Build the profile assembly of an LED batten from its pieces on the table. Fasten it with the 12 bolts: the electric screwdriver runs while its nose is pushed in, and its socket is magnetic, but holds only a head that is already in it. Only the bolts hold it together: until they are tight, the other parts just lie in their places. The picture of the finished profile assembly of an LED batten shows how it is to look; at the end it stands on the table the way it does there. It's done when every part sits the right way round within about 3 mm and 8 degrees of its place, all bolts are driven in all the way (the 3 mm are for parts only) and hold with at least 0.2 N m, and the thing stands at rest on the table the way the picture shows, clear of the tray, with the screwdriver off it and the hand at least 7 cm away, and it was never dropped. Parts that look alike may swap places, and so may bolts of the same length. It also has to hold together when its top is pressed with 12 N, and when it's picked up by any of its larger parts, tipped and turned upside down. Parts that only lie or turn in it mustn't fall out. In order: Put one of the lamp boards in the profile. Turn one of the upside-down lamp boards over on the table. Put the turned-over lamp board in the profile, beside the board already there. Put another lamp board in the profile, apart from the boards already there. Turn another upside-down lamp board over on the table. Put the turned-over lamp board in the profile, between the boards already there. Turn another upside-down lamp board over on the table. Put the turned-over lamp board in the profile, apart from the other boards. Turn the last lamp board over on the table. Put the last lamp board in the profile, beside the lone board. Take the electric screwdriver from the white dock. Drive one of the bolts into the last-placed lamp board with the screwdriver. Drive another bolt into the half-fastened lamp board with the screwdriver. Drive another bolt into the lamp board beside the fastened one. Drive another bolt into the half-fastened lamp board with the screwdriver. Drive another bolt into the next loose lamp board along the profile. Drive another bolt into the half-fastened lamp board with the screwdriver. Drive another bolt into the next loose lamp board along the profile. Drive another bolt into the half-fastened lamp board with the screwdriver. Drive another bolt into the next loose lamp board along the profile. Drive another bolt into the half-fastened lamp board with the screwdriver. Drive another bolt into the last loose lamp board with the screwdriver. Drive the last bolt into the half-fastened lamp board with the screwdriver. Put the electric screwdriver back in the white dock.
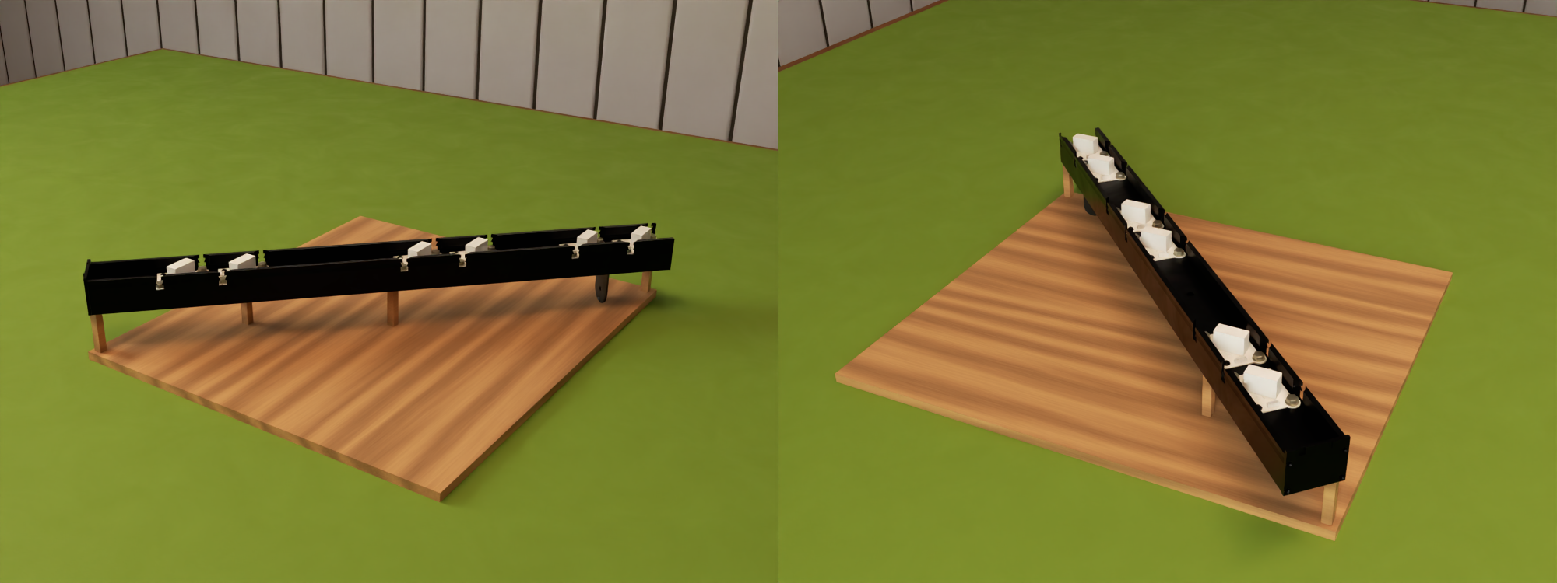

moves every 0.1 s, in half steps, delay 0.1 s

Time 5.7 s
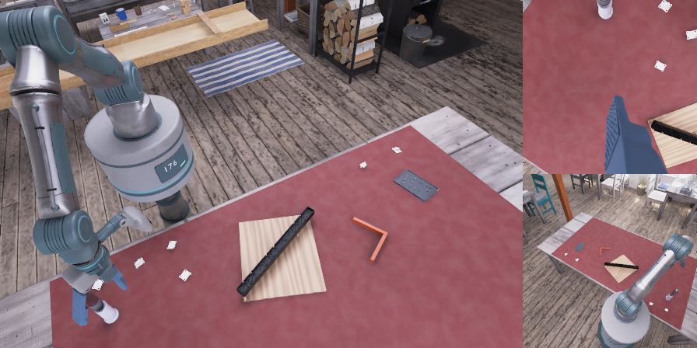C549 R398692330500600500558500582090e387569404

R500496503
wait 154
E499502
E494517
E487540
E481557
E481556
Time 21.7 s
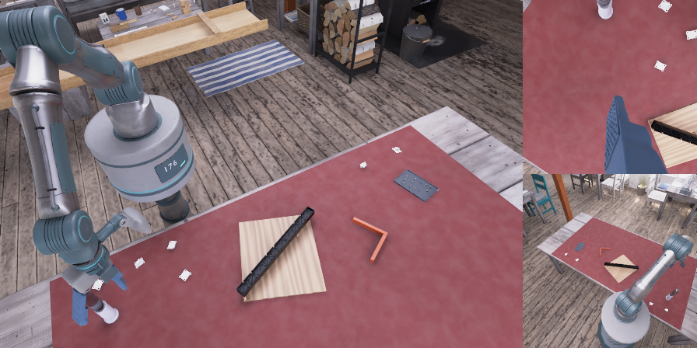C549 R398692330500600500558500582090e387569404

hold
hold
hold
hold
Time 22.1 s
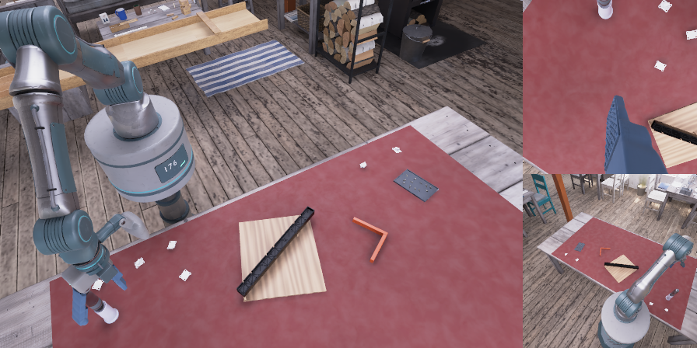C549 R398692330500600500558500582090e387569404

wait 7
R501496504500500500460
R508486519498508501460
R520472535498518501460
R539452556497528500460
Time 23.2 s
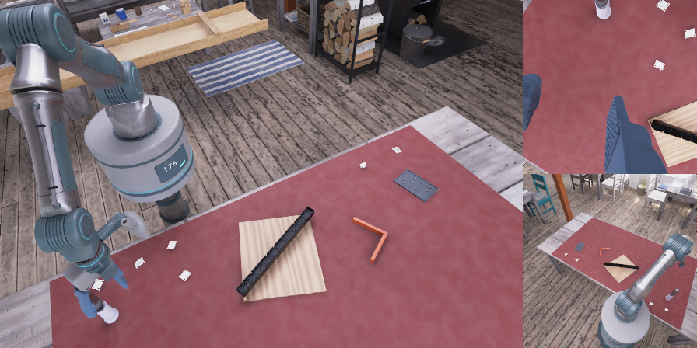C549 R399691331499600500561501579055e387568405

R552440568497536500475
R555432577496542501500
R553432580497544500500
R552430581496544499500
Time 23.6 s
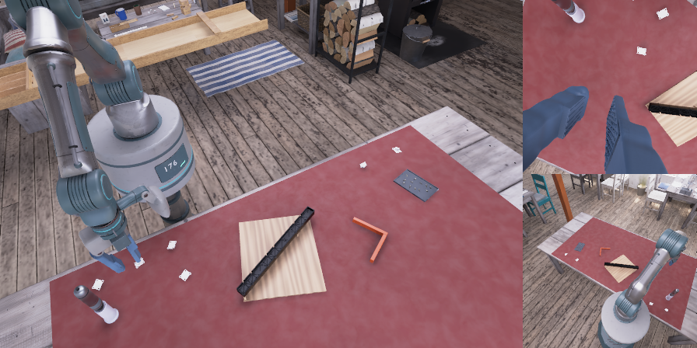C549 R409679344499600497579503561025e390558418

R552430582497544498500
R554432582497544498500
R552434580497544496500
R552436578497544497500
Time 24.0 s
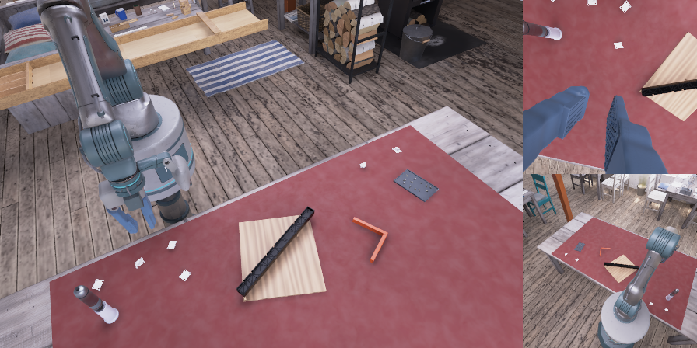C549 R420666360498600494594504534025e391548435

R552436580499544496500
R553436578499546496500
R554436579497546493500
R556434578496544494500
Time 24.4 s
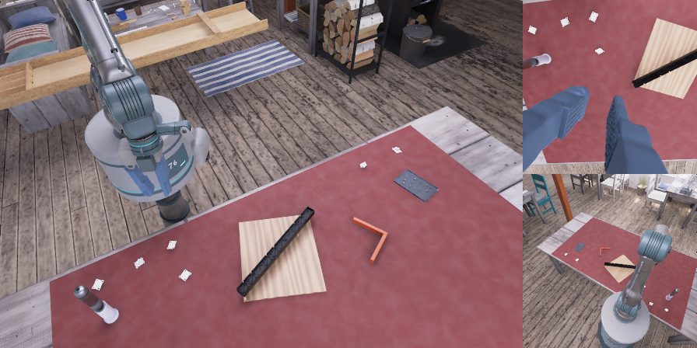C549 R430654375499600492600502503025e390543450

R557434579498544494500
R557432579497544494500
R556432580499544492500
R555432579498544490500
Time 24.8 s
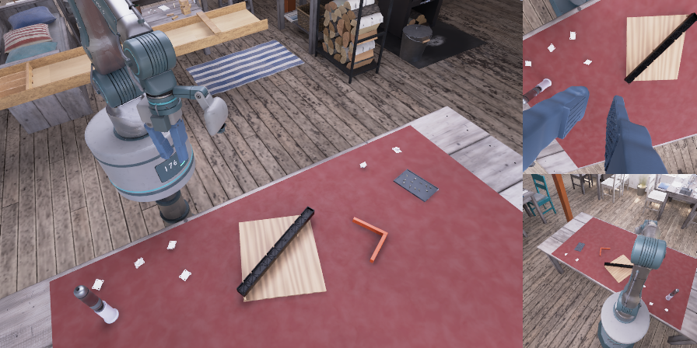C549 R442641391500599489596497472025e386540463

R553432577499546490500
R554432575500546489500
R554430576500546491500
R556430580501544490500
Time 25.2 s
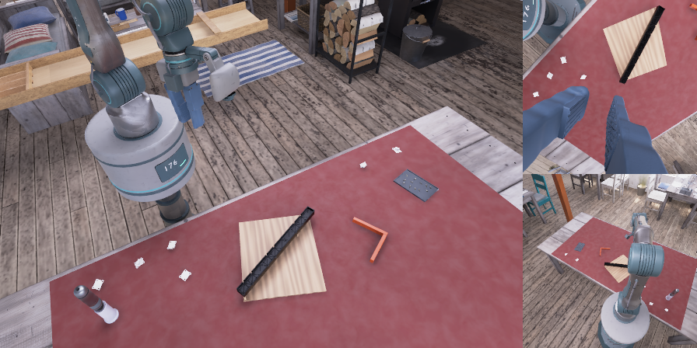C549 R452628406503599486582490444025e381538472

R556434583500544490500
R555438582501544489500
R554440574501542487500
R547448559502536488500
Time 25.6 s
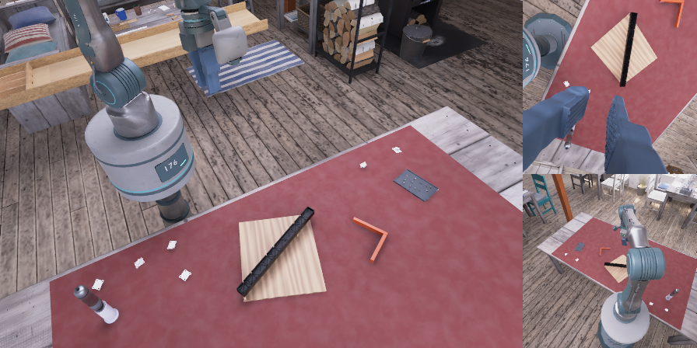C549 R463615422505599484560485421025e377538475

R535460544501528491500
R525472529503520495500
R515480519502512496500
R506488510
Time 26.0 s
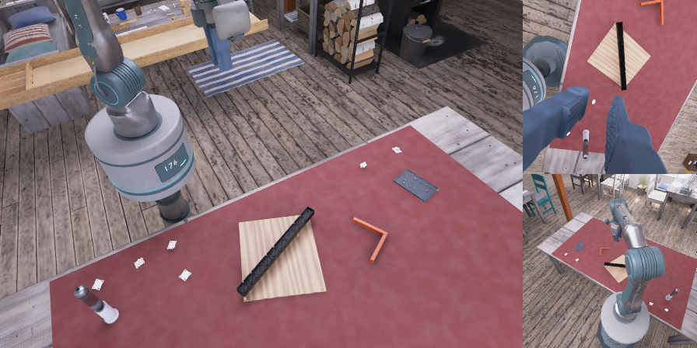C549 R471608430507598484544482412025e378538475

hold
hold
hold
hold
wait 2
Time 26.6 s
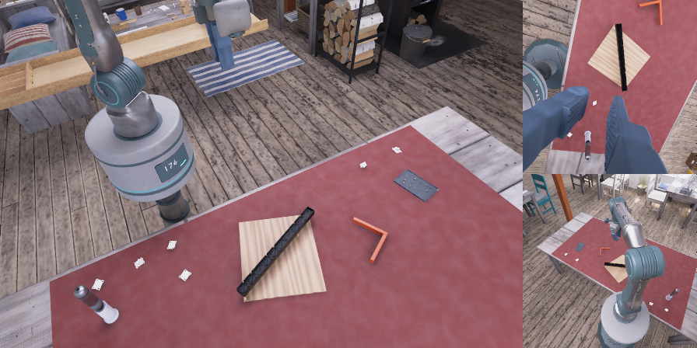C549 R471607431507598484543482411025e378538475

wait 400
B501503498
B503510492
B506521484
B508531476
B511541469
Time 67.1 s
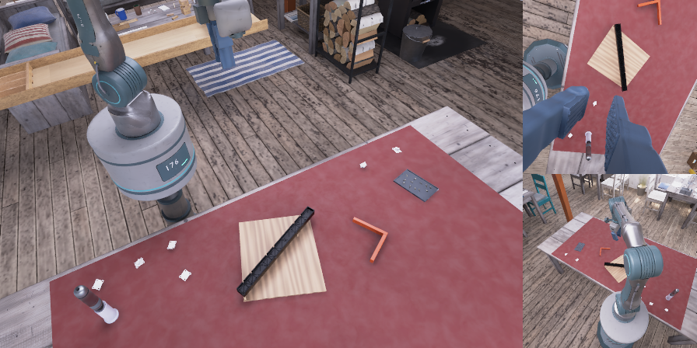C549 R472607430507598484541483410025e381538477

B514549463
B517556458
B519562453
B520567449
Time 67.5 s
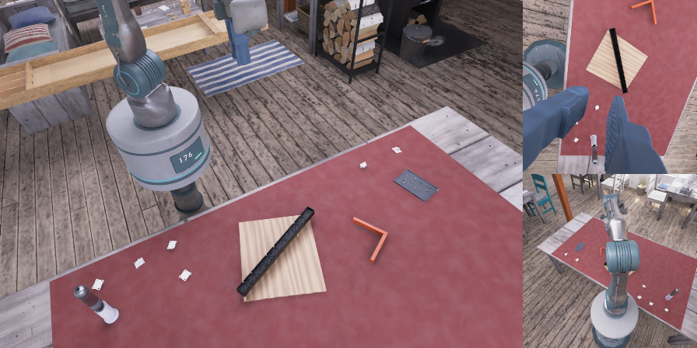C549 R483607433506598483532483407025e396538488

B521570447
B522571446
B522571446
B521569447
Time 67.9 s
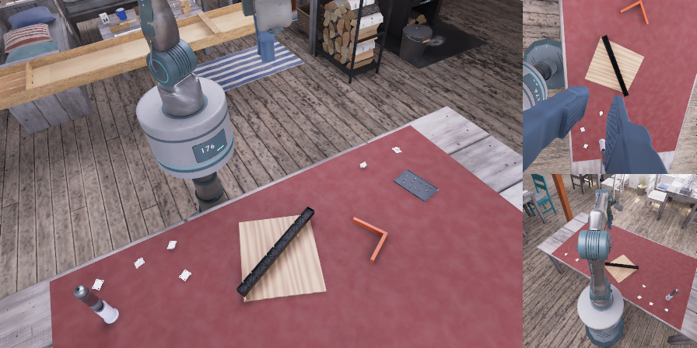C549 R498607434503598483518483403025e420538501

B520566450
B519561453
B517555458
B514547464
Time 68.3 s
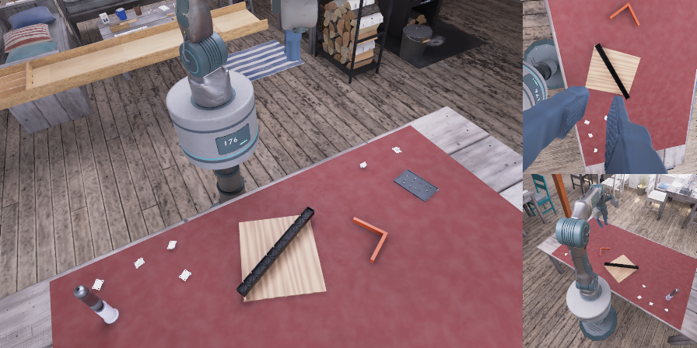C549 R513607433500598482504482402025e445538510

B511539470
B508530477
B505520485
hold
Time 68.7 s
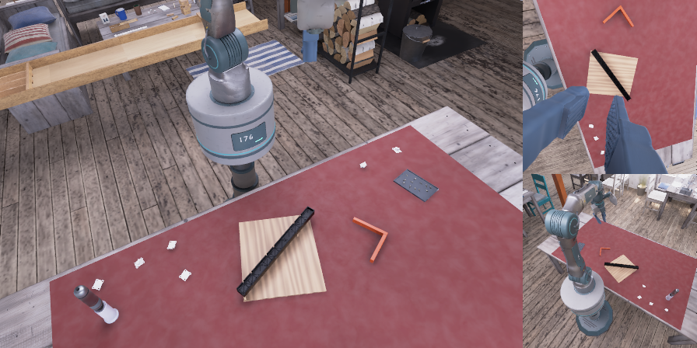C549 R522607431499598482496482402025e460538514

hold
R494498500
hold
hold
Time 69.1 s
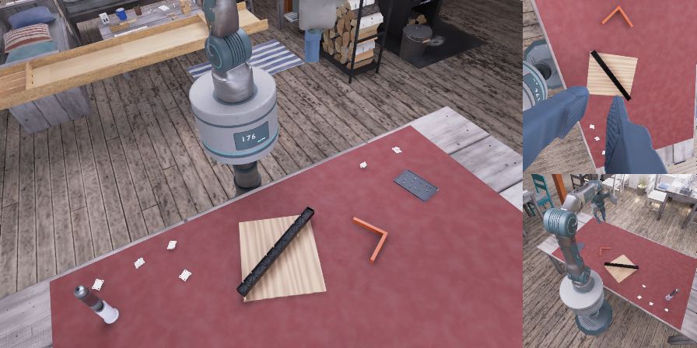C549 R522607430499598483494482402025e463538514

hold
hold
hold
hold
hold
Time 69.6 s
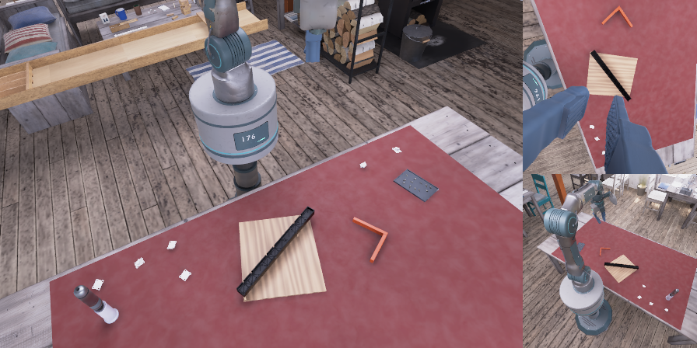C549 R523607430499598483495482402025e463538514

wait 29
R498502502
R498508502e502510498
R498516502e502520498
R498524502e502530498
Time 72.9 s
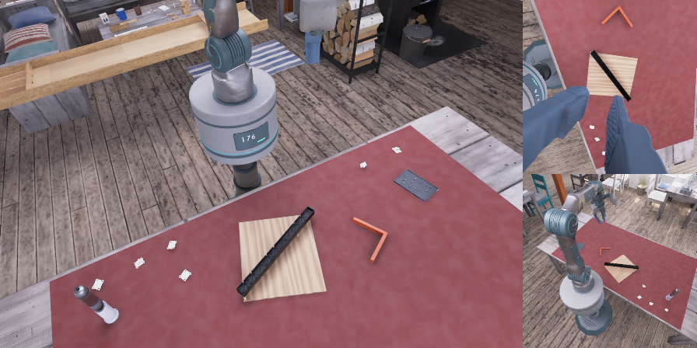C549 R523609430499598482495482402025e463539514

R498530502e502534498
R498538502e500542498
R498544502e500548500
R498550502e500556500
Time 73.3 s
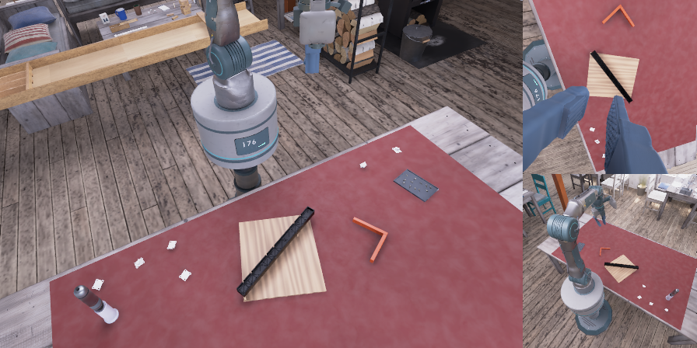C549 R523616430499598483495482402025e463545514

R498556502e500560500
R498562502e500568498
R498568502e500578500
R498572502e500588500
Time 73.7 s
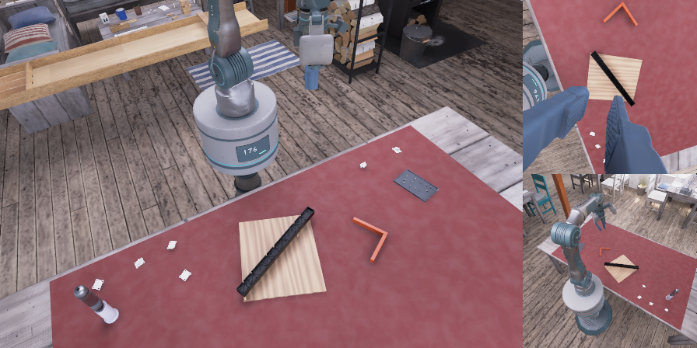C549 R523628430499598483495482402025e463556514

R498574502e500600500
R498578504e500614500
R498580502e498628502
R498582502e498642502
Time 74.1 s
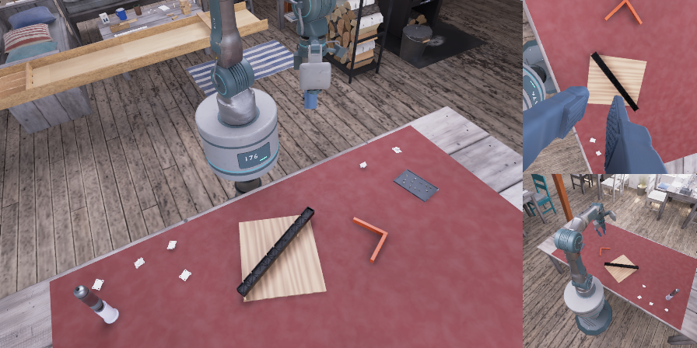C549 R523644430499598483495482402025e463566513

R498582500e496656504
R498582502e496670504
R498582502e494684506
R498580502e492696508
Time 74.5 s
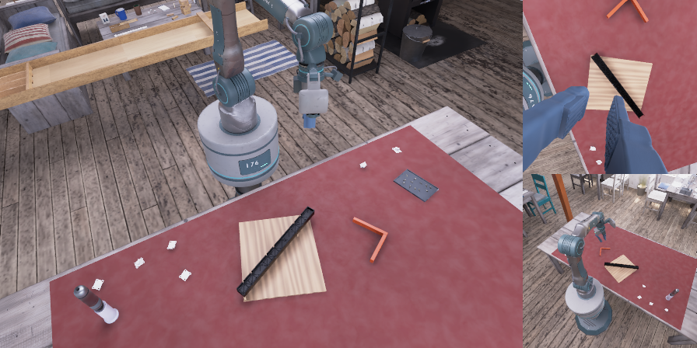C549 R523661430499598482495482402025e464576513

R498578502e491708511
R498576502e491718513
R498572500e489728515
R500568500e487734515
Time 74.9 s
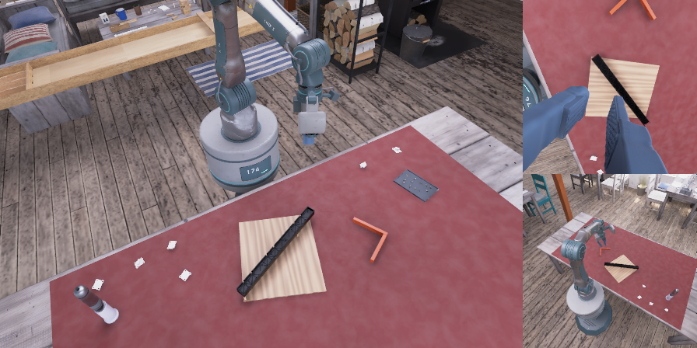C549 R522677430499598482495482402025e465586512

R500562500e485738517
R500558502e483742519
R498552502e483740521
R498546502e481738521
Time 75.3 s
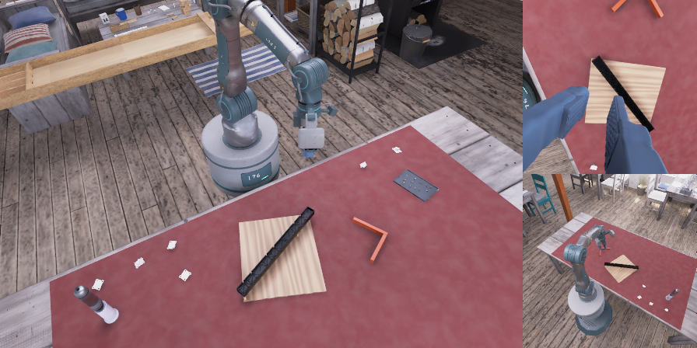C549 R523690430499598482495482402025e465596511

R498538500e483732521
R500532500e483724521
R500524500e483714519
R500518500e485698519
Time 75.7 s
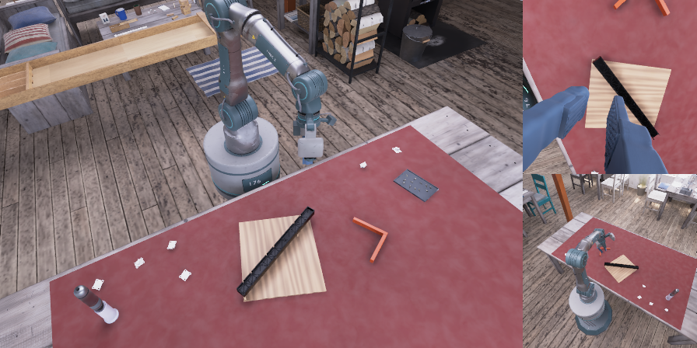C549 R522698430499598482495482402025e465606511

Re487680517
Re489662515
Re491642511
R498500502e492622508
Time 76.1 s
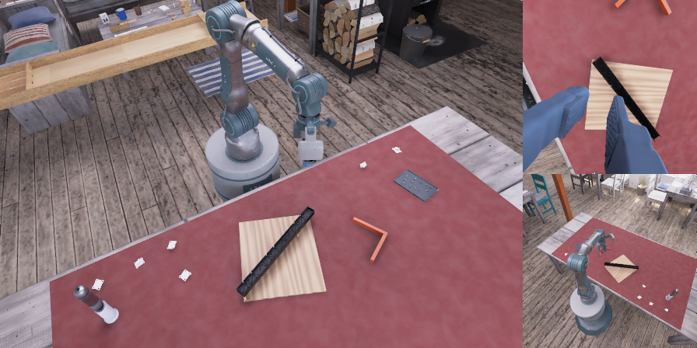C549 R522700430499598482495482402025e464616513

Re496602506
Re498582504
Re500562502
hold
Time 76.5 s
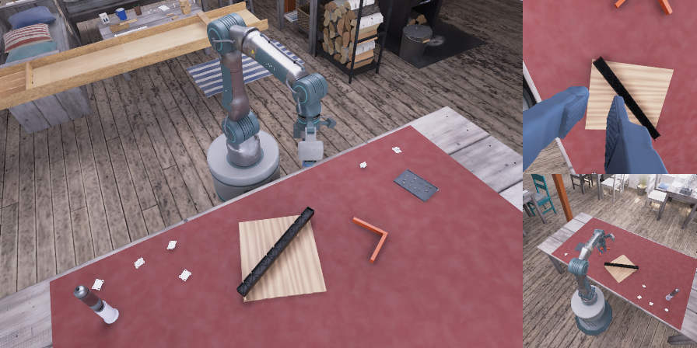C549 R522700430499598482495482402025e463626514

hold
hold
hold
hold
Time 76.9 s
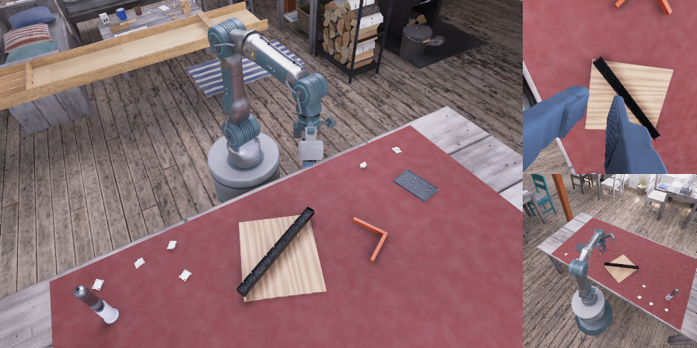C549 R522700430499598482495482402025e463629514

hold
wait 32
R482502497500502502500
R461510492502504504500
R433520484504506506500
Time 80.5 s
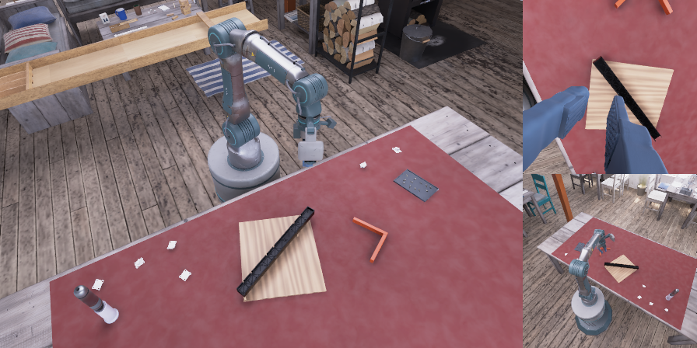C549 R522700430498598483494482402025e463629514

R410528478505510508500
R398536476505512512500
R397540476505512512500
R398540474506510513500
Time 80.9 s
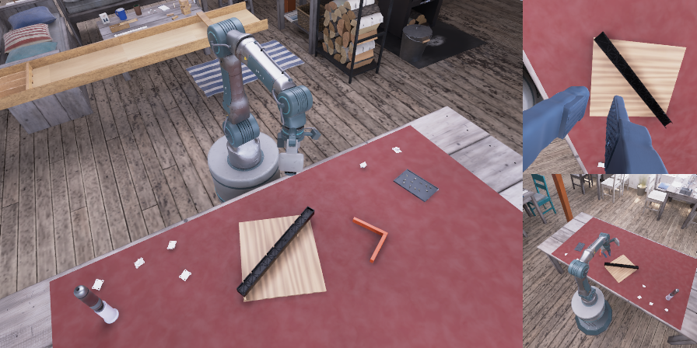C549 R503707425491599487488486402025e462629514

R395540472504510514500
R395538474504510514500
R394536475504512513500
R394534475505512513500
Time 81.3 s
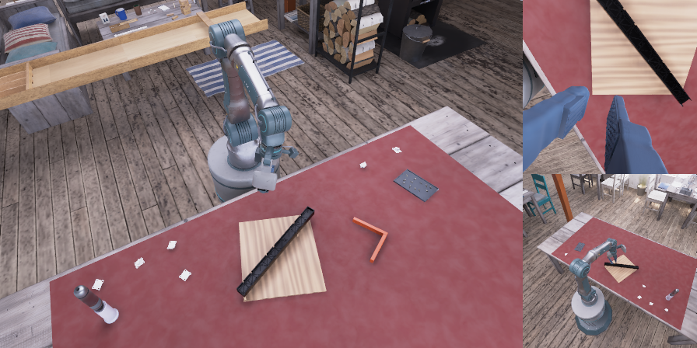C549 R485714421484598491483488402025e462629512

R390538472503512514500
R391540472503510514500
R392542472503510514500
R395540472502510514500
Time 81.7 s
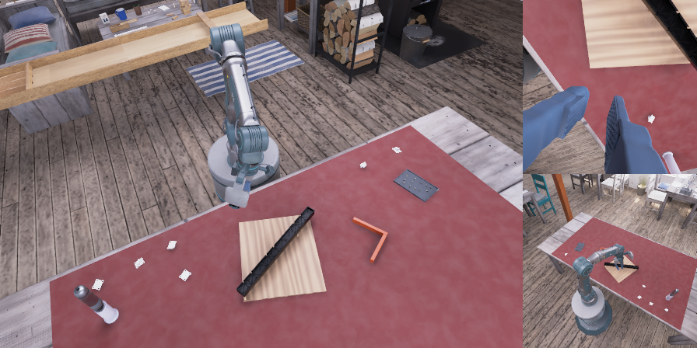C549 R464722415476597496476490403025e463630506

R395538474502510514500
R396536476503510516500
R397534475503512516500
R400534473501510515500
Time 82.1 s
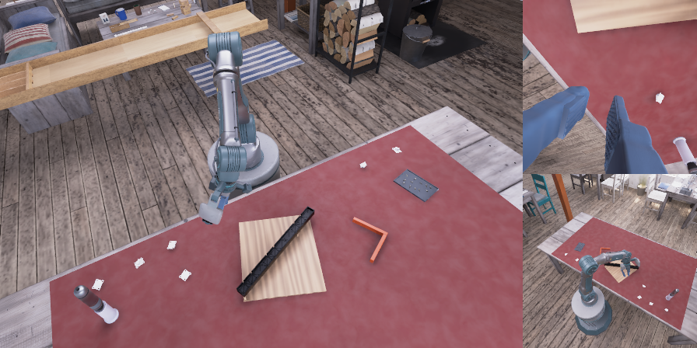C549 R443730410468595501470491405025e461631496

R401536475501510515500
R400536475501510514500
R400536473502510514500
R401532474502510514500
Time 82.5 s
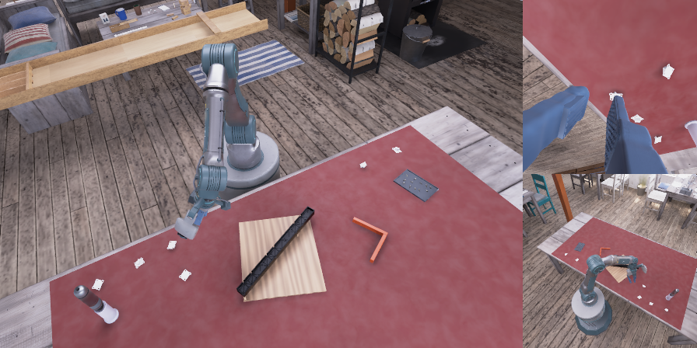C549 R423738404460592506464490407025e458634484

R401532478501510517500
R398532479502510517500
R393534476501508515500
R391536475501508515500
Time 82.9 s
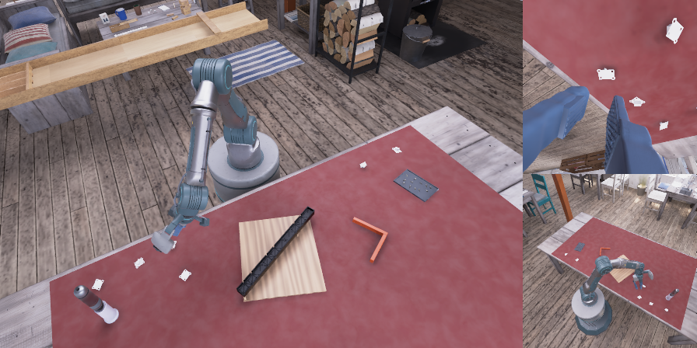C549 R403745399452587511458488410025e451640472

R393536474500510516500
R395536469500510516500
R396534467501508516500
R400534469500508514500
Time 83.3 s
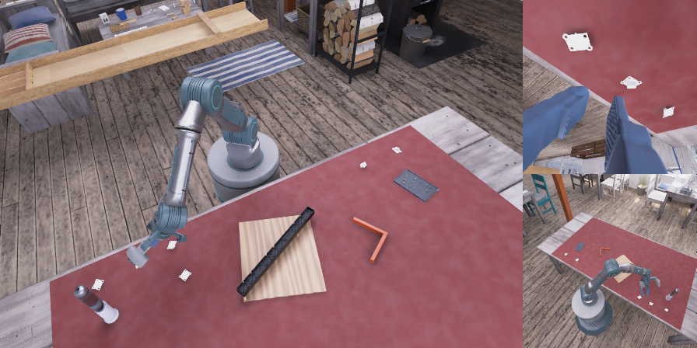C549 R381752394446582516453485413025e442648460

R405532476499508516500
R432538485
R465544491499502508500
R491540495
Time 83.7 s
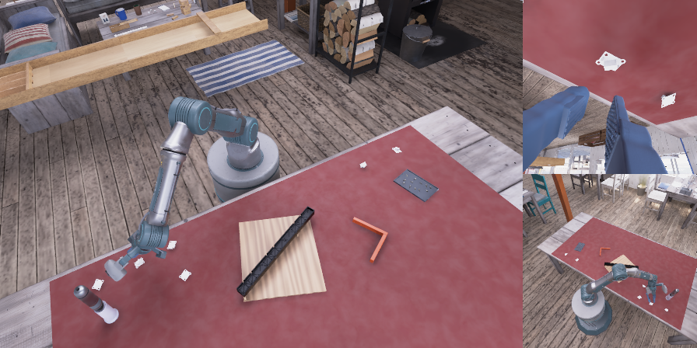C549 R363760389440578519450482416025e433658450

R500528497
R503514500
hold
R501498502
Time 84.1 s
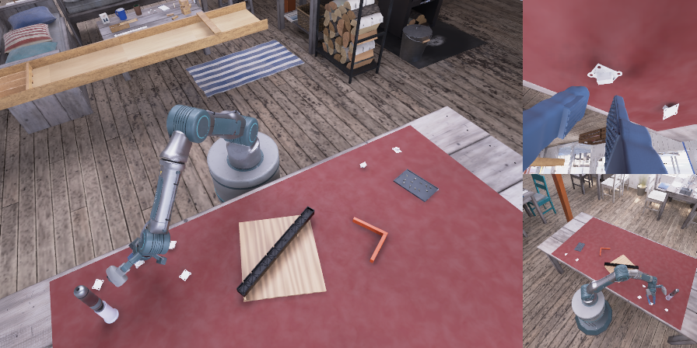C549 R362767388439576519450481416025e432662447

hold
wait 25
R497504503
R491514505
R489524506
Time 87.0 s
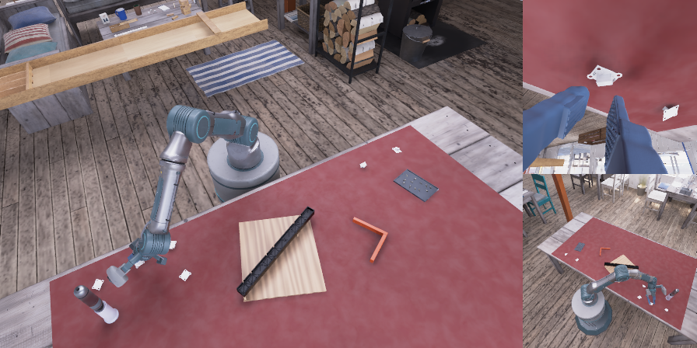C549 R361768388438576519450481416025e431663447

R493524504
R497518503
R500512503
R501508504
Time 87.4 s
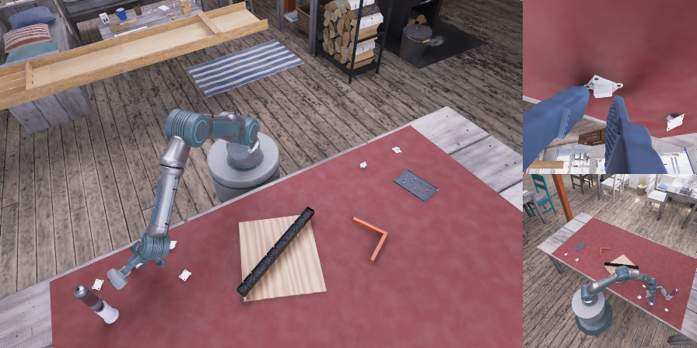C549 R360772388438576519450481416025e430665445

R501504502
hold
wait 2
R501498502500500500495
hold
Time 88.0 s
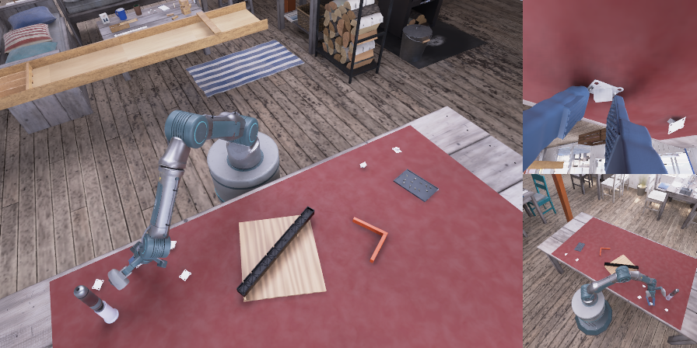C549 R360774388438576519450481416025e430665445

hold
hold
R500498503499500498495
hold
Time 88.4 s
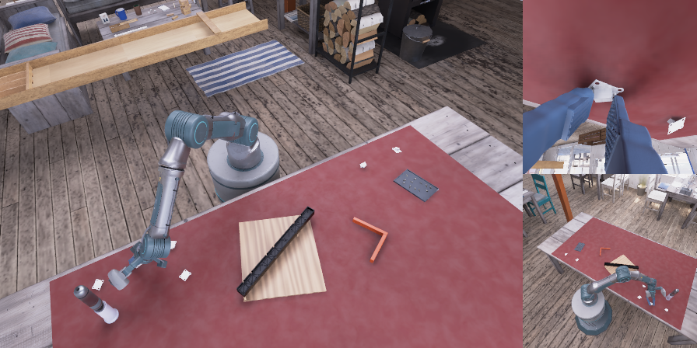C549 R360773388438576519450481416019e430666445

hold
hold
R500500503500500500496
hold
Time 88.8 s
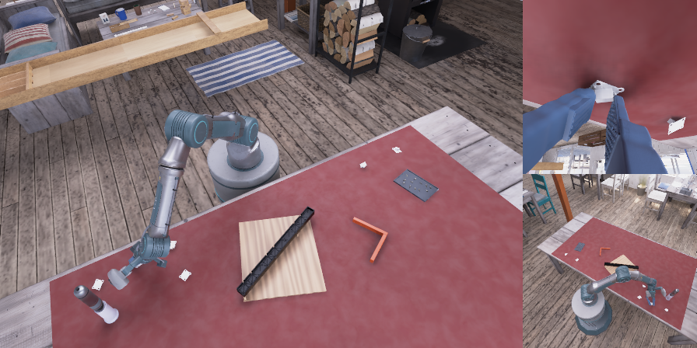C549 R360773388439577519450481416018e430665445

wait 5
R500494503
R500486503
R503482503
R503482503
hold
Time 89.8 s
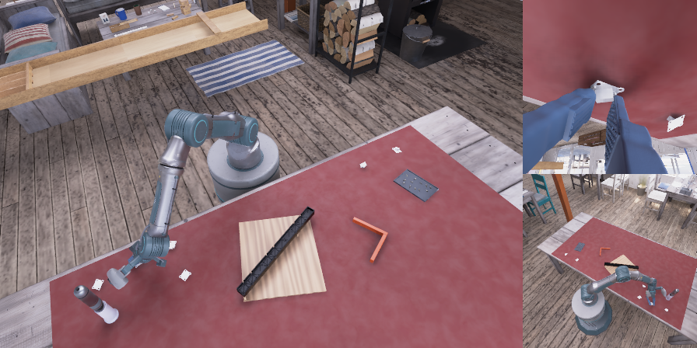C549 R360772388439577519450481416018e430664446

hold
hold
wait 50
R501494502
R503476503
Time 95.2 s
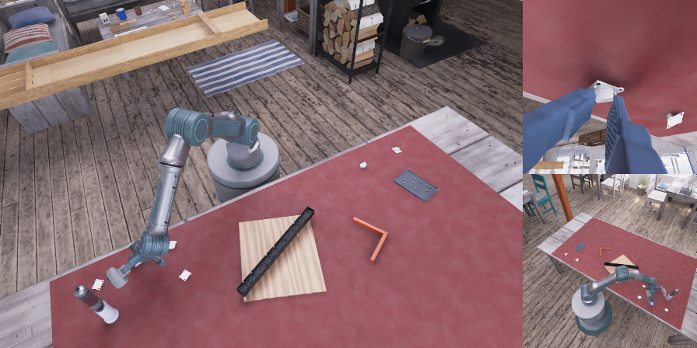C549 R360771389439577519450481416018e430664446

R507456502
R537450501501498502500
R571460496504494502500
R600472493505494503500
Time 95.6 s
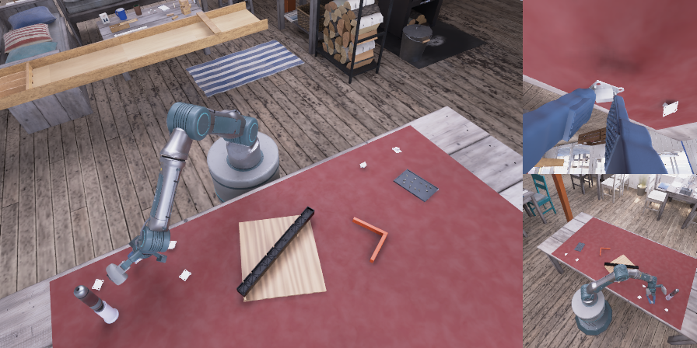C549 R367763388438576519452481415018e435659449

R607480494507494502500
R608484493507494502500
R608482492507494502500
R609482491506494501500
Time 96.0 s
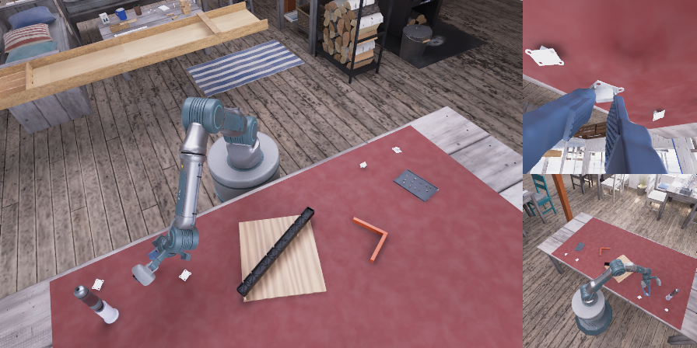C549 R386760386436574519456484412018e444656449

R612486491507494500500
R614488491507494503500
R615486491507494503500
R613484490507492503500
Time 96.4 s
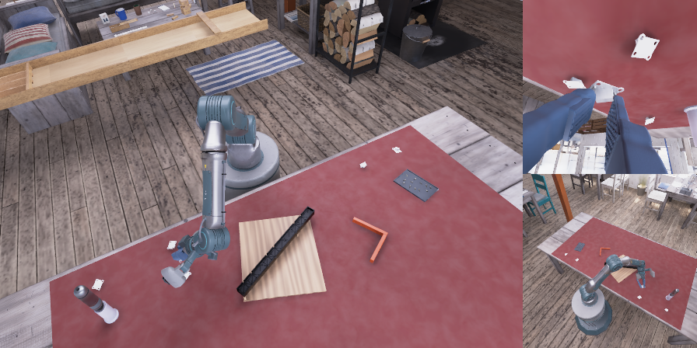C549 R408758384433572519460487409018e455655449

R610484486505494501500
R611486489506494503500
R609488492506494503500
R610486495506492503500
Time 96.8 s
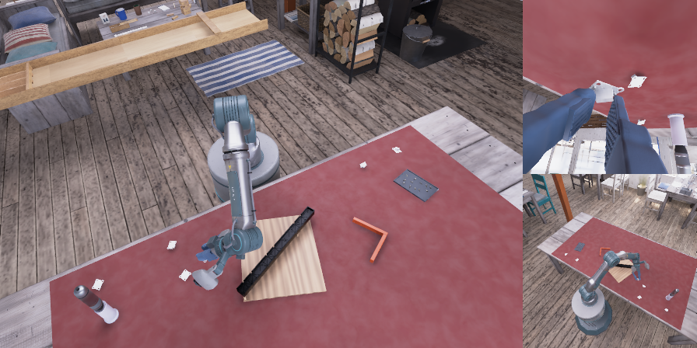C549 R433755381430569518466490407018e469656447

R608484494505492502500
R609484493506492504500
R608486492506492504500
R611488491506492504500
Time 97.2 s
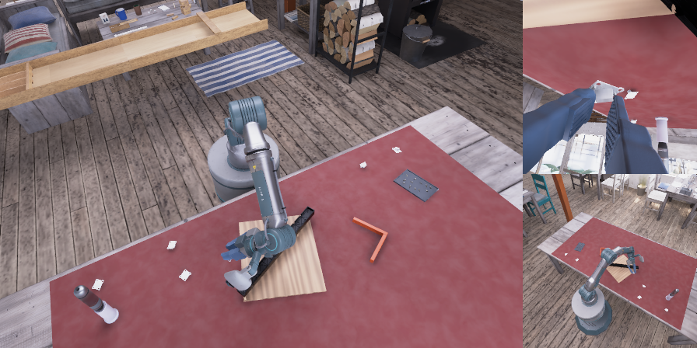C549 R452752380428567517471493405018e477658447

R612486489506492504500
R610488492506494504500
R602490496504494505500
R573504498503494503500
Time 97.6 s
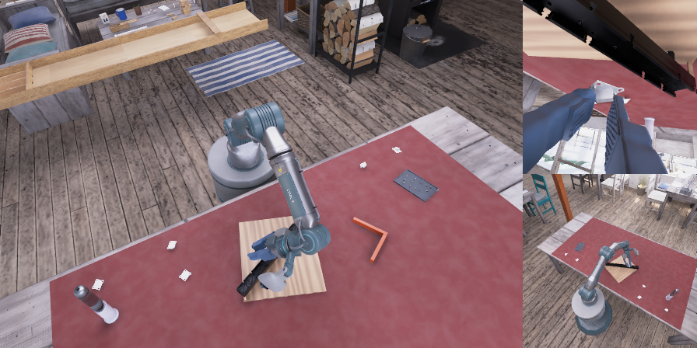C549 R475750378425564516476496403018e489664445

R541520498
R512526499
R502520499500500500500
hold
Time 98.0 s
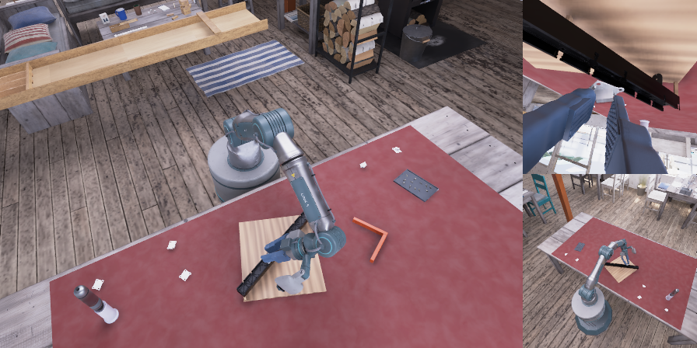C549 R483754377424563515478497403018e496669443

R499502502
hold
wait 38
R497498503
R493504504
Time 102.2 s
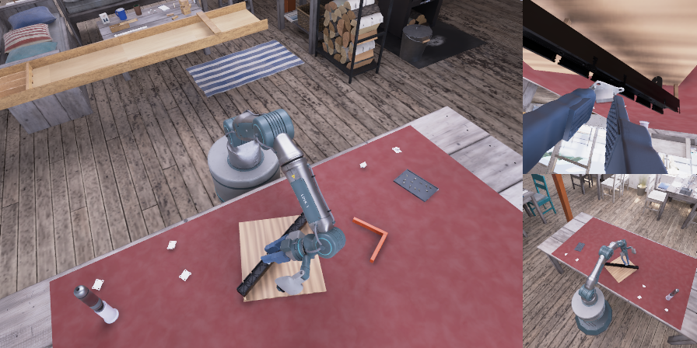C549 R483755377424563515478497403018e496670443

R489508505499500498500
hold
hold
hold
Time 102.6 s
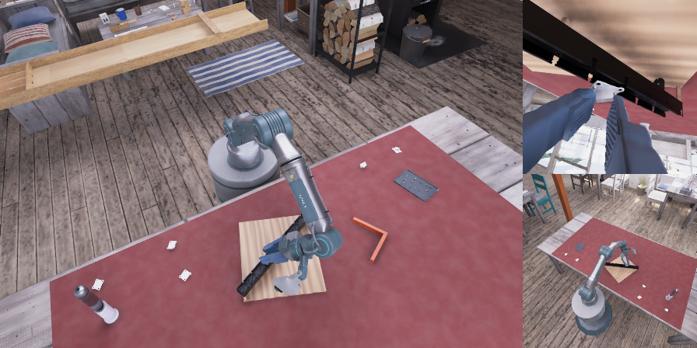C549 R481756378424564515478497403018e495669443

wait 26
R499498502
R496500501501500498500
R496502501
R496504501
R499506502
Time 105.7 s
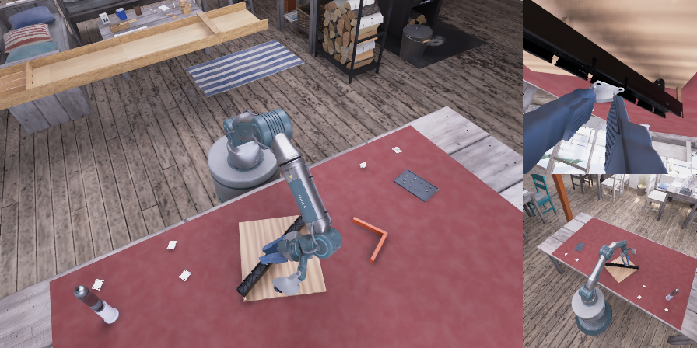C549 R481757377425564516478498402018e495669443

R500506502
R500504502
R500504502
R500504502
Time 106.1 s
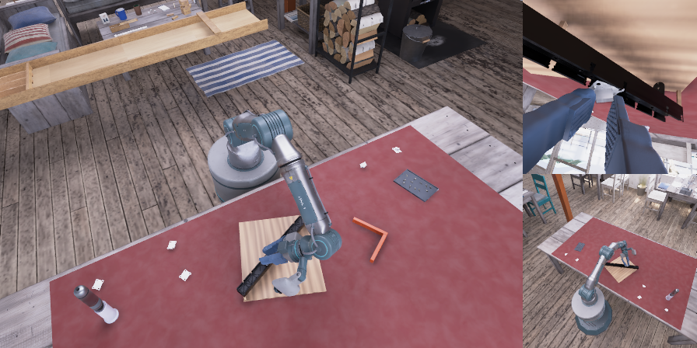C549 R481758377425564516478498402018e495670443

R499504502498502499500
R499502502495502495500
R497502503491502488500
R497502503487502483500
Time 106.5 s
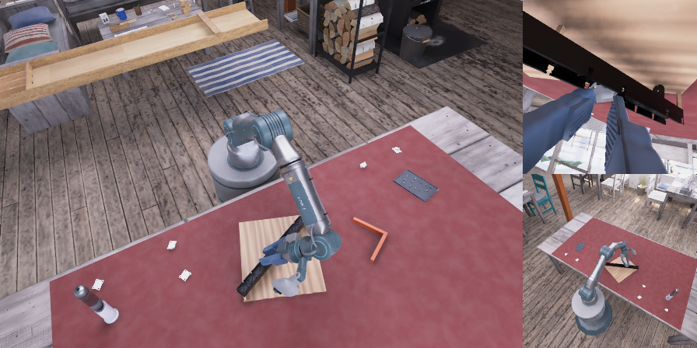C549 R481760378426566515477496403018e494668443

R495500504484502482500
R495500504484504482500
R497500503485504482500
R501498502501500502500
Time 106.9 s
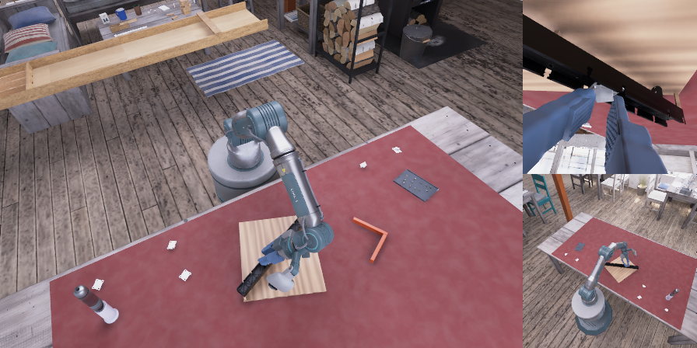C549 R480760378434575509475490404018e491663447

R501496502505498507500
R502500499
hold
hold
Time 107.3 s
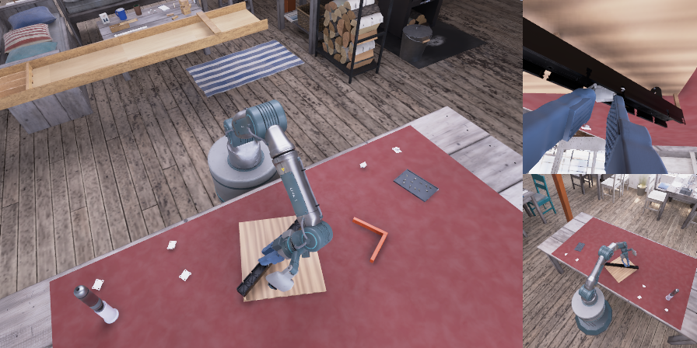C549 R480760378434575509475490404018e491663447

R501498502
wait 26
R501498502499500498500
R503498501499496498500
hold
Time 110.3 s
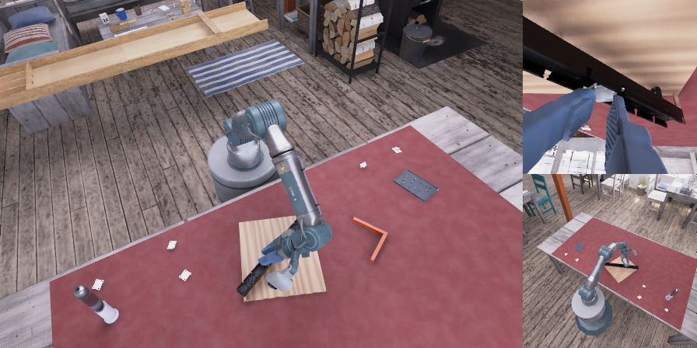C549 R480760378435575509475490404018e491663447

R503500501
hold
R501498502
hold
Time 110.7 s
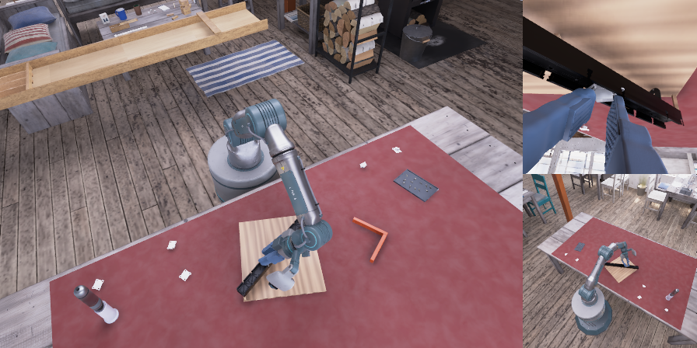C549 R481761378435575508476490403018e491663447

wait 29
R499496503500500500514
R501496502500500500504
hold
hold
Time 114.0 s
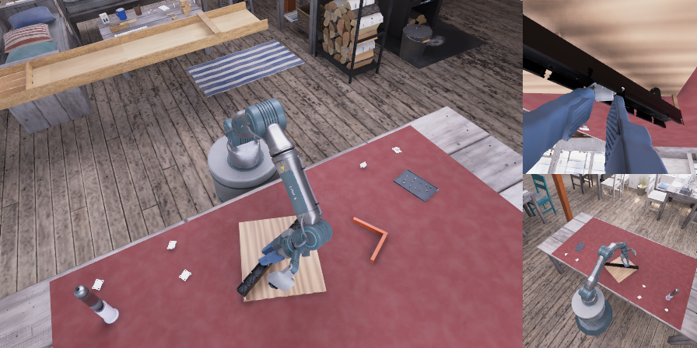C549 R481760378435575508477490403025e491662447

hold
R499498503
hold
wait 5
R500488500
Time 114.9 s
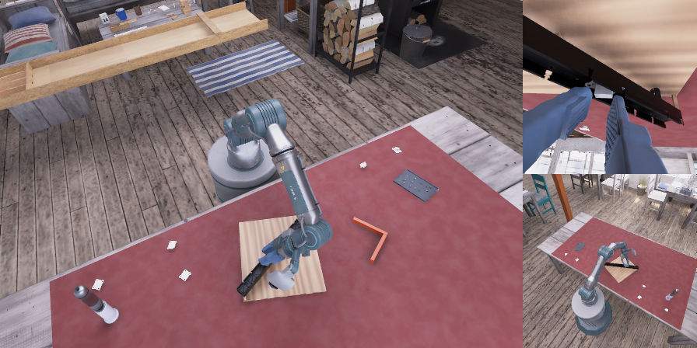C549 R481760378435575508476490403022e491662447

R500472500
R500464500
R501468502
R501478502
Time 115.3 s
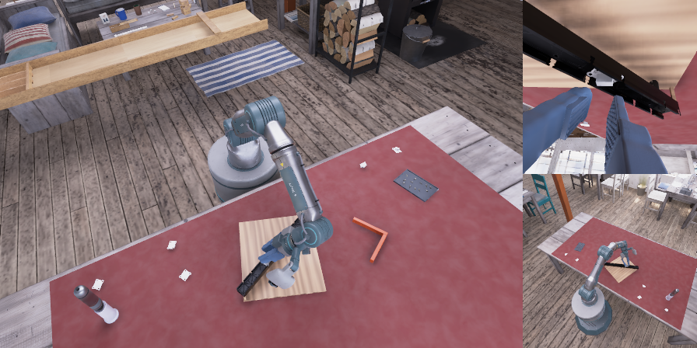C549 R481756377435575508477490403022e490661448

hold
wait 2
R499498503
hold
hold
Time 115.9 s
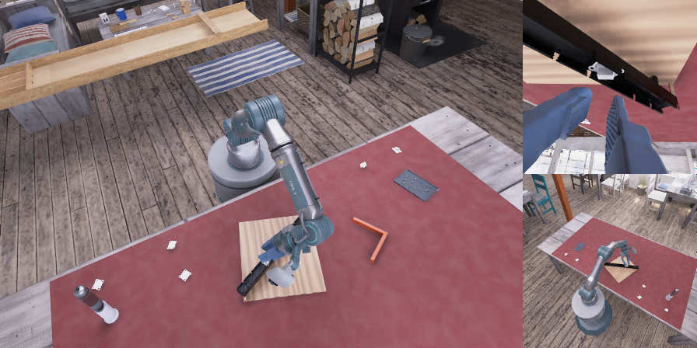C549 R481754378435575508476490403022e490660449

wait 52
R497492503502498499530
R489478506508494499500
R474468511520484498500
R451474519539470497500
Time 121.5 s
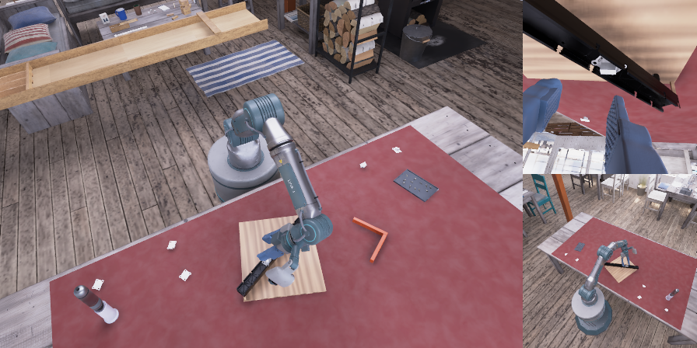C549 R480752378435575509479493402051e489659450

R432486528556460493500
R425494531566454492500
R421494534567454487500
R421494533566454484500
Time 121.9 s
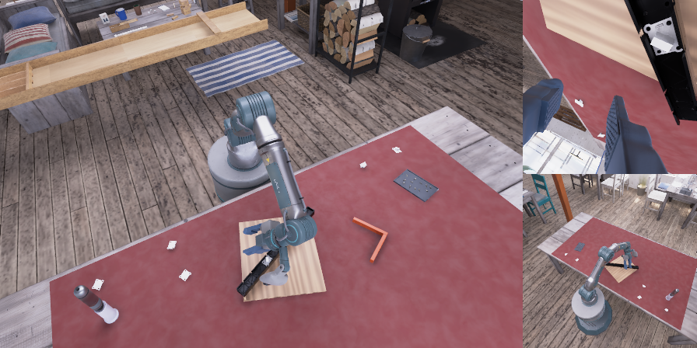C549 R466749383434573519508532405052e484657450

R418496532566454483500
R420498531566454480500
R421500531569454478500
R419500533566456476500
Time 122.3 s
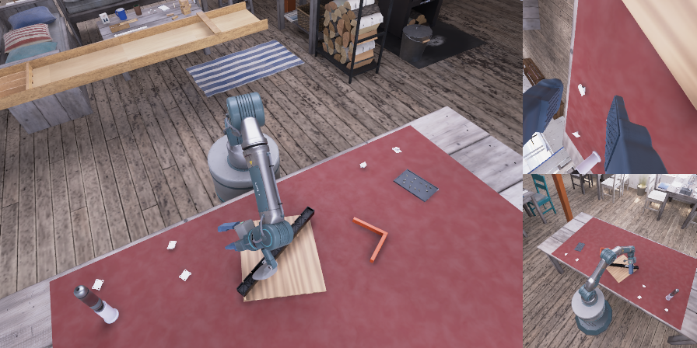C549 R450749389436570531541566437052e476656449

R419504534566458474500
R419504537565458472500
R420504538565458468500
R422502536564460466500
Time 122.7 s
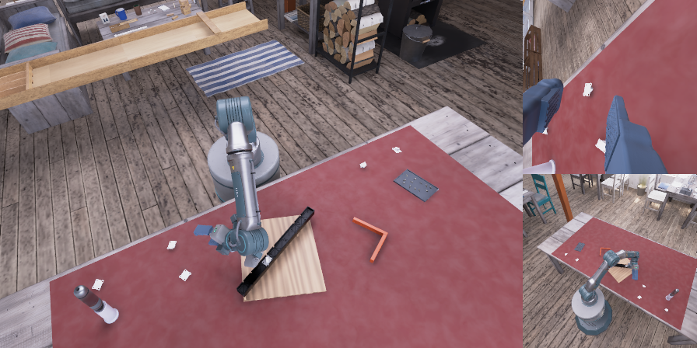C549 R434750396437564543566574487052e468657447

R422504531566462465500
R419504530564464463500
R419506531563464461500
R420510533563466457500
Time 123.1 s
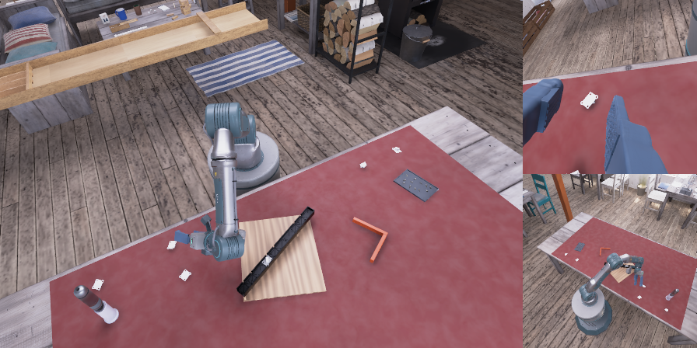C549 R418752402440558555580549535052e460659444

R425516533561466457500
R430526527556470459500
R444534522545476466500
R468542512525486480500
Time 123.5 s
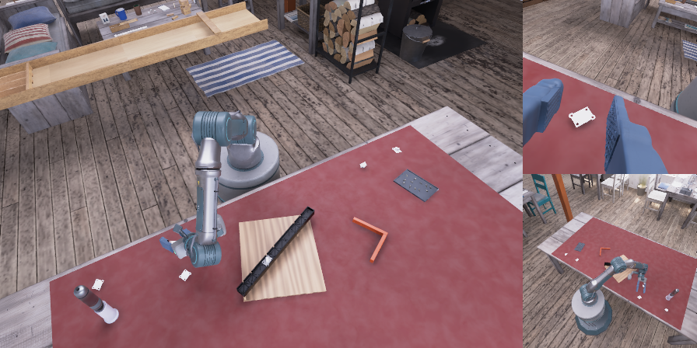C549 R403756407443552564577504564052e451663441

R488542505509494492500
R501532501
R503520503500500500500
hold
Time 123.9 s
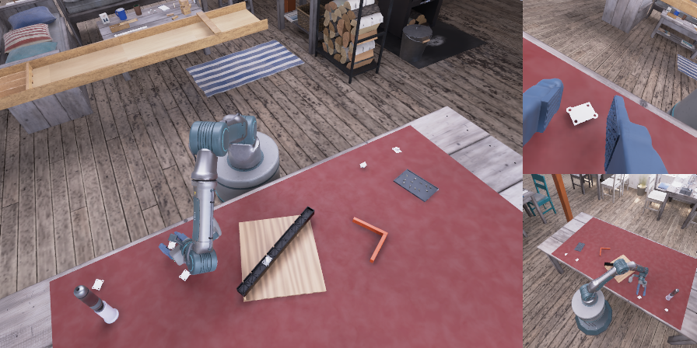C549 R400764408444550566574494567052e448669436

hold
hold
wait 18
R497504506
R489514512499500501500
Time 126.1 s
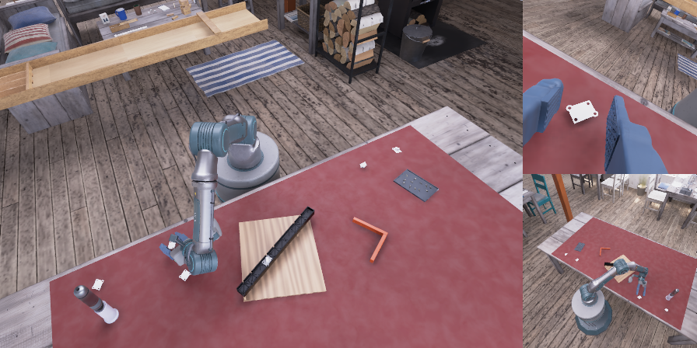C549 R400765408444550566574494567052e448670436

R484522518500498503500
R482522516
R488520511499498501500
R493518504
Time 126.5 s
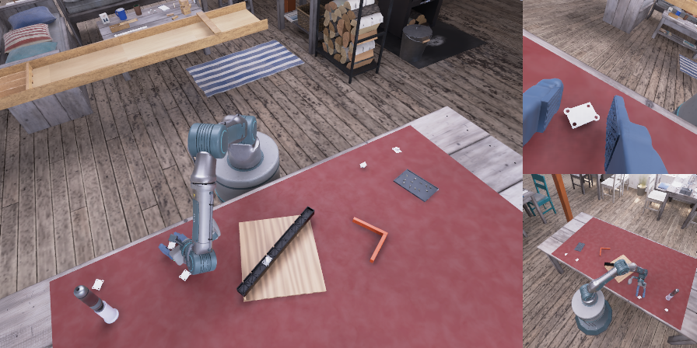C549 R397769410443549566573495568052e446671435

R497514503
R500512503
R500508503
hold
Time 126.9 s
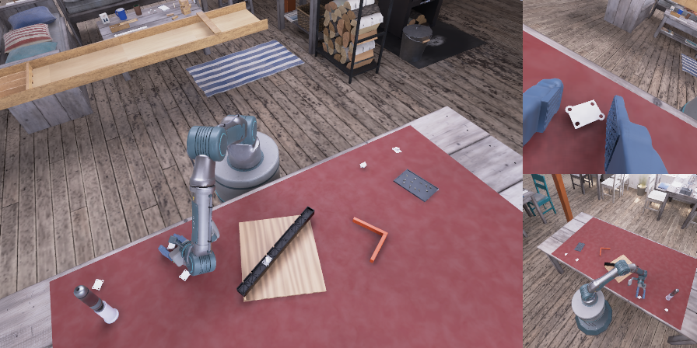C549 R396772411442550565573496568052e446672434

R501500501
hold
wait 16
R499498501
R497498500500500500497
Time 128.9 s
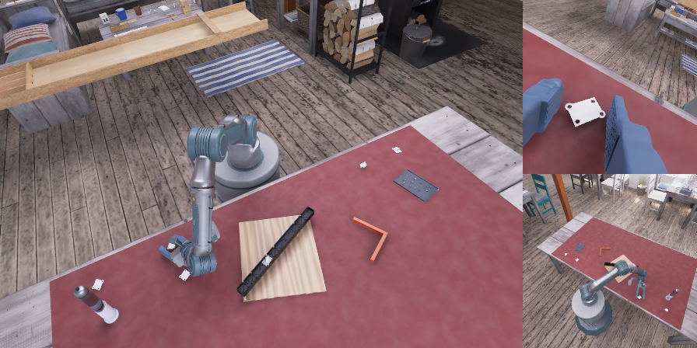C549 R396773411442550565573496568052e446673434

R497498500
hold
hold
hold
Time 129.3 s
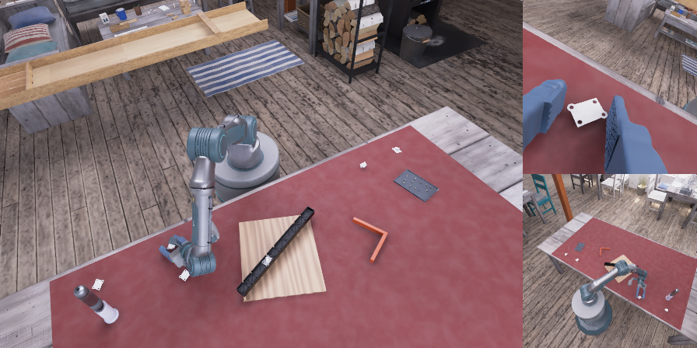C549 R396773410442550565573496568048e445673434

hold
R500498503500500500497
hold
hold
R501498501500500500497
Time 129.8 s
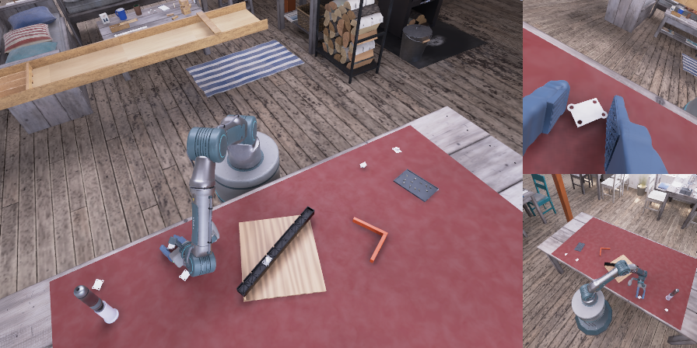C549 R396773410442550565573496568045e445673434

hold
hold
hold
hold
R500498503500500500496
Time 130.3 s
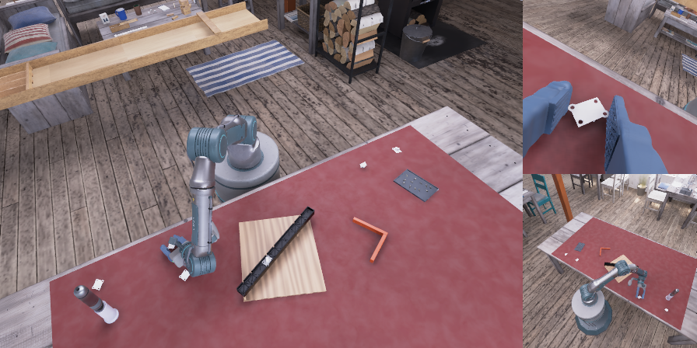C549 R396773410442549565573496568043e445673434

hold
R500498503500500500492
hold
hold
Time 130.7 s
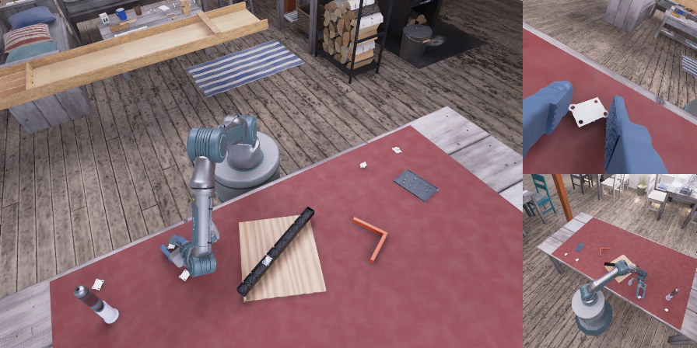C549 R396773410442549565573496568042e445673434

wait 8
R500490503
R501480504
R501476504
R501478501
R500486500
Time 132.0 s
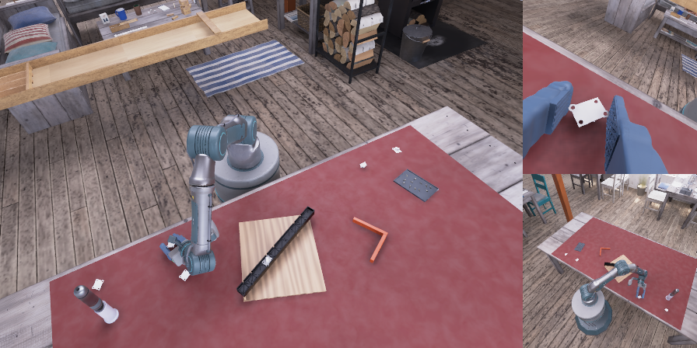C549 R396771411442549565573496568042e446672435

hold
hold
hold
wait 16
R500494503499502496500
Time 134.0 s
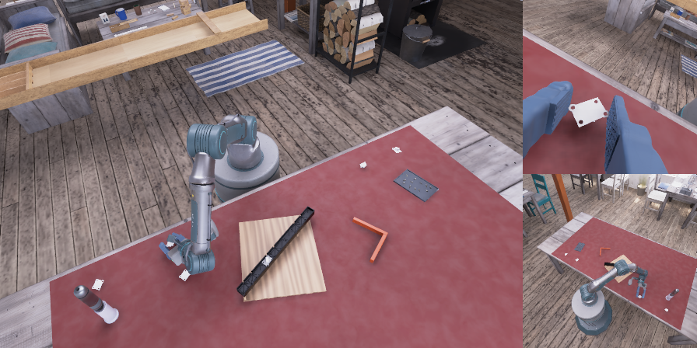C549 R395769410442549565573496568042e446671435

R501492501496502487500
R500488500492502477500
R501488501489500467500
R500486503487500459500
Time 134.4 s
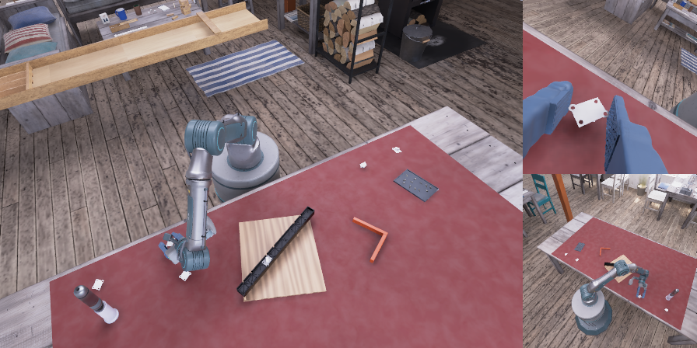C549 R396768410449557564573490568042e444669437

R501488502484500454500
R501490502482500451500
R500490500480498450500
R498492501478496452500
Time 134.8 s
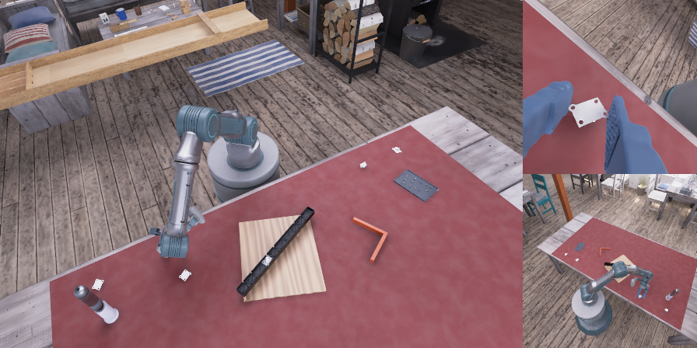C549 R396766410470577557567475570042e439661445

R498494501477496453500
R499498503475494454500
R501500502474494455500
R502500503472494456500
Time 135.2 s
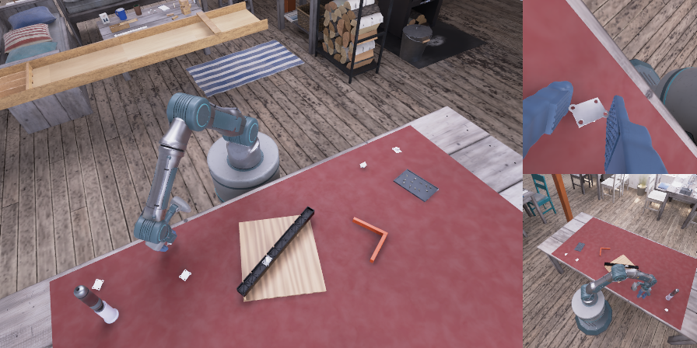C549 R395766410495590543554467577042e433656454

R499502503471494456500
R499504503470494457500
R499506503469494458500
R501508502466494459500
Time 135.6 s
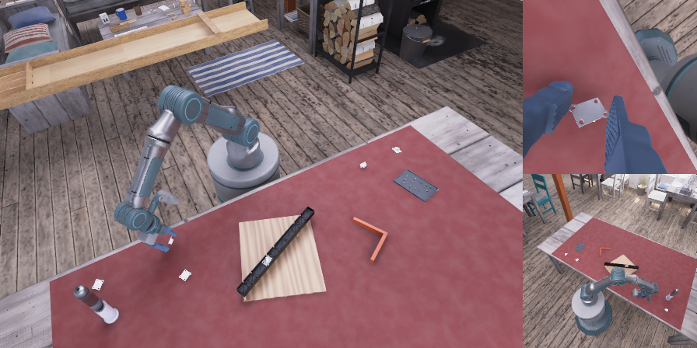C549 R395767410522594525540468586042e425654460

R501508502465494461500
R500510500465494464500
R501512497467494467500
R501512497470496471500
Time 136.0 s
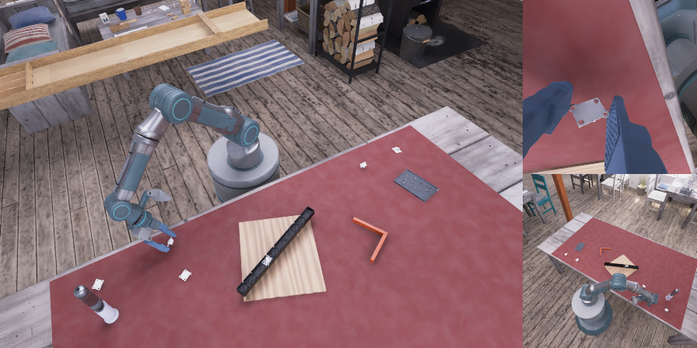C549 R395769410545589504529481594042e417655465

R502510499477496479500
R499510503482498485500
R493514505488500491500
R487516506
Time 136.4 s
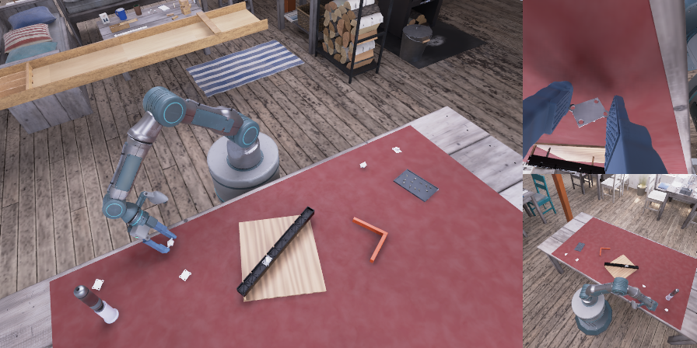C549 R395772409557581492525491596042e410658466

R482510508499500503500
R480506509502500508500
R482504508504500513500
R486504509505500517500
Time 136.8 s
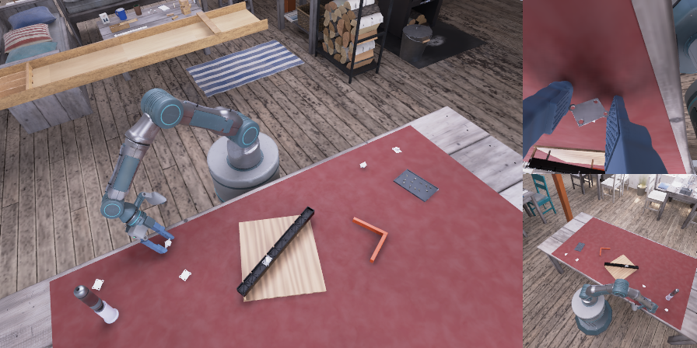C549 R391774410556582492525492596042e408660466

R486506509506500519500
R486504509505500517500
R486506509505500517500
R487504506506500519500
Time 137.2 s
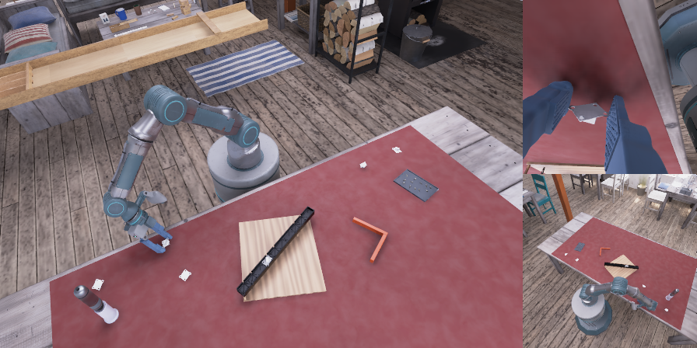C549 R389775411546589495526492596042e411658467

R487504506506500519500
R487502506507500521500
R489502506506500519500
R491502505507500521500
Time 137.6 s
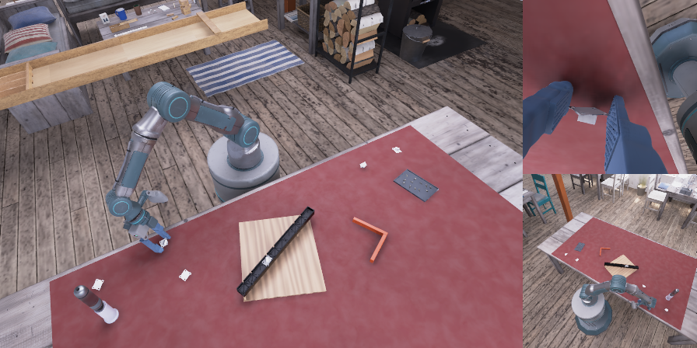C549 R387775412534594499527492596042e414655467

R491502505507500521500
R491502505507500521500
R492500507506500519500
R494500506505500517500
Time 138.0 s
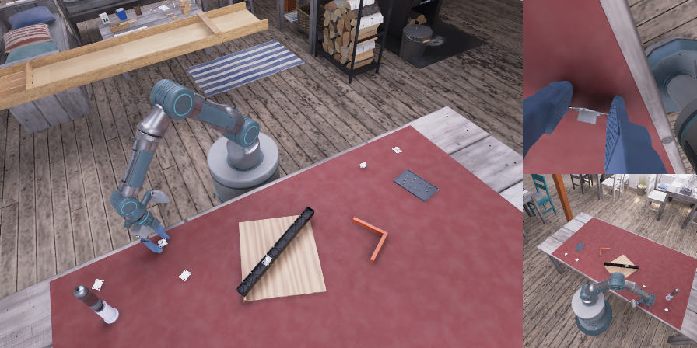C549 R385776412521598503528491595042e418653467

R495500506505500517500
R497500505505500517500
R497498503505500517500
R497498503504500513500
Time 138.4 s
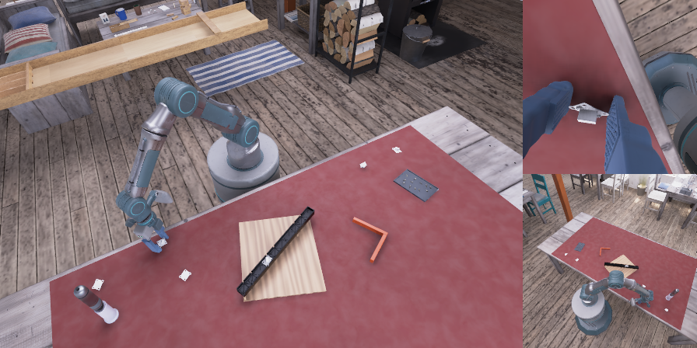C549 R384776413510599506530491595042e422651467

R497498503504498511500
R497498503502498508500
R497498503501500504500
hold
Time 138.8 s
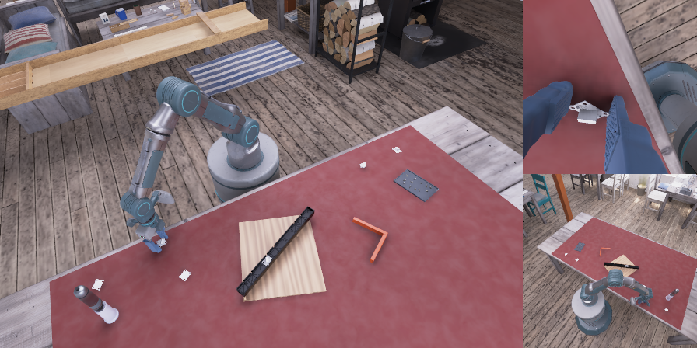C549 R383776413503600508529491595042e424650466

R501500502
hold
hold
R503498501500500500514
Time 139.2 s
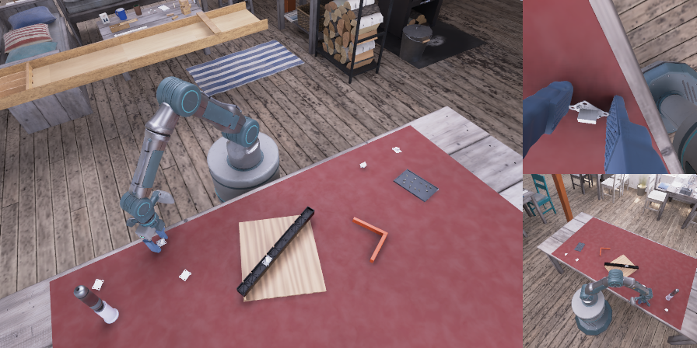C549 R383776413503600508530491595042e424650466

R503498501500500500508
hold
hold
hold
hold
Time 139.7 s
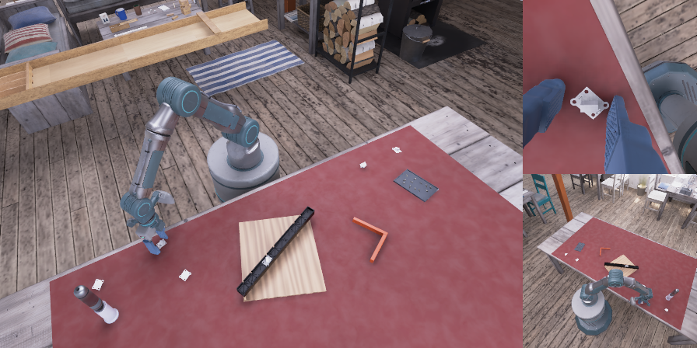C549 R383776413503600509530491595050e424650466

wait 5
R501484504
R502466506
R501454504
R501454504
R501462502
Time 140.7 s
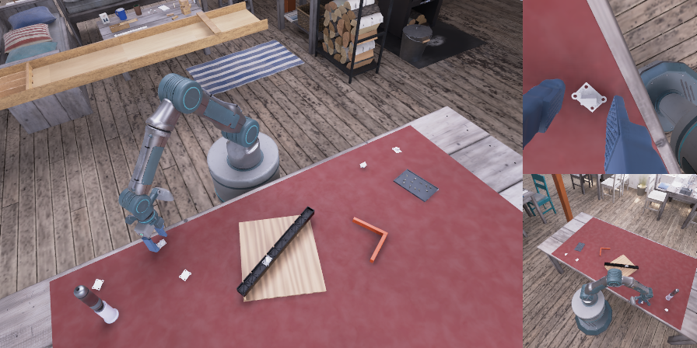C549 R383771414503600508530491595050e426648469

R501472502
R498482501
hold
hold
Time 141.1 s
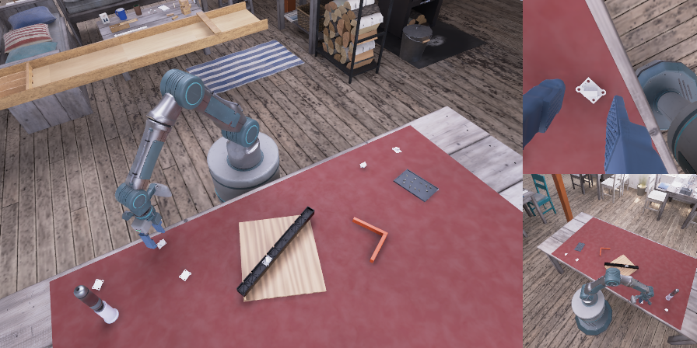C549 R383765413503600508530491595050e427646471

hold
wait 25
R501498502501502502475
R501498502499514504500
R503498501501528508500
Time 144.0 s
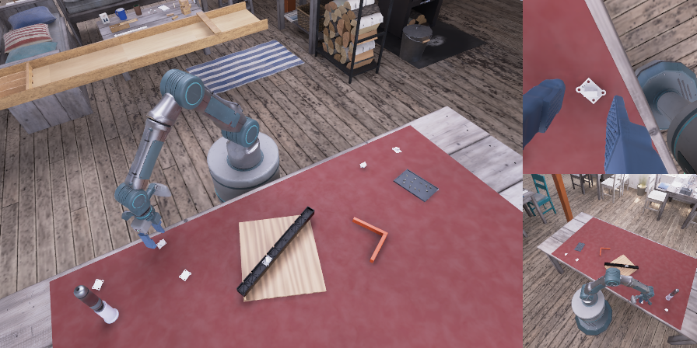C549 R383765413503600509530491595050e427646471

R500496500500544513500
R499498498501552517500
R498498496500556518500
R498498497498556518500
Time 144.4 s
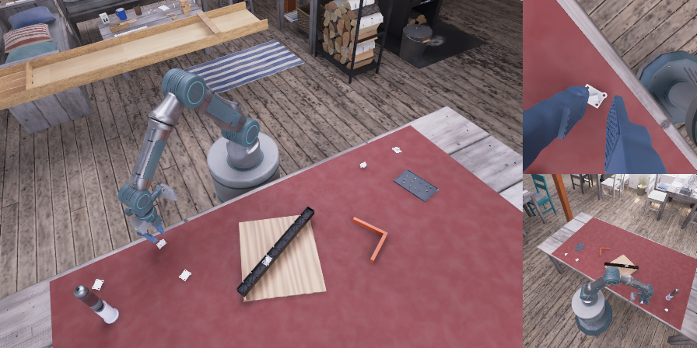C549 R383765413497600509555494583025e429646471

R497498497497558518500
R499498499496558518500
R496500499495558519500
R497500498492556519500
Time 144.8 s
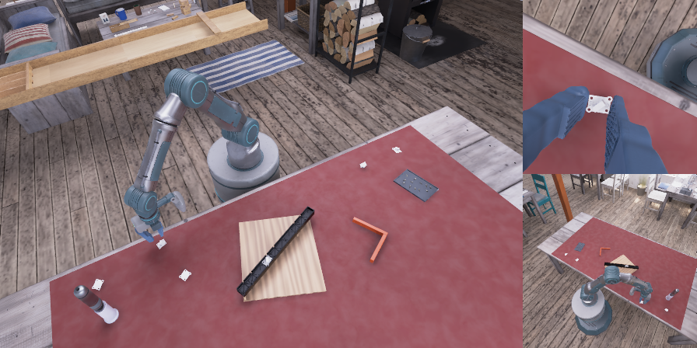C549 R382766412488599510583504555025e431645470

R497500496491556518500
R497498497491556518500
R496498499488556520500
R496498499489556520500
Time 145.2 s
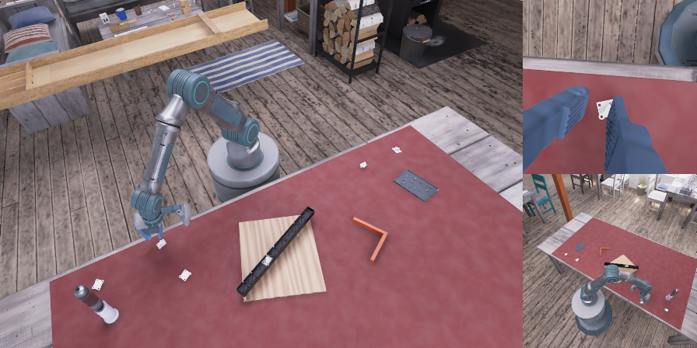C549 R381766411480597511597518518025e433645469

R498496498487554519500
R498496496485554519500
R497496496482554519500
R498498499482554519500
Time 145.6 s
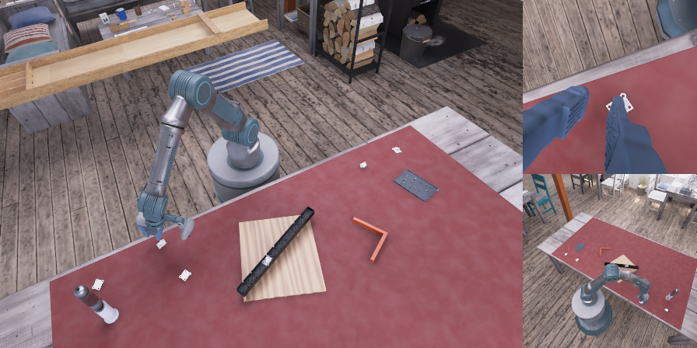C549 R381766410472595512593530479025e435645468

R497498499481554519500
R497498499480554520500
R497498499480554521500
R497500500479552519500
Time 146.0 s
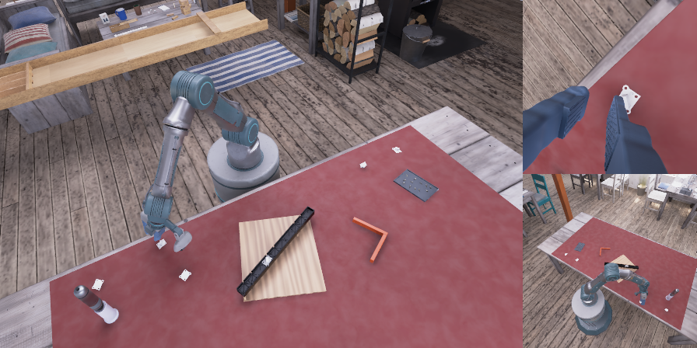C549 R380766409464592512573536443025e436646467

R497500500477552520500
R499500499475552520500
R498498499474550520500
R498498496474550521500
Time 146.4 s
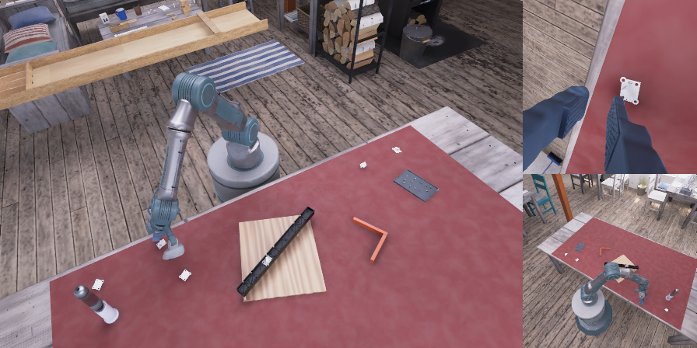C549 R379767409456589513542533416025e437646465

R496498498473550522500
R498500499472548521500
R498498499469548520500
R498498498468548521500
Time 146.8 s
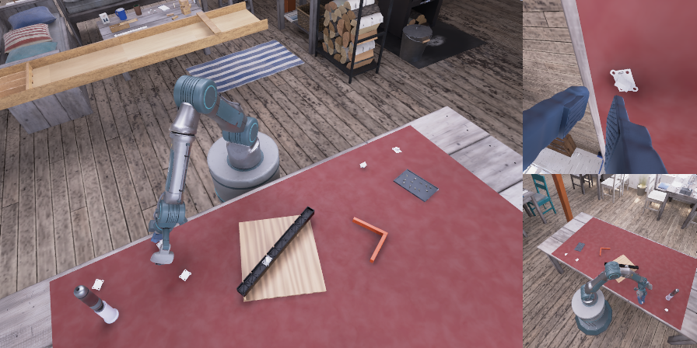C549 R379767408448584514502517401025e439647463

R498496498469546520500
R498496498469542520500
R498496498473538517500
R499496498477530515500
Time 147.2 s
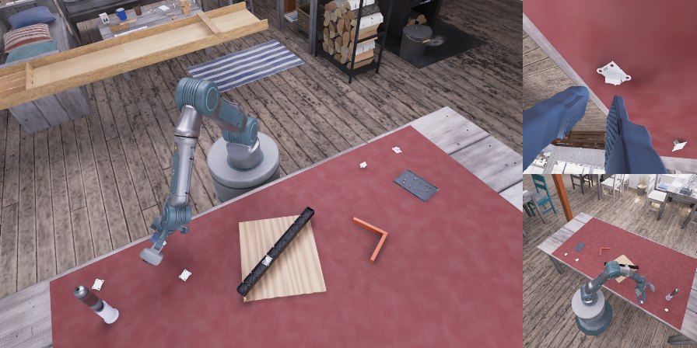C549 R378767407442580513473497404025e440648461

R500496500483522511500
R500498500488514507500
hold
R501498502498502501500
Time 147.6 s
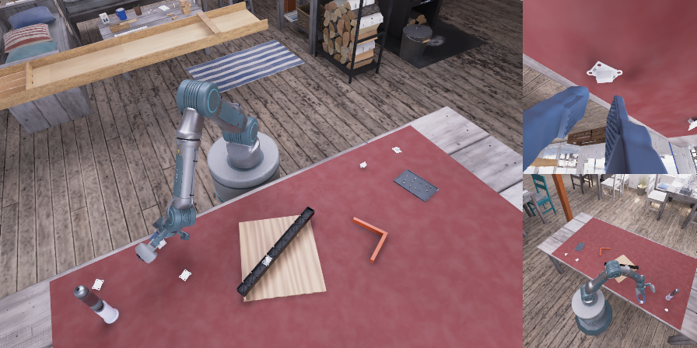C549 R378767407438577514458482411025e441649460

hold
R501496502
hold
hold
hold
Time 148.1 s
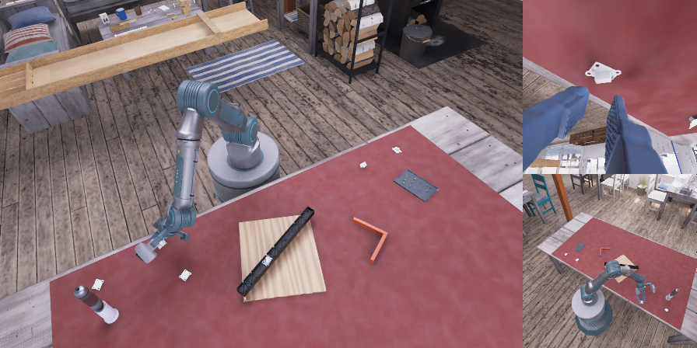C549 R378767406438577514458481411025e441649460

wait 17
R499506503
R499518503
R499524503
R499522503
R499516503
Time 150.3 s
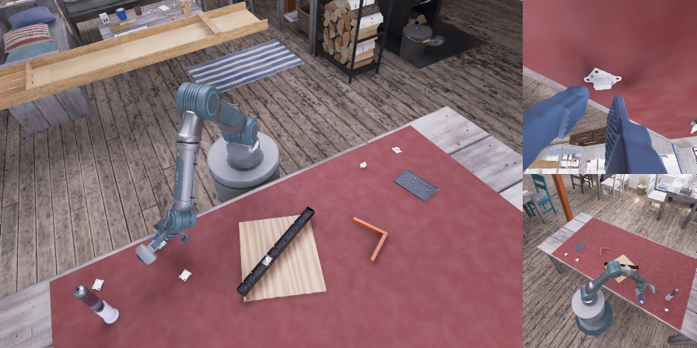C549 R378770406438577514457481411025e440650458

R499512503
R501508502
hold
hold
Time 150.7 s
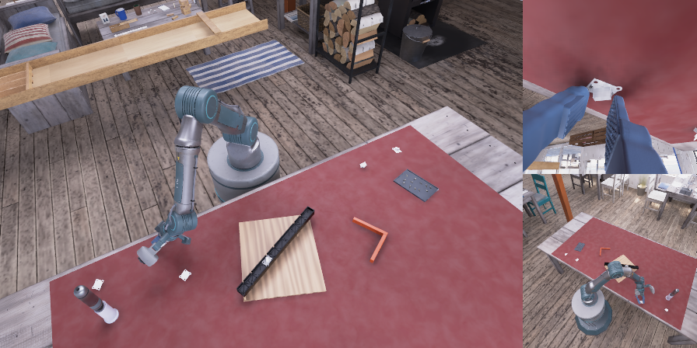C549 R377773406438577514457481411025e439652456

hold
hold
R501498502500500500495
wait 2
R501498502500500500505
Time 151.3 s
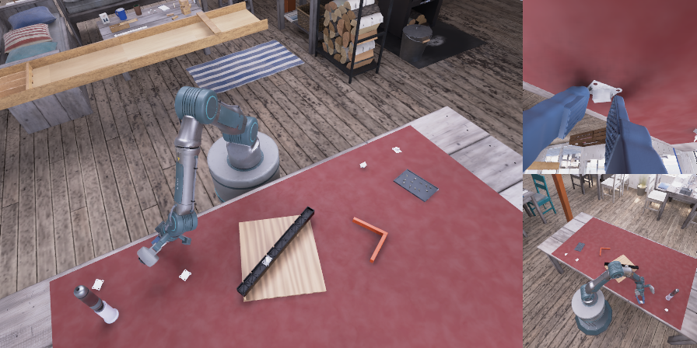C549 R378773406438577514458481411020e439652456

R499498503500500500504
hold
hold
hold
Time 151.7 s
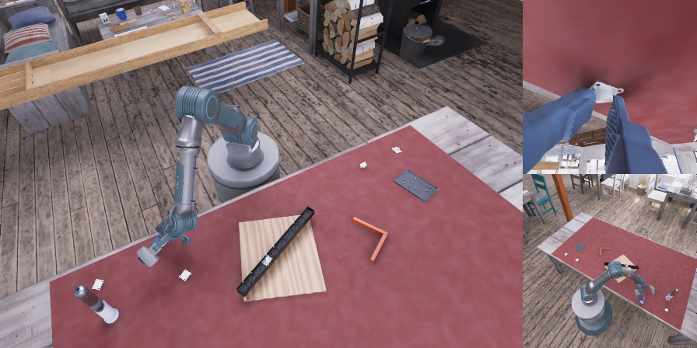C549 R378773406438577514458481411017e439652456

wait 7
R499492503
R499484503
R499482503
R501484502
R501488502
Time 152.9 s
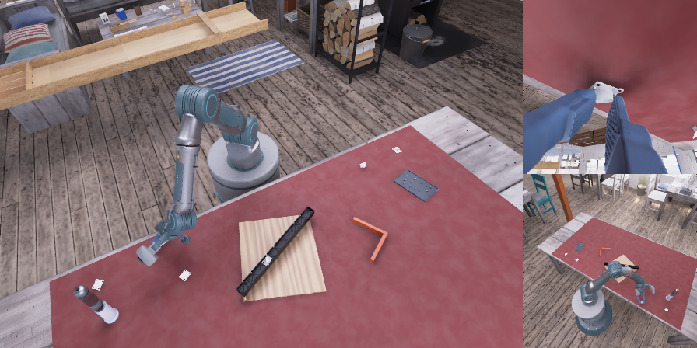C549 R378771407438577514458482411017e440651457

hold
hold
hold
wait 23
R501486504
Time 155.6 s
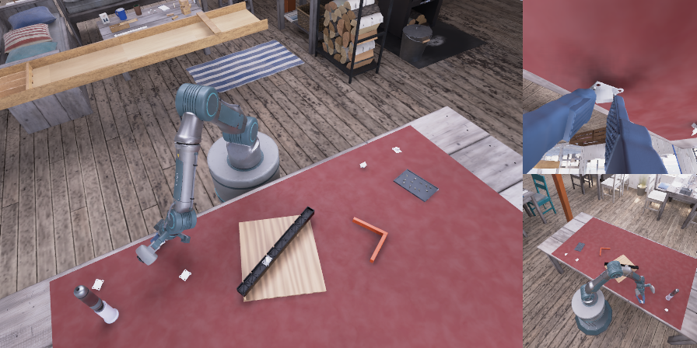C549 R378770406438577514457481411017e440650458

R501464504
R522452500500498500500
R558454493501498502500
R591468485505496504500
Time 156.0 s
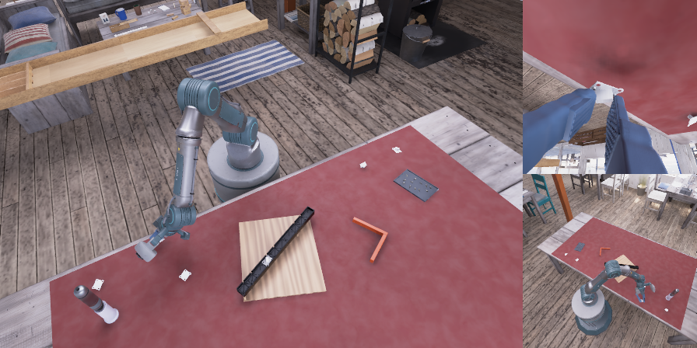C549 R380764406438577513458481411017e441648461

R605480481508494504500
R606488479508494505500
R607488479507494503500
R606488479507496503500
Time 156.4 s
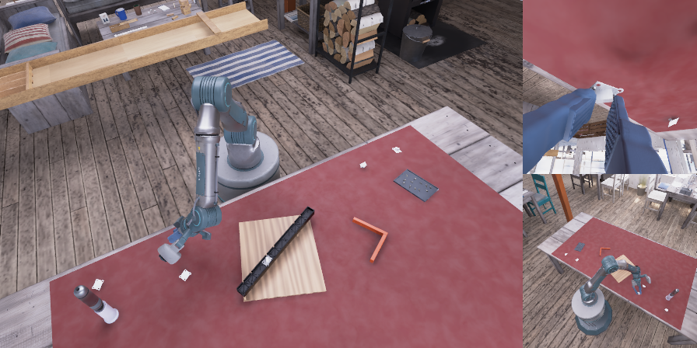C549 R400760402434574514462484409017e452646461

R606490483506496503500
R603490484506494503500
R606488486506494503500
R609484484506494503500
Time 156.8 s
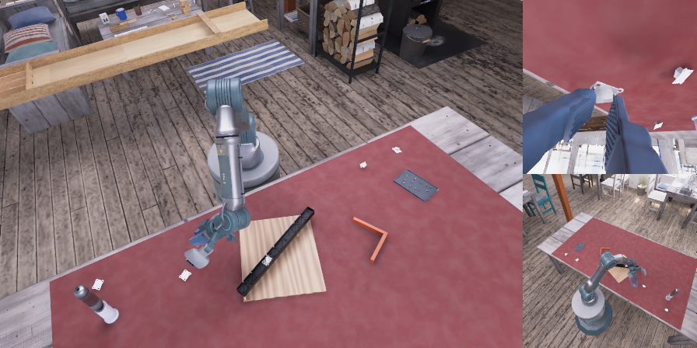C549 R421758398432572514467487407017e462647459

R611482481506494504500
R612480480506494504500
R612482480506496504500
R611484480506496504500
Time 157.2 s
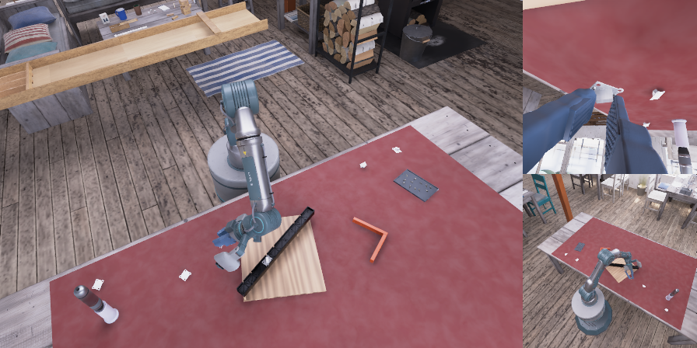C549 R444755394429569514471490405017e473649457

R611488480506494504500
R612488479506494504500
R610486480506494504500
R608484481506494504500
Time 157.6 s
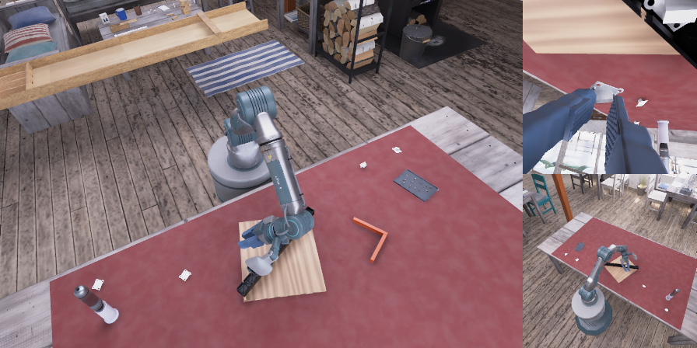C549 R466752390426566515475493403017e484654453

R602482485506494504500
R587494490
R559516495502498501500
R531530498
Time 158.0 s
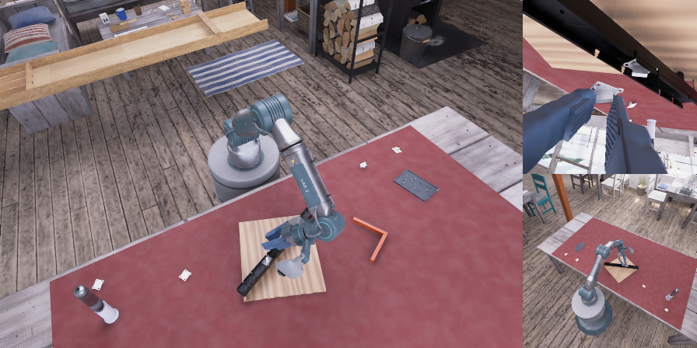C549 R485751387424564514478496403017e495661451

R510526497
R499516498500500500500
hold
hold
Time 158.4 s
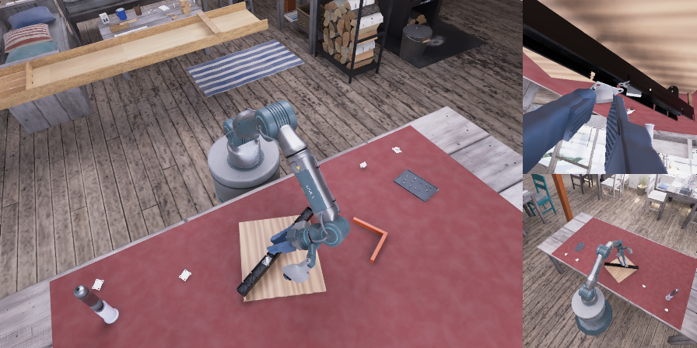C549 R488756386424563515478496402017e498665448

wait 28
R500498500500498500500
R501500498501498498500
R501504498
R500506500
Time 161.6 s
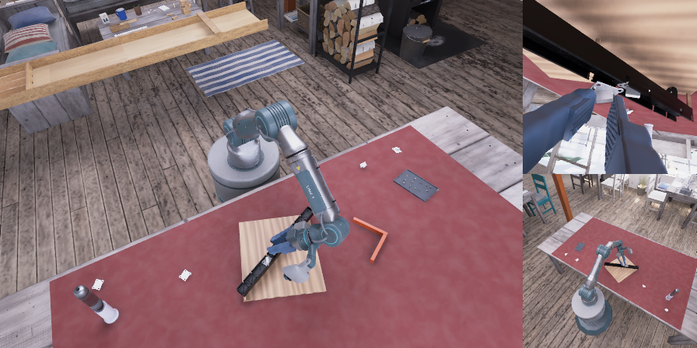C549 R488756386424563514479497402017e498666448

R500506502
R500506502
R500506502
R498506500
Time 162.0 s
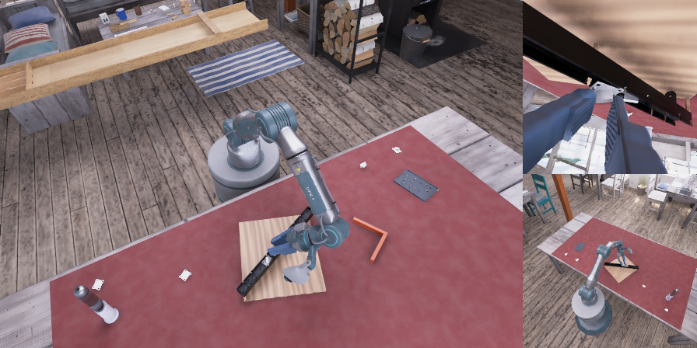C549 R488758385424564514479497402017e499666447

R498504500
R498502500
R500502500498500499500
R499504502495500495500
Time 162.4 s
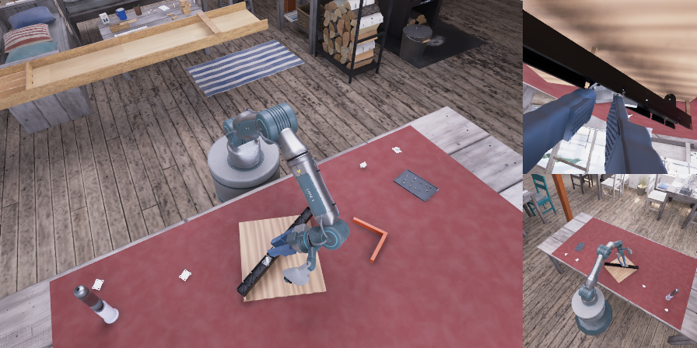C549 R488759385424564514479497402017e499667447

R497504503491502490500
R497502505488504485500
R500496500503500503500
hold
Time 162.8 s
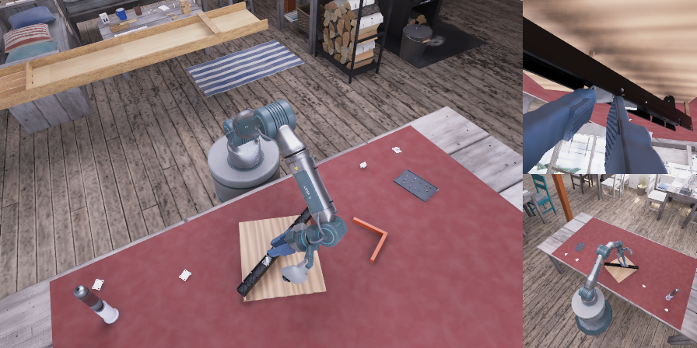C549 R488760385428569512478493403017e497664448

hold
hold
hold
R499498502
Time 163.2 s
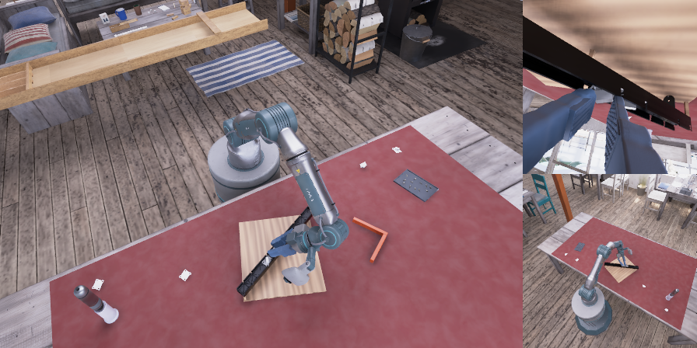C549 R488760385425565513479496402017e498667447

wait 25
R499498502497500495500
R499498504488502487500
R498500507481504476500
R497502505477506471500
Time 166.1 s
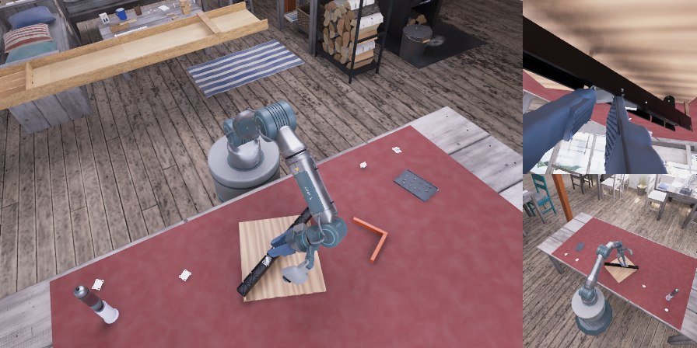C549 R488760385428568512478494403017e497664448

R497502503481504475500
R501500502489502487500
R501498502
hold
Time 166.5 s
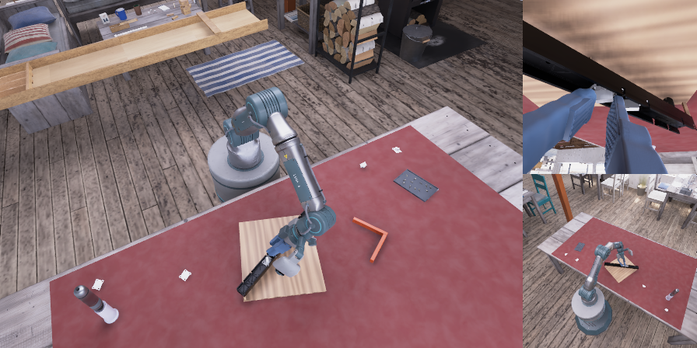C549 R488761386439579504474485405017e492657454

hold
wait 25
R498498501
R496498501
hold
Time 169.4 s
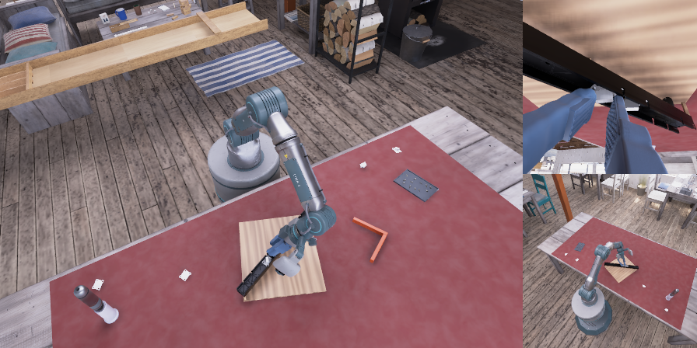C549 R488761386439579504474485405017e492657454

hold
R499498503
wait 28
R501498502500500500514
R501498502500500500504
hold
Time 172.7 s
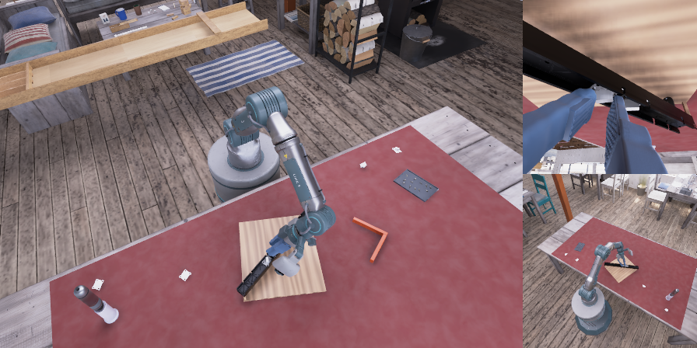C549 R487761386439579504474485405017e492657454

hold
hold
hold
hold
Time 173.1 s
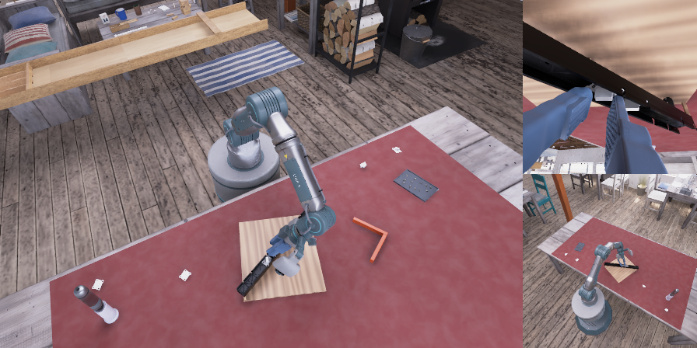C549 R488761386439579504474485405021e492657454

hold
R498498501
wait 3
R499492503
R499476503
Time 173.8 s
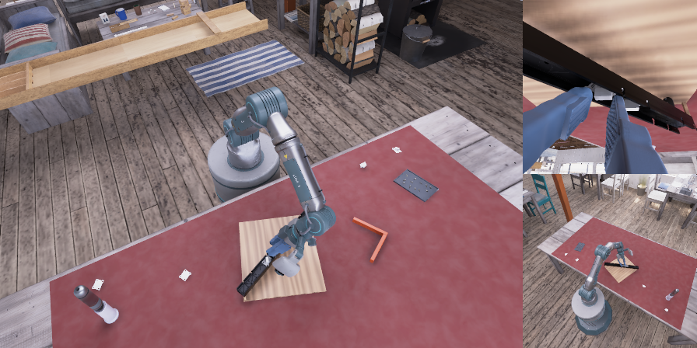C549 R487761386439579504474485405021e492657454

R499464503
R498464501
R500476500
R500486500
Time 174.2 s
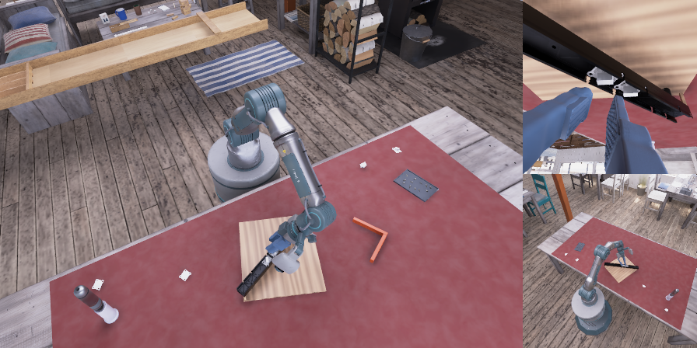C549 R487755386439579504474485405021e491655456

hold
hold
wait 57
R502492506501498497504
R509480512505494496500
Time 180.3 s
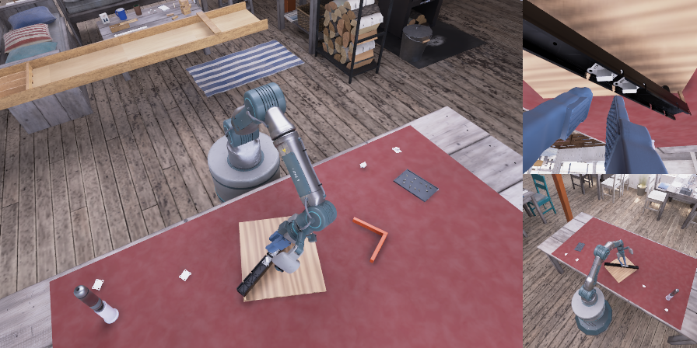C549 R487754386439579504474485405021e491654456

R525474525513482491500
R553484547526464484500
R574496566535450477500
R584504575538442475500
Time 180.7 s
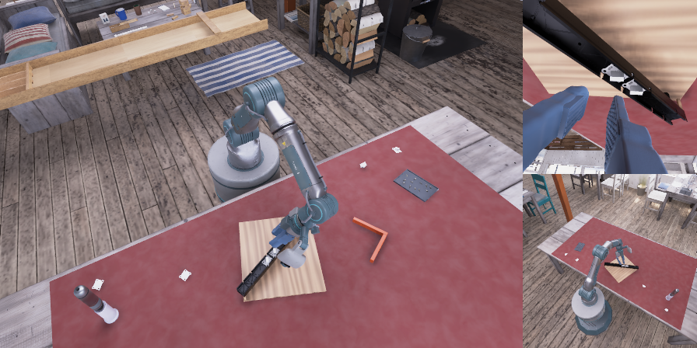C549 R492751390444582504486495401025e490651461

R584504573539440473500
R584506576537438472500
R583506577536436472500
R585504577533436472500
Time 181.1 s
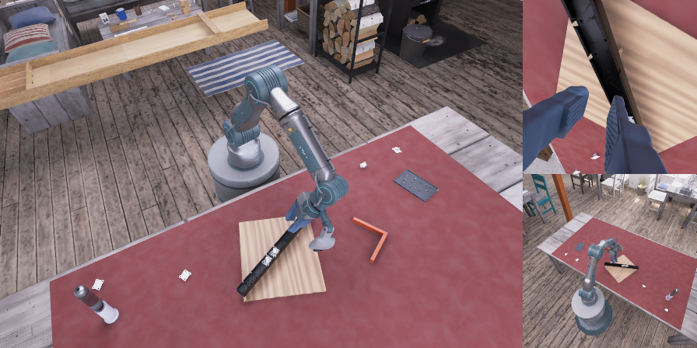C549 R509752405456590506528520406025e492646469

R589504575533436470500
R589502575531436471500
R587502574528434469500
R584504579526434469500
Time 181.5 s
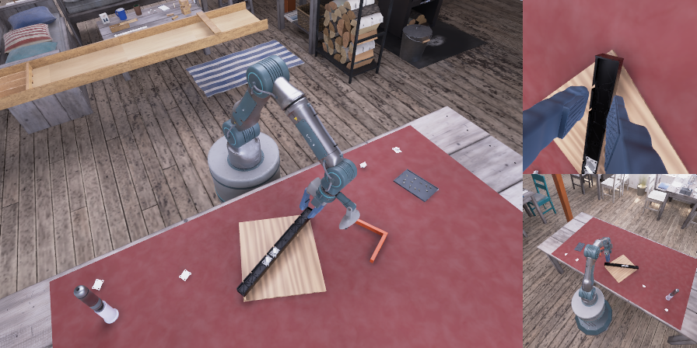C549 R527753420470595509570529435025e494644476

R583504579525434469500
R584504576522436468500
R588502574522436468500
R587504575518434466500
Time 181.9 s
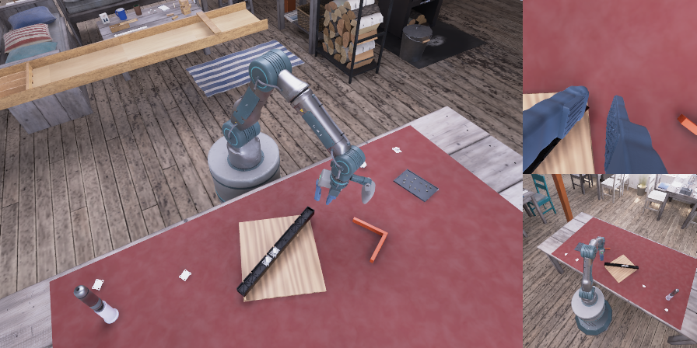C549 R544755435483598514596520478025e496642482

R587506575518434465500
R586504578516436466500
R587504577514436466500
R591502581511436464500
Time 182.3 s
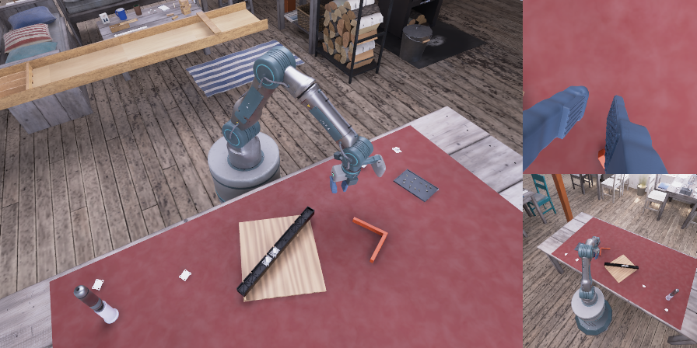C549 R564756452498597522595496529025e501643486

R589504580508438462500
R589506578507438463500
R583508576507440463500
R579504577504440463500
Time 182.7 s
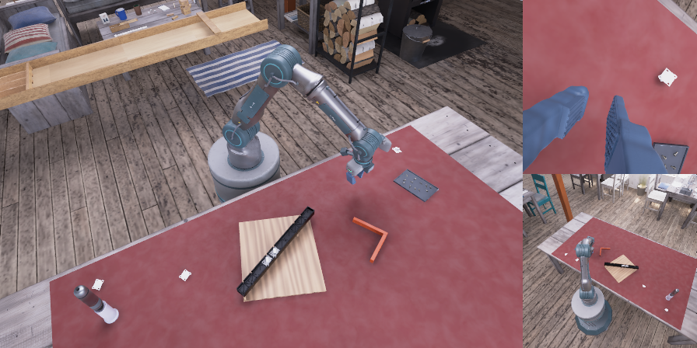C549 R579757466508596528574475562025e506644489

R578502577503440460500
R582498579501442460500
R587498575501444461500
R588500573498444460500
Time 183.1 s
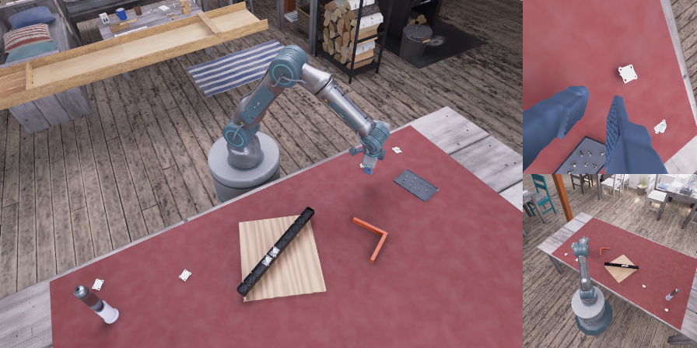C549 R596758481519592535534460585025e512646492

R588504573497444457500
R586504576495446458500
R585504575495448458500
R587504577493450456500
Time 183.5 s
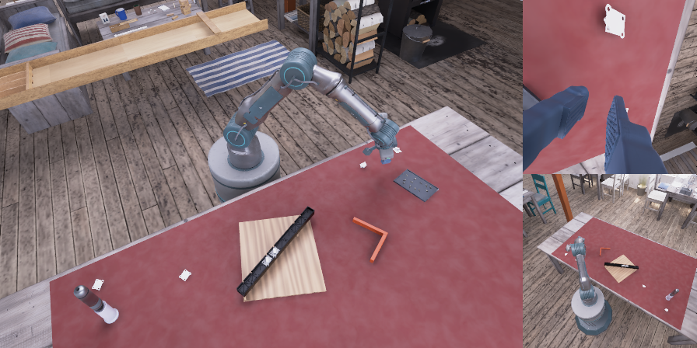C549 R613759496528586542488459591025e520651495

R584506579493452457500
R579504581491454458500
R566510569492462462500
R539524543495476474500
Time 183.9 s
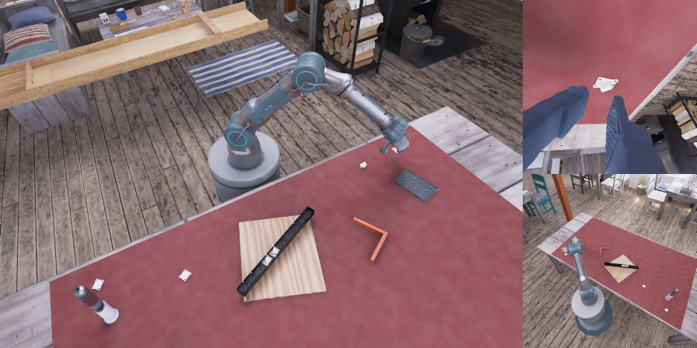C549 R630761511535580549449473581025e529658499

R516536517497490487500
R501532503
R497520501501500498500
R496508500
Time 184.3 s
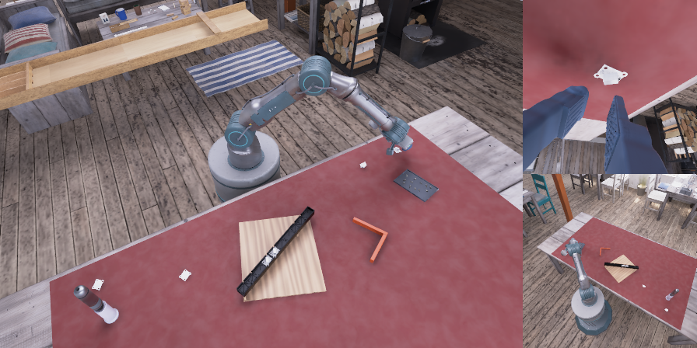C549 R636767517538577551437481575025e534662500

hold
hold
hold
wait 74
R498494511500498500500
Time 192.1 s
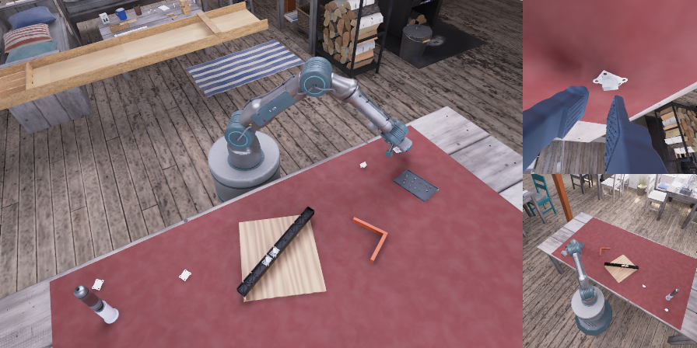C549 R635768517538577551437481575025e535663500

R499492521
R500490523500496500500
R499492516
R499494509
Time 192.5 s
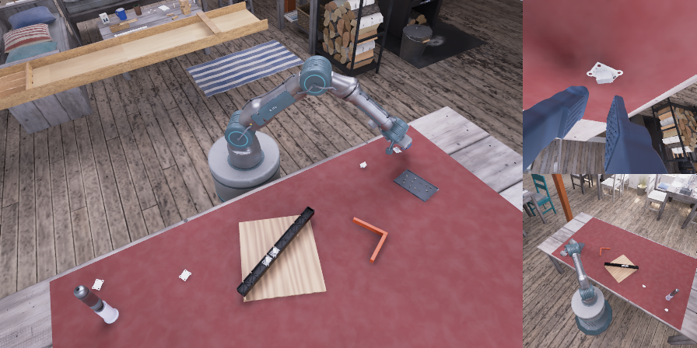C549 R636767520537577552436481574025e535663501

hold
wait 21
R497502501
R496512500
R496522500
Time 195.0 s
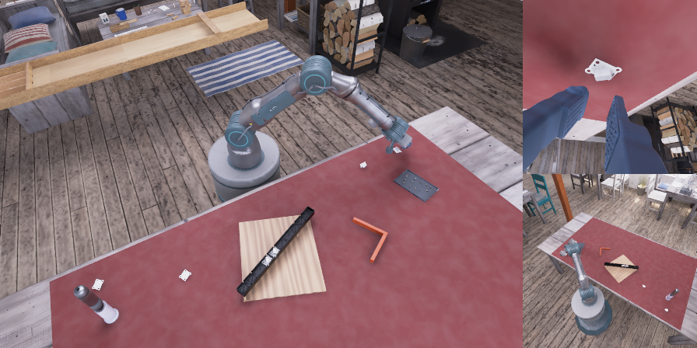C549 R636767521537577552436481574025e535663502

R496522500
R497516501
R497510501
R497508501
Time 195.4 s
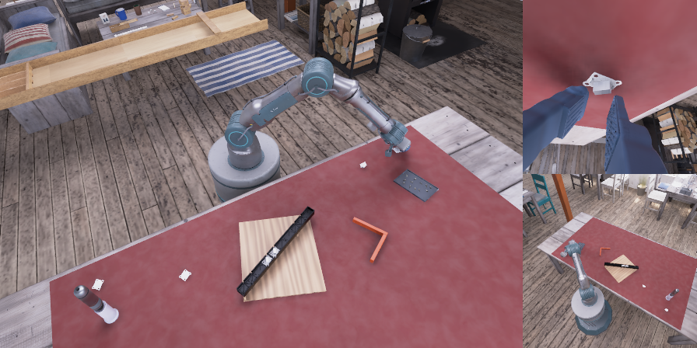C549 R635772521537577552436481574025e536665501

hold
hold
R497496501
hold
hold
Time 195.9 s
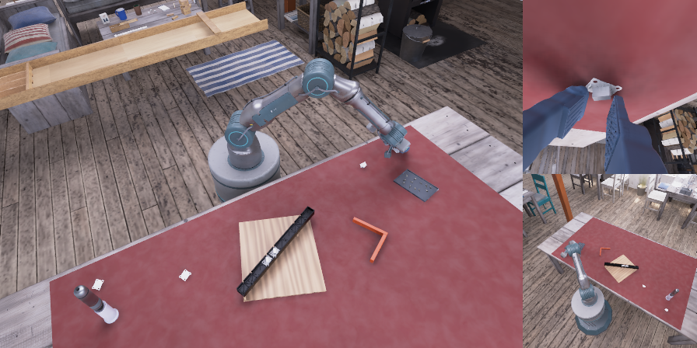C549 R635773521537577552436481574025e537665501

R497498501500500500495
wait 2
R499496502500500500505
R499496502500500500495
hold
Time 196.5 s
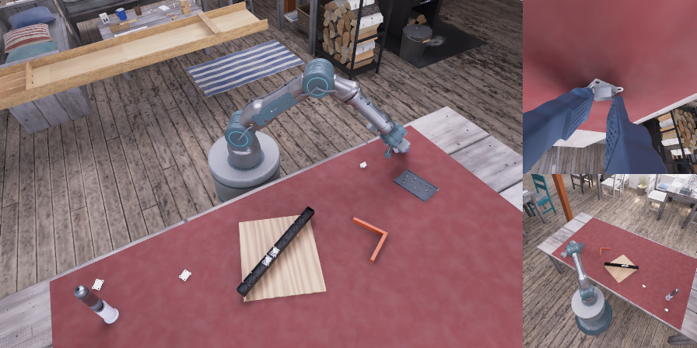C549 R635773521537577552436481574020e537665501

hold
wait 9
R497496501
R499488502
R499482502
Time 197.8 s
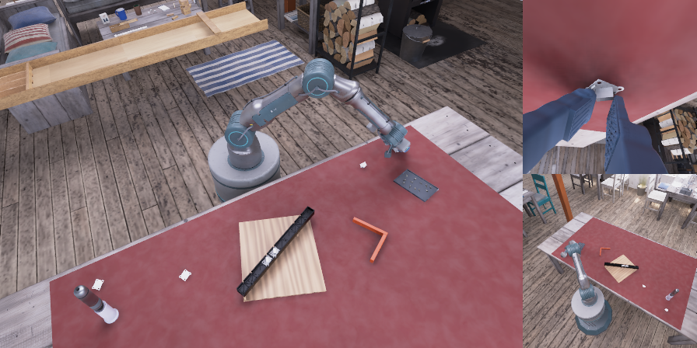C549 R635773521537577552436481574017e537665501

R498480499
R497486498
hold
hold
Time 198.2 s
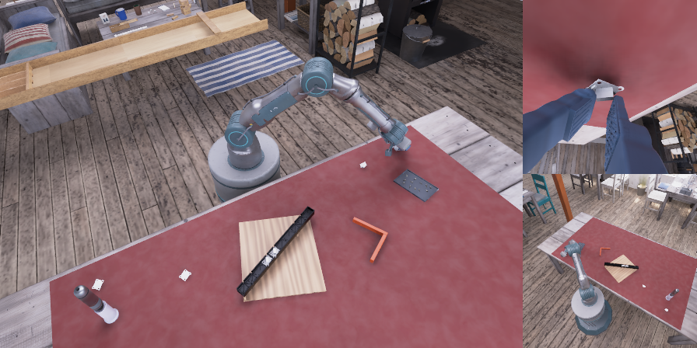C549 R635770520537577552436481574017e536664501

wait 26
R497494501
R497476501
R493458496500502500500
R473452471504512512500
R447464446510524530500
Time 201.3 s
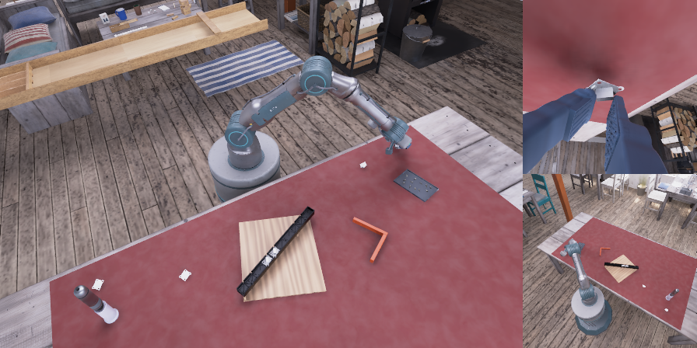C549 R635766520537577552436481574017e534662502

R427474426514532540500
R421482424512536545500
R416488426511538546500
R415490429511540546500
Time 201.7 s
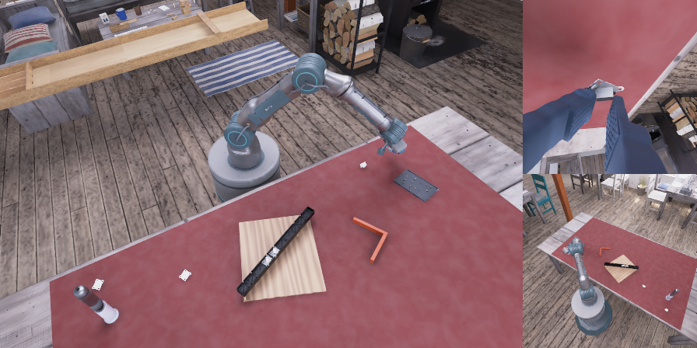C549 R623761507529580552459462583017e528657496

R411492428508540546500
R412490426506540547500
R413486423504542548500
R415484419503542548500
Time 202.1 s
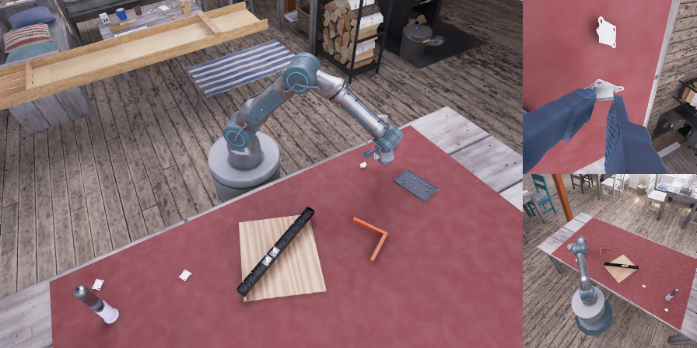C549 R604759491516585550502449586017e519652490

R418484417500542546500
R420486417500542545500
R418488420497542545500
R415490423496542545500
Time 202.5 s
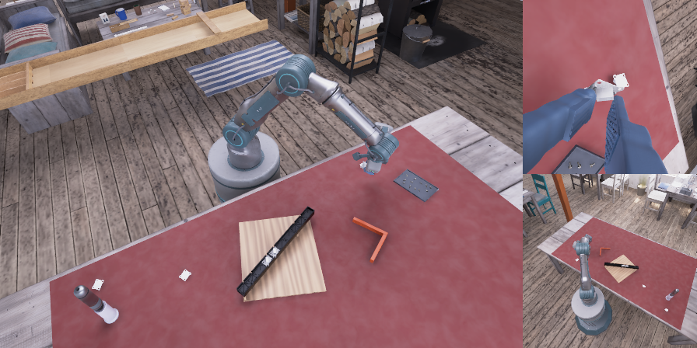C549 R590757476506587548537453580017e516651485

R412490422495544545500
R413490419491544545500
R413490417490544544500
R416492420487542543500
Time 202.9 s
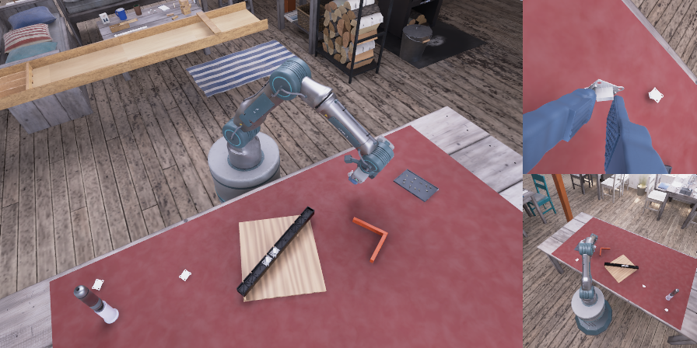C549 R574755460494589546571472564017e511650480

R415492421488542543500
R412492424486544542500
R408492423483544541500
R410492421480542541500
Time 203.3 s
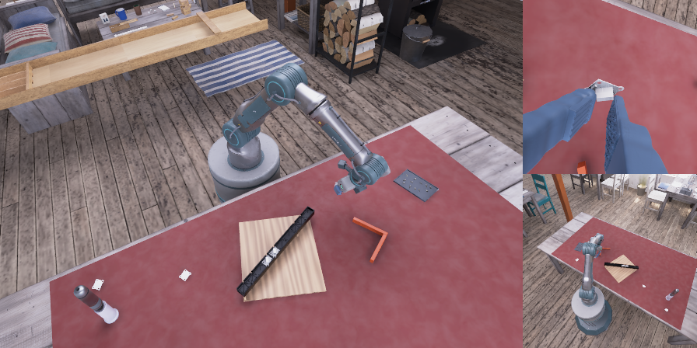C549 R557754445481589543592500540017e507651474

R413492421479542542500
R415494421478542541500
R416494420475542538500
R415494419473542537500
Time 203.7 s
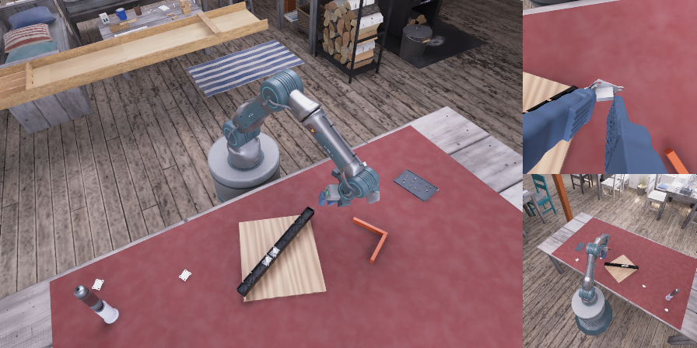C549 R540752429469587538595529509017e504653468

R415494420473542538500
R415494423472542537500
R415494425469540535500
R412492424467540536500
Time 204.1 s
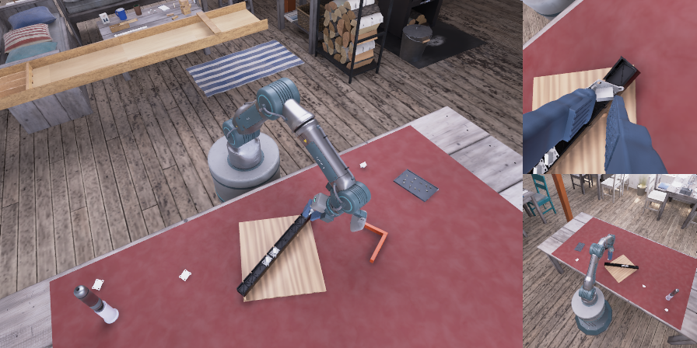C549 R523752413458584534583551475017e501655461

R412492421466538535500
R412494418464538534500
R414494416463538534500
R415494417461538532500
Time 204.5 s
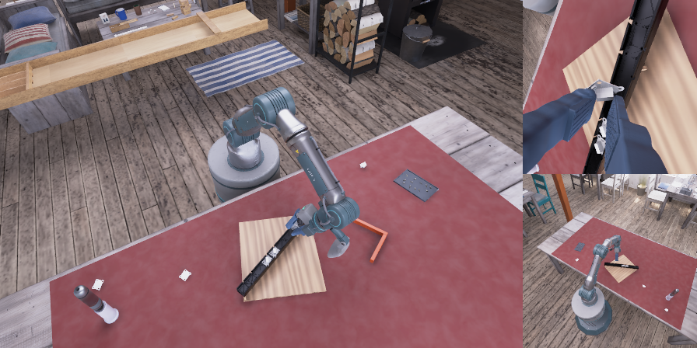C549 R506750397448581529558558443017e497659454

R416496419461536531500
R415498421459534530500
R416498422458534530500
R417496423455534530500
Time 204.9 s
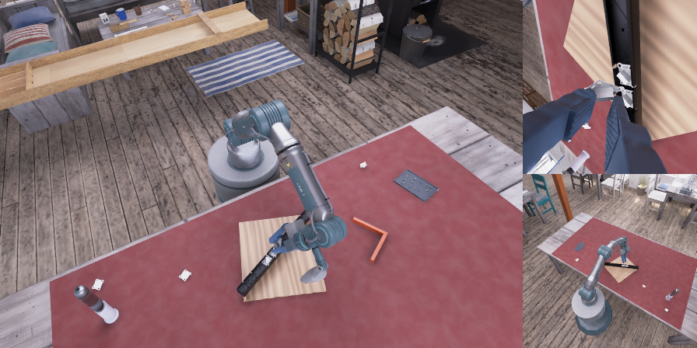C549 R490750381439575523528548417017e493665446

R418496423454532529500
R419498421454532527500
R421498422453530526500
R424502428456528525500
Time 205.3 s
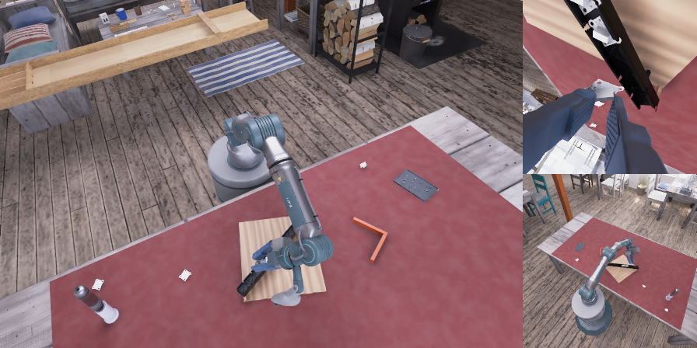C549 R473749365430569517499523403017e489672438

R442514449466518519500
R467528469478510511500
R488530488
R496522499
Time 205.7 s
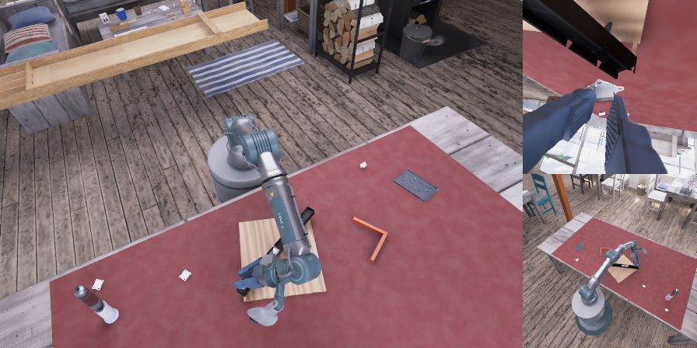C549 R462752354424563513483499402017e486679432

R499512504
hold
hold
hold
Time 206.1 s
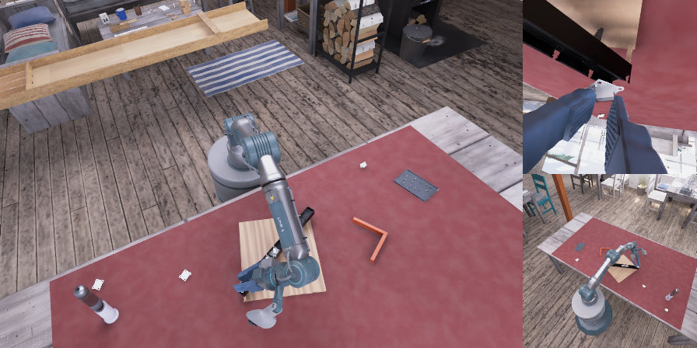C549 R461755354423563512483497402017e486681431

hold
hold
R500496502
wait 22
R500498502
R500502502498502500500
R502506502498504498500
R502508502
R502504500
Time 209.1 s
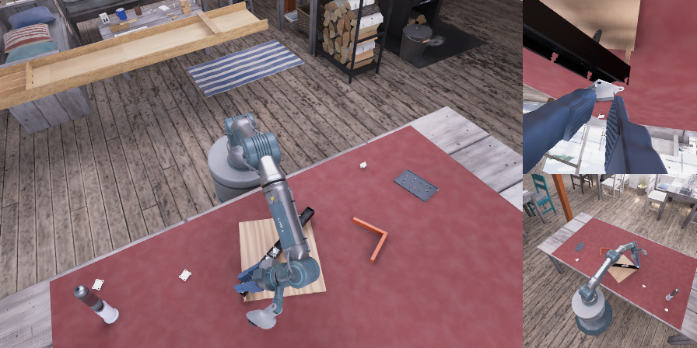C549 R461756354424563512482497402017e486681431

R500504500
R500502502
R500504502
R502504501
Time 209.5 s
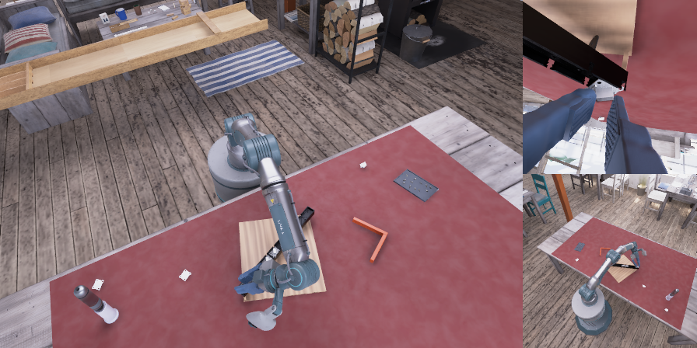C549 R461758353424564513481497402017e486682430

R500504502498500499500
R500502502497500497500
R499500504494500491500
R499502504488502486500
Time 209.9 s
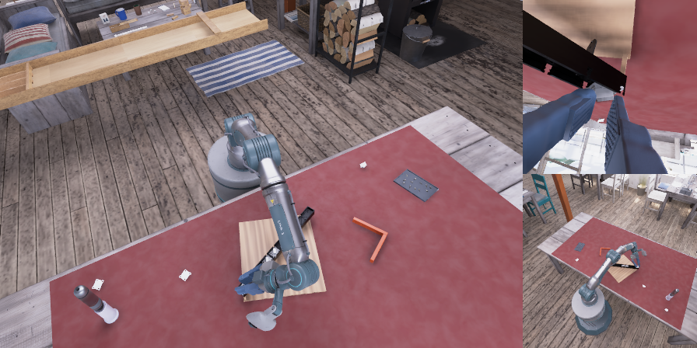C549 R461759353425565512481496402017e486682430

R497500505485504483500
R497500505485504481500
R497500505484504482500
R497500505484502482500
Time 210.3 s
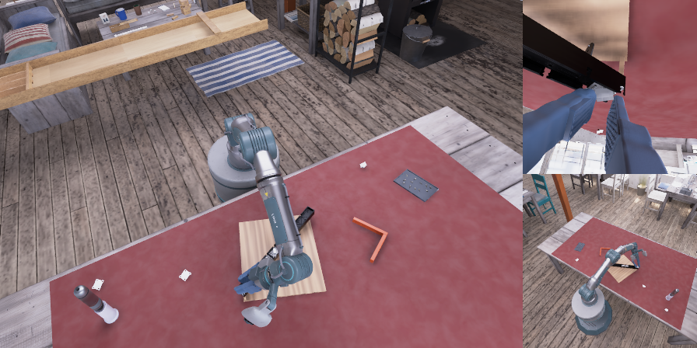C549 R461760354432573507478490403017e483676434

R499500504489502487500
R499498503
hold
hold
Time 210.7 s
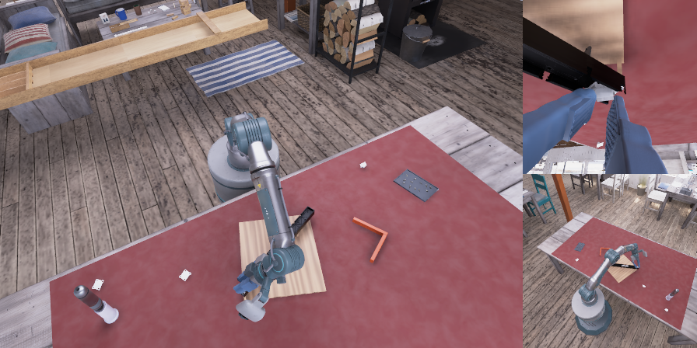C549 R461760354438579502476484404017e480670437

hold
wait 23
R501496504500498500500
R502496506500496500500
hold
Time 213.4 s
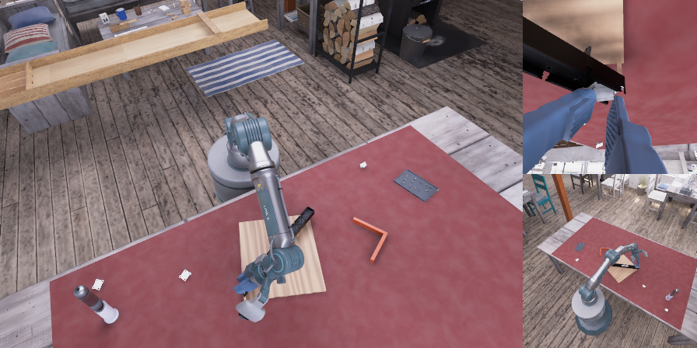C549 R461760354439579502477484404017e480670437

R501498504
R500498500
hold
hold
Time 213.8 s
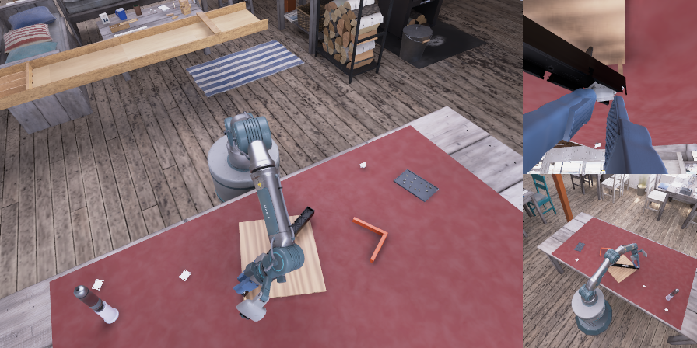C549 R461760354439579501478484404017e480670437

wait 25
R501498504500500500504
hold
hold
hold
R499496503
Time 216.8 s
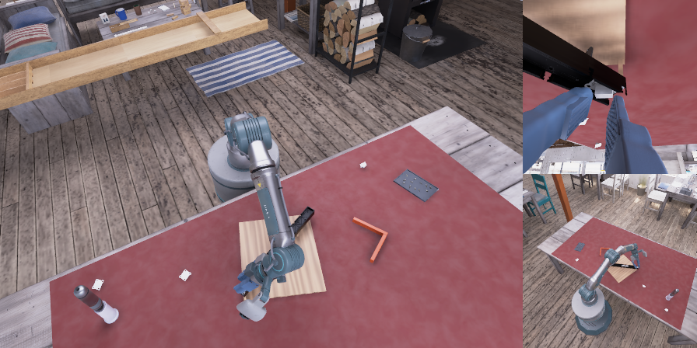C549 R461760354439579502478484404021e480670437

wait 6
R501494502
R501482502
R501470502
R501466504
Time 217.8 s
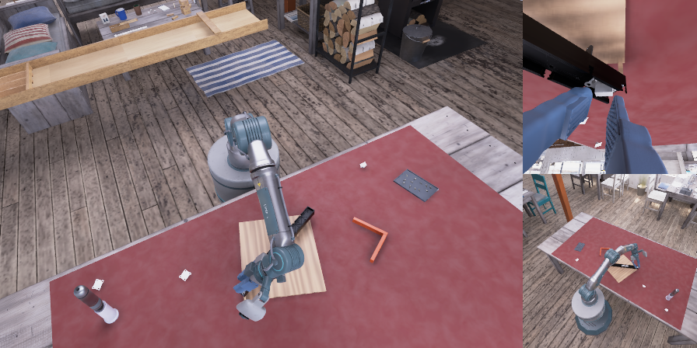C549 R461759354439579502478485404021e480669438

R501474504
R501484502
hold
hold
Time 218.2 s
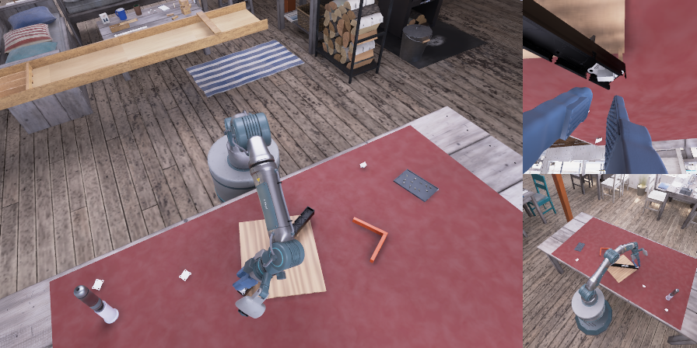C549 R461755354439579501478484404021e480668439

hold
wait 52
R498490505501500497531
R492478507505502490500
R479474512511504471500
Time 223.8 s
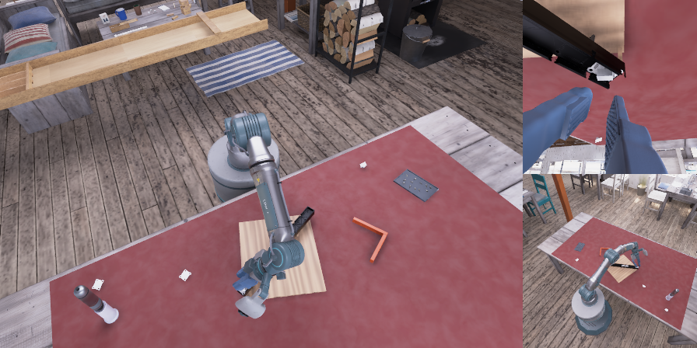C549 R461754354439579502478485404021e480667439

R461488522517508445500
R444504529516512427500
R436510532510518416500
R434508532497524413500
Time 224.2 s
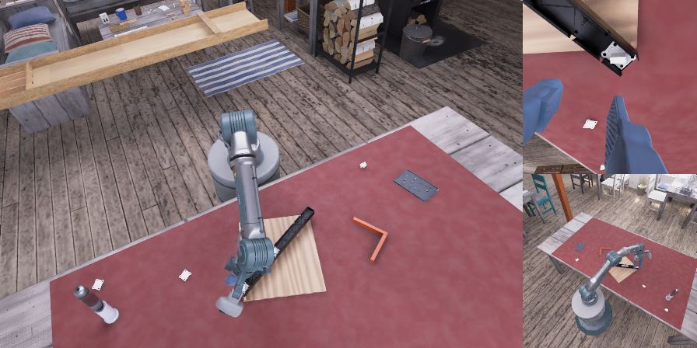C549 R454752358466593513471503404052e467664440

R434506531485530417500
R433504528473538425500
R431502522463546433500
R428498520458554443500
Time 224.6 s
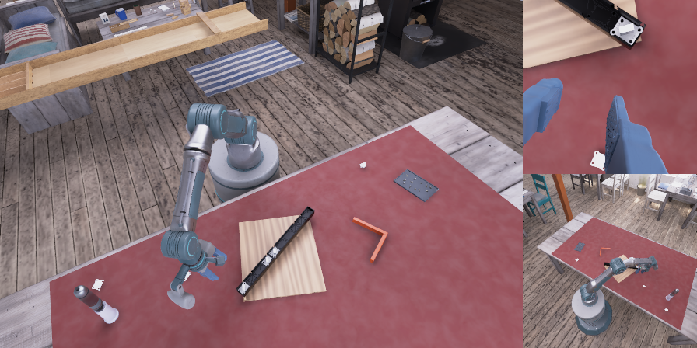C549 R441754364523597506459516410052e445658447

R424498521453562454500
R418498521453570467500
R413502520457576480500
R411504521467580490500
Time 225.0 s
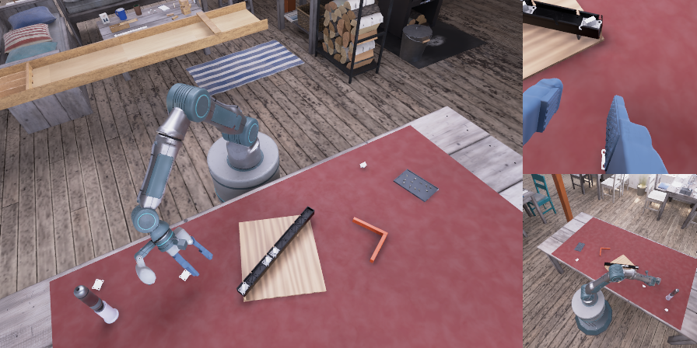C549 R426755367547580463429509430052e432650461

R411510524475580498500
R427522526484568501500
R457542521493542502500
R483548510500518502500
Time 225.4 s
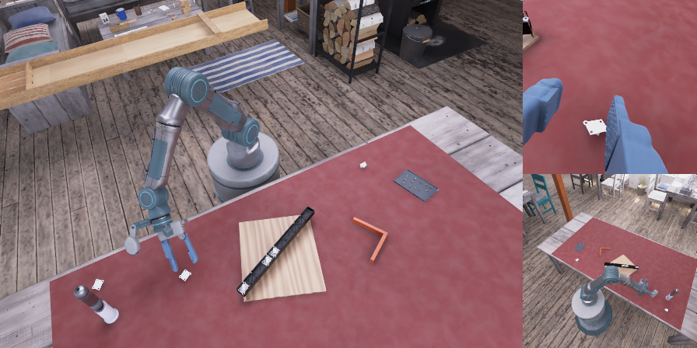C549 R409757371521568430404503474052e431645472

R495538503
R500518502
R502506502
hold
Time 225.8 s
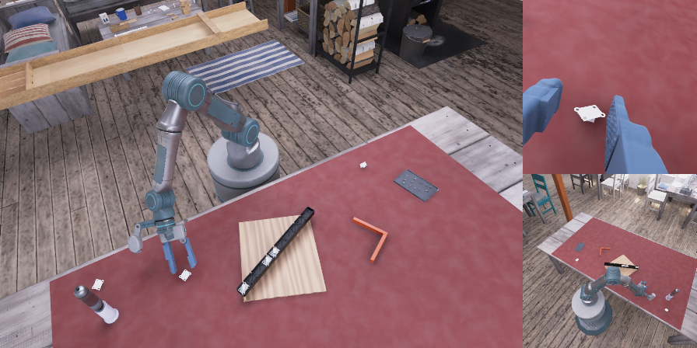C549 R406765372515568428402502481052e429647469

hold
hold
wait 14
R500504498498500500500
R497516491
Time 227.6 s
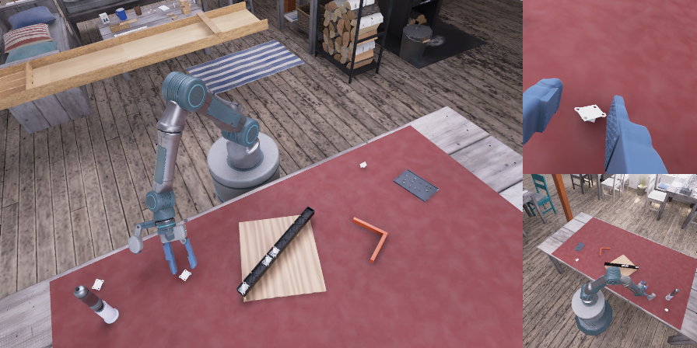C549 R406765372515568428402502481052e429647468

R496524487
R498524488
R501520494498498500500
R502518498
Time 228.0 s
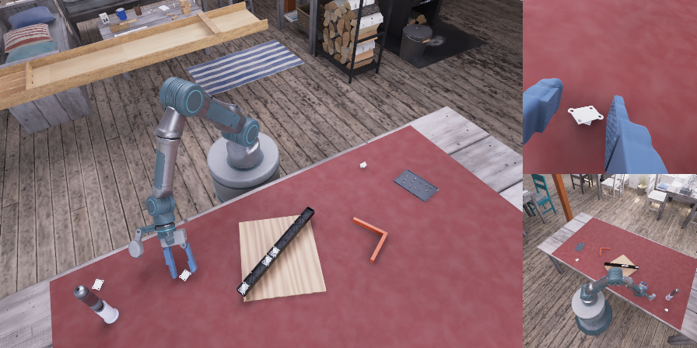C549 R406770370515567428402502481052e427650465

R502516502
R504512503
R502508502
hold
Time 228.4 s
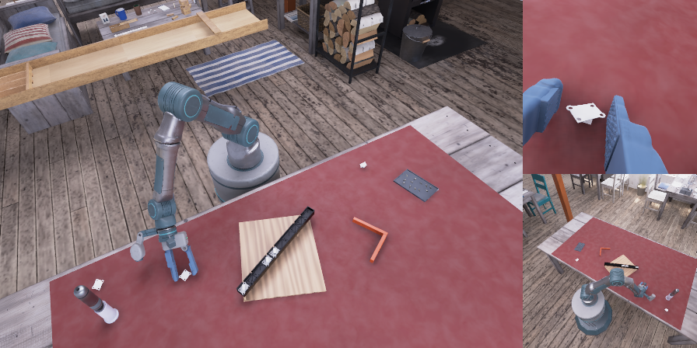C549 R406774369516567427402502480052e425652462

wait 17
R502502502
R502502502500500500496
hold
R504502503502500500495
R502502502502500500505
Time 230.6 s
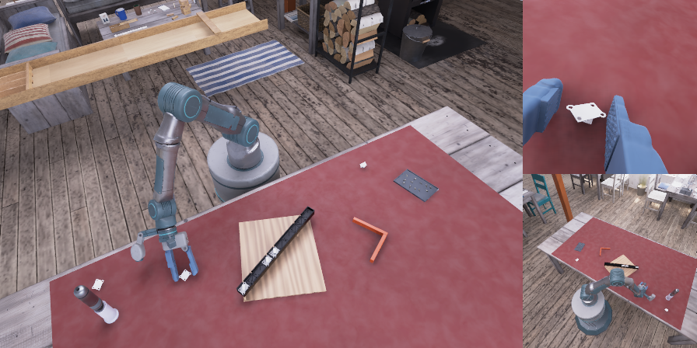C549 R406774369516567427402502480052e425653462

hold
hold
hold
hold
R502500502500500500497
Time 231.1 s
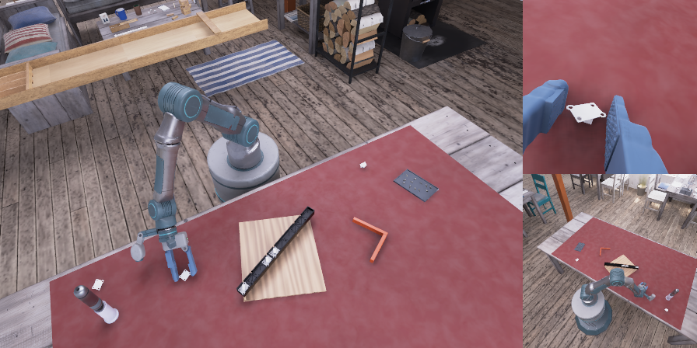C549 R406774369516567428402502480047e425652462

hold
hold
hold
hold
R502500502500500500495
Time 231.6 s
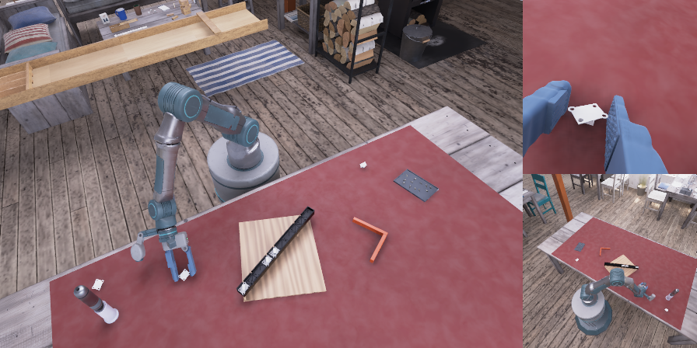C549 R406774369516567428402502480044e425652462

hold
hold
R502502502500500500492
hold
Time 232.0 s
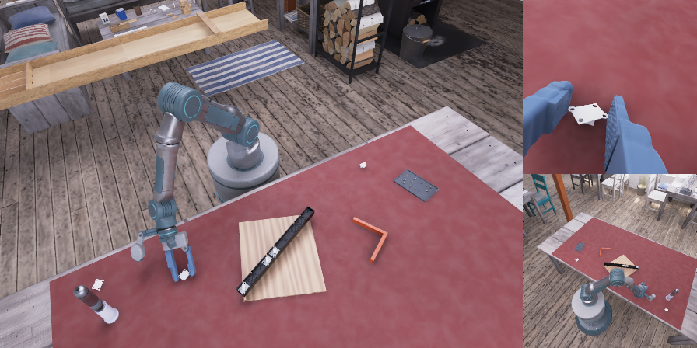C549 R406774369516567427402502480042e425652462

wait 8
R502500502
R502492502
R502482502
R502474502
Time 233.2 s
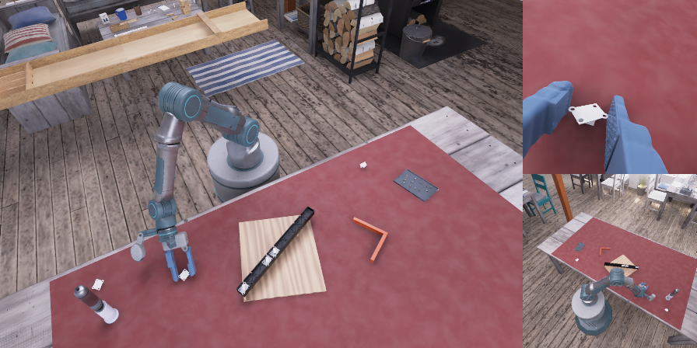C549 R406773369516567428402502480042e425652462

R503478505
R503486505
hold
hold
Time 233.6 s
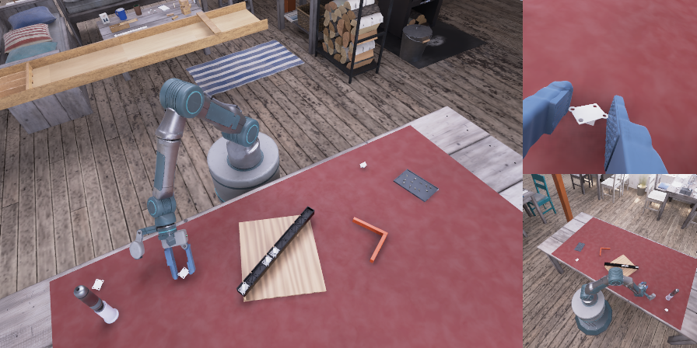C549 R406770370516567428402502480042e427650464

hold
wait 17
R502494500502494498500
R502492498504484499500
R503490496506472499500
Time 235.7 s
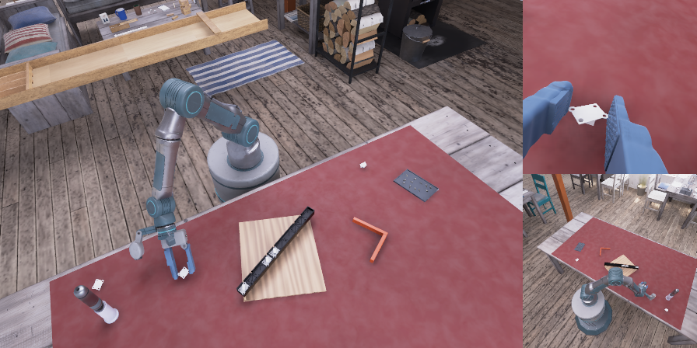C549 R407770370518568429403503478042e427650464

R507490495511462498500
R509488496515456500500
R510490497520454503500
R509492499524456506500
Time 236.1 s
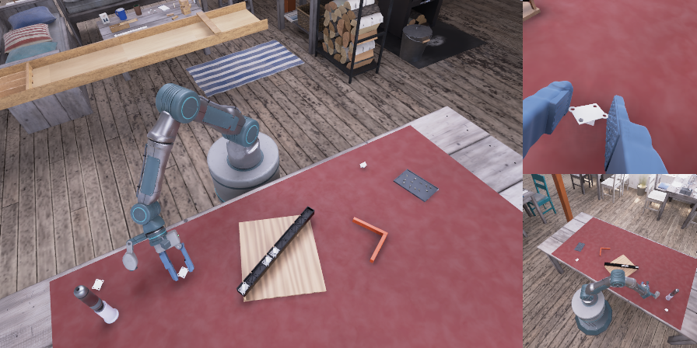C549 R408768368536573441412506453042e423653462

R510496498525456508500
R509498501527458514500
R509498501528458516500
R509500502529462521500
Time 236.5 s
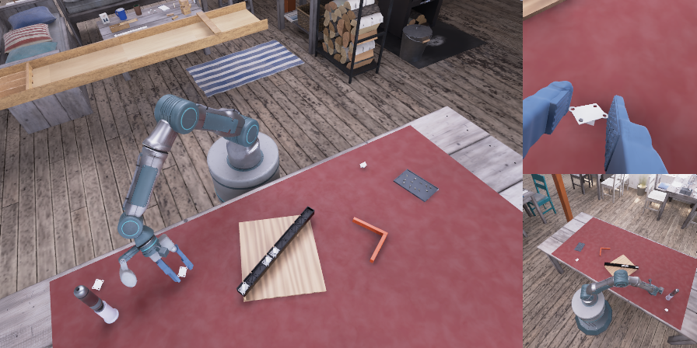C549 R409768368544584468429511431042e422659456

R507502501530466524500
R504502501528468529500
R503500503528470532500
R502500503526472536500
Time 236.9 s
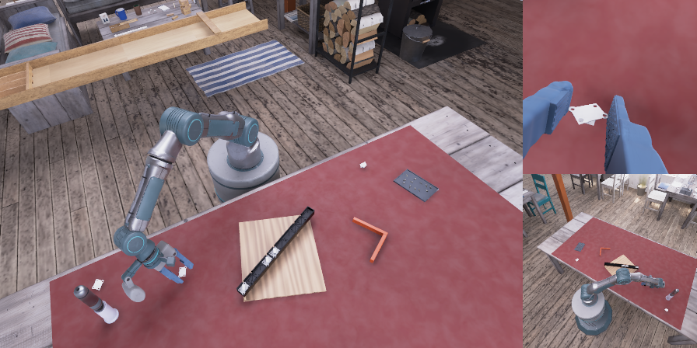C549 R410768367533594496445516418042e426664448

R503502505523474540500
R503504505518476543500
R503504505517478546500
R500504504513480547500
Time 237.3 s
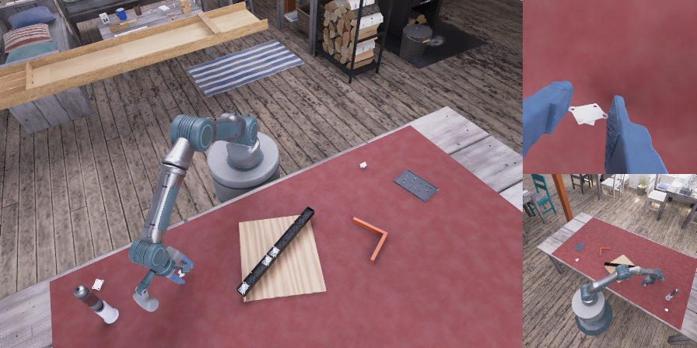C549 R410769368506599514455515412042e434667442

R499504503510480548500
R499504503504482549500
R500506500501484549500
R500504500498486546500
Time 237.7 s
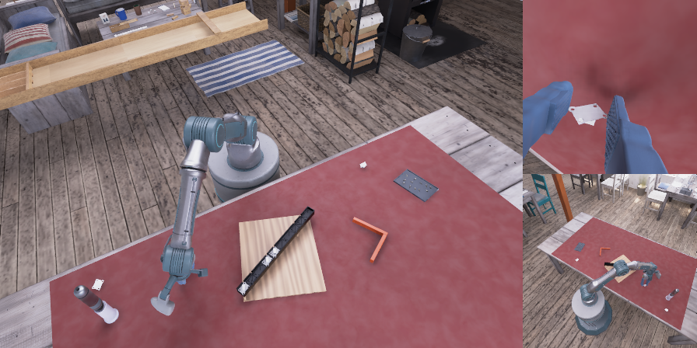C549 R410771368472594518463507407042e444667439

R501504502496486542500
R501502504495488534500
R503504503494492525500
R506508500497496516500
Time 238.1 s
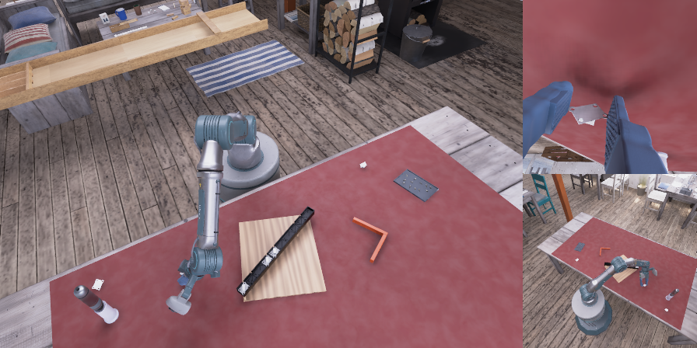C549 R410772368447584512471496404042e452665439

R513514500498498507500
R520514497498498501500
R523508499496500495500
R522506497497500491500
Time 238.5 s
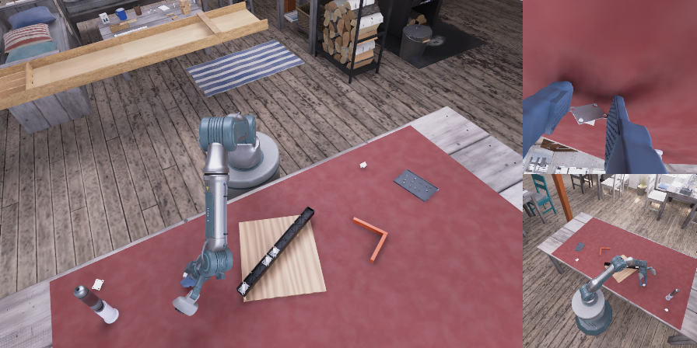C549 R412774367443582509473492404042e455666438

R520506495496500489500
R520506495496498482500
R518506496494500481500
R516506499494500483500
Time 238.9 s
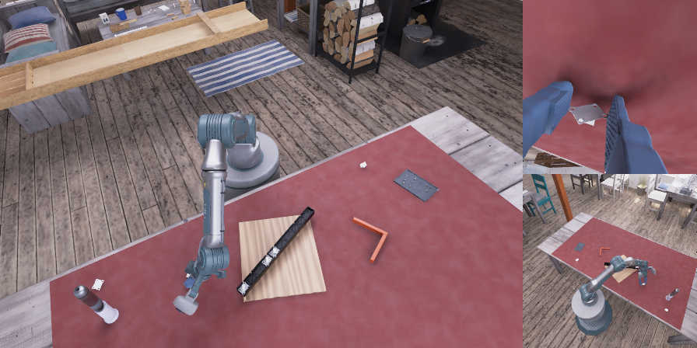C549 R415775366450586507472492404042e454665439

R515506499494500481500
R513506500493500479500
R512506498493500479500
R512504498492500477500
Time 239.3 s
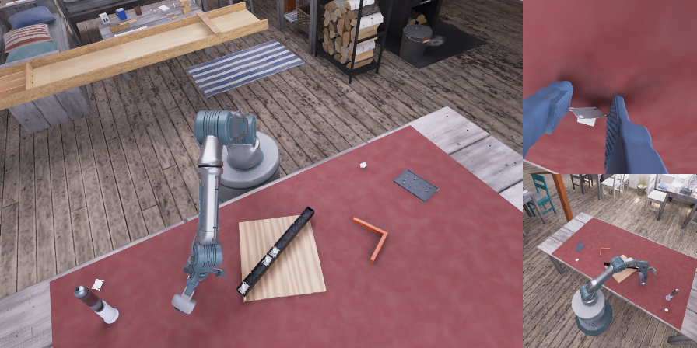C549 R417775365461592503472491404042e453663441

R514504497493500479500
R512504498493500479500
R513504500493500479500
R511504501494500481500
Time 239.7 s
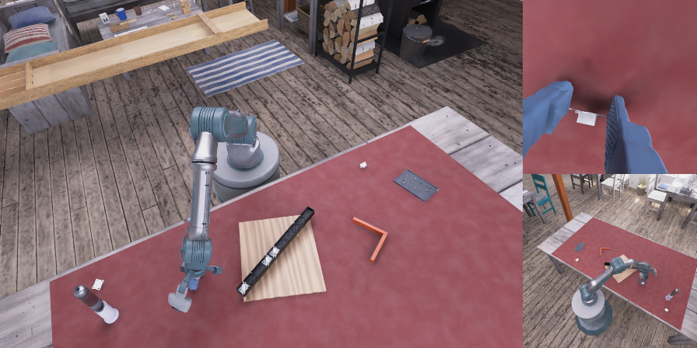C549 R419776364474597499470491405042e449661443

R509502501494500483500
R509502501494500483500
R509502501494500483500
R509500501495500485500
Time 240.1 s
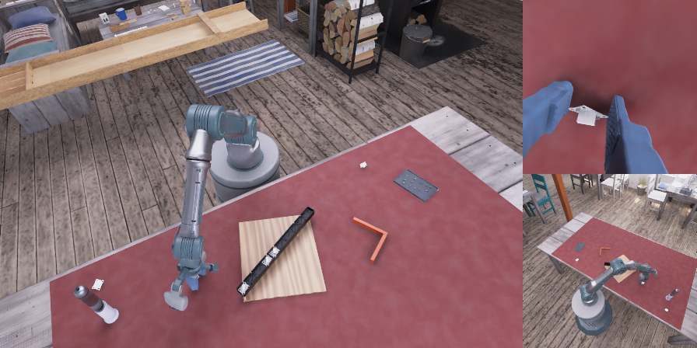C549 R421776364486599495470491405042e446660445

R506500500495502485500
R506500500496502487500
R504498499496500489500
R502498499496500493500
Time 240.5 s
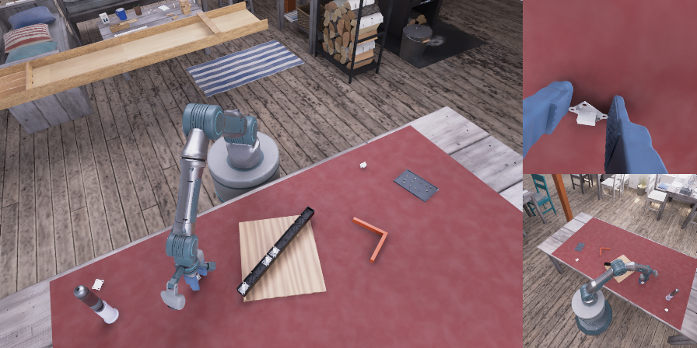C549 R422776364495600493468492406042e444660446

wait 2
R501498502
hold
R501498502500500500514
R501498502500500500508
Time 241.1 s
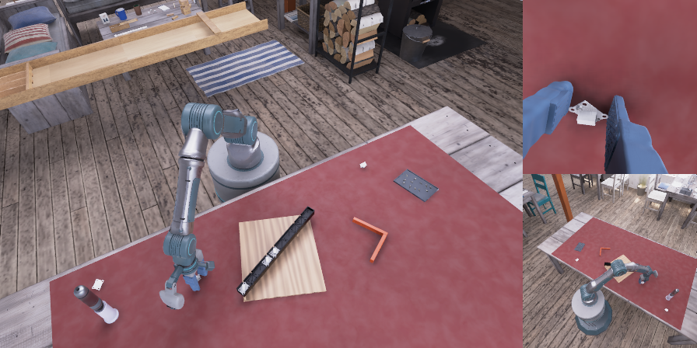C549 R422776363497600492468491406042e443659446

hold
hold
hold
hold
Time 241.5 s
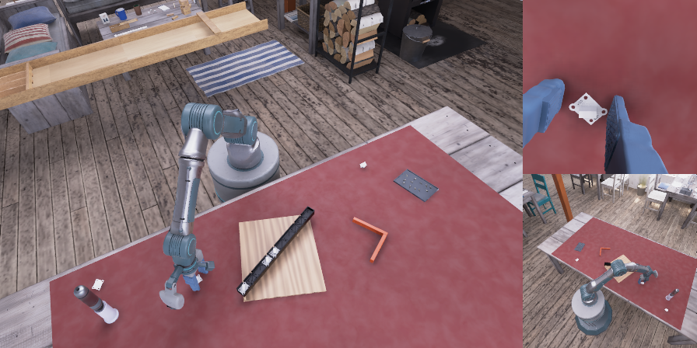C549 R422776364497600492468491406050e443660446

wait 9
R501488502
R500470500
R502452499
R503448501
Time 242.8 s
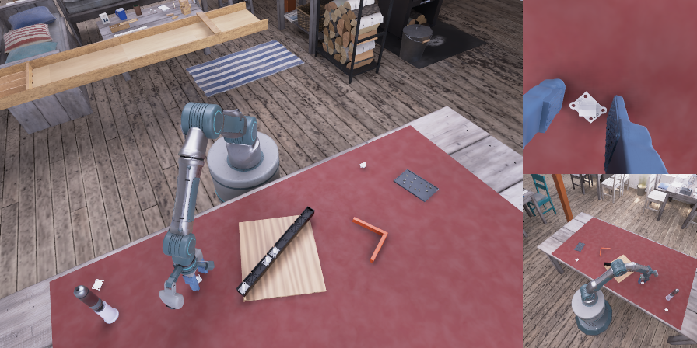C549 R422774363497600492468491406050e443659447

R503456503
R501466504
R501478502
hold
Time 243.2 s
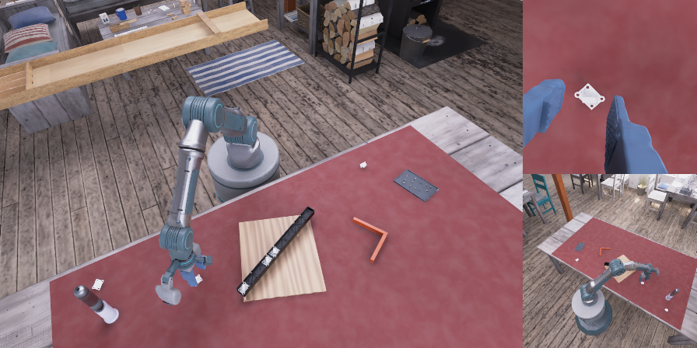C549 R422766363497600491468491406050e444656450

R501496502
hold
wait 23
R501496502500496500475
R501494504499484498500
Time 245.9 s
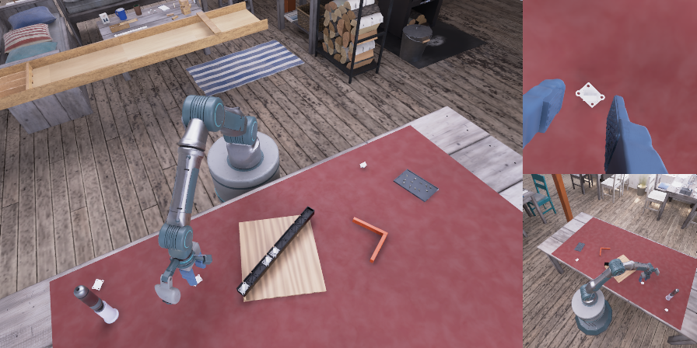C549 R422765363497600492468491406050e444655450

R502492506498468494500
R502490508496452493500
R502490508496442491500
R503490508495440491500
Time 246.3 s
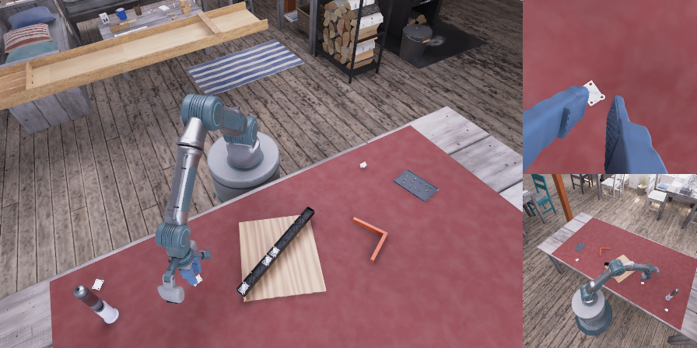C549 R422764364502600490487491401025e443655451

R502492506492440490500
R503494506491438491500
R502494509489438492500
R504496508488440492500
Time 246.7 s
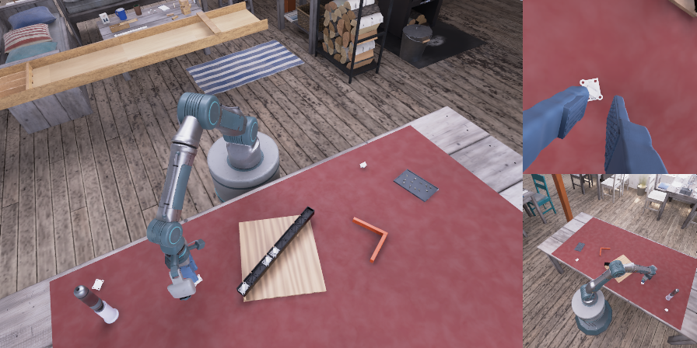C549 R423763365512599489528486405025e440654452

R503496508486440492500
R502496508483440493500
R504496508483440493500
R505496507483442492500
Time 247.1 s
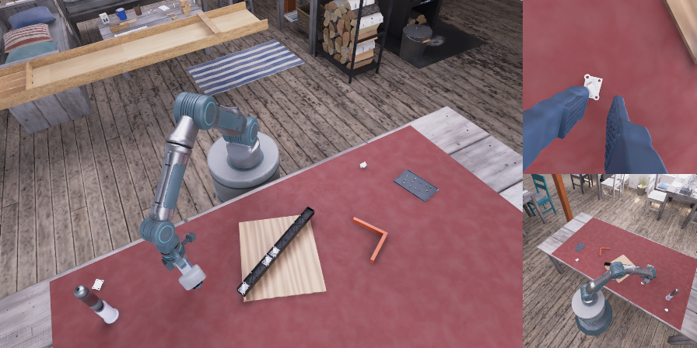C549 R423763366522597487563475427025e438655453

R504498507481442493500
R504500505478442494500
R504500507478442494500
R503500507476444495500
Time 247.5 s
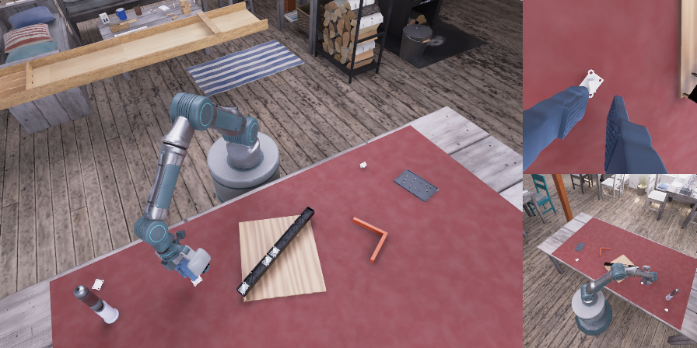C549 R424763367532594485585465462025e435655453

R504500507475444494500
R504500507474444494500
R503502506473444496500
R504502508470446495500
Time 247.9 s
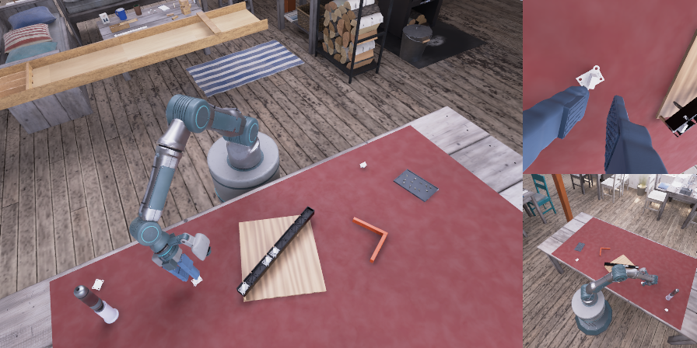C549 R424764368542589484591458504025e431657453

R504502508468446496500
R502504510466448495500
R504504509466448495500
R505506508465450496500
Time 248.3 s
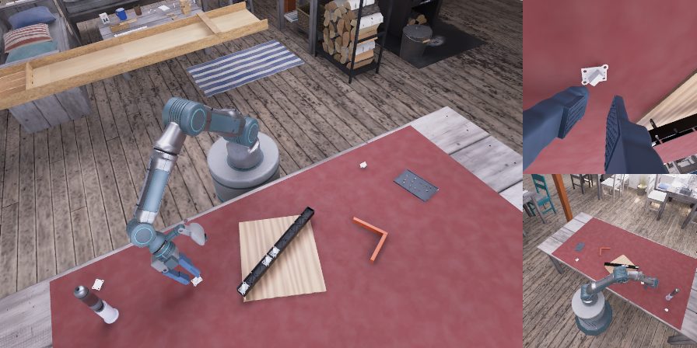C549 R425765369551584483580461545025e428659452

R505506509466452497500
R502506508469460498500
R502506507474466498500
R502504504481476497500
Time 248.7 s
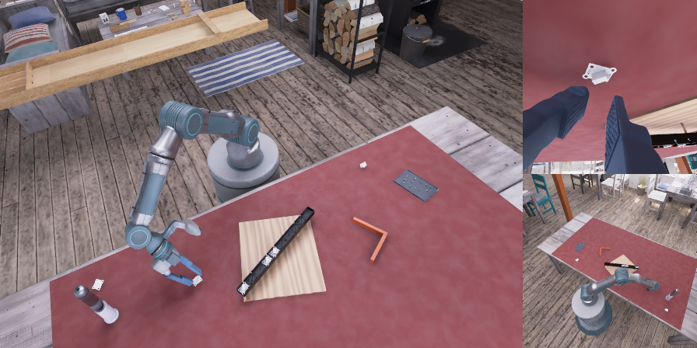C549 R426766370559579482559474576025e425661451

R501502504487486498500
R500500503494494500500
hold
R501498502
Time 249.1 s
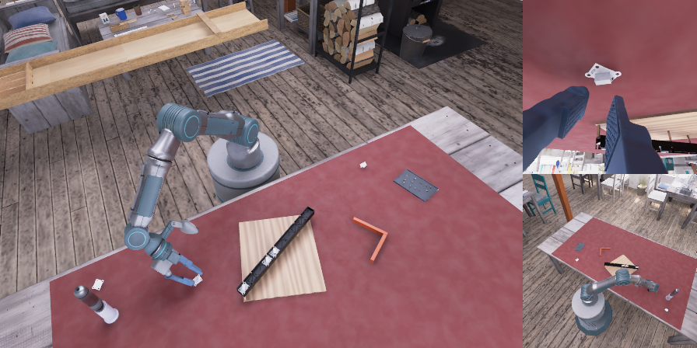C549 R426767370562576481549481585025e424663450

hold
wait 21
R501500502
R504510502
R504518502
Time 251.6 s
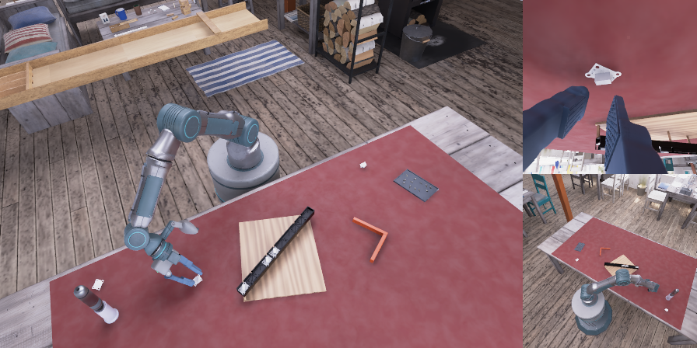C549 R426768370562577482549481585025e424663450

R504520502
R502516503
R500512503
R500508503
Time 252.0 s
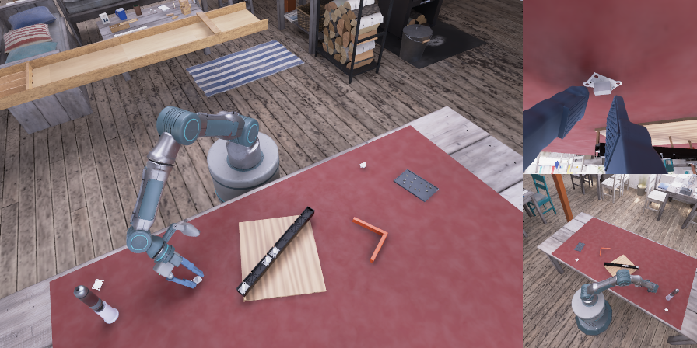C549 R426772370562576482549481585025e423665449

hold
hold
hold
hold
hold
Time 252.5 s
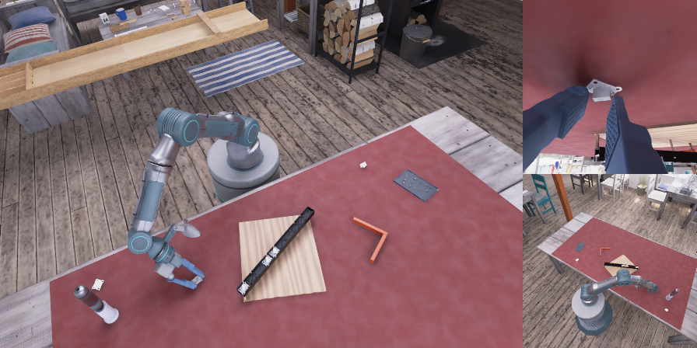C549 R426773370562577482549481585025e423665448

R501498502500500500495
hold
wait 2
R500496503500500500495
hold
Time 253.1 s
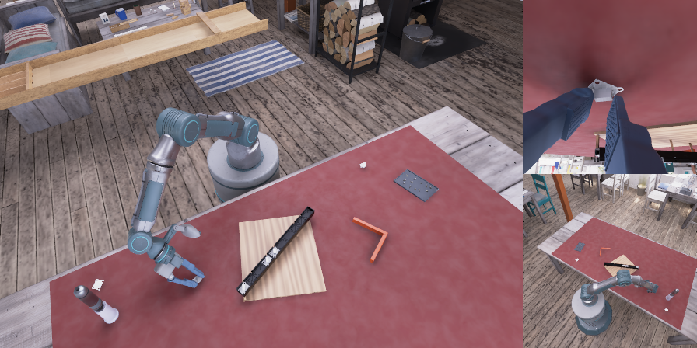C549 R426773370562577482549481585020e423666448

hold
hold
R501498502498500501497
hold
hold
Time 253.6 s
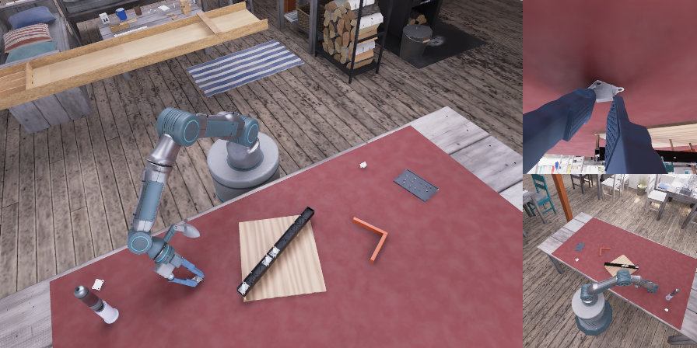C549 R426773370561577481549481585017e423665448

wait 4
R501492502
R501484502
R502480503
R502484503
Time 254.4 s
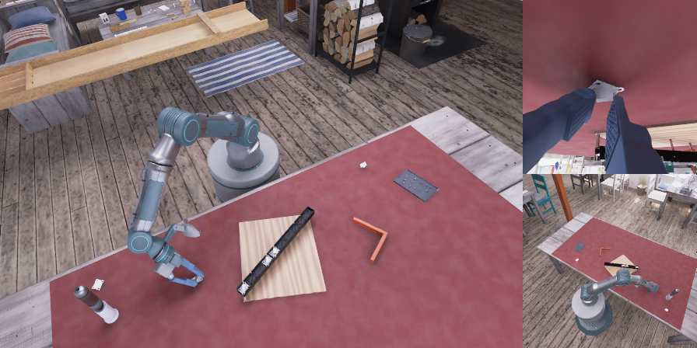C549 R426772370561577482549481585017e423665449

hold
hold
R501496502
hold
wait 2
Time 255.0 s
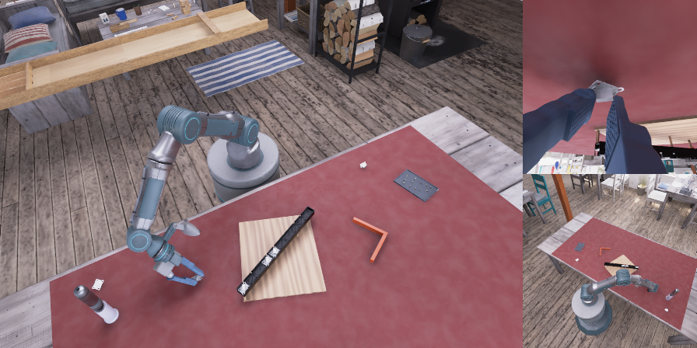C549 R426770370561577481549481585017e424664449

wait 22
R501494502
R501476502502500499500
R502458499504502499500
R514454499528512503500
R531464500555524507500
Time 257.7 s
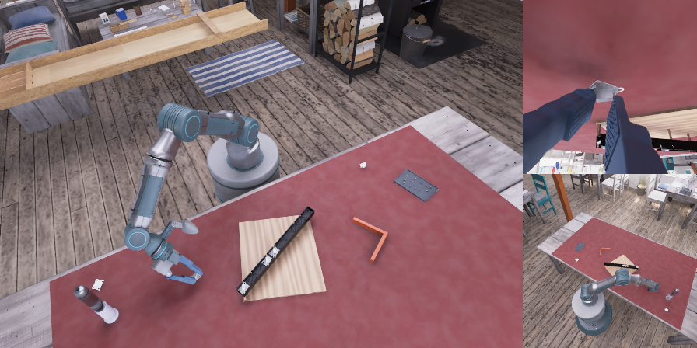C549 R426765370561577483550479584017e424663450

R543476499570532514500
R543484501573538520500
R540486503570542530500
R540486504565546536500
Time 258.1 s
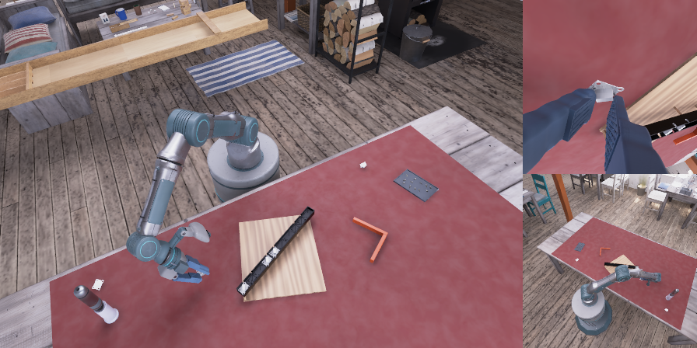C549 R434761369551585508571452553017e431664445

R540486501558548544500
R538488499552550551500
R537488497543550556500
R537488498535550561500
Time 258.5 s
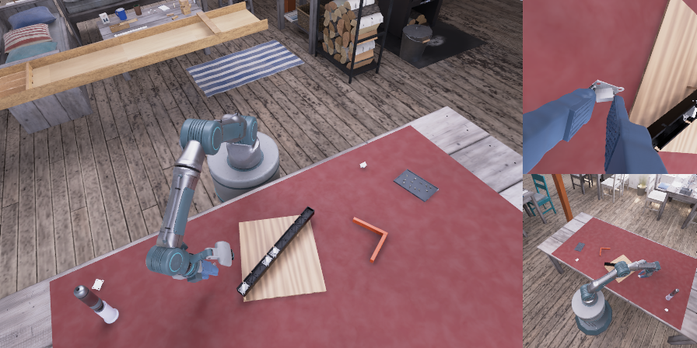C549 R442759369529591530594467507017e441668438

R536488498527552563500
R534490498519554566500
R532488495510554569500
R532486495503552570500
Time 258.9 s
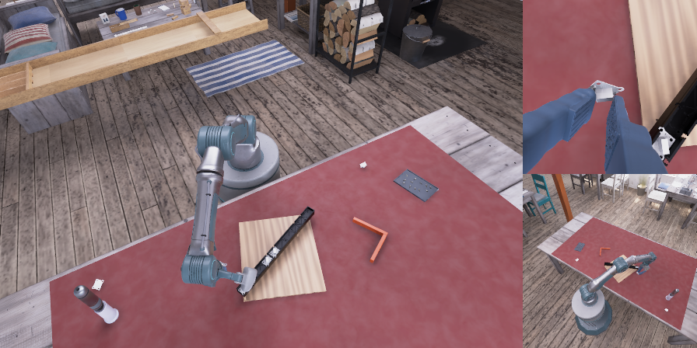C549 R448757368501592540594512469017e453672434

R534488493493550570500
R532488494485550569500
R531486493477548570500
R531484492471548568500
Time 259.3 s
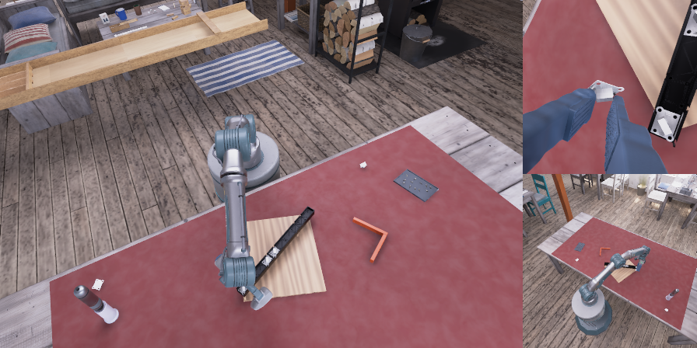C549 R455755366472587540562549438017e465674432

R532486493463546566500
R529486494456544562500
R527486493450540561500
R527484491445538557500
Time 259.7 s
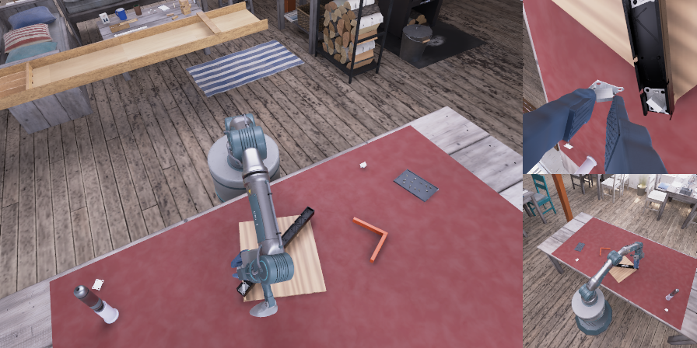C549 R461753364446578532515546412017e476675433

R529486492441534552500
R527488491440532546500
R523504493453522534500
R516524498468514520500
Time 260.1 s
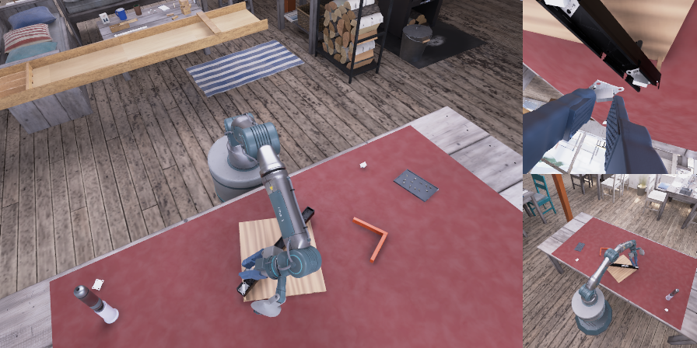C549 R466751362427566518482507402017e486675435

R508532501485506510500
R504524501
R501512502
hold
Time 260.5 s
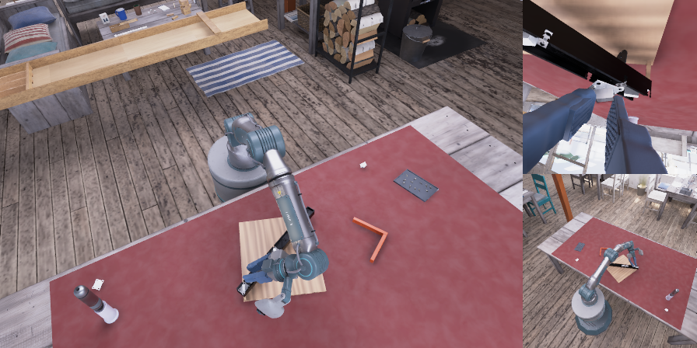C549 R468756362423562515478496402017e489678434

hold
hold
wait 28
R501498502499502498500
R502500501
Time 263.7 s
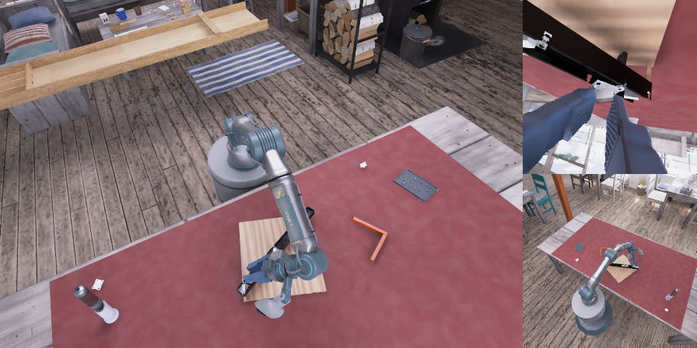C549 R468757362423563515478497402017e489678434

hold
R502502501
R501502504
R501504502
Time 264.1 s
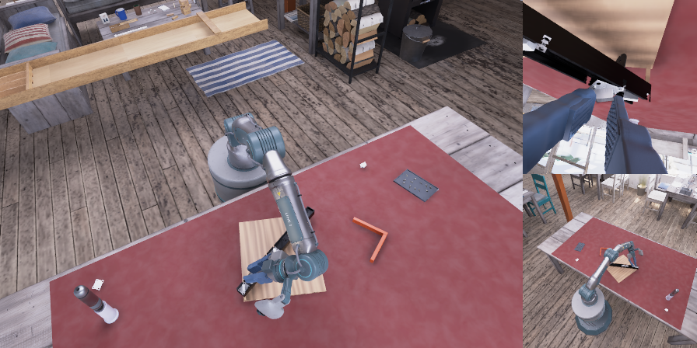C549 R468757362424563515478497403017e489678434

hold
R500502500498500499500
R499502502497500497500
R499502504493502489500
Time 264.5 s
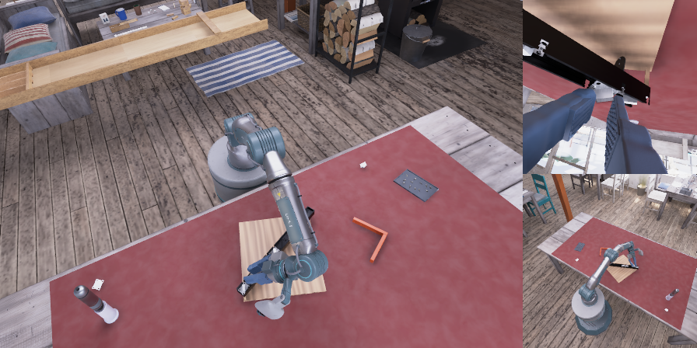C549 R468758361424564515478496403017e489678434

R499502504487502485500
R497500505484502482500
R500500506484502482500
R499500504485504482500
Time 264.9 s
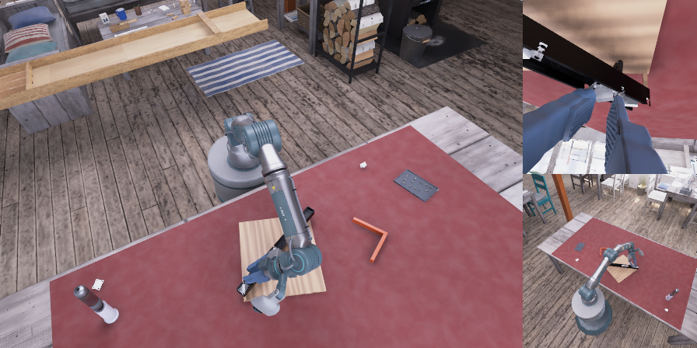C549 R468759362431572510476491403017e487673437

R499500504486504484500
R499500503491502488500
hold
R501498502499500498500
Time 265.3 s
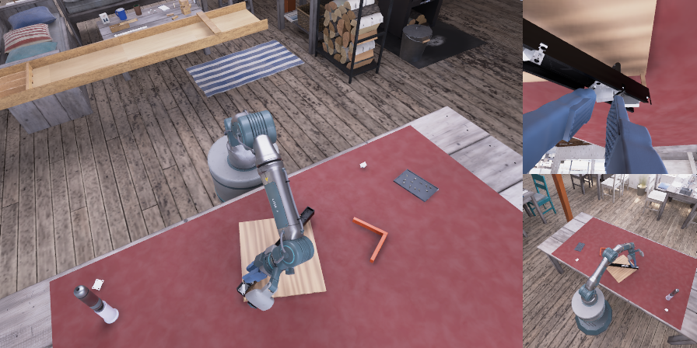C549 R468760362438579506473486405017e483667440

hold
hold
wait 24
R501496502505498507500
R500496500513496516500
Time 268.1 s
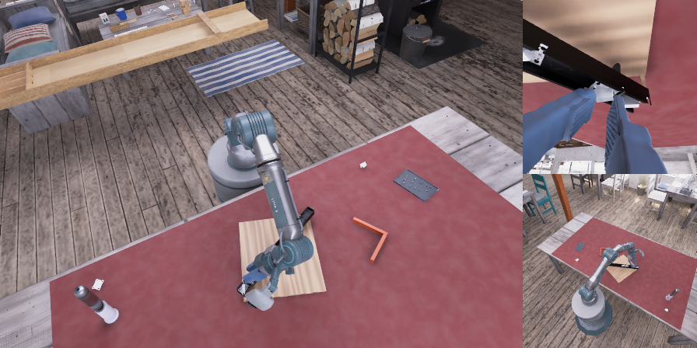C549 R468760362439579506473486405017e483667441

R502496499518496523500
R501494497520496525500
R503494501
R501498504501500502500
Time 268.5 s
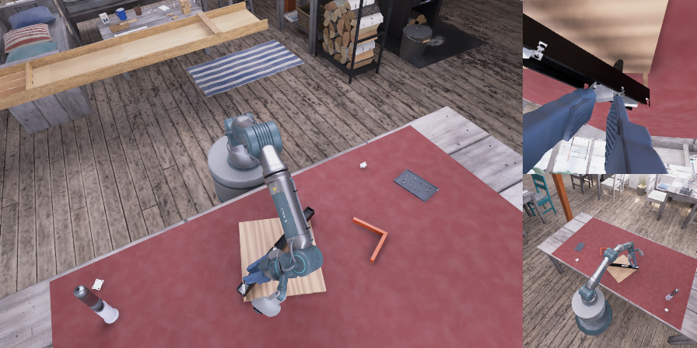C549 R468759362428568513477494403017e487674436

R498500507491502490500
R495500506485502484500
R497500503484502482500
R499500503485502482500
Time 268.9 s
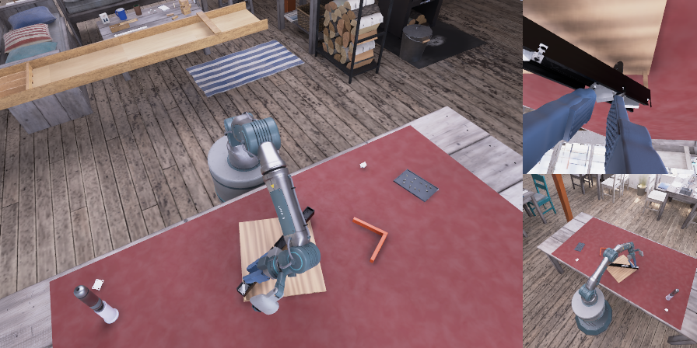C549 R468760362433573509476489404017e486672437

R501500504491502486500
R501498502495502493500
R501498502
hold
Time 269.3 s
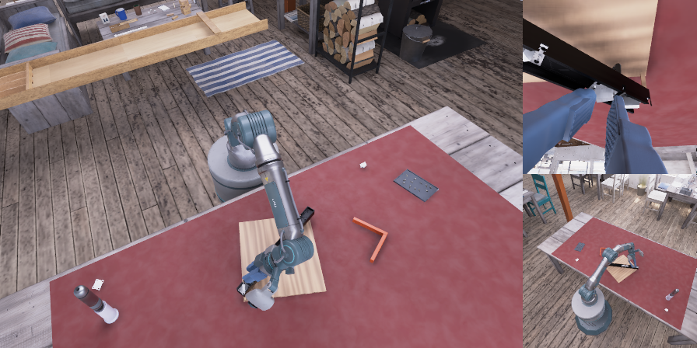C549 R468760362438578505473486405017e483667440

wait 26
R499498503
hold
R498500501
R500500500
R501500502
hold
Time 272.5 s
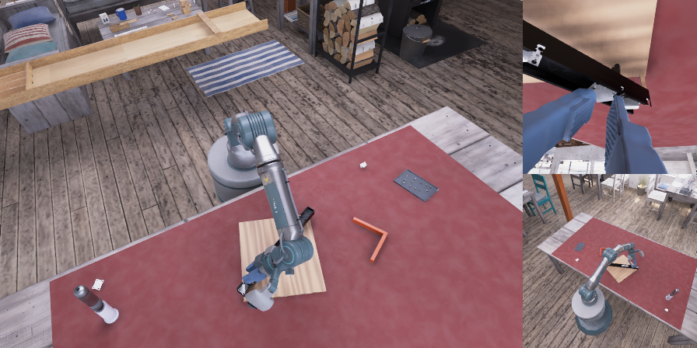C549 R467761362438578506473486405017e483667440

hold
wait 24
R501498502499500498504
hold
hold
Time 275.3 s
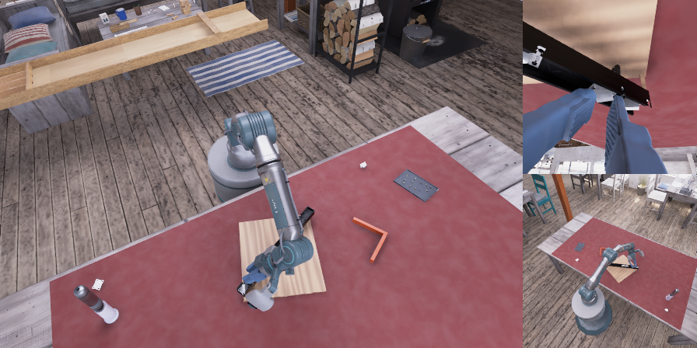C549 R468761362439579505473486405017e483667440

hold
hold
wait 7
R499486503
R501470502
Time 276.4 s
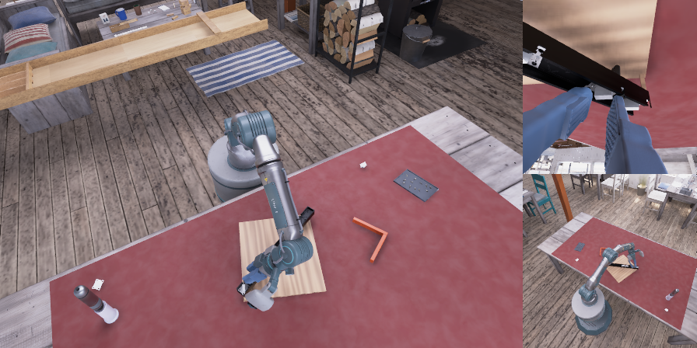C549 R468761362439579505473486405021e483667440

R501462502
R501468504
R500480504
hold
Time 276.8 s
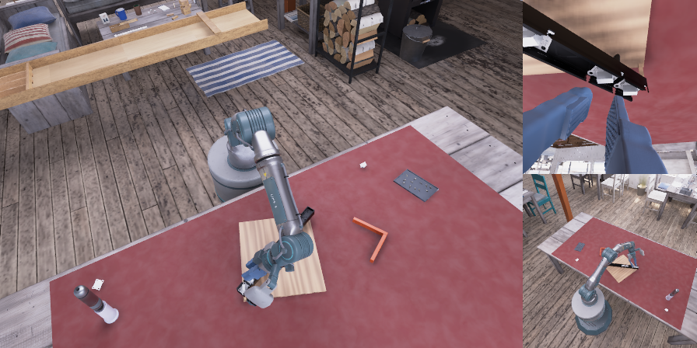C549 R468755362439579505473486405021e483665442

hold
hold
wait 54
R498492501
R492476501499502498500
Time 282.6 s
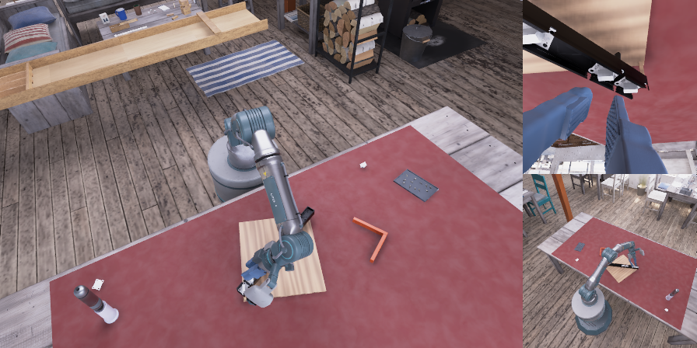C549 R468754362439579505473486405021e483665442

R477462501497504493500
R445460507494508481500
R414466512491514469500
R394470513489516464500
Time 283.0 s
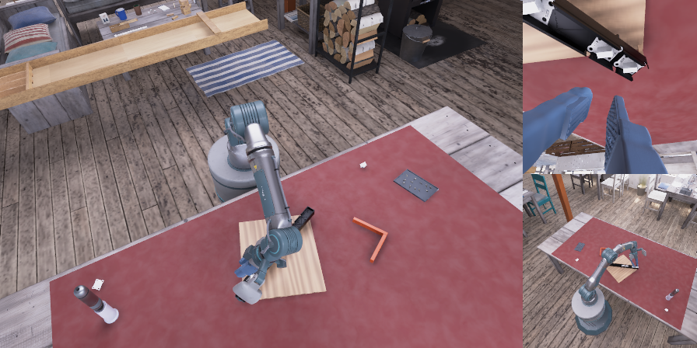C549 R460748363446584506468486406021e478661445

R392472510487518462500
R394476507486518462500
R395480507483518464500
R392484512482516464500
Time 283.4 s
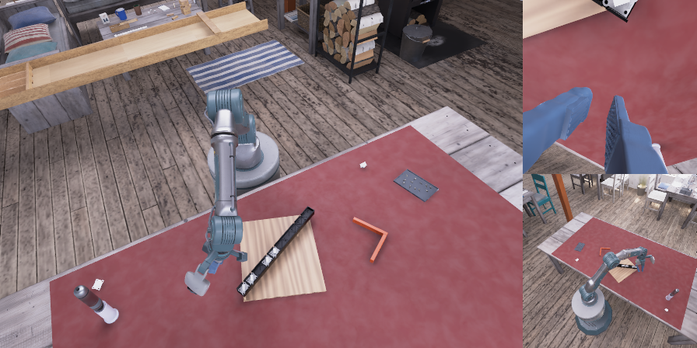C549 R439744364470595503453488412021e462652452

R391486516482516466500
R393490513482518464500
R396494510481518465500
R396496506478518466500
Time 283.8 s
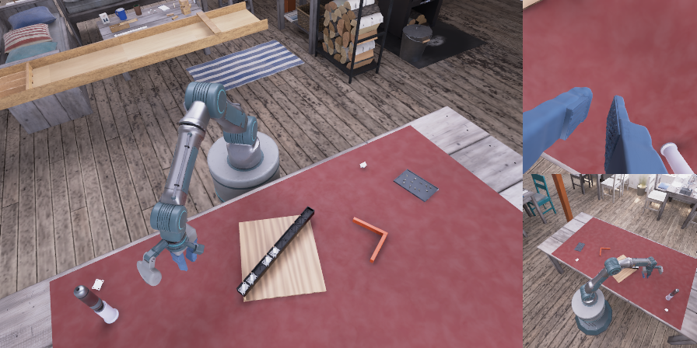C549 R417742366495600493441492420021e447649458

R395496507478518469500
R394498506476518468500
R392500507475516469500
R389502505474516469500
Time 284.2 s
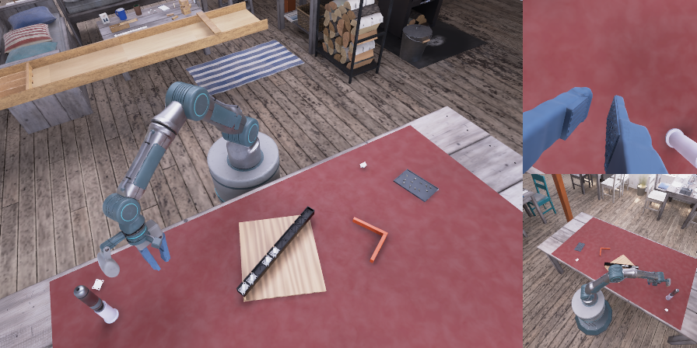C549 R396742367516596478430495429021e432651461

R390504505473518470500
R391506501472518471500
R394508502473518471500
R397514503473516473500
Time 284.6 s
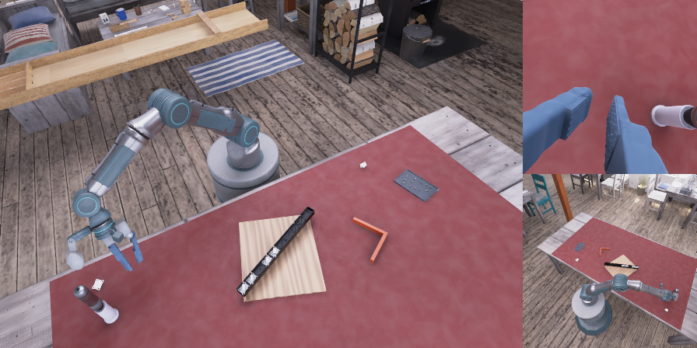C549 R374743367531586459421499438021e415658462

R402518506474516475500
R421518505477514481500
R440514504483510486500
R463508503488506493500
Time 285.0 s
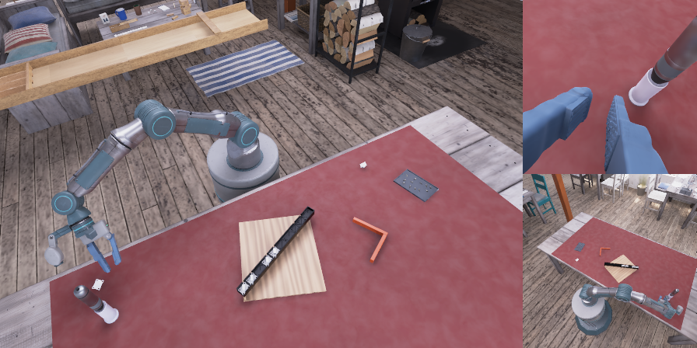C549 R355747368539572442416503446021e400669464

R477504503491504495500
R491500504
R496498502498502499500
hold
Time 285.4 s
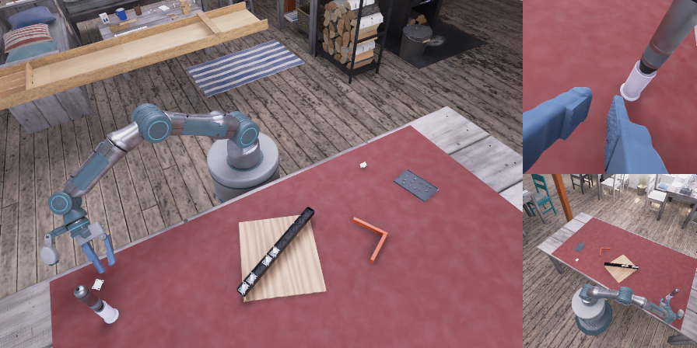C549 R351748368540568438415503448021e395673464

hold
R503498504
B499499500
B494493500
B485481500
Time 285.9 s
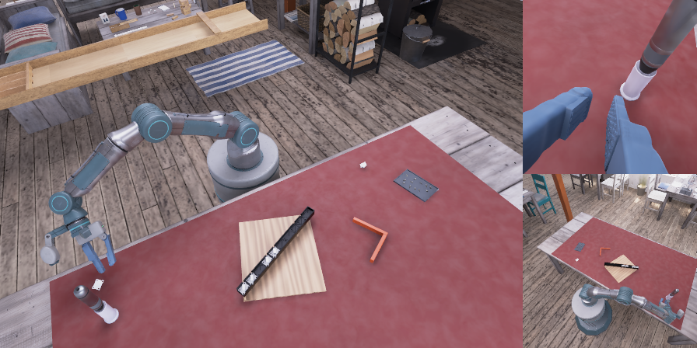C549 R351749368540568438414503449021e395673464

B475468499
B469460499
B467459499
B471464499
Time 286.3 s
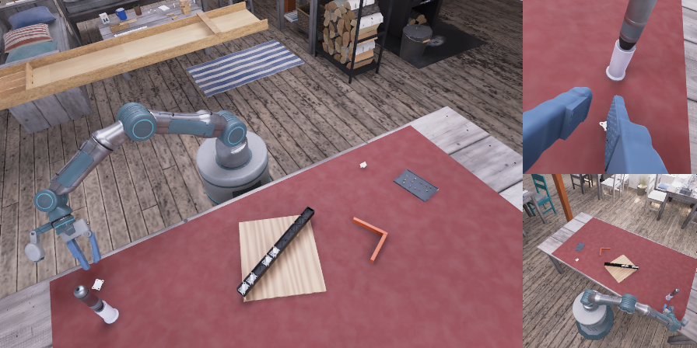C549 R334749372540568438414503449021e381673467

B480475499
B491488499
hold
hold
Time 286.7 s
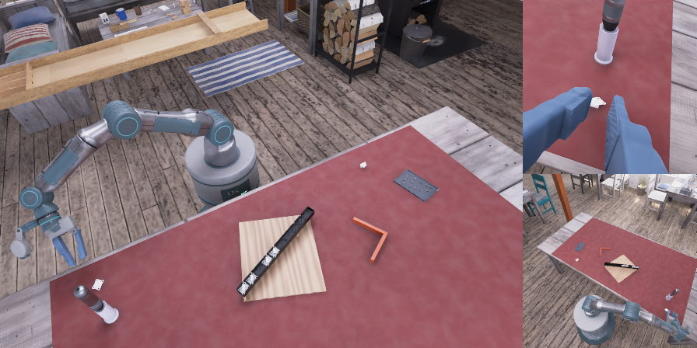C549 R323749375540568438414503449021e368673471

hold
hold
hold
hold
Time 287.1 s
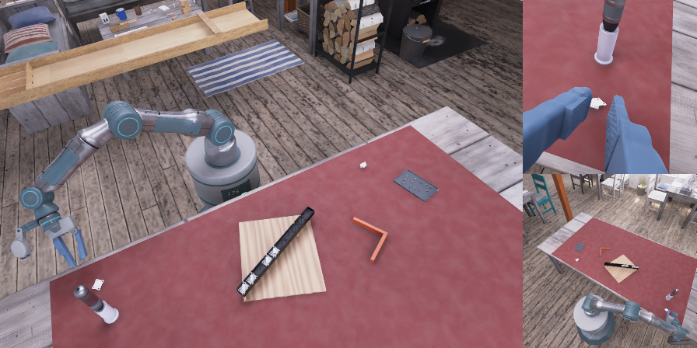C549 R324749375539568438414503449021e368673471

hold
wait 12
R505506496500500500530
R513524484
R522544473
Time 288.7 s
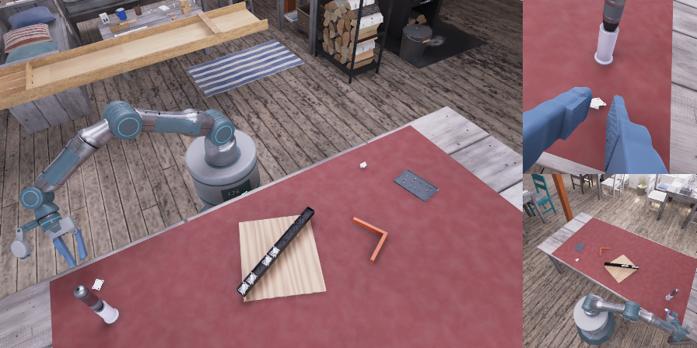C549 R324749375539568438414503449021e368673470

R528556470
R528554470498498499500
R525546475
R517534482
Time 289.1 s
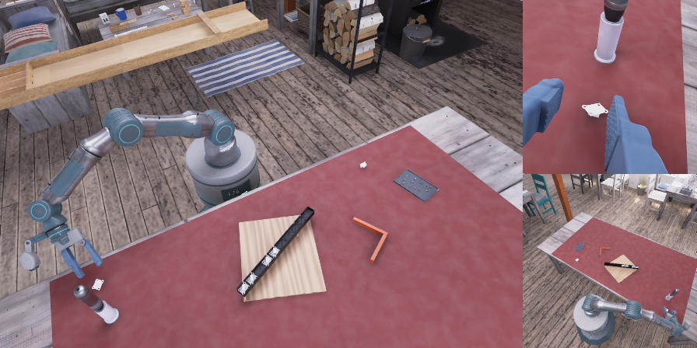C549 R329760368540568438414504448051e368678466

R513522489
R507512495
hold
hold
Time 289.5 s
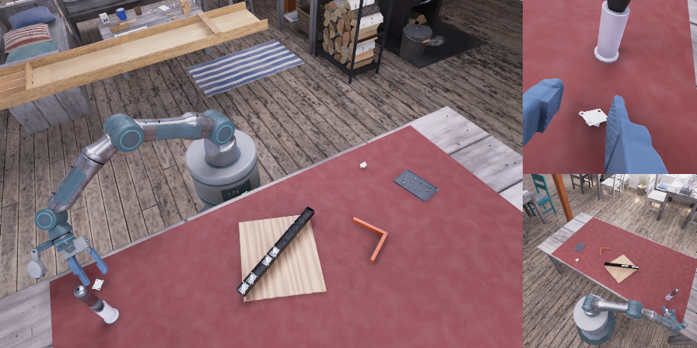C549 R331765365541567438415504448051e368681463

hold
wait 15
R494496499
R489496496499500502500
R484498496
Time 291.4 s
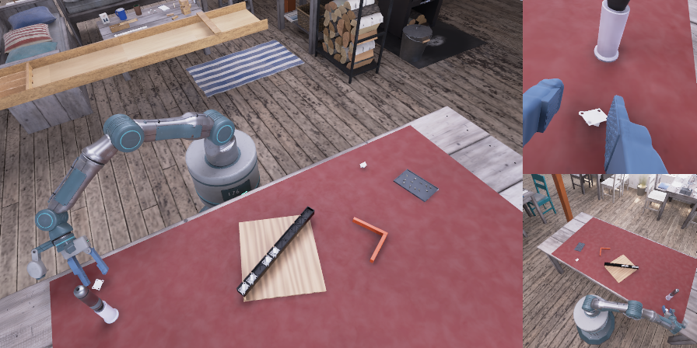C549 R331765365540567438415504448051e368681463

R490496497499498502500
hold
hold
R501496503
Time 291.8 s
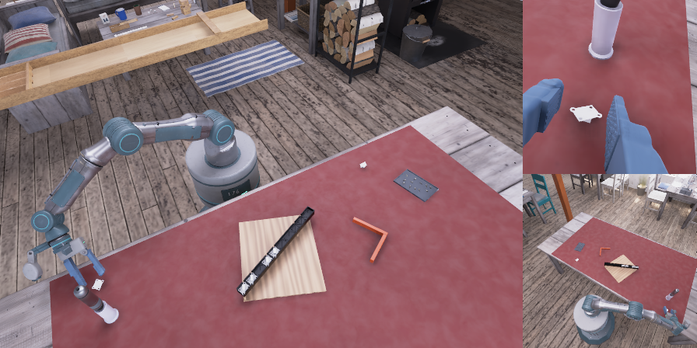C549 R328765364540568438415503447051e367683462

hold
hold
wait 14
R504508498
R507524495
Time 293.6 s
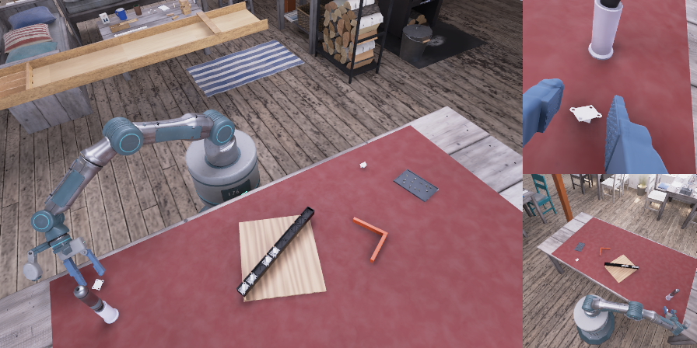C549 R328765364540567438415502447051e367683462

R508532493
R505526496
R502520501500500500500
R502518504
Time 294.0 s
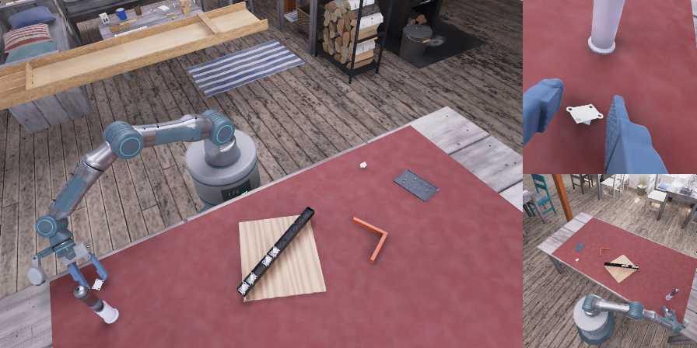C549 R329771362540567438415503447051e367686461

R502512504
R502502504
R502500504
hold
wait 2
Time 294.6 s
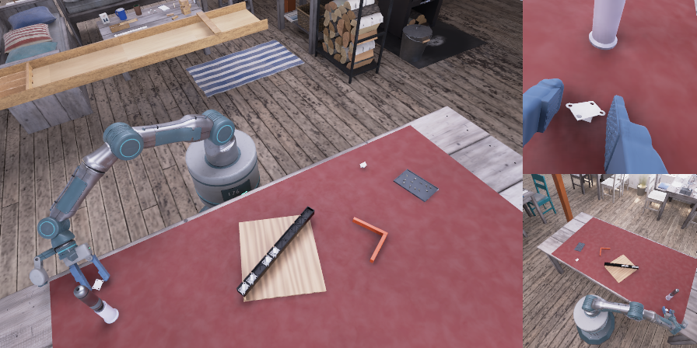C549 R329774362540567438415502447051e366688460

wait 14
R506500506
R508500507501500498503
R508500507501500498503
R504500505500500500503
R502500504500500500495
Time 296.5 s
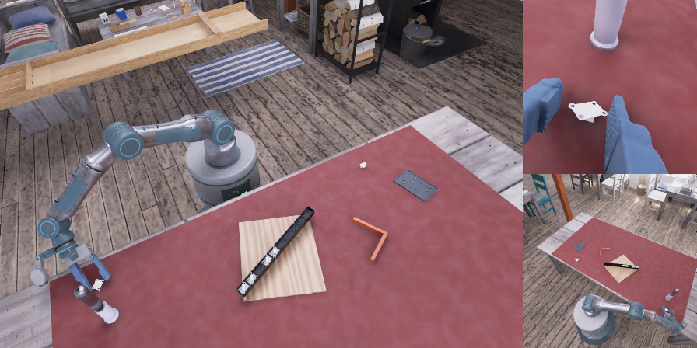C549 R330774363541567438415503447054e366687460

hold
hold
hold
hold
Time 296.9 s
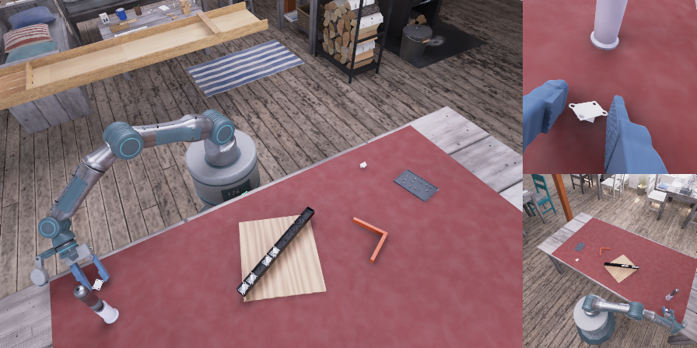C549 R330774363540567438415503447047e366687460

hold
R503500502500500500497
hold
R503500502500500500495
R503500502501500498505
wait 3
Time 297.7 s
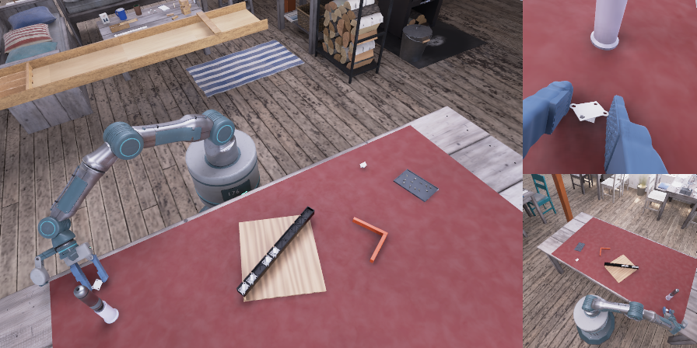C549 R330774363541567438415503447042e366687460

hold
R502500504500500500497
hold
R502500504500500500492
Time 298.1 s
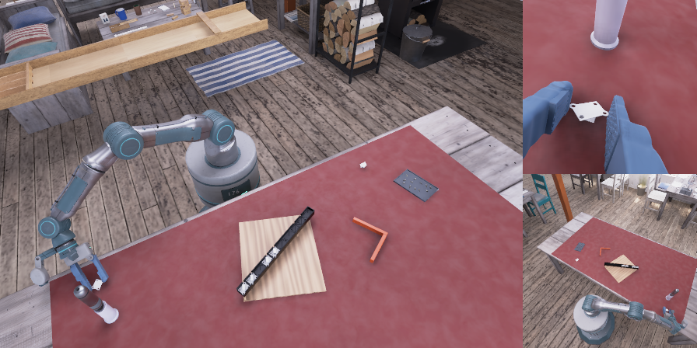C549 R330774363541567438415503447042e366687460

hold
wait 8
R503496502
R503486502
R503476502
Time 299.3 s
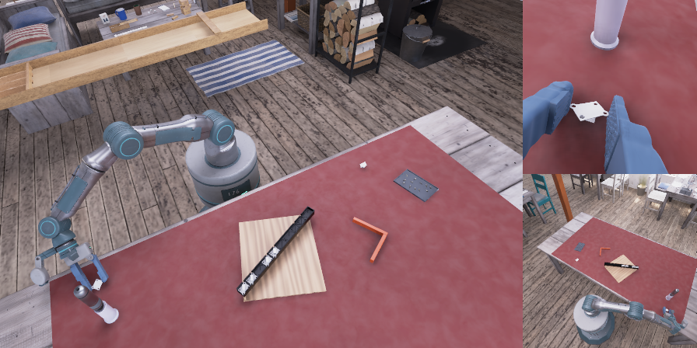C549 R330774363540567438415503447041e366687460

R502474504
R501482503
R501490503
hold
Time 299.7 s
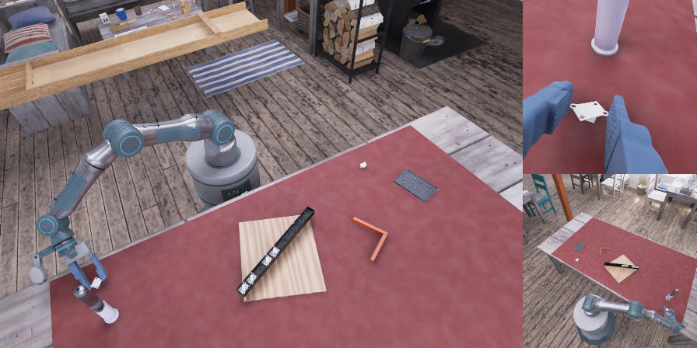C549 R330770363541567438415503447041e367685461

hold
hold
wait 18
R507492511499498509500
R515488522501496519500
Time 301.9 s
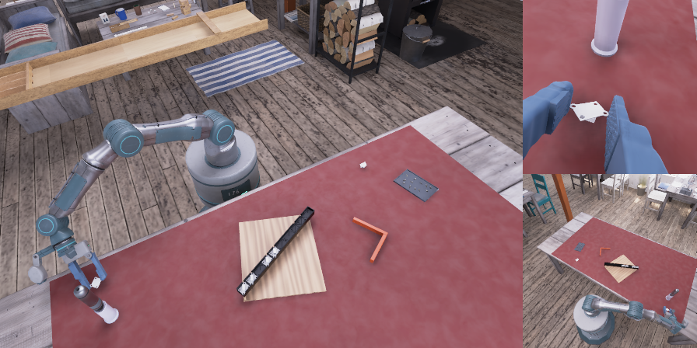C549 R330770363541567438415503447041e367685461

R523482532501492529500
R528482538503490535500
R528484539503486542500
R529484540505484546500
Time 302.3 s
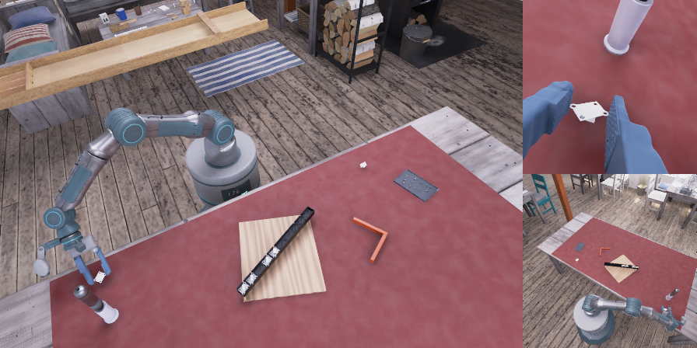C549 R334768368531574440418489444041e374673464

R529486537509484548500
R531486532511484546500
R528490526513482546500
R525492524516482545500
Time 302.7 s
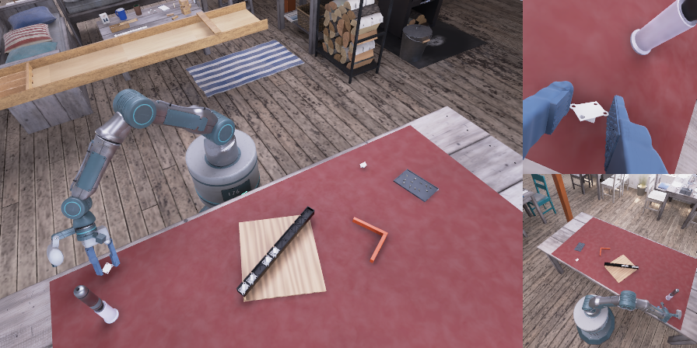C549 R340765376509584447435465433041e388657470

R523496523517482544500
R521498523518480545500
R516500521520480544500
R515500517521480541500
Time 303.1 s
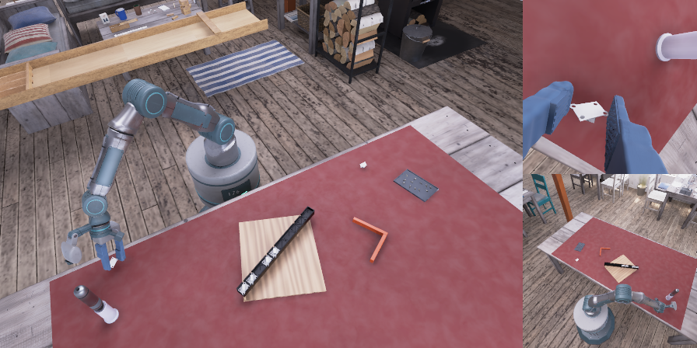C549 R344765379491589455454456422041e396652471

R516502515525482539500
R514504512525480539500
R511508511527480539500
R505510509530480539500
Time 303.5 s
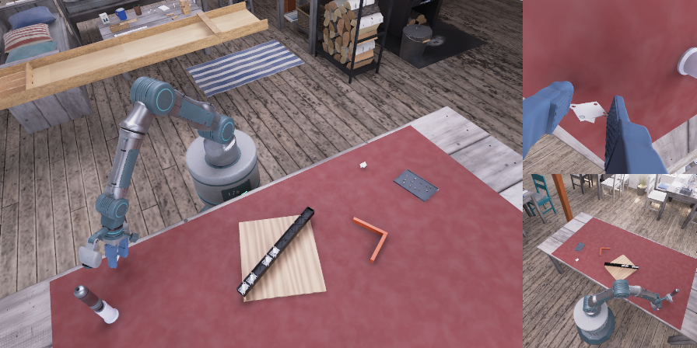C549 R347766382472590467478460411041e403650469

R503510503529482537500
R501508498529482534500
R499508494528484529500
R495510495526488525500
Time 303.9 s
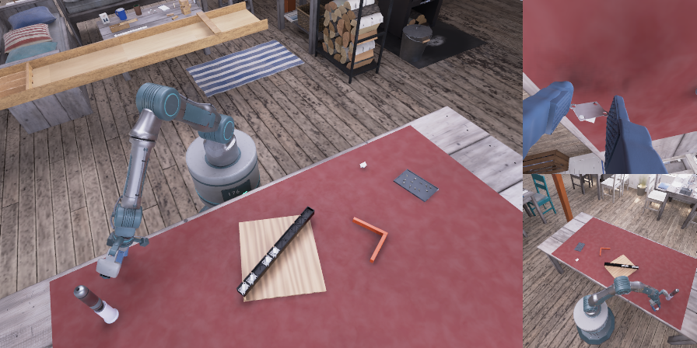C549 R348768382453586479499476403041e408652463

R496512494520492518500
R498512496515494513500
R506512500508496508500
R514512502504498502500
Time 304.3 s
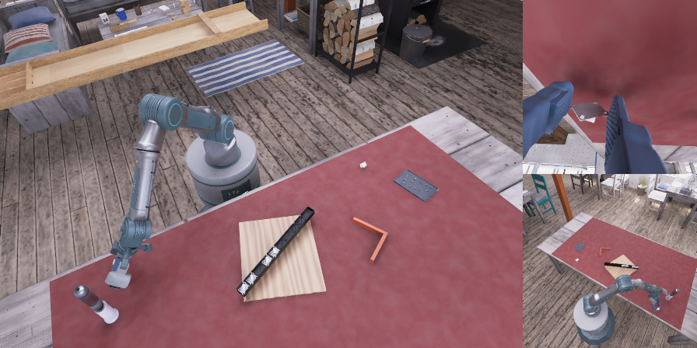C549 R347771381443581488508491401041e410657456

R522510505500498496500
R524506503500500492500
R520500503501500488500
R516500503501500484500
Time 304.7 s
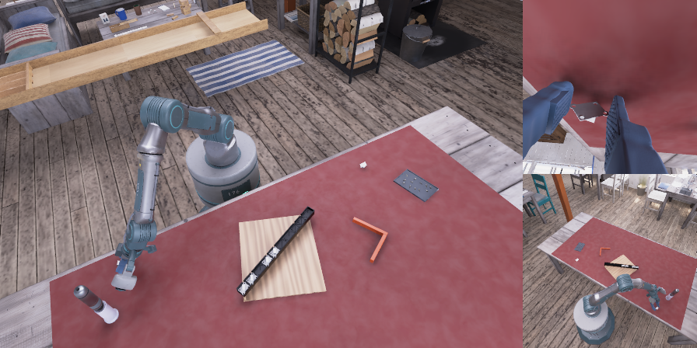C549 R351774381444582489509493401041e411658455

R512498505501500482500
R512498505499500480500
R514500505501500480500
R512500505501500480500
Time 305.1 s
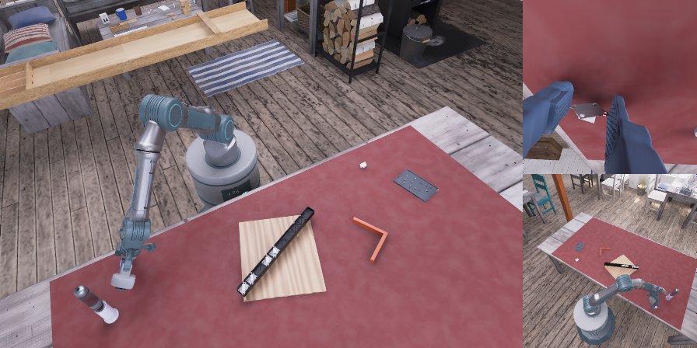C549 R353774381454588490508493401041e410657457

R510500504501500480500
R508500502499500480500
R508500502499500480500
R508500502501500480500
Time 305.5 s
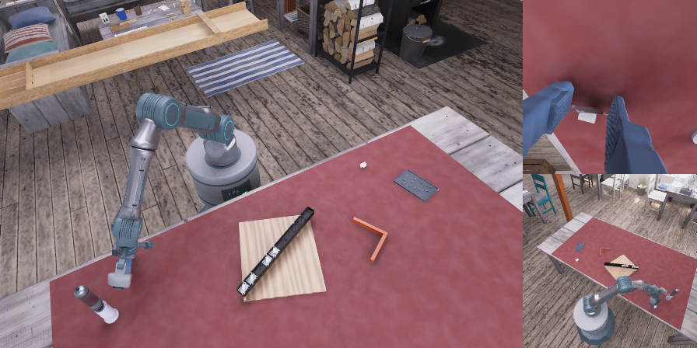C549 R355775381466593490507492401041e407657458

R508498502501500480500
R508498502501500478504
R508498502499500480500
R508498500501500482500
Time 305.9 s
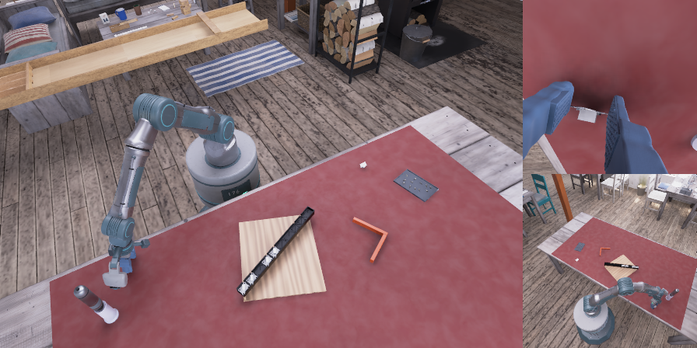C549 R357775381479597491506492401041e404658458

R508500500501500484500
R506500502501500484500
R500496502500500500500
hold
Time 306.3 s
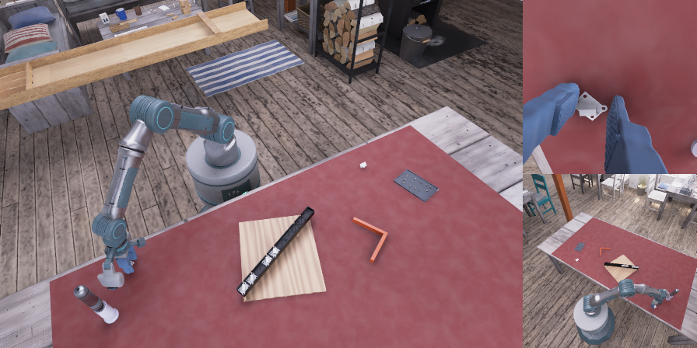C549 R358775381490599491505492400035e401659458

hold
hold
hold
hold
R502498502500500500515
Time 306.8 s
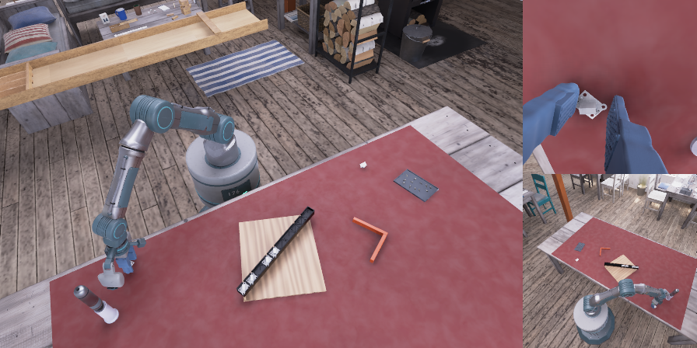C549 R358775381488599491505492400035e402659458

hold
hold
hold
hold
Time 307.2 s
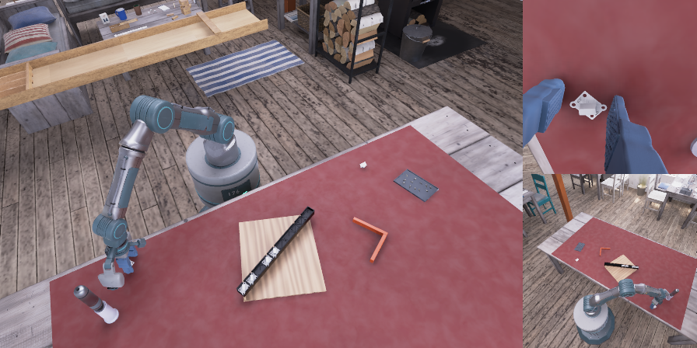C549 R358775381488599491505492400050e402659458

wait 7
R500484502
R500466502
R500452502
R502450502
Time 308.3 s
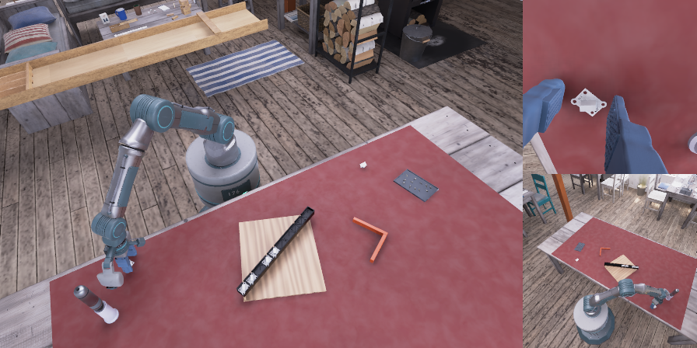C549 R358772381488599491505492400050e402658459

R502456500
R502466502
R502480502
hold
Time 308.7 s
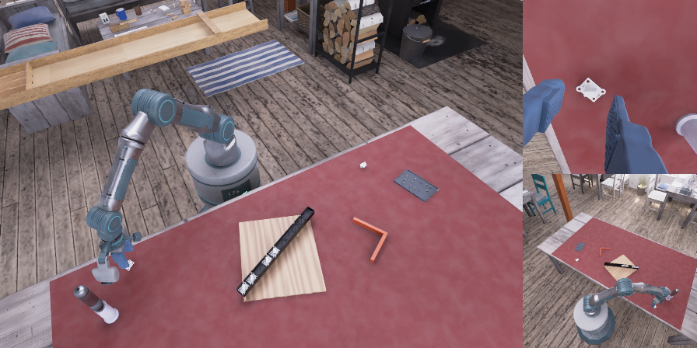C549 R358764381488599491505492400050e404655462

hold
hold
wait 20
R500498502500502502475
R496500506503506512500
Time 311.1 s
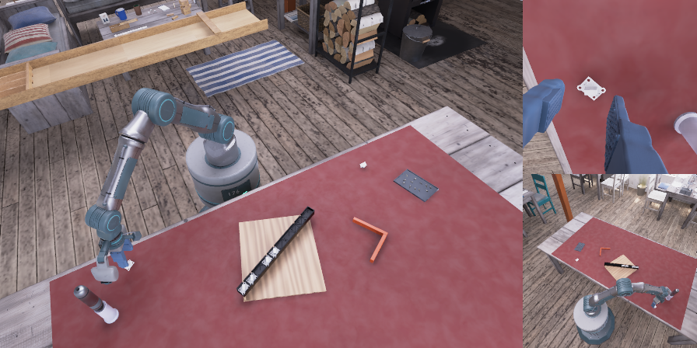C549 R358763381488599491505492400050e404655462

R490504508507512524500
R486508512507518538500
R482508512504520548500
R480506513495516552500
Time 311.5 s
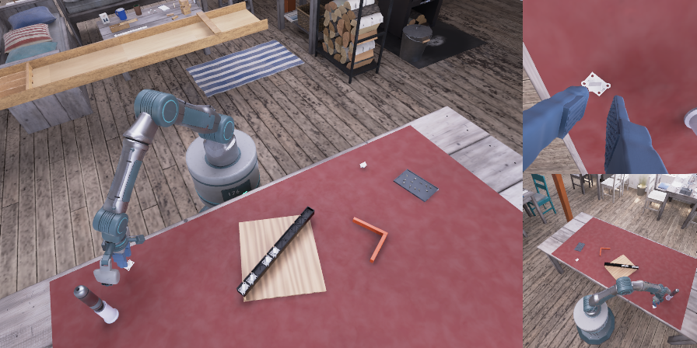C549 R356765382473596496499496400025e407655460

R481506511487508549500
R485506509484502540500
R489504507482498530500
R493502505485496520500
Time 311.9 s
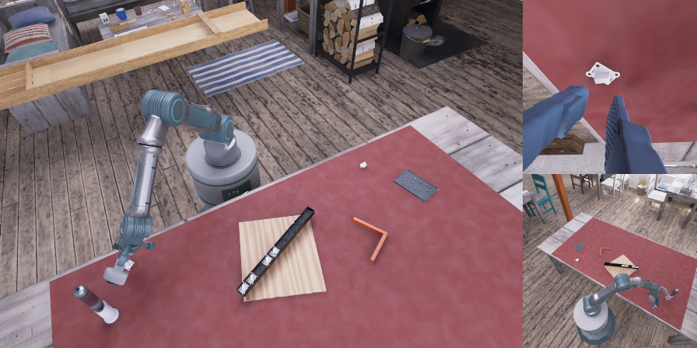C549 R352767384444583494493488401025e413654459

R497500505490496512500
R498498502495498507500
hold
hold
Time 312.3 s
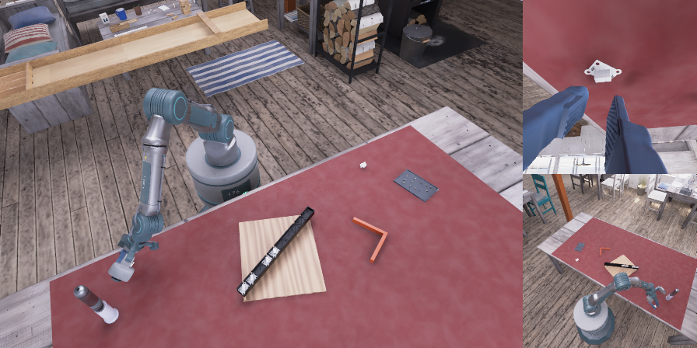C549 R351767384436576486497480402025e414654459

hold
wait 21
R500502502
R502514502
R503522504
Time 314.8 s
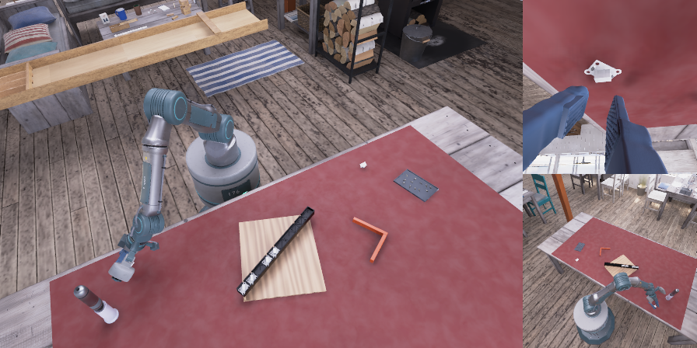C549 R351768384436576486497480402025e414654459

R503522504
R501514504
R501510504
R501506504
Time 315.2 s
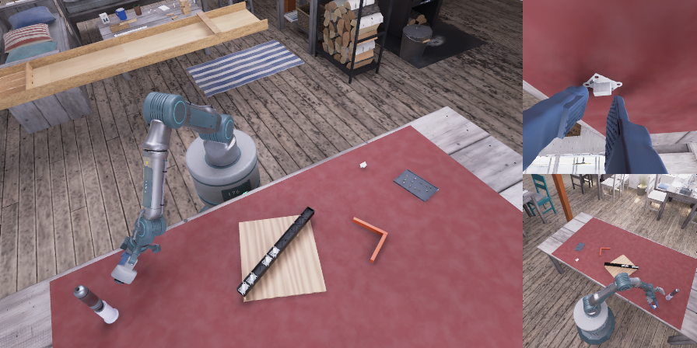C549 R351772384436576486497480402025e413656457

hold
hold
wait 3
R500498502500500500495
hold
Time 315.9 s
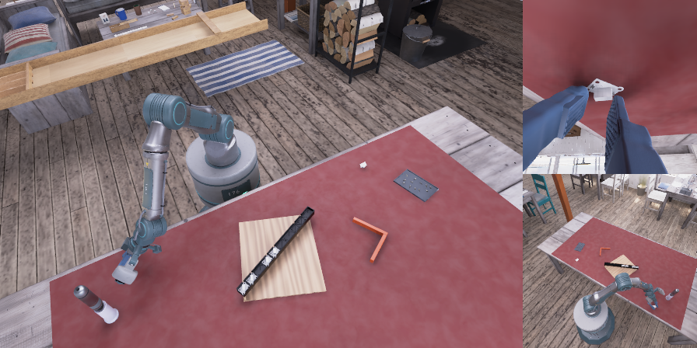C549 R351773384436576486497480402025e413656457

hold
hold
R503496504498500500495
hold
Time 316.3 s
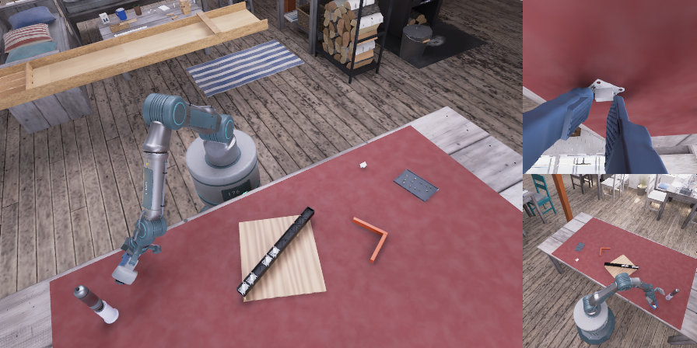C549 R351773384436576486497480402019e413656457

hold
R500498502
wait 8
R500494502
R500486502
R500482502
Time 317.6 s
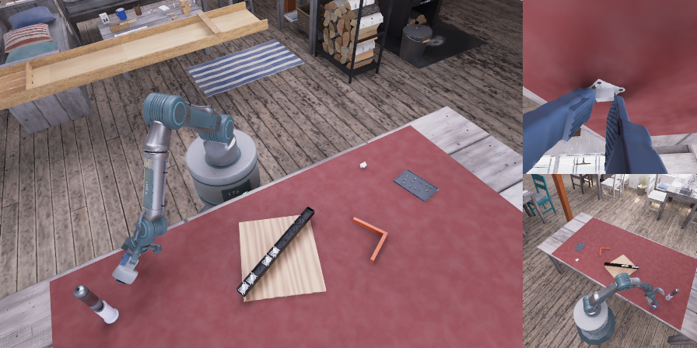C549 R351773384436576486497479402018e413656457

R502482502
R502486502
hold
hold
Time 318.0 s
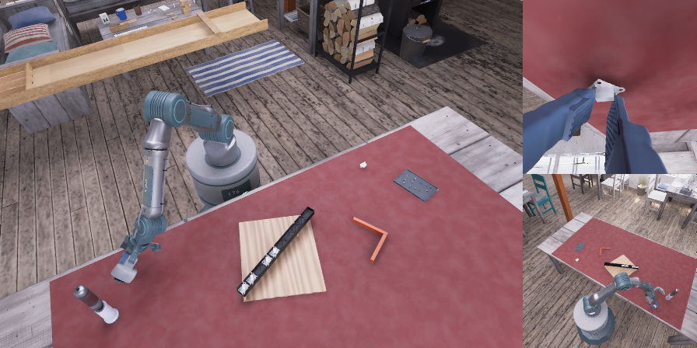C549 R352771384436576486497479402018e414655458

hold
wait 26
R503484504
R505464505502498500500
R528454509507488495500
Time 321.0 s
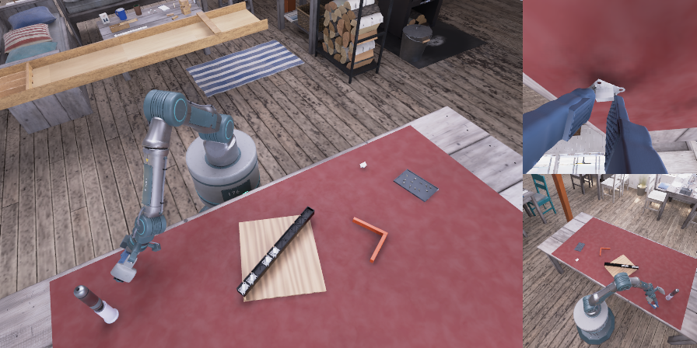C549 R352769384436576486497479402018e414654459

R564460514516474489500
R592474520524460484500
R606482523527452482500
R607490524527448481500
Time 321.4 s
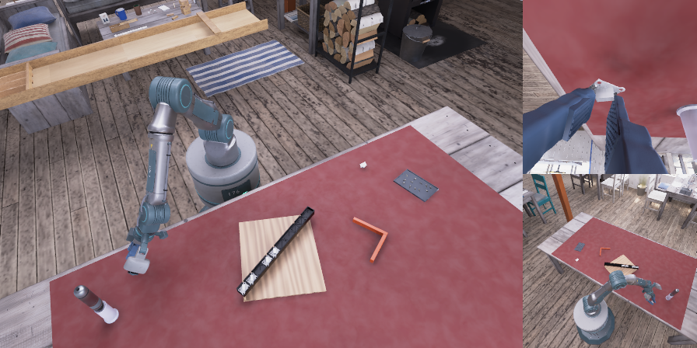C549 R365762387445582483516491402018e418648466

R609494527523446481500
R610496528522444481500
R613494526521444480500
R612492523518442480500
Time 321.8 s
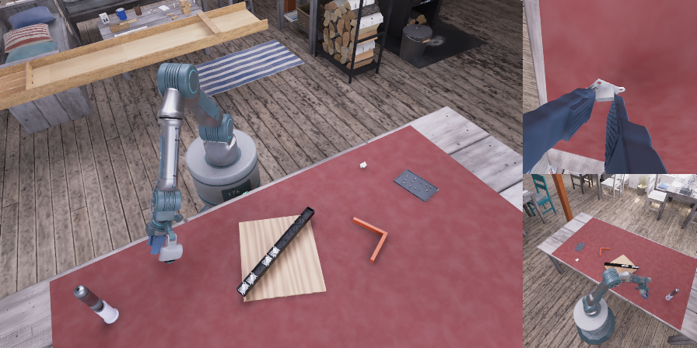C549 R386761392462590480551502414018e424641475

R614490524515442481500
R615490528511442483500
R619490527509440483500
R617490524506440482500
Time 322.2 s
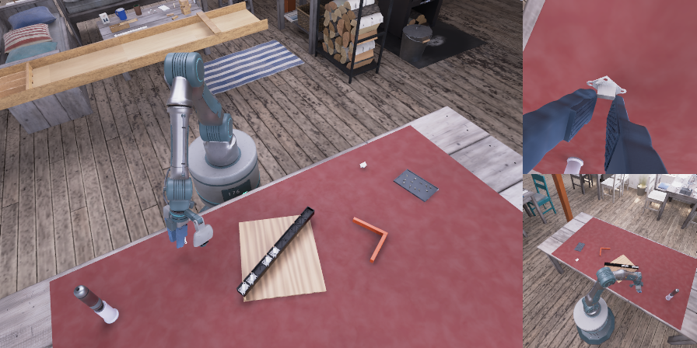C549 R409760397481595477580502441016e429637483

R615490523505440482500
R614490524502440483500
R614490527500440483500
R617490530495440483500
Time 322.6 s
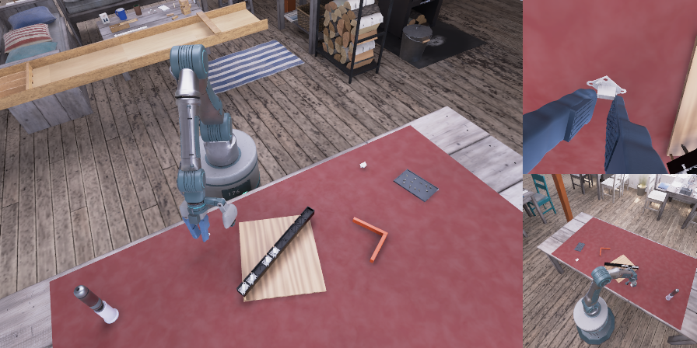C549 R432758401500597476597494478016e433635489

R620490532493440483500
R619492531490440483500
R618492529488440484500
R614492528486442484500
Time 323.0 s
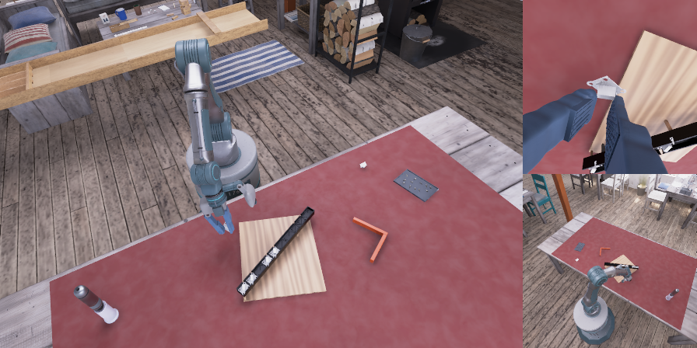C549 R455757407520595475597484519016e436633494

R611488528483442484500
R610486529480444483500
R613484529477444482500
R616482529473444482500
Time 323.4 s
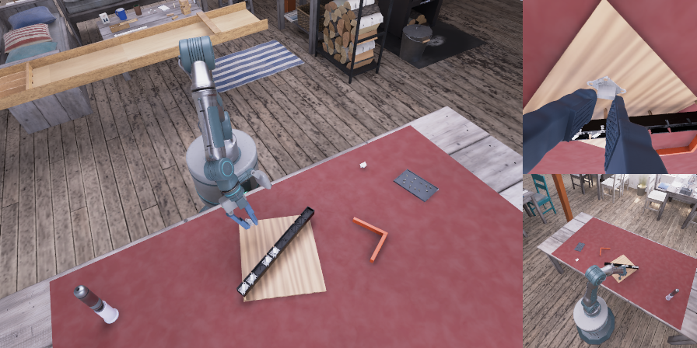C549 R477755412539589475580481557016e439633497

R614482526470446483500
R615482523470448483500
R618486520469450483500
R614488522466452484500
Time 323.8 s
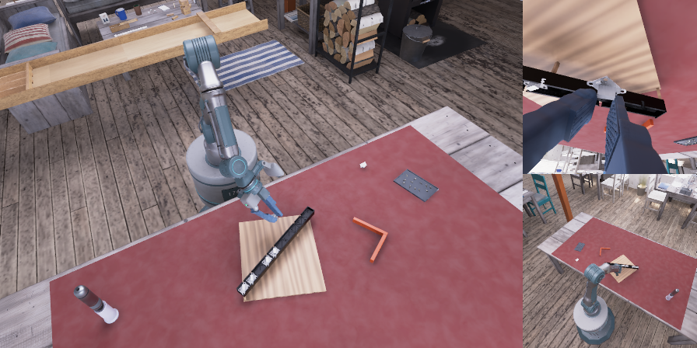C549 R500752417556579476552489585016e442633496

R609488526465454483500
R584498524470464486500
R553518517479476490500
R525528508490488494500
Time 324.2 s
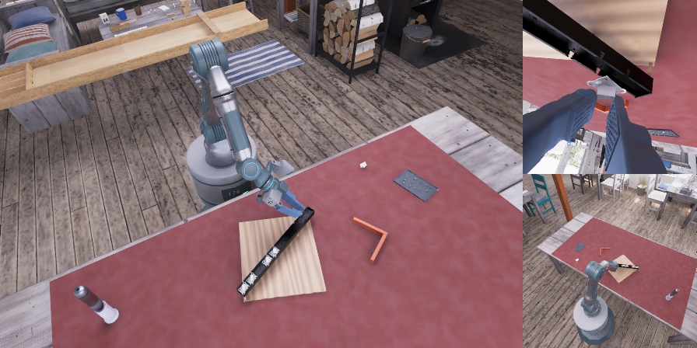C549 R519751421569569478526505596016e448635492

R509526502
R502514502
R500504502500500498500
hold
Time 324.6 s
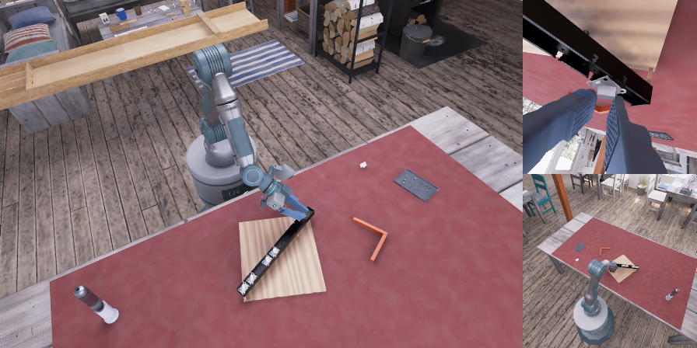C549 R521756422571567478523507597016e451637487

hold
hold
hold
hold
hold
R498498502
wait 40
R502498498500504498500
R503500491497508494500
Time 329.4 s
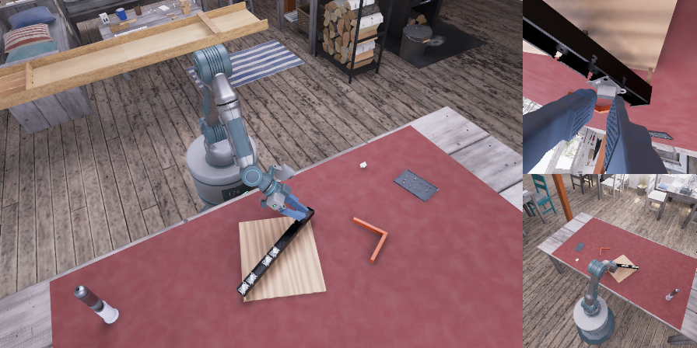C549 R521756422572566478523507597016e451637487

R503500493497508496500
hold
hold
R498498500
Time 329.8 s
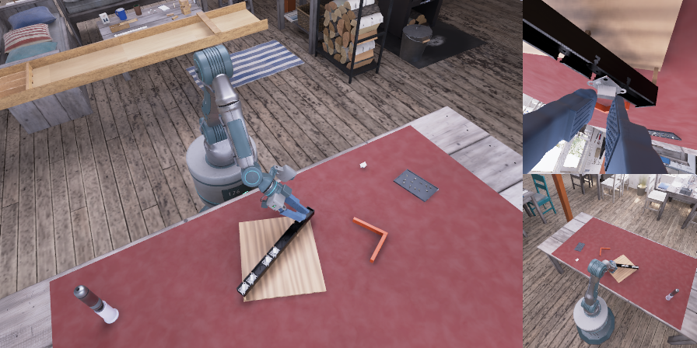C549 R522756420572565475527507596016e451637487

hold
hold
hold
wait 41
R500496502498504498500
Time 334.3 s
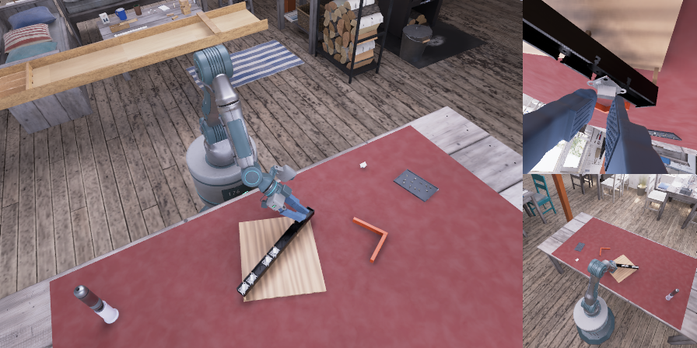C549 R522756420572565475527507596016e451637487

R500496500493510497500
R498500500491510498500
R498504500
R500506502
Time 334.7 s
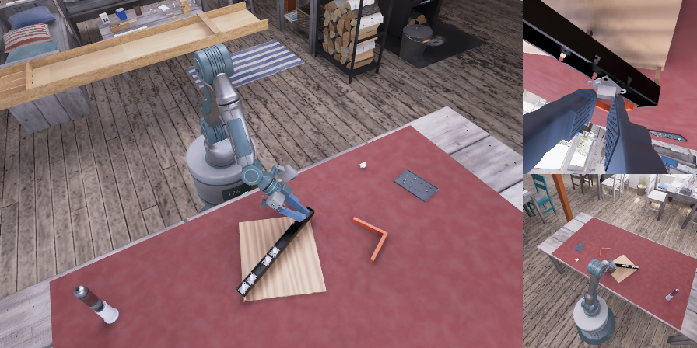C549 R522756420571563469532510594016e452637488

R500504502
R498504502
R498506502
R500498502
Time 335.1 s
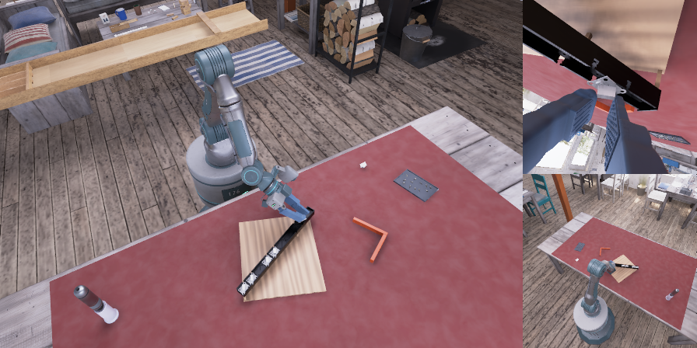C549 R522757420571563468532511594016e452637487

hold
hold
hold
hold
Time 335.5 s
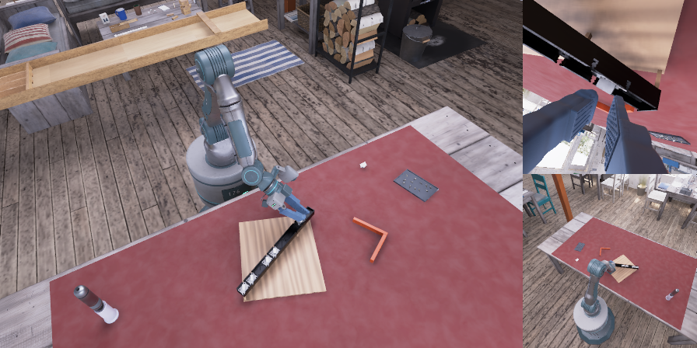C549 R522758420571563468532511594015e452637487

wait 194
R498490500502502500500
R500470502506506501500
R500456502513510503510
R499454502524518505500
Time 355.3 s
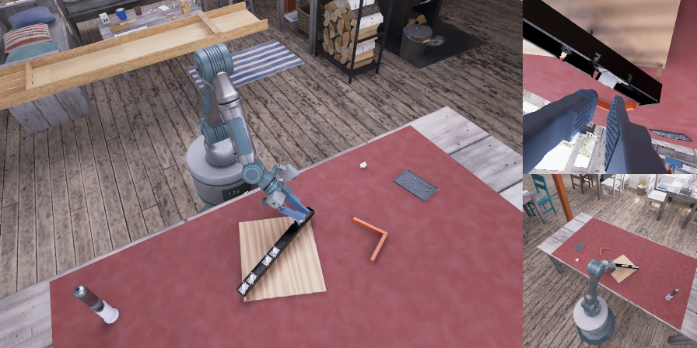C549 R522754420570564468535508593015e451637489

R496462499531524507500
R496464500535526508500
R496464500534528510500
R495466503532530511500
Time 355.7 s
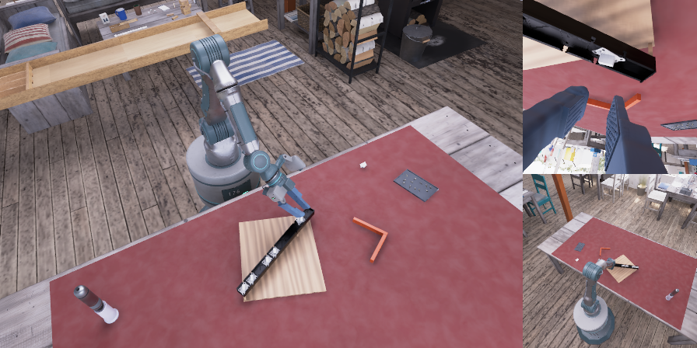C549 R522747420562573472549491587025e448634497

R494466502530532510500
R493466504532534509500
R493462504534536511500
R493458505534540513500
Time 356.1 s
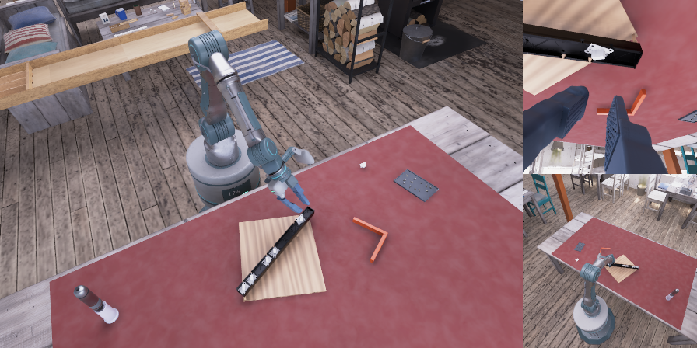C549 R521740420551583477568478570025e447632501

R493454503534546517500
R493448503537554520500
R492442503538560523500
R492438503536566525500
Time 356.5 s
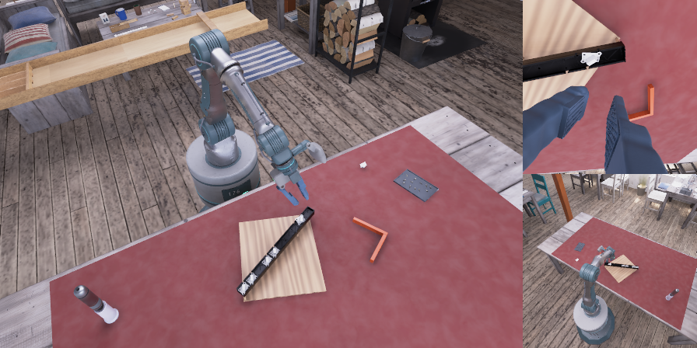C549 R520731421534593484589474537025e448632503

R491436504532568526500
R493438503528566527500
R494446504525560525500
R496456504517548521500
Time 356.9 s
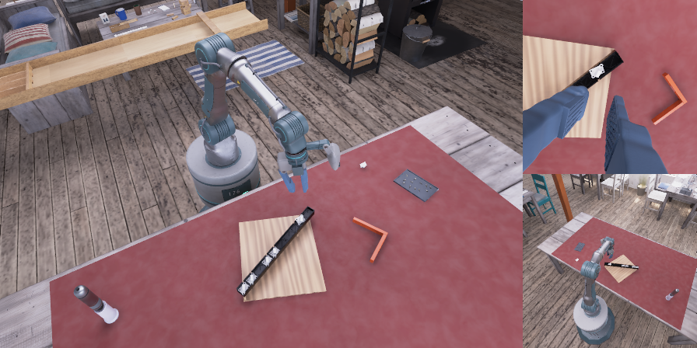C549 R518718421512599493599488489025e453634499

R494466503511534516500
R495478503507522511500
R497486503504512507500
hold
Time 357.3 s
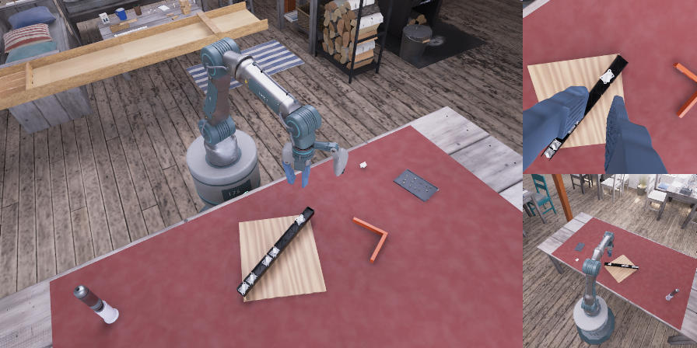C549 R518712421501600499594499467025e457636494

hold
R499498503500500500500
hold
R498498501
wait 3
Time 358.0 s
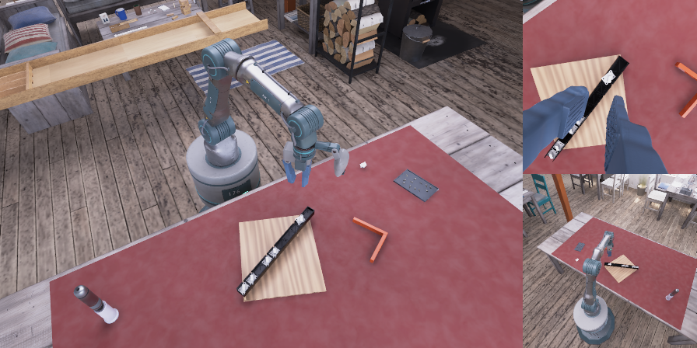C549 R518712421499600500594501466025e458636494

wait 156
R499496503
R497480503
R495460504
R491434510
R487416517
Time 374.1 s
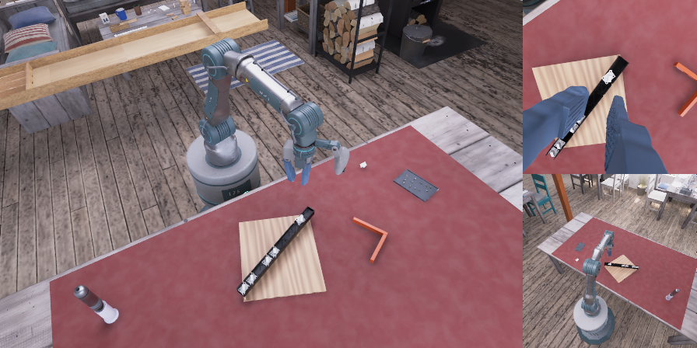C549 R518709421499600500594500466025e458636494

R481402524
R479398525
R479398525
R482400521
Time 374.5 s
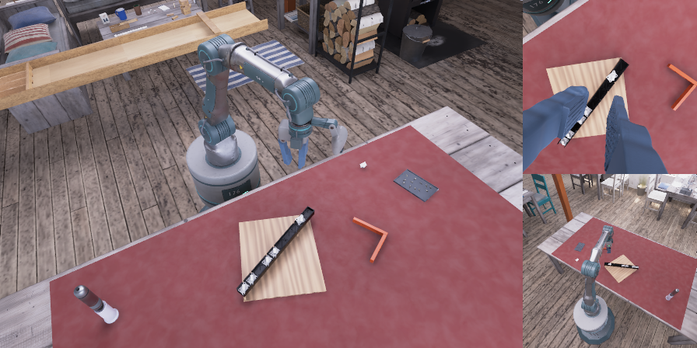C549 R514688426500600500594500466025e454634499

R482402521
R484408521500500500500
R485424518
R489440517
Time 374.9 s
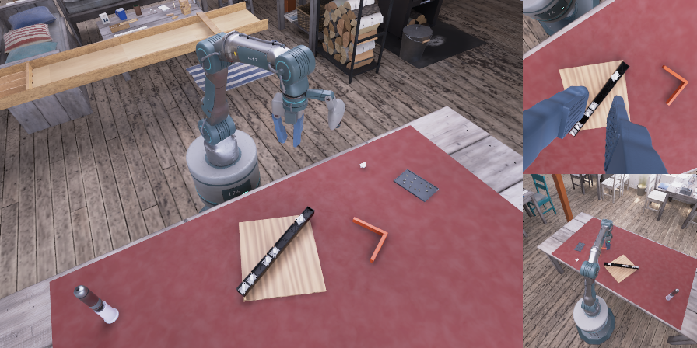C549 R512671429500600499594500466025e453634499

R491460512
R492476507
R493488505
hold
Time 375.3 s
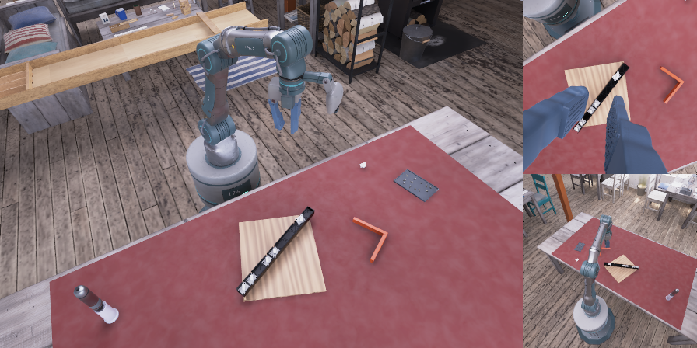C549 R510663432500600499594500466025e454634499

hold
hold
hold
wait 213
R488504496501506502500
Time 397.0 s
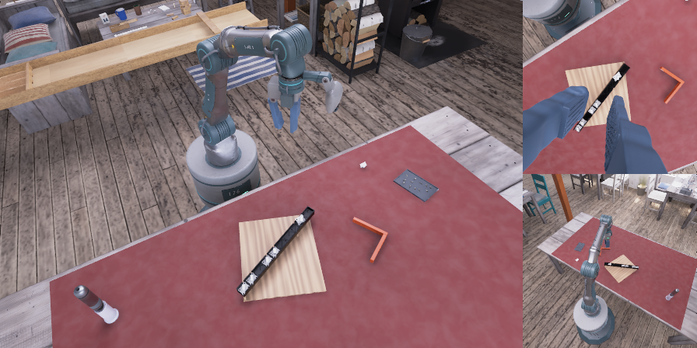C549 R510662432500600500594500466025e454634499

R472514487504512505500
R448530475506522511500
R426542463506530515500
R415550458505536520500
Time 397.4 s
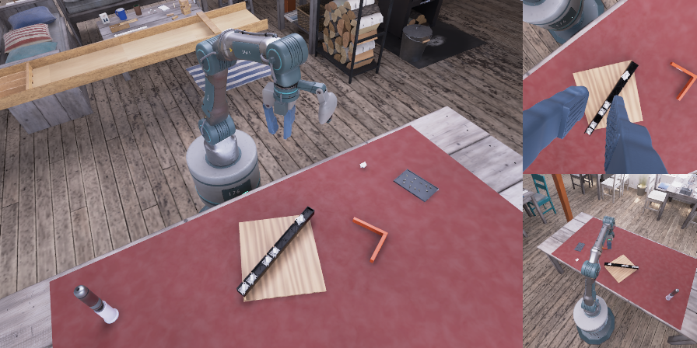C549 R503667428495600503590506456025e453634497

R411552457505536522500
R413556458503536524500
R413558456503536525500
R414558457502538524500
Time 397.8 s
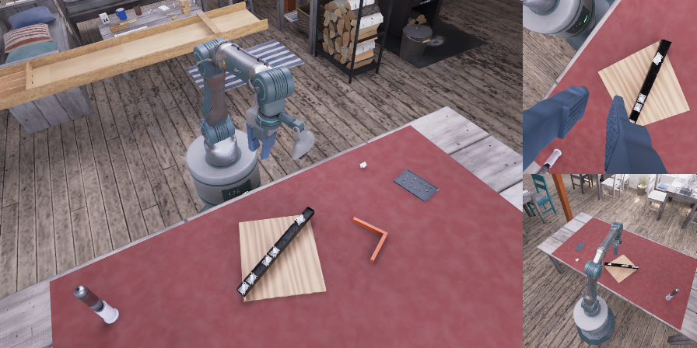C549 R486678419482598509574520435025e451635494

R414556457499536525500
R413556458499536527500
R413556458497534529500
R412556454496534529500
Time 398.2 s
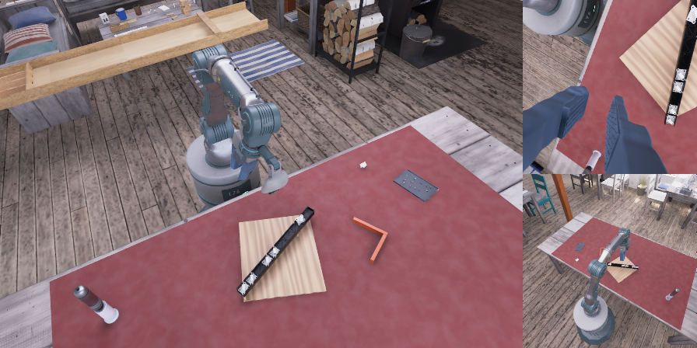C549 R469689411469594517550531419025e450637487

R413554454494534527500
R411554454493534528500
R411554454492532529500
R412552457491530531500
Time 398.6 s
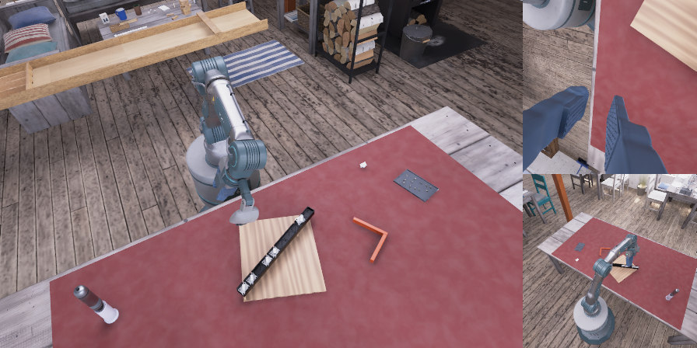C549 R451701401457587523523535409025e450641477

R414548461491530531500
R415550462490530532500
R417554462487530532500
R415556458487528532500
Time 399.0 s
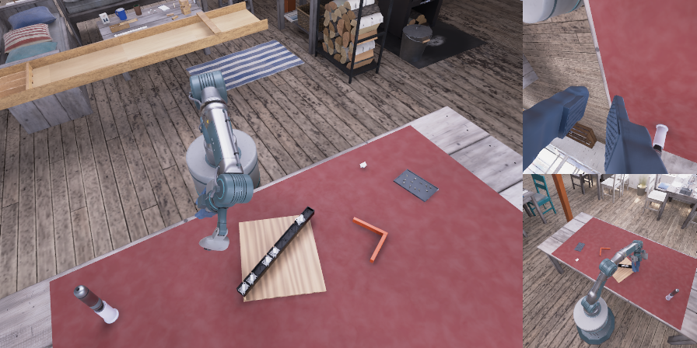C549 R432713392444577529492531405025e447649464

R411552457485526532500
R411554455485524535500
R413554453483524534500
R413556450484524535500
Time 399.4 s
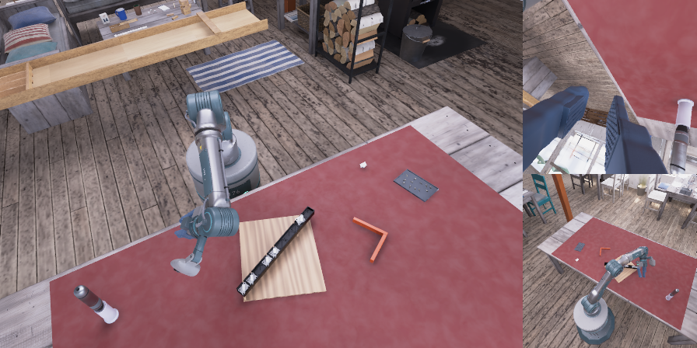C549 R416723384435568534472520406025e445655455

R413552453482522535500
R418552454483520534500
R422550458482518535500
R434544463483516531500
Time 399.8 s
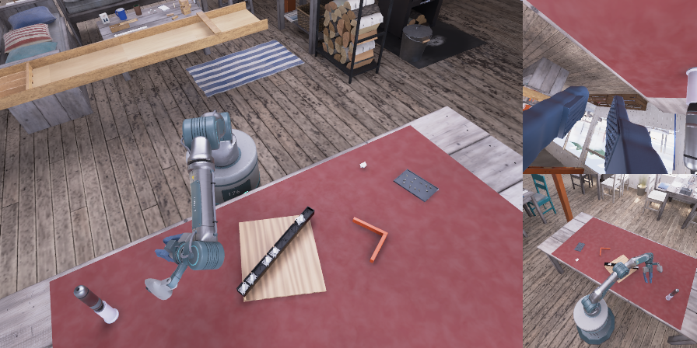C549 R399734374426556538454501411025e441669442

R448534470486510524500
R467522479490506517500
R480514489494504511500
R489506494496502507500
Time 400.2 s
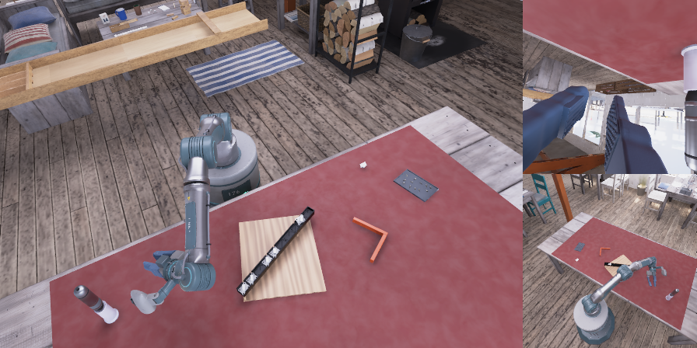C549 R389741368422548540448486415025e437681434

R496500499
hold
hold
hold
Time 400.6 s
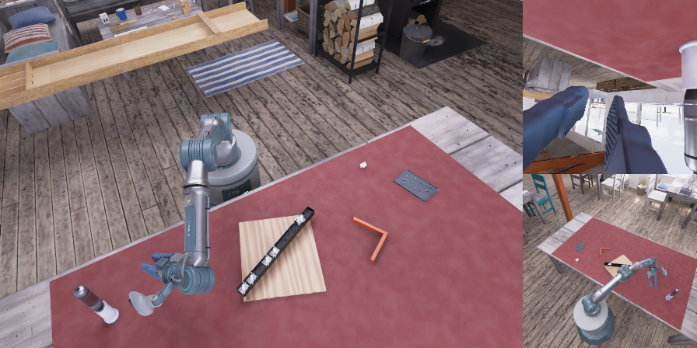C549 R388742368421546540448484416025e437683432

hold
B500501500
B501506500
B502514500
B503523500
B503532499
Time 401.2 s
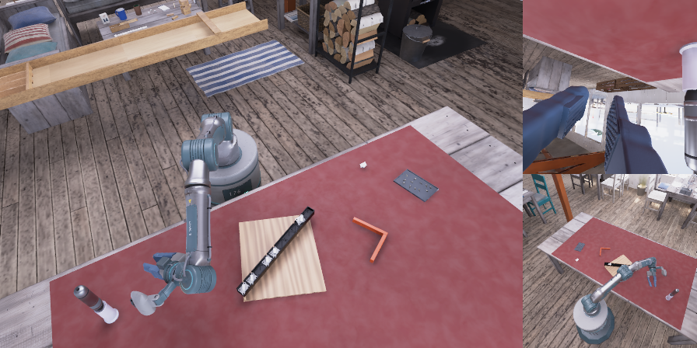C549 R390742368421547540448484416025e439683433

B504540499
B505547499
B506553500
B507559499
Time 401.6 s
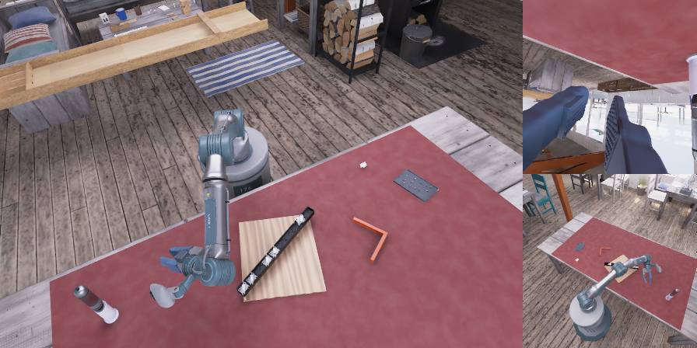C549 R404741373421546540448484416025e453683438

B507564499
B507569499
B508573499
B509575499
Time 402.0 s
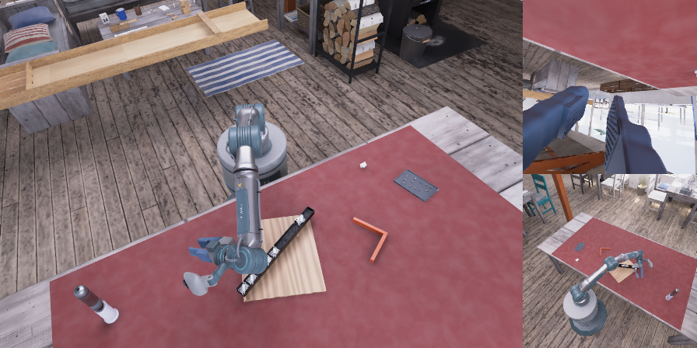C549 R428742382421546540448484416025e477683446

B509577499
B508577499
B508577499
B508576499
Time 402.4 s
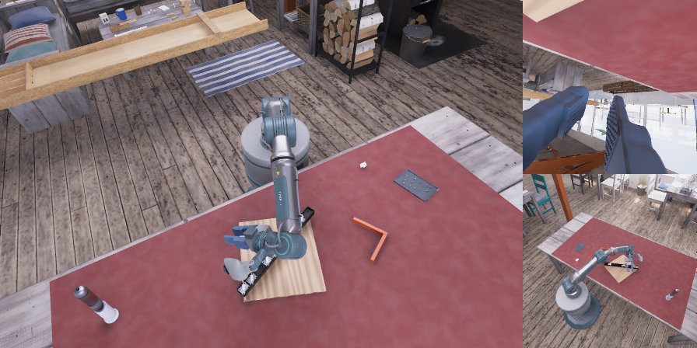C549 R456742392421546541448484416025e505683456

B508574499
B508570499
B508566499
B507561499
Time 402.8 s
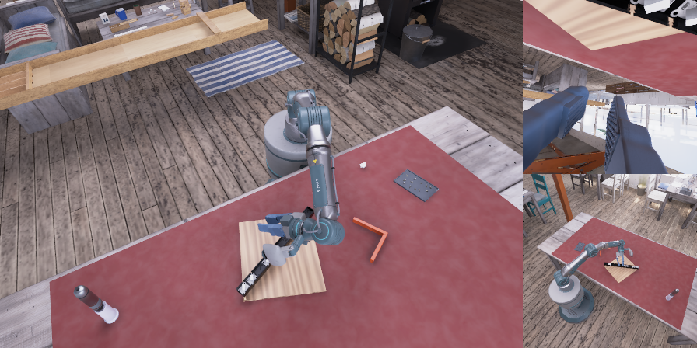C549 R484741401421546541447484416025e533683466

B506555499
B505549499
B505542499
B504534500
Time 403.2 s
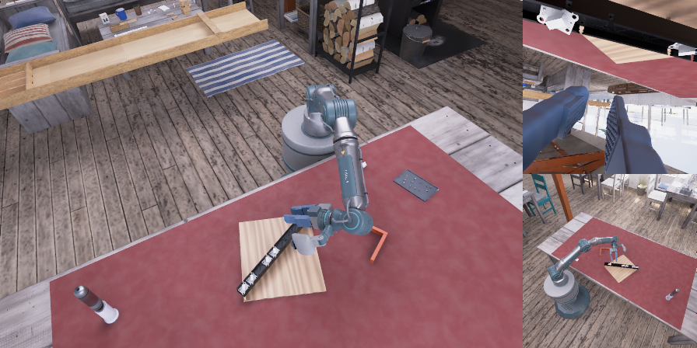C549 R505741409421546541447484417025e554683473

B503526500
B502517500
B501509500
hold
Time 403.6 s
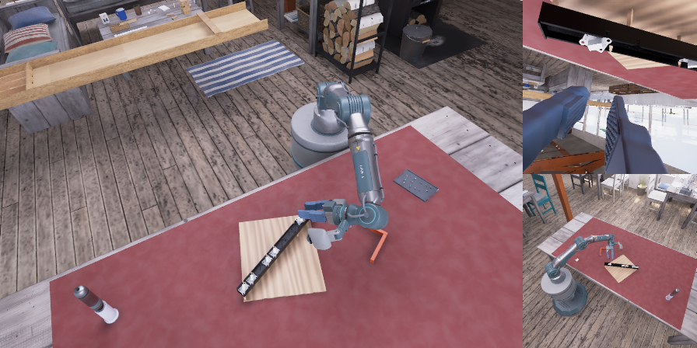C549 R516741412421546541447484417025e565683476

hold
hold
hold
hold
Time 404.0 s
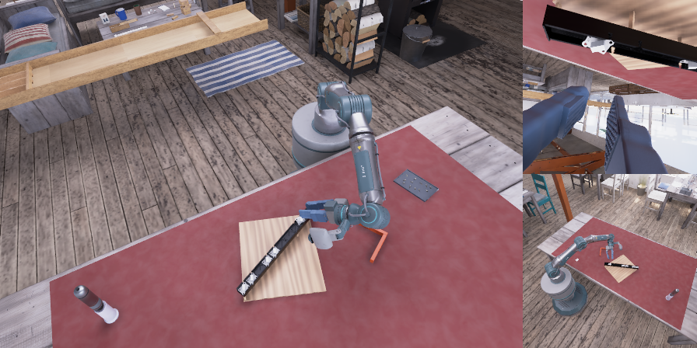C549 R516742412422546541447484417025e566683477

hold
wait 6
R500504506
R499522513
R498536517500498500500
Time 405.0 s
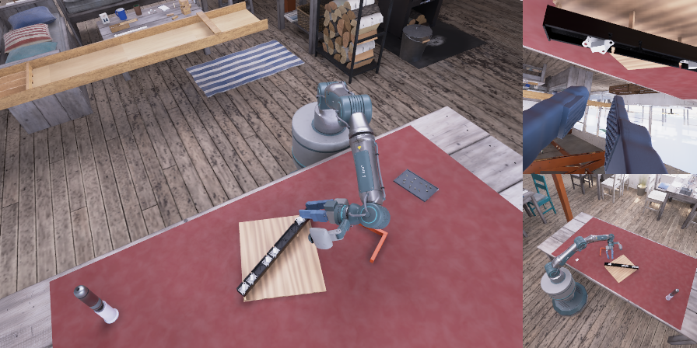C549 R516742412422546541447484417025e566683477

R496542517
R495536517
R498528514500500500500
R502514510
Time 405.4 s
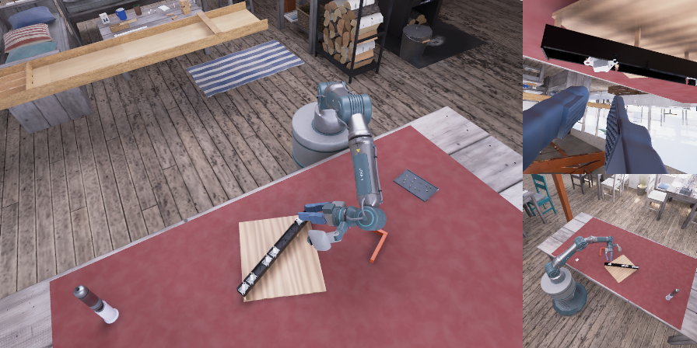C549 R516750415421546540448484416025e566683477

R503504505
hold
R500498503
hold
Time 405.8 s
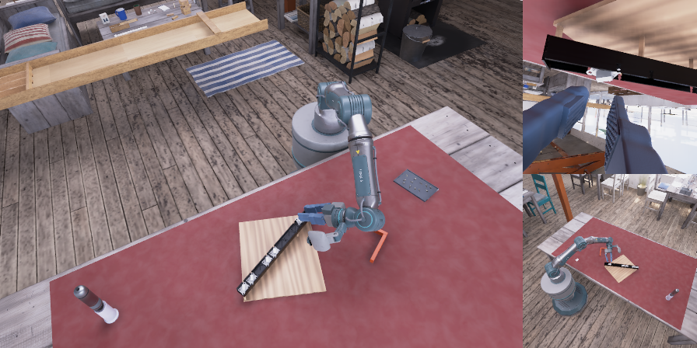C549 R516752416421546540448484416025e566683477

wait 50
R497500503
R495504503
R492506503
R495506503
R496506504
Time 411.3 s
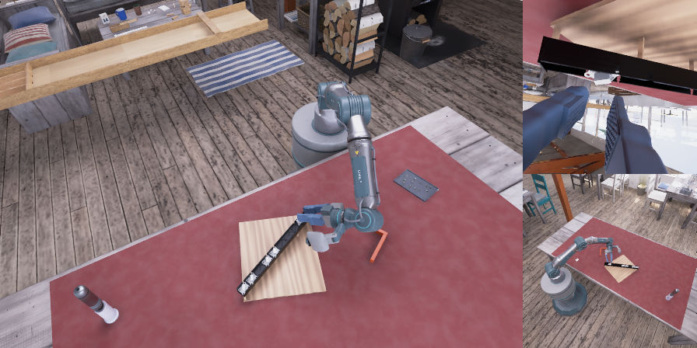C549 R514754416421546540448484416025e565684476

R497508506
R497508506
R498508506
R498506506
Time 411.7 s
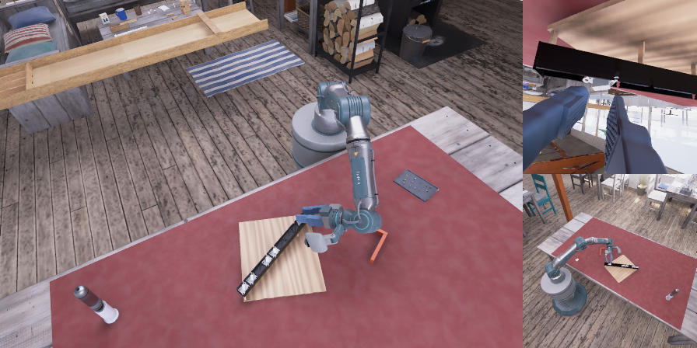C549 R514755417421546540448484416025e565684476

R498504506
R499502504
R499502504
R497504503
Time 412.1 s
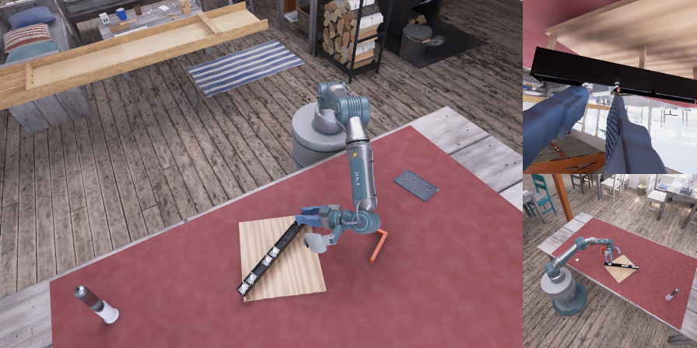C549 R513757417421546540448484416025e565684476

R496502504
R499502504
hold
hold
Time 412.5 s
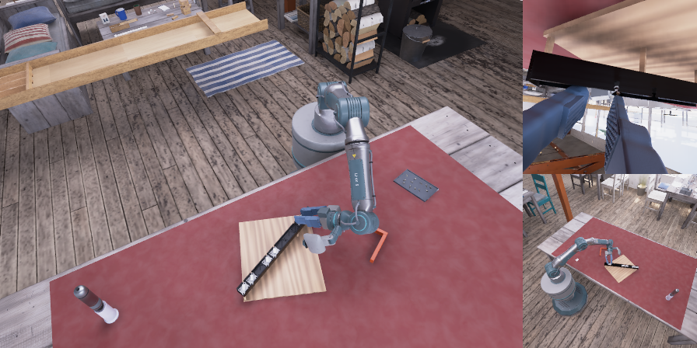C549 R513758418421546540448485416025e564684476

R500496503
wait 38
R504498504500500500496
hold
hold
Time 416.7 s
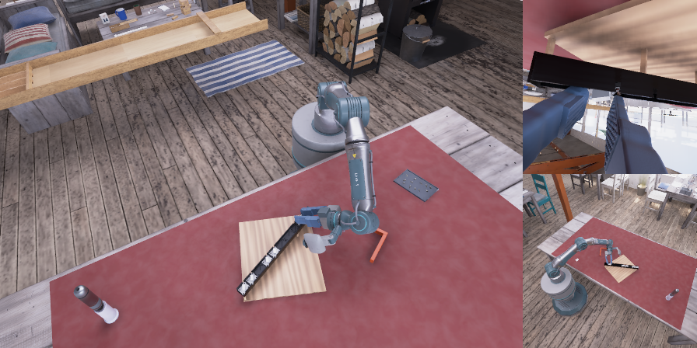C549 R513758418421546540448485416024e564684476

R500496503500500500497
hold
hold
R500498503499500501496
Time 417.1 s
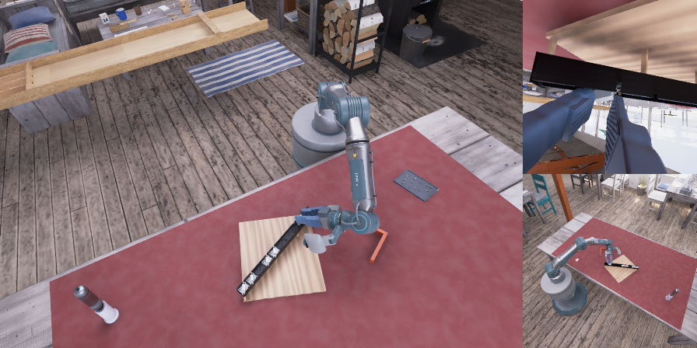C549 R513758418421546540448485416018e564684476

hold
hold
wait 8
R500494503
R500490503
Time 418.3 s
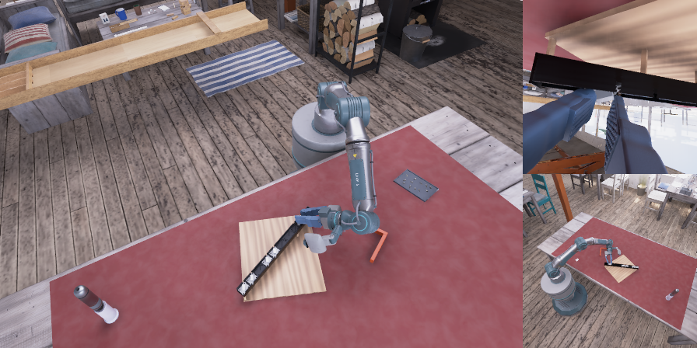C549 R513758418421546540448484416017e565684476

R500486506
R500486506
R500486506
R500488503
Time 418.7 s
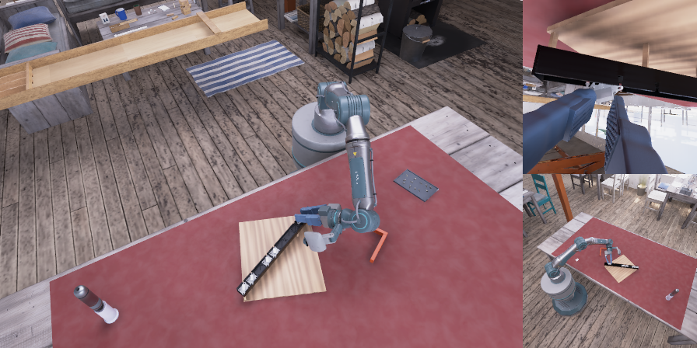C549 R513757418421546540448484416017e565683476

R500488503
R500488503
R500488503
R500490503
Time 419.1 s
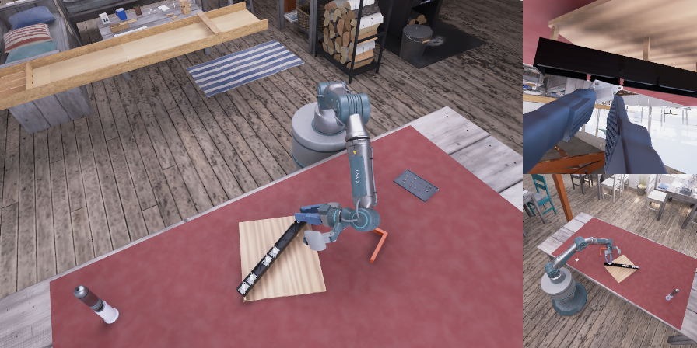C549 R513755418421546540448484416017e564682477

R502490501
R502490501
hold
hold
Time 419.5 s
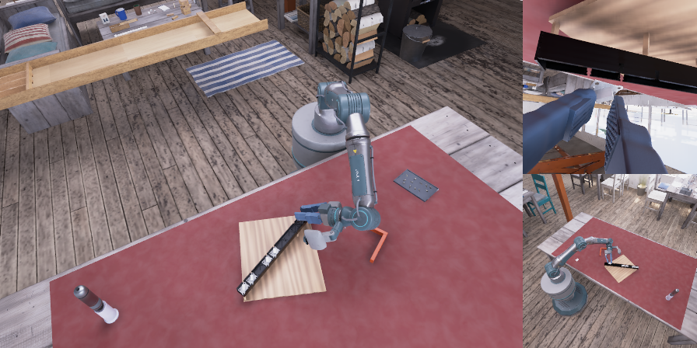C549 R513753418421546540448484416017e564682477

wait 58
R500496503501498498500
R497496500500496494500
R496496496498494493500
R496498496497494492500
R497500494497492492500
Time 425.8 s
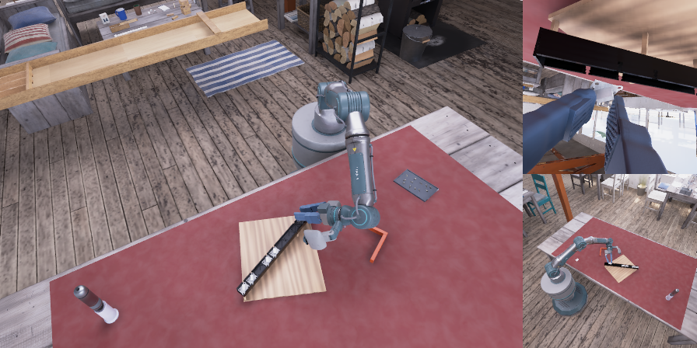C549 R512753418421548538450485415017e564680478

R497496494497492491500
R496496493498492491500
R495498494496492490500
R495500494497490490500
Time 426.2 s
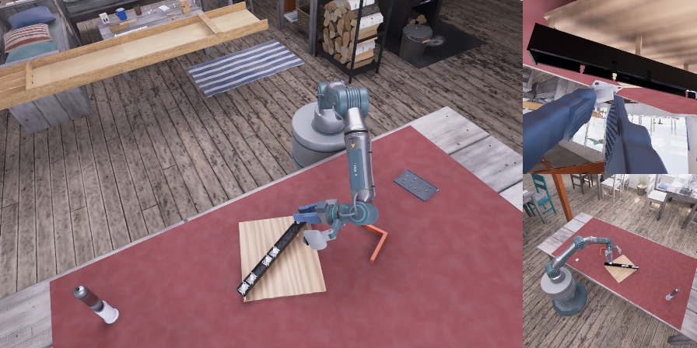C549 R512753416422553534453487413017e563678480

R495498497498490491500
R495498496498492491500
R494500495497492492500
R494500494496492491500
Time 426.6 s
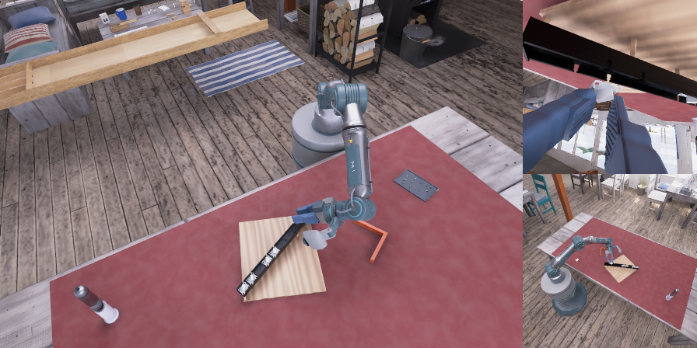C549 R510754414424558528458489410017e562674482

R494498494496492491500
R494498494498492492500
R496500493498490492500
R496500493496490493500
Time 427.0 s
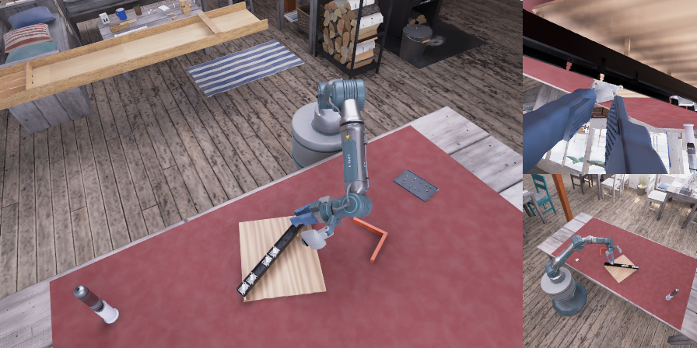C549 R509754413426563523462489408017e561672484

R496496493495490491500
R496496493496492493500
R496498495496492493500
R496500495497492493500
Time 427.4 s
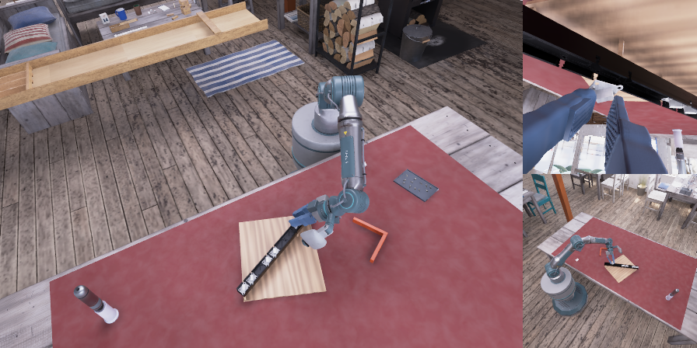C549 R508755411428568517468489406017e560669485

R497500497498492495500
R497500497498496496500
hold
hold
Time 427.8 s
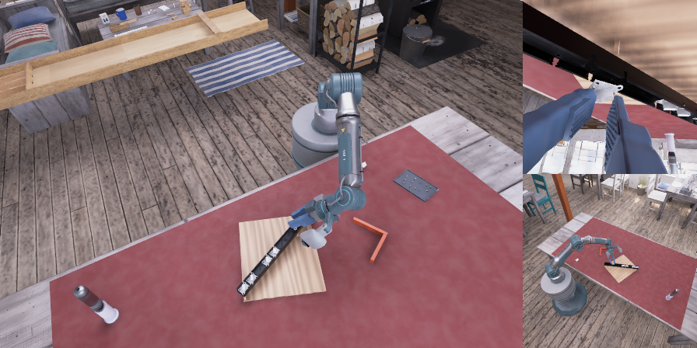C549 R507755409430571512472489405017e558668487

hold
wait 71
R503498501501502502500
R503502501500504504500
R503504501
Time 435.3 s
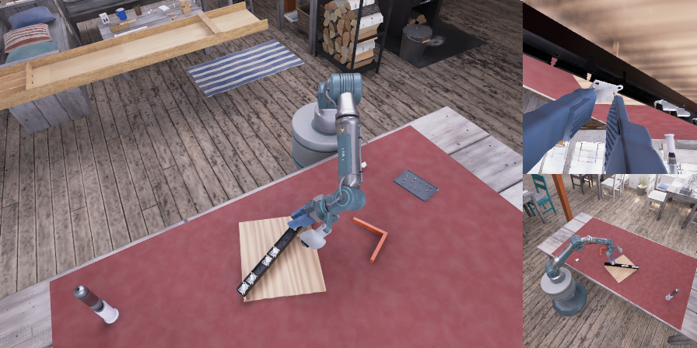C549 R507755409430571513472489405017e559668487

R501504502
R500502504500500500500
R502504504
R501504502
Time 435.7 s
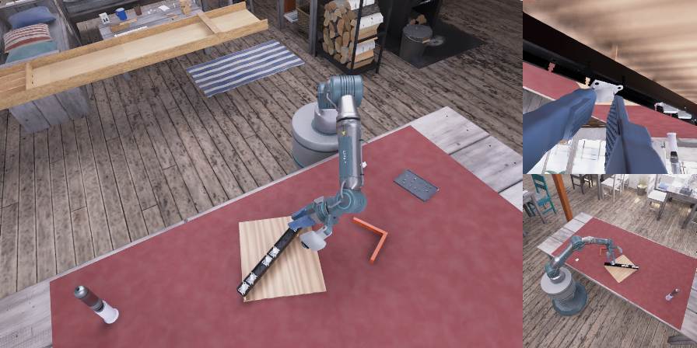C549 R507757409429569514471489405017e559669485

R503504501
R501502502
R501502502
R502502504499500498500
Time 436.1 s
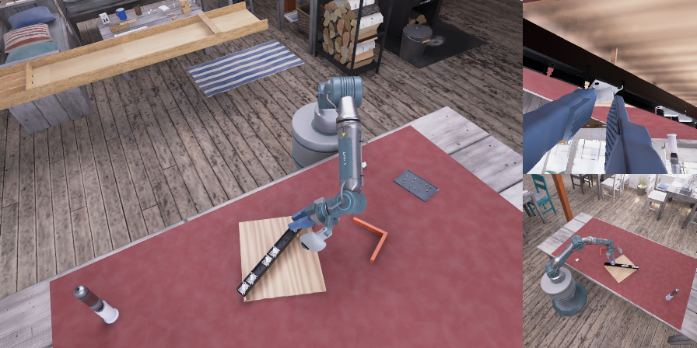C549 R507758409429569514471489405017e559670485

R502504504497500497500
R502502504492502492500
R500500504488502488500
R498500505485502482500
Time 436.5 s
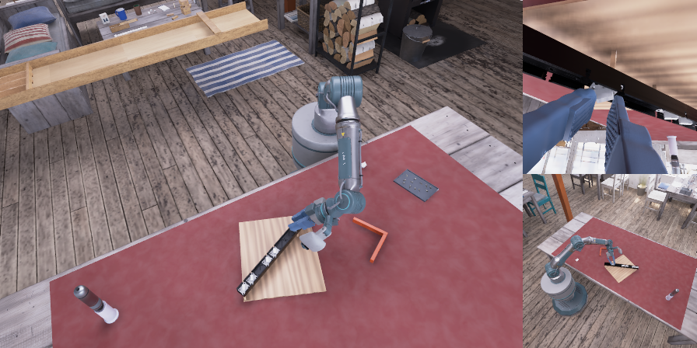C549 R507759409431571512470487405017e558669486

R498500505484504481500
R498502505484504481500
R499500503485502483500
R499498503491502487500
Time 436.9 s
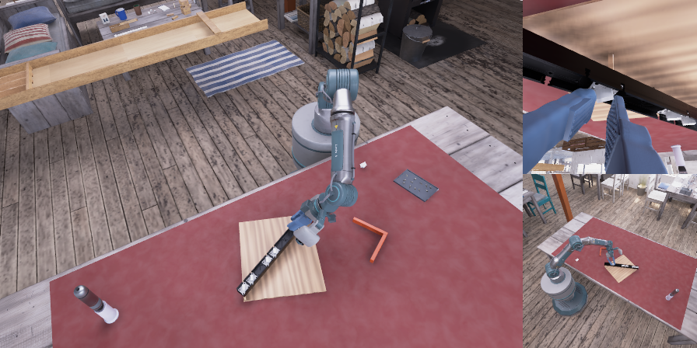C549 R507760410440580506466482408017e555665490

R501496502
R501498502499500498500
hold
hold
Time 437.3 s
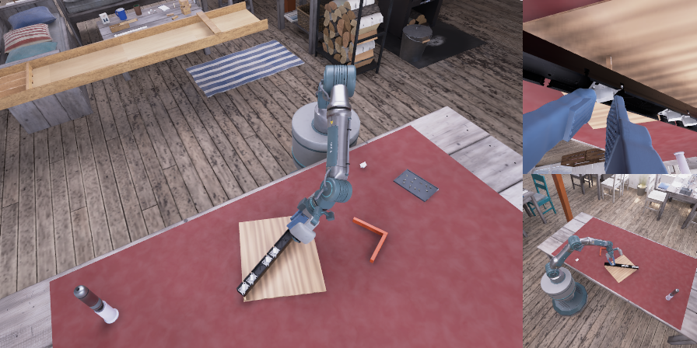C549 R507760410445584503464480409017e554663492

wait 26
R501498502
R501500502
R501502502
hold
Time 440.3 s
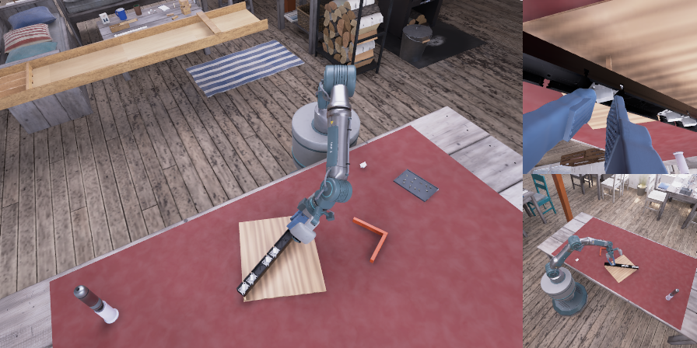C549 R507761410445583503464480409017e554663492

hold
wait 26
R501496502500500500504
hold
hold
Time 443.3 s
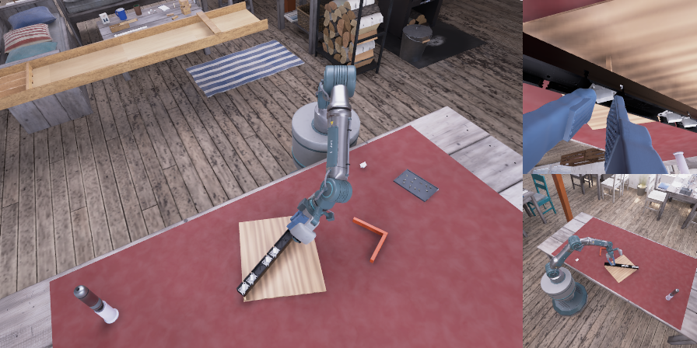C549 R507761410445583503464480409017e554663491

hold
hold
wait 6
R502494504
R502478504
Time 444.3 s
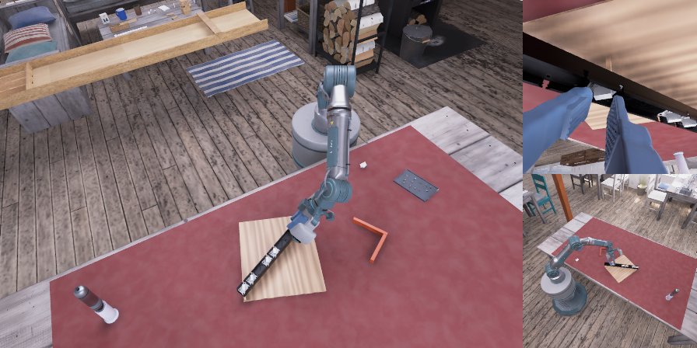C549 R507761410445583503464480409021e554663491

R504464503
R502462504
R500474504
R497486504
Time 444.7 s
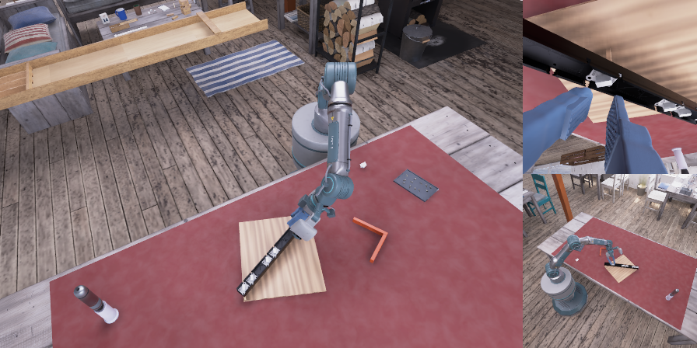C549 R507755410445583503464480409021e554661493

hold
hold
hold
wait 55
R503492505500498500531
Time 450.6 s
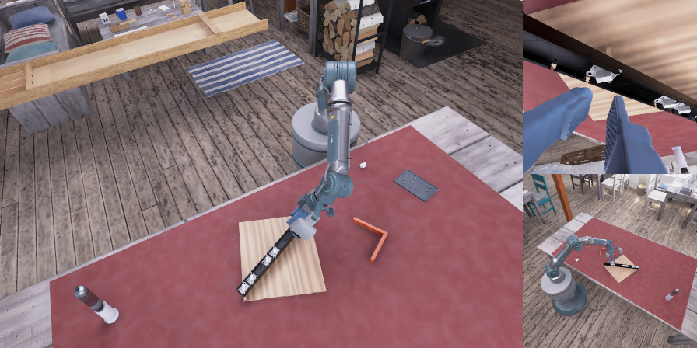C549 R507755410445583503464480409021e554661494

R509480509504494500500
R523470522513484500500
R546478546530468501500
R565490567543454498500
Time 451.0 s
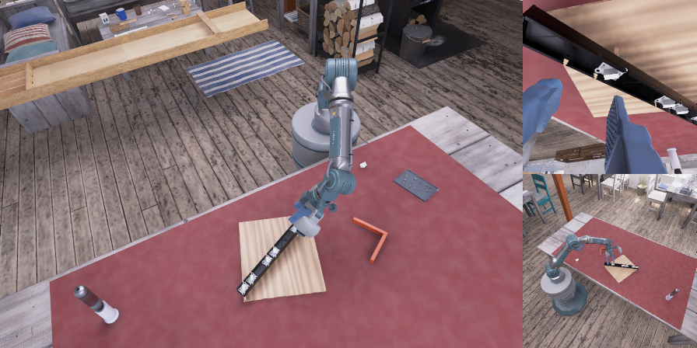C549 R510751413445583504471486405052e555659495

R577498577552446497500
R580500579554444494500
R580502578554442493500
R580502578554444491500
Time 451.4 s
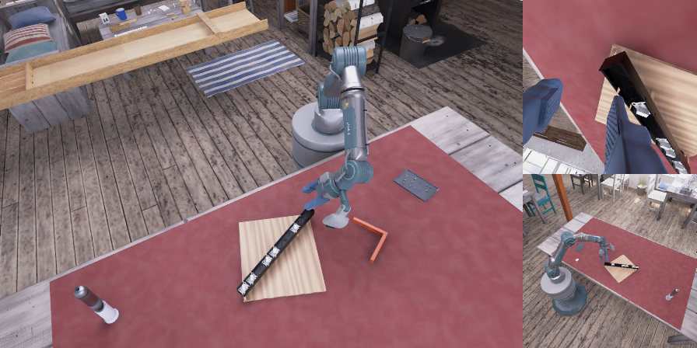C549 R525751427443582512509520402052e562652502

R582504582555444490500
R584504585556446489500
R582508583557446487500
R580508582556446485500
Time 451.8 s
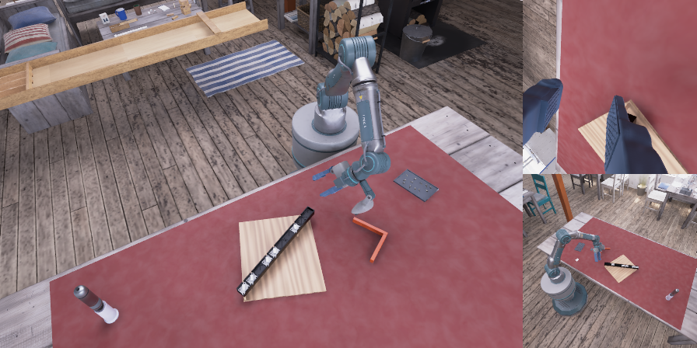C549 R541753443442579519545551427052e569648508

R580506581556448484500
R583500583556448481500
R584502583556450481500
R581502583556450478500
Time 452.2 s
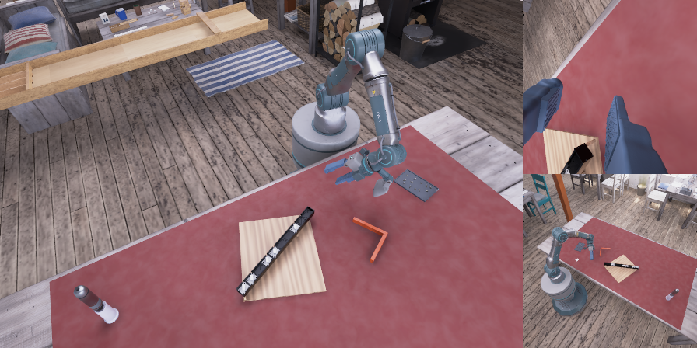C549 R557754459442577527571564472052e576645513

R581504581556450478500
R581504578558450476500
R582506578557450476500
R579504579556452474500
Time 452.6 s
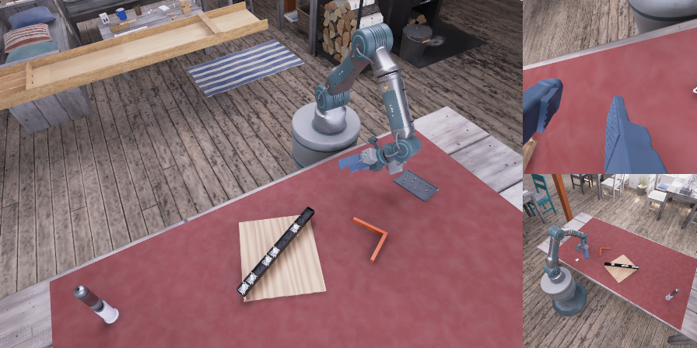C549 R572755474441573535581554524052e583644517

R581500579557454472500
R579500577555456470500
R577510573552458472500
R564522562545464474500
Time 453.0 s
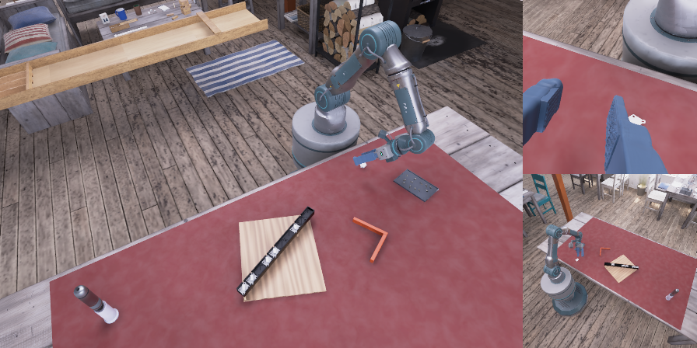C549 R588756489441569542573522565052e591644520

R542536538530480484500
R518542516514494491500
R503536503503500497500
R500522503
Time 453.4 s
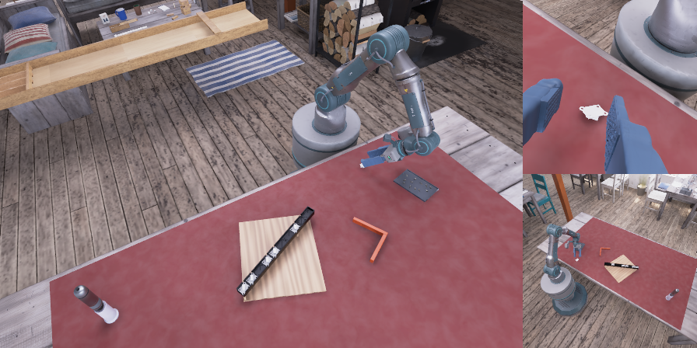C549 R596763496442567546565503576052e598648518

R501510501
hold
hold
hold
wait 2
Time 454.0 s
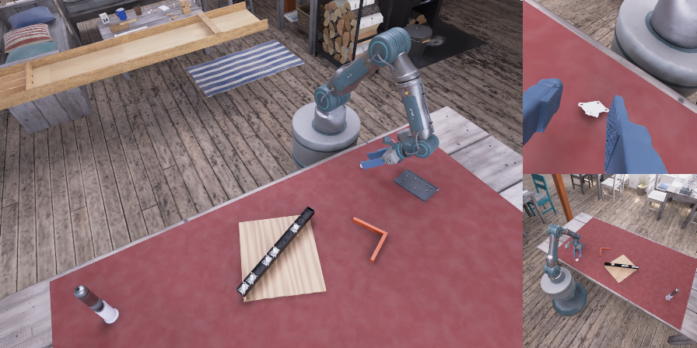C549 R596765496442567546565504576052e599649517

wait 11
R497498503
R497498511501498499500
R495498518
R496500520501498499500
R496500514
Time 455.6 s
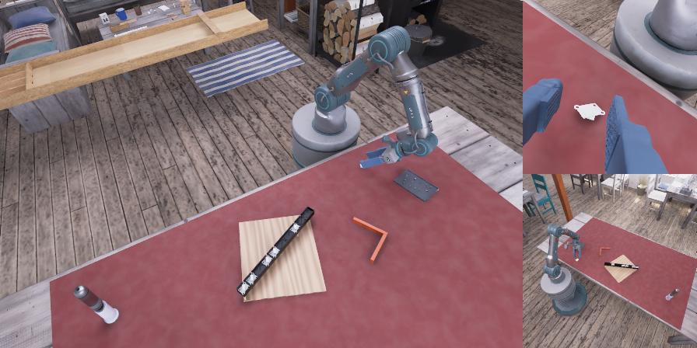C549 R595765498442567546564503577052e598648518

hold
hold
R498498501
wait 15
R495510504
R490526506
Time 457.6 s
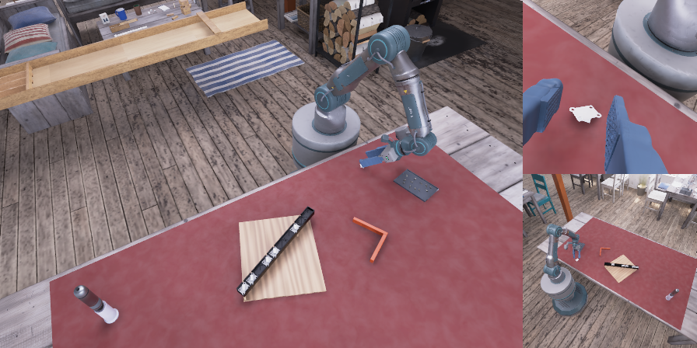C549 R595765499442567546564502577052e598648518

R487532506
R490528504
R493522501500500500500
R494518500
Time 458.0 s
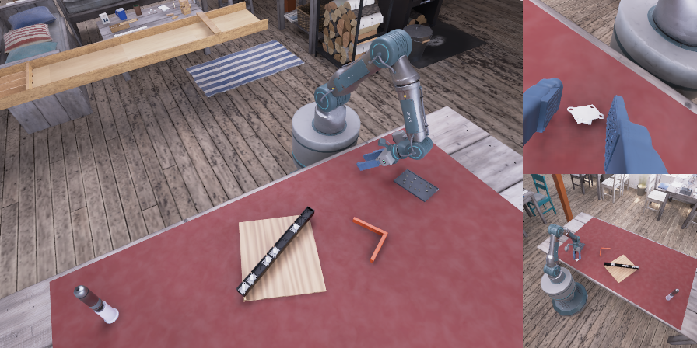C549 R593772500442567546564502577052e600650516

R496512498
hold
R498500501
hold
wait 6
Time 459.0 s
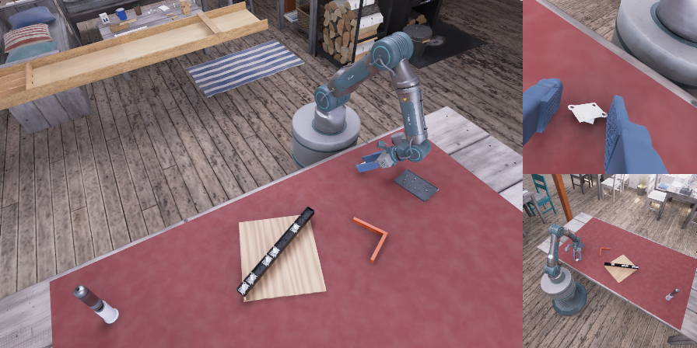C549 R593774500442567546564502577052e601652514

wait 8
R498500501500500500495
hold
hold
hold
hold
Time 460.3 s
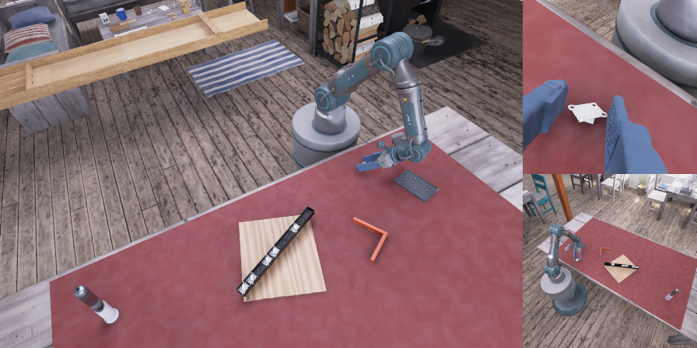C549 R593774500442567546564502577047e601652514

hold
R498500501499500498497
hold
hold
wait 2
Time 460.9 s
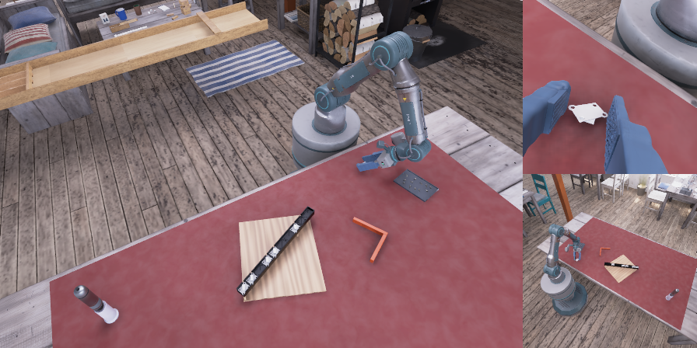C549 R593774500442567546564502577044e600652514

hold
R498500501500500500495
hold
R498500501500500500492
hold
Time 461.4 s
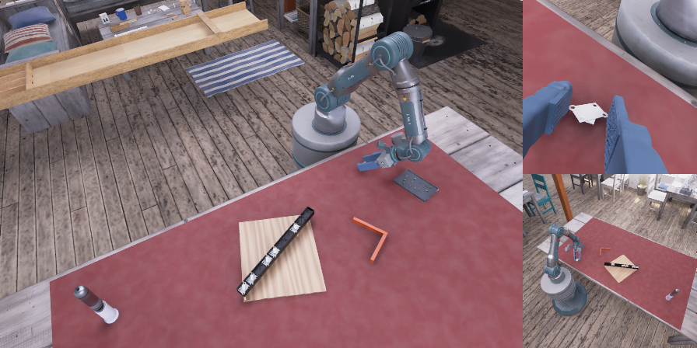C549 R593774500442567546564502577042e600652514

hold
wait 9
R498496501
R498486501
R497476503
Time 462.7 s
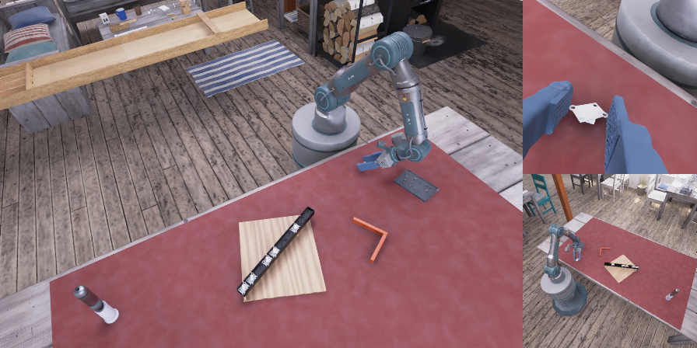C549 R593773500442567546564502577042e600652514

R498476501
R498482501
hold
hold
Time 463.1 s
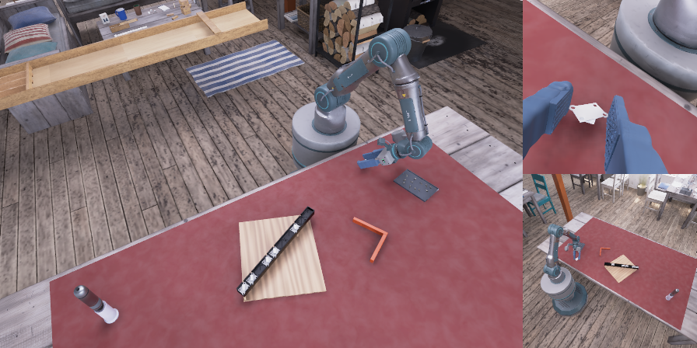C549 R593770500442567546564502577042e599649516

hold
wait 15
R500496500500500497500
R499494498502498490500
R499492498506494482500
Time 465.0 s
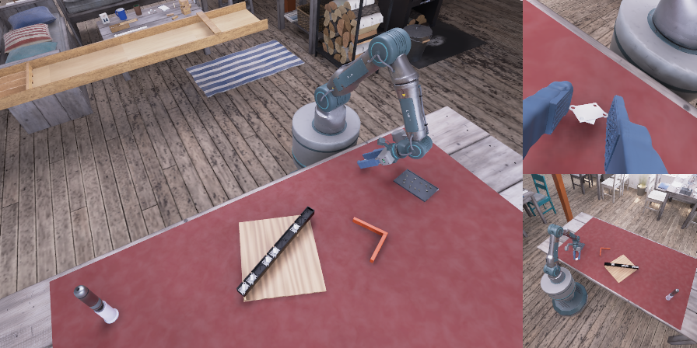C549 R593769500443568546564501577042e599649516

R497488497508492472500
R498484494510490463500
R497484492509488456500
R498486492508486454500
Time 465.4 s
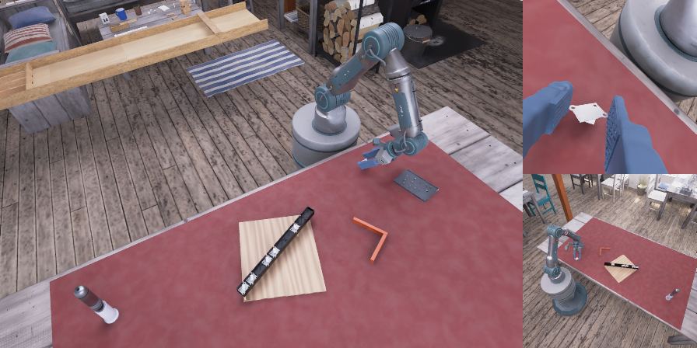C549 R593767499455576548557483580042e593645519

R497488490507484454500
R498490490504484453500
R500492489501482453500
R499494490499482454500
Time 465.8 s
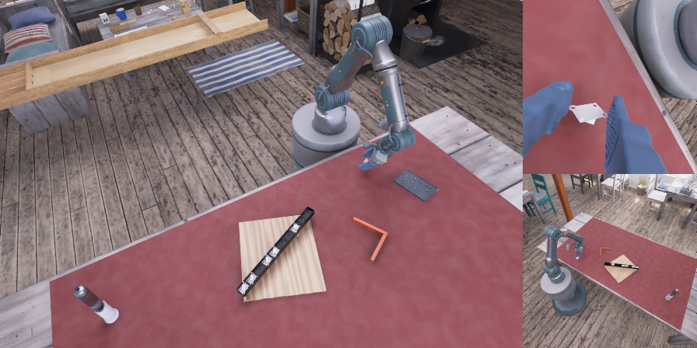C549 R593765496479586547536462585042e582640525

R499496490499480455500
R500500490496482454500
R500502490494480452500
R499504492492480455500
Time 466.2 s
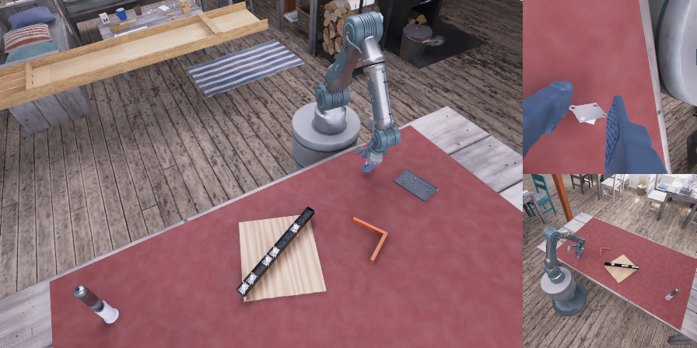C549 R593765494498590544514456589042e577638527

R499504492489480455500
R501506492487482455500
R502508490485480454500
R502510492484480458500
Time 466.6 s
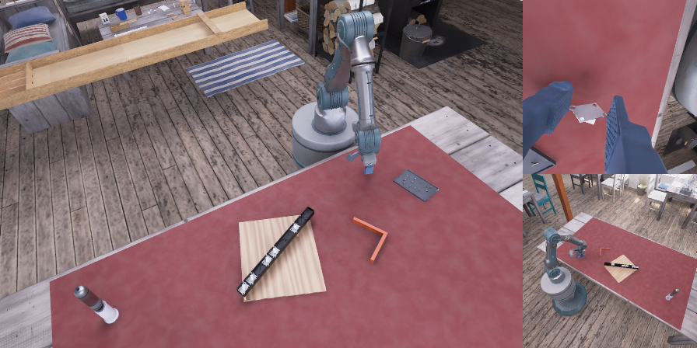C549 R593767492521590539489463592042e571637528

R502512492482482459500
R503514492481484462500
R503514492481486465500
R504514491483488472500
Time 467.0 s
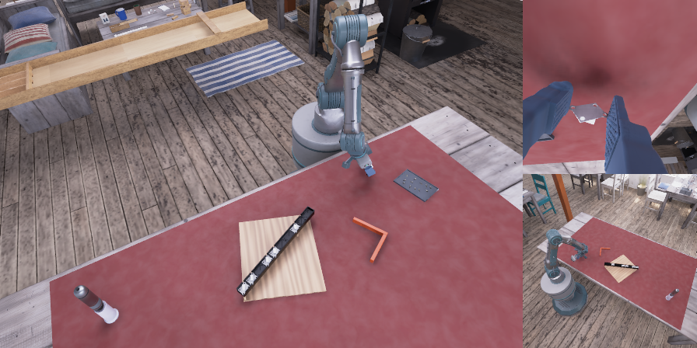C549 R593770490541585532469480593042e566638526

R501512494487490478500
R497512495490494485500
R490512497494496494500
R484514497
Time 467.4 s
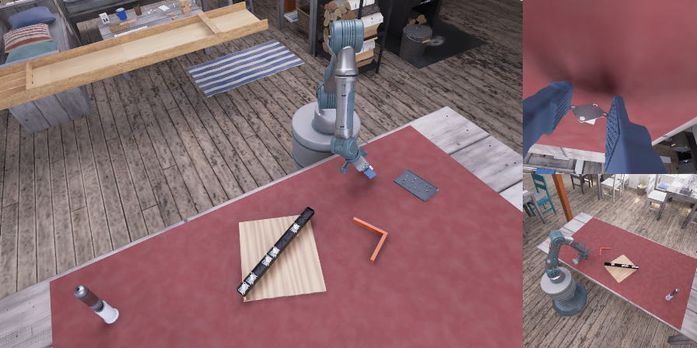C549 R593773488552581528461493592042e562640521

R481510495498500506500
R479506492496500509500
R481504493494500515500
R487504495494500515500
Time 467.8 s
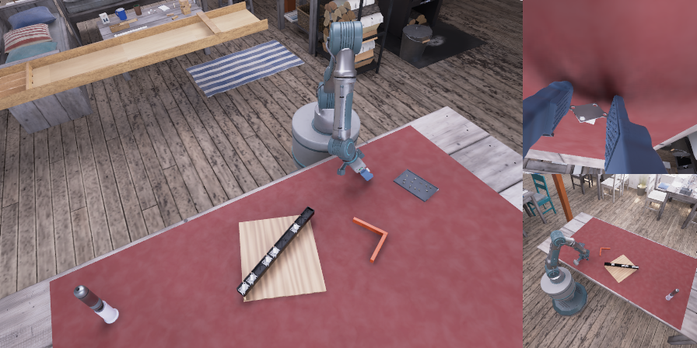C549 R590774487548583527461493592042e561640520

R489504496494500517500
R487504495493500519500
R486504497493500519500
R486502497494500517500
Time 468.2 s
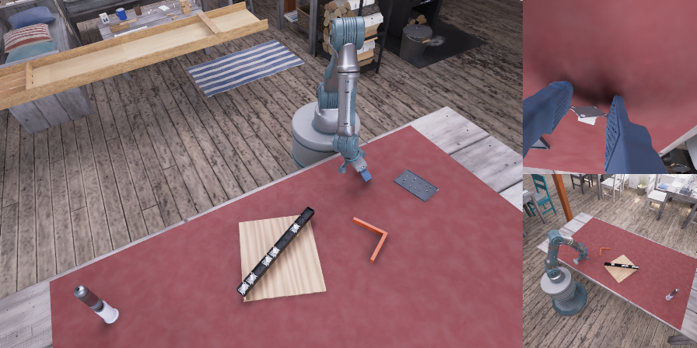C549 R588775486538590523462492592042e563639524

R487502500494500517500
R489502500493500519500
R491502501492500521500
R494500500492500521500
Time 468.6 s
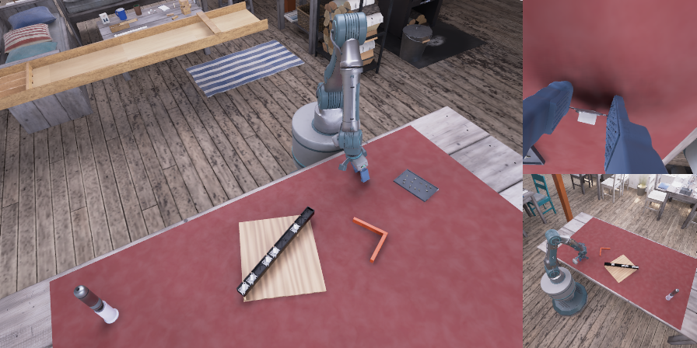C549 R585775486527594519463492592042e565637528

R492500499492500521500
R492500499493500519500
R494500500494500517500
R494500500494500517500
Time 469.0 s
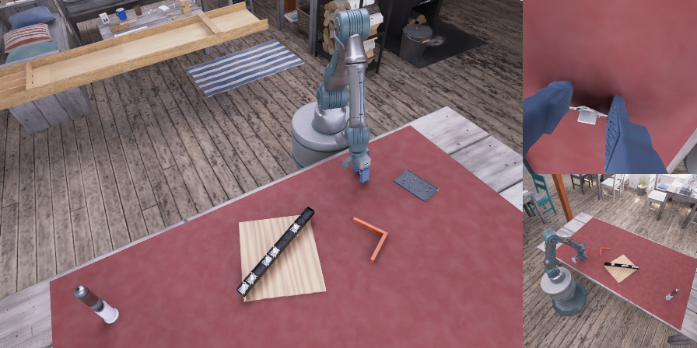C549 R584776485515598514464492593042e568636531

R494500498494500517500
R494500500494500515500
R494502498494500515500
R494502500494500515500
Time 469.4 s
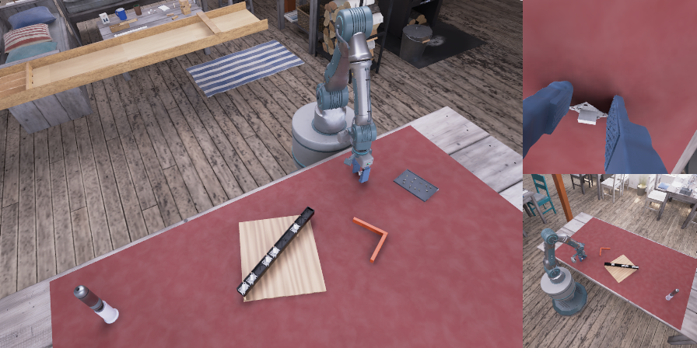C549 R583776485504599510465492593042e570635533

R496502499496500511500
R496500499497500507500
R498500499498500506500
hold
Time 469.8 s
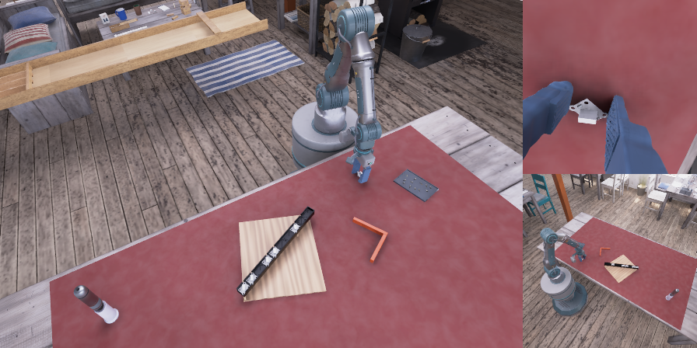C549 R582776484497600508465492593042e572635534

hold
hold
hold
R499498502501500498514
R499498502501500498508
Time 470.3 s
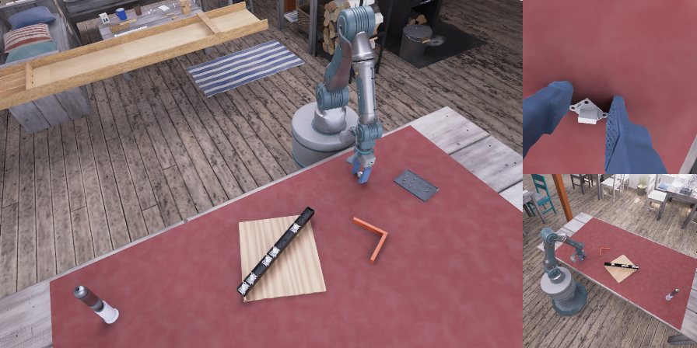C549 R582776484496600508465492593042e572635534

hold
hold
hold
hold
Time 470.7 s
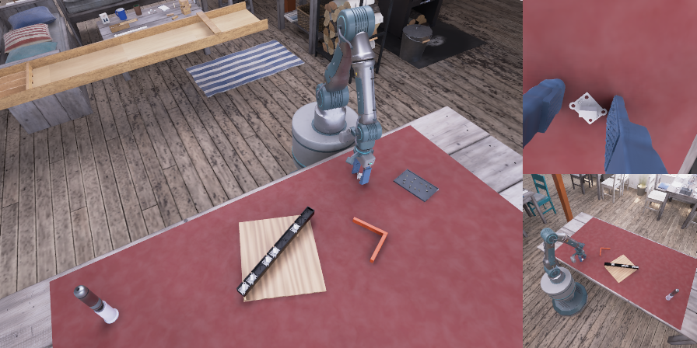C549 R582776484497600508465492593050e572635533

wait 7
R499496502
R499480502
R499460504
R499450504
R499452504
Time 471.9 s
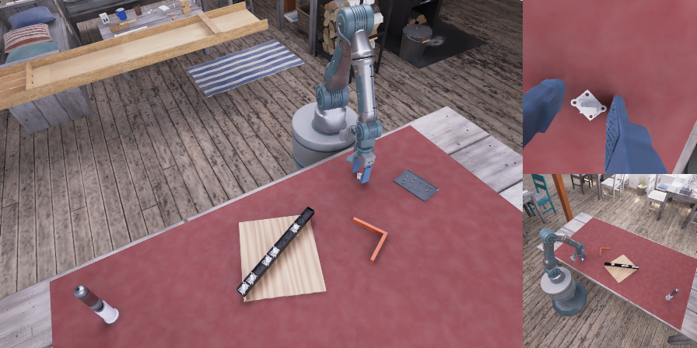C549 R582773484497600508465492593050e571634537

R499464502
R501476503
R501488503
hold
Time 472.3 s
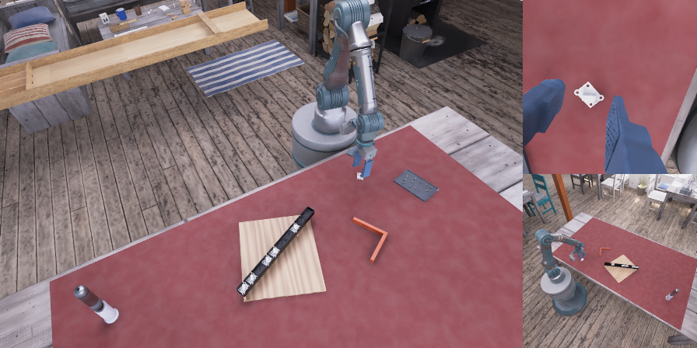C549 R582765485497600508465492593050e570632543

hold
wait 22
R499498502503502499475
R504500501510506491500
R510502502520512482500
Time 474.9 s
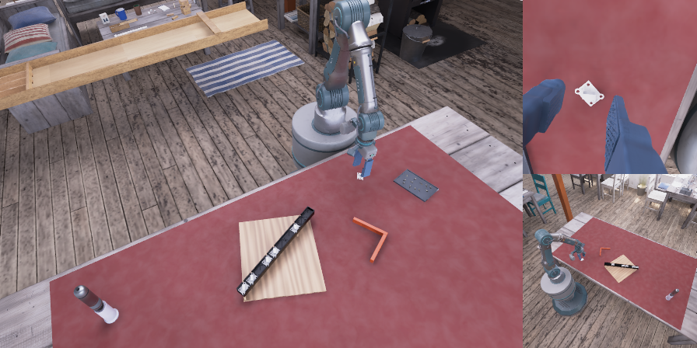C549 R582765485497600508466491593049e570632543

R515504501524518473500
R517504499526522464500
R517504499522524458500
R517502498516524457500
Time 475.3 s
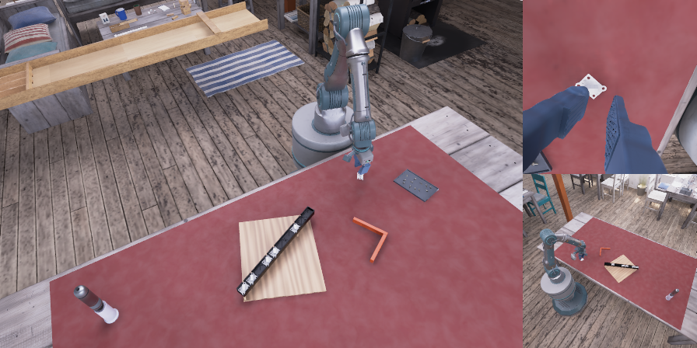C549 R584766485516596523474482595025e568634534

R517500497510524457500
R517500496507524461500
R512500497503520466500
R510500498501516474500
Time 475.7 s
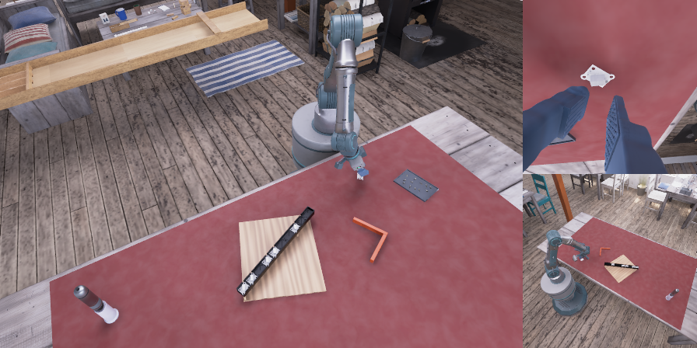C549 R588767484546585526484479596025e562638526

R508498500498510482500
R506498500498506490500
hold
hold
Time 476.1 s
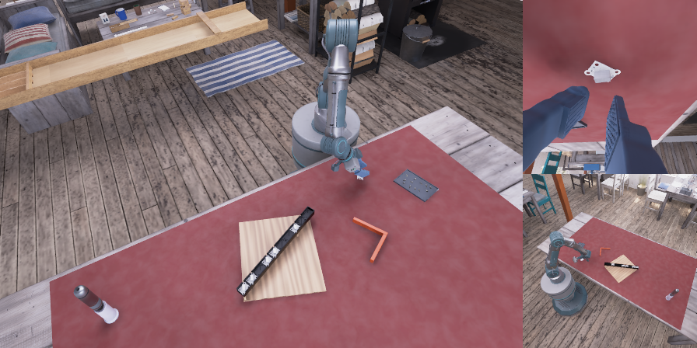C549 R589767483560577522489481598025e558639523

R500500502500500500500
hold
R500498502
hold
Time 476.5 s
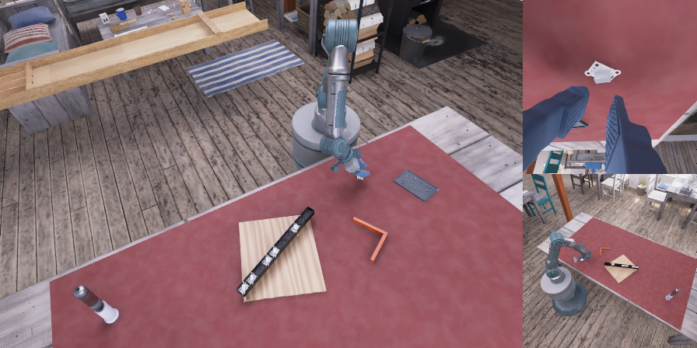C549 R589767483560577521489481598025e558639523

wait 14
R502500502
R502508504
R502518504
R502522504
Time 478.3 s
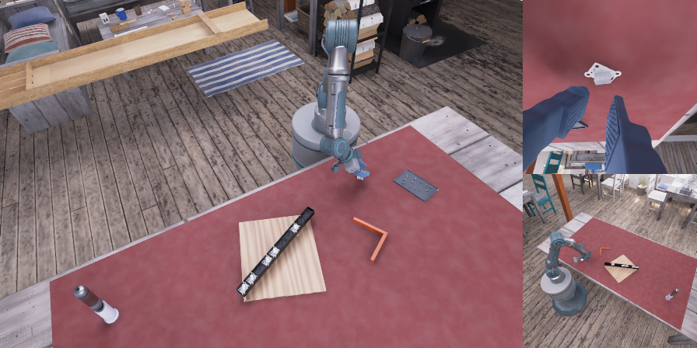C549 R589768483560577521489481598025e558640522

R502520502
R500514502
R500510502
R500506502
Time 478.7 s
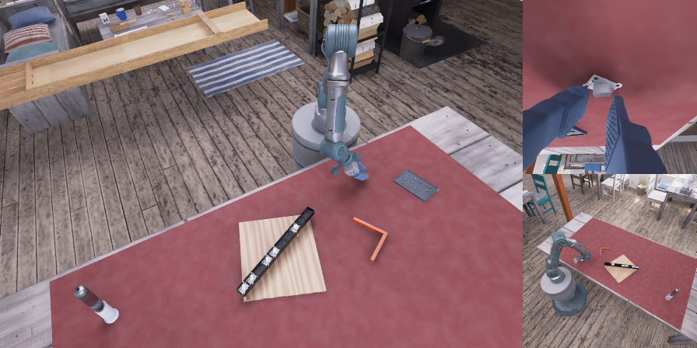C549 R589772483560577521489481598025e558641519

hold
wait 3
R502498502500500500495
hold
hold
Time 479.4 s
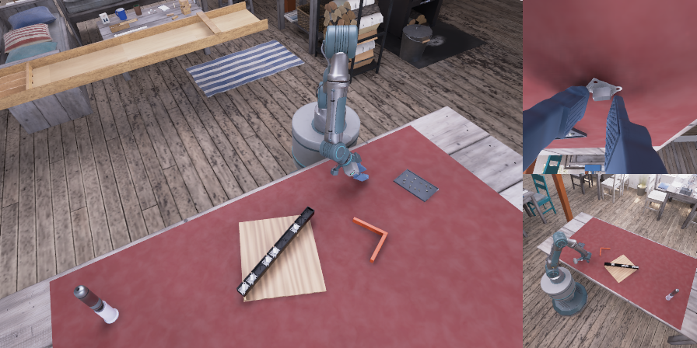C549 R590773483560577521489481598025e557642518

hold
R500498502500500500495
hold
hold
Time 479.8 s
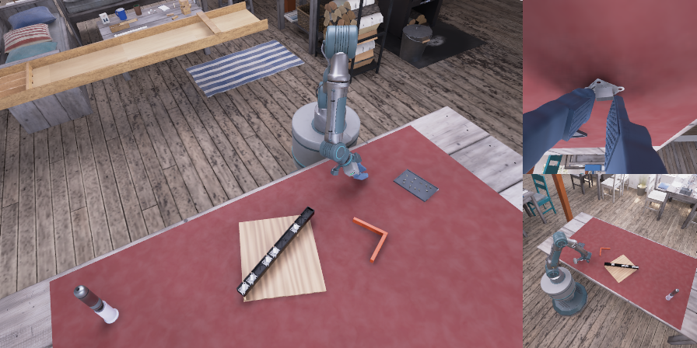C549 R590773483560577521489481598018e557642518

hold
R500498502500500500497
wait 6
R502490502
R502484502
R502482502
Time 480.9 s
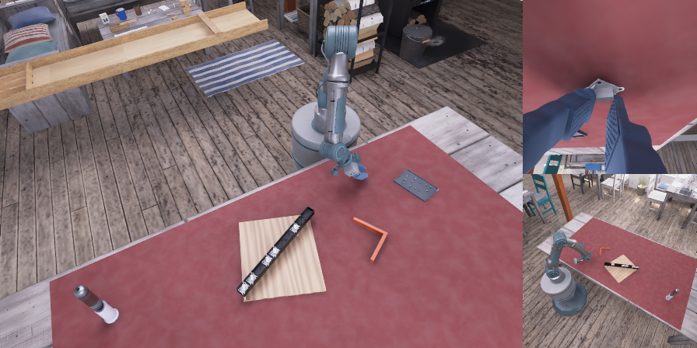C549 R590773483560577522489481598017e557642518

R500486502
hold
hold
hold
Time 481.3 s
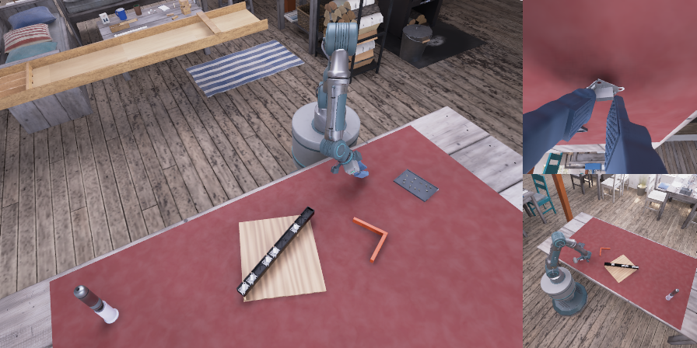C549 R590770483560577522489481598017e558641520

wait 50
R500484500
R500462500500502502500
R486452491509514512500
R467462476523530529500
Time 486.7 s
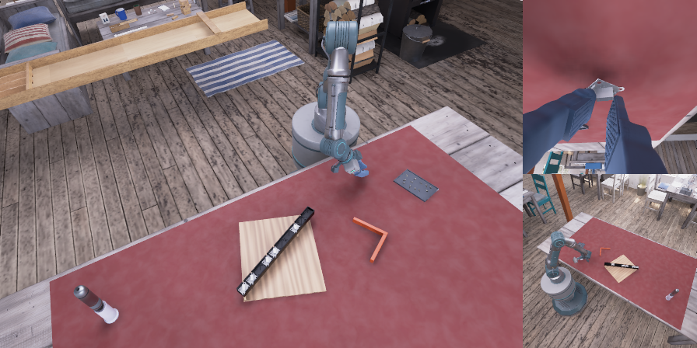C549 R589767483560577521490481598017e558639522

R450478462536546541500
R448486459537554548500
R445492456534560550500
R441496449530562550500
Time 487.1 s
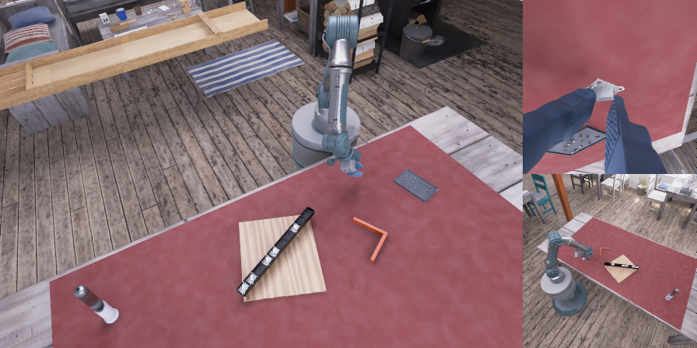C549 R581762476546586523523463590017e559638526

R438498448527564551500
R442494451523564552500
R446490452516566553500
R446488450512566553500
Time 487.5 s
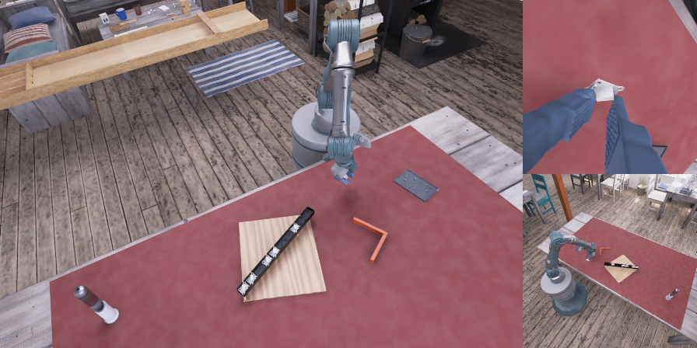C549 R569761466525593525571464561017e560640522

R445490450507566553500
R445490449505568552500
R443492452498568552500
R441492451495568552500
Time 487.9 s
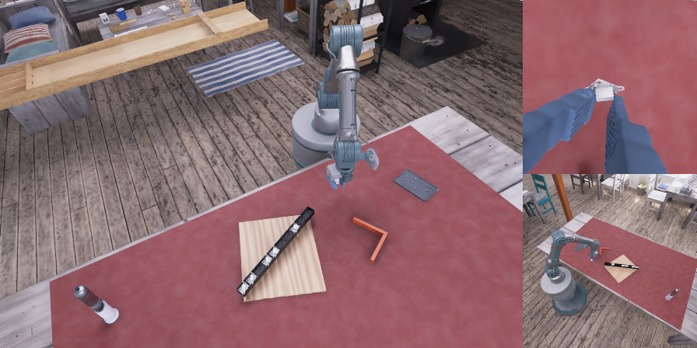C549 R558759455502597525598493519017e561642517

R443490452489568551500
R444488452486566551500
R443486453480566551500
R441486453477564553500
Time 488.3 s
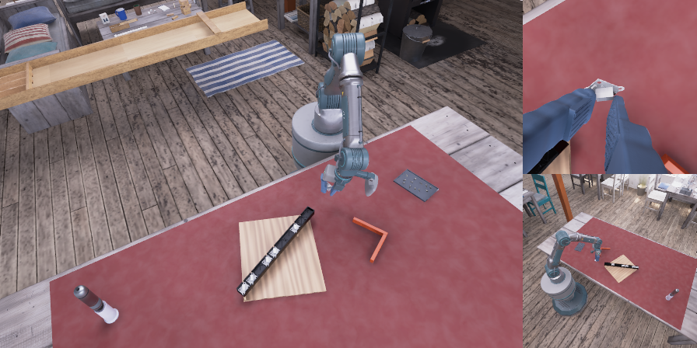C549 R546757445480595524592527472017e562646510

R442484456473564552500
R444482456468562550500
R443482454463560549500
R444482454460556550500
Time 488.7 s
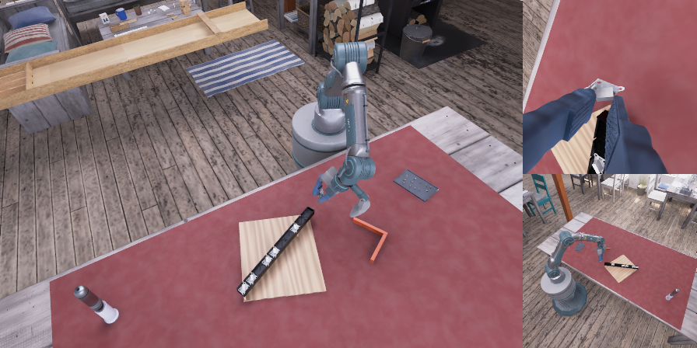C549 R534755435458588522557544431017e563651504

R444484454456554550500
R444484453451552547500
R445488453449550546500
R448490455448546546500
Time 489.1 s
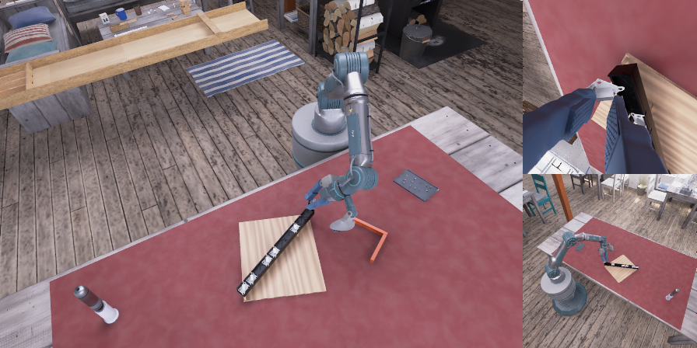C549 R523752425439577518511531405017e564656497

R460502464456534536500
R473520477471520525500
R487528491485510513500
R498526498
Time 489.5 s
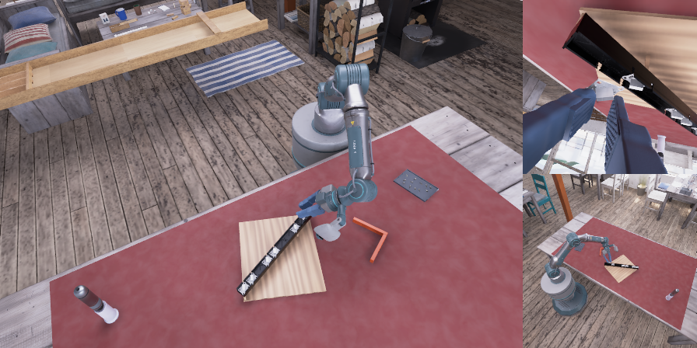C549 R514752417426565515481501402017e564663491

R502512502
hold
hold
hold
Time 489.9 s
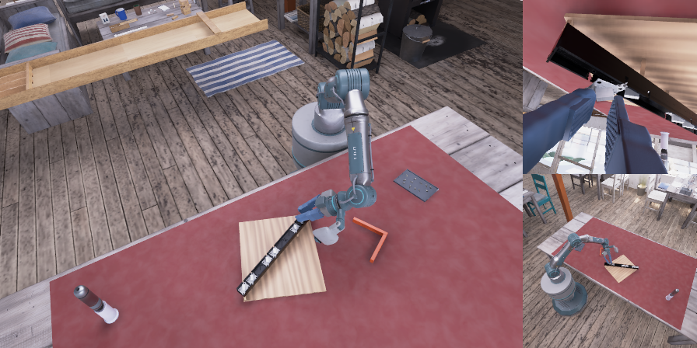C549 R514756417424564514480498402017e564665489

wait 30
R500496500498500498500
R500494500
R500496500498498498500
R502500501
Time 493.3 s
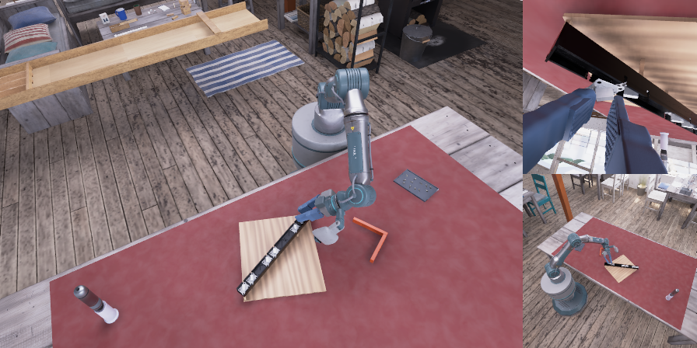C549 R514756417425564514480498402017e564665489

R502502501
R502504502
R502504502
R502504502
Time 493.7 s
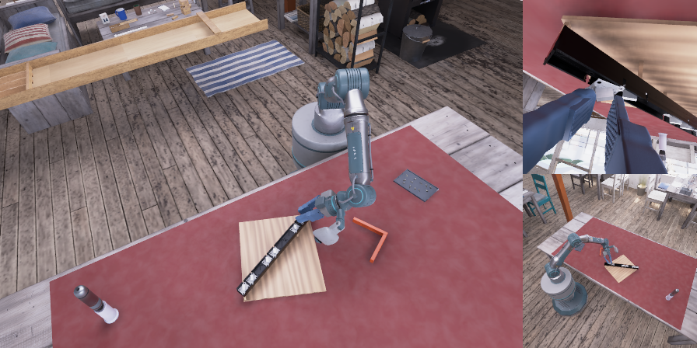C549 R514757416425565513481497402017e564665489

R500496502
hold
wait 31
R501498504500500502500
R501498504501500504500
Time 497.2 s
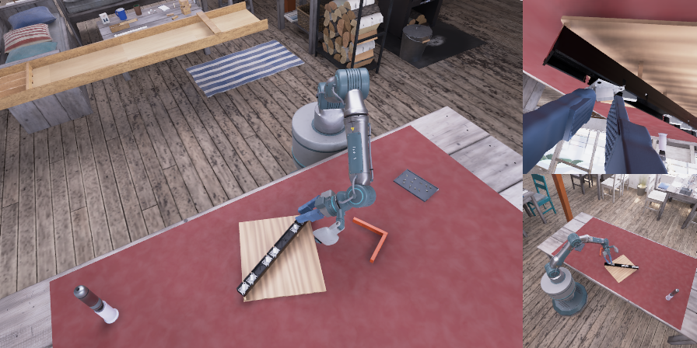C549 R514757416425565513481497402017e564665489

R501502504
R500502502
R500504502
R500502502
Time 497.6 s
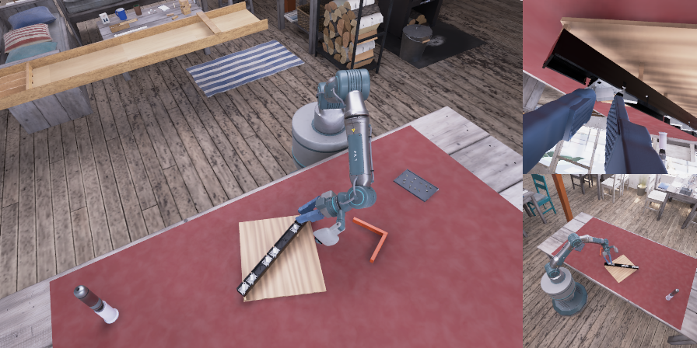C549 R514758417424563513481497402017e564666488

R500502502500500498500
R499502504497500495500
R497502505491502490500
R497500507486502485500
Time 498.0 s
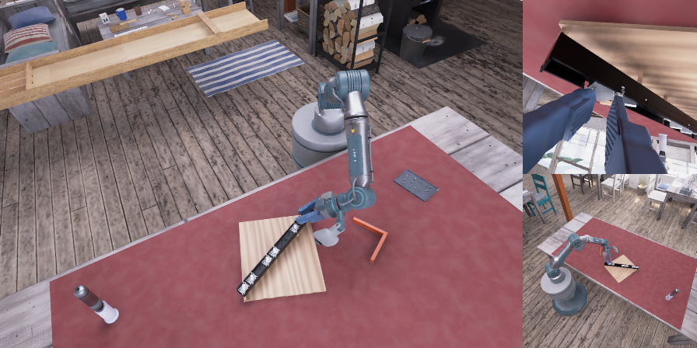C549 R514759416425564513481497402017e564666488

R498500507483504482500
R497500505485504481500
R497500503484504482500
R501496502501500502500
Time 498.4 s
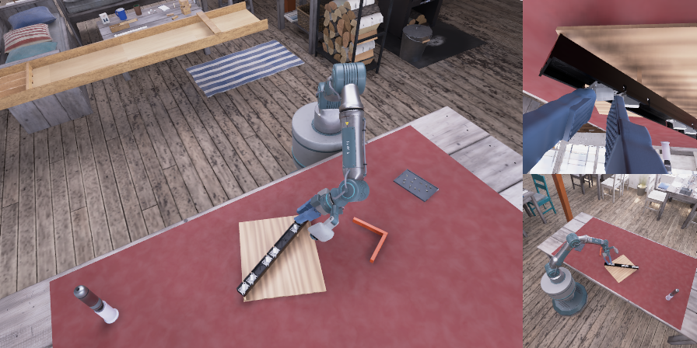C549 R513760417433573508478490403017e561661492

R503496503505498507500
hold
R501496502
hold
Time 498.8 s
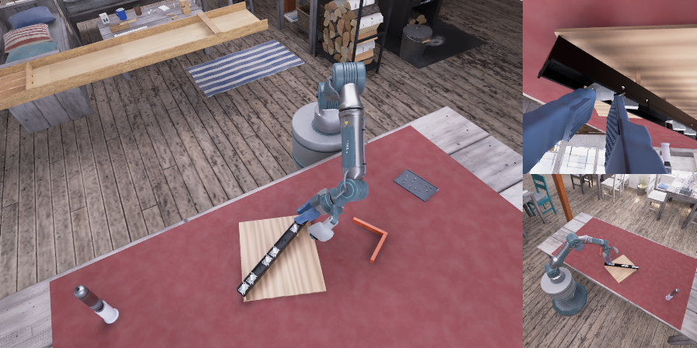C549 R513760417432573507478490403017e561661492

hold
hold
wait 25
R501496502499500498504
hold
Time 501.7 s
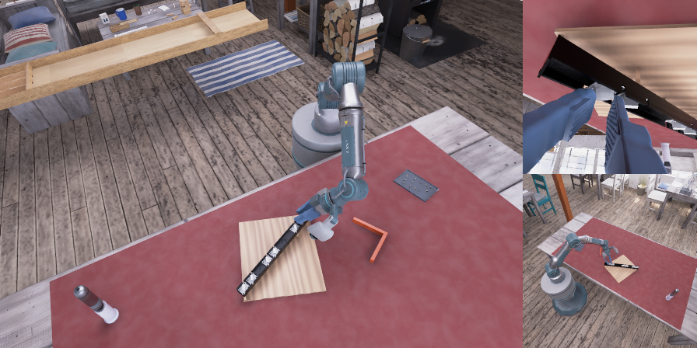C549 R513760417433574507478490403017e561661492

hold
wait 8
R501492502
R503478503
R503464503
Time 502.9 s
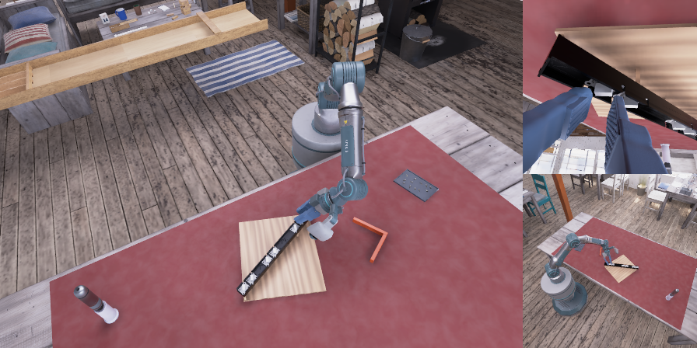C549 R513760417433574507478490403021e561661493

R503464501
R500476500
R499488503
hold
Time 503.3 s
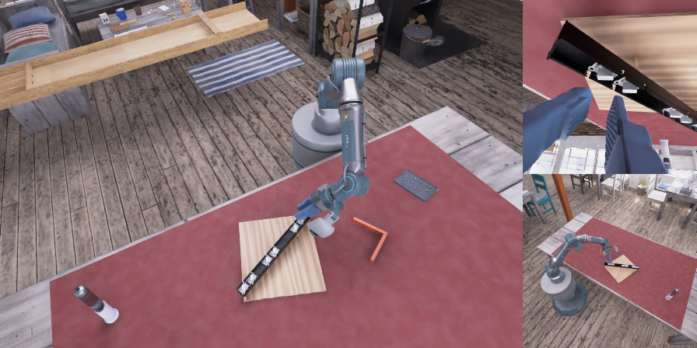C549 R514754417433574507478489403021e561659495

hold
hold
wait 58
R501488502502496499500
R496470501506490500500
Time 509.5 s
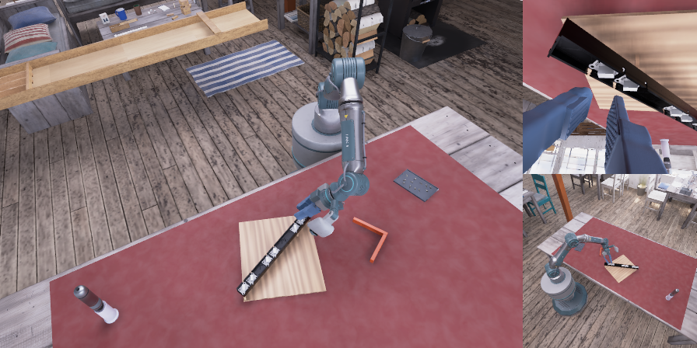C549 R513754417433574507478490403021e561659495

R487460498518474503500
R473462493533452507500
R468470490545438512500
R466474489552432513500
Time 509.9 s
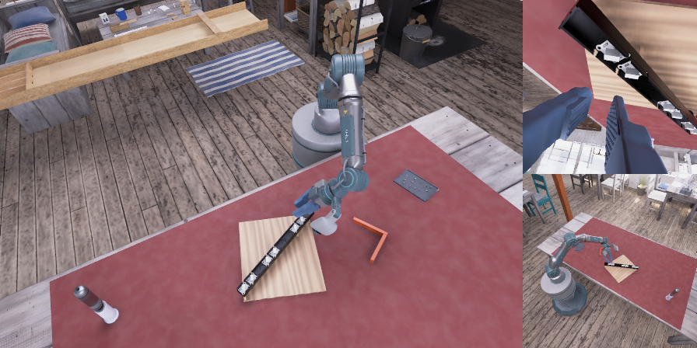C549 R511748416431572504496501400021e560656497

R465478490554432516500
R461478489555434518500
R462480488557436520500
R462480487559438521500
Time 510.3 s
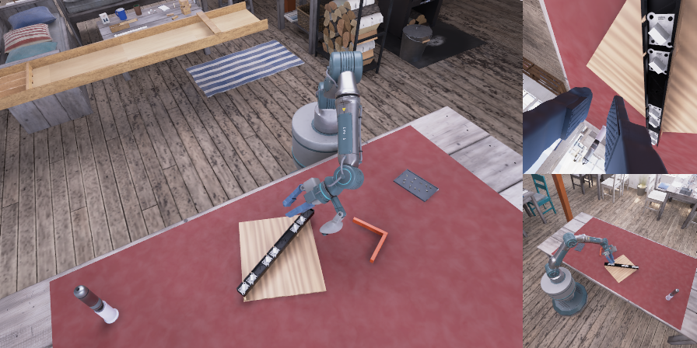C549 R503744413424565495538539416021e559655499

R462480489560438523500
R462480493561440525500
R463480493561442527500
R465484490562446528500
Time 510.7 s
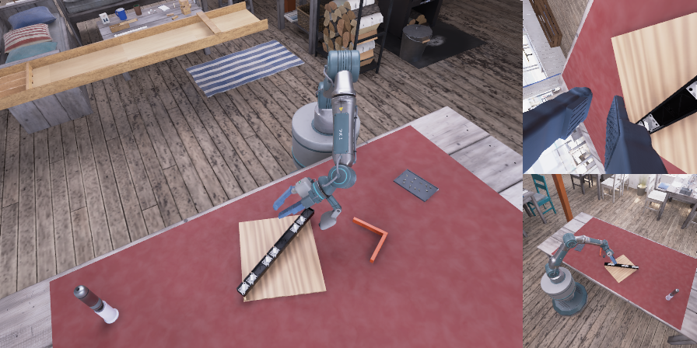C549 R494740411418555486556576469021e557654500

R466486490562448530500
R465486490563450533500
R465486491564452535500
R464486489566454538500
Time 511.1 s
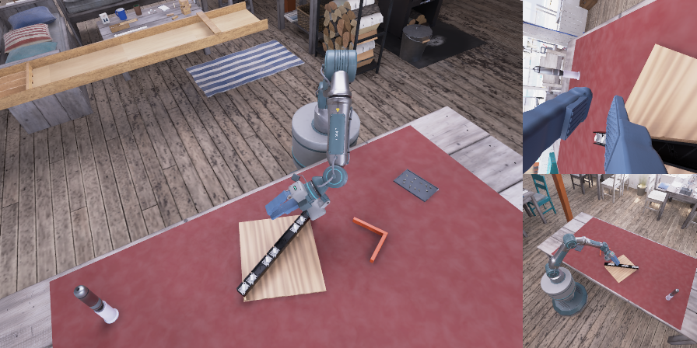C549 R488738408414547478543588518021e555654500

R463488490567456538500
R462488491565458540500
R464488491567462540500
R465492491567464543500
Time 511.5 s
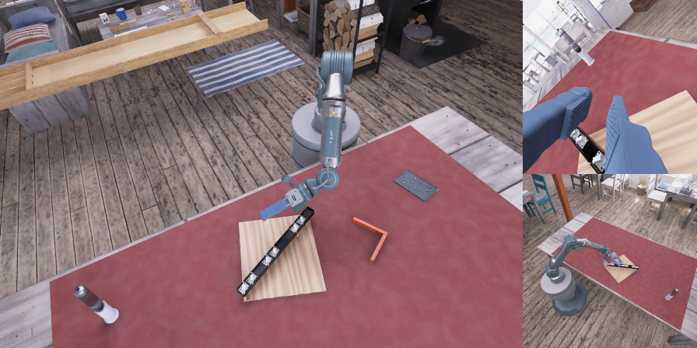C549 R481736406412536470507575566021e552655500

R466492491566466545500
R466494493565468545500
R471494494557474541500
R477496494546480535500
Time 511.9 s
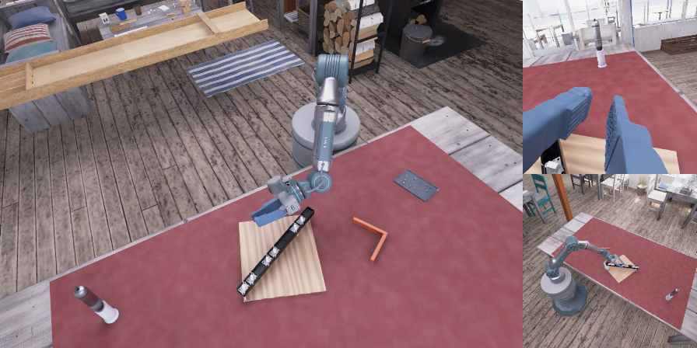C549 R473735404411525462471533590021e548657498

R484496498532486526500
R488496500521492517500
R494496501511496509500
hold
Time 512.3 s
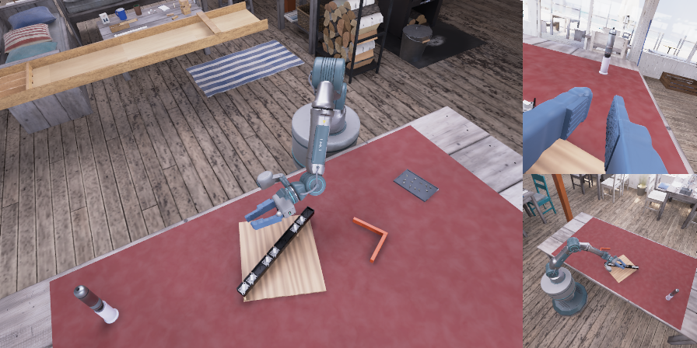C549 R469735402411518458458503590021e545659497

hold
hold
hold
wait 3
B500496500
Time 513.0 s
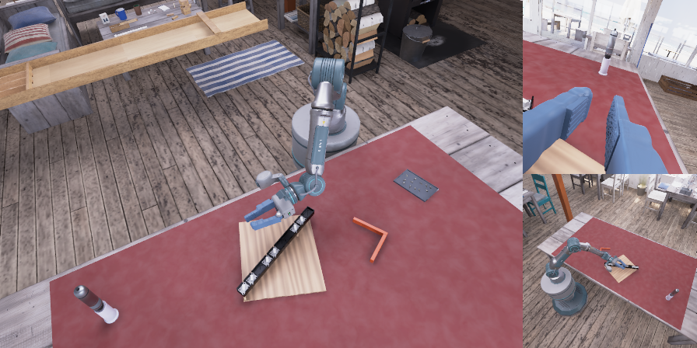C549 R469735402411518458457500590021e545659497

B500488500
B500476501
B500465501
B500455501
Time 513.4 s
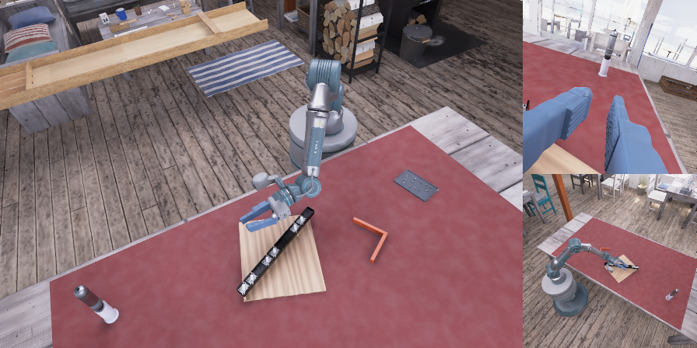C549 R464735400411517457457500590021e541659495

B500446501
B501439501
B501433501
B500429501
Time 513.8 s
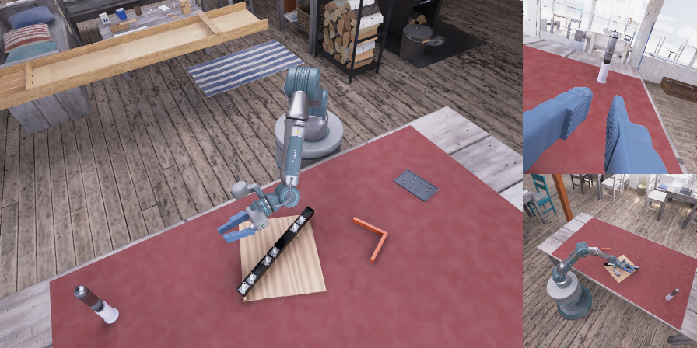C549 R444735390411518457457501590021e523659486

B500426501
B500426501
B501428501
B500432502
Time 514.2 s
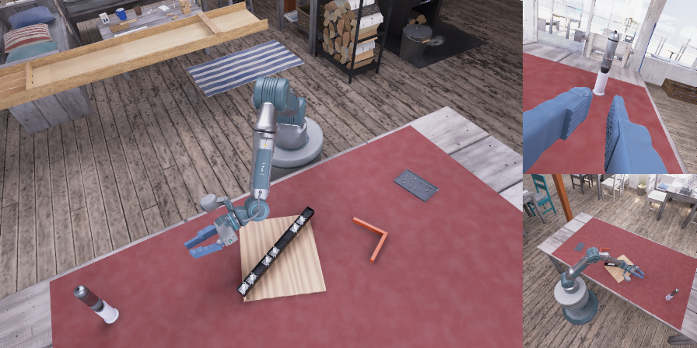C549 R418735377411518457456500590021e497659474

R503496503 B500437501
B500443501
B501452501
B500462501
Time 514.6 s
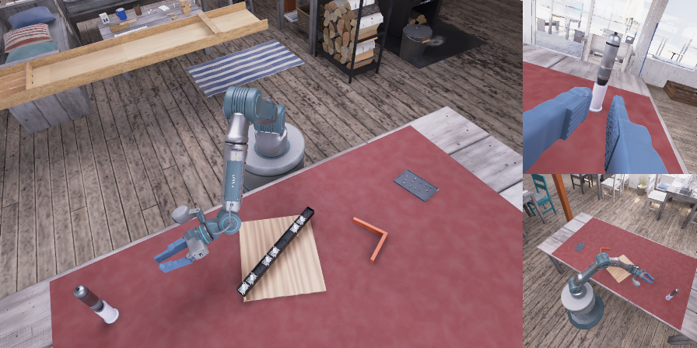C549 R397735367412518457456501590021e474659463

B500472500
B500483500
hold
hold
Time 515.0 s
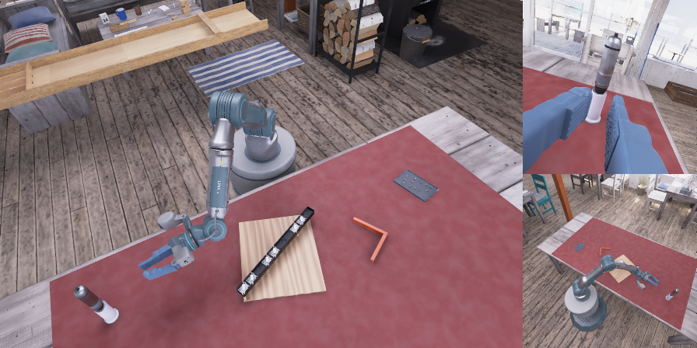C549 R388735362412518457456500590021e463659458

hold
hold
hold
hold
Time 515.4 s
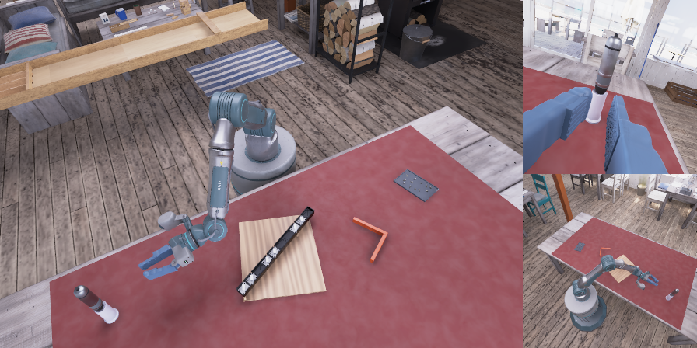C549 R388735362412518457456500590021e463659458

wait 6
R501496503500500500540
R487498499
R470502493
R447508486
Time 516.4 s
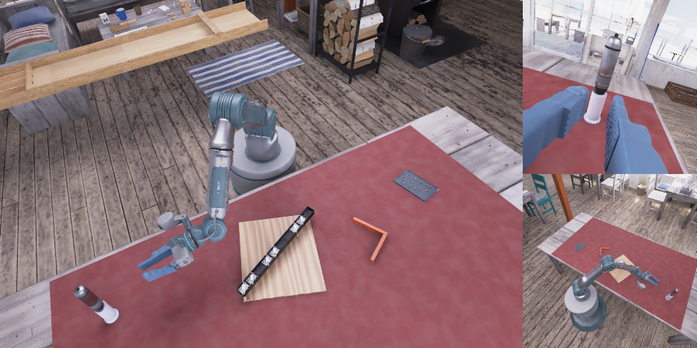C549 R387735362412518457456500590040e463659458

R432510481
R433510482
R443506485
R462502491499500502500
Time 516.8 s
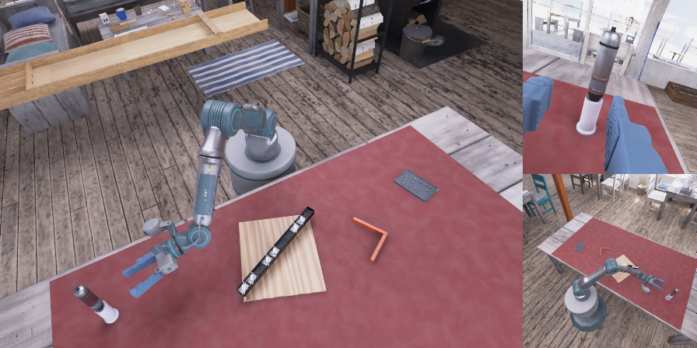C549 R374738358412518457456500590061e456664455

R476500495
R489496499
R497496501500500500500
R501496503
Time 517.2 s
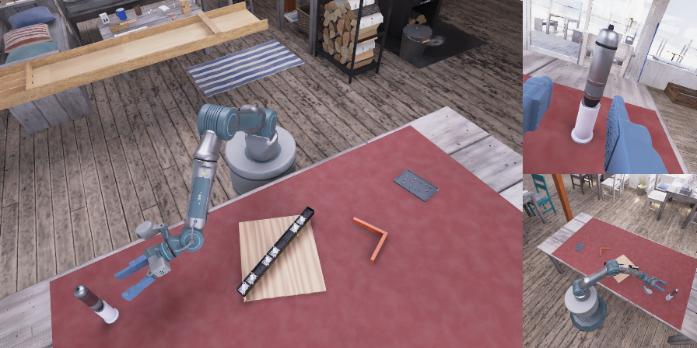C549 R369738356411517457456500590061e453667453

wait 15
R499496502
R485498495
R468500484
R451504477
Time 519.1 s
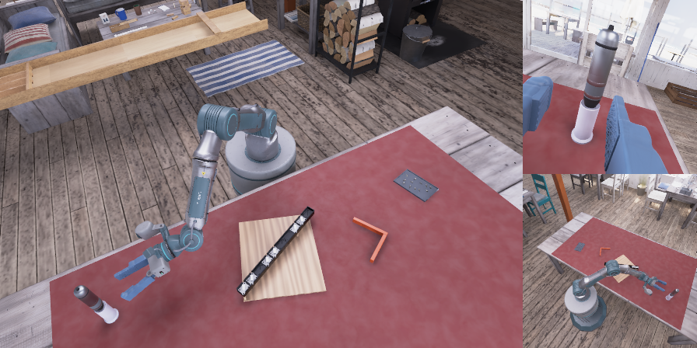C549 R368738356411517457456500590061e453668453

R447502472
R445504471500500500500
R447504472
R451504474
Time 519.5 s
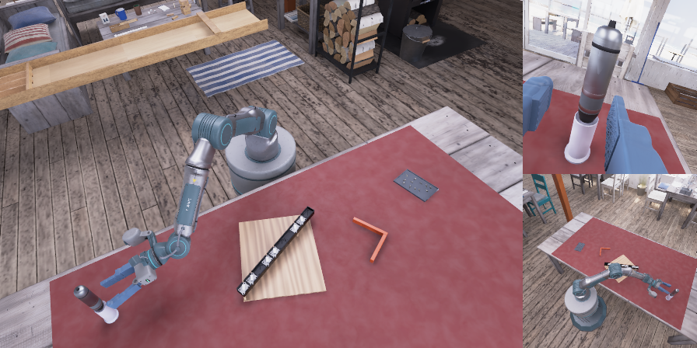C549 R358740350411517457457500590061e447675450

R451504478500500500500
R458504481
R466504483
R478500487
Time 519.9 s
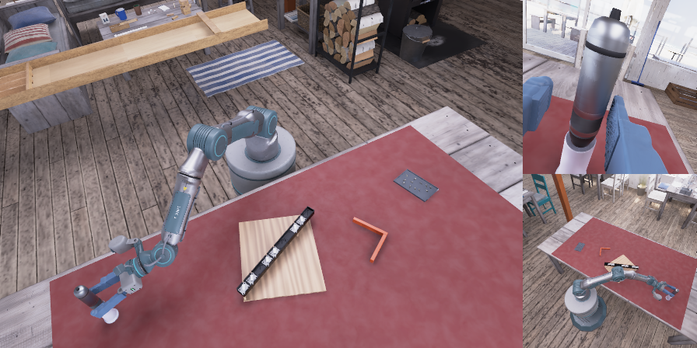C549 R348742345411518458457500590061e442683447

R485500490
R494498495
hold
hold
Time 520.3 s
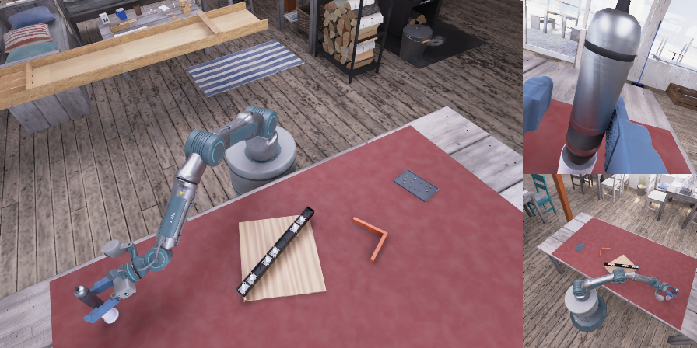C549 R344742342411518458457500590061e440687445

hold
hold
R501496503499500502485
hold
R503498504500500500500
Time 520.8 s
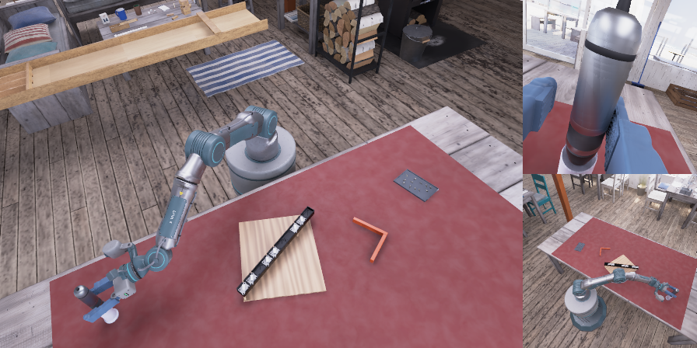C549 R344742342411517458457500590045e440687445

hold
hold
R501496503500500500484
hold
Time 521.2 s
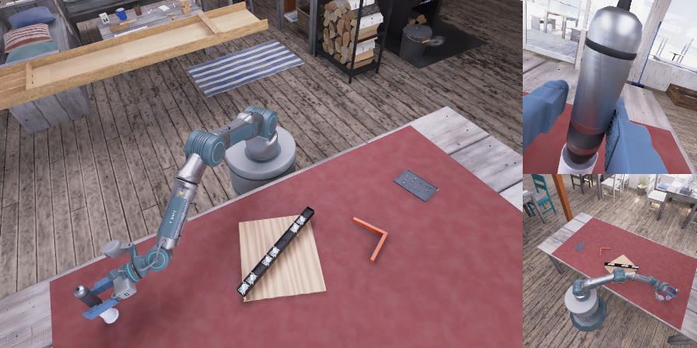C549 R344742342411517458457500590037e440687445

R501496503500500500490
R501496503500500500490
R501496503500500500490
hold
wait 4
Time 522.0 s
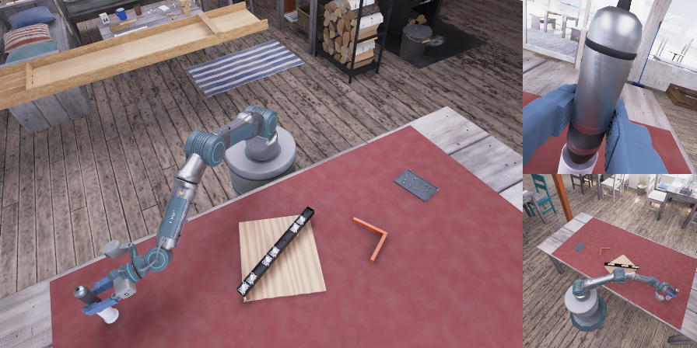C549 R344742342411518458457499590032e440687445

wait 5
R501494503
R501480503
R501460503
R501432503
R500418504
R498412504
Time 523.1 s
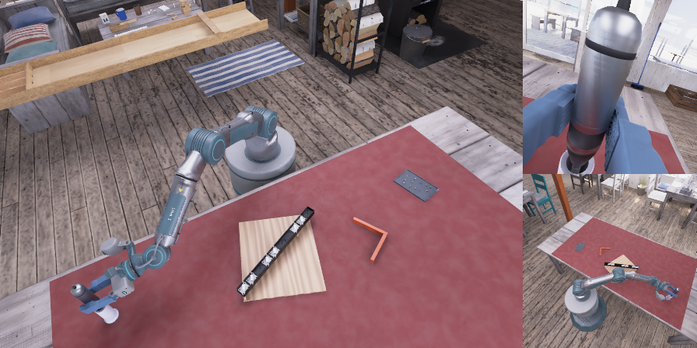C549 R344737342411518458457499590032e441684447

R499418506
R499428506
R499440506497500501500
R500456504
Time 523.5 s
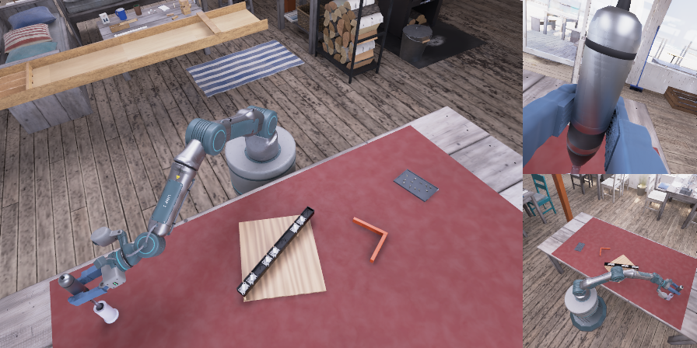C549 R344721342411518458457499590032e442678450

R502470501
R504482502
hold
hold
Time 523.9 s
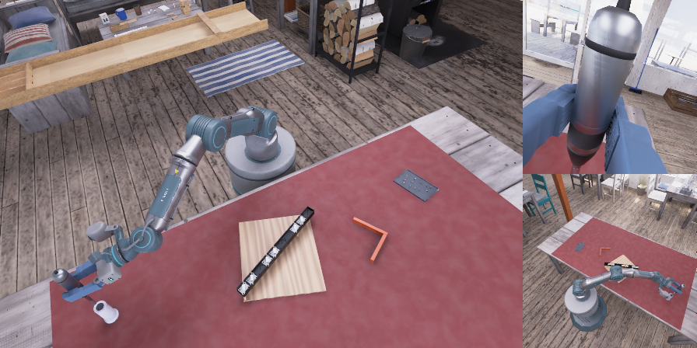C549 R343715342411517457457500590032e443676451

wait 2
E499501
E484514
E456539
E420571
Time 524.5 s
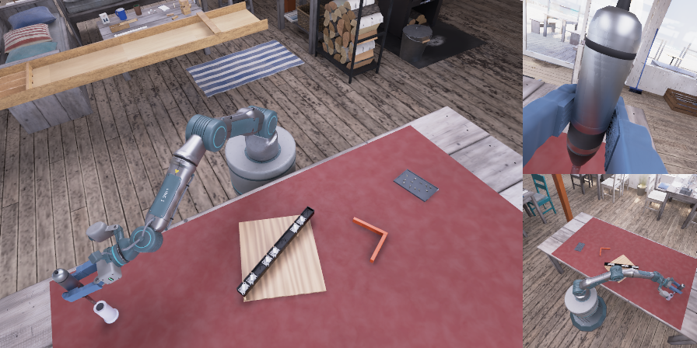C549 R344715342411517457457500590032e443676451

E389599
E371615
E371614
E390598
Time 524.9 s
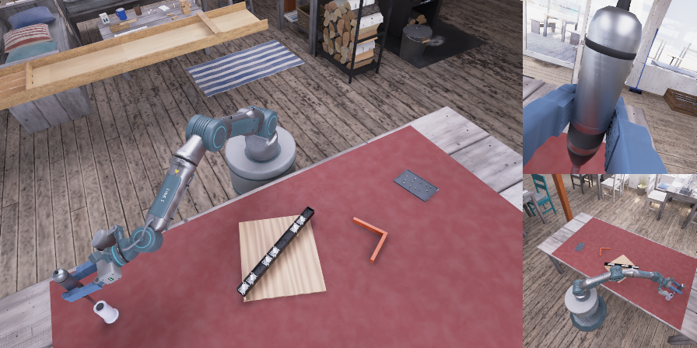C549 R344715342411517457457500590032e443676451

E424567
hold
hold
hold
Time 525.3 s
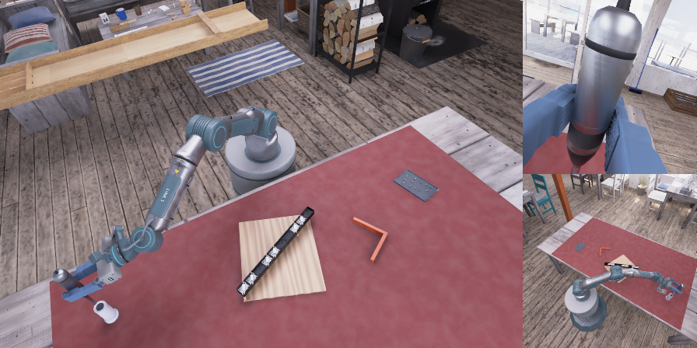C549 R344715342411517457457500590032e443676451

hold
hold
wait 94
R505486507499500497500
R516474512498502495500
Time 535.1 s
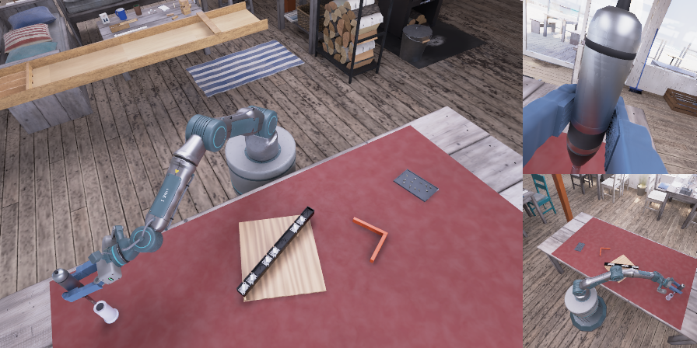C549 R344715342411517457457500590032e443676451

R536474526495504491500
R562488542492506485500
R578504555489508482500
R587508562487510479500
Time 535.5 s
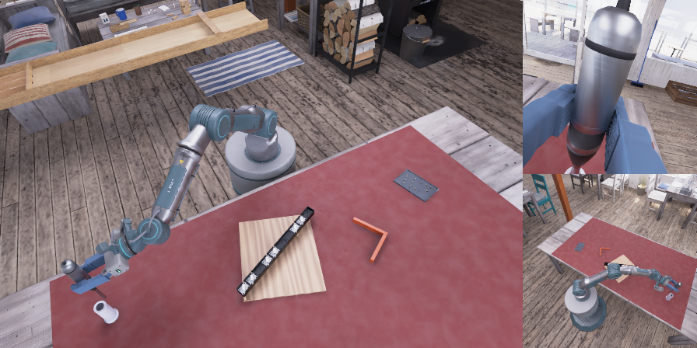C549 R352713348412522459459506591032e447668455

R587514563487512478500
R586516563489514477500
R583520563489514476500
R583520563489514479500
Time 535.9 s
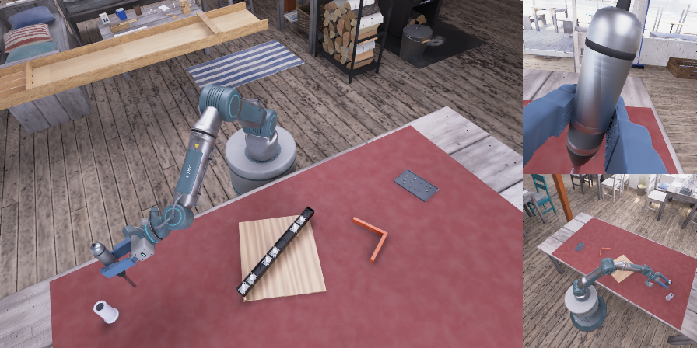C549 R369716360412531463468519593032e456656463

R584522566488514479500
R589524568488514479500
R593524569489514478500
R594524568489514478500
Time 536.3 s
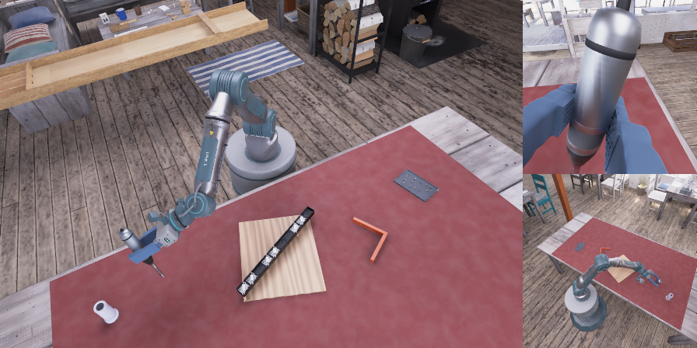C549 R386721372414540468479531593032e464648471

R594524565490514479500
R594524564489516479500
R594522563491516480500
R596520562490516480500
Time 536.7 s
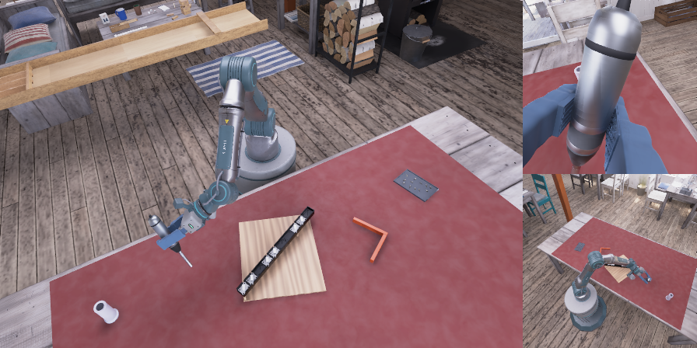C549 R405727385418549472493540591032e472642479

R598522562490518482500
R599524559491518482500
R599522558492518483500
R597518557492516483500
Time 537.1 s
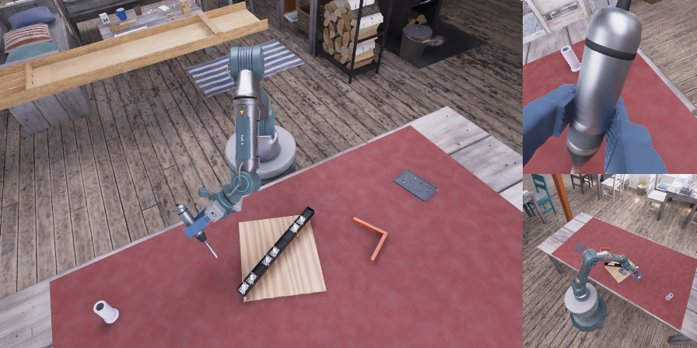C549 R424732396421557477508546588032e479638486

R599516556491516483500
R599514554491518483500
R603516555493518483500
R603518556492518483500
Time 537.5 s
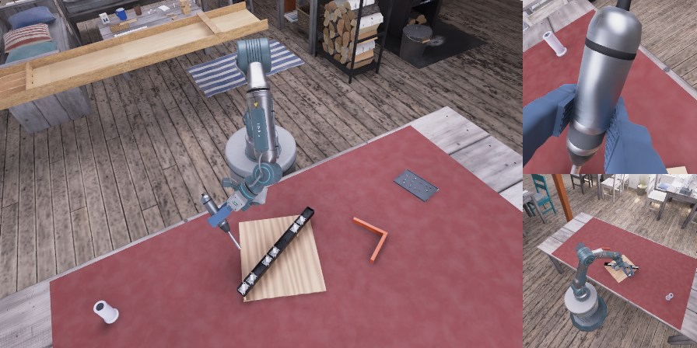C549 R444735407425564482523550583032e484635492

R604520557493518483500
R604520557493518483500
R602520555493518485500
R602522553495518485500
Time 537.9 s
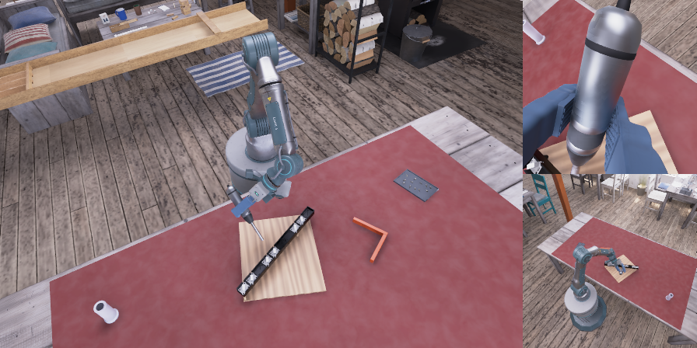C549 R464740418431571487538551577032e489634497

R602522552494518485500
R603518552494520485500
R603514551496520486500
R606514550495520487500
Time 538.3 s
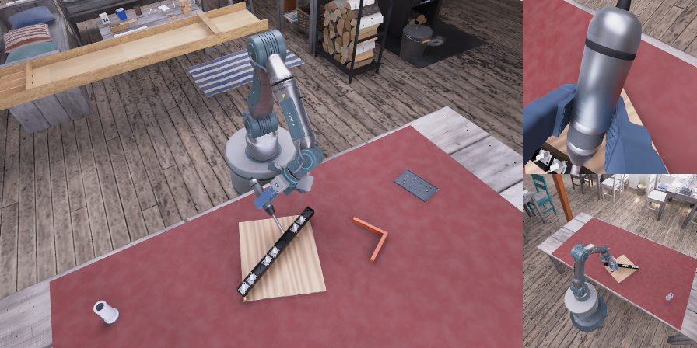C549 R484744428436576492552551569032e494634499

R607516549495518487500
R608518545496518486500
R609516545496520486500
R608514545497520488500
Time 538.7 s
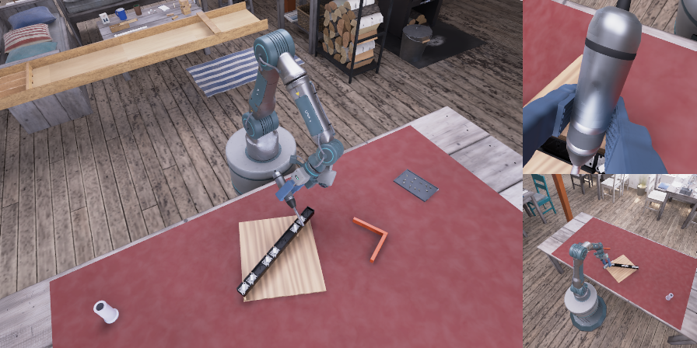C549 R506748437442581497564548560032e500635500

R606512546496520488500
R604510545497520487500
R606510544498520488500
R608508544498520489500
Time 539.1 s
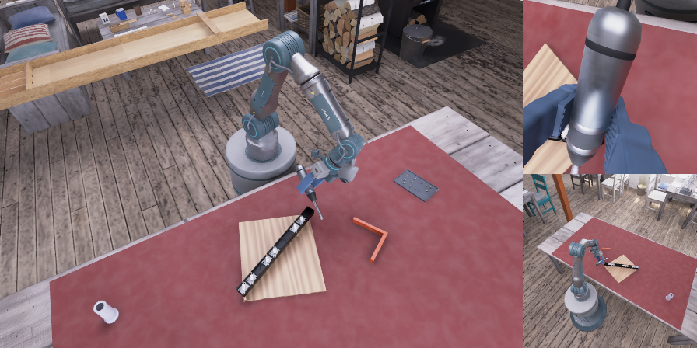C549 R527750446448586502575544549032e508637499

R610510546497520489500
R608512546498520487500
R607514545499520489500
R607512540499520489500
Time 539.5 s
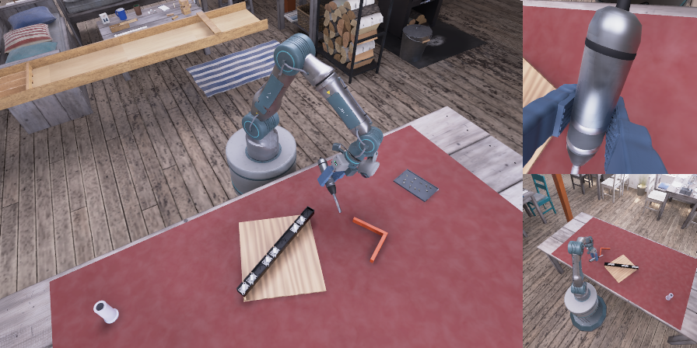C549 R548753455455589507584540538032e516640499

R609510538498520489500
R611510539500520490500
R611508541499522490500
R614506539500522491500
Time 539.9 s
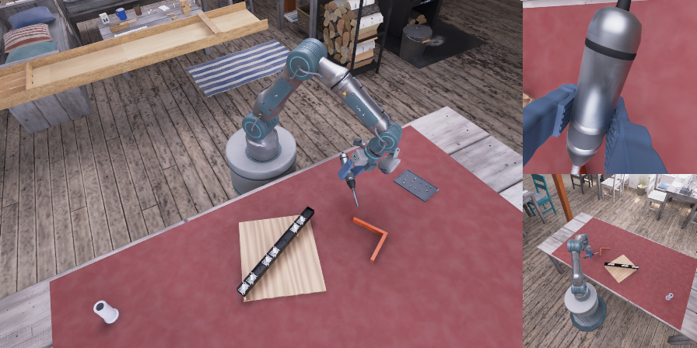C549 R573756463462592512591534524032e529646498

R610500536500520491500
R604498532500520491500
R588498527499518491500
R571498521501514492500
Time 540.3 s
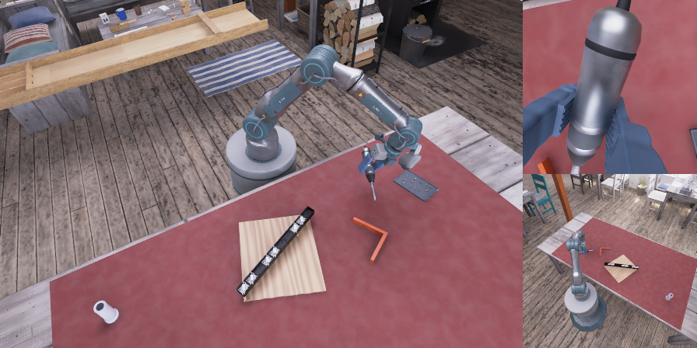C549 R592757469468593516595530512032e537651498

R550498516502510494500
R532498511501506496500
R517498507501504498500
hold
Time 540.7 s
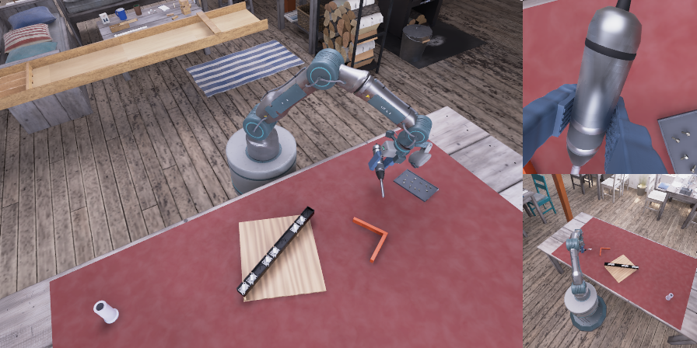C549 R601757472472594518596527507032e542655498

hold
hold
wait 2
B500503500
B500512500
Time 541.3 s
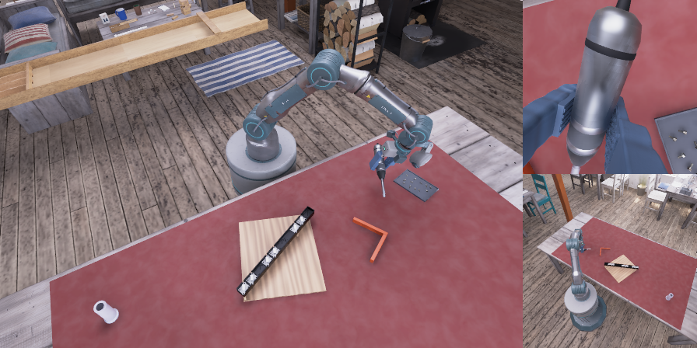C549 R602757472473594519596527506032e542655498

B500527500
B499542500
B499554501
B499561501
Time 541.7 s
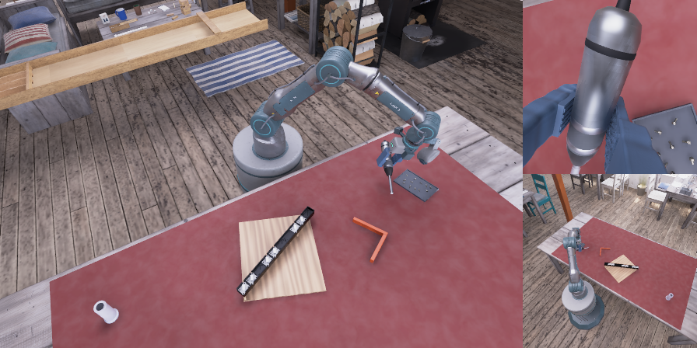C549 R612757477473594519596527506032e551655502

B499565501
B499564501
R496494501 B499559501
B499549500
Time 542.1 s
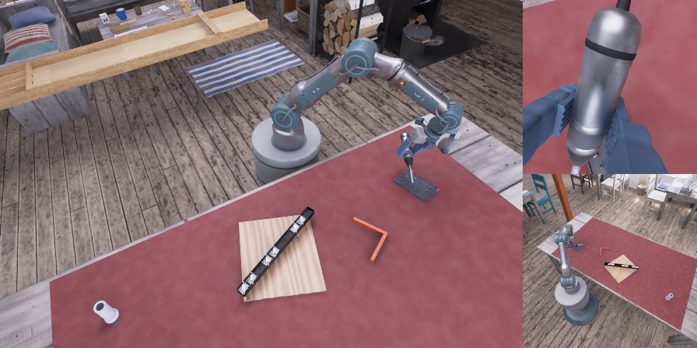C549 R636757489472594518596527506032e573655513

B500536500
B500520500
hold
hold
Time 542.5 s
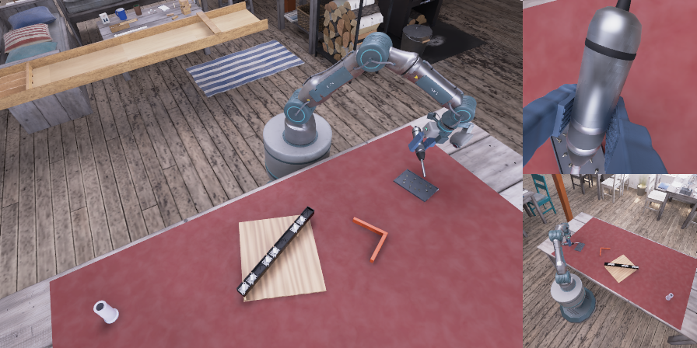C549 R647757495472594518596527506032e587655520

hold
hold
hold
hold
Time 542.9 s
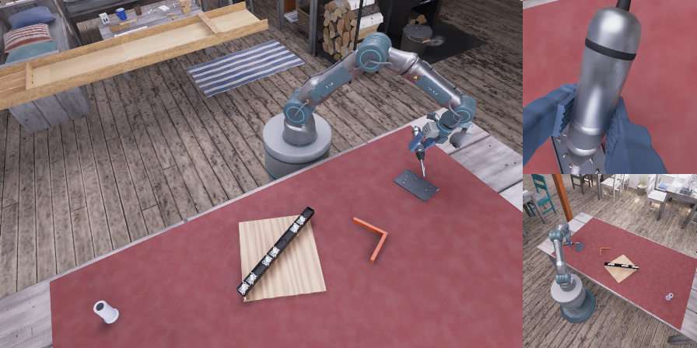C549 R647757495472594518596527506032e587655520

hold
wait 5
R498500501
R496514501
R492532500
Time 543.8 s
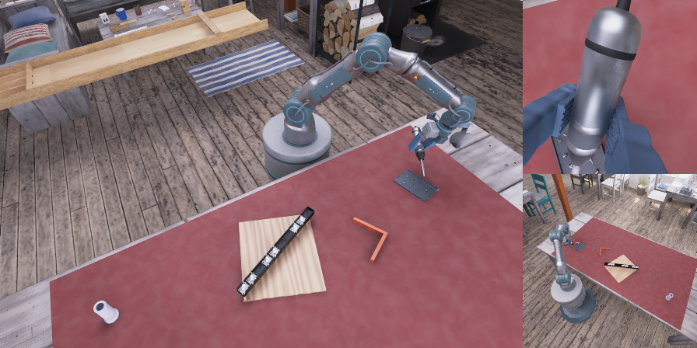C549 R647757495472594518596527506032e587655520

R490540500
R492540498
R494528499
R498516500
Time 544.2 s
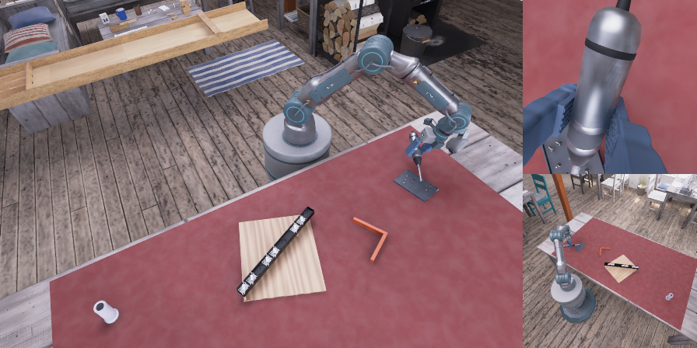C549 R645765494472594519596527506032e589657519

R498504500
hold
hold
hold
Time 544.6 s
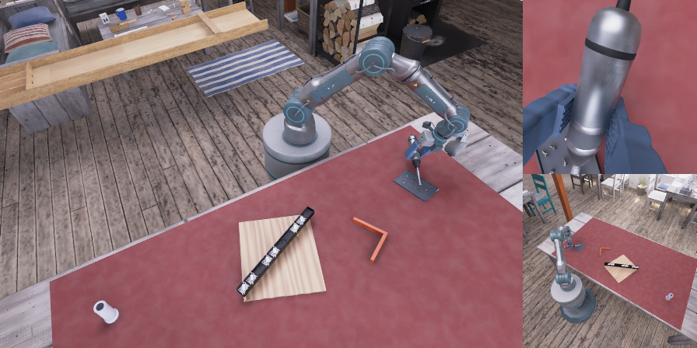C549 R645768494472594518596527506032e590658518

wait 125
R497498497
R492504490
R490508483
R491508485
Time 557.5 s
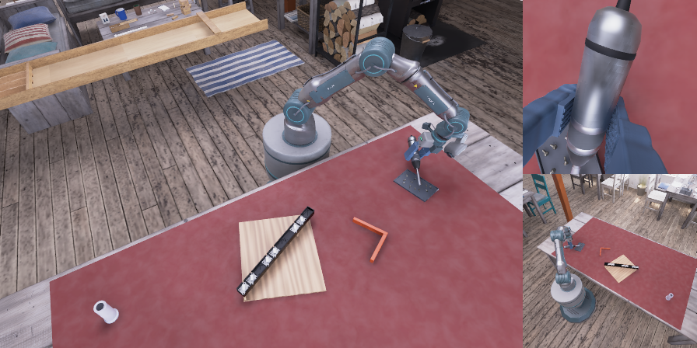C549 R645769493472594518596527506032e590658518

R494504490
R495500495
R496498493
R498496491
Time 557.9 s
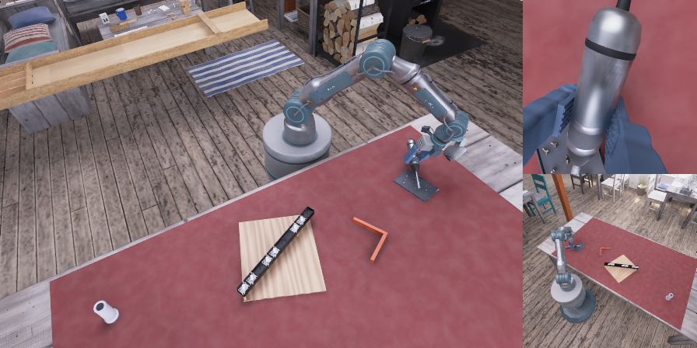C549 R644771491472594518596527506032e590659516

R501496488
R501496488
R499496485
R499496487
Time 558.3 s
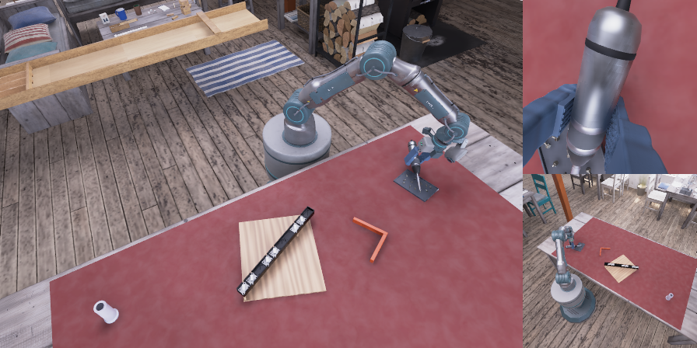C549 R644771488472594518596527506032e591660515

R499496487
R500496490
R500496490
R501496488
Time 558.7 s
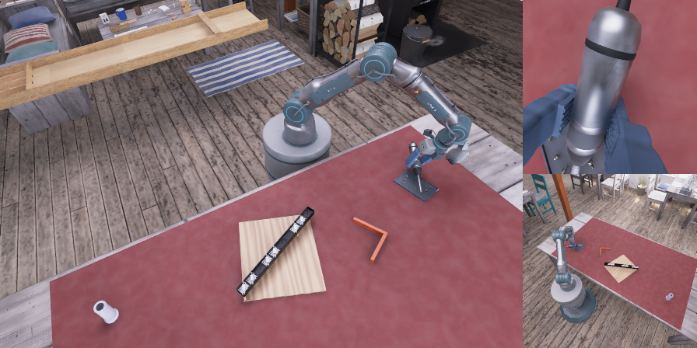C549 R645771486472594518596527506032e591661514

R499496487
R499496487
R499496489
R499494487
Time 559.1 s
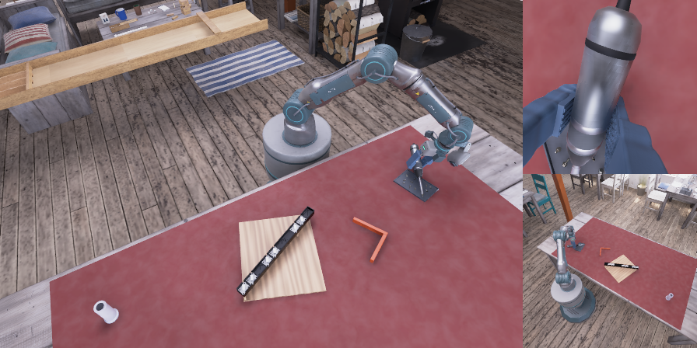C549 R645771483472594518596527506032e591662512

R499494487
R499496487
R501496488
R501496488
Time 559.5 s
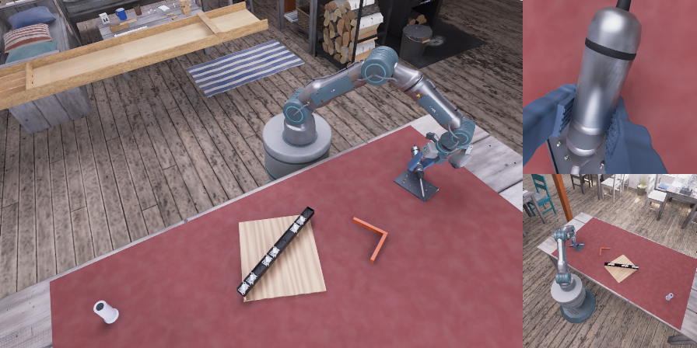C549 R645771480472594518596527506032e591663511

R499496487
hold
R497496495
hold
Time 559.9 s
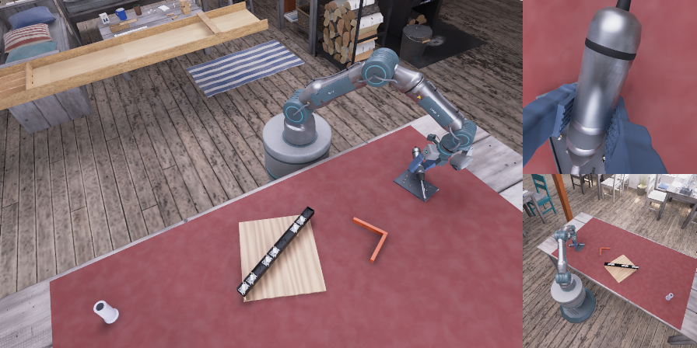C549 R645771478472594518596527506032e592664510

R499496498500502498500
R500494498500504490500
R502494499500506482500
R504492499500510473500
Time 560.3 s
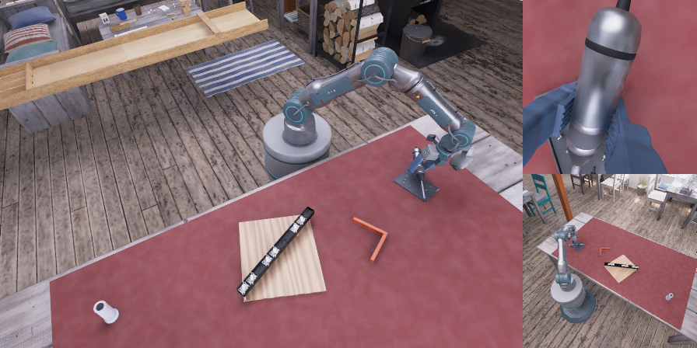C549 R646771478477595519597523504032e591663510

R506492499499512469500
R506492499501514464500
R506492500498514464500
R508490500500514462500
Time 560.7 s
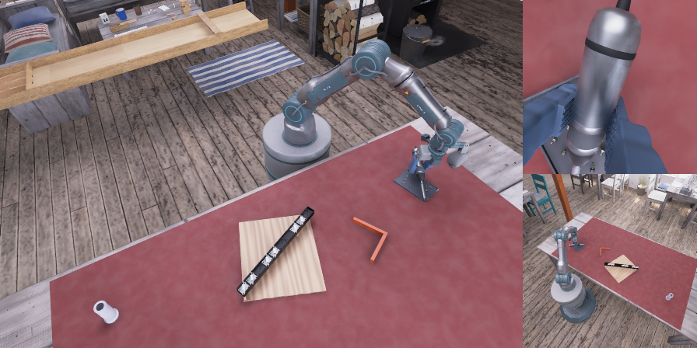C549 R647770478500598519600501496032e583656511

R508488499500514464500
R508488499501514464500
R506488499501514463500
R504488499500516463500
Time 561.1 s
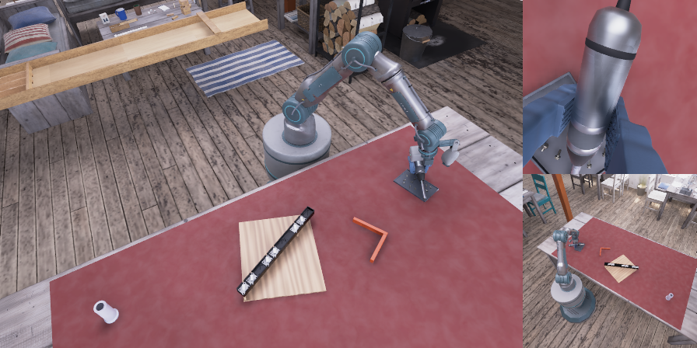C549 R649769477526595516596476486032e574649512

R504486499500514462500
R504484498502514462500
R504484498500514464500
R502486499501514465500
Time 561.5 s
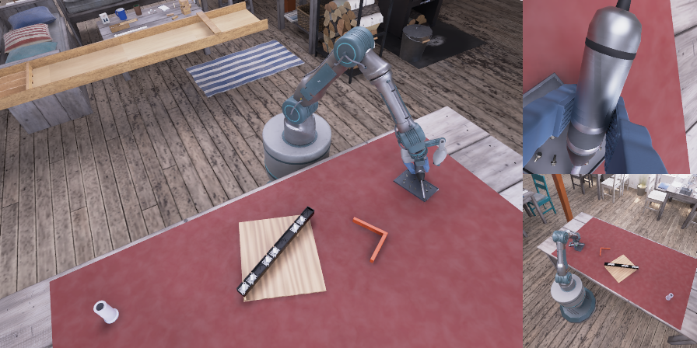C549 R651767477551585511585452478032e567645514

R499488498500512469500
R499488498499510474500
R499490498501508482500
R499492498500506487500
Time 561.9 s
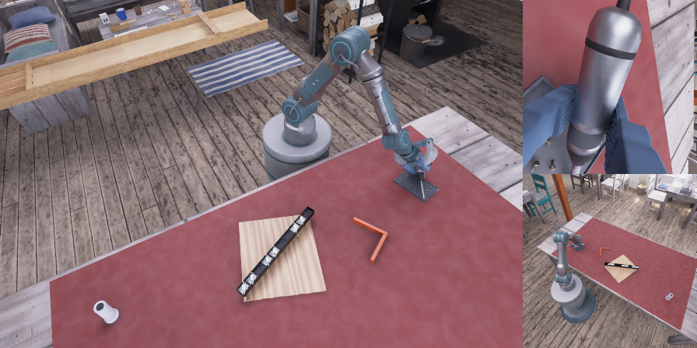C549 R651765476568573506572436472032e564644513

hold
R497492503500500497500
R496488511502500499500
R497484518
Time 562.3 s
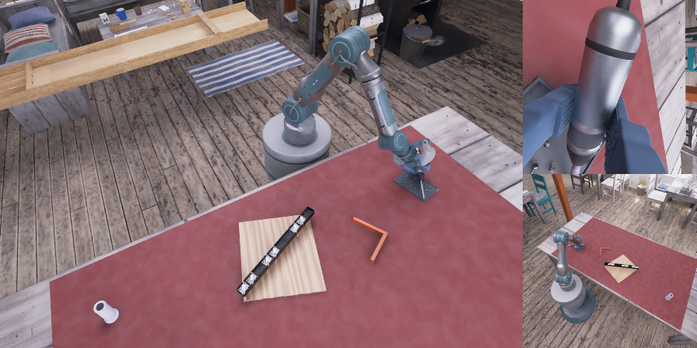C549 R651765476571570505568433471032e564644513

R499484520
R499486517
R498490510
R497492505
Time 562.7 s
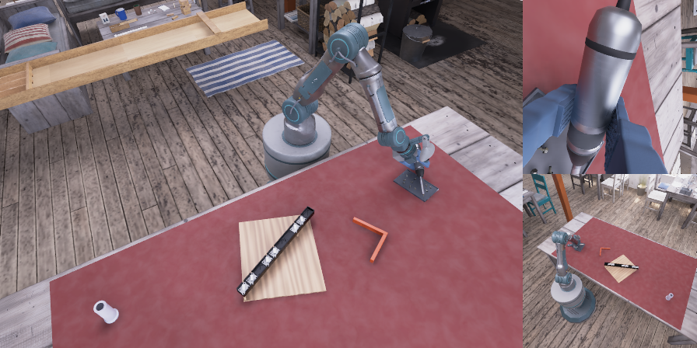C549 R651763479571570505568433470032e562642515

hold
hold
hold
hold
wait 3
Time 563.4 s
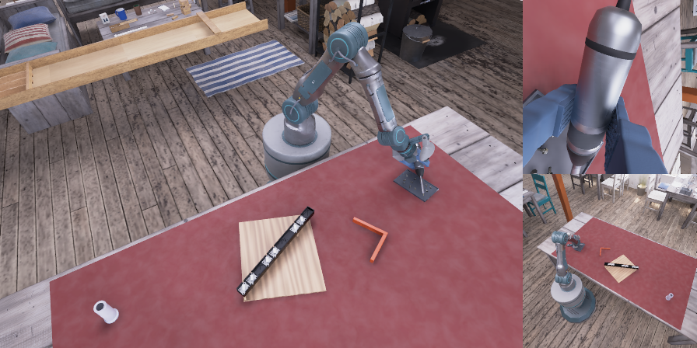C549 R651762480571570505568433470032e562642516

hold
hold
hold
hold
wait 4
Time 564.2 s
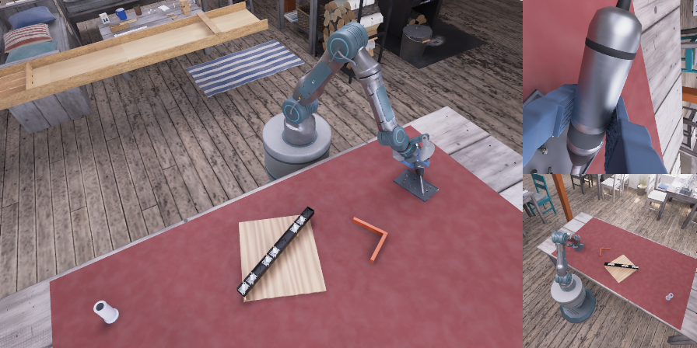C549 R651762480571570505568433470032e562642516

hold
hold
hold
hold
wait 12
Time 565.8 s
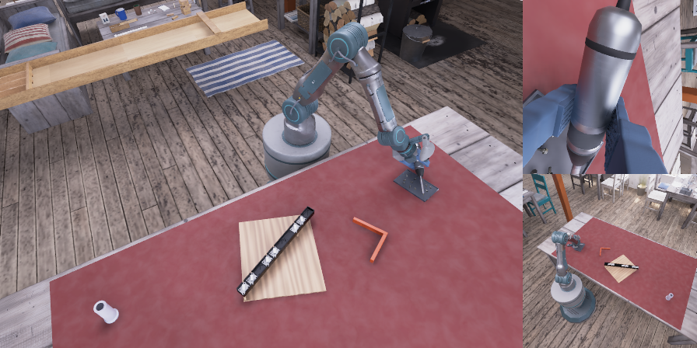C549 R651762480571570505568433470032e562642516

hold
hold
hold
hold
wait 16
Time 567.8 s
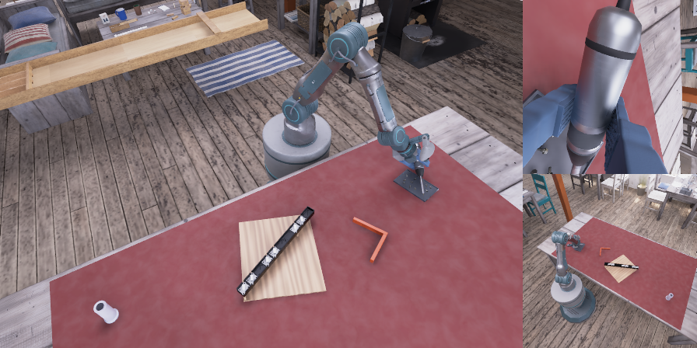C549 R651762480571570505568433470032e562642516

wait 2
R490488495504506499500
R477478486507514496500
R456464469515524492500
R442456456520532489500
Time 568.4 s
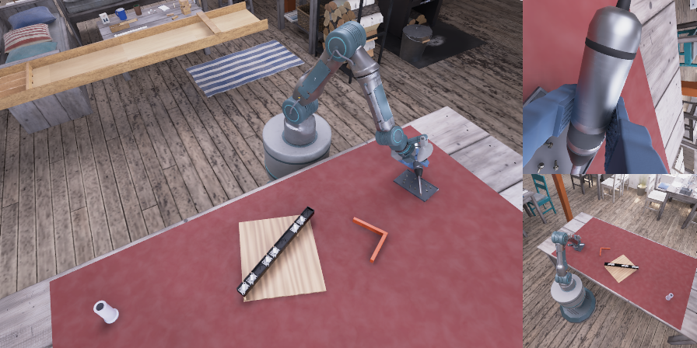C549 R649760478573569503565433464032e560641516

R427450446527538487500
R419448444526540485500
R412448441525540484500
R411450439524540485500
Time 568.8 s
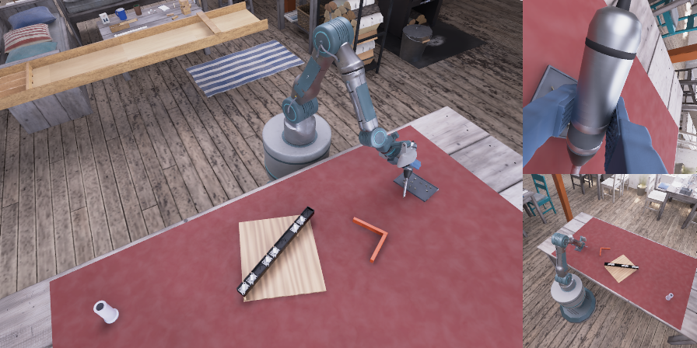C549 R634751467579562495546436438032e550637518

R409452438522538485500
R409454439521536483500
R406456443520534482500
R406456446520532483500
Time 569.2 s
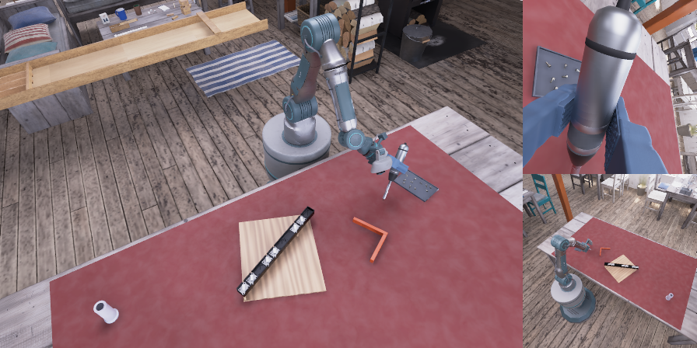C549 R616742455583554483520444420032e539634521

R404458448519532482500
R403462446518530483500
R401466445517530482500
R398464445516530481500
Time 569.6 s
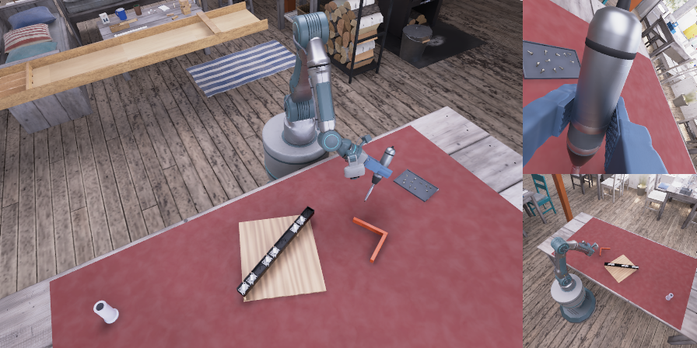C549 R597734444584546472495454411032e532633523

R397464449515530480500
R399462453513528482500
R400466455512526481500
R395472457511526480500
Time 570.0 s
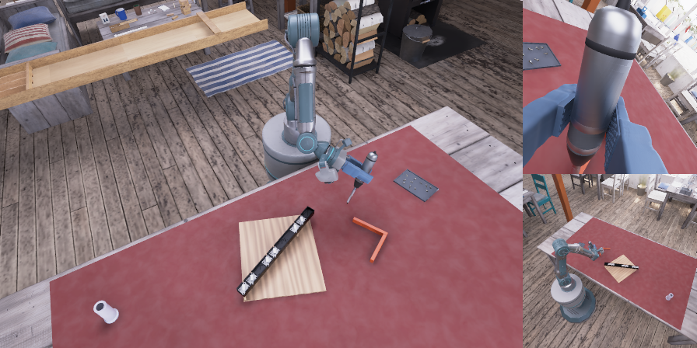C549 R577728434583539460472466410032e526633524

R394478458513526481500
R394480459511526481500
R397480461510524480500
R394478464509524479500
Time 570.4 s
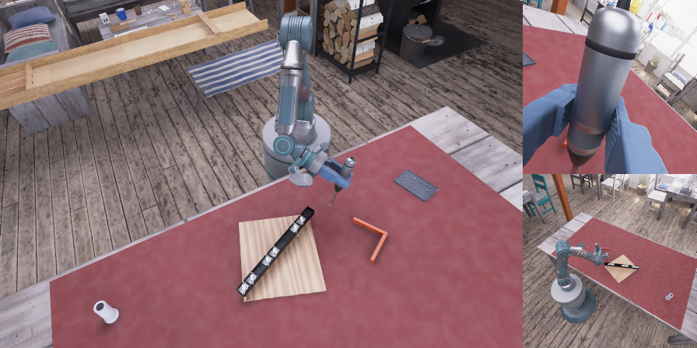C549 R556724425580531448453479414032e520633521

R392476470508524479500
R392478475508524480500
R398482477507522480500
R405486477507520481500
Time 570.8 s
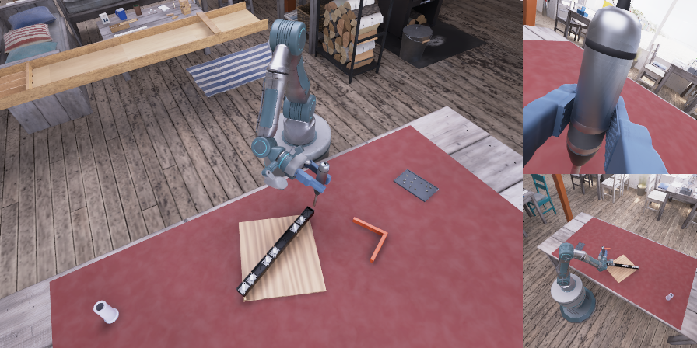C549 R534720419575523438438491422032e513635519

R426502481505516484500
R456524488502510490500
R479536492502506496500
R493530496
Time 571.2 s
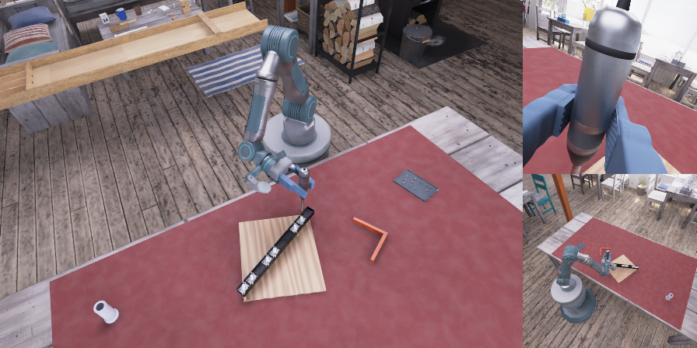C549 R521722416571518432430500428032e506638514

R499516501
R500504503
hold
hold
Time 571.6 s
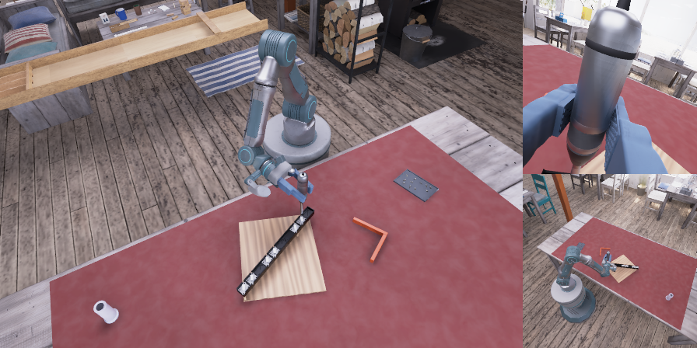C549 R520726415570518431430500429032e504639511

hold
hold
hold
hold
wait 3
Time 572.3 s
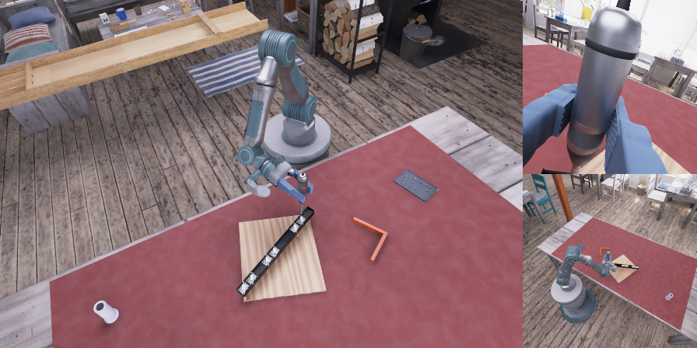C549 R520726415570518431430500429032e504639511

hold
hold
hold
hold
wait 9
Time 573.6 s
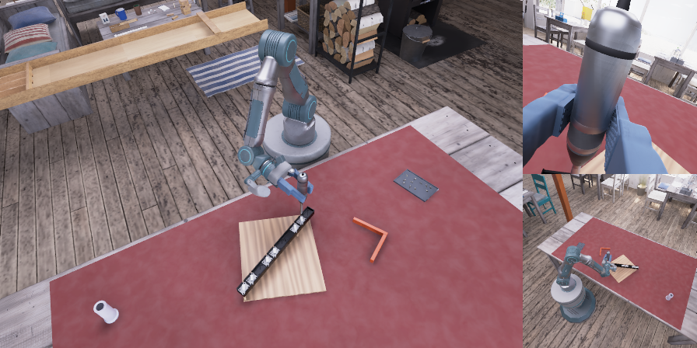C549 R520726415570518431430500429032e504639511

hold
hold
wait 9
R503498503
R503502500
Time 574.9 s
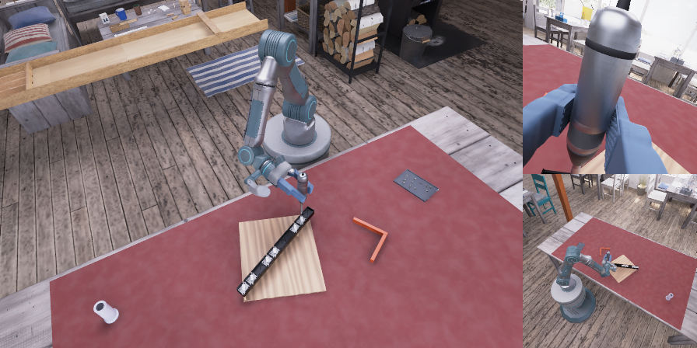C549 R520726415570518431430500429032e504639511

R504508499
R503510497
R503506500
R500500503
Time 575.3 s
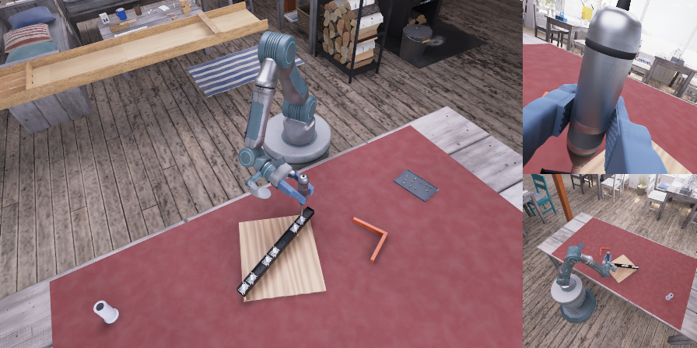C549 R521728414570518431430500429032e503640509

hold
hold
hold
hold
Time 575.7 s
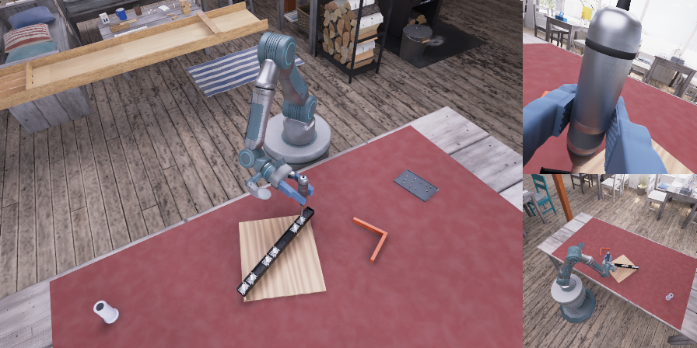C549 R521728414570518431430500429032e503641509

hold
hold
hold
hold
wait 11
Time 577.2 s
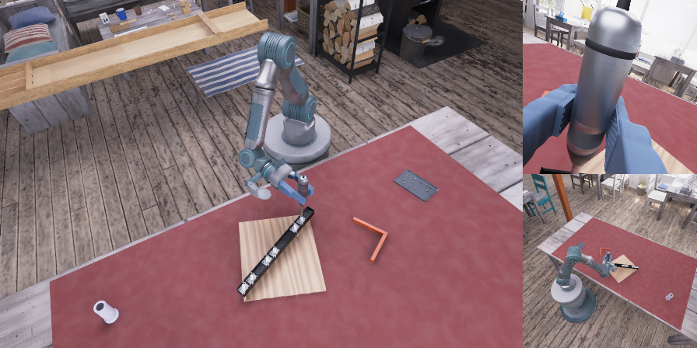C549 R521728414570518431430500429032e503641509

hold
hold
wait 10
R501500504
R500502506
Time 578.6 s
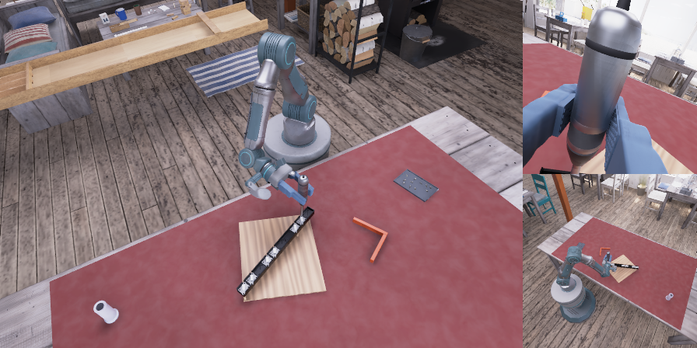C549 R521728414570518431430500429032e503641509

hold
R499498501
R500498503
R500498503
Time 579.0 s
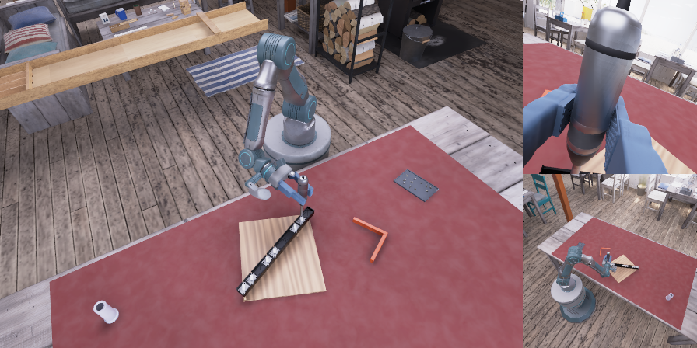C549 R520729415570518431430500429032e503641508

R500500503
hold
R500500503
hold
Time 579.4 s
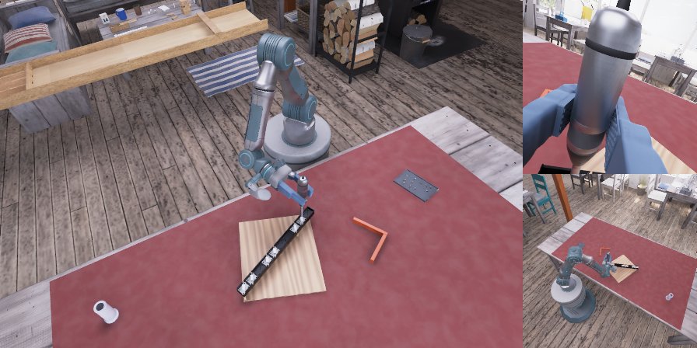C549 R520730414570518431430500429032e502641508

R501500504
R501496501
hold
hold
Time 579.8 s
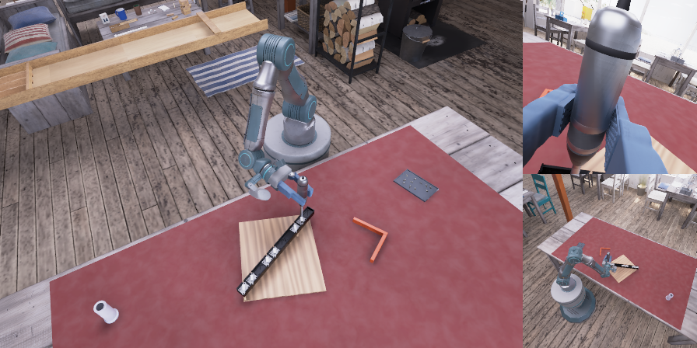C549 R520730414570518431430500429032e502641508

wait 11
R500494503
R500488503
R501486504
hold
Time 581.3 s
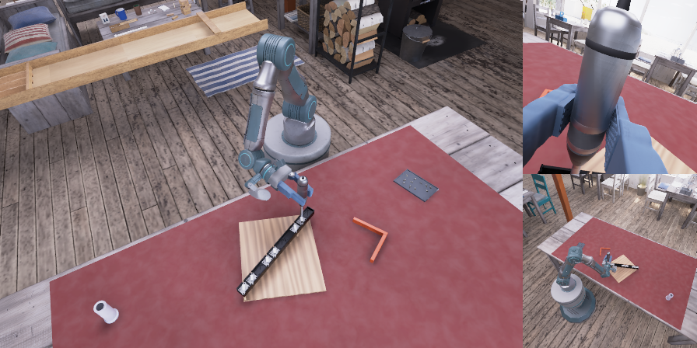C549 R520729414570518431430500429032e502641508

hold
hold
hold
hold
hold
R500496503
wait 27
R503496503
hold
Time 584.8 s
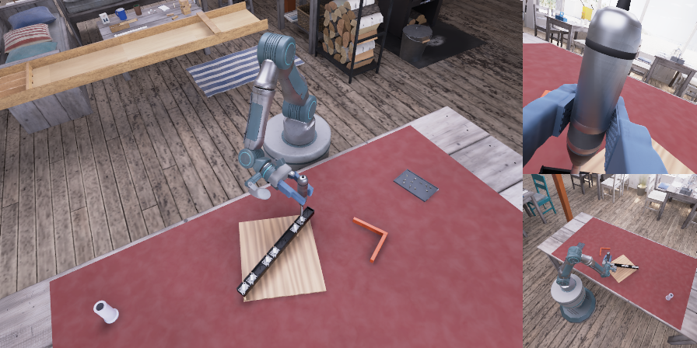C549 R520729415570518431430500429032e503641509

R501498501
R500500503
R500500503
hold
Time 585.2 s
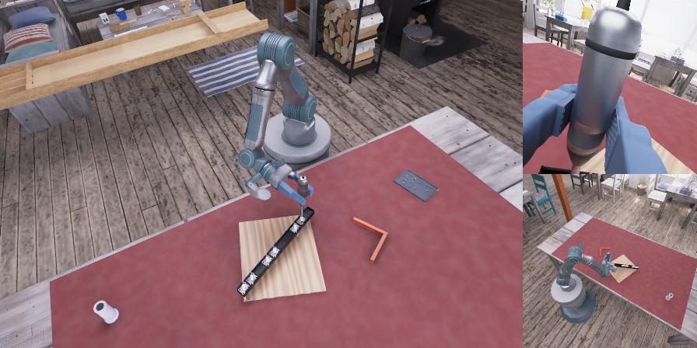C549 R520729415570518431430500429032e503641508

R501498501
R501500501
hold
R500498503
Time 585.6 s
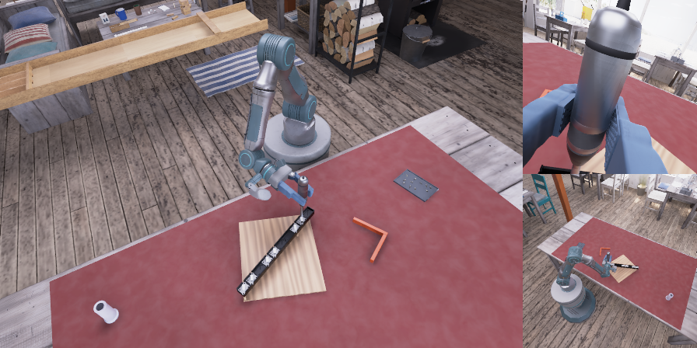C549 R520730414570518431430500429032e502641508

R500498503
R499500504
hold
hold
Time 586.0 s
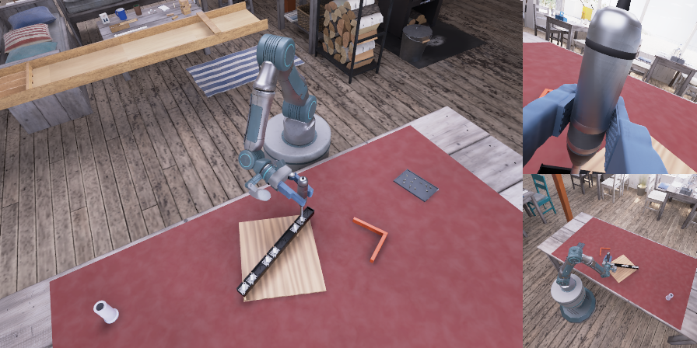C549 R520730414570518431430500429032e502641507

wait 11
R500498503
R500500503
R500502503
R500502503
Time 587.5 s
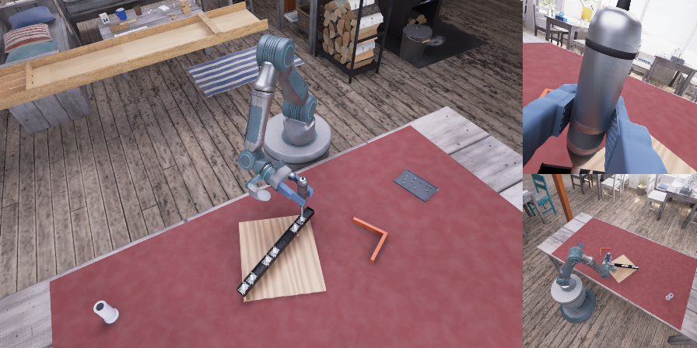C549 R520731414570518431430501429032e502642507

R500504503
hold
hold
hold
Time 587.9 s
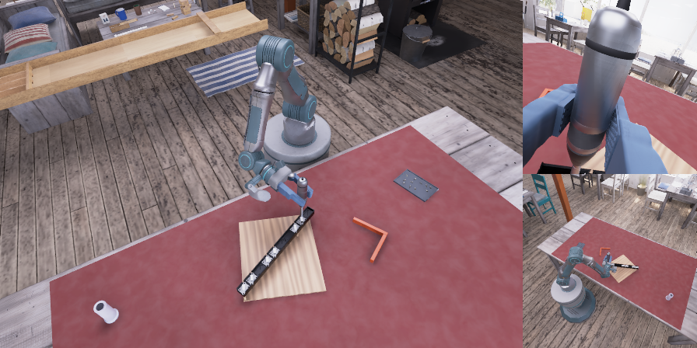C549 R520731414570518431430501429032e501642506

hold
hold
R501502501
hold
hold
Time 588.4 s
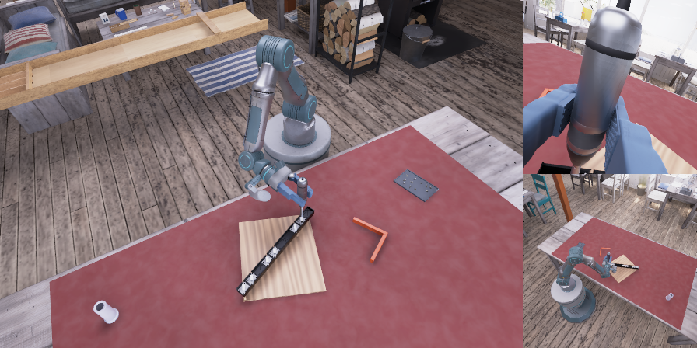C549 R520731414570518431430501429032e501642506

R500500503
hold
hold
hold
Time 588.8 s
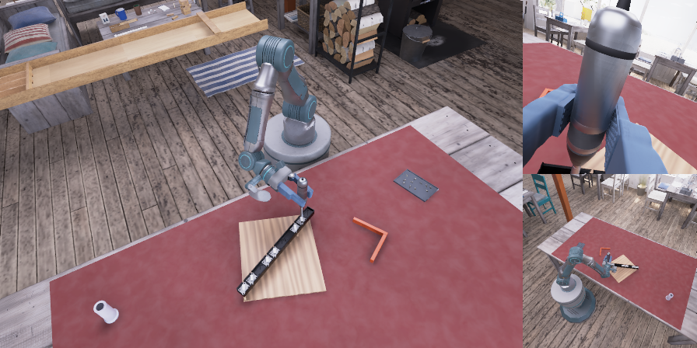C549 R520731414570518431430501429032e501642506

R500502503
hold
hold
hold
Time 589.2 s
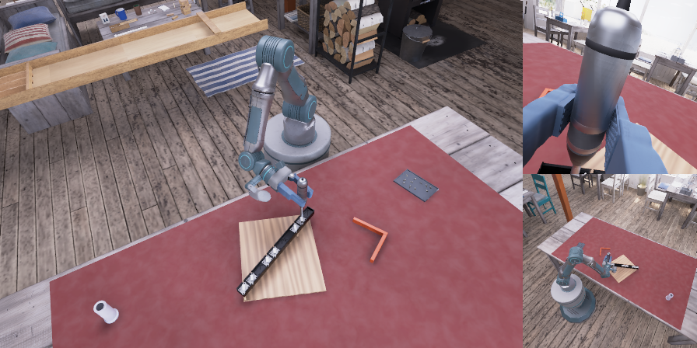C549 R520732414570518431430501429032e501642506

hold
hold
R500502503
hold
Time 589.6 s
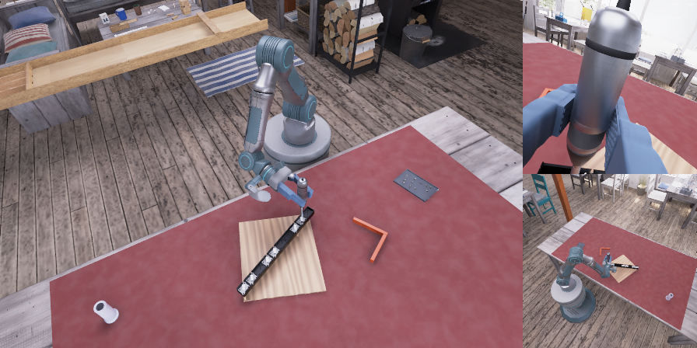C549 R520732414570518431430501429032e501642506

hold
hold
hold
hold
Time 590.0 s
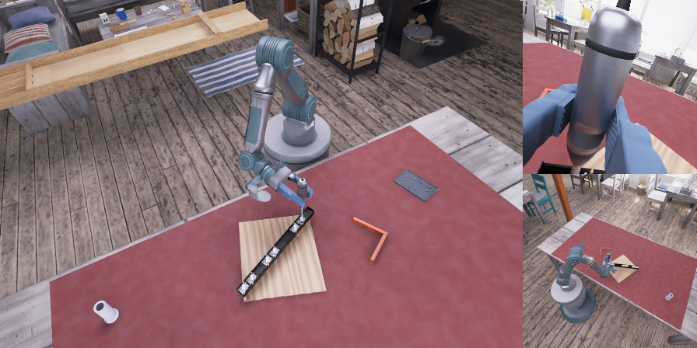C549 R520732414570518431430501429032e501642506

R500502503
hold
hold
hold
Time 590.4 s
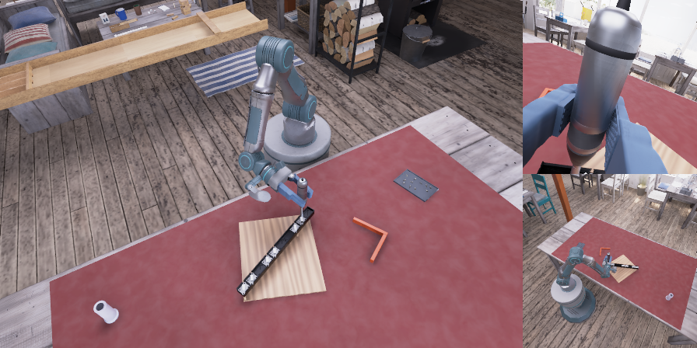C549 R520732414570518431430501429032e501642506

R500502503
hold
hold
hold
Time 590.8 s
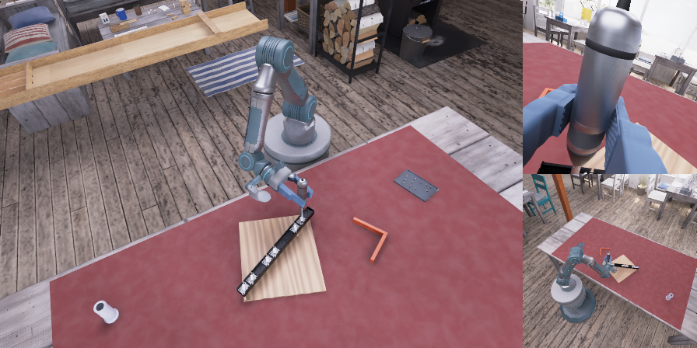C549 R520732414570518431430501429032e501642506

hold
R500502503
hold
hold
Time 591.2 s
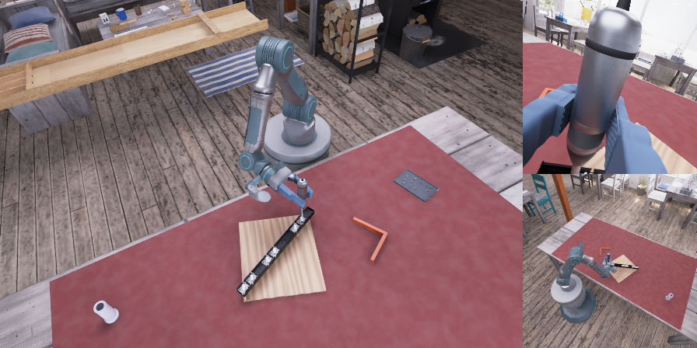C549 R520732414570518431430501429032e501642506

hold
R500502503
hold
hold
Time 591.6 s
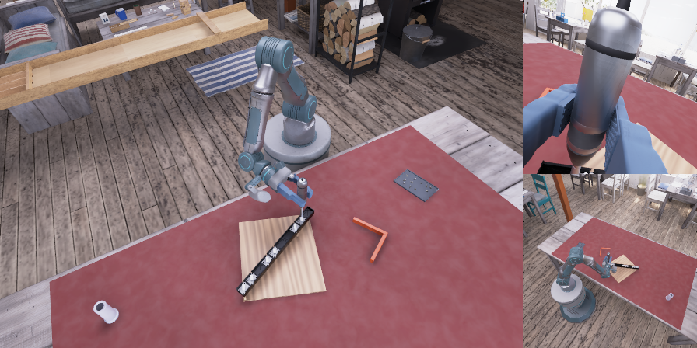C549 R520732415571518432431501428032e501643506

hold
R501502501
hold
hold
R500502503
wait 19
R500500503
R501496501
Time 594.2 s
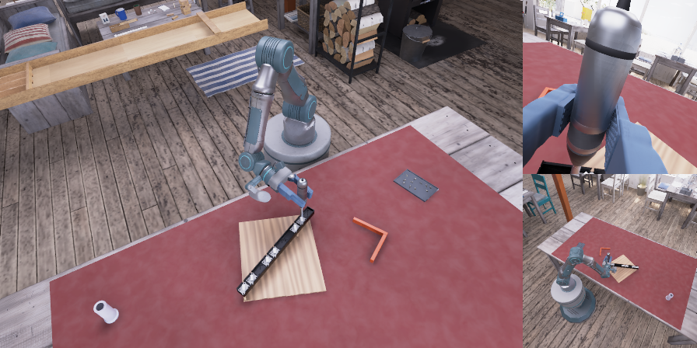C549 R520732414570518431430501429032e501643506

R504492501500500506500
R514494497503500514500
R525500494504500524500
R540506492507500535500
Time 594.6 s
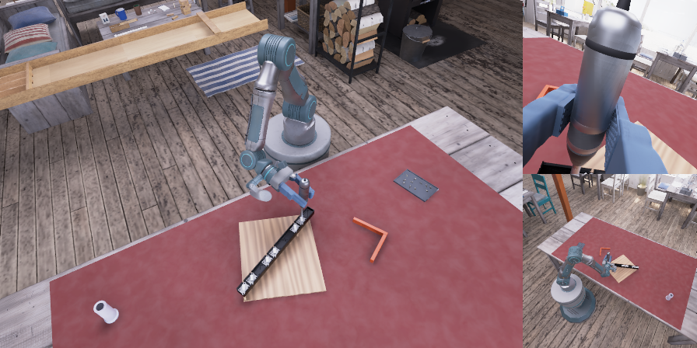C549 R522732414569523432430499429032e503641507

R544508491507500543500
R540508493507498540500
R529506493505500530500
R517502496505500522500
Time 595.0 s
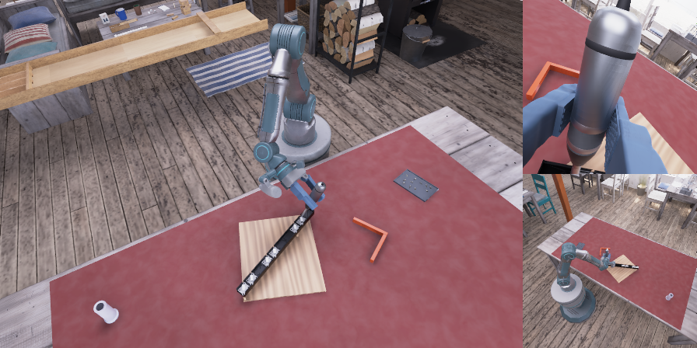C549 R530734412560544434432485428032e512636514

R514496498503500516500
R511488501
R513482503501498504500
R513474503
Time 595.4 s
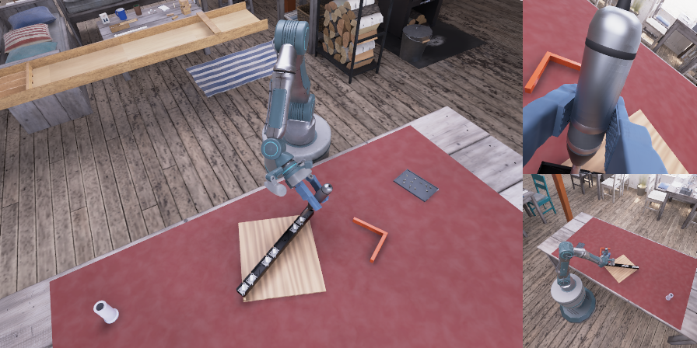C549 R532734411556551435434480428032e516635518

R513466500
R513468500
R510478500
R506488501
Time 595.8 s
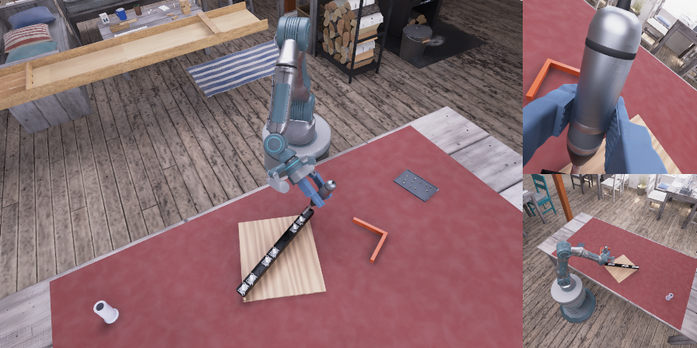C549 R535729410556552435434480427032e518634521

hold
hold
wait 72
R501494504
R509484508498498501500
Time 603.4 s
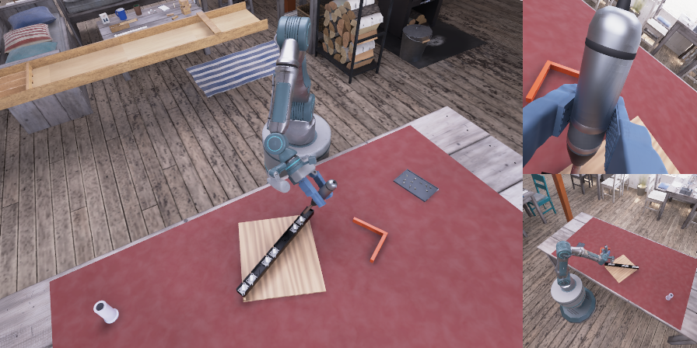C549 R535729410556551435434480427032e518633522

R521474513498492504500
R551480531496482508500
R578494551496472511500
R596508564493466515500
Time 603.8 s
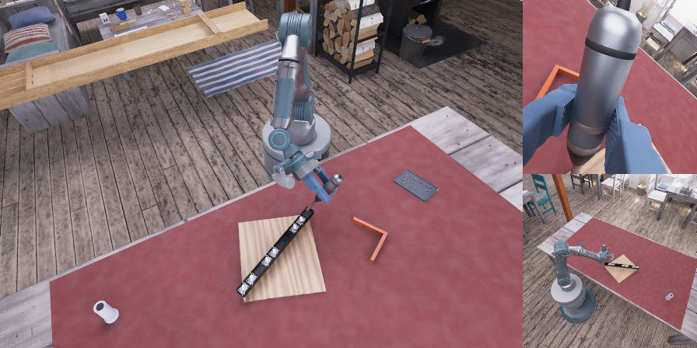C549 R542726414559553439441476423032e520632525

R600512567494462516500
R599514567493460516500
R597516565491460513500
R591516570490460512500
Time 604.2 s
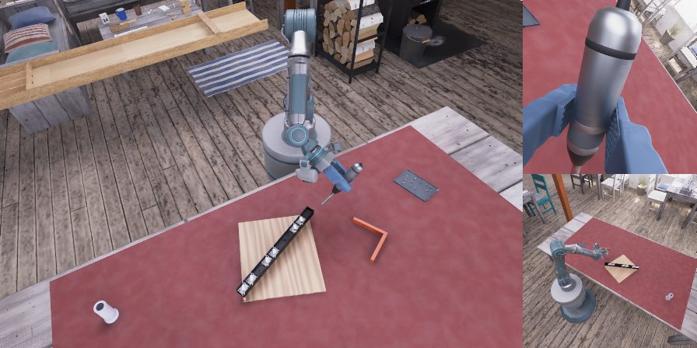C549 R561729426567557452466467412032e524631530

R587516574489458514500
R583514577491458514500
R582516577490456514500
R582518580489454513500
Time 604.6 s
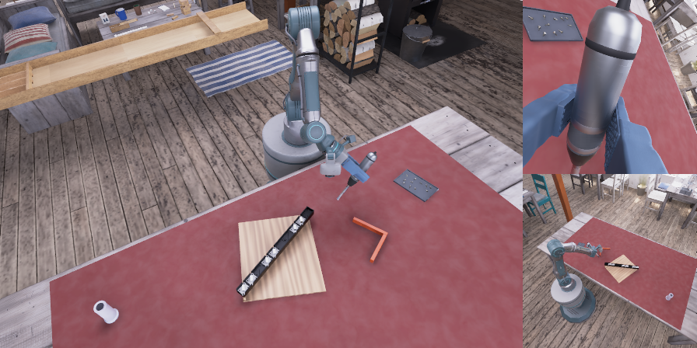C549 R579733441572561467494458409032e527631532

R580522582488454512500
R577522584487452511500
R576522585486450510500
R576526586486448509500
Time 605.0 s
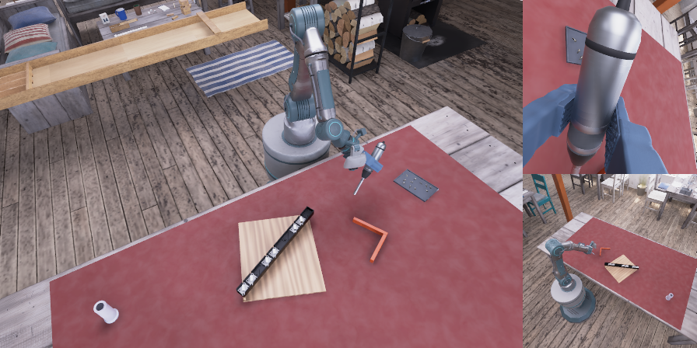C549 R595737456574565485527451417032e530631533

R573530590484446509500
R567532592485444509500
R557530591484442507500
R553528585484440506500
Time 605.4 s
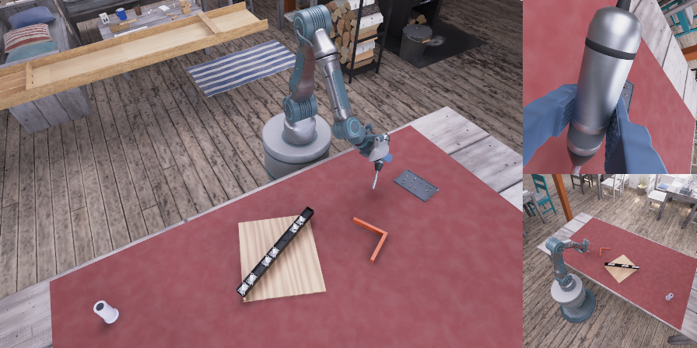C549 R609744474572570505557445439032e534631531

R551526576485440506500
R549524570484442504500
R544524565484442502500
R541524559485440503500
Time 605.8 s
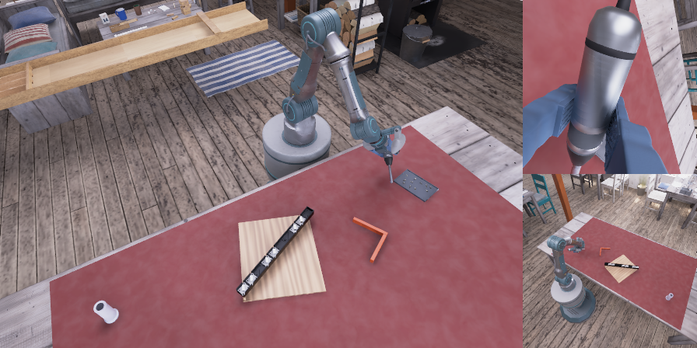C549 R619750489563574524578443474032e541633527

R539526550485440501500
R537526539486442501500
R533526530487448499500
R524528520492462499500
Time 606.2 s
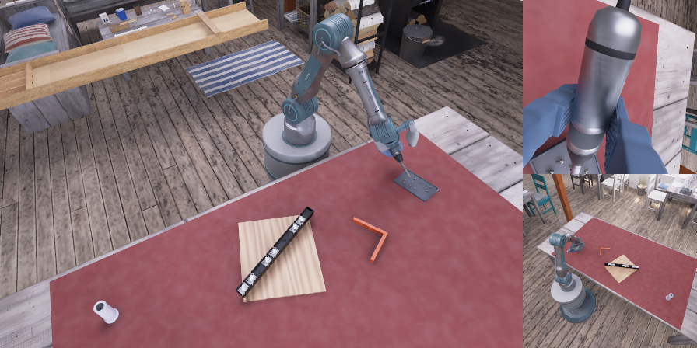C549 R628756498548578539581443513032e550636522

R513534513496478498500
R504530506498490498500
R500520502
R498508500
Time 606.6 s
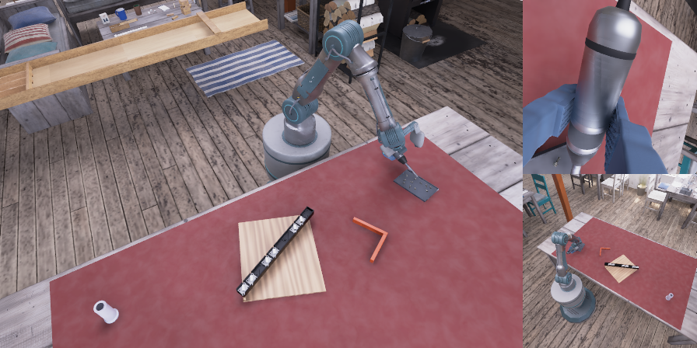C549 R631763500543579544578443527032e558640517

hold
hold
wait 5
R496496500498500502500
hold
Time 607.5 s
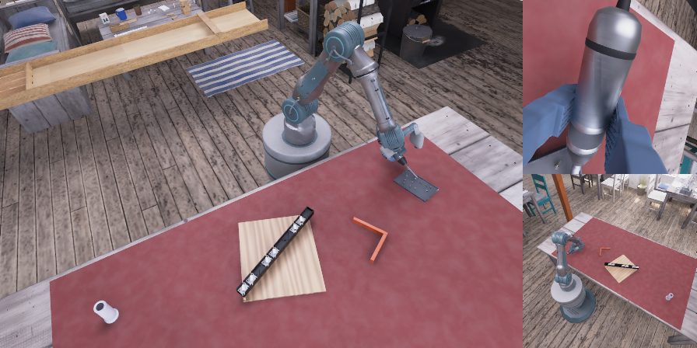C549 R631764500543579544578443527032e559641516

hold
hold
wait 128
R500496498
R504502490
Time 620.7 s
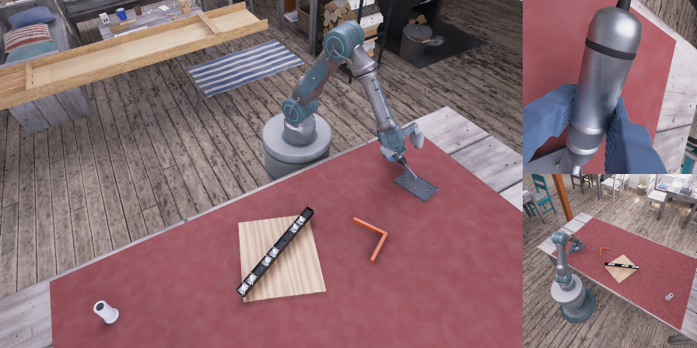C549 R631764500542580543578444527032e559641516

R511506480
R511508482
R506504488
R502502494
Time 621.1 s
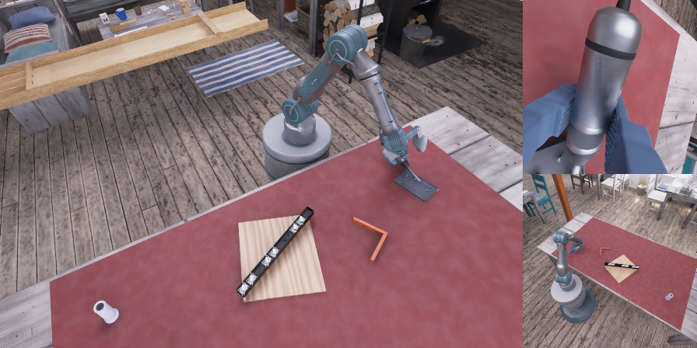C549 R633766497542580544578444527032e561642514

hold
R500496494
R500496492
R502496488
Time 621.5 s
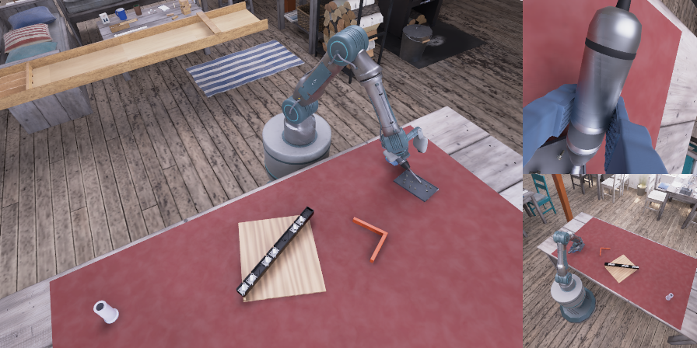C549 R633766496542580543578444527032e562643513

R504498488
R504496488
R504496490
R504494490502500500500
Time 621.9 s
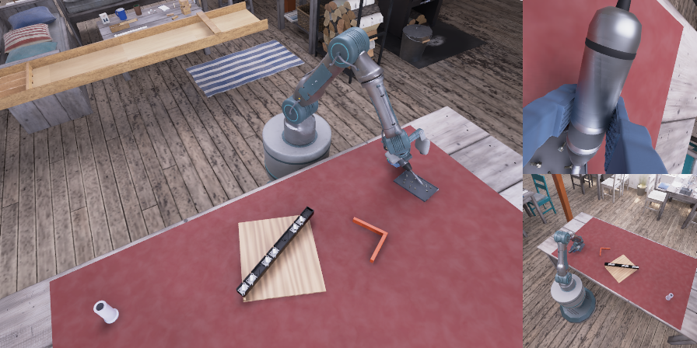C549 R635766493542580543578444527032e563644511

R502496488
R502496486
R502498486
R504496488
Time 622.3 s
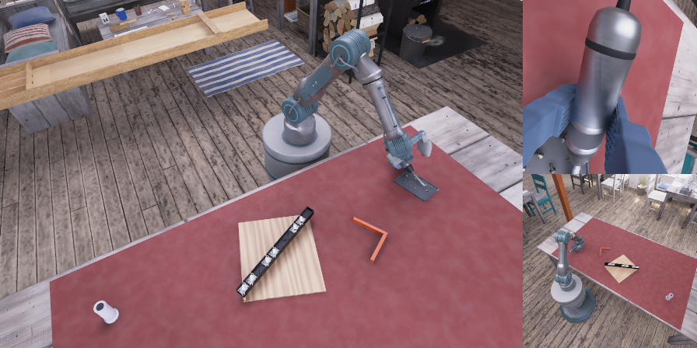C549 R636766491543579544578443527032e563645510

R504494490
R504494490
R504496488
R504496488
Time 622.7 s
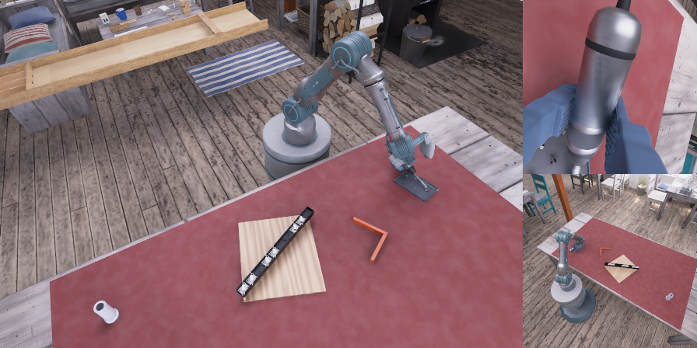C549 R637766488542579544578444527032e564646508

R504496488
R502496488
R502496488
R502496490
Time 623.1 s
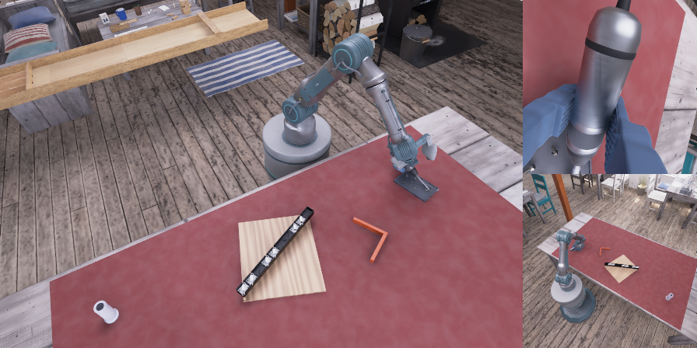C549 R638766486542579544578443527032e565647507

R502498490
R502498492
R504496492
R502494494
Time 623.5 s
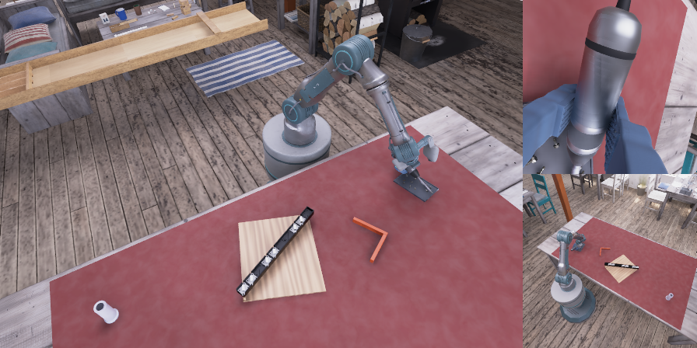C549 R639766484543579543578443527032e566648506

R502496496
R498496498
hold
R496492502
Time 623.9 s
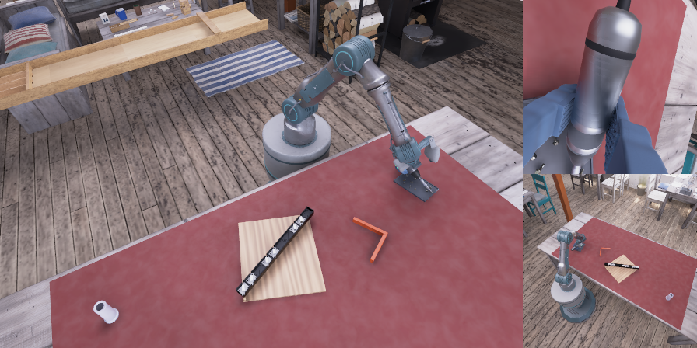C549 R640766483542579544578444527032e566648505

R494488508
R490484512
R486482516
R488484514
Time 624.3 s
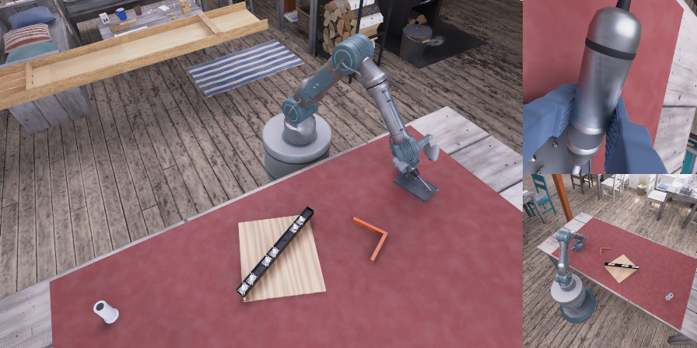C549 R639765485542579544578444527032e565647506

R492486510
hold
hold
R496496500
hold
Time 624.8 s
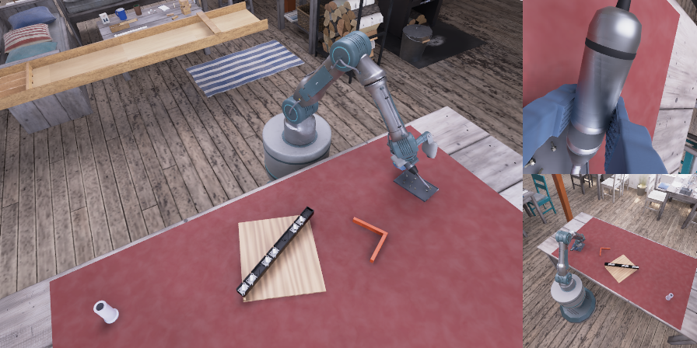C549 R638763486542579544578443527032e564646508

hold
hold
hold
hold
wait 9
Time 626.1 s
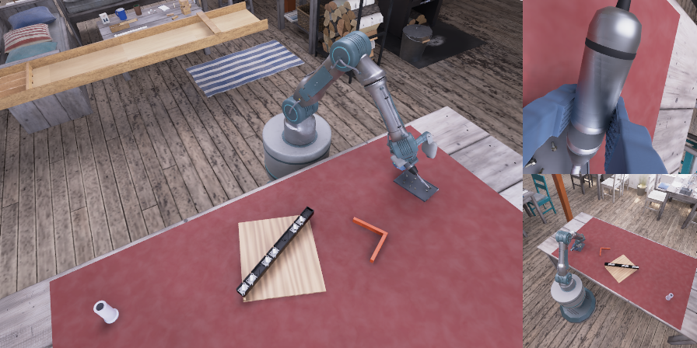C549 R637763486542579544578443527032e564646508

hold
hold
hold
hold
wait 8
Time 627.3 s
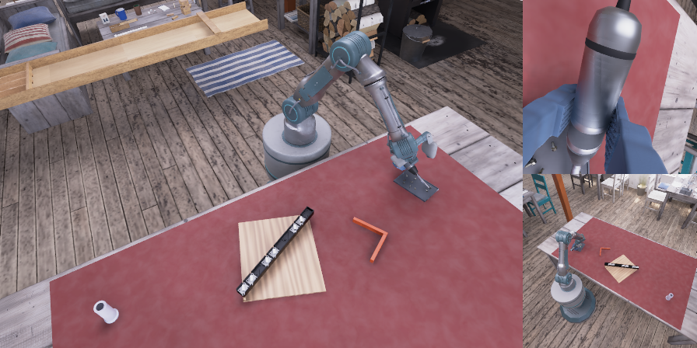C549 R637763486542579544578443527032e564646508

hold
R496492500500504500500
R488486496504514500500
R476476490510528498500
R464464480518542498500
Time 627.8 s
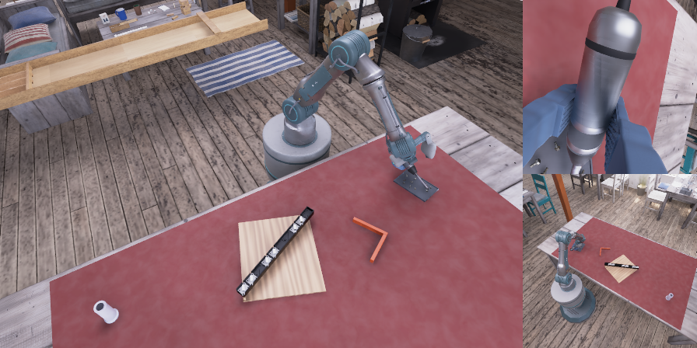C549 R636762486545578543579443521032e563645509

R458456471522552496500
R456454460524556496500
R453454454526556496500
R451450448525556493500
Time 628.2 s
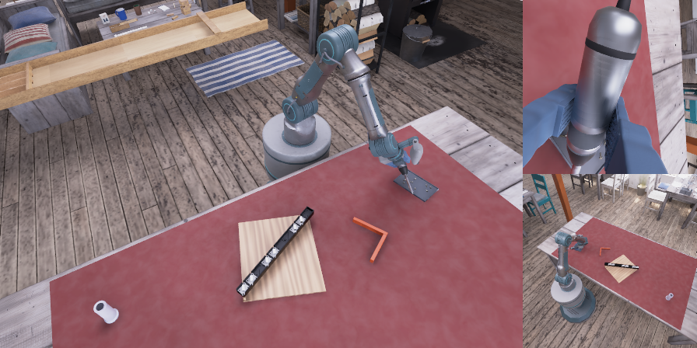C549 R628754479561571535578440483032e553641511

R447448441525556492500
R442452435524556490500
R435456429524556489500
R430458426523556487500
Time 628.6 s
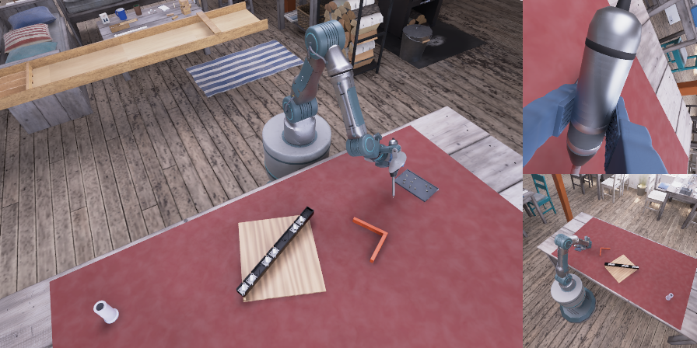C549 R618745467577561519560443444032e543637514

R425456424522554488500
R423458426522552487500
R421462426520548486500
R419464429519546485500
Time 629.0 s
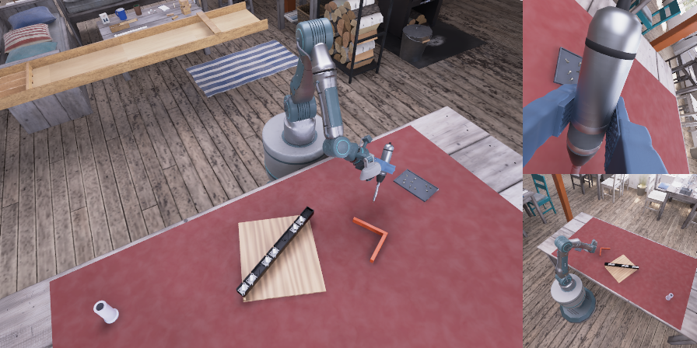C549 R603737451585552498529450418032e534635517

R413466430517544483500
R410464432517544484500
R407466434516542483500
R407470436514542484500
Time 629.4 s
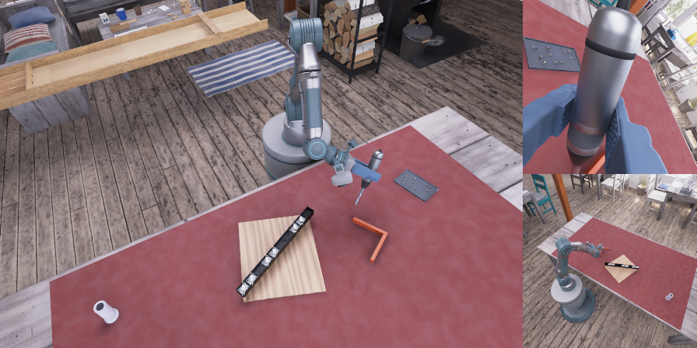C549 R585731437587544477497459409032e528634518

R407474438513540483500
R406474441513540481500
R403474445512538481500
R400472446510538480500
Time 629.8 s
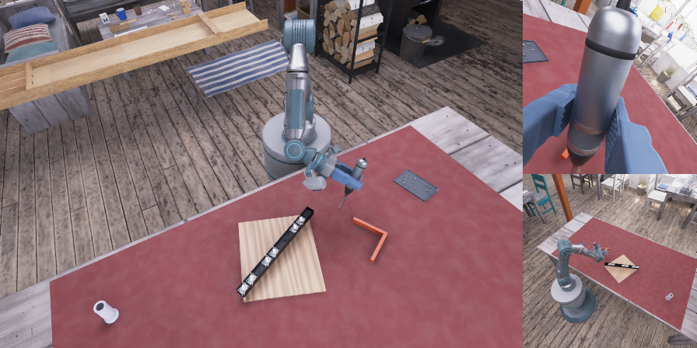C549 R566726425583535457466471410032e522634518

R398472447509538481500
R395476451510538480500
R394480456508536479500
R392484457506536478500
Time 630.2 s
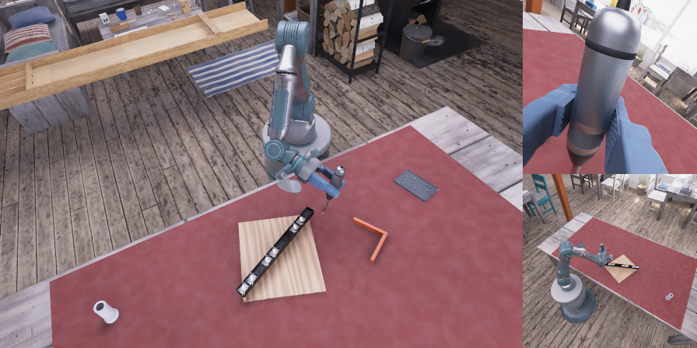C549 R545721414574528439441484421032e517635517

R394486460506536479500
R399490465505534481500
R412500473503530483500
R441520484502520489500
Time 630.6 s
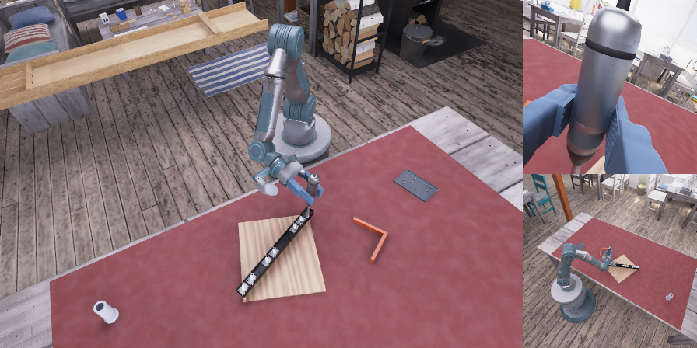C549 R524720407562520424423496437032e511636515

R473534496
R494532501501502498500
R500518503
R502506504
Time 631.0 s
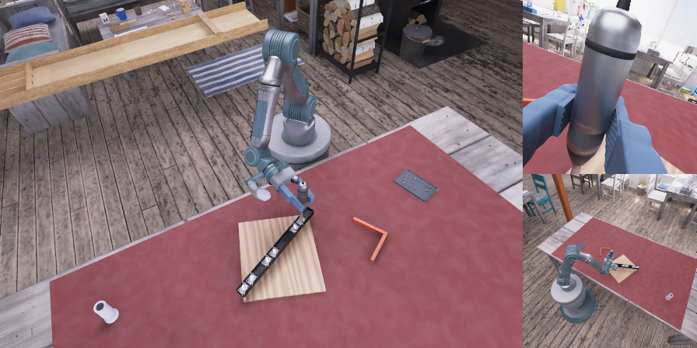C549 R518726405557518420419500442032e507639510

R502500504500500500500
hold
hold
hold
hold
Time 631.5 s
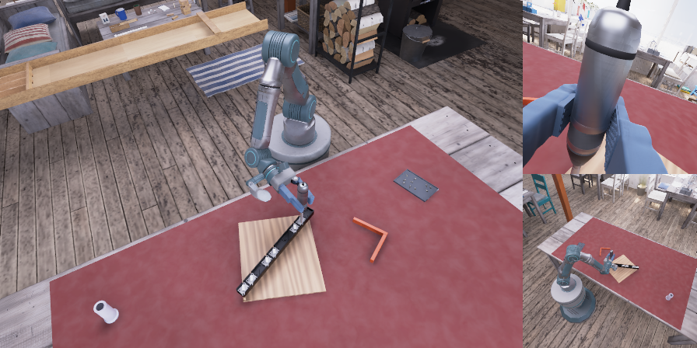C549 R518726405557518420419500442032e506640509

hold
hold
hold
hold
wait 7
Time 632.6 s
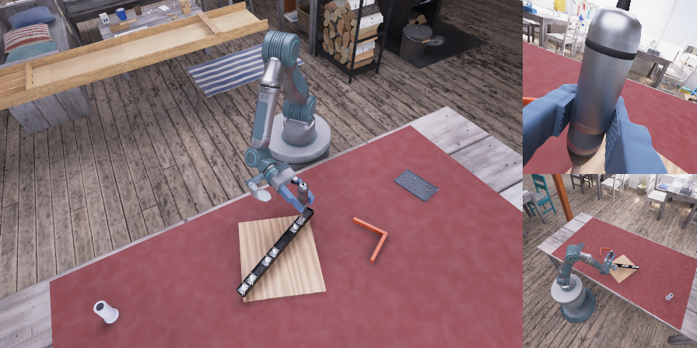C549 R518726405557519420419500442032e506640509

hold
hold
hold
hold
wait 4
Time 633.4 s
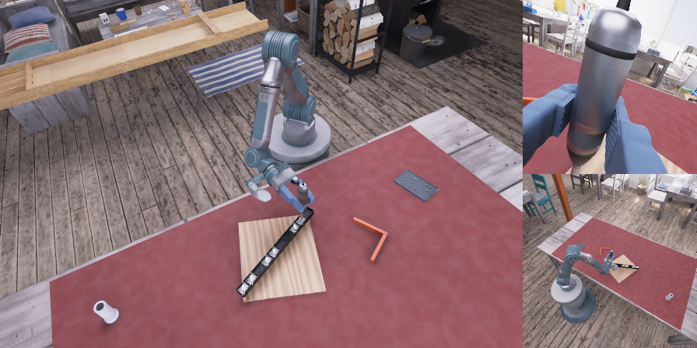C549 R518726405557519420419500442032e506640509

hold
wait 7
R499502504
R501506506
R501508506
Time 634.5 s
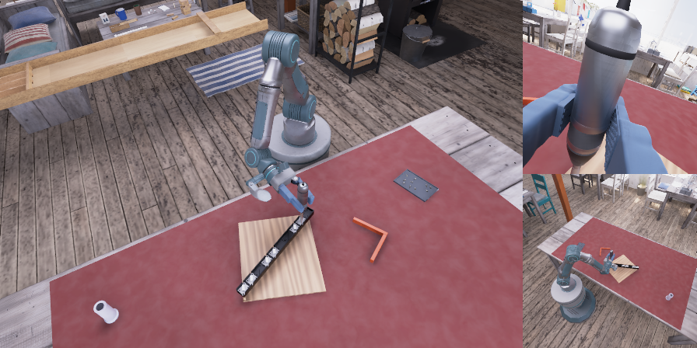C549 R518727405557519420419500442032e506640509

R501504506
hold
hold
hold
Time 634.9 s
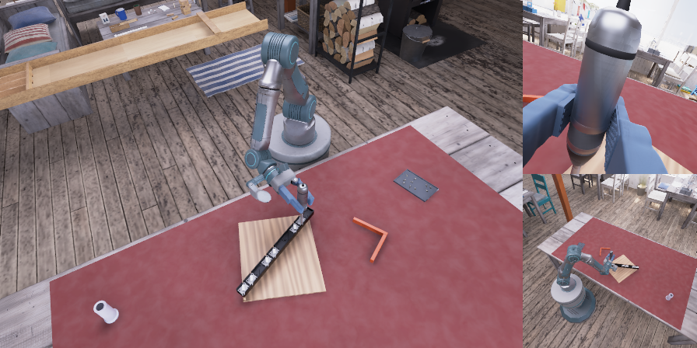C549 R518729406557518420419500442032e506640508

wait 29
R502498504
R502500504
hold
R502498501
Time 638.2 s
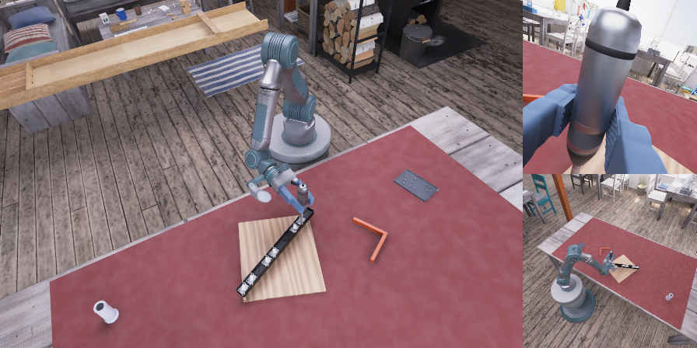C549 R518729406557519420419500442032e506640508

hold
hold
R499498502
R499500502
R500500503
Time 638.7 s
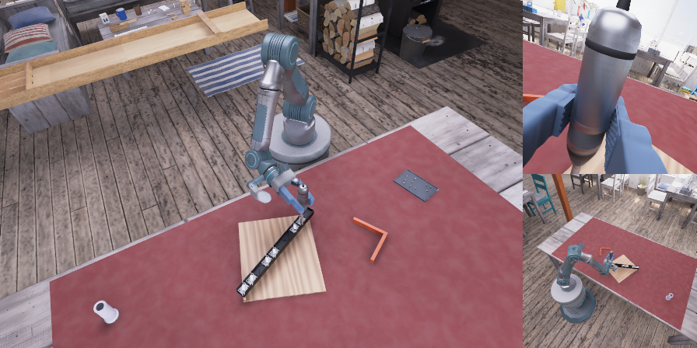C549 R518729405557519420419500442032e505641507

hold
R502498504
hold
R502498501
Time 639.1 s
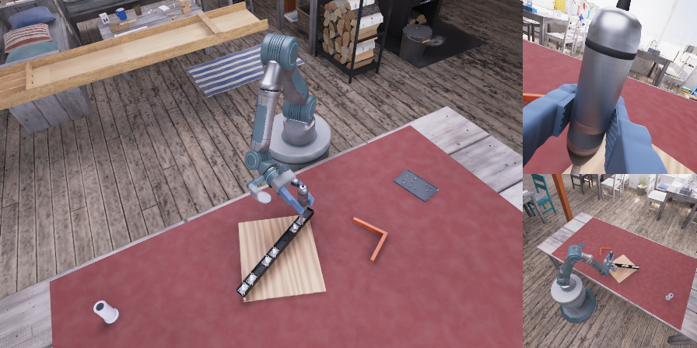C549 R518730406557518420419500442032e505641507

hold
hold
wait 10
R500500503
R499502504
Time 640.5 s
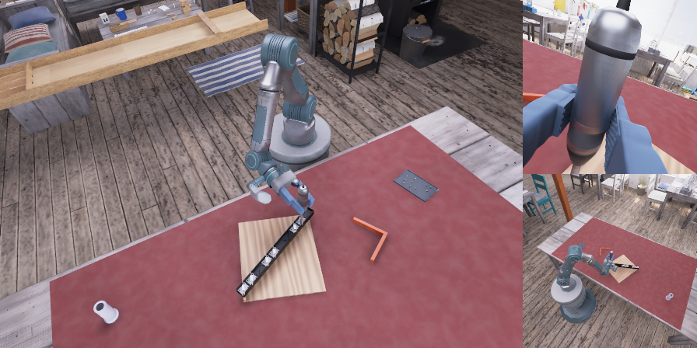C549 R518730405557519420419500442032e505641507

R500504503
R500504503
R500506503
hold
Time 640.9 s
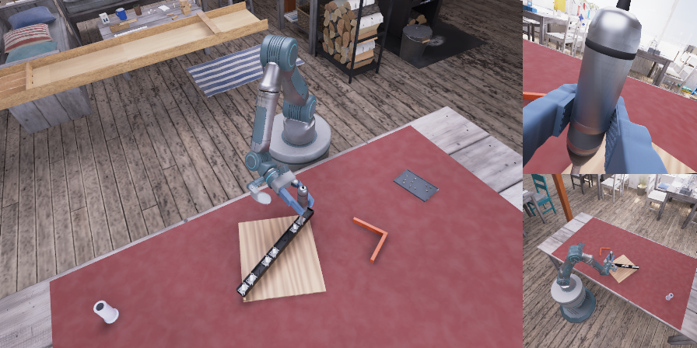C549 R518731405557518420419500442032e505641506

hold
hold
hold
R502502504500500500500
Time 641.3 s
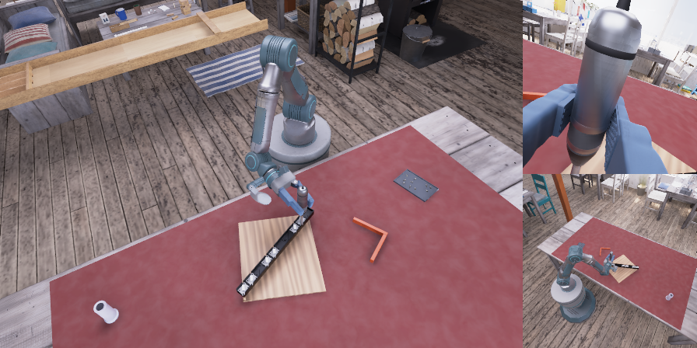C549 R518731405557518420419501442032e504642506

hold
hold
hold
hold
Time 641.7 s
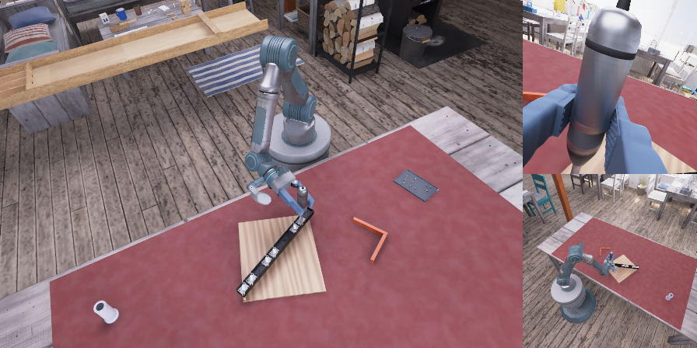C549 R518732405557518420419500442032e504642506

hold
hold
hold
R500502503
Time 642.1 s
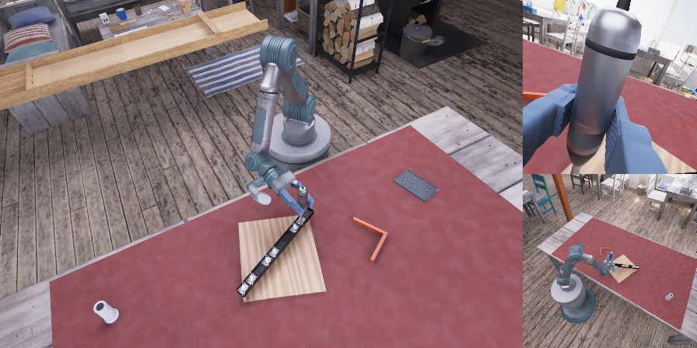C549 R518732405557518420419500442032e504642505

hold
hold
hold
R502502504
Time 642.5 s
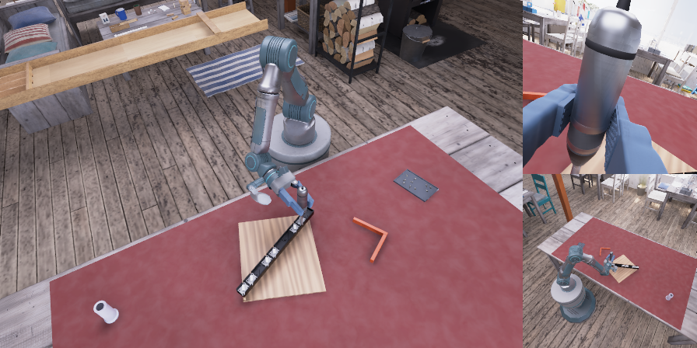C549 R518732405557518420419501442032e504642505

hold
hold
hold
hold
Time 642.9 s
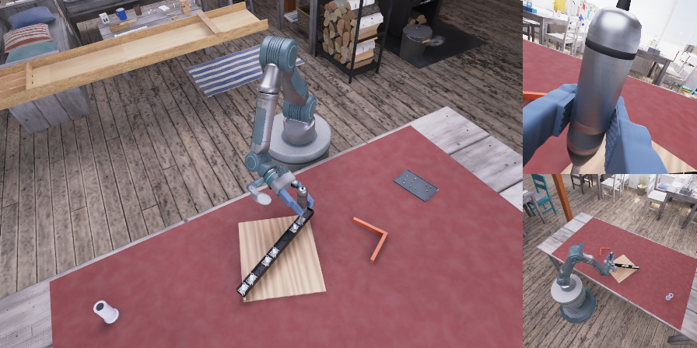C549 R518732405557518420419501442032e504642505

hold
hold
R503502502
hold
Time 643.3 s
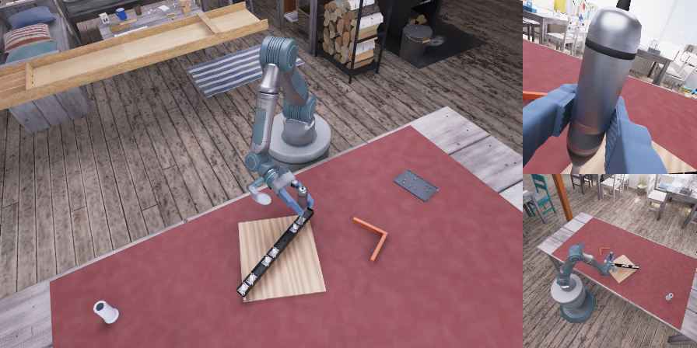C549 R518732405557518420419501442032e504642505

hold
hold
R500502503
hold
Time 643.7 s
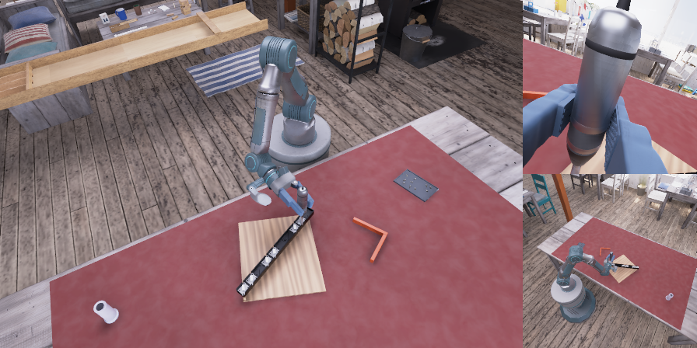C549 R518732405558518420419501442032e504642505

hold
hold
hold
hold
hold
hold
hold
hold
hold
R502502504
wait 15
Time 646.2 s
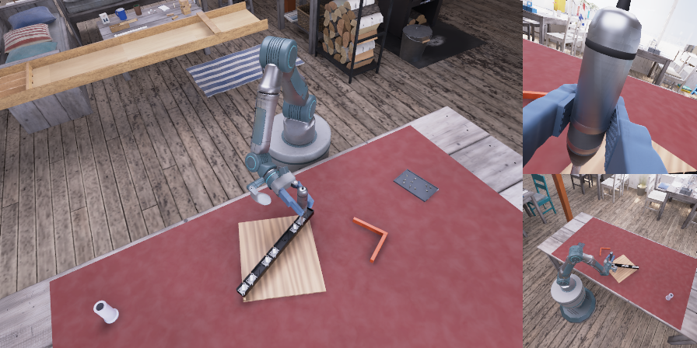C549 R518732405557518420419500442032e504642505

hold
hold
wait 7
R500498503
R500494503
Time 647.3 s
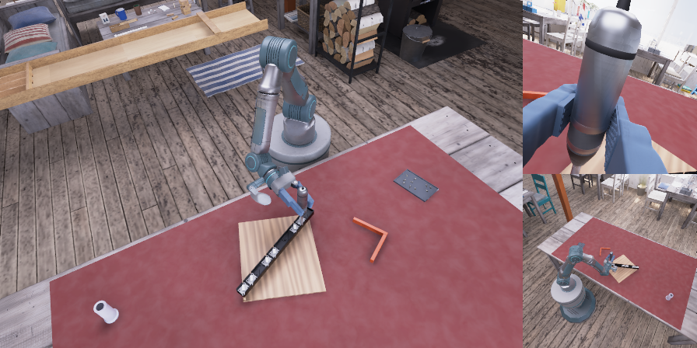C549 R518732405557518420419500442032e504642505

R492494504499500492500
R483496507496500482500
R468498511492500470500
R459500514490502462500
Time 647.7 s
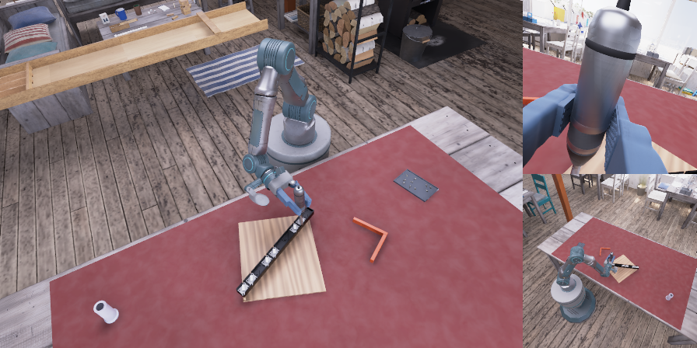C549 R515732406559512420419506442032e502643504

R458502514490502460500
R465504513492500466500
R475502510494500475500
R483500508496500483500
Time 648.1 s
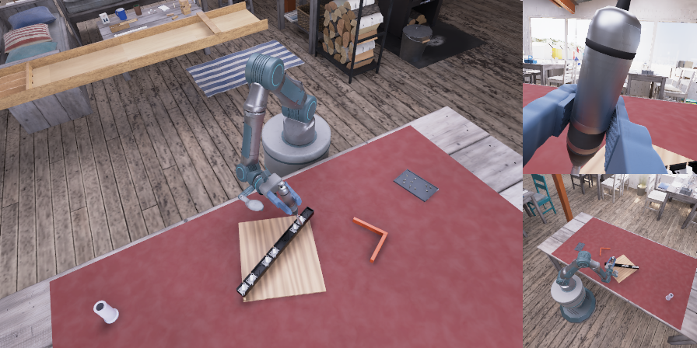C549 R507732408559491420422523441032e492651496

R489494506497500490500
R491486507
R487472506499500496500
R485462507
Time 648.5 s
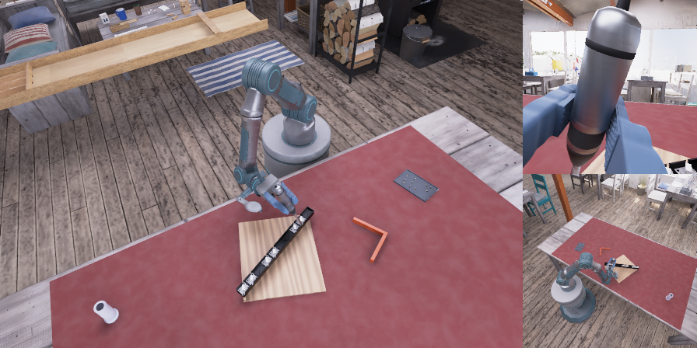C549 R505731409558487420424526441032e489654494

R487466506
R490474505
R495484503
hold
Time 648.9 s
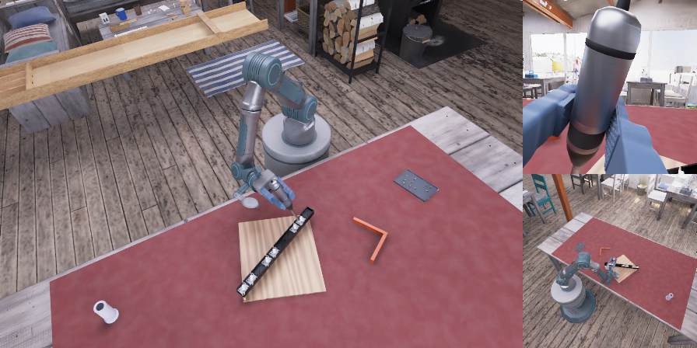C549 R502726410558486420424527441032e490651498

hold
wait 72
R508490502501498503500
R518476502503496503500
R544472502508488507500
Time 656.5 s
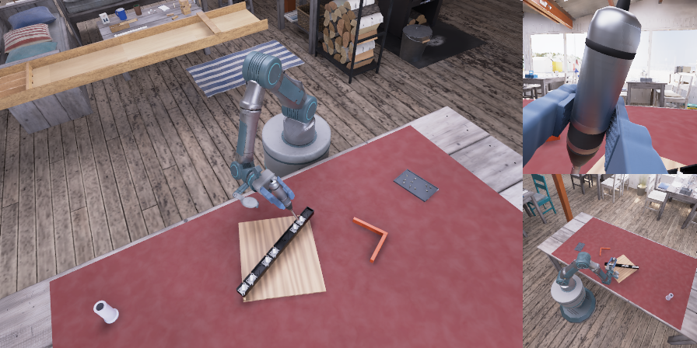C549 R502726409558486420424527440032e490651498

R576484506518480510500
R604500508521472517500
R615510512524470519500
R617512513523470521500
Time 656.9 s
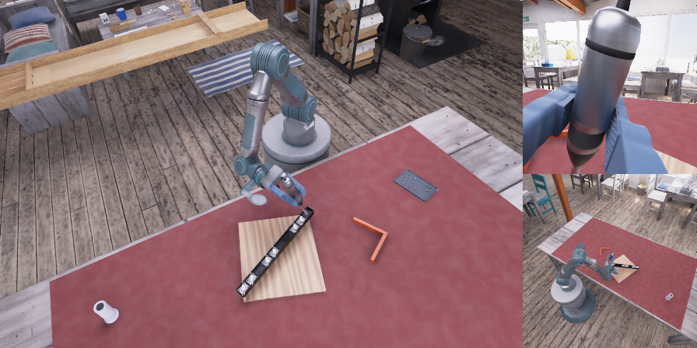C549 R516723410568498427430528434032e498645502

R617514514521470520500
R617512517520470521500
R618512520519470522500
R615512525515472523500
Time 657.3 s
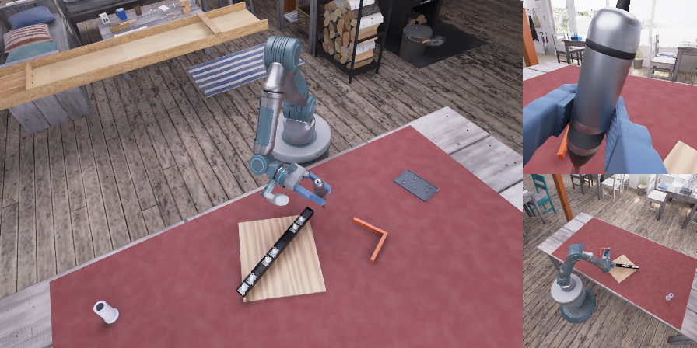C549 R539727412580518443441529425032e509641505

R612514527515472522500
R609516529513474523500
R610518530514474522500
R610518534510474523500
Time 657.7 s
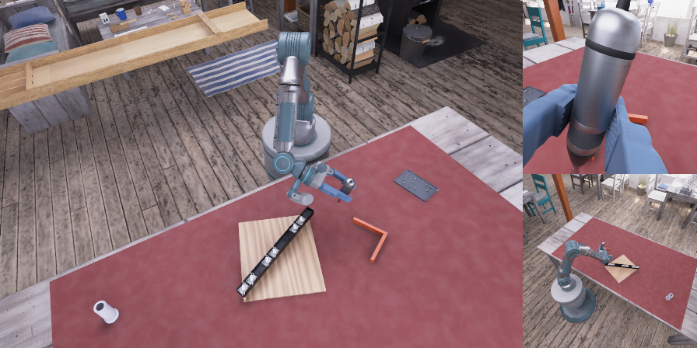C549 R562730417585537462451528418032e518639507

R607518535510474522500
R606518537509474522500
R605518540508474523500
R604518541505474524500
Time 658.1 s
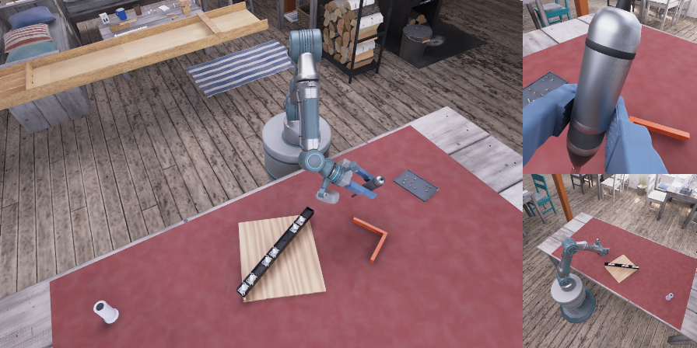C549 R583735423583552480462527412032e527638507

R606518545506474524500
R606520546504474522500
R607522548503476522500
R605522553502476522500
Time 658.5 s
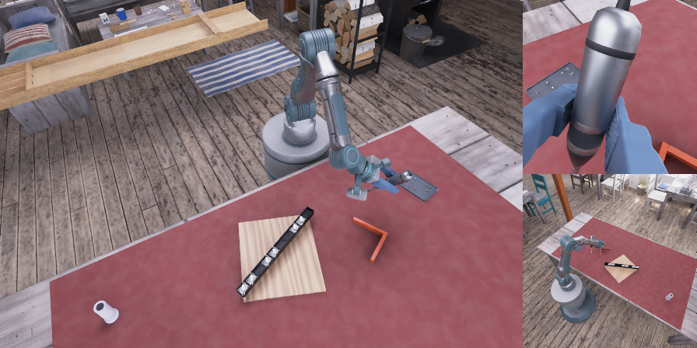C549 R604739431575566497474525407032e537639507

R603522557502476524500
R598522560501476524500
R592520558500476522500
R589522558499474522500
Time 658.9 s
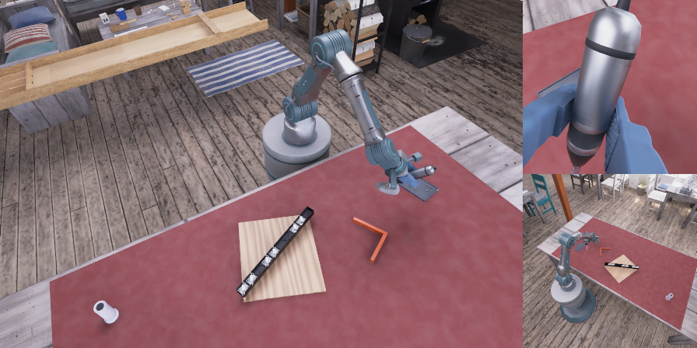C549 R625745442562578509485523404032e549642506

R585526560498474522500
R584528563497474522500
R579528563494476522500
R579526563493476524500
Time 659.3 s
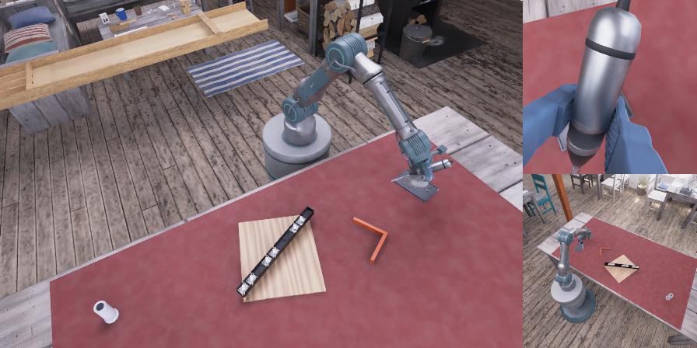C549 R643751453546587517499520402032e561646506

R580528566494474524500
R580530567493474521500
R575530566492476521500
R561530557492480517500
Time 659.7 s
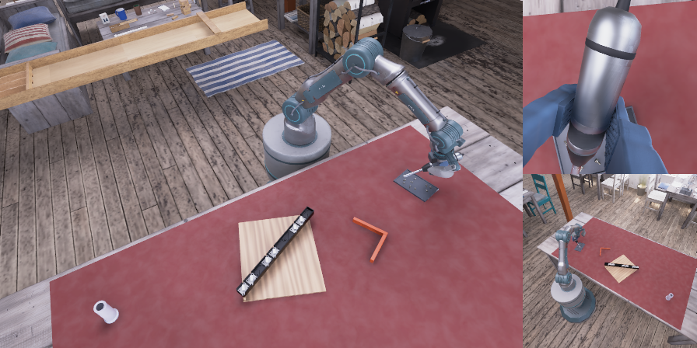C549 R660758466527594519514515402032e577653508

R540534538495486511500
R516536517497492503500
R501526504
R497512501
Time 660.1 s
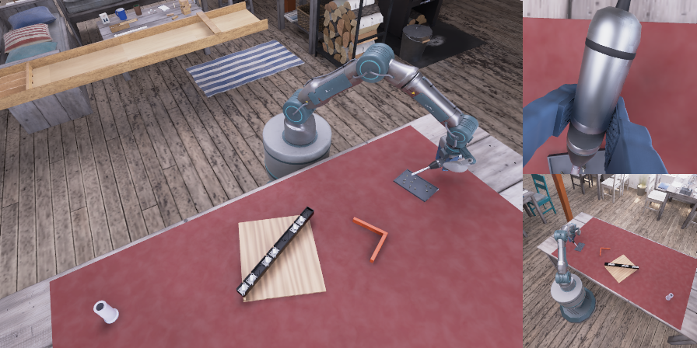C549 R669765474517597517523513404032e587660510

R497502501
hold
hold
R496494501499500502500
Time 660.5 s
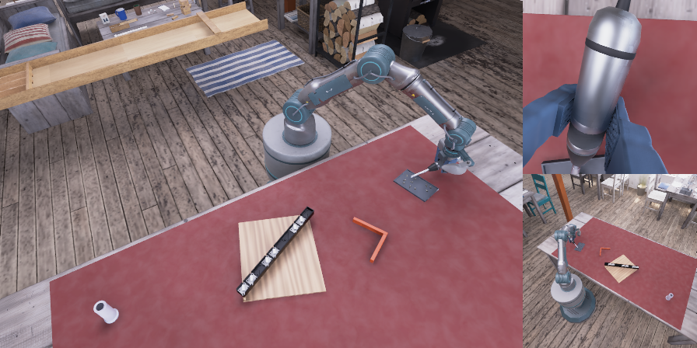C549 R669768475517597517524512404032e588660509

hold
hold
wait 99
R496496501
R484502497
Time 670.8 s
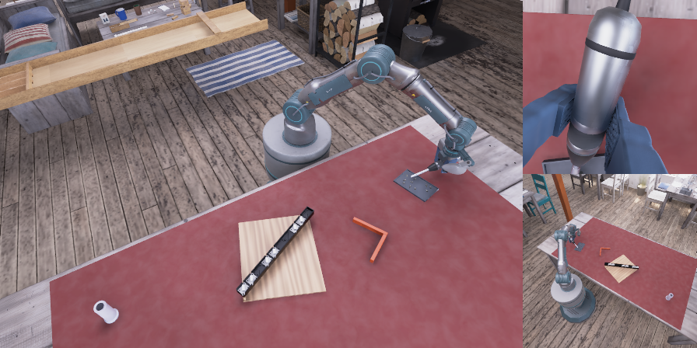C549 R669768475516597516523512404032e588660510

R475504494
R473504493
R480502496
R488502498
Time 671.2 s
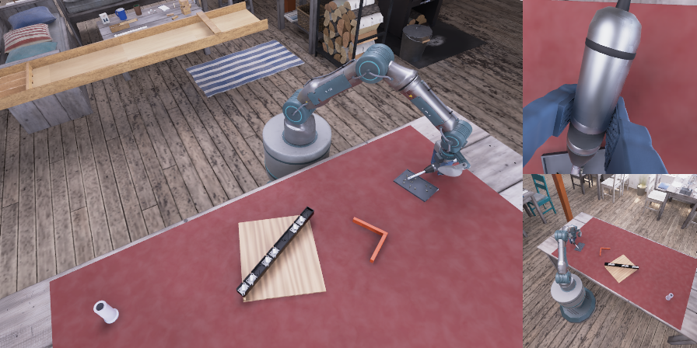C549 R665770473517597517523512404032e586659509

R492500499
R492498499
R489496501
R487496500
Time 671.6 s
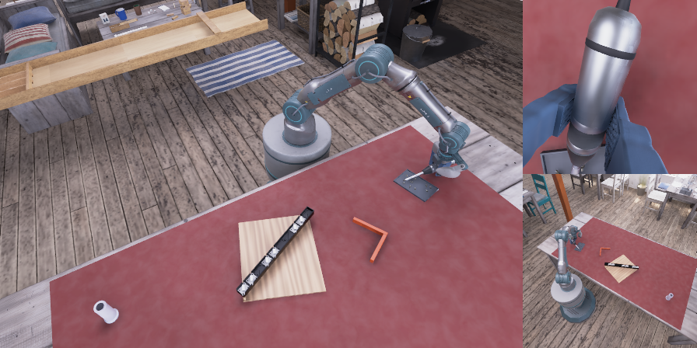C549 R664771473516597516523512404032e586659509

R487496502
R487496502
R487496502
R485496501
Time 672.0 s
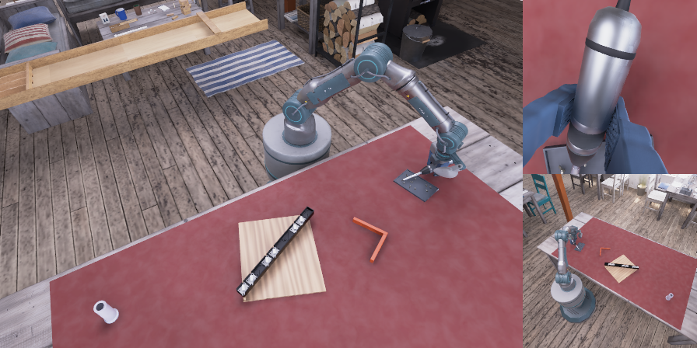C549 R662771473516597516523512404032e585658509

R485496501
R485496501
R487496502
R487496502
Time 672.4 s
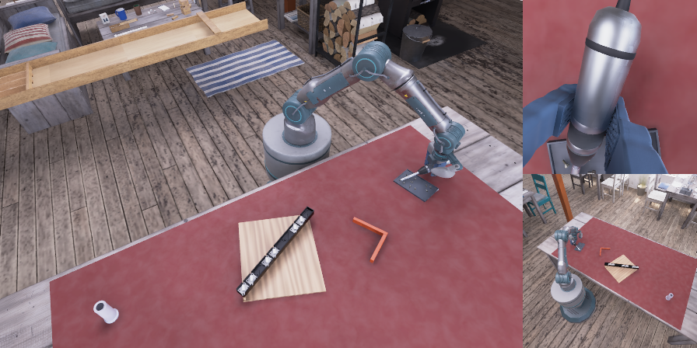C549 R659771473516597516523512404032e583657509

R487496502
R485494501
R487496502
R489496503
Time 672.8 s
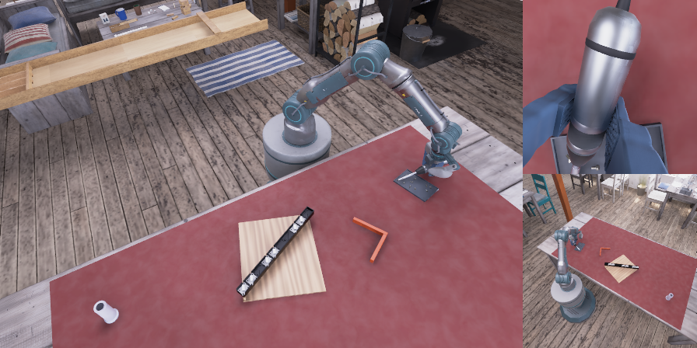C549 R657771473516597516523512404032e582656509

R491496501
R492494499
R492494499
hold
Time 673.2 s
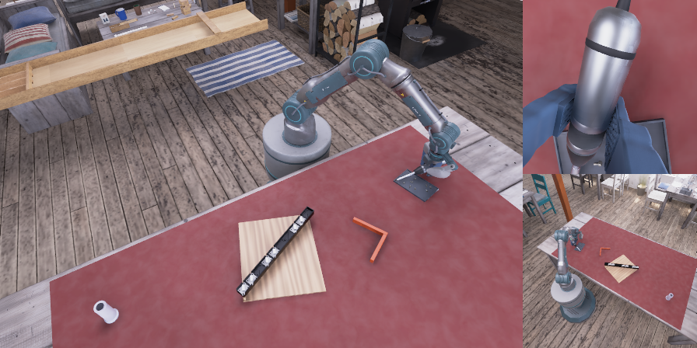C549 R655771473516597516523512404032e581655510

R499494502
R504492501
R508488503
R511482504
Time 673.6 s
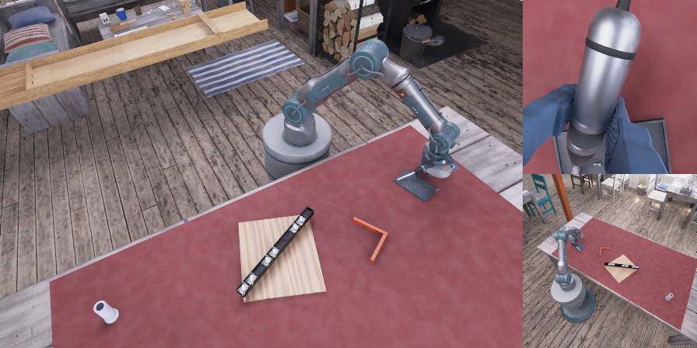C549 R656770473516597516523512404032e581655510

R513480504
R511484504
R508488501
hold
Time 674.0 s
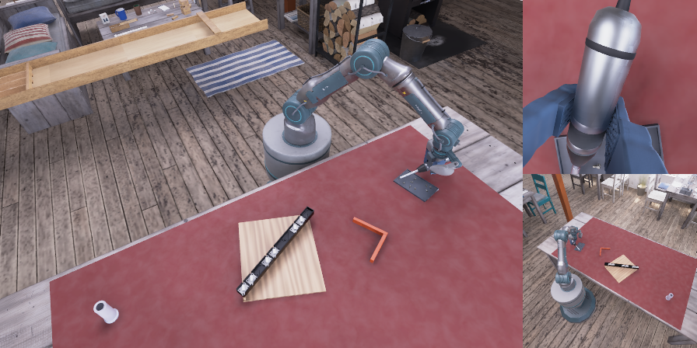C549 R659768474516597516523512404032e582655510

hold
hold
hold
hold
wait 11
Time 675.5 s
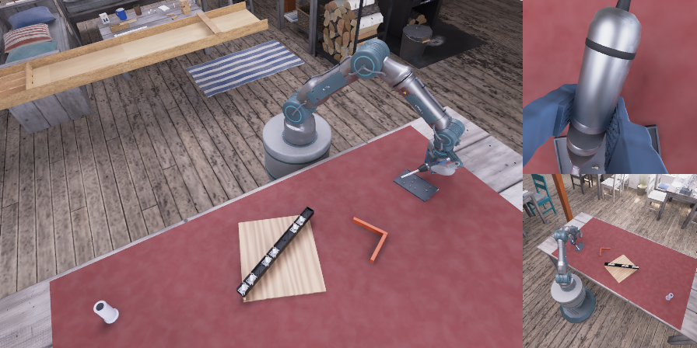C549 R659768474516597516523512404032e582655510

hold
hold
hold
hold
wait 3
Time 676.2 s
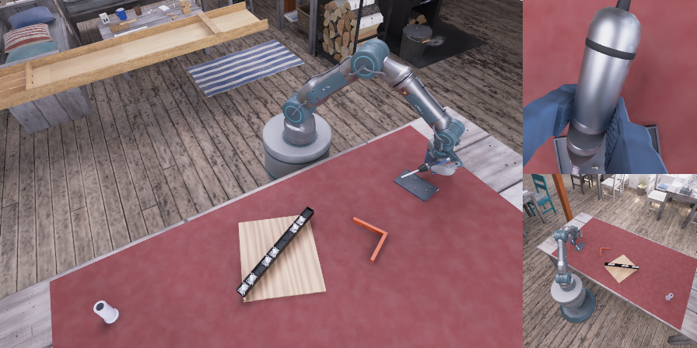C549 R659768474516597516523512404032e582655510

hold
hold
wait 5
R494494498503500499500
R480488489505504497500
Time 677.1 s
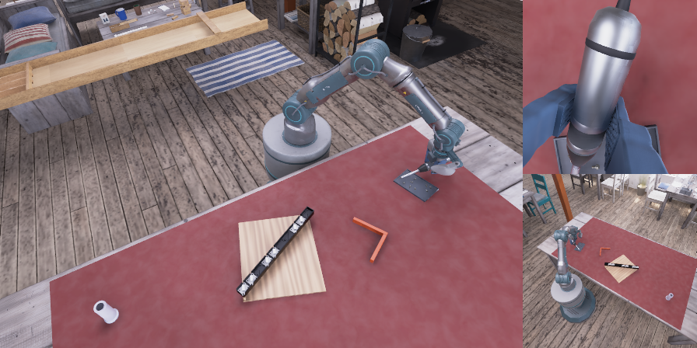C549 R659768474516597516523512404032e582655510

R462482475509506497500
R438474458514510496500
R423472445517512493500
R414470441518514491500
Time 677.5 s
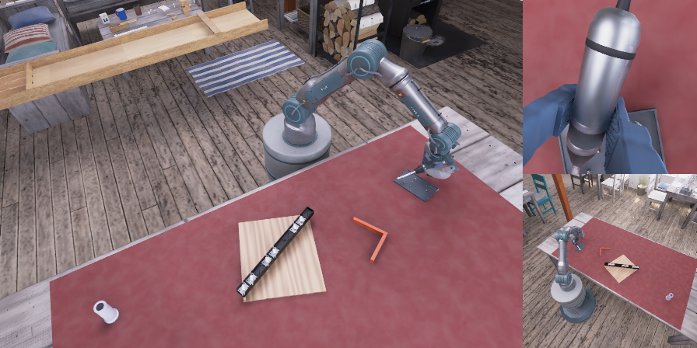C549 R653765469519596521520517404032e577654507

R413468442518514489500
R415468443517514486500
R415470442515514485500
R414466442513514483500
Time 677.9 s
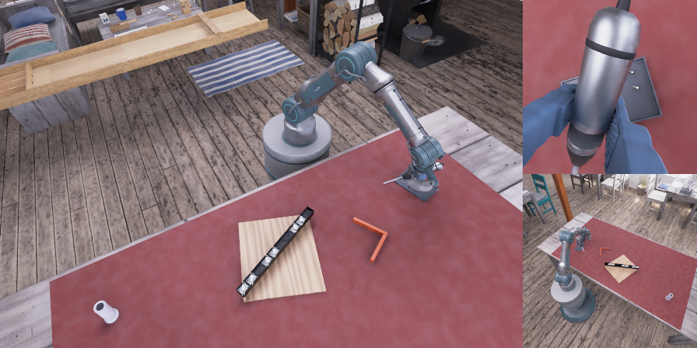C549 R636760458529591530512528405032e566651500

R415464444513514483500
R416462446510514482500
R415462446508514481500
R412462447506514479500
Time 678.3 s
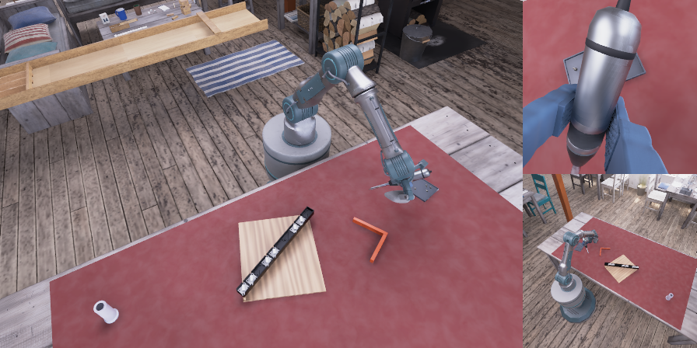C549 R619754446544583534507535407032e554649495

R411462451504514478500
R412464451503514478500
R413464454500516478500
R414466452500516478500
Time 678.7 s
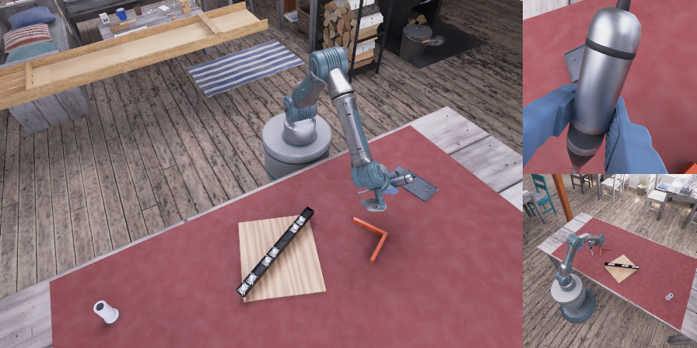C549 R602747435559574532503537407032e542648492

R413466455497516478500
R411466457497516478500
R408464462494516476500
R405460465491518476500
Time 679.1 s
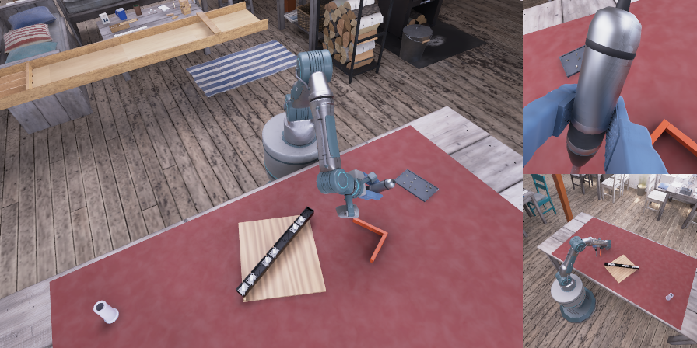C549 R584741426573564523499536407032e530648491

R402458465489518479500
R401460466488520479500
R400462467487520477500
R401462470485520478500
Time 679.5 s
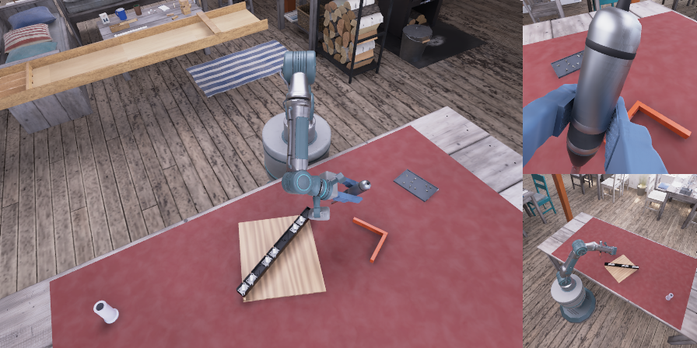C549 R564733418585552509492530405032e519648492

R401460471482520479500
R400462474479522480500
R397466475479524480500
R395468481476526482500
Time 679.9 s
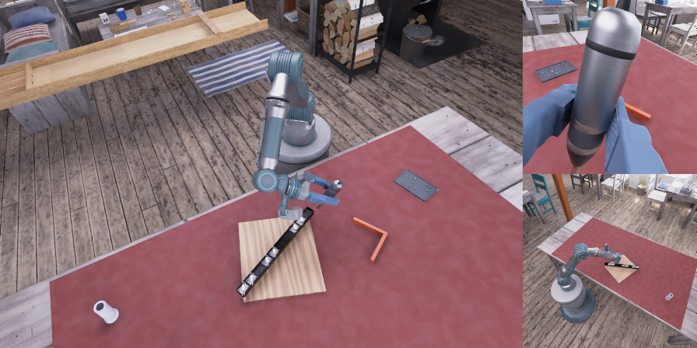C549 R544726412592539491482520404032e508648493

R397470485476528482500
R406472490474528486500
R420482492476524488500
R448504495484516492500
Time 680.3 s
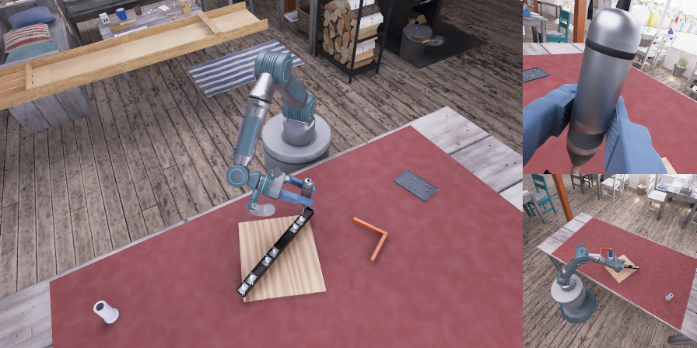C549 R523721408592524468466507406032e499649496

R476526500492508497500
R494530501497504499500
R499520503
hold
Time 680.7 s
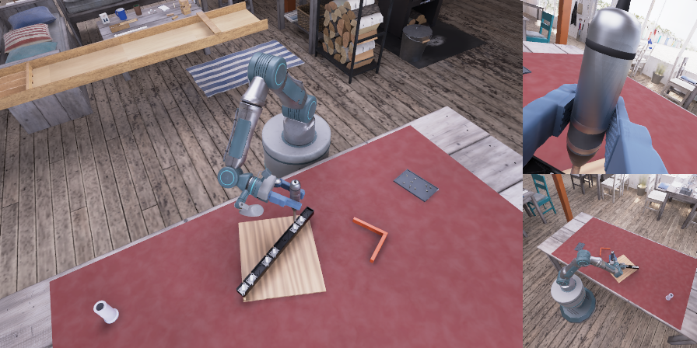C549 R516725407590517459459500409032e494651495

R502500504
hold
hold
R501496502
hold
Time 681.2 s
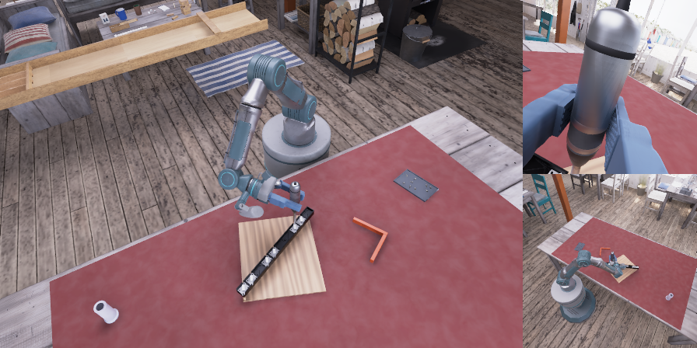C549 R516726407590517459459501409032e494651495

hold
hold
hold
hold
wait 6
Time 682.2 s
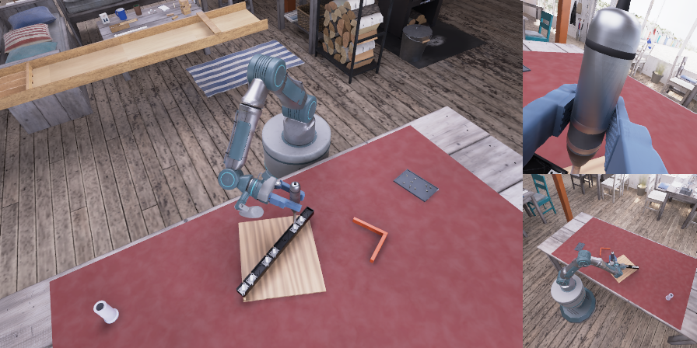C549 R516726407590517459459501409032e494652495

hold
hold
hold
hold
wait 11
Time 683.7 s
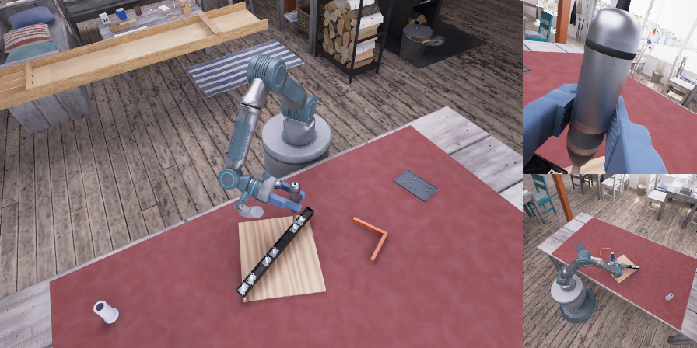C549 R516726407590517459459501409032e494652495

hold
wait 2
R502498504
R503502505
R503506507
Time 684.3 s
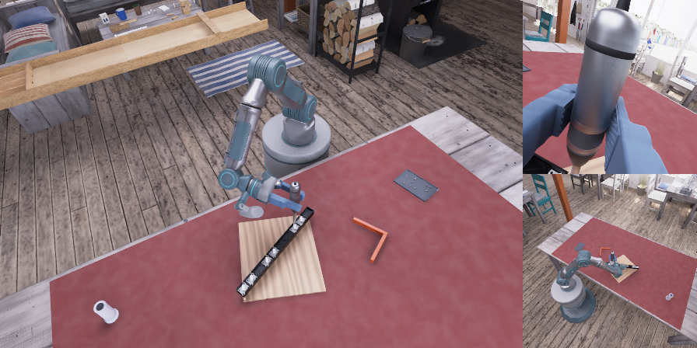C549 R516726407590517459459501409032e494652495

R503508505
R502506504
hold
hold
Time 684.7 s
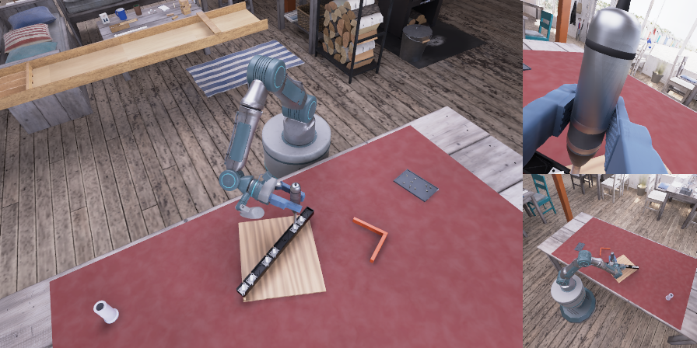C549 R516728408590517459459501409032e493652494

hold
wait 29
R499496503
hold
R499498503
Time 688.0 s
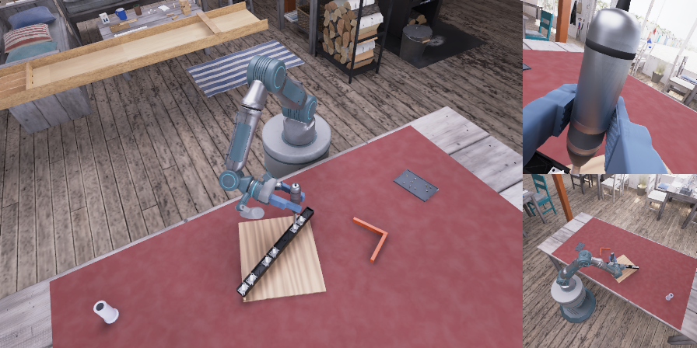C549 R516729408590517459459501409032e493652494

hold
hold
R500498504
R500500504
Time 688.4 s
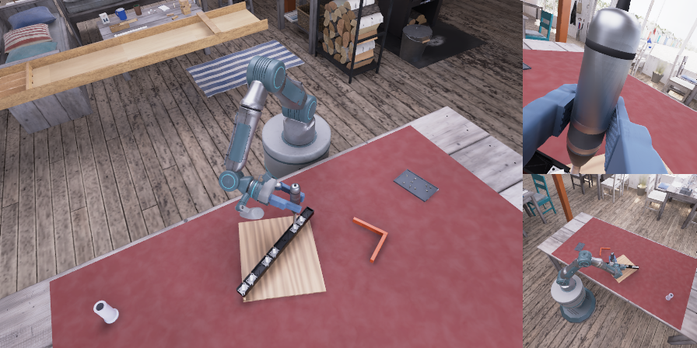C549 R516729408590517459459501409032e493652494

R499500503
R501496502
hold
hold
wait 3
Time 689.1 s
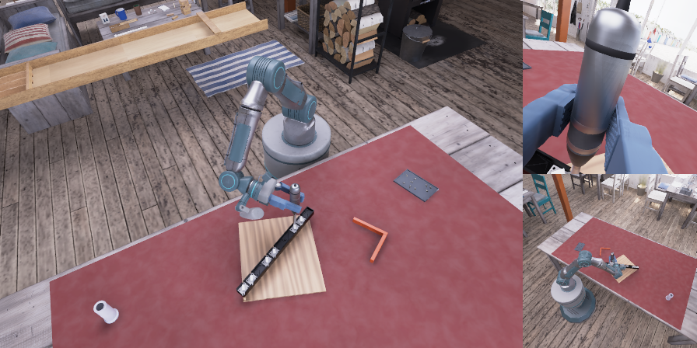C549 R516729408590518459459501409032e493653494

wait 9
R501494502
R501492502
hold
hold
hold
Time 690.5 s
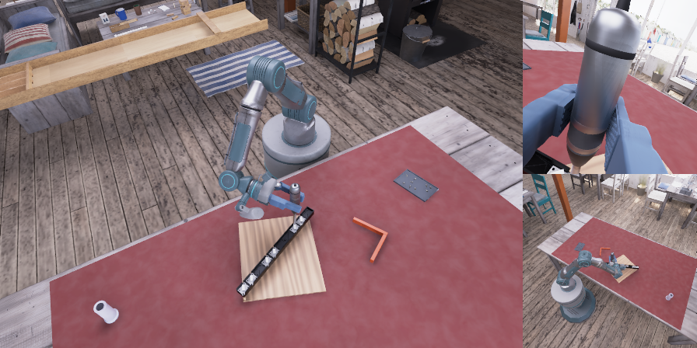C549 R516729408590517459459501409032e493652494

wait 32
R503496503
hold
R503496503
hold
R502498504
hold
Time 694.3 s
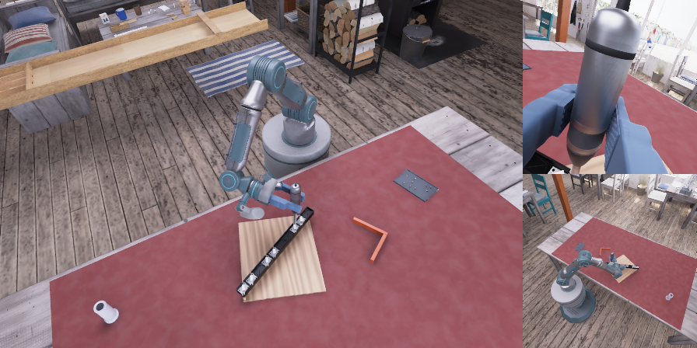C549 R516729408590517459459501409032e493652494

R501500502
hold
R500498504
R500498504
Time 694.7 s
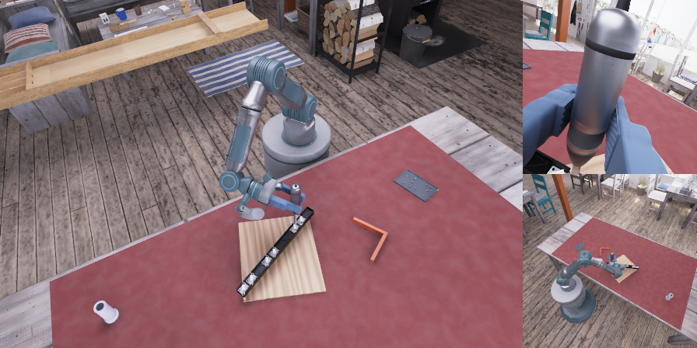C549 R516729407590517459459501409032e493653493

R500498504
hold
R502498504
hold
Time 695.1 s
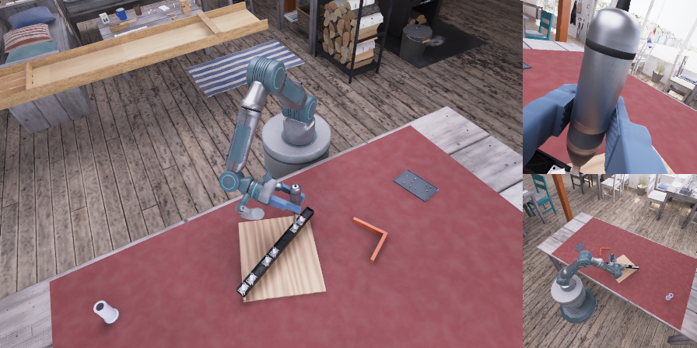C549 R516730408590517459459501409032e493653493

hold
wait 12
R501498502
R500498500
hold
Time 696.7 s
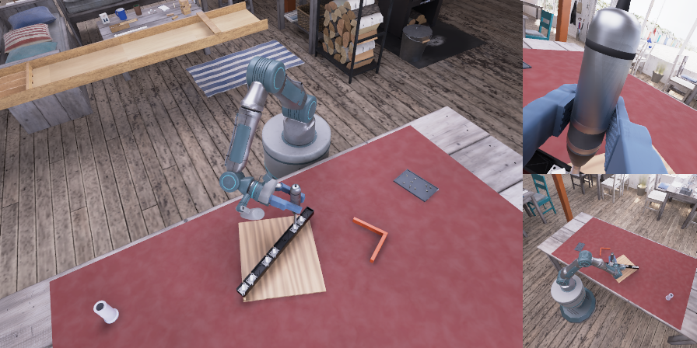C549 R516730408590518459459501409032e493653493

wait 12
R500500504
R500502504
R501504502
R500504500
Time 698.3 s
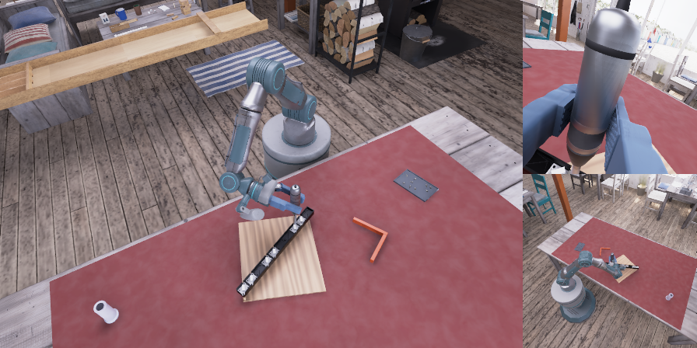C549 R516731408590517459459501409032e493653493

hold
hold
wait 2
R501502502
hold
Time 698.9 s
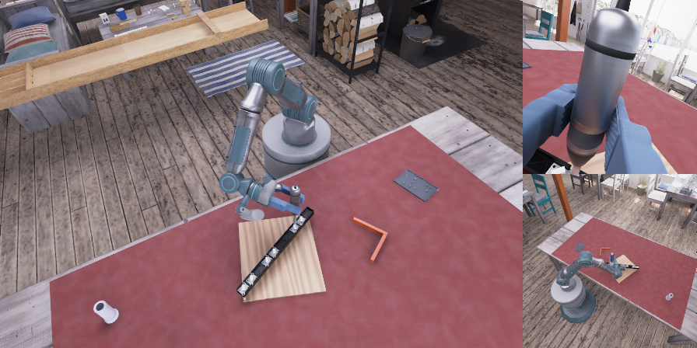C549 R516731407590517459459501409032e492654492

hold
R502502504
hold
hold
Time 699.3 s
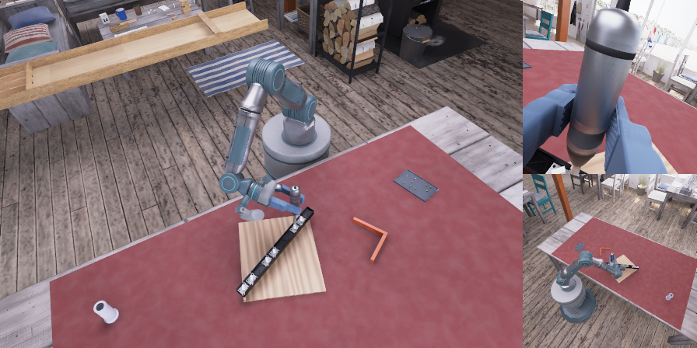C549 R516731407590517459459501409032e492654492

R501502502
hold
hold
hold
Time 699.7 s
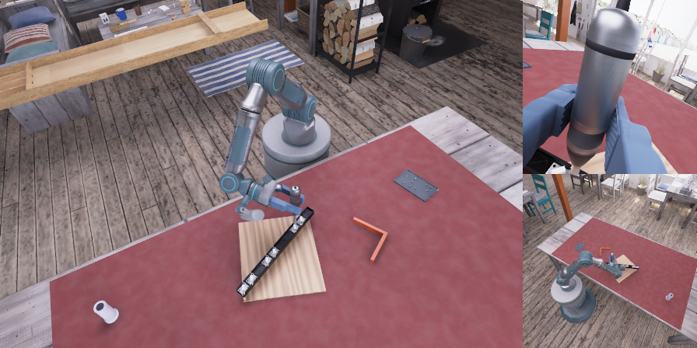C549 R516731407590517459459501409032e492654492

hold
hold
R501502502
hold
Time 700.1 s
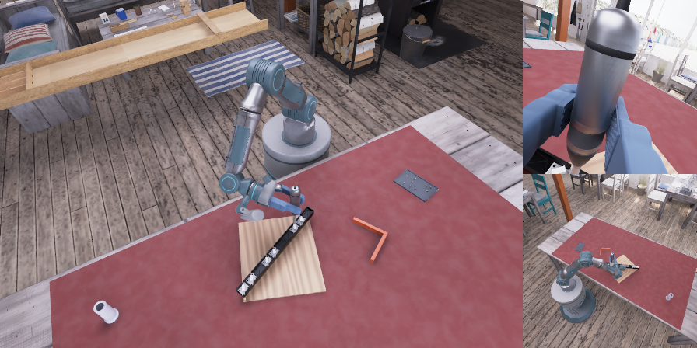C549 R516732407590517459459501409032e492654492

hold
hold
R501502502
hold
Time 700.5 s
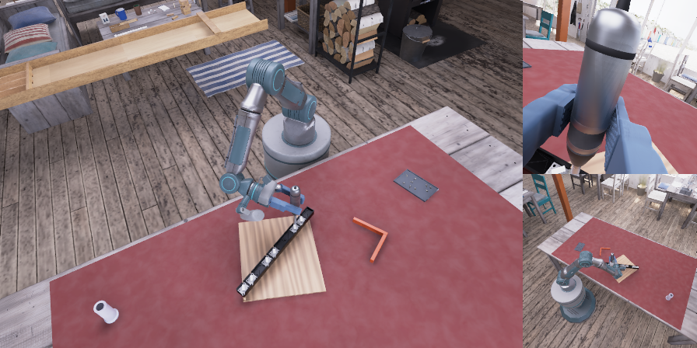C549 R516732407590517459459501409032e492654492

hold
R502502504
hold
hold
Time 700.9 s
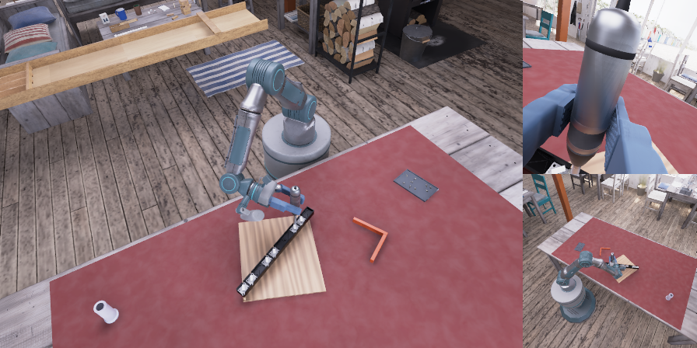C549 R516732407590518459459501409032e492654492

R501502502
hold
hold
hold
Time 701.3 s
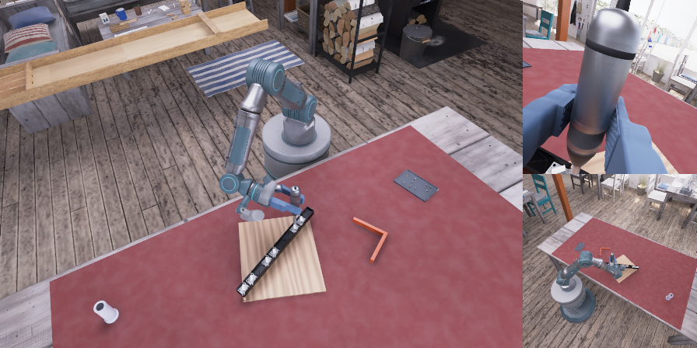C549 R516732407590518459459501409032e492654492

hold
hold
R501502502
hold
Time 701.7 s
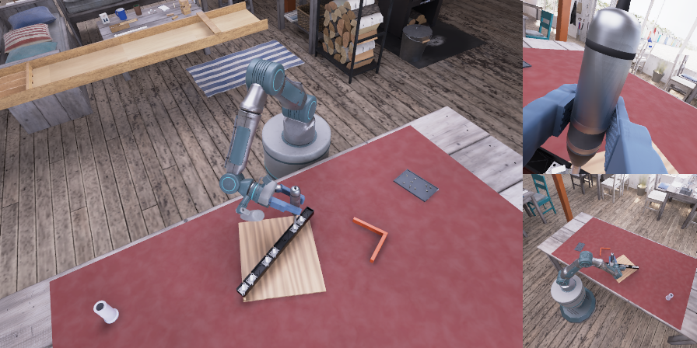C549 R516732408590517460459501409032e492654492

R501502502
hold
hold
hold
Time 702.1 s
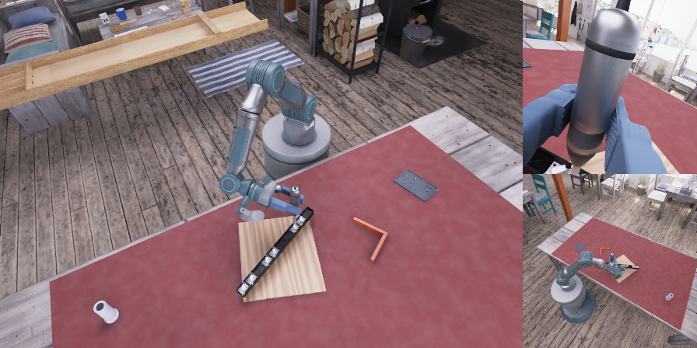C549 R516732407590517460459501409032e492654492

R501502502
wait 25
R501500502
R501496502
hold
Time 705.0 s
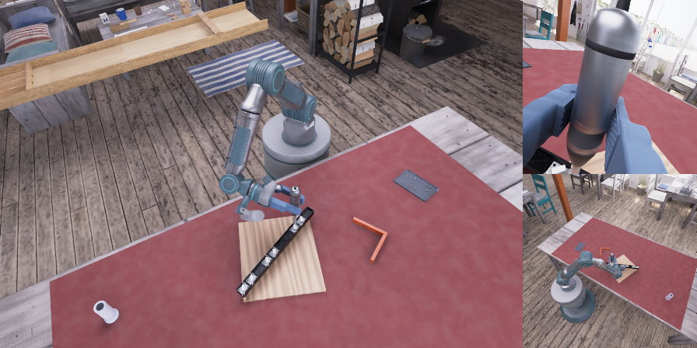C549 R516732407590517459459502409032e492654492

hold
hold
R501498502
hold
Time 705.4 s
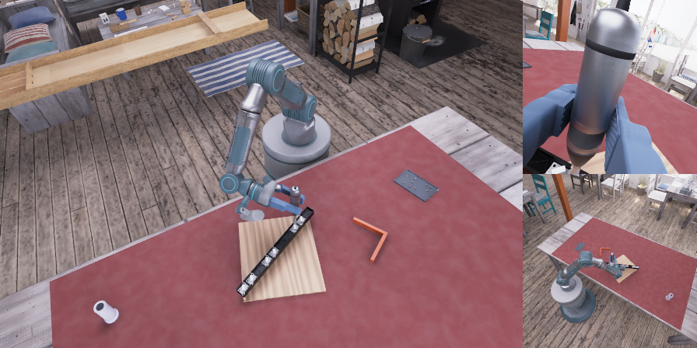C549 R516732407590517459459502409032e492654492

hold
R501502502
hold
hold
R500500500
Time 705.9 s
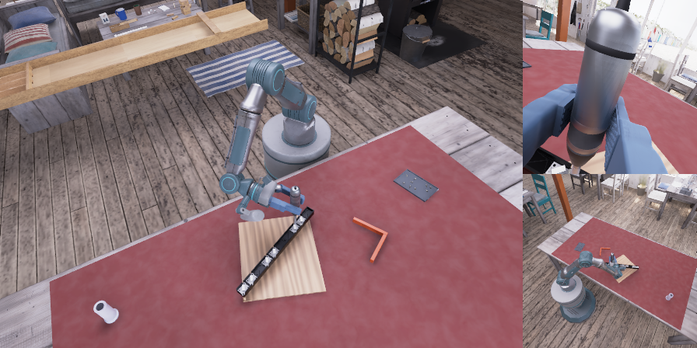C549 R516732407590517459459502409032e492654492

hold
hold
R501502502
hold
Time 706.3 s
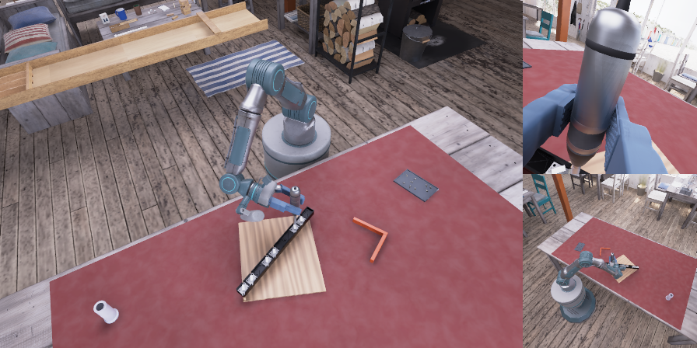C549 R516732407590518460459502409032e492654492

hold
hold
hold
hold
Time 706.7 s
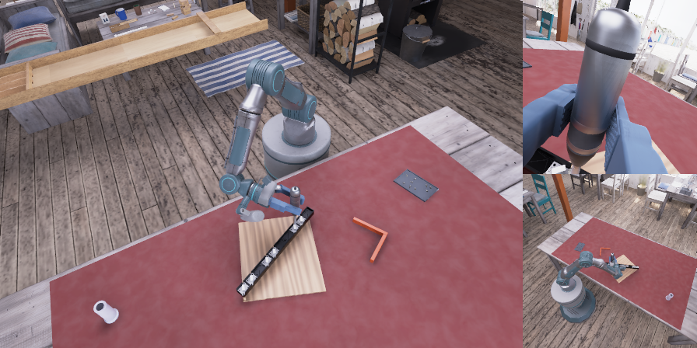C549 R516732407590518460459502409032e492654492

hold
R501502502
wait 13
R501502502
hold
hold
hold
hold
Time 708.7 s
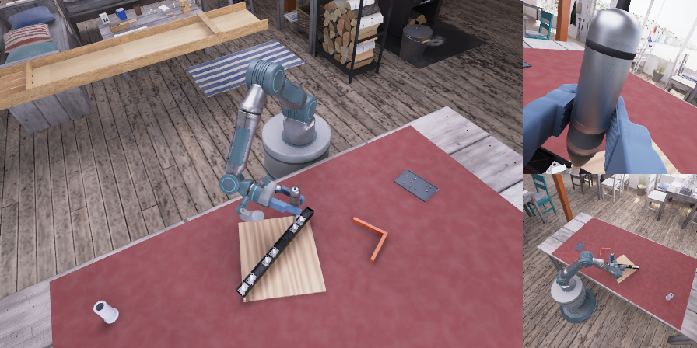C549 R516732407590518459459502409032e492654492

hold
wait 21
R501500502
R501496502
R501490502
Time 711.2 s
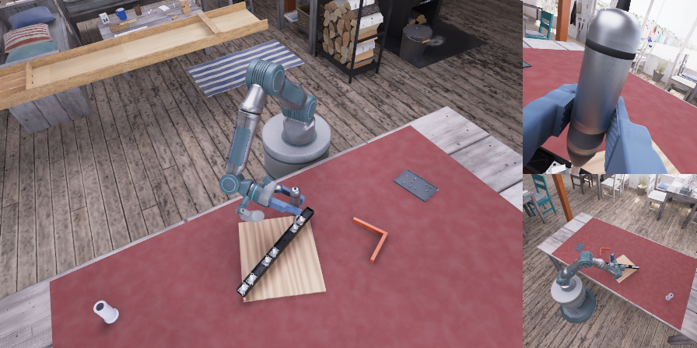C549 R516732407590518459459502409032e492654492

R508492498500500509500
R519498498501500517500
R533504495506500531500
R541508494507500539500
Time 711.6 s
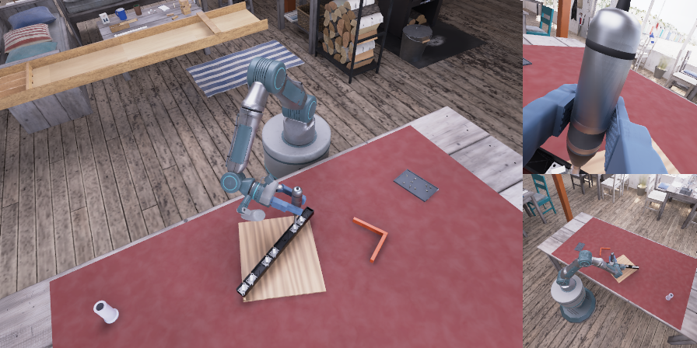C549 R518732407589523460459501409032e494652493

R542512492509498540500
R534512492507500536500
R524508494505500526500
R515500496502500519500
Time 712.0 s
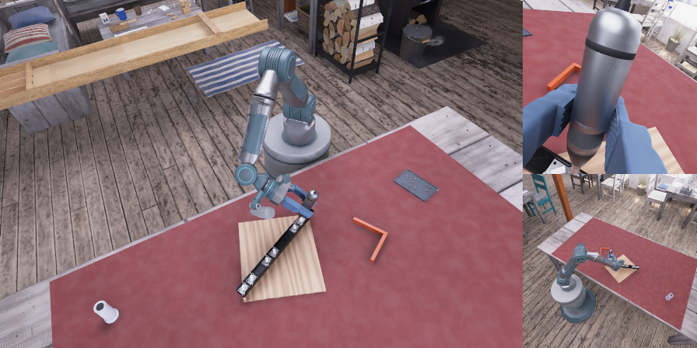C549 R526735405580547463460497409032e504646498

R513492499503500512500
R511484500501500508500
R513472501
R514464498
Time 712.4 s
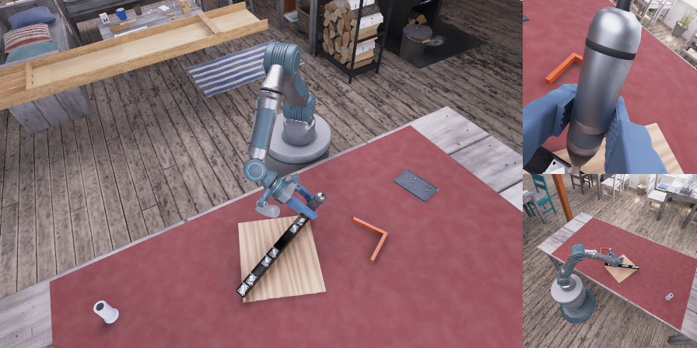C549 R529735404575556463460494409032e508643501

R513464499
R511474500
hold
hold
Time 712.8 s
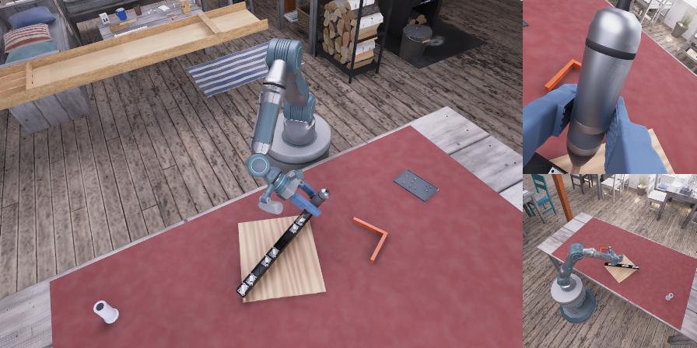C549 R531729403575556463460494409032e509642502

hold
hold
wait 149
R507490506500496500500
R515478509501490502500
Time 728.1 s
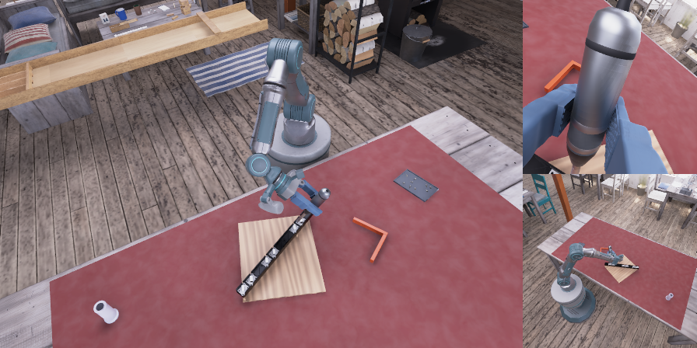C549 R531729403575555463460494409032e509642502

R536478520502476504500
R564490537501456508500
R584508554501438510500
R590512567500426510500
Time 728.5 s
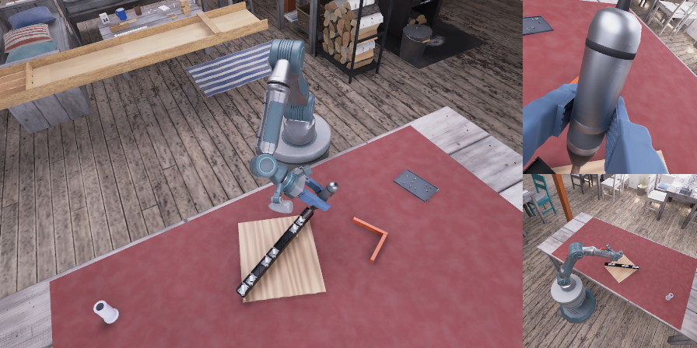C549 R540727408578559480481493402032e511643501

R588512574499422510500
R581510581496420510500
R574510586494418511500
R563510591493416510500
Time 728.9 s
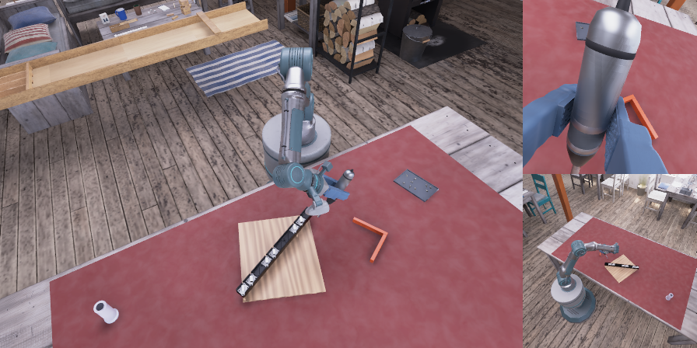C549 R557730422573565521534491406032e518646494

R552512594493414510500
R540514593490414508500
R528514589489414506500
R517514582488414505500
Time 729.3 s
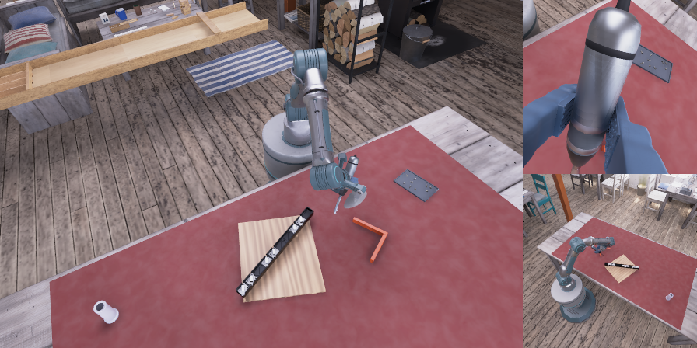C549 R566734440546572552581490442032e529647492

R509514575489414505500
R502518566488416503500
R498518554487416499500
R493518543486416498500
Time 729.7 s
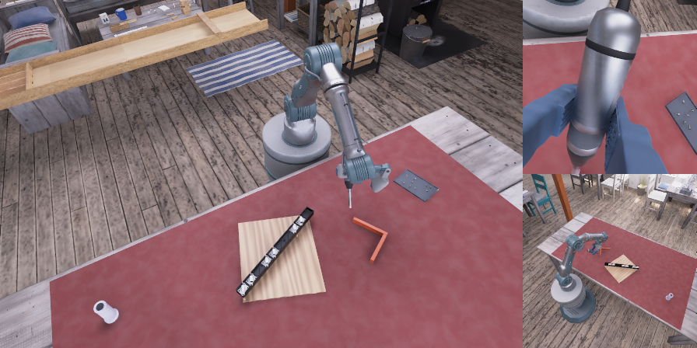C549 R568738454510577562599489497032e539646495

R491516528486416496500
R490516519487416494500
R494518506490416492500
R500516496489416490500
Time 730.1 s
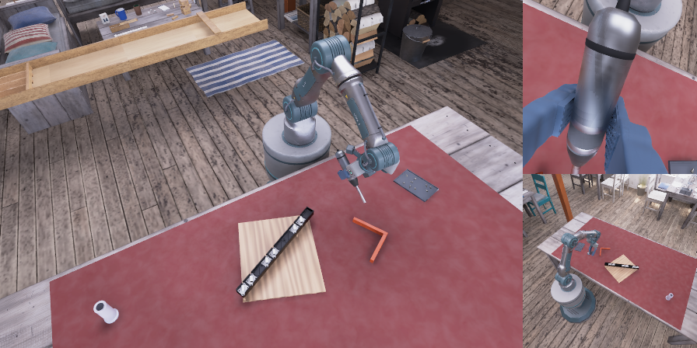C549 R566742459479583552583488554032e546643501

R508516486490416490500
R514514477491416489500
R523516467495416486500
R533516459497418486500
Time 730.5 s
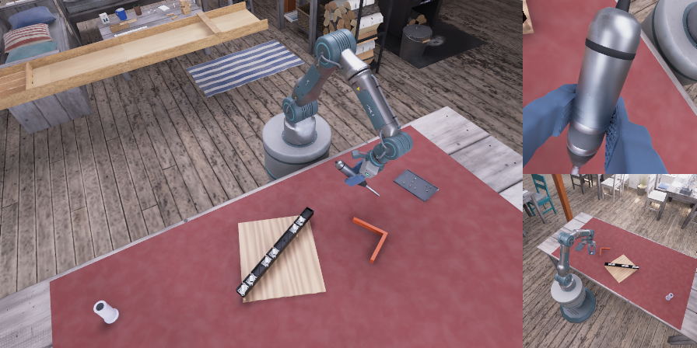C549 R568746455461588528537487592032e551642507

R544518456499418485500
R558518455499416486500
R571518457501416486500
R582520458503418486500
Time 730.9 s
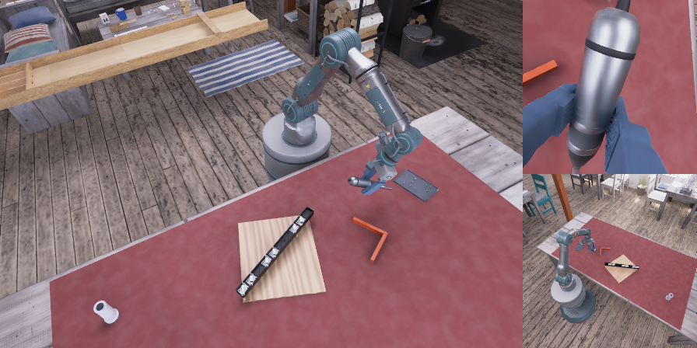C549 R578750446460591505479486597032e555642509

R591522461505418487500
R600520468507420488500
R608518478509424489500
R611518486510428490500
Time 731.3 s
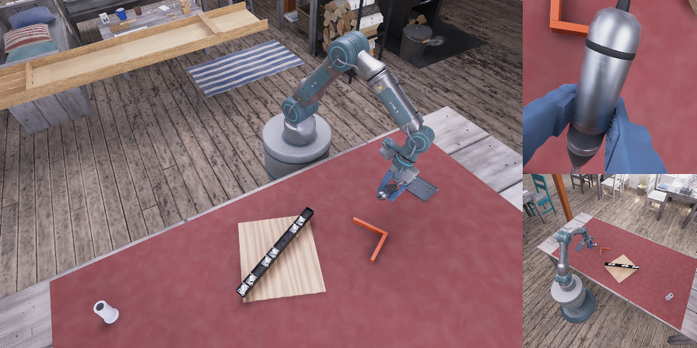C549 R597755439469594489429485569032e562645508

R609518495508434491500
R602514503508440494500
R585518508506450494500
R553528508505468496500
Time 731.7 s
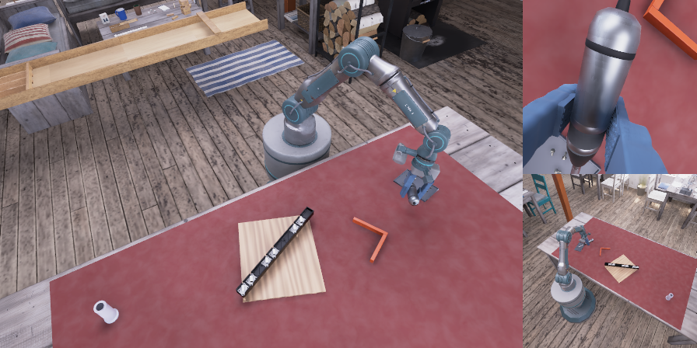C549 R618759438478596483406484530032e571650506

R526534505503486497500
R506528500
R500514500501500497500
R496504501
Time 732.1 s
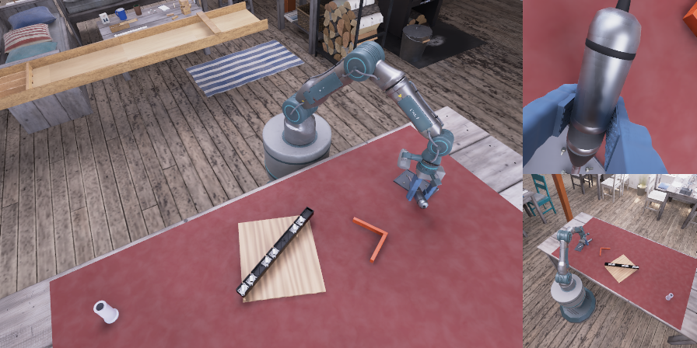C549 R624766439481597483403485520032e575654505

hold
hold
R498494501
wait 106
R494498508497504499500
R491500518497508499500
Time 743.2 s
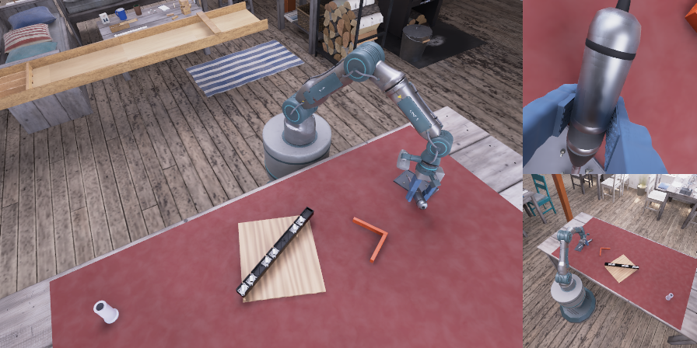C549 R624767439482597483403485520032e575654504

R486502523499512498500
R488502521500512500500
R486502515500510500500
R490500512500508500500
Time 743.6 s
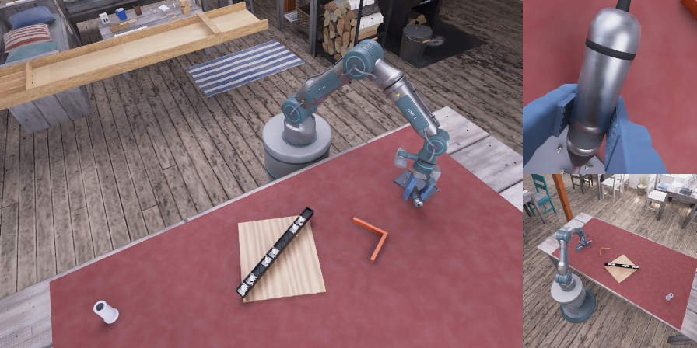C549 R621768442481597483405486527032e575653506

R491500510
R497500508
R499500509
R501498508
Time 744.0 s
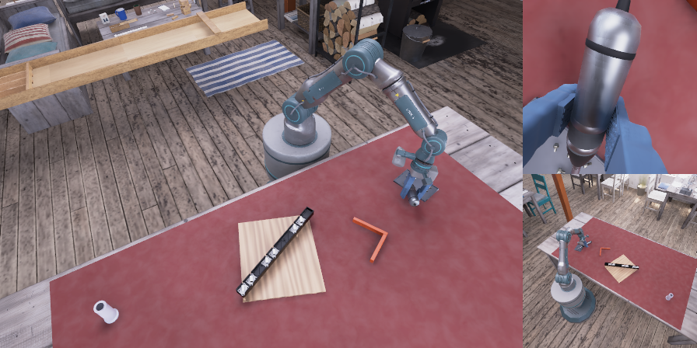C549 R620769444480597484406485530032e574652506

R499496509
R500496511
R501496513
R503496512
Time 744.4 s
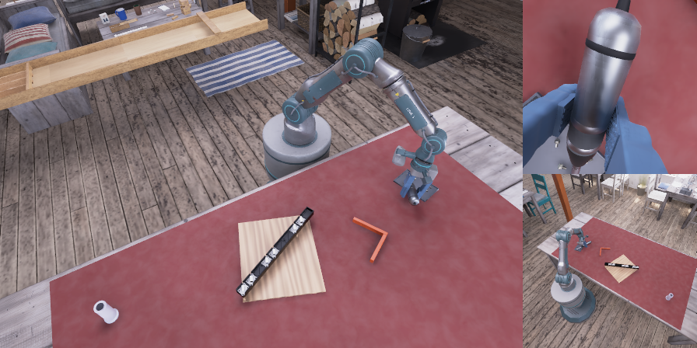C549 R621769446480597485406485530032e575652507

R503496512
R504496514
R504494514
R504494514
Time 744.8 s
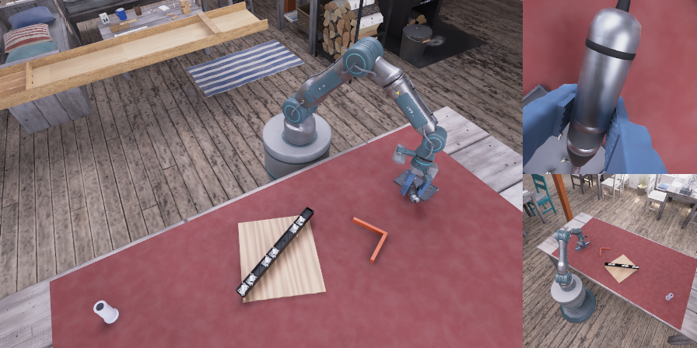C549 R622769448480597485406485530032e575652508

R503494512
R503494512
R501494508
R501494506
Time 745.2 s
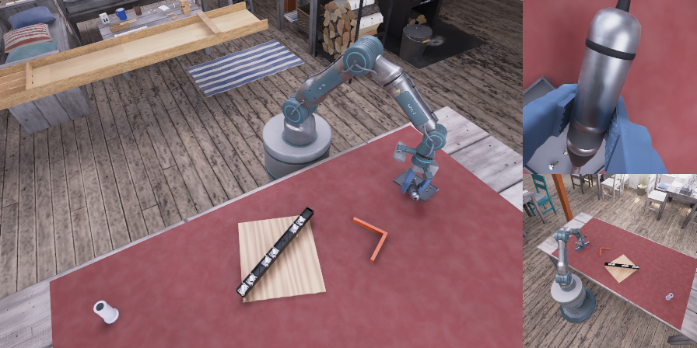C549 R623769451480597484406485530032e575651510

hold
hold
R497494499
R496490495499502498500
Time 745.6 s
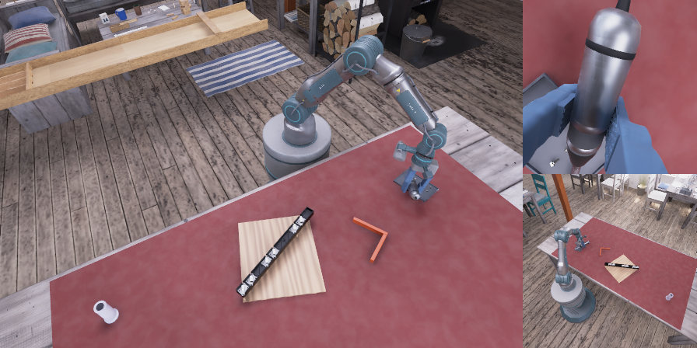C549 R623769451480597484406485530032e575651510

R493486488
R494482485
R494484485
R496486491
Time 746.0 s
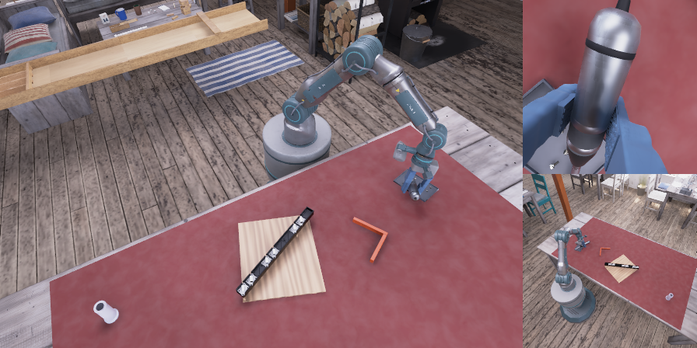C549 R622767449480597484406486531032e575651509

R496490495
hold
hold
hold
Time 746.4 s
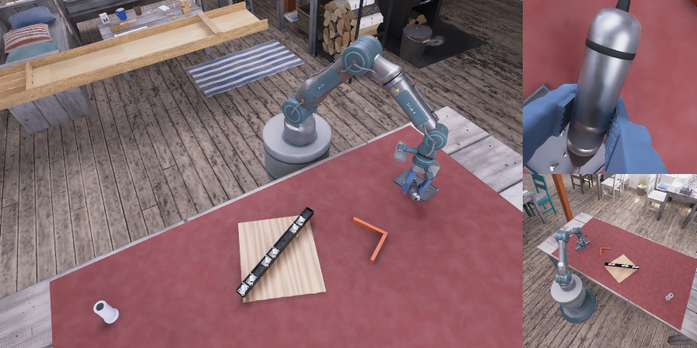C549 R622766448480597484406486531032e574651509

hold
hold
hold
hold
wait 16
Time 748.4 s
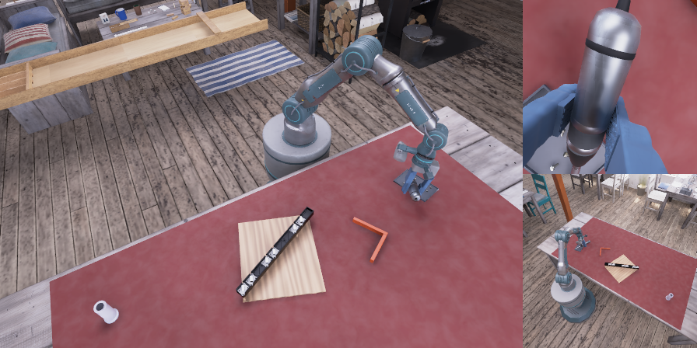C549 R622766448480597484406486531032e574651509

hold
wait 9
R496494500500500500500
R481490495499504503500
R460484487497508508500
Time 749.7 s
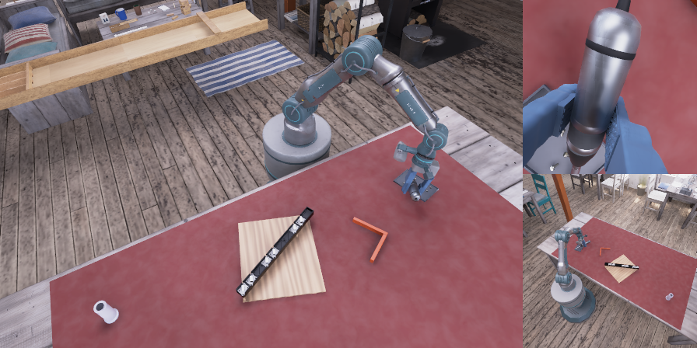C549 R622766448480597484406485531032e574651509

R433474477494514511500
R413466471494520516500
R399462467494524519500
R395460464492524521500
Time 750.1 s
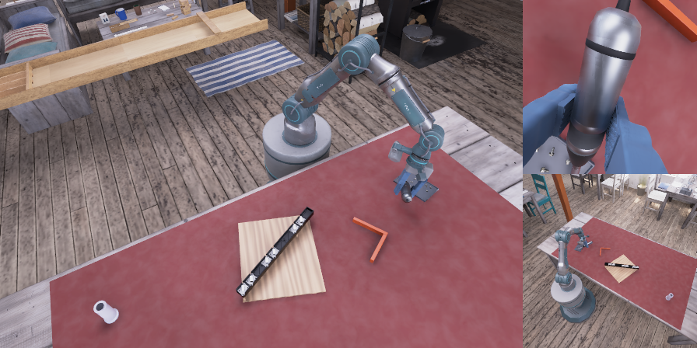C549 R610762444472594484410480539032e570649508

R395458464488522522500
R396456467488522521500
R396456471486524521500
R397456471486524523500
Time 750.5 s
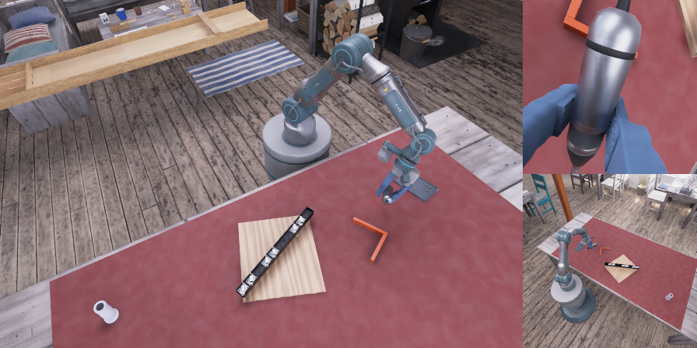C549 R587754436454588484423470556032e563646507

R398454473484522524500
R399452474484522523500
R399450473483522522500
R400450471484522523500
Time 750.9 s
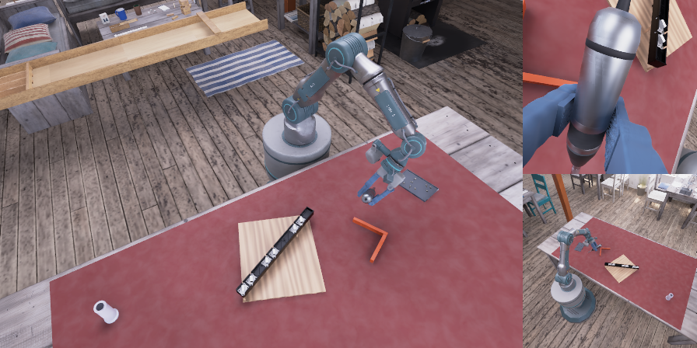C549 R570747431441579484436467569032e559645506

R403452473482522524500
R406454475481520524500
R411456477481518523500
R414456478480518523500
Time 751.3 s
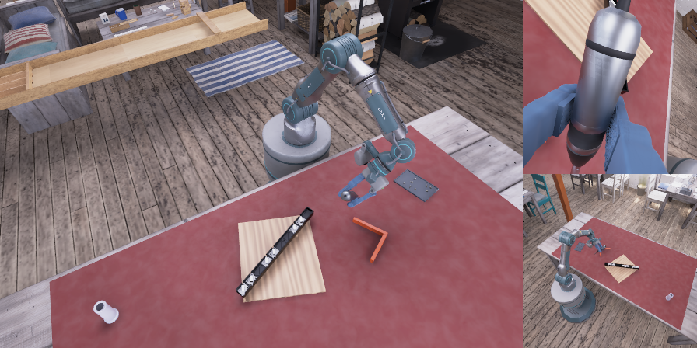C549 R548737425426566485454467583032e554645503

R417458478479518523500
R420458476477516524500
R422460473478514525500
R422462474477514523500
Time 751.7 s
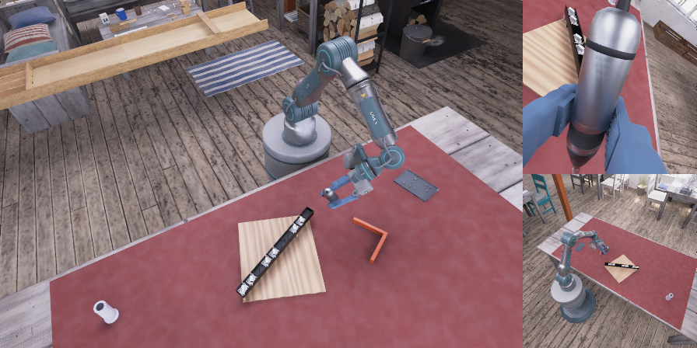C549 R534731420416553486468473591032e551645501

R425464473476514523500
R428468475477514524500
R432470475476512524500
R433470473475510524500
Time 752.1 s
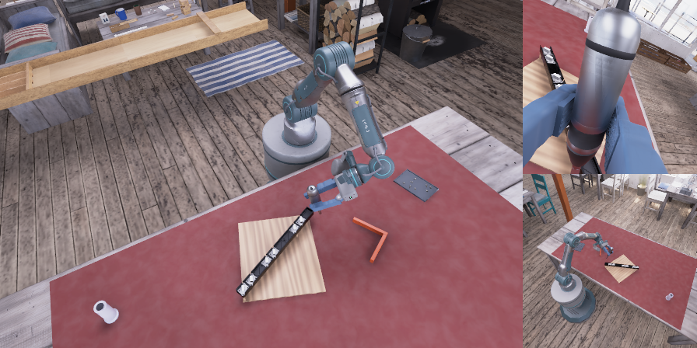C549 R518724415408537488481483597032e548647496

R438472477476508523500
R443478481480508520500
R461500488486506514500
R478524495491502507500
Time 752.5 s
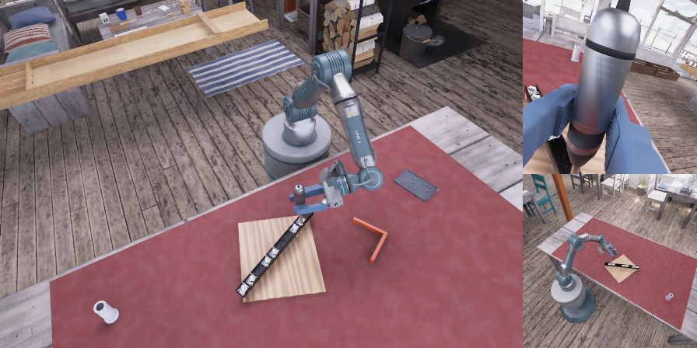C549 R506719410403521490489497599032e545651490

R494532501
R498524504
R502510502500500500500
R502502502
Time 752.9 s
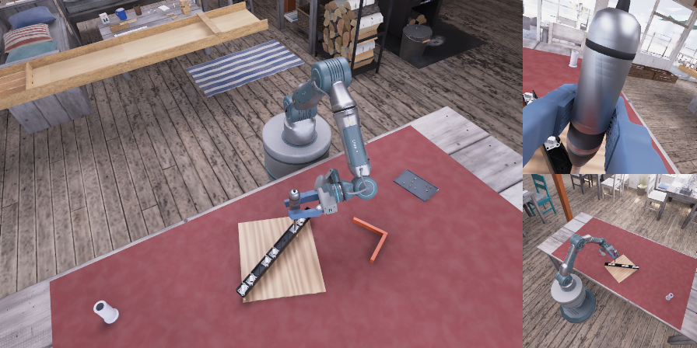C549 R503725409402517490490500600032e545654486

R502498502
hold
hold
hold
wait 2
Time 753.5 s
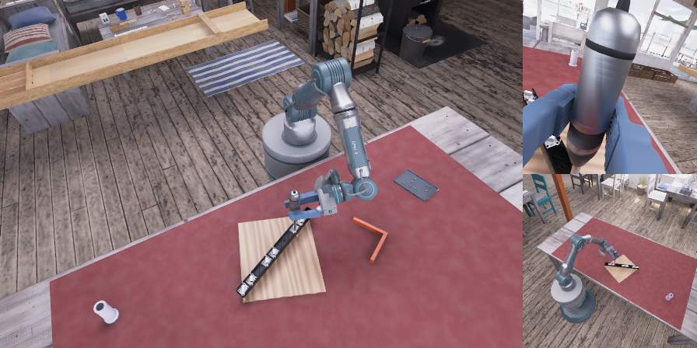C549 R503726409402517490490500600032e545654486

hold
hold
hold
hold
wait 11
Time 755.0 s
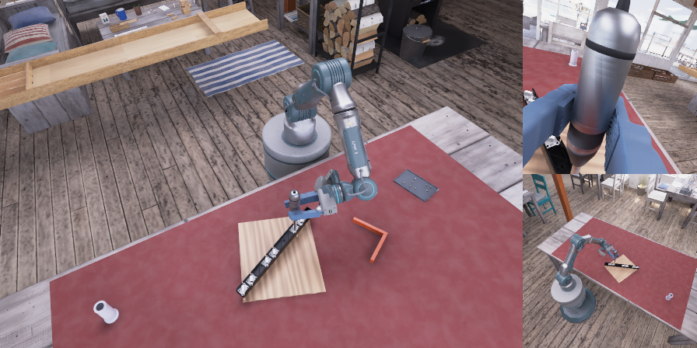C549 R503726409402517490490500600032e545654486

hold
hold
hold
hold
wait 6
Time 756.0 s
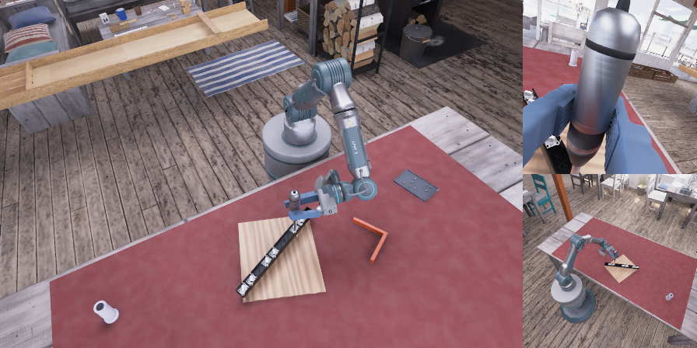C549 R503726409402517490490500600032e545654486

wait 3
R497502506
R495508508
R495510506
R498508502
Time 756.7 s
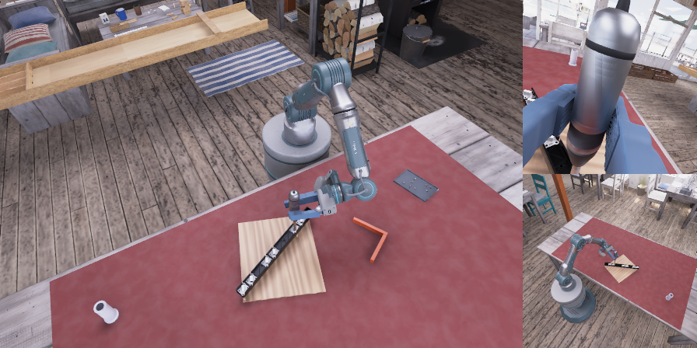C549 R502727409402517490490500600032e545654485

R500504502
hold
hold
hold
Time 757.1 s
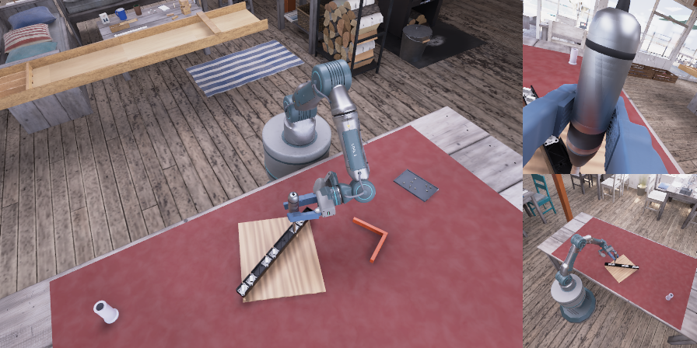C549 R502729409402517490490500600032e545655484

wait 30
R502496504
R502498504
hold
R502500502
hold
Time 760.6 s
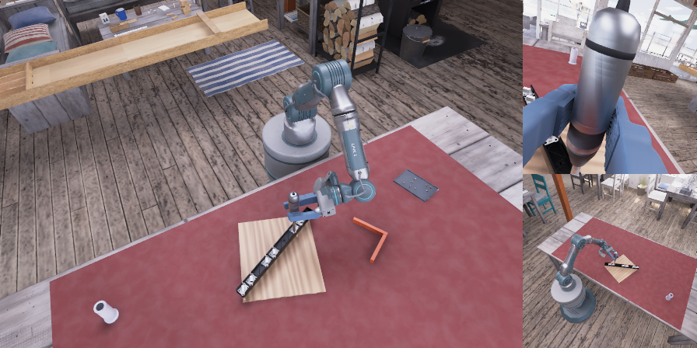C549 R502729410402517490490500600032e545655484

R502500502
hold
R500500504
R500500504
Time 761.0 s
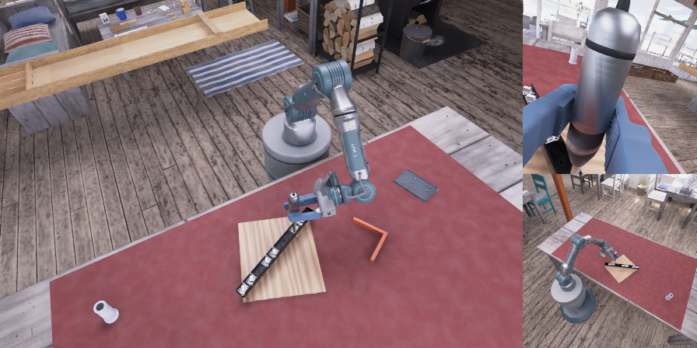C549 R502729410402517490490500600032e546655484

R500500502
R502500500
hold
hold
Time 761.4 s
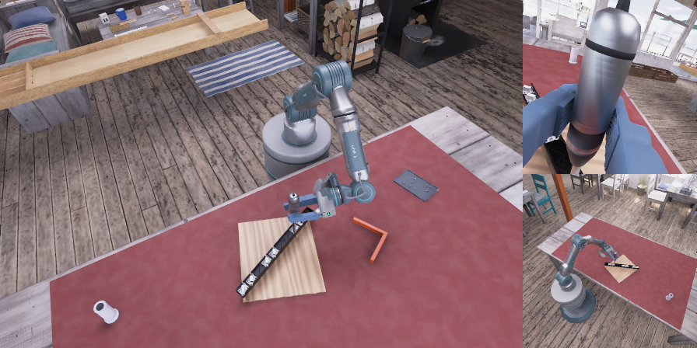C549 R502730410402517490490500600032e546656484

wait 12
R500500502
R500502504
R500504504
R500504504
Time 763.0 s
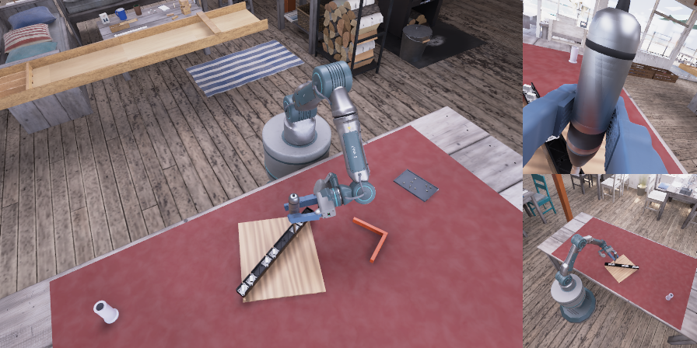C549 R502731410402517490490500600032e546656484

hold
hold
R500502502
hold
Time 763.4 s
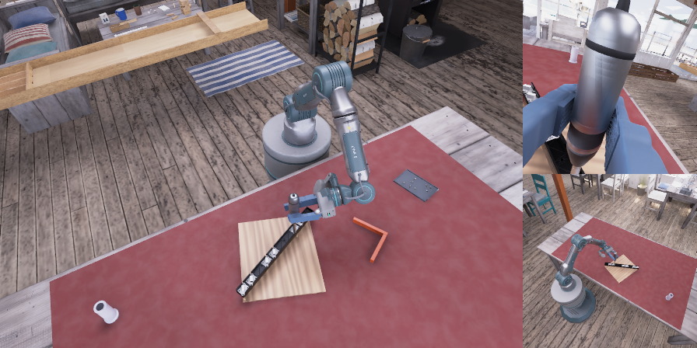C549 R502731410402517490490500600032e546656483

hold
hold
R500502502
hold
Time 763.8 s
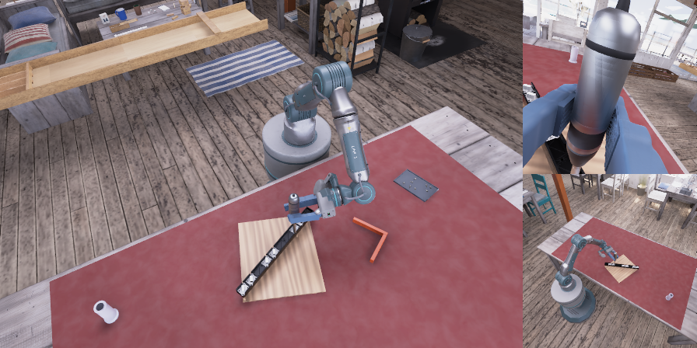C549 R502731410402517490490500600032e546656483

hold
hold
R500502504
hold
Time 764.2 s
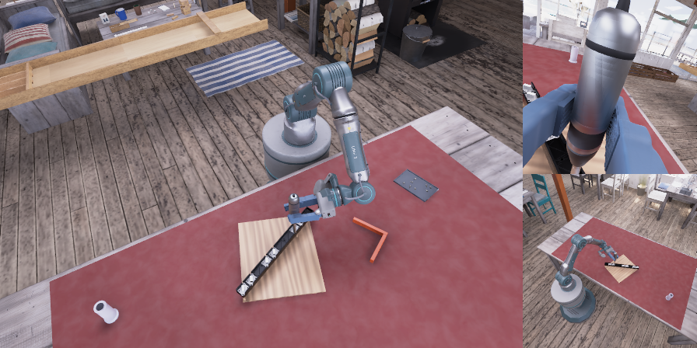C549 R502731410402517490490500600032e546656483

hold
R500502502
hold
hold
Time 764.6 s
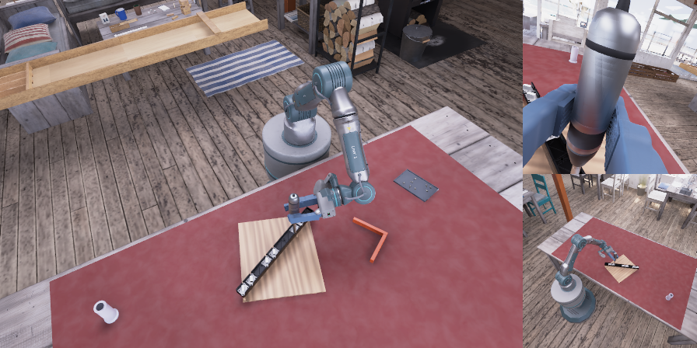C549 R502731410402517490490500600032e546656483

hold
hold
R500502502
hold
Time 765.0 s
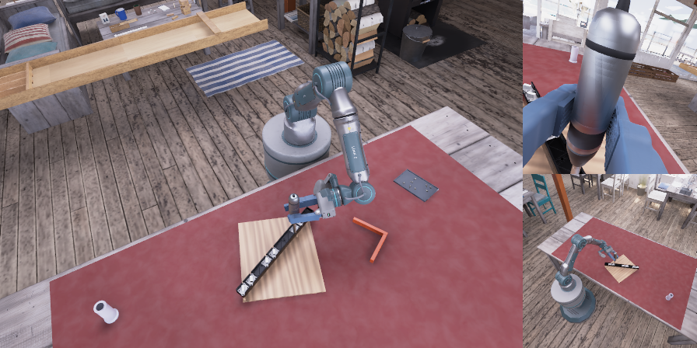C549 R502732410402517490490500600032e546656483

hold
hold
hold
R500502504
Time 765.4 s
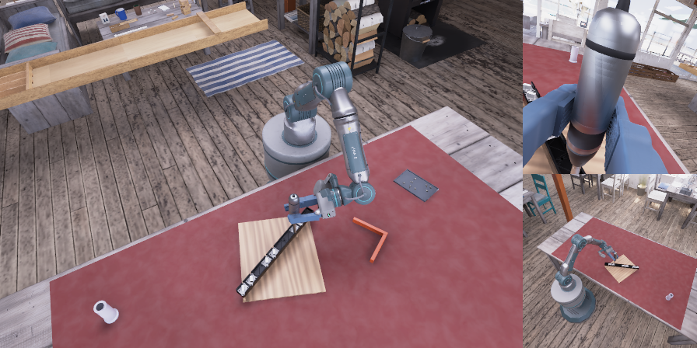C549 R502732410402517490490500600032e546656483

hold
hold
R500502502
hold
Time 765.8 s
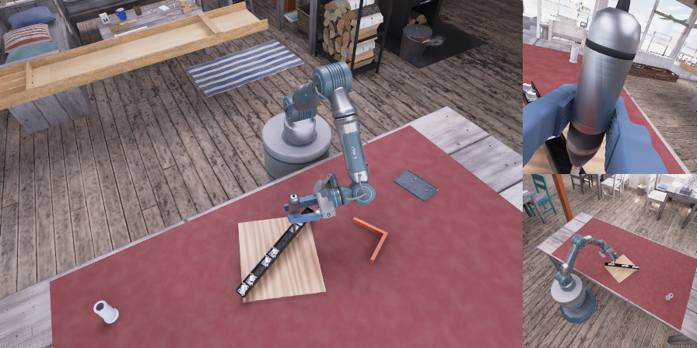C549 R502732410402517490490500600032e546656483

hold
hold
hold
R500502504
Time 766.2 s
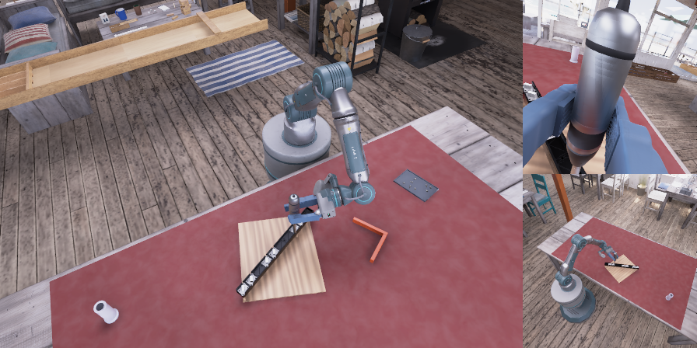C549 R502732410402517489489500599032e546656483

hold
hold
R500502502500500500500
hold
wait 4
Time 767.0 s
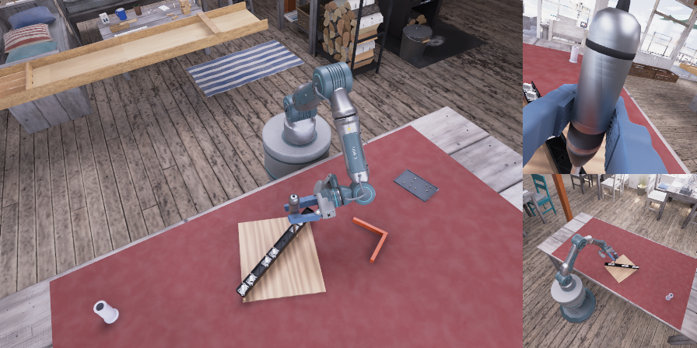C549 R502732410402517490490500600032e546656483

hold
hold
hold
hold
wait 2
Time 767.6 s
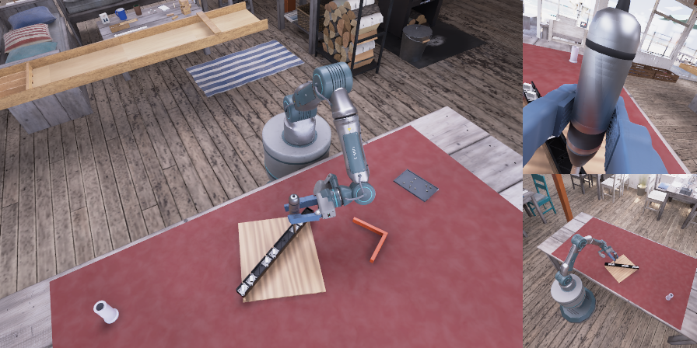C549 R502732410402517490490500600032e546657483

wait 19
R500500502
R498496502
R492496503499500492500
R481500506496500483500
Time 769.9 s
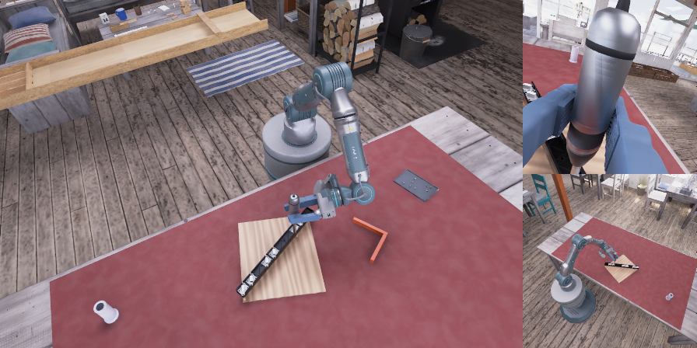C549 R502732410402517490490500600032e546656483

R469510511491500473500
R458518516489500463500
R457520517489502461500
R463516516490502465500
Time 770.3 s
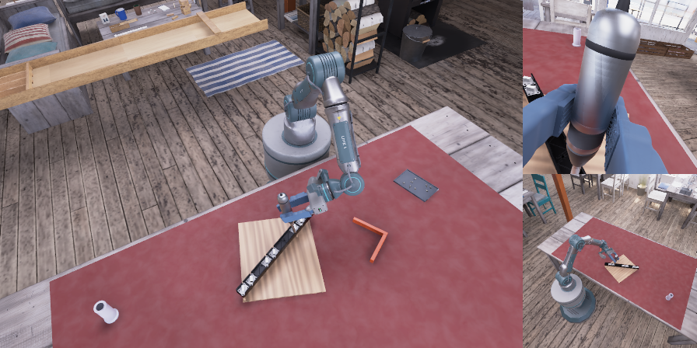C549 R495734412408538488490508599032e541650489

R475512511495502478500
R484504507497500486500
R490496506498500492500
R492488508498500496500
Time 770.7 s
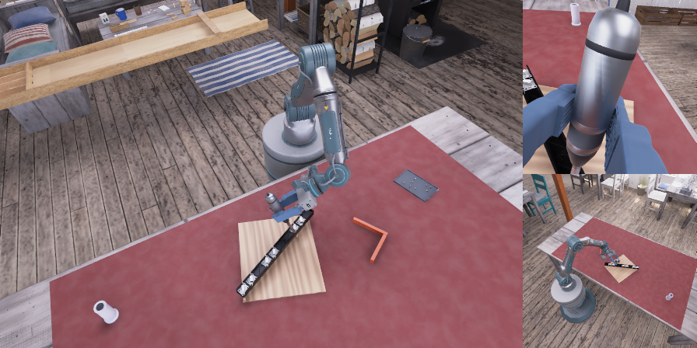C549 R491737413416552487493514599032e535645495

R492476508
R488466510
R488464508
R490470506
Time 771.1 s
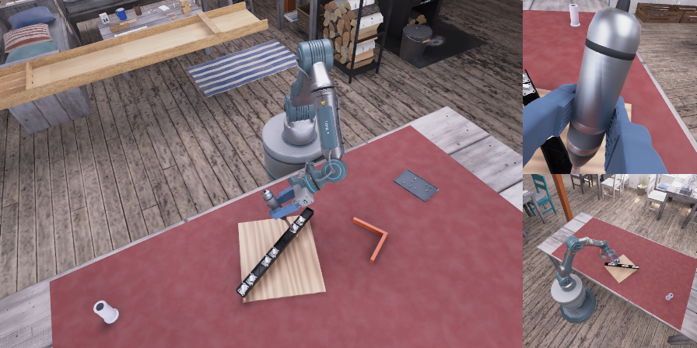C549 R488733414416553487493514599032e533643498

R494482502
hold
hold
hold
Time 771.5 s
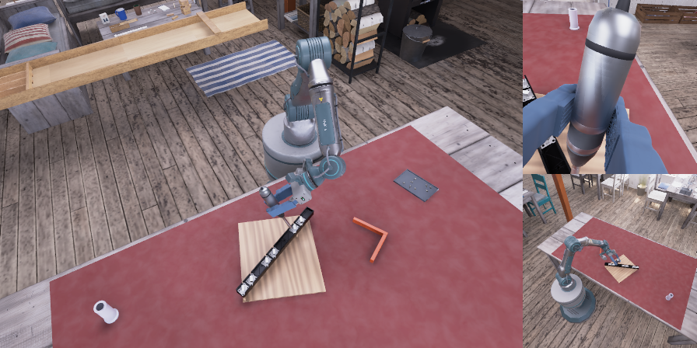C549 R487730414416553487493514599032e532642500

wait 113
R506488502500498500500
R514474500502494498500
R536470499508488498500
R564480500516480499500
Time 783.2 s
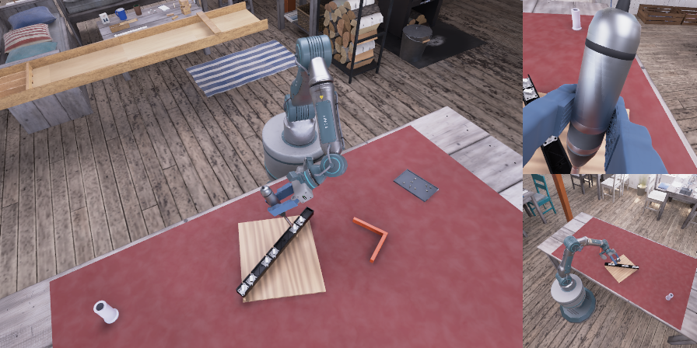C549 R489728414417553485491513599032e532641502

R588496499522472502500
R601504499524468501500
R604506500524466501500
R608508500525466500500
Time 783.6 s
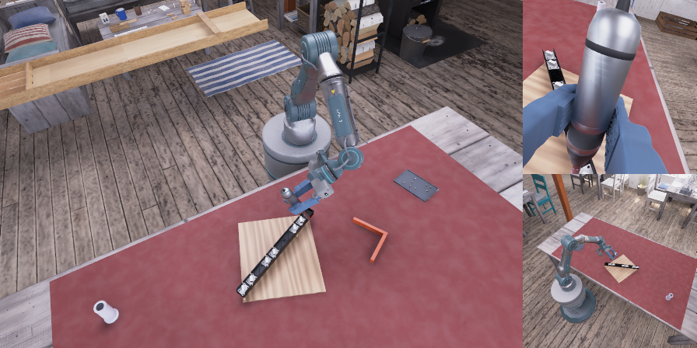C549 R506728413420555478472498596032e537640505

R612508500525466502500
R617512499524466504500
R618512501523466503500
R619514502521466503500
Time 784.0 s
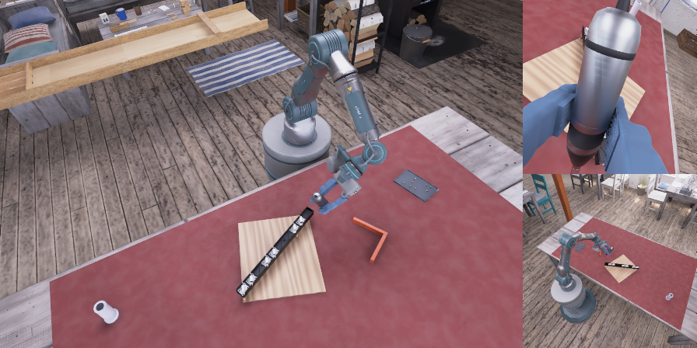C549 R529730413425558469450481585032e544641506

R618514504522468503500
R614518502522468504500
R612518502520470504500
R612518506518470504500
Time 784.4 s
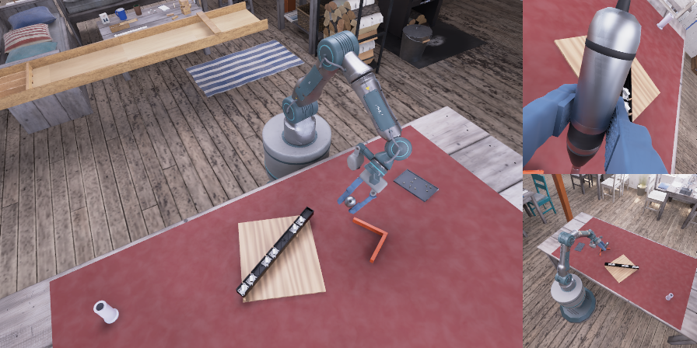C549 R552734413431561462434467567032e553643506

R614516512518468505500
R614516515519468505500
R612516514518470504500
R610516515518470505500
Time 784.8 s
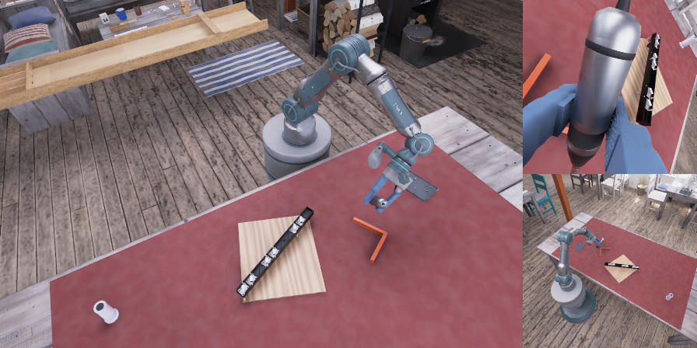C549 R575738415437564456423456547032e562647506

R608516518517470506500
R608518521516470505500
R608522521516472506500
R608522522516470507500
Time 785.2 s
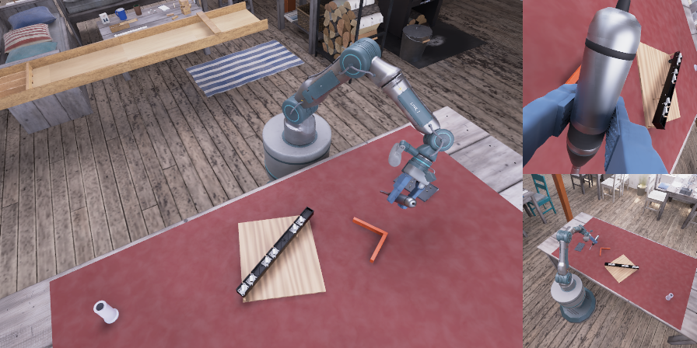C549 R597742419443566452418448525032e572651506

R607522522517470507500
R607520525516470506500
R609522526514472505500
R607526529513472506500
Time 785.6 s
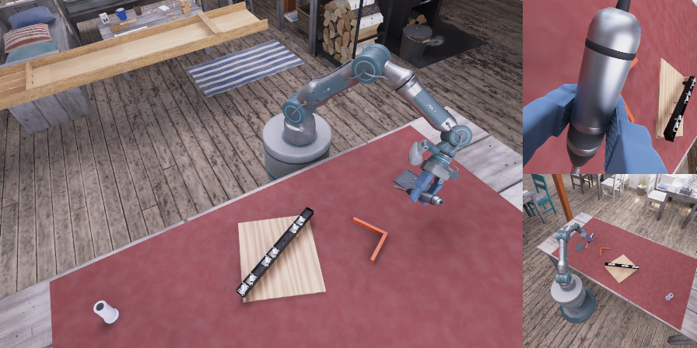C549 R619747423449569449419441502032e583658507

R607524529515470506500
R610520532515470507500
R610518537512470507500
R602520542512472508500
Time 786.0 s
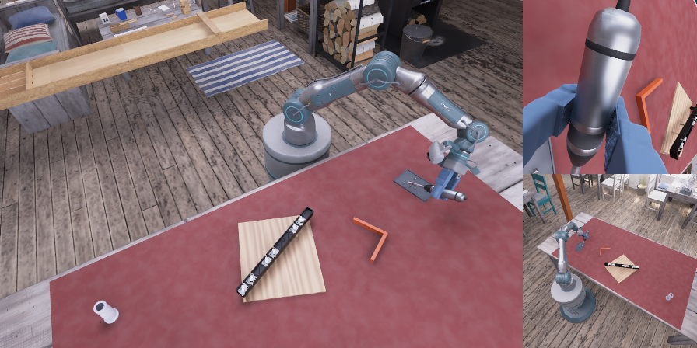C549 R641752429455572446424438480032e593666508

R582524540510476506500
R552532527508484503500
R523534511504492500500
R504528503
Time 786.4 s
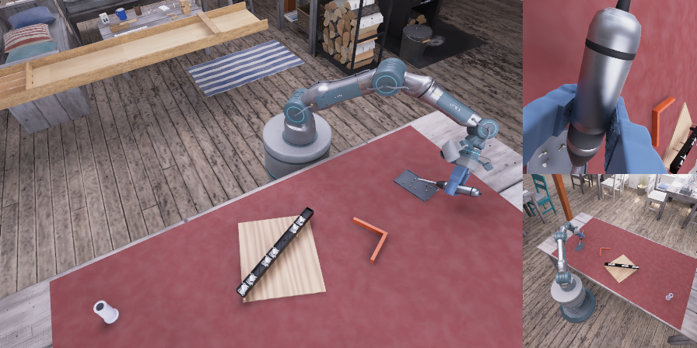C549 R656758436460573444431436466032e602675511

R498516500
hold
hold
hold
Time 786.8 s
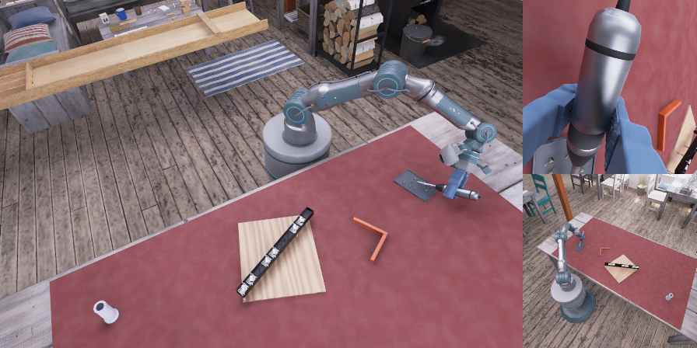C549 R657762436460573444431436465032e604677511

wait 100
R493498503
R486508510
R480512513
R484512514
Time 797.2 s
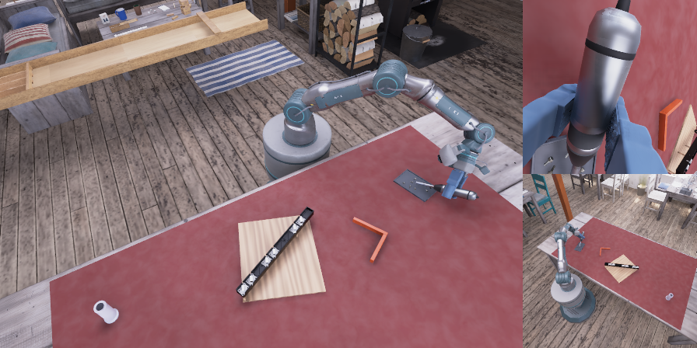C549 R655764437460573444431436466032e603677511

R489506508
R495502507
R495500505
R495498507
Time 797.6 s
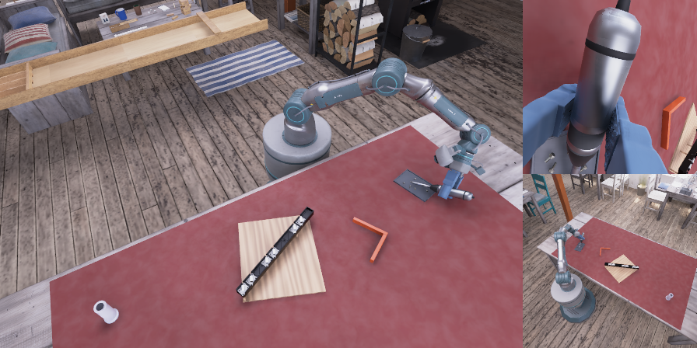C549 R654765438460573445431436465032e603676512

R493498507
R491498509
R489498508
R489498508
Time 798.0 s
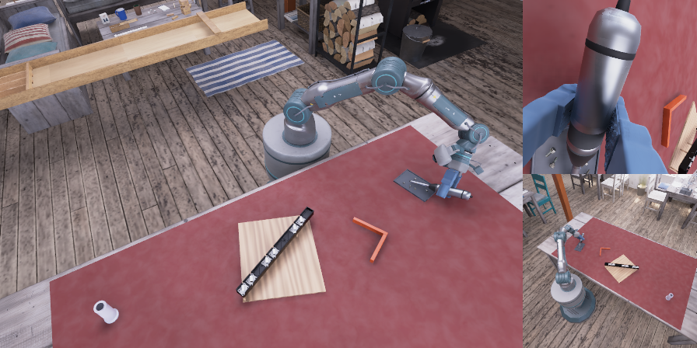C549 R652765440460573445432436465032e602675512

R489498506
R491498509
R491498509
R488498510
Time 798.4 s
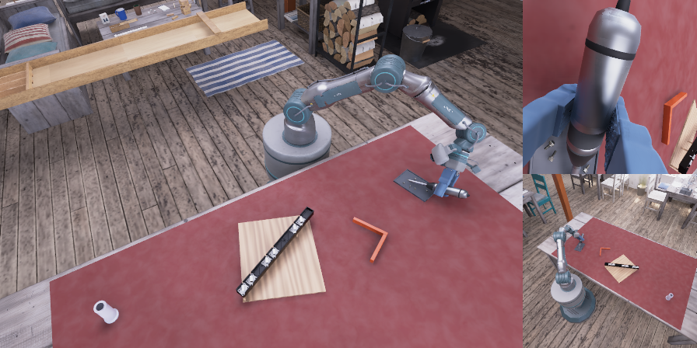C549 R651766441460573445432436465032e601673513

R489496508
R489496508
R489496508
R489498508
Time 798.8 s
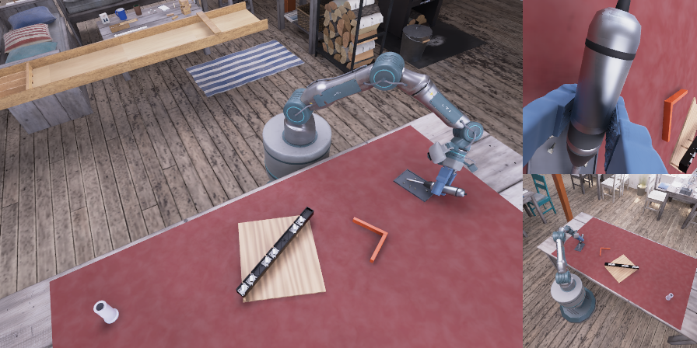C549 R649766443460573445432436465032e600671514

R491498509
R493498509
R493498509
R490498511
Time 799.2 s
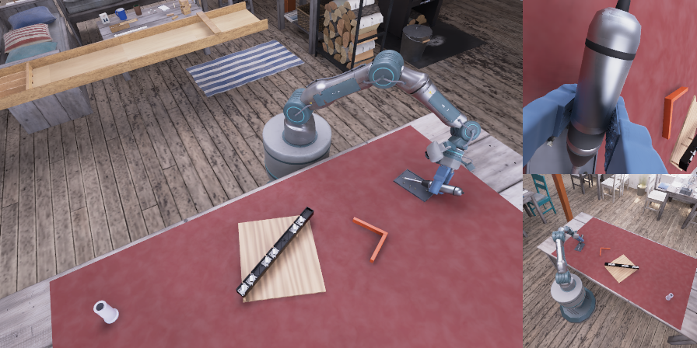C549 R647766444460573445432436464032e599669515

R489498508
R491498509
R491498507
R493498505
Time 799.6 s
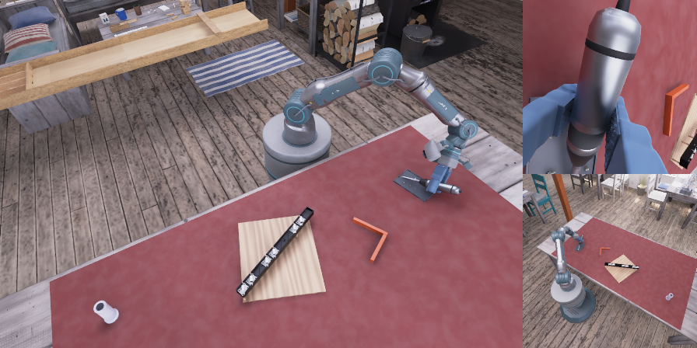C549 R645766446460574446432436464032e598668516

R495496503
hold
R500496500
R501494496
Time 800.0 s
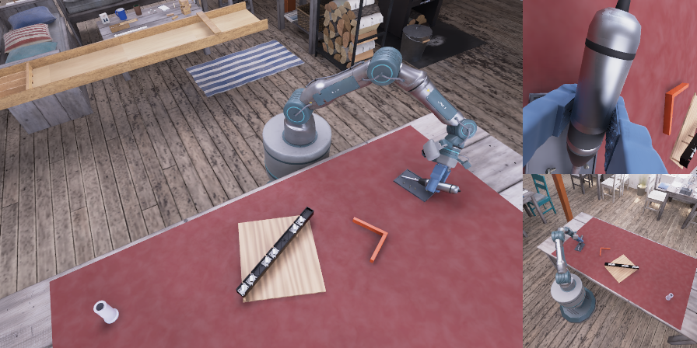C549 R645766447460573445432436465032e598667516

R505490493
R508484489
R510482489
R507484491
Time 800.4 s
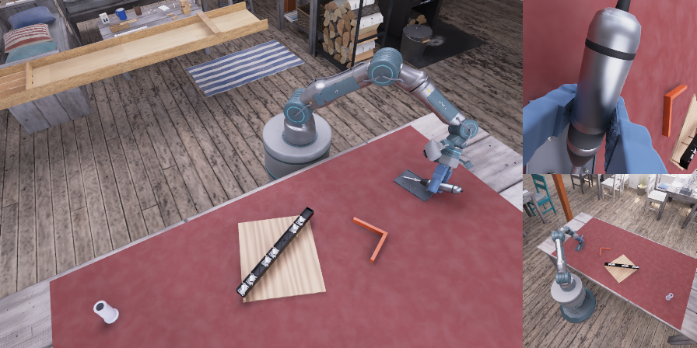C549 R647764445460573445431436465032e598668516

R505488495
hold
hold
hold
hold
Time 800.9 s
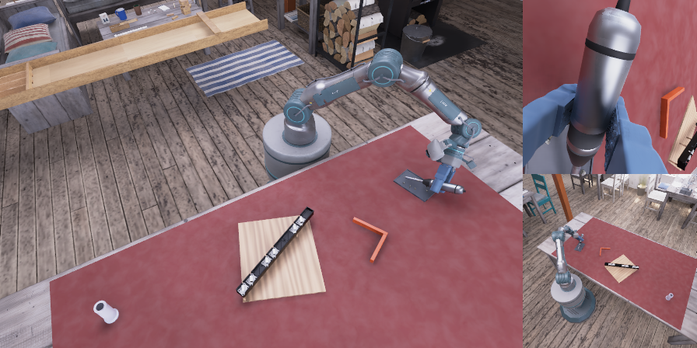C549 R648763444460573444431436465032e599668515

hold
hold
hold
hold
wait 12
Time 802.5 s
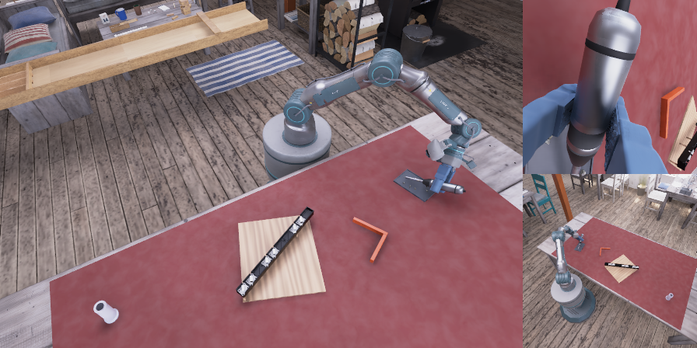C549 R648763444460573444431436465032e599668515

hold
hold
hold
hold
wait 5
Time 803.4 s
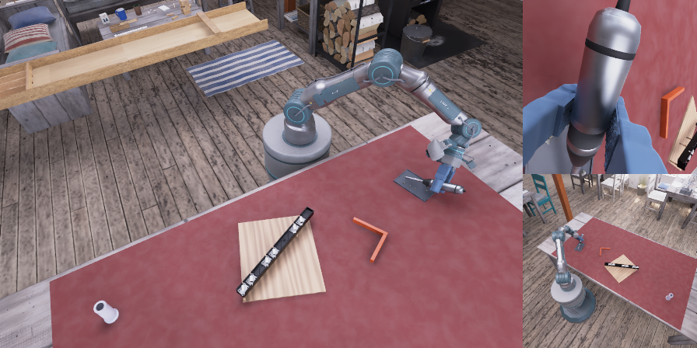C549 R648763444460573444431436465032e599668515

hold
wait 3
R494494499
R477488490496504497500
R457480477492510497500
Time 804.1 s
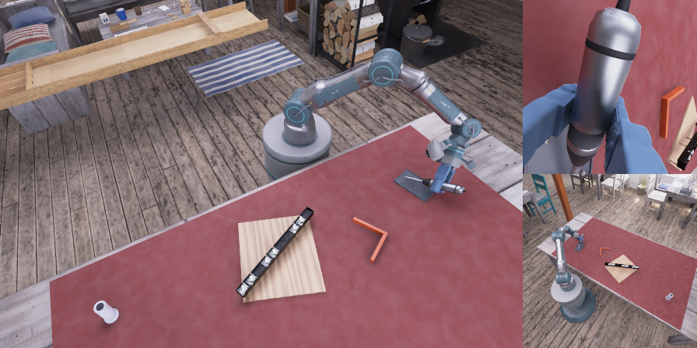C549 R647763444460573444431436466032e598668515

R430470465488516496500
R410464460486520496500
R400460458483522494500
R397458455480524495500
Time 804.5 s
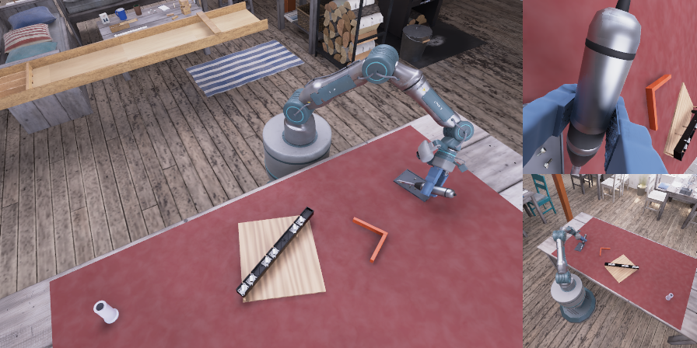C549 R633758436456570443426436479032e592663513

R395460456480524495500
R392462459480524496500
R392464463480522497500
R393466465480522496500
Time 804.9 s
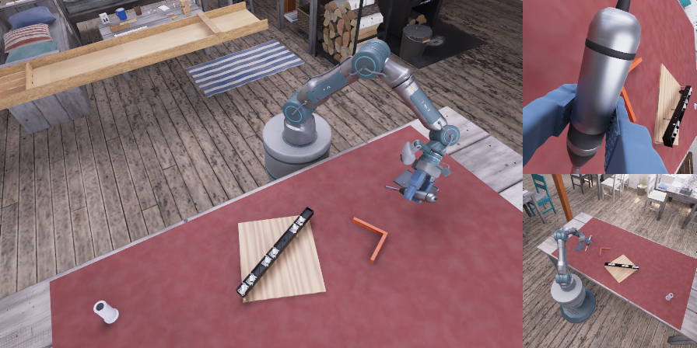C549 R612751428449563441422437500032e583656511

R391466465479522496500
R387464463479524495500
R387462463479524496500
R386460463478522495500
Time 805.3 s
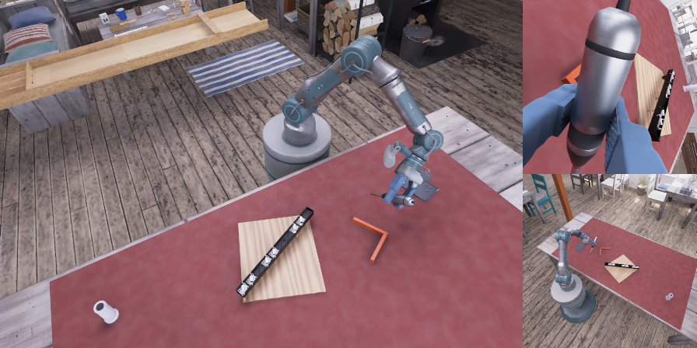C549 R590745420442557441422442521032e573650509

R389462467478522496500
R389464468478522497500
R390464472478522497500
R387462473475520497500
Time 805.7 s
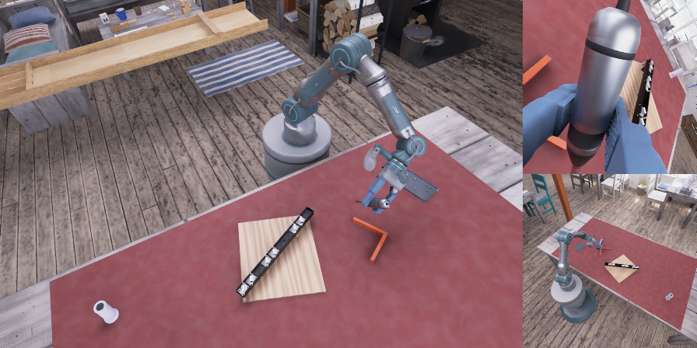C549 R568739413435550443425448541032e564647507

R386462473475520498500
R386464474477520498500
R390470474476520497500
R391472475475520497500
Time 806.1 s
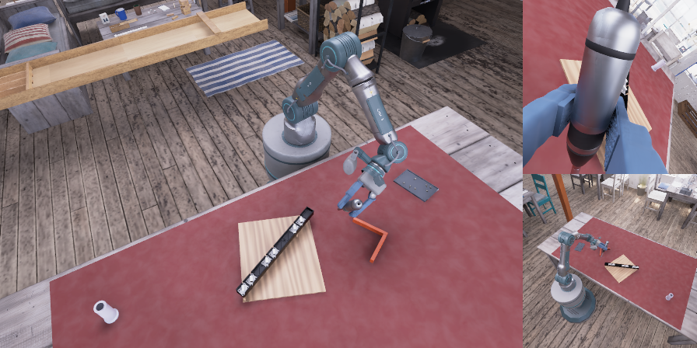C549 R546732408428542445431458558032e555644505

R393474473474520498500
R393472472474520499500
R392472471474518500500
R393470472473516500500
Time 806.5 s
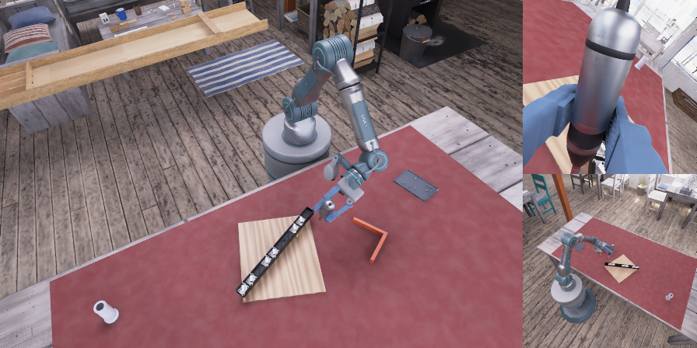C549 R524728402421534448439470574032e548644502

R392472477475516500500
R392472480476516499500
R397474482474516499500
R403474484474514500500
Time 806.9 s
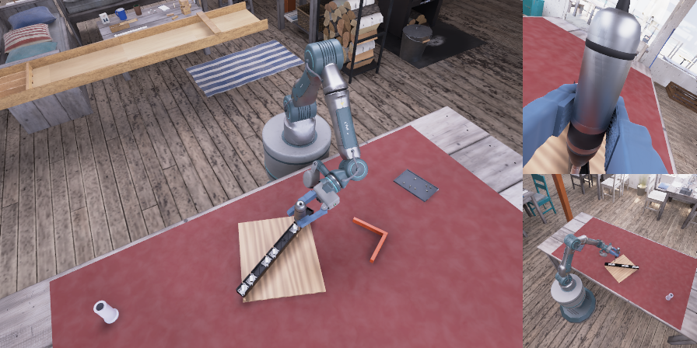C549 R503723397416526452448484584032e540644498

R410478482476512500500
R418486480478512500500
R443506482484508500500
R469526490492504502500
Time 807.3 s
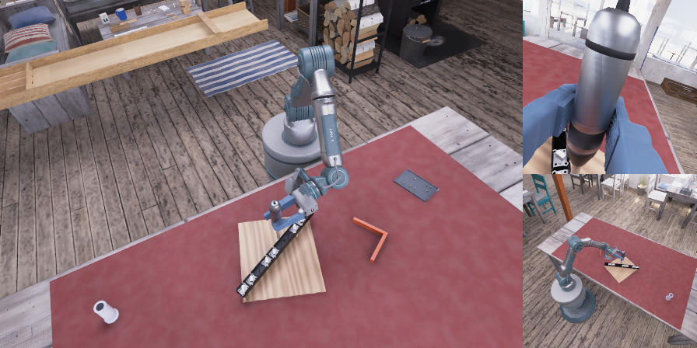C549 R485720393412519457456498590032e534646494

R492528498
R496520503
R500506504498500499500
hold
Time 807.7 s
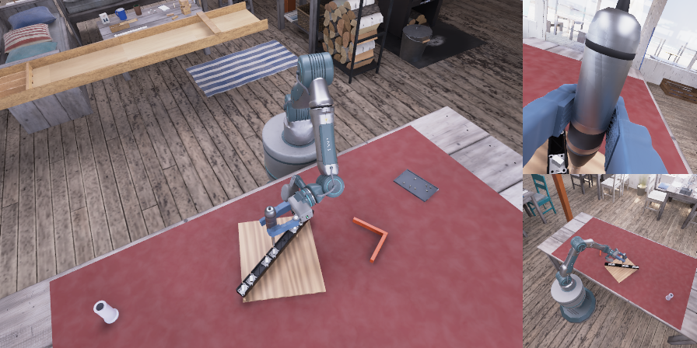C549 R482726392411517457456499590032e533649489

hold
R502496501
hold
hold
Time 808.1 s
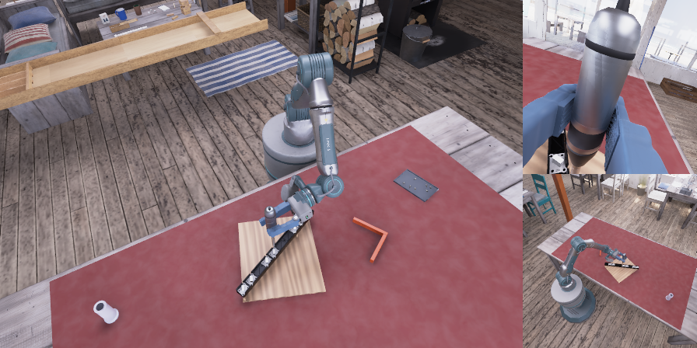C549 R482726392411517457456500590032e533649489

hold
hold
hold
hold
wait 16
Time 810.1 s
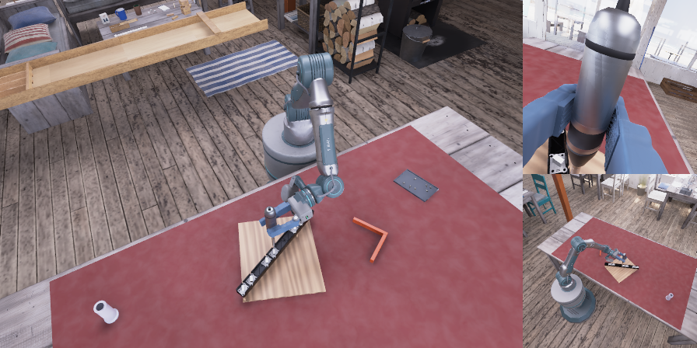C549 R482726392411517457456500590032e533650489

hold
hold
hold
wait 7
R501498503
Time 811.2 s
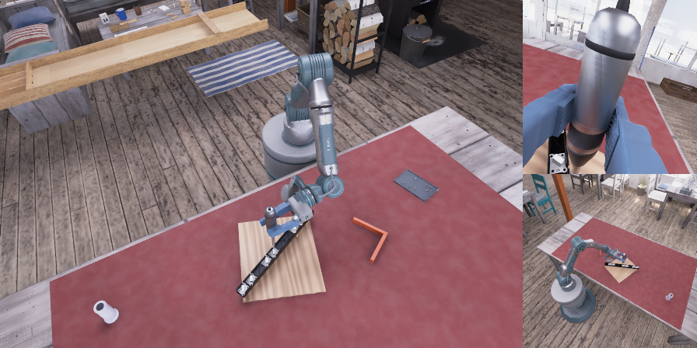C549 R482726392411517457456500590032e533650489

R502504501
R504508502
R502506501
R502502501
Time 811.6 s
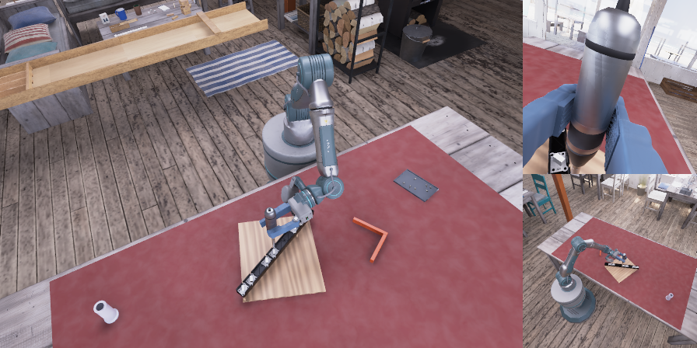C549 R482727391411517457456500590032e533650488

hold
hold
hold
hold
hold
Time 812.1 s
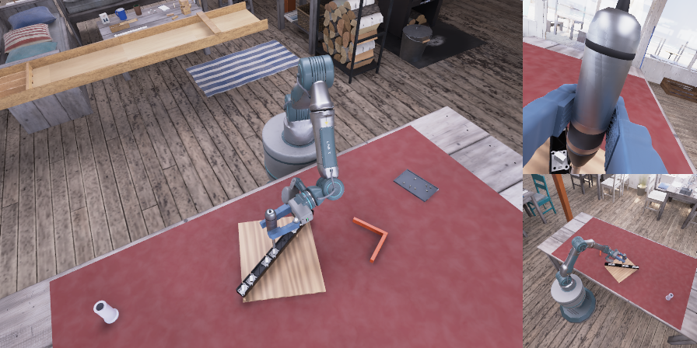C549 R483728391411517457456500590032e533651487

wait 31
R502498505
R502500505
R501500503
hold
R501498503
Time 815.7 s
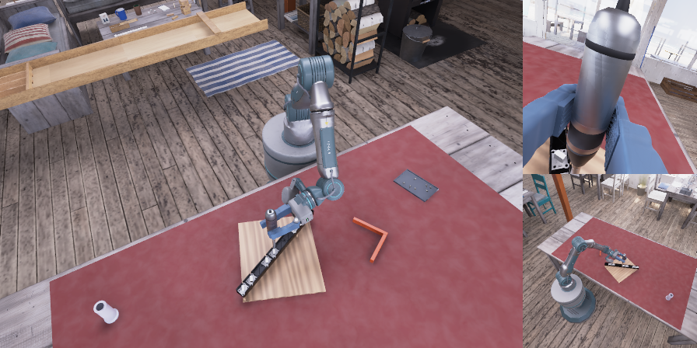C549 R483729391411517457456500590032e533651487

R500498504
R500498504
R499498502
R501498503
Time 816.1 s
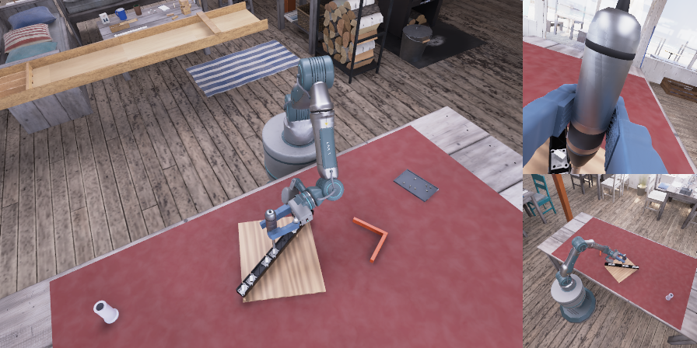C549 R482729392411517457456500590032e533651487

R501498503
R501498503
hold
R501496503
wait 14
R501494503
R502490501
R502486501
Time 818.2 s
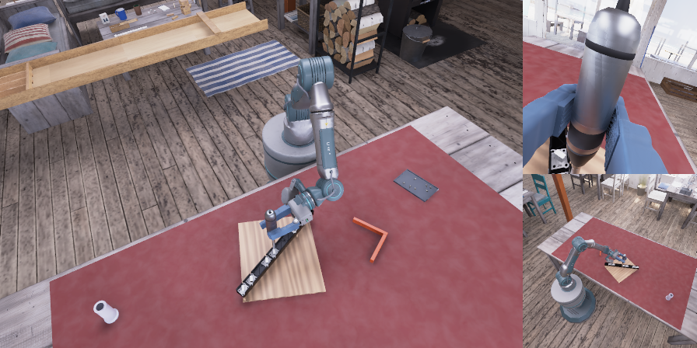C549 R482730391411517457456500590032e533651486

hold
hold
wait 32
R503496504
hold
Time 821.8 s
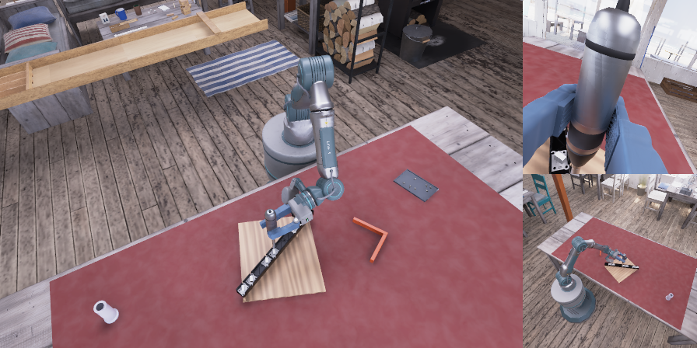C549 R482729391411517457456500590032e533651487

R505496504
R503498504
hold
R500498504
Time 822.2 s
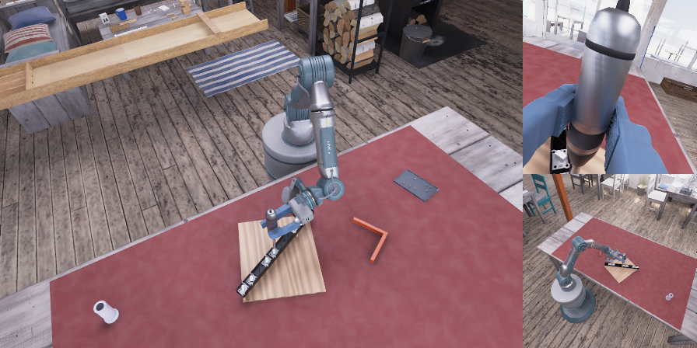C549 R483729391411517457456500590032e533651487

hold
R500498504
hold
R499500502
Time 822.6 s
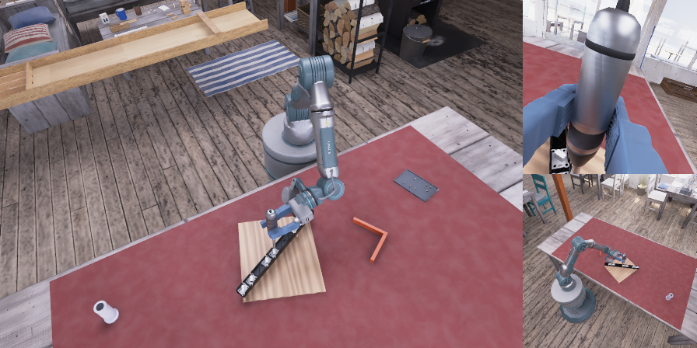C549 R483729392411517457456500590032e533651487

hold
hold
R501498503
R503498504
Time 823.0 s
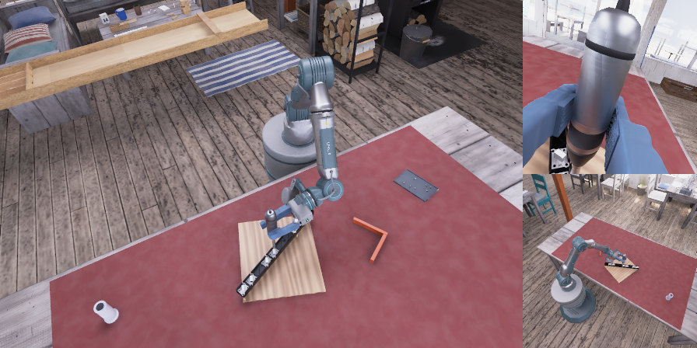C549 R483730391411517457456500590032e533651487

hold
hold
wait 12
R499496502
hold
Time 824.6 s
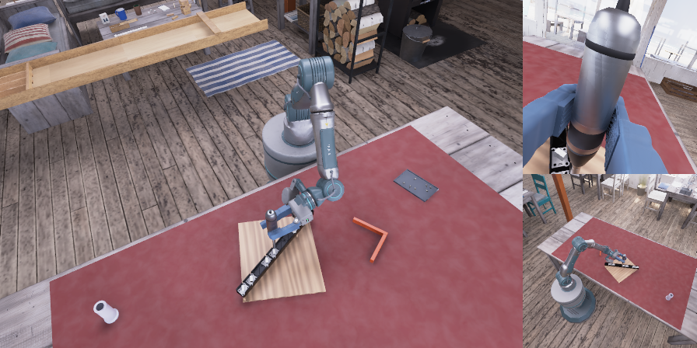C549 R483730392411517457456500590032e533651486

hold
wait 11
R501498503
R501500503
R501502503
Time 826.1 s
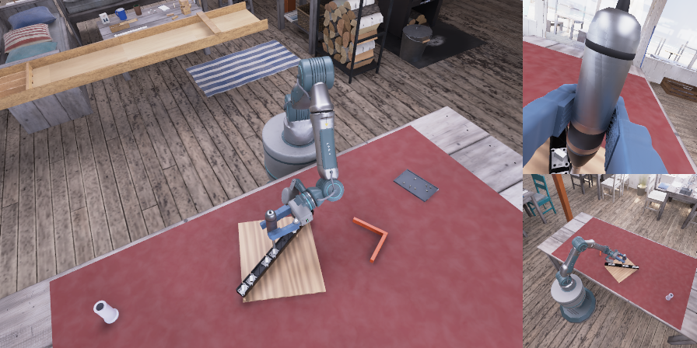C549 R483730391411517457456500590032e533651486

R500504504
R500506504
R501506503
hold
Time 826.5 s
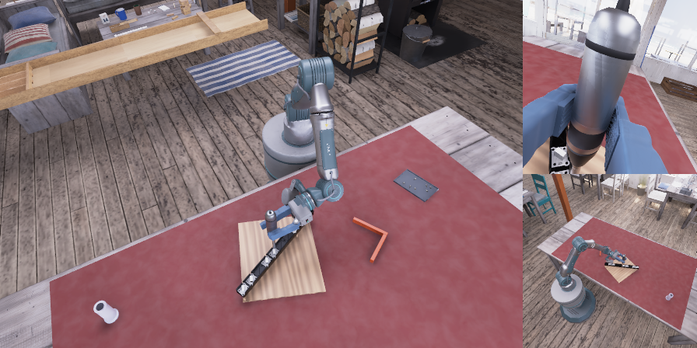C549 R482731392412517457456500590032e533652486

hold
hold
hold
hold
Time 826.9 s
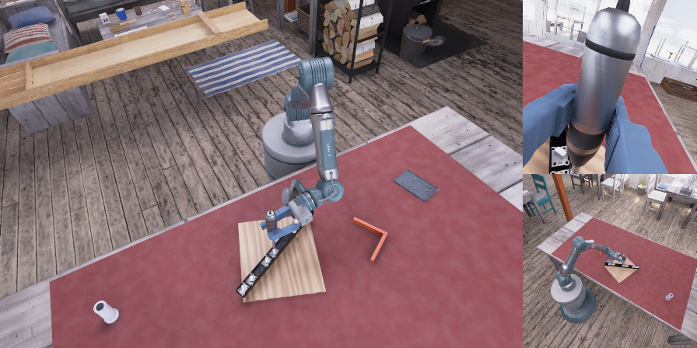C549 R482731392411517457456500590032e533652485

hold
hold
R501502503
hold
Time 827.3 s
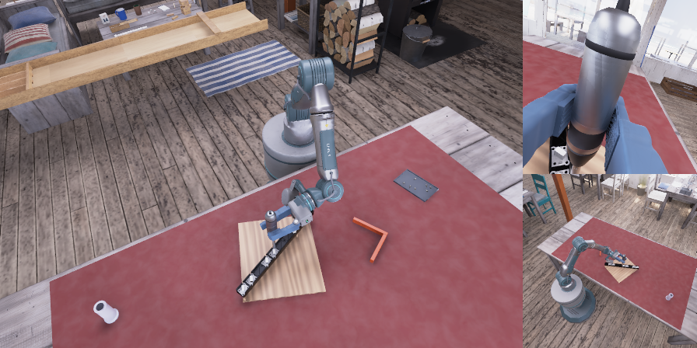C549 R482731392411517457456500590032e533652485

R501504503
hold
R501502503
hold
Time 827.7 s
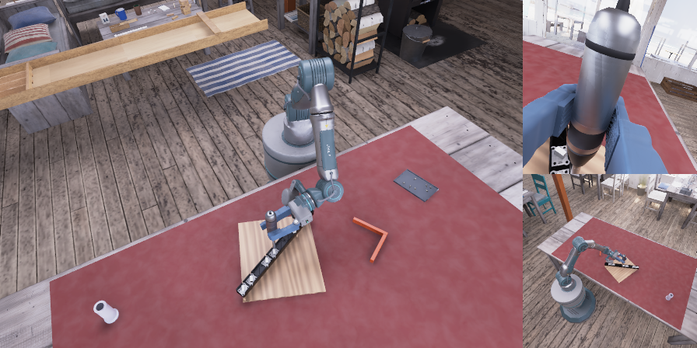C549 R482732392411517457456500590032e533652485

hold
R501502503
hold
R501504503
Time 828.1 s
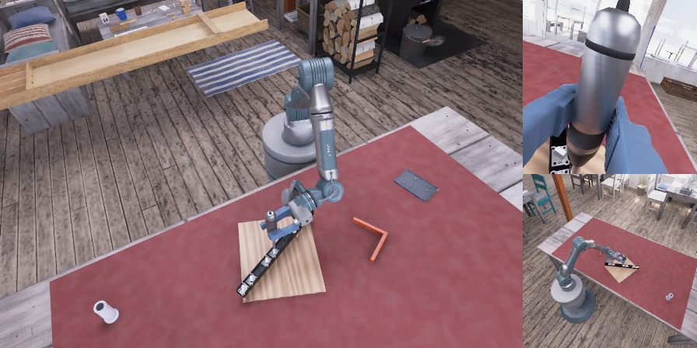C549 R482731392411517457456500590032e533652485

hold
R501502503
hold
hold
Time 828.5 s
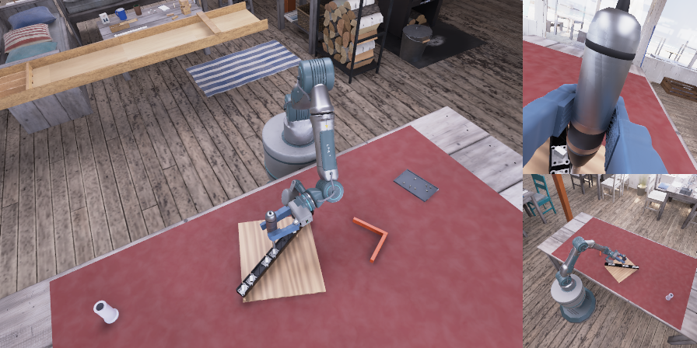C549 R482732392411517457456500590032e533652485

R501502503
hold
hold
R501502503
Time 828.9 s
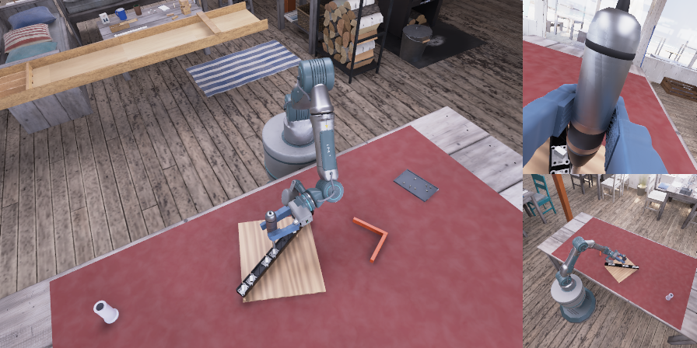C549 R482732392411517457456500590032e533652485

hold
R501504503
hold
R501502503
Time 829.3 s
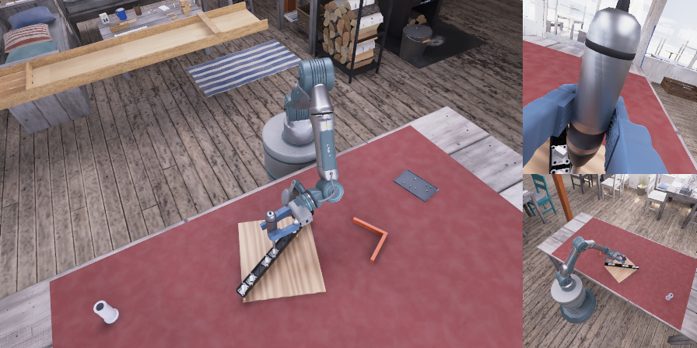C549 R483732392412517456456500590032e533652485

hold
hold
hold
hold
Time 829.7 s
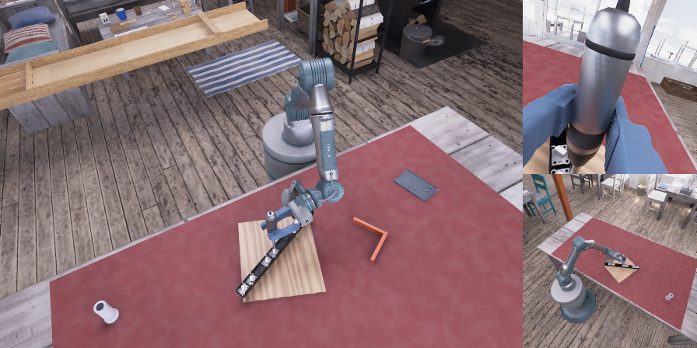C549 R483732392411517457456500590032e533652485

hold
R501504503
hold
R501502503
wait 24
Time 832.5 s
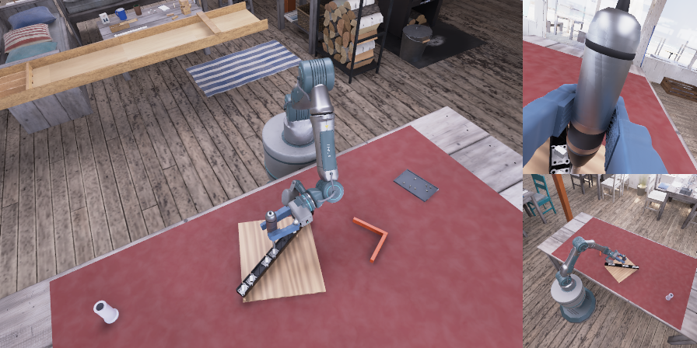C549 R483732392411517457456500590032e533652485

hold
hold
R501500503
R501496503
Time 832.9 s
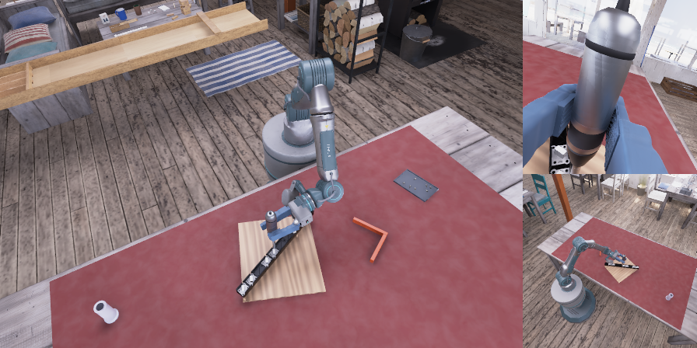C549 R483732392411517457456500590032e533652485

R509492500501500507500
R520490496505500518500
R536490491508500529500
R545490487510500537500
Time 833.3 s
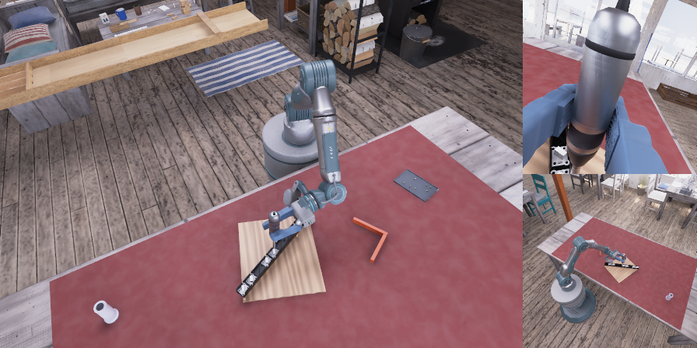C549 R485731391410511457456495590032e534653484

R547492485510500540500
R542496489507500535500
R530496492503500524500
R522496494500498516500
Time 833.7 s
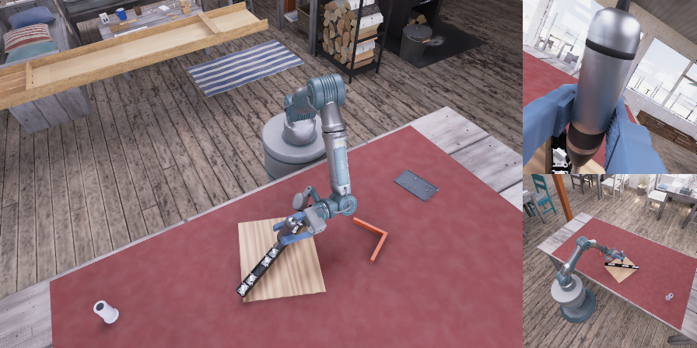C549 R494730388410491458461477589032e540662476

R515492497501498508500
R513486498499498504500
R513474498
R513466498
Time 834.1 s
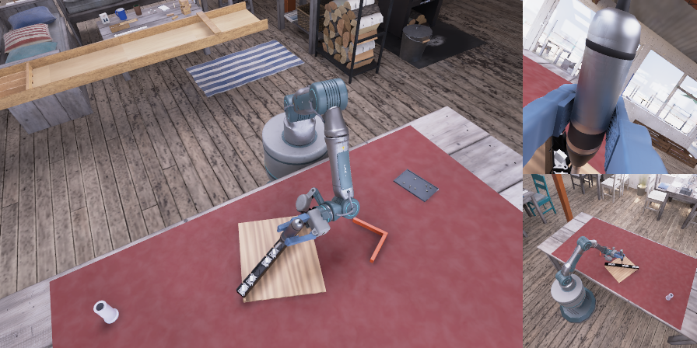C549 R497729387411486457462473588032e542665474

R513466498
R511472500
R507482501499500501500
hold
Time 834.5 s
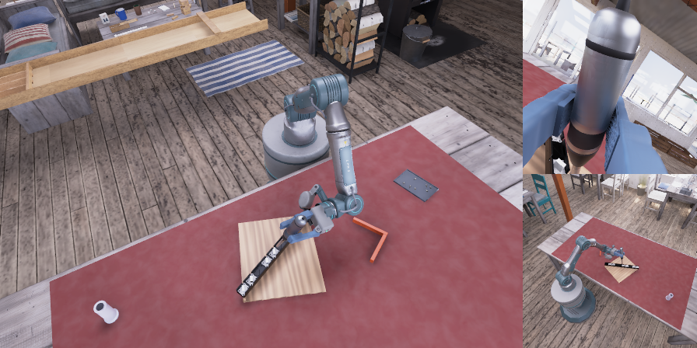C549 R499724387411486457462474589032e543662476

hold
hold
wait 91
R506484505501500499500
R515472511504500496500
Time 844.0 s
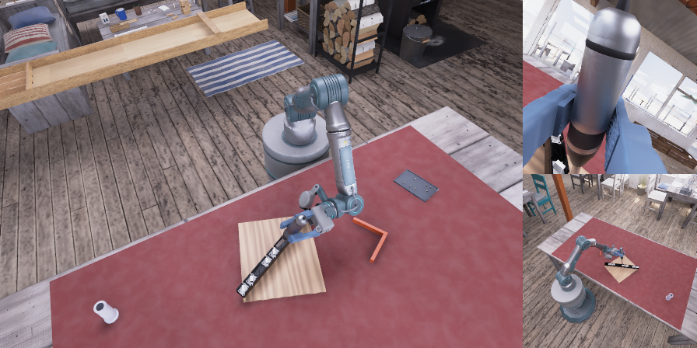C549 R499724387411485457462474589032e543662476

R537474516510502490500
R559490520515502484500
R573502519519502482500
R574508523521502481500
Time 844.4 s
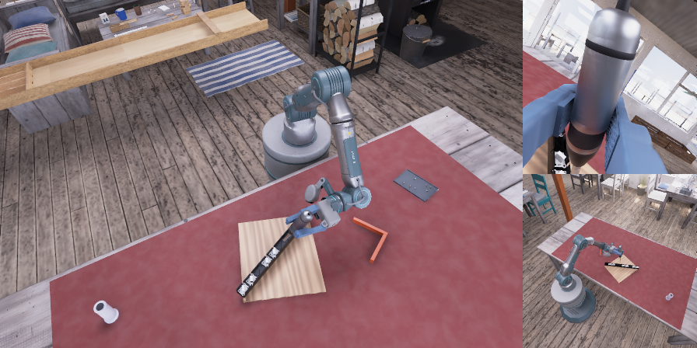C549 R505721389410494457461470587032e546658481

R574508523521502481500
R577510523522500480500
R580512520522500480500
R583514521521500478500
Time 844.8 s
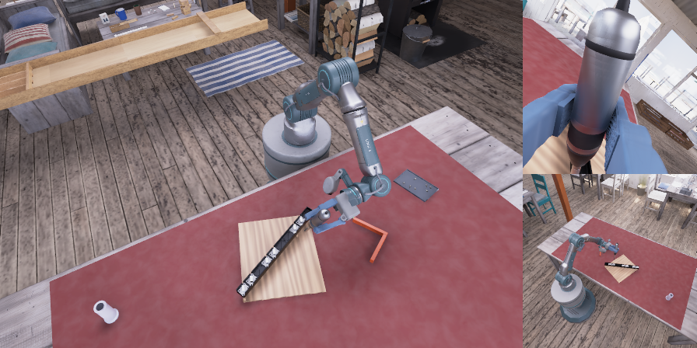C549 R521723393410512459457462582032e552654487

R581518523519500480500
R578520523521498481500
R575522523522498480500
R577524522521498479500
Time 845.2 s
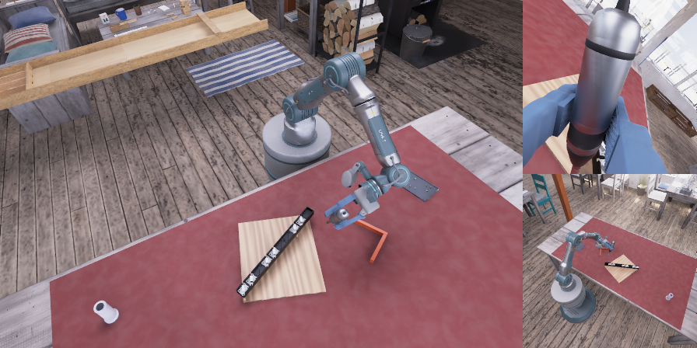C549 R537727397413530461452456576032e557653491

R579524522521498479500
R581524524521496479500
R583526524520496477500
R586530525519496479500
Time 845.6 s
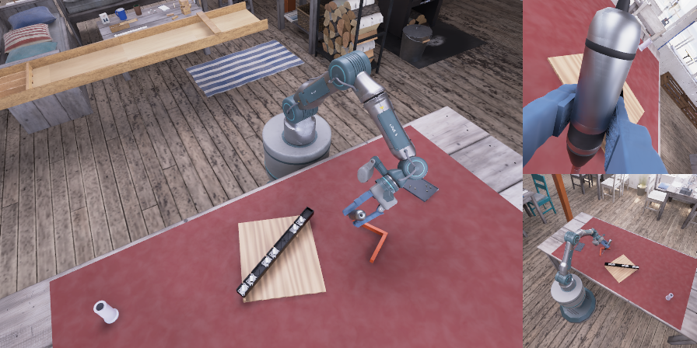C549 R553733401419547466444452568032e562654493

R584532524519496479500
R584530525520494478500
R585530527519494477500
R591530531519494477500
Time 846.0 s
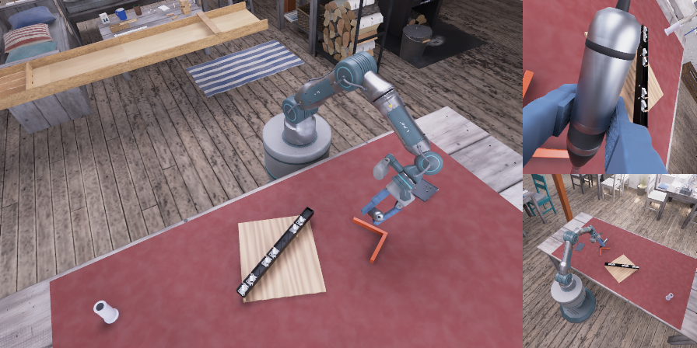C549 R570739406428562471435452559032e567656494

R593532532518494478500
R594528532520492477500
R593532532519492476500
R592534530517492476500
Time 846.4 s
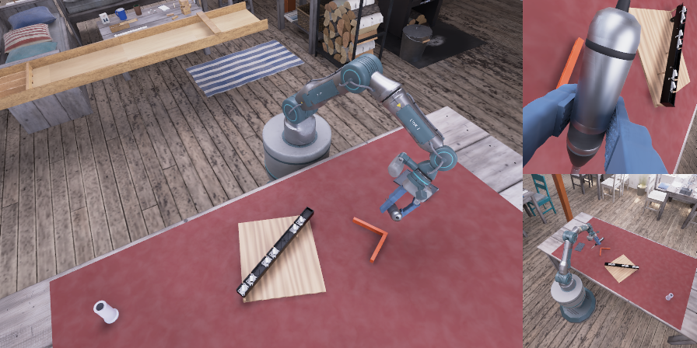C549 R589746412439576477426455549032e573659494

R593536531517494476500
R597536531517492477500
R593532531518492477500
R585532530514492478500
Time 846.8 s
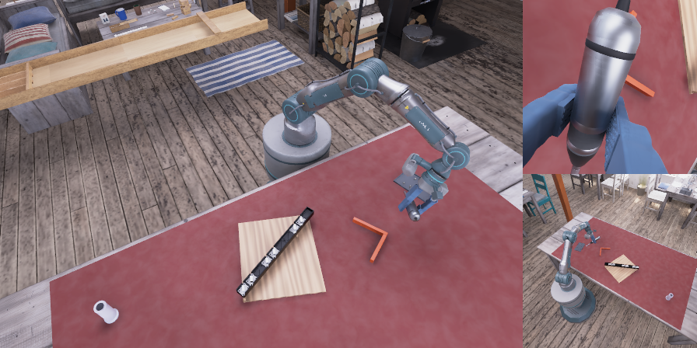C549 R609753418453587484417462540032e578664494

R561534522510496483500
R533540514505498490500
R510536505
R499524503
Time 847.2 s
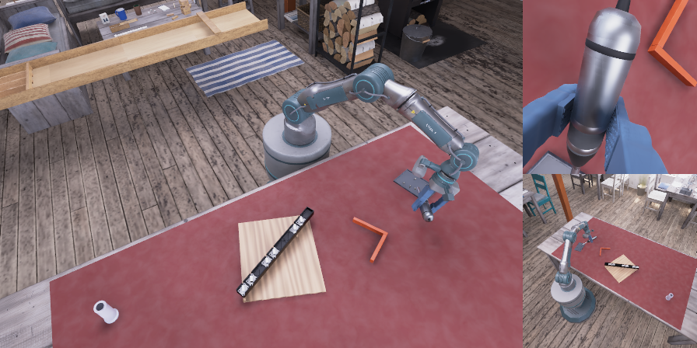C549 R623762423463592489411468534032e583669493

R497510502501500497500
hold
hold
hold
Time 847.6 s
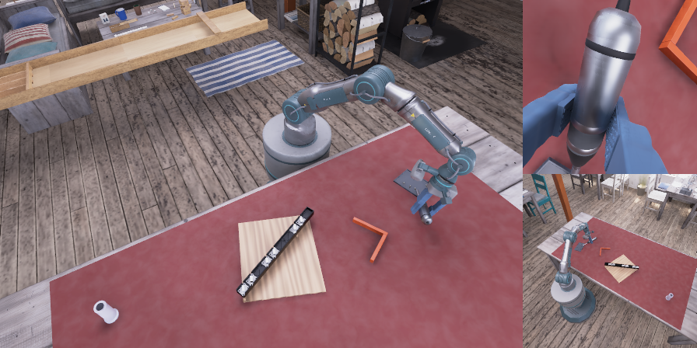C549 R622765423464593490411469534032e583669492

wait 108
R498498504
R498504513
R500508519
R501506516
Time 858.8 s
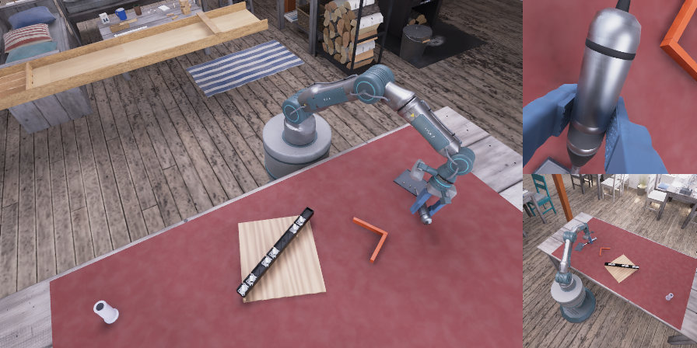C549 R623766425464593490411469534032e583669493

R499504510
R499500506
R498500508
R499496510
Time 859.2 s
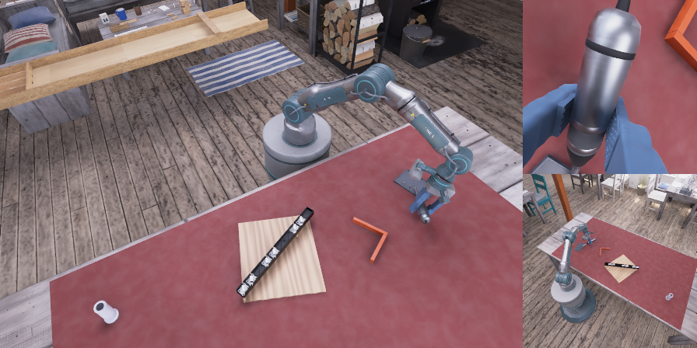C549 R623768427464593490411469534032e584668494

R498496513
R497496514
R497496514
R497496514
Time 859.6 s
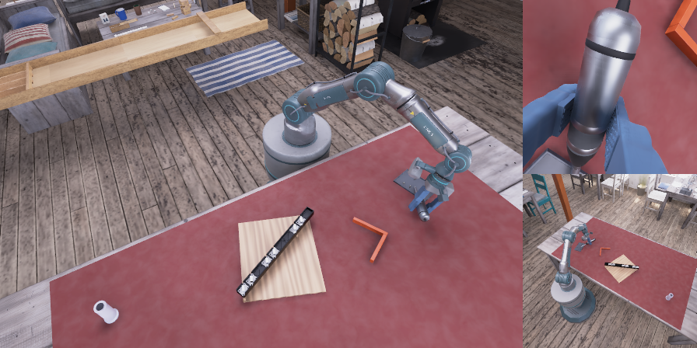C549 R623768429464593490411469534032e584667495

R498496515
R498496515
R500494514
R499494514
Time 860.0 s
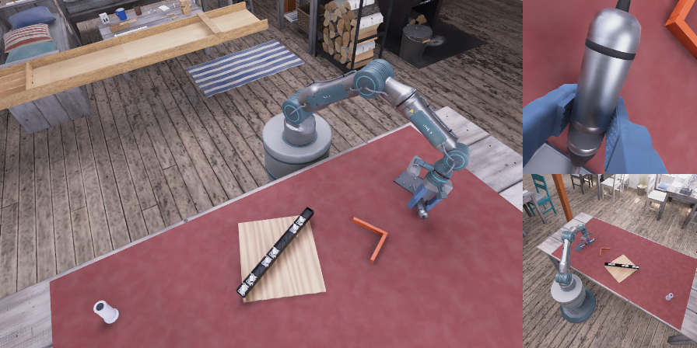C549 R623768432464593490411469534032e583666496

R498496515
R497496514
R496496512
R497496514
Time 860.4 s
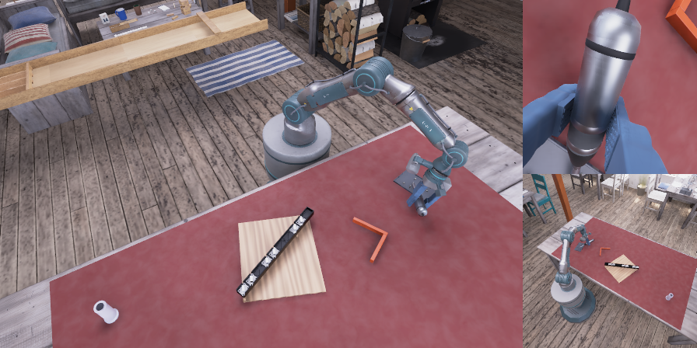C549 R623768434464593490411469533032e583664498

R497496514
R498494513
R500494512
R499494514
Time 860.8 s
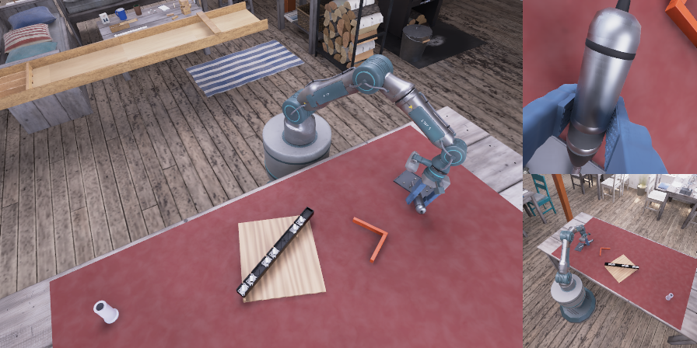C549 R623768437464593490411469534032e583663499

R498496515
R497496514
R498496513
R499496514
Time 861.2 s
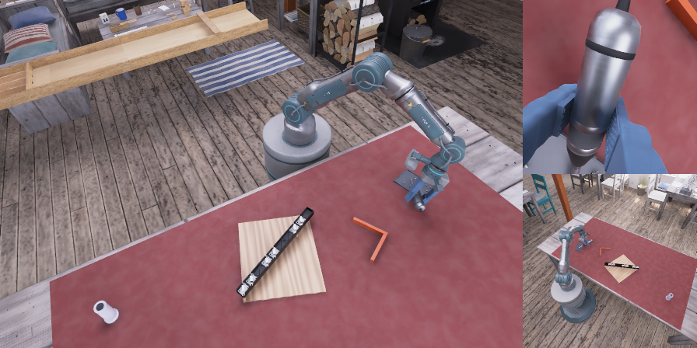C549 R623768439464593490411469533032e583662500

R498494515
R497494514
R496496512
R497496514
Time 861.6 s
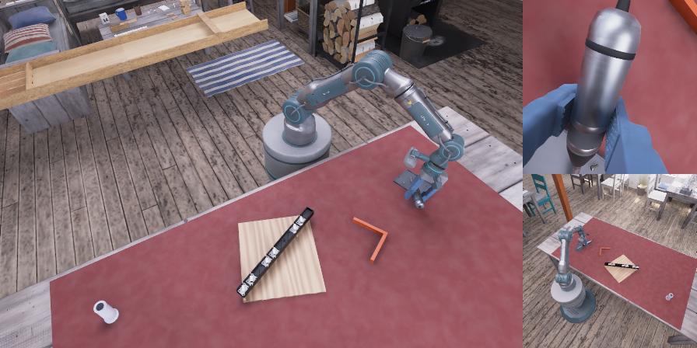C549 R623768442464593490411469534032e582661502

R498496515
R499494514
R500494512
R500496512
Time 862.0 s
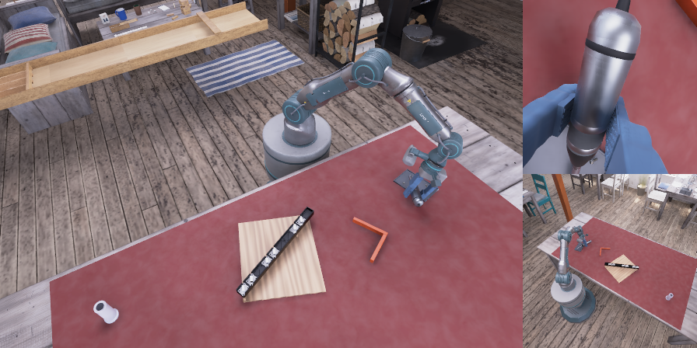C549 R623768445464593490411469534032e582660503

R498496513
R497496514
R497496514
R497494514
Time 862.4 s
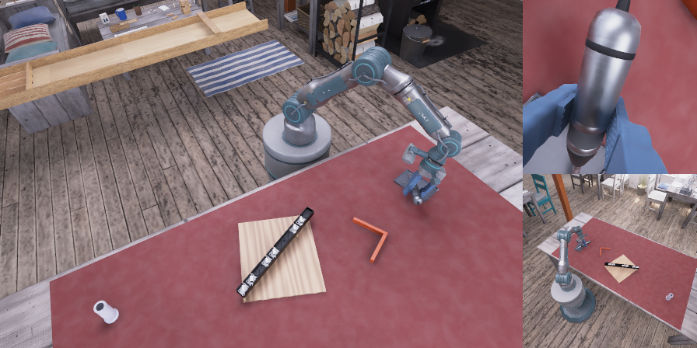C549 R623768447464593490411469534032e582659504

R497494514
R497494514
R498496513
R500496512
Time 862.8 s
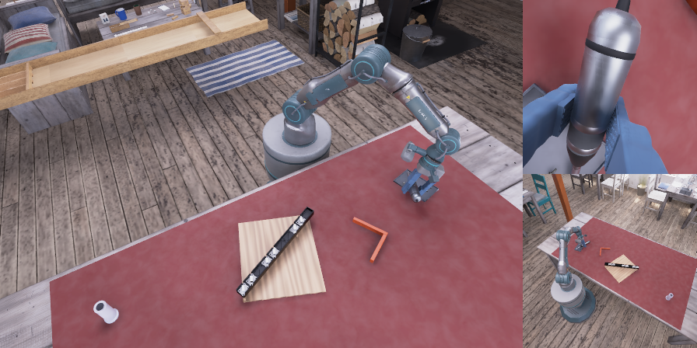C549 R622768450464593490411469534032e582658506

R499496510
R499496510
R500496507
hold
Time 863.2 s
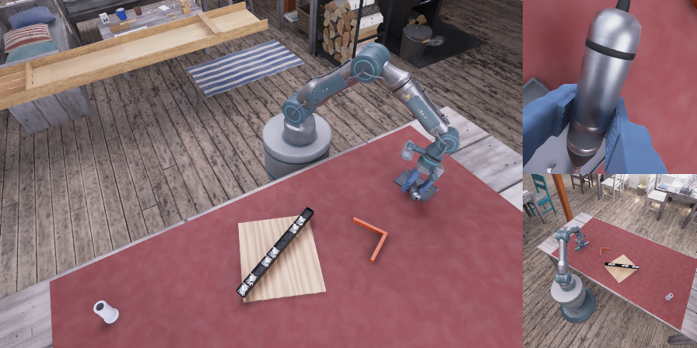C549 R622768451464593490411469533032e582657507

R499494503
R499492498
R499488494
R497484488
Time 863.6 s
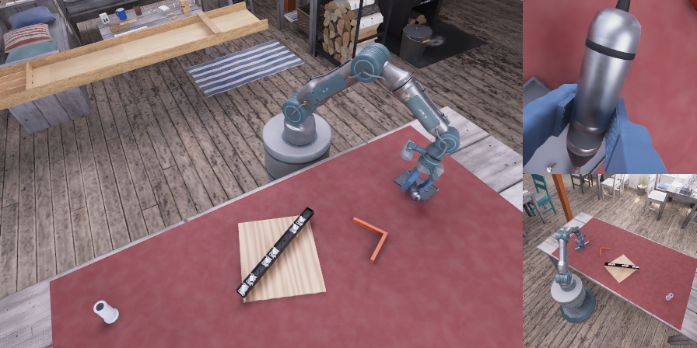C549 R622768451464593489411469533032e582657507

R493482485
R494484487
R496488493
R498492497
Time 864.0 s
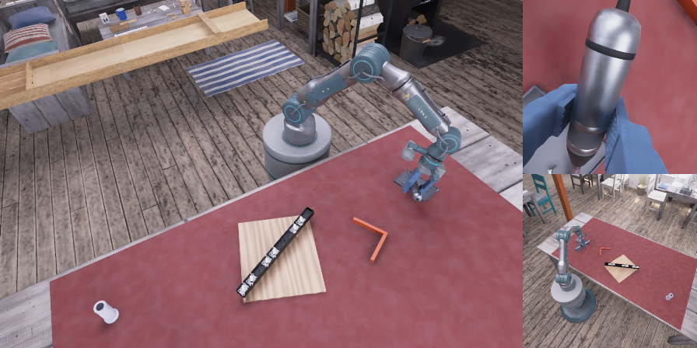C549 R622765448464593490411469534032e581657506

hold
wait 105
R498494501
R490486504498504492500
R480476505493508481500
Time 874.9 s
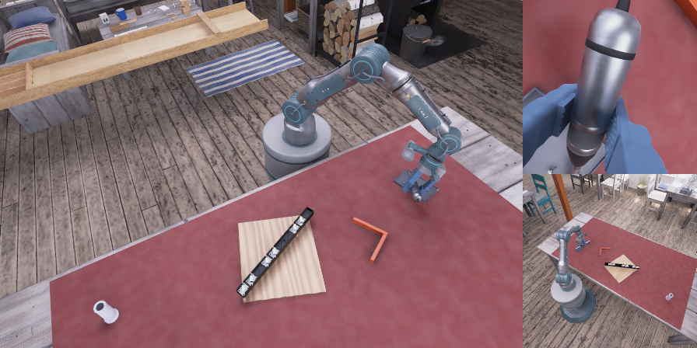C549 R622765448464593490411469534032e581657506

R468476508488514470500
R465488512485518464500
R468504512487518466500
R476512510488514472500
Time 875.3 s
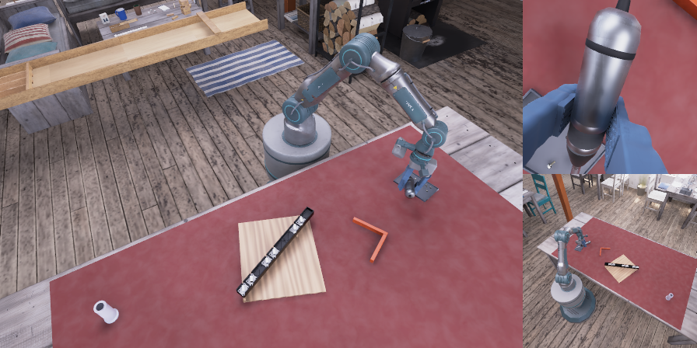C549 R617763449479597485410487543032e570648511

R483516507491510480500
R490514506495506487500
R491508505
hold
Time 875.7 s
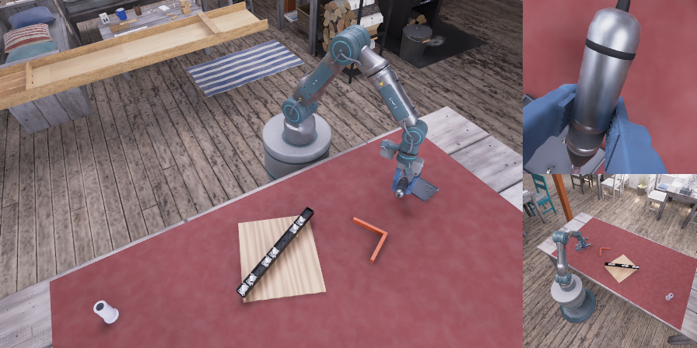C549 R613766451493598480413504550032e564643514

hold
hold
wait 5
R498494501499500498500
hold
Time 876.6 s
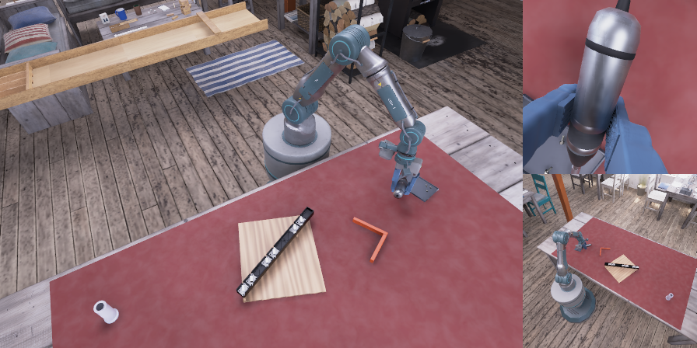C549 R613767451493598480413504550032e564643514

hold
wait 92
R499496503
R505502509
R509508516
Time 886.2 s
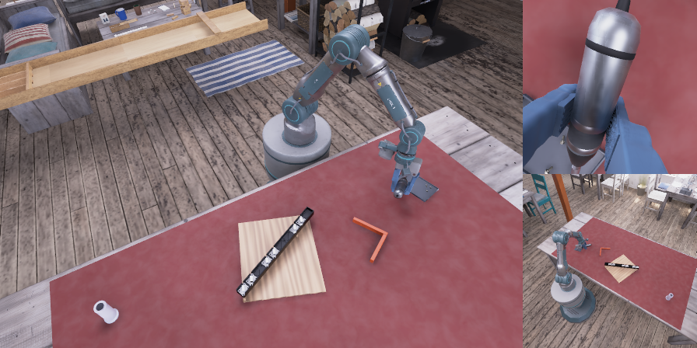C549 R613767451494598480414505550032e563643514

R509510518
R505506513
R502502508
R501500506
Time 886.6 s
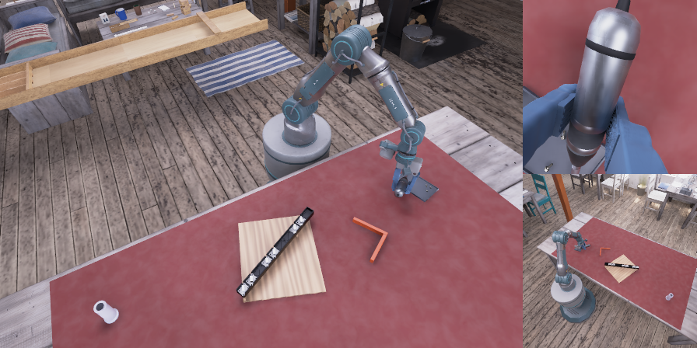C549 R615769454494598480414505550032e565644515

R501498506
R501496506
R500496504
R500496504
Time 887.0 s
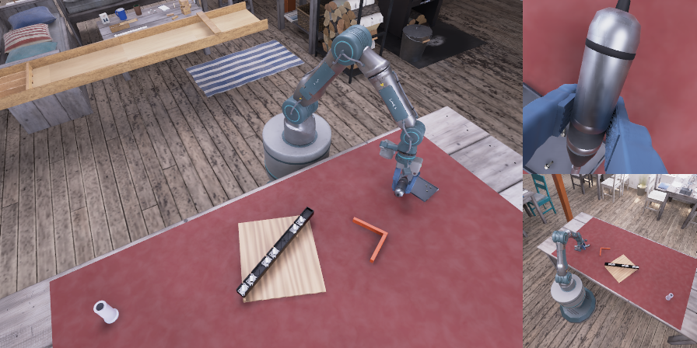C549 R616770455494598480414505550032e566644515

hold
hold
R496494497
R494490494
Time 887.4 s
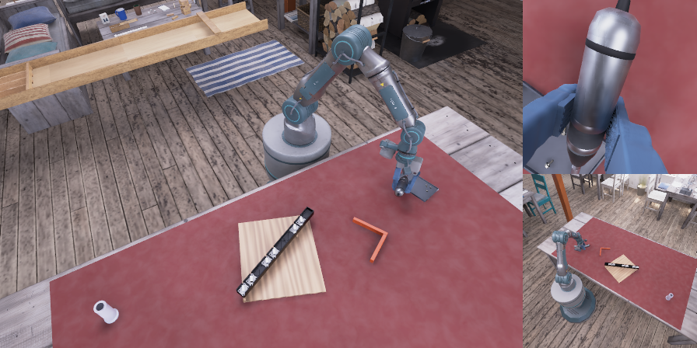C549 R616770455494598480414505550032e566644515

R492486489
R491482487
R491484487
R493486490
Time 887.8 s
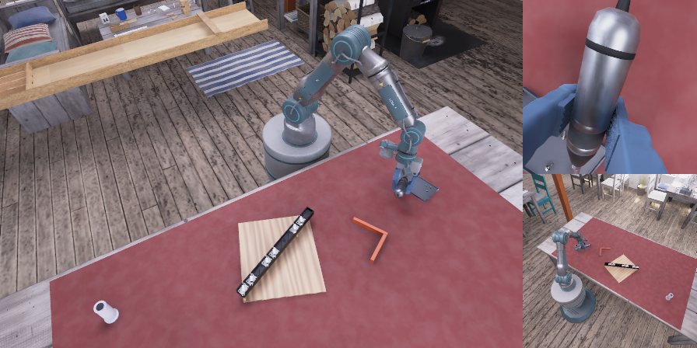C549 R615768453494598480413505550032e565644515

hold
hold
hold
hold
hold
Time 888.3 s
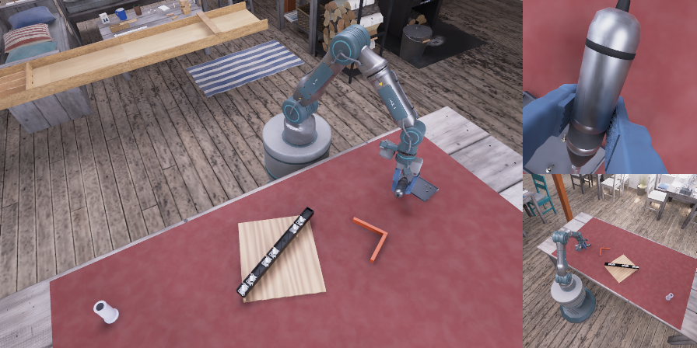C549 R614767452494598480413505550032e564643514

hold
hold
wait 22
R486492496498502501500
R467486488498504505500
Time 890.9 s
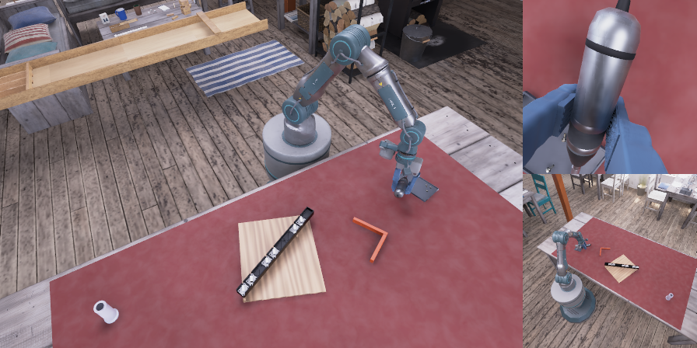C549 R614767452494598480413505550032e564643514

R441476475496506509500
R421468462493510513500
R408462454493512516500
R402460452493514519500
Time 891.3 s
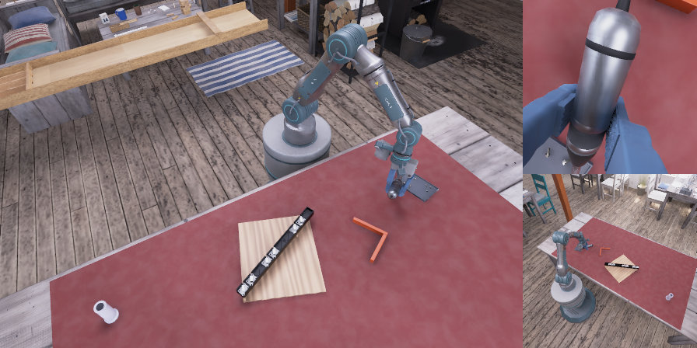C549 R604764447488597478415501553032e560642514

R400460451491514518500
R401458451490514520500
R402458452490514520500
R404460452489514522500
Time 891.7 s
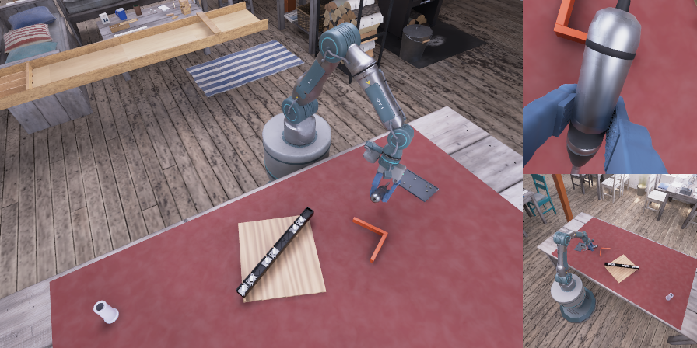C549 R585757437474593475421494561032e554640514

R404462454489516520500
R405462457488516519500
R406460458489516520500
R406458457488516522500
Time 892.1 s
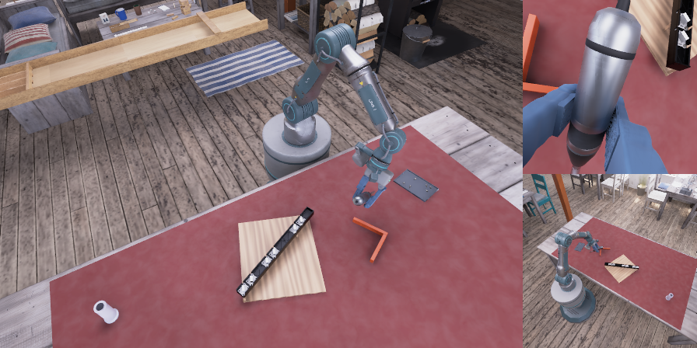C549 R564749427458586472430488571032e549640511

R406456455488516522500
R408456457488516521500
R410456459488516521500
R413458460486516522500
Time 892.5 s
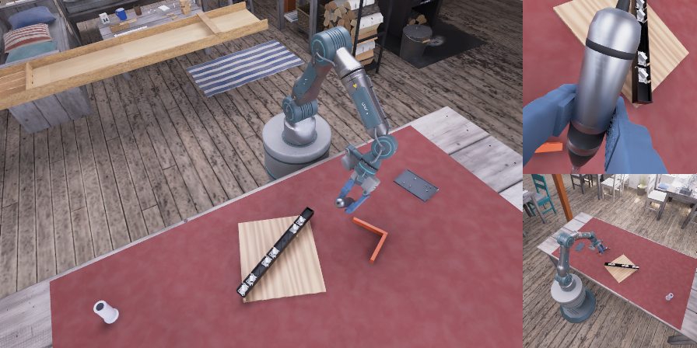C549 R547743419445578472439485578032e547640508

R416460460487516522500
R417462462486516522500
R416462461486516522500
R414462461485516521500
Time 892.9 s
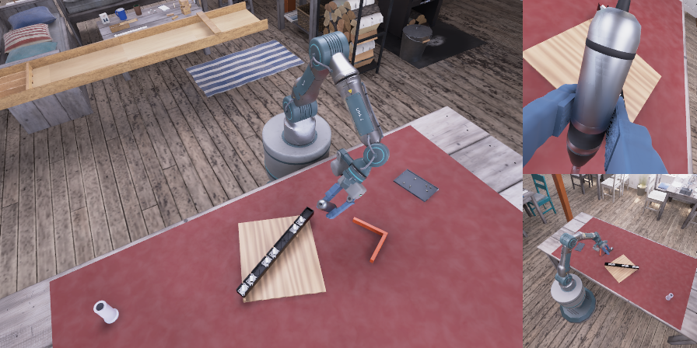C549 R530736411431567473451484585032e545642503

R416464461486516522500
R420466464486516522500
R421468465484516524500
R424466464483516523500
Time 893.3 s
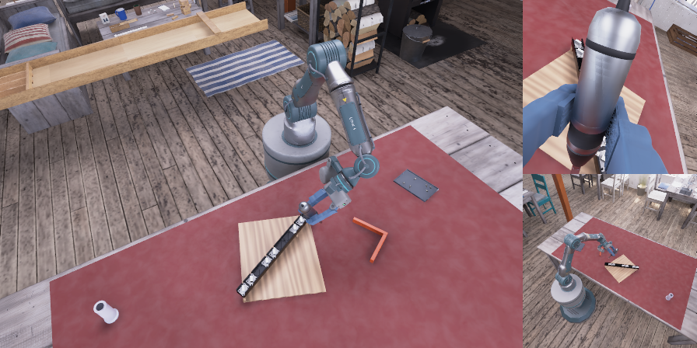C549 R513729403419554476463486592032e542645497

R426466464484516524500
R428468465485516524500
R432472465484516524500
R433474466484516525500
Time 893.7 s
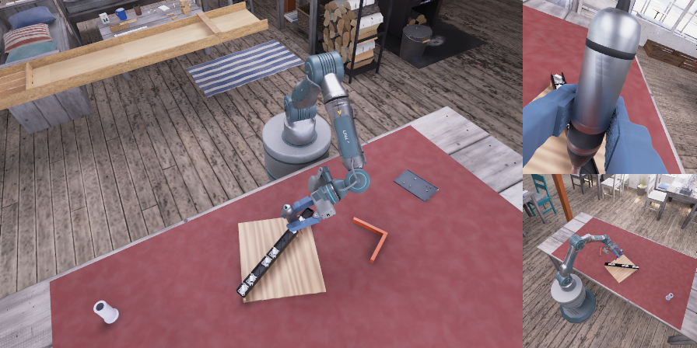C549 R498723395410539481476491597032e539651488

R437476465484516523500
R442480463485514523500
R456494470489510518500
R478520481492506511500
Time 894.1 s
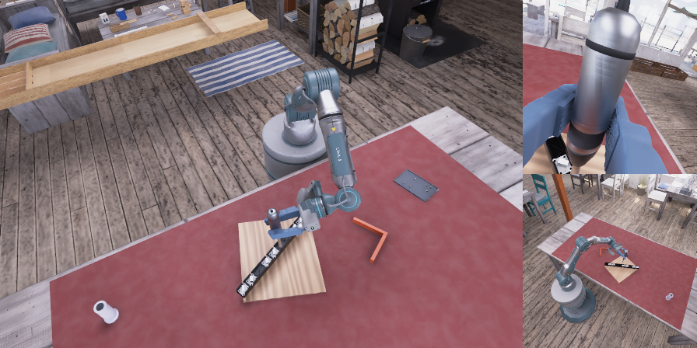C549 R485719388403522489488498599032e536659478

R494530495495502506500
R502526502
R502512504
R502504504
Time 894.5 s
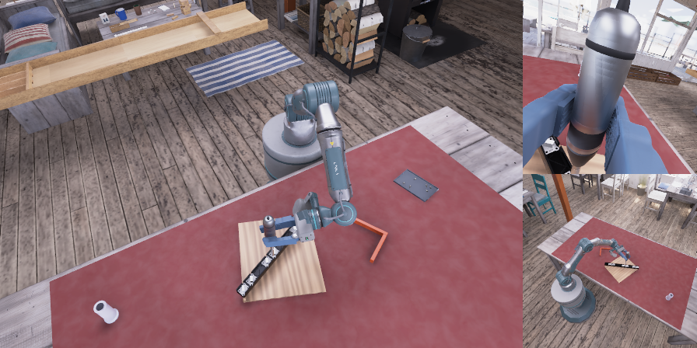C549 R482724385402516491491501600032e536665472

hold
hold
hold
hold
hold
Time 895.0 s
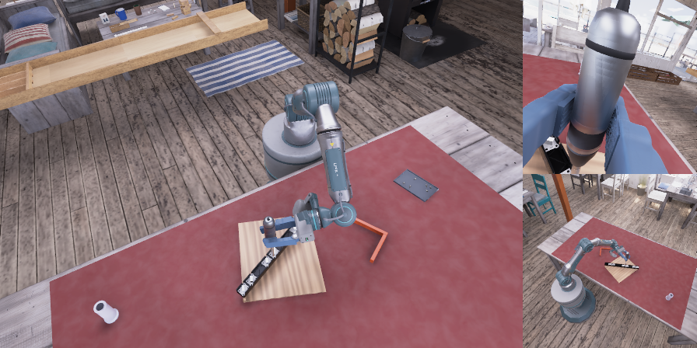C549 R482726385402517491491501600032e536665472

hold
hold
hold
hold
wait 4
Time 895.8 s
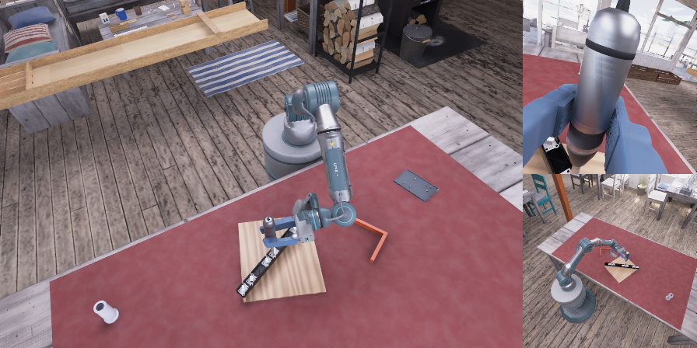C549 R482726385402517491491501600032e536665472

hold
hold
hold
hold
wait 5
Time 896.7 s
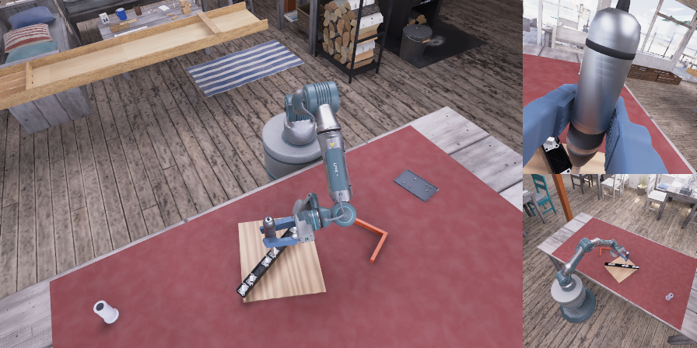C549 R482726385402517491491501600032e536665472

hold
hold
hold
hold
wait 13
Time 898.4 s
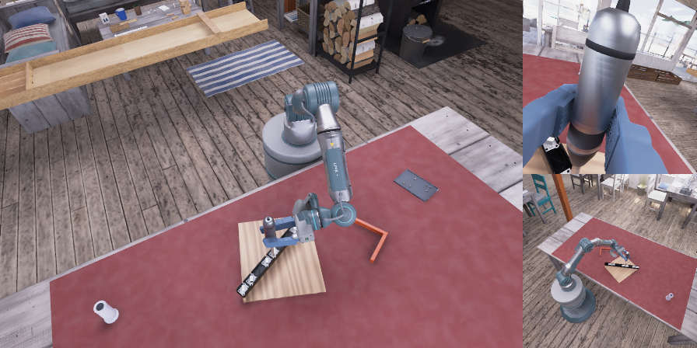C549 R482726385402517491491501600032e536665472

hold
hold
hold
hold
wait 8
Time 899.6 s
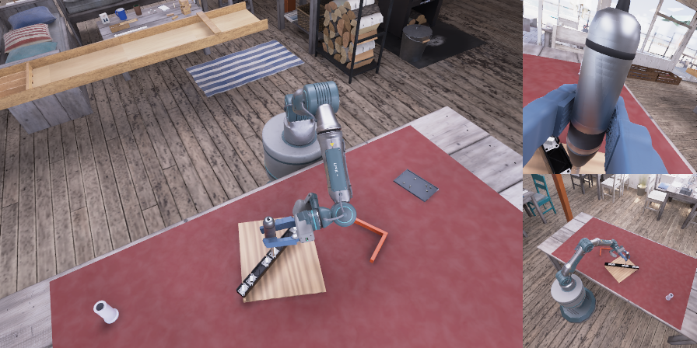C549 R482726385402517491491501600032e536665472

hold
hold
hold
hold
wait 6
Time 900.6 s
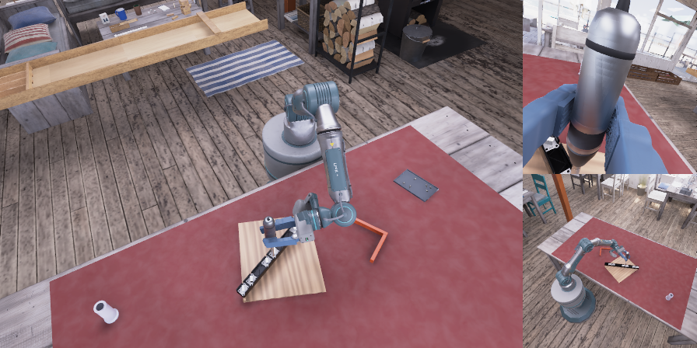C549 R482726385402517491491501600032e536665472

hold
hold
hold
hold
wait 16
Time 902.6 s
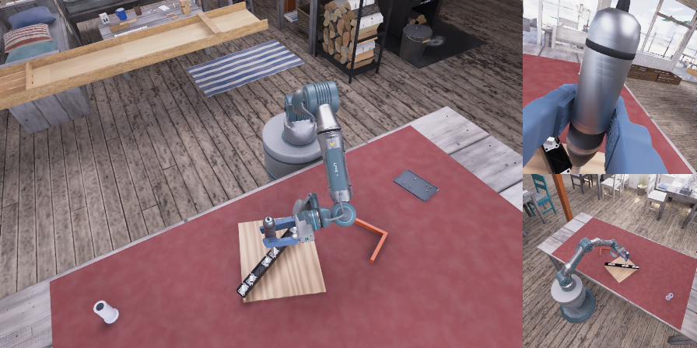C549 R482726385402517491491501600032e536665472

hold
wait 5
R501502506
R503508510
R505510510
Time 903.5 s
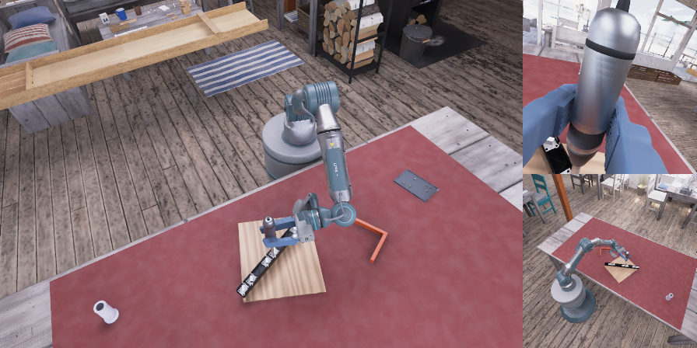C549 R482726385402517491491501600032e536665472

R503508506
R502504502
hold
hold
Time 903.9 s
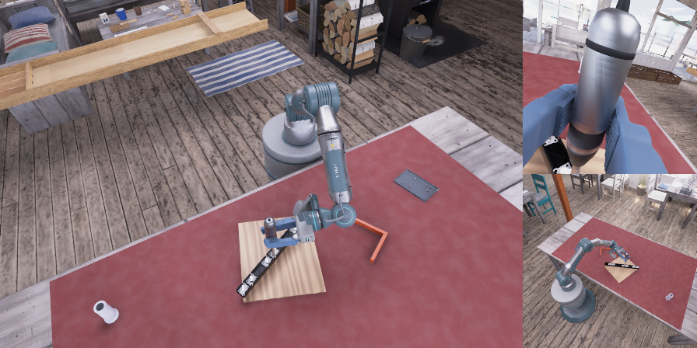C549 R483729386402517491491500600032e536666472

hold
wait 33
R502498504
hold
R502498504
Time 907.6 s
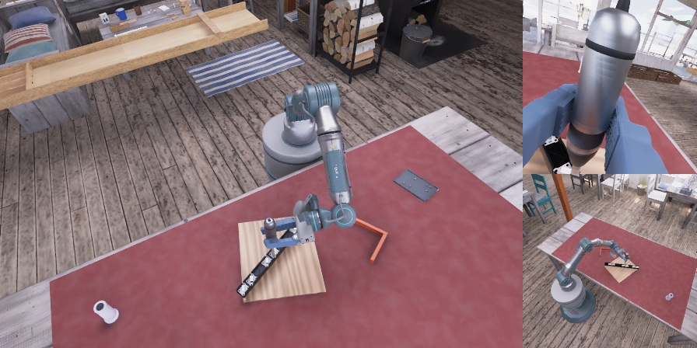C549 R483729386402517491491501600032e536666472

hold
R500498504
hold
R502498504
hold
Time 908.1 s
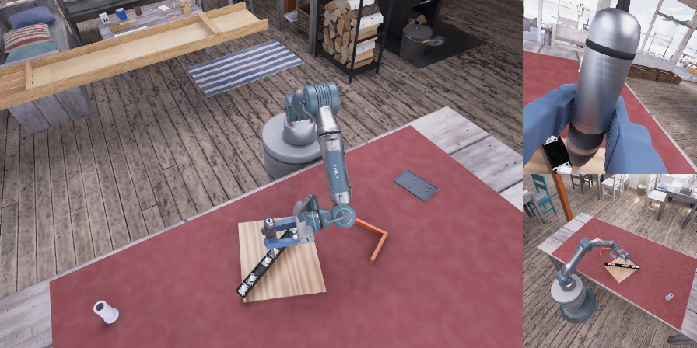C549 R482729386402517491491501600032e536666472

R504498502
R500494502
hold
hold
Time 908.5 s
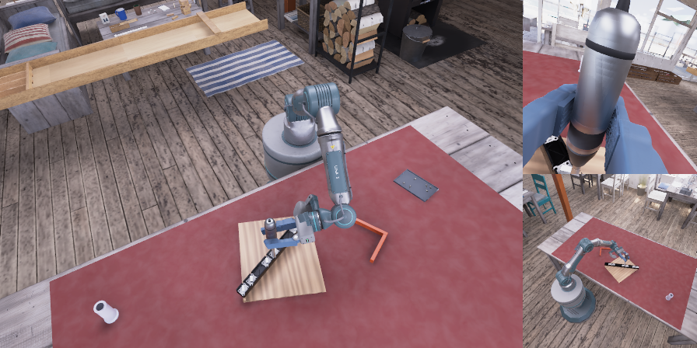C549 R483729386402517491491500600032e536666471

R502496504
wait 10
R502494502
R500490502
hold
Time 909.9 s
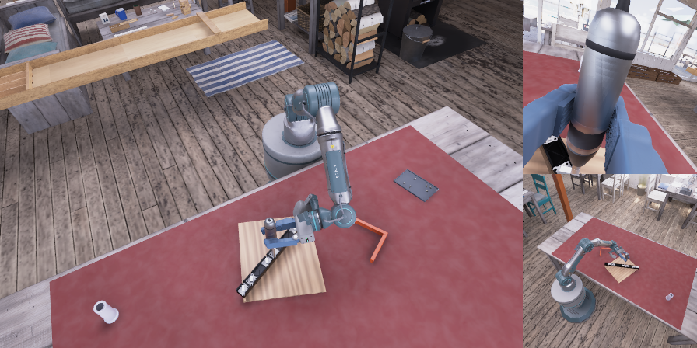C549 R483729386402517491491500600032e536666472

R500492504
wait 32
R502494502
hold
R504494500
R504496500
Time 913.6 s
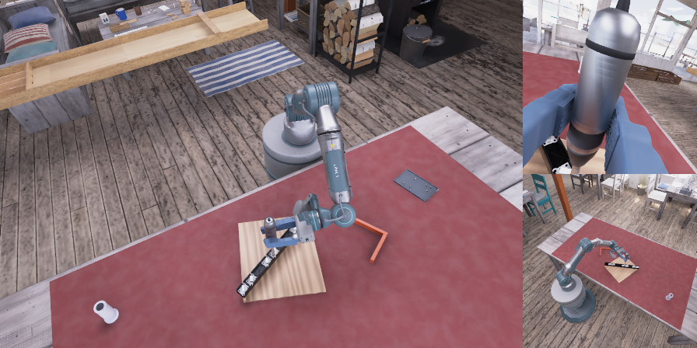C549 R483728386402517491491500600032e536666472

R502498500
hold
R500496504
R502496504
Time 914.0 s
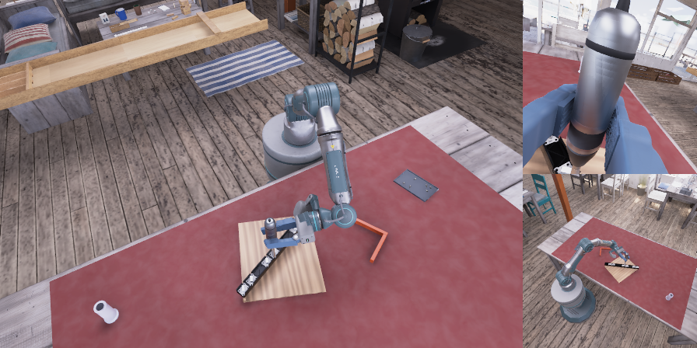C549 R483729386402517491491500600032e536666472

R502498504
R502500502
R502500502
hold
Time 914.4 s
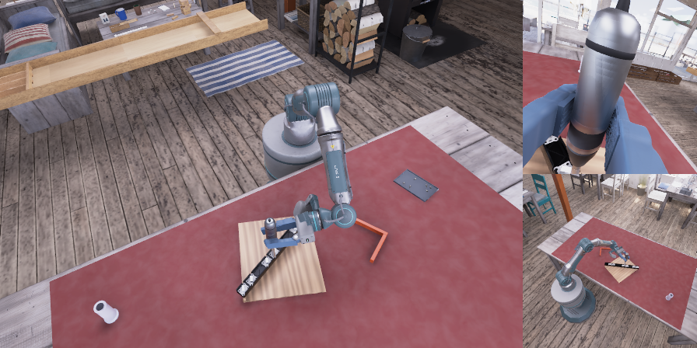C549 R483729386402517491491501600032e536666471

R502496502
R502496502
R502498502
hold
hold
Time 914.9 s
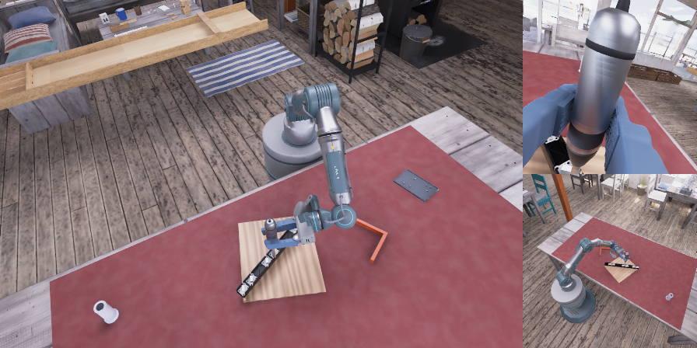C549 R483730386402517491491500600032e536667471

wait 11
R502498502
R500500502
R500504502
R500504504
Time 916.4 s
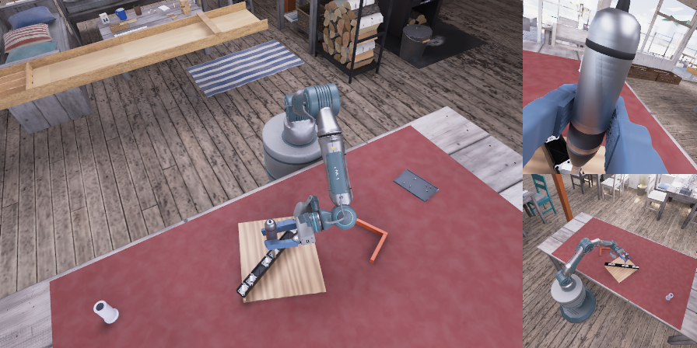C549 R483730386402517491491500600032e536667471

R502506504
hold
hold
hold
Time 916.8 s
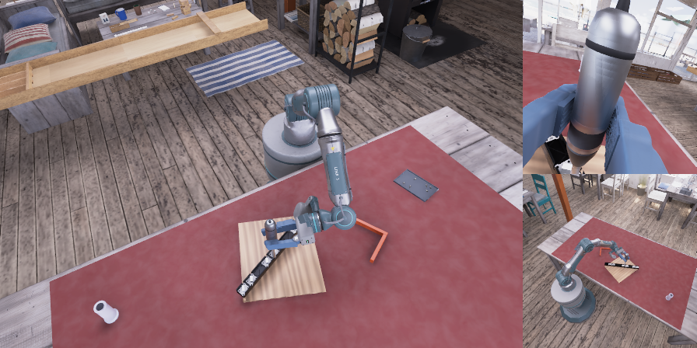C549 R483731386402517491491501600032e536667471

hold
hold
hold
R502504502
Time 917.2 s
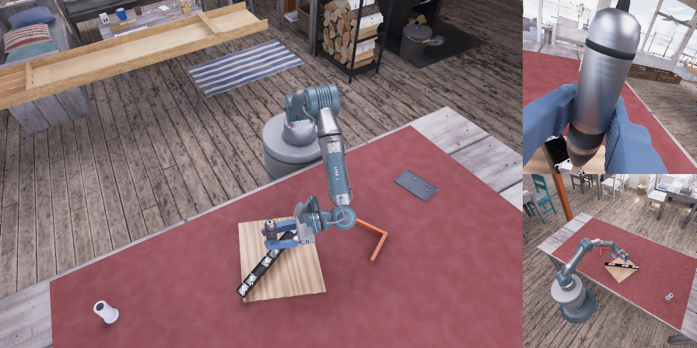C549 R483731386402517491491501600032e536667471

hold
R502502502
hold
hold
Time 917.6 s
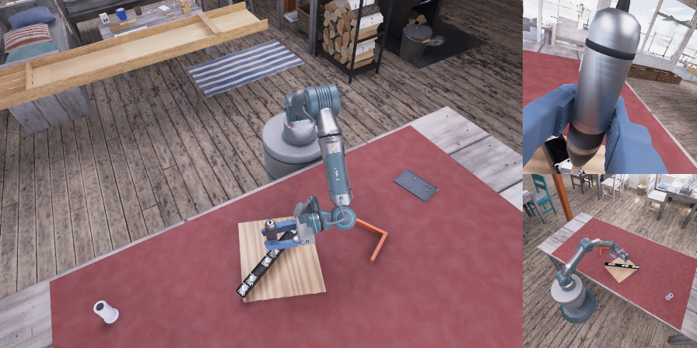C549 R483731386402517491491501600032e537667470

hold
R502504502
hold
hold
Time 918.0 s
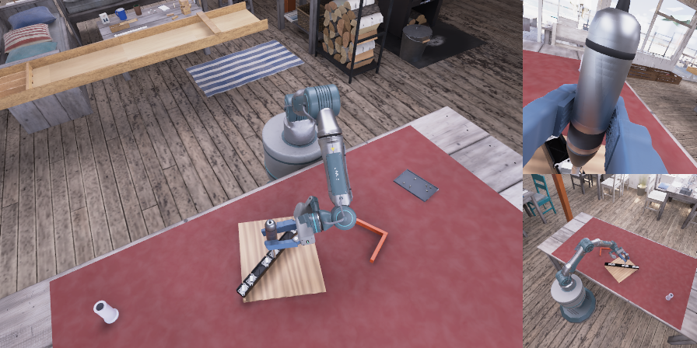C549 R483731386402517491491501600032e537667470

hold
hold
hold
hold
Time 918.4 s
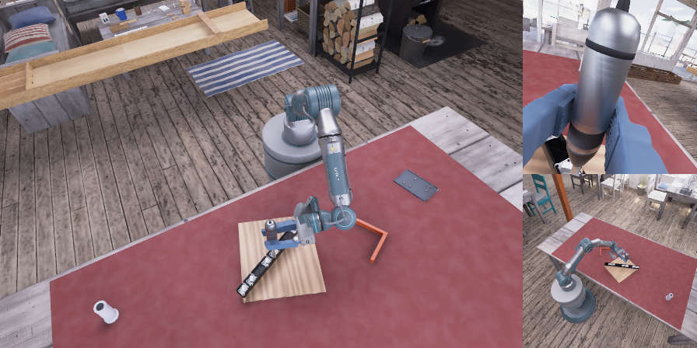C549 R483732386402517491491501600032e537668470

hold
R500504502
hold
hold
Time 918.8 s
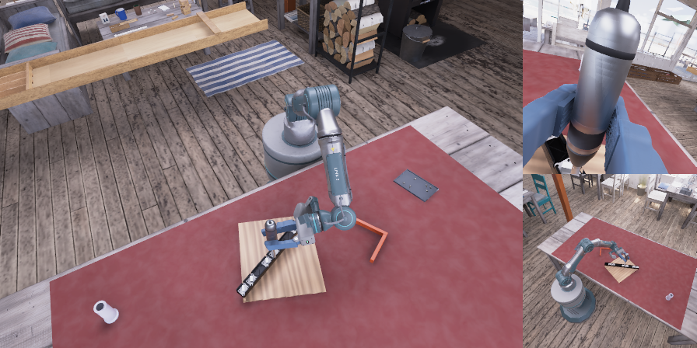C549 R483732386402517491491501600032e537668470

hold
hold
hold
hold
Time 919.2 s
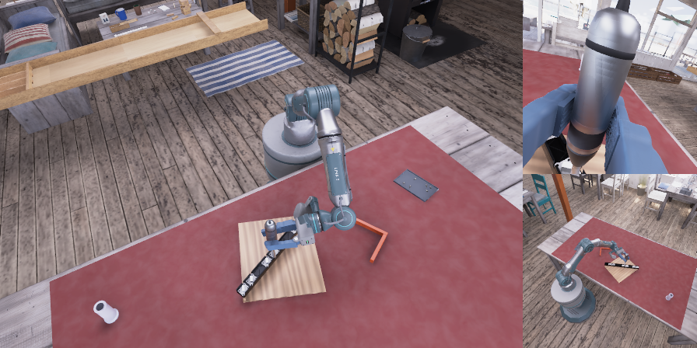C549 R483732386402517491491501600032e536668470

hold
R502504502
hold
hold
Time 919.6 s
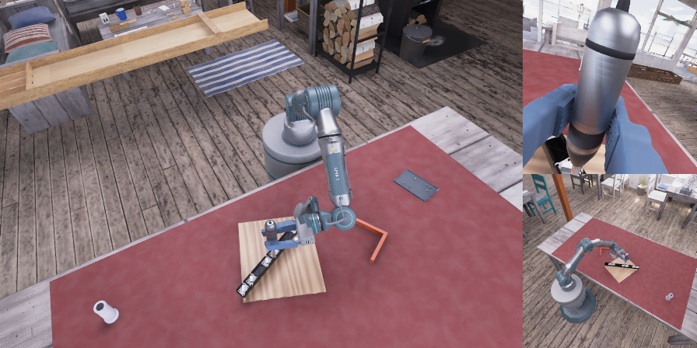C549 R483732386402517490490501600032e536668470

hold
hold
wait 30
R500500504
R498496504498500498500
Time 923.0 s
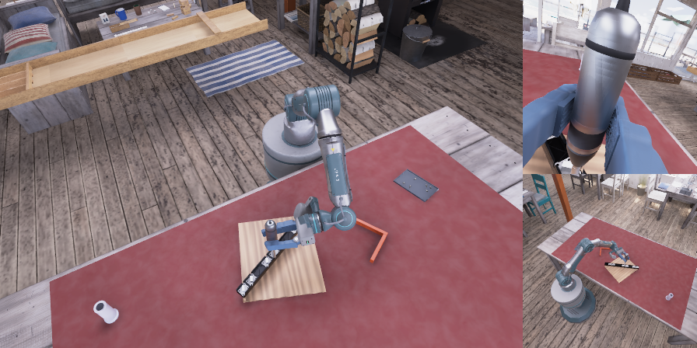C549 R483732386402517491491501600032e537668470

R490498505497500490500
R479504508494500479500
R469512513491500469500
R461516515489500461500
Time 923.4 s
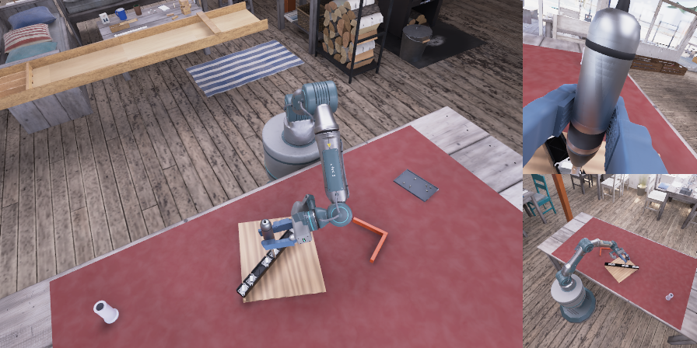C549 R480732387404526490491504599032e535665472

R461518516488500461500
R467516512492500468500
R480512509495500480500
R486506507496500488500
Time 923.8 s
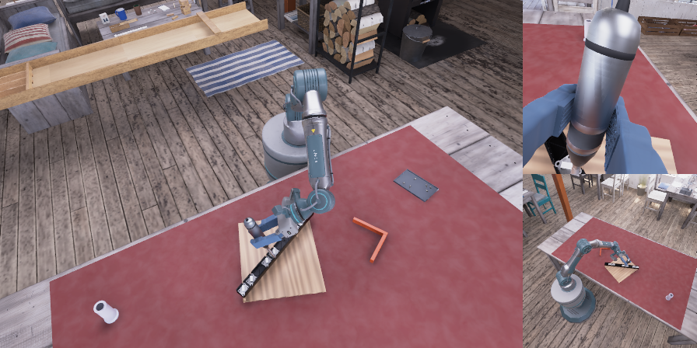C549 R473736389414548487493514599032e528657479

R488496508498500494500
R488488508498500496500
R486474508
R486462506500500500500
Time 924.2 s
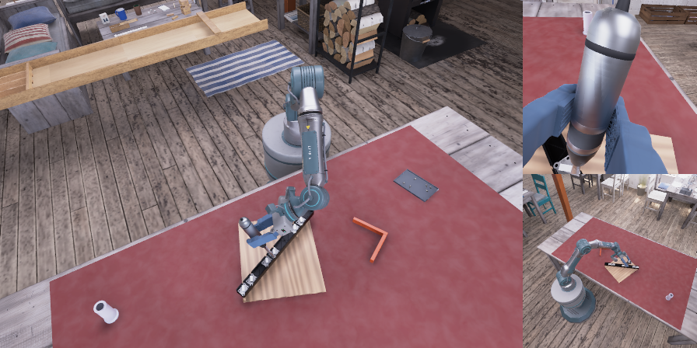C549 R470736390416553486493515599032e526655481

R488462506
R490470506
hold
hold
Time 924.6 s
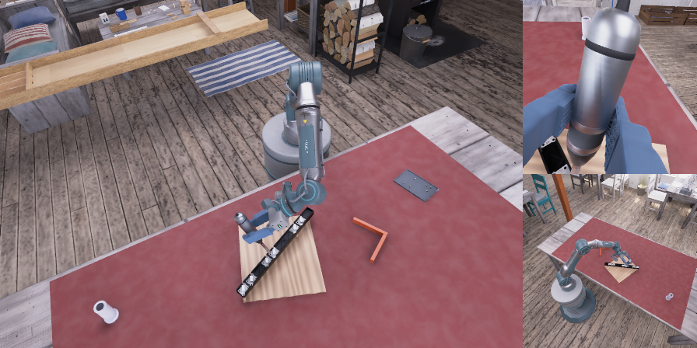C549 R467731391416553487494515599032e524653484

hold
R502494502
hold
hold
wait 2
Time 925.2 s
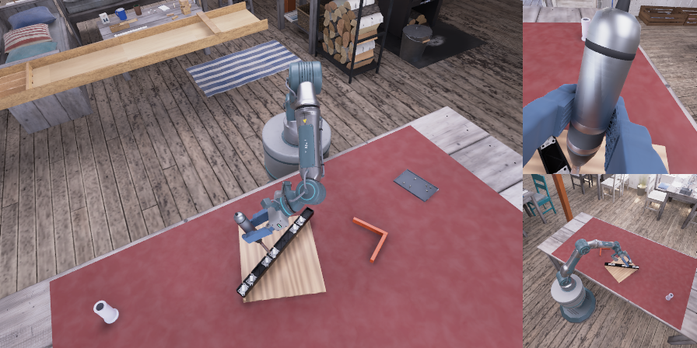C549 R467731391416553487494515599032e524653484

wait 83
R504492504
R512482510498502496500
R525480523498506492500
R549494543496510484500
R567516561496516478500
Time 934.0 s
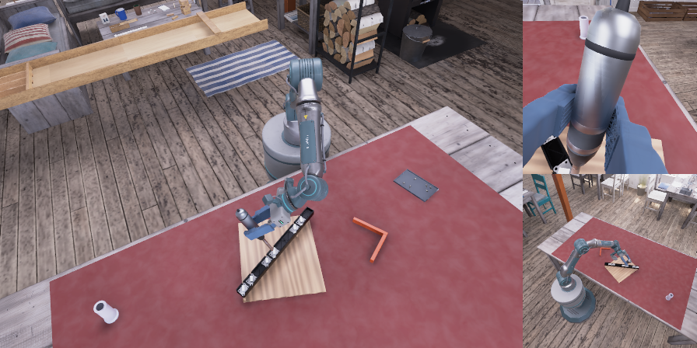C549 R471729393418556488497516599032e525651486

R582526570496518474500
R590530571497520472500
R595528572498520472500
R595524571499522472500
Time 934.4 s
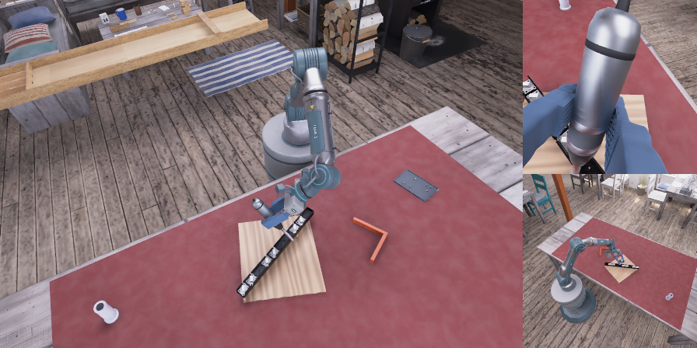C549 R487734406427569496511518598032e529647493

R596524570501522474500
R596524567500522474500
R598526568501522475500
R597522569500524475500
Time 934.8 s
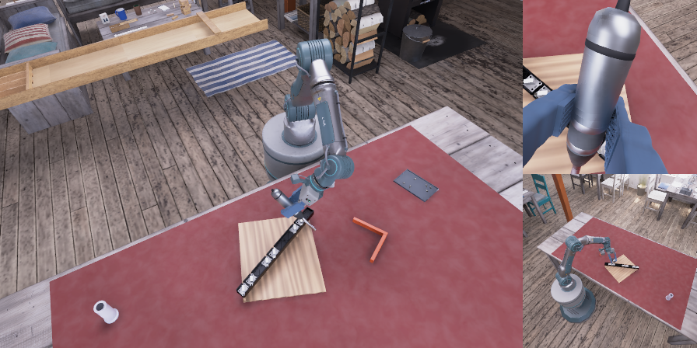C549 R506740419440580505528515595032e533643499

R596518568502524477500
R598514566503522476500
R600514565501522476500
R601514563503522477500
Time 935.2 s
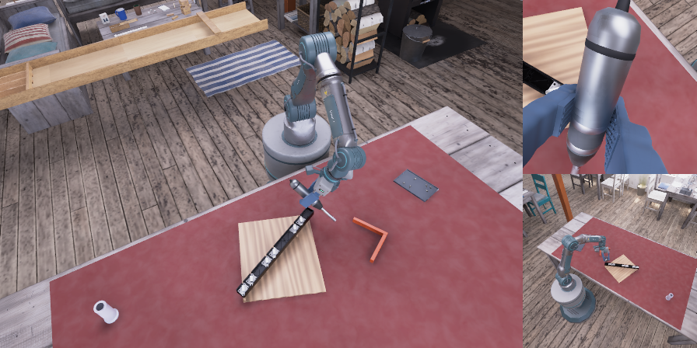C549 R525744433455588514543508590032e536641504

R604516563503522479500
R605520564504522478500
R606520565506524478500
R606516562505524478500
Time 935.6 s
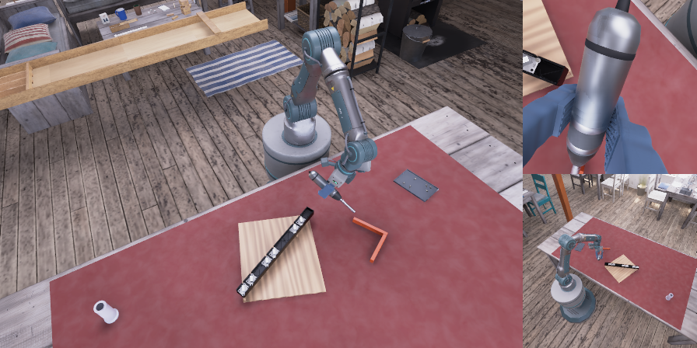C549 R545749445471593521557499582032e539639508

R605516562505522479500
R602514561506522479500
R603514560508522479500
R605514559508522480500
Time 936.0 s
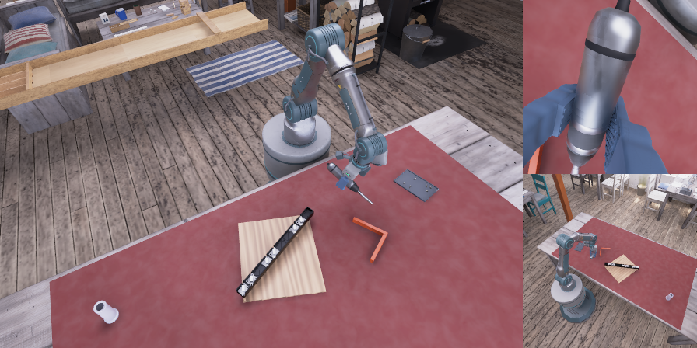C549 R566752457487595528568488572032e542638511

R608512559509522481500
R608510557508522481500
R607508554509522480500
R605506552510522480500
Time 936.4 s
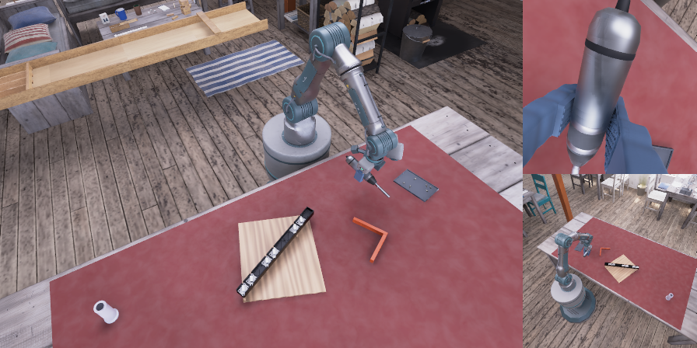C549 R587755468503594534575476561032e547638513

R606504552511522481500
R608500552511522481500
R611496550512522481500
R611494547510522482500
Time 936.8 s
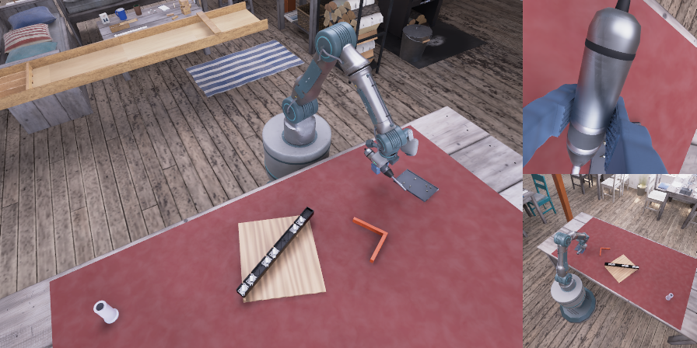C549 R609757478520590539580462547032e552639513

R607496547511522482500
R594502544512518484500
R565518534508514487500
R536528521505508493500
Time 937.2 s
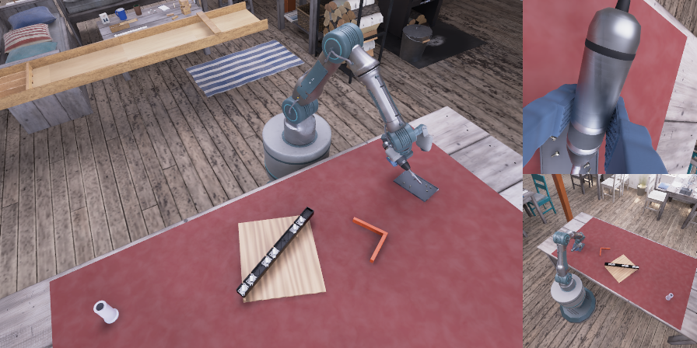C549 R629757487534584542580451533032e558641514

R511528509
R502518502
R498508500
hold
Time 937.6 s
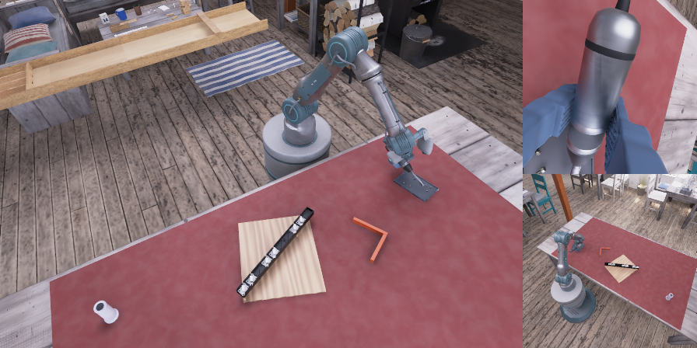C549 R632763489537583543580448531032e561643512

hold
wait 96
R509492509498510506500
R527490518495522514500
R542486527493532522500
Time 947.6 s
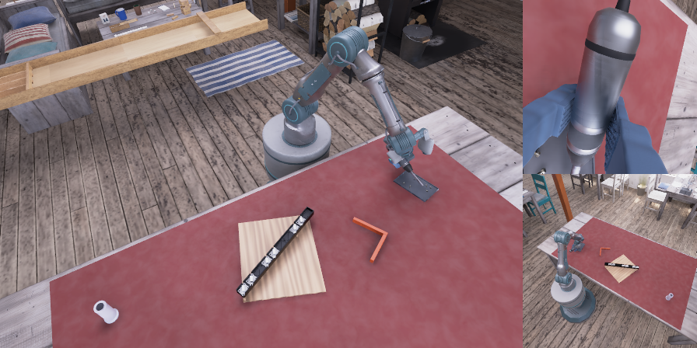C549 R634763490537584540582451528032e562643512

R549484526493536526500
R550484522494538526500
R551486518495538526500
R549492514498540526500
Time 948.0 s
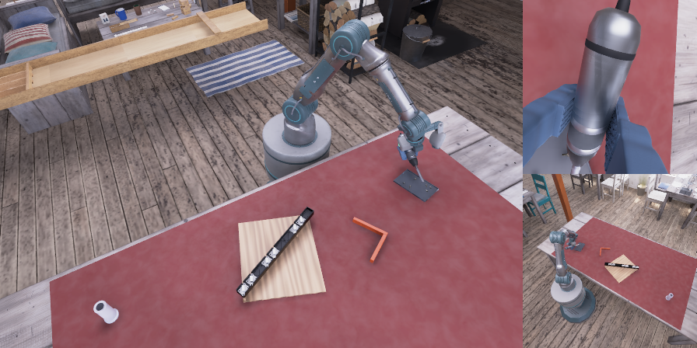C549 R645761495528592527595469504032e566642521

R551496507500540528500
R552500505503540528500
R552500503504540528500
R548502500505540526500
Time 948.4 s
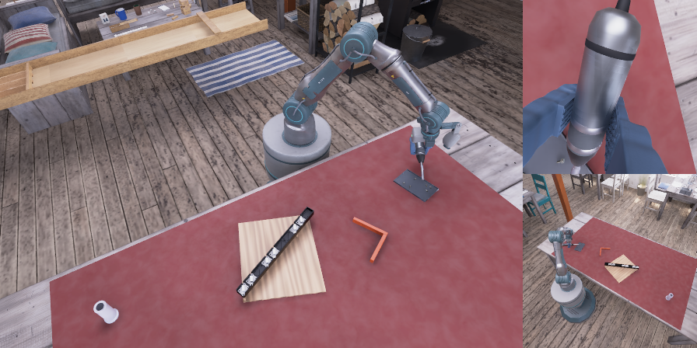C549 R655761496518596522597486480032e573645521

R544502495506540525500
R542504492509540526500
R542504487512540525500
R539506485515540524500
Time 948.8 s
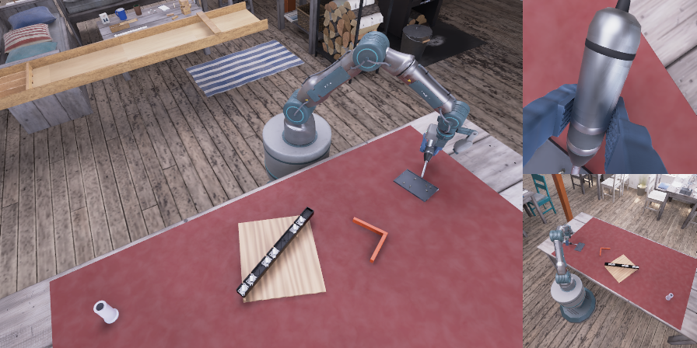C549 R664763495506597524589506454032e584653519

R538506483515540521500
R535508481516538521500
R533510477517538520500
R527514475519536518500
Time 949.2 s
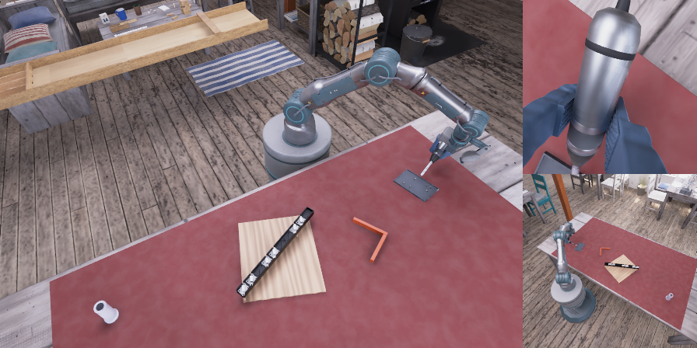C549 R672765491499594534571525434032e595665512

R520514476518532514500
R512510480513522510500
R507502486508516506500
R503498495
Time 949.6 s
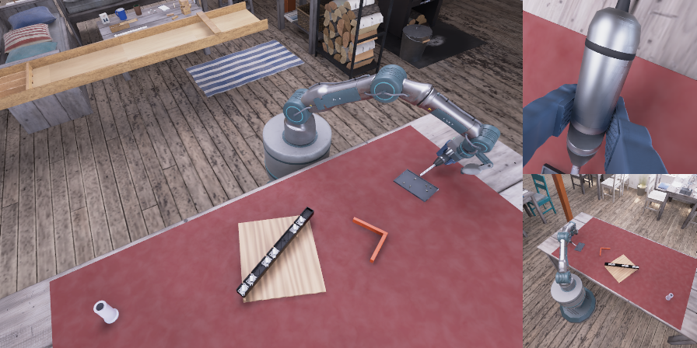C549 R676768487497590544553539425032e601678505

hold
R497494500500500500500
hold
hold
R497496500
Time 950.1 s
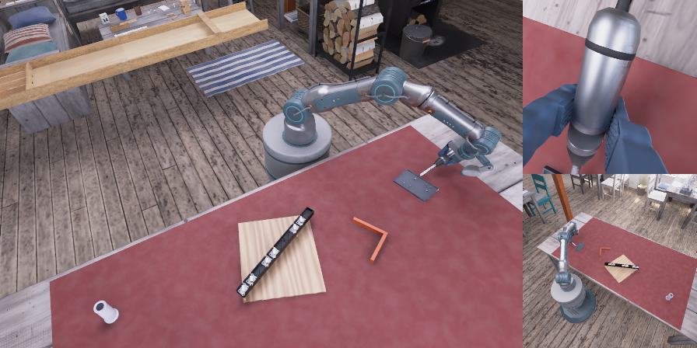C549 R677768486498589545551540424032e601680504

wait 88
R494496500
R486500497
R478504493
R478506493
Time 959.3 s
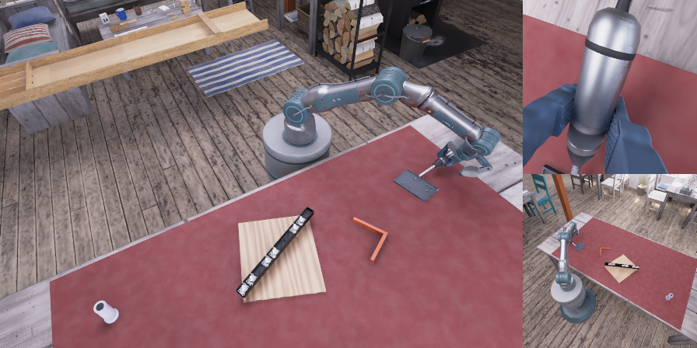C549 R675769485498589545551540424032e601679503

R483506496
R490502498501500501500
R493500498
R492496497
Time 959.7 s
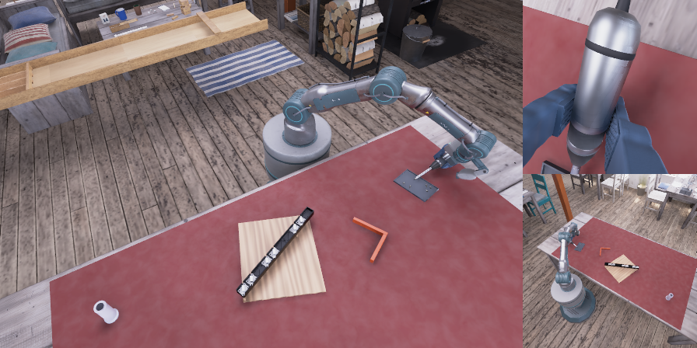C549 R673771484497589546551540424032e600678503

R489496497
R487494495
R487496495
R488496492
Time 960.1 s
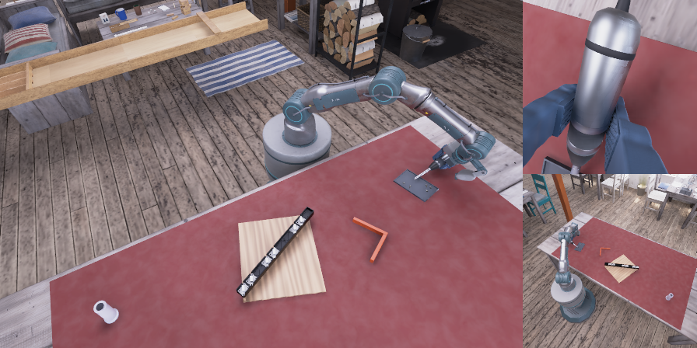C549 R671771484497589546551541424032e599678502

R488496492
R486494491
R486494494
R485494495
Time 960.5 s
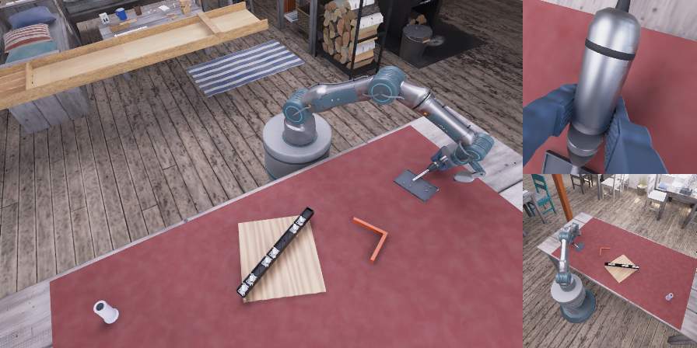C549 R669771482497589546550541424032e598677501

R486496497
R485496495
R486496494
R486494494
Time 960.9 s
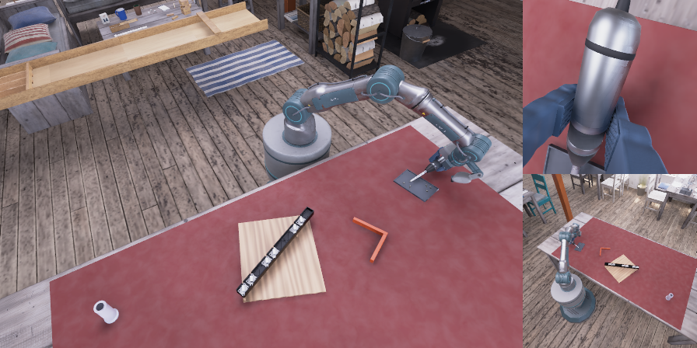C549 R666771481497589546551541424032e596676501

R486494494
R485494495
R485496495
R485496495
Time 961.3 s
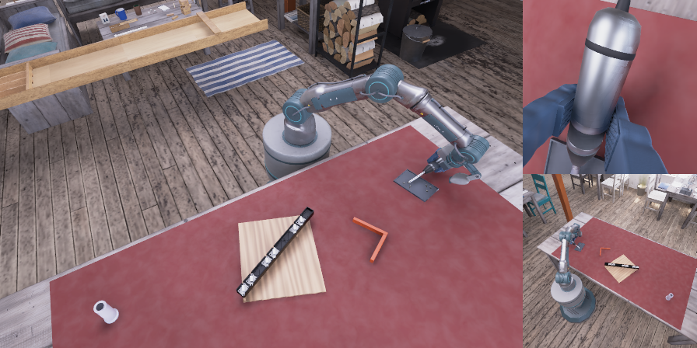C549 R664771479497589546551541424032e595674500

R486496494
R485496492
R485496492
R485496492
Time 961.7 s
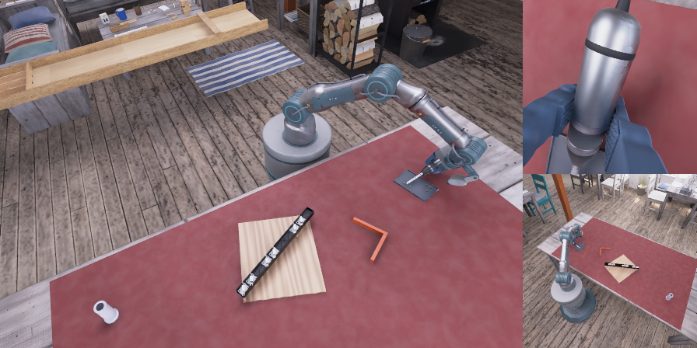C549 R661771478497589546550541424032e594673500

R486496494
R487496495
R489496497
R492496497
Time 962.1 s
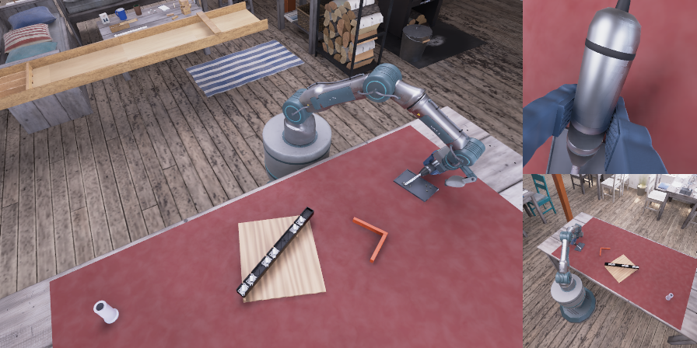C549 R659771477497589546550541424032e593673499

R493496498
hold
R499494501
R504492502
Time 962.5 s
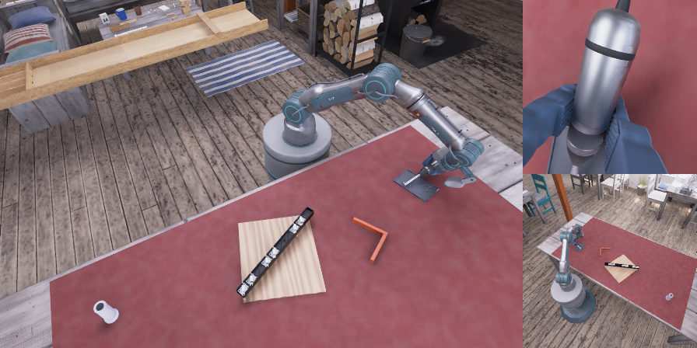C549 R658771476497589545550541424032e592672499

R508488503
R512484508
R514480509
R511482509
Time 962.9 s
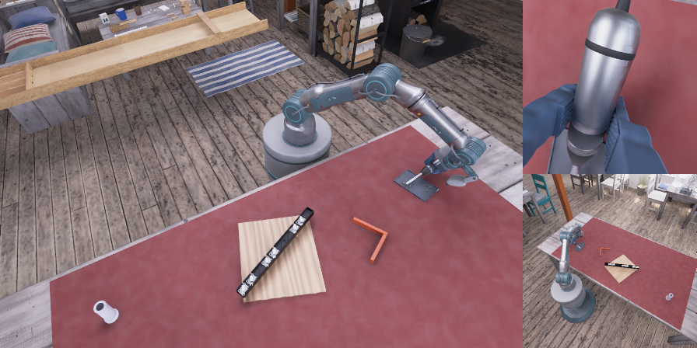C549 R661770477497589546551540424032e593672499

R505488506
R501492504
hold
hold
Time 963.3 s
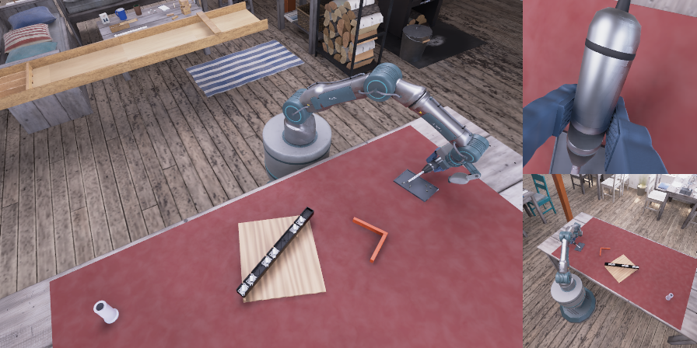C549 R662768478497589546551541424032e593673500

hold
hold
hold
hold
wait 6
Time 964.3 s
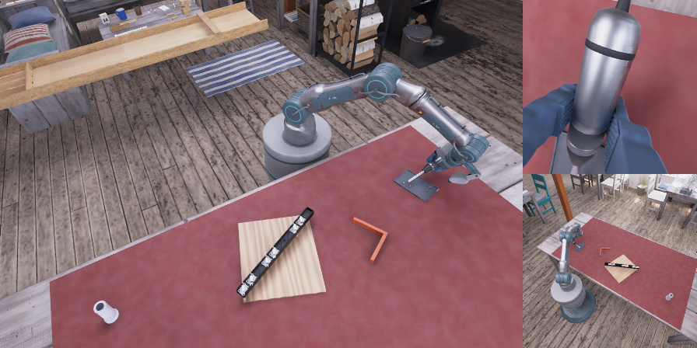C549 R662768478497589546551541424032e593672500

hold
hold
hold
hold
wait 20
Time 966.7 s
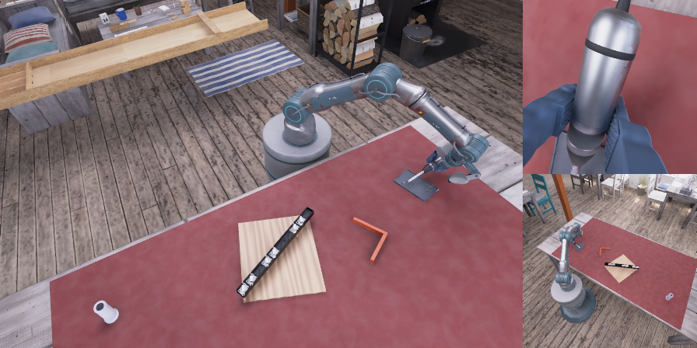C549 R662768478497589546551541424032e593672500

hold
R493492495501502499500
R481486482502506496500
R463478466503512492500
R442470447505516487500
R426466435506520483500
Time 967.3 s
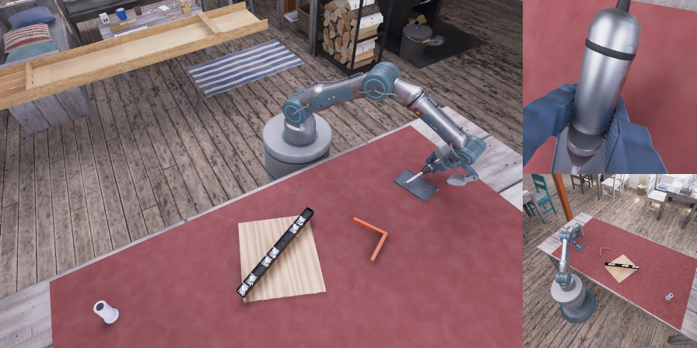C549 R659767475502588547549540422032e590670499

R420464431505522483500
R419464431504522483500
R421464432503522482500
R419466431503522482500
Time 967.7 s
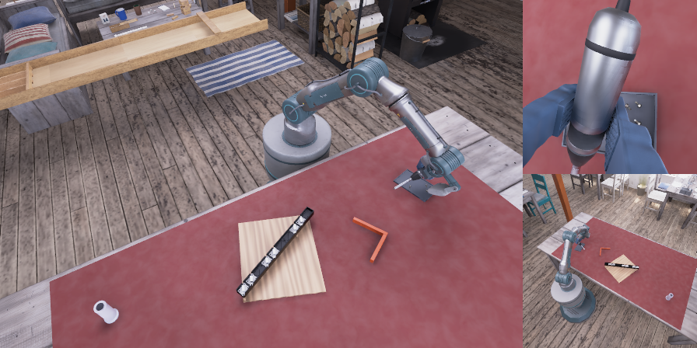C549 R644761462519585548542537417032e576662494

R417466433503522485500
R415466435502522485500
R414466436501522485500
R413466436500520482500
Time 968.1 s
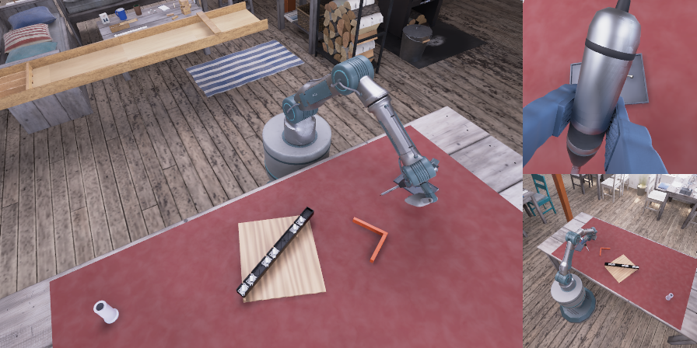C549 R629755448537581545532535412032e562656490

R414466437499520482500
R415464437500522483500
R411466438499522483500
R410466438498522485500
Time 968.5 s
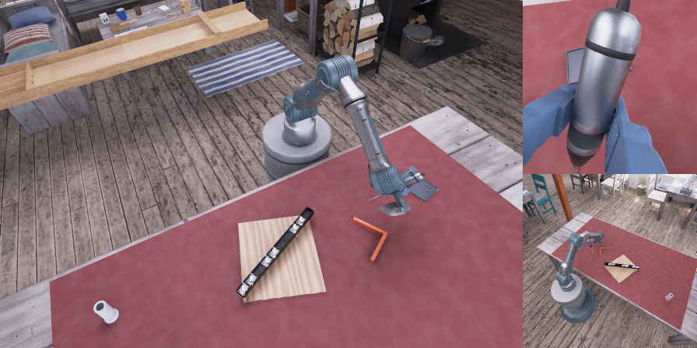C549 R611749435553575539523531408032e548653488

R408468440496520484500
R408468444495522485500
R404470447495522483500
R402470448496522483500
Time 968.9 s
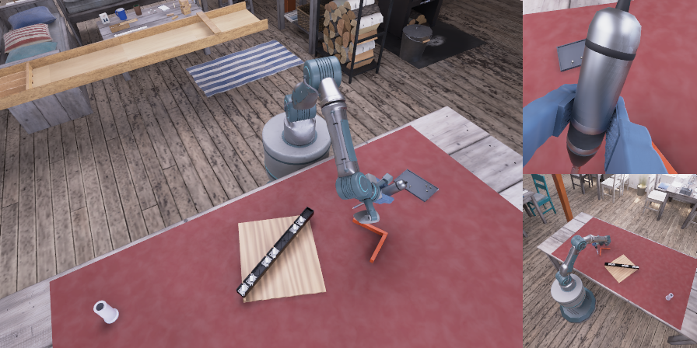C549 R593743422567569528512527404032e536652486

R404470447495520484500
R405470445495522484500
R405470446492522484500
R403470449492522484500
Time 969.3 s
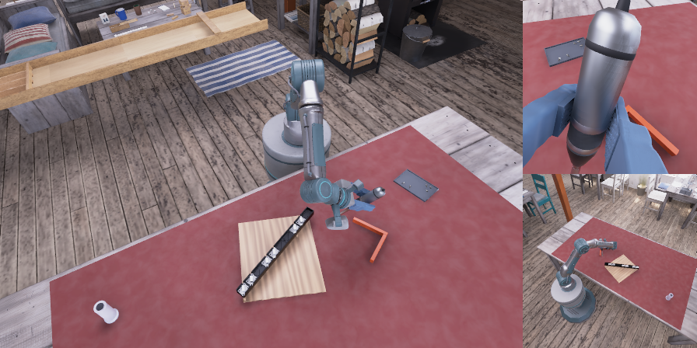C549 R574737411578561515501523403032e525652485

R401470451491522484500
R401470450491522485500
R400470454490522485500
R400470457492522485500
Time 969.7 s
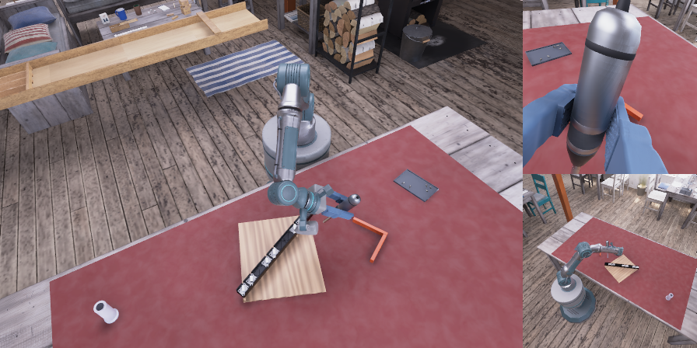C549 R553732400585552499488518402032e514654484

R396472459489524486500
R396476459489524486500
R398474460488524487500
R398472461488524487500
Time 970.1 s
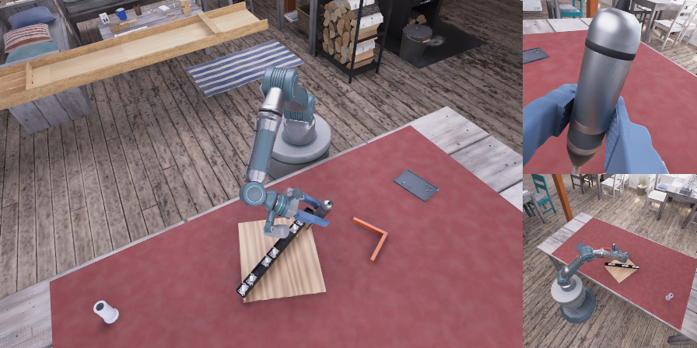C549 R533727391589543482475513404032e503657483

R397474462485524486500
R395478464486526486500
R394478465486526487500
R391476468483526488500
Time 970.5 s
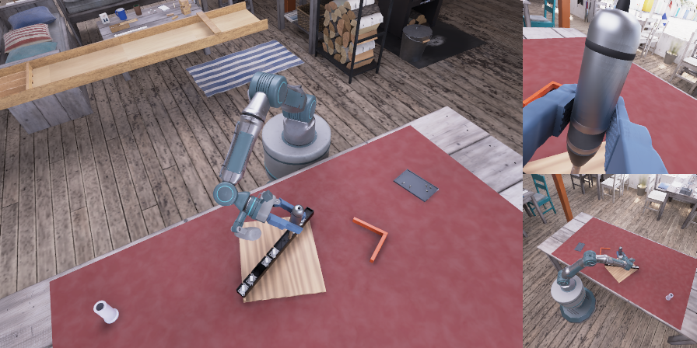C549 R512723383588532464460507409032e493661483

R397478468483524489500
R414488471485522490500
R446510481491516494500
R476528492495508496500
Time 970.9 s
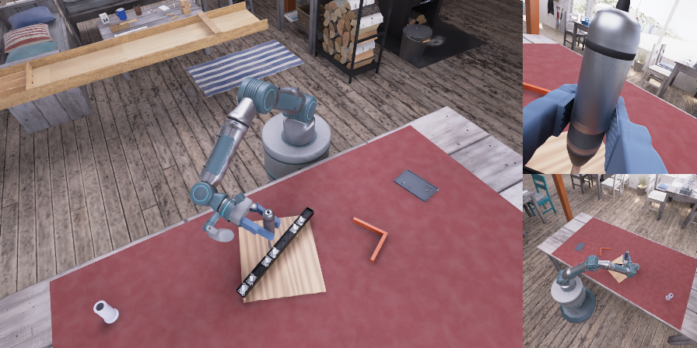C549 R491720376583520448446501416032e484666483

R494530499
R499522503
R502508503
hold
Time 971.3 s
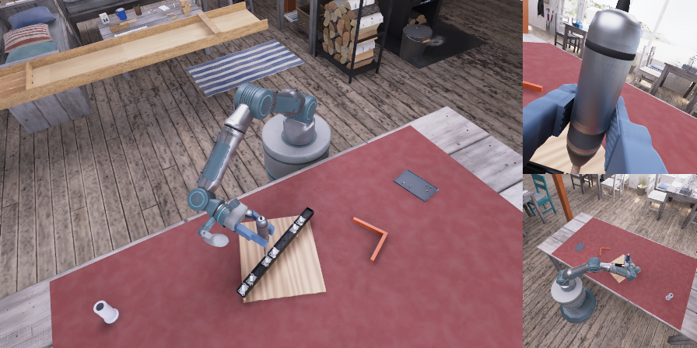C549 R488726375581517444443500418032e481670481

hold
hold
hold
hold
hold
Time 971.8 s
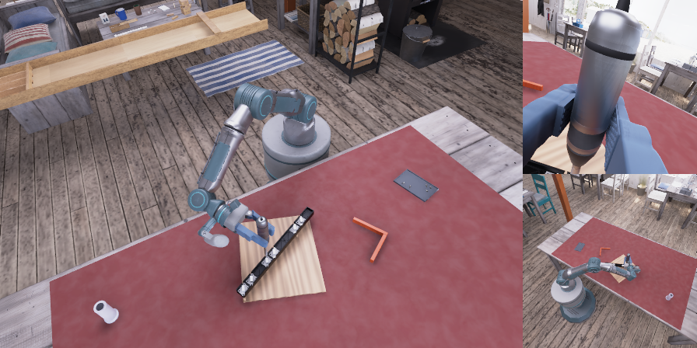C549 R488726375581517444443500418032e481670481

hold
hold
hold
hold
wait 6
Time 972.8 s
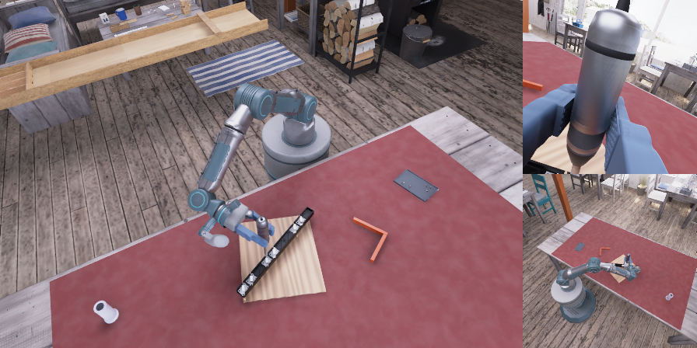C549 R488726375581517444443500418032e481670481

hold
hold
hold
hold
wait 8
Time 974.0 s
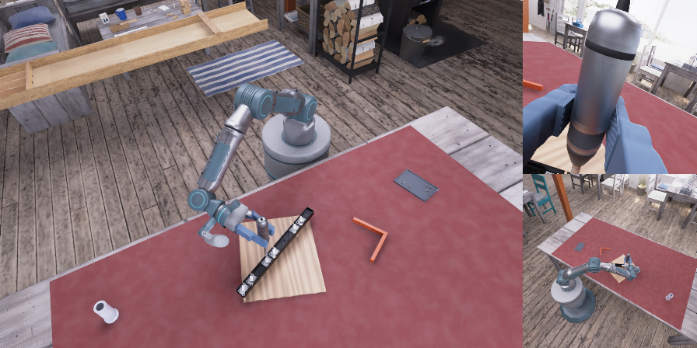C549 R488726375581517444443500418032e481670481

hold
R501498504
R503502505
R506504505
R505504504
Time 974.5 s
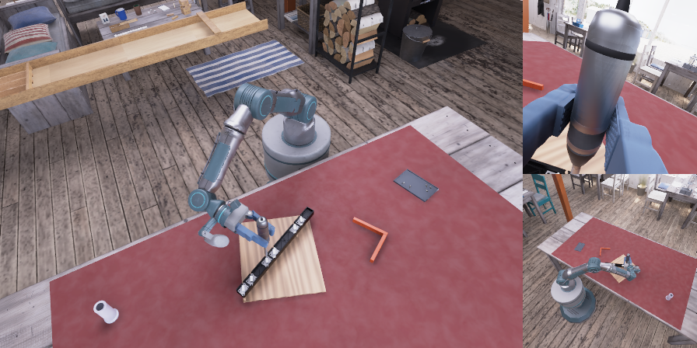C549 R488727375581517444443500418032e481670481

R502502503
hold
hold
hold
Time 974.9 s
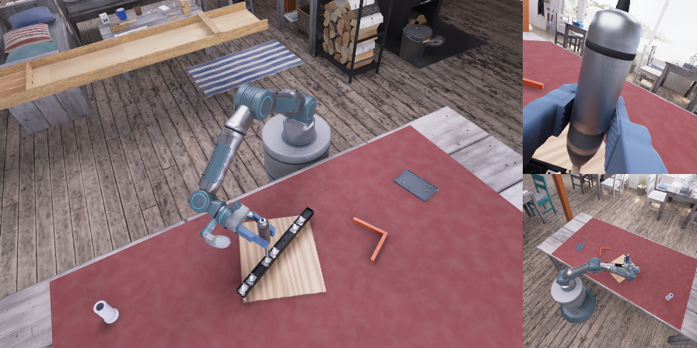C549 R488728375581517444443500418032e481670481

hold
hold
hold
hold
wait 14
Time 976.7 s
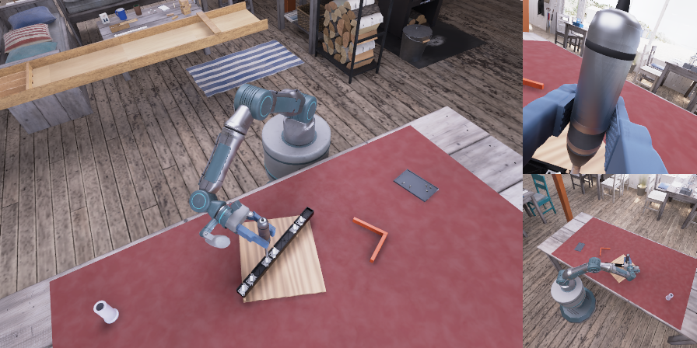C549 R488728375581517444443500418032e481670481

hold
hold
hold
hold
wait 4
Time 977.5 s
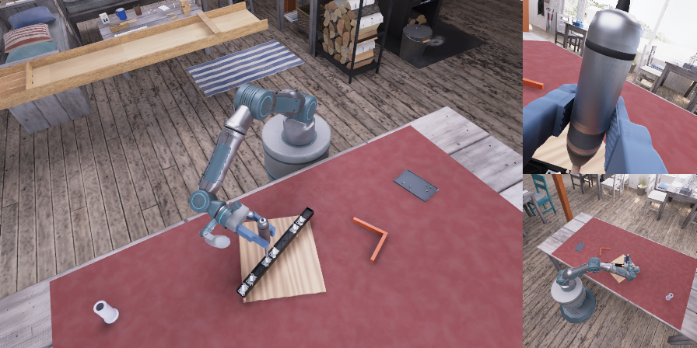C549 R488728375581517444443500418032e481670481

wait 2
R501498504
R501500504
R501500504
R501498504
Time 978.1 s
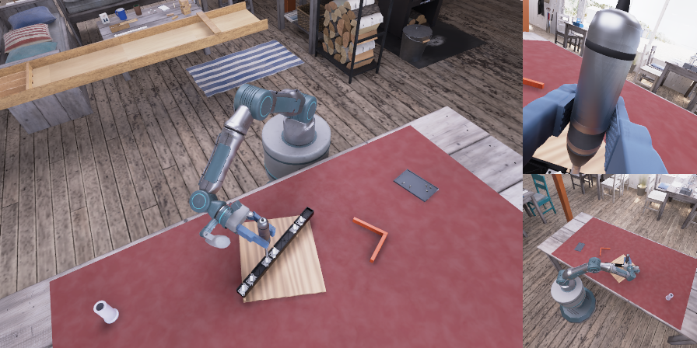C549 R488729375581517444443500418032e481670481

hold
R501498504
hold
R501500502
R501496502
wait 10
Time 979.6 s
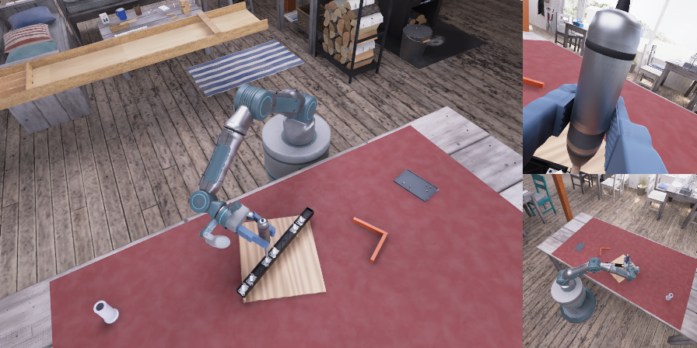C549 R488729375581518444443500418032e481671481

hold
hold
hold
hold
R501494502
R502492503
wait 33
R501496502
hold
R503496501
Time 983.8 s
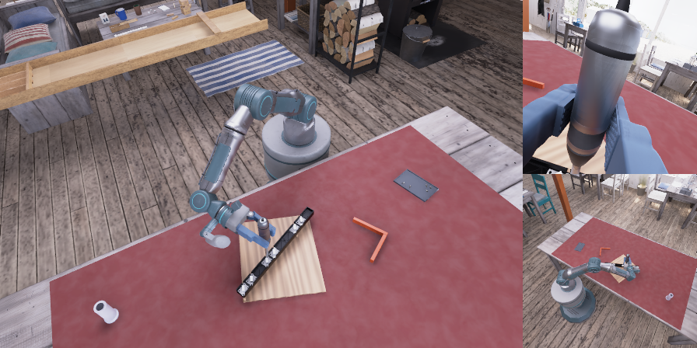C549 R489729375581517444443500418032e481670481

hold
R501496502
R499498503
hold
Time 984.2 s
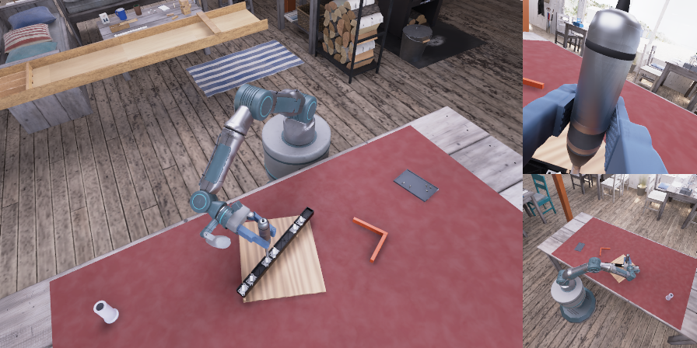C549 R489729375581518444443500418032e481671481

hold
R502496503
R502498503
hold
R499498503
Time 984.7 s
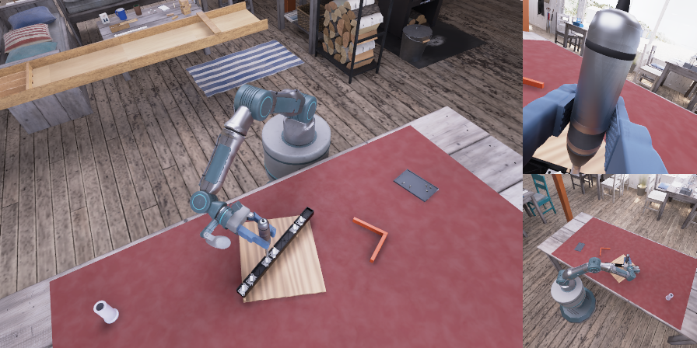C549 R489729375581517444443500418032e481671481

R499498503
hold
hold
hold
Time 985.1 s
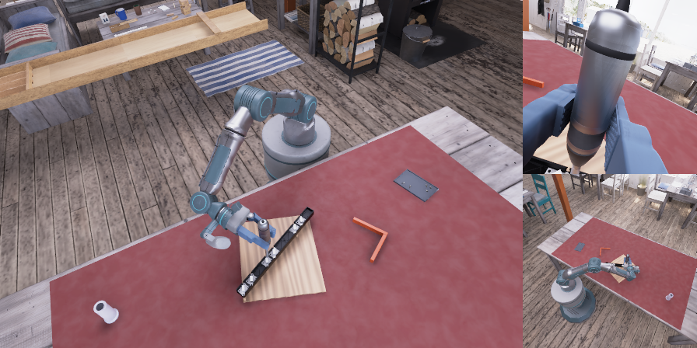C549 R489730375581517444443500418032e481671480

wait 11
R501498504
R501502504
R501504504
R501504502
R501506502
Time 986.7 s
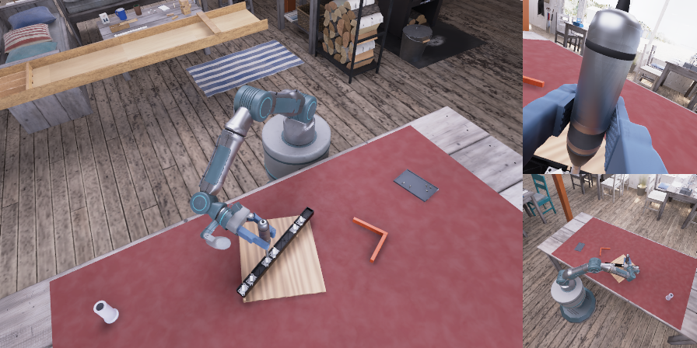C549 R489731375581517444443500418032e481671480

hold
hold
hold
hold
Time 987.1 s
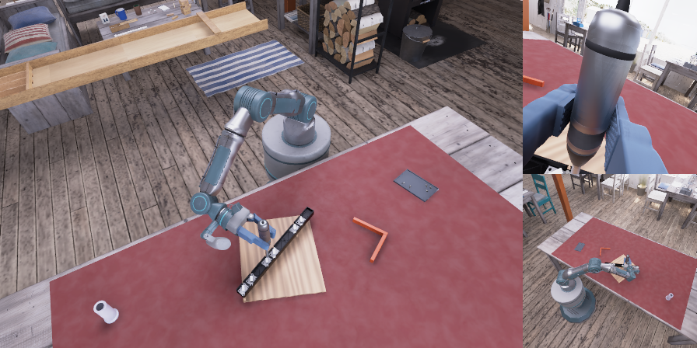C549 R489731375581517444443501418032e481672480

hold
hold
R501504502
hold
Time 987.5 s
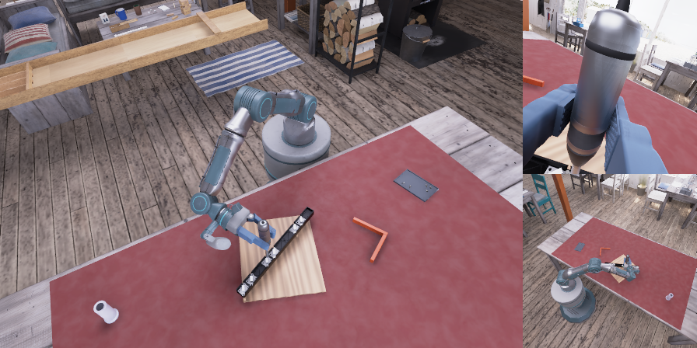C549 R489731375581517444443501418032e481672480

R501502502
hold
hold
R501502504
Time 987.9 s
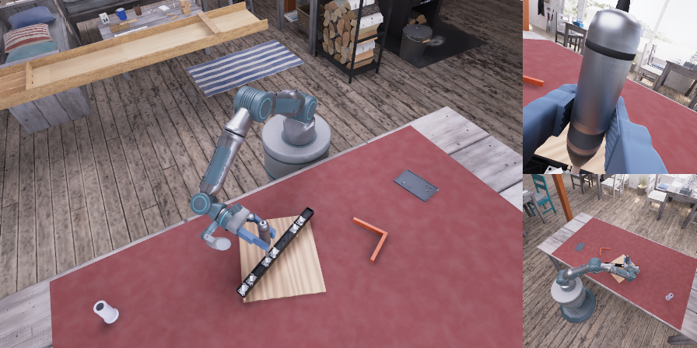C549 R488731375581518444443501418032e481672480

hold
hold
R501504502
hold
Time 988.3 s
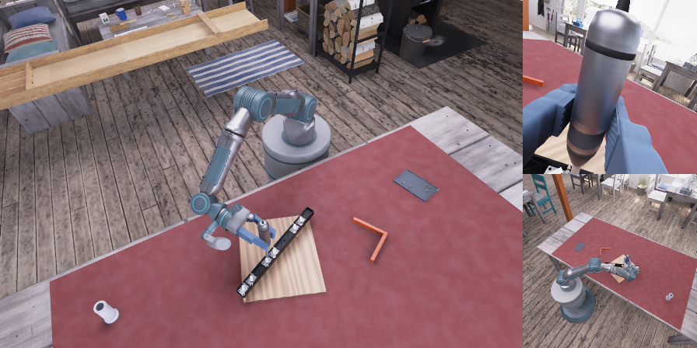C549 R488731375581517444443501418032e481672480

hold
hold
hold
hold
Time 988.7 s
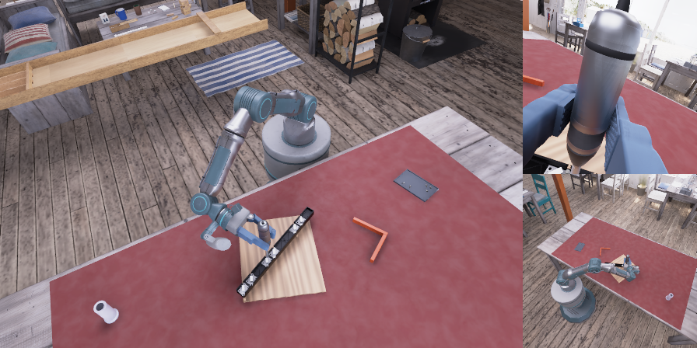C549 R488732375581517444443501418032e481672480

hold
hold
hold
R502504503
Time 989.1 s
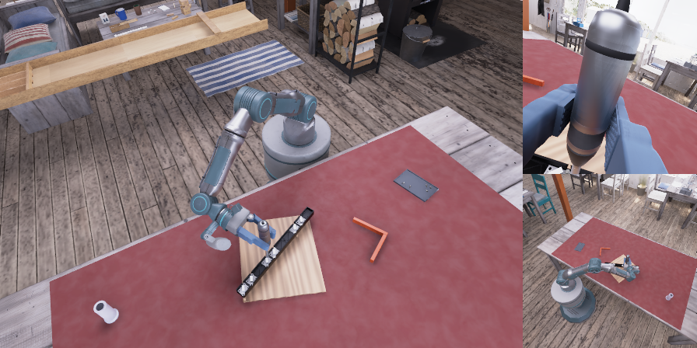C549 R488732375581517444443501418032e481672480

hold
hold
hold
hold
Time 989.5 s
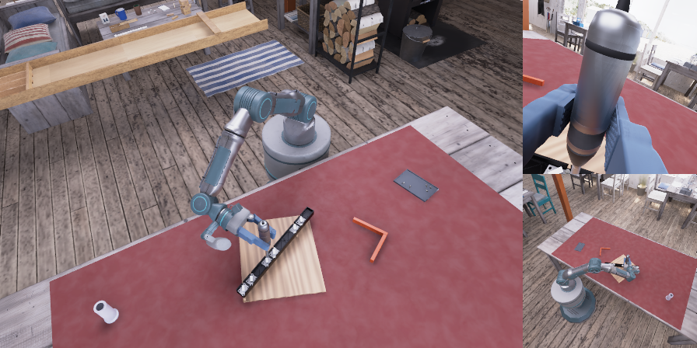C549 R489732375581518444443500418032e481672480

hold
hold
R501504502
hold
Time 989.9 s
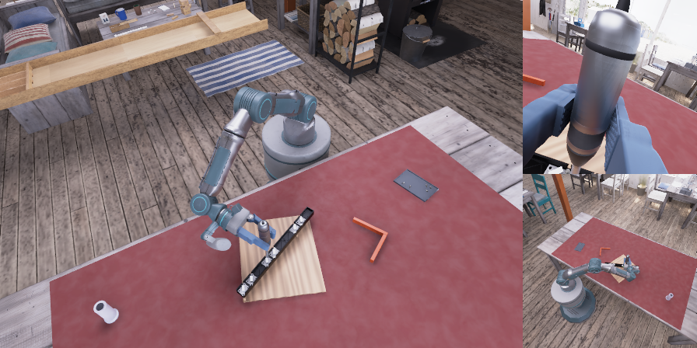C549 R489732375581517445444501417032e480673480

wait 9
R501504502
hold
hold
hold
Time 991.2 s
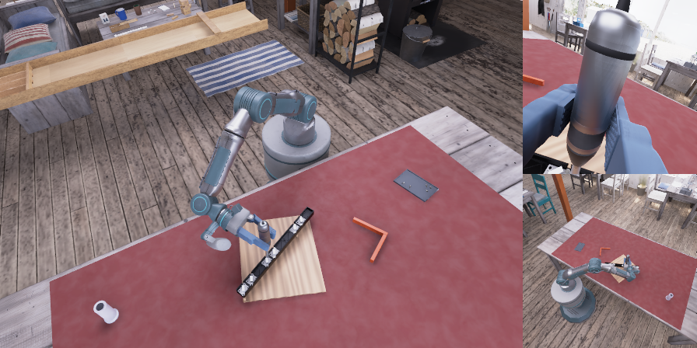C549 R488732375581518444443501418032e480673480

hold
hold
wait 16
R502502503
R501496504
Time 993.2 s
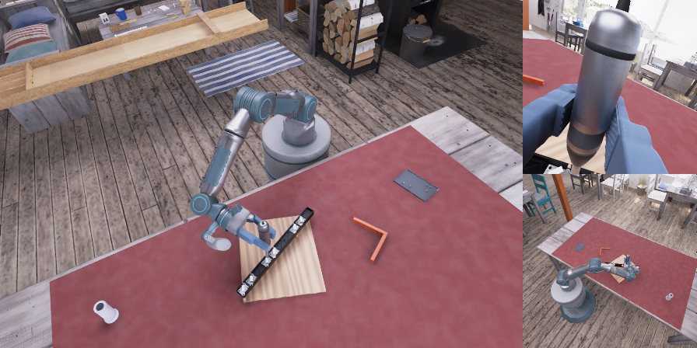C549 R488732375581518444443501418032e480672480

R504494502499500503500
R510498500502500510500
R523504498505500521500
R535508495508500533500
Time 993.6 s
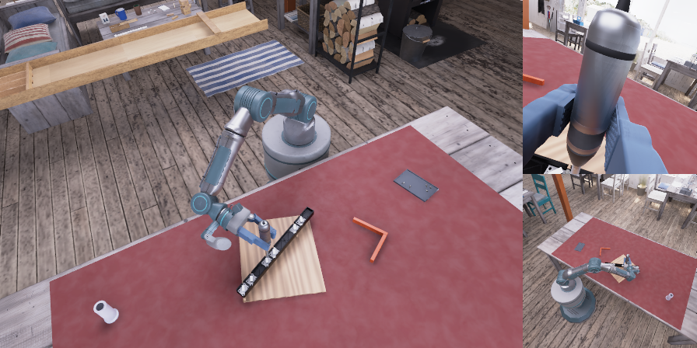C549 R489732375581520445443500418032e481671480

R542514491511500541500
R539514491511500538500
R535514495507500533500
R524508497504500521500
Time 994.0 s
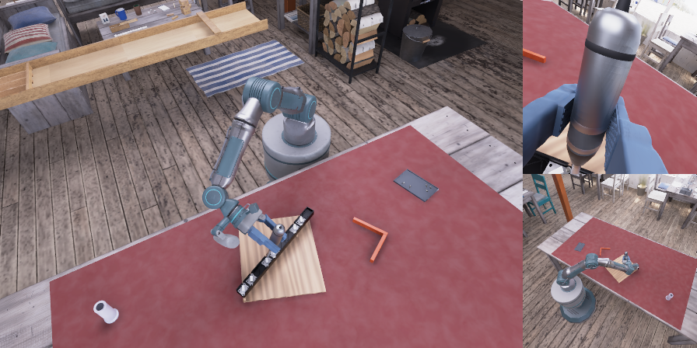C549 R497734373573543447445492417032e490664482

R517502497502500515500
R511494498
R512484500500500504500
R513468499
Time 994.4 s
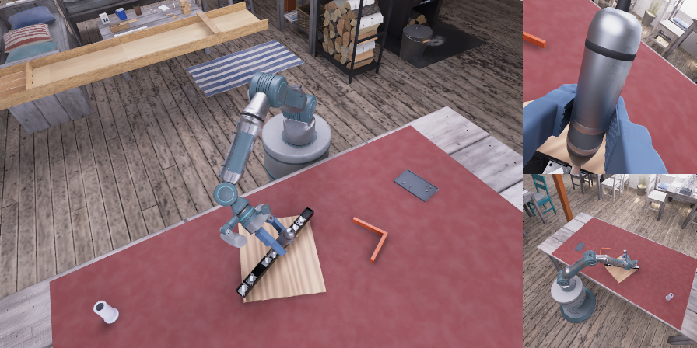C549 R500736372567554448446488417032e494661483

R518460498
R514464501
R511474503
R505484504
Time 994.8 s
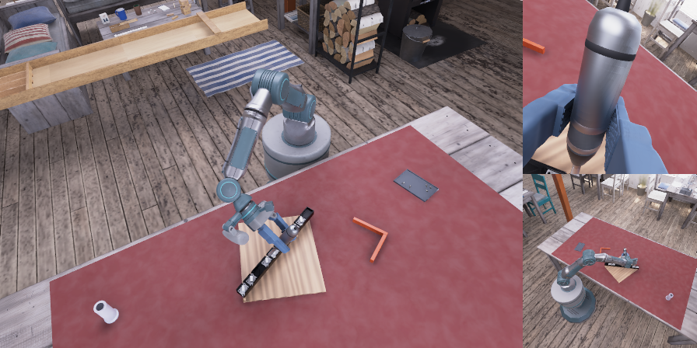C549 R503730371566554448446487417032e496658485

hold
hold
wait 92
R505490504
R515478509502498499500
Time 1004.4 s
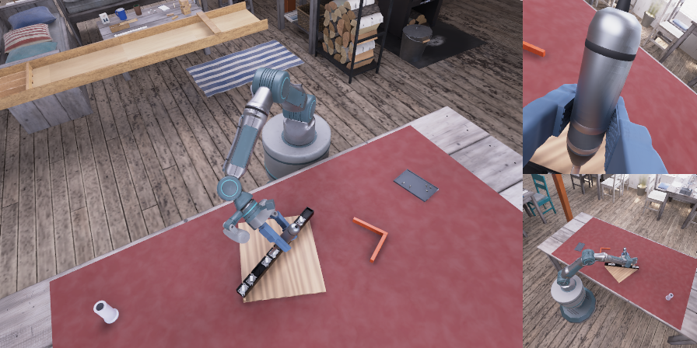C549 R504729371567554448446487417032e497658485

R533474520504494500500
R560484534512486500500
R583500546516480500500
R599510552518478499500
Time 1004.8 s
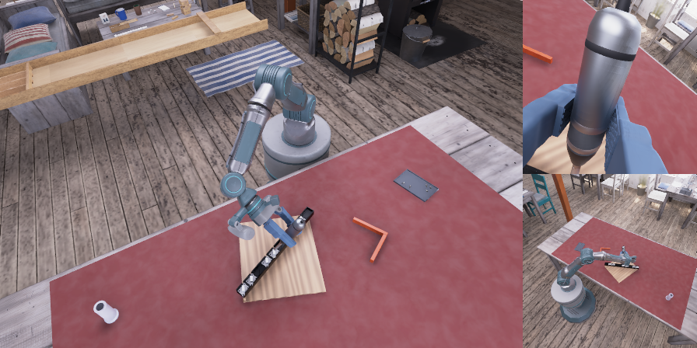C549 R510726374569555453449490414032e500655487

R601512555518480500500
R602512555519480502500
R603514554519478503500
R604512552519478503500
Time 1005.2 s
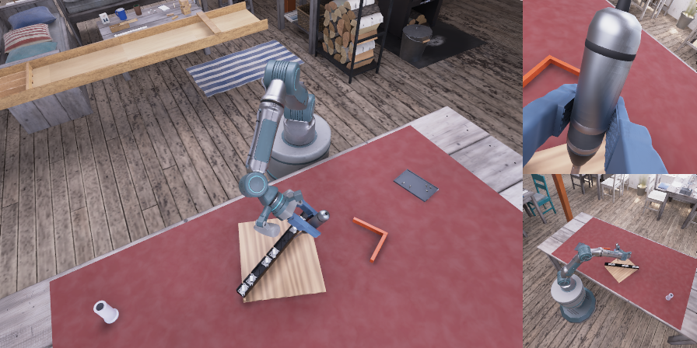C549 R530729384574560470461501408032e507652487

R605510550517480504500
R602512552516482505500
R600514553516482505500
R597516552516482506500
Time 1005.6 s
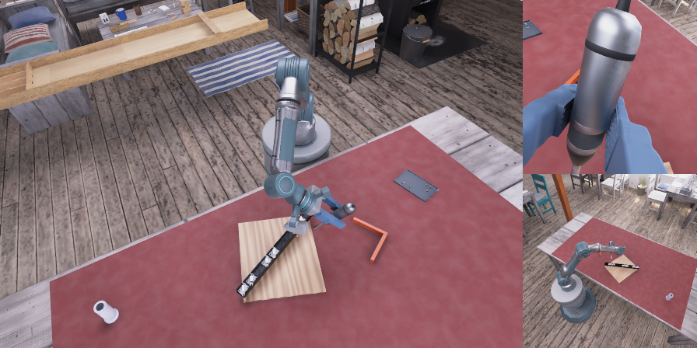C549 R550733394575565487474511404032e516651488

R595516553516482506500
R593516552514484507500
R591516550514484510500
R591514551514484510500
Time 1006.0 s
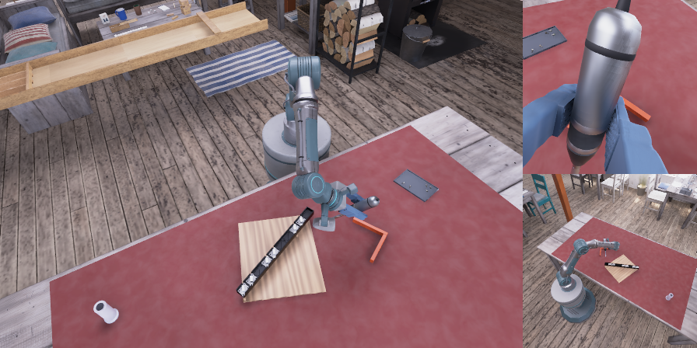C549 R570737404572569503485520403032e525650487

R591514553513484510500
R594516553513484509500
R596520553513484509500
R598522552511484512500
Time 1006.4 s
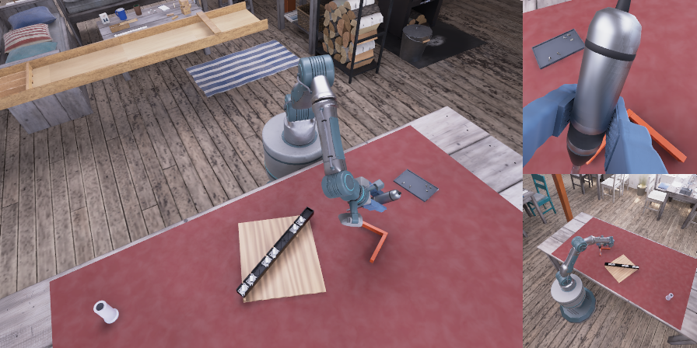C549 R588741414566573517494528404032e534651487

R599520553510486512500
R595518556510486512500
R593520558509486512500
R592518559507486513500
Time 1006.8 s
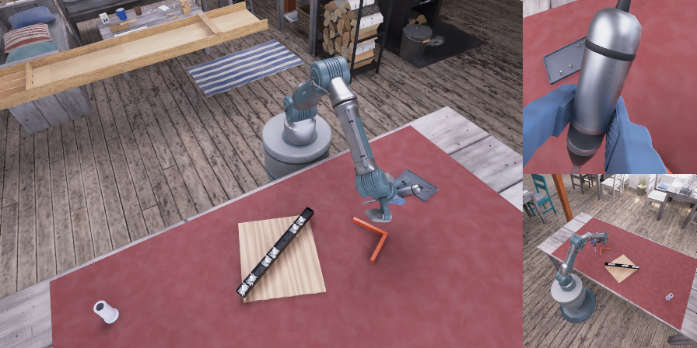C549 R610747426556577530502536407032e548654486

R594518560507488513500
R593516562506488513500
R594516563506488513500
R590518565506486513500
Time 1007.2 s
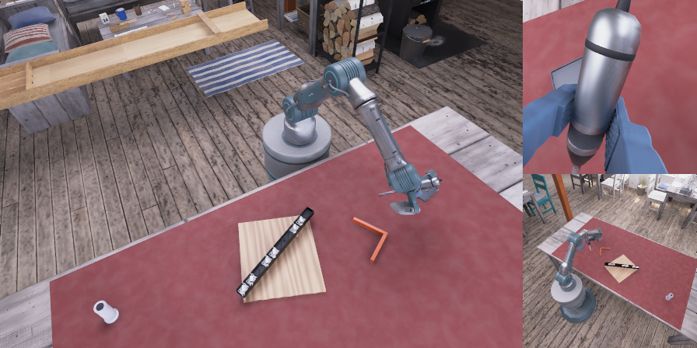C549 R627751436547580538506540408032e558657487

R587518565505486513500
R582522562505488515500
R581520559504488516500
R581520557502488515500
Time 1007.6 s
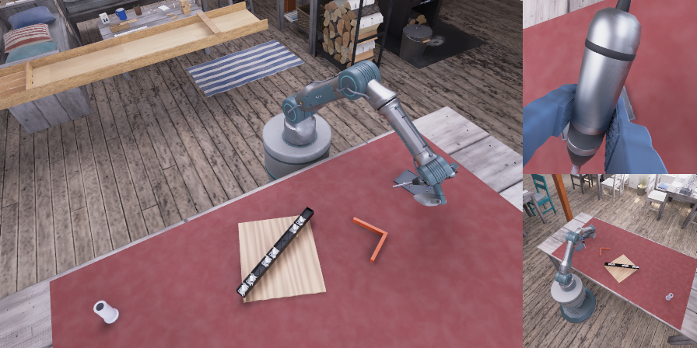C549 R645755448534583544510544411032e571662489

R578520557502488513500
R575522558502490513500
R562524551500492511500
R541530536500494506500
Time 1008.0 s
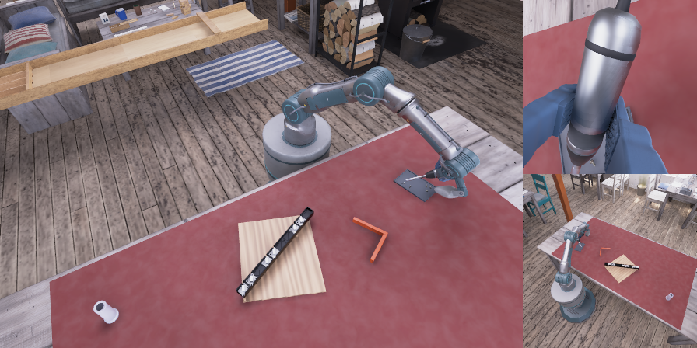C549 R661761460521585548512546412032e584671491

R518530519
R505524504500500500500
R498514499500500500500
hold
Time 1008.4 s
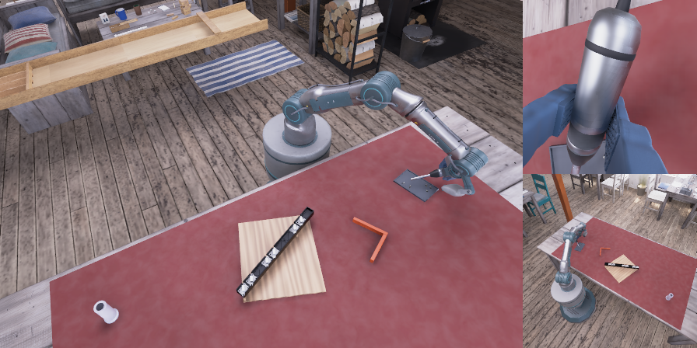C549 R667767465517586548513546412032e590676492

hold
hold
hold
hold
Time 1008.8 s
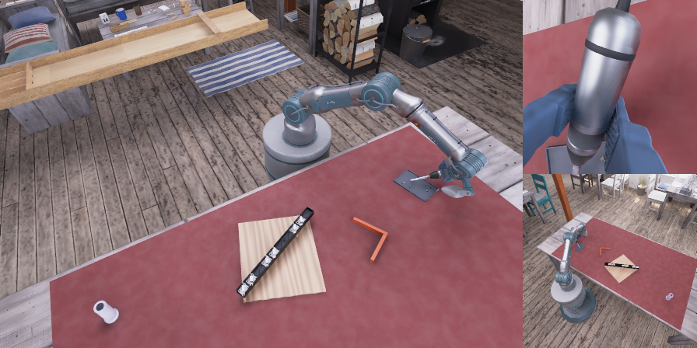C549 R667768465517586548513546412032e590677492

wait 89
R491496500
R478500499
R472502498
R475504497
R481504498
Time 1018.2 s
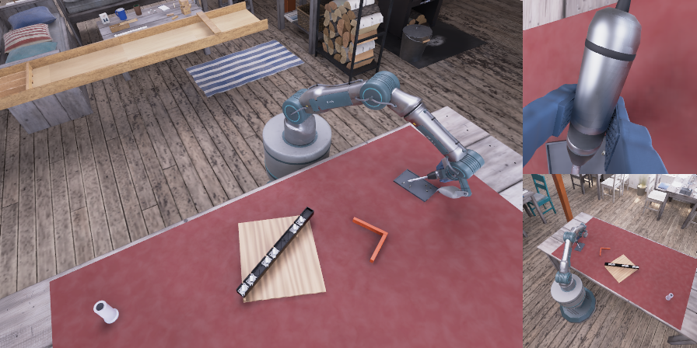C549 R665769464517586548513546412032e589675492

R487502499
R491498500
R493496501
R490496502
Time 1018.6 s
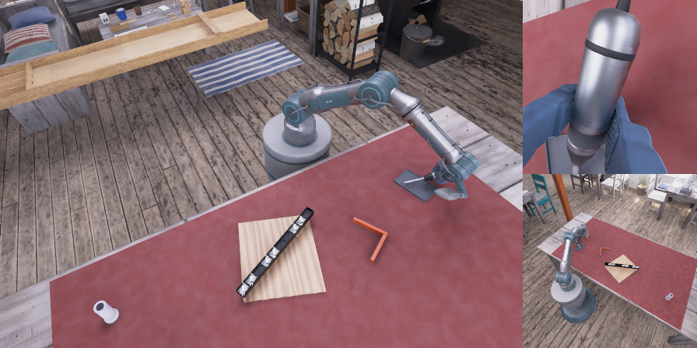C549 R662771464517586548513546412032e588674492

R489494504
R488494508
R486496507
R486498507
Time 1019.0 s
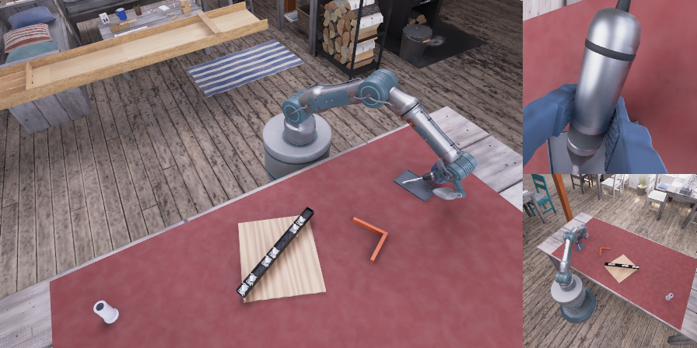C549 R661771465517586548513546412032e587673492

R486496507
R486496507
R484496506
R487496505
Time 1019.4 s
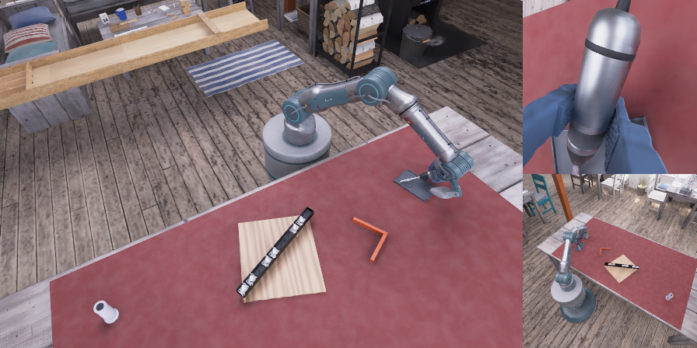C549 R658771466517586548513546412032e586671493

R489498506
R489498506
R489496504
hold
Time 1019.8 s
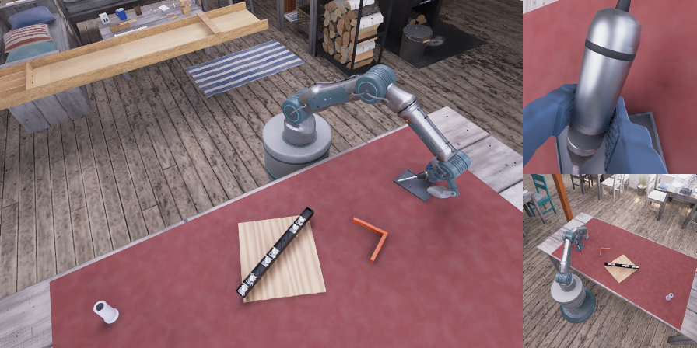C549 R656771467516586548513546412032e585670493

hold
R500494500
R504490500
R512486499
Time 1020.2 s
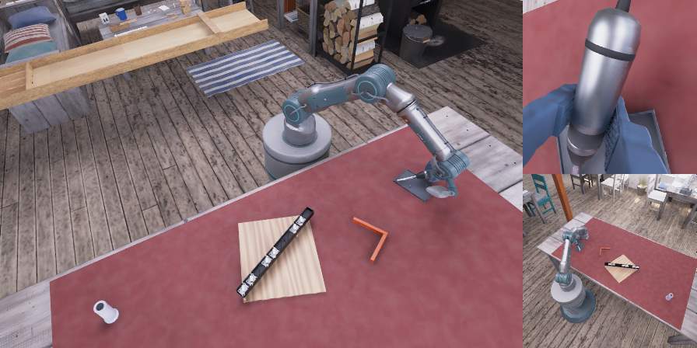C549 R656771467516586548513546412032e585669493

R516482498
R516482498
R511484500
R505488502
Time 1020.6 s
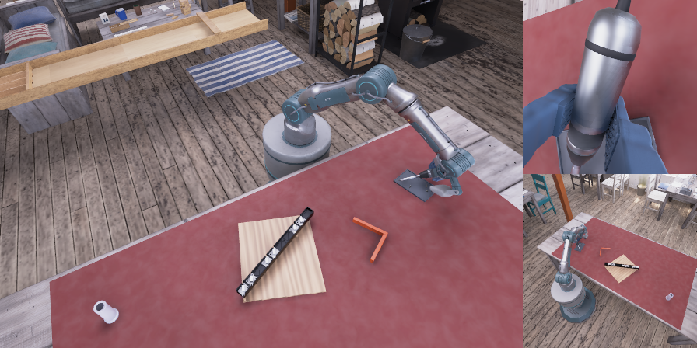C549 R659769467517586548513546412032e586670494

hold
hold
hold
hold
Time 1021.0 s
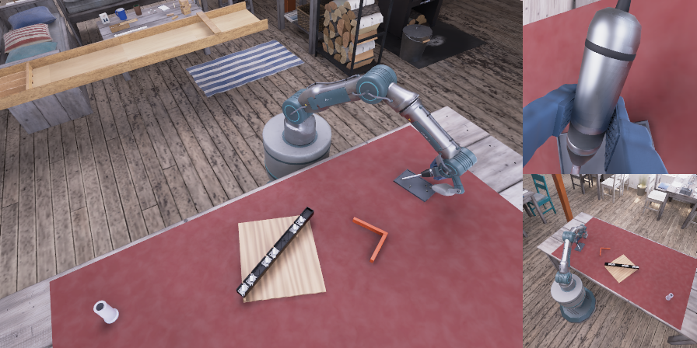C549 R660768467517586548513546412032e586670494

hold
hold
hold
hold
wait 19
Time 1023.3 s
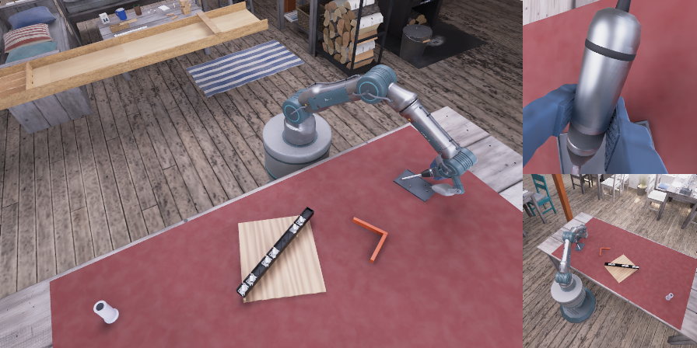C549 R660768467517586548513546412032e586670494

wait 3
R496494498
R485490489499502497500
R467482476501506494500
R446474459500512489500
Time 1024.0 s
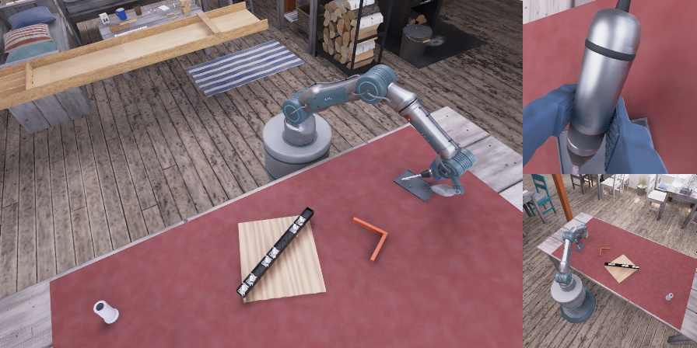C549 R658768466518586547513546412032e585670494

R431470442498516484500
R425468434498518484500
R422466432497518484500
R420464434496518484500
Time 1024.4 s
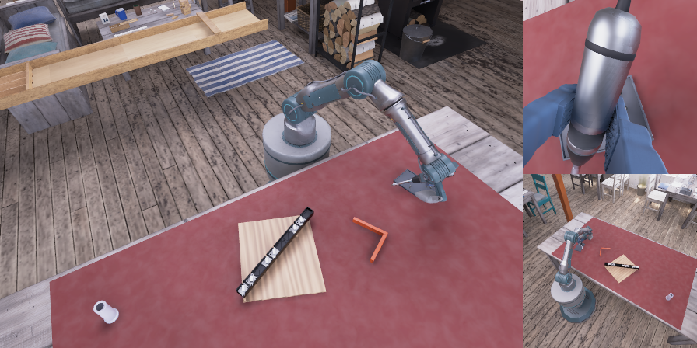C549 R645763454532584544508544411032e574663491

R416464436496516484500
R411464439495516485500
R410464440495518485500
R413464439494518485500
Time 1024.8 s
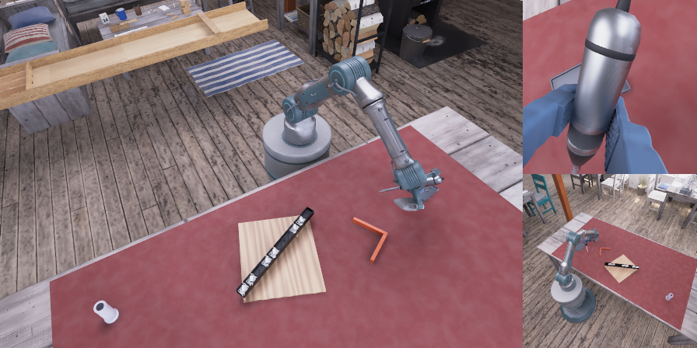C549 R629756441546580537502541409032e561657489

R415464437494518485500
R415466436493518485500
R413468439493518486500
R411470442492518486500
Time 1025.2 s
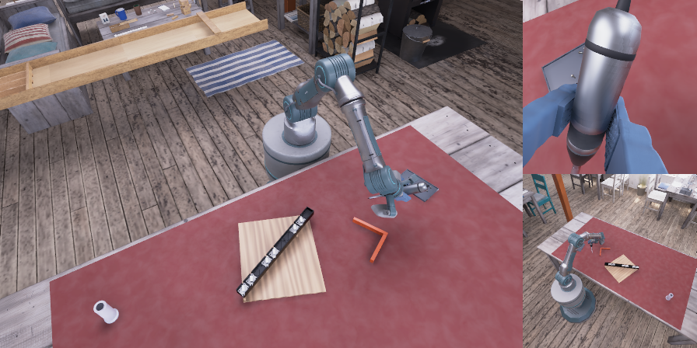C549 R611750428559576527494537407032e548652488

R409472443492518484500
R405472446491518484500
R402470448491518487500
R403468446490518487500
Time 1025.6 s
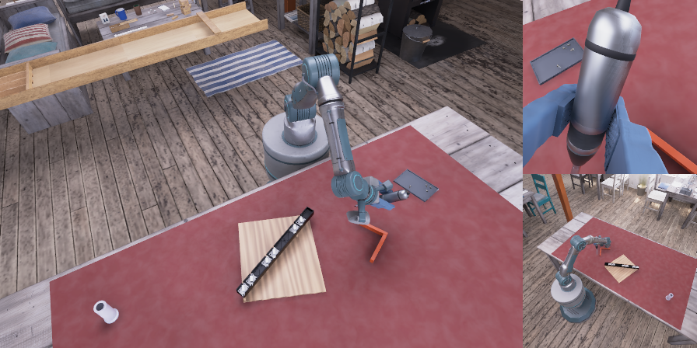C549 R593745417570570514487533406032e537651488

R407470443490518487500
R408470441489518486500
R409470443489520486500
R407470448488520486500
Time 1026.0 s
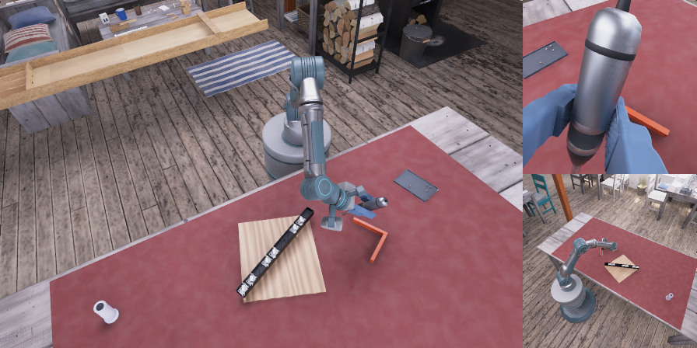C549 R574740405577563501478528407032e526651487

R410470452488520487500
R408472455488518487500
R405472457485520488500
R403472458485520489500
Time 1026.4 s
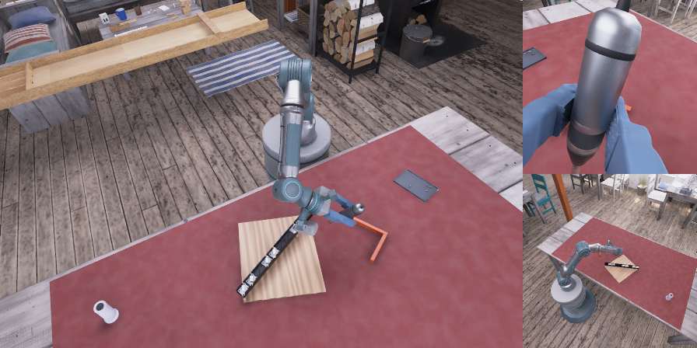C549 R555734395582555485468523408032e517652486

R400468457486520488500
R401470455486520489500
R400472455484520490500
R401474457483522489500
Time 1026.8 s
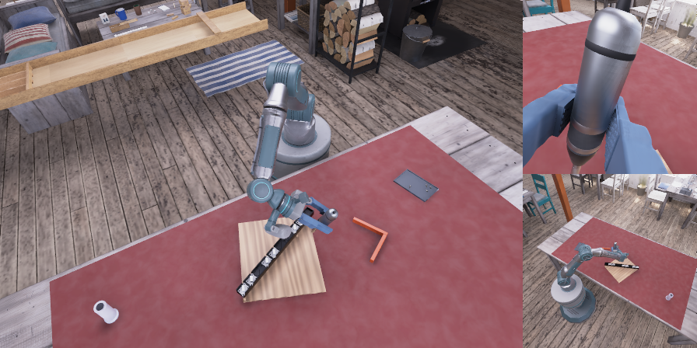C549 R535729385583546469457517411032e507654486

R399472460482522489500
R399472461482522490500
R399474463483522492500
R396476463482522491500
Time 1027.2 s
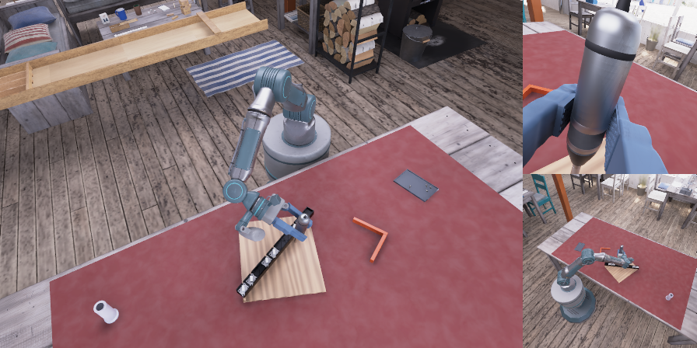C549 R515725377580535452446510417032e498657485

R394474461481522491500
R398474463481522492500
R407478466482522494500
R434498476486516496500
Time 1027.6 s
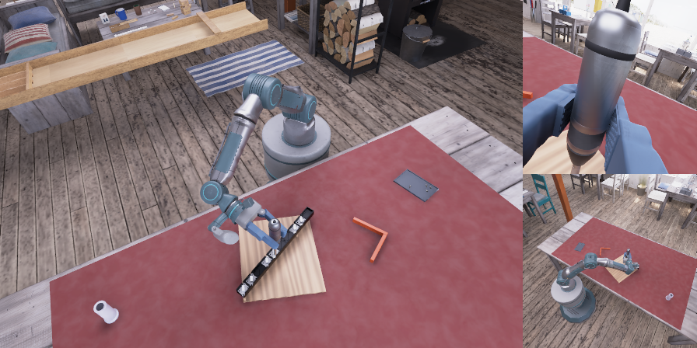C549 R494720369574524437434503424032e489662484

R464524484492510497500
R490532493
R500524500
R501508504
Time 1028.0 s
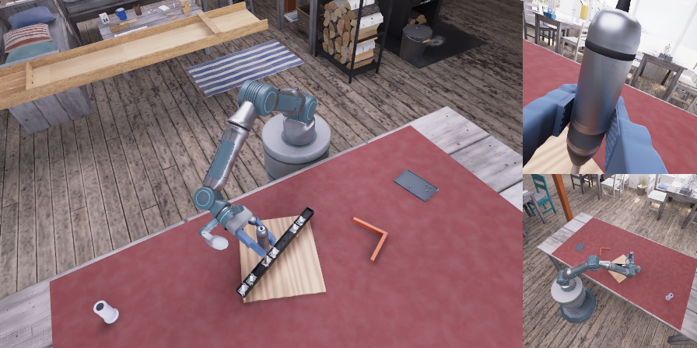C549 R486725365570519431430500429032e485667482

hold
hold
hold
hold
hold
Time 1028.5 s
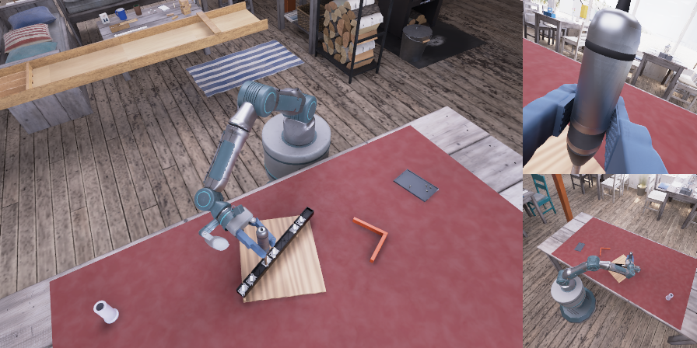C549 R486726366570519431430500429032e484668481

hold
hold
hold
hold
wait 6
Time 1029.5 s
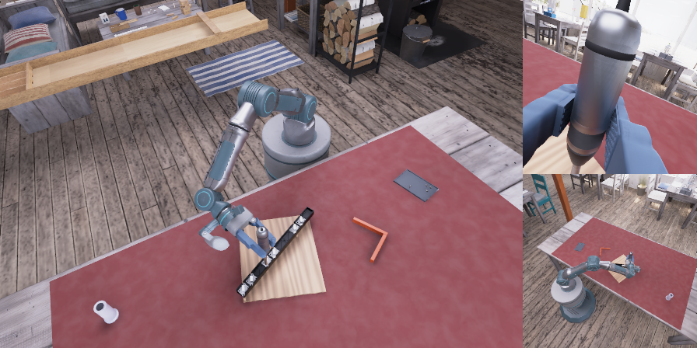C549 R486726366570519431430500429032e484668481

hold
hold
hold
hold
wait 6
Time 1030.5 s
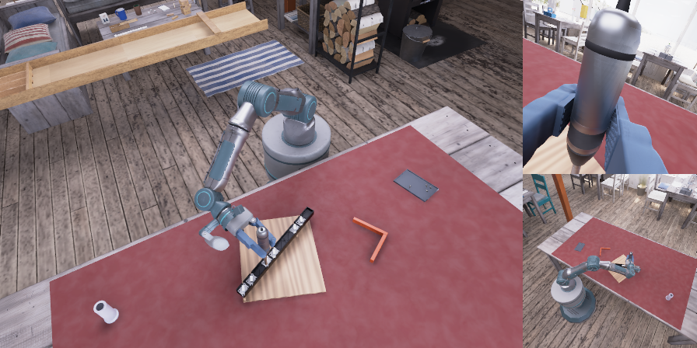C549 R486726366570519431430500429032e484668481

hold
hold
hold
hold
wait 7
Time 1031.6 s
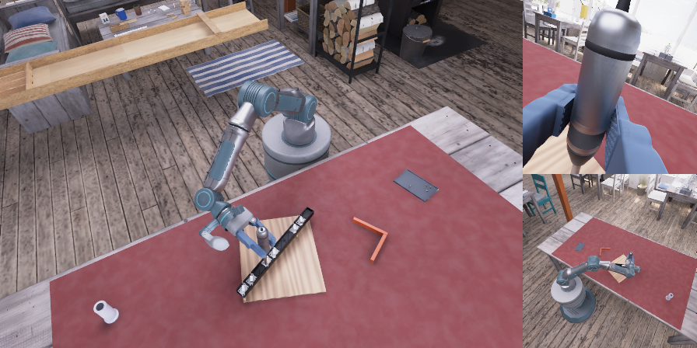C549 R486726366570519431430500429032e484668481

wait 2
R500498503
R501502504
R501506504
R501506504
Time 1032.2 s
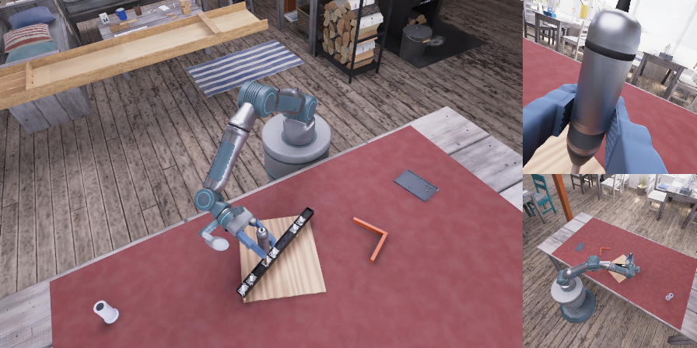C549 R486727366570519431430500429032e484668481

R500504503
hold
hold
hold
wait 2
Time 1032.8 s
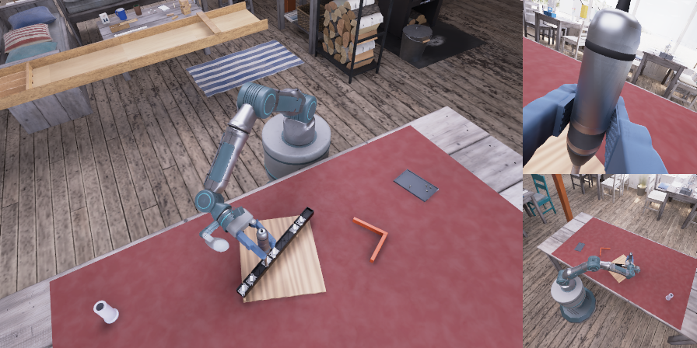C549 R486729366570519431430500429032e484669481

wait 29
R501496504
hold
R500498506
R501498504
R501500504
hold
R501500504
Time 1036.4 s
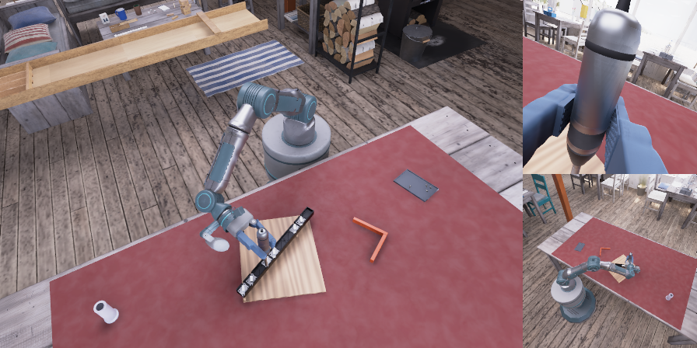C549 R486729366570519431430500429032e484669481

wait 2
R501498504
R503498503
R500496503
hold
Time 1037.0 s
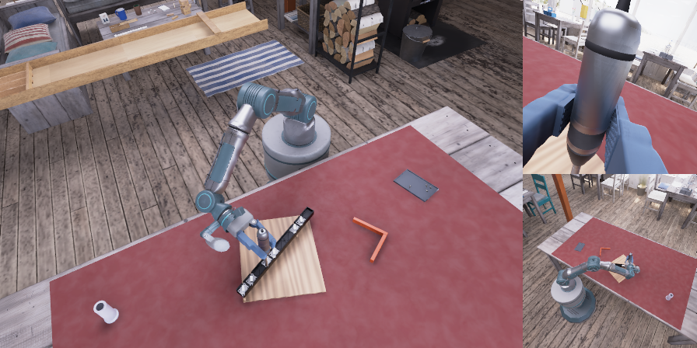C549 R487730366570519431430500429032e484669481

R500496503
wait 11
R503494503
R503490503
R503488503
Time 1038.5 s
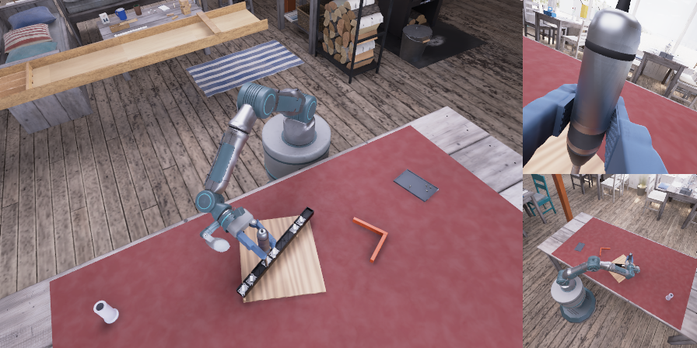C549 R487730366570519431430500429032e484669481

hold
hold
R500494503
hold
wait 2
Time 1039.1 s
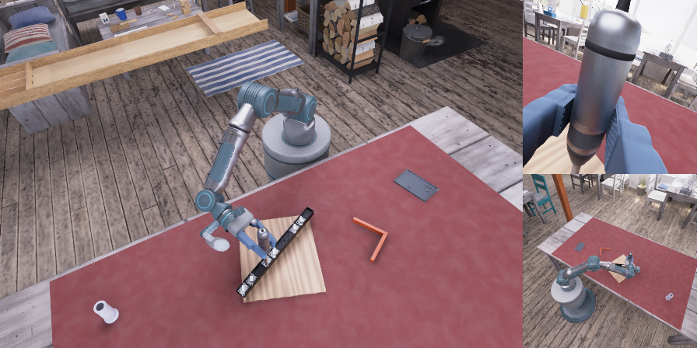C549 R487729366570519431430500429032e484668481

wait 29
R501496501
hold
R501498501
hold
R500498503
R501498504
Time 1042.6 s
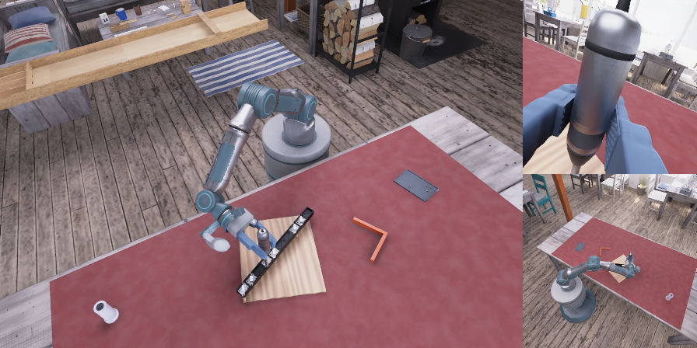C549 R487729366570519431430500429032e484669481

R500500506
hold
R500498503
R500498503
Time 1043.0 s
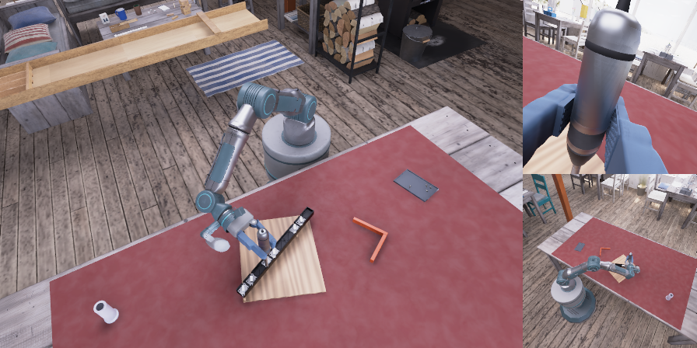C549 R487730366570519431430500429032e484669481

R500500503
hold
R501498501
hold
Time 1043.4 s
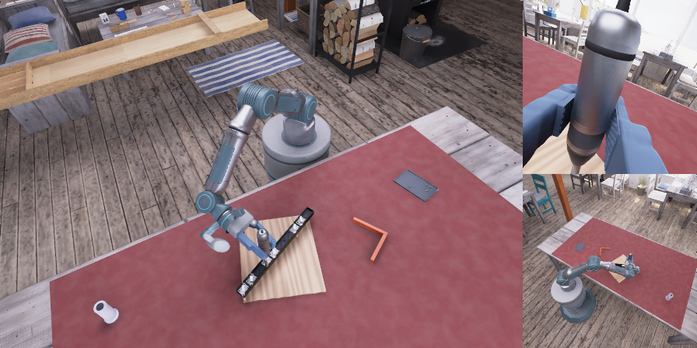C549 R486730366570519431430500429032e484669480

hold
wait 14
R501498504
R501502504
R500504503
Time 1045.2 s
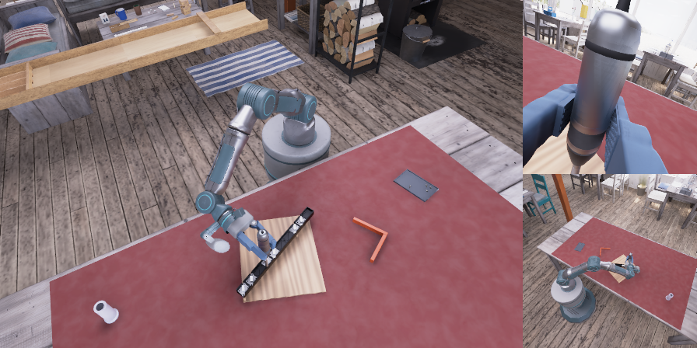C549 R487731366570519431430500429032e484669480

R500506503
hold
hold
hold
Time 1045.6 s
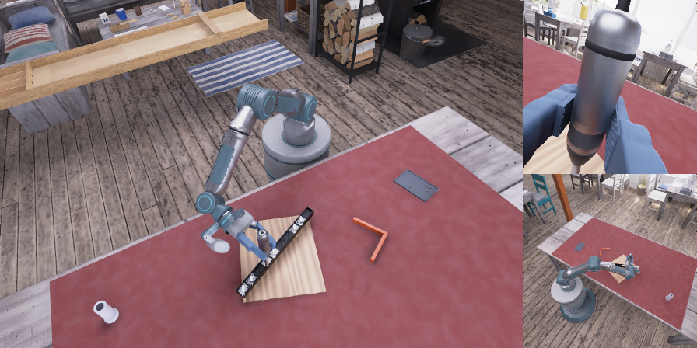C549 R487731366570519431430501429032e483670480

R501504501
hold
hold
hold
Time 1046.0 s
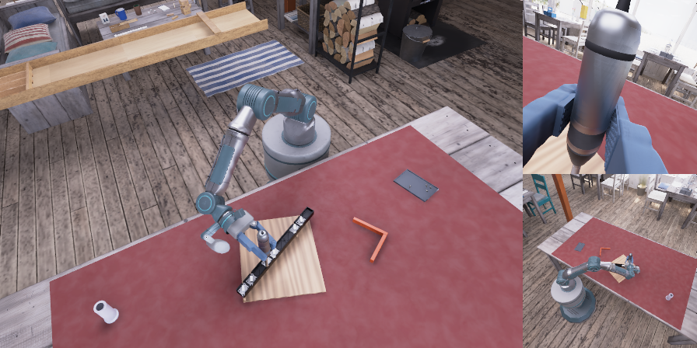C549 R487731366570519431430501429032e483670480

hold
R500504503
hold
hold
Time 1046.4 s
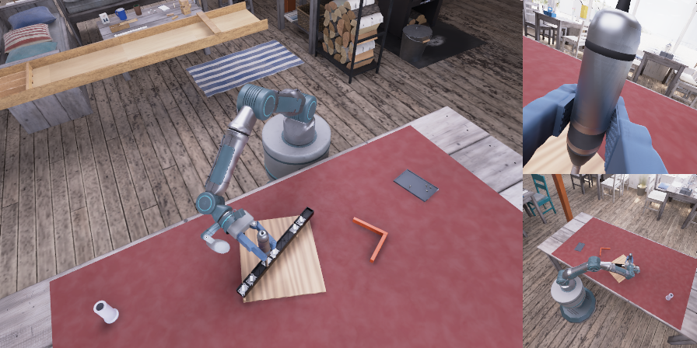C549 R487731366570519431430501429032e483670480

hold
hold
hold
hold
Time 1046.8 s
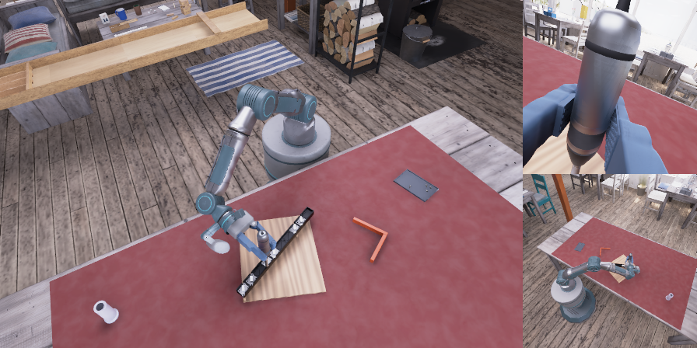C549 R487732366570519431430501429032e483670480

R500504503
hold
hold
hold
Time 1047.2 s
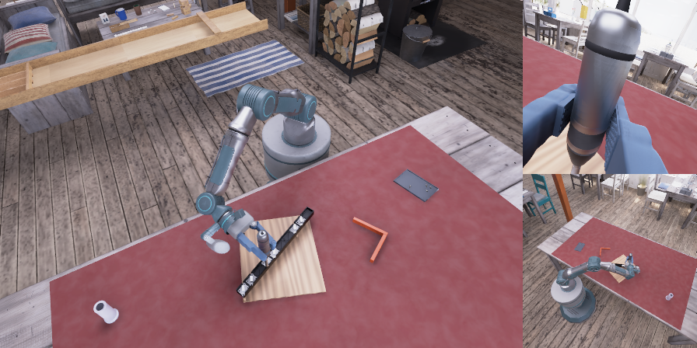C549 R487732366570519431430501429032e483670480

hold
R500504503
hold
hold
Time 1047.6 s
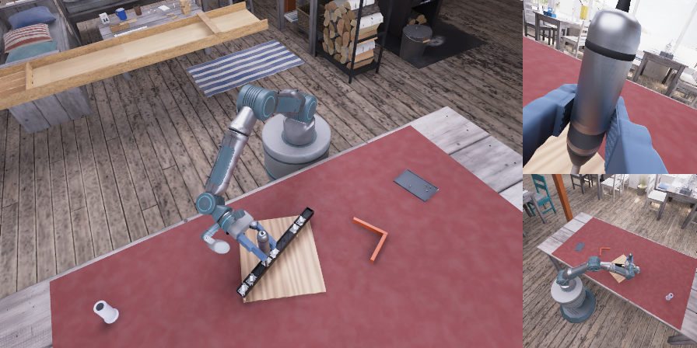C549 R487732366570519431430501429032e483670480

hold
hold
hold
R501504504
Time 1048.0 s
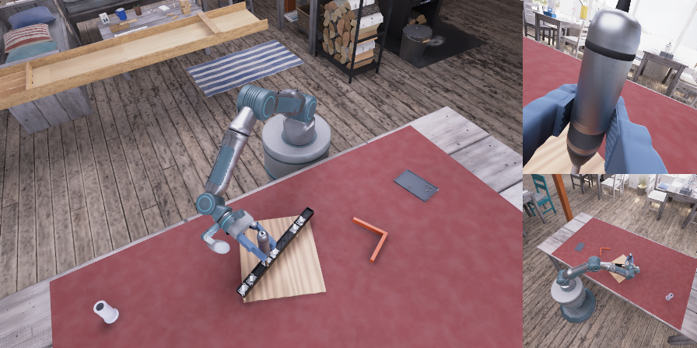C549 R486732366570519431430501429032e483670480

hold
hold
hold
hold
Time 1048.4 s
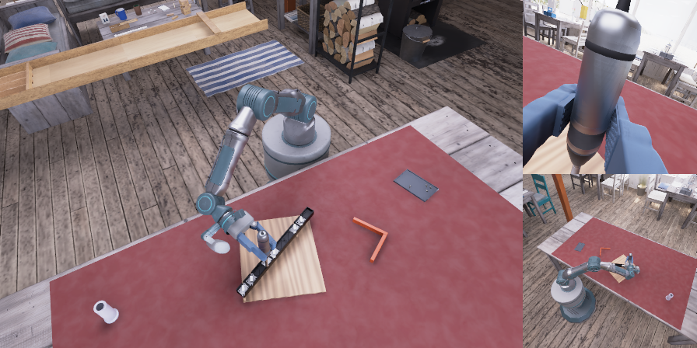C549 R487732366570519431430501429032e483670480

R499504501
hold
hold
hold
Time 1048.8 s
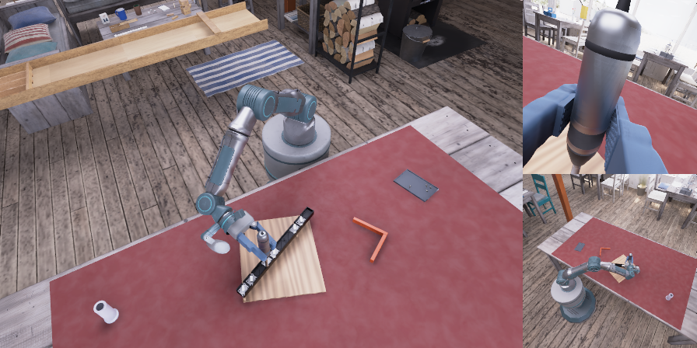C549 R487732366570519431430501429032e483670480

R500504503
hold
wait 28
R500500503
R496496504497500497500
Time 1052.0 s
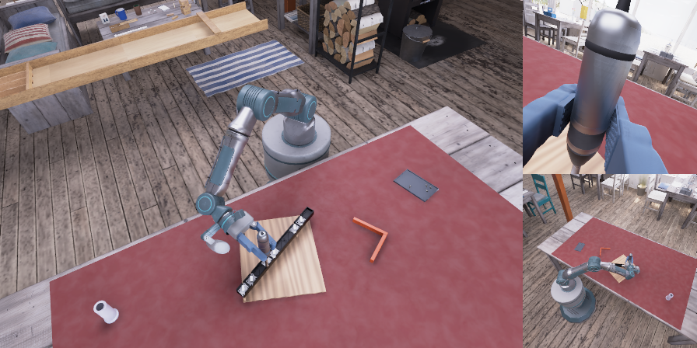C549 R486732366570519431430501429032e483671480

R486492506496500487500
R473496507493500479500
R461498512490500468500
R454502514489502462500
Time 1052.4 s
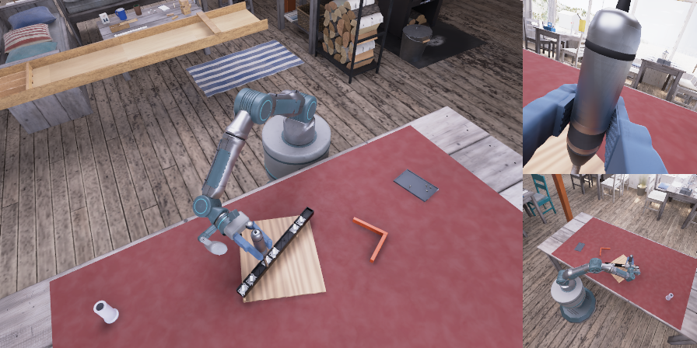C549 R483731367572509431431507428032e481673479

R458504514489502464500
R468506511493500474500
R479502509495500484500
R484498506495500489500
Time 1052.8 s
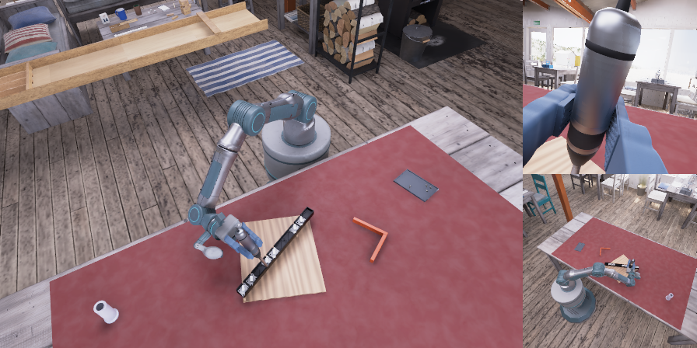C549 R475732369571487431434519428032e474683476

R490492505496500495500
R491482506498500499500
R489468507
R488460509
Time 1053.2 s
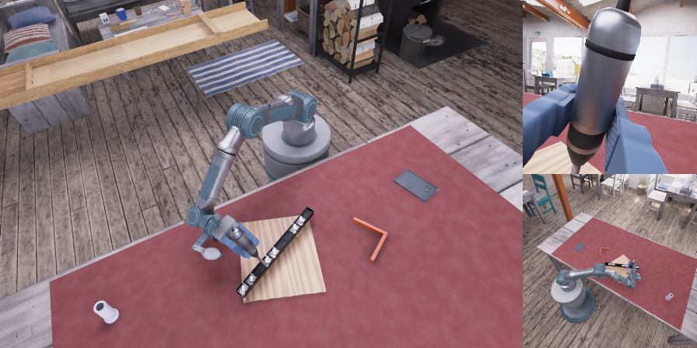C549 R473731369571483431434520427032e472686476

R490464508
R494476506
R498488503
hold
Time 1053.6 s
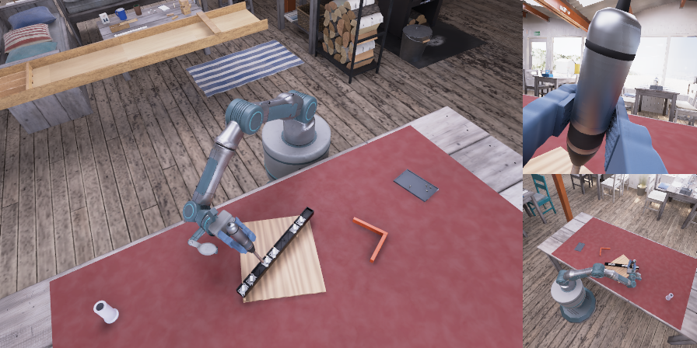C549 R471725370571483431434520427032e472683478

R501494503
hold
hold
hold
hold
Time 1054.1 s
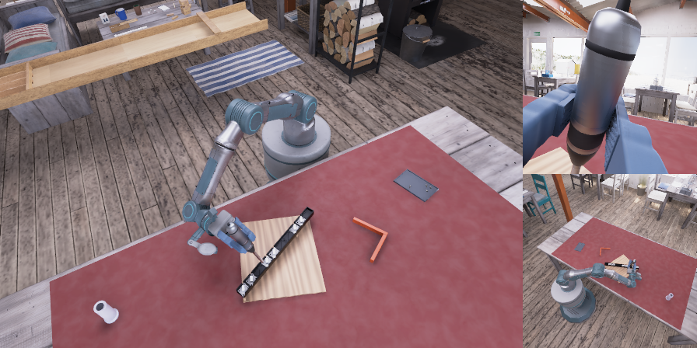C549 R471725370571483431434520427032e472683478

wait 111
R505492503
R513480506502494501500
R532470508504486505500
R569476515508472510500
R602490521511462512500
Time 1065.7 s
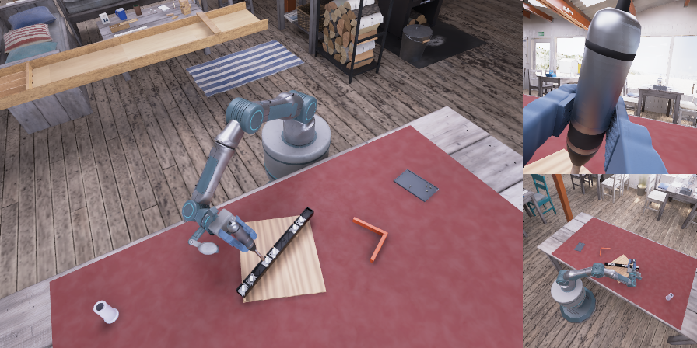C549 R473723371574485434437520425032e473681478

R619502526512458517500
R618504531511458518500
R615504534511458517500
R613506535509458518500
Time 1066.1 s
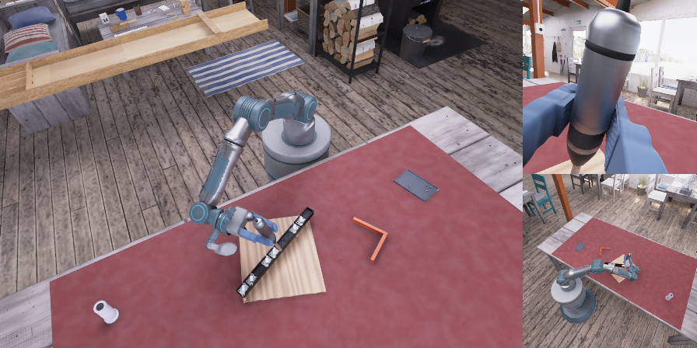C549 R494723375589497455456521412032e480678475

R612504535508458519500
R611504539508460518500
R611506544507462519500
R609510548505462517500
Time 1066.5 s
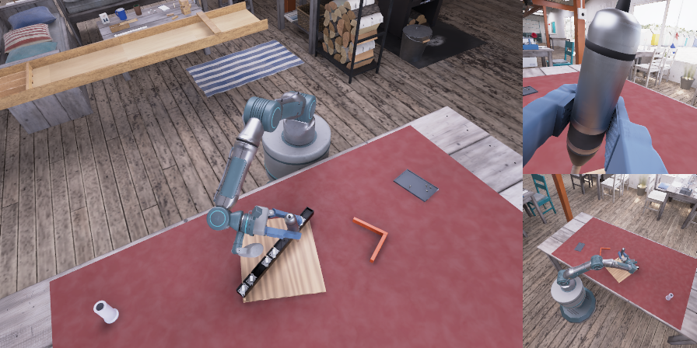C549 R517725381598511482479523405032e490677471

R606510551504464518500
R605510551505464517500
R602506553504464520500
R601510554503464520500
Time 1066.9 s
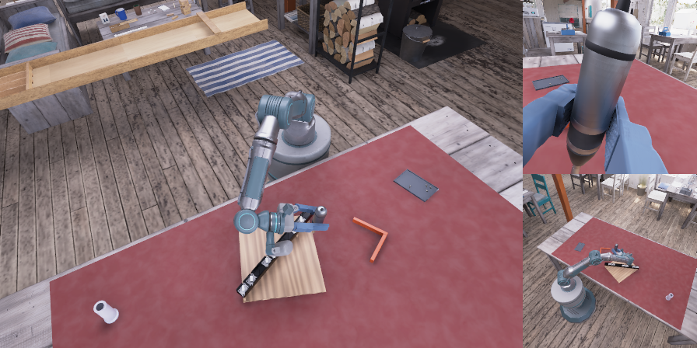C549 R538727391597523506501524403032e501673470

R601516556501466518500
R603518560500466518500
R600514562501468518500
R596508564500468520500
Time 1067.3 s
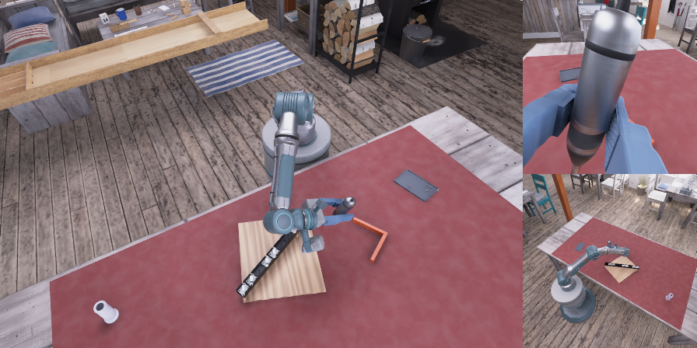C549 R558731402589535529520527406032e514670469

R591510566499468520500
R592512568496466520500
R589516569497468518500
R586518570496468518500
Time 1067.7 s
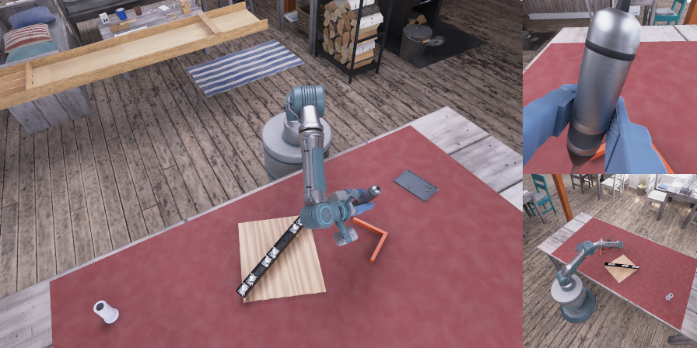C549 R577734414575546547537530412032e527666471

R583520573495468517500
R584520577494468519500
R583516579493468519500
R582512581491468518500
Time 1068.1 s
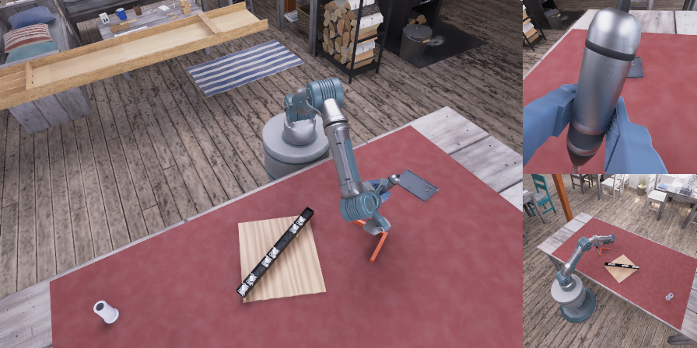C549 R594739429556556561552533421032e541663475

R578512581490468518500
R576516582491468518500
R573518581490468518500
R573522580489468517500
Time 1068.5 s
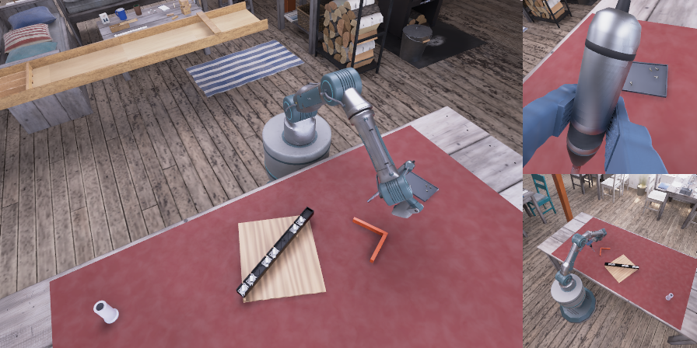C549 R610742445534566567564535432032e555661481

R567522580488468517500
R562524581487468516500
R559522583486468515500
R560522588484466515500
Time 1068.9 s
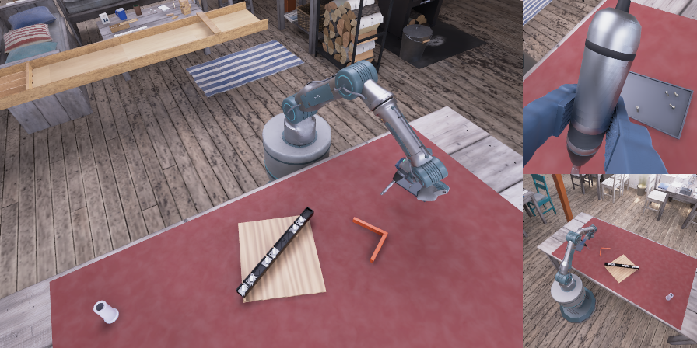C549 R624748461510574566574539445032e568660489

R561524587483464514500
R561526584482464513500
R559530580482464514500
R554530579479464513500
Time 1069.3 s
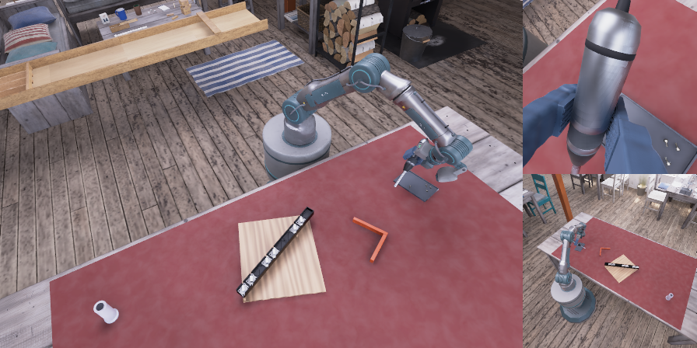C549 R637754478487582556582541460032e581662499

R549532578478464512500
R545534571479468508500
R532536551487478505500
R517536527492488502500
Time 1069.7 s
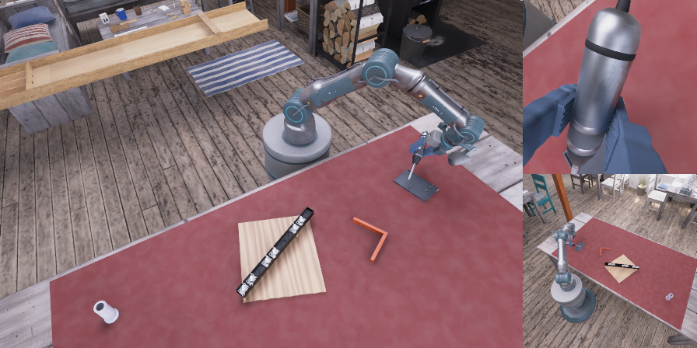C549 R648761493468587538586544474032e593665511

R504530508
R502518502
R500508500
hold
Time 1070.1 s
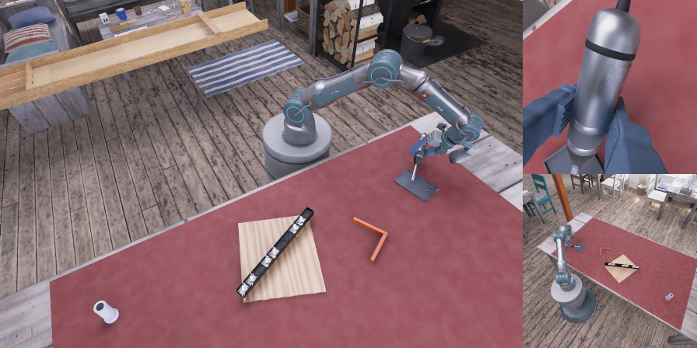C549 R650768496465587533587544478032e597668513

hold
hold
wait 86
R496494500
R490498492
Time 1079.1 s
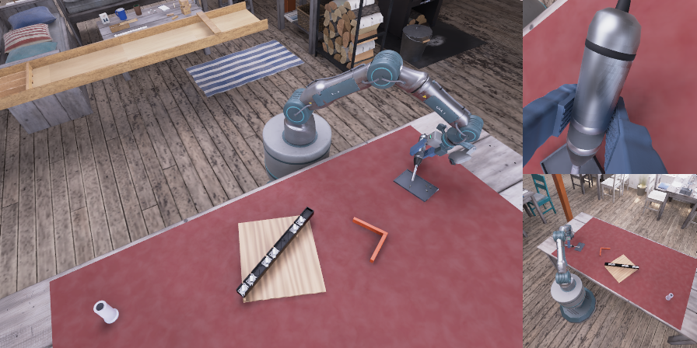C549 R650769496465587533587544477032e598668513

R484502482
R484504480
R488502484
R492502490
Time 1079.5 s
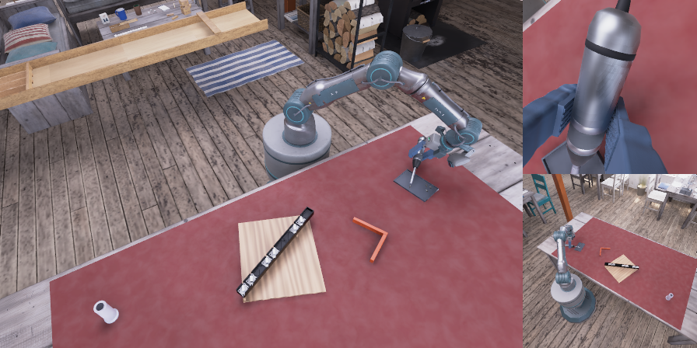C549 R648770494465587533587544478032e597668512

R494500494
R494498494
R492496492
R492496490
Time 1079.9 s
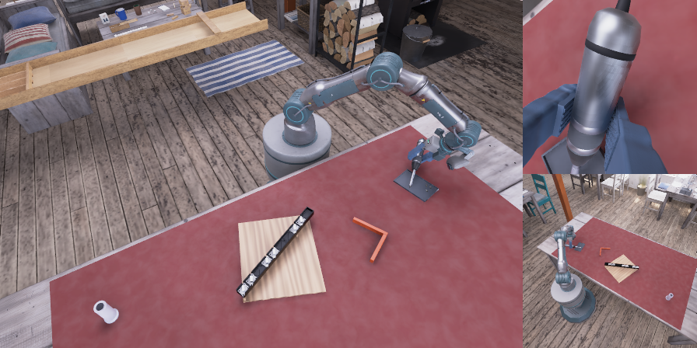C549 R647771492465587533587544477032e597669511

R492494490
R492494490
R492494490
R494496492
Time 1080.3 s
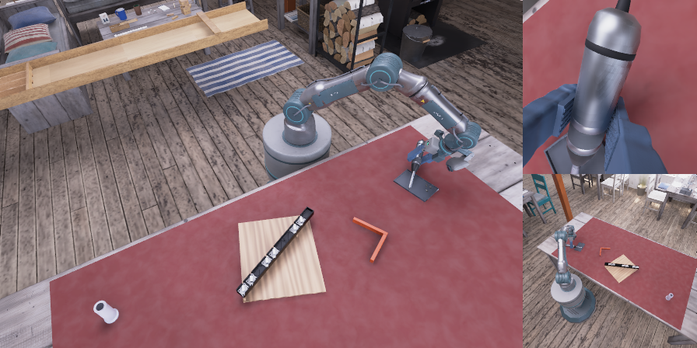C549 R646771490465587533587544478032e596669510

R496496494
hold
hold
R498492502
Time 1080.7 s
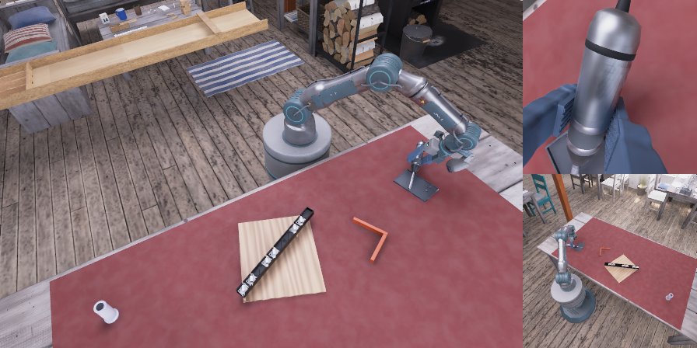C549 R646771488465587533587544478032e596669509

R500488508
R504484512
R504484516
R504486514
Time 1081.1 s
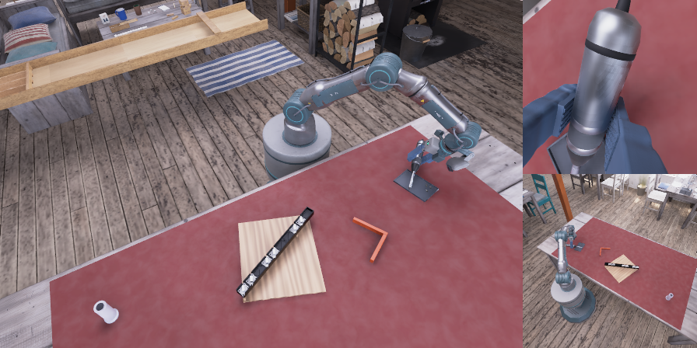C549 R646770490465587533587544477032e596668510

R502488512
hold
hold
hold
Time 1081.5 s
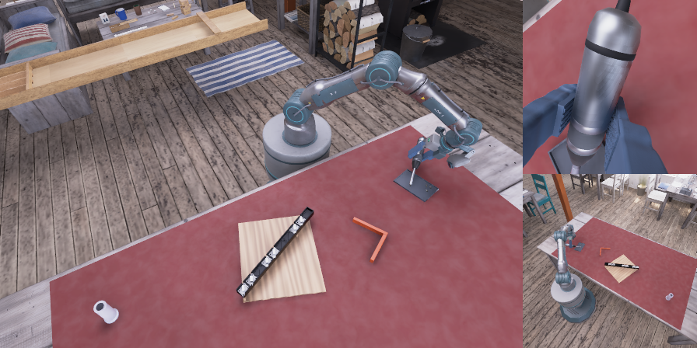C549 R647768492465588533587544477032e596668511

hold
hold
hold
hold
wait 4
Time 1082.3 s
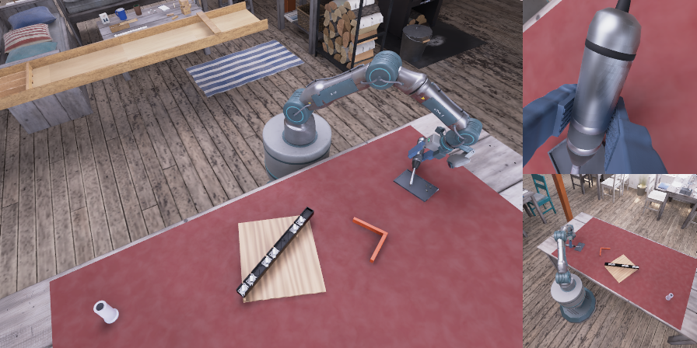C549 R647768492465587533587544478032e596668511

hold
hold
hold
hold
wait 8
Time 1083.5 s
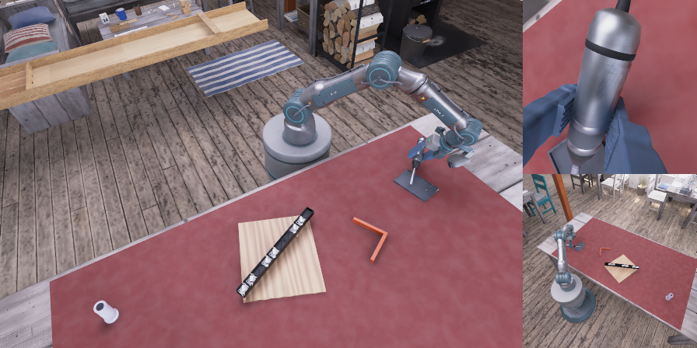C549 R647768492465587533587544478032e596668511

hold
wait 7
R496492496500502500500
R486484482504508496500
R472474464508518492500
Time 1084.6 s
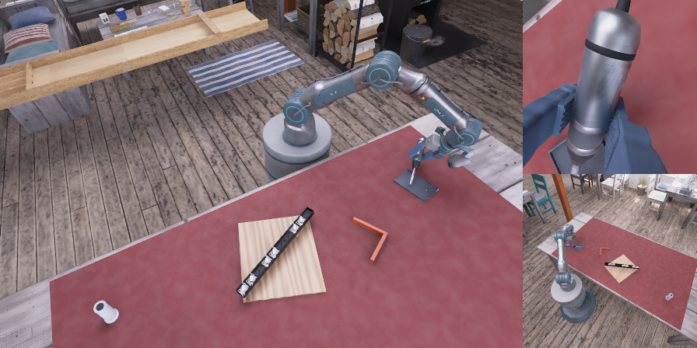C549 R647768491465587534587544477032e596668511

R457466443510528488500
R448460431511532485500
R440460423512534482500
R437460421511534482500
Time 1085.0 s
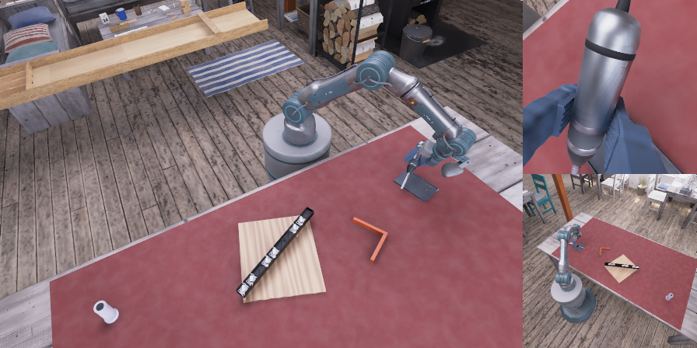C549 R639762480481587545585538463032e587663504

R435462420510534483500
R432462422507534485500
R432466423506534484500
R431468423507532483500
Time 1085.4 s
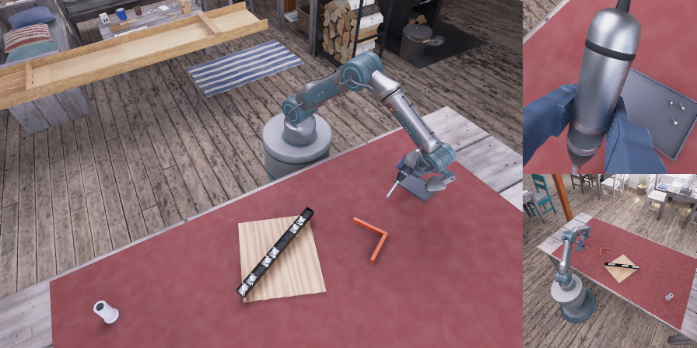C549 R626755464504585553578531446032e572658496

R430470426506532483500
R426470424506532484500
R427468425503532485500
R427466426502532485500
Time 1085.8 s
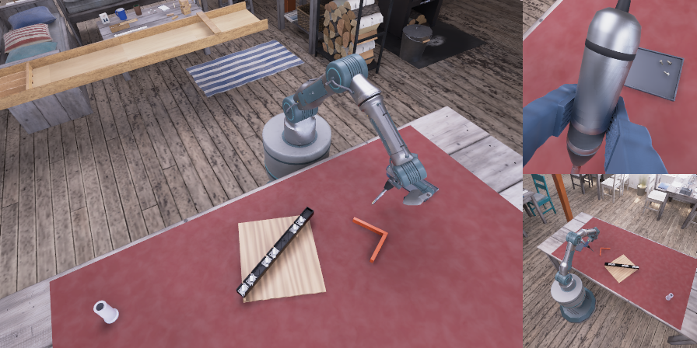C549 R612750448526580553567525430032e558655490

R424464426500532483500
R421466427502532483500
R419466428501532483500
R420466429501532484500
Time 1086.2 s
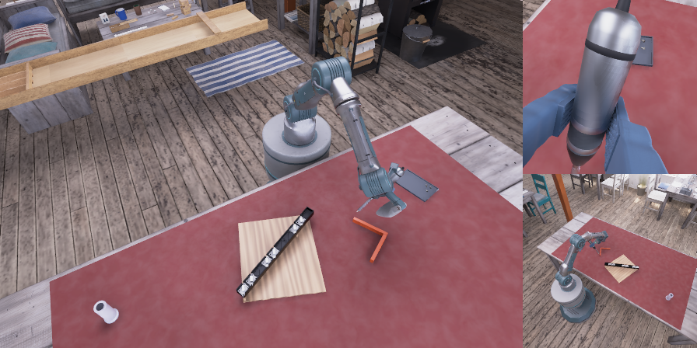C549 R597744433547575546553518417032e545653486

R420468432500532486500
R419472431499532486500
R420476431497532483500
R417476432498532484500
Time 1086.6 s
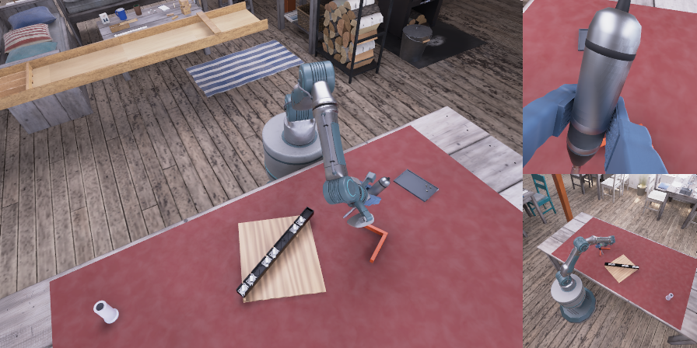C549 R580738419564569534535513407032e533654483

R419474434497532484500
R416472437496532486500
R409472439495532487500
R403474439496532485500
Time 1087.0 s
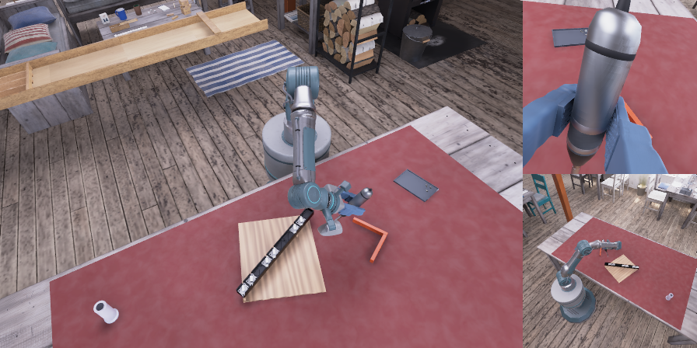C549 R563734405577562516515508401032e522655481

R402478439496532485500
R405478441495532486500
R406478444494534486500
R405478447493534486500
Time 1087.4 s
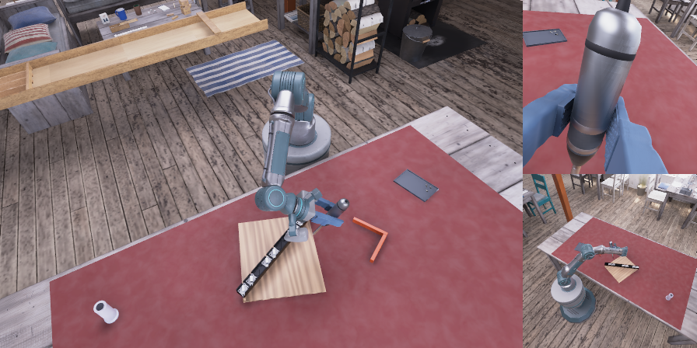C549 R544730392584554497493505400032e511658480

R404476448493534487500
R404474449492536487500
R405476452491536488500
R405482452492536486500
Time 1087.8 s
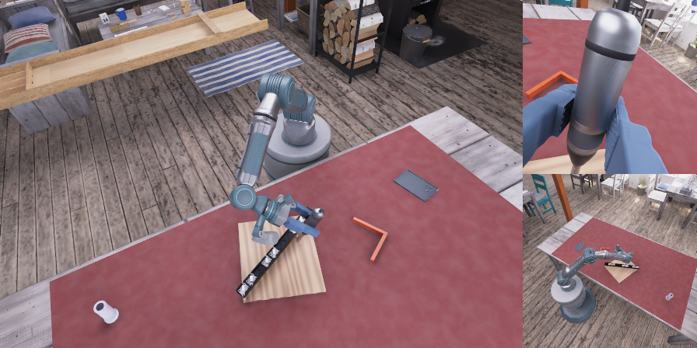C549 R524726381586545474470502405032e501660480

R402482452491536486500
R399480451490536487500
R396476453490538489500
R395478456491538489500
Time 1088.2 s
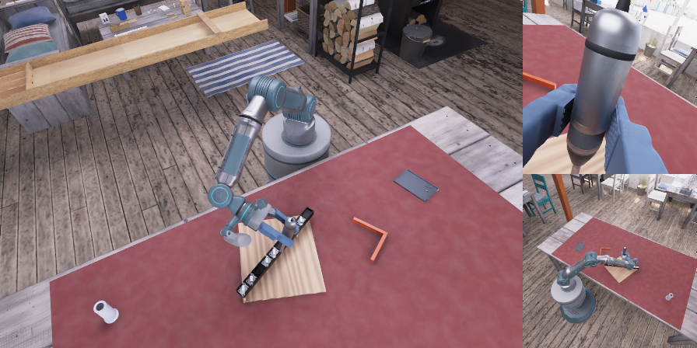C549 R501722370579533448445500416032e491664482

R393478460490540488500
R394478462489538488500
R400482467488538489500
R418490471490532490500
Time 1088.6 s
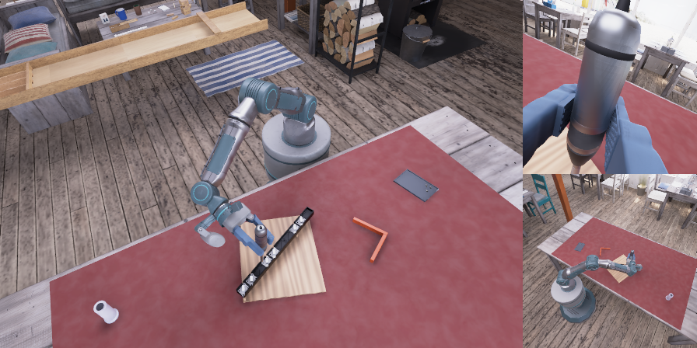C549 R483719363567524430428500431032e486666483

R448512483494522495500
R476530491497512497500
R494532498
R500522500
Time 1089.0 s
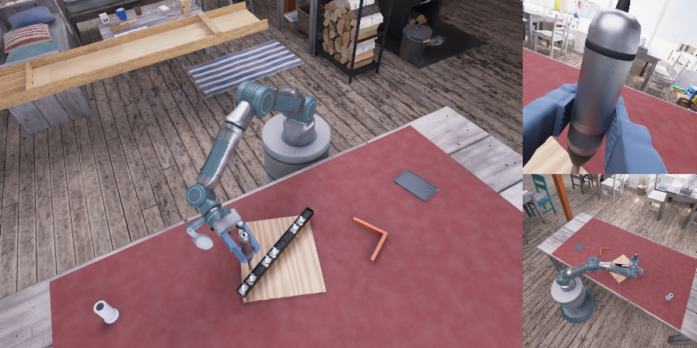C549 R473723359558519420419500441032e482668482

R502506501
hold
hold
hold
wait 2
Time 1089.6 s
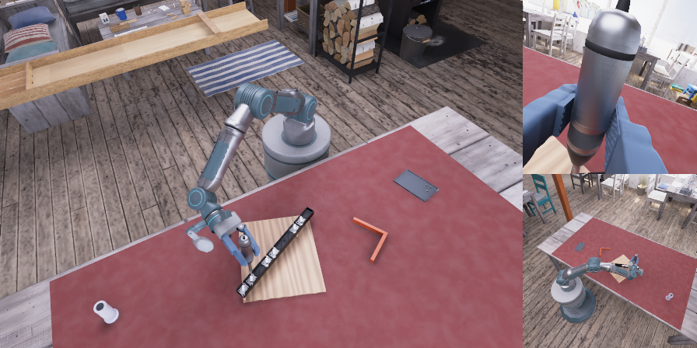C549 R473726359558519420419500441032e481670481

hold
hold
hold
hold
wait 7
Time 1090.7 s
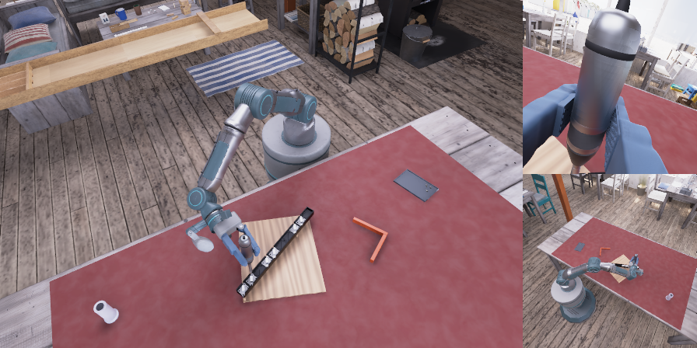C549 R473726359558519420419500441032e481670481

hold
hold
hold
hold
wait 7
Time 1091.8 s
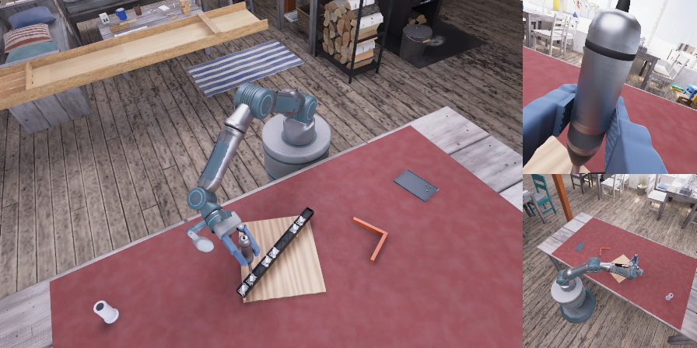C549 R473726359558519420419500441032e481670481

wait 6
R500496503
R502502504
R502508504
R502510501
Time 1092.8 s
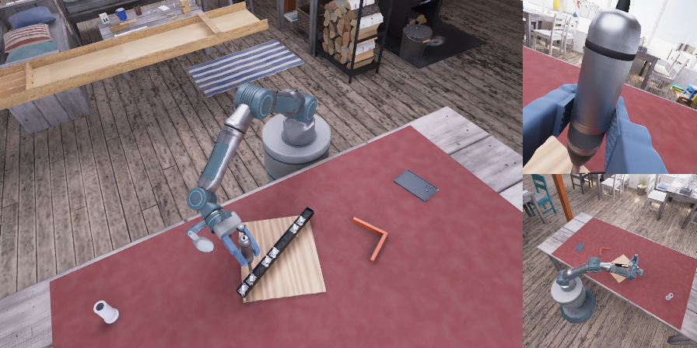C549 R473726359558519420419500441032e481670481

R500508500501500498500
hold
R500498503
hold
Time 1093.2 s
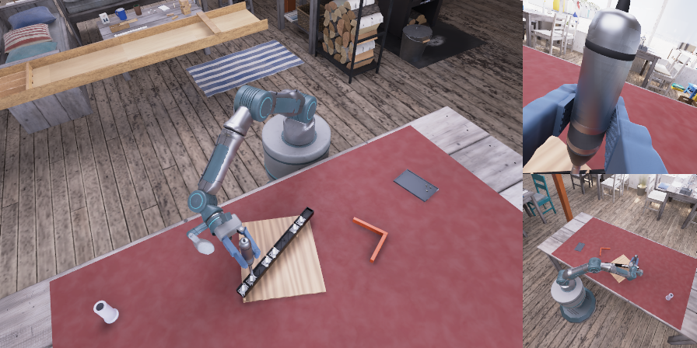C549 R473729358558519420419501441032e481671480

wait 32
R500496503
R500498503
R500500503
hold
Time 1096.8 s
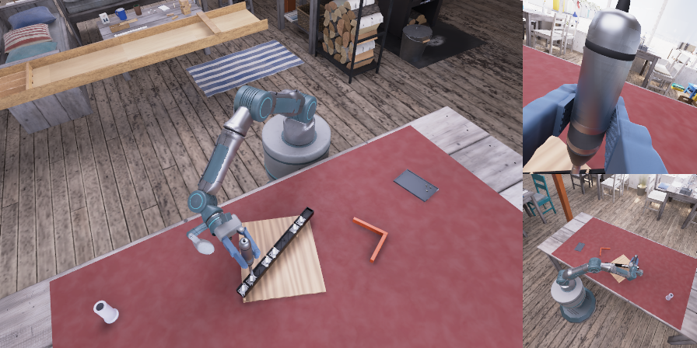C549 R472729358558519420419501441032e481671480

R502498504
hold
R502498501
R502496501
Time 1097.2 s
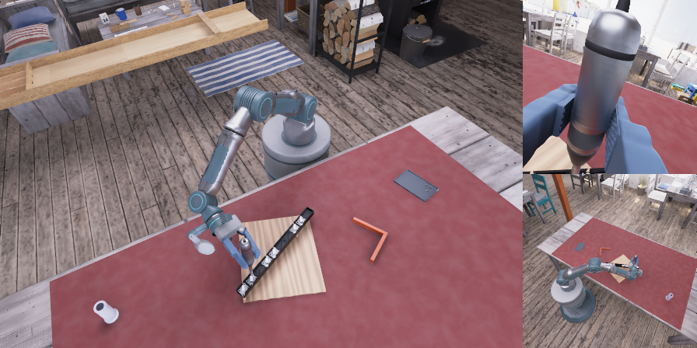C549 R473729358558519420419501441032e481672480

R503498502
R502496504
R500498503
R499498502
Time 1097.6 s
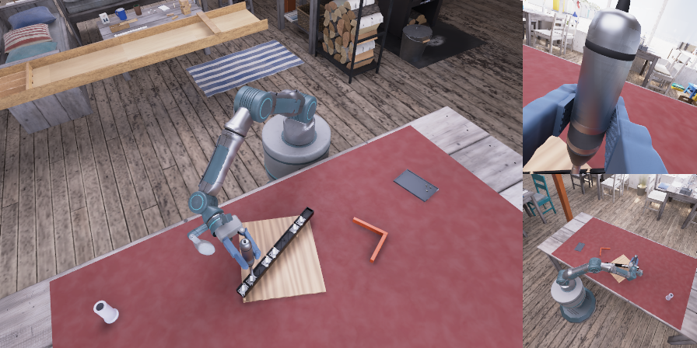C549 R473730358558519420419501441032e481672480

hold
R500496503
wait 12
R501494506
hold
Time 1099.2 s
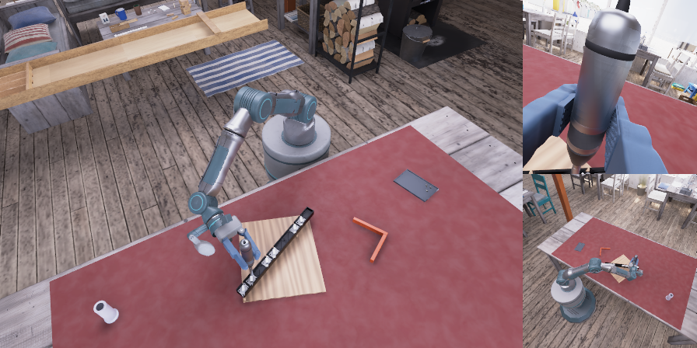C549 R473730358558519420419501441032e481672480

hold
R500496503
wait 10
R500496503
R502500504
R502504504
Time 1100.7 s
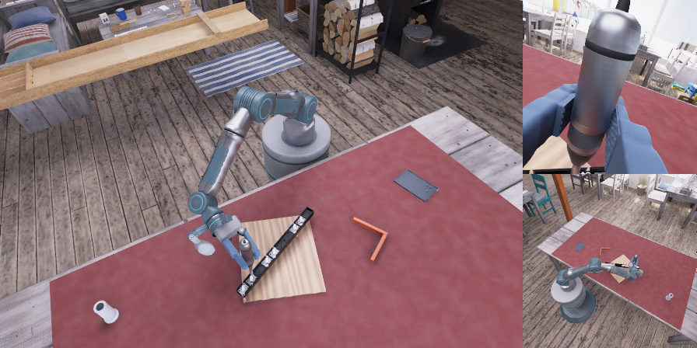C549 R472730358558519420419501441032e481672480

R500506503
R499508502
hold
hold
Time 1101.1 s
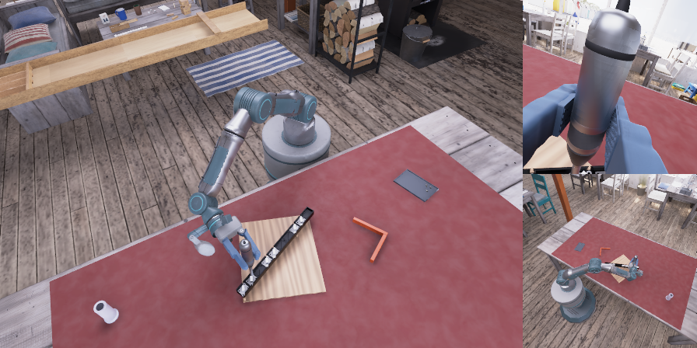C549 R472731358558518421419501441032e480673479

hold
R500504503
hold
hold
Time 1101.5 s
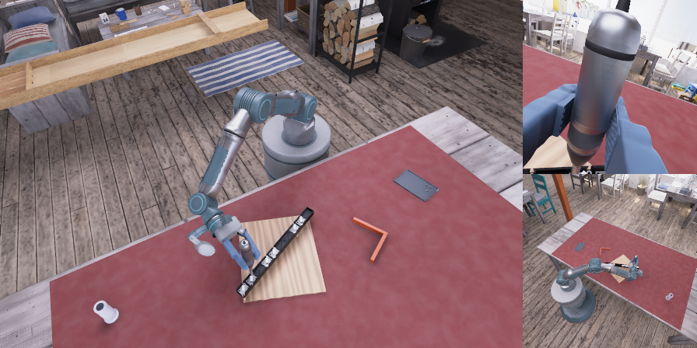C549 R472731358558518421419501441032e480673479

hold
hold
R500504503
hold
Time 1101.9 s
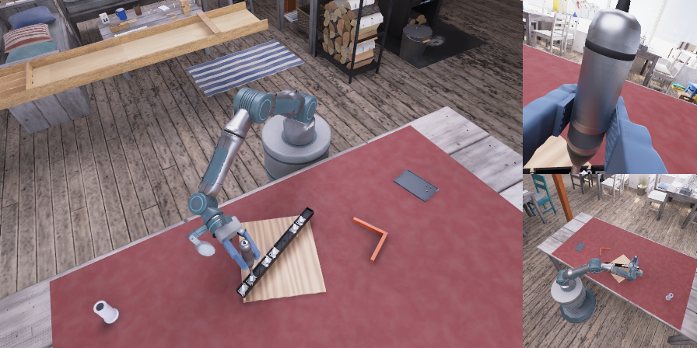C549 R472731358558518421419501441032e480673479

hold
hold
hold
R500504503
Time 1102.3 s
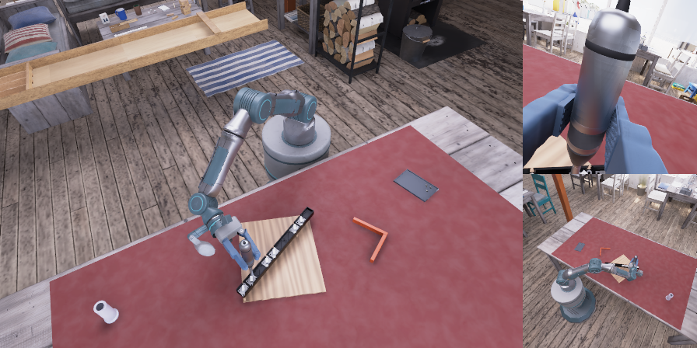C549 R472732358558518421419501441032e480673479

hold
hold
hold
hold
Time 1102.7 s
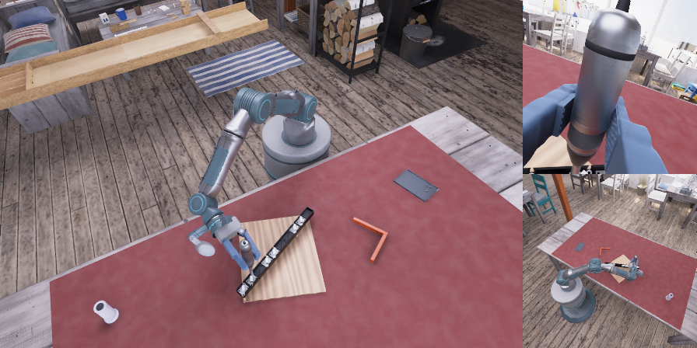C549 R472732358558518421419501441032e480673479

R500504503
hold
hold
hold
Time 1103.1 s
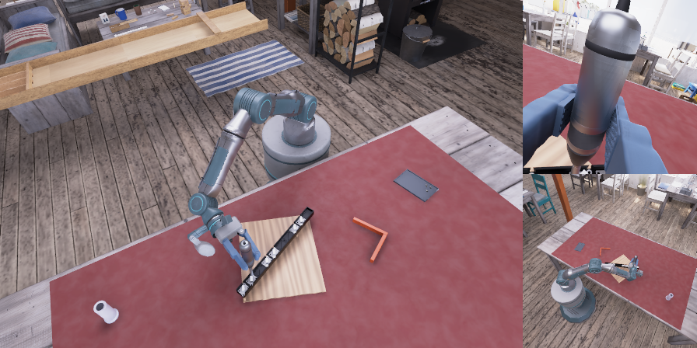C549 R472732358558518421419501441032e480673479

hold
R500504503
hold
hold
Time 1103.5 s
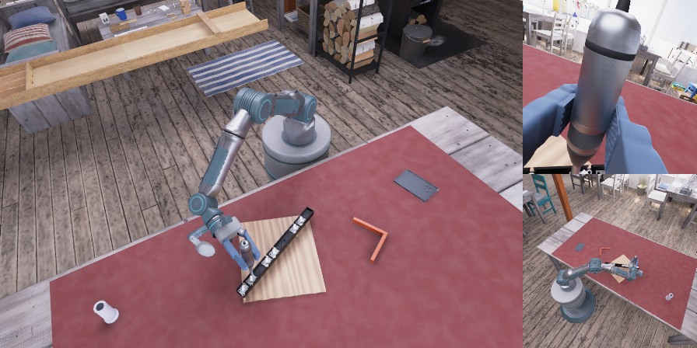C549 R472732358558518421419501441032e480673479

hold
R500504503
hold
hold
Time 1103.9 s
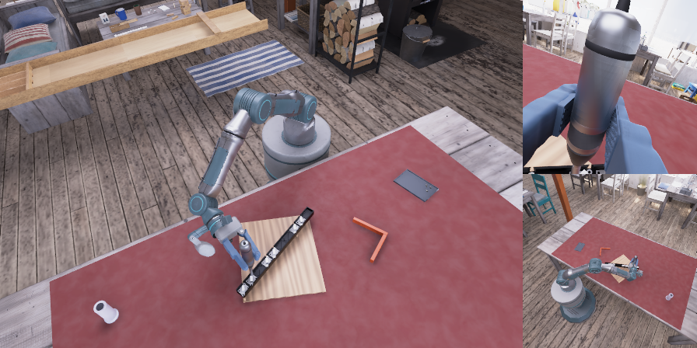C549 R472732358558518421419501441032e480673479

hold
hold
hold
hold
hold
hold
R500504503
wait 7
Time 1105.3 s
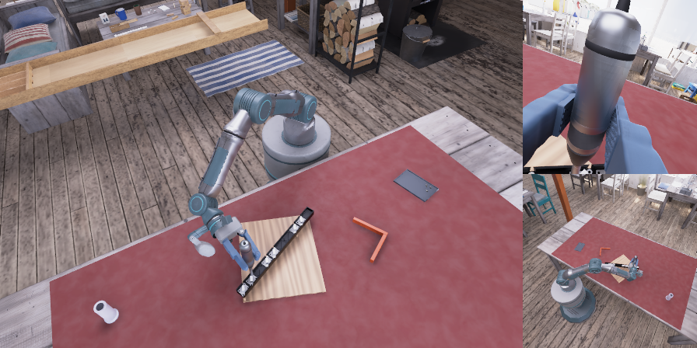C549 R472732358558518421419501441032e480673479

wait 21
R500502503
R502498501
R504494501499502504500
R513496499501500513500
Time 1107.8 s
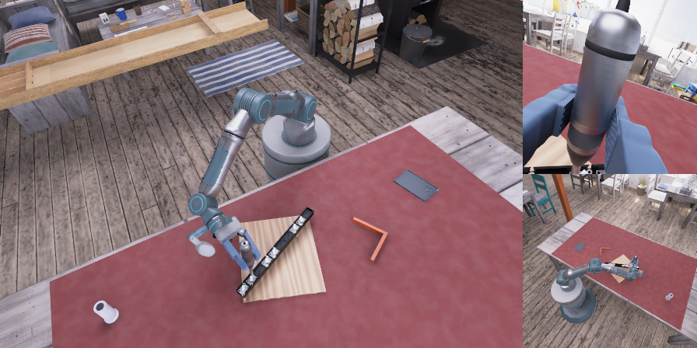C549 R472732358558519421419501441032e480673479

R525500496504500522500
R536506491508500533500
R543508490509500542500
R540510491507500539500
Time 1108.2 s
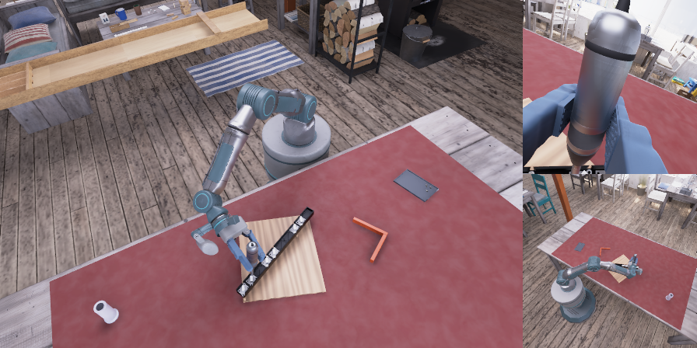C549 R477732357554530421419492441032e485669480

R533508491506500531500
R522504495503498521500
R517500499501498514500
R514492499499498510500
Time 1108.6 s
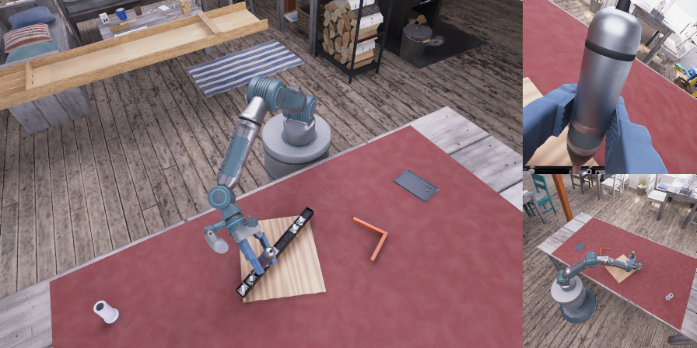C549 R484735355545546424422478441032e492663481

R514482499
R514468499
R516462501500500500500
R516464501
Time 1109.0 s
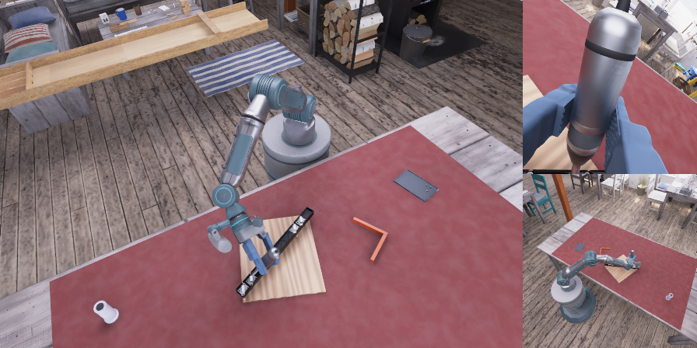C549 R486733354544548424424475440032e494661482

R510474501
R504486501
hold
hold
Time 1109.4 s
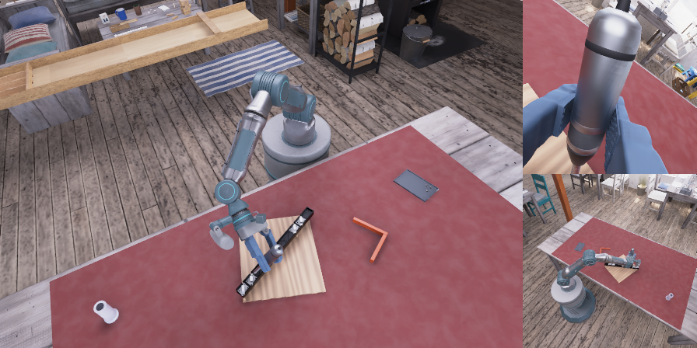C549 R488728354544548424424475440032e496660483

R502494504
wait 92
R507484507500498500500
R518472513501494501500
R545472528503486506500
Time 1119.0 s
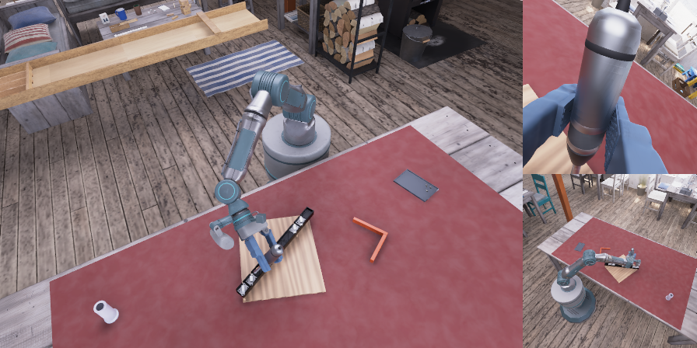C549 R488728354544548424424475440032e496659483

R575486543504476507500
R595502552506468508500
R600508555508466509500
R599512561508466509500
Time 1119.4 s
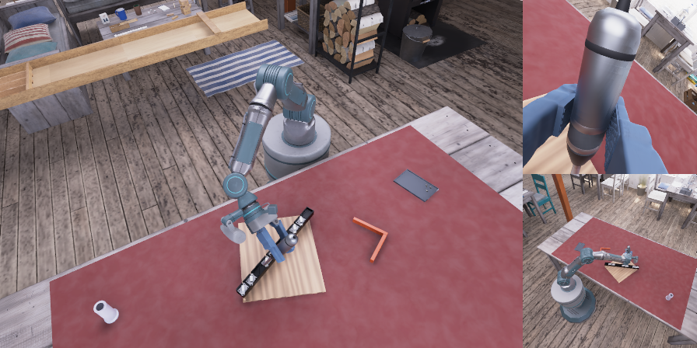C549 R501725361552552432435473429032e501655487

R603512566507466510500
R601512568507466510500
R599512568508464509500
R597514570507464510500
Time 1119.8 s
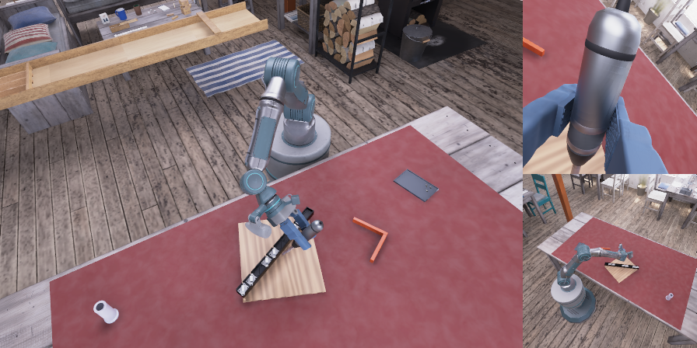C549 R521728373561559447454472416032e507651490

R598514571507466510500
R600512573506466511500
R598512571505466511500
R594514570507466513500
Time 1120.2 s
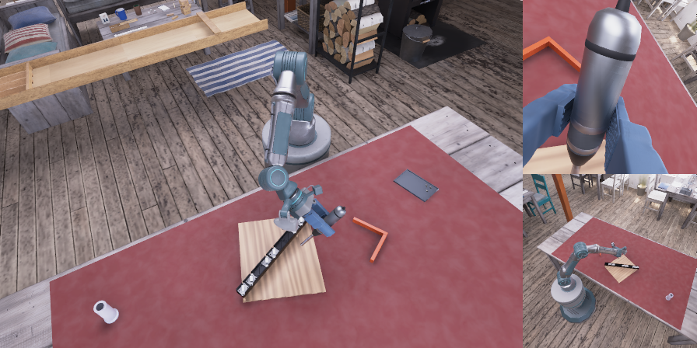C549 R540732386567565465477473406032e514647493

R591512571506466511500
R587512573505466511500
R584512577505466512500
R586514578504466512500
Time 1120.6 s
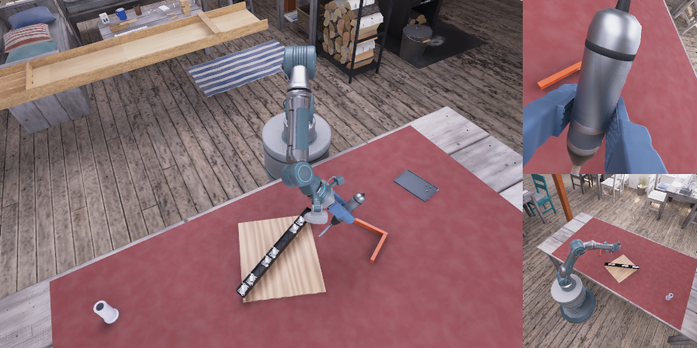C549 R561736402567573485504476403032e523644496

R587516577503466512500
R586516575505466513500
R584512576503464515500
R582508576503466515500
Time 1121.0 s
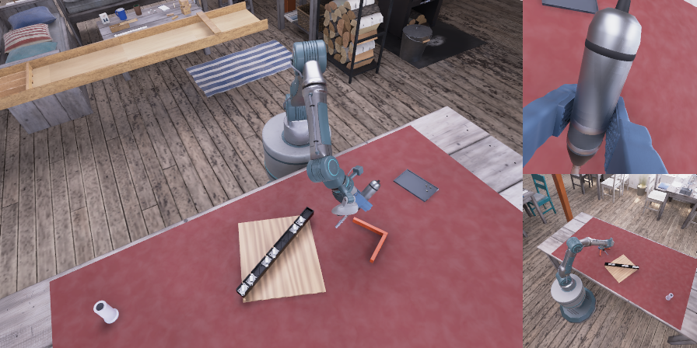C549 R576739415563578500526479406032e529643498

R582508578502466513500
R581510578503466514500
R581510578502464514500
R579510578501464514500
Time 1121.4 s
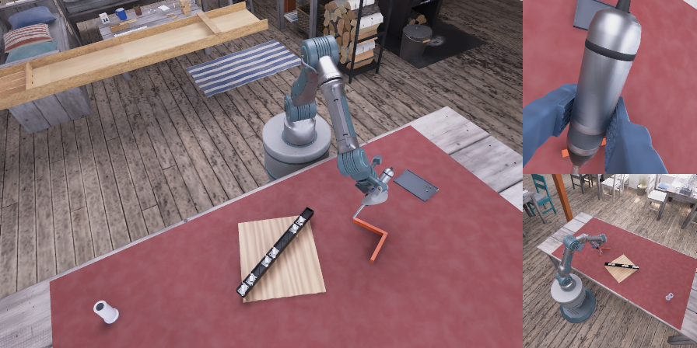C549 R592742430553584515550484415032e538642501

R575514580500466514500
R570518580499466514500
R568518581499464514500
R567516581499464516500
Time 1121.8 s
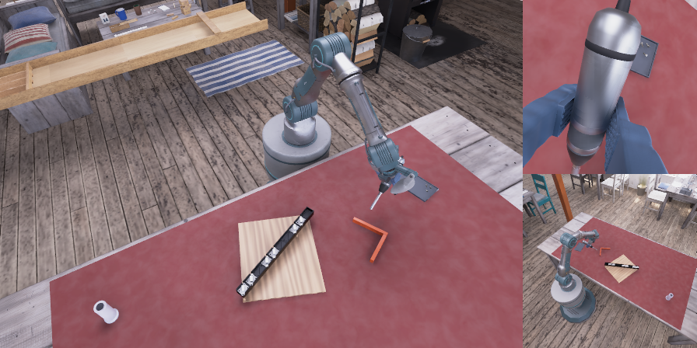C549 R608746446538589526570490429032e547642504

R568516582498464515500
R569518583498464517500
R571520585497464517500
R569518582496464516500
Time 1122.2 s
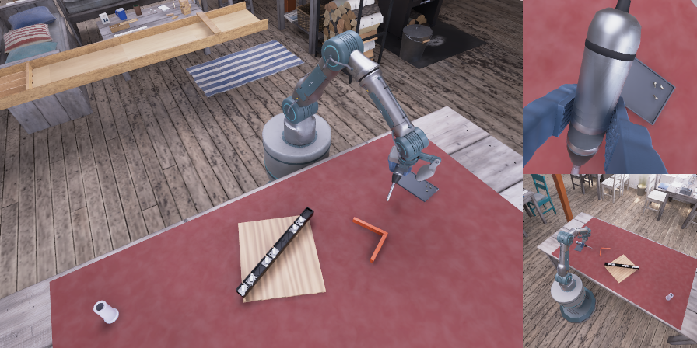C549 R622750462520592532586498450032e558644507

R566516579496464515500
R561514577495464515500
R560516575494464514500
R559516574494464516500
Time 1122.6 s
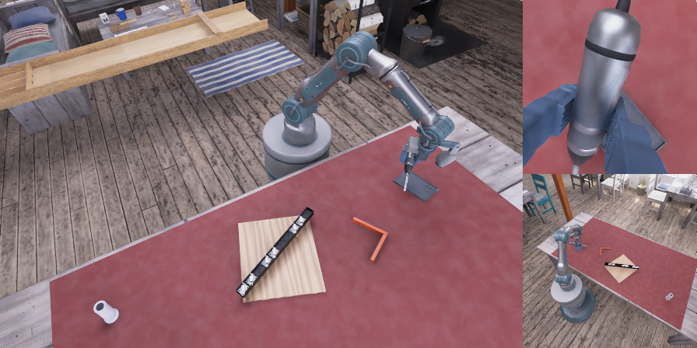C549 R636755478501595532596508473032e571648511

R560520570492464515500
R557520566491464515500
R552518560490466514500
R540522546491474509500
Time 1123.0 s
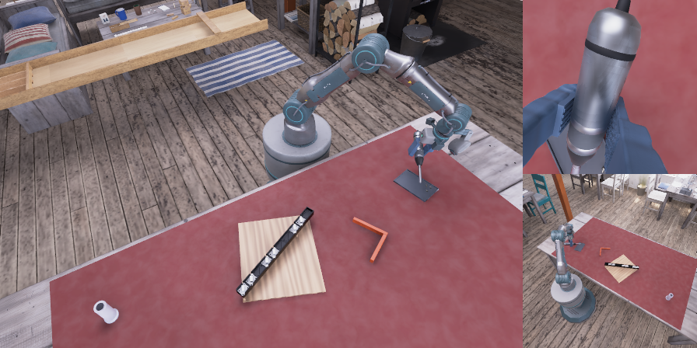C549 R648759492483596524598518497032e585654517

R524534526495486505500
R510534510500494502500
R503524503
R501508502
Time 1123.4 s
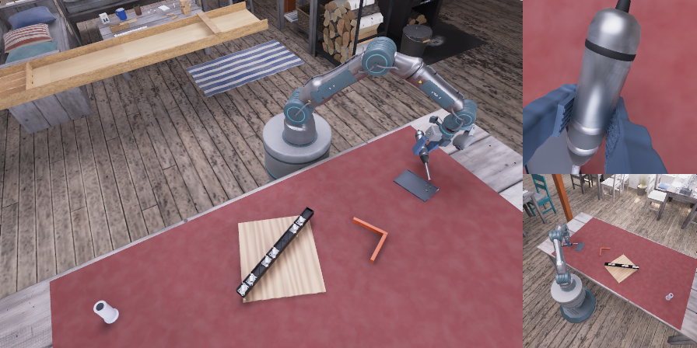C549 R654766498475595518597524509032e593660520

R498500501
hold
hold
R498496500
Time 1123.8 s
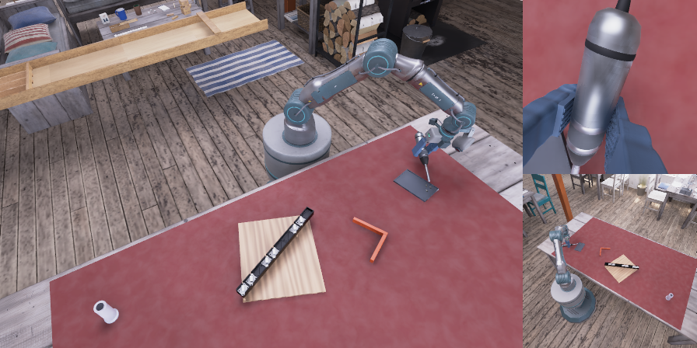C549 R655768498475595518597523509032e594661520

hold
hold
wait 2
R498494501498500501500
hold
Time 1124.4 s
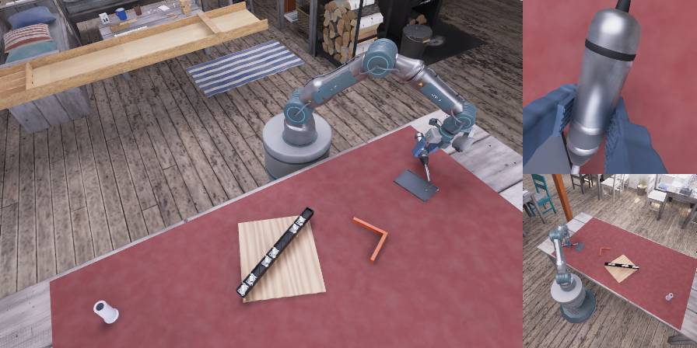C549 R655768498475595518597523509032e594661520

hold
hold
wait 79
R502498494500502500500
R505500487500508500500
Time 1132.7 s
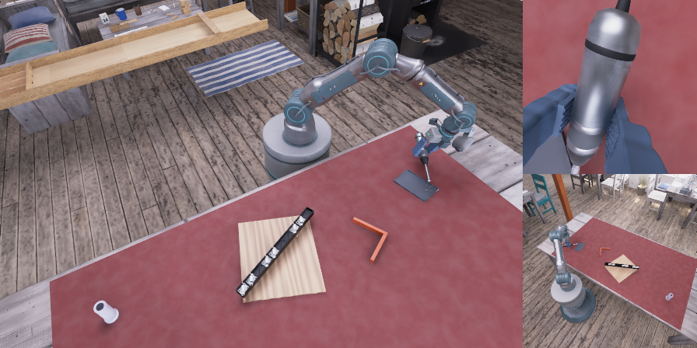C549 R655768498475595517597524509032e594661520

R509504482502512500500
R511502480500512500500
R508502483500508500500
R504500491
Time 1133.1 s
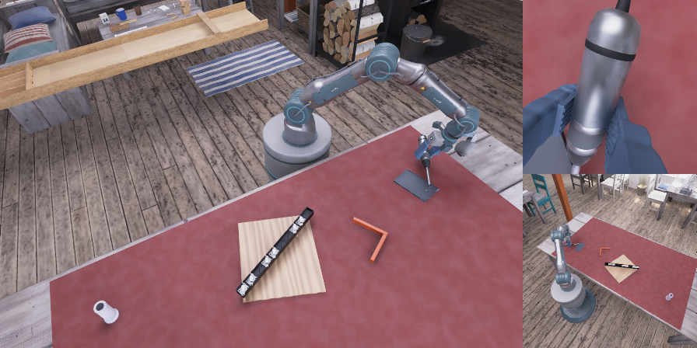C549 R657770494476595519597524502032e596664518

R494500497500502498500
R486498502
R484494501
R489492502
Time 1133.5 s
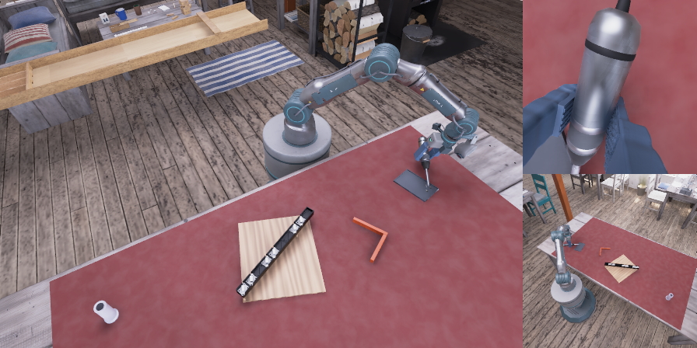C549 R656770494477595520597523501032e595664517

R496488501
R502482502500500502500
R502476500
R502478500
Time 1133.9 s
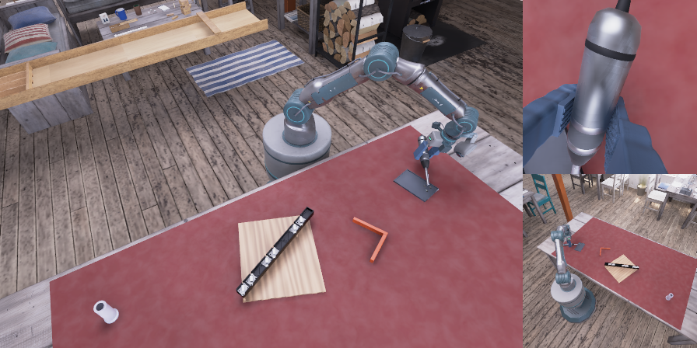C549 R656768494477595520597524501032e594663517

R500482500
hold
hold
hold
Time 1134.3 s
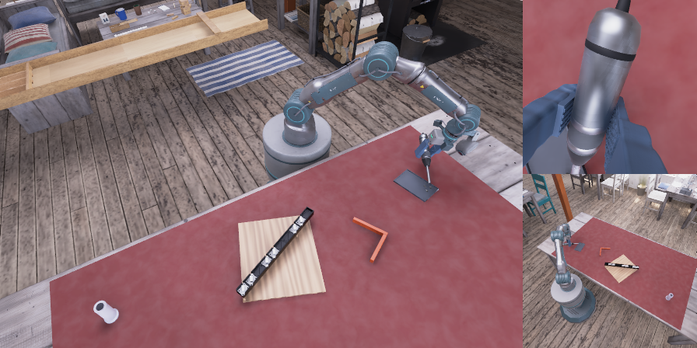C549 R656766494476595520597524501032e594662517

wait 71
R496494499
R481488503499492496500
R462480508499480492500
R447474513500468488500
R438476511501464488500
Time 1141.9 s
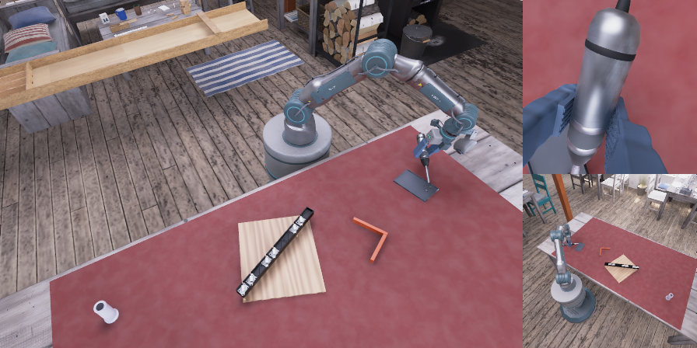C549 R653765494478596518597521507032e591659519

R436484506504462486500
R435490500504460487500
R433498496505458487500
R434504495503460488500
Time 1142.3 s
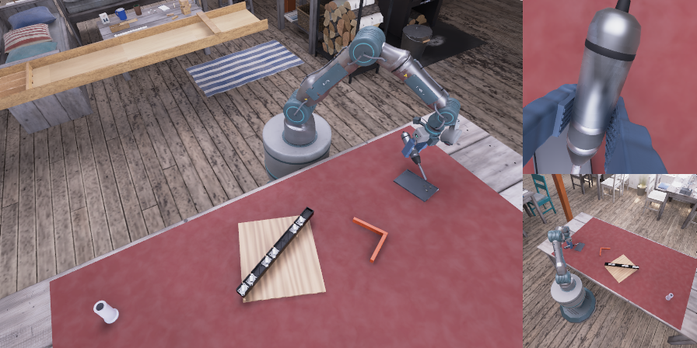C549 R641763496483597515594511533032e580649522

R440510494505464489500
R449512492505468491500
R462512492504476493500
R475508494502484497500
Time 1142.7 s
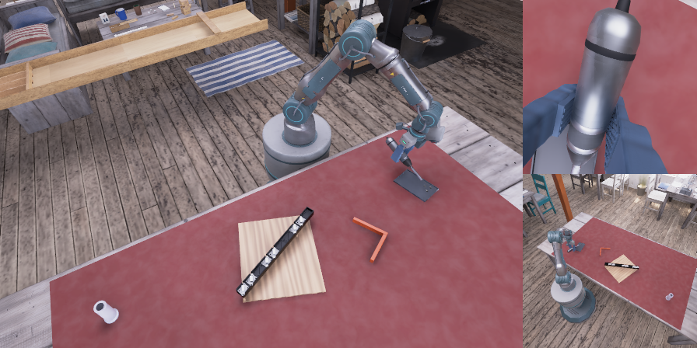C549 R629765494488598514583502556032e572644523

R487502498501492498500
hold
hold
hold
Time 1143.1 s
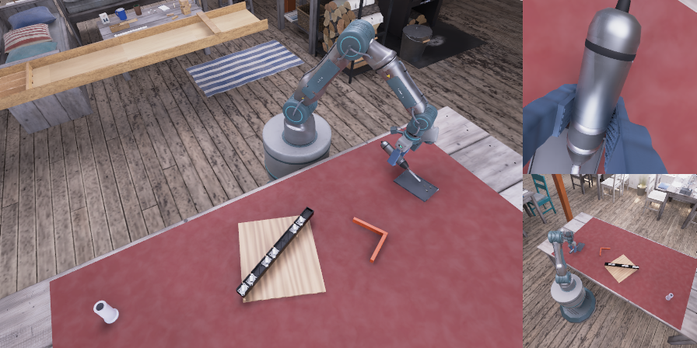C549 R626767493488598515578500562032e570643522

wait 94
R506498499498502499500
R516500500498508499500
R521500499500512500500
R522500497500512500500
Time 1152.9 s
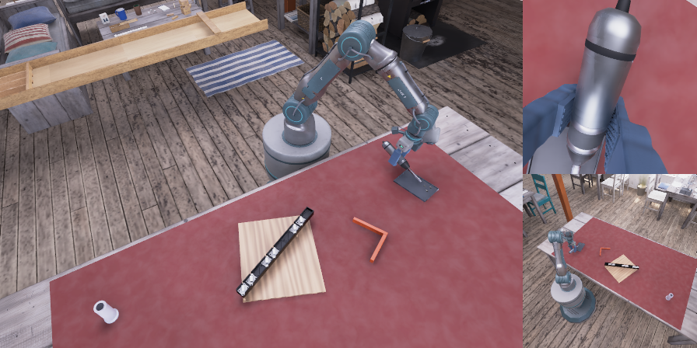C549 R628768493489598515580500560032e571644522

R521500498500512500500
R518500498498510499500
R513500499498508499500
R504502500
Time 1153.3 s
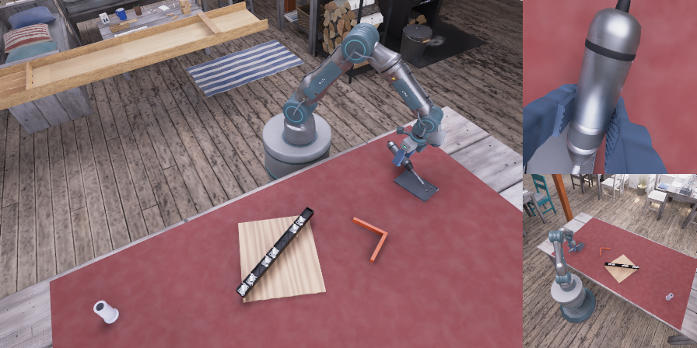C549 R633769493490598515585500553032e574646521

R501502498
R503498495
R503496490
R505494489
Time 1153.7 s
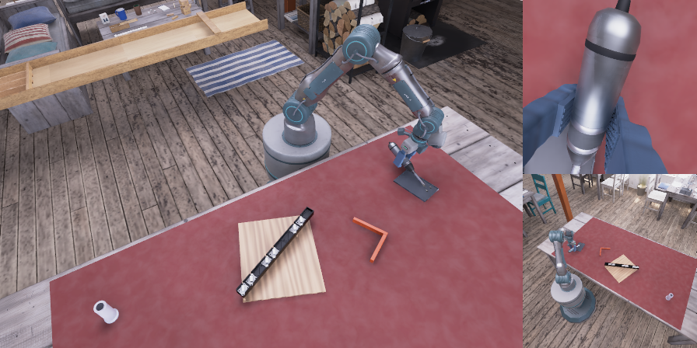C549 R634770492491598515585500552032e575647520

R505494489
R506494490
R503494490
R504494490
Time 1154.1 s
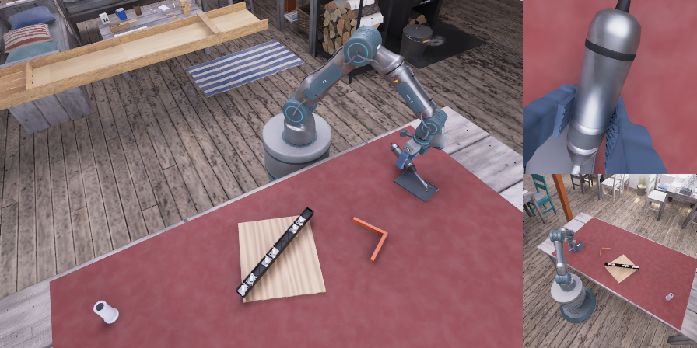C549 R635770490491598515585500552032e576648519

R505494489
R505494489
R505496489
R505496489
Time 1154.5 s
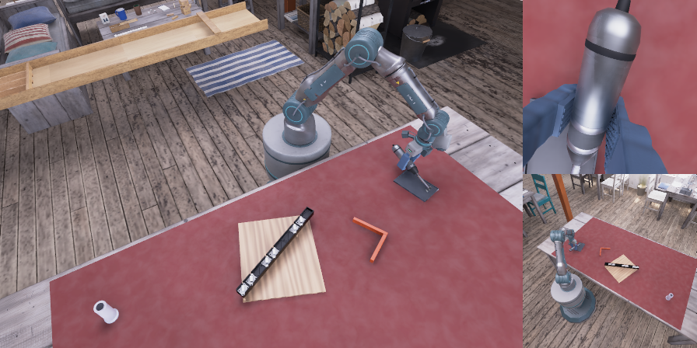C549 R636769487491598516585500552032e577649518

R505496489
R505496489
R505496491
R504496493
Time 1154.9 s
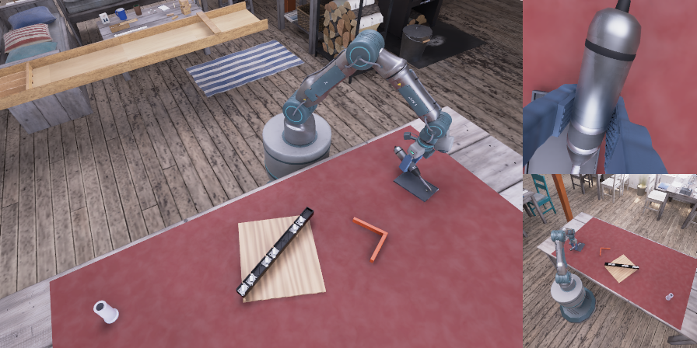C549 R638770485491598515585500552032e578650516

R503496495
R500496496
hold
hold
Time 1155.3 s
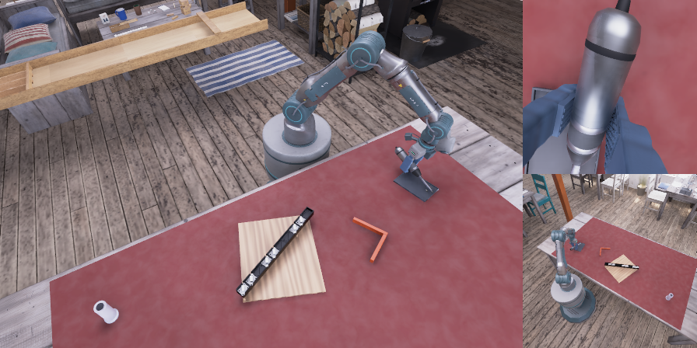C549 R638770484491598516585500552032e579651516

R499492502
R496490507
R493486512
R488484516
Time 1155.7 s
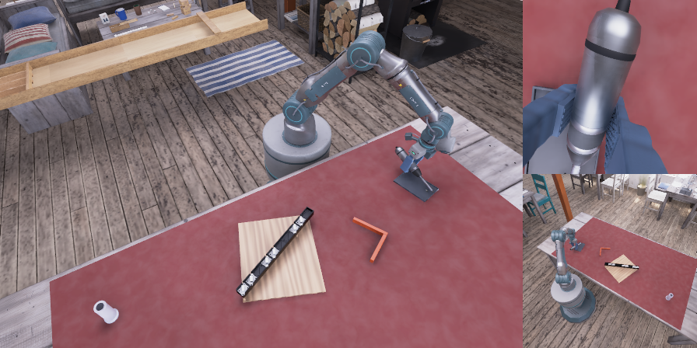C549 R638769485491598515585500552032e579651516

R487482513
R488484512
hold
hold
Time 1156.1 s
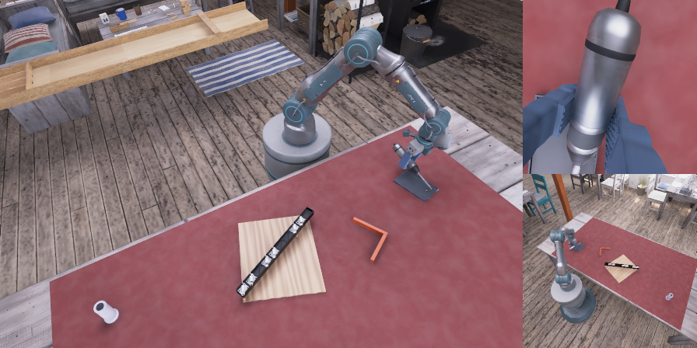C549 R636767487491598515585500552032e576648518

hold
hold
hold
hold
hold
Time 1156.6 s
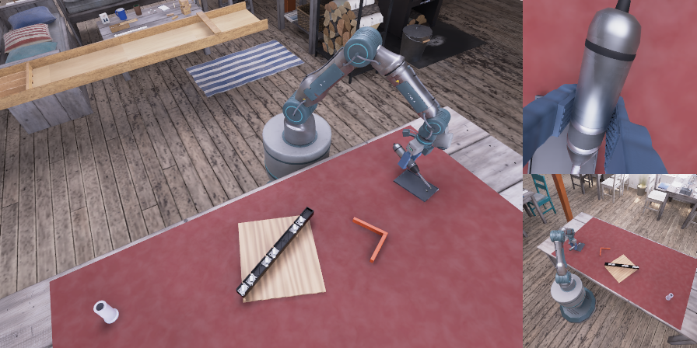C549 R636767487491598515585500552032e576648518

hold
hold
hold
hold
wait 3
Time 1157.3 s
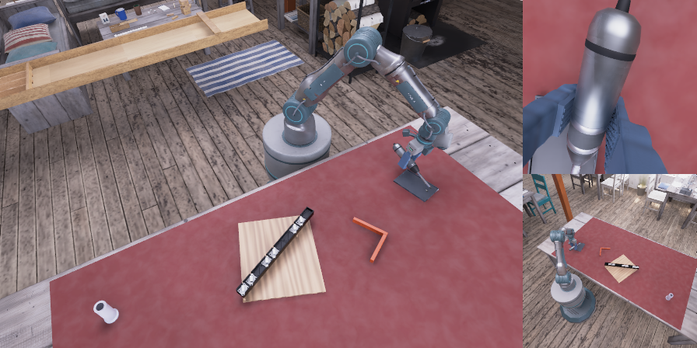C549 R636767487491598515585500552032e576648518

hold
hold
hold
hold
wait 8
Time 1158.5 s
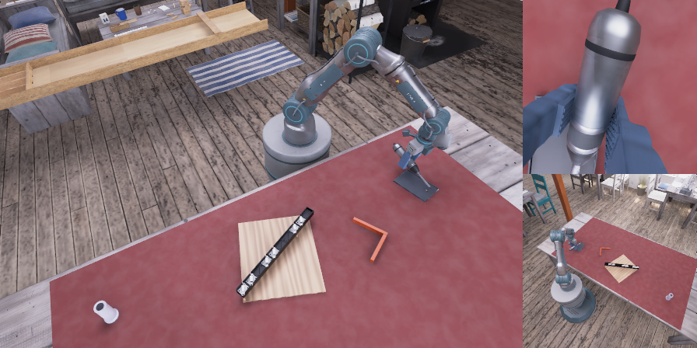C549 R636767487491598515585500552032e576648518

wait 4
R496494500500502500500
R490490494503510499500
R481484486505520496500
R467478474509534492500
R457474465510542489500
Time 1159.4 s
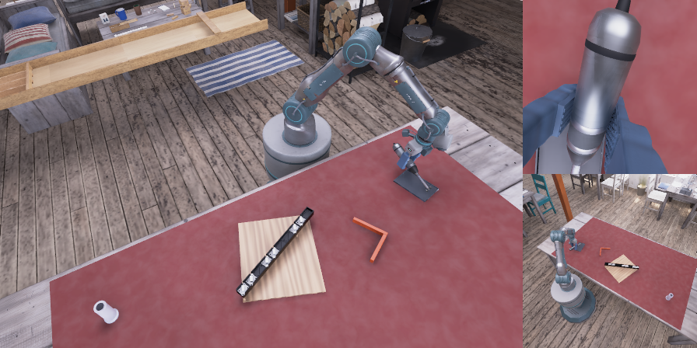C549 R635766486493598518589498547032e575647517

R454472455512548487500
R456474451512548489500
R456472445512550488500
R455470438511550487500
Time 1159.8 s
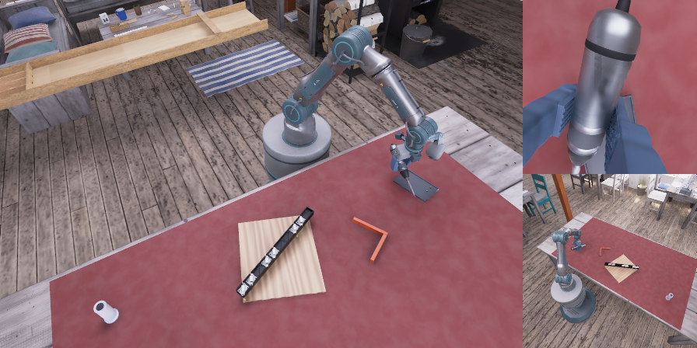C549 R626762478508596526598487516032e565644513

R453466433510548486500
R452466431511548487500
R447464426512548487500
R444464421510550486500
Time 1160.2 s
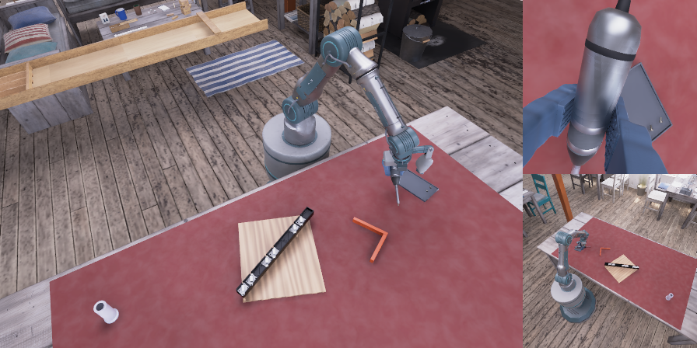C549 R618756465527592528596478481032e555642510

R442466418511548485500
R441470420509548484500
R440472420509546485500
R438470422509546485500
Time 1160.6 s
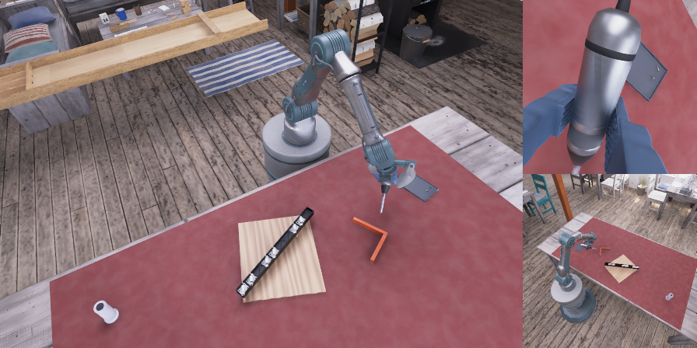C549 R606750448545586523581471448032e545641506

R434468419508544485500
R431468419509544484500
R429466418508542483500
R428466420507540485500
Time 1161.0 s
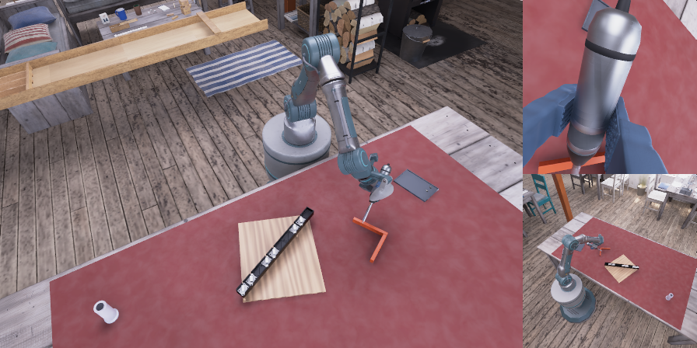C549 R594745432560579511557468424032e537642502

R427466421506538485500
R424468423505538485500
R423470423505538482500
R421472425505538483500
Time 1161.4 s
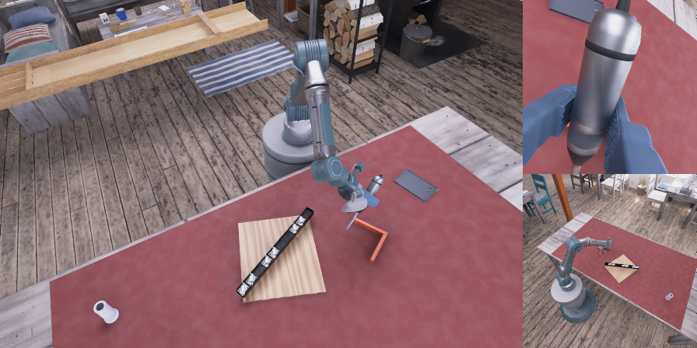C549 R577738413571570495527467410032e527644497

R419472427504536484500
R419470431503536484500
R419472433504536484500
R417474436503536482500
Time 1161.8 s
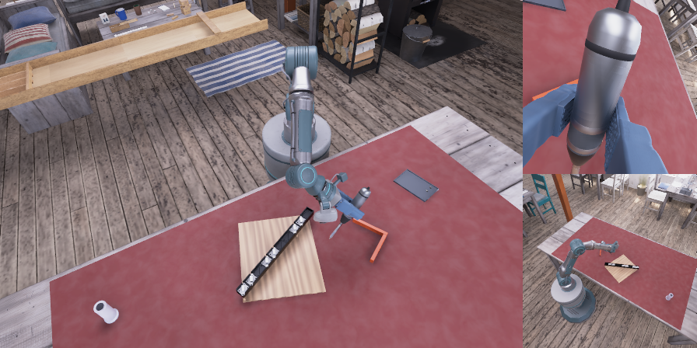C549 R562734400575563481503468405032e521645494

R413476437502534482500
R409476439501534482500
R407476440502534484500
R405476439503534483500
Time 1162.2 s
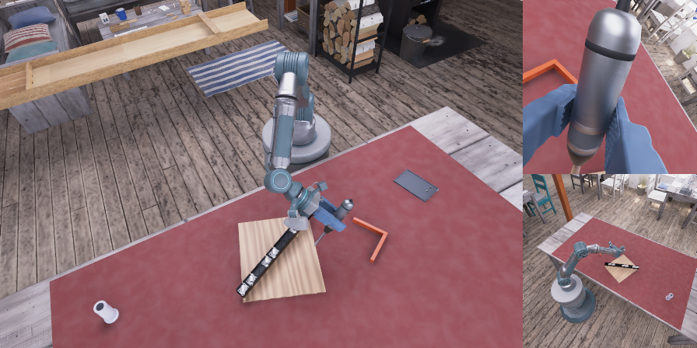C549 R545730387576554464477471407032e513648491

R404474440502532483500
R404476443500532481500
R404476445499532481500
R403476447498534481500
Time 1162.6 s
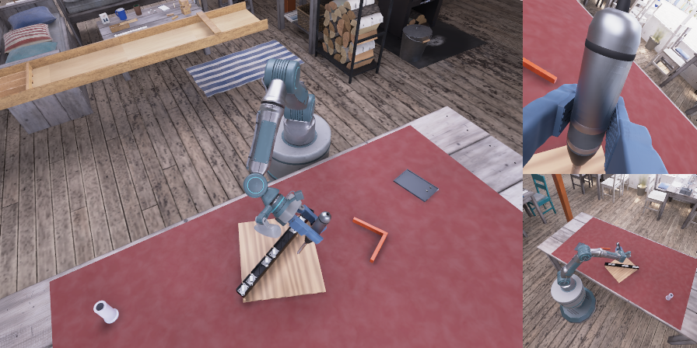C549 R526726374573545448453477414032e505653488

R402476448497534481500
R398478452497534480500
R394480455496532481500
R394482457496532480500
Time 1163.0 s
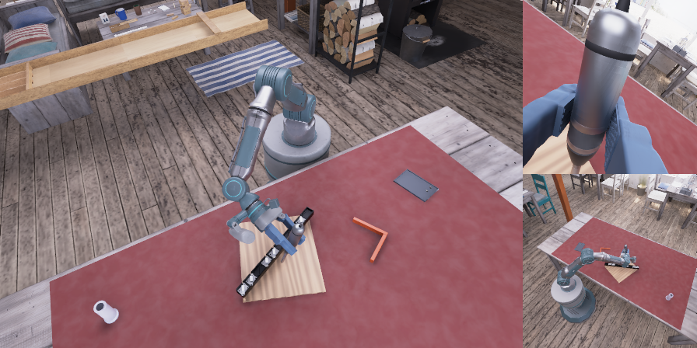C549 R505722363565535432433484428032e498657485

R394484458495532480500
R395484462495532482500
R401490466494530482500
R410496471495528484500
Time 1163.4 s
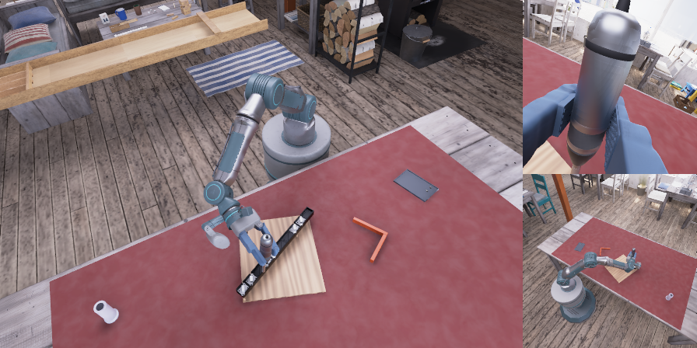C549 R484719354553525419417493444032e490663483

R439514480496520488500
R471528490498512495500
R496530498499504497500
R504520502
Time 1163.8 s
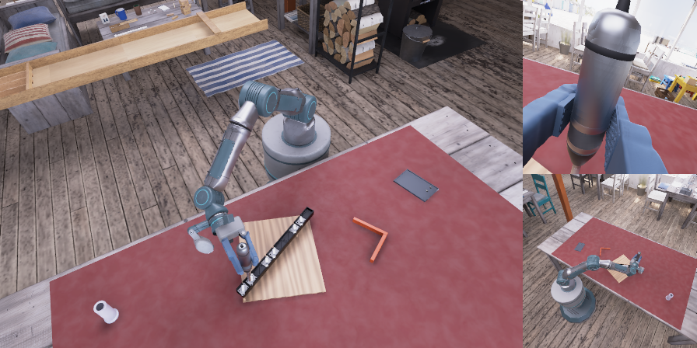C549 R470722350543518412410499456032e486668481

R503508504
hold
hold
hold
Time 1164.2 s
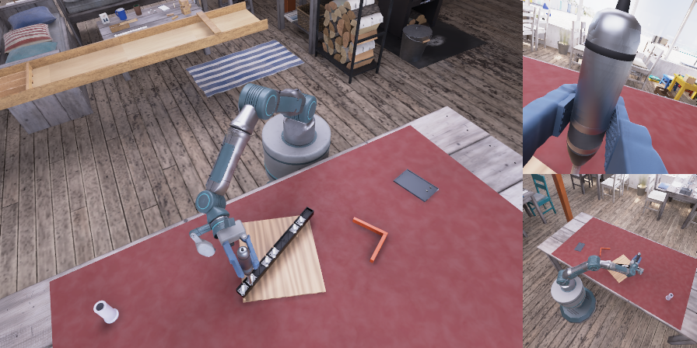C549 R470726350543518411410500456032e485669480

hold
hold
R501494503501502498500
hold
hold
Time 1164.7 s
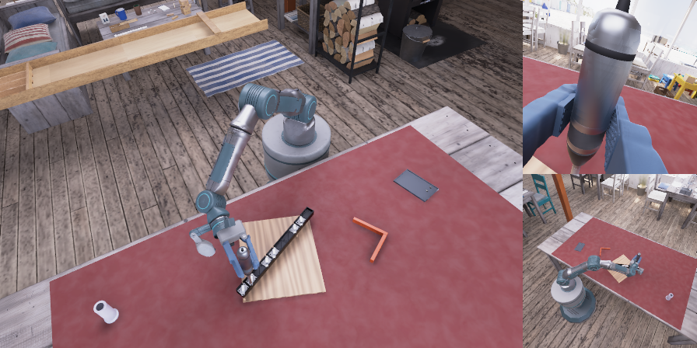C549 R470726349542518411410501457032e485669480

hold
hold
hold
hold
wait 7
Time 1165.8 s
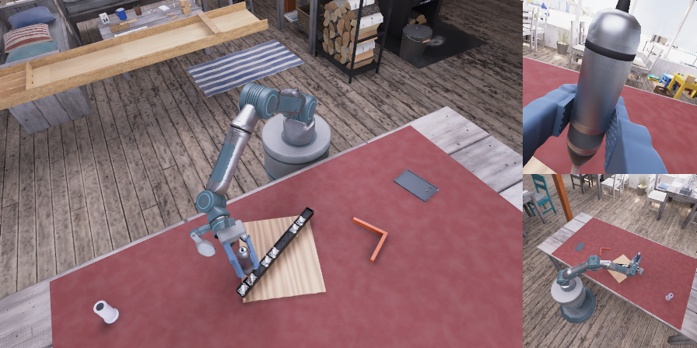C549 R470726349542518411410501457032e485669480

hold
hold
hold
hold
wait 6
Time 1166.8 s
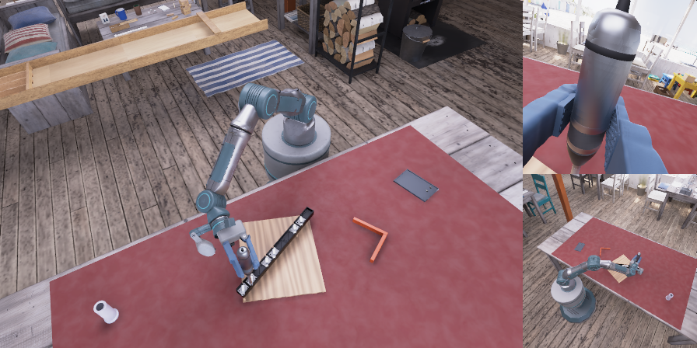C549 R470726349542518411410501457032e485669480

hold
hold
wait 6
R502502505
R503508508
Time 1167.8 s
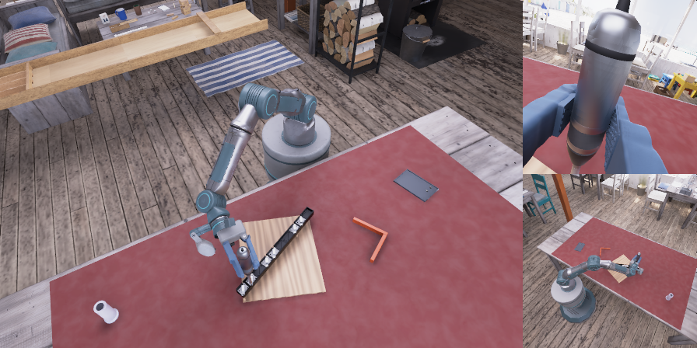C549 R470726349542518411410501457032e485669480

R500510509
R499506506
R498502504
hold
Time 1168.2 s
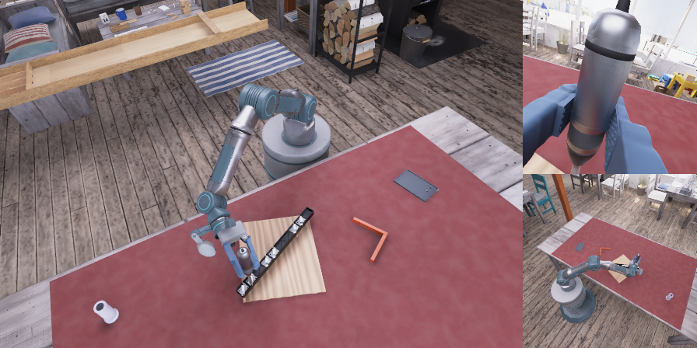C549 R470728350542518411410501457032e485669480

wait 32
R501496503
R500498504
hold
R503498504
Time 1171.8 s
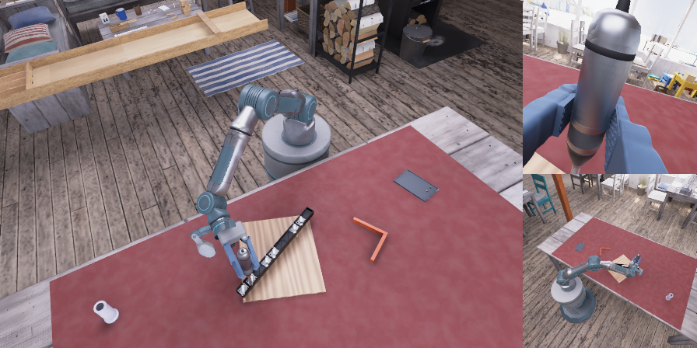C549 R470729350542518411410501457032e485670479

R503498504
hold
R500498504
hold
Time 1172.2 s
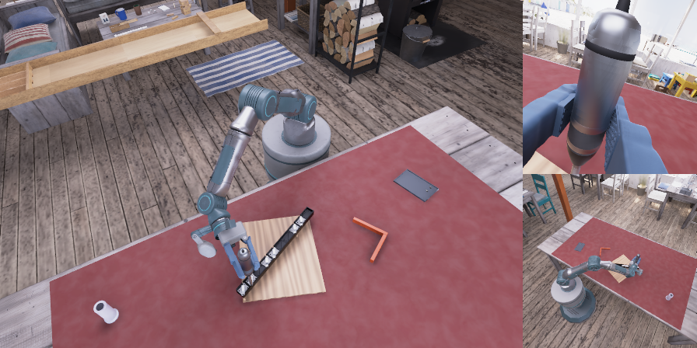C549 R470729350542518411410500457032e485670479

R501498503
R501496503
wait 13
R501494503
R501490503
R501486503
hold
hold
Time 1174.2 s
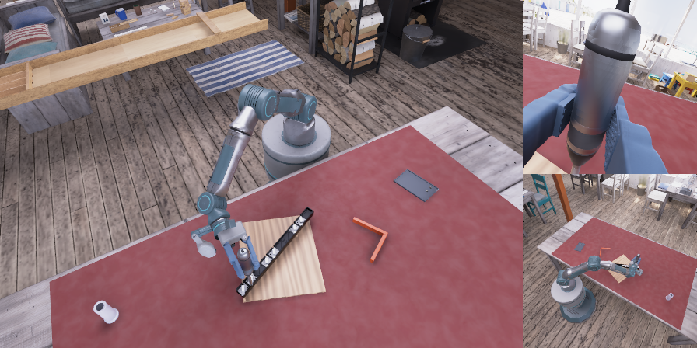C549 R470729350542518411410501457032e485669480

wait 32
R501496503
R499496502
R501498503
R501498503
hold
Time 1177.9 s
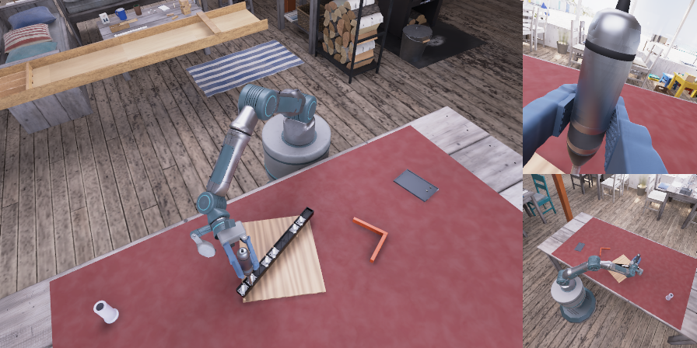C549 R470729350542518411410501457032e485670479

hold
R501496503
R501498503
hold
R501498503
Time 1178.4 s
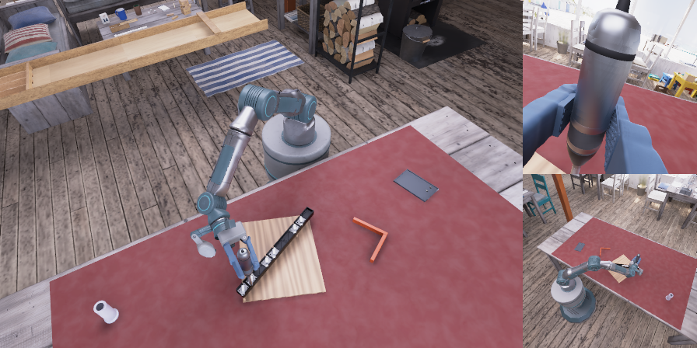C549 R470729350542518411410501457032e485670479

hold
R501498503
hold
R503498504
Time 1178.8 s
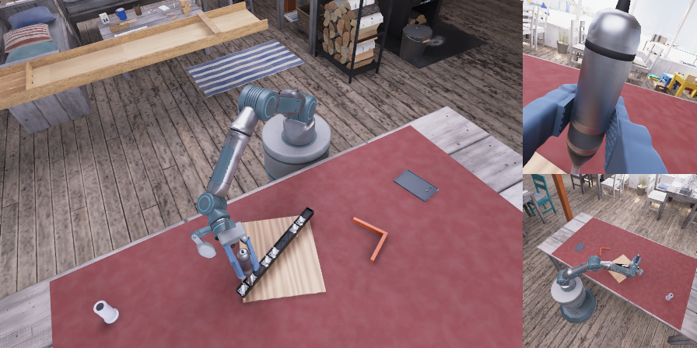C549 R470730350542518411410501457032e485670479

hold
hold
hold
hold
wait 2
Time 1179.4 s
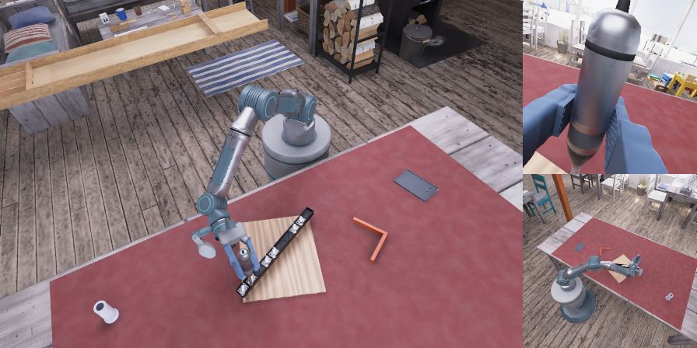C549 R470730350542518411410501457032e485670479

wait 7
R501498503
R501502503
R499506502
R499506502
R499508502
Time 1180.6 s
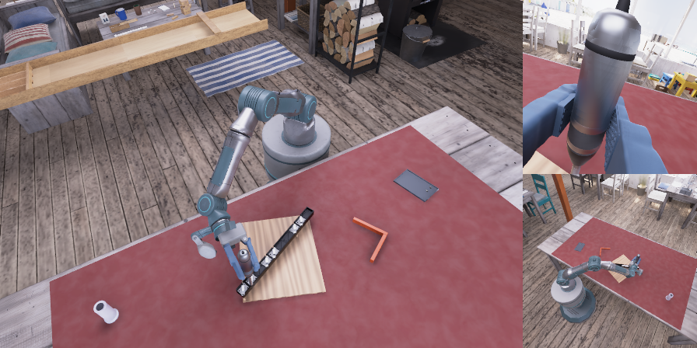C549 R470731350542518411410501457032e484671479

hold
R501504503
hold
hold
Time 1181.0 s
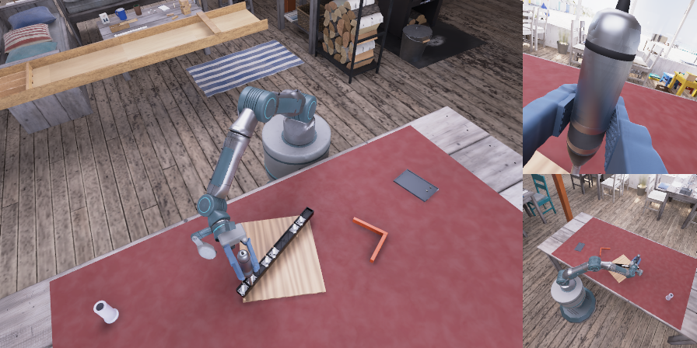C549 R470731350542518411410501457032e484671478

R501504503
hold
hold
hold
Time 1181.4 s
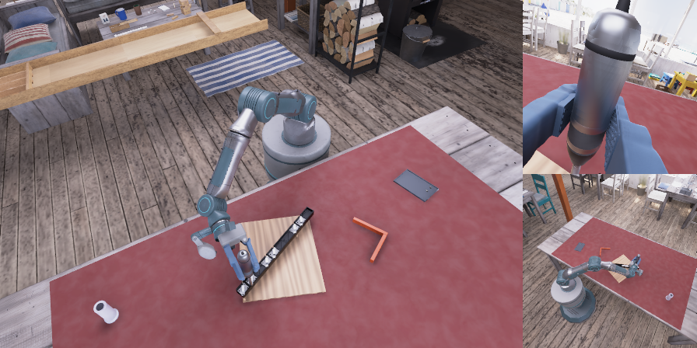C549 R470731350542518411410501457032e484671478

hold
R501504503
hold
hold
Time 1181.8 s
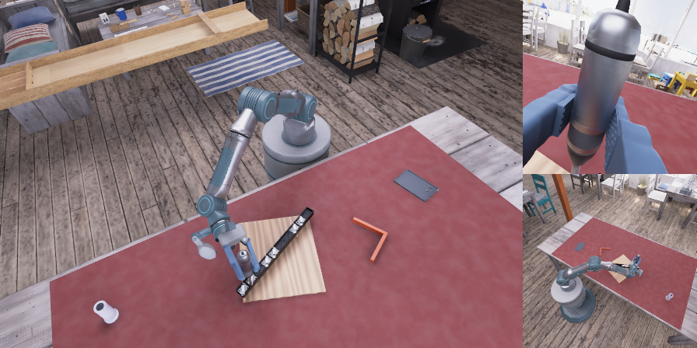C549 R470732350542518411410501457032e484671478

hold
hold
R501504503
hold
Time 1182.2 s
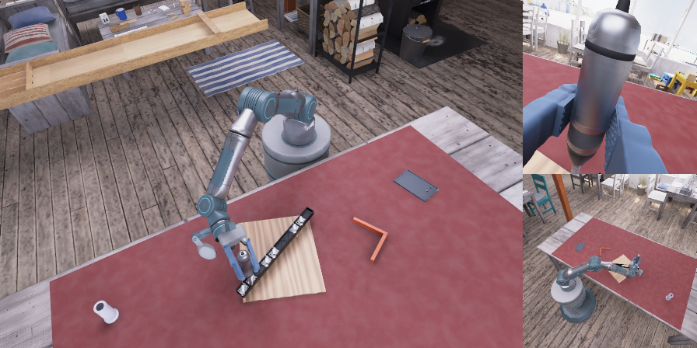C549 R470732350542518411410501457032e484672478

hold
hold
hold
hold
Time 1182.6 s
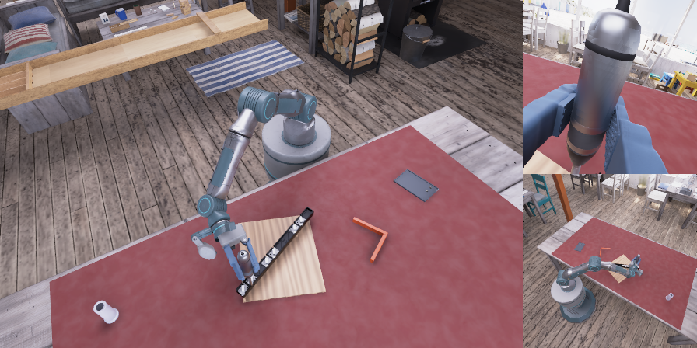C549 R470732350542518411410501457032e484672478

R501504503
hold
hold
hold
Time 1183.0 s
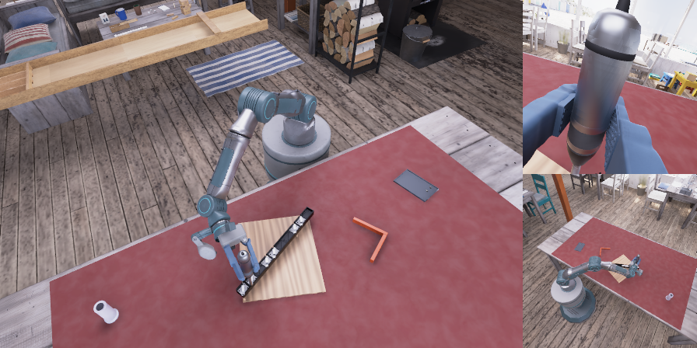C549 R470732350542518411410501457032e484672478

hold
hold
R501504503
hold
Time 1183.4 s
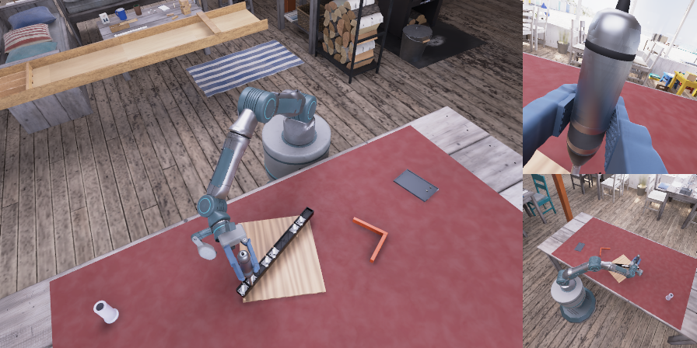C549 R470732350542518411410501457032e484672478

hold
hold
hold
R501504503
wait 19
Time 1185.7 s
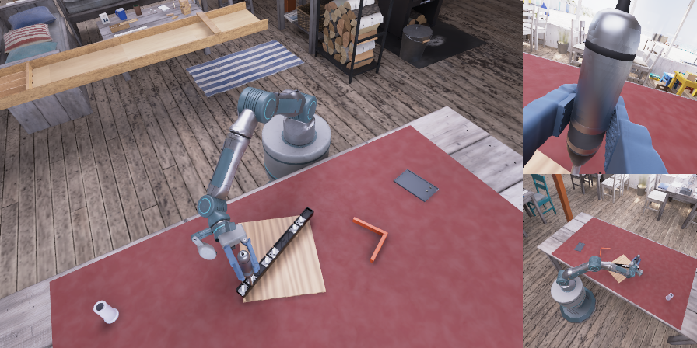C549 R470732350542518411410501457032e484672478

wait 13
R500498504
R496494505498500499500
R488494508497500492500
R477498511495500482500
R463502514492500470500
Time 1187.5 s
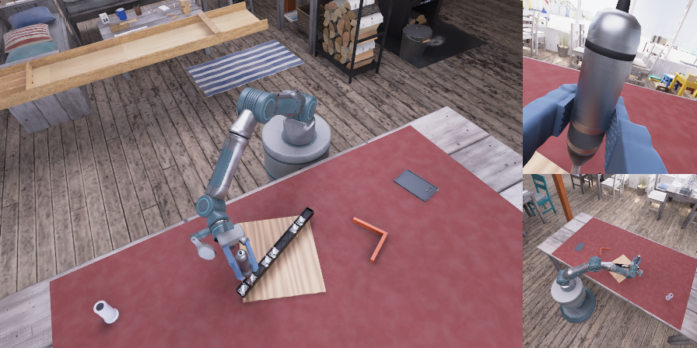C549 R469731350543515411410505457032e483672478

R454504517490500461500
R458506514490500462500
R467506513492500470500
R479504509496500483500
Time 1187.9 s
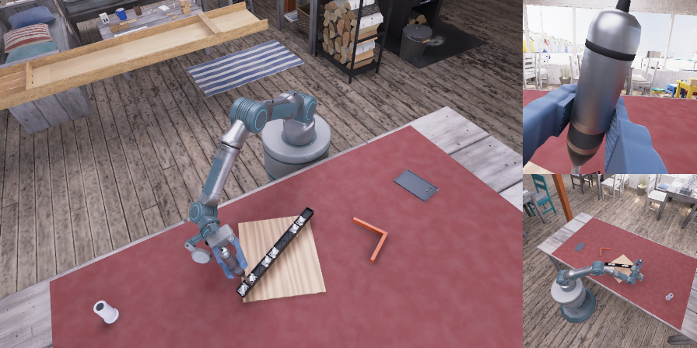C549 R460733353545497411414525456032e476681476

R484500507498500489500
R489492506499500494500
R487484506
R487470506500500500500
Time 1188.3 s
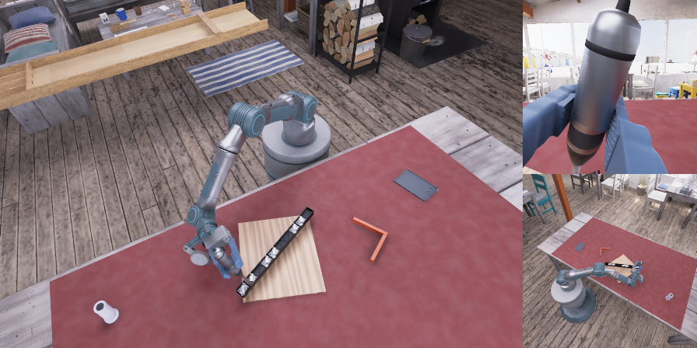C549 R457733353544491411416532455032e474685475

R487462506
R491468505
R493476505
R497484504
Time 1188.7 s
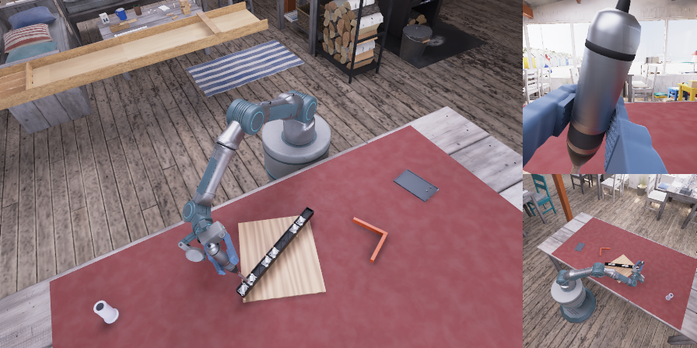C549 R454728354544491411416531455032e473683477

hold
hold
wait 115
R507486505500498500500
R519472507502494502500
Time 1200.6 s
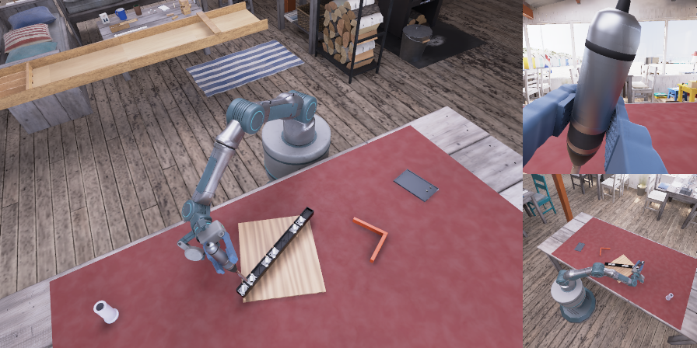C549 R454727354544491411416531455032e473682477

R551468513503484508500
R586480517506472513500
R612494523509466518500
R617498527509462519500
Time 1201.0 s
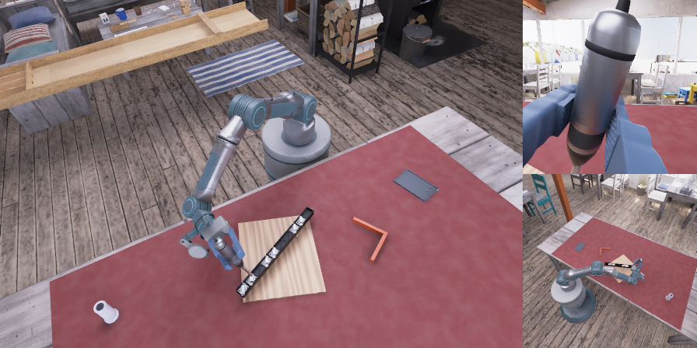C549 R463723356553495415419528448032e476678478

R618496534507462520500
R617496538507462519500
R618496540505462519500
R614498539505464521500
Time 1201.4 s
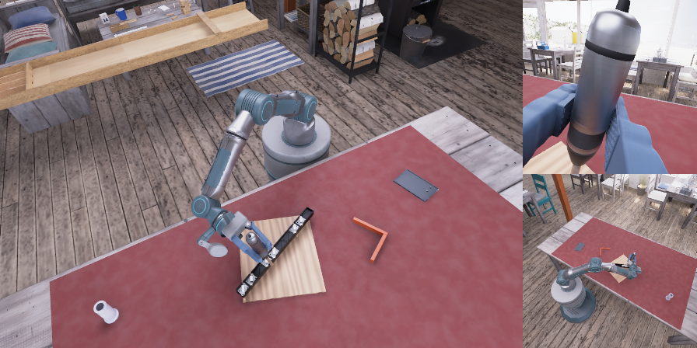C549 R486723362572508431431521431032e483673478

R611502538505464519500
R611502538503464520500
R611504540503464519500
R611502546502466519500
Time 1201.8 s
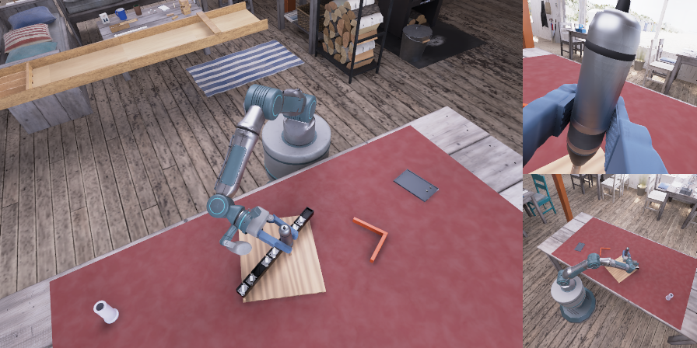C549 R509724369585520451448515416032e491668477

R609504553500466519500
R605506555499466519500
R601508557500466518500
R601508556499466518500
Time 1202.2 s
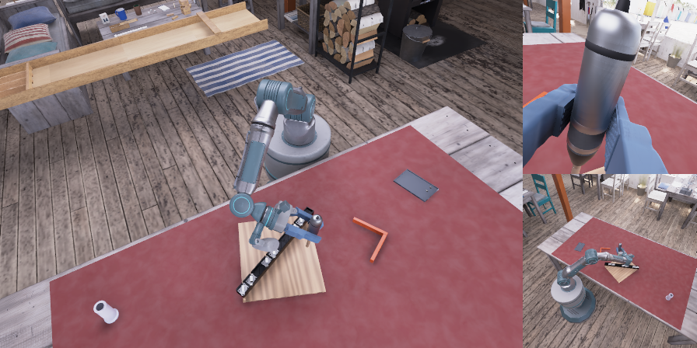C549 R530726378590532471467509406032e500664477

R600508557499466517500
R598508556498466517500
R594508561497466517500
R592508564497466519500
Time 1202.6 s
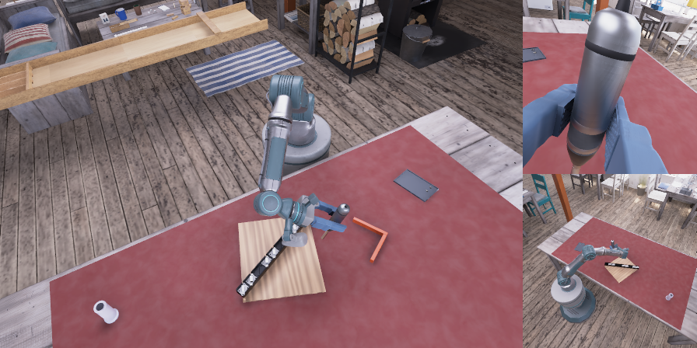C549 R550728389590543491488505401032e510660478

R592508569495468518500
R593508571496468516500
R593510574495466516500
R591512573494466518500
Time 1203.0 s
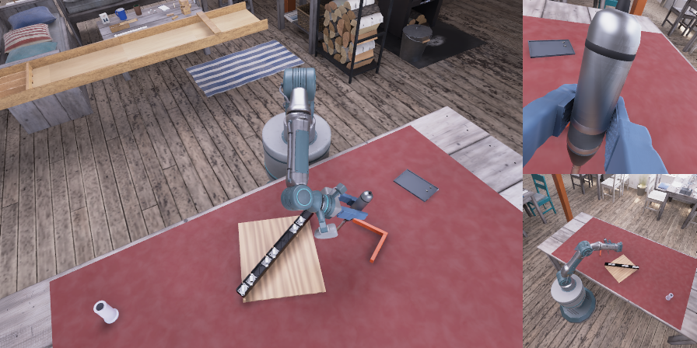C549 R569731402584553510510502401032e521656481

R590510573493466517500
R589510571492466517500
R585510572493466517500
R582510575492466516500
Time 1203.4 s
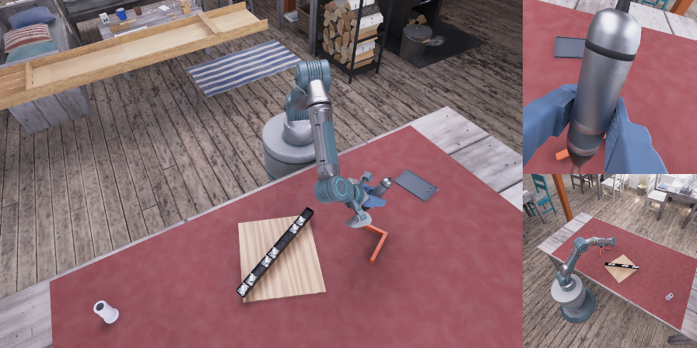C549 R587734416573564526533500406032e532652485

R578514578491466516500
R579518579490466515500
R578520581491466516500
R575520582490464515500
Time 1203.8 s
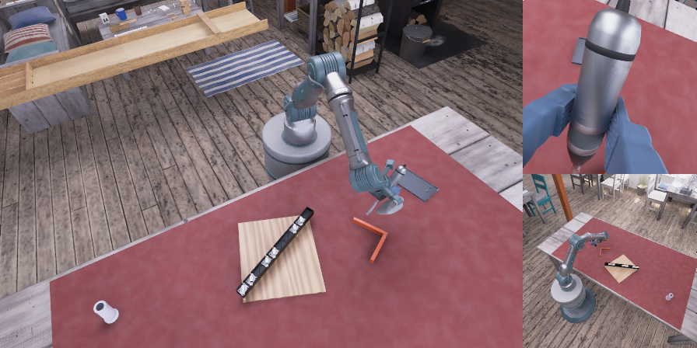C549 R603738431558573537555499416032e543650490

R571522582488464516500
R567524582487462515500
R567524584486462514500
R568522584487462515500
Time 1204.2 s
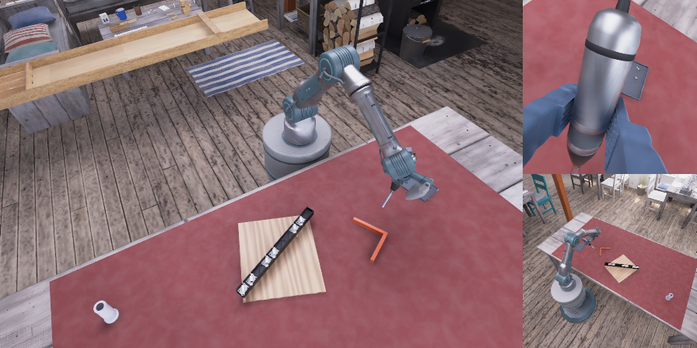C549 R618743447539582543574500433032e554649495

R567520585486460514500
R564522587485458513500
R560528588483458514500
R559530587482458513500
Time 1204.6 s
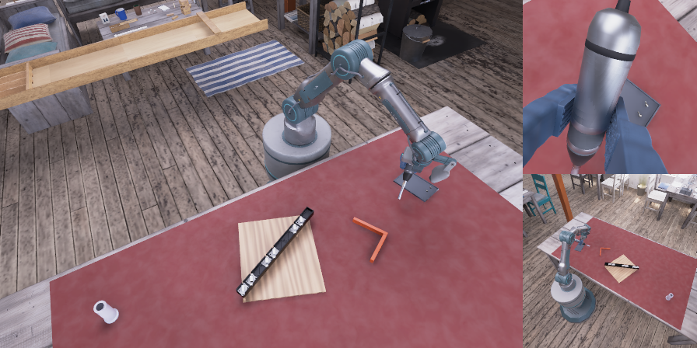C549 R632749464518589542590502456032e565650502

R558530585482456514500
R555530580481454512500
R552530573480456510500
R546528565481458508500
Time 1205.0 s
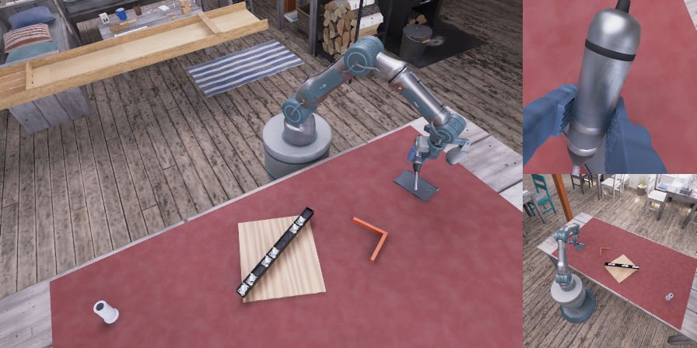C549 R644756481497595532599508485032e577652511

R533530551484466506500
R520536533490478505500
R506536517496490501500
R501526506
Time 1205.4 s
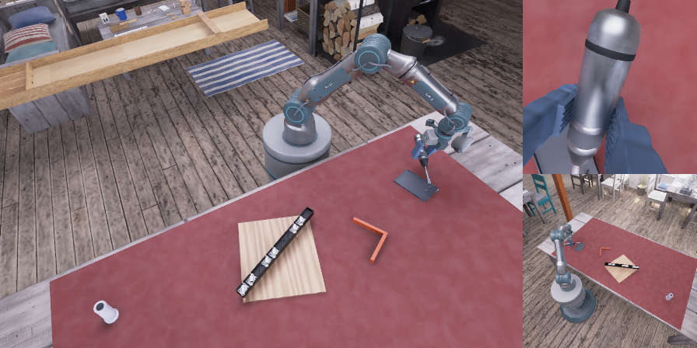C549 R652764491486597519599513508032e586655518

R498512502
hold
hold
hold
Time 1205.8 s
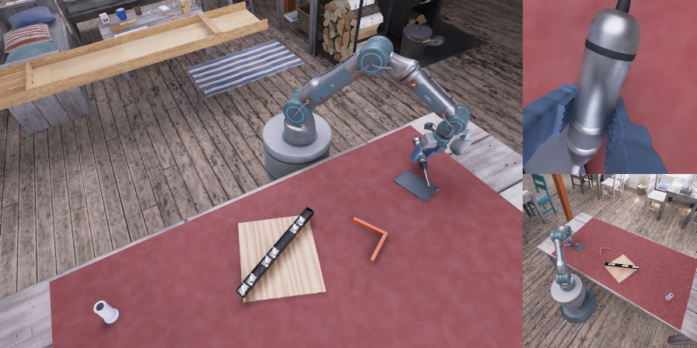C549 R652768492486597518599513509032e588657518

hold
R498496500498500502500
hold
R498494502
hold
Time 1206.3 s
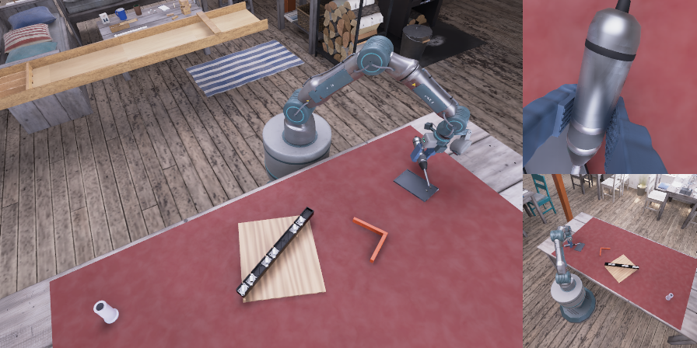C549 R652768492485597517599513509032e588657518

hold
hold
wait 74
R494494499500494500500
R485490493500478500500
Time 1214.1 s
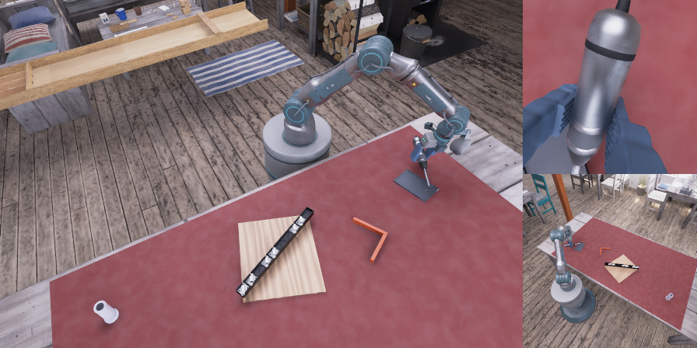C549 R652768492485597517599513509032e588657518

R474488487500464500500
R466486479500456500500
R462486475500454500500
R461486469500452500500
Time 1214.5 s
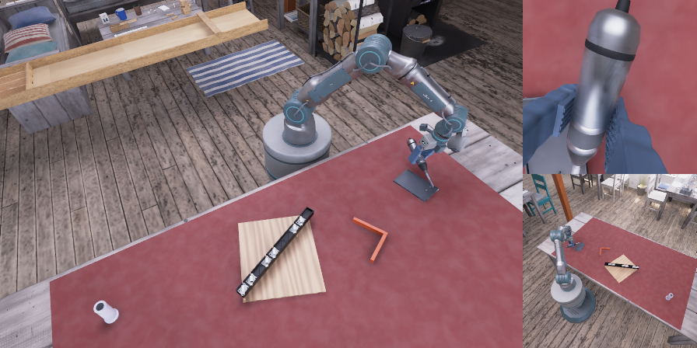C549 R647767489482597514593513534032e587655518

R459488466499452502500
R459488463499452502500
R460490463499452502500
R462488461500452500500
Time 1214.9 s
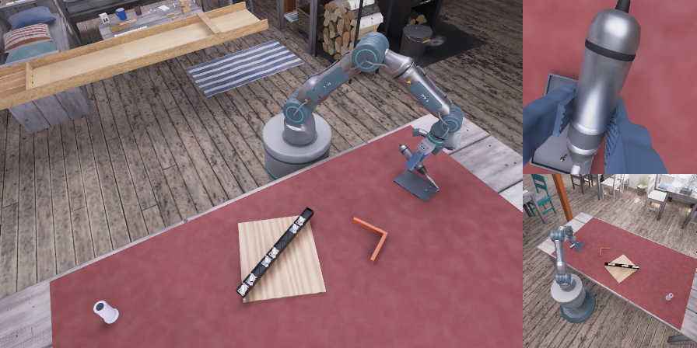C549 R639765482478597507577513563032e583653517

R466490458500452500500
R470492455498452501500
R471494452498452501500
R472494449498452501500
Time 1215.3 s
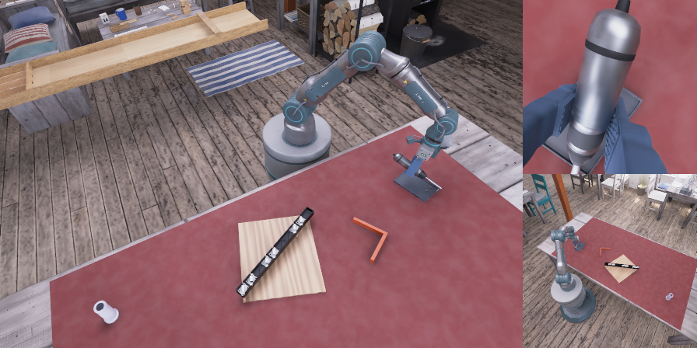C549 R633764473477597499551513585032e580651516

R475494448500452500500
R480494448498452501500
R484492446498452500500
R487490445498452500500
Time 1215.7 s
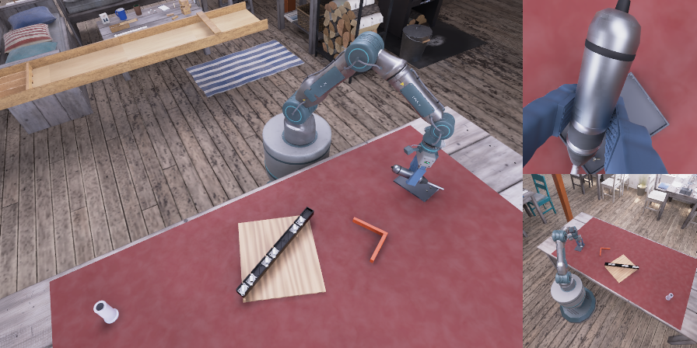C549 R629764462478597492520513597032e577650514

R488490443500452500500
R493492442500452500500
R498494442498452500500
R504496442498452500500
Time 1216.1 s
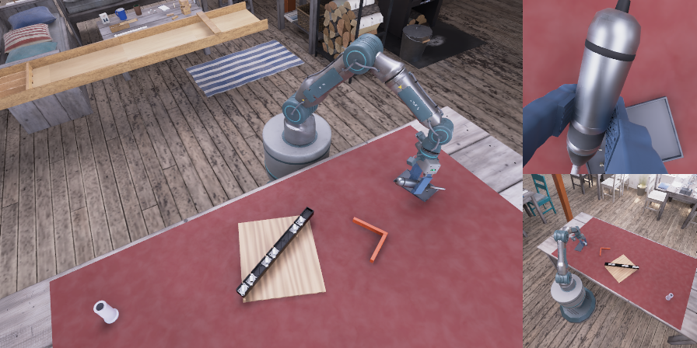C549 R627764451482597485486512598032e575651511

R509496444498452499500
R514496445498452499500
R515494448498452499500
R517492450498452499500
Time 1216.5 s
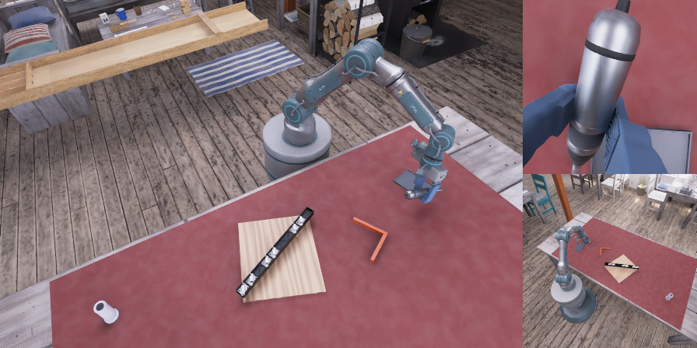C549 R630764439488597480454513588032e575653507

R520494453499452497500
R523496459500452500500
R525498460499452499500
R527498464499450498500
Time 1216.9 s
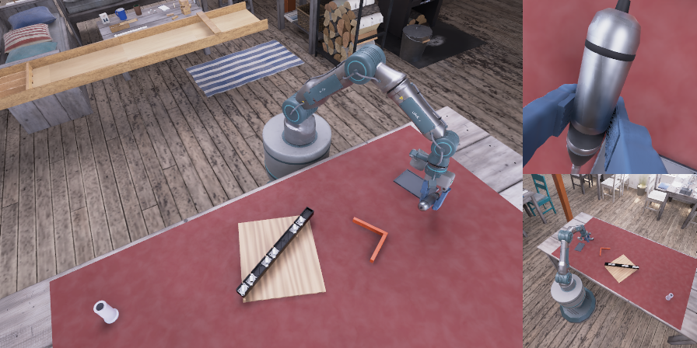C549 R634764430495597478427512568032e576655503

R528500467499450498500
R534498471499452498500
R534500479499452498500
R534500483499452498500
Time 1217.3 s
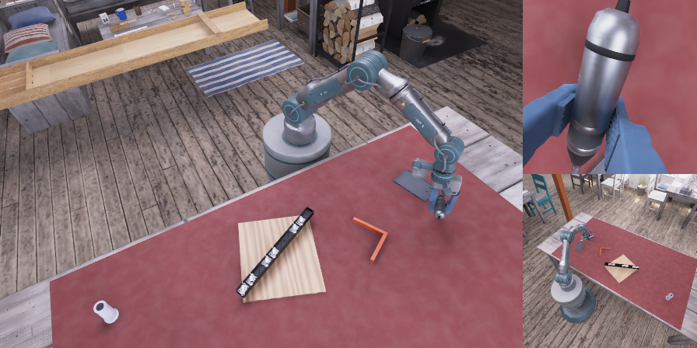C549 R641765423503597477409512539032e577659499

R532502487499454498500
R529504494500460500500
R524504501500468500500
R518500505500476498500
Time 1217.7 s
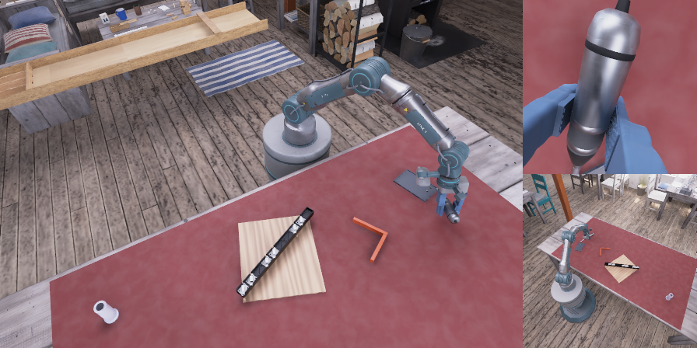C549 R648766421510597479401512510032e580663496

R510498504500486498500
R502494502500494498500
hold
hold
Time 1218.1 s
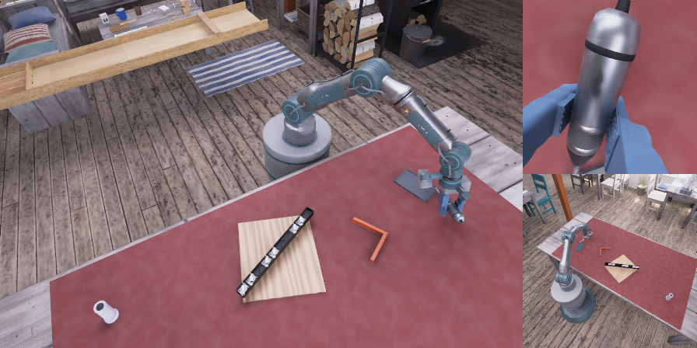C549 R650767422512597480401512501032e580664495

hold
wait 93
R496498504500502498500
R491502513500506498500
R487506521500510498500
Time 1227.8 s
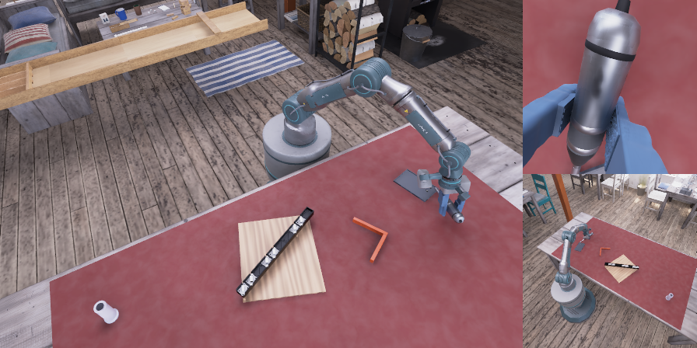C549 R649767422512597480401513502032e580664495

R485506523500510498500
R485506519500508500500
R488504512500506500500
R488500506
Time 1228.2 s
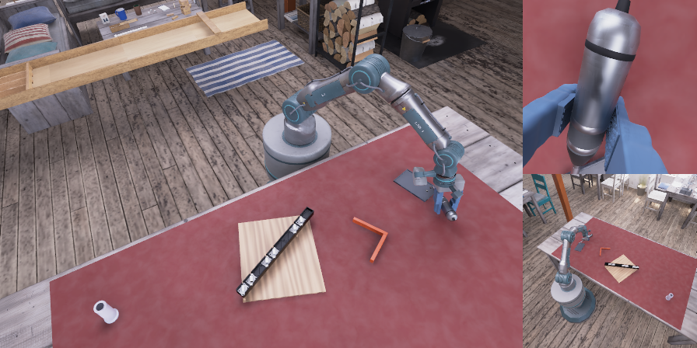C549 R647770426511597479401513508032e579661497

R484498504
R482494502
R486494502
R492490502
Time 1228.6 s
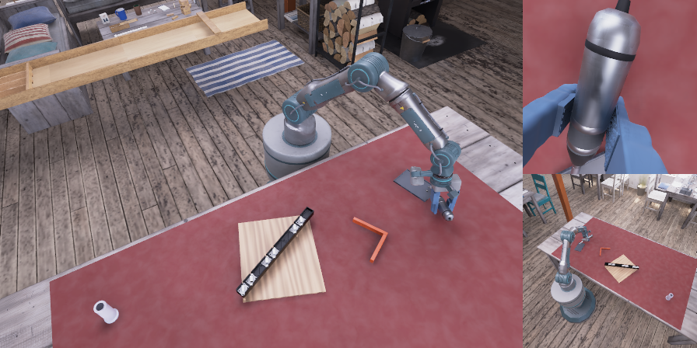C549 R644770426511597479401513509032e578660498

R500484502
R504476502
R504474502
R500478502
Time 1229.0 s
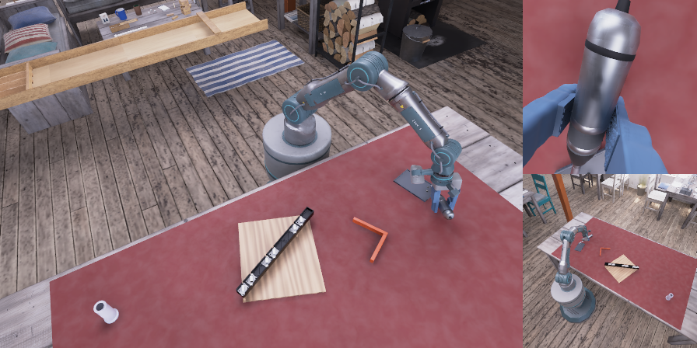C549 R645768426511597479401513509032e578659498

R498484500
hold
hold
hold
hold
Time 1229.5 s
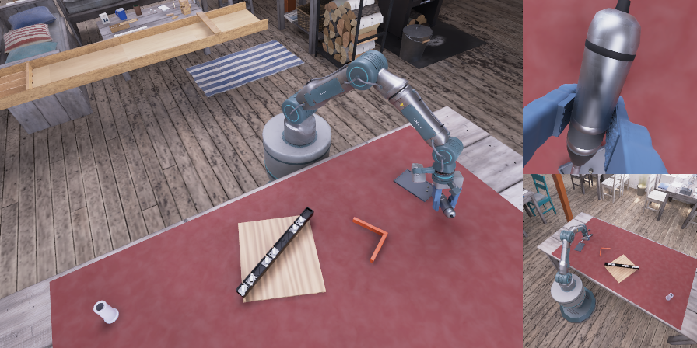C549 R645766426511597479401513509032e577659499

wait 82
R500496500500498498500
R510498486500488498500
R522502470500476500500
R527504465500468500500
R526504470500468500500
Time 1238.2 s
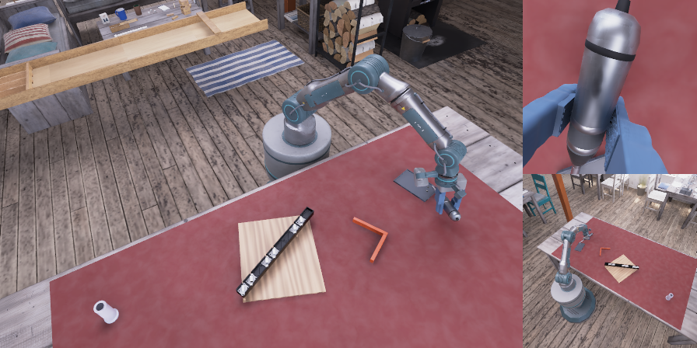C549 R648767423513597481401513498032e579661497

R519498478498476498500
R511496486498484498500
R504496493499492498500
hold
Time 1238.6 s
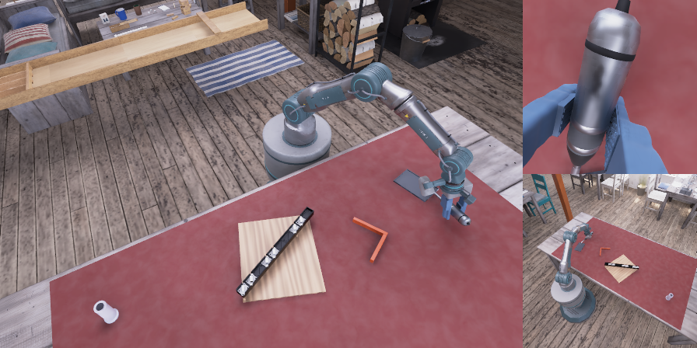C549 R652768418516597483402513483032e581666493

hold
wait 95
R495498509
R493504519
R492506523
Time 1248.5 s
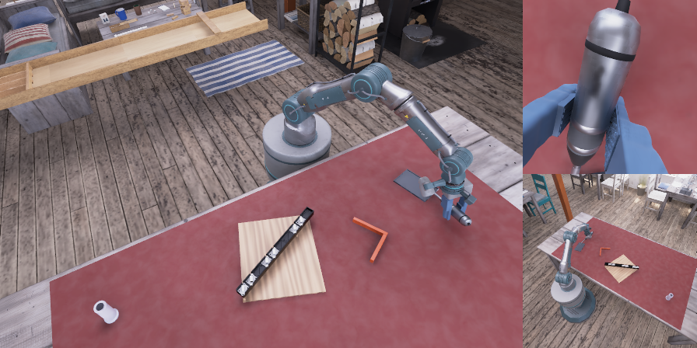C549 R652768418516597483402513483032e581667492

R491504516
R487500509
R482498504502500501500
R480496499
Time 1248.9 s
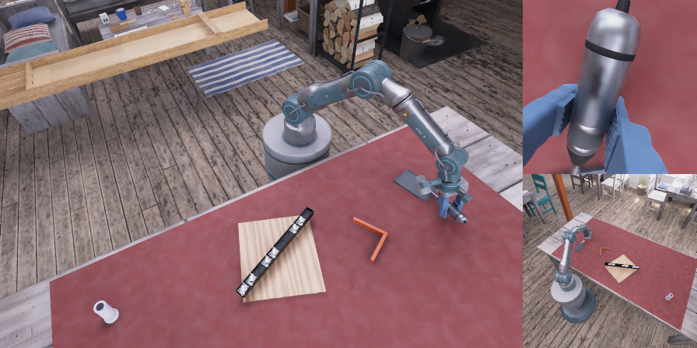C549 R651770422516597483402513482032e580665494

R482496497
R487494501
R493494502
hold
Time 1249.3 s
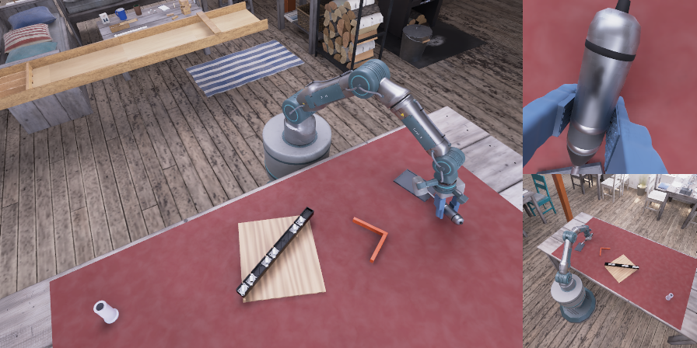C549 R647770421516597484402513483032e579664494

R499494502
R501488502
R505480503
R504474501
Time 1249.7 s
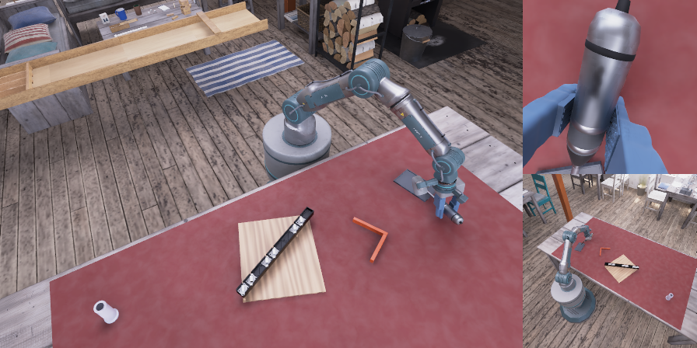C549 R648770422516597483402513483032e579664494

R502474501
R498480499
R498488499
hold
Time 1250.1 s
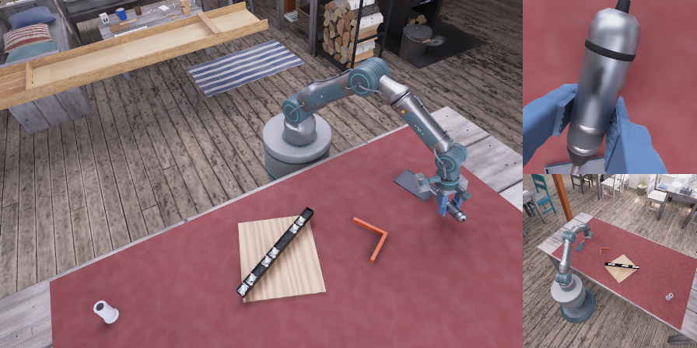C549 R649766422516597483402513483032e578663495

hold
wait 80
R491492502500504500500
R475486501498516506500
R456480501497530510500
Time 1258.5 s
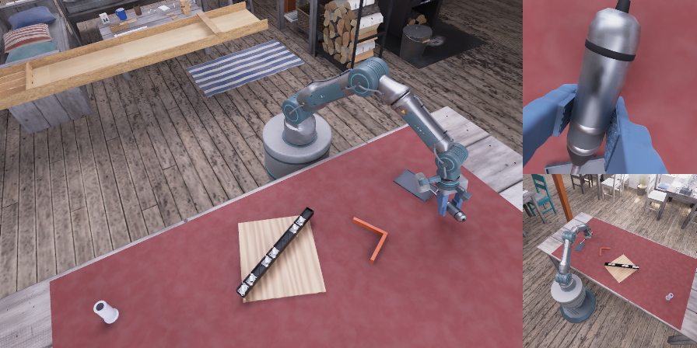C549 R648766421516597483402513483032e578663495

R444478504499540514500
R440480508500544514500
R439482513501546516500
R441484517501546516500
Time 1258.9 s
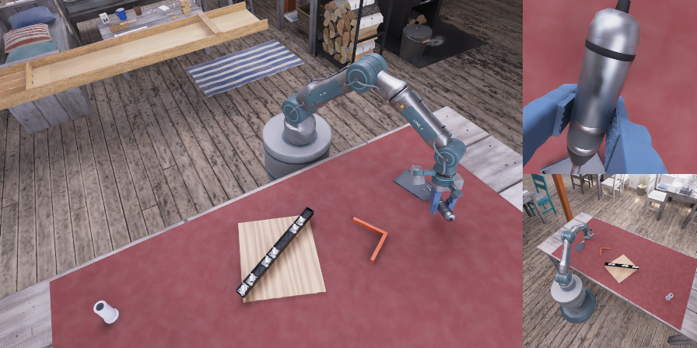C549 R639763422503598480400505508032e576660497

R442488520503546518500
R446494522506546517500
R447496525508546516500
R447496527507546514500
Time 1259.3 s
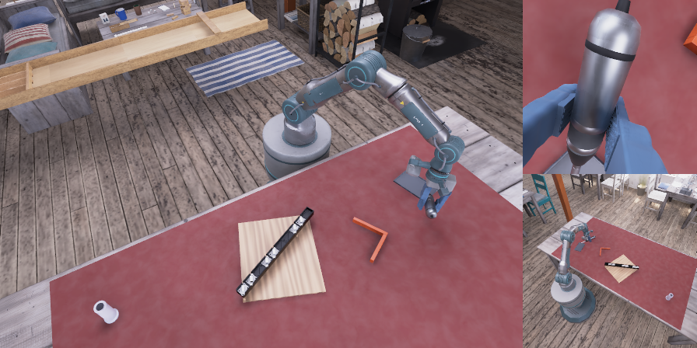C549 R628762426486598484408494539032e576659498

R448494534508546514500
R452496536510546513500
R456500537511546512500
R459502539512546511500
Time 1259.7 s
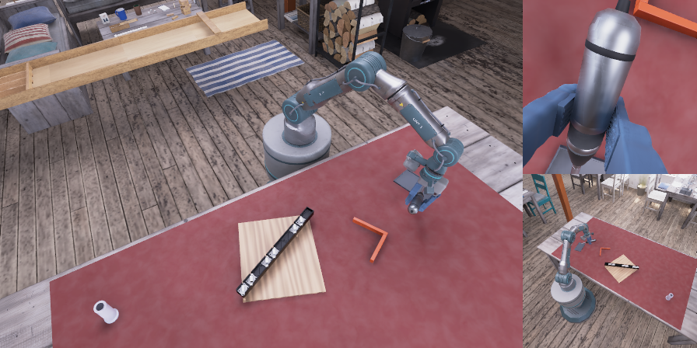C549 R618762431474596496426483565032e576659497

R462502541513546510500
R465504539513544510500
R471508537512538508500
R480508531511532506500
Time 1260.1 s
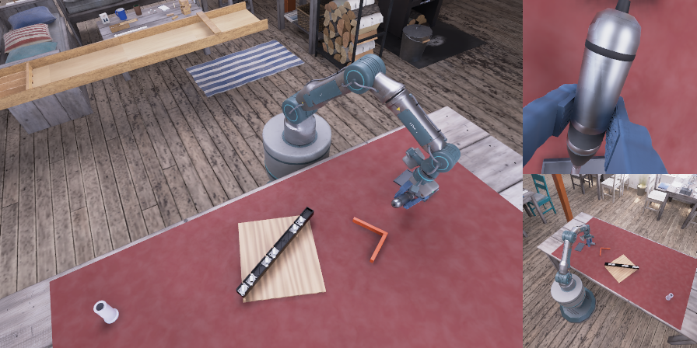C549 R610763439468594513452472583032e575660495

R487504523510524503500
R491500514506516501500
hold
R498496504
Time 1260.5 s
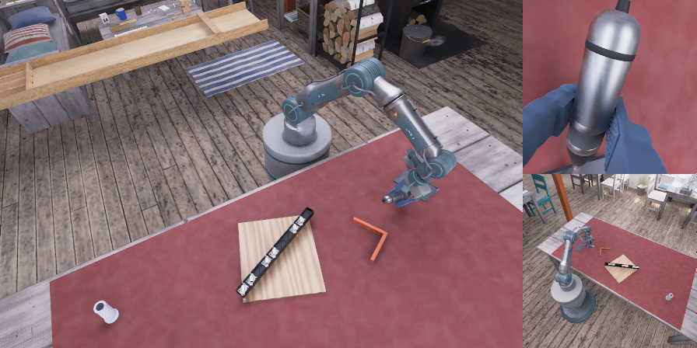C549 R608765444468592525468465588032e574661493

hold
hold
hold
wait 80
R503498508498504500500
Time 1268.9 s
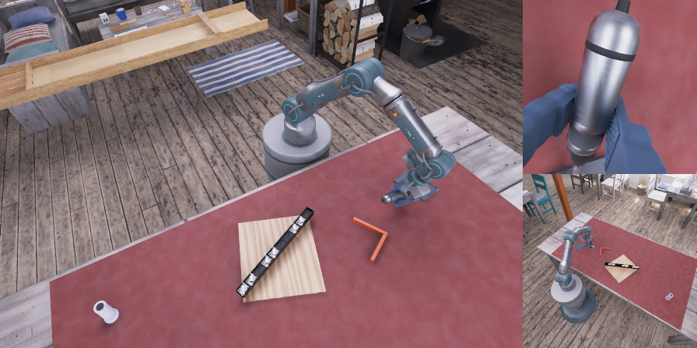C549 R607765444468592525469465588032e574661493

R510502515498508500500
R512502519500510500500
R509502515500510500500
R505502510
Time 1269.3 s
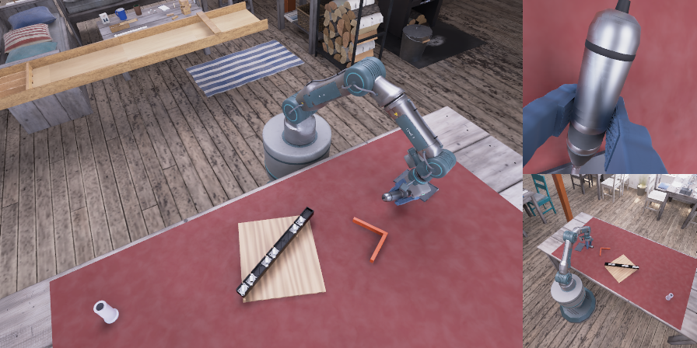C549 R609766447469592526473465590032e574661493

R504502506
R504500504
R504498502
R506496502
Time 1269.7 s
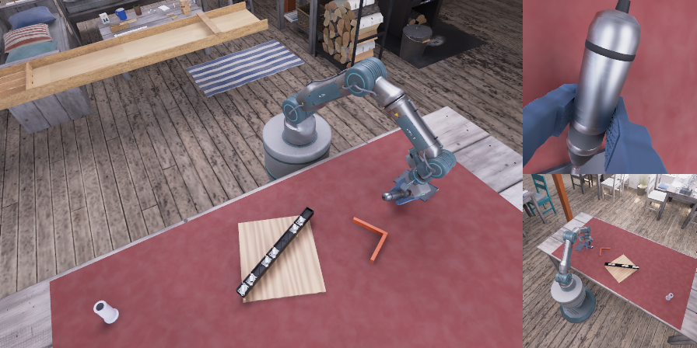C549 R611767448470592527475465590032e575661493

R508496502
R510494503
R510494503
R510494505
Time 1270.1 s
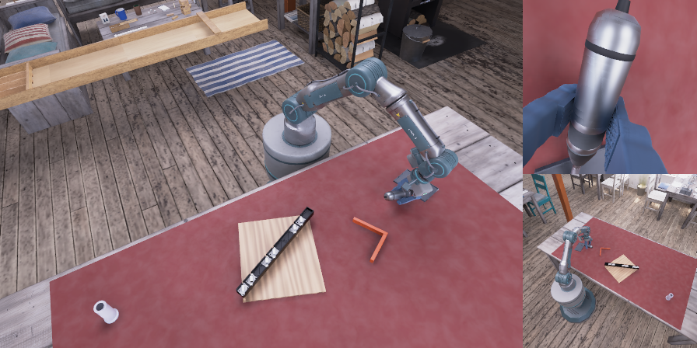C549 R613767448470592527475466590032e576662493

R510496505
R510496503
R512496503
R512496503
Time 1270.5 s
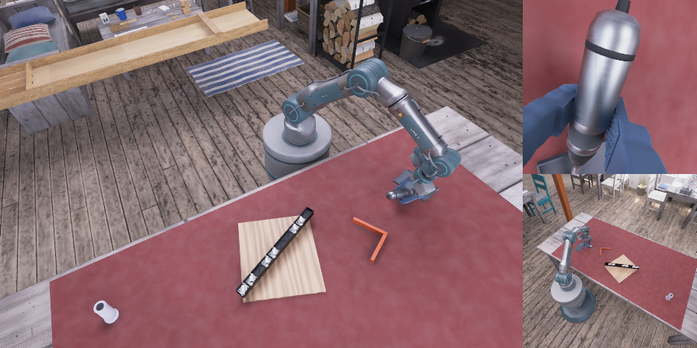C549 R615767449470592526475466590032e577663494

R512496503
R512496501
R510494501
R510494503
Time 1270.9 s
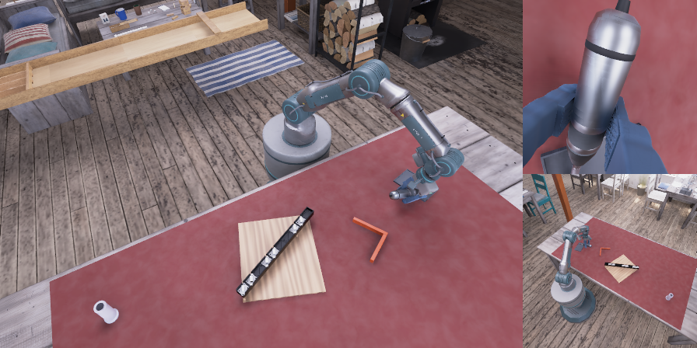C549 R618767449470592527475466590032e579664494

R510496505
R512496505
R512496503
R510496501
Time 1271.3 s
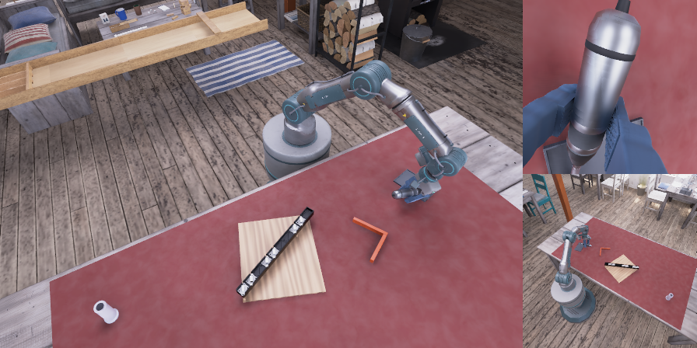C549 R620767450470592526475466590032e580665494

R510496501
R506496502
R506496502
hold
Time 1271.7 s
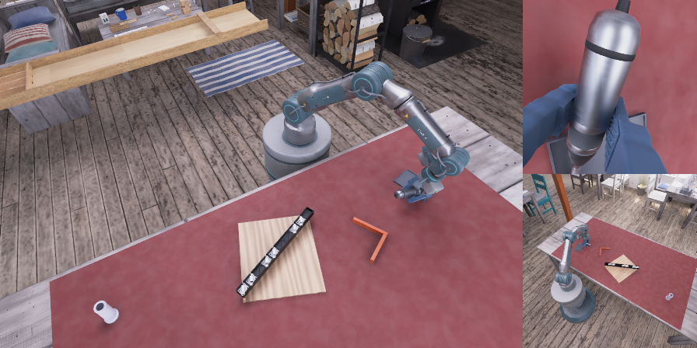C549 R622768450470592527475465590032e581666493

hold
R494492500
R490490499
R486486497
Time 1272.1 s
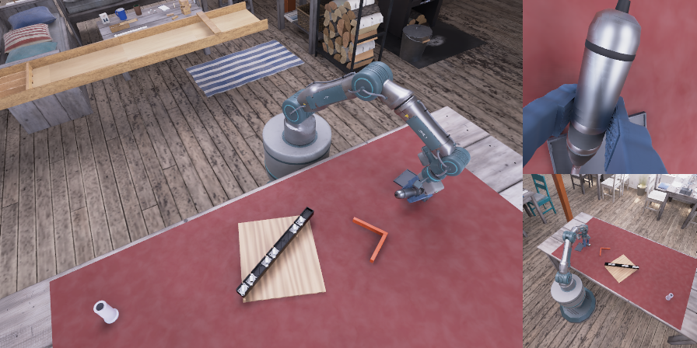C549 R622767450470592527475465590032e582666494

R482484495
R482484495
R486486497
hold
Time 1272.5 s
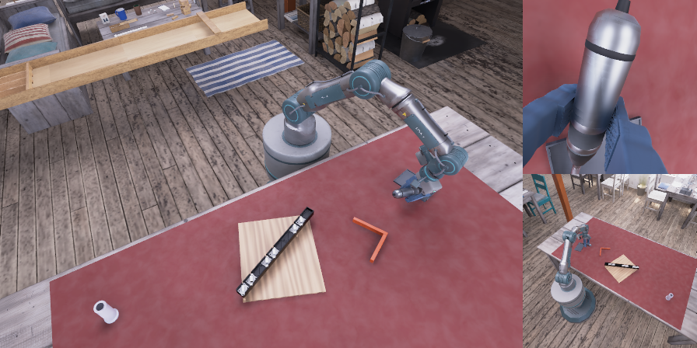C549 R620765449470592526475466590032e580665494

hold
hold
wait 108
R496494500
R497484490500492500500
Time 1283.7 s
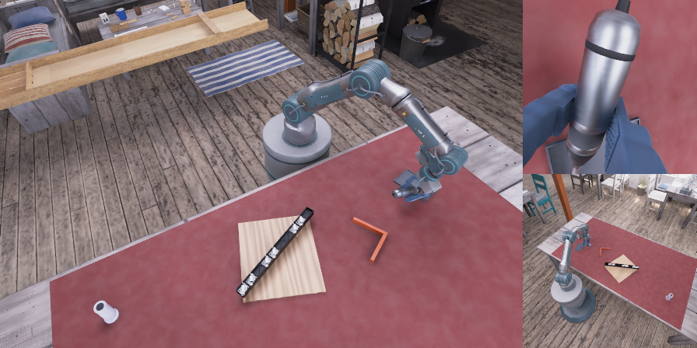C549 R619765449470592527475466590032e579664494

R495474476500480498500
R499474464498470498500
R501486458498464500500
R503500462500466502500
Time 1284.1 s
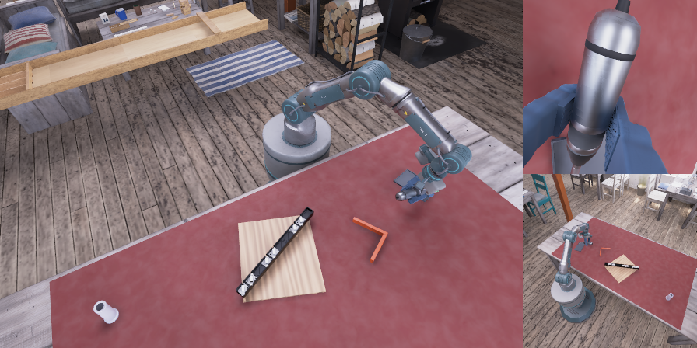C549 R619761443466592521459466584032e580666493

R501512469500472502500
R500512479500482500500
R500508489498488499500
R498502495
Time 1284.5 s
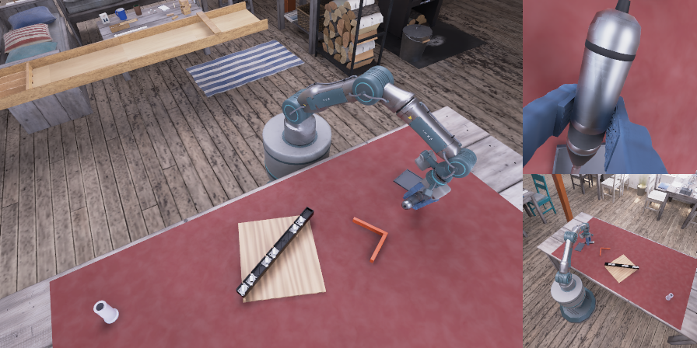C549 R620764438463591516448465578032e582669491

hold
hold
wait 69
R502498505
R510502513
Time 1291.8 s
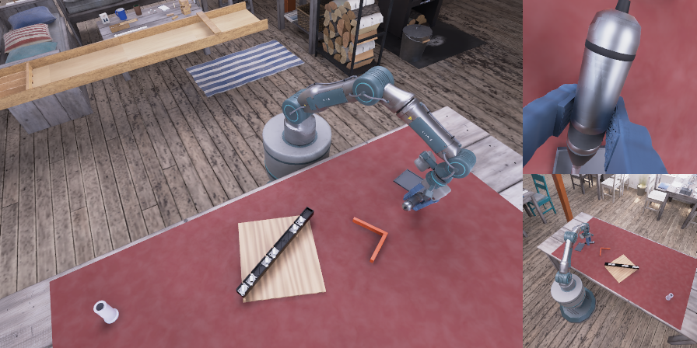C549 R620765438462591515447465577032e583669491

R515506517
R514506514
R509506510501500498500
R504504506
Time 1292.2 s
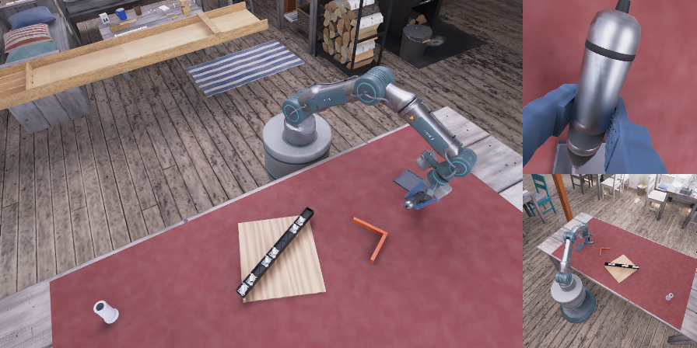C549 R622766440462591515447465577032e584670492

R502500505
R504496506
R508494506
R510496506
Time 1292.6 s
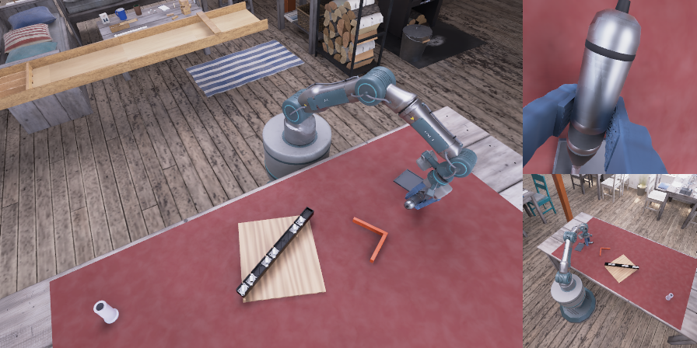C549 R623768441463592516446465577032e585670492

R509496504
R507494503
R506494502
R504494506
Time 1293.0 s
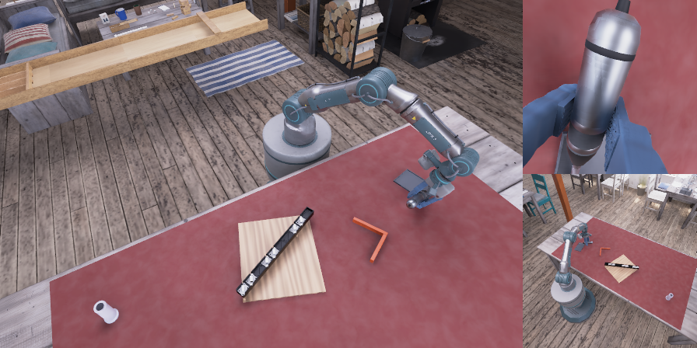C549 R626768442463592516446465577032e586671492

hold
R500494504
R499492502
R497490497
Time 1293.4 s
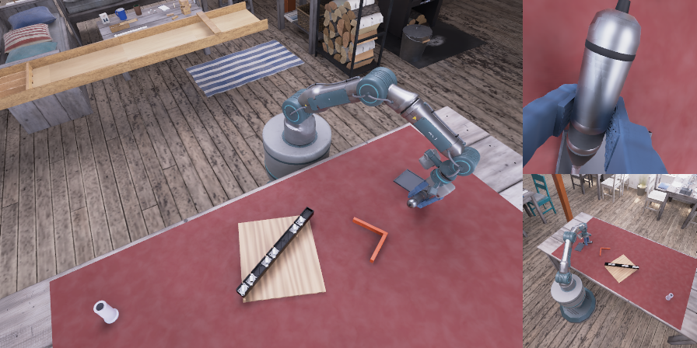C549 R626767442463591515447465577032e586671493

R492486493
R487484490
R485484489
R489486491
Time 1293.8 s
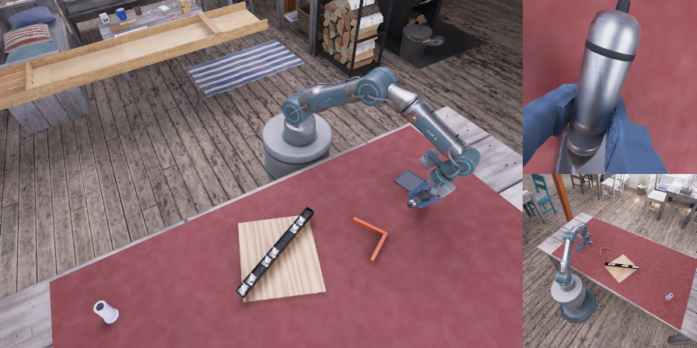C549 R625766441463592515446465577032e585671492

R492488494
hold
hold
hold
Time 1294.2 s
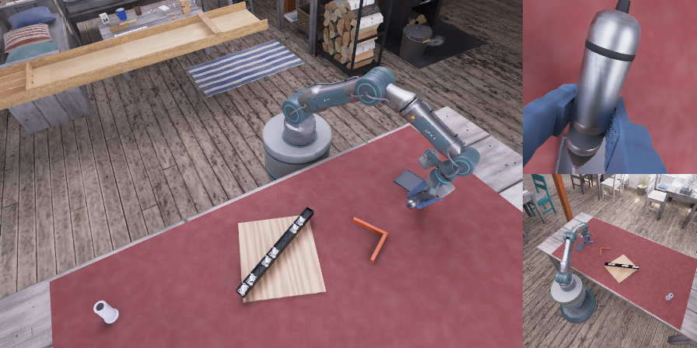C549 R624764440463592515446465577032e584670492

hold
hold
hold
hold
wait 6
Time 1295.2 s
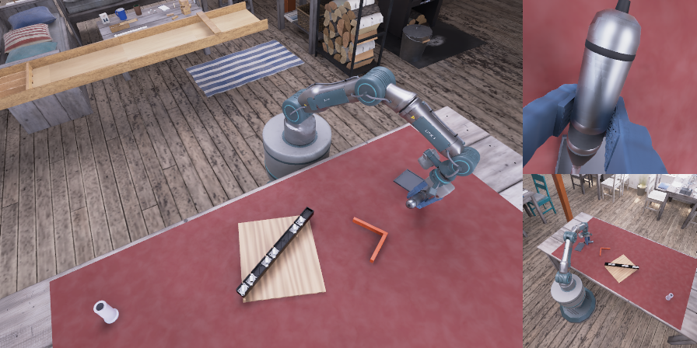C549 R624764440463592515446465577032e584670492

hold
hold
hold
hold
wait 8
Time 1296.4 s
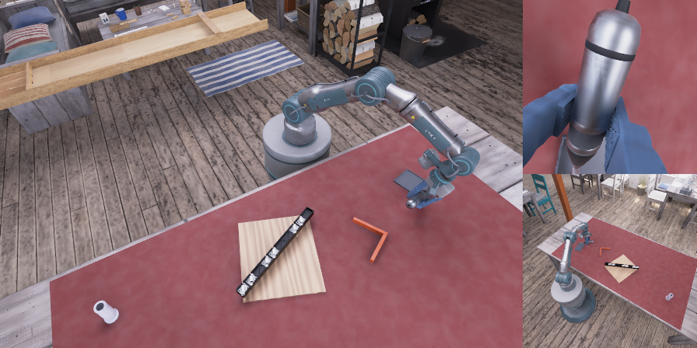C549 R624764440463592515446465577032e584670492

hold
hold
hold
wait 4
R485492494499500502500
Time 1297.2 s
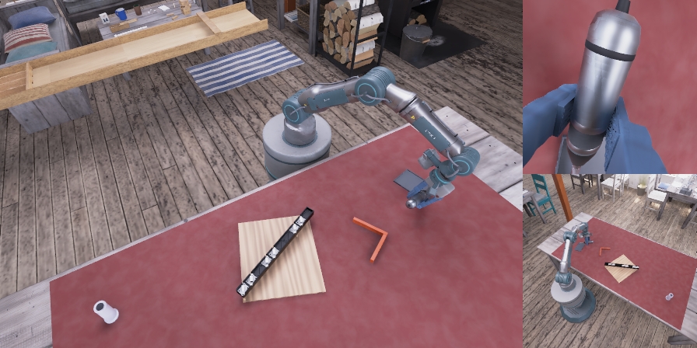C549 R624764440463592515446465577032e584670492

R465488486496502505500
R440480473494502508500
R420470468493502512500
R410464461492502514500
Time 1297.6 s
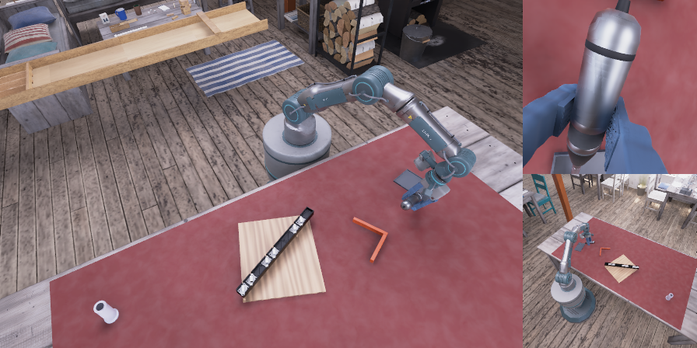C549 R616763436459590514449465578032e582669491

R405462458490504515500
R404462455489504517500
R406462455489502517500
R408462456491502518500
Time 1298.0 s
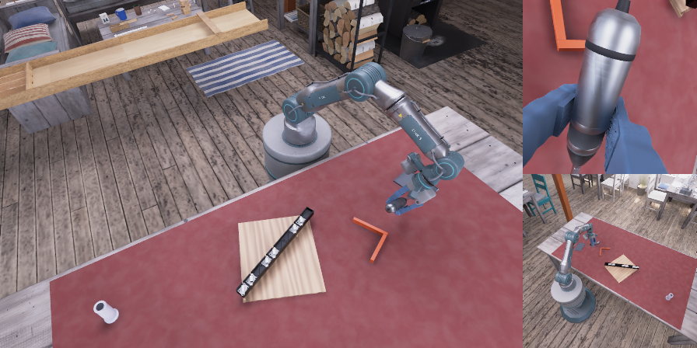C549 R597756427450586509455465582032e575664490

R408464456489502517500
R404466455489502517500
R398464453490502515500
R399462451488502515500
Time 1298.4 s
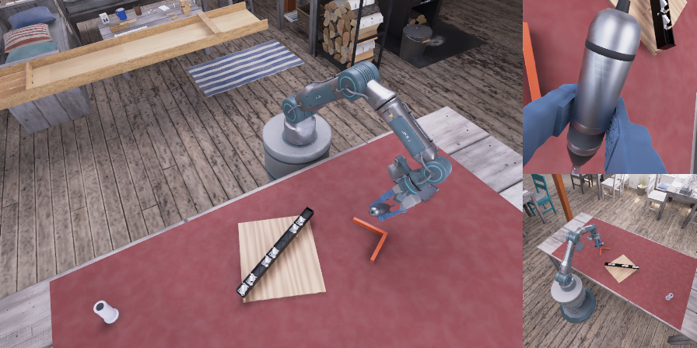C549 R579750418440580505460465585032e569662488

R407464453488502515500
R413468457487502517500
R412466461487502517500
R410464461488500517500
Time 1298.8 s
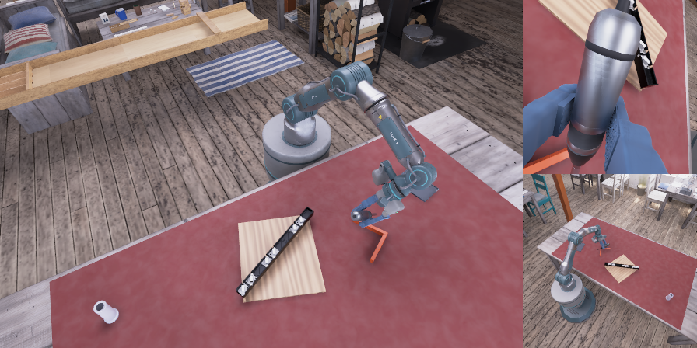C549 R560744409433574500465468588032e562660486

R414464456488500515500
R414466454488500515500
R412470456488502517500
R410470462486500516500
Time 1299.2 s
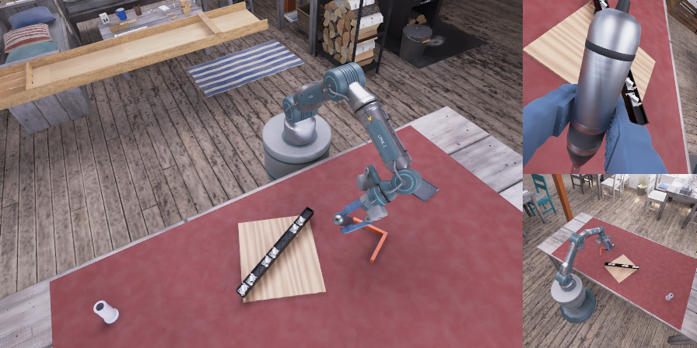C549 R542738400425566495469471590032e556659484

R409472464487500514500
R409470464487500514500
R412472461487500514500
R415474458486500516500
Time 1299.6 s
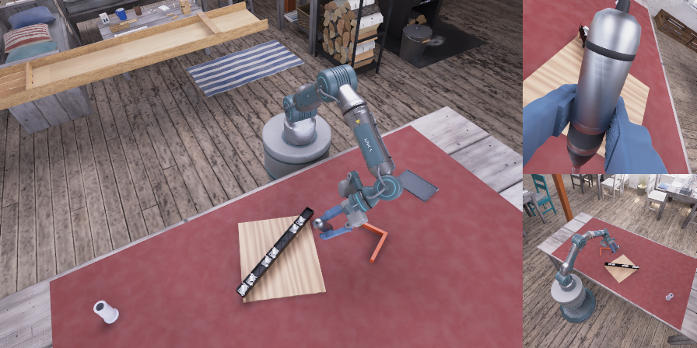C549 R524733392419558491472476593032e550658482

R416474461486500516500
R416472461487498515500
R416468462487498515500
R416470460485498514500
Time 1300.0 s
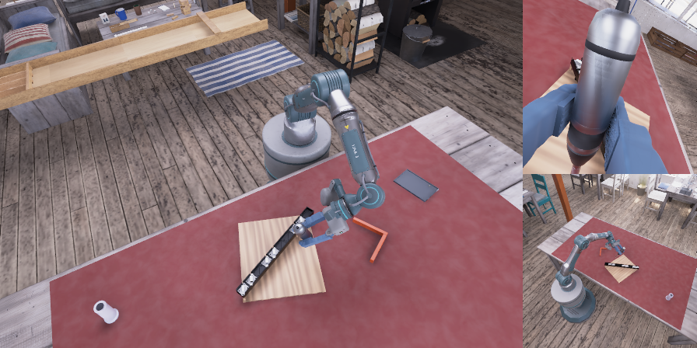C549 R507729384414549486474481595032e544660479

R416476460485498514500
R416478462485498514500
R415478464487498515500
R414476466485498514500
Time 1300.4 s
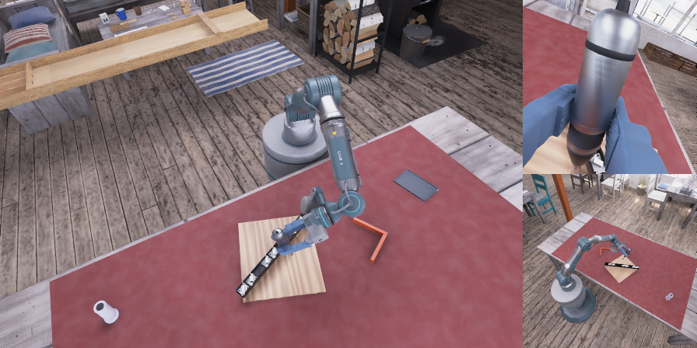C549 R490725376410539481475488596032e537662475

R413474464485498514500
R413474463485498514500
R414476460485496514500
R418482461486496513500
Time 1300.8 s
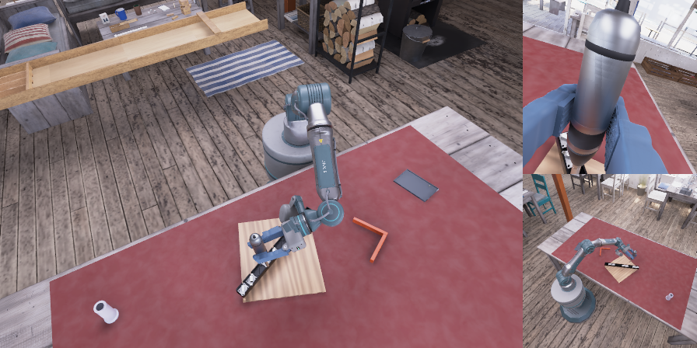C549 R472721368407528478475494597032e530666471

R421484465486496513500
R439500472489496509500
R465520484494498507500
R489530495497498503500
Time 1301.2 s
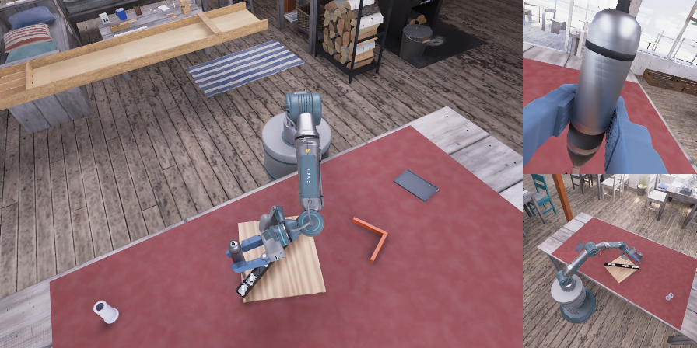C549 R457721361405519474473500596032e523672466

R499526502
R499514504
hold
hold
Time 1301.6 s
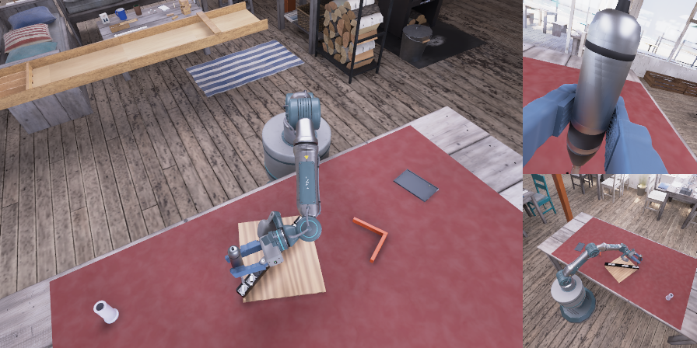C549 R457726361405518473473500596032e522674465

hold
hold
hold
hold
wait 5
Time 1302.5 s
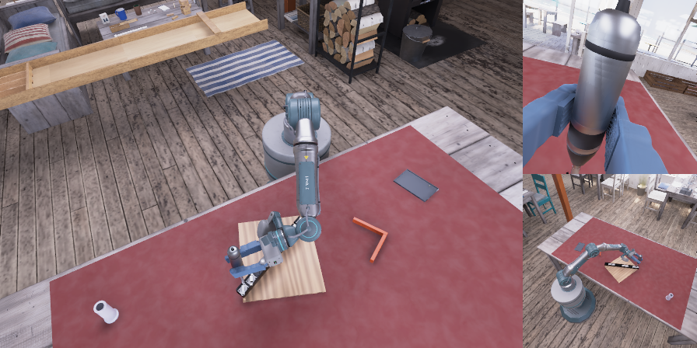C549 R457726361405518473473500596032e522674465

hold
hold
hold
hold
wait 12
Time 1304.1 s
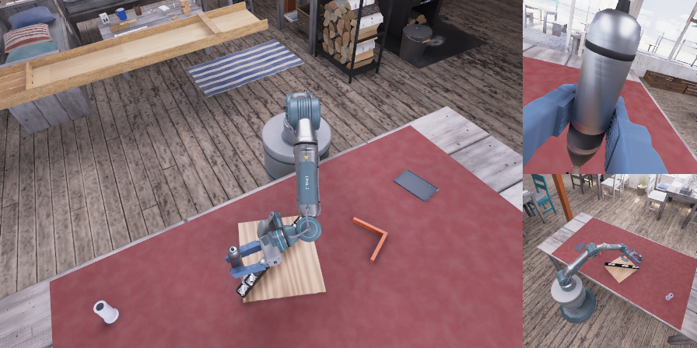C549 R457726361405518473473500596032e522674465

hold
hold
hold
hold
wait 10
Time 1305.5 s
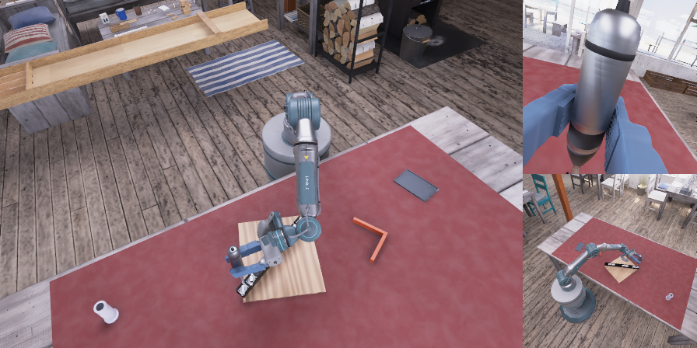C549 R457726361405518473473500596032e522674465

hold
hold
hold
hold
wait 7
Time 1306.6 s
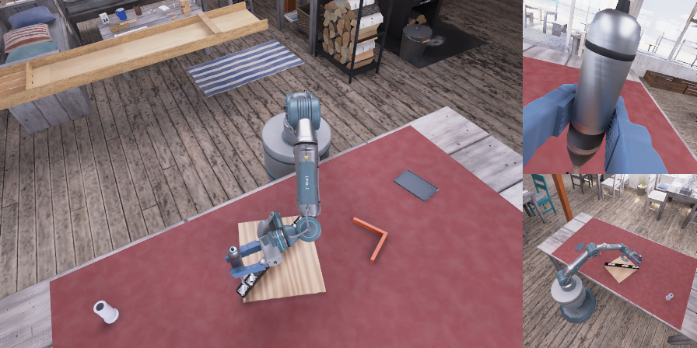C549 R457726361405518473473500596032e522674465

hold
hold
hold
hold
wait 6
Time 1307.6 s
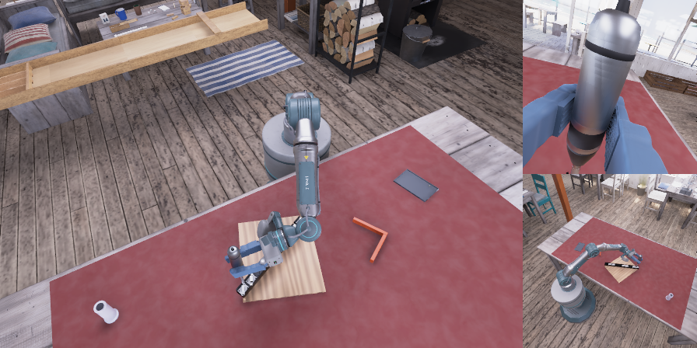C549 R457726361405518473473500596032e522674465

hold
hold
hold
hold
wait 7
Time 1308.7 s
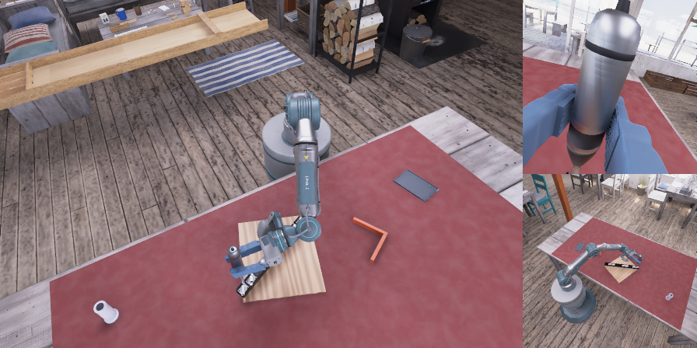C549 R457726361405518473473500596032e522674465

hold
hold
hold
hold
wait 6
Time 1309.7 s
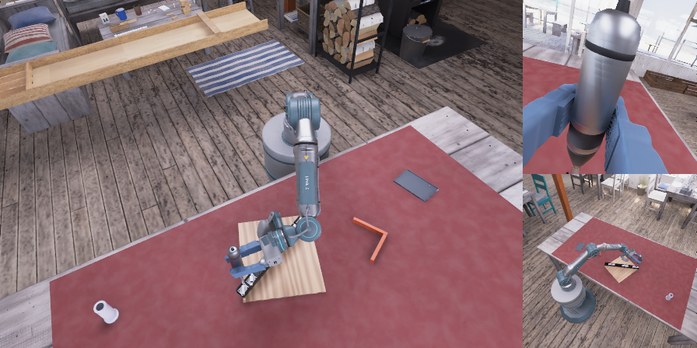C549 R457726361405518473473500596032e522674465

hold
hold
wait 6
R503498503
R504502507
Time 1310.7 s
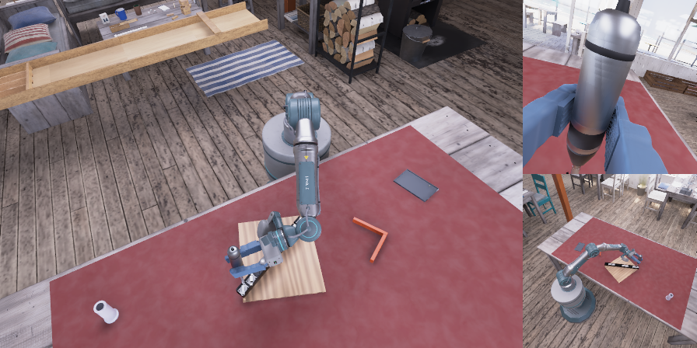C549 R457726361405518473473500596032e522674465

R504508509
R502508507
R501506504
R501502502
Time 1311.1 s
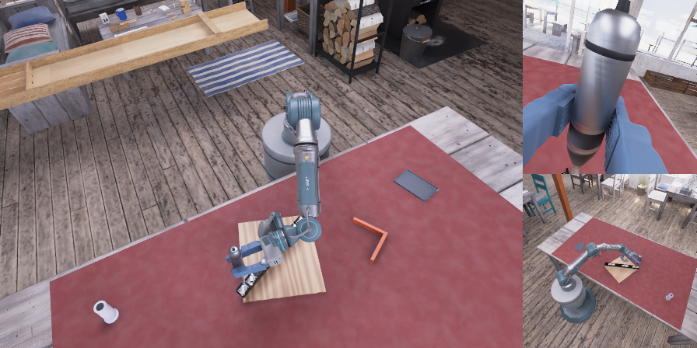C549 R457728362405518473473500596032e522674465

hold
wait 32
R499496504
R499498504
R499500502
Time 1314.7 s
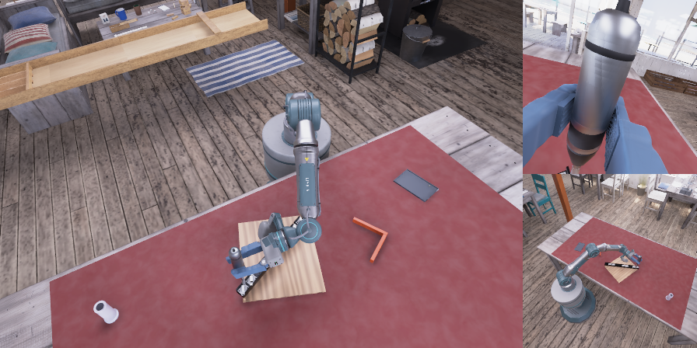C549 R457728362405518473473500596032e522675465

hold
R501498502
R501498504
R501498504
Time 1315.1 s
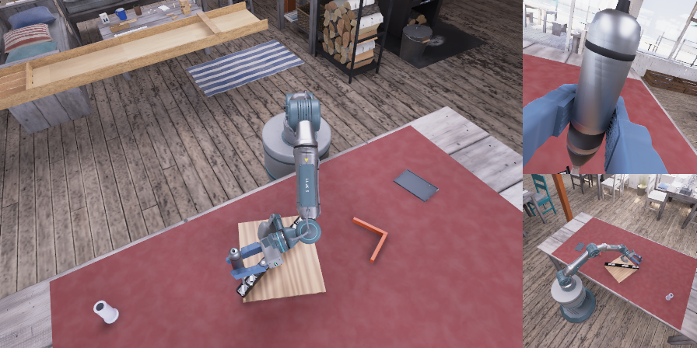C549 R457729361405518473473500596032e522675464

R501498504
hold
R501498502
hold
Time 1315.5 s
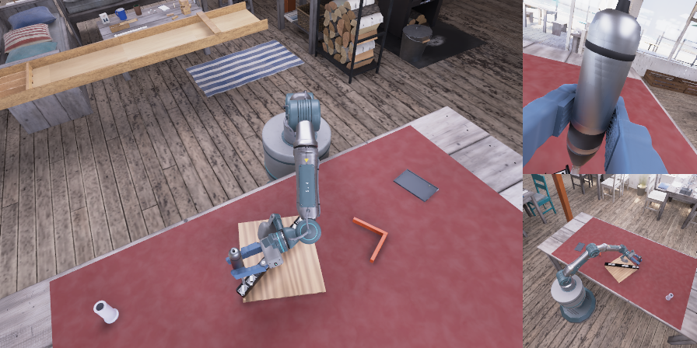C549 R457730362405518473473500596032e522675464

R499496502
hold
hold
hold
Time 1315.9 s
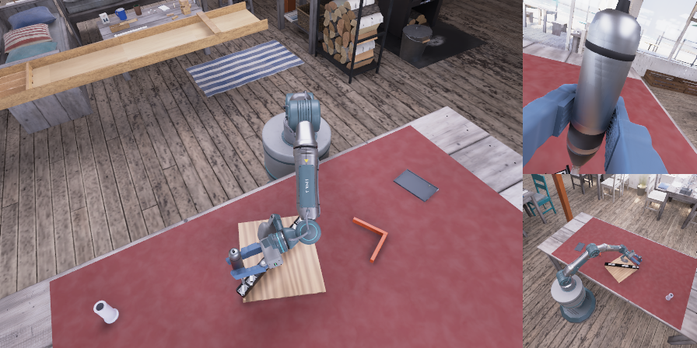C549 R457730362405518473473500596032e522675464

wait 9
R501498502
R501500502
R501504504
R501504504
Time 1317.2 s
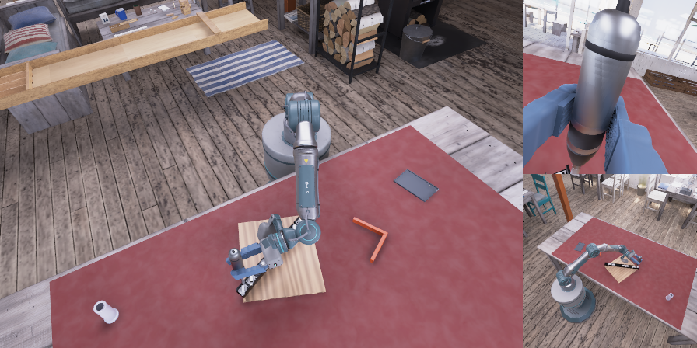C549 R457731361405518473473500596032e522676464

R501508504
hold
hold
hold
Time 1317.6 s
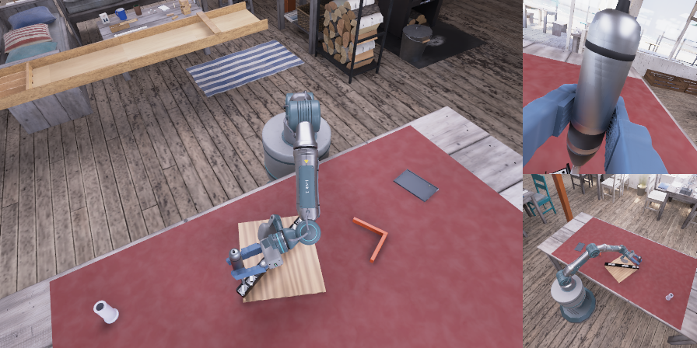C549 R457731362405518473473501596032e522676464

hold
hold
hold
hold
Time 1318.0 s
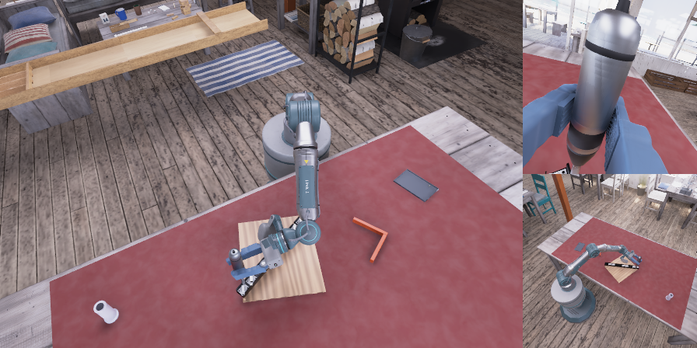C549 R457731362405518473473501596032e522676464

R501504502
hold
hold
hold
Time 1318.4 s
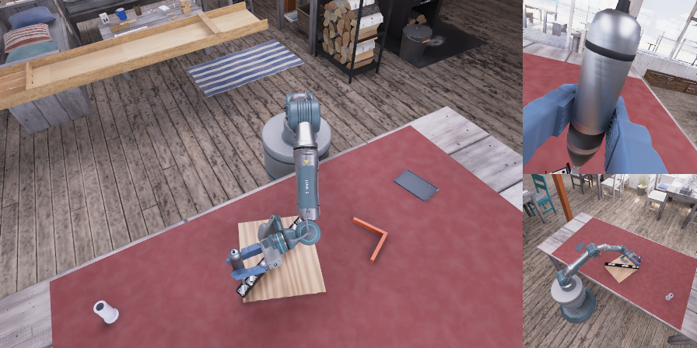C549 R457731362405518473473500596032e522676464

hold
hold
hold
hold
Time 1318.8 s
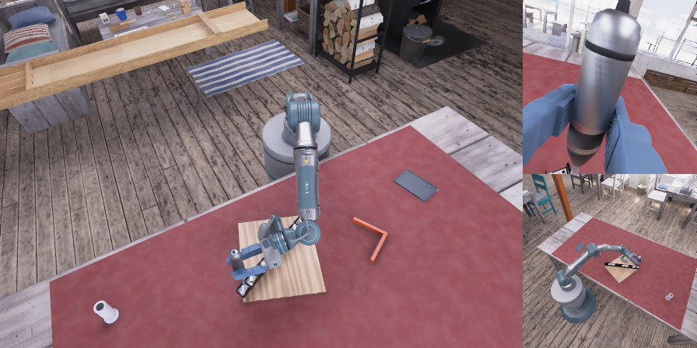C549 R457732362405518473473500596032e522676464

hold
hold
R501504504
hold
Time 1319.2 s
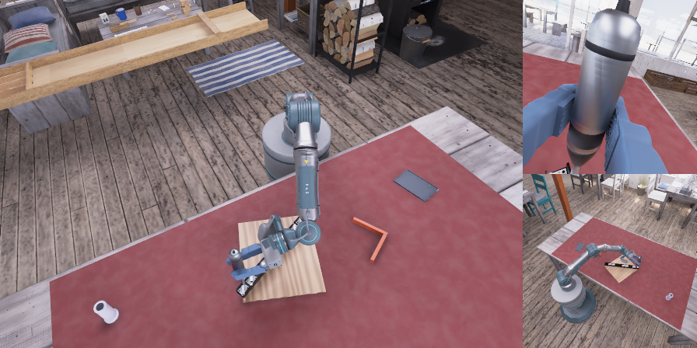C549 R457732362405518473473500596032e522676464

hold
hold
R501502502
hold
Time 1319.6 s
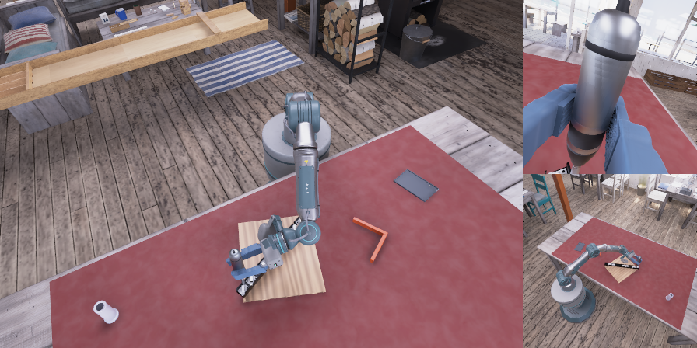C549 R457732362405518473473501596032e522676464

hold
hold
R501504502
hold
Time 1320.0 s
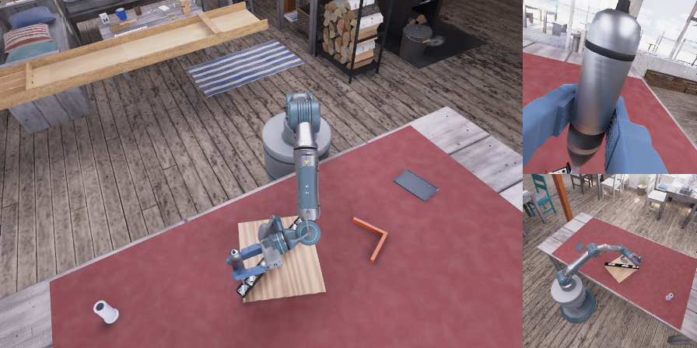C549 R457732362405518473473501596032e522676464

hold
hold
hold
hold
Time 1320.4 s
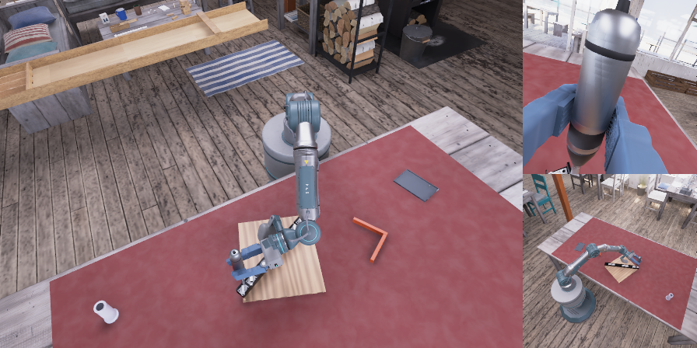C549 R457732362405518473472501596032e522676464

R501504504
hold
hold
R501502502
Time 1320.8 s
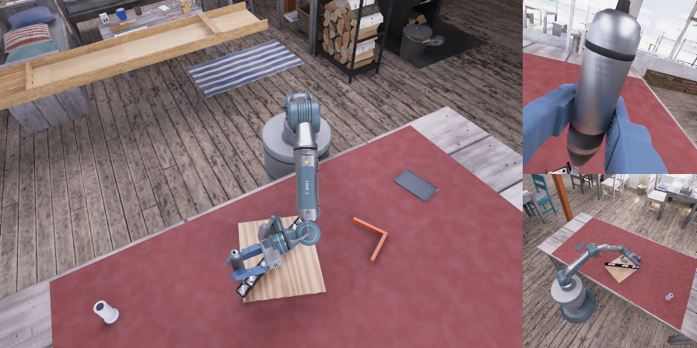C549 R457732362405518473473501596032e522676463

hold
hold
hold
hold
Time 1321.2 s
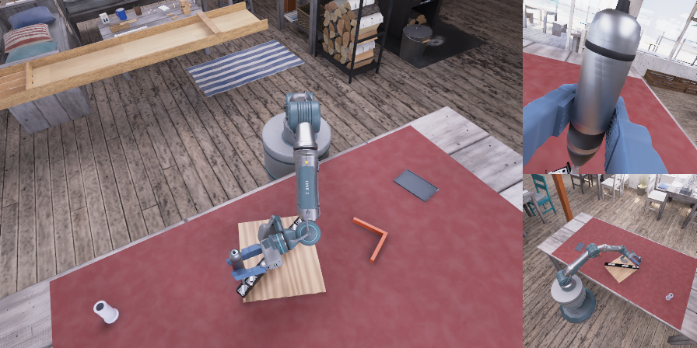C549 R457732362405518473473501596032e522676463

hold
R501504502
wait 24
R501502504
R501496502
R504492501501500502500
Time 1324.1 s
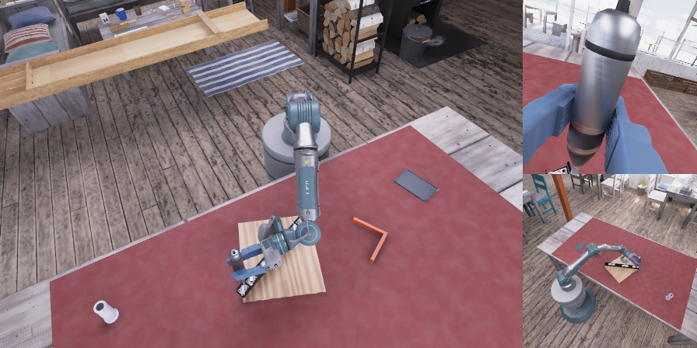C549 R457732362405518473473501596032e522676463

R515490500503500511500
R528492497506500523500
R542490493509500534500
R549492490511500539500
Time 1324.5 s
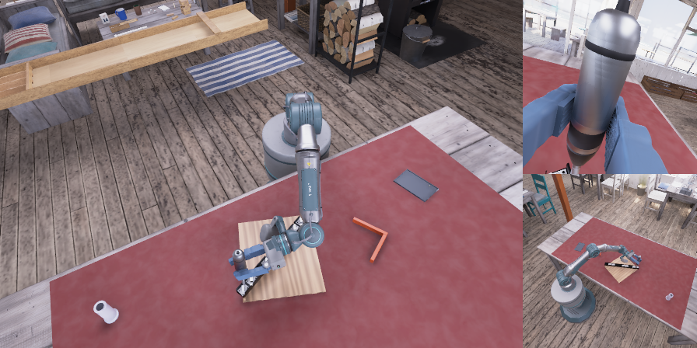C549 R459731361404511473473496596032e524678462

R546496490511500536500
R537498493508500529500
R526498496505500518500
R519496498503500513500
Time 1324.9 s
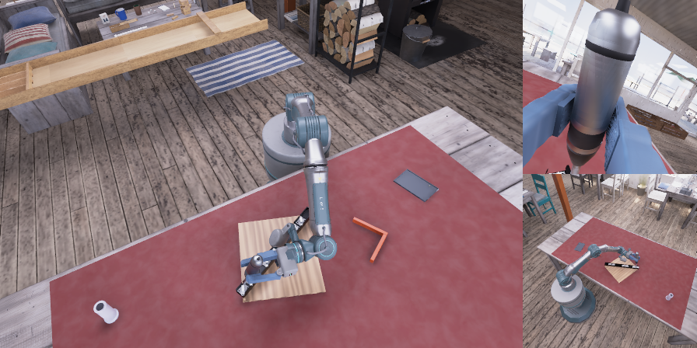C549 R468730359404488474476483596032e528688457

R513490500502500505500
R513482501501500503500
R516466500
R516458500
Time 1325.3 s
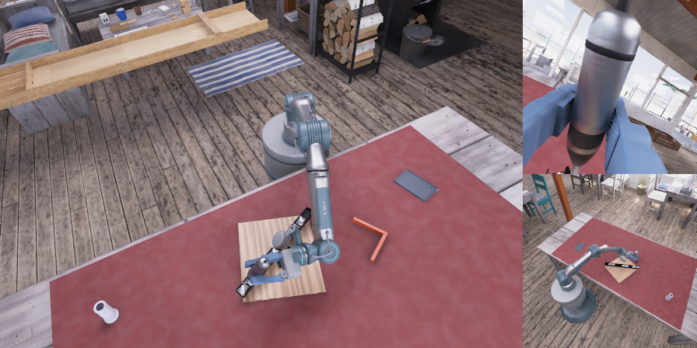C549 R471729358405482474477479595032e529690456

R512464500
R506474501
hold
hold
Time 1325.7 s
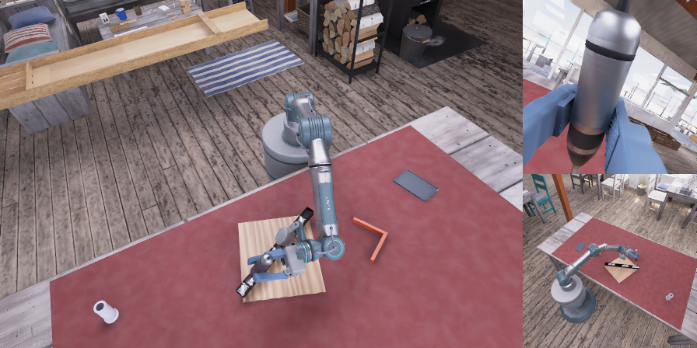C549 R473724357405483474477479595032e531688457

hold
hold
R501494503
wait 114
R504490505
R511476509501500498500
R525470517504502493500
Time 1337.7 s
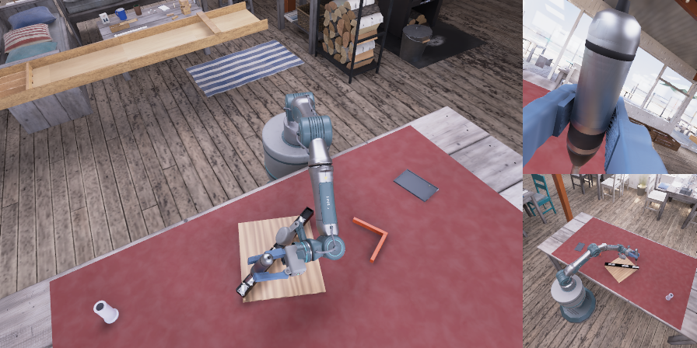C549 R473723357405483474478479595032e531687457

R545480526510506487500
R561496535512510484500
R570504540513510482500
R569504541513510480500
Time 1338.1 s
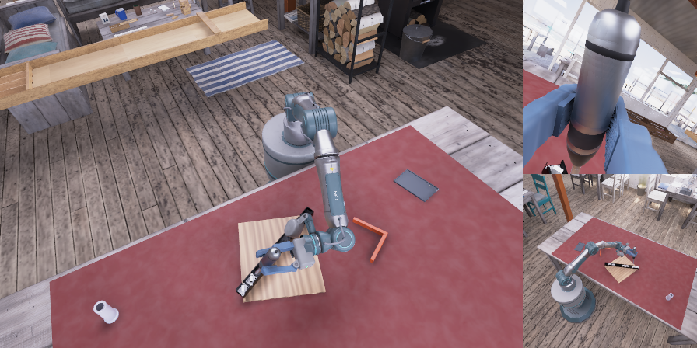C549 R481720361403491476479475595032e535681461

R569506540514510478500
R571506538514510478500
R573508538513510480500
R574508540513508479500
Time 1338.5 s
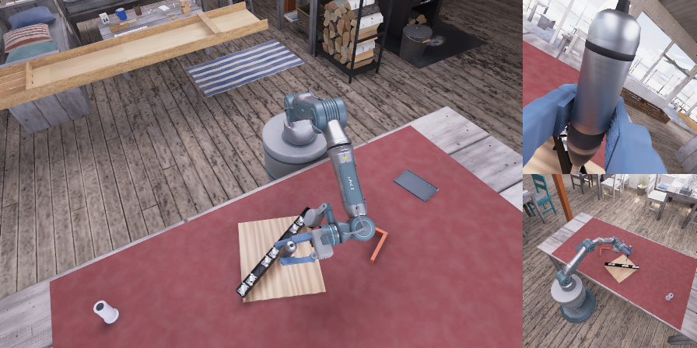C549 R495722369402507482481469593032e542677465

R573510542512508479500
R572512544515508478500
R574514544515508478500
R575514543515508478500
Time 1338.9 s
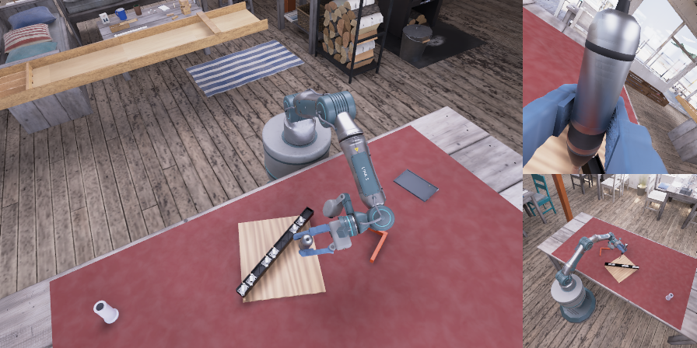C549 R510725376403521489481462591032e549673468

R575512543513506477500
R573512543512506477500
R572514545512506477500
R572518544514506478500
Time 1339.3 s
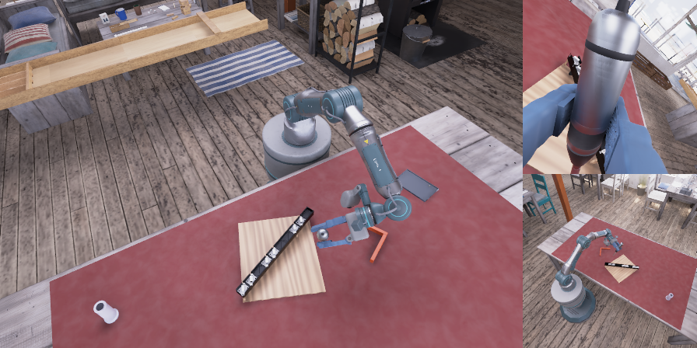C549 R524728385407537495478457587032e554671472

R572520546514506478500
R574522546514506478500
R575522548514504477500
R578524546511504477500
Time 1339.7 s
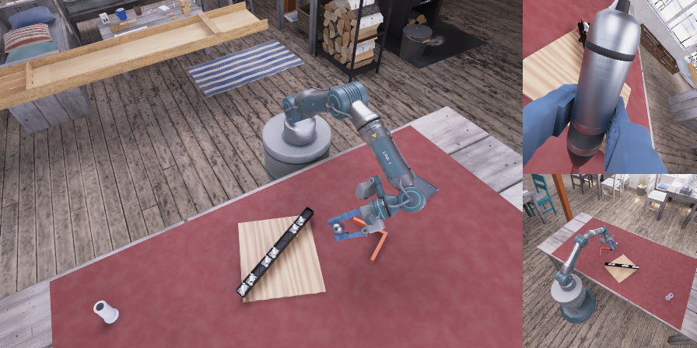C549 R539732393413550503475452584032e559670475

R579526546511504477500
R579526544512504475500
R578526547512504475500
R580526549512504475500
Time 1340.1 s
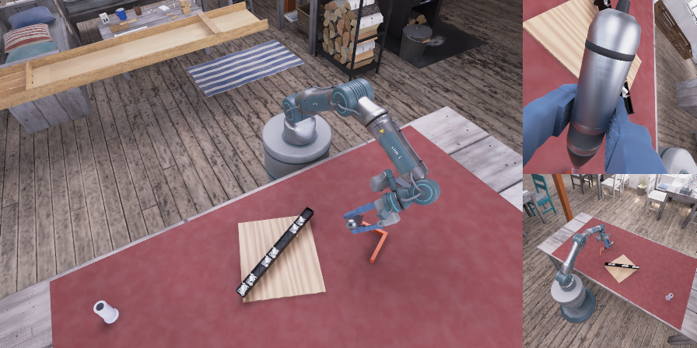C549 R556739403424564510468449580032e564669478

R579526551511502476500
R580528548511502476500
R580530548511502474500
R582532549511502474500
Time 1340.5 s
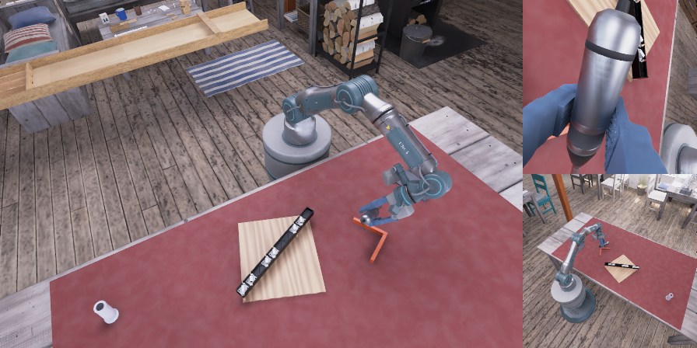C549 R570744412433573515461448576032e567669480

R581528548511502476500
R575524546508502477500
R560518536507502481500
R542512525505502485500
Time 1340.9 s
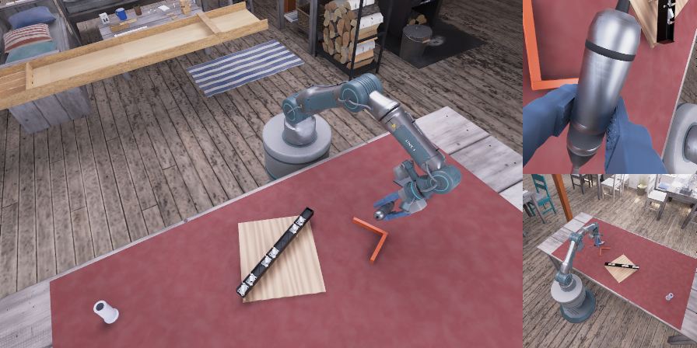C549 R586750421445581522454450573032e571669482

R526508517503502491500
R515504511500500494500
hold
hold
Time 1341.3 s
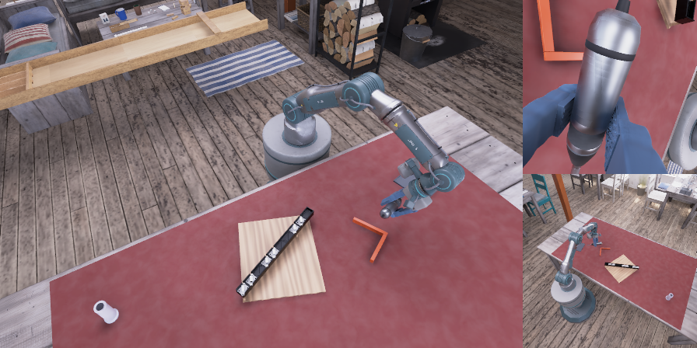C549 R593753425451584524451451572032e572669483

hold
hold
hold
B500503500
B500513500
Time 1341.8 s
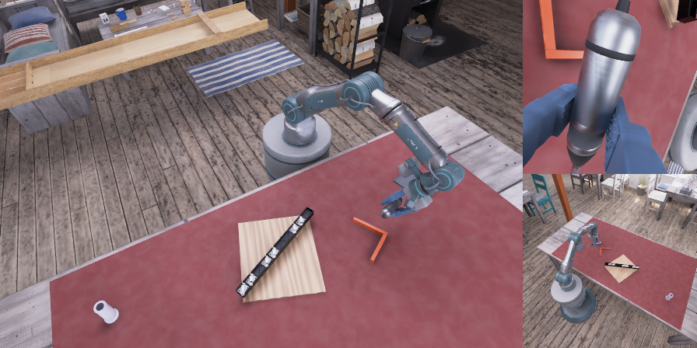C549 R593753425452584524450452572032e572669484

B500529501
R503496503500500500500 B500544501
B499553501
B499554501
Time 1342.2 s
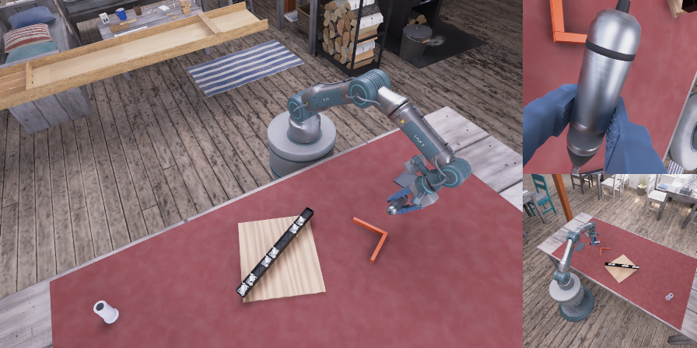C549 R602753429452584524450451572032e581669488

B499547501
B500534501
B500517500
hold
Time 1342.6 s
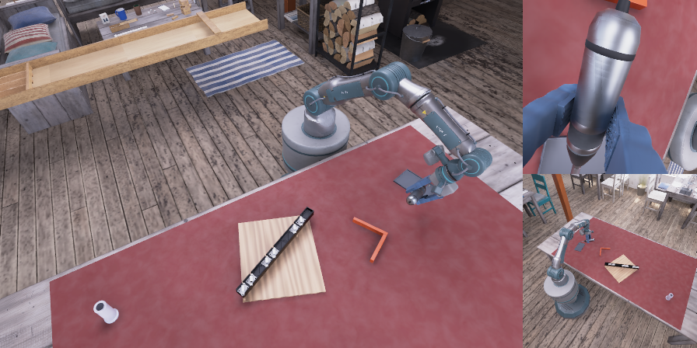C549 R620753438451584524450451572032e598669496

hold
hold
hold
hold
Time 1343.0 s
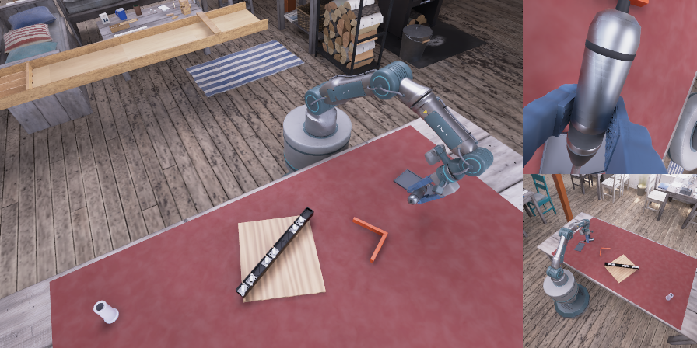C549 R620753438452584524450451572032e599669497

hold
hold
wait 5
R497506501
R497524501
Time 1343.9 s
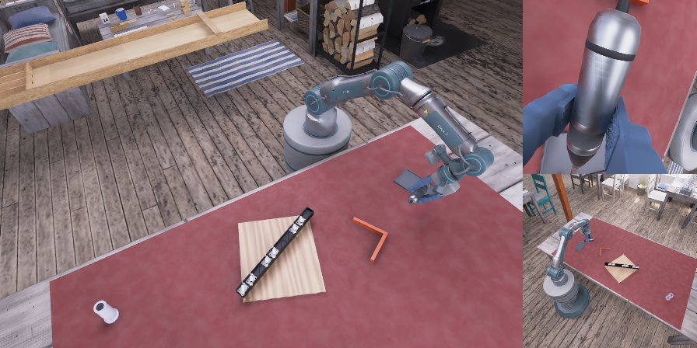C549 R620753438452584524450451572032e599669497

R499538502
R501540503501502498500
R501534504
R499522504
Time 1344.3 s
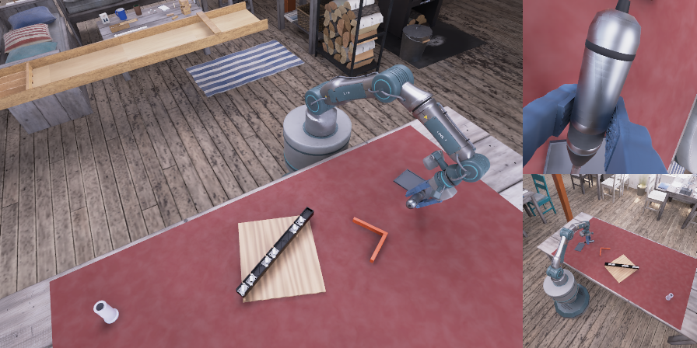C549 R620761438452584525451451572032e600671495

R499510504
R499502502
hold
hold
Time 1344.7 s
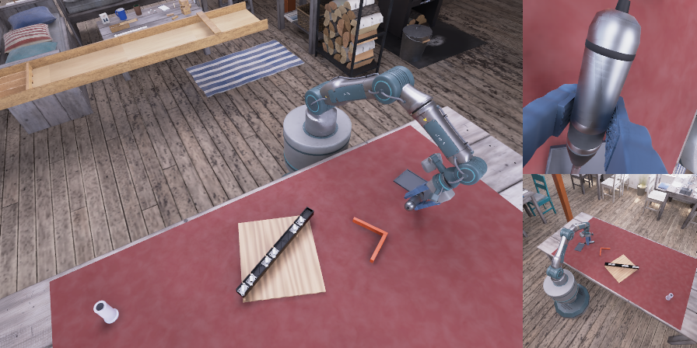C549 R621764439452584525451451572032e601672494

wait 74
R499496502498498499500
R502498501495496496500
R506498500494494494500
R507498498492494493500
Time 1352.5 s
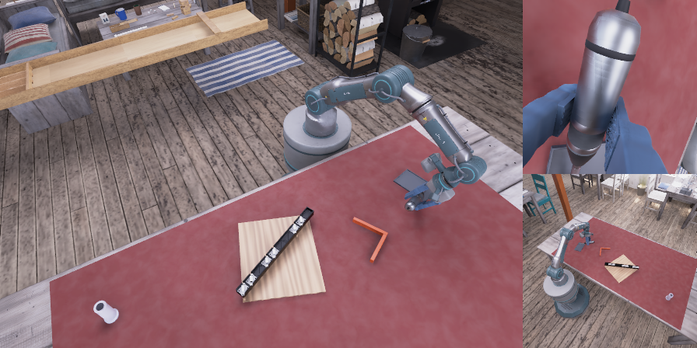C549 R621764438453585522449453572032e601671495

R505500498492492493500
R505502498492492493500
R505500498495492491500
R508500497495494491500
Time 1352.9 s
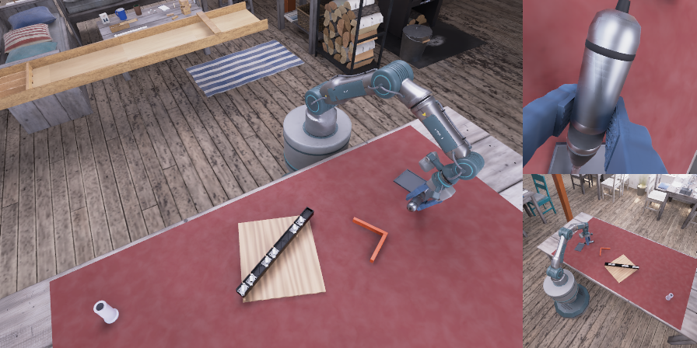C549 R622765438456588516443459571032e600668497

R505500498493494492500
R505502498493492492500
R504500500493492492500
R507500499493492492500
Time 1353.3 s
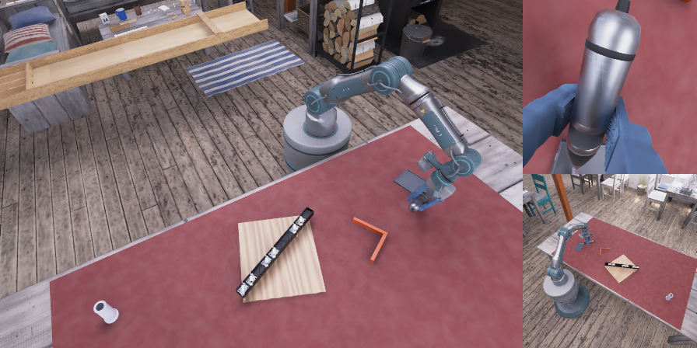C549 R624766437460591510437465569032e599666499

R507500500493494492500
R510498499494494491500
R507500500495494492500
R504500501496496495500
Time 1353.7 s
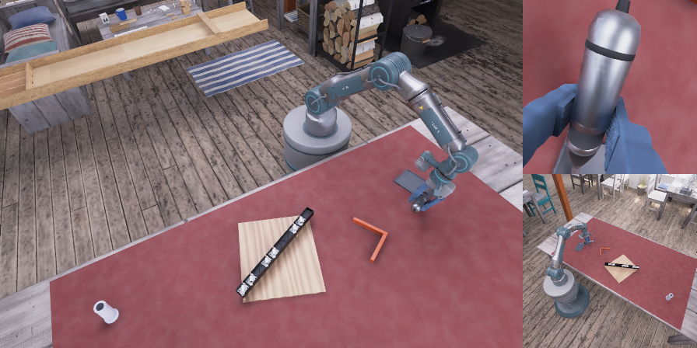C549 R626767437465593505433471568032e598663501

R500502503
R502500504
R504498505
R505496506
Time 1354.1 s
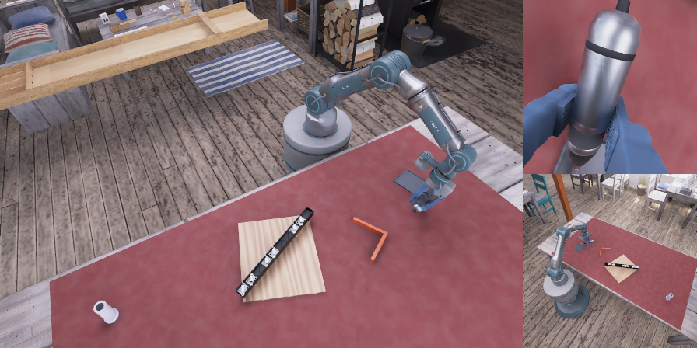C549 R626768437466594504431473567032e598662502

R504496508
R504496508
R503496507
R503496507
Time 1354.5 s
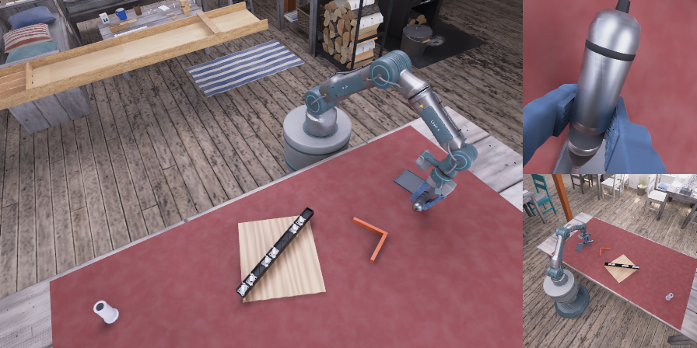C549 R628768439466594504431473567032e598662503

R501496506
hold
R500496503
R498492499
R495488494
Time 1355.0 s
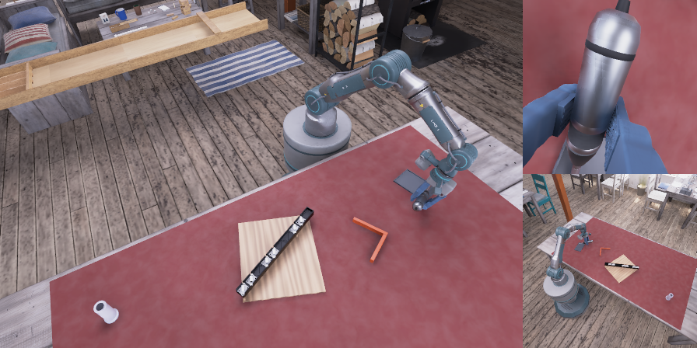C549 R628768439466594504432473568032e598662503

R489484487
R487484488
R488486489
R492490494
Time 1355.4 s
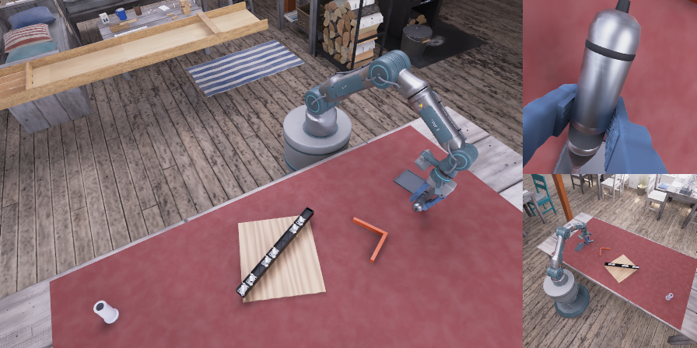C549 R626766437466594503431473567032e598662503

hold
hold
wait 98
R499496504
R503502512
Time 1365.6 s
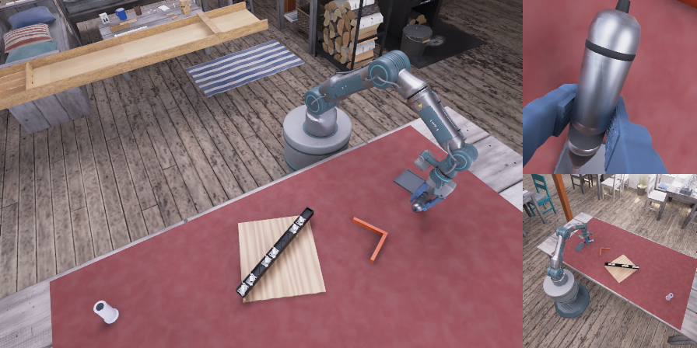C549 R625766436466594503431473567032e597662502

R507504517
R506506516
R503502510
R501500506
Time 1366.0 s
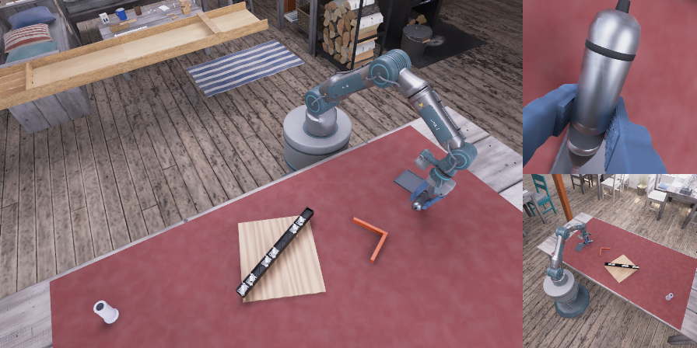C549 R627767439466594503431473567032e598661503

R502498504
R502496504
R501496506
R501494506
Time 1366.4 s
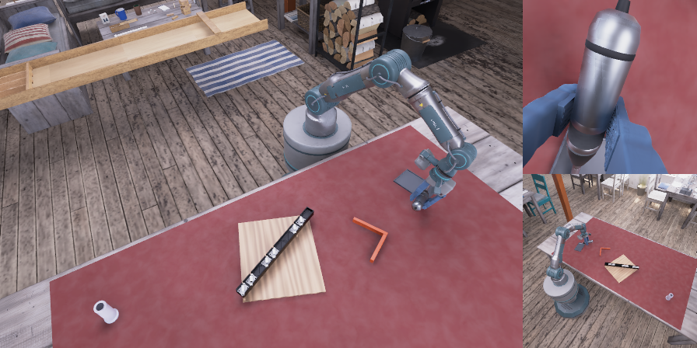C549 R627768439466594503431473567032e598661503

R503496507
hold
R499496504
R496492499
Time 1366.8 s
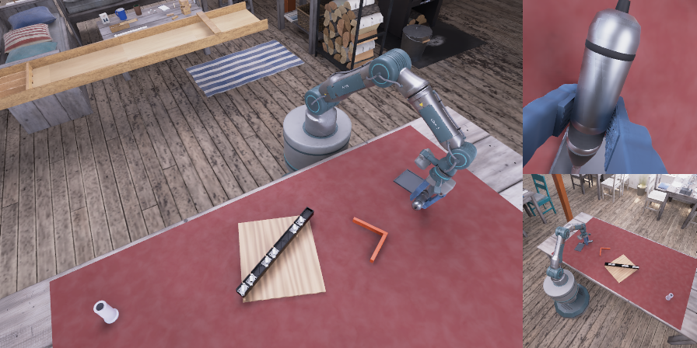C549 R627768440466594503432473568032e598661504

R493490495
R490486490
R488484489
R489486487
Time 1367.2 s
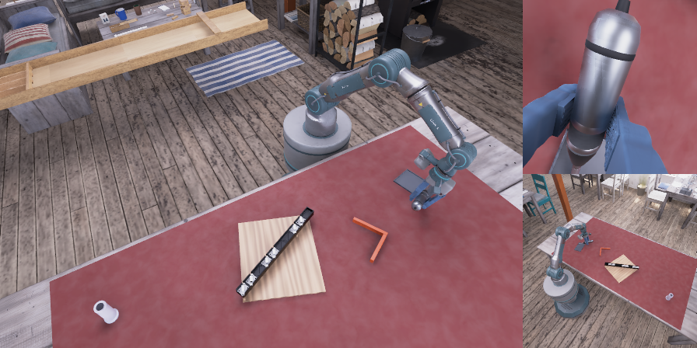C549 R626766438466594503431473567032e597661503

R494490491
hold
hold
hold
hold
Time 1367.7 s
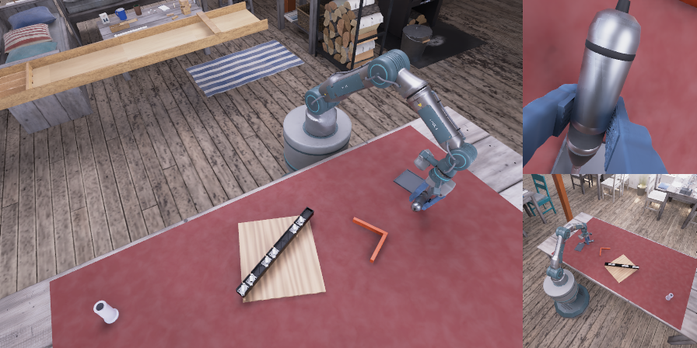C549 R625765437466594503431473567032e597661503

hold
hold
hold
hold
hold
hold
hold
hold
hold
hold
hold
hold
hold
hold
hold
hold
hold
hold
hold
hold
hold
hold
hold
hold
hold
hold
hold
hold
hold
R497494500
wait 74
R497496508498502499500
R495498514498508499500
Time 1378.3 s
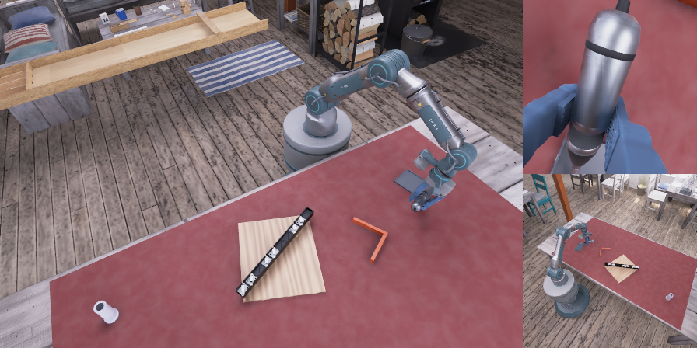C549 R625765437466594503431473567032e597661503

R493498520501510498500
R492500519501512498500
R492502519501512498500
R494502517498512499500
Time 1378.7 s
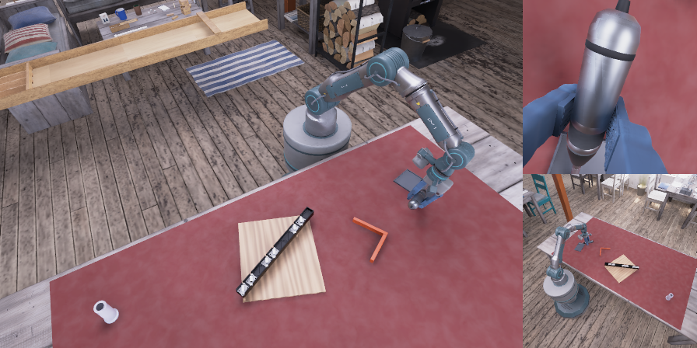C549 R624766440467594506436473571032e596660504

R495500516500508500500
R498500512500506500500
R501500507
R502500505
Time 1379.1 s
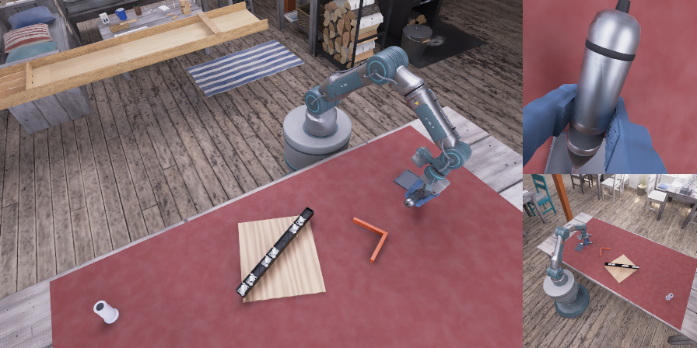C549 R623767443467594508440473575032e595659504

R502498505
R502498505
R502496505
R503494506
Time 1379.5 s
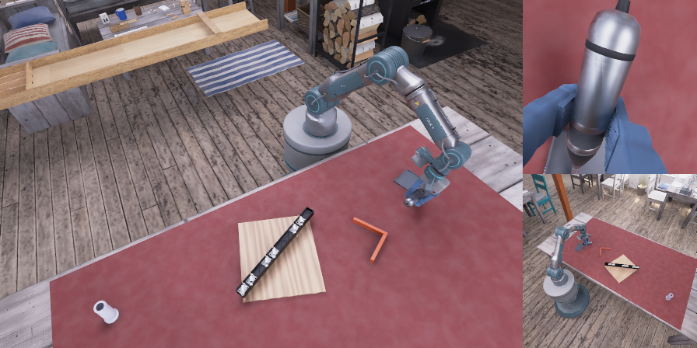C549 R624768443467594508441473576032e596659504

hold
hold
R499494502
R496492498
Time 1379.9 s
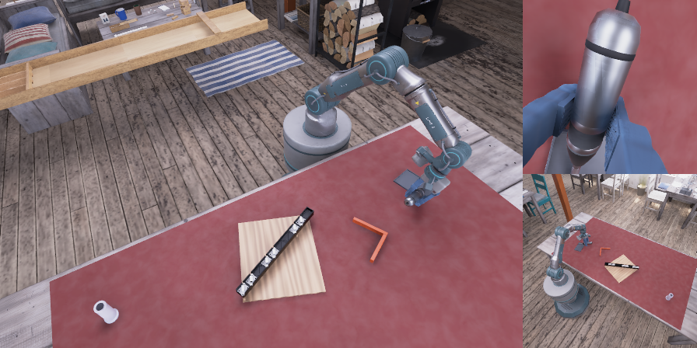C549 R624768444467594508441473576032e596659505

R492488494
R487484491
R485484490
R489486492
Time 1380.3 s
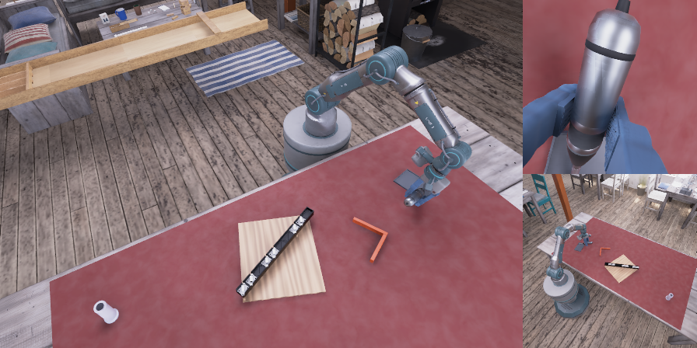C549 R623766443467594508441473576032e595659504

R494490494
hold
hold
hold
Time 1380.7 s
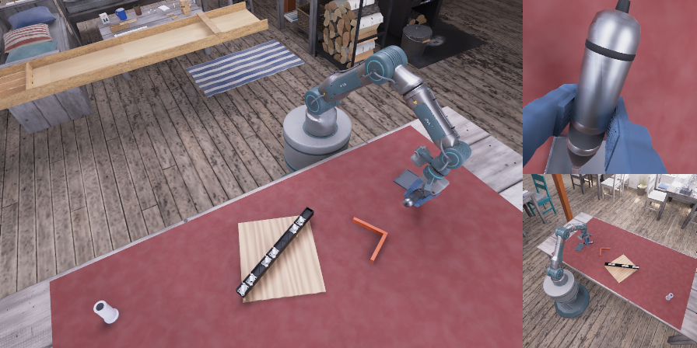C549 R621765441467594508441473576032e594658504

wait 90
R503500504
R510506507
R513510509
R510508507
R504504505
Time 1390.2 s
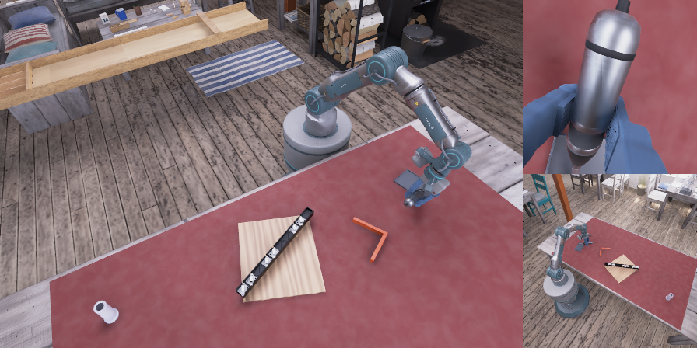C549 R623767442467594508441473576032e595659504

R503500504
R504496505
R503496506
R503496506
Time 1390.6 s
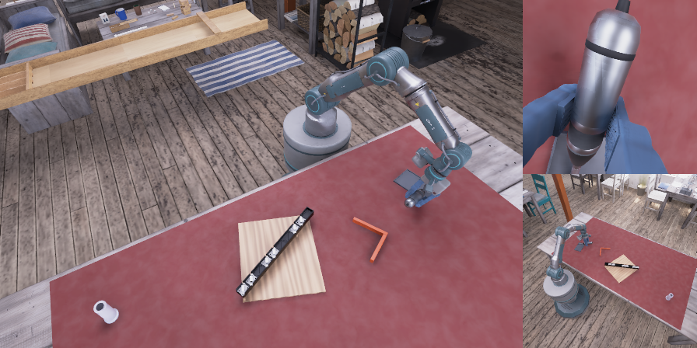C549 R624768443467594508441473576032e596660504

R503496506
R503496506
hold
R501494503
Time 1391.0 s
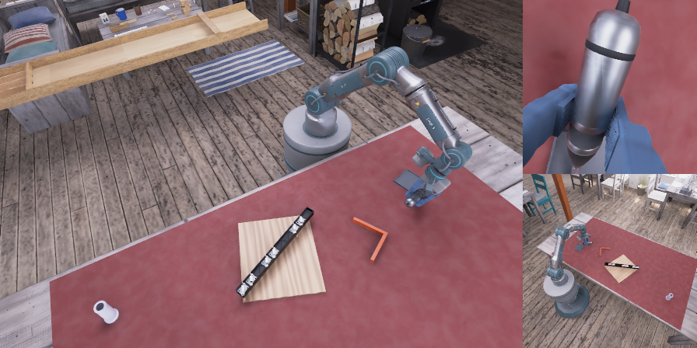C549 R624768443467594508441473576032e596659504

R498492499
R493488496
R489486492
R487484491
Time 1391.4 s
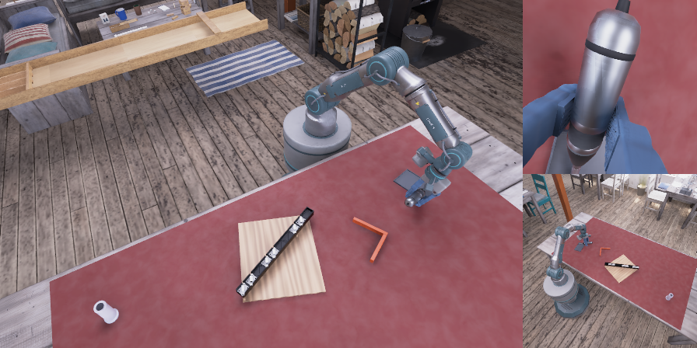C549 R624767443467594508441473576032e596659504

R490486493
R495490497
R496494498
hold
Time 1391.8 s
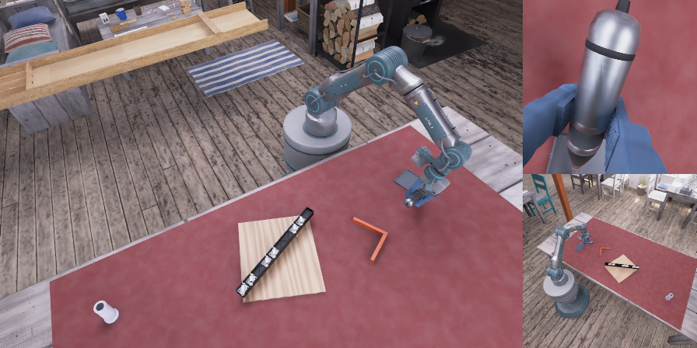C549 R622766441467594508441473576032e595659504

hold
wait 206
R501496503
R504502509
R505506512
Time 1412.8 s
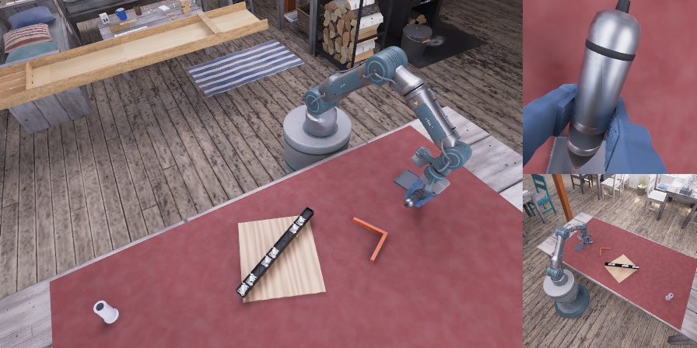C549 R622766441467594508441473576032e595659504

R504508509
R503504504
R503500504
R504498505
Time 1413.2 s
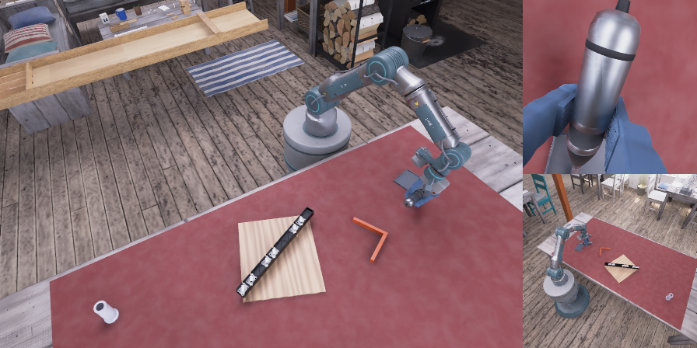C549 R623768443467594508441473576032e596659504

R504496505
R504496502
R502494501
R502494501
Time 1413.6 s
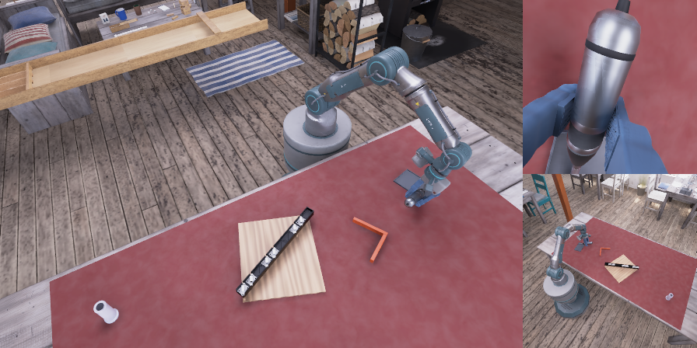C549 R624768443467594508441473576032e596660504

R501494503
hold
hold
hold
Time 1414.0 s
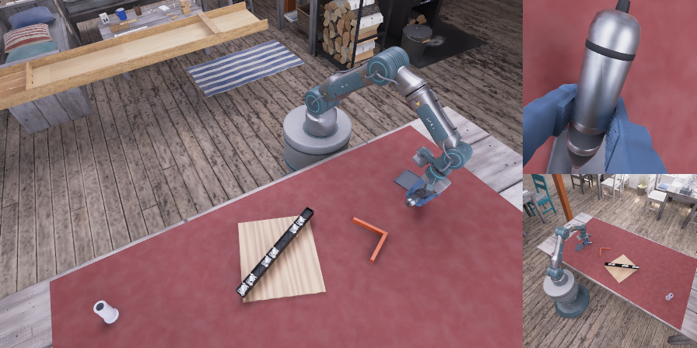C549 R625768443467594508441473576032e596660504

hold
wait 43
R498494499
R493490496
R488486493
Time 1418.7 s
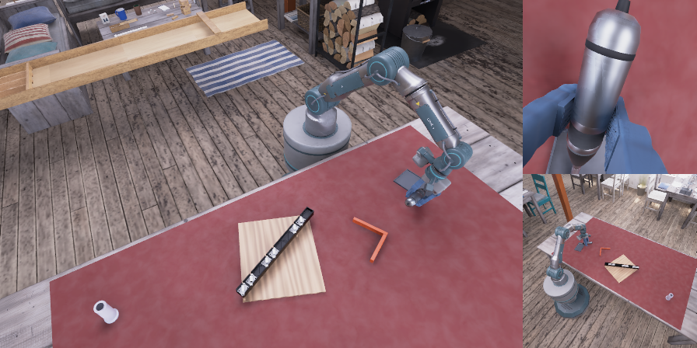C549 R625768443467594508441473576032e596660504

R485484490
R487484491
R489486492
R491490495
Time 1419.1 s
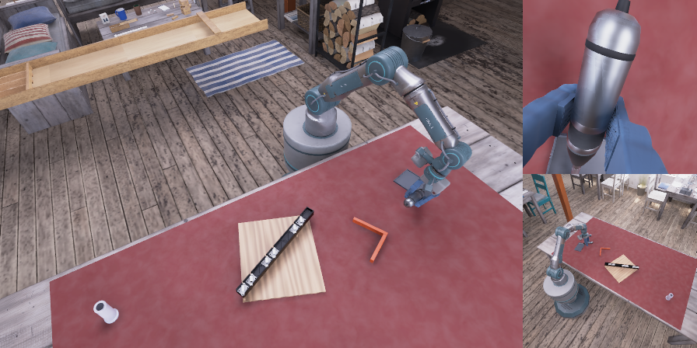C549 R622766441467594508441473576032e595659504

hold
hold
hold
hold
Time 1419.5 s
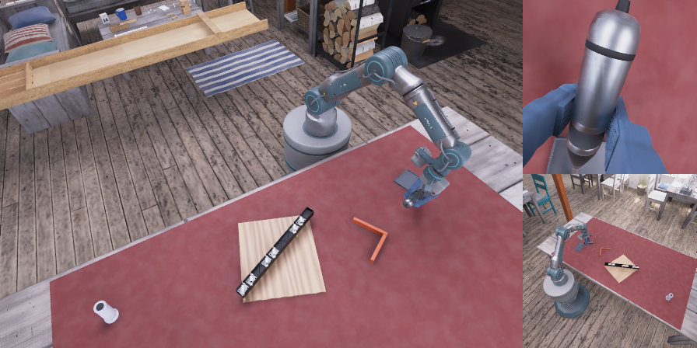C549 R621765441467594508441473576032e594659504

hold
hold
hold
hold
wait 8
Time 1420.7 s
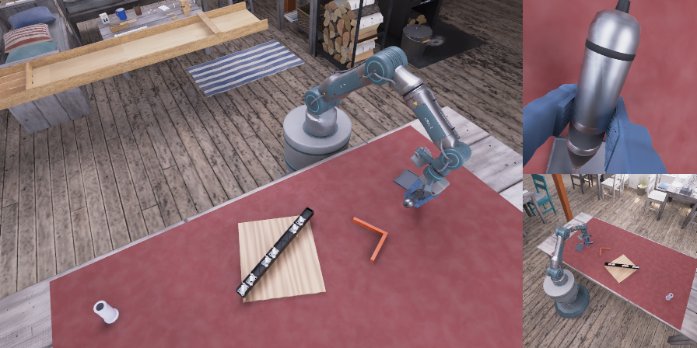C549 R621765441467594508441473576032e594659504

hold
hold
hold
hold
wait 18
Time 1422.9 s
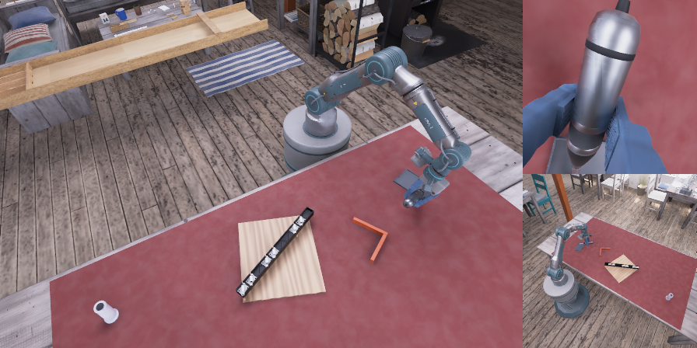C549 R621765441467594508441473576032e594659504

hold
hold
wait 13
R488492493497500501500
R468486483495500504500
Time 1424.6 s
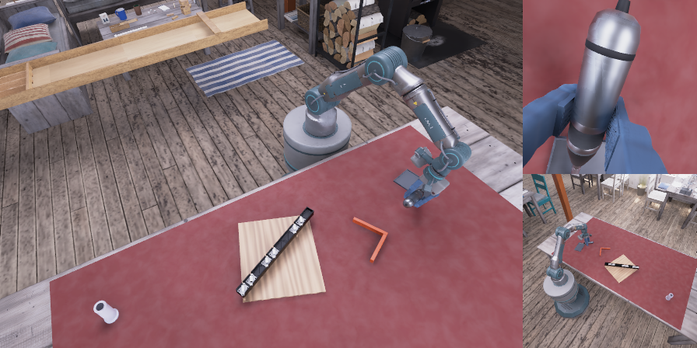C549 R621765441467594508441473576032e594659504

R446478469492500507500
R428472457491500509500
R415468452489498512500
R408466452488498514500
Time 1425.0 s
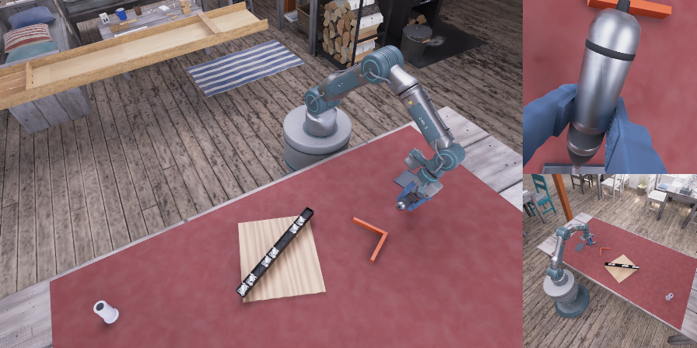C549 R610762434462593503442474577032e591657503

R409464454486498513500
R412466453486500513500
R413466450486500513500
R413466450488498514500
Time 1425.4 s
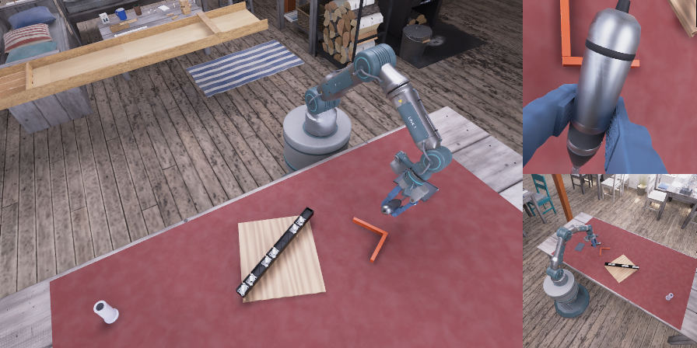C549 R590755423453588494444475579032e583655502

R414462453488498514500
R413462454485498514500
R411462454485498514500
R407464456486498512500
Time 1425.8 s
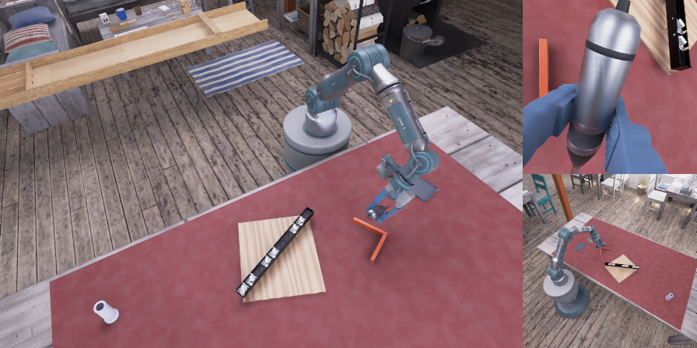C549 R575750414446583487445477580032e578653501

R409466454486498512500
R412468451486498512500
R417470451486498515500
R421470453487498513500
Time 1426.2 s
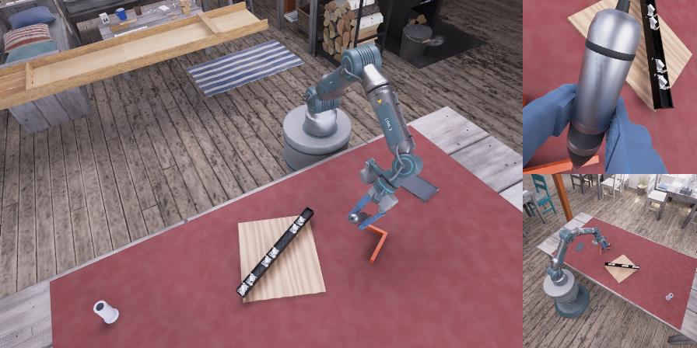C549 R556744404440577480446480582032e572653500

R423468457485498512500
R423468461485498512500
R421468460484498514500
R417468455484496514500
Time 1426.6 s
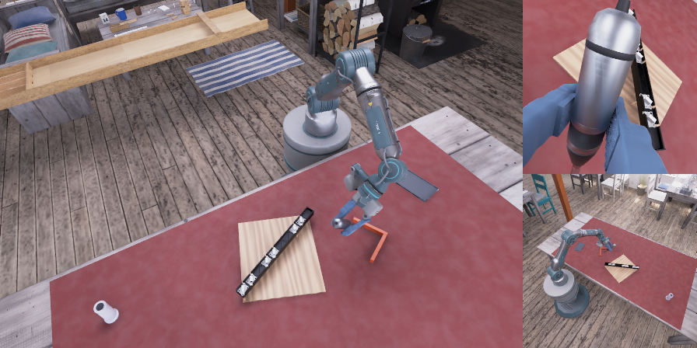C549 R541739396434570473447482583032e567653498

R417468452485496512500
R416468453485498512500
R420470455485498512500
R421470453485496512500
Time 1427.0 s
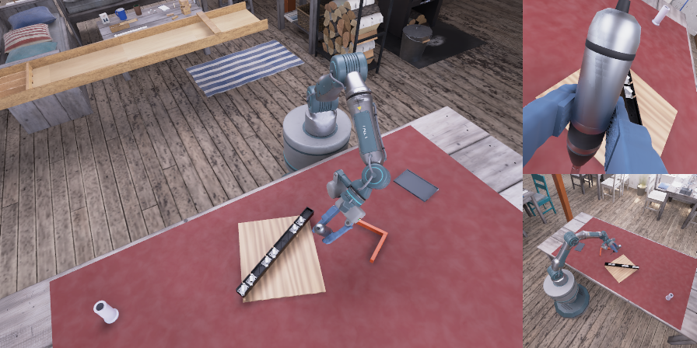C549 R523734386429561466447486584032e561655495

R422470456485496512500
R421468457485496512500
R421470459485496512500
R420474461484496513500
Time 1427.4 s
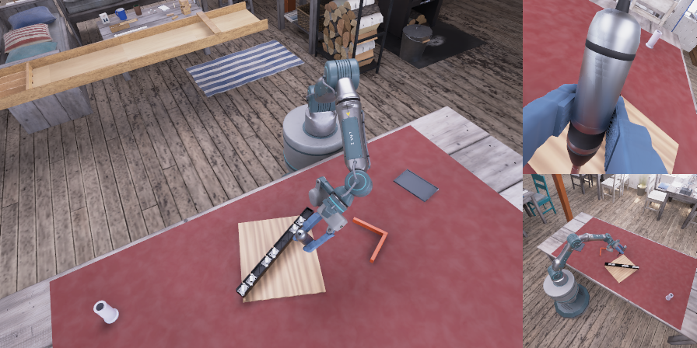C549 R507729376425552459446489584032e555658492

R421478460484496513500
R421476460485498511500
R421476460485496511500
R418476460485496511500
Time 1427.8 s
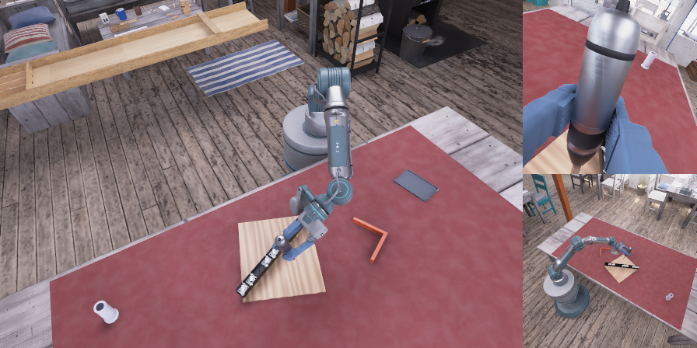C549 R491725368422542453446493584032e548662488

R419478459485496511500
R420476457485496511500
R422478458485496511500
R420478461485496511500
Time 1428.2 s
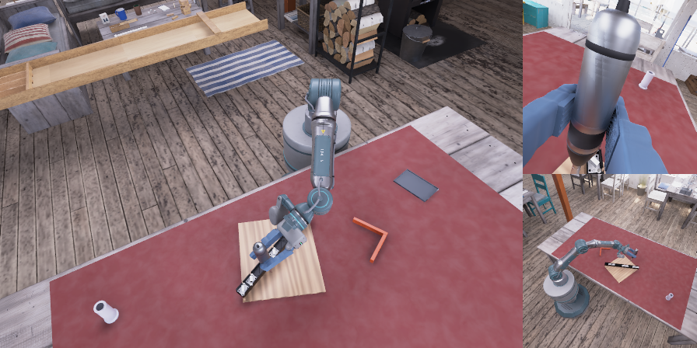C549 R474722359420531448444496583032e541669483

R422480462485494511500
R425482464486494510500
R442496474489496509500
R468516487
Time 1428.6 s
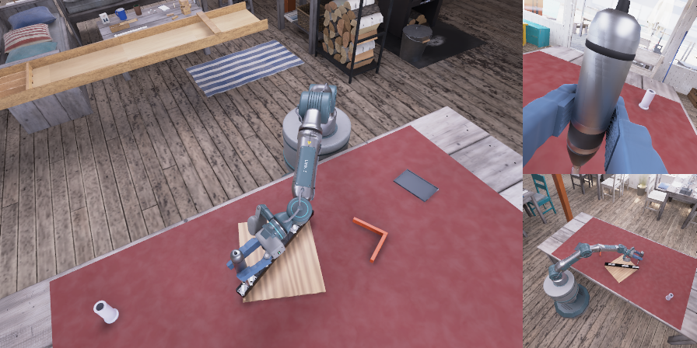C549 R458719351420520443442500582032e533678478

R491528496
R502524501
R502512504
hold
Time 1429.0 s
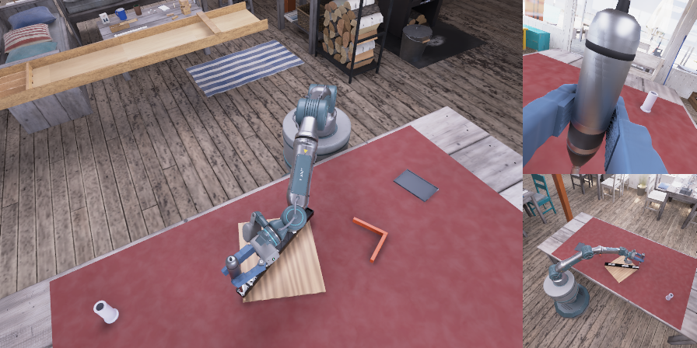C549 R456725350420518443442500581032e530683475

hold
hold
hold
hold
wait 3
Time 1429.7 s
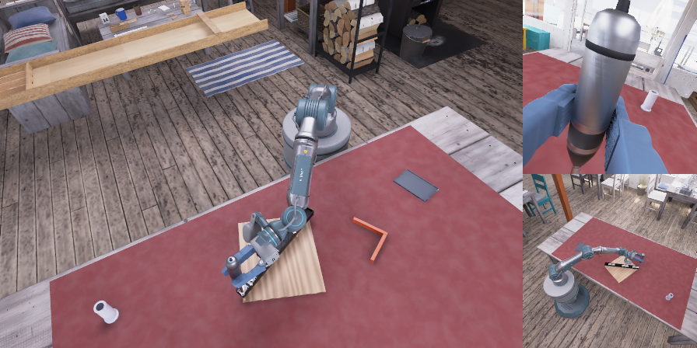C549 R456725350420518443442500581032e530683475

hold
hold
hold
hold
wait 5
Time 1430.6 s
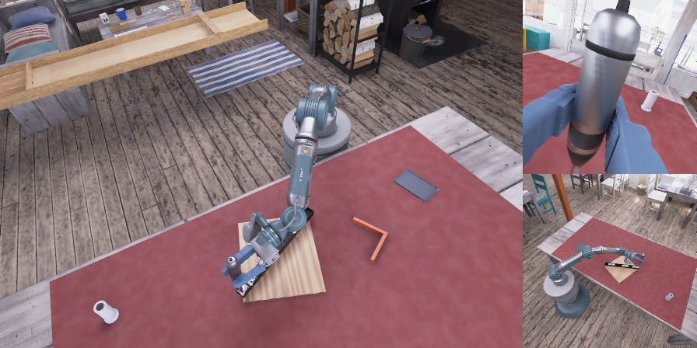C549 R456725350420518443442500581032e530683475

hold
hold
hold
hold
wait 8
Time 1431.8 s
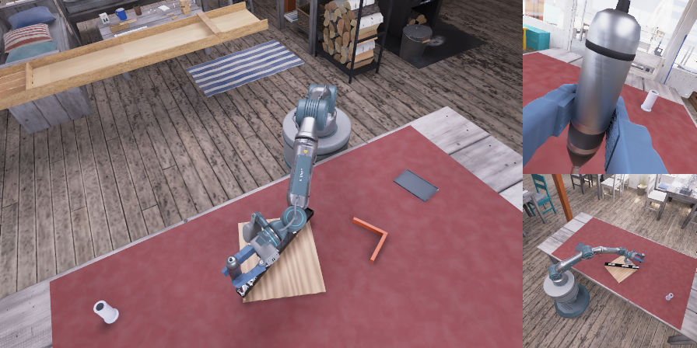C549 R456725350420518443442500581032e530683475

hold
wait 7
R500498503
R500506503
R499512504
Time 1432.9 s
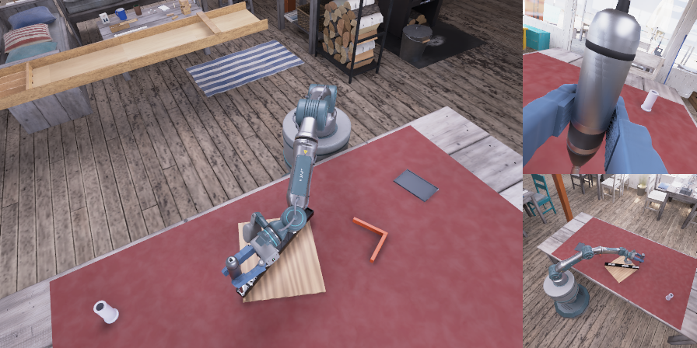C549 R456725350420518443442500581032e530683475

R499512504
R500506503
hold
hold
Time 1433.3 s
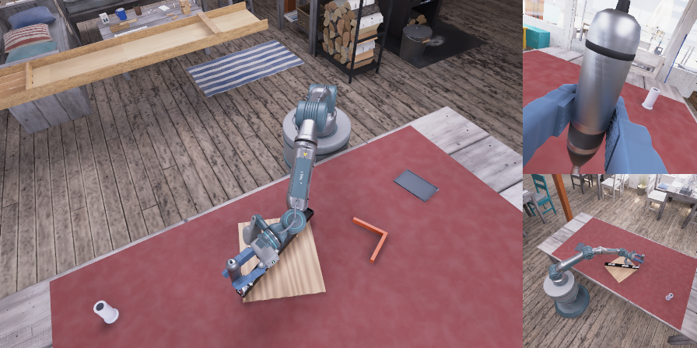C549 R455729350420518443442500581032e530685474

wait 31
R501496506
hold
R501498506
R500498503
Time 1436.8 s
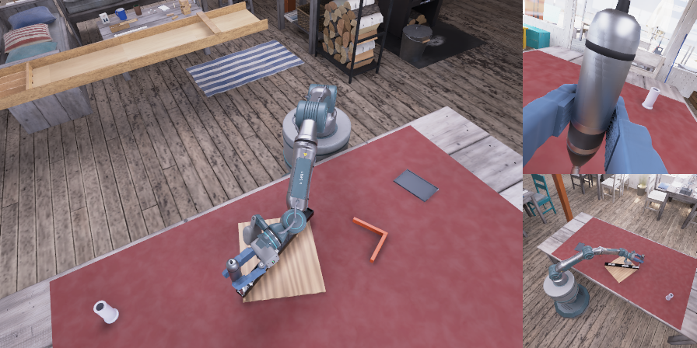C549 R456729350420518443442500581032e530685474

hold
R500498503
R502498504
R502500504
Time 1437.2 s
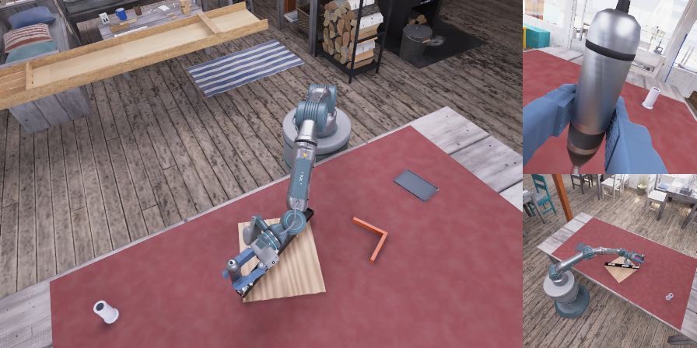C549 R455729350420518443442500581032e530685474

hold
R502498504
R502498504
hold
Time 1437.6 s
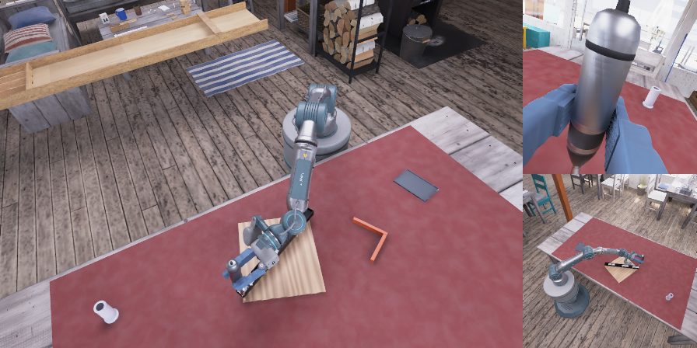C549 R456730350420518443442500581032e530685474

hold
R500494503
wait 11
R502494504
R504494505
hold
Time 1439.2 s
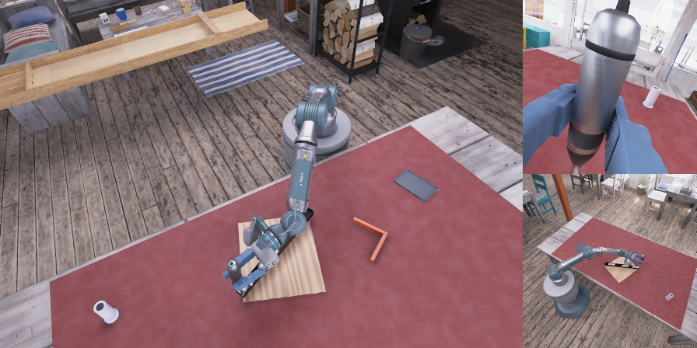C549 R456730350420518443442500581032e530686474

hold
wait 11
R500500503
R500504503
R499508504
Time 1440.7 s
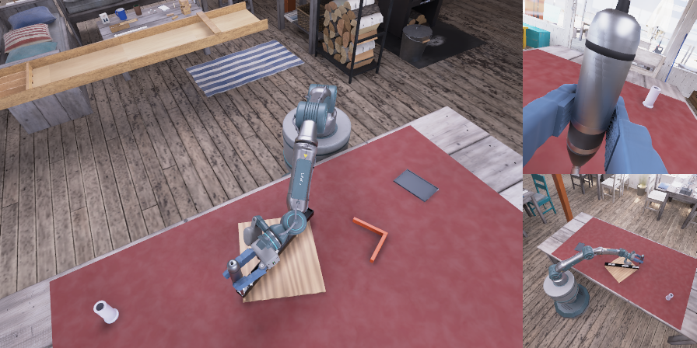C549 R456730350420518443442500581032e530686474

R501508506
hold
R500508503
hold
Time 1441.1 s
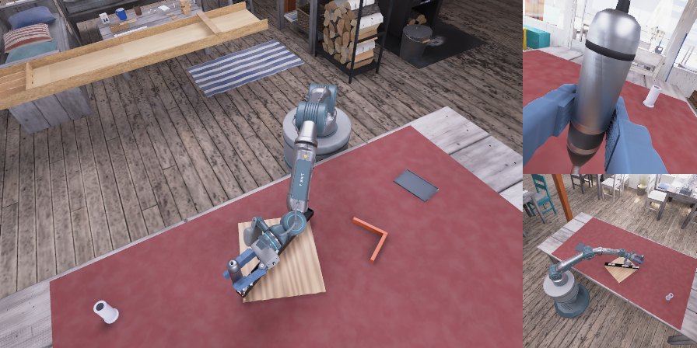C549 R456731350420518442442501581032e530686474

hold
hold
hold
hold
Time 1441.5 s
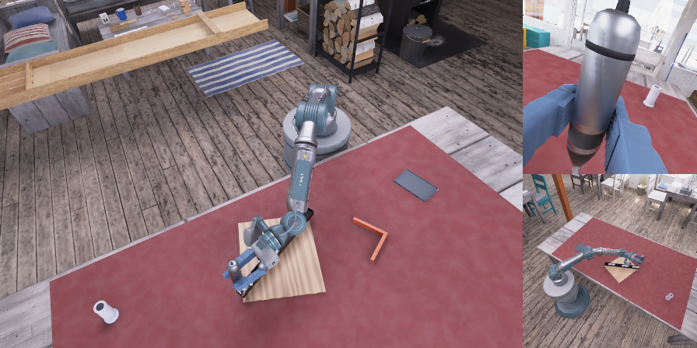C549 R456731350420518442442501581032e530686474

R502506504
hold
R500508503
hold
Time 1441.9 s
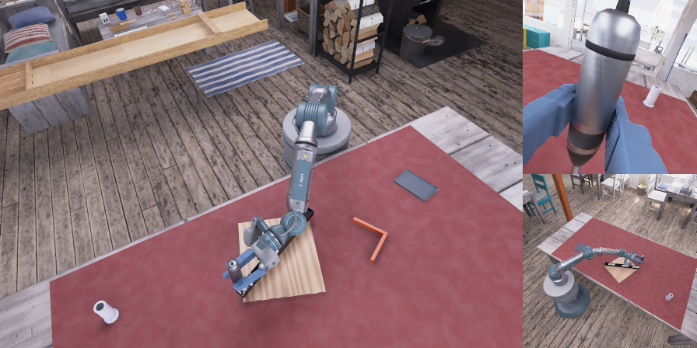C549 R456731350420518442442501581032e530686474

R500506503
hold
hold
R502506504
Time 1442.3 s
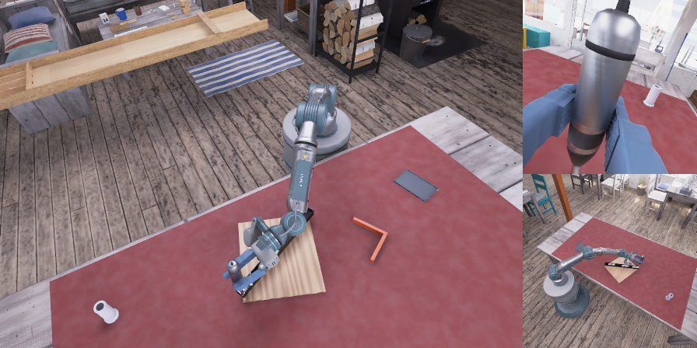C549 R456732350420518442442501581032e530686474

hold
hold
R500508503
hold
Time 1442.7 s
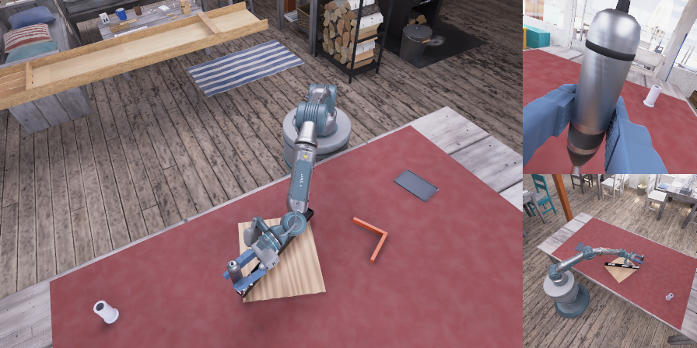C549 R456732350420518442442501581032e530686474

hold
hold
hold
hold
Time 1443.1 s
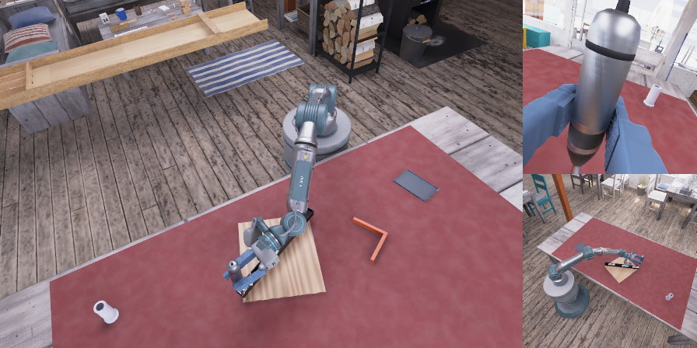C549 R456732350420518442442501581032e530687474

hold
hold
hold
hold
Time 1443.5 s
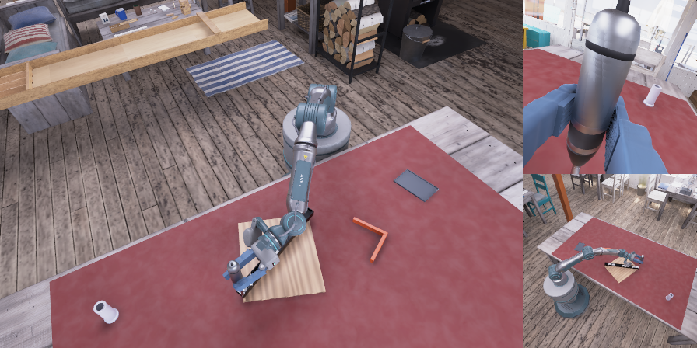C549 R456732350420518442442501581032e530687474

R502506504
R499508504
hold
hold
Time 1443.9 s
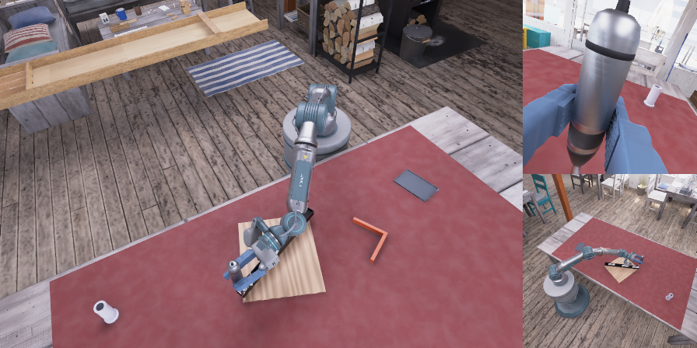C549 R456732350420518442441501581032e530687474

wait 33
R501504506
R501498506500500500500
R493500507499500494500
R481504509497500483500
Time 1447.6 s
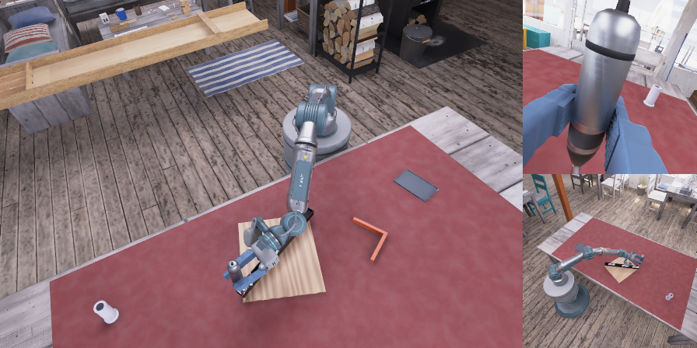C549 R456732350420518442442501581032e530686474

R466512513493500471500
R458516515491500463500
R459520517490500463500
R465520516491502469500
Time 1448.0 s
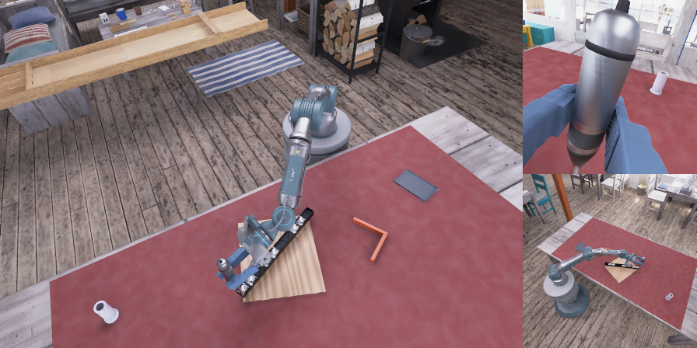C549 R450734352425530441443516580032e526684476

R474516513494502478500
R482510508497500485500
R487500507499500493500
R490490506499500497500
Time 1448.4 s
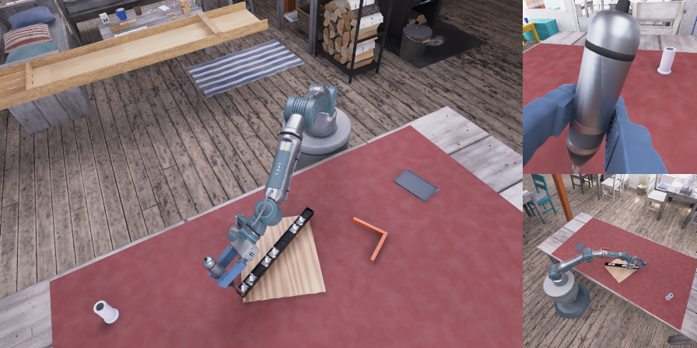C549 R444737353432540439448531579032e521683478

R490476506
R489464508
R488462510
R491470509
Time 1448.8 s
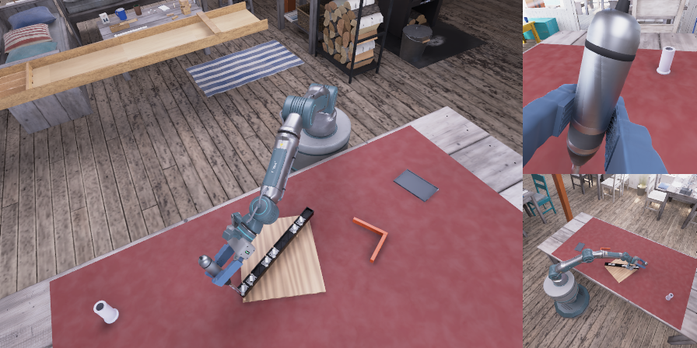C549 R442734354432541439448532579032e520682479

R495482506
hold
hold
R503496504
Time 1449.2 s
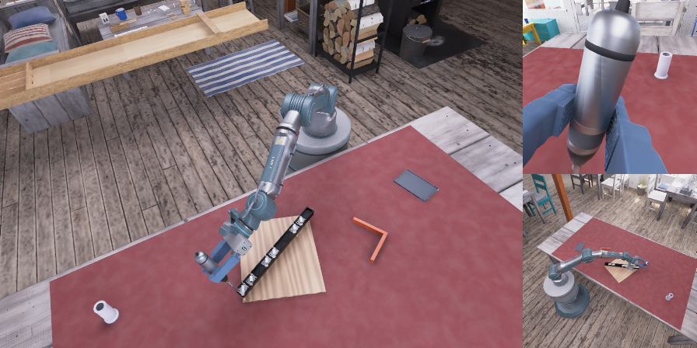C549 R440731355432541439448532579032e519681480

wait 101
R502480505
R501456507
R490434520502504505500
R471428544505508516500
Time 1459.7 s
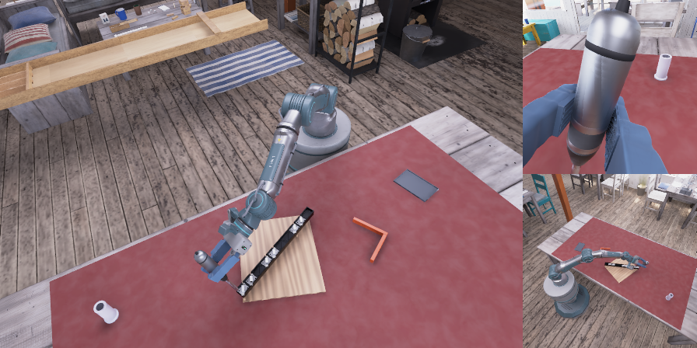C549 R440728355432541439448532579032e520680481

R457432563508512524500
R450440573508514529500
R451446569510514529500
R451450565512514530500
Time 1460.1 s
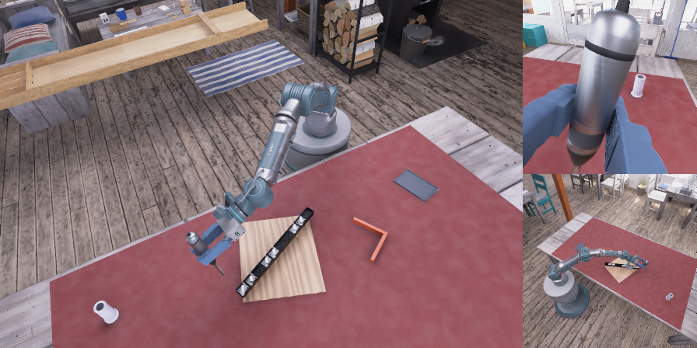C549 R431714367422532447450518585032e519671487

R456456559511514528500
R465464550509512522500
R476474537506508516500
R486484524504506511500
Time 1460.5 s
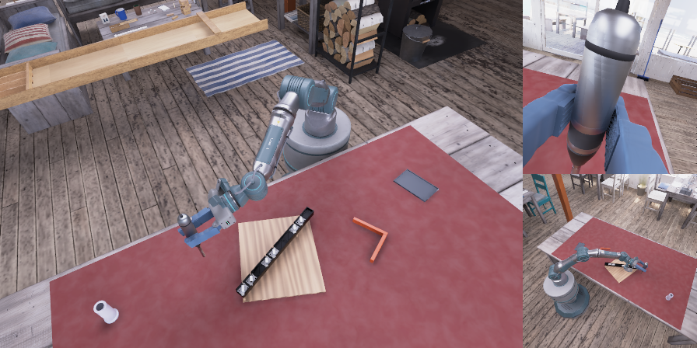C549 R424707376413522455455504589032e519669489

R492490516
hold
hold
hold
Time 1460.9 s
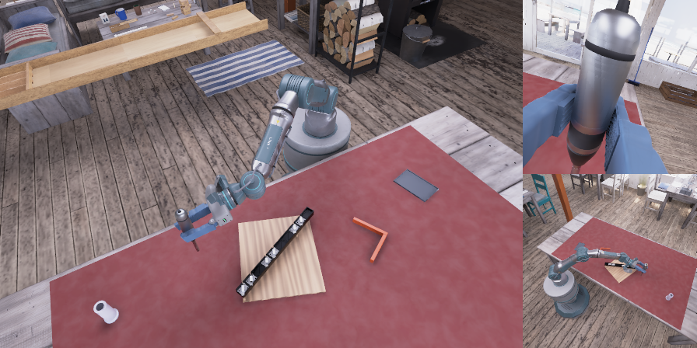C549 R421706379411519458457500590032e518668490

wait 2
B500498500
B500492500
B500482500
B500470500
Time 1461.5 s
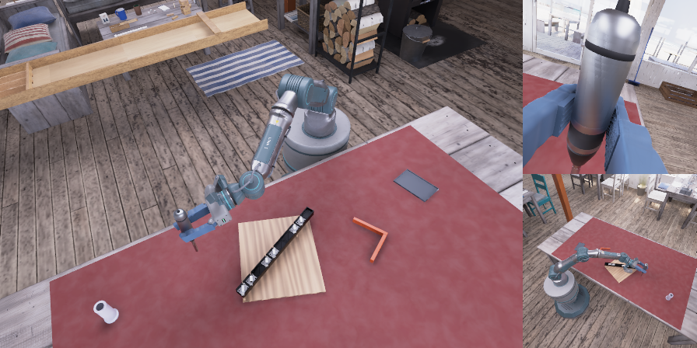C549 R420705378411519458457500590032e517668489

B500459500
B500449500
B500441500
B500434500
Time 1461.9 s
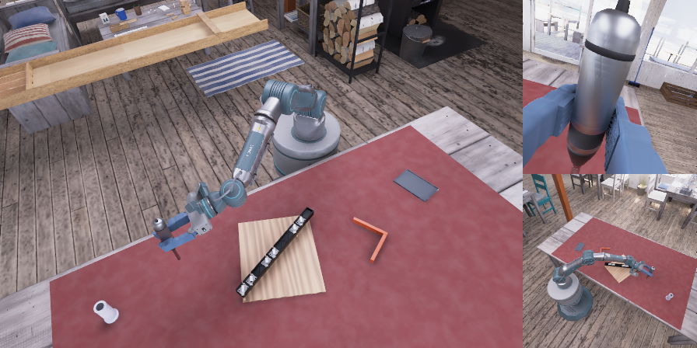C549 R404706371411519458457500590032e504669483

R503494504 B500430500
B500427500
B500427500
B500428499
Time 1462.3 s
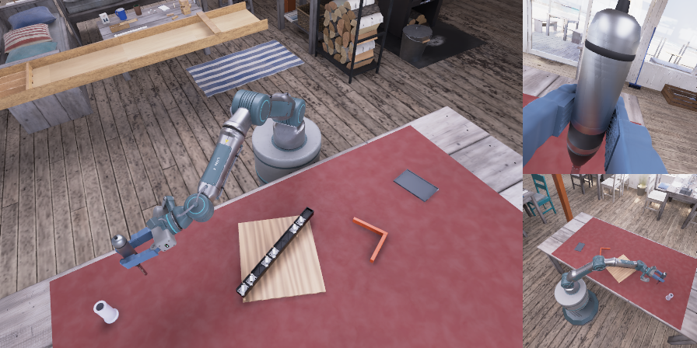C549 R379706359411519458457500590032e479668471

B500431499
B500436500
B500444500
B500453500
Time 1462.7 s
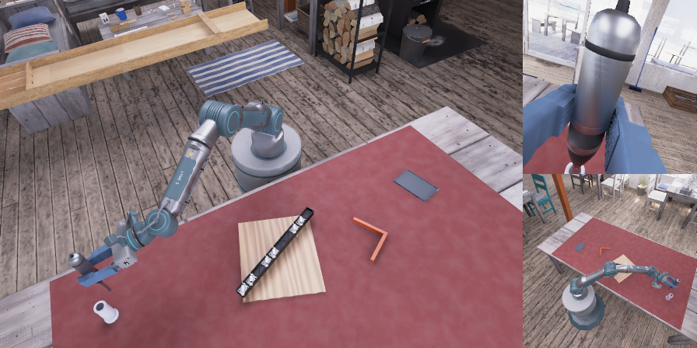C549 R354706347411519458457500590032e454668459

B500463500
B500473500
B500485500
hold
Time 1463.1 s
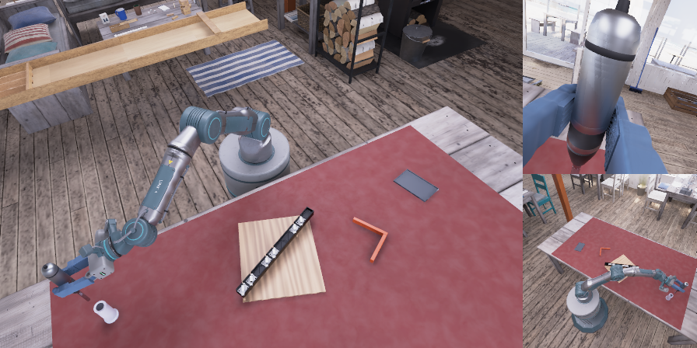C549 R342706341411519458457500590032e440668452

hold
hold
hold
hold
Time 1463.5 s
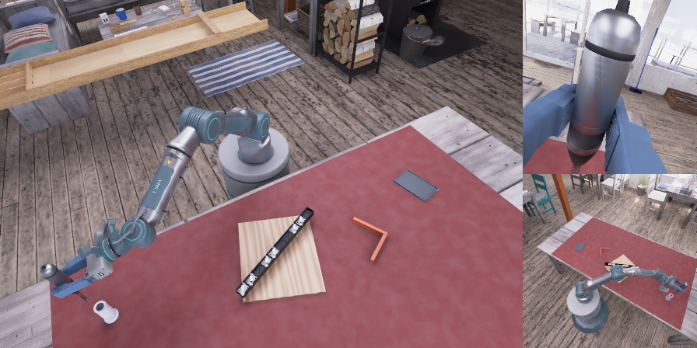C549 R342706341411519458457500590032e439668452

hold
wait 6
R503500504
R506512505
R508524506
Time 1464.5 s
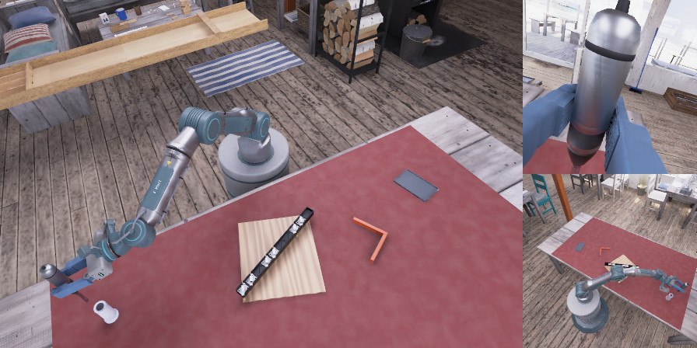C549 R342706341411519458457501590032e439668452

R510528507
R510526507
R508518506
R505508504
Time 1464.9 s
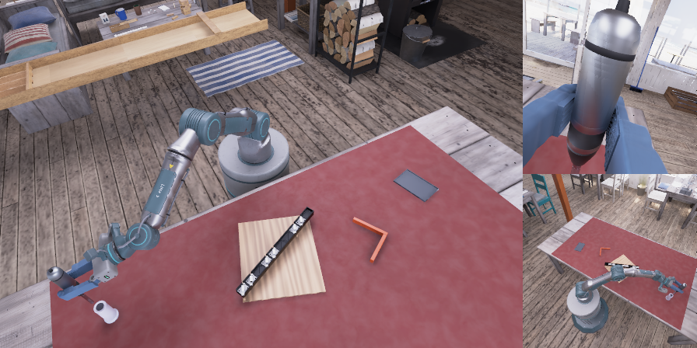C549 R344713342411519458457501590032e439669451

R503500504
hold
hold
hold
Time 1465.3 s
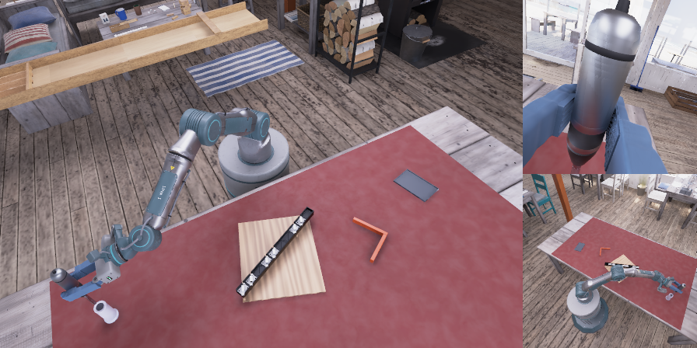C549 R344714342411519458457500590032e439669451

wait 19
R503498504
R505512504499498502500
R507528503
R507542503
R507546503
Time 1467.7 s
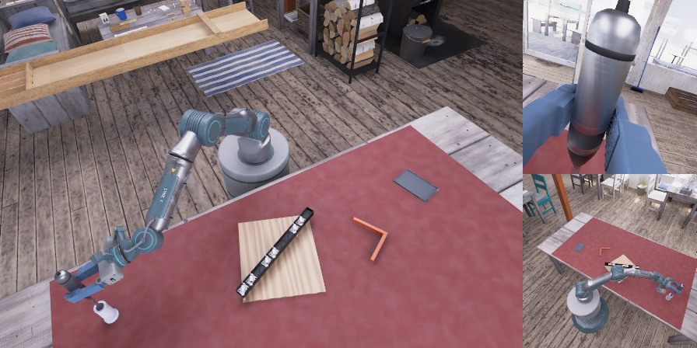C549 R345718342412518457456500590032e439670450

R505552504
R503554504
R502554501
R502552501
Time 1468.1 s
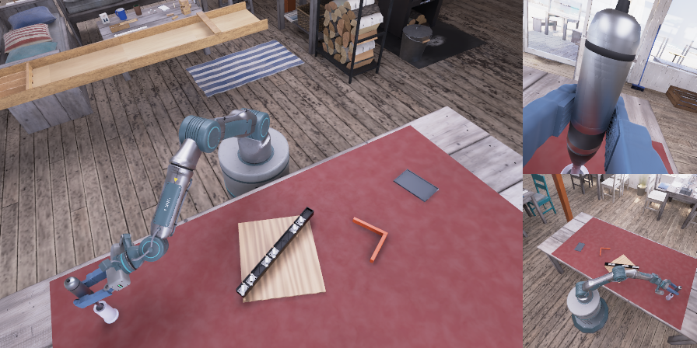C549 R345729342412518457456500590032e438674448

R501542503
R499536506
R499522506
R500514504
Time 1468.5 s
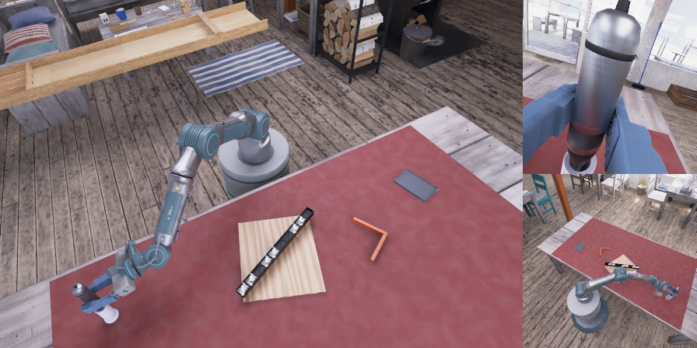C549 R345739342412518457456500590032e437678445

R502502501
hold
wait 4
R503496504
R503498504
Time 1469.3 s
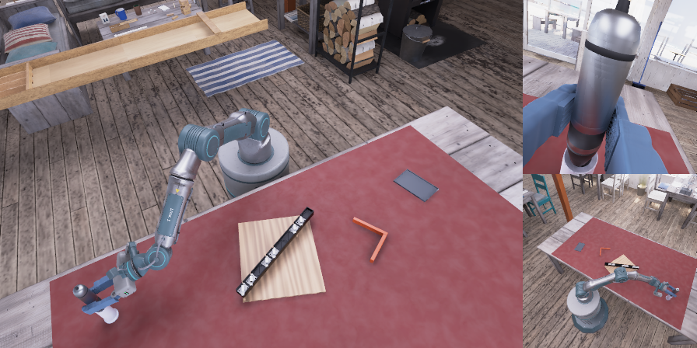C549 R345740342411518457456500590032e437680444

R501502503
R501504503
R501494503
hold
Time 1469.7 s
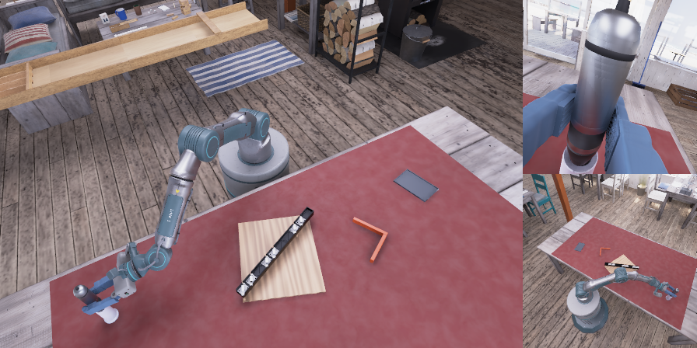C549 R345741342411518457456500590032e436680444

hold
R503494504
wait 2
R503496504500500500514
R503496504500500500504
R501496503500500500516
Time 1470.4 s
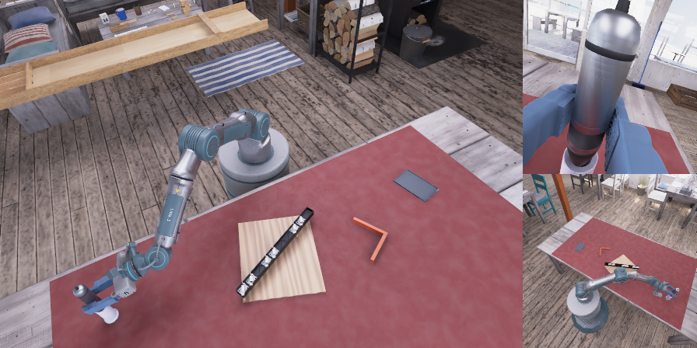C549 R345740342411518457456500590032e437680444

hold
hold
R500498504
R500498504500500500514
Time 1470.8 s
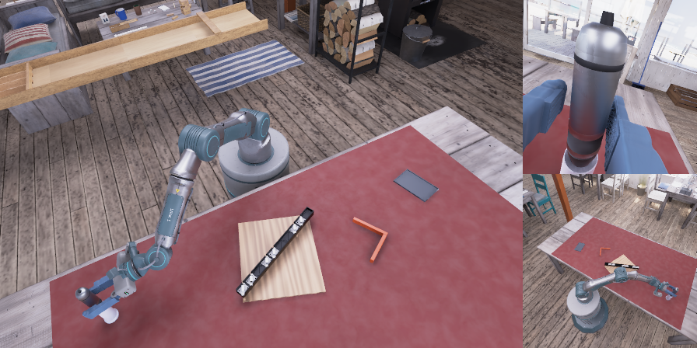C549 R345740342411518457456500590048e437680444

hold
R501496503
hold
hold
hold
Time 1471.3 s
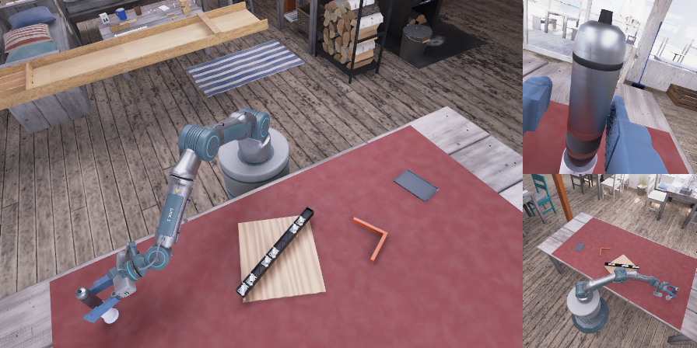C549 R345740342411518457456500590062e437680444

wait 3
R505496507
R511496514
R525492521
R540488527
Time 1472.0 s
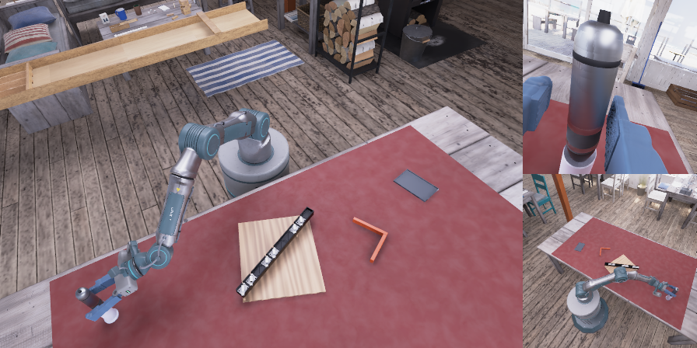C549 R346740343411518457456500590062e437679445

R556486532
R563486535
R565486536
R559486534
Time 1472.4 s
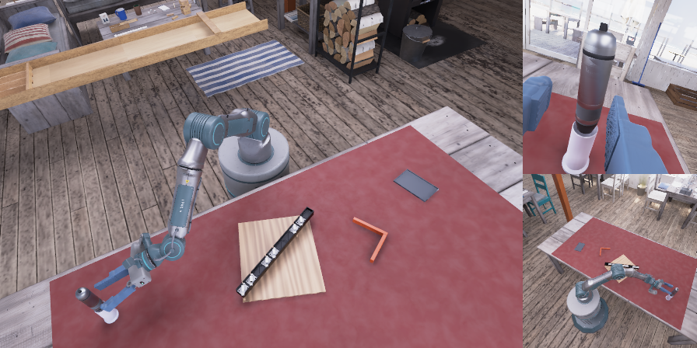C549 R357738349412518457456500590062e442671448

R551488527
R540490522
R530490517
R521490512
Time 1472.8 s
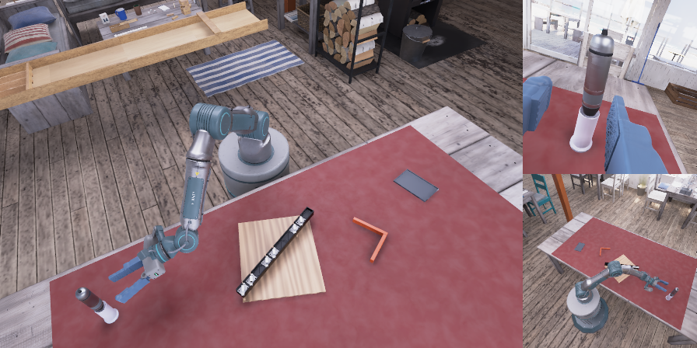C549 R367736354412518457456500590062e448665451

R513492509
hold
hold
hold
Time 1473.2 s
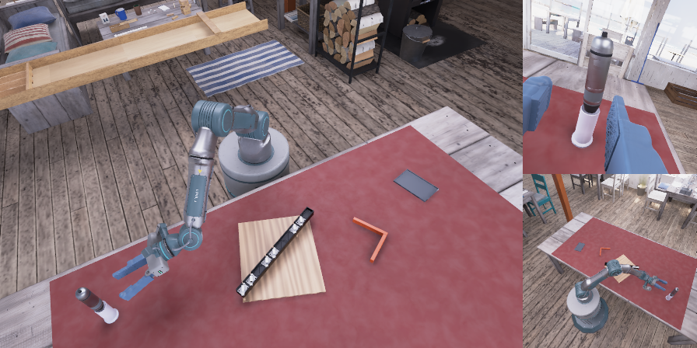C549 R369735355411518457456500590062e450663452

hold
hold
hold
hold
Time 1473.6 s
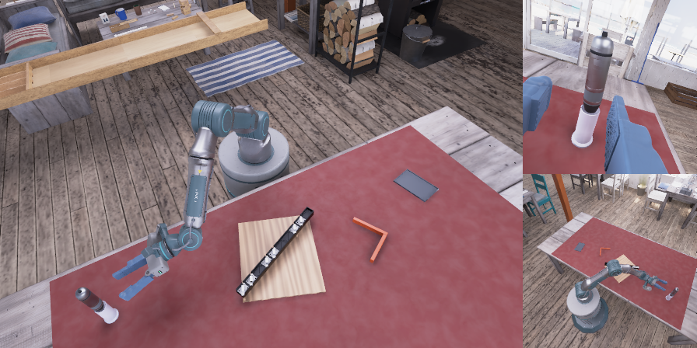C549 R369736355411518457456500590062e450663452

hold
hold
hold
hold
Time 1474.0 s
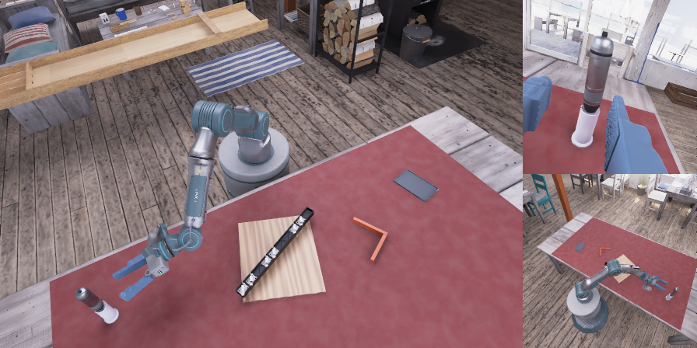C549 R369736355411518457456500590062e450663452

done
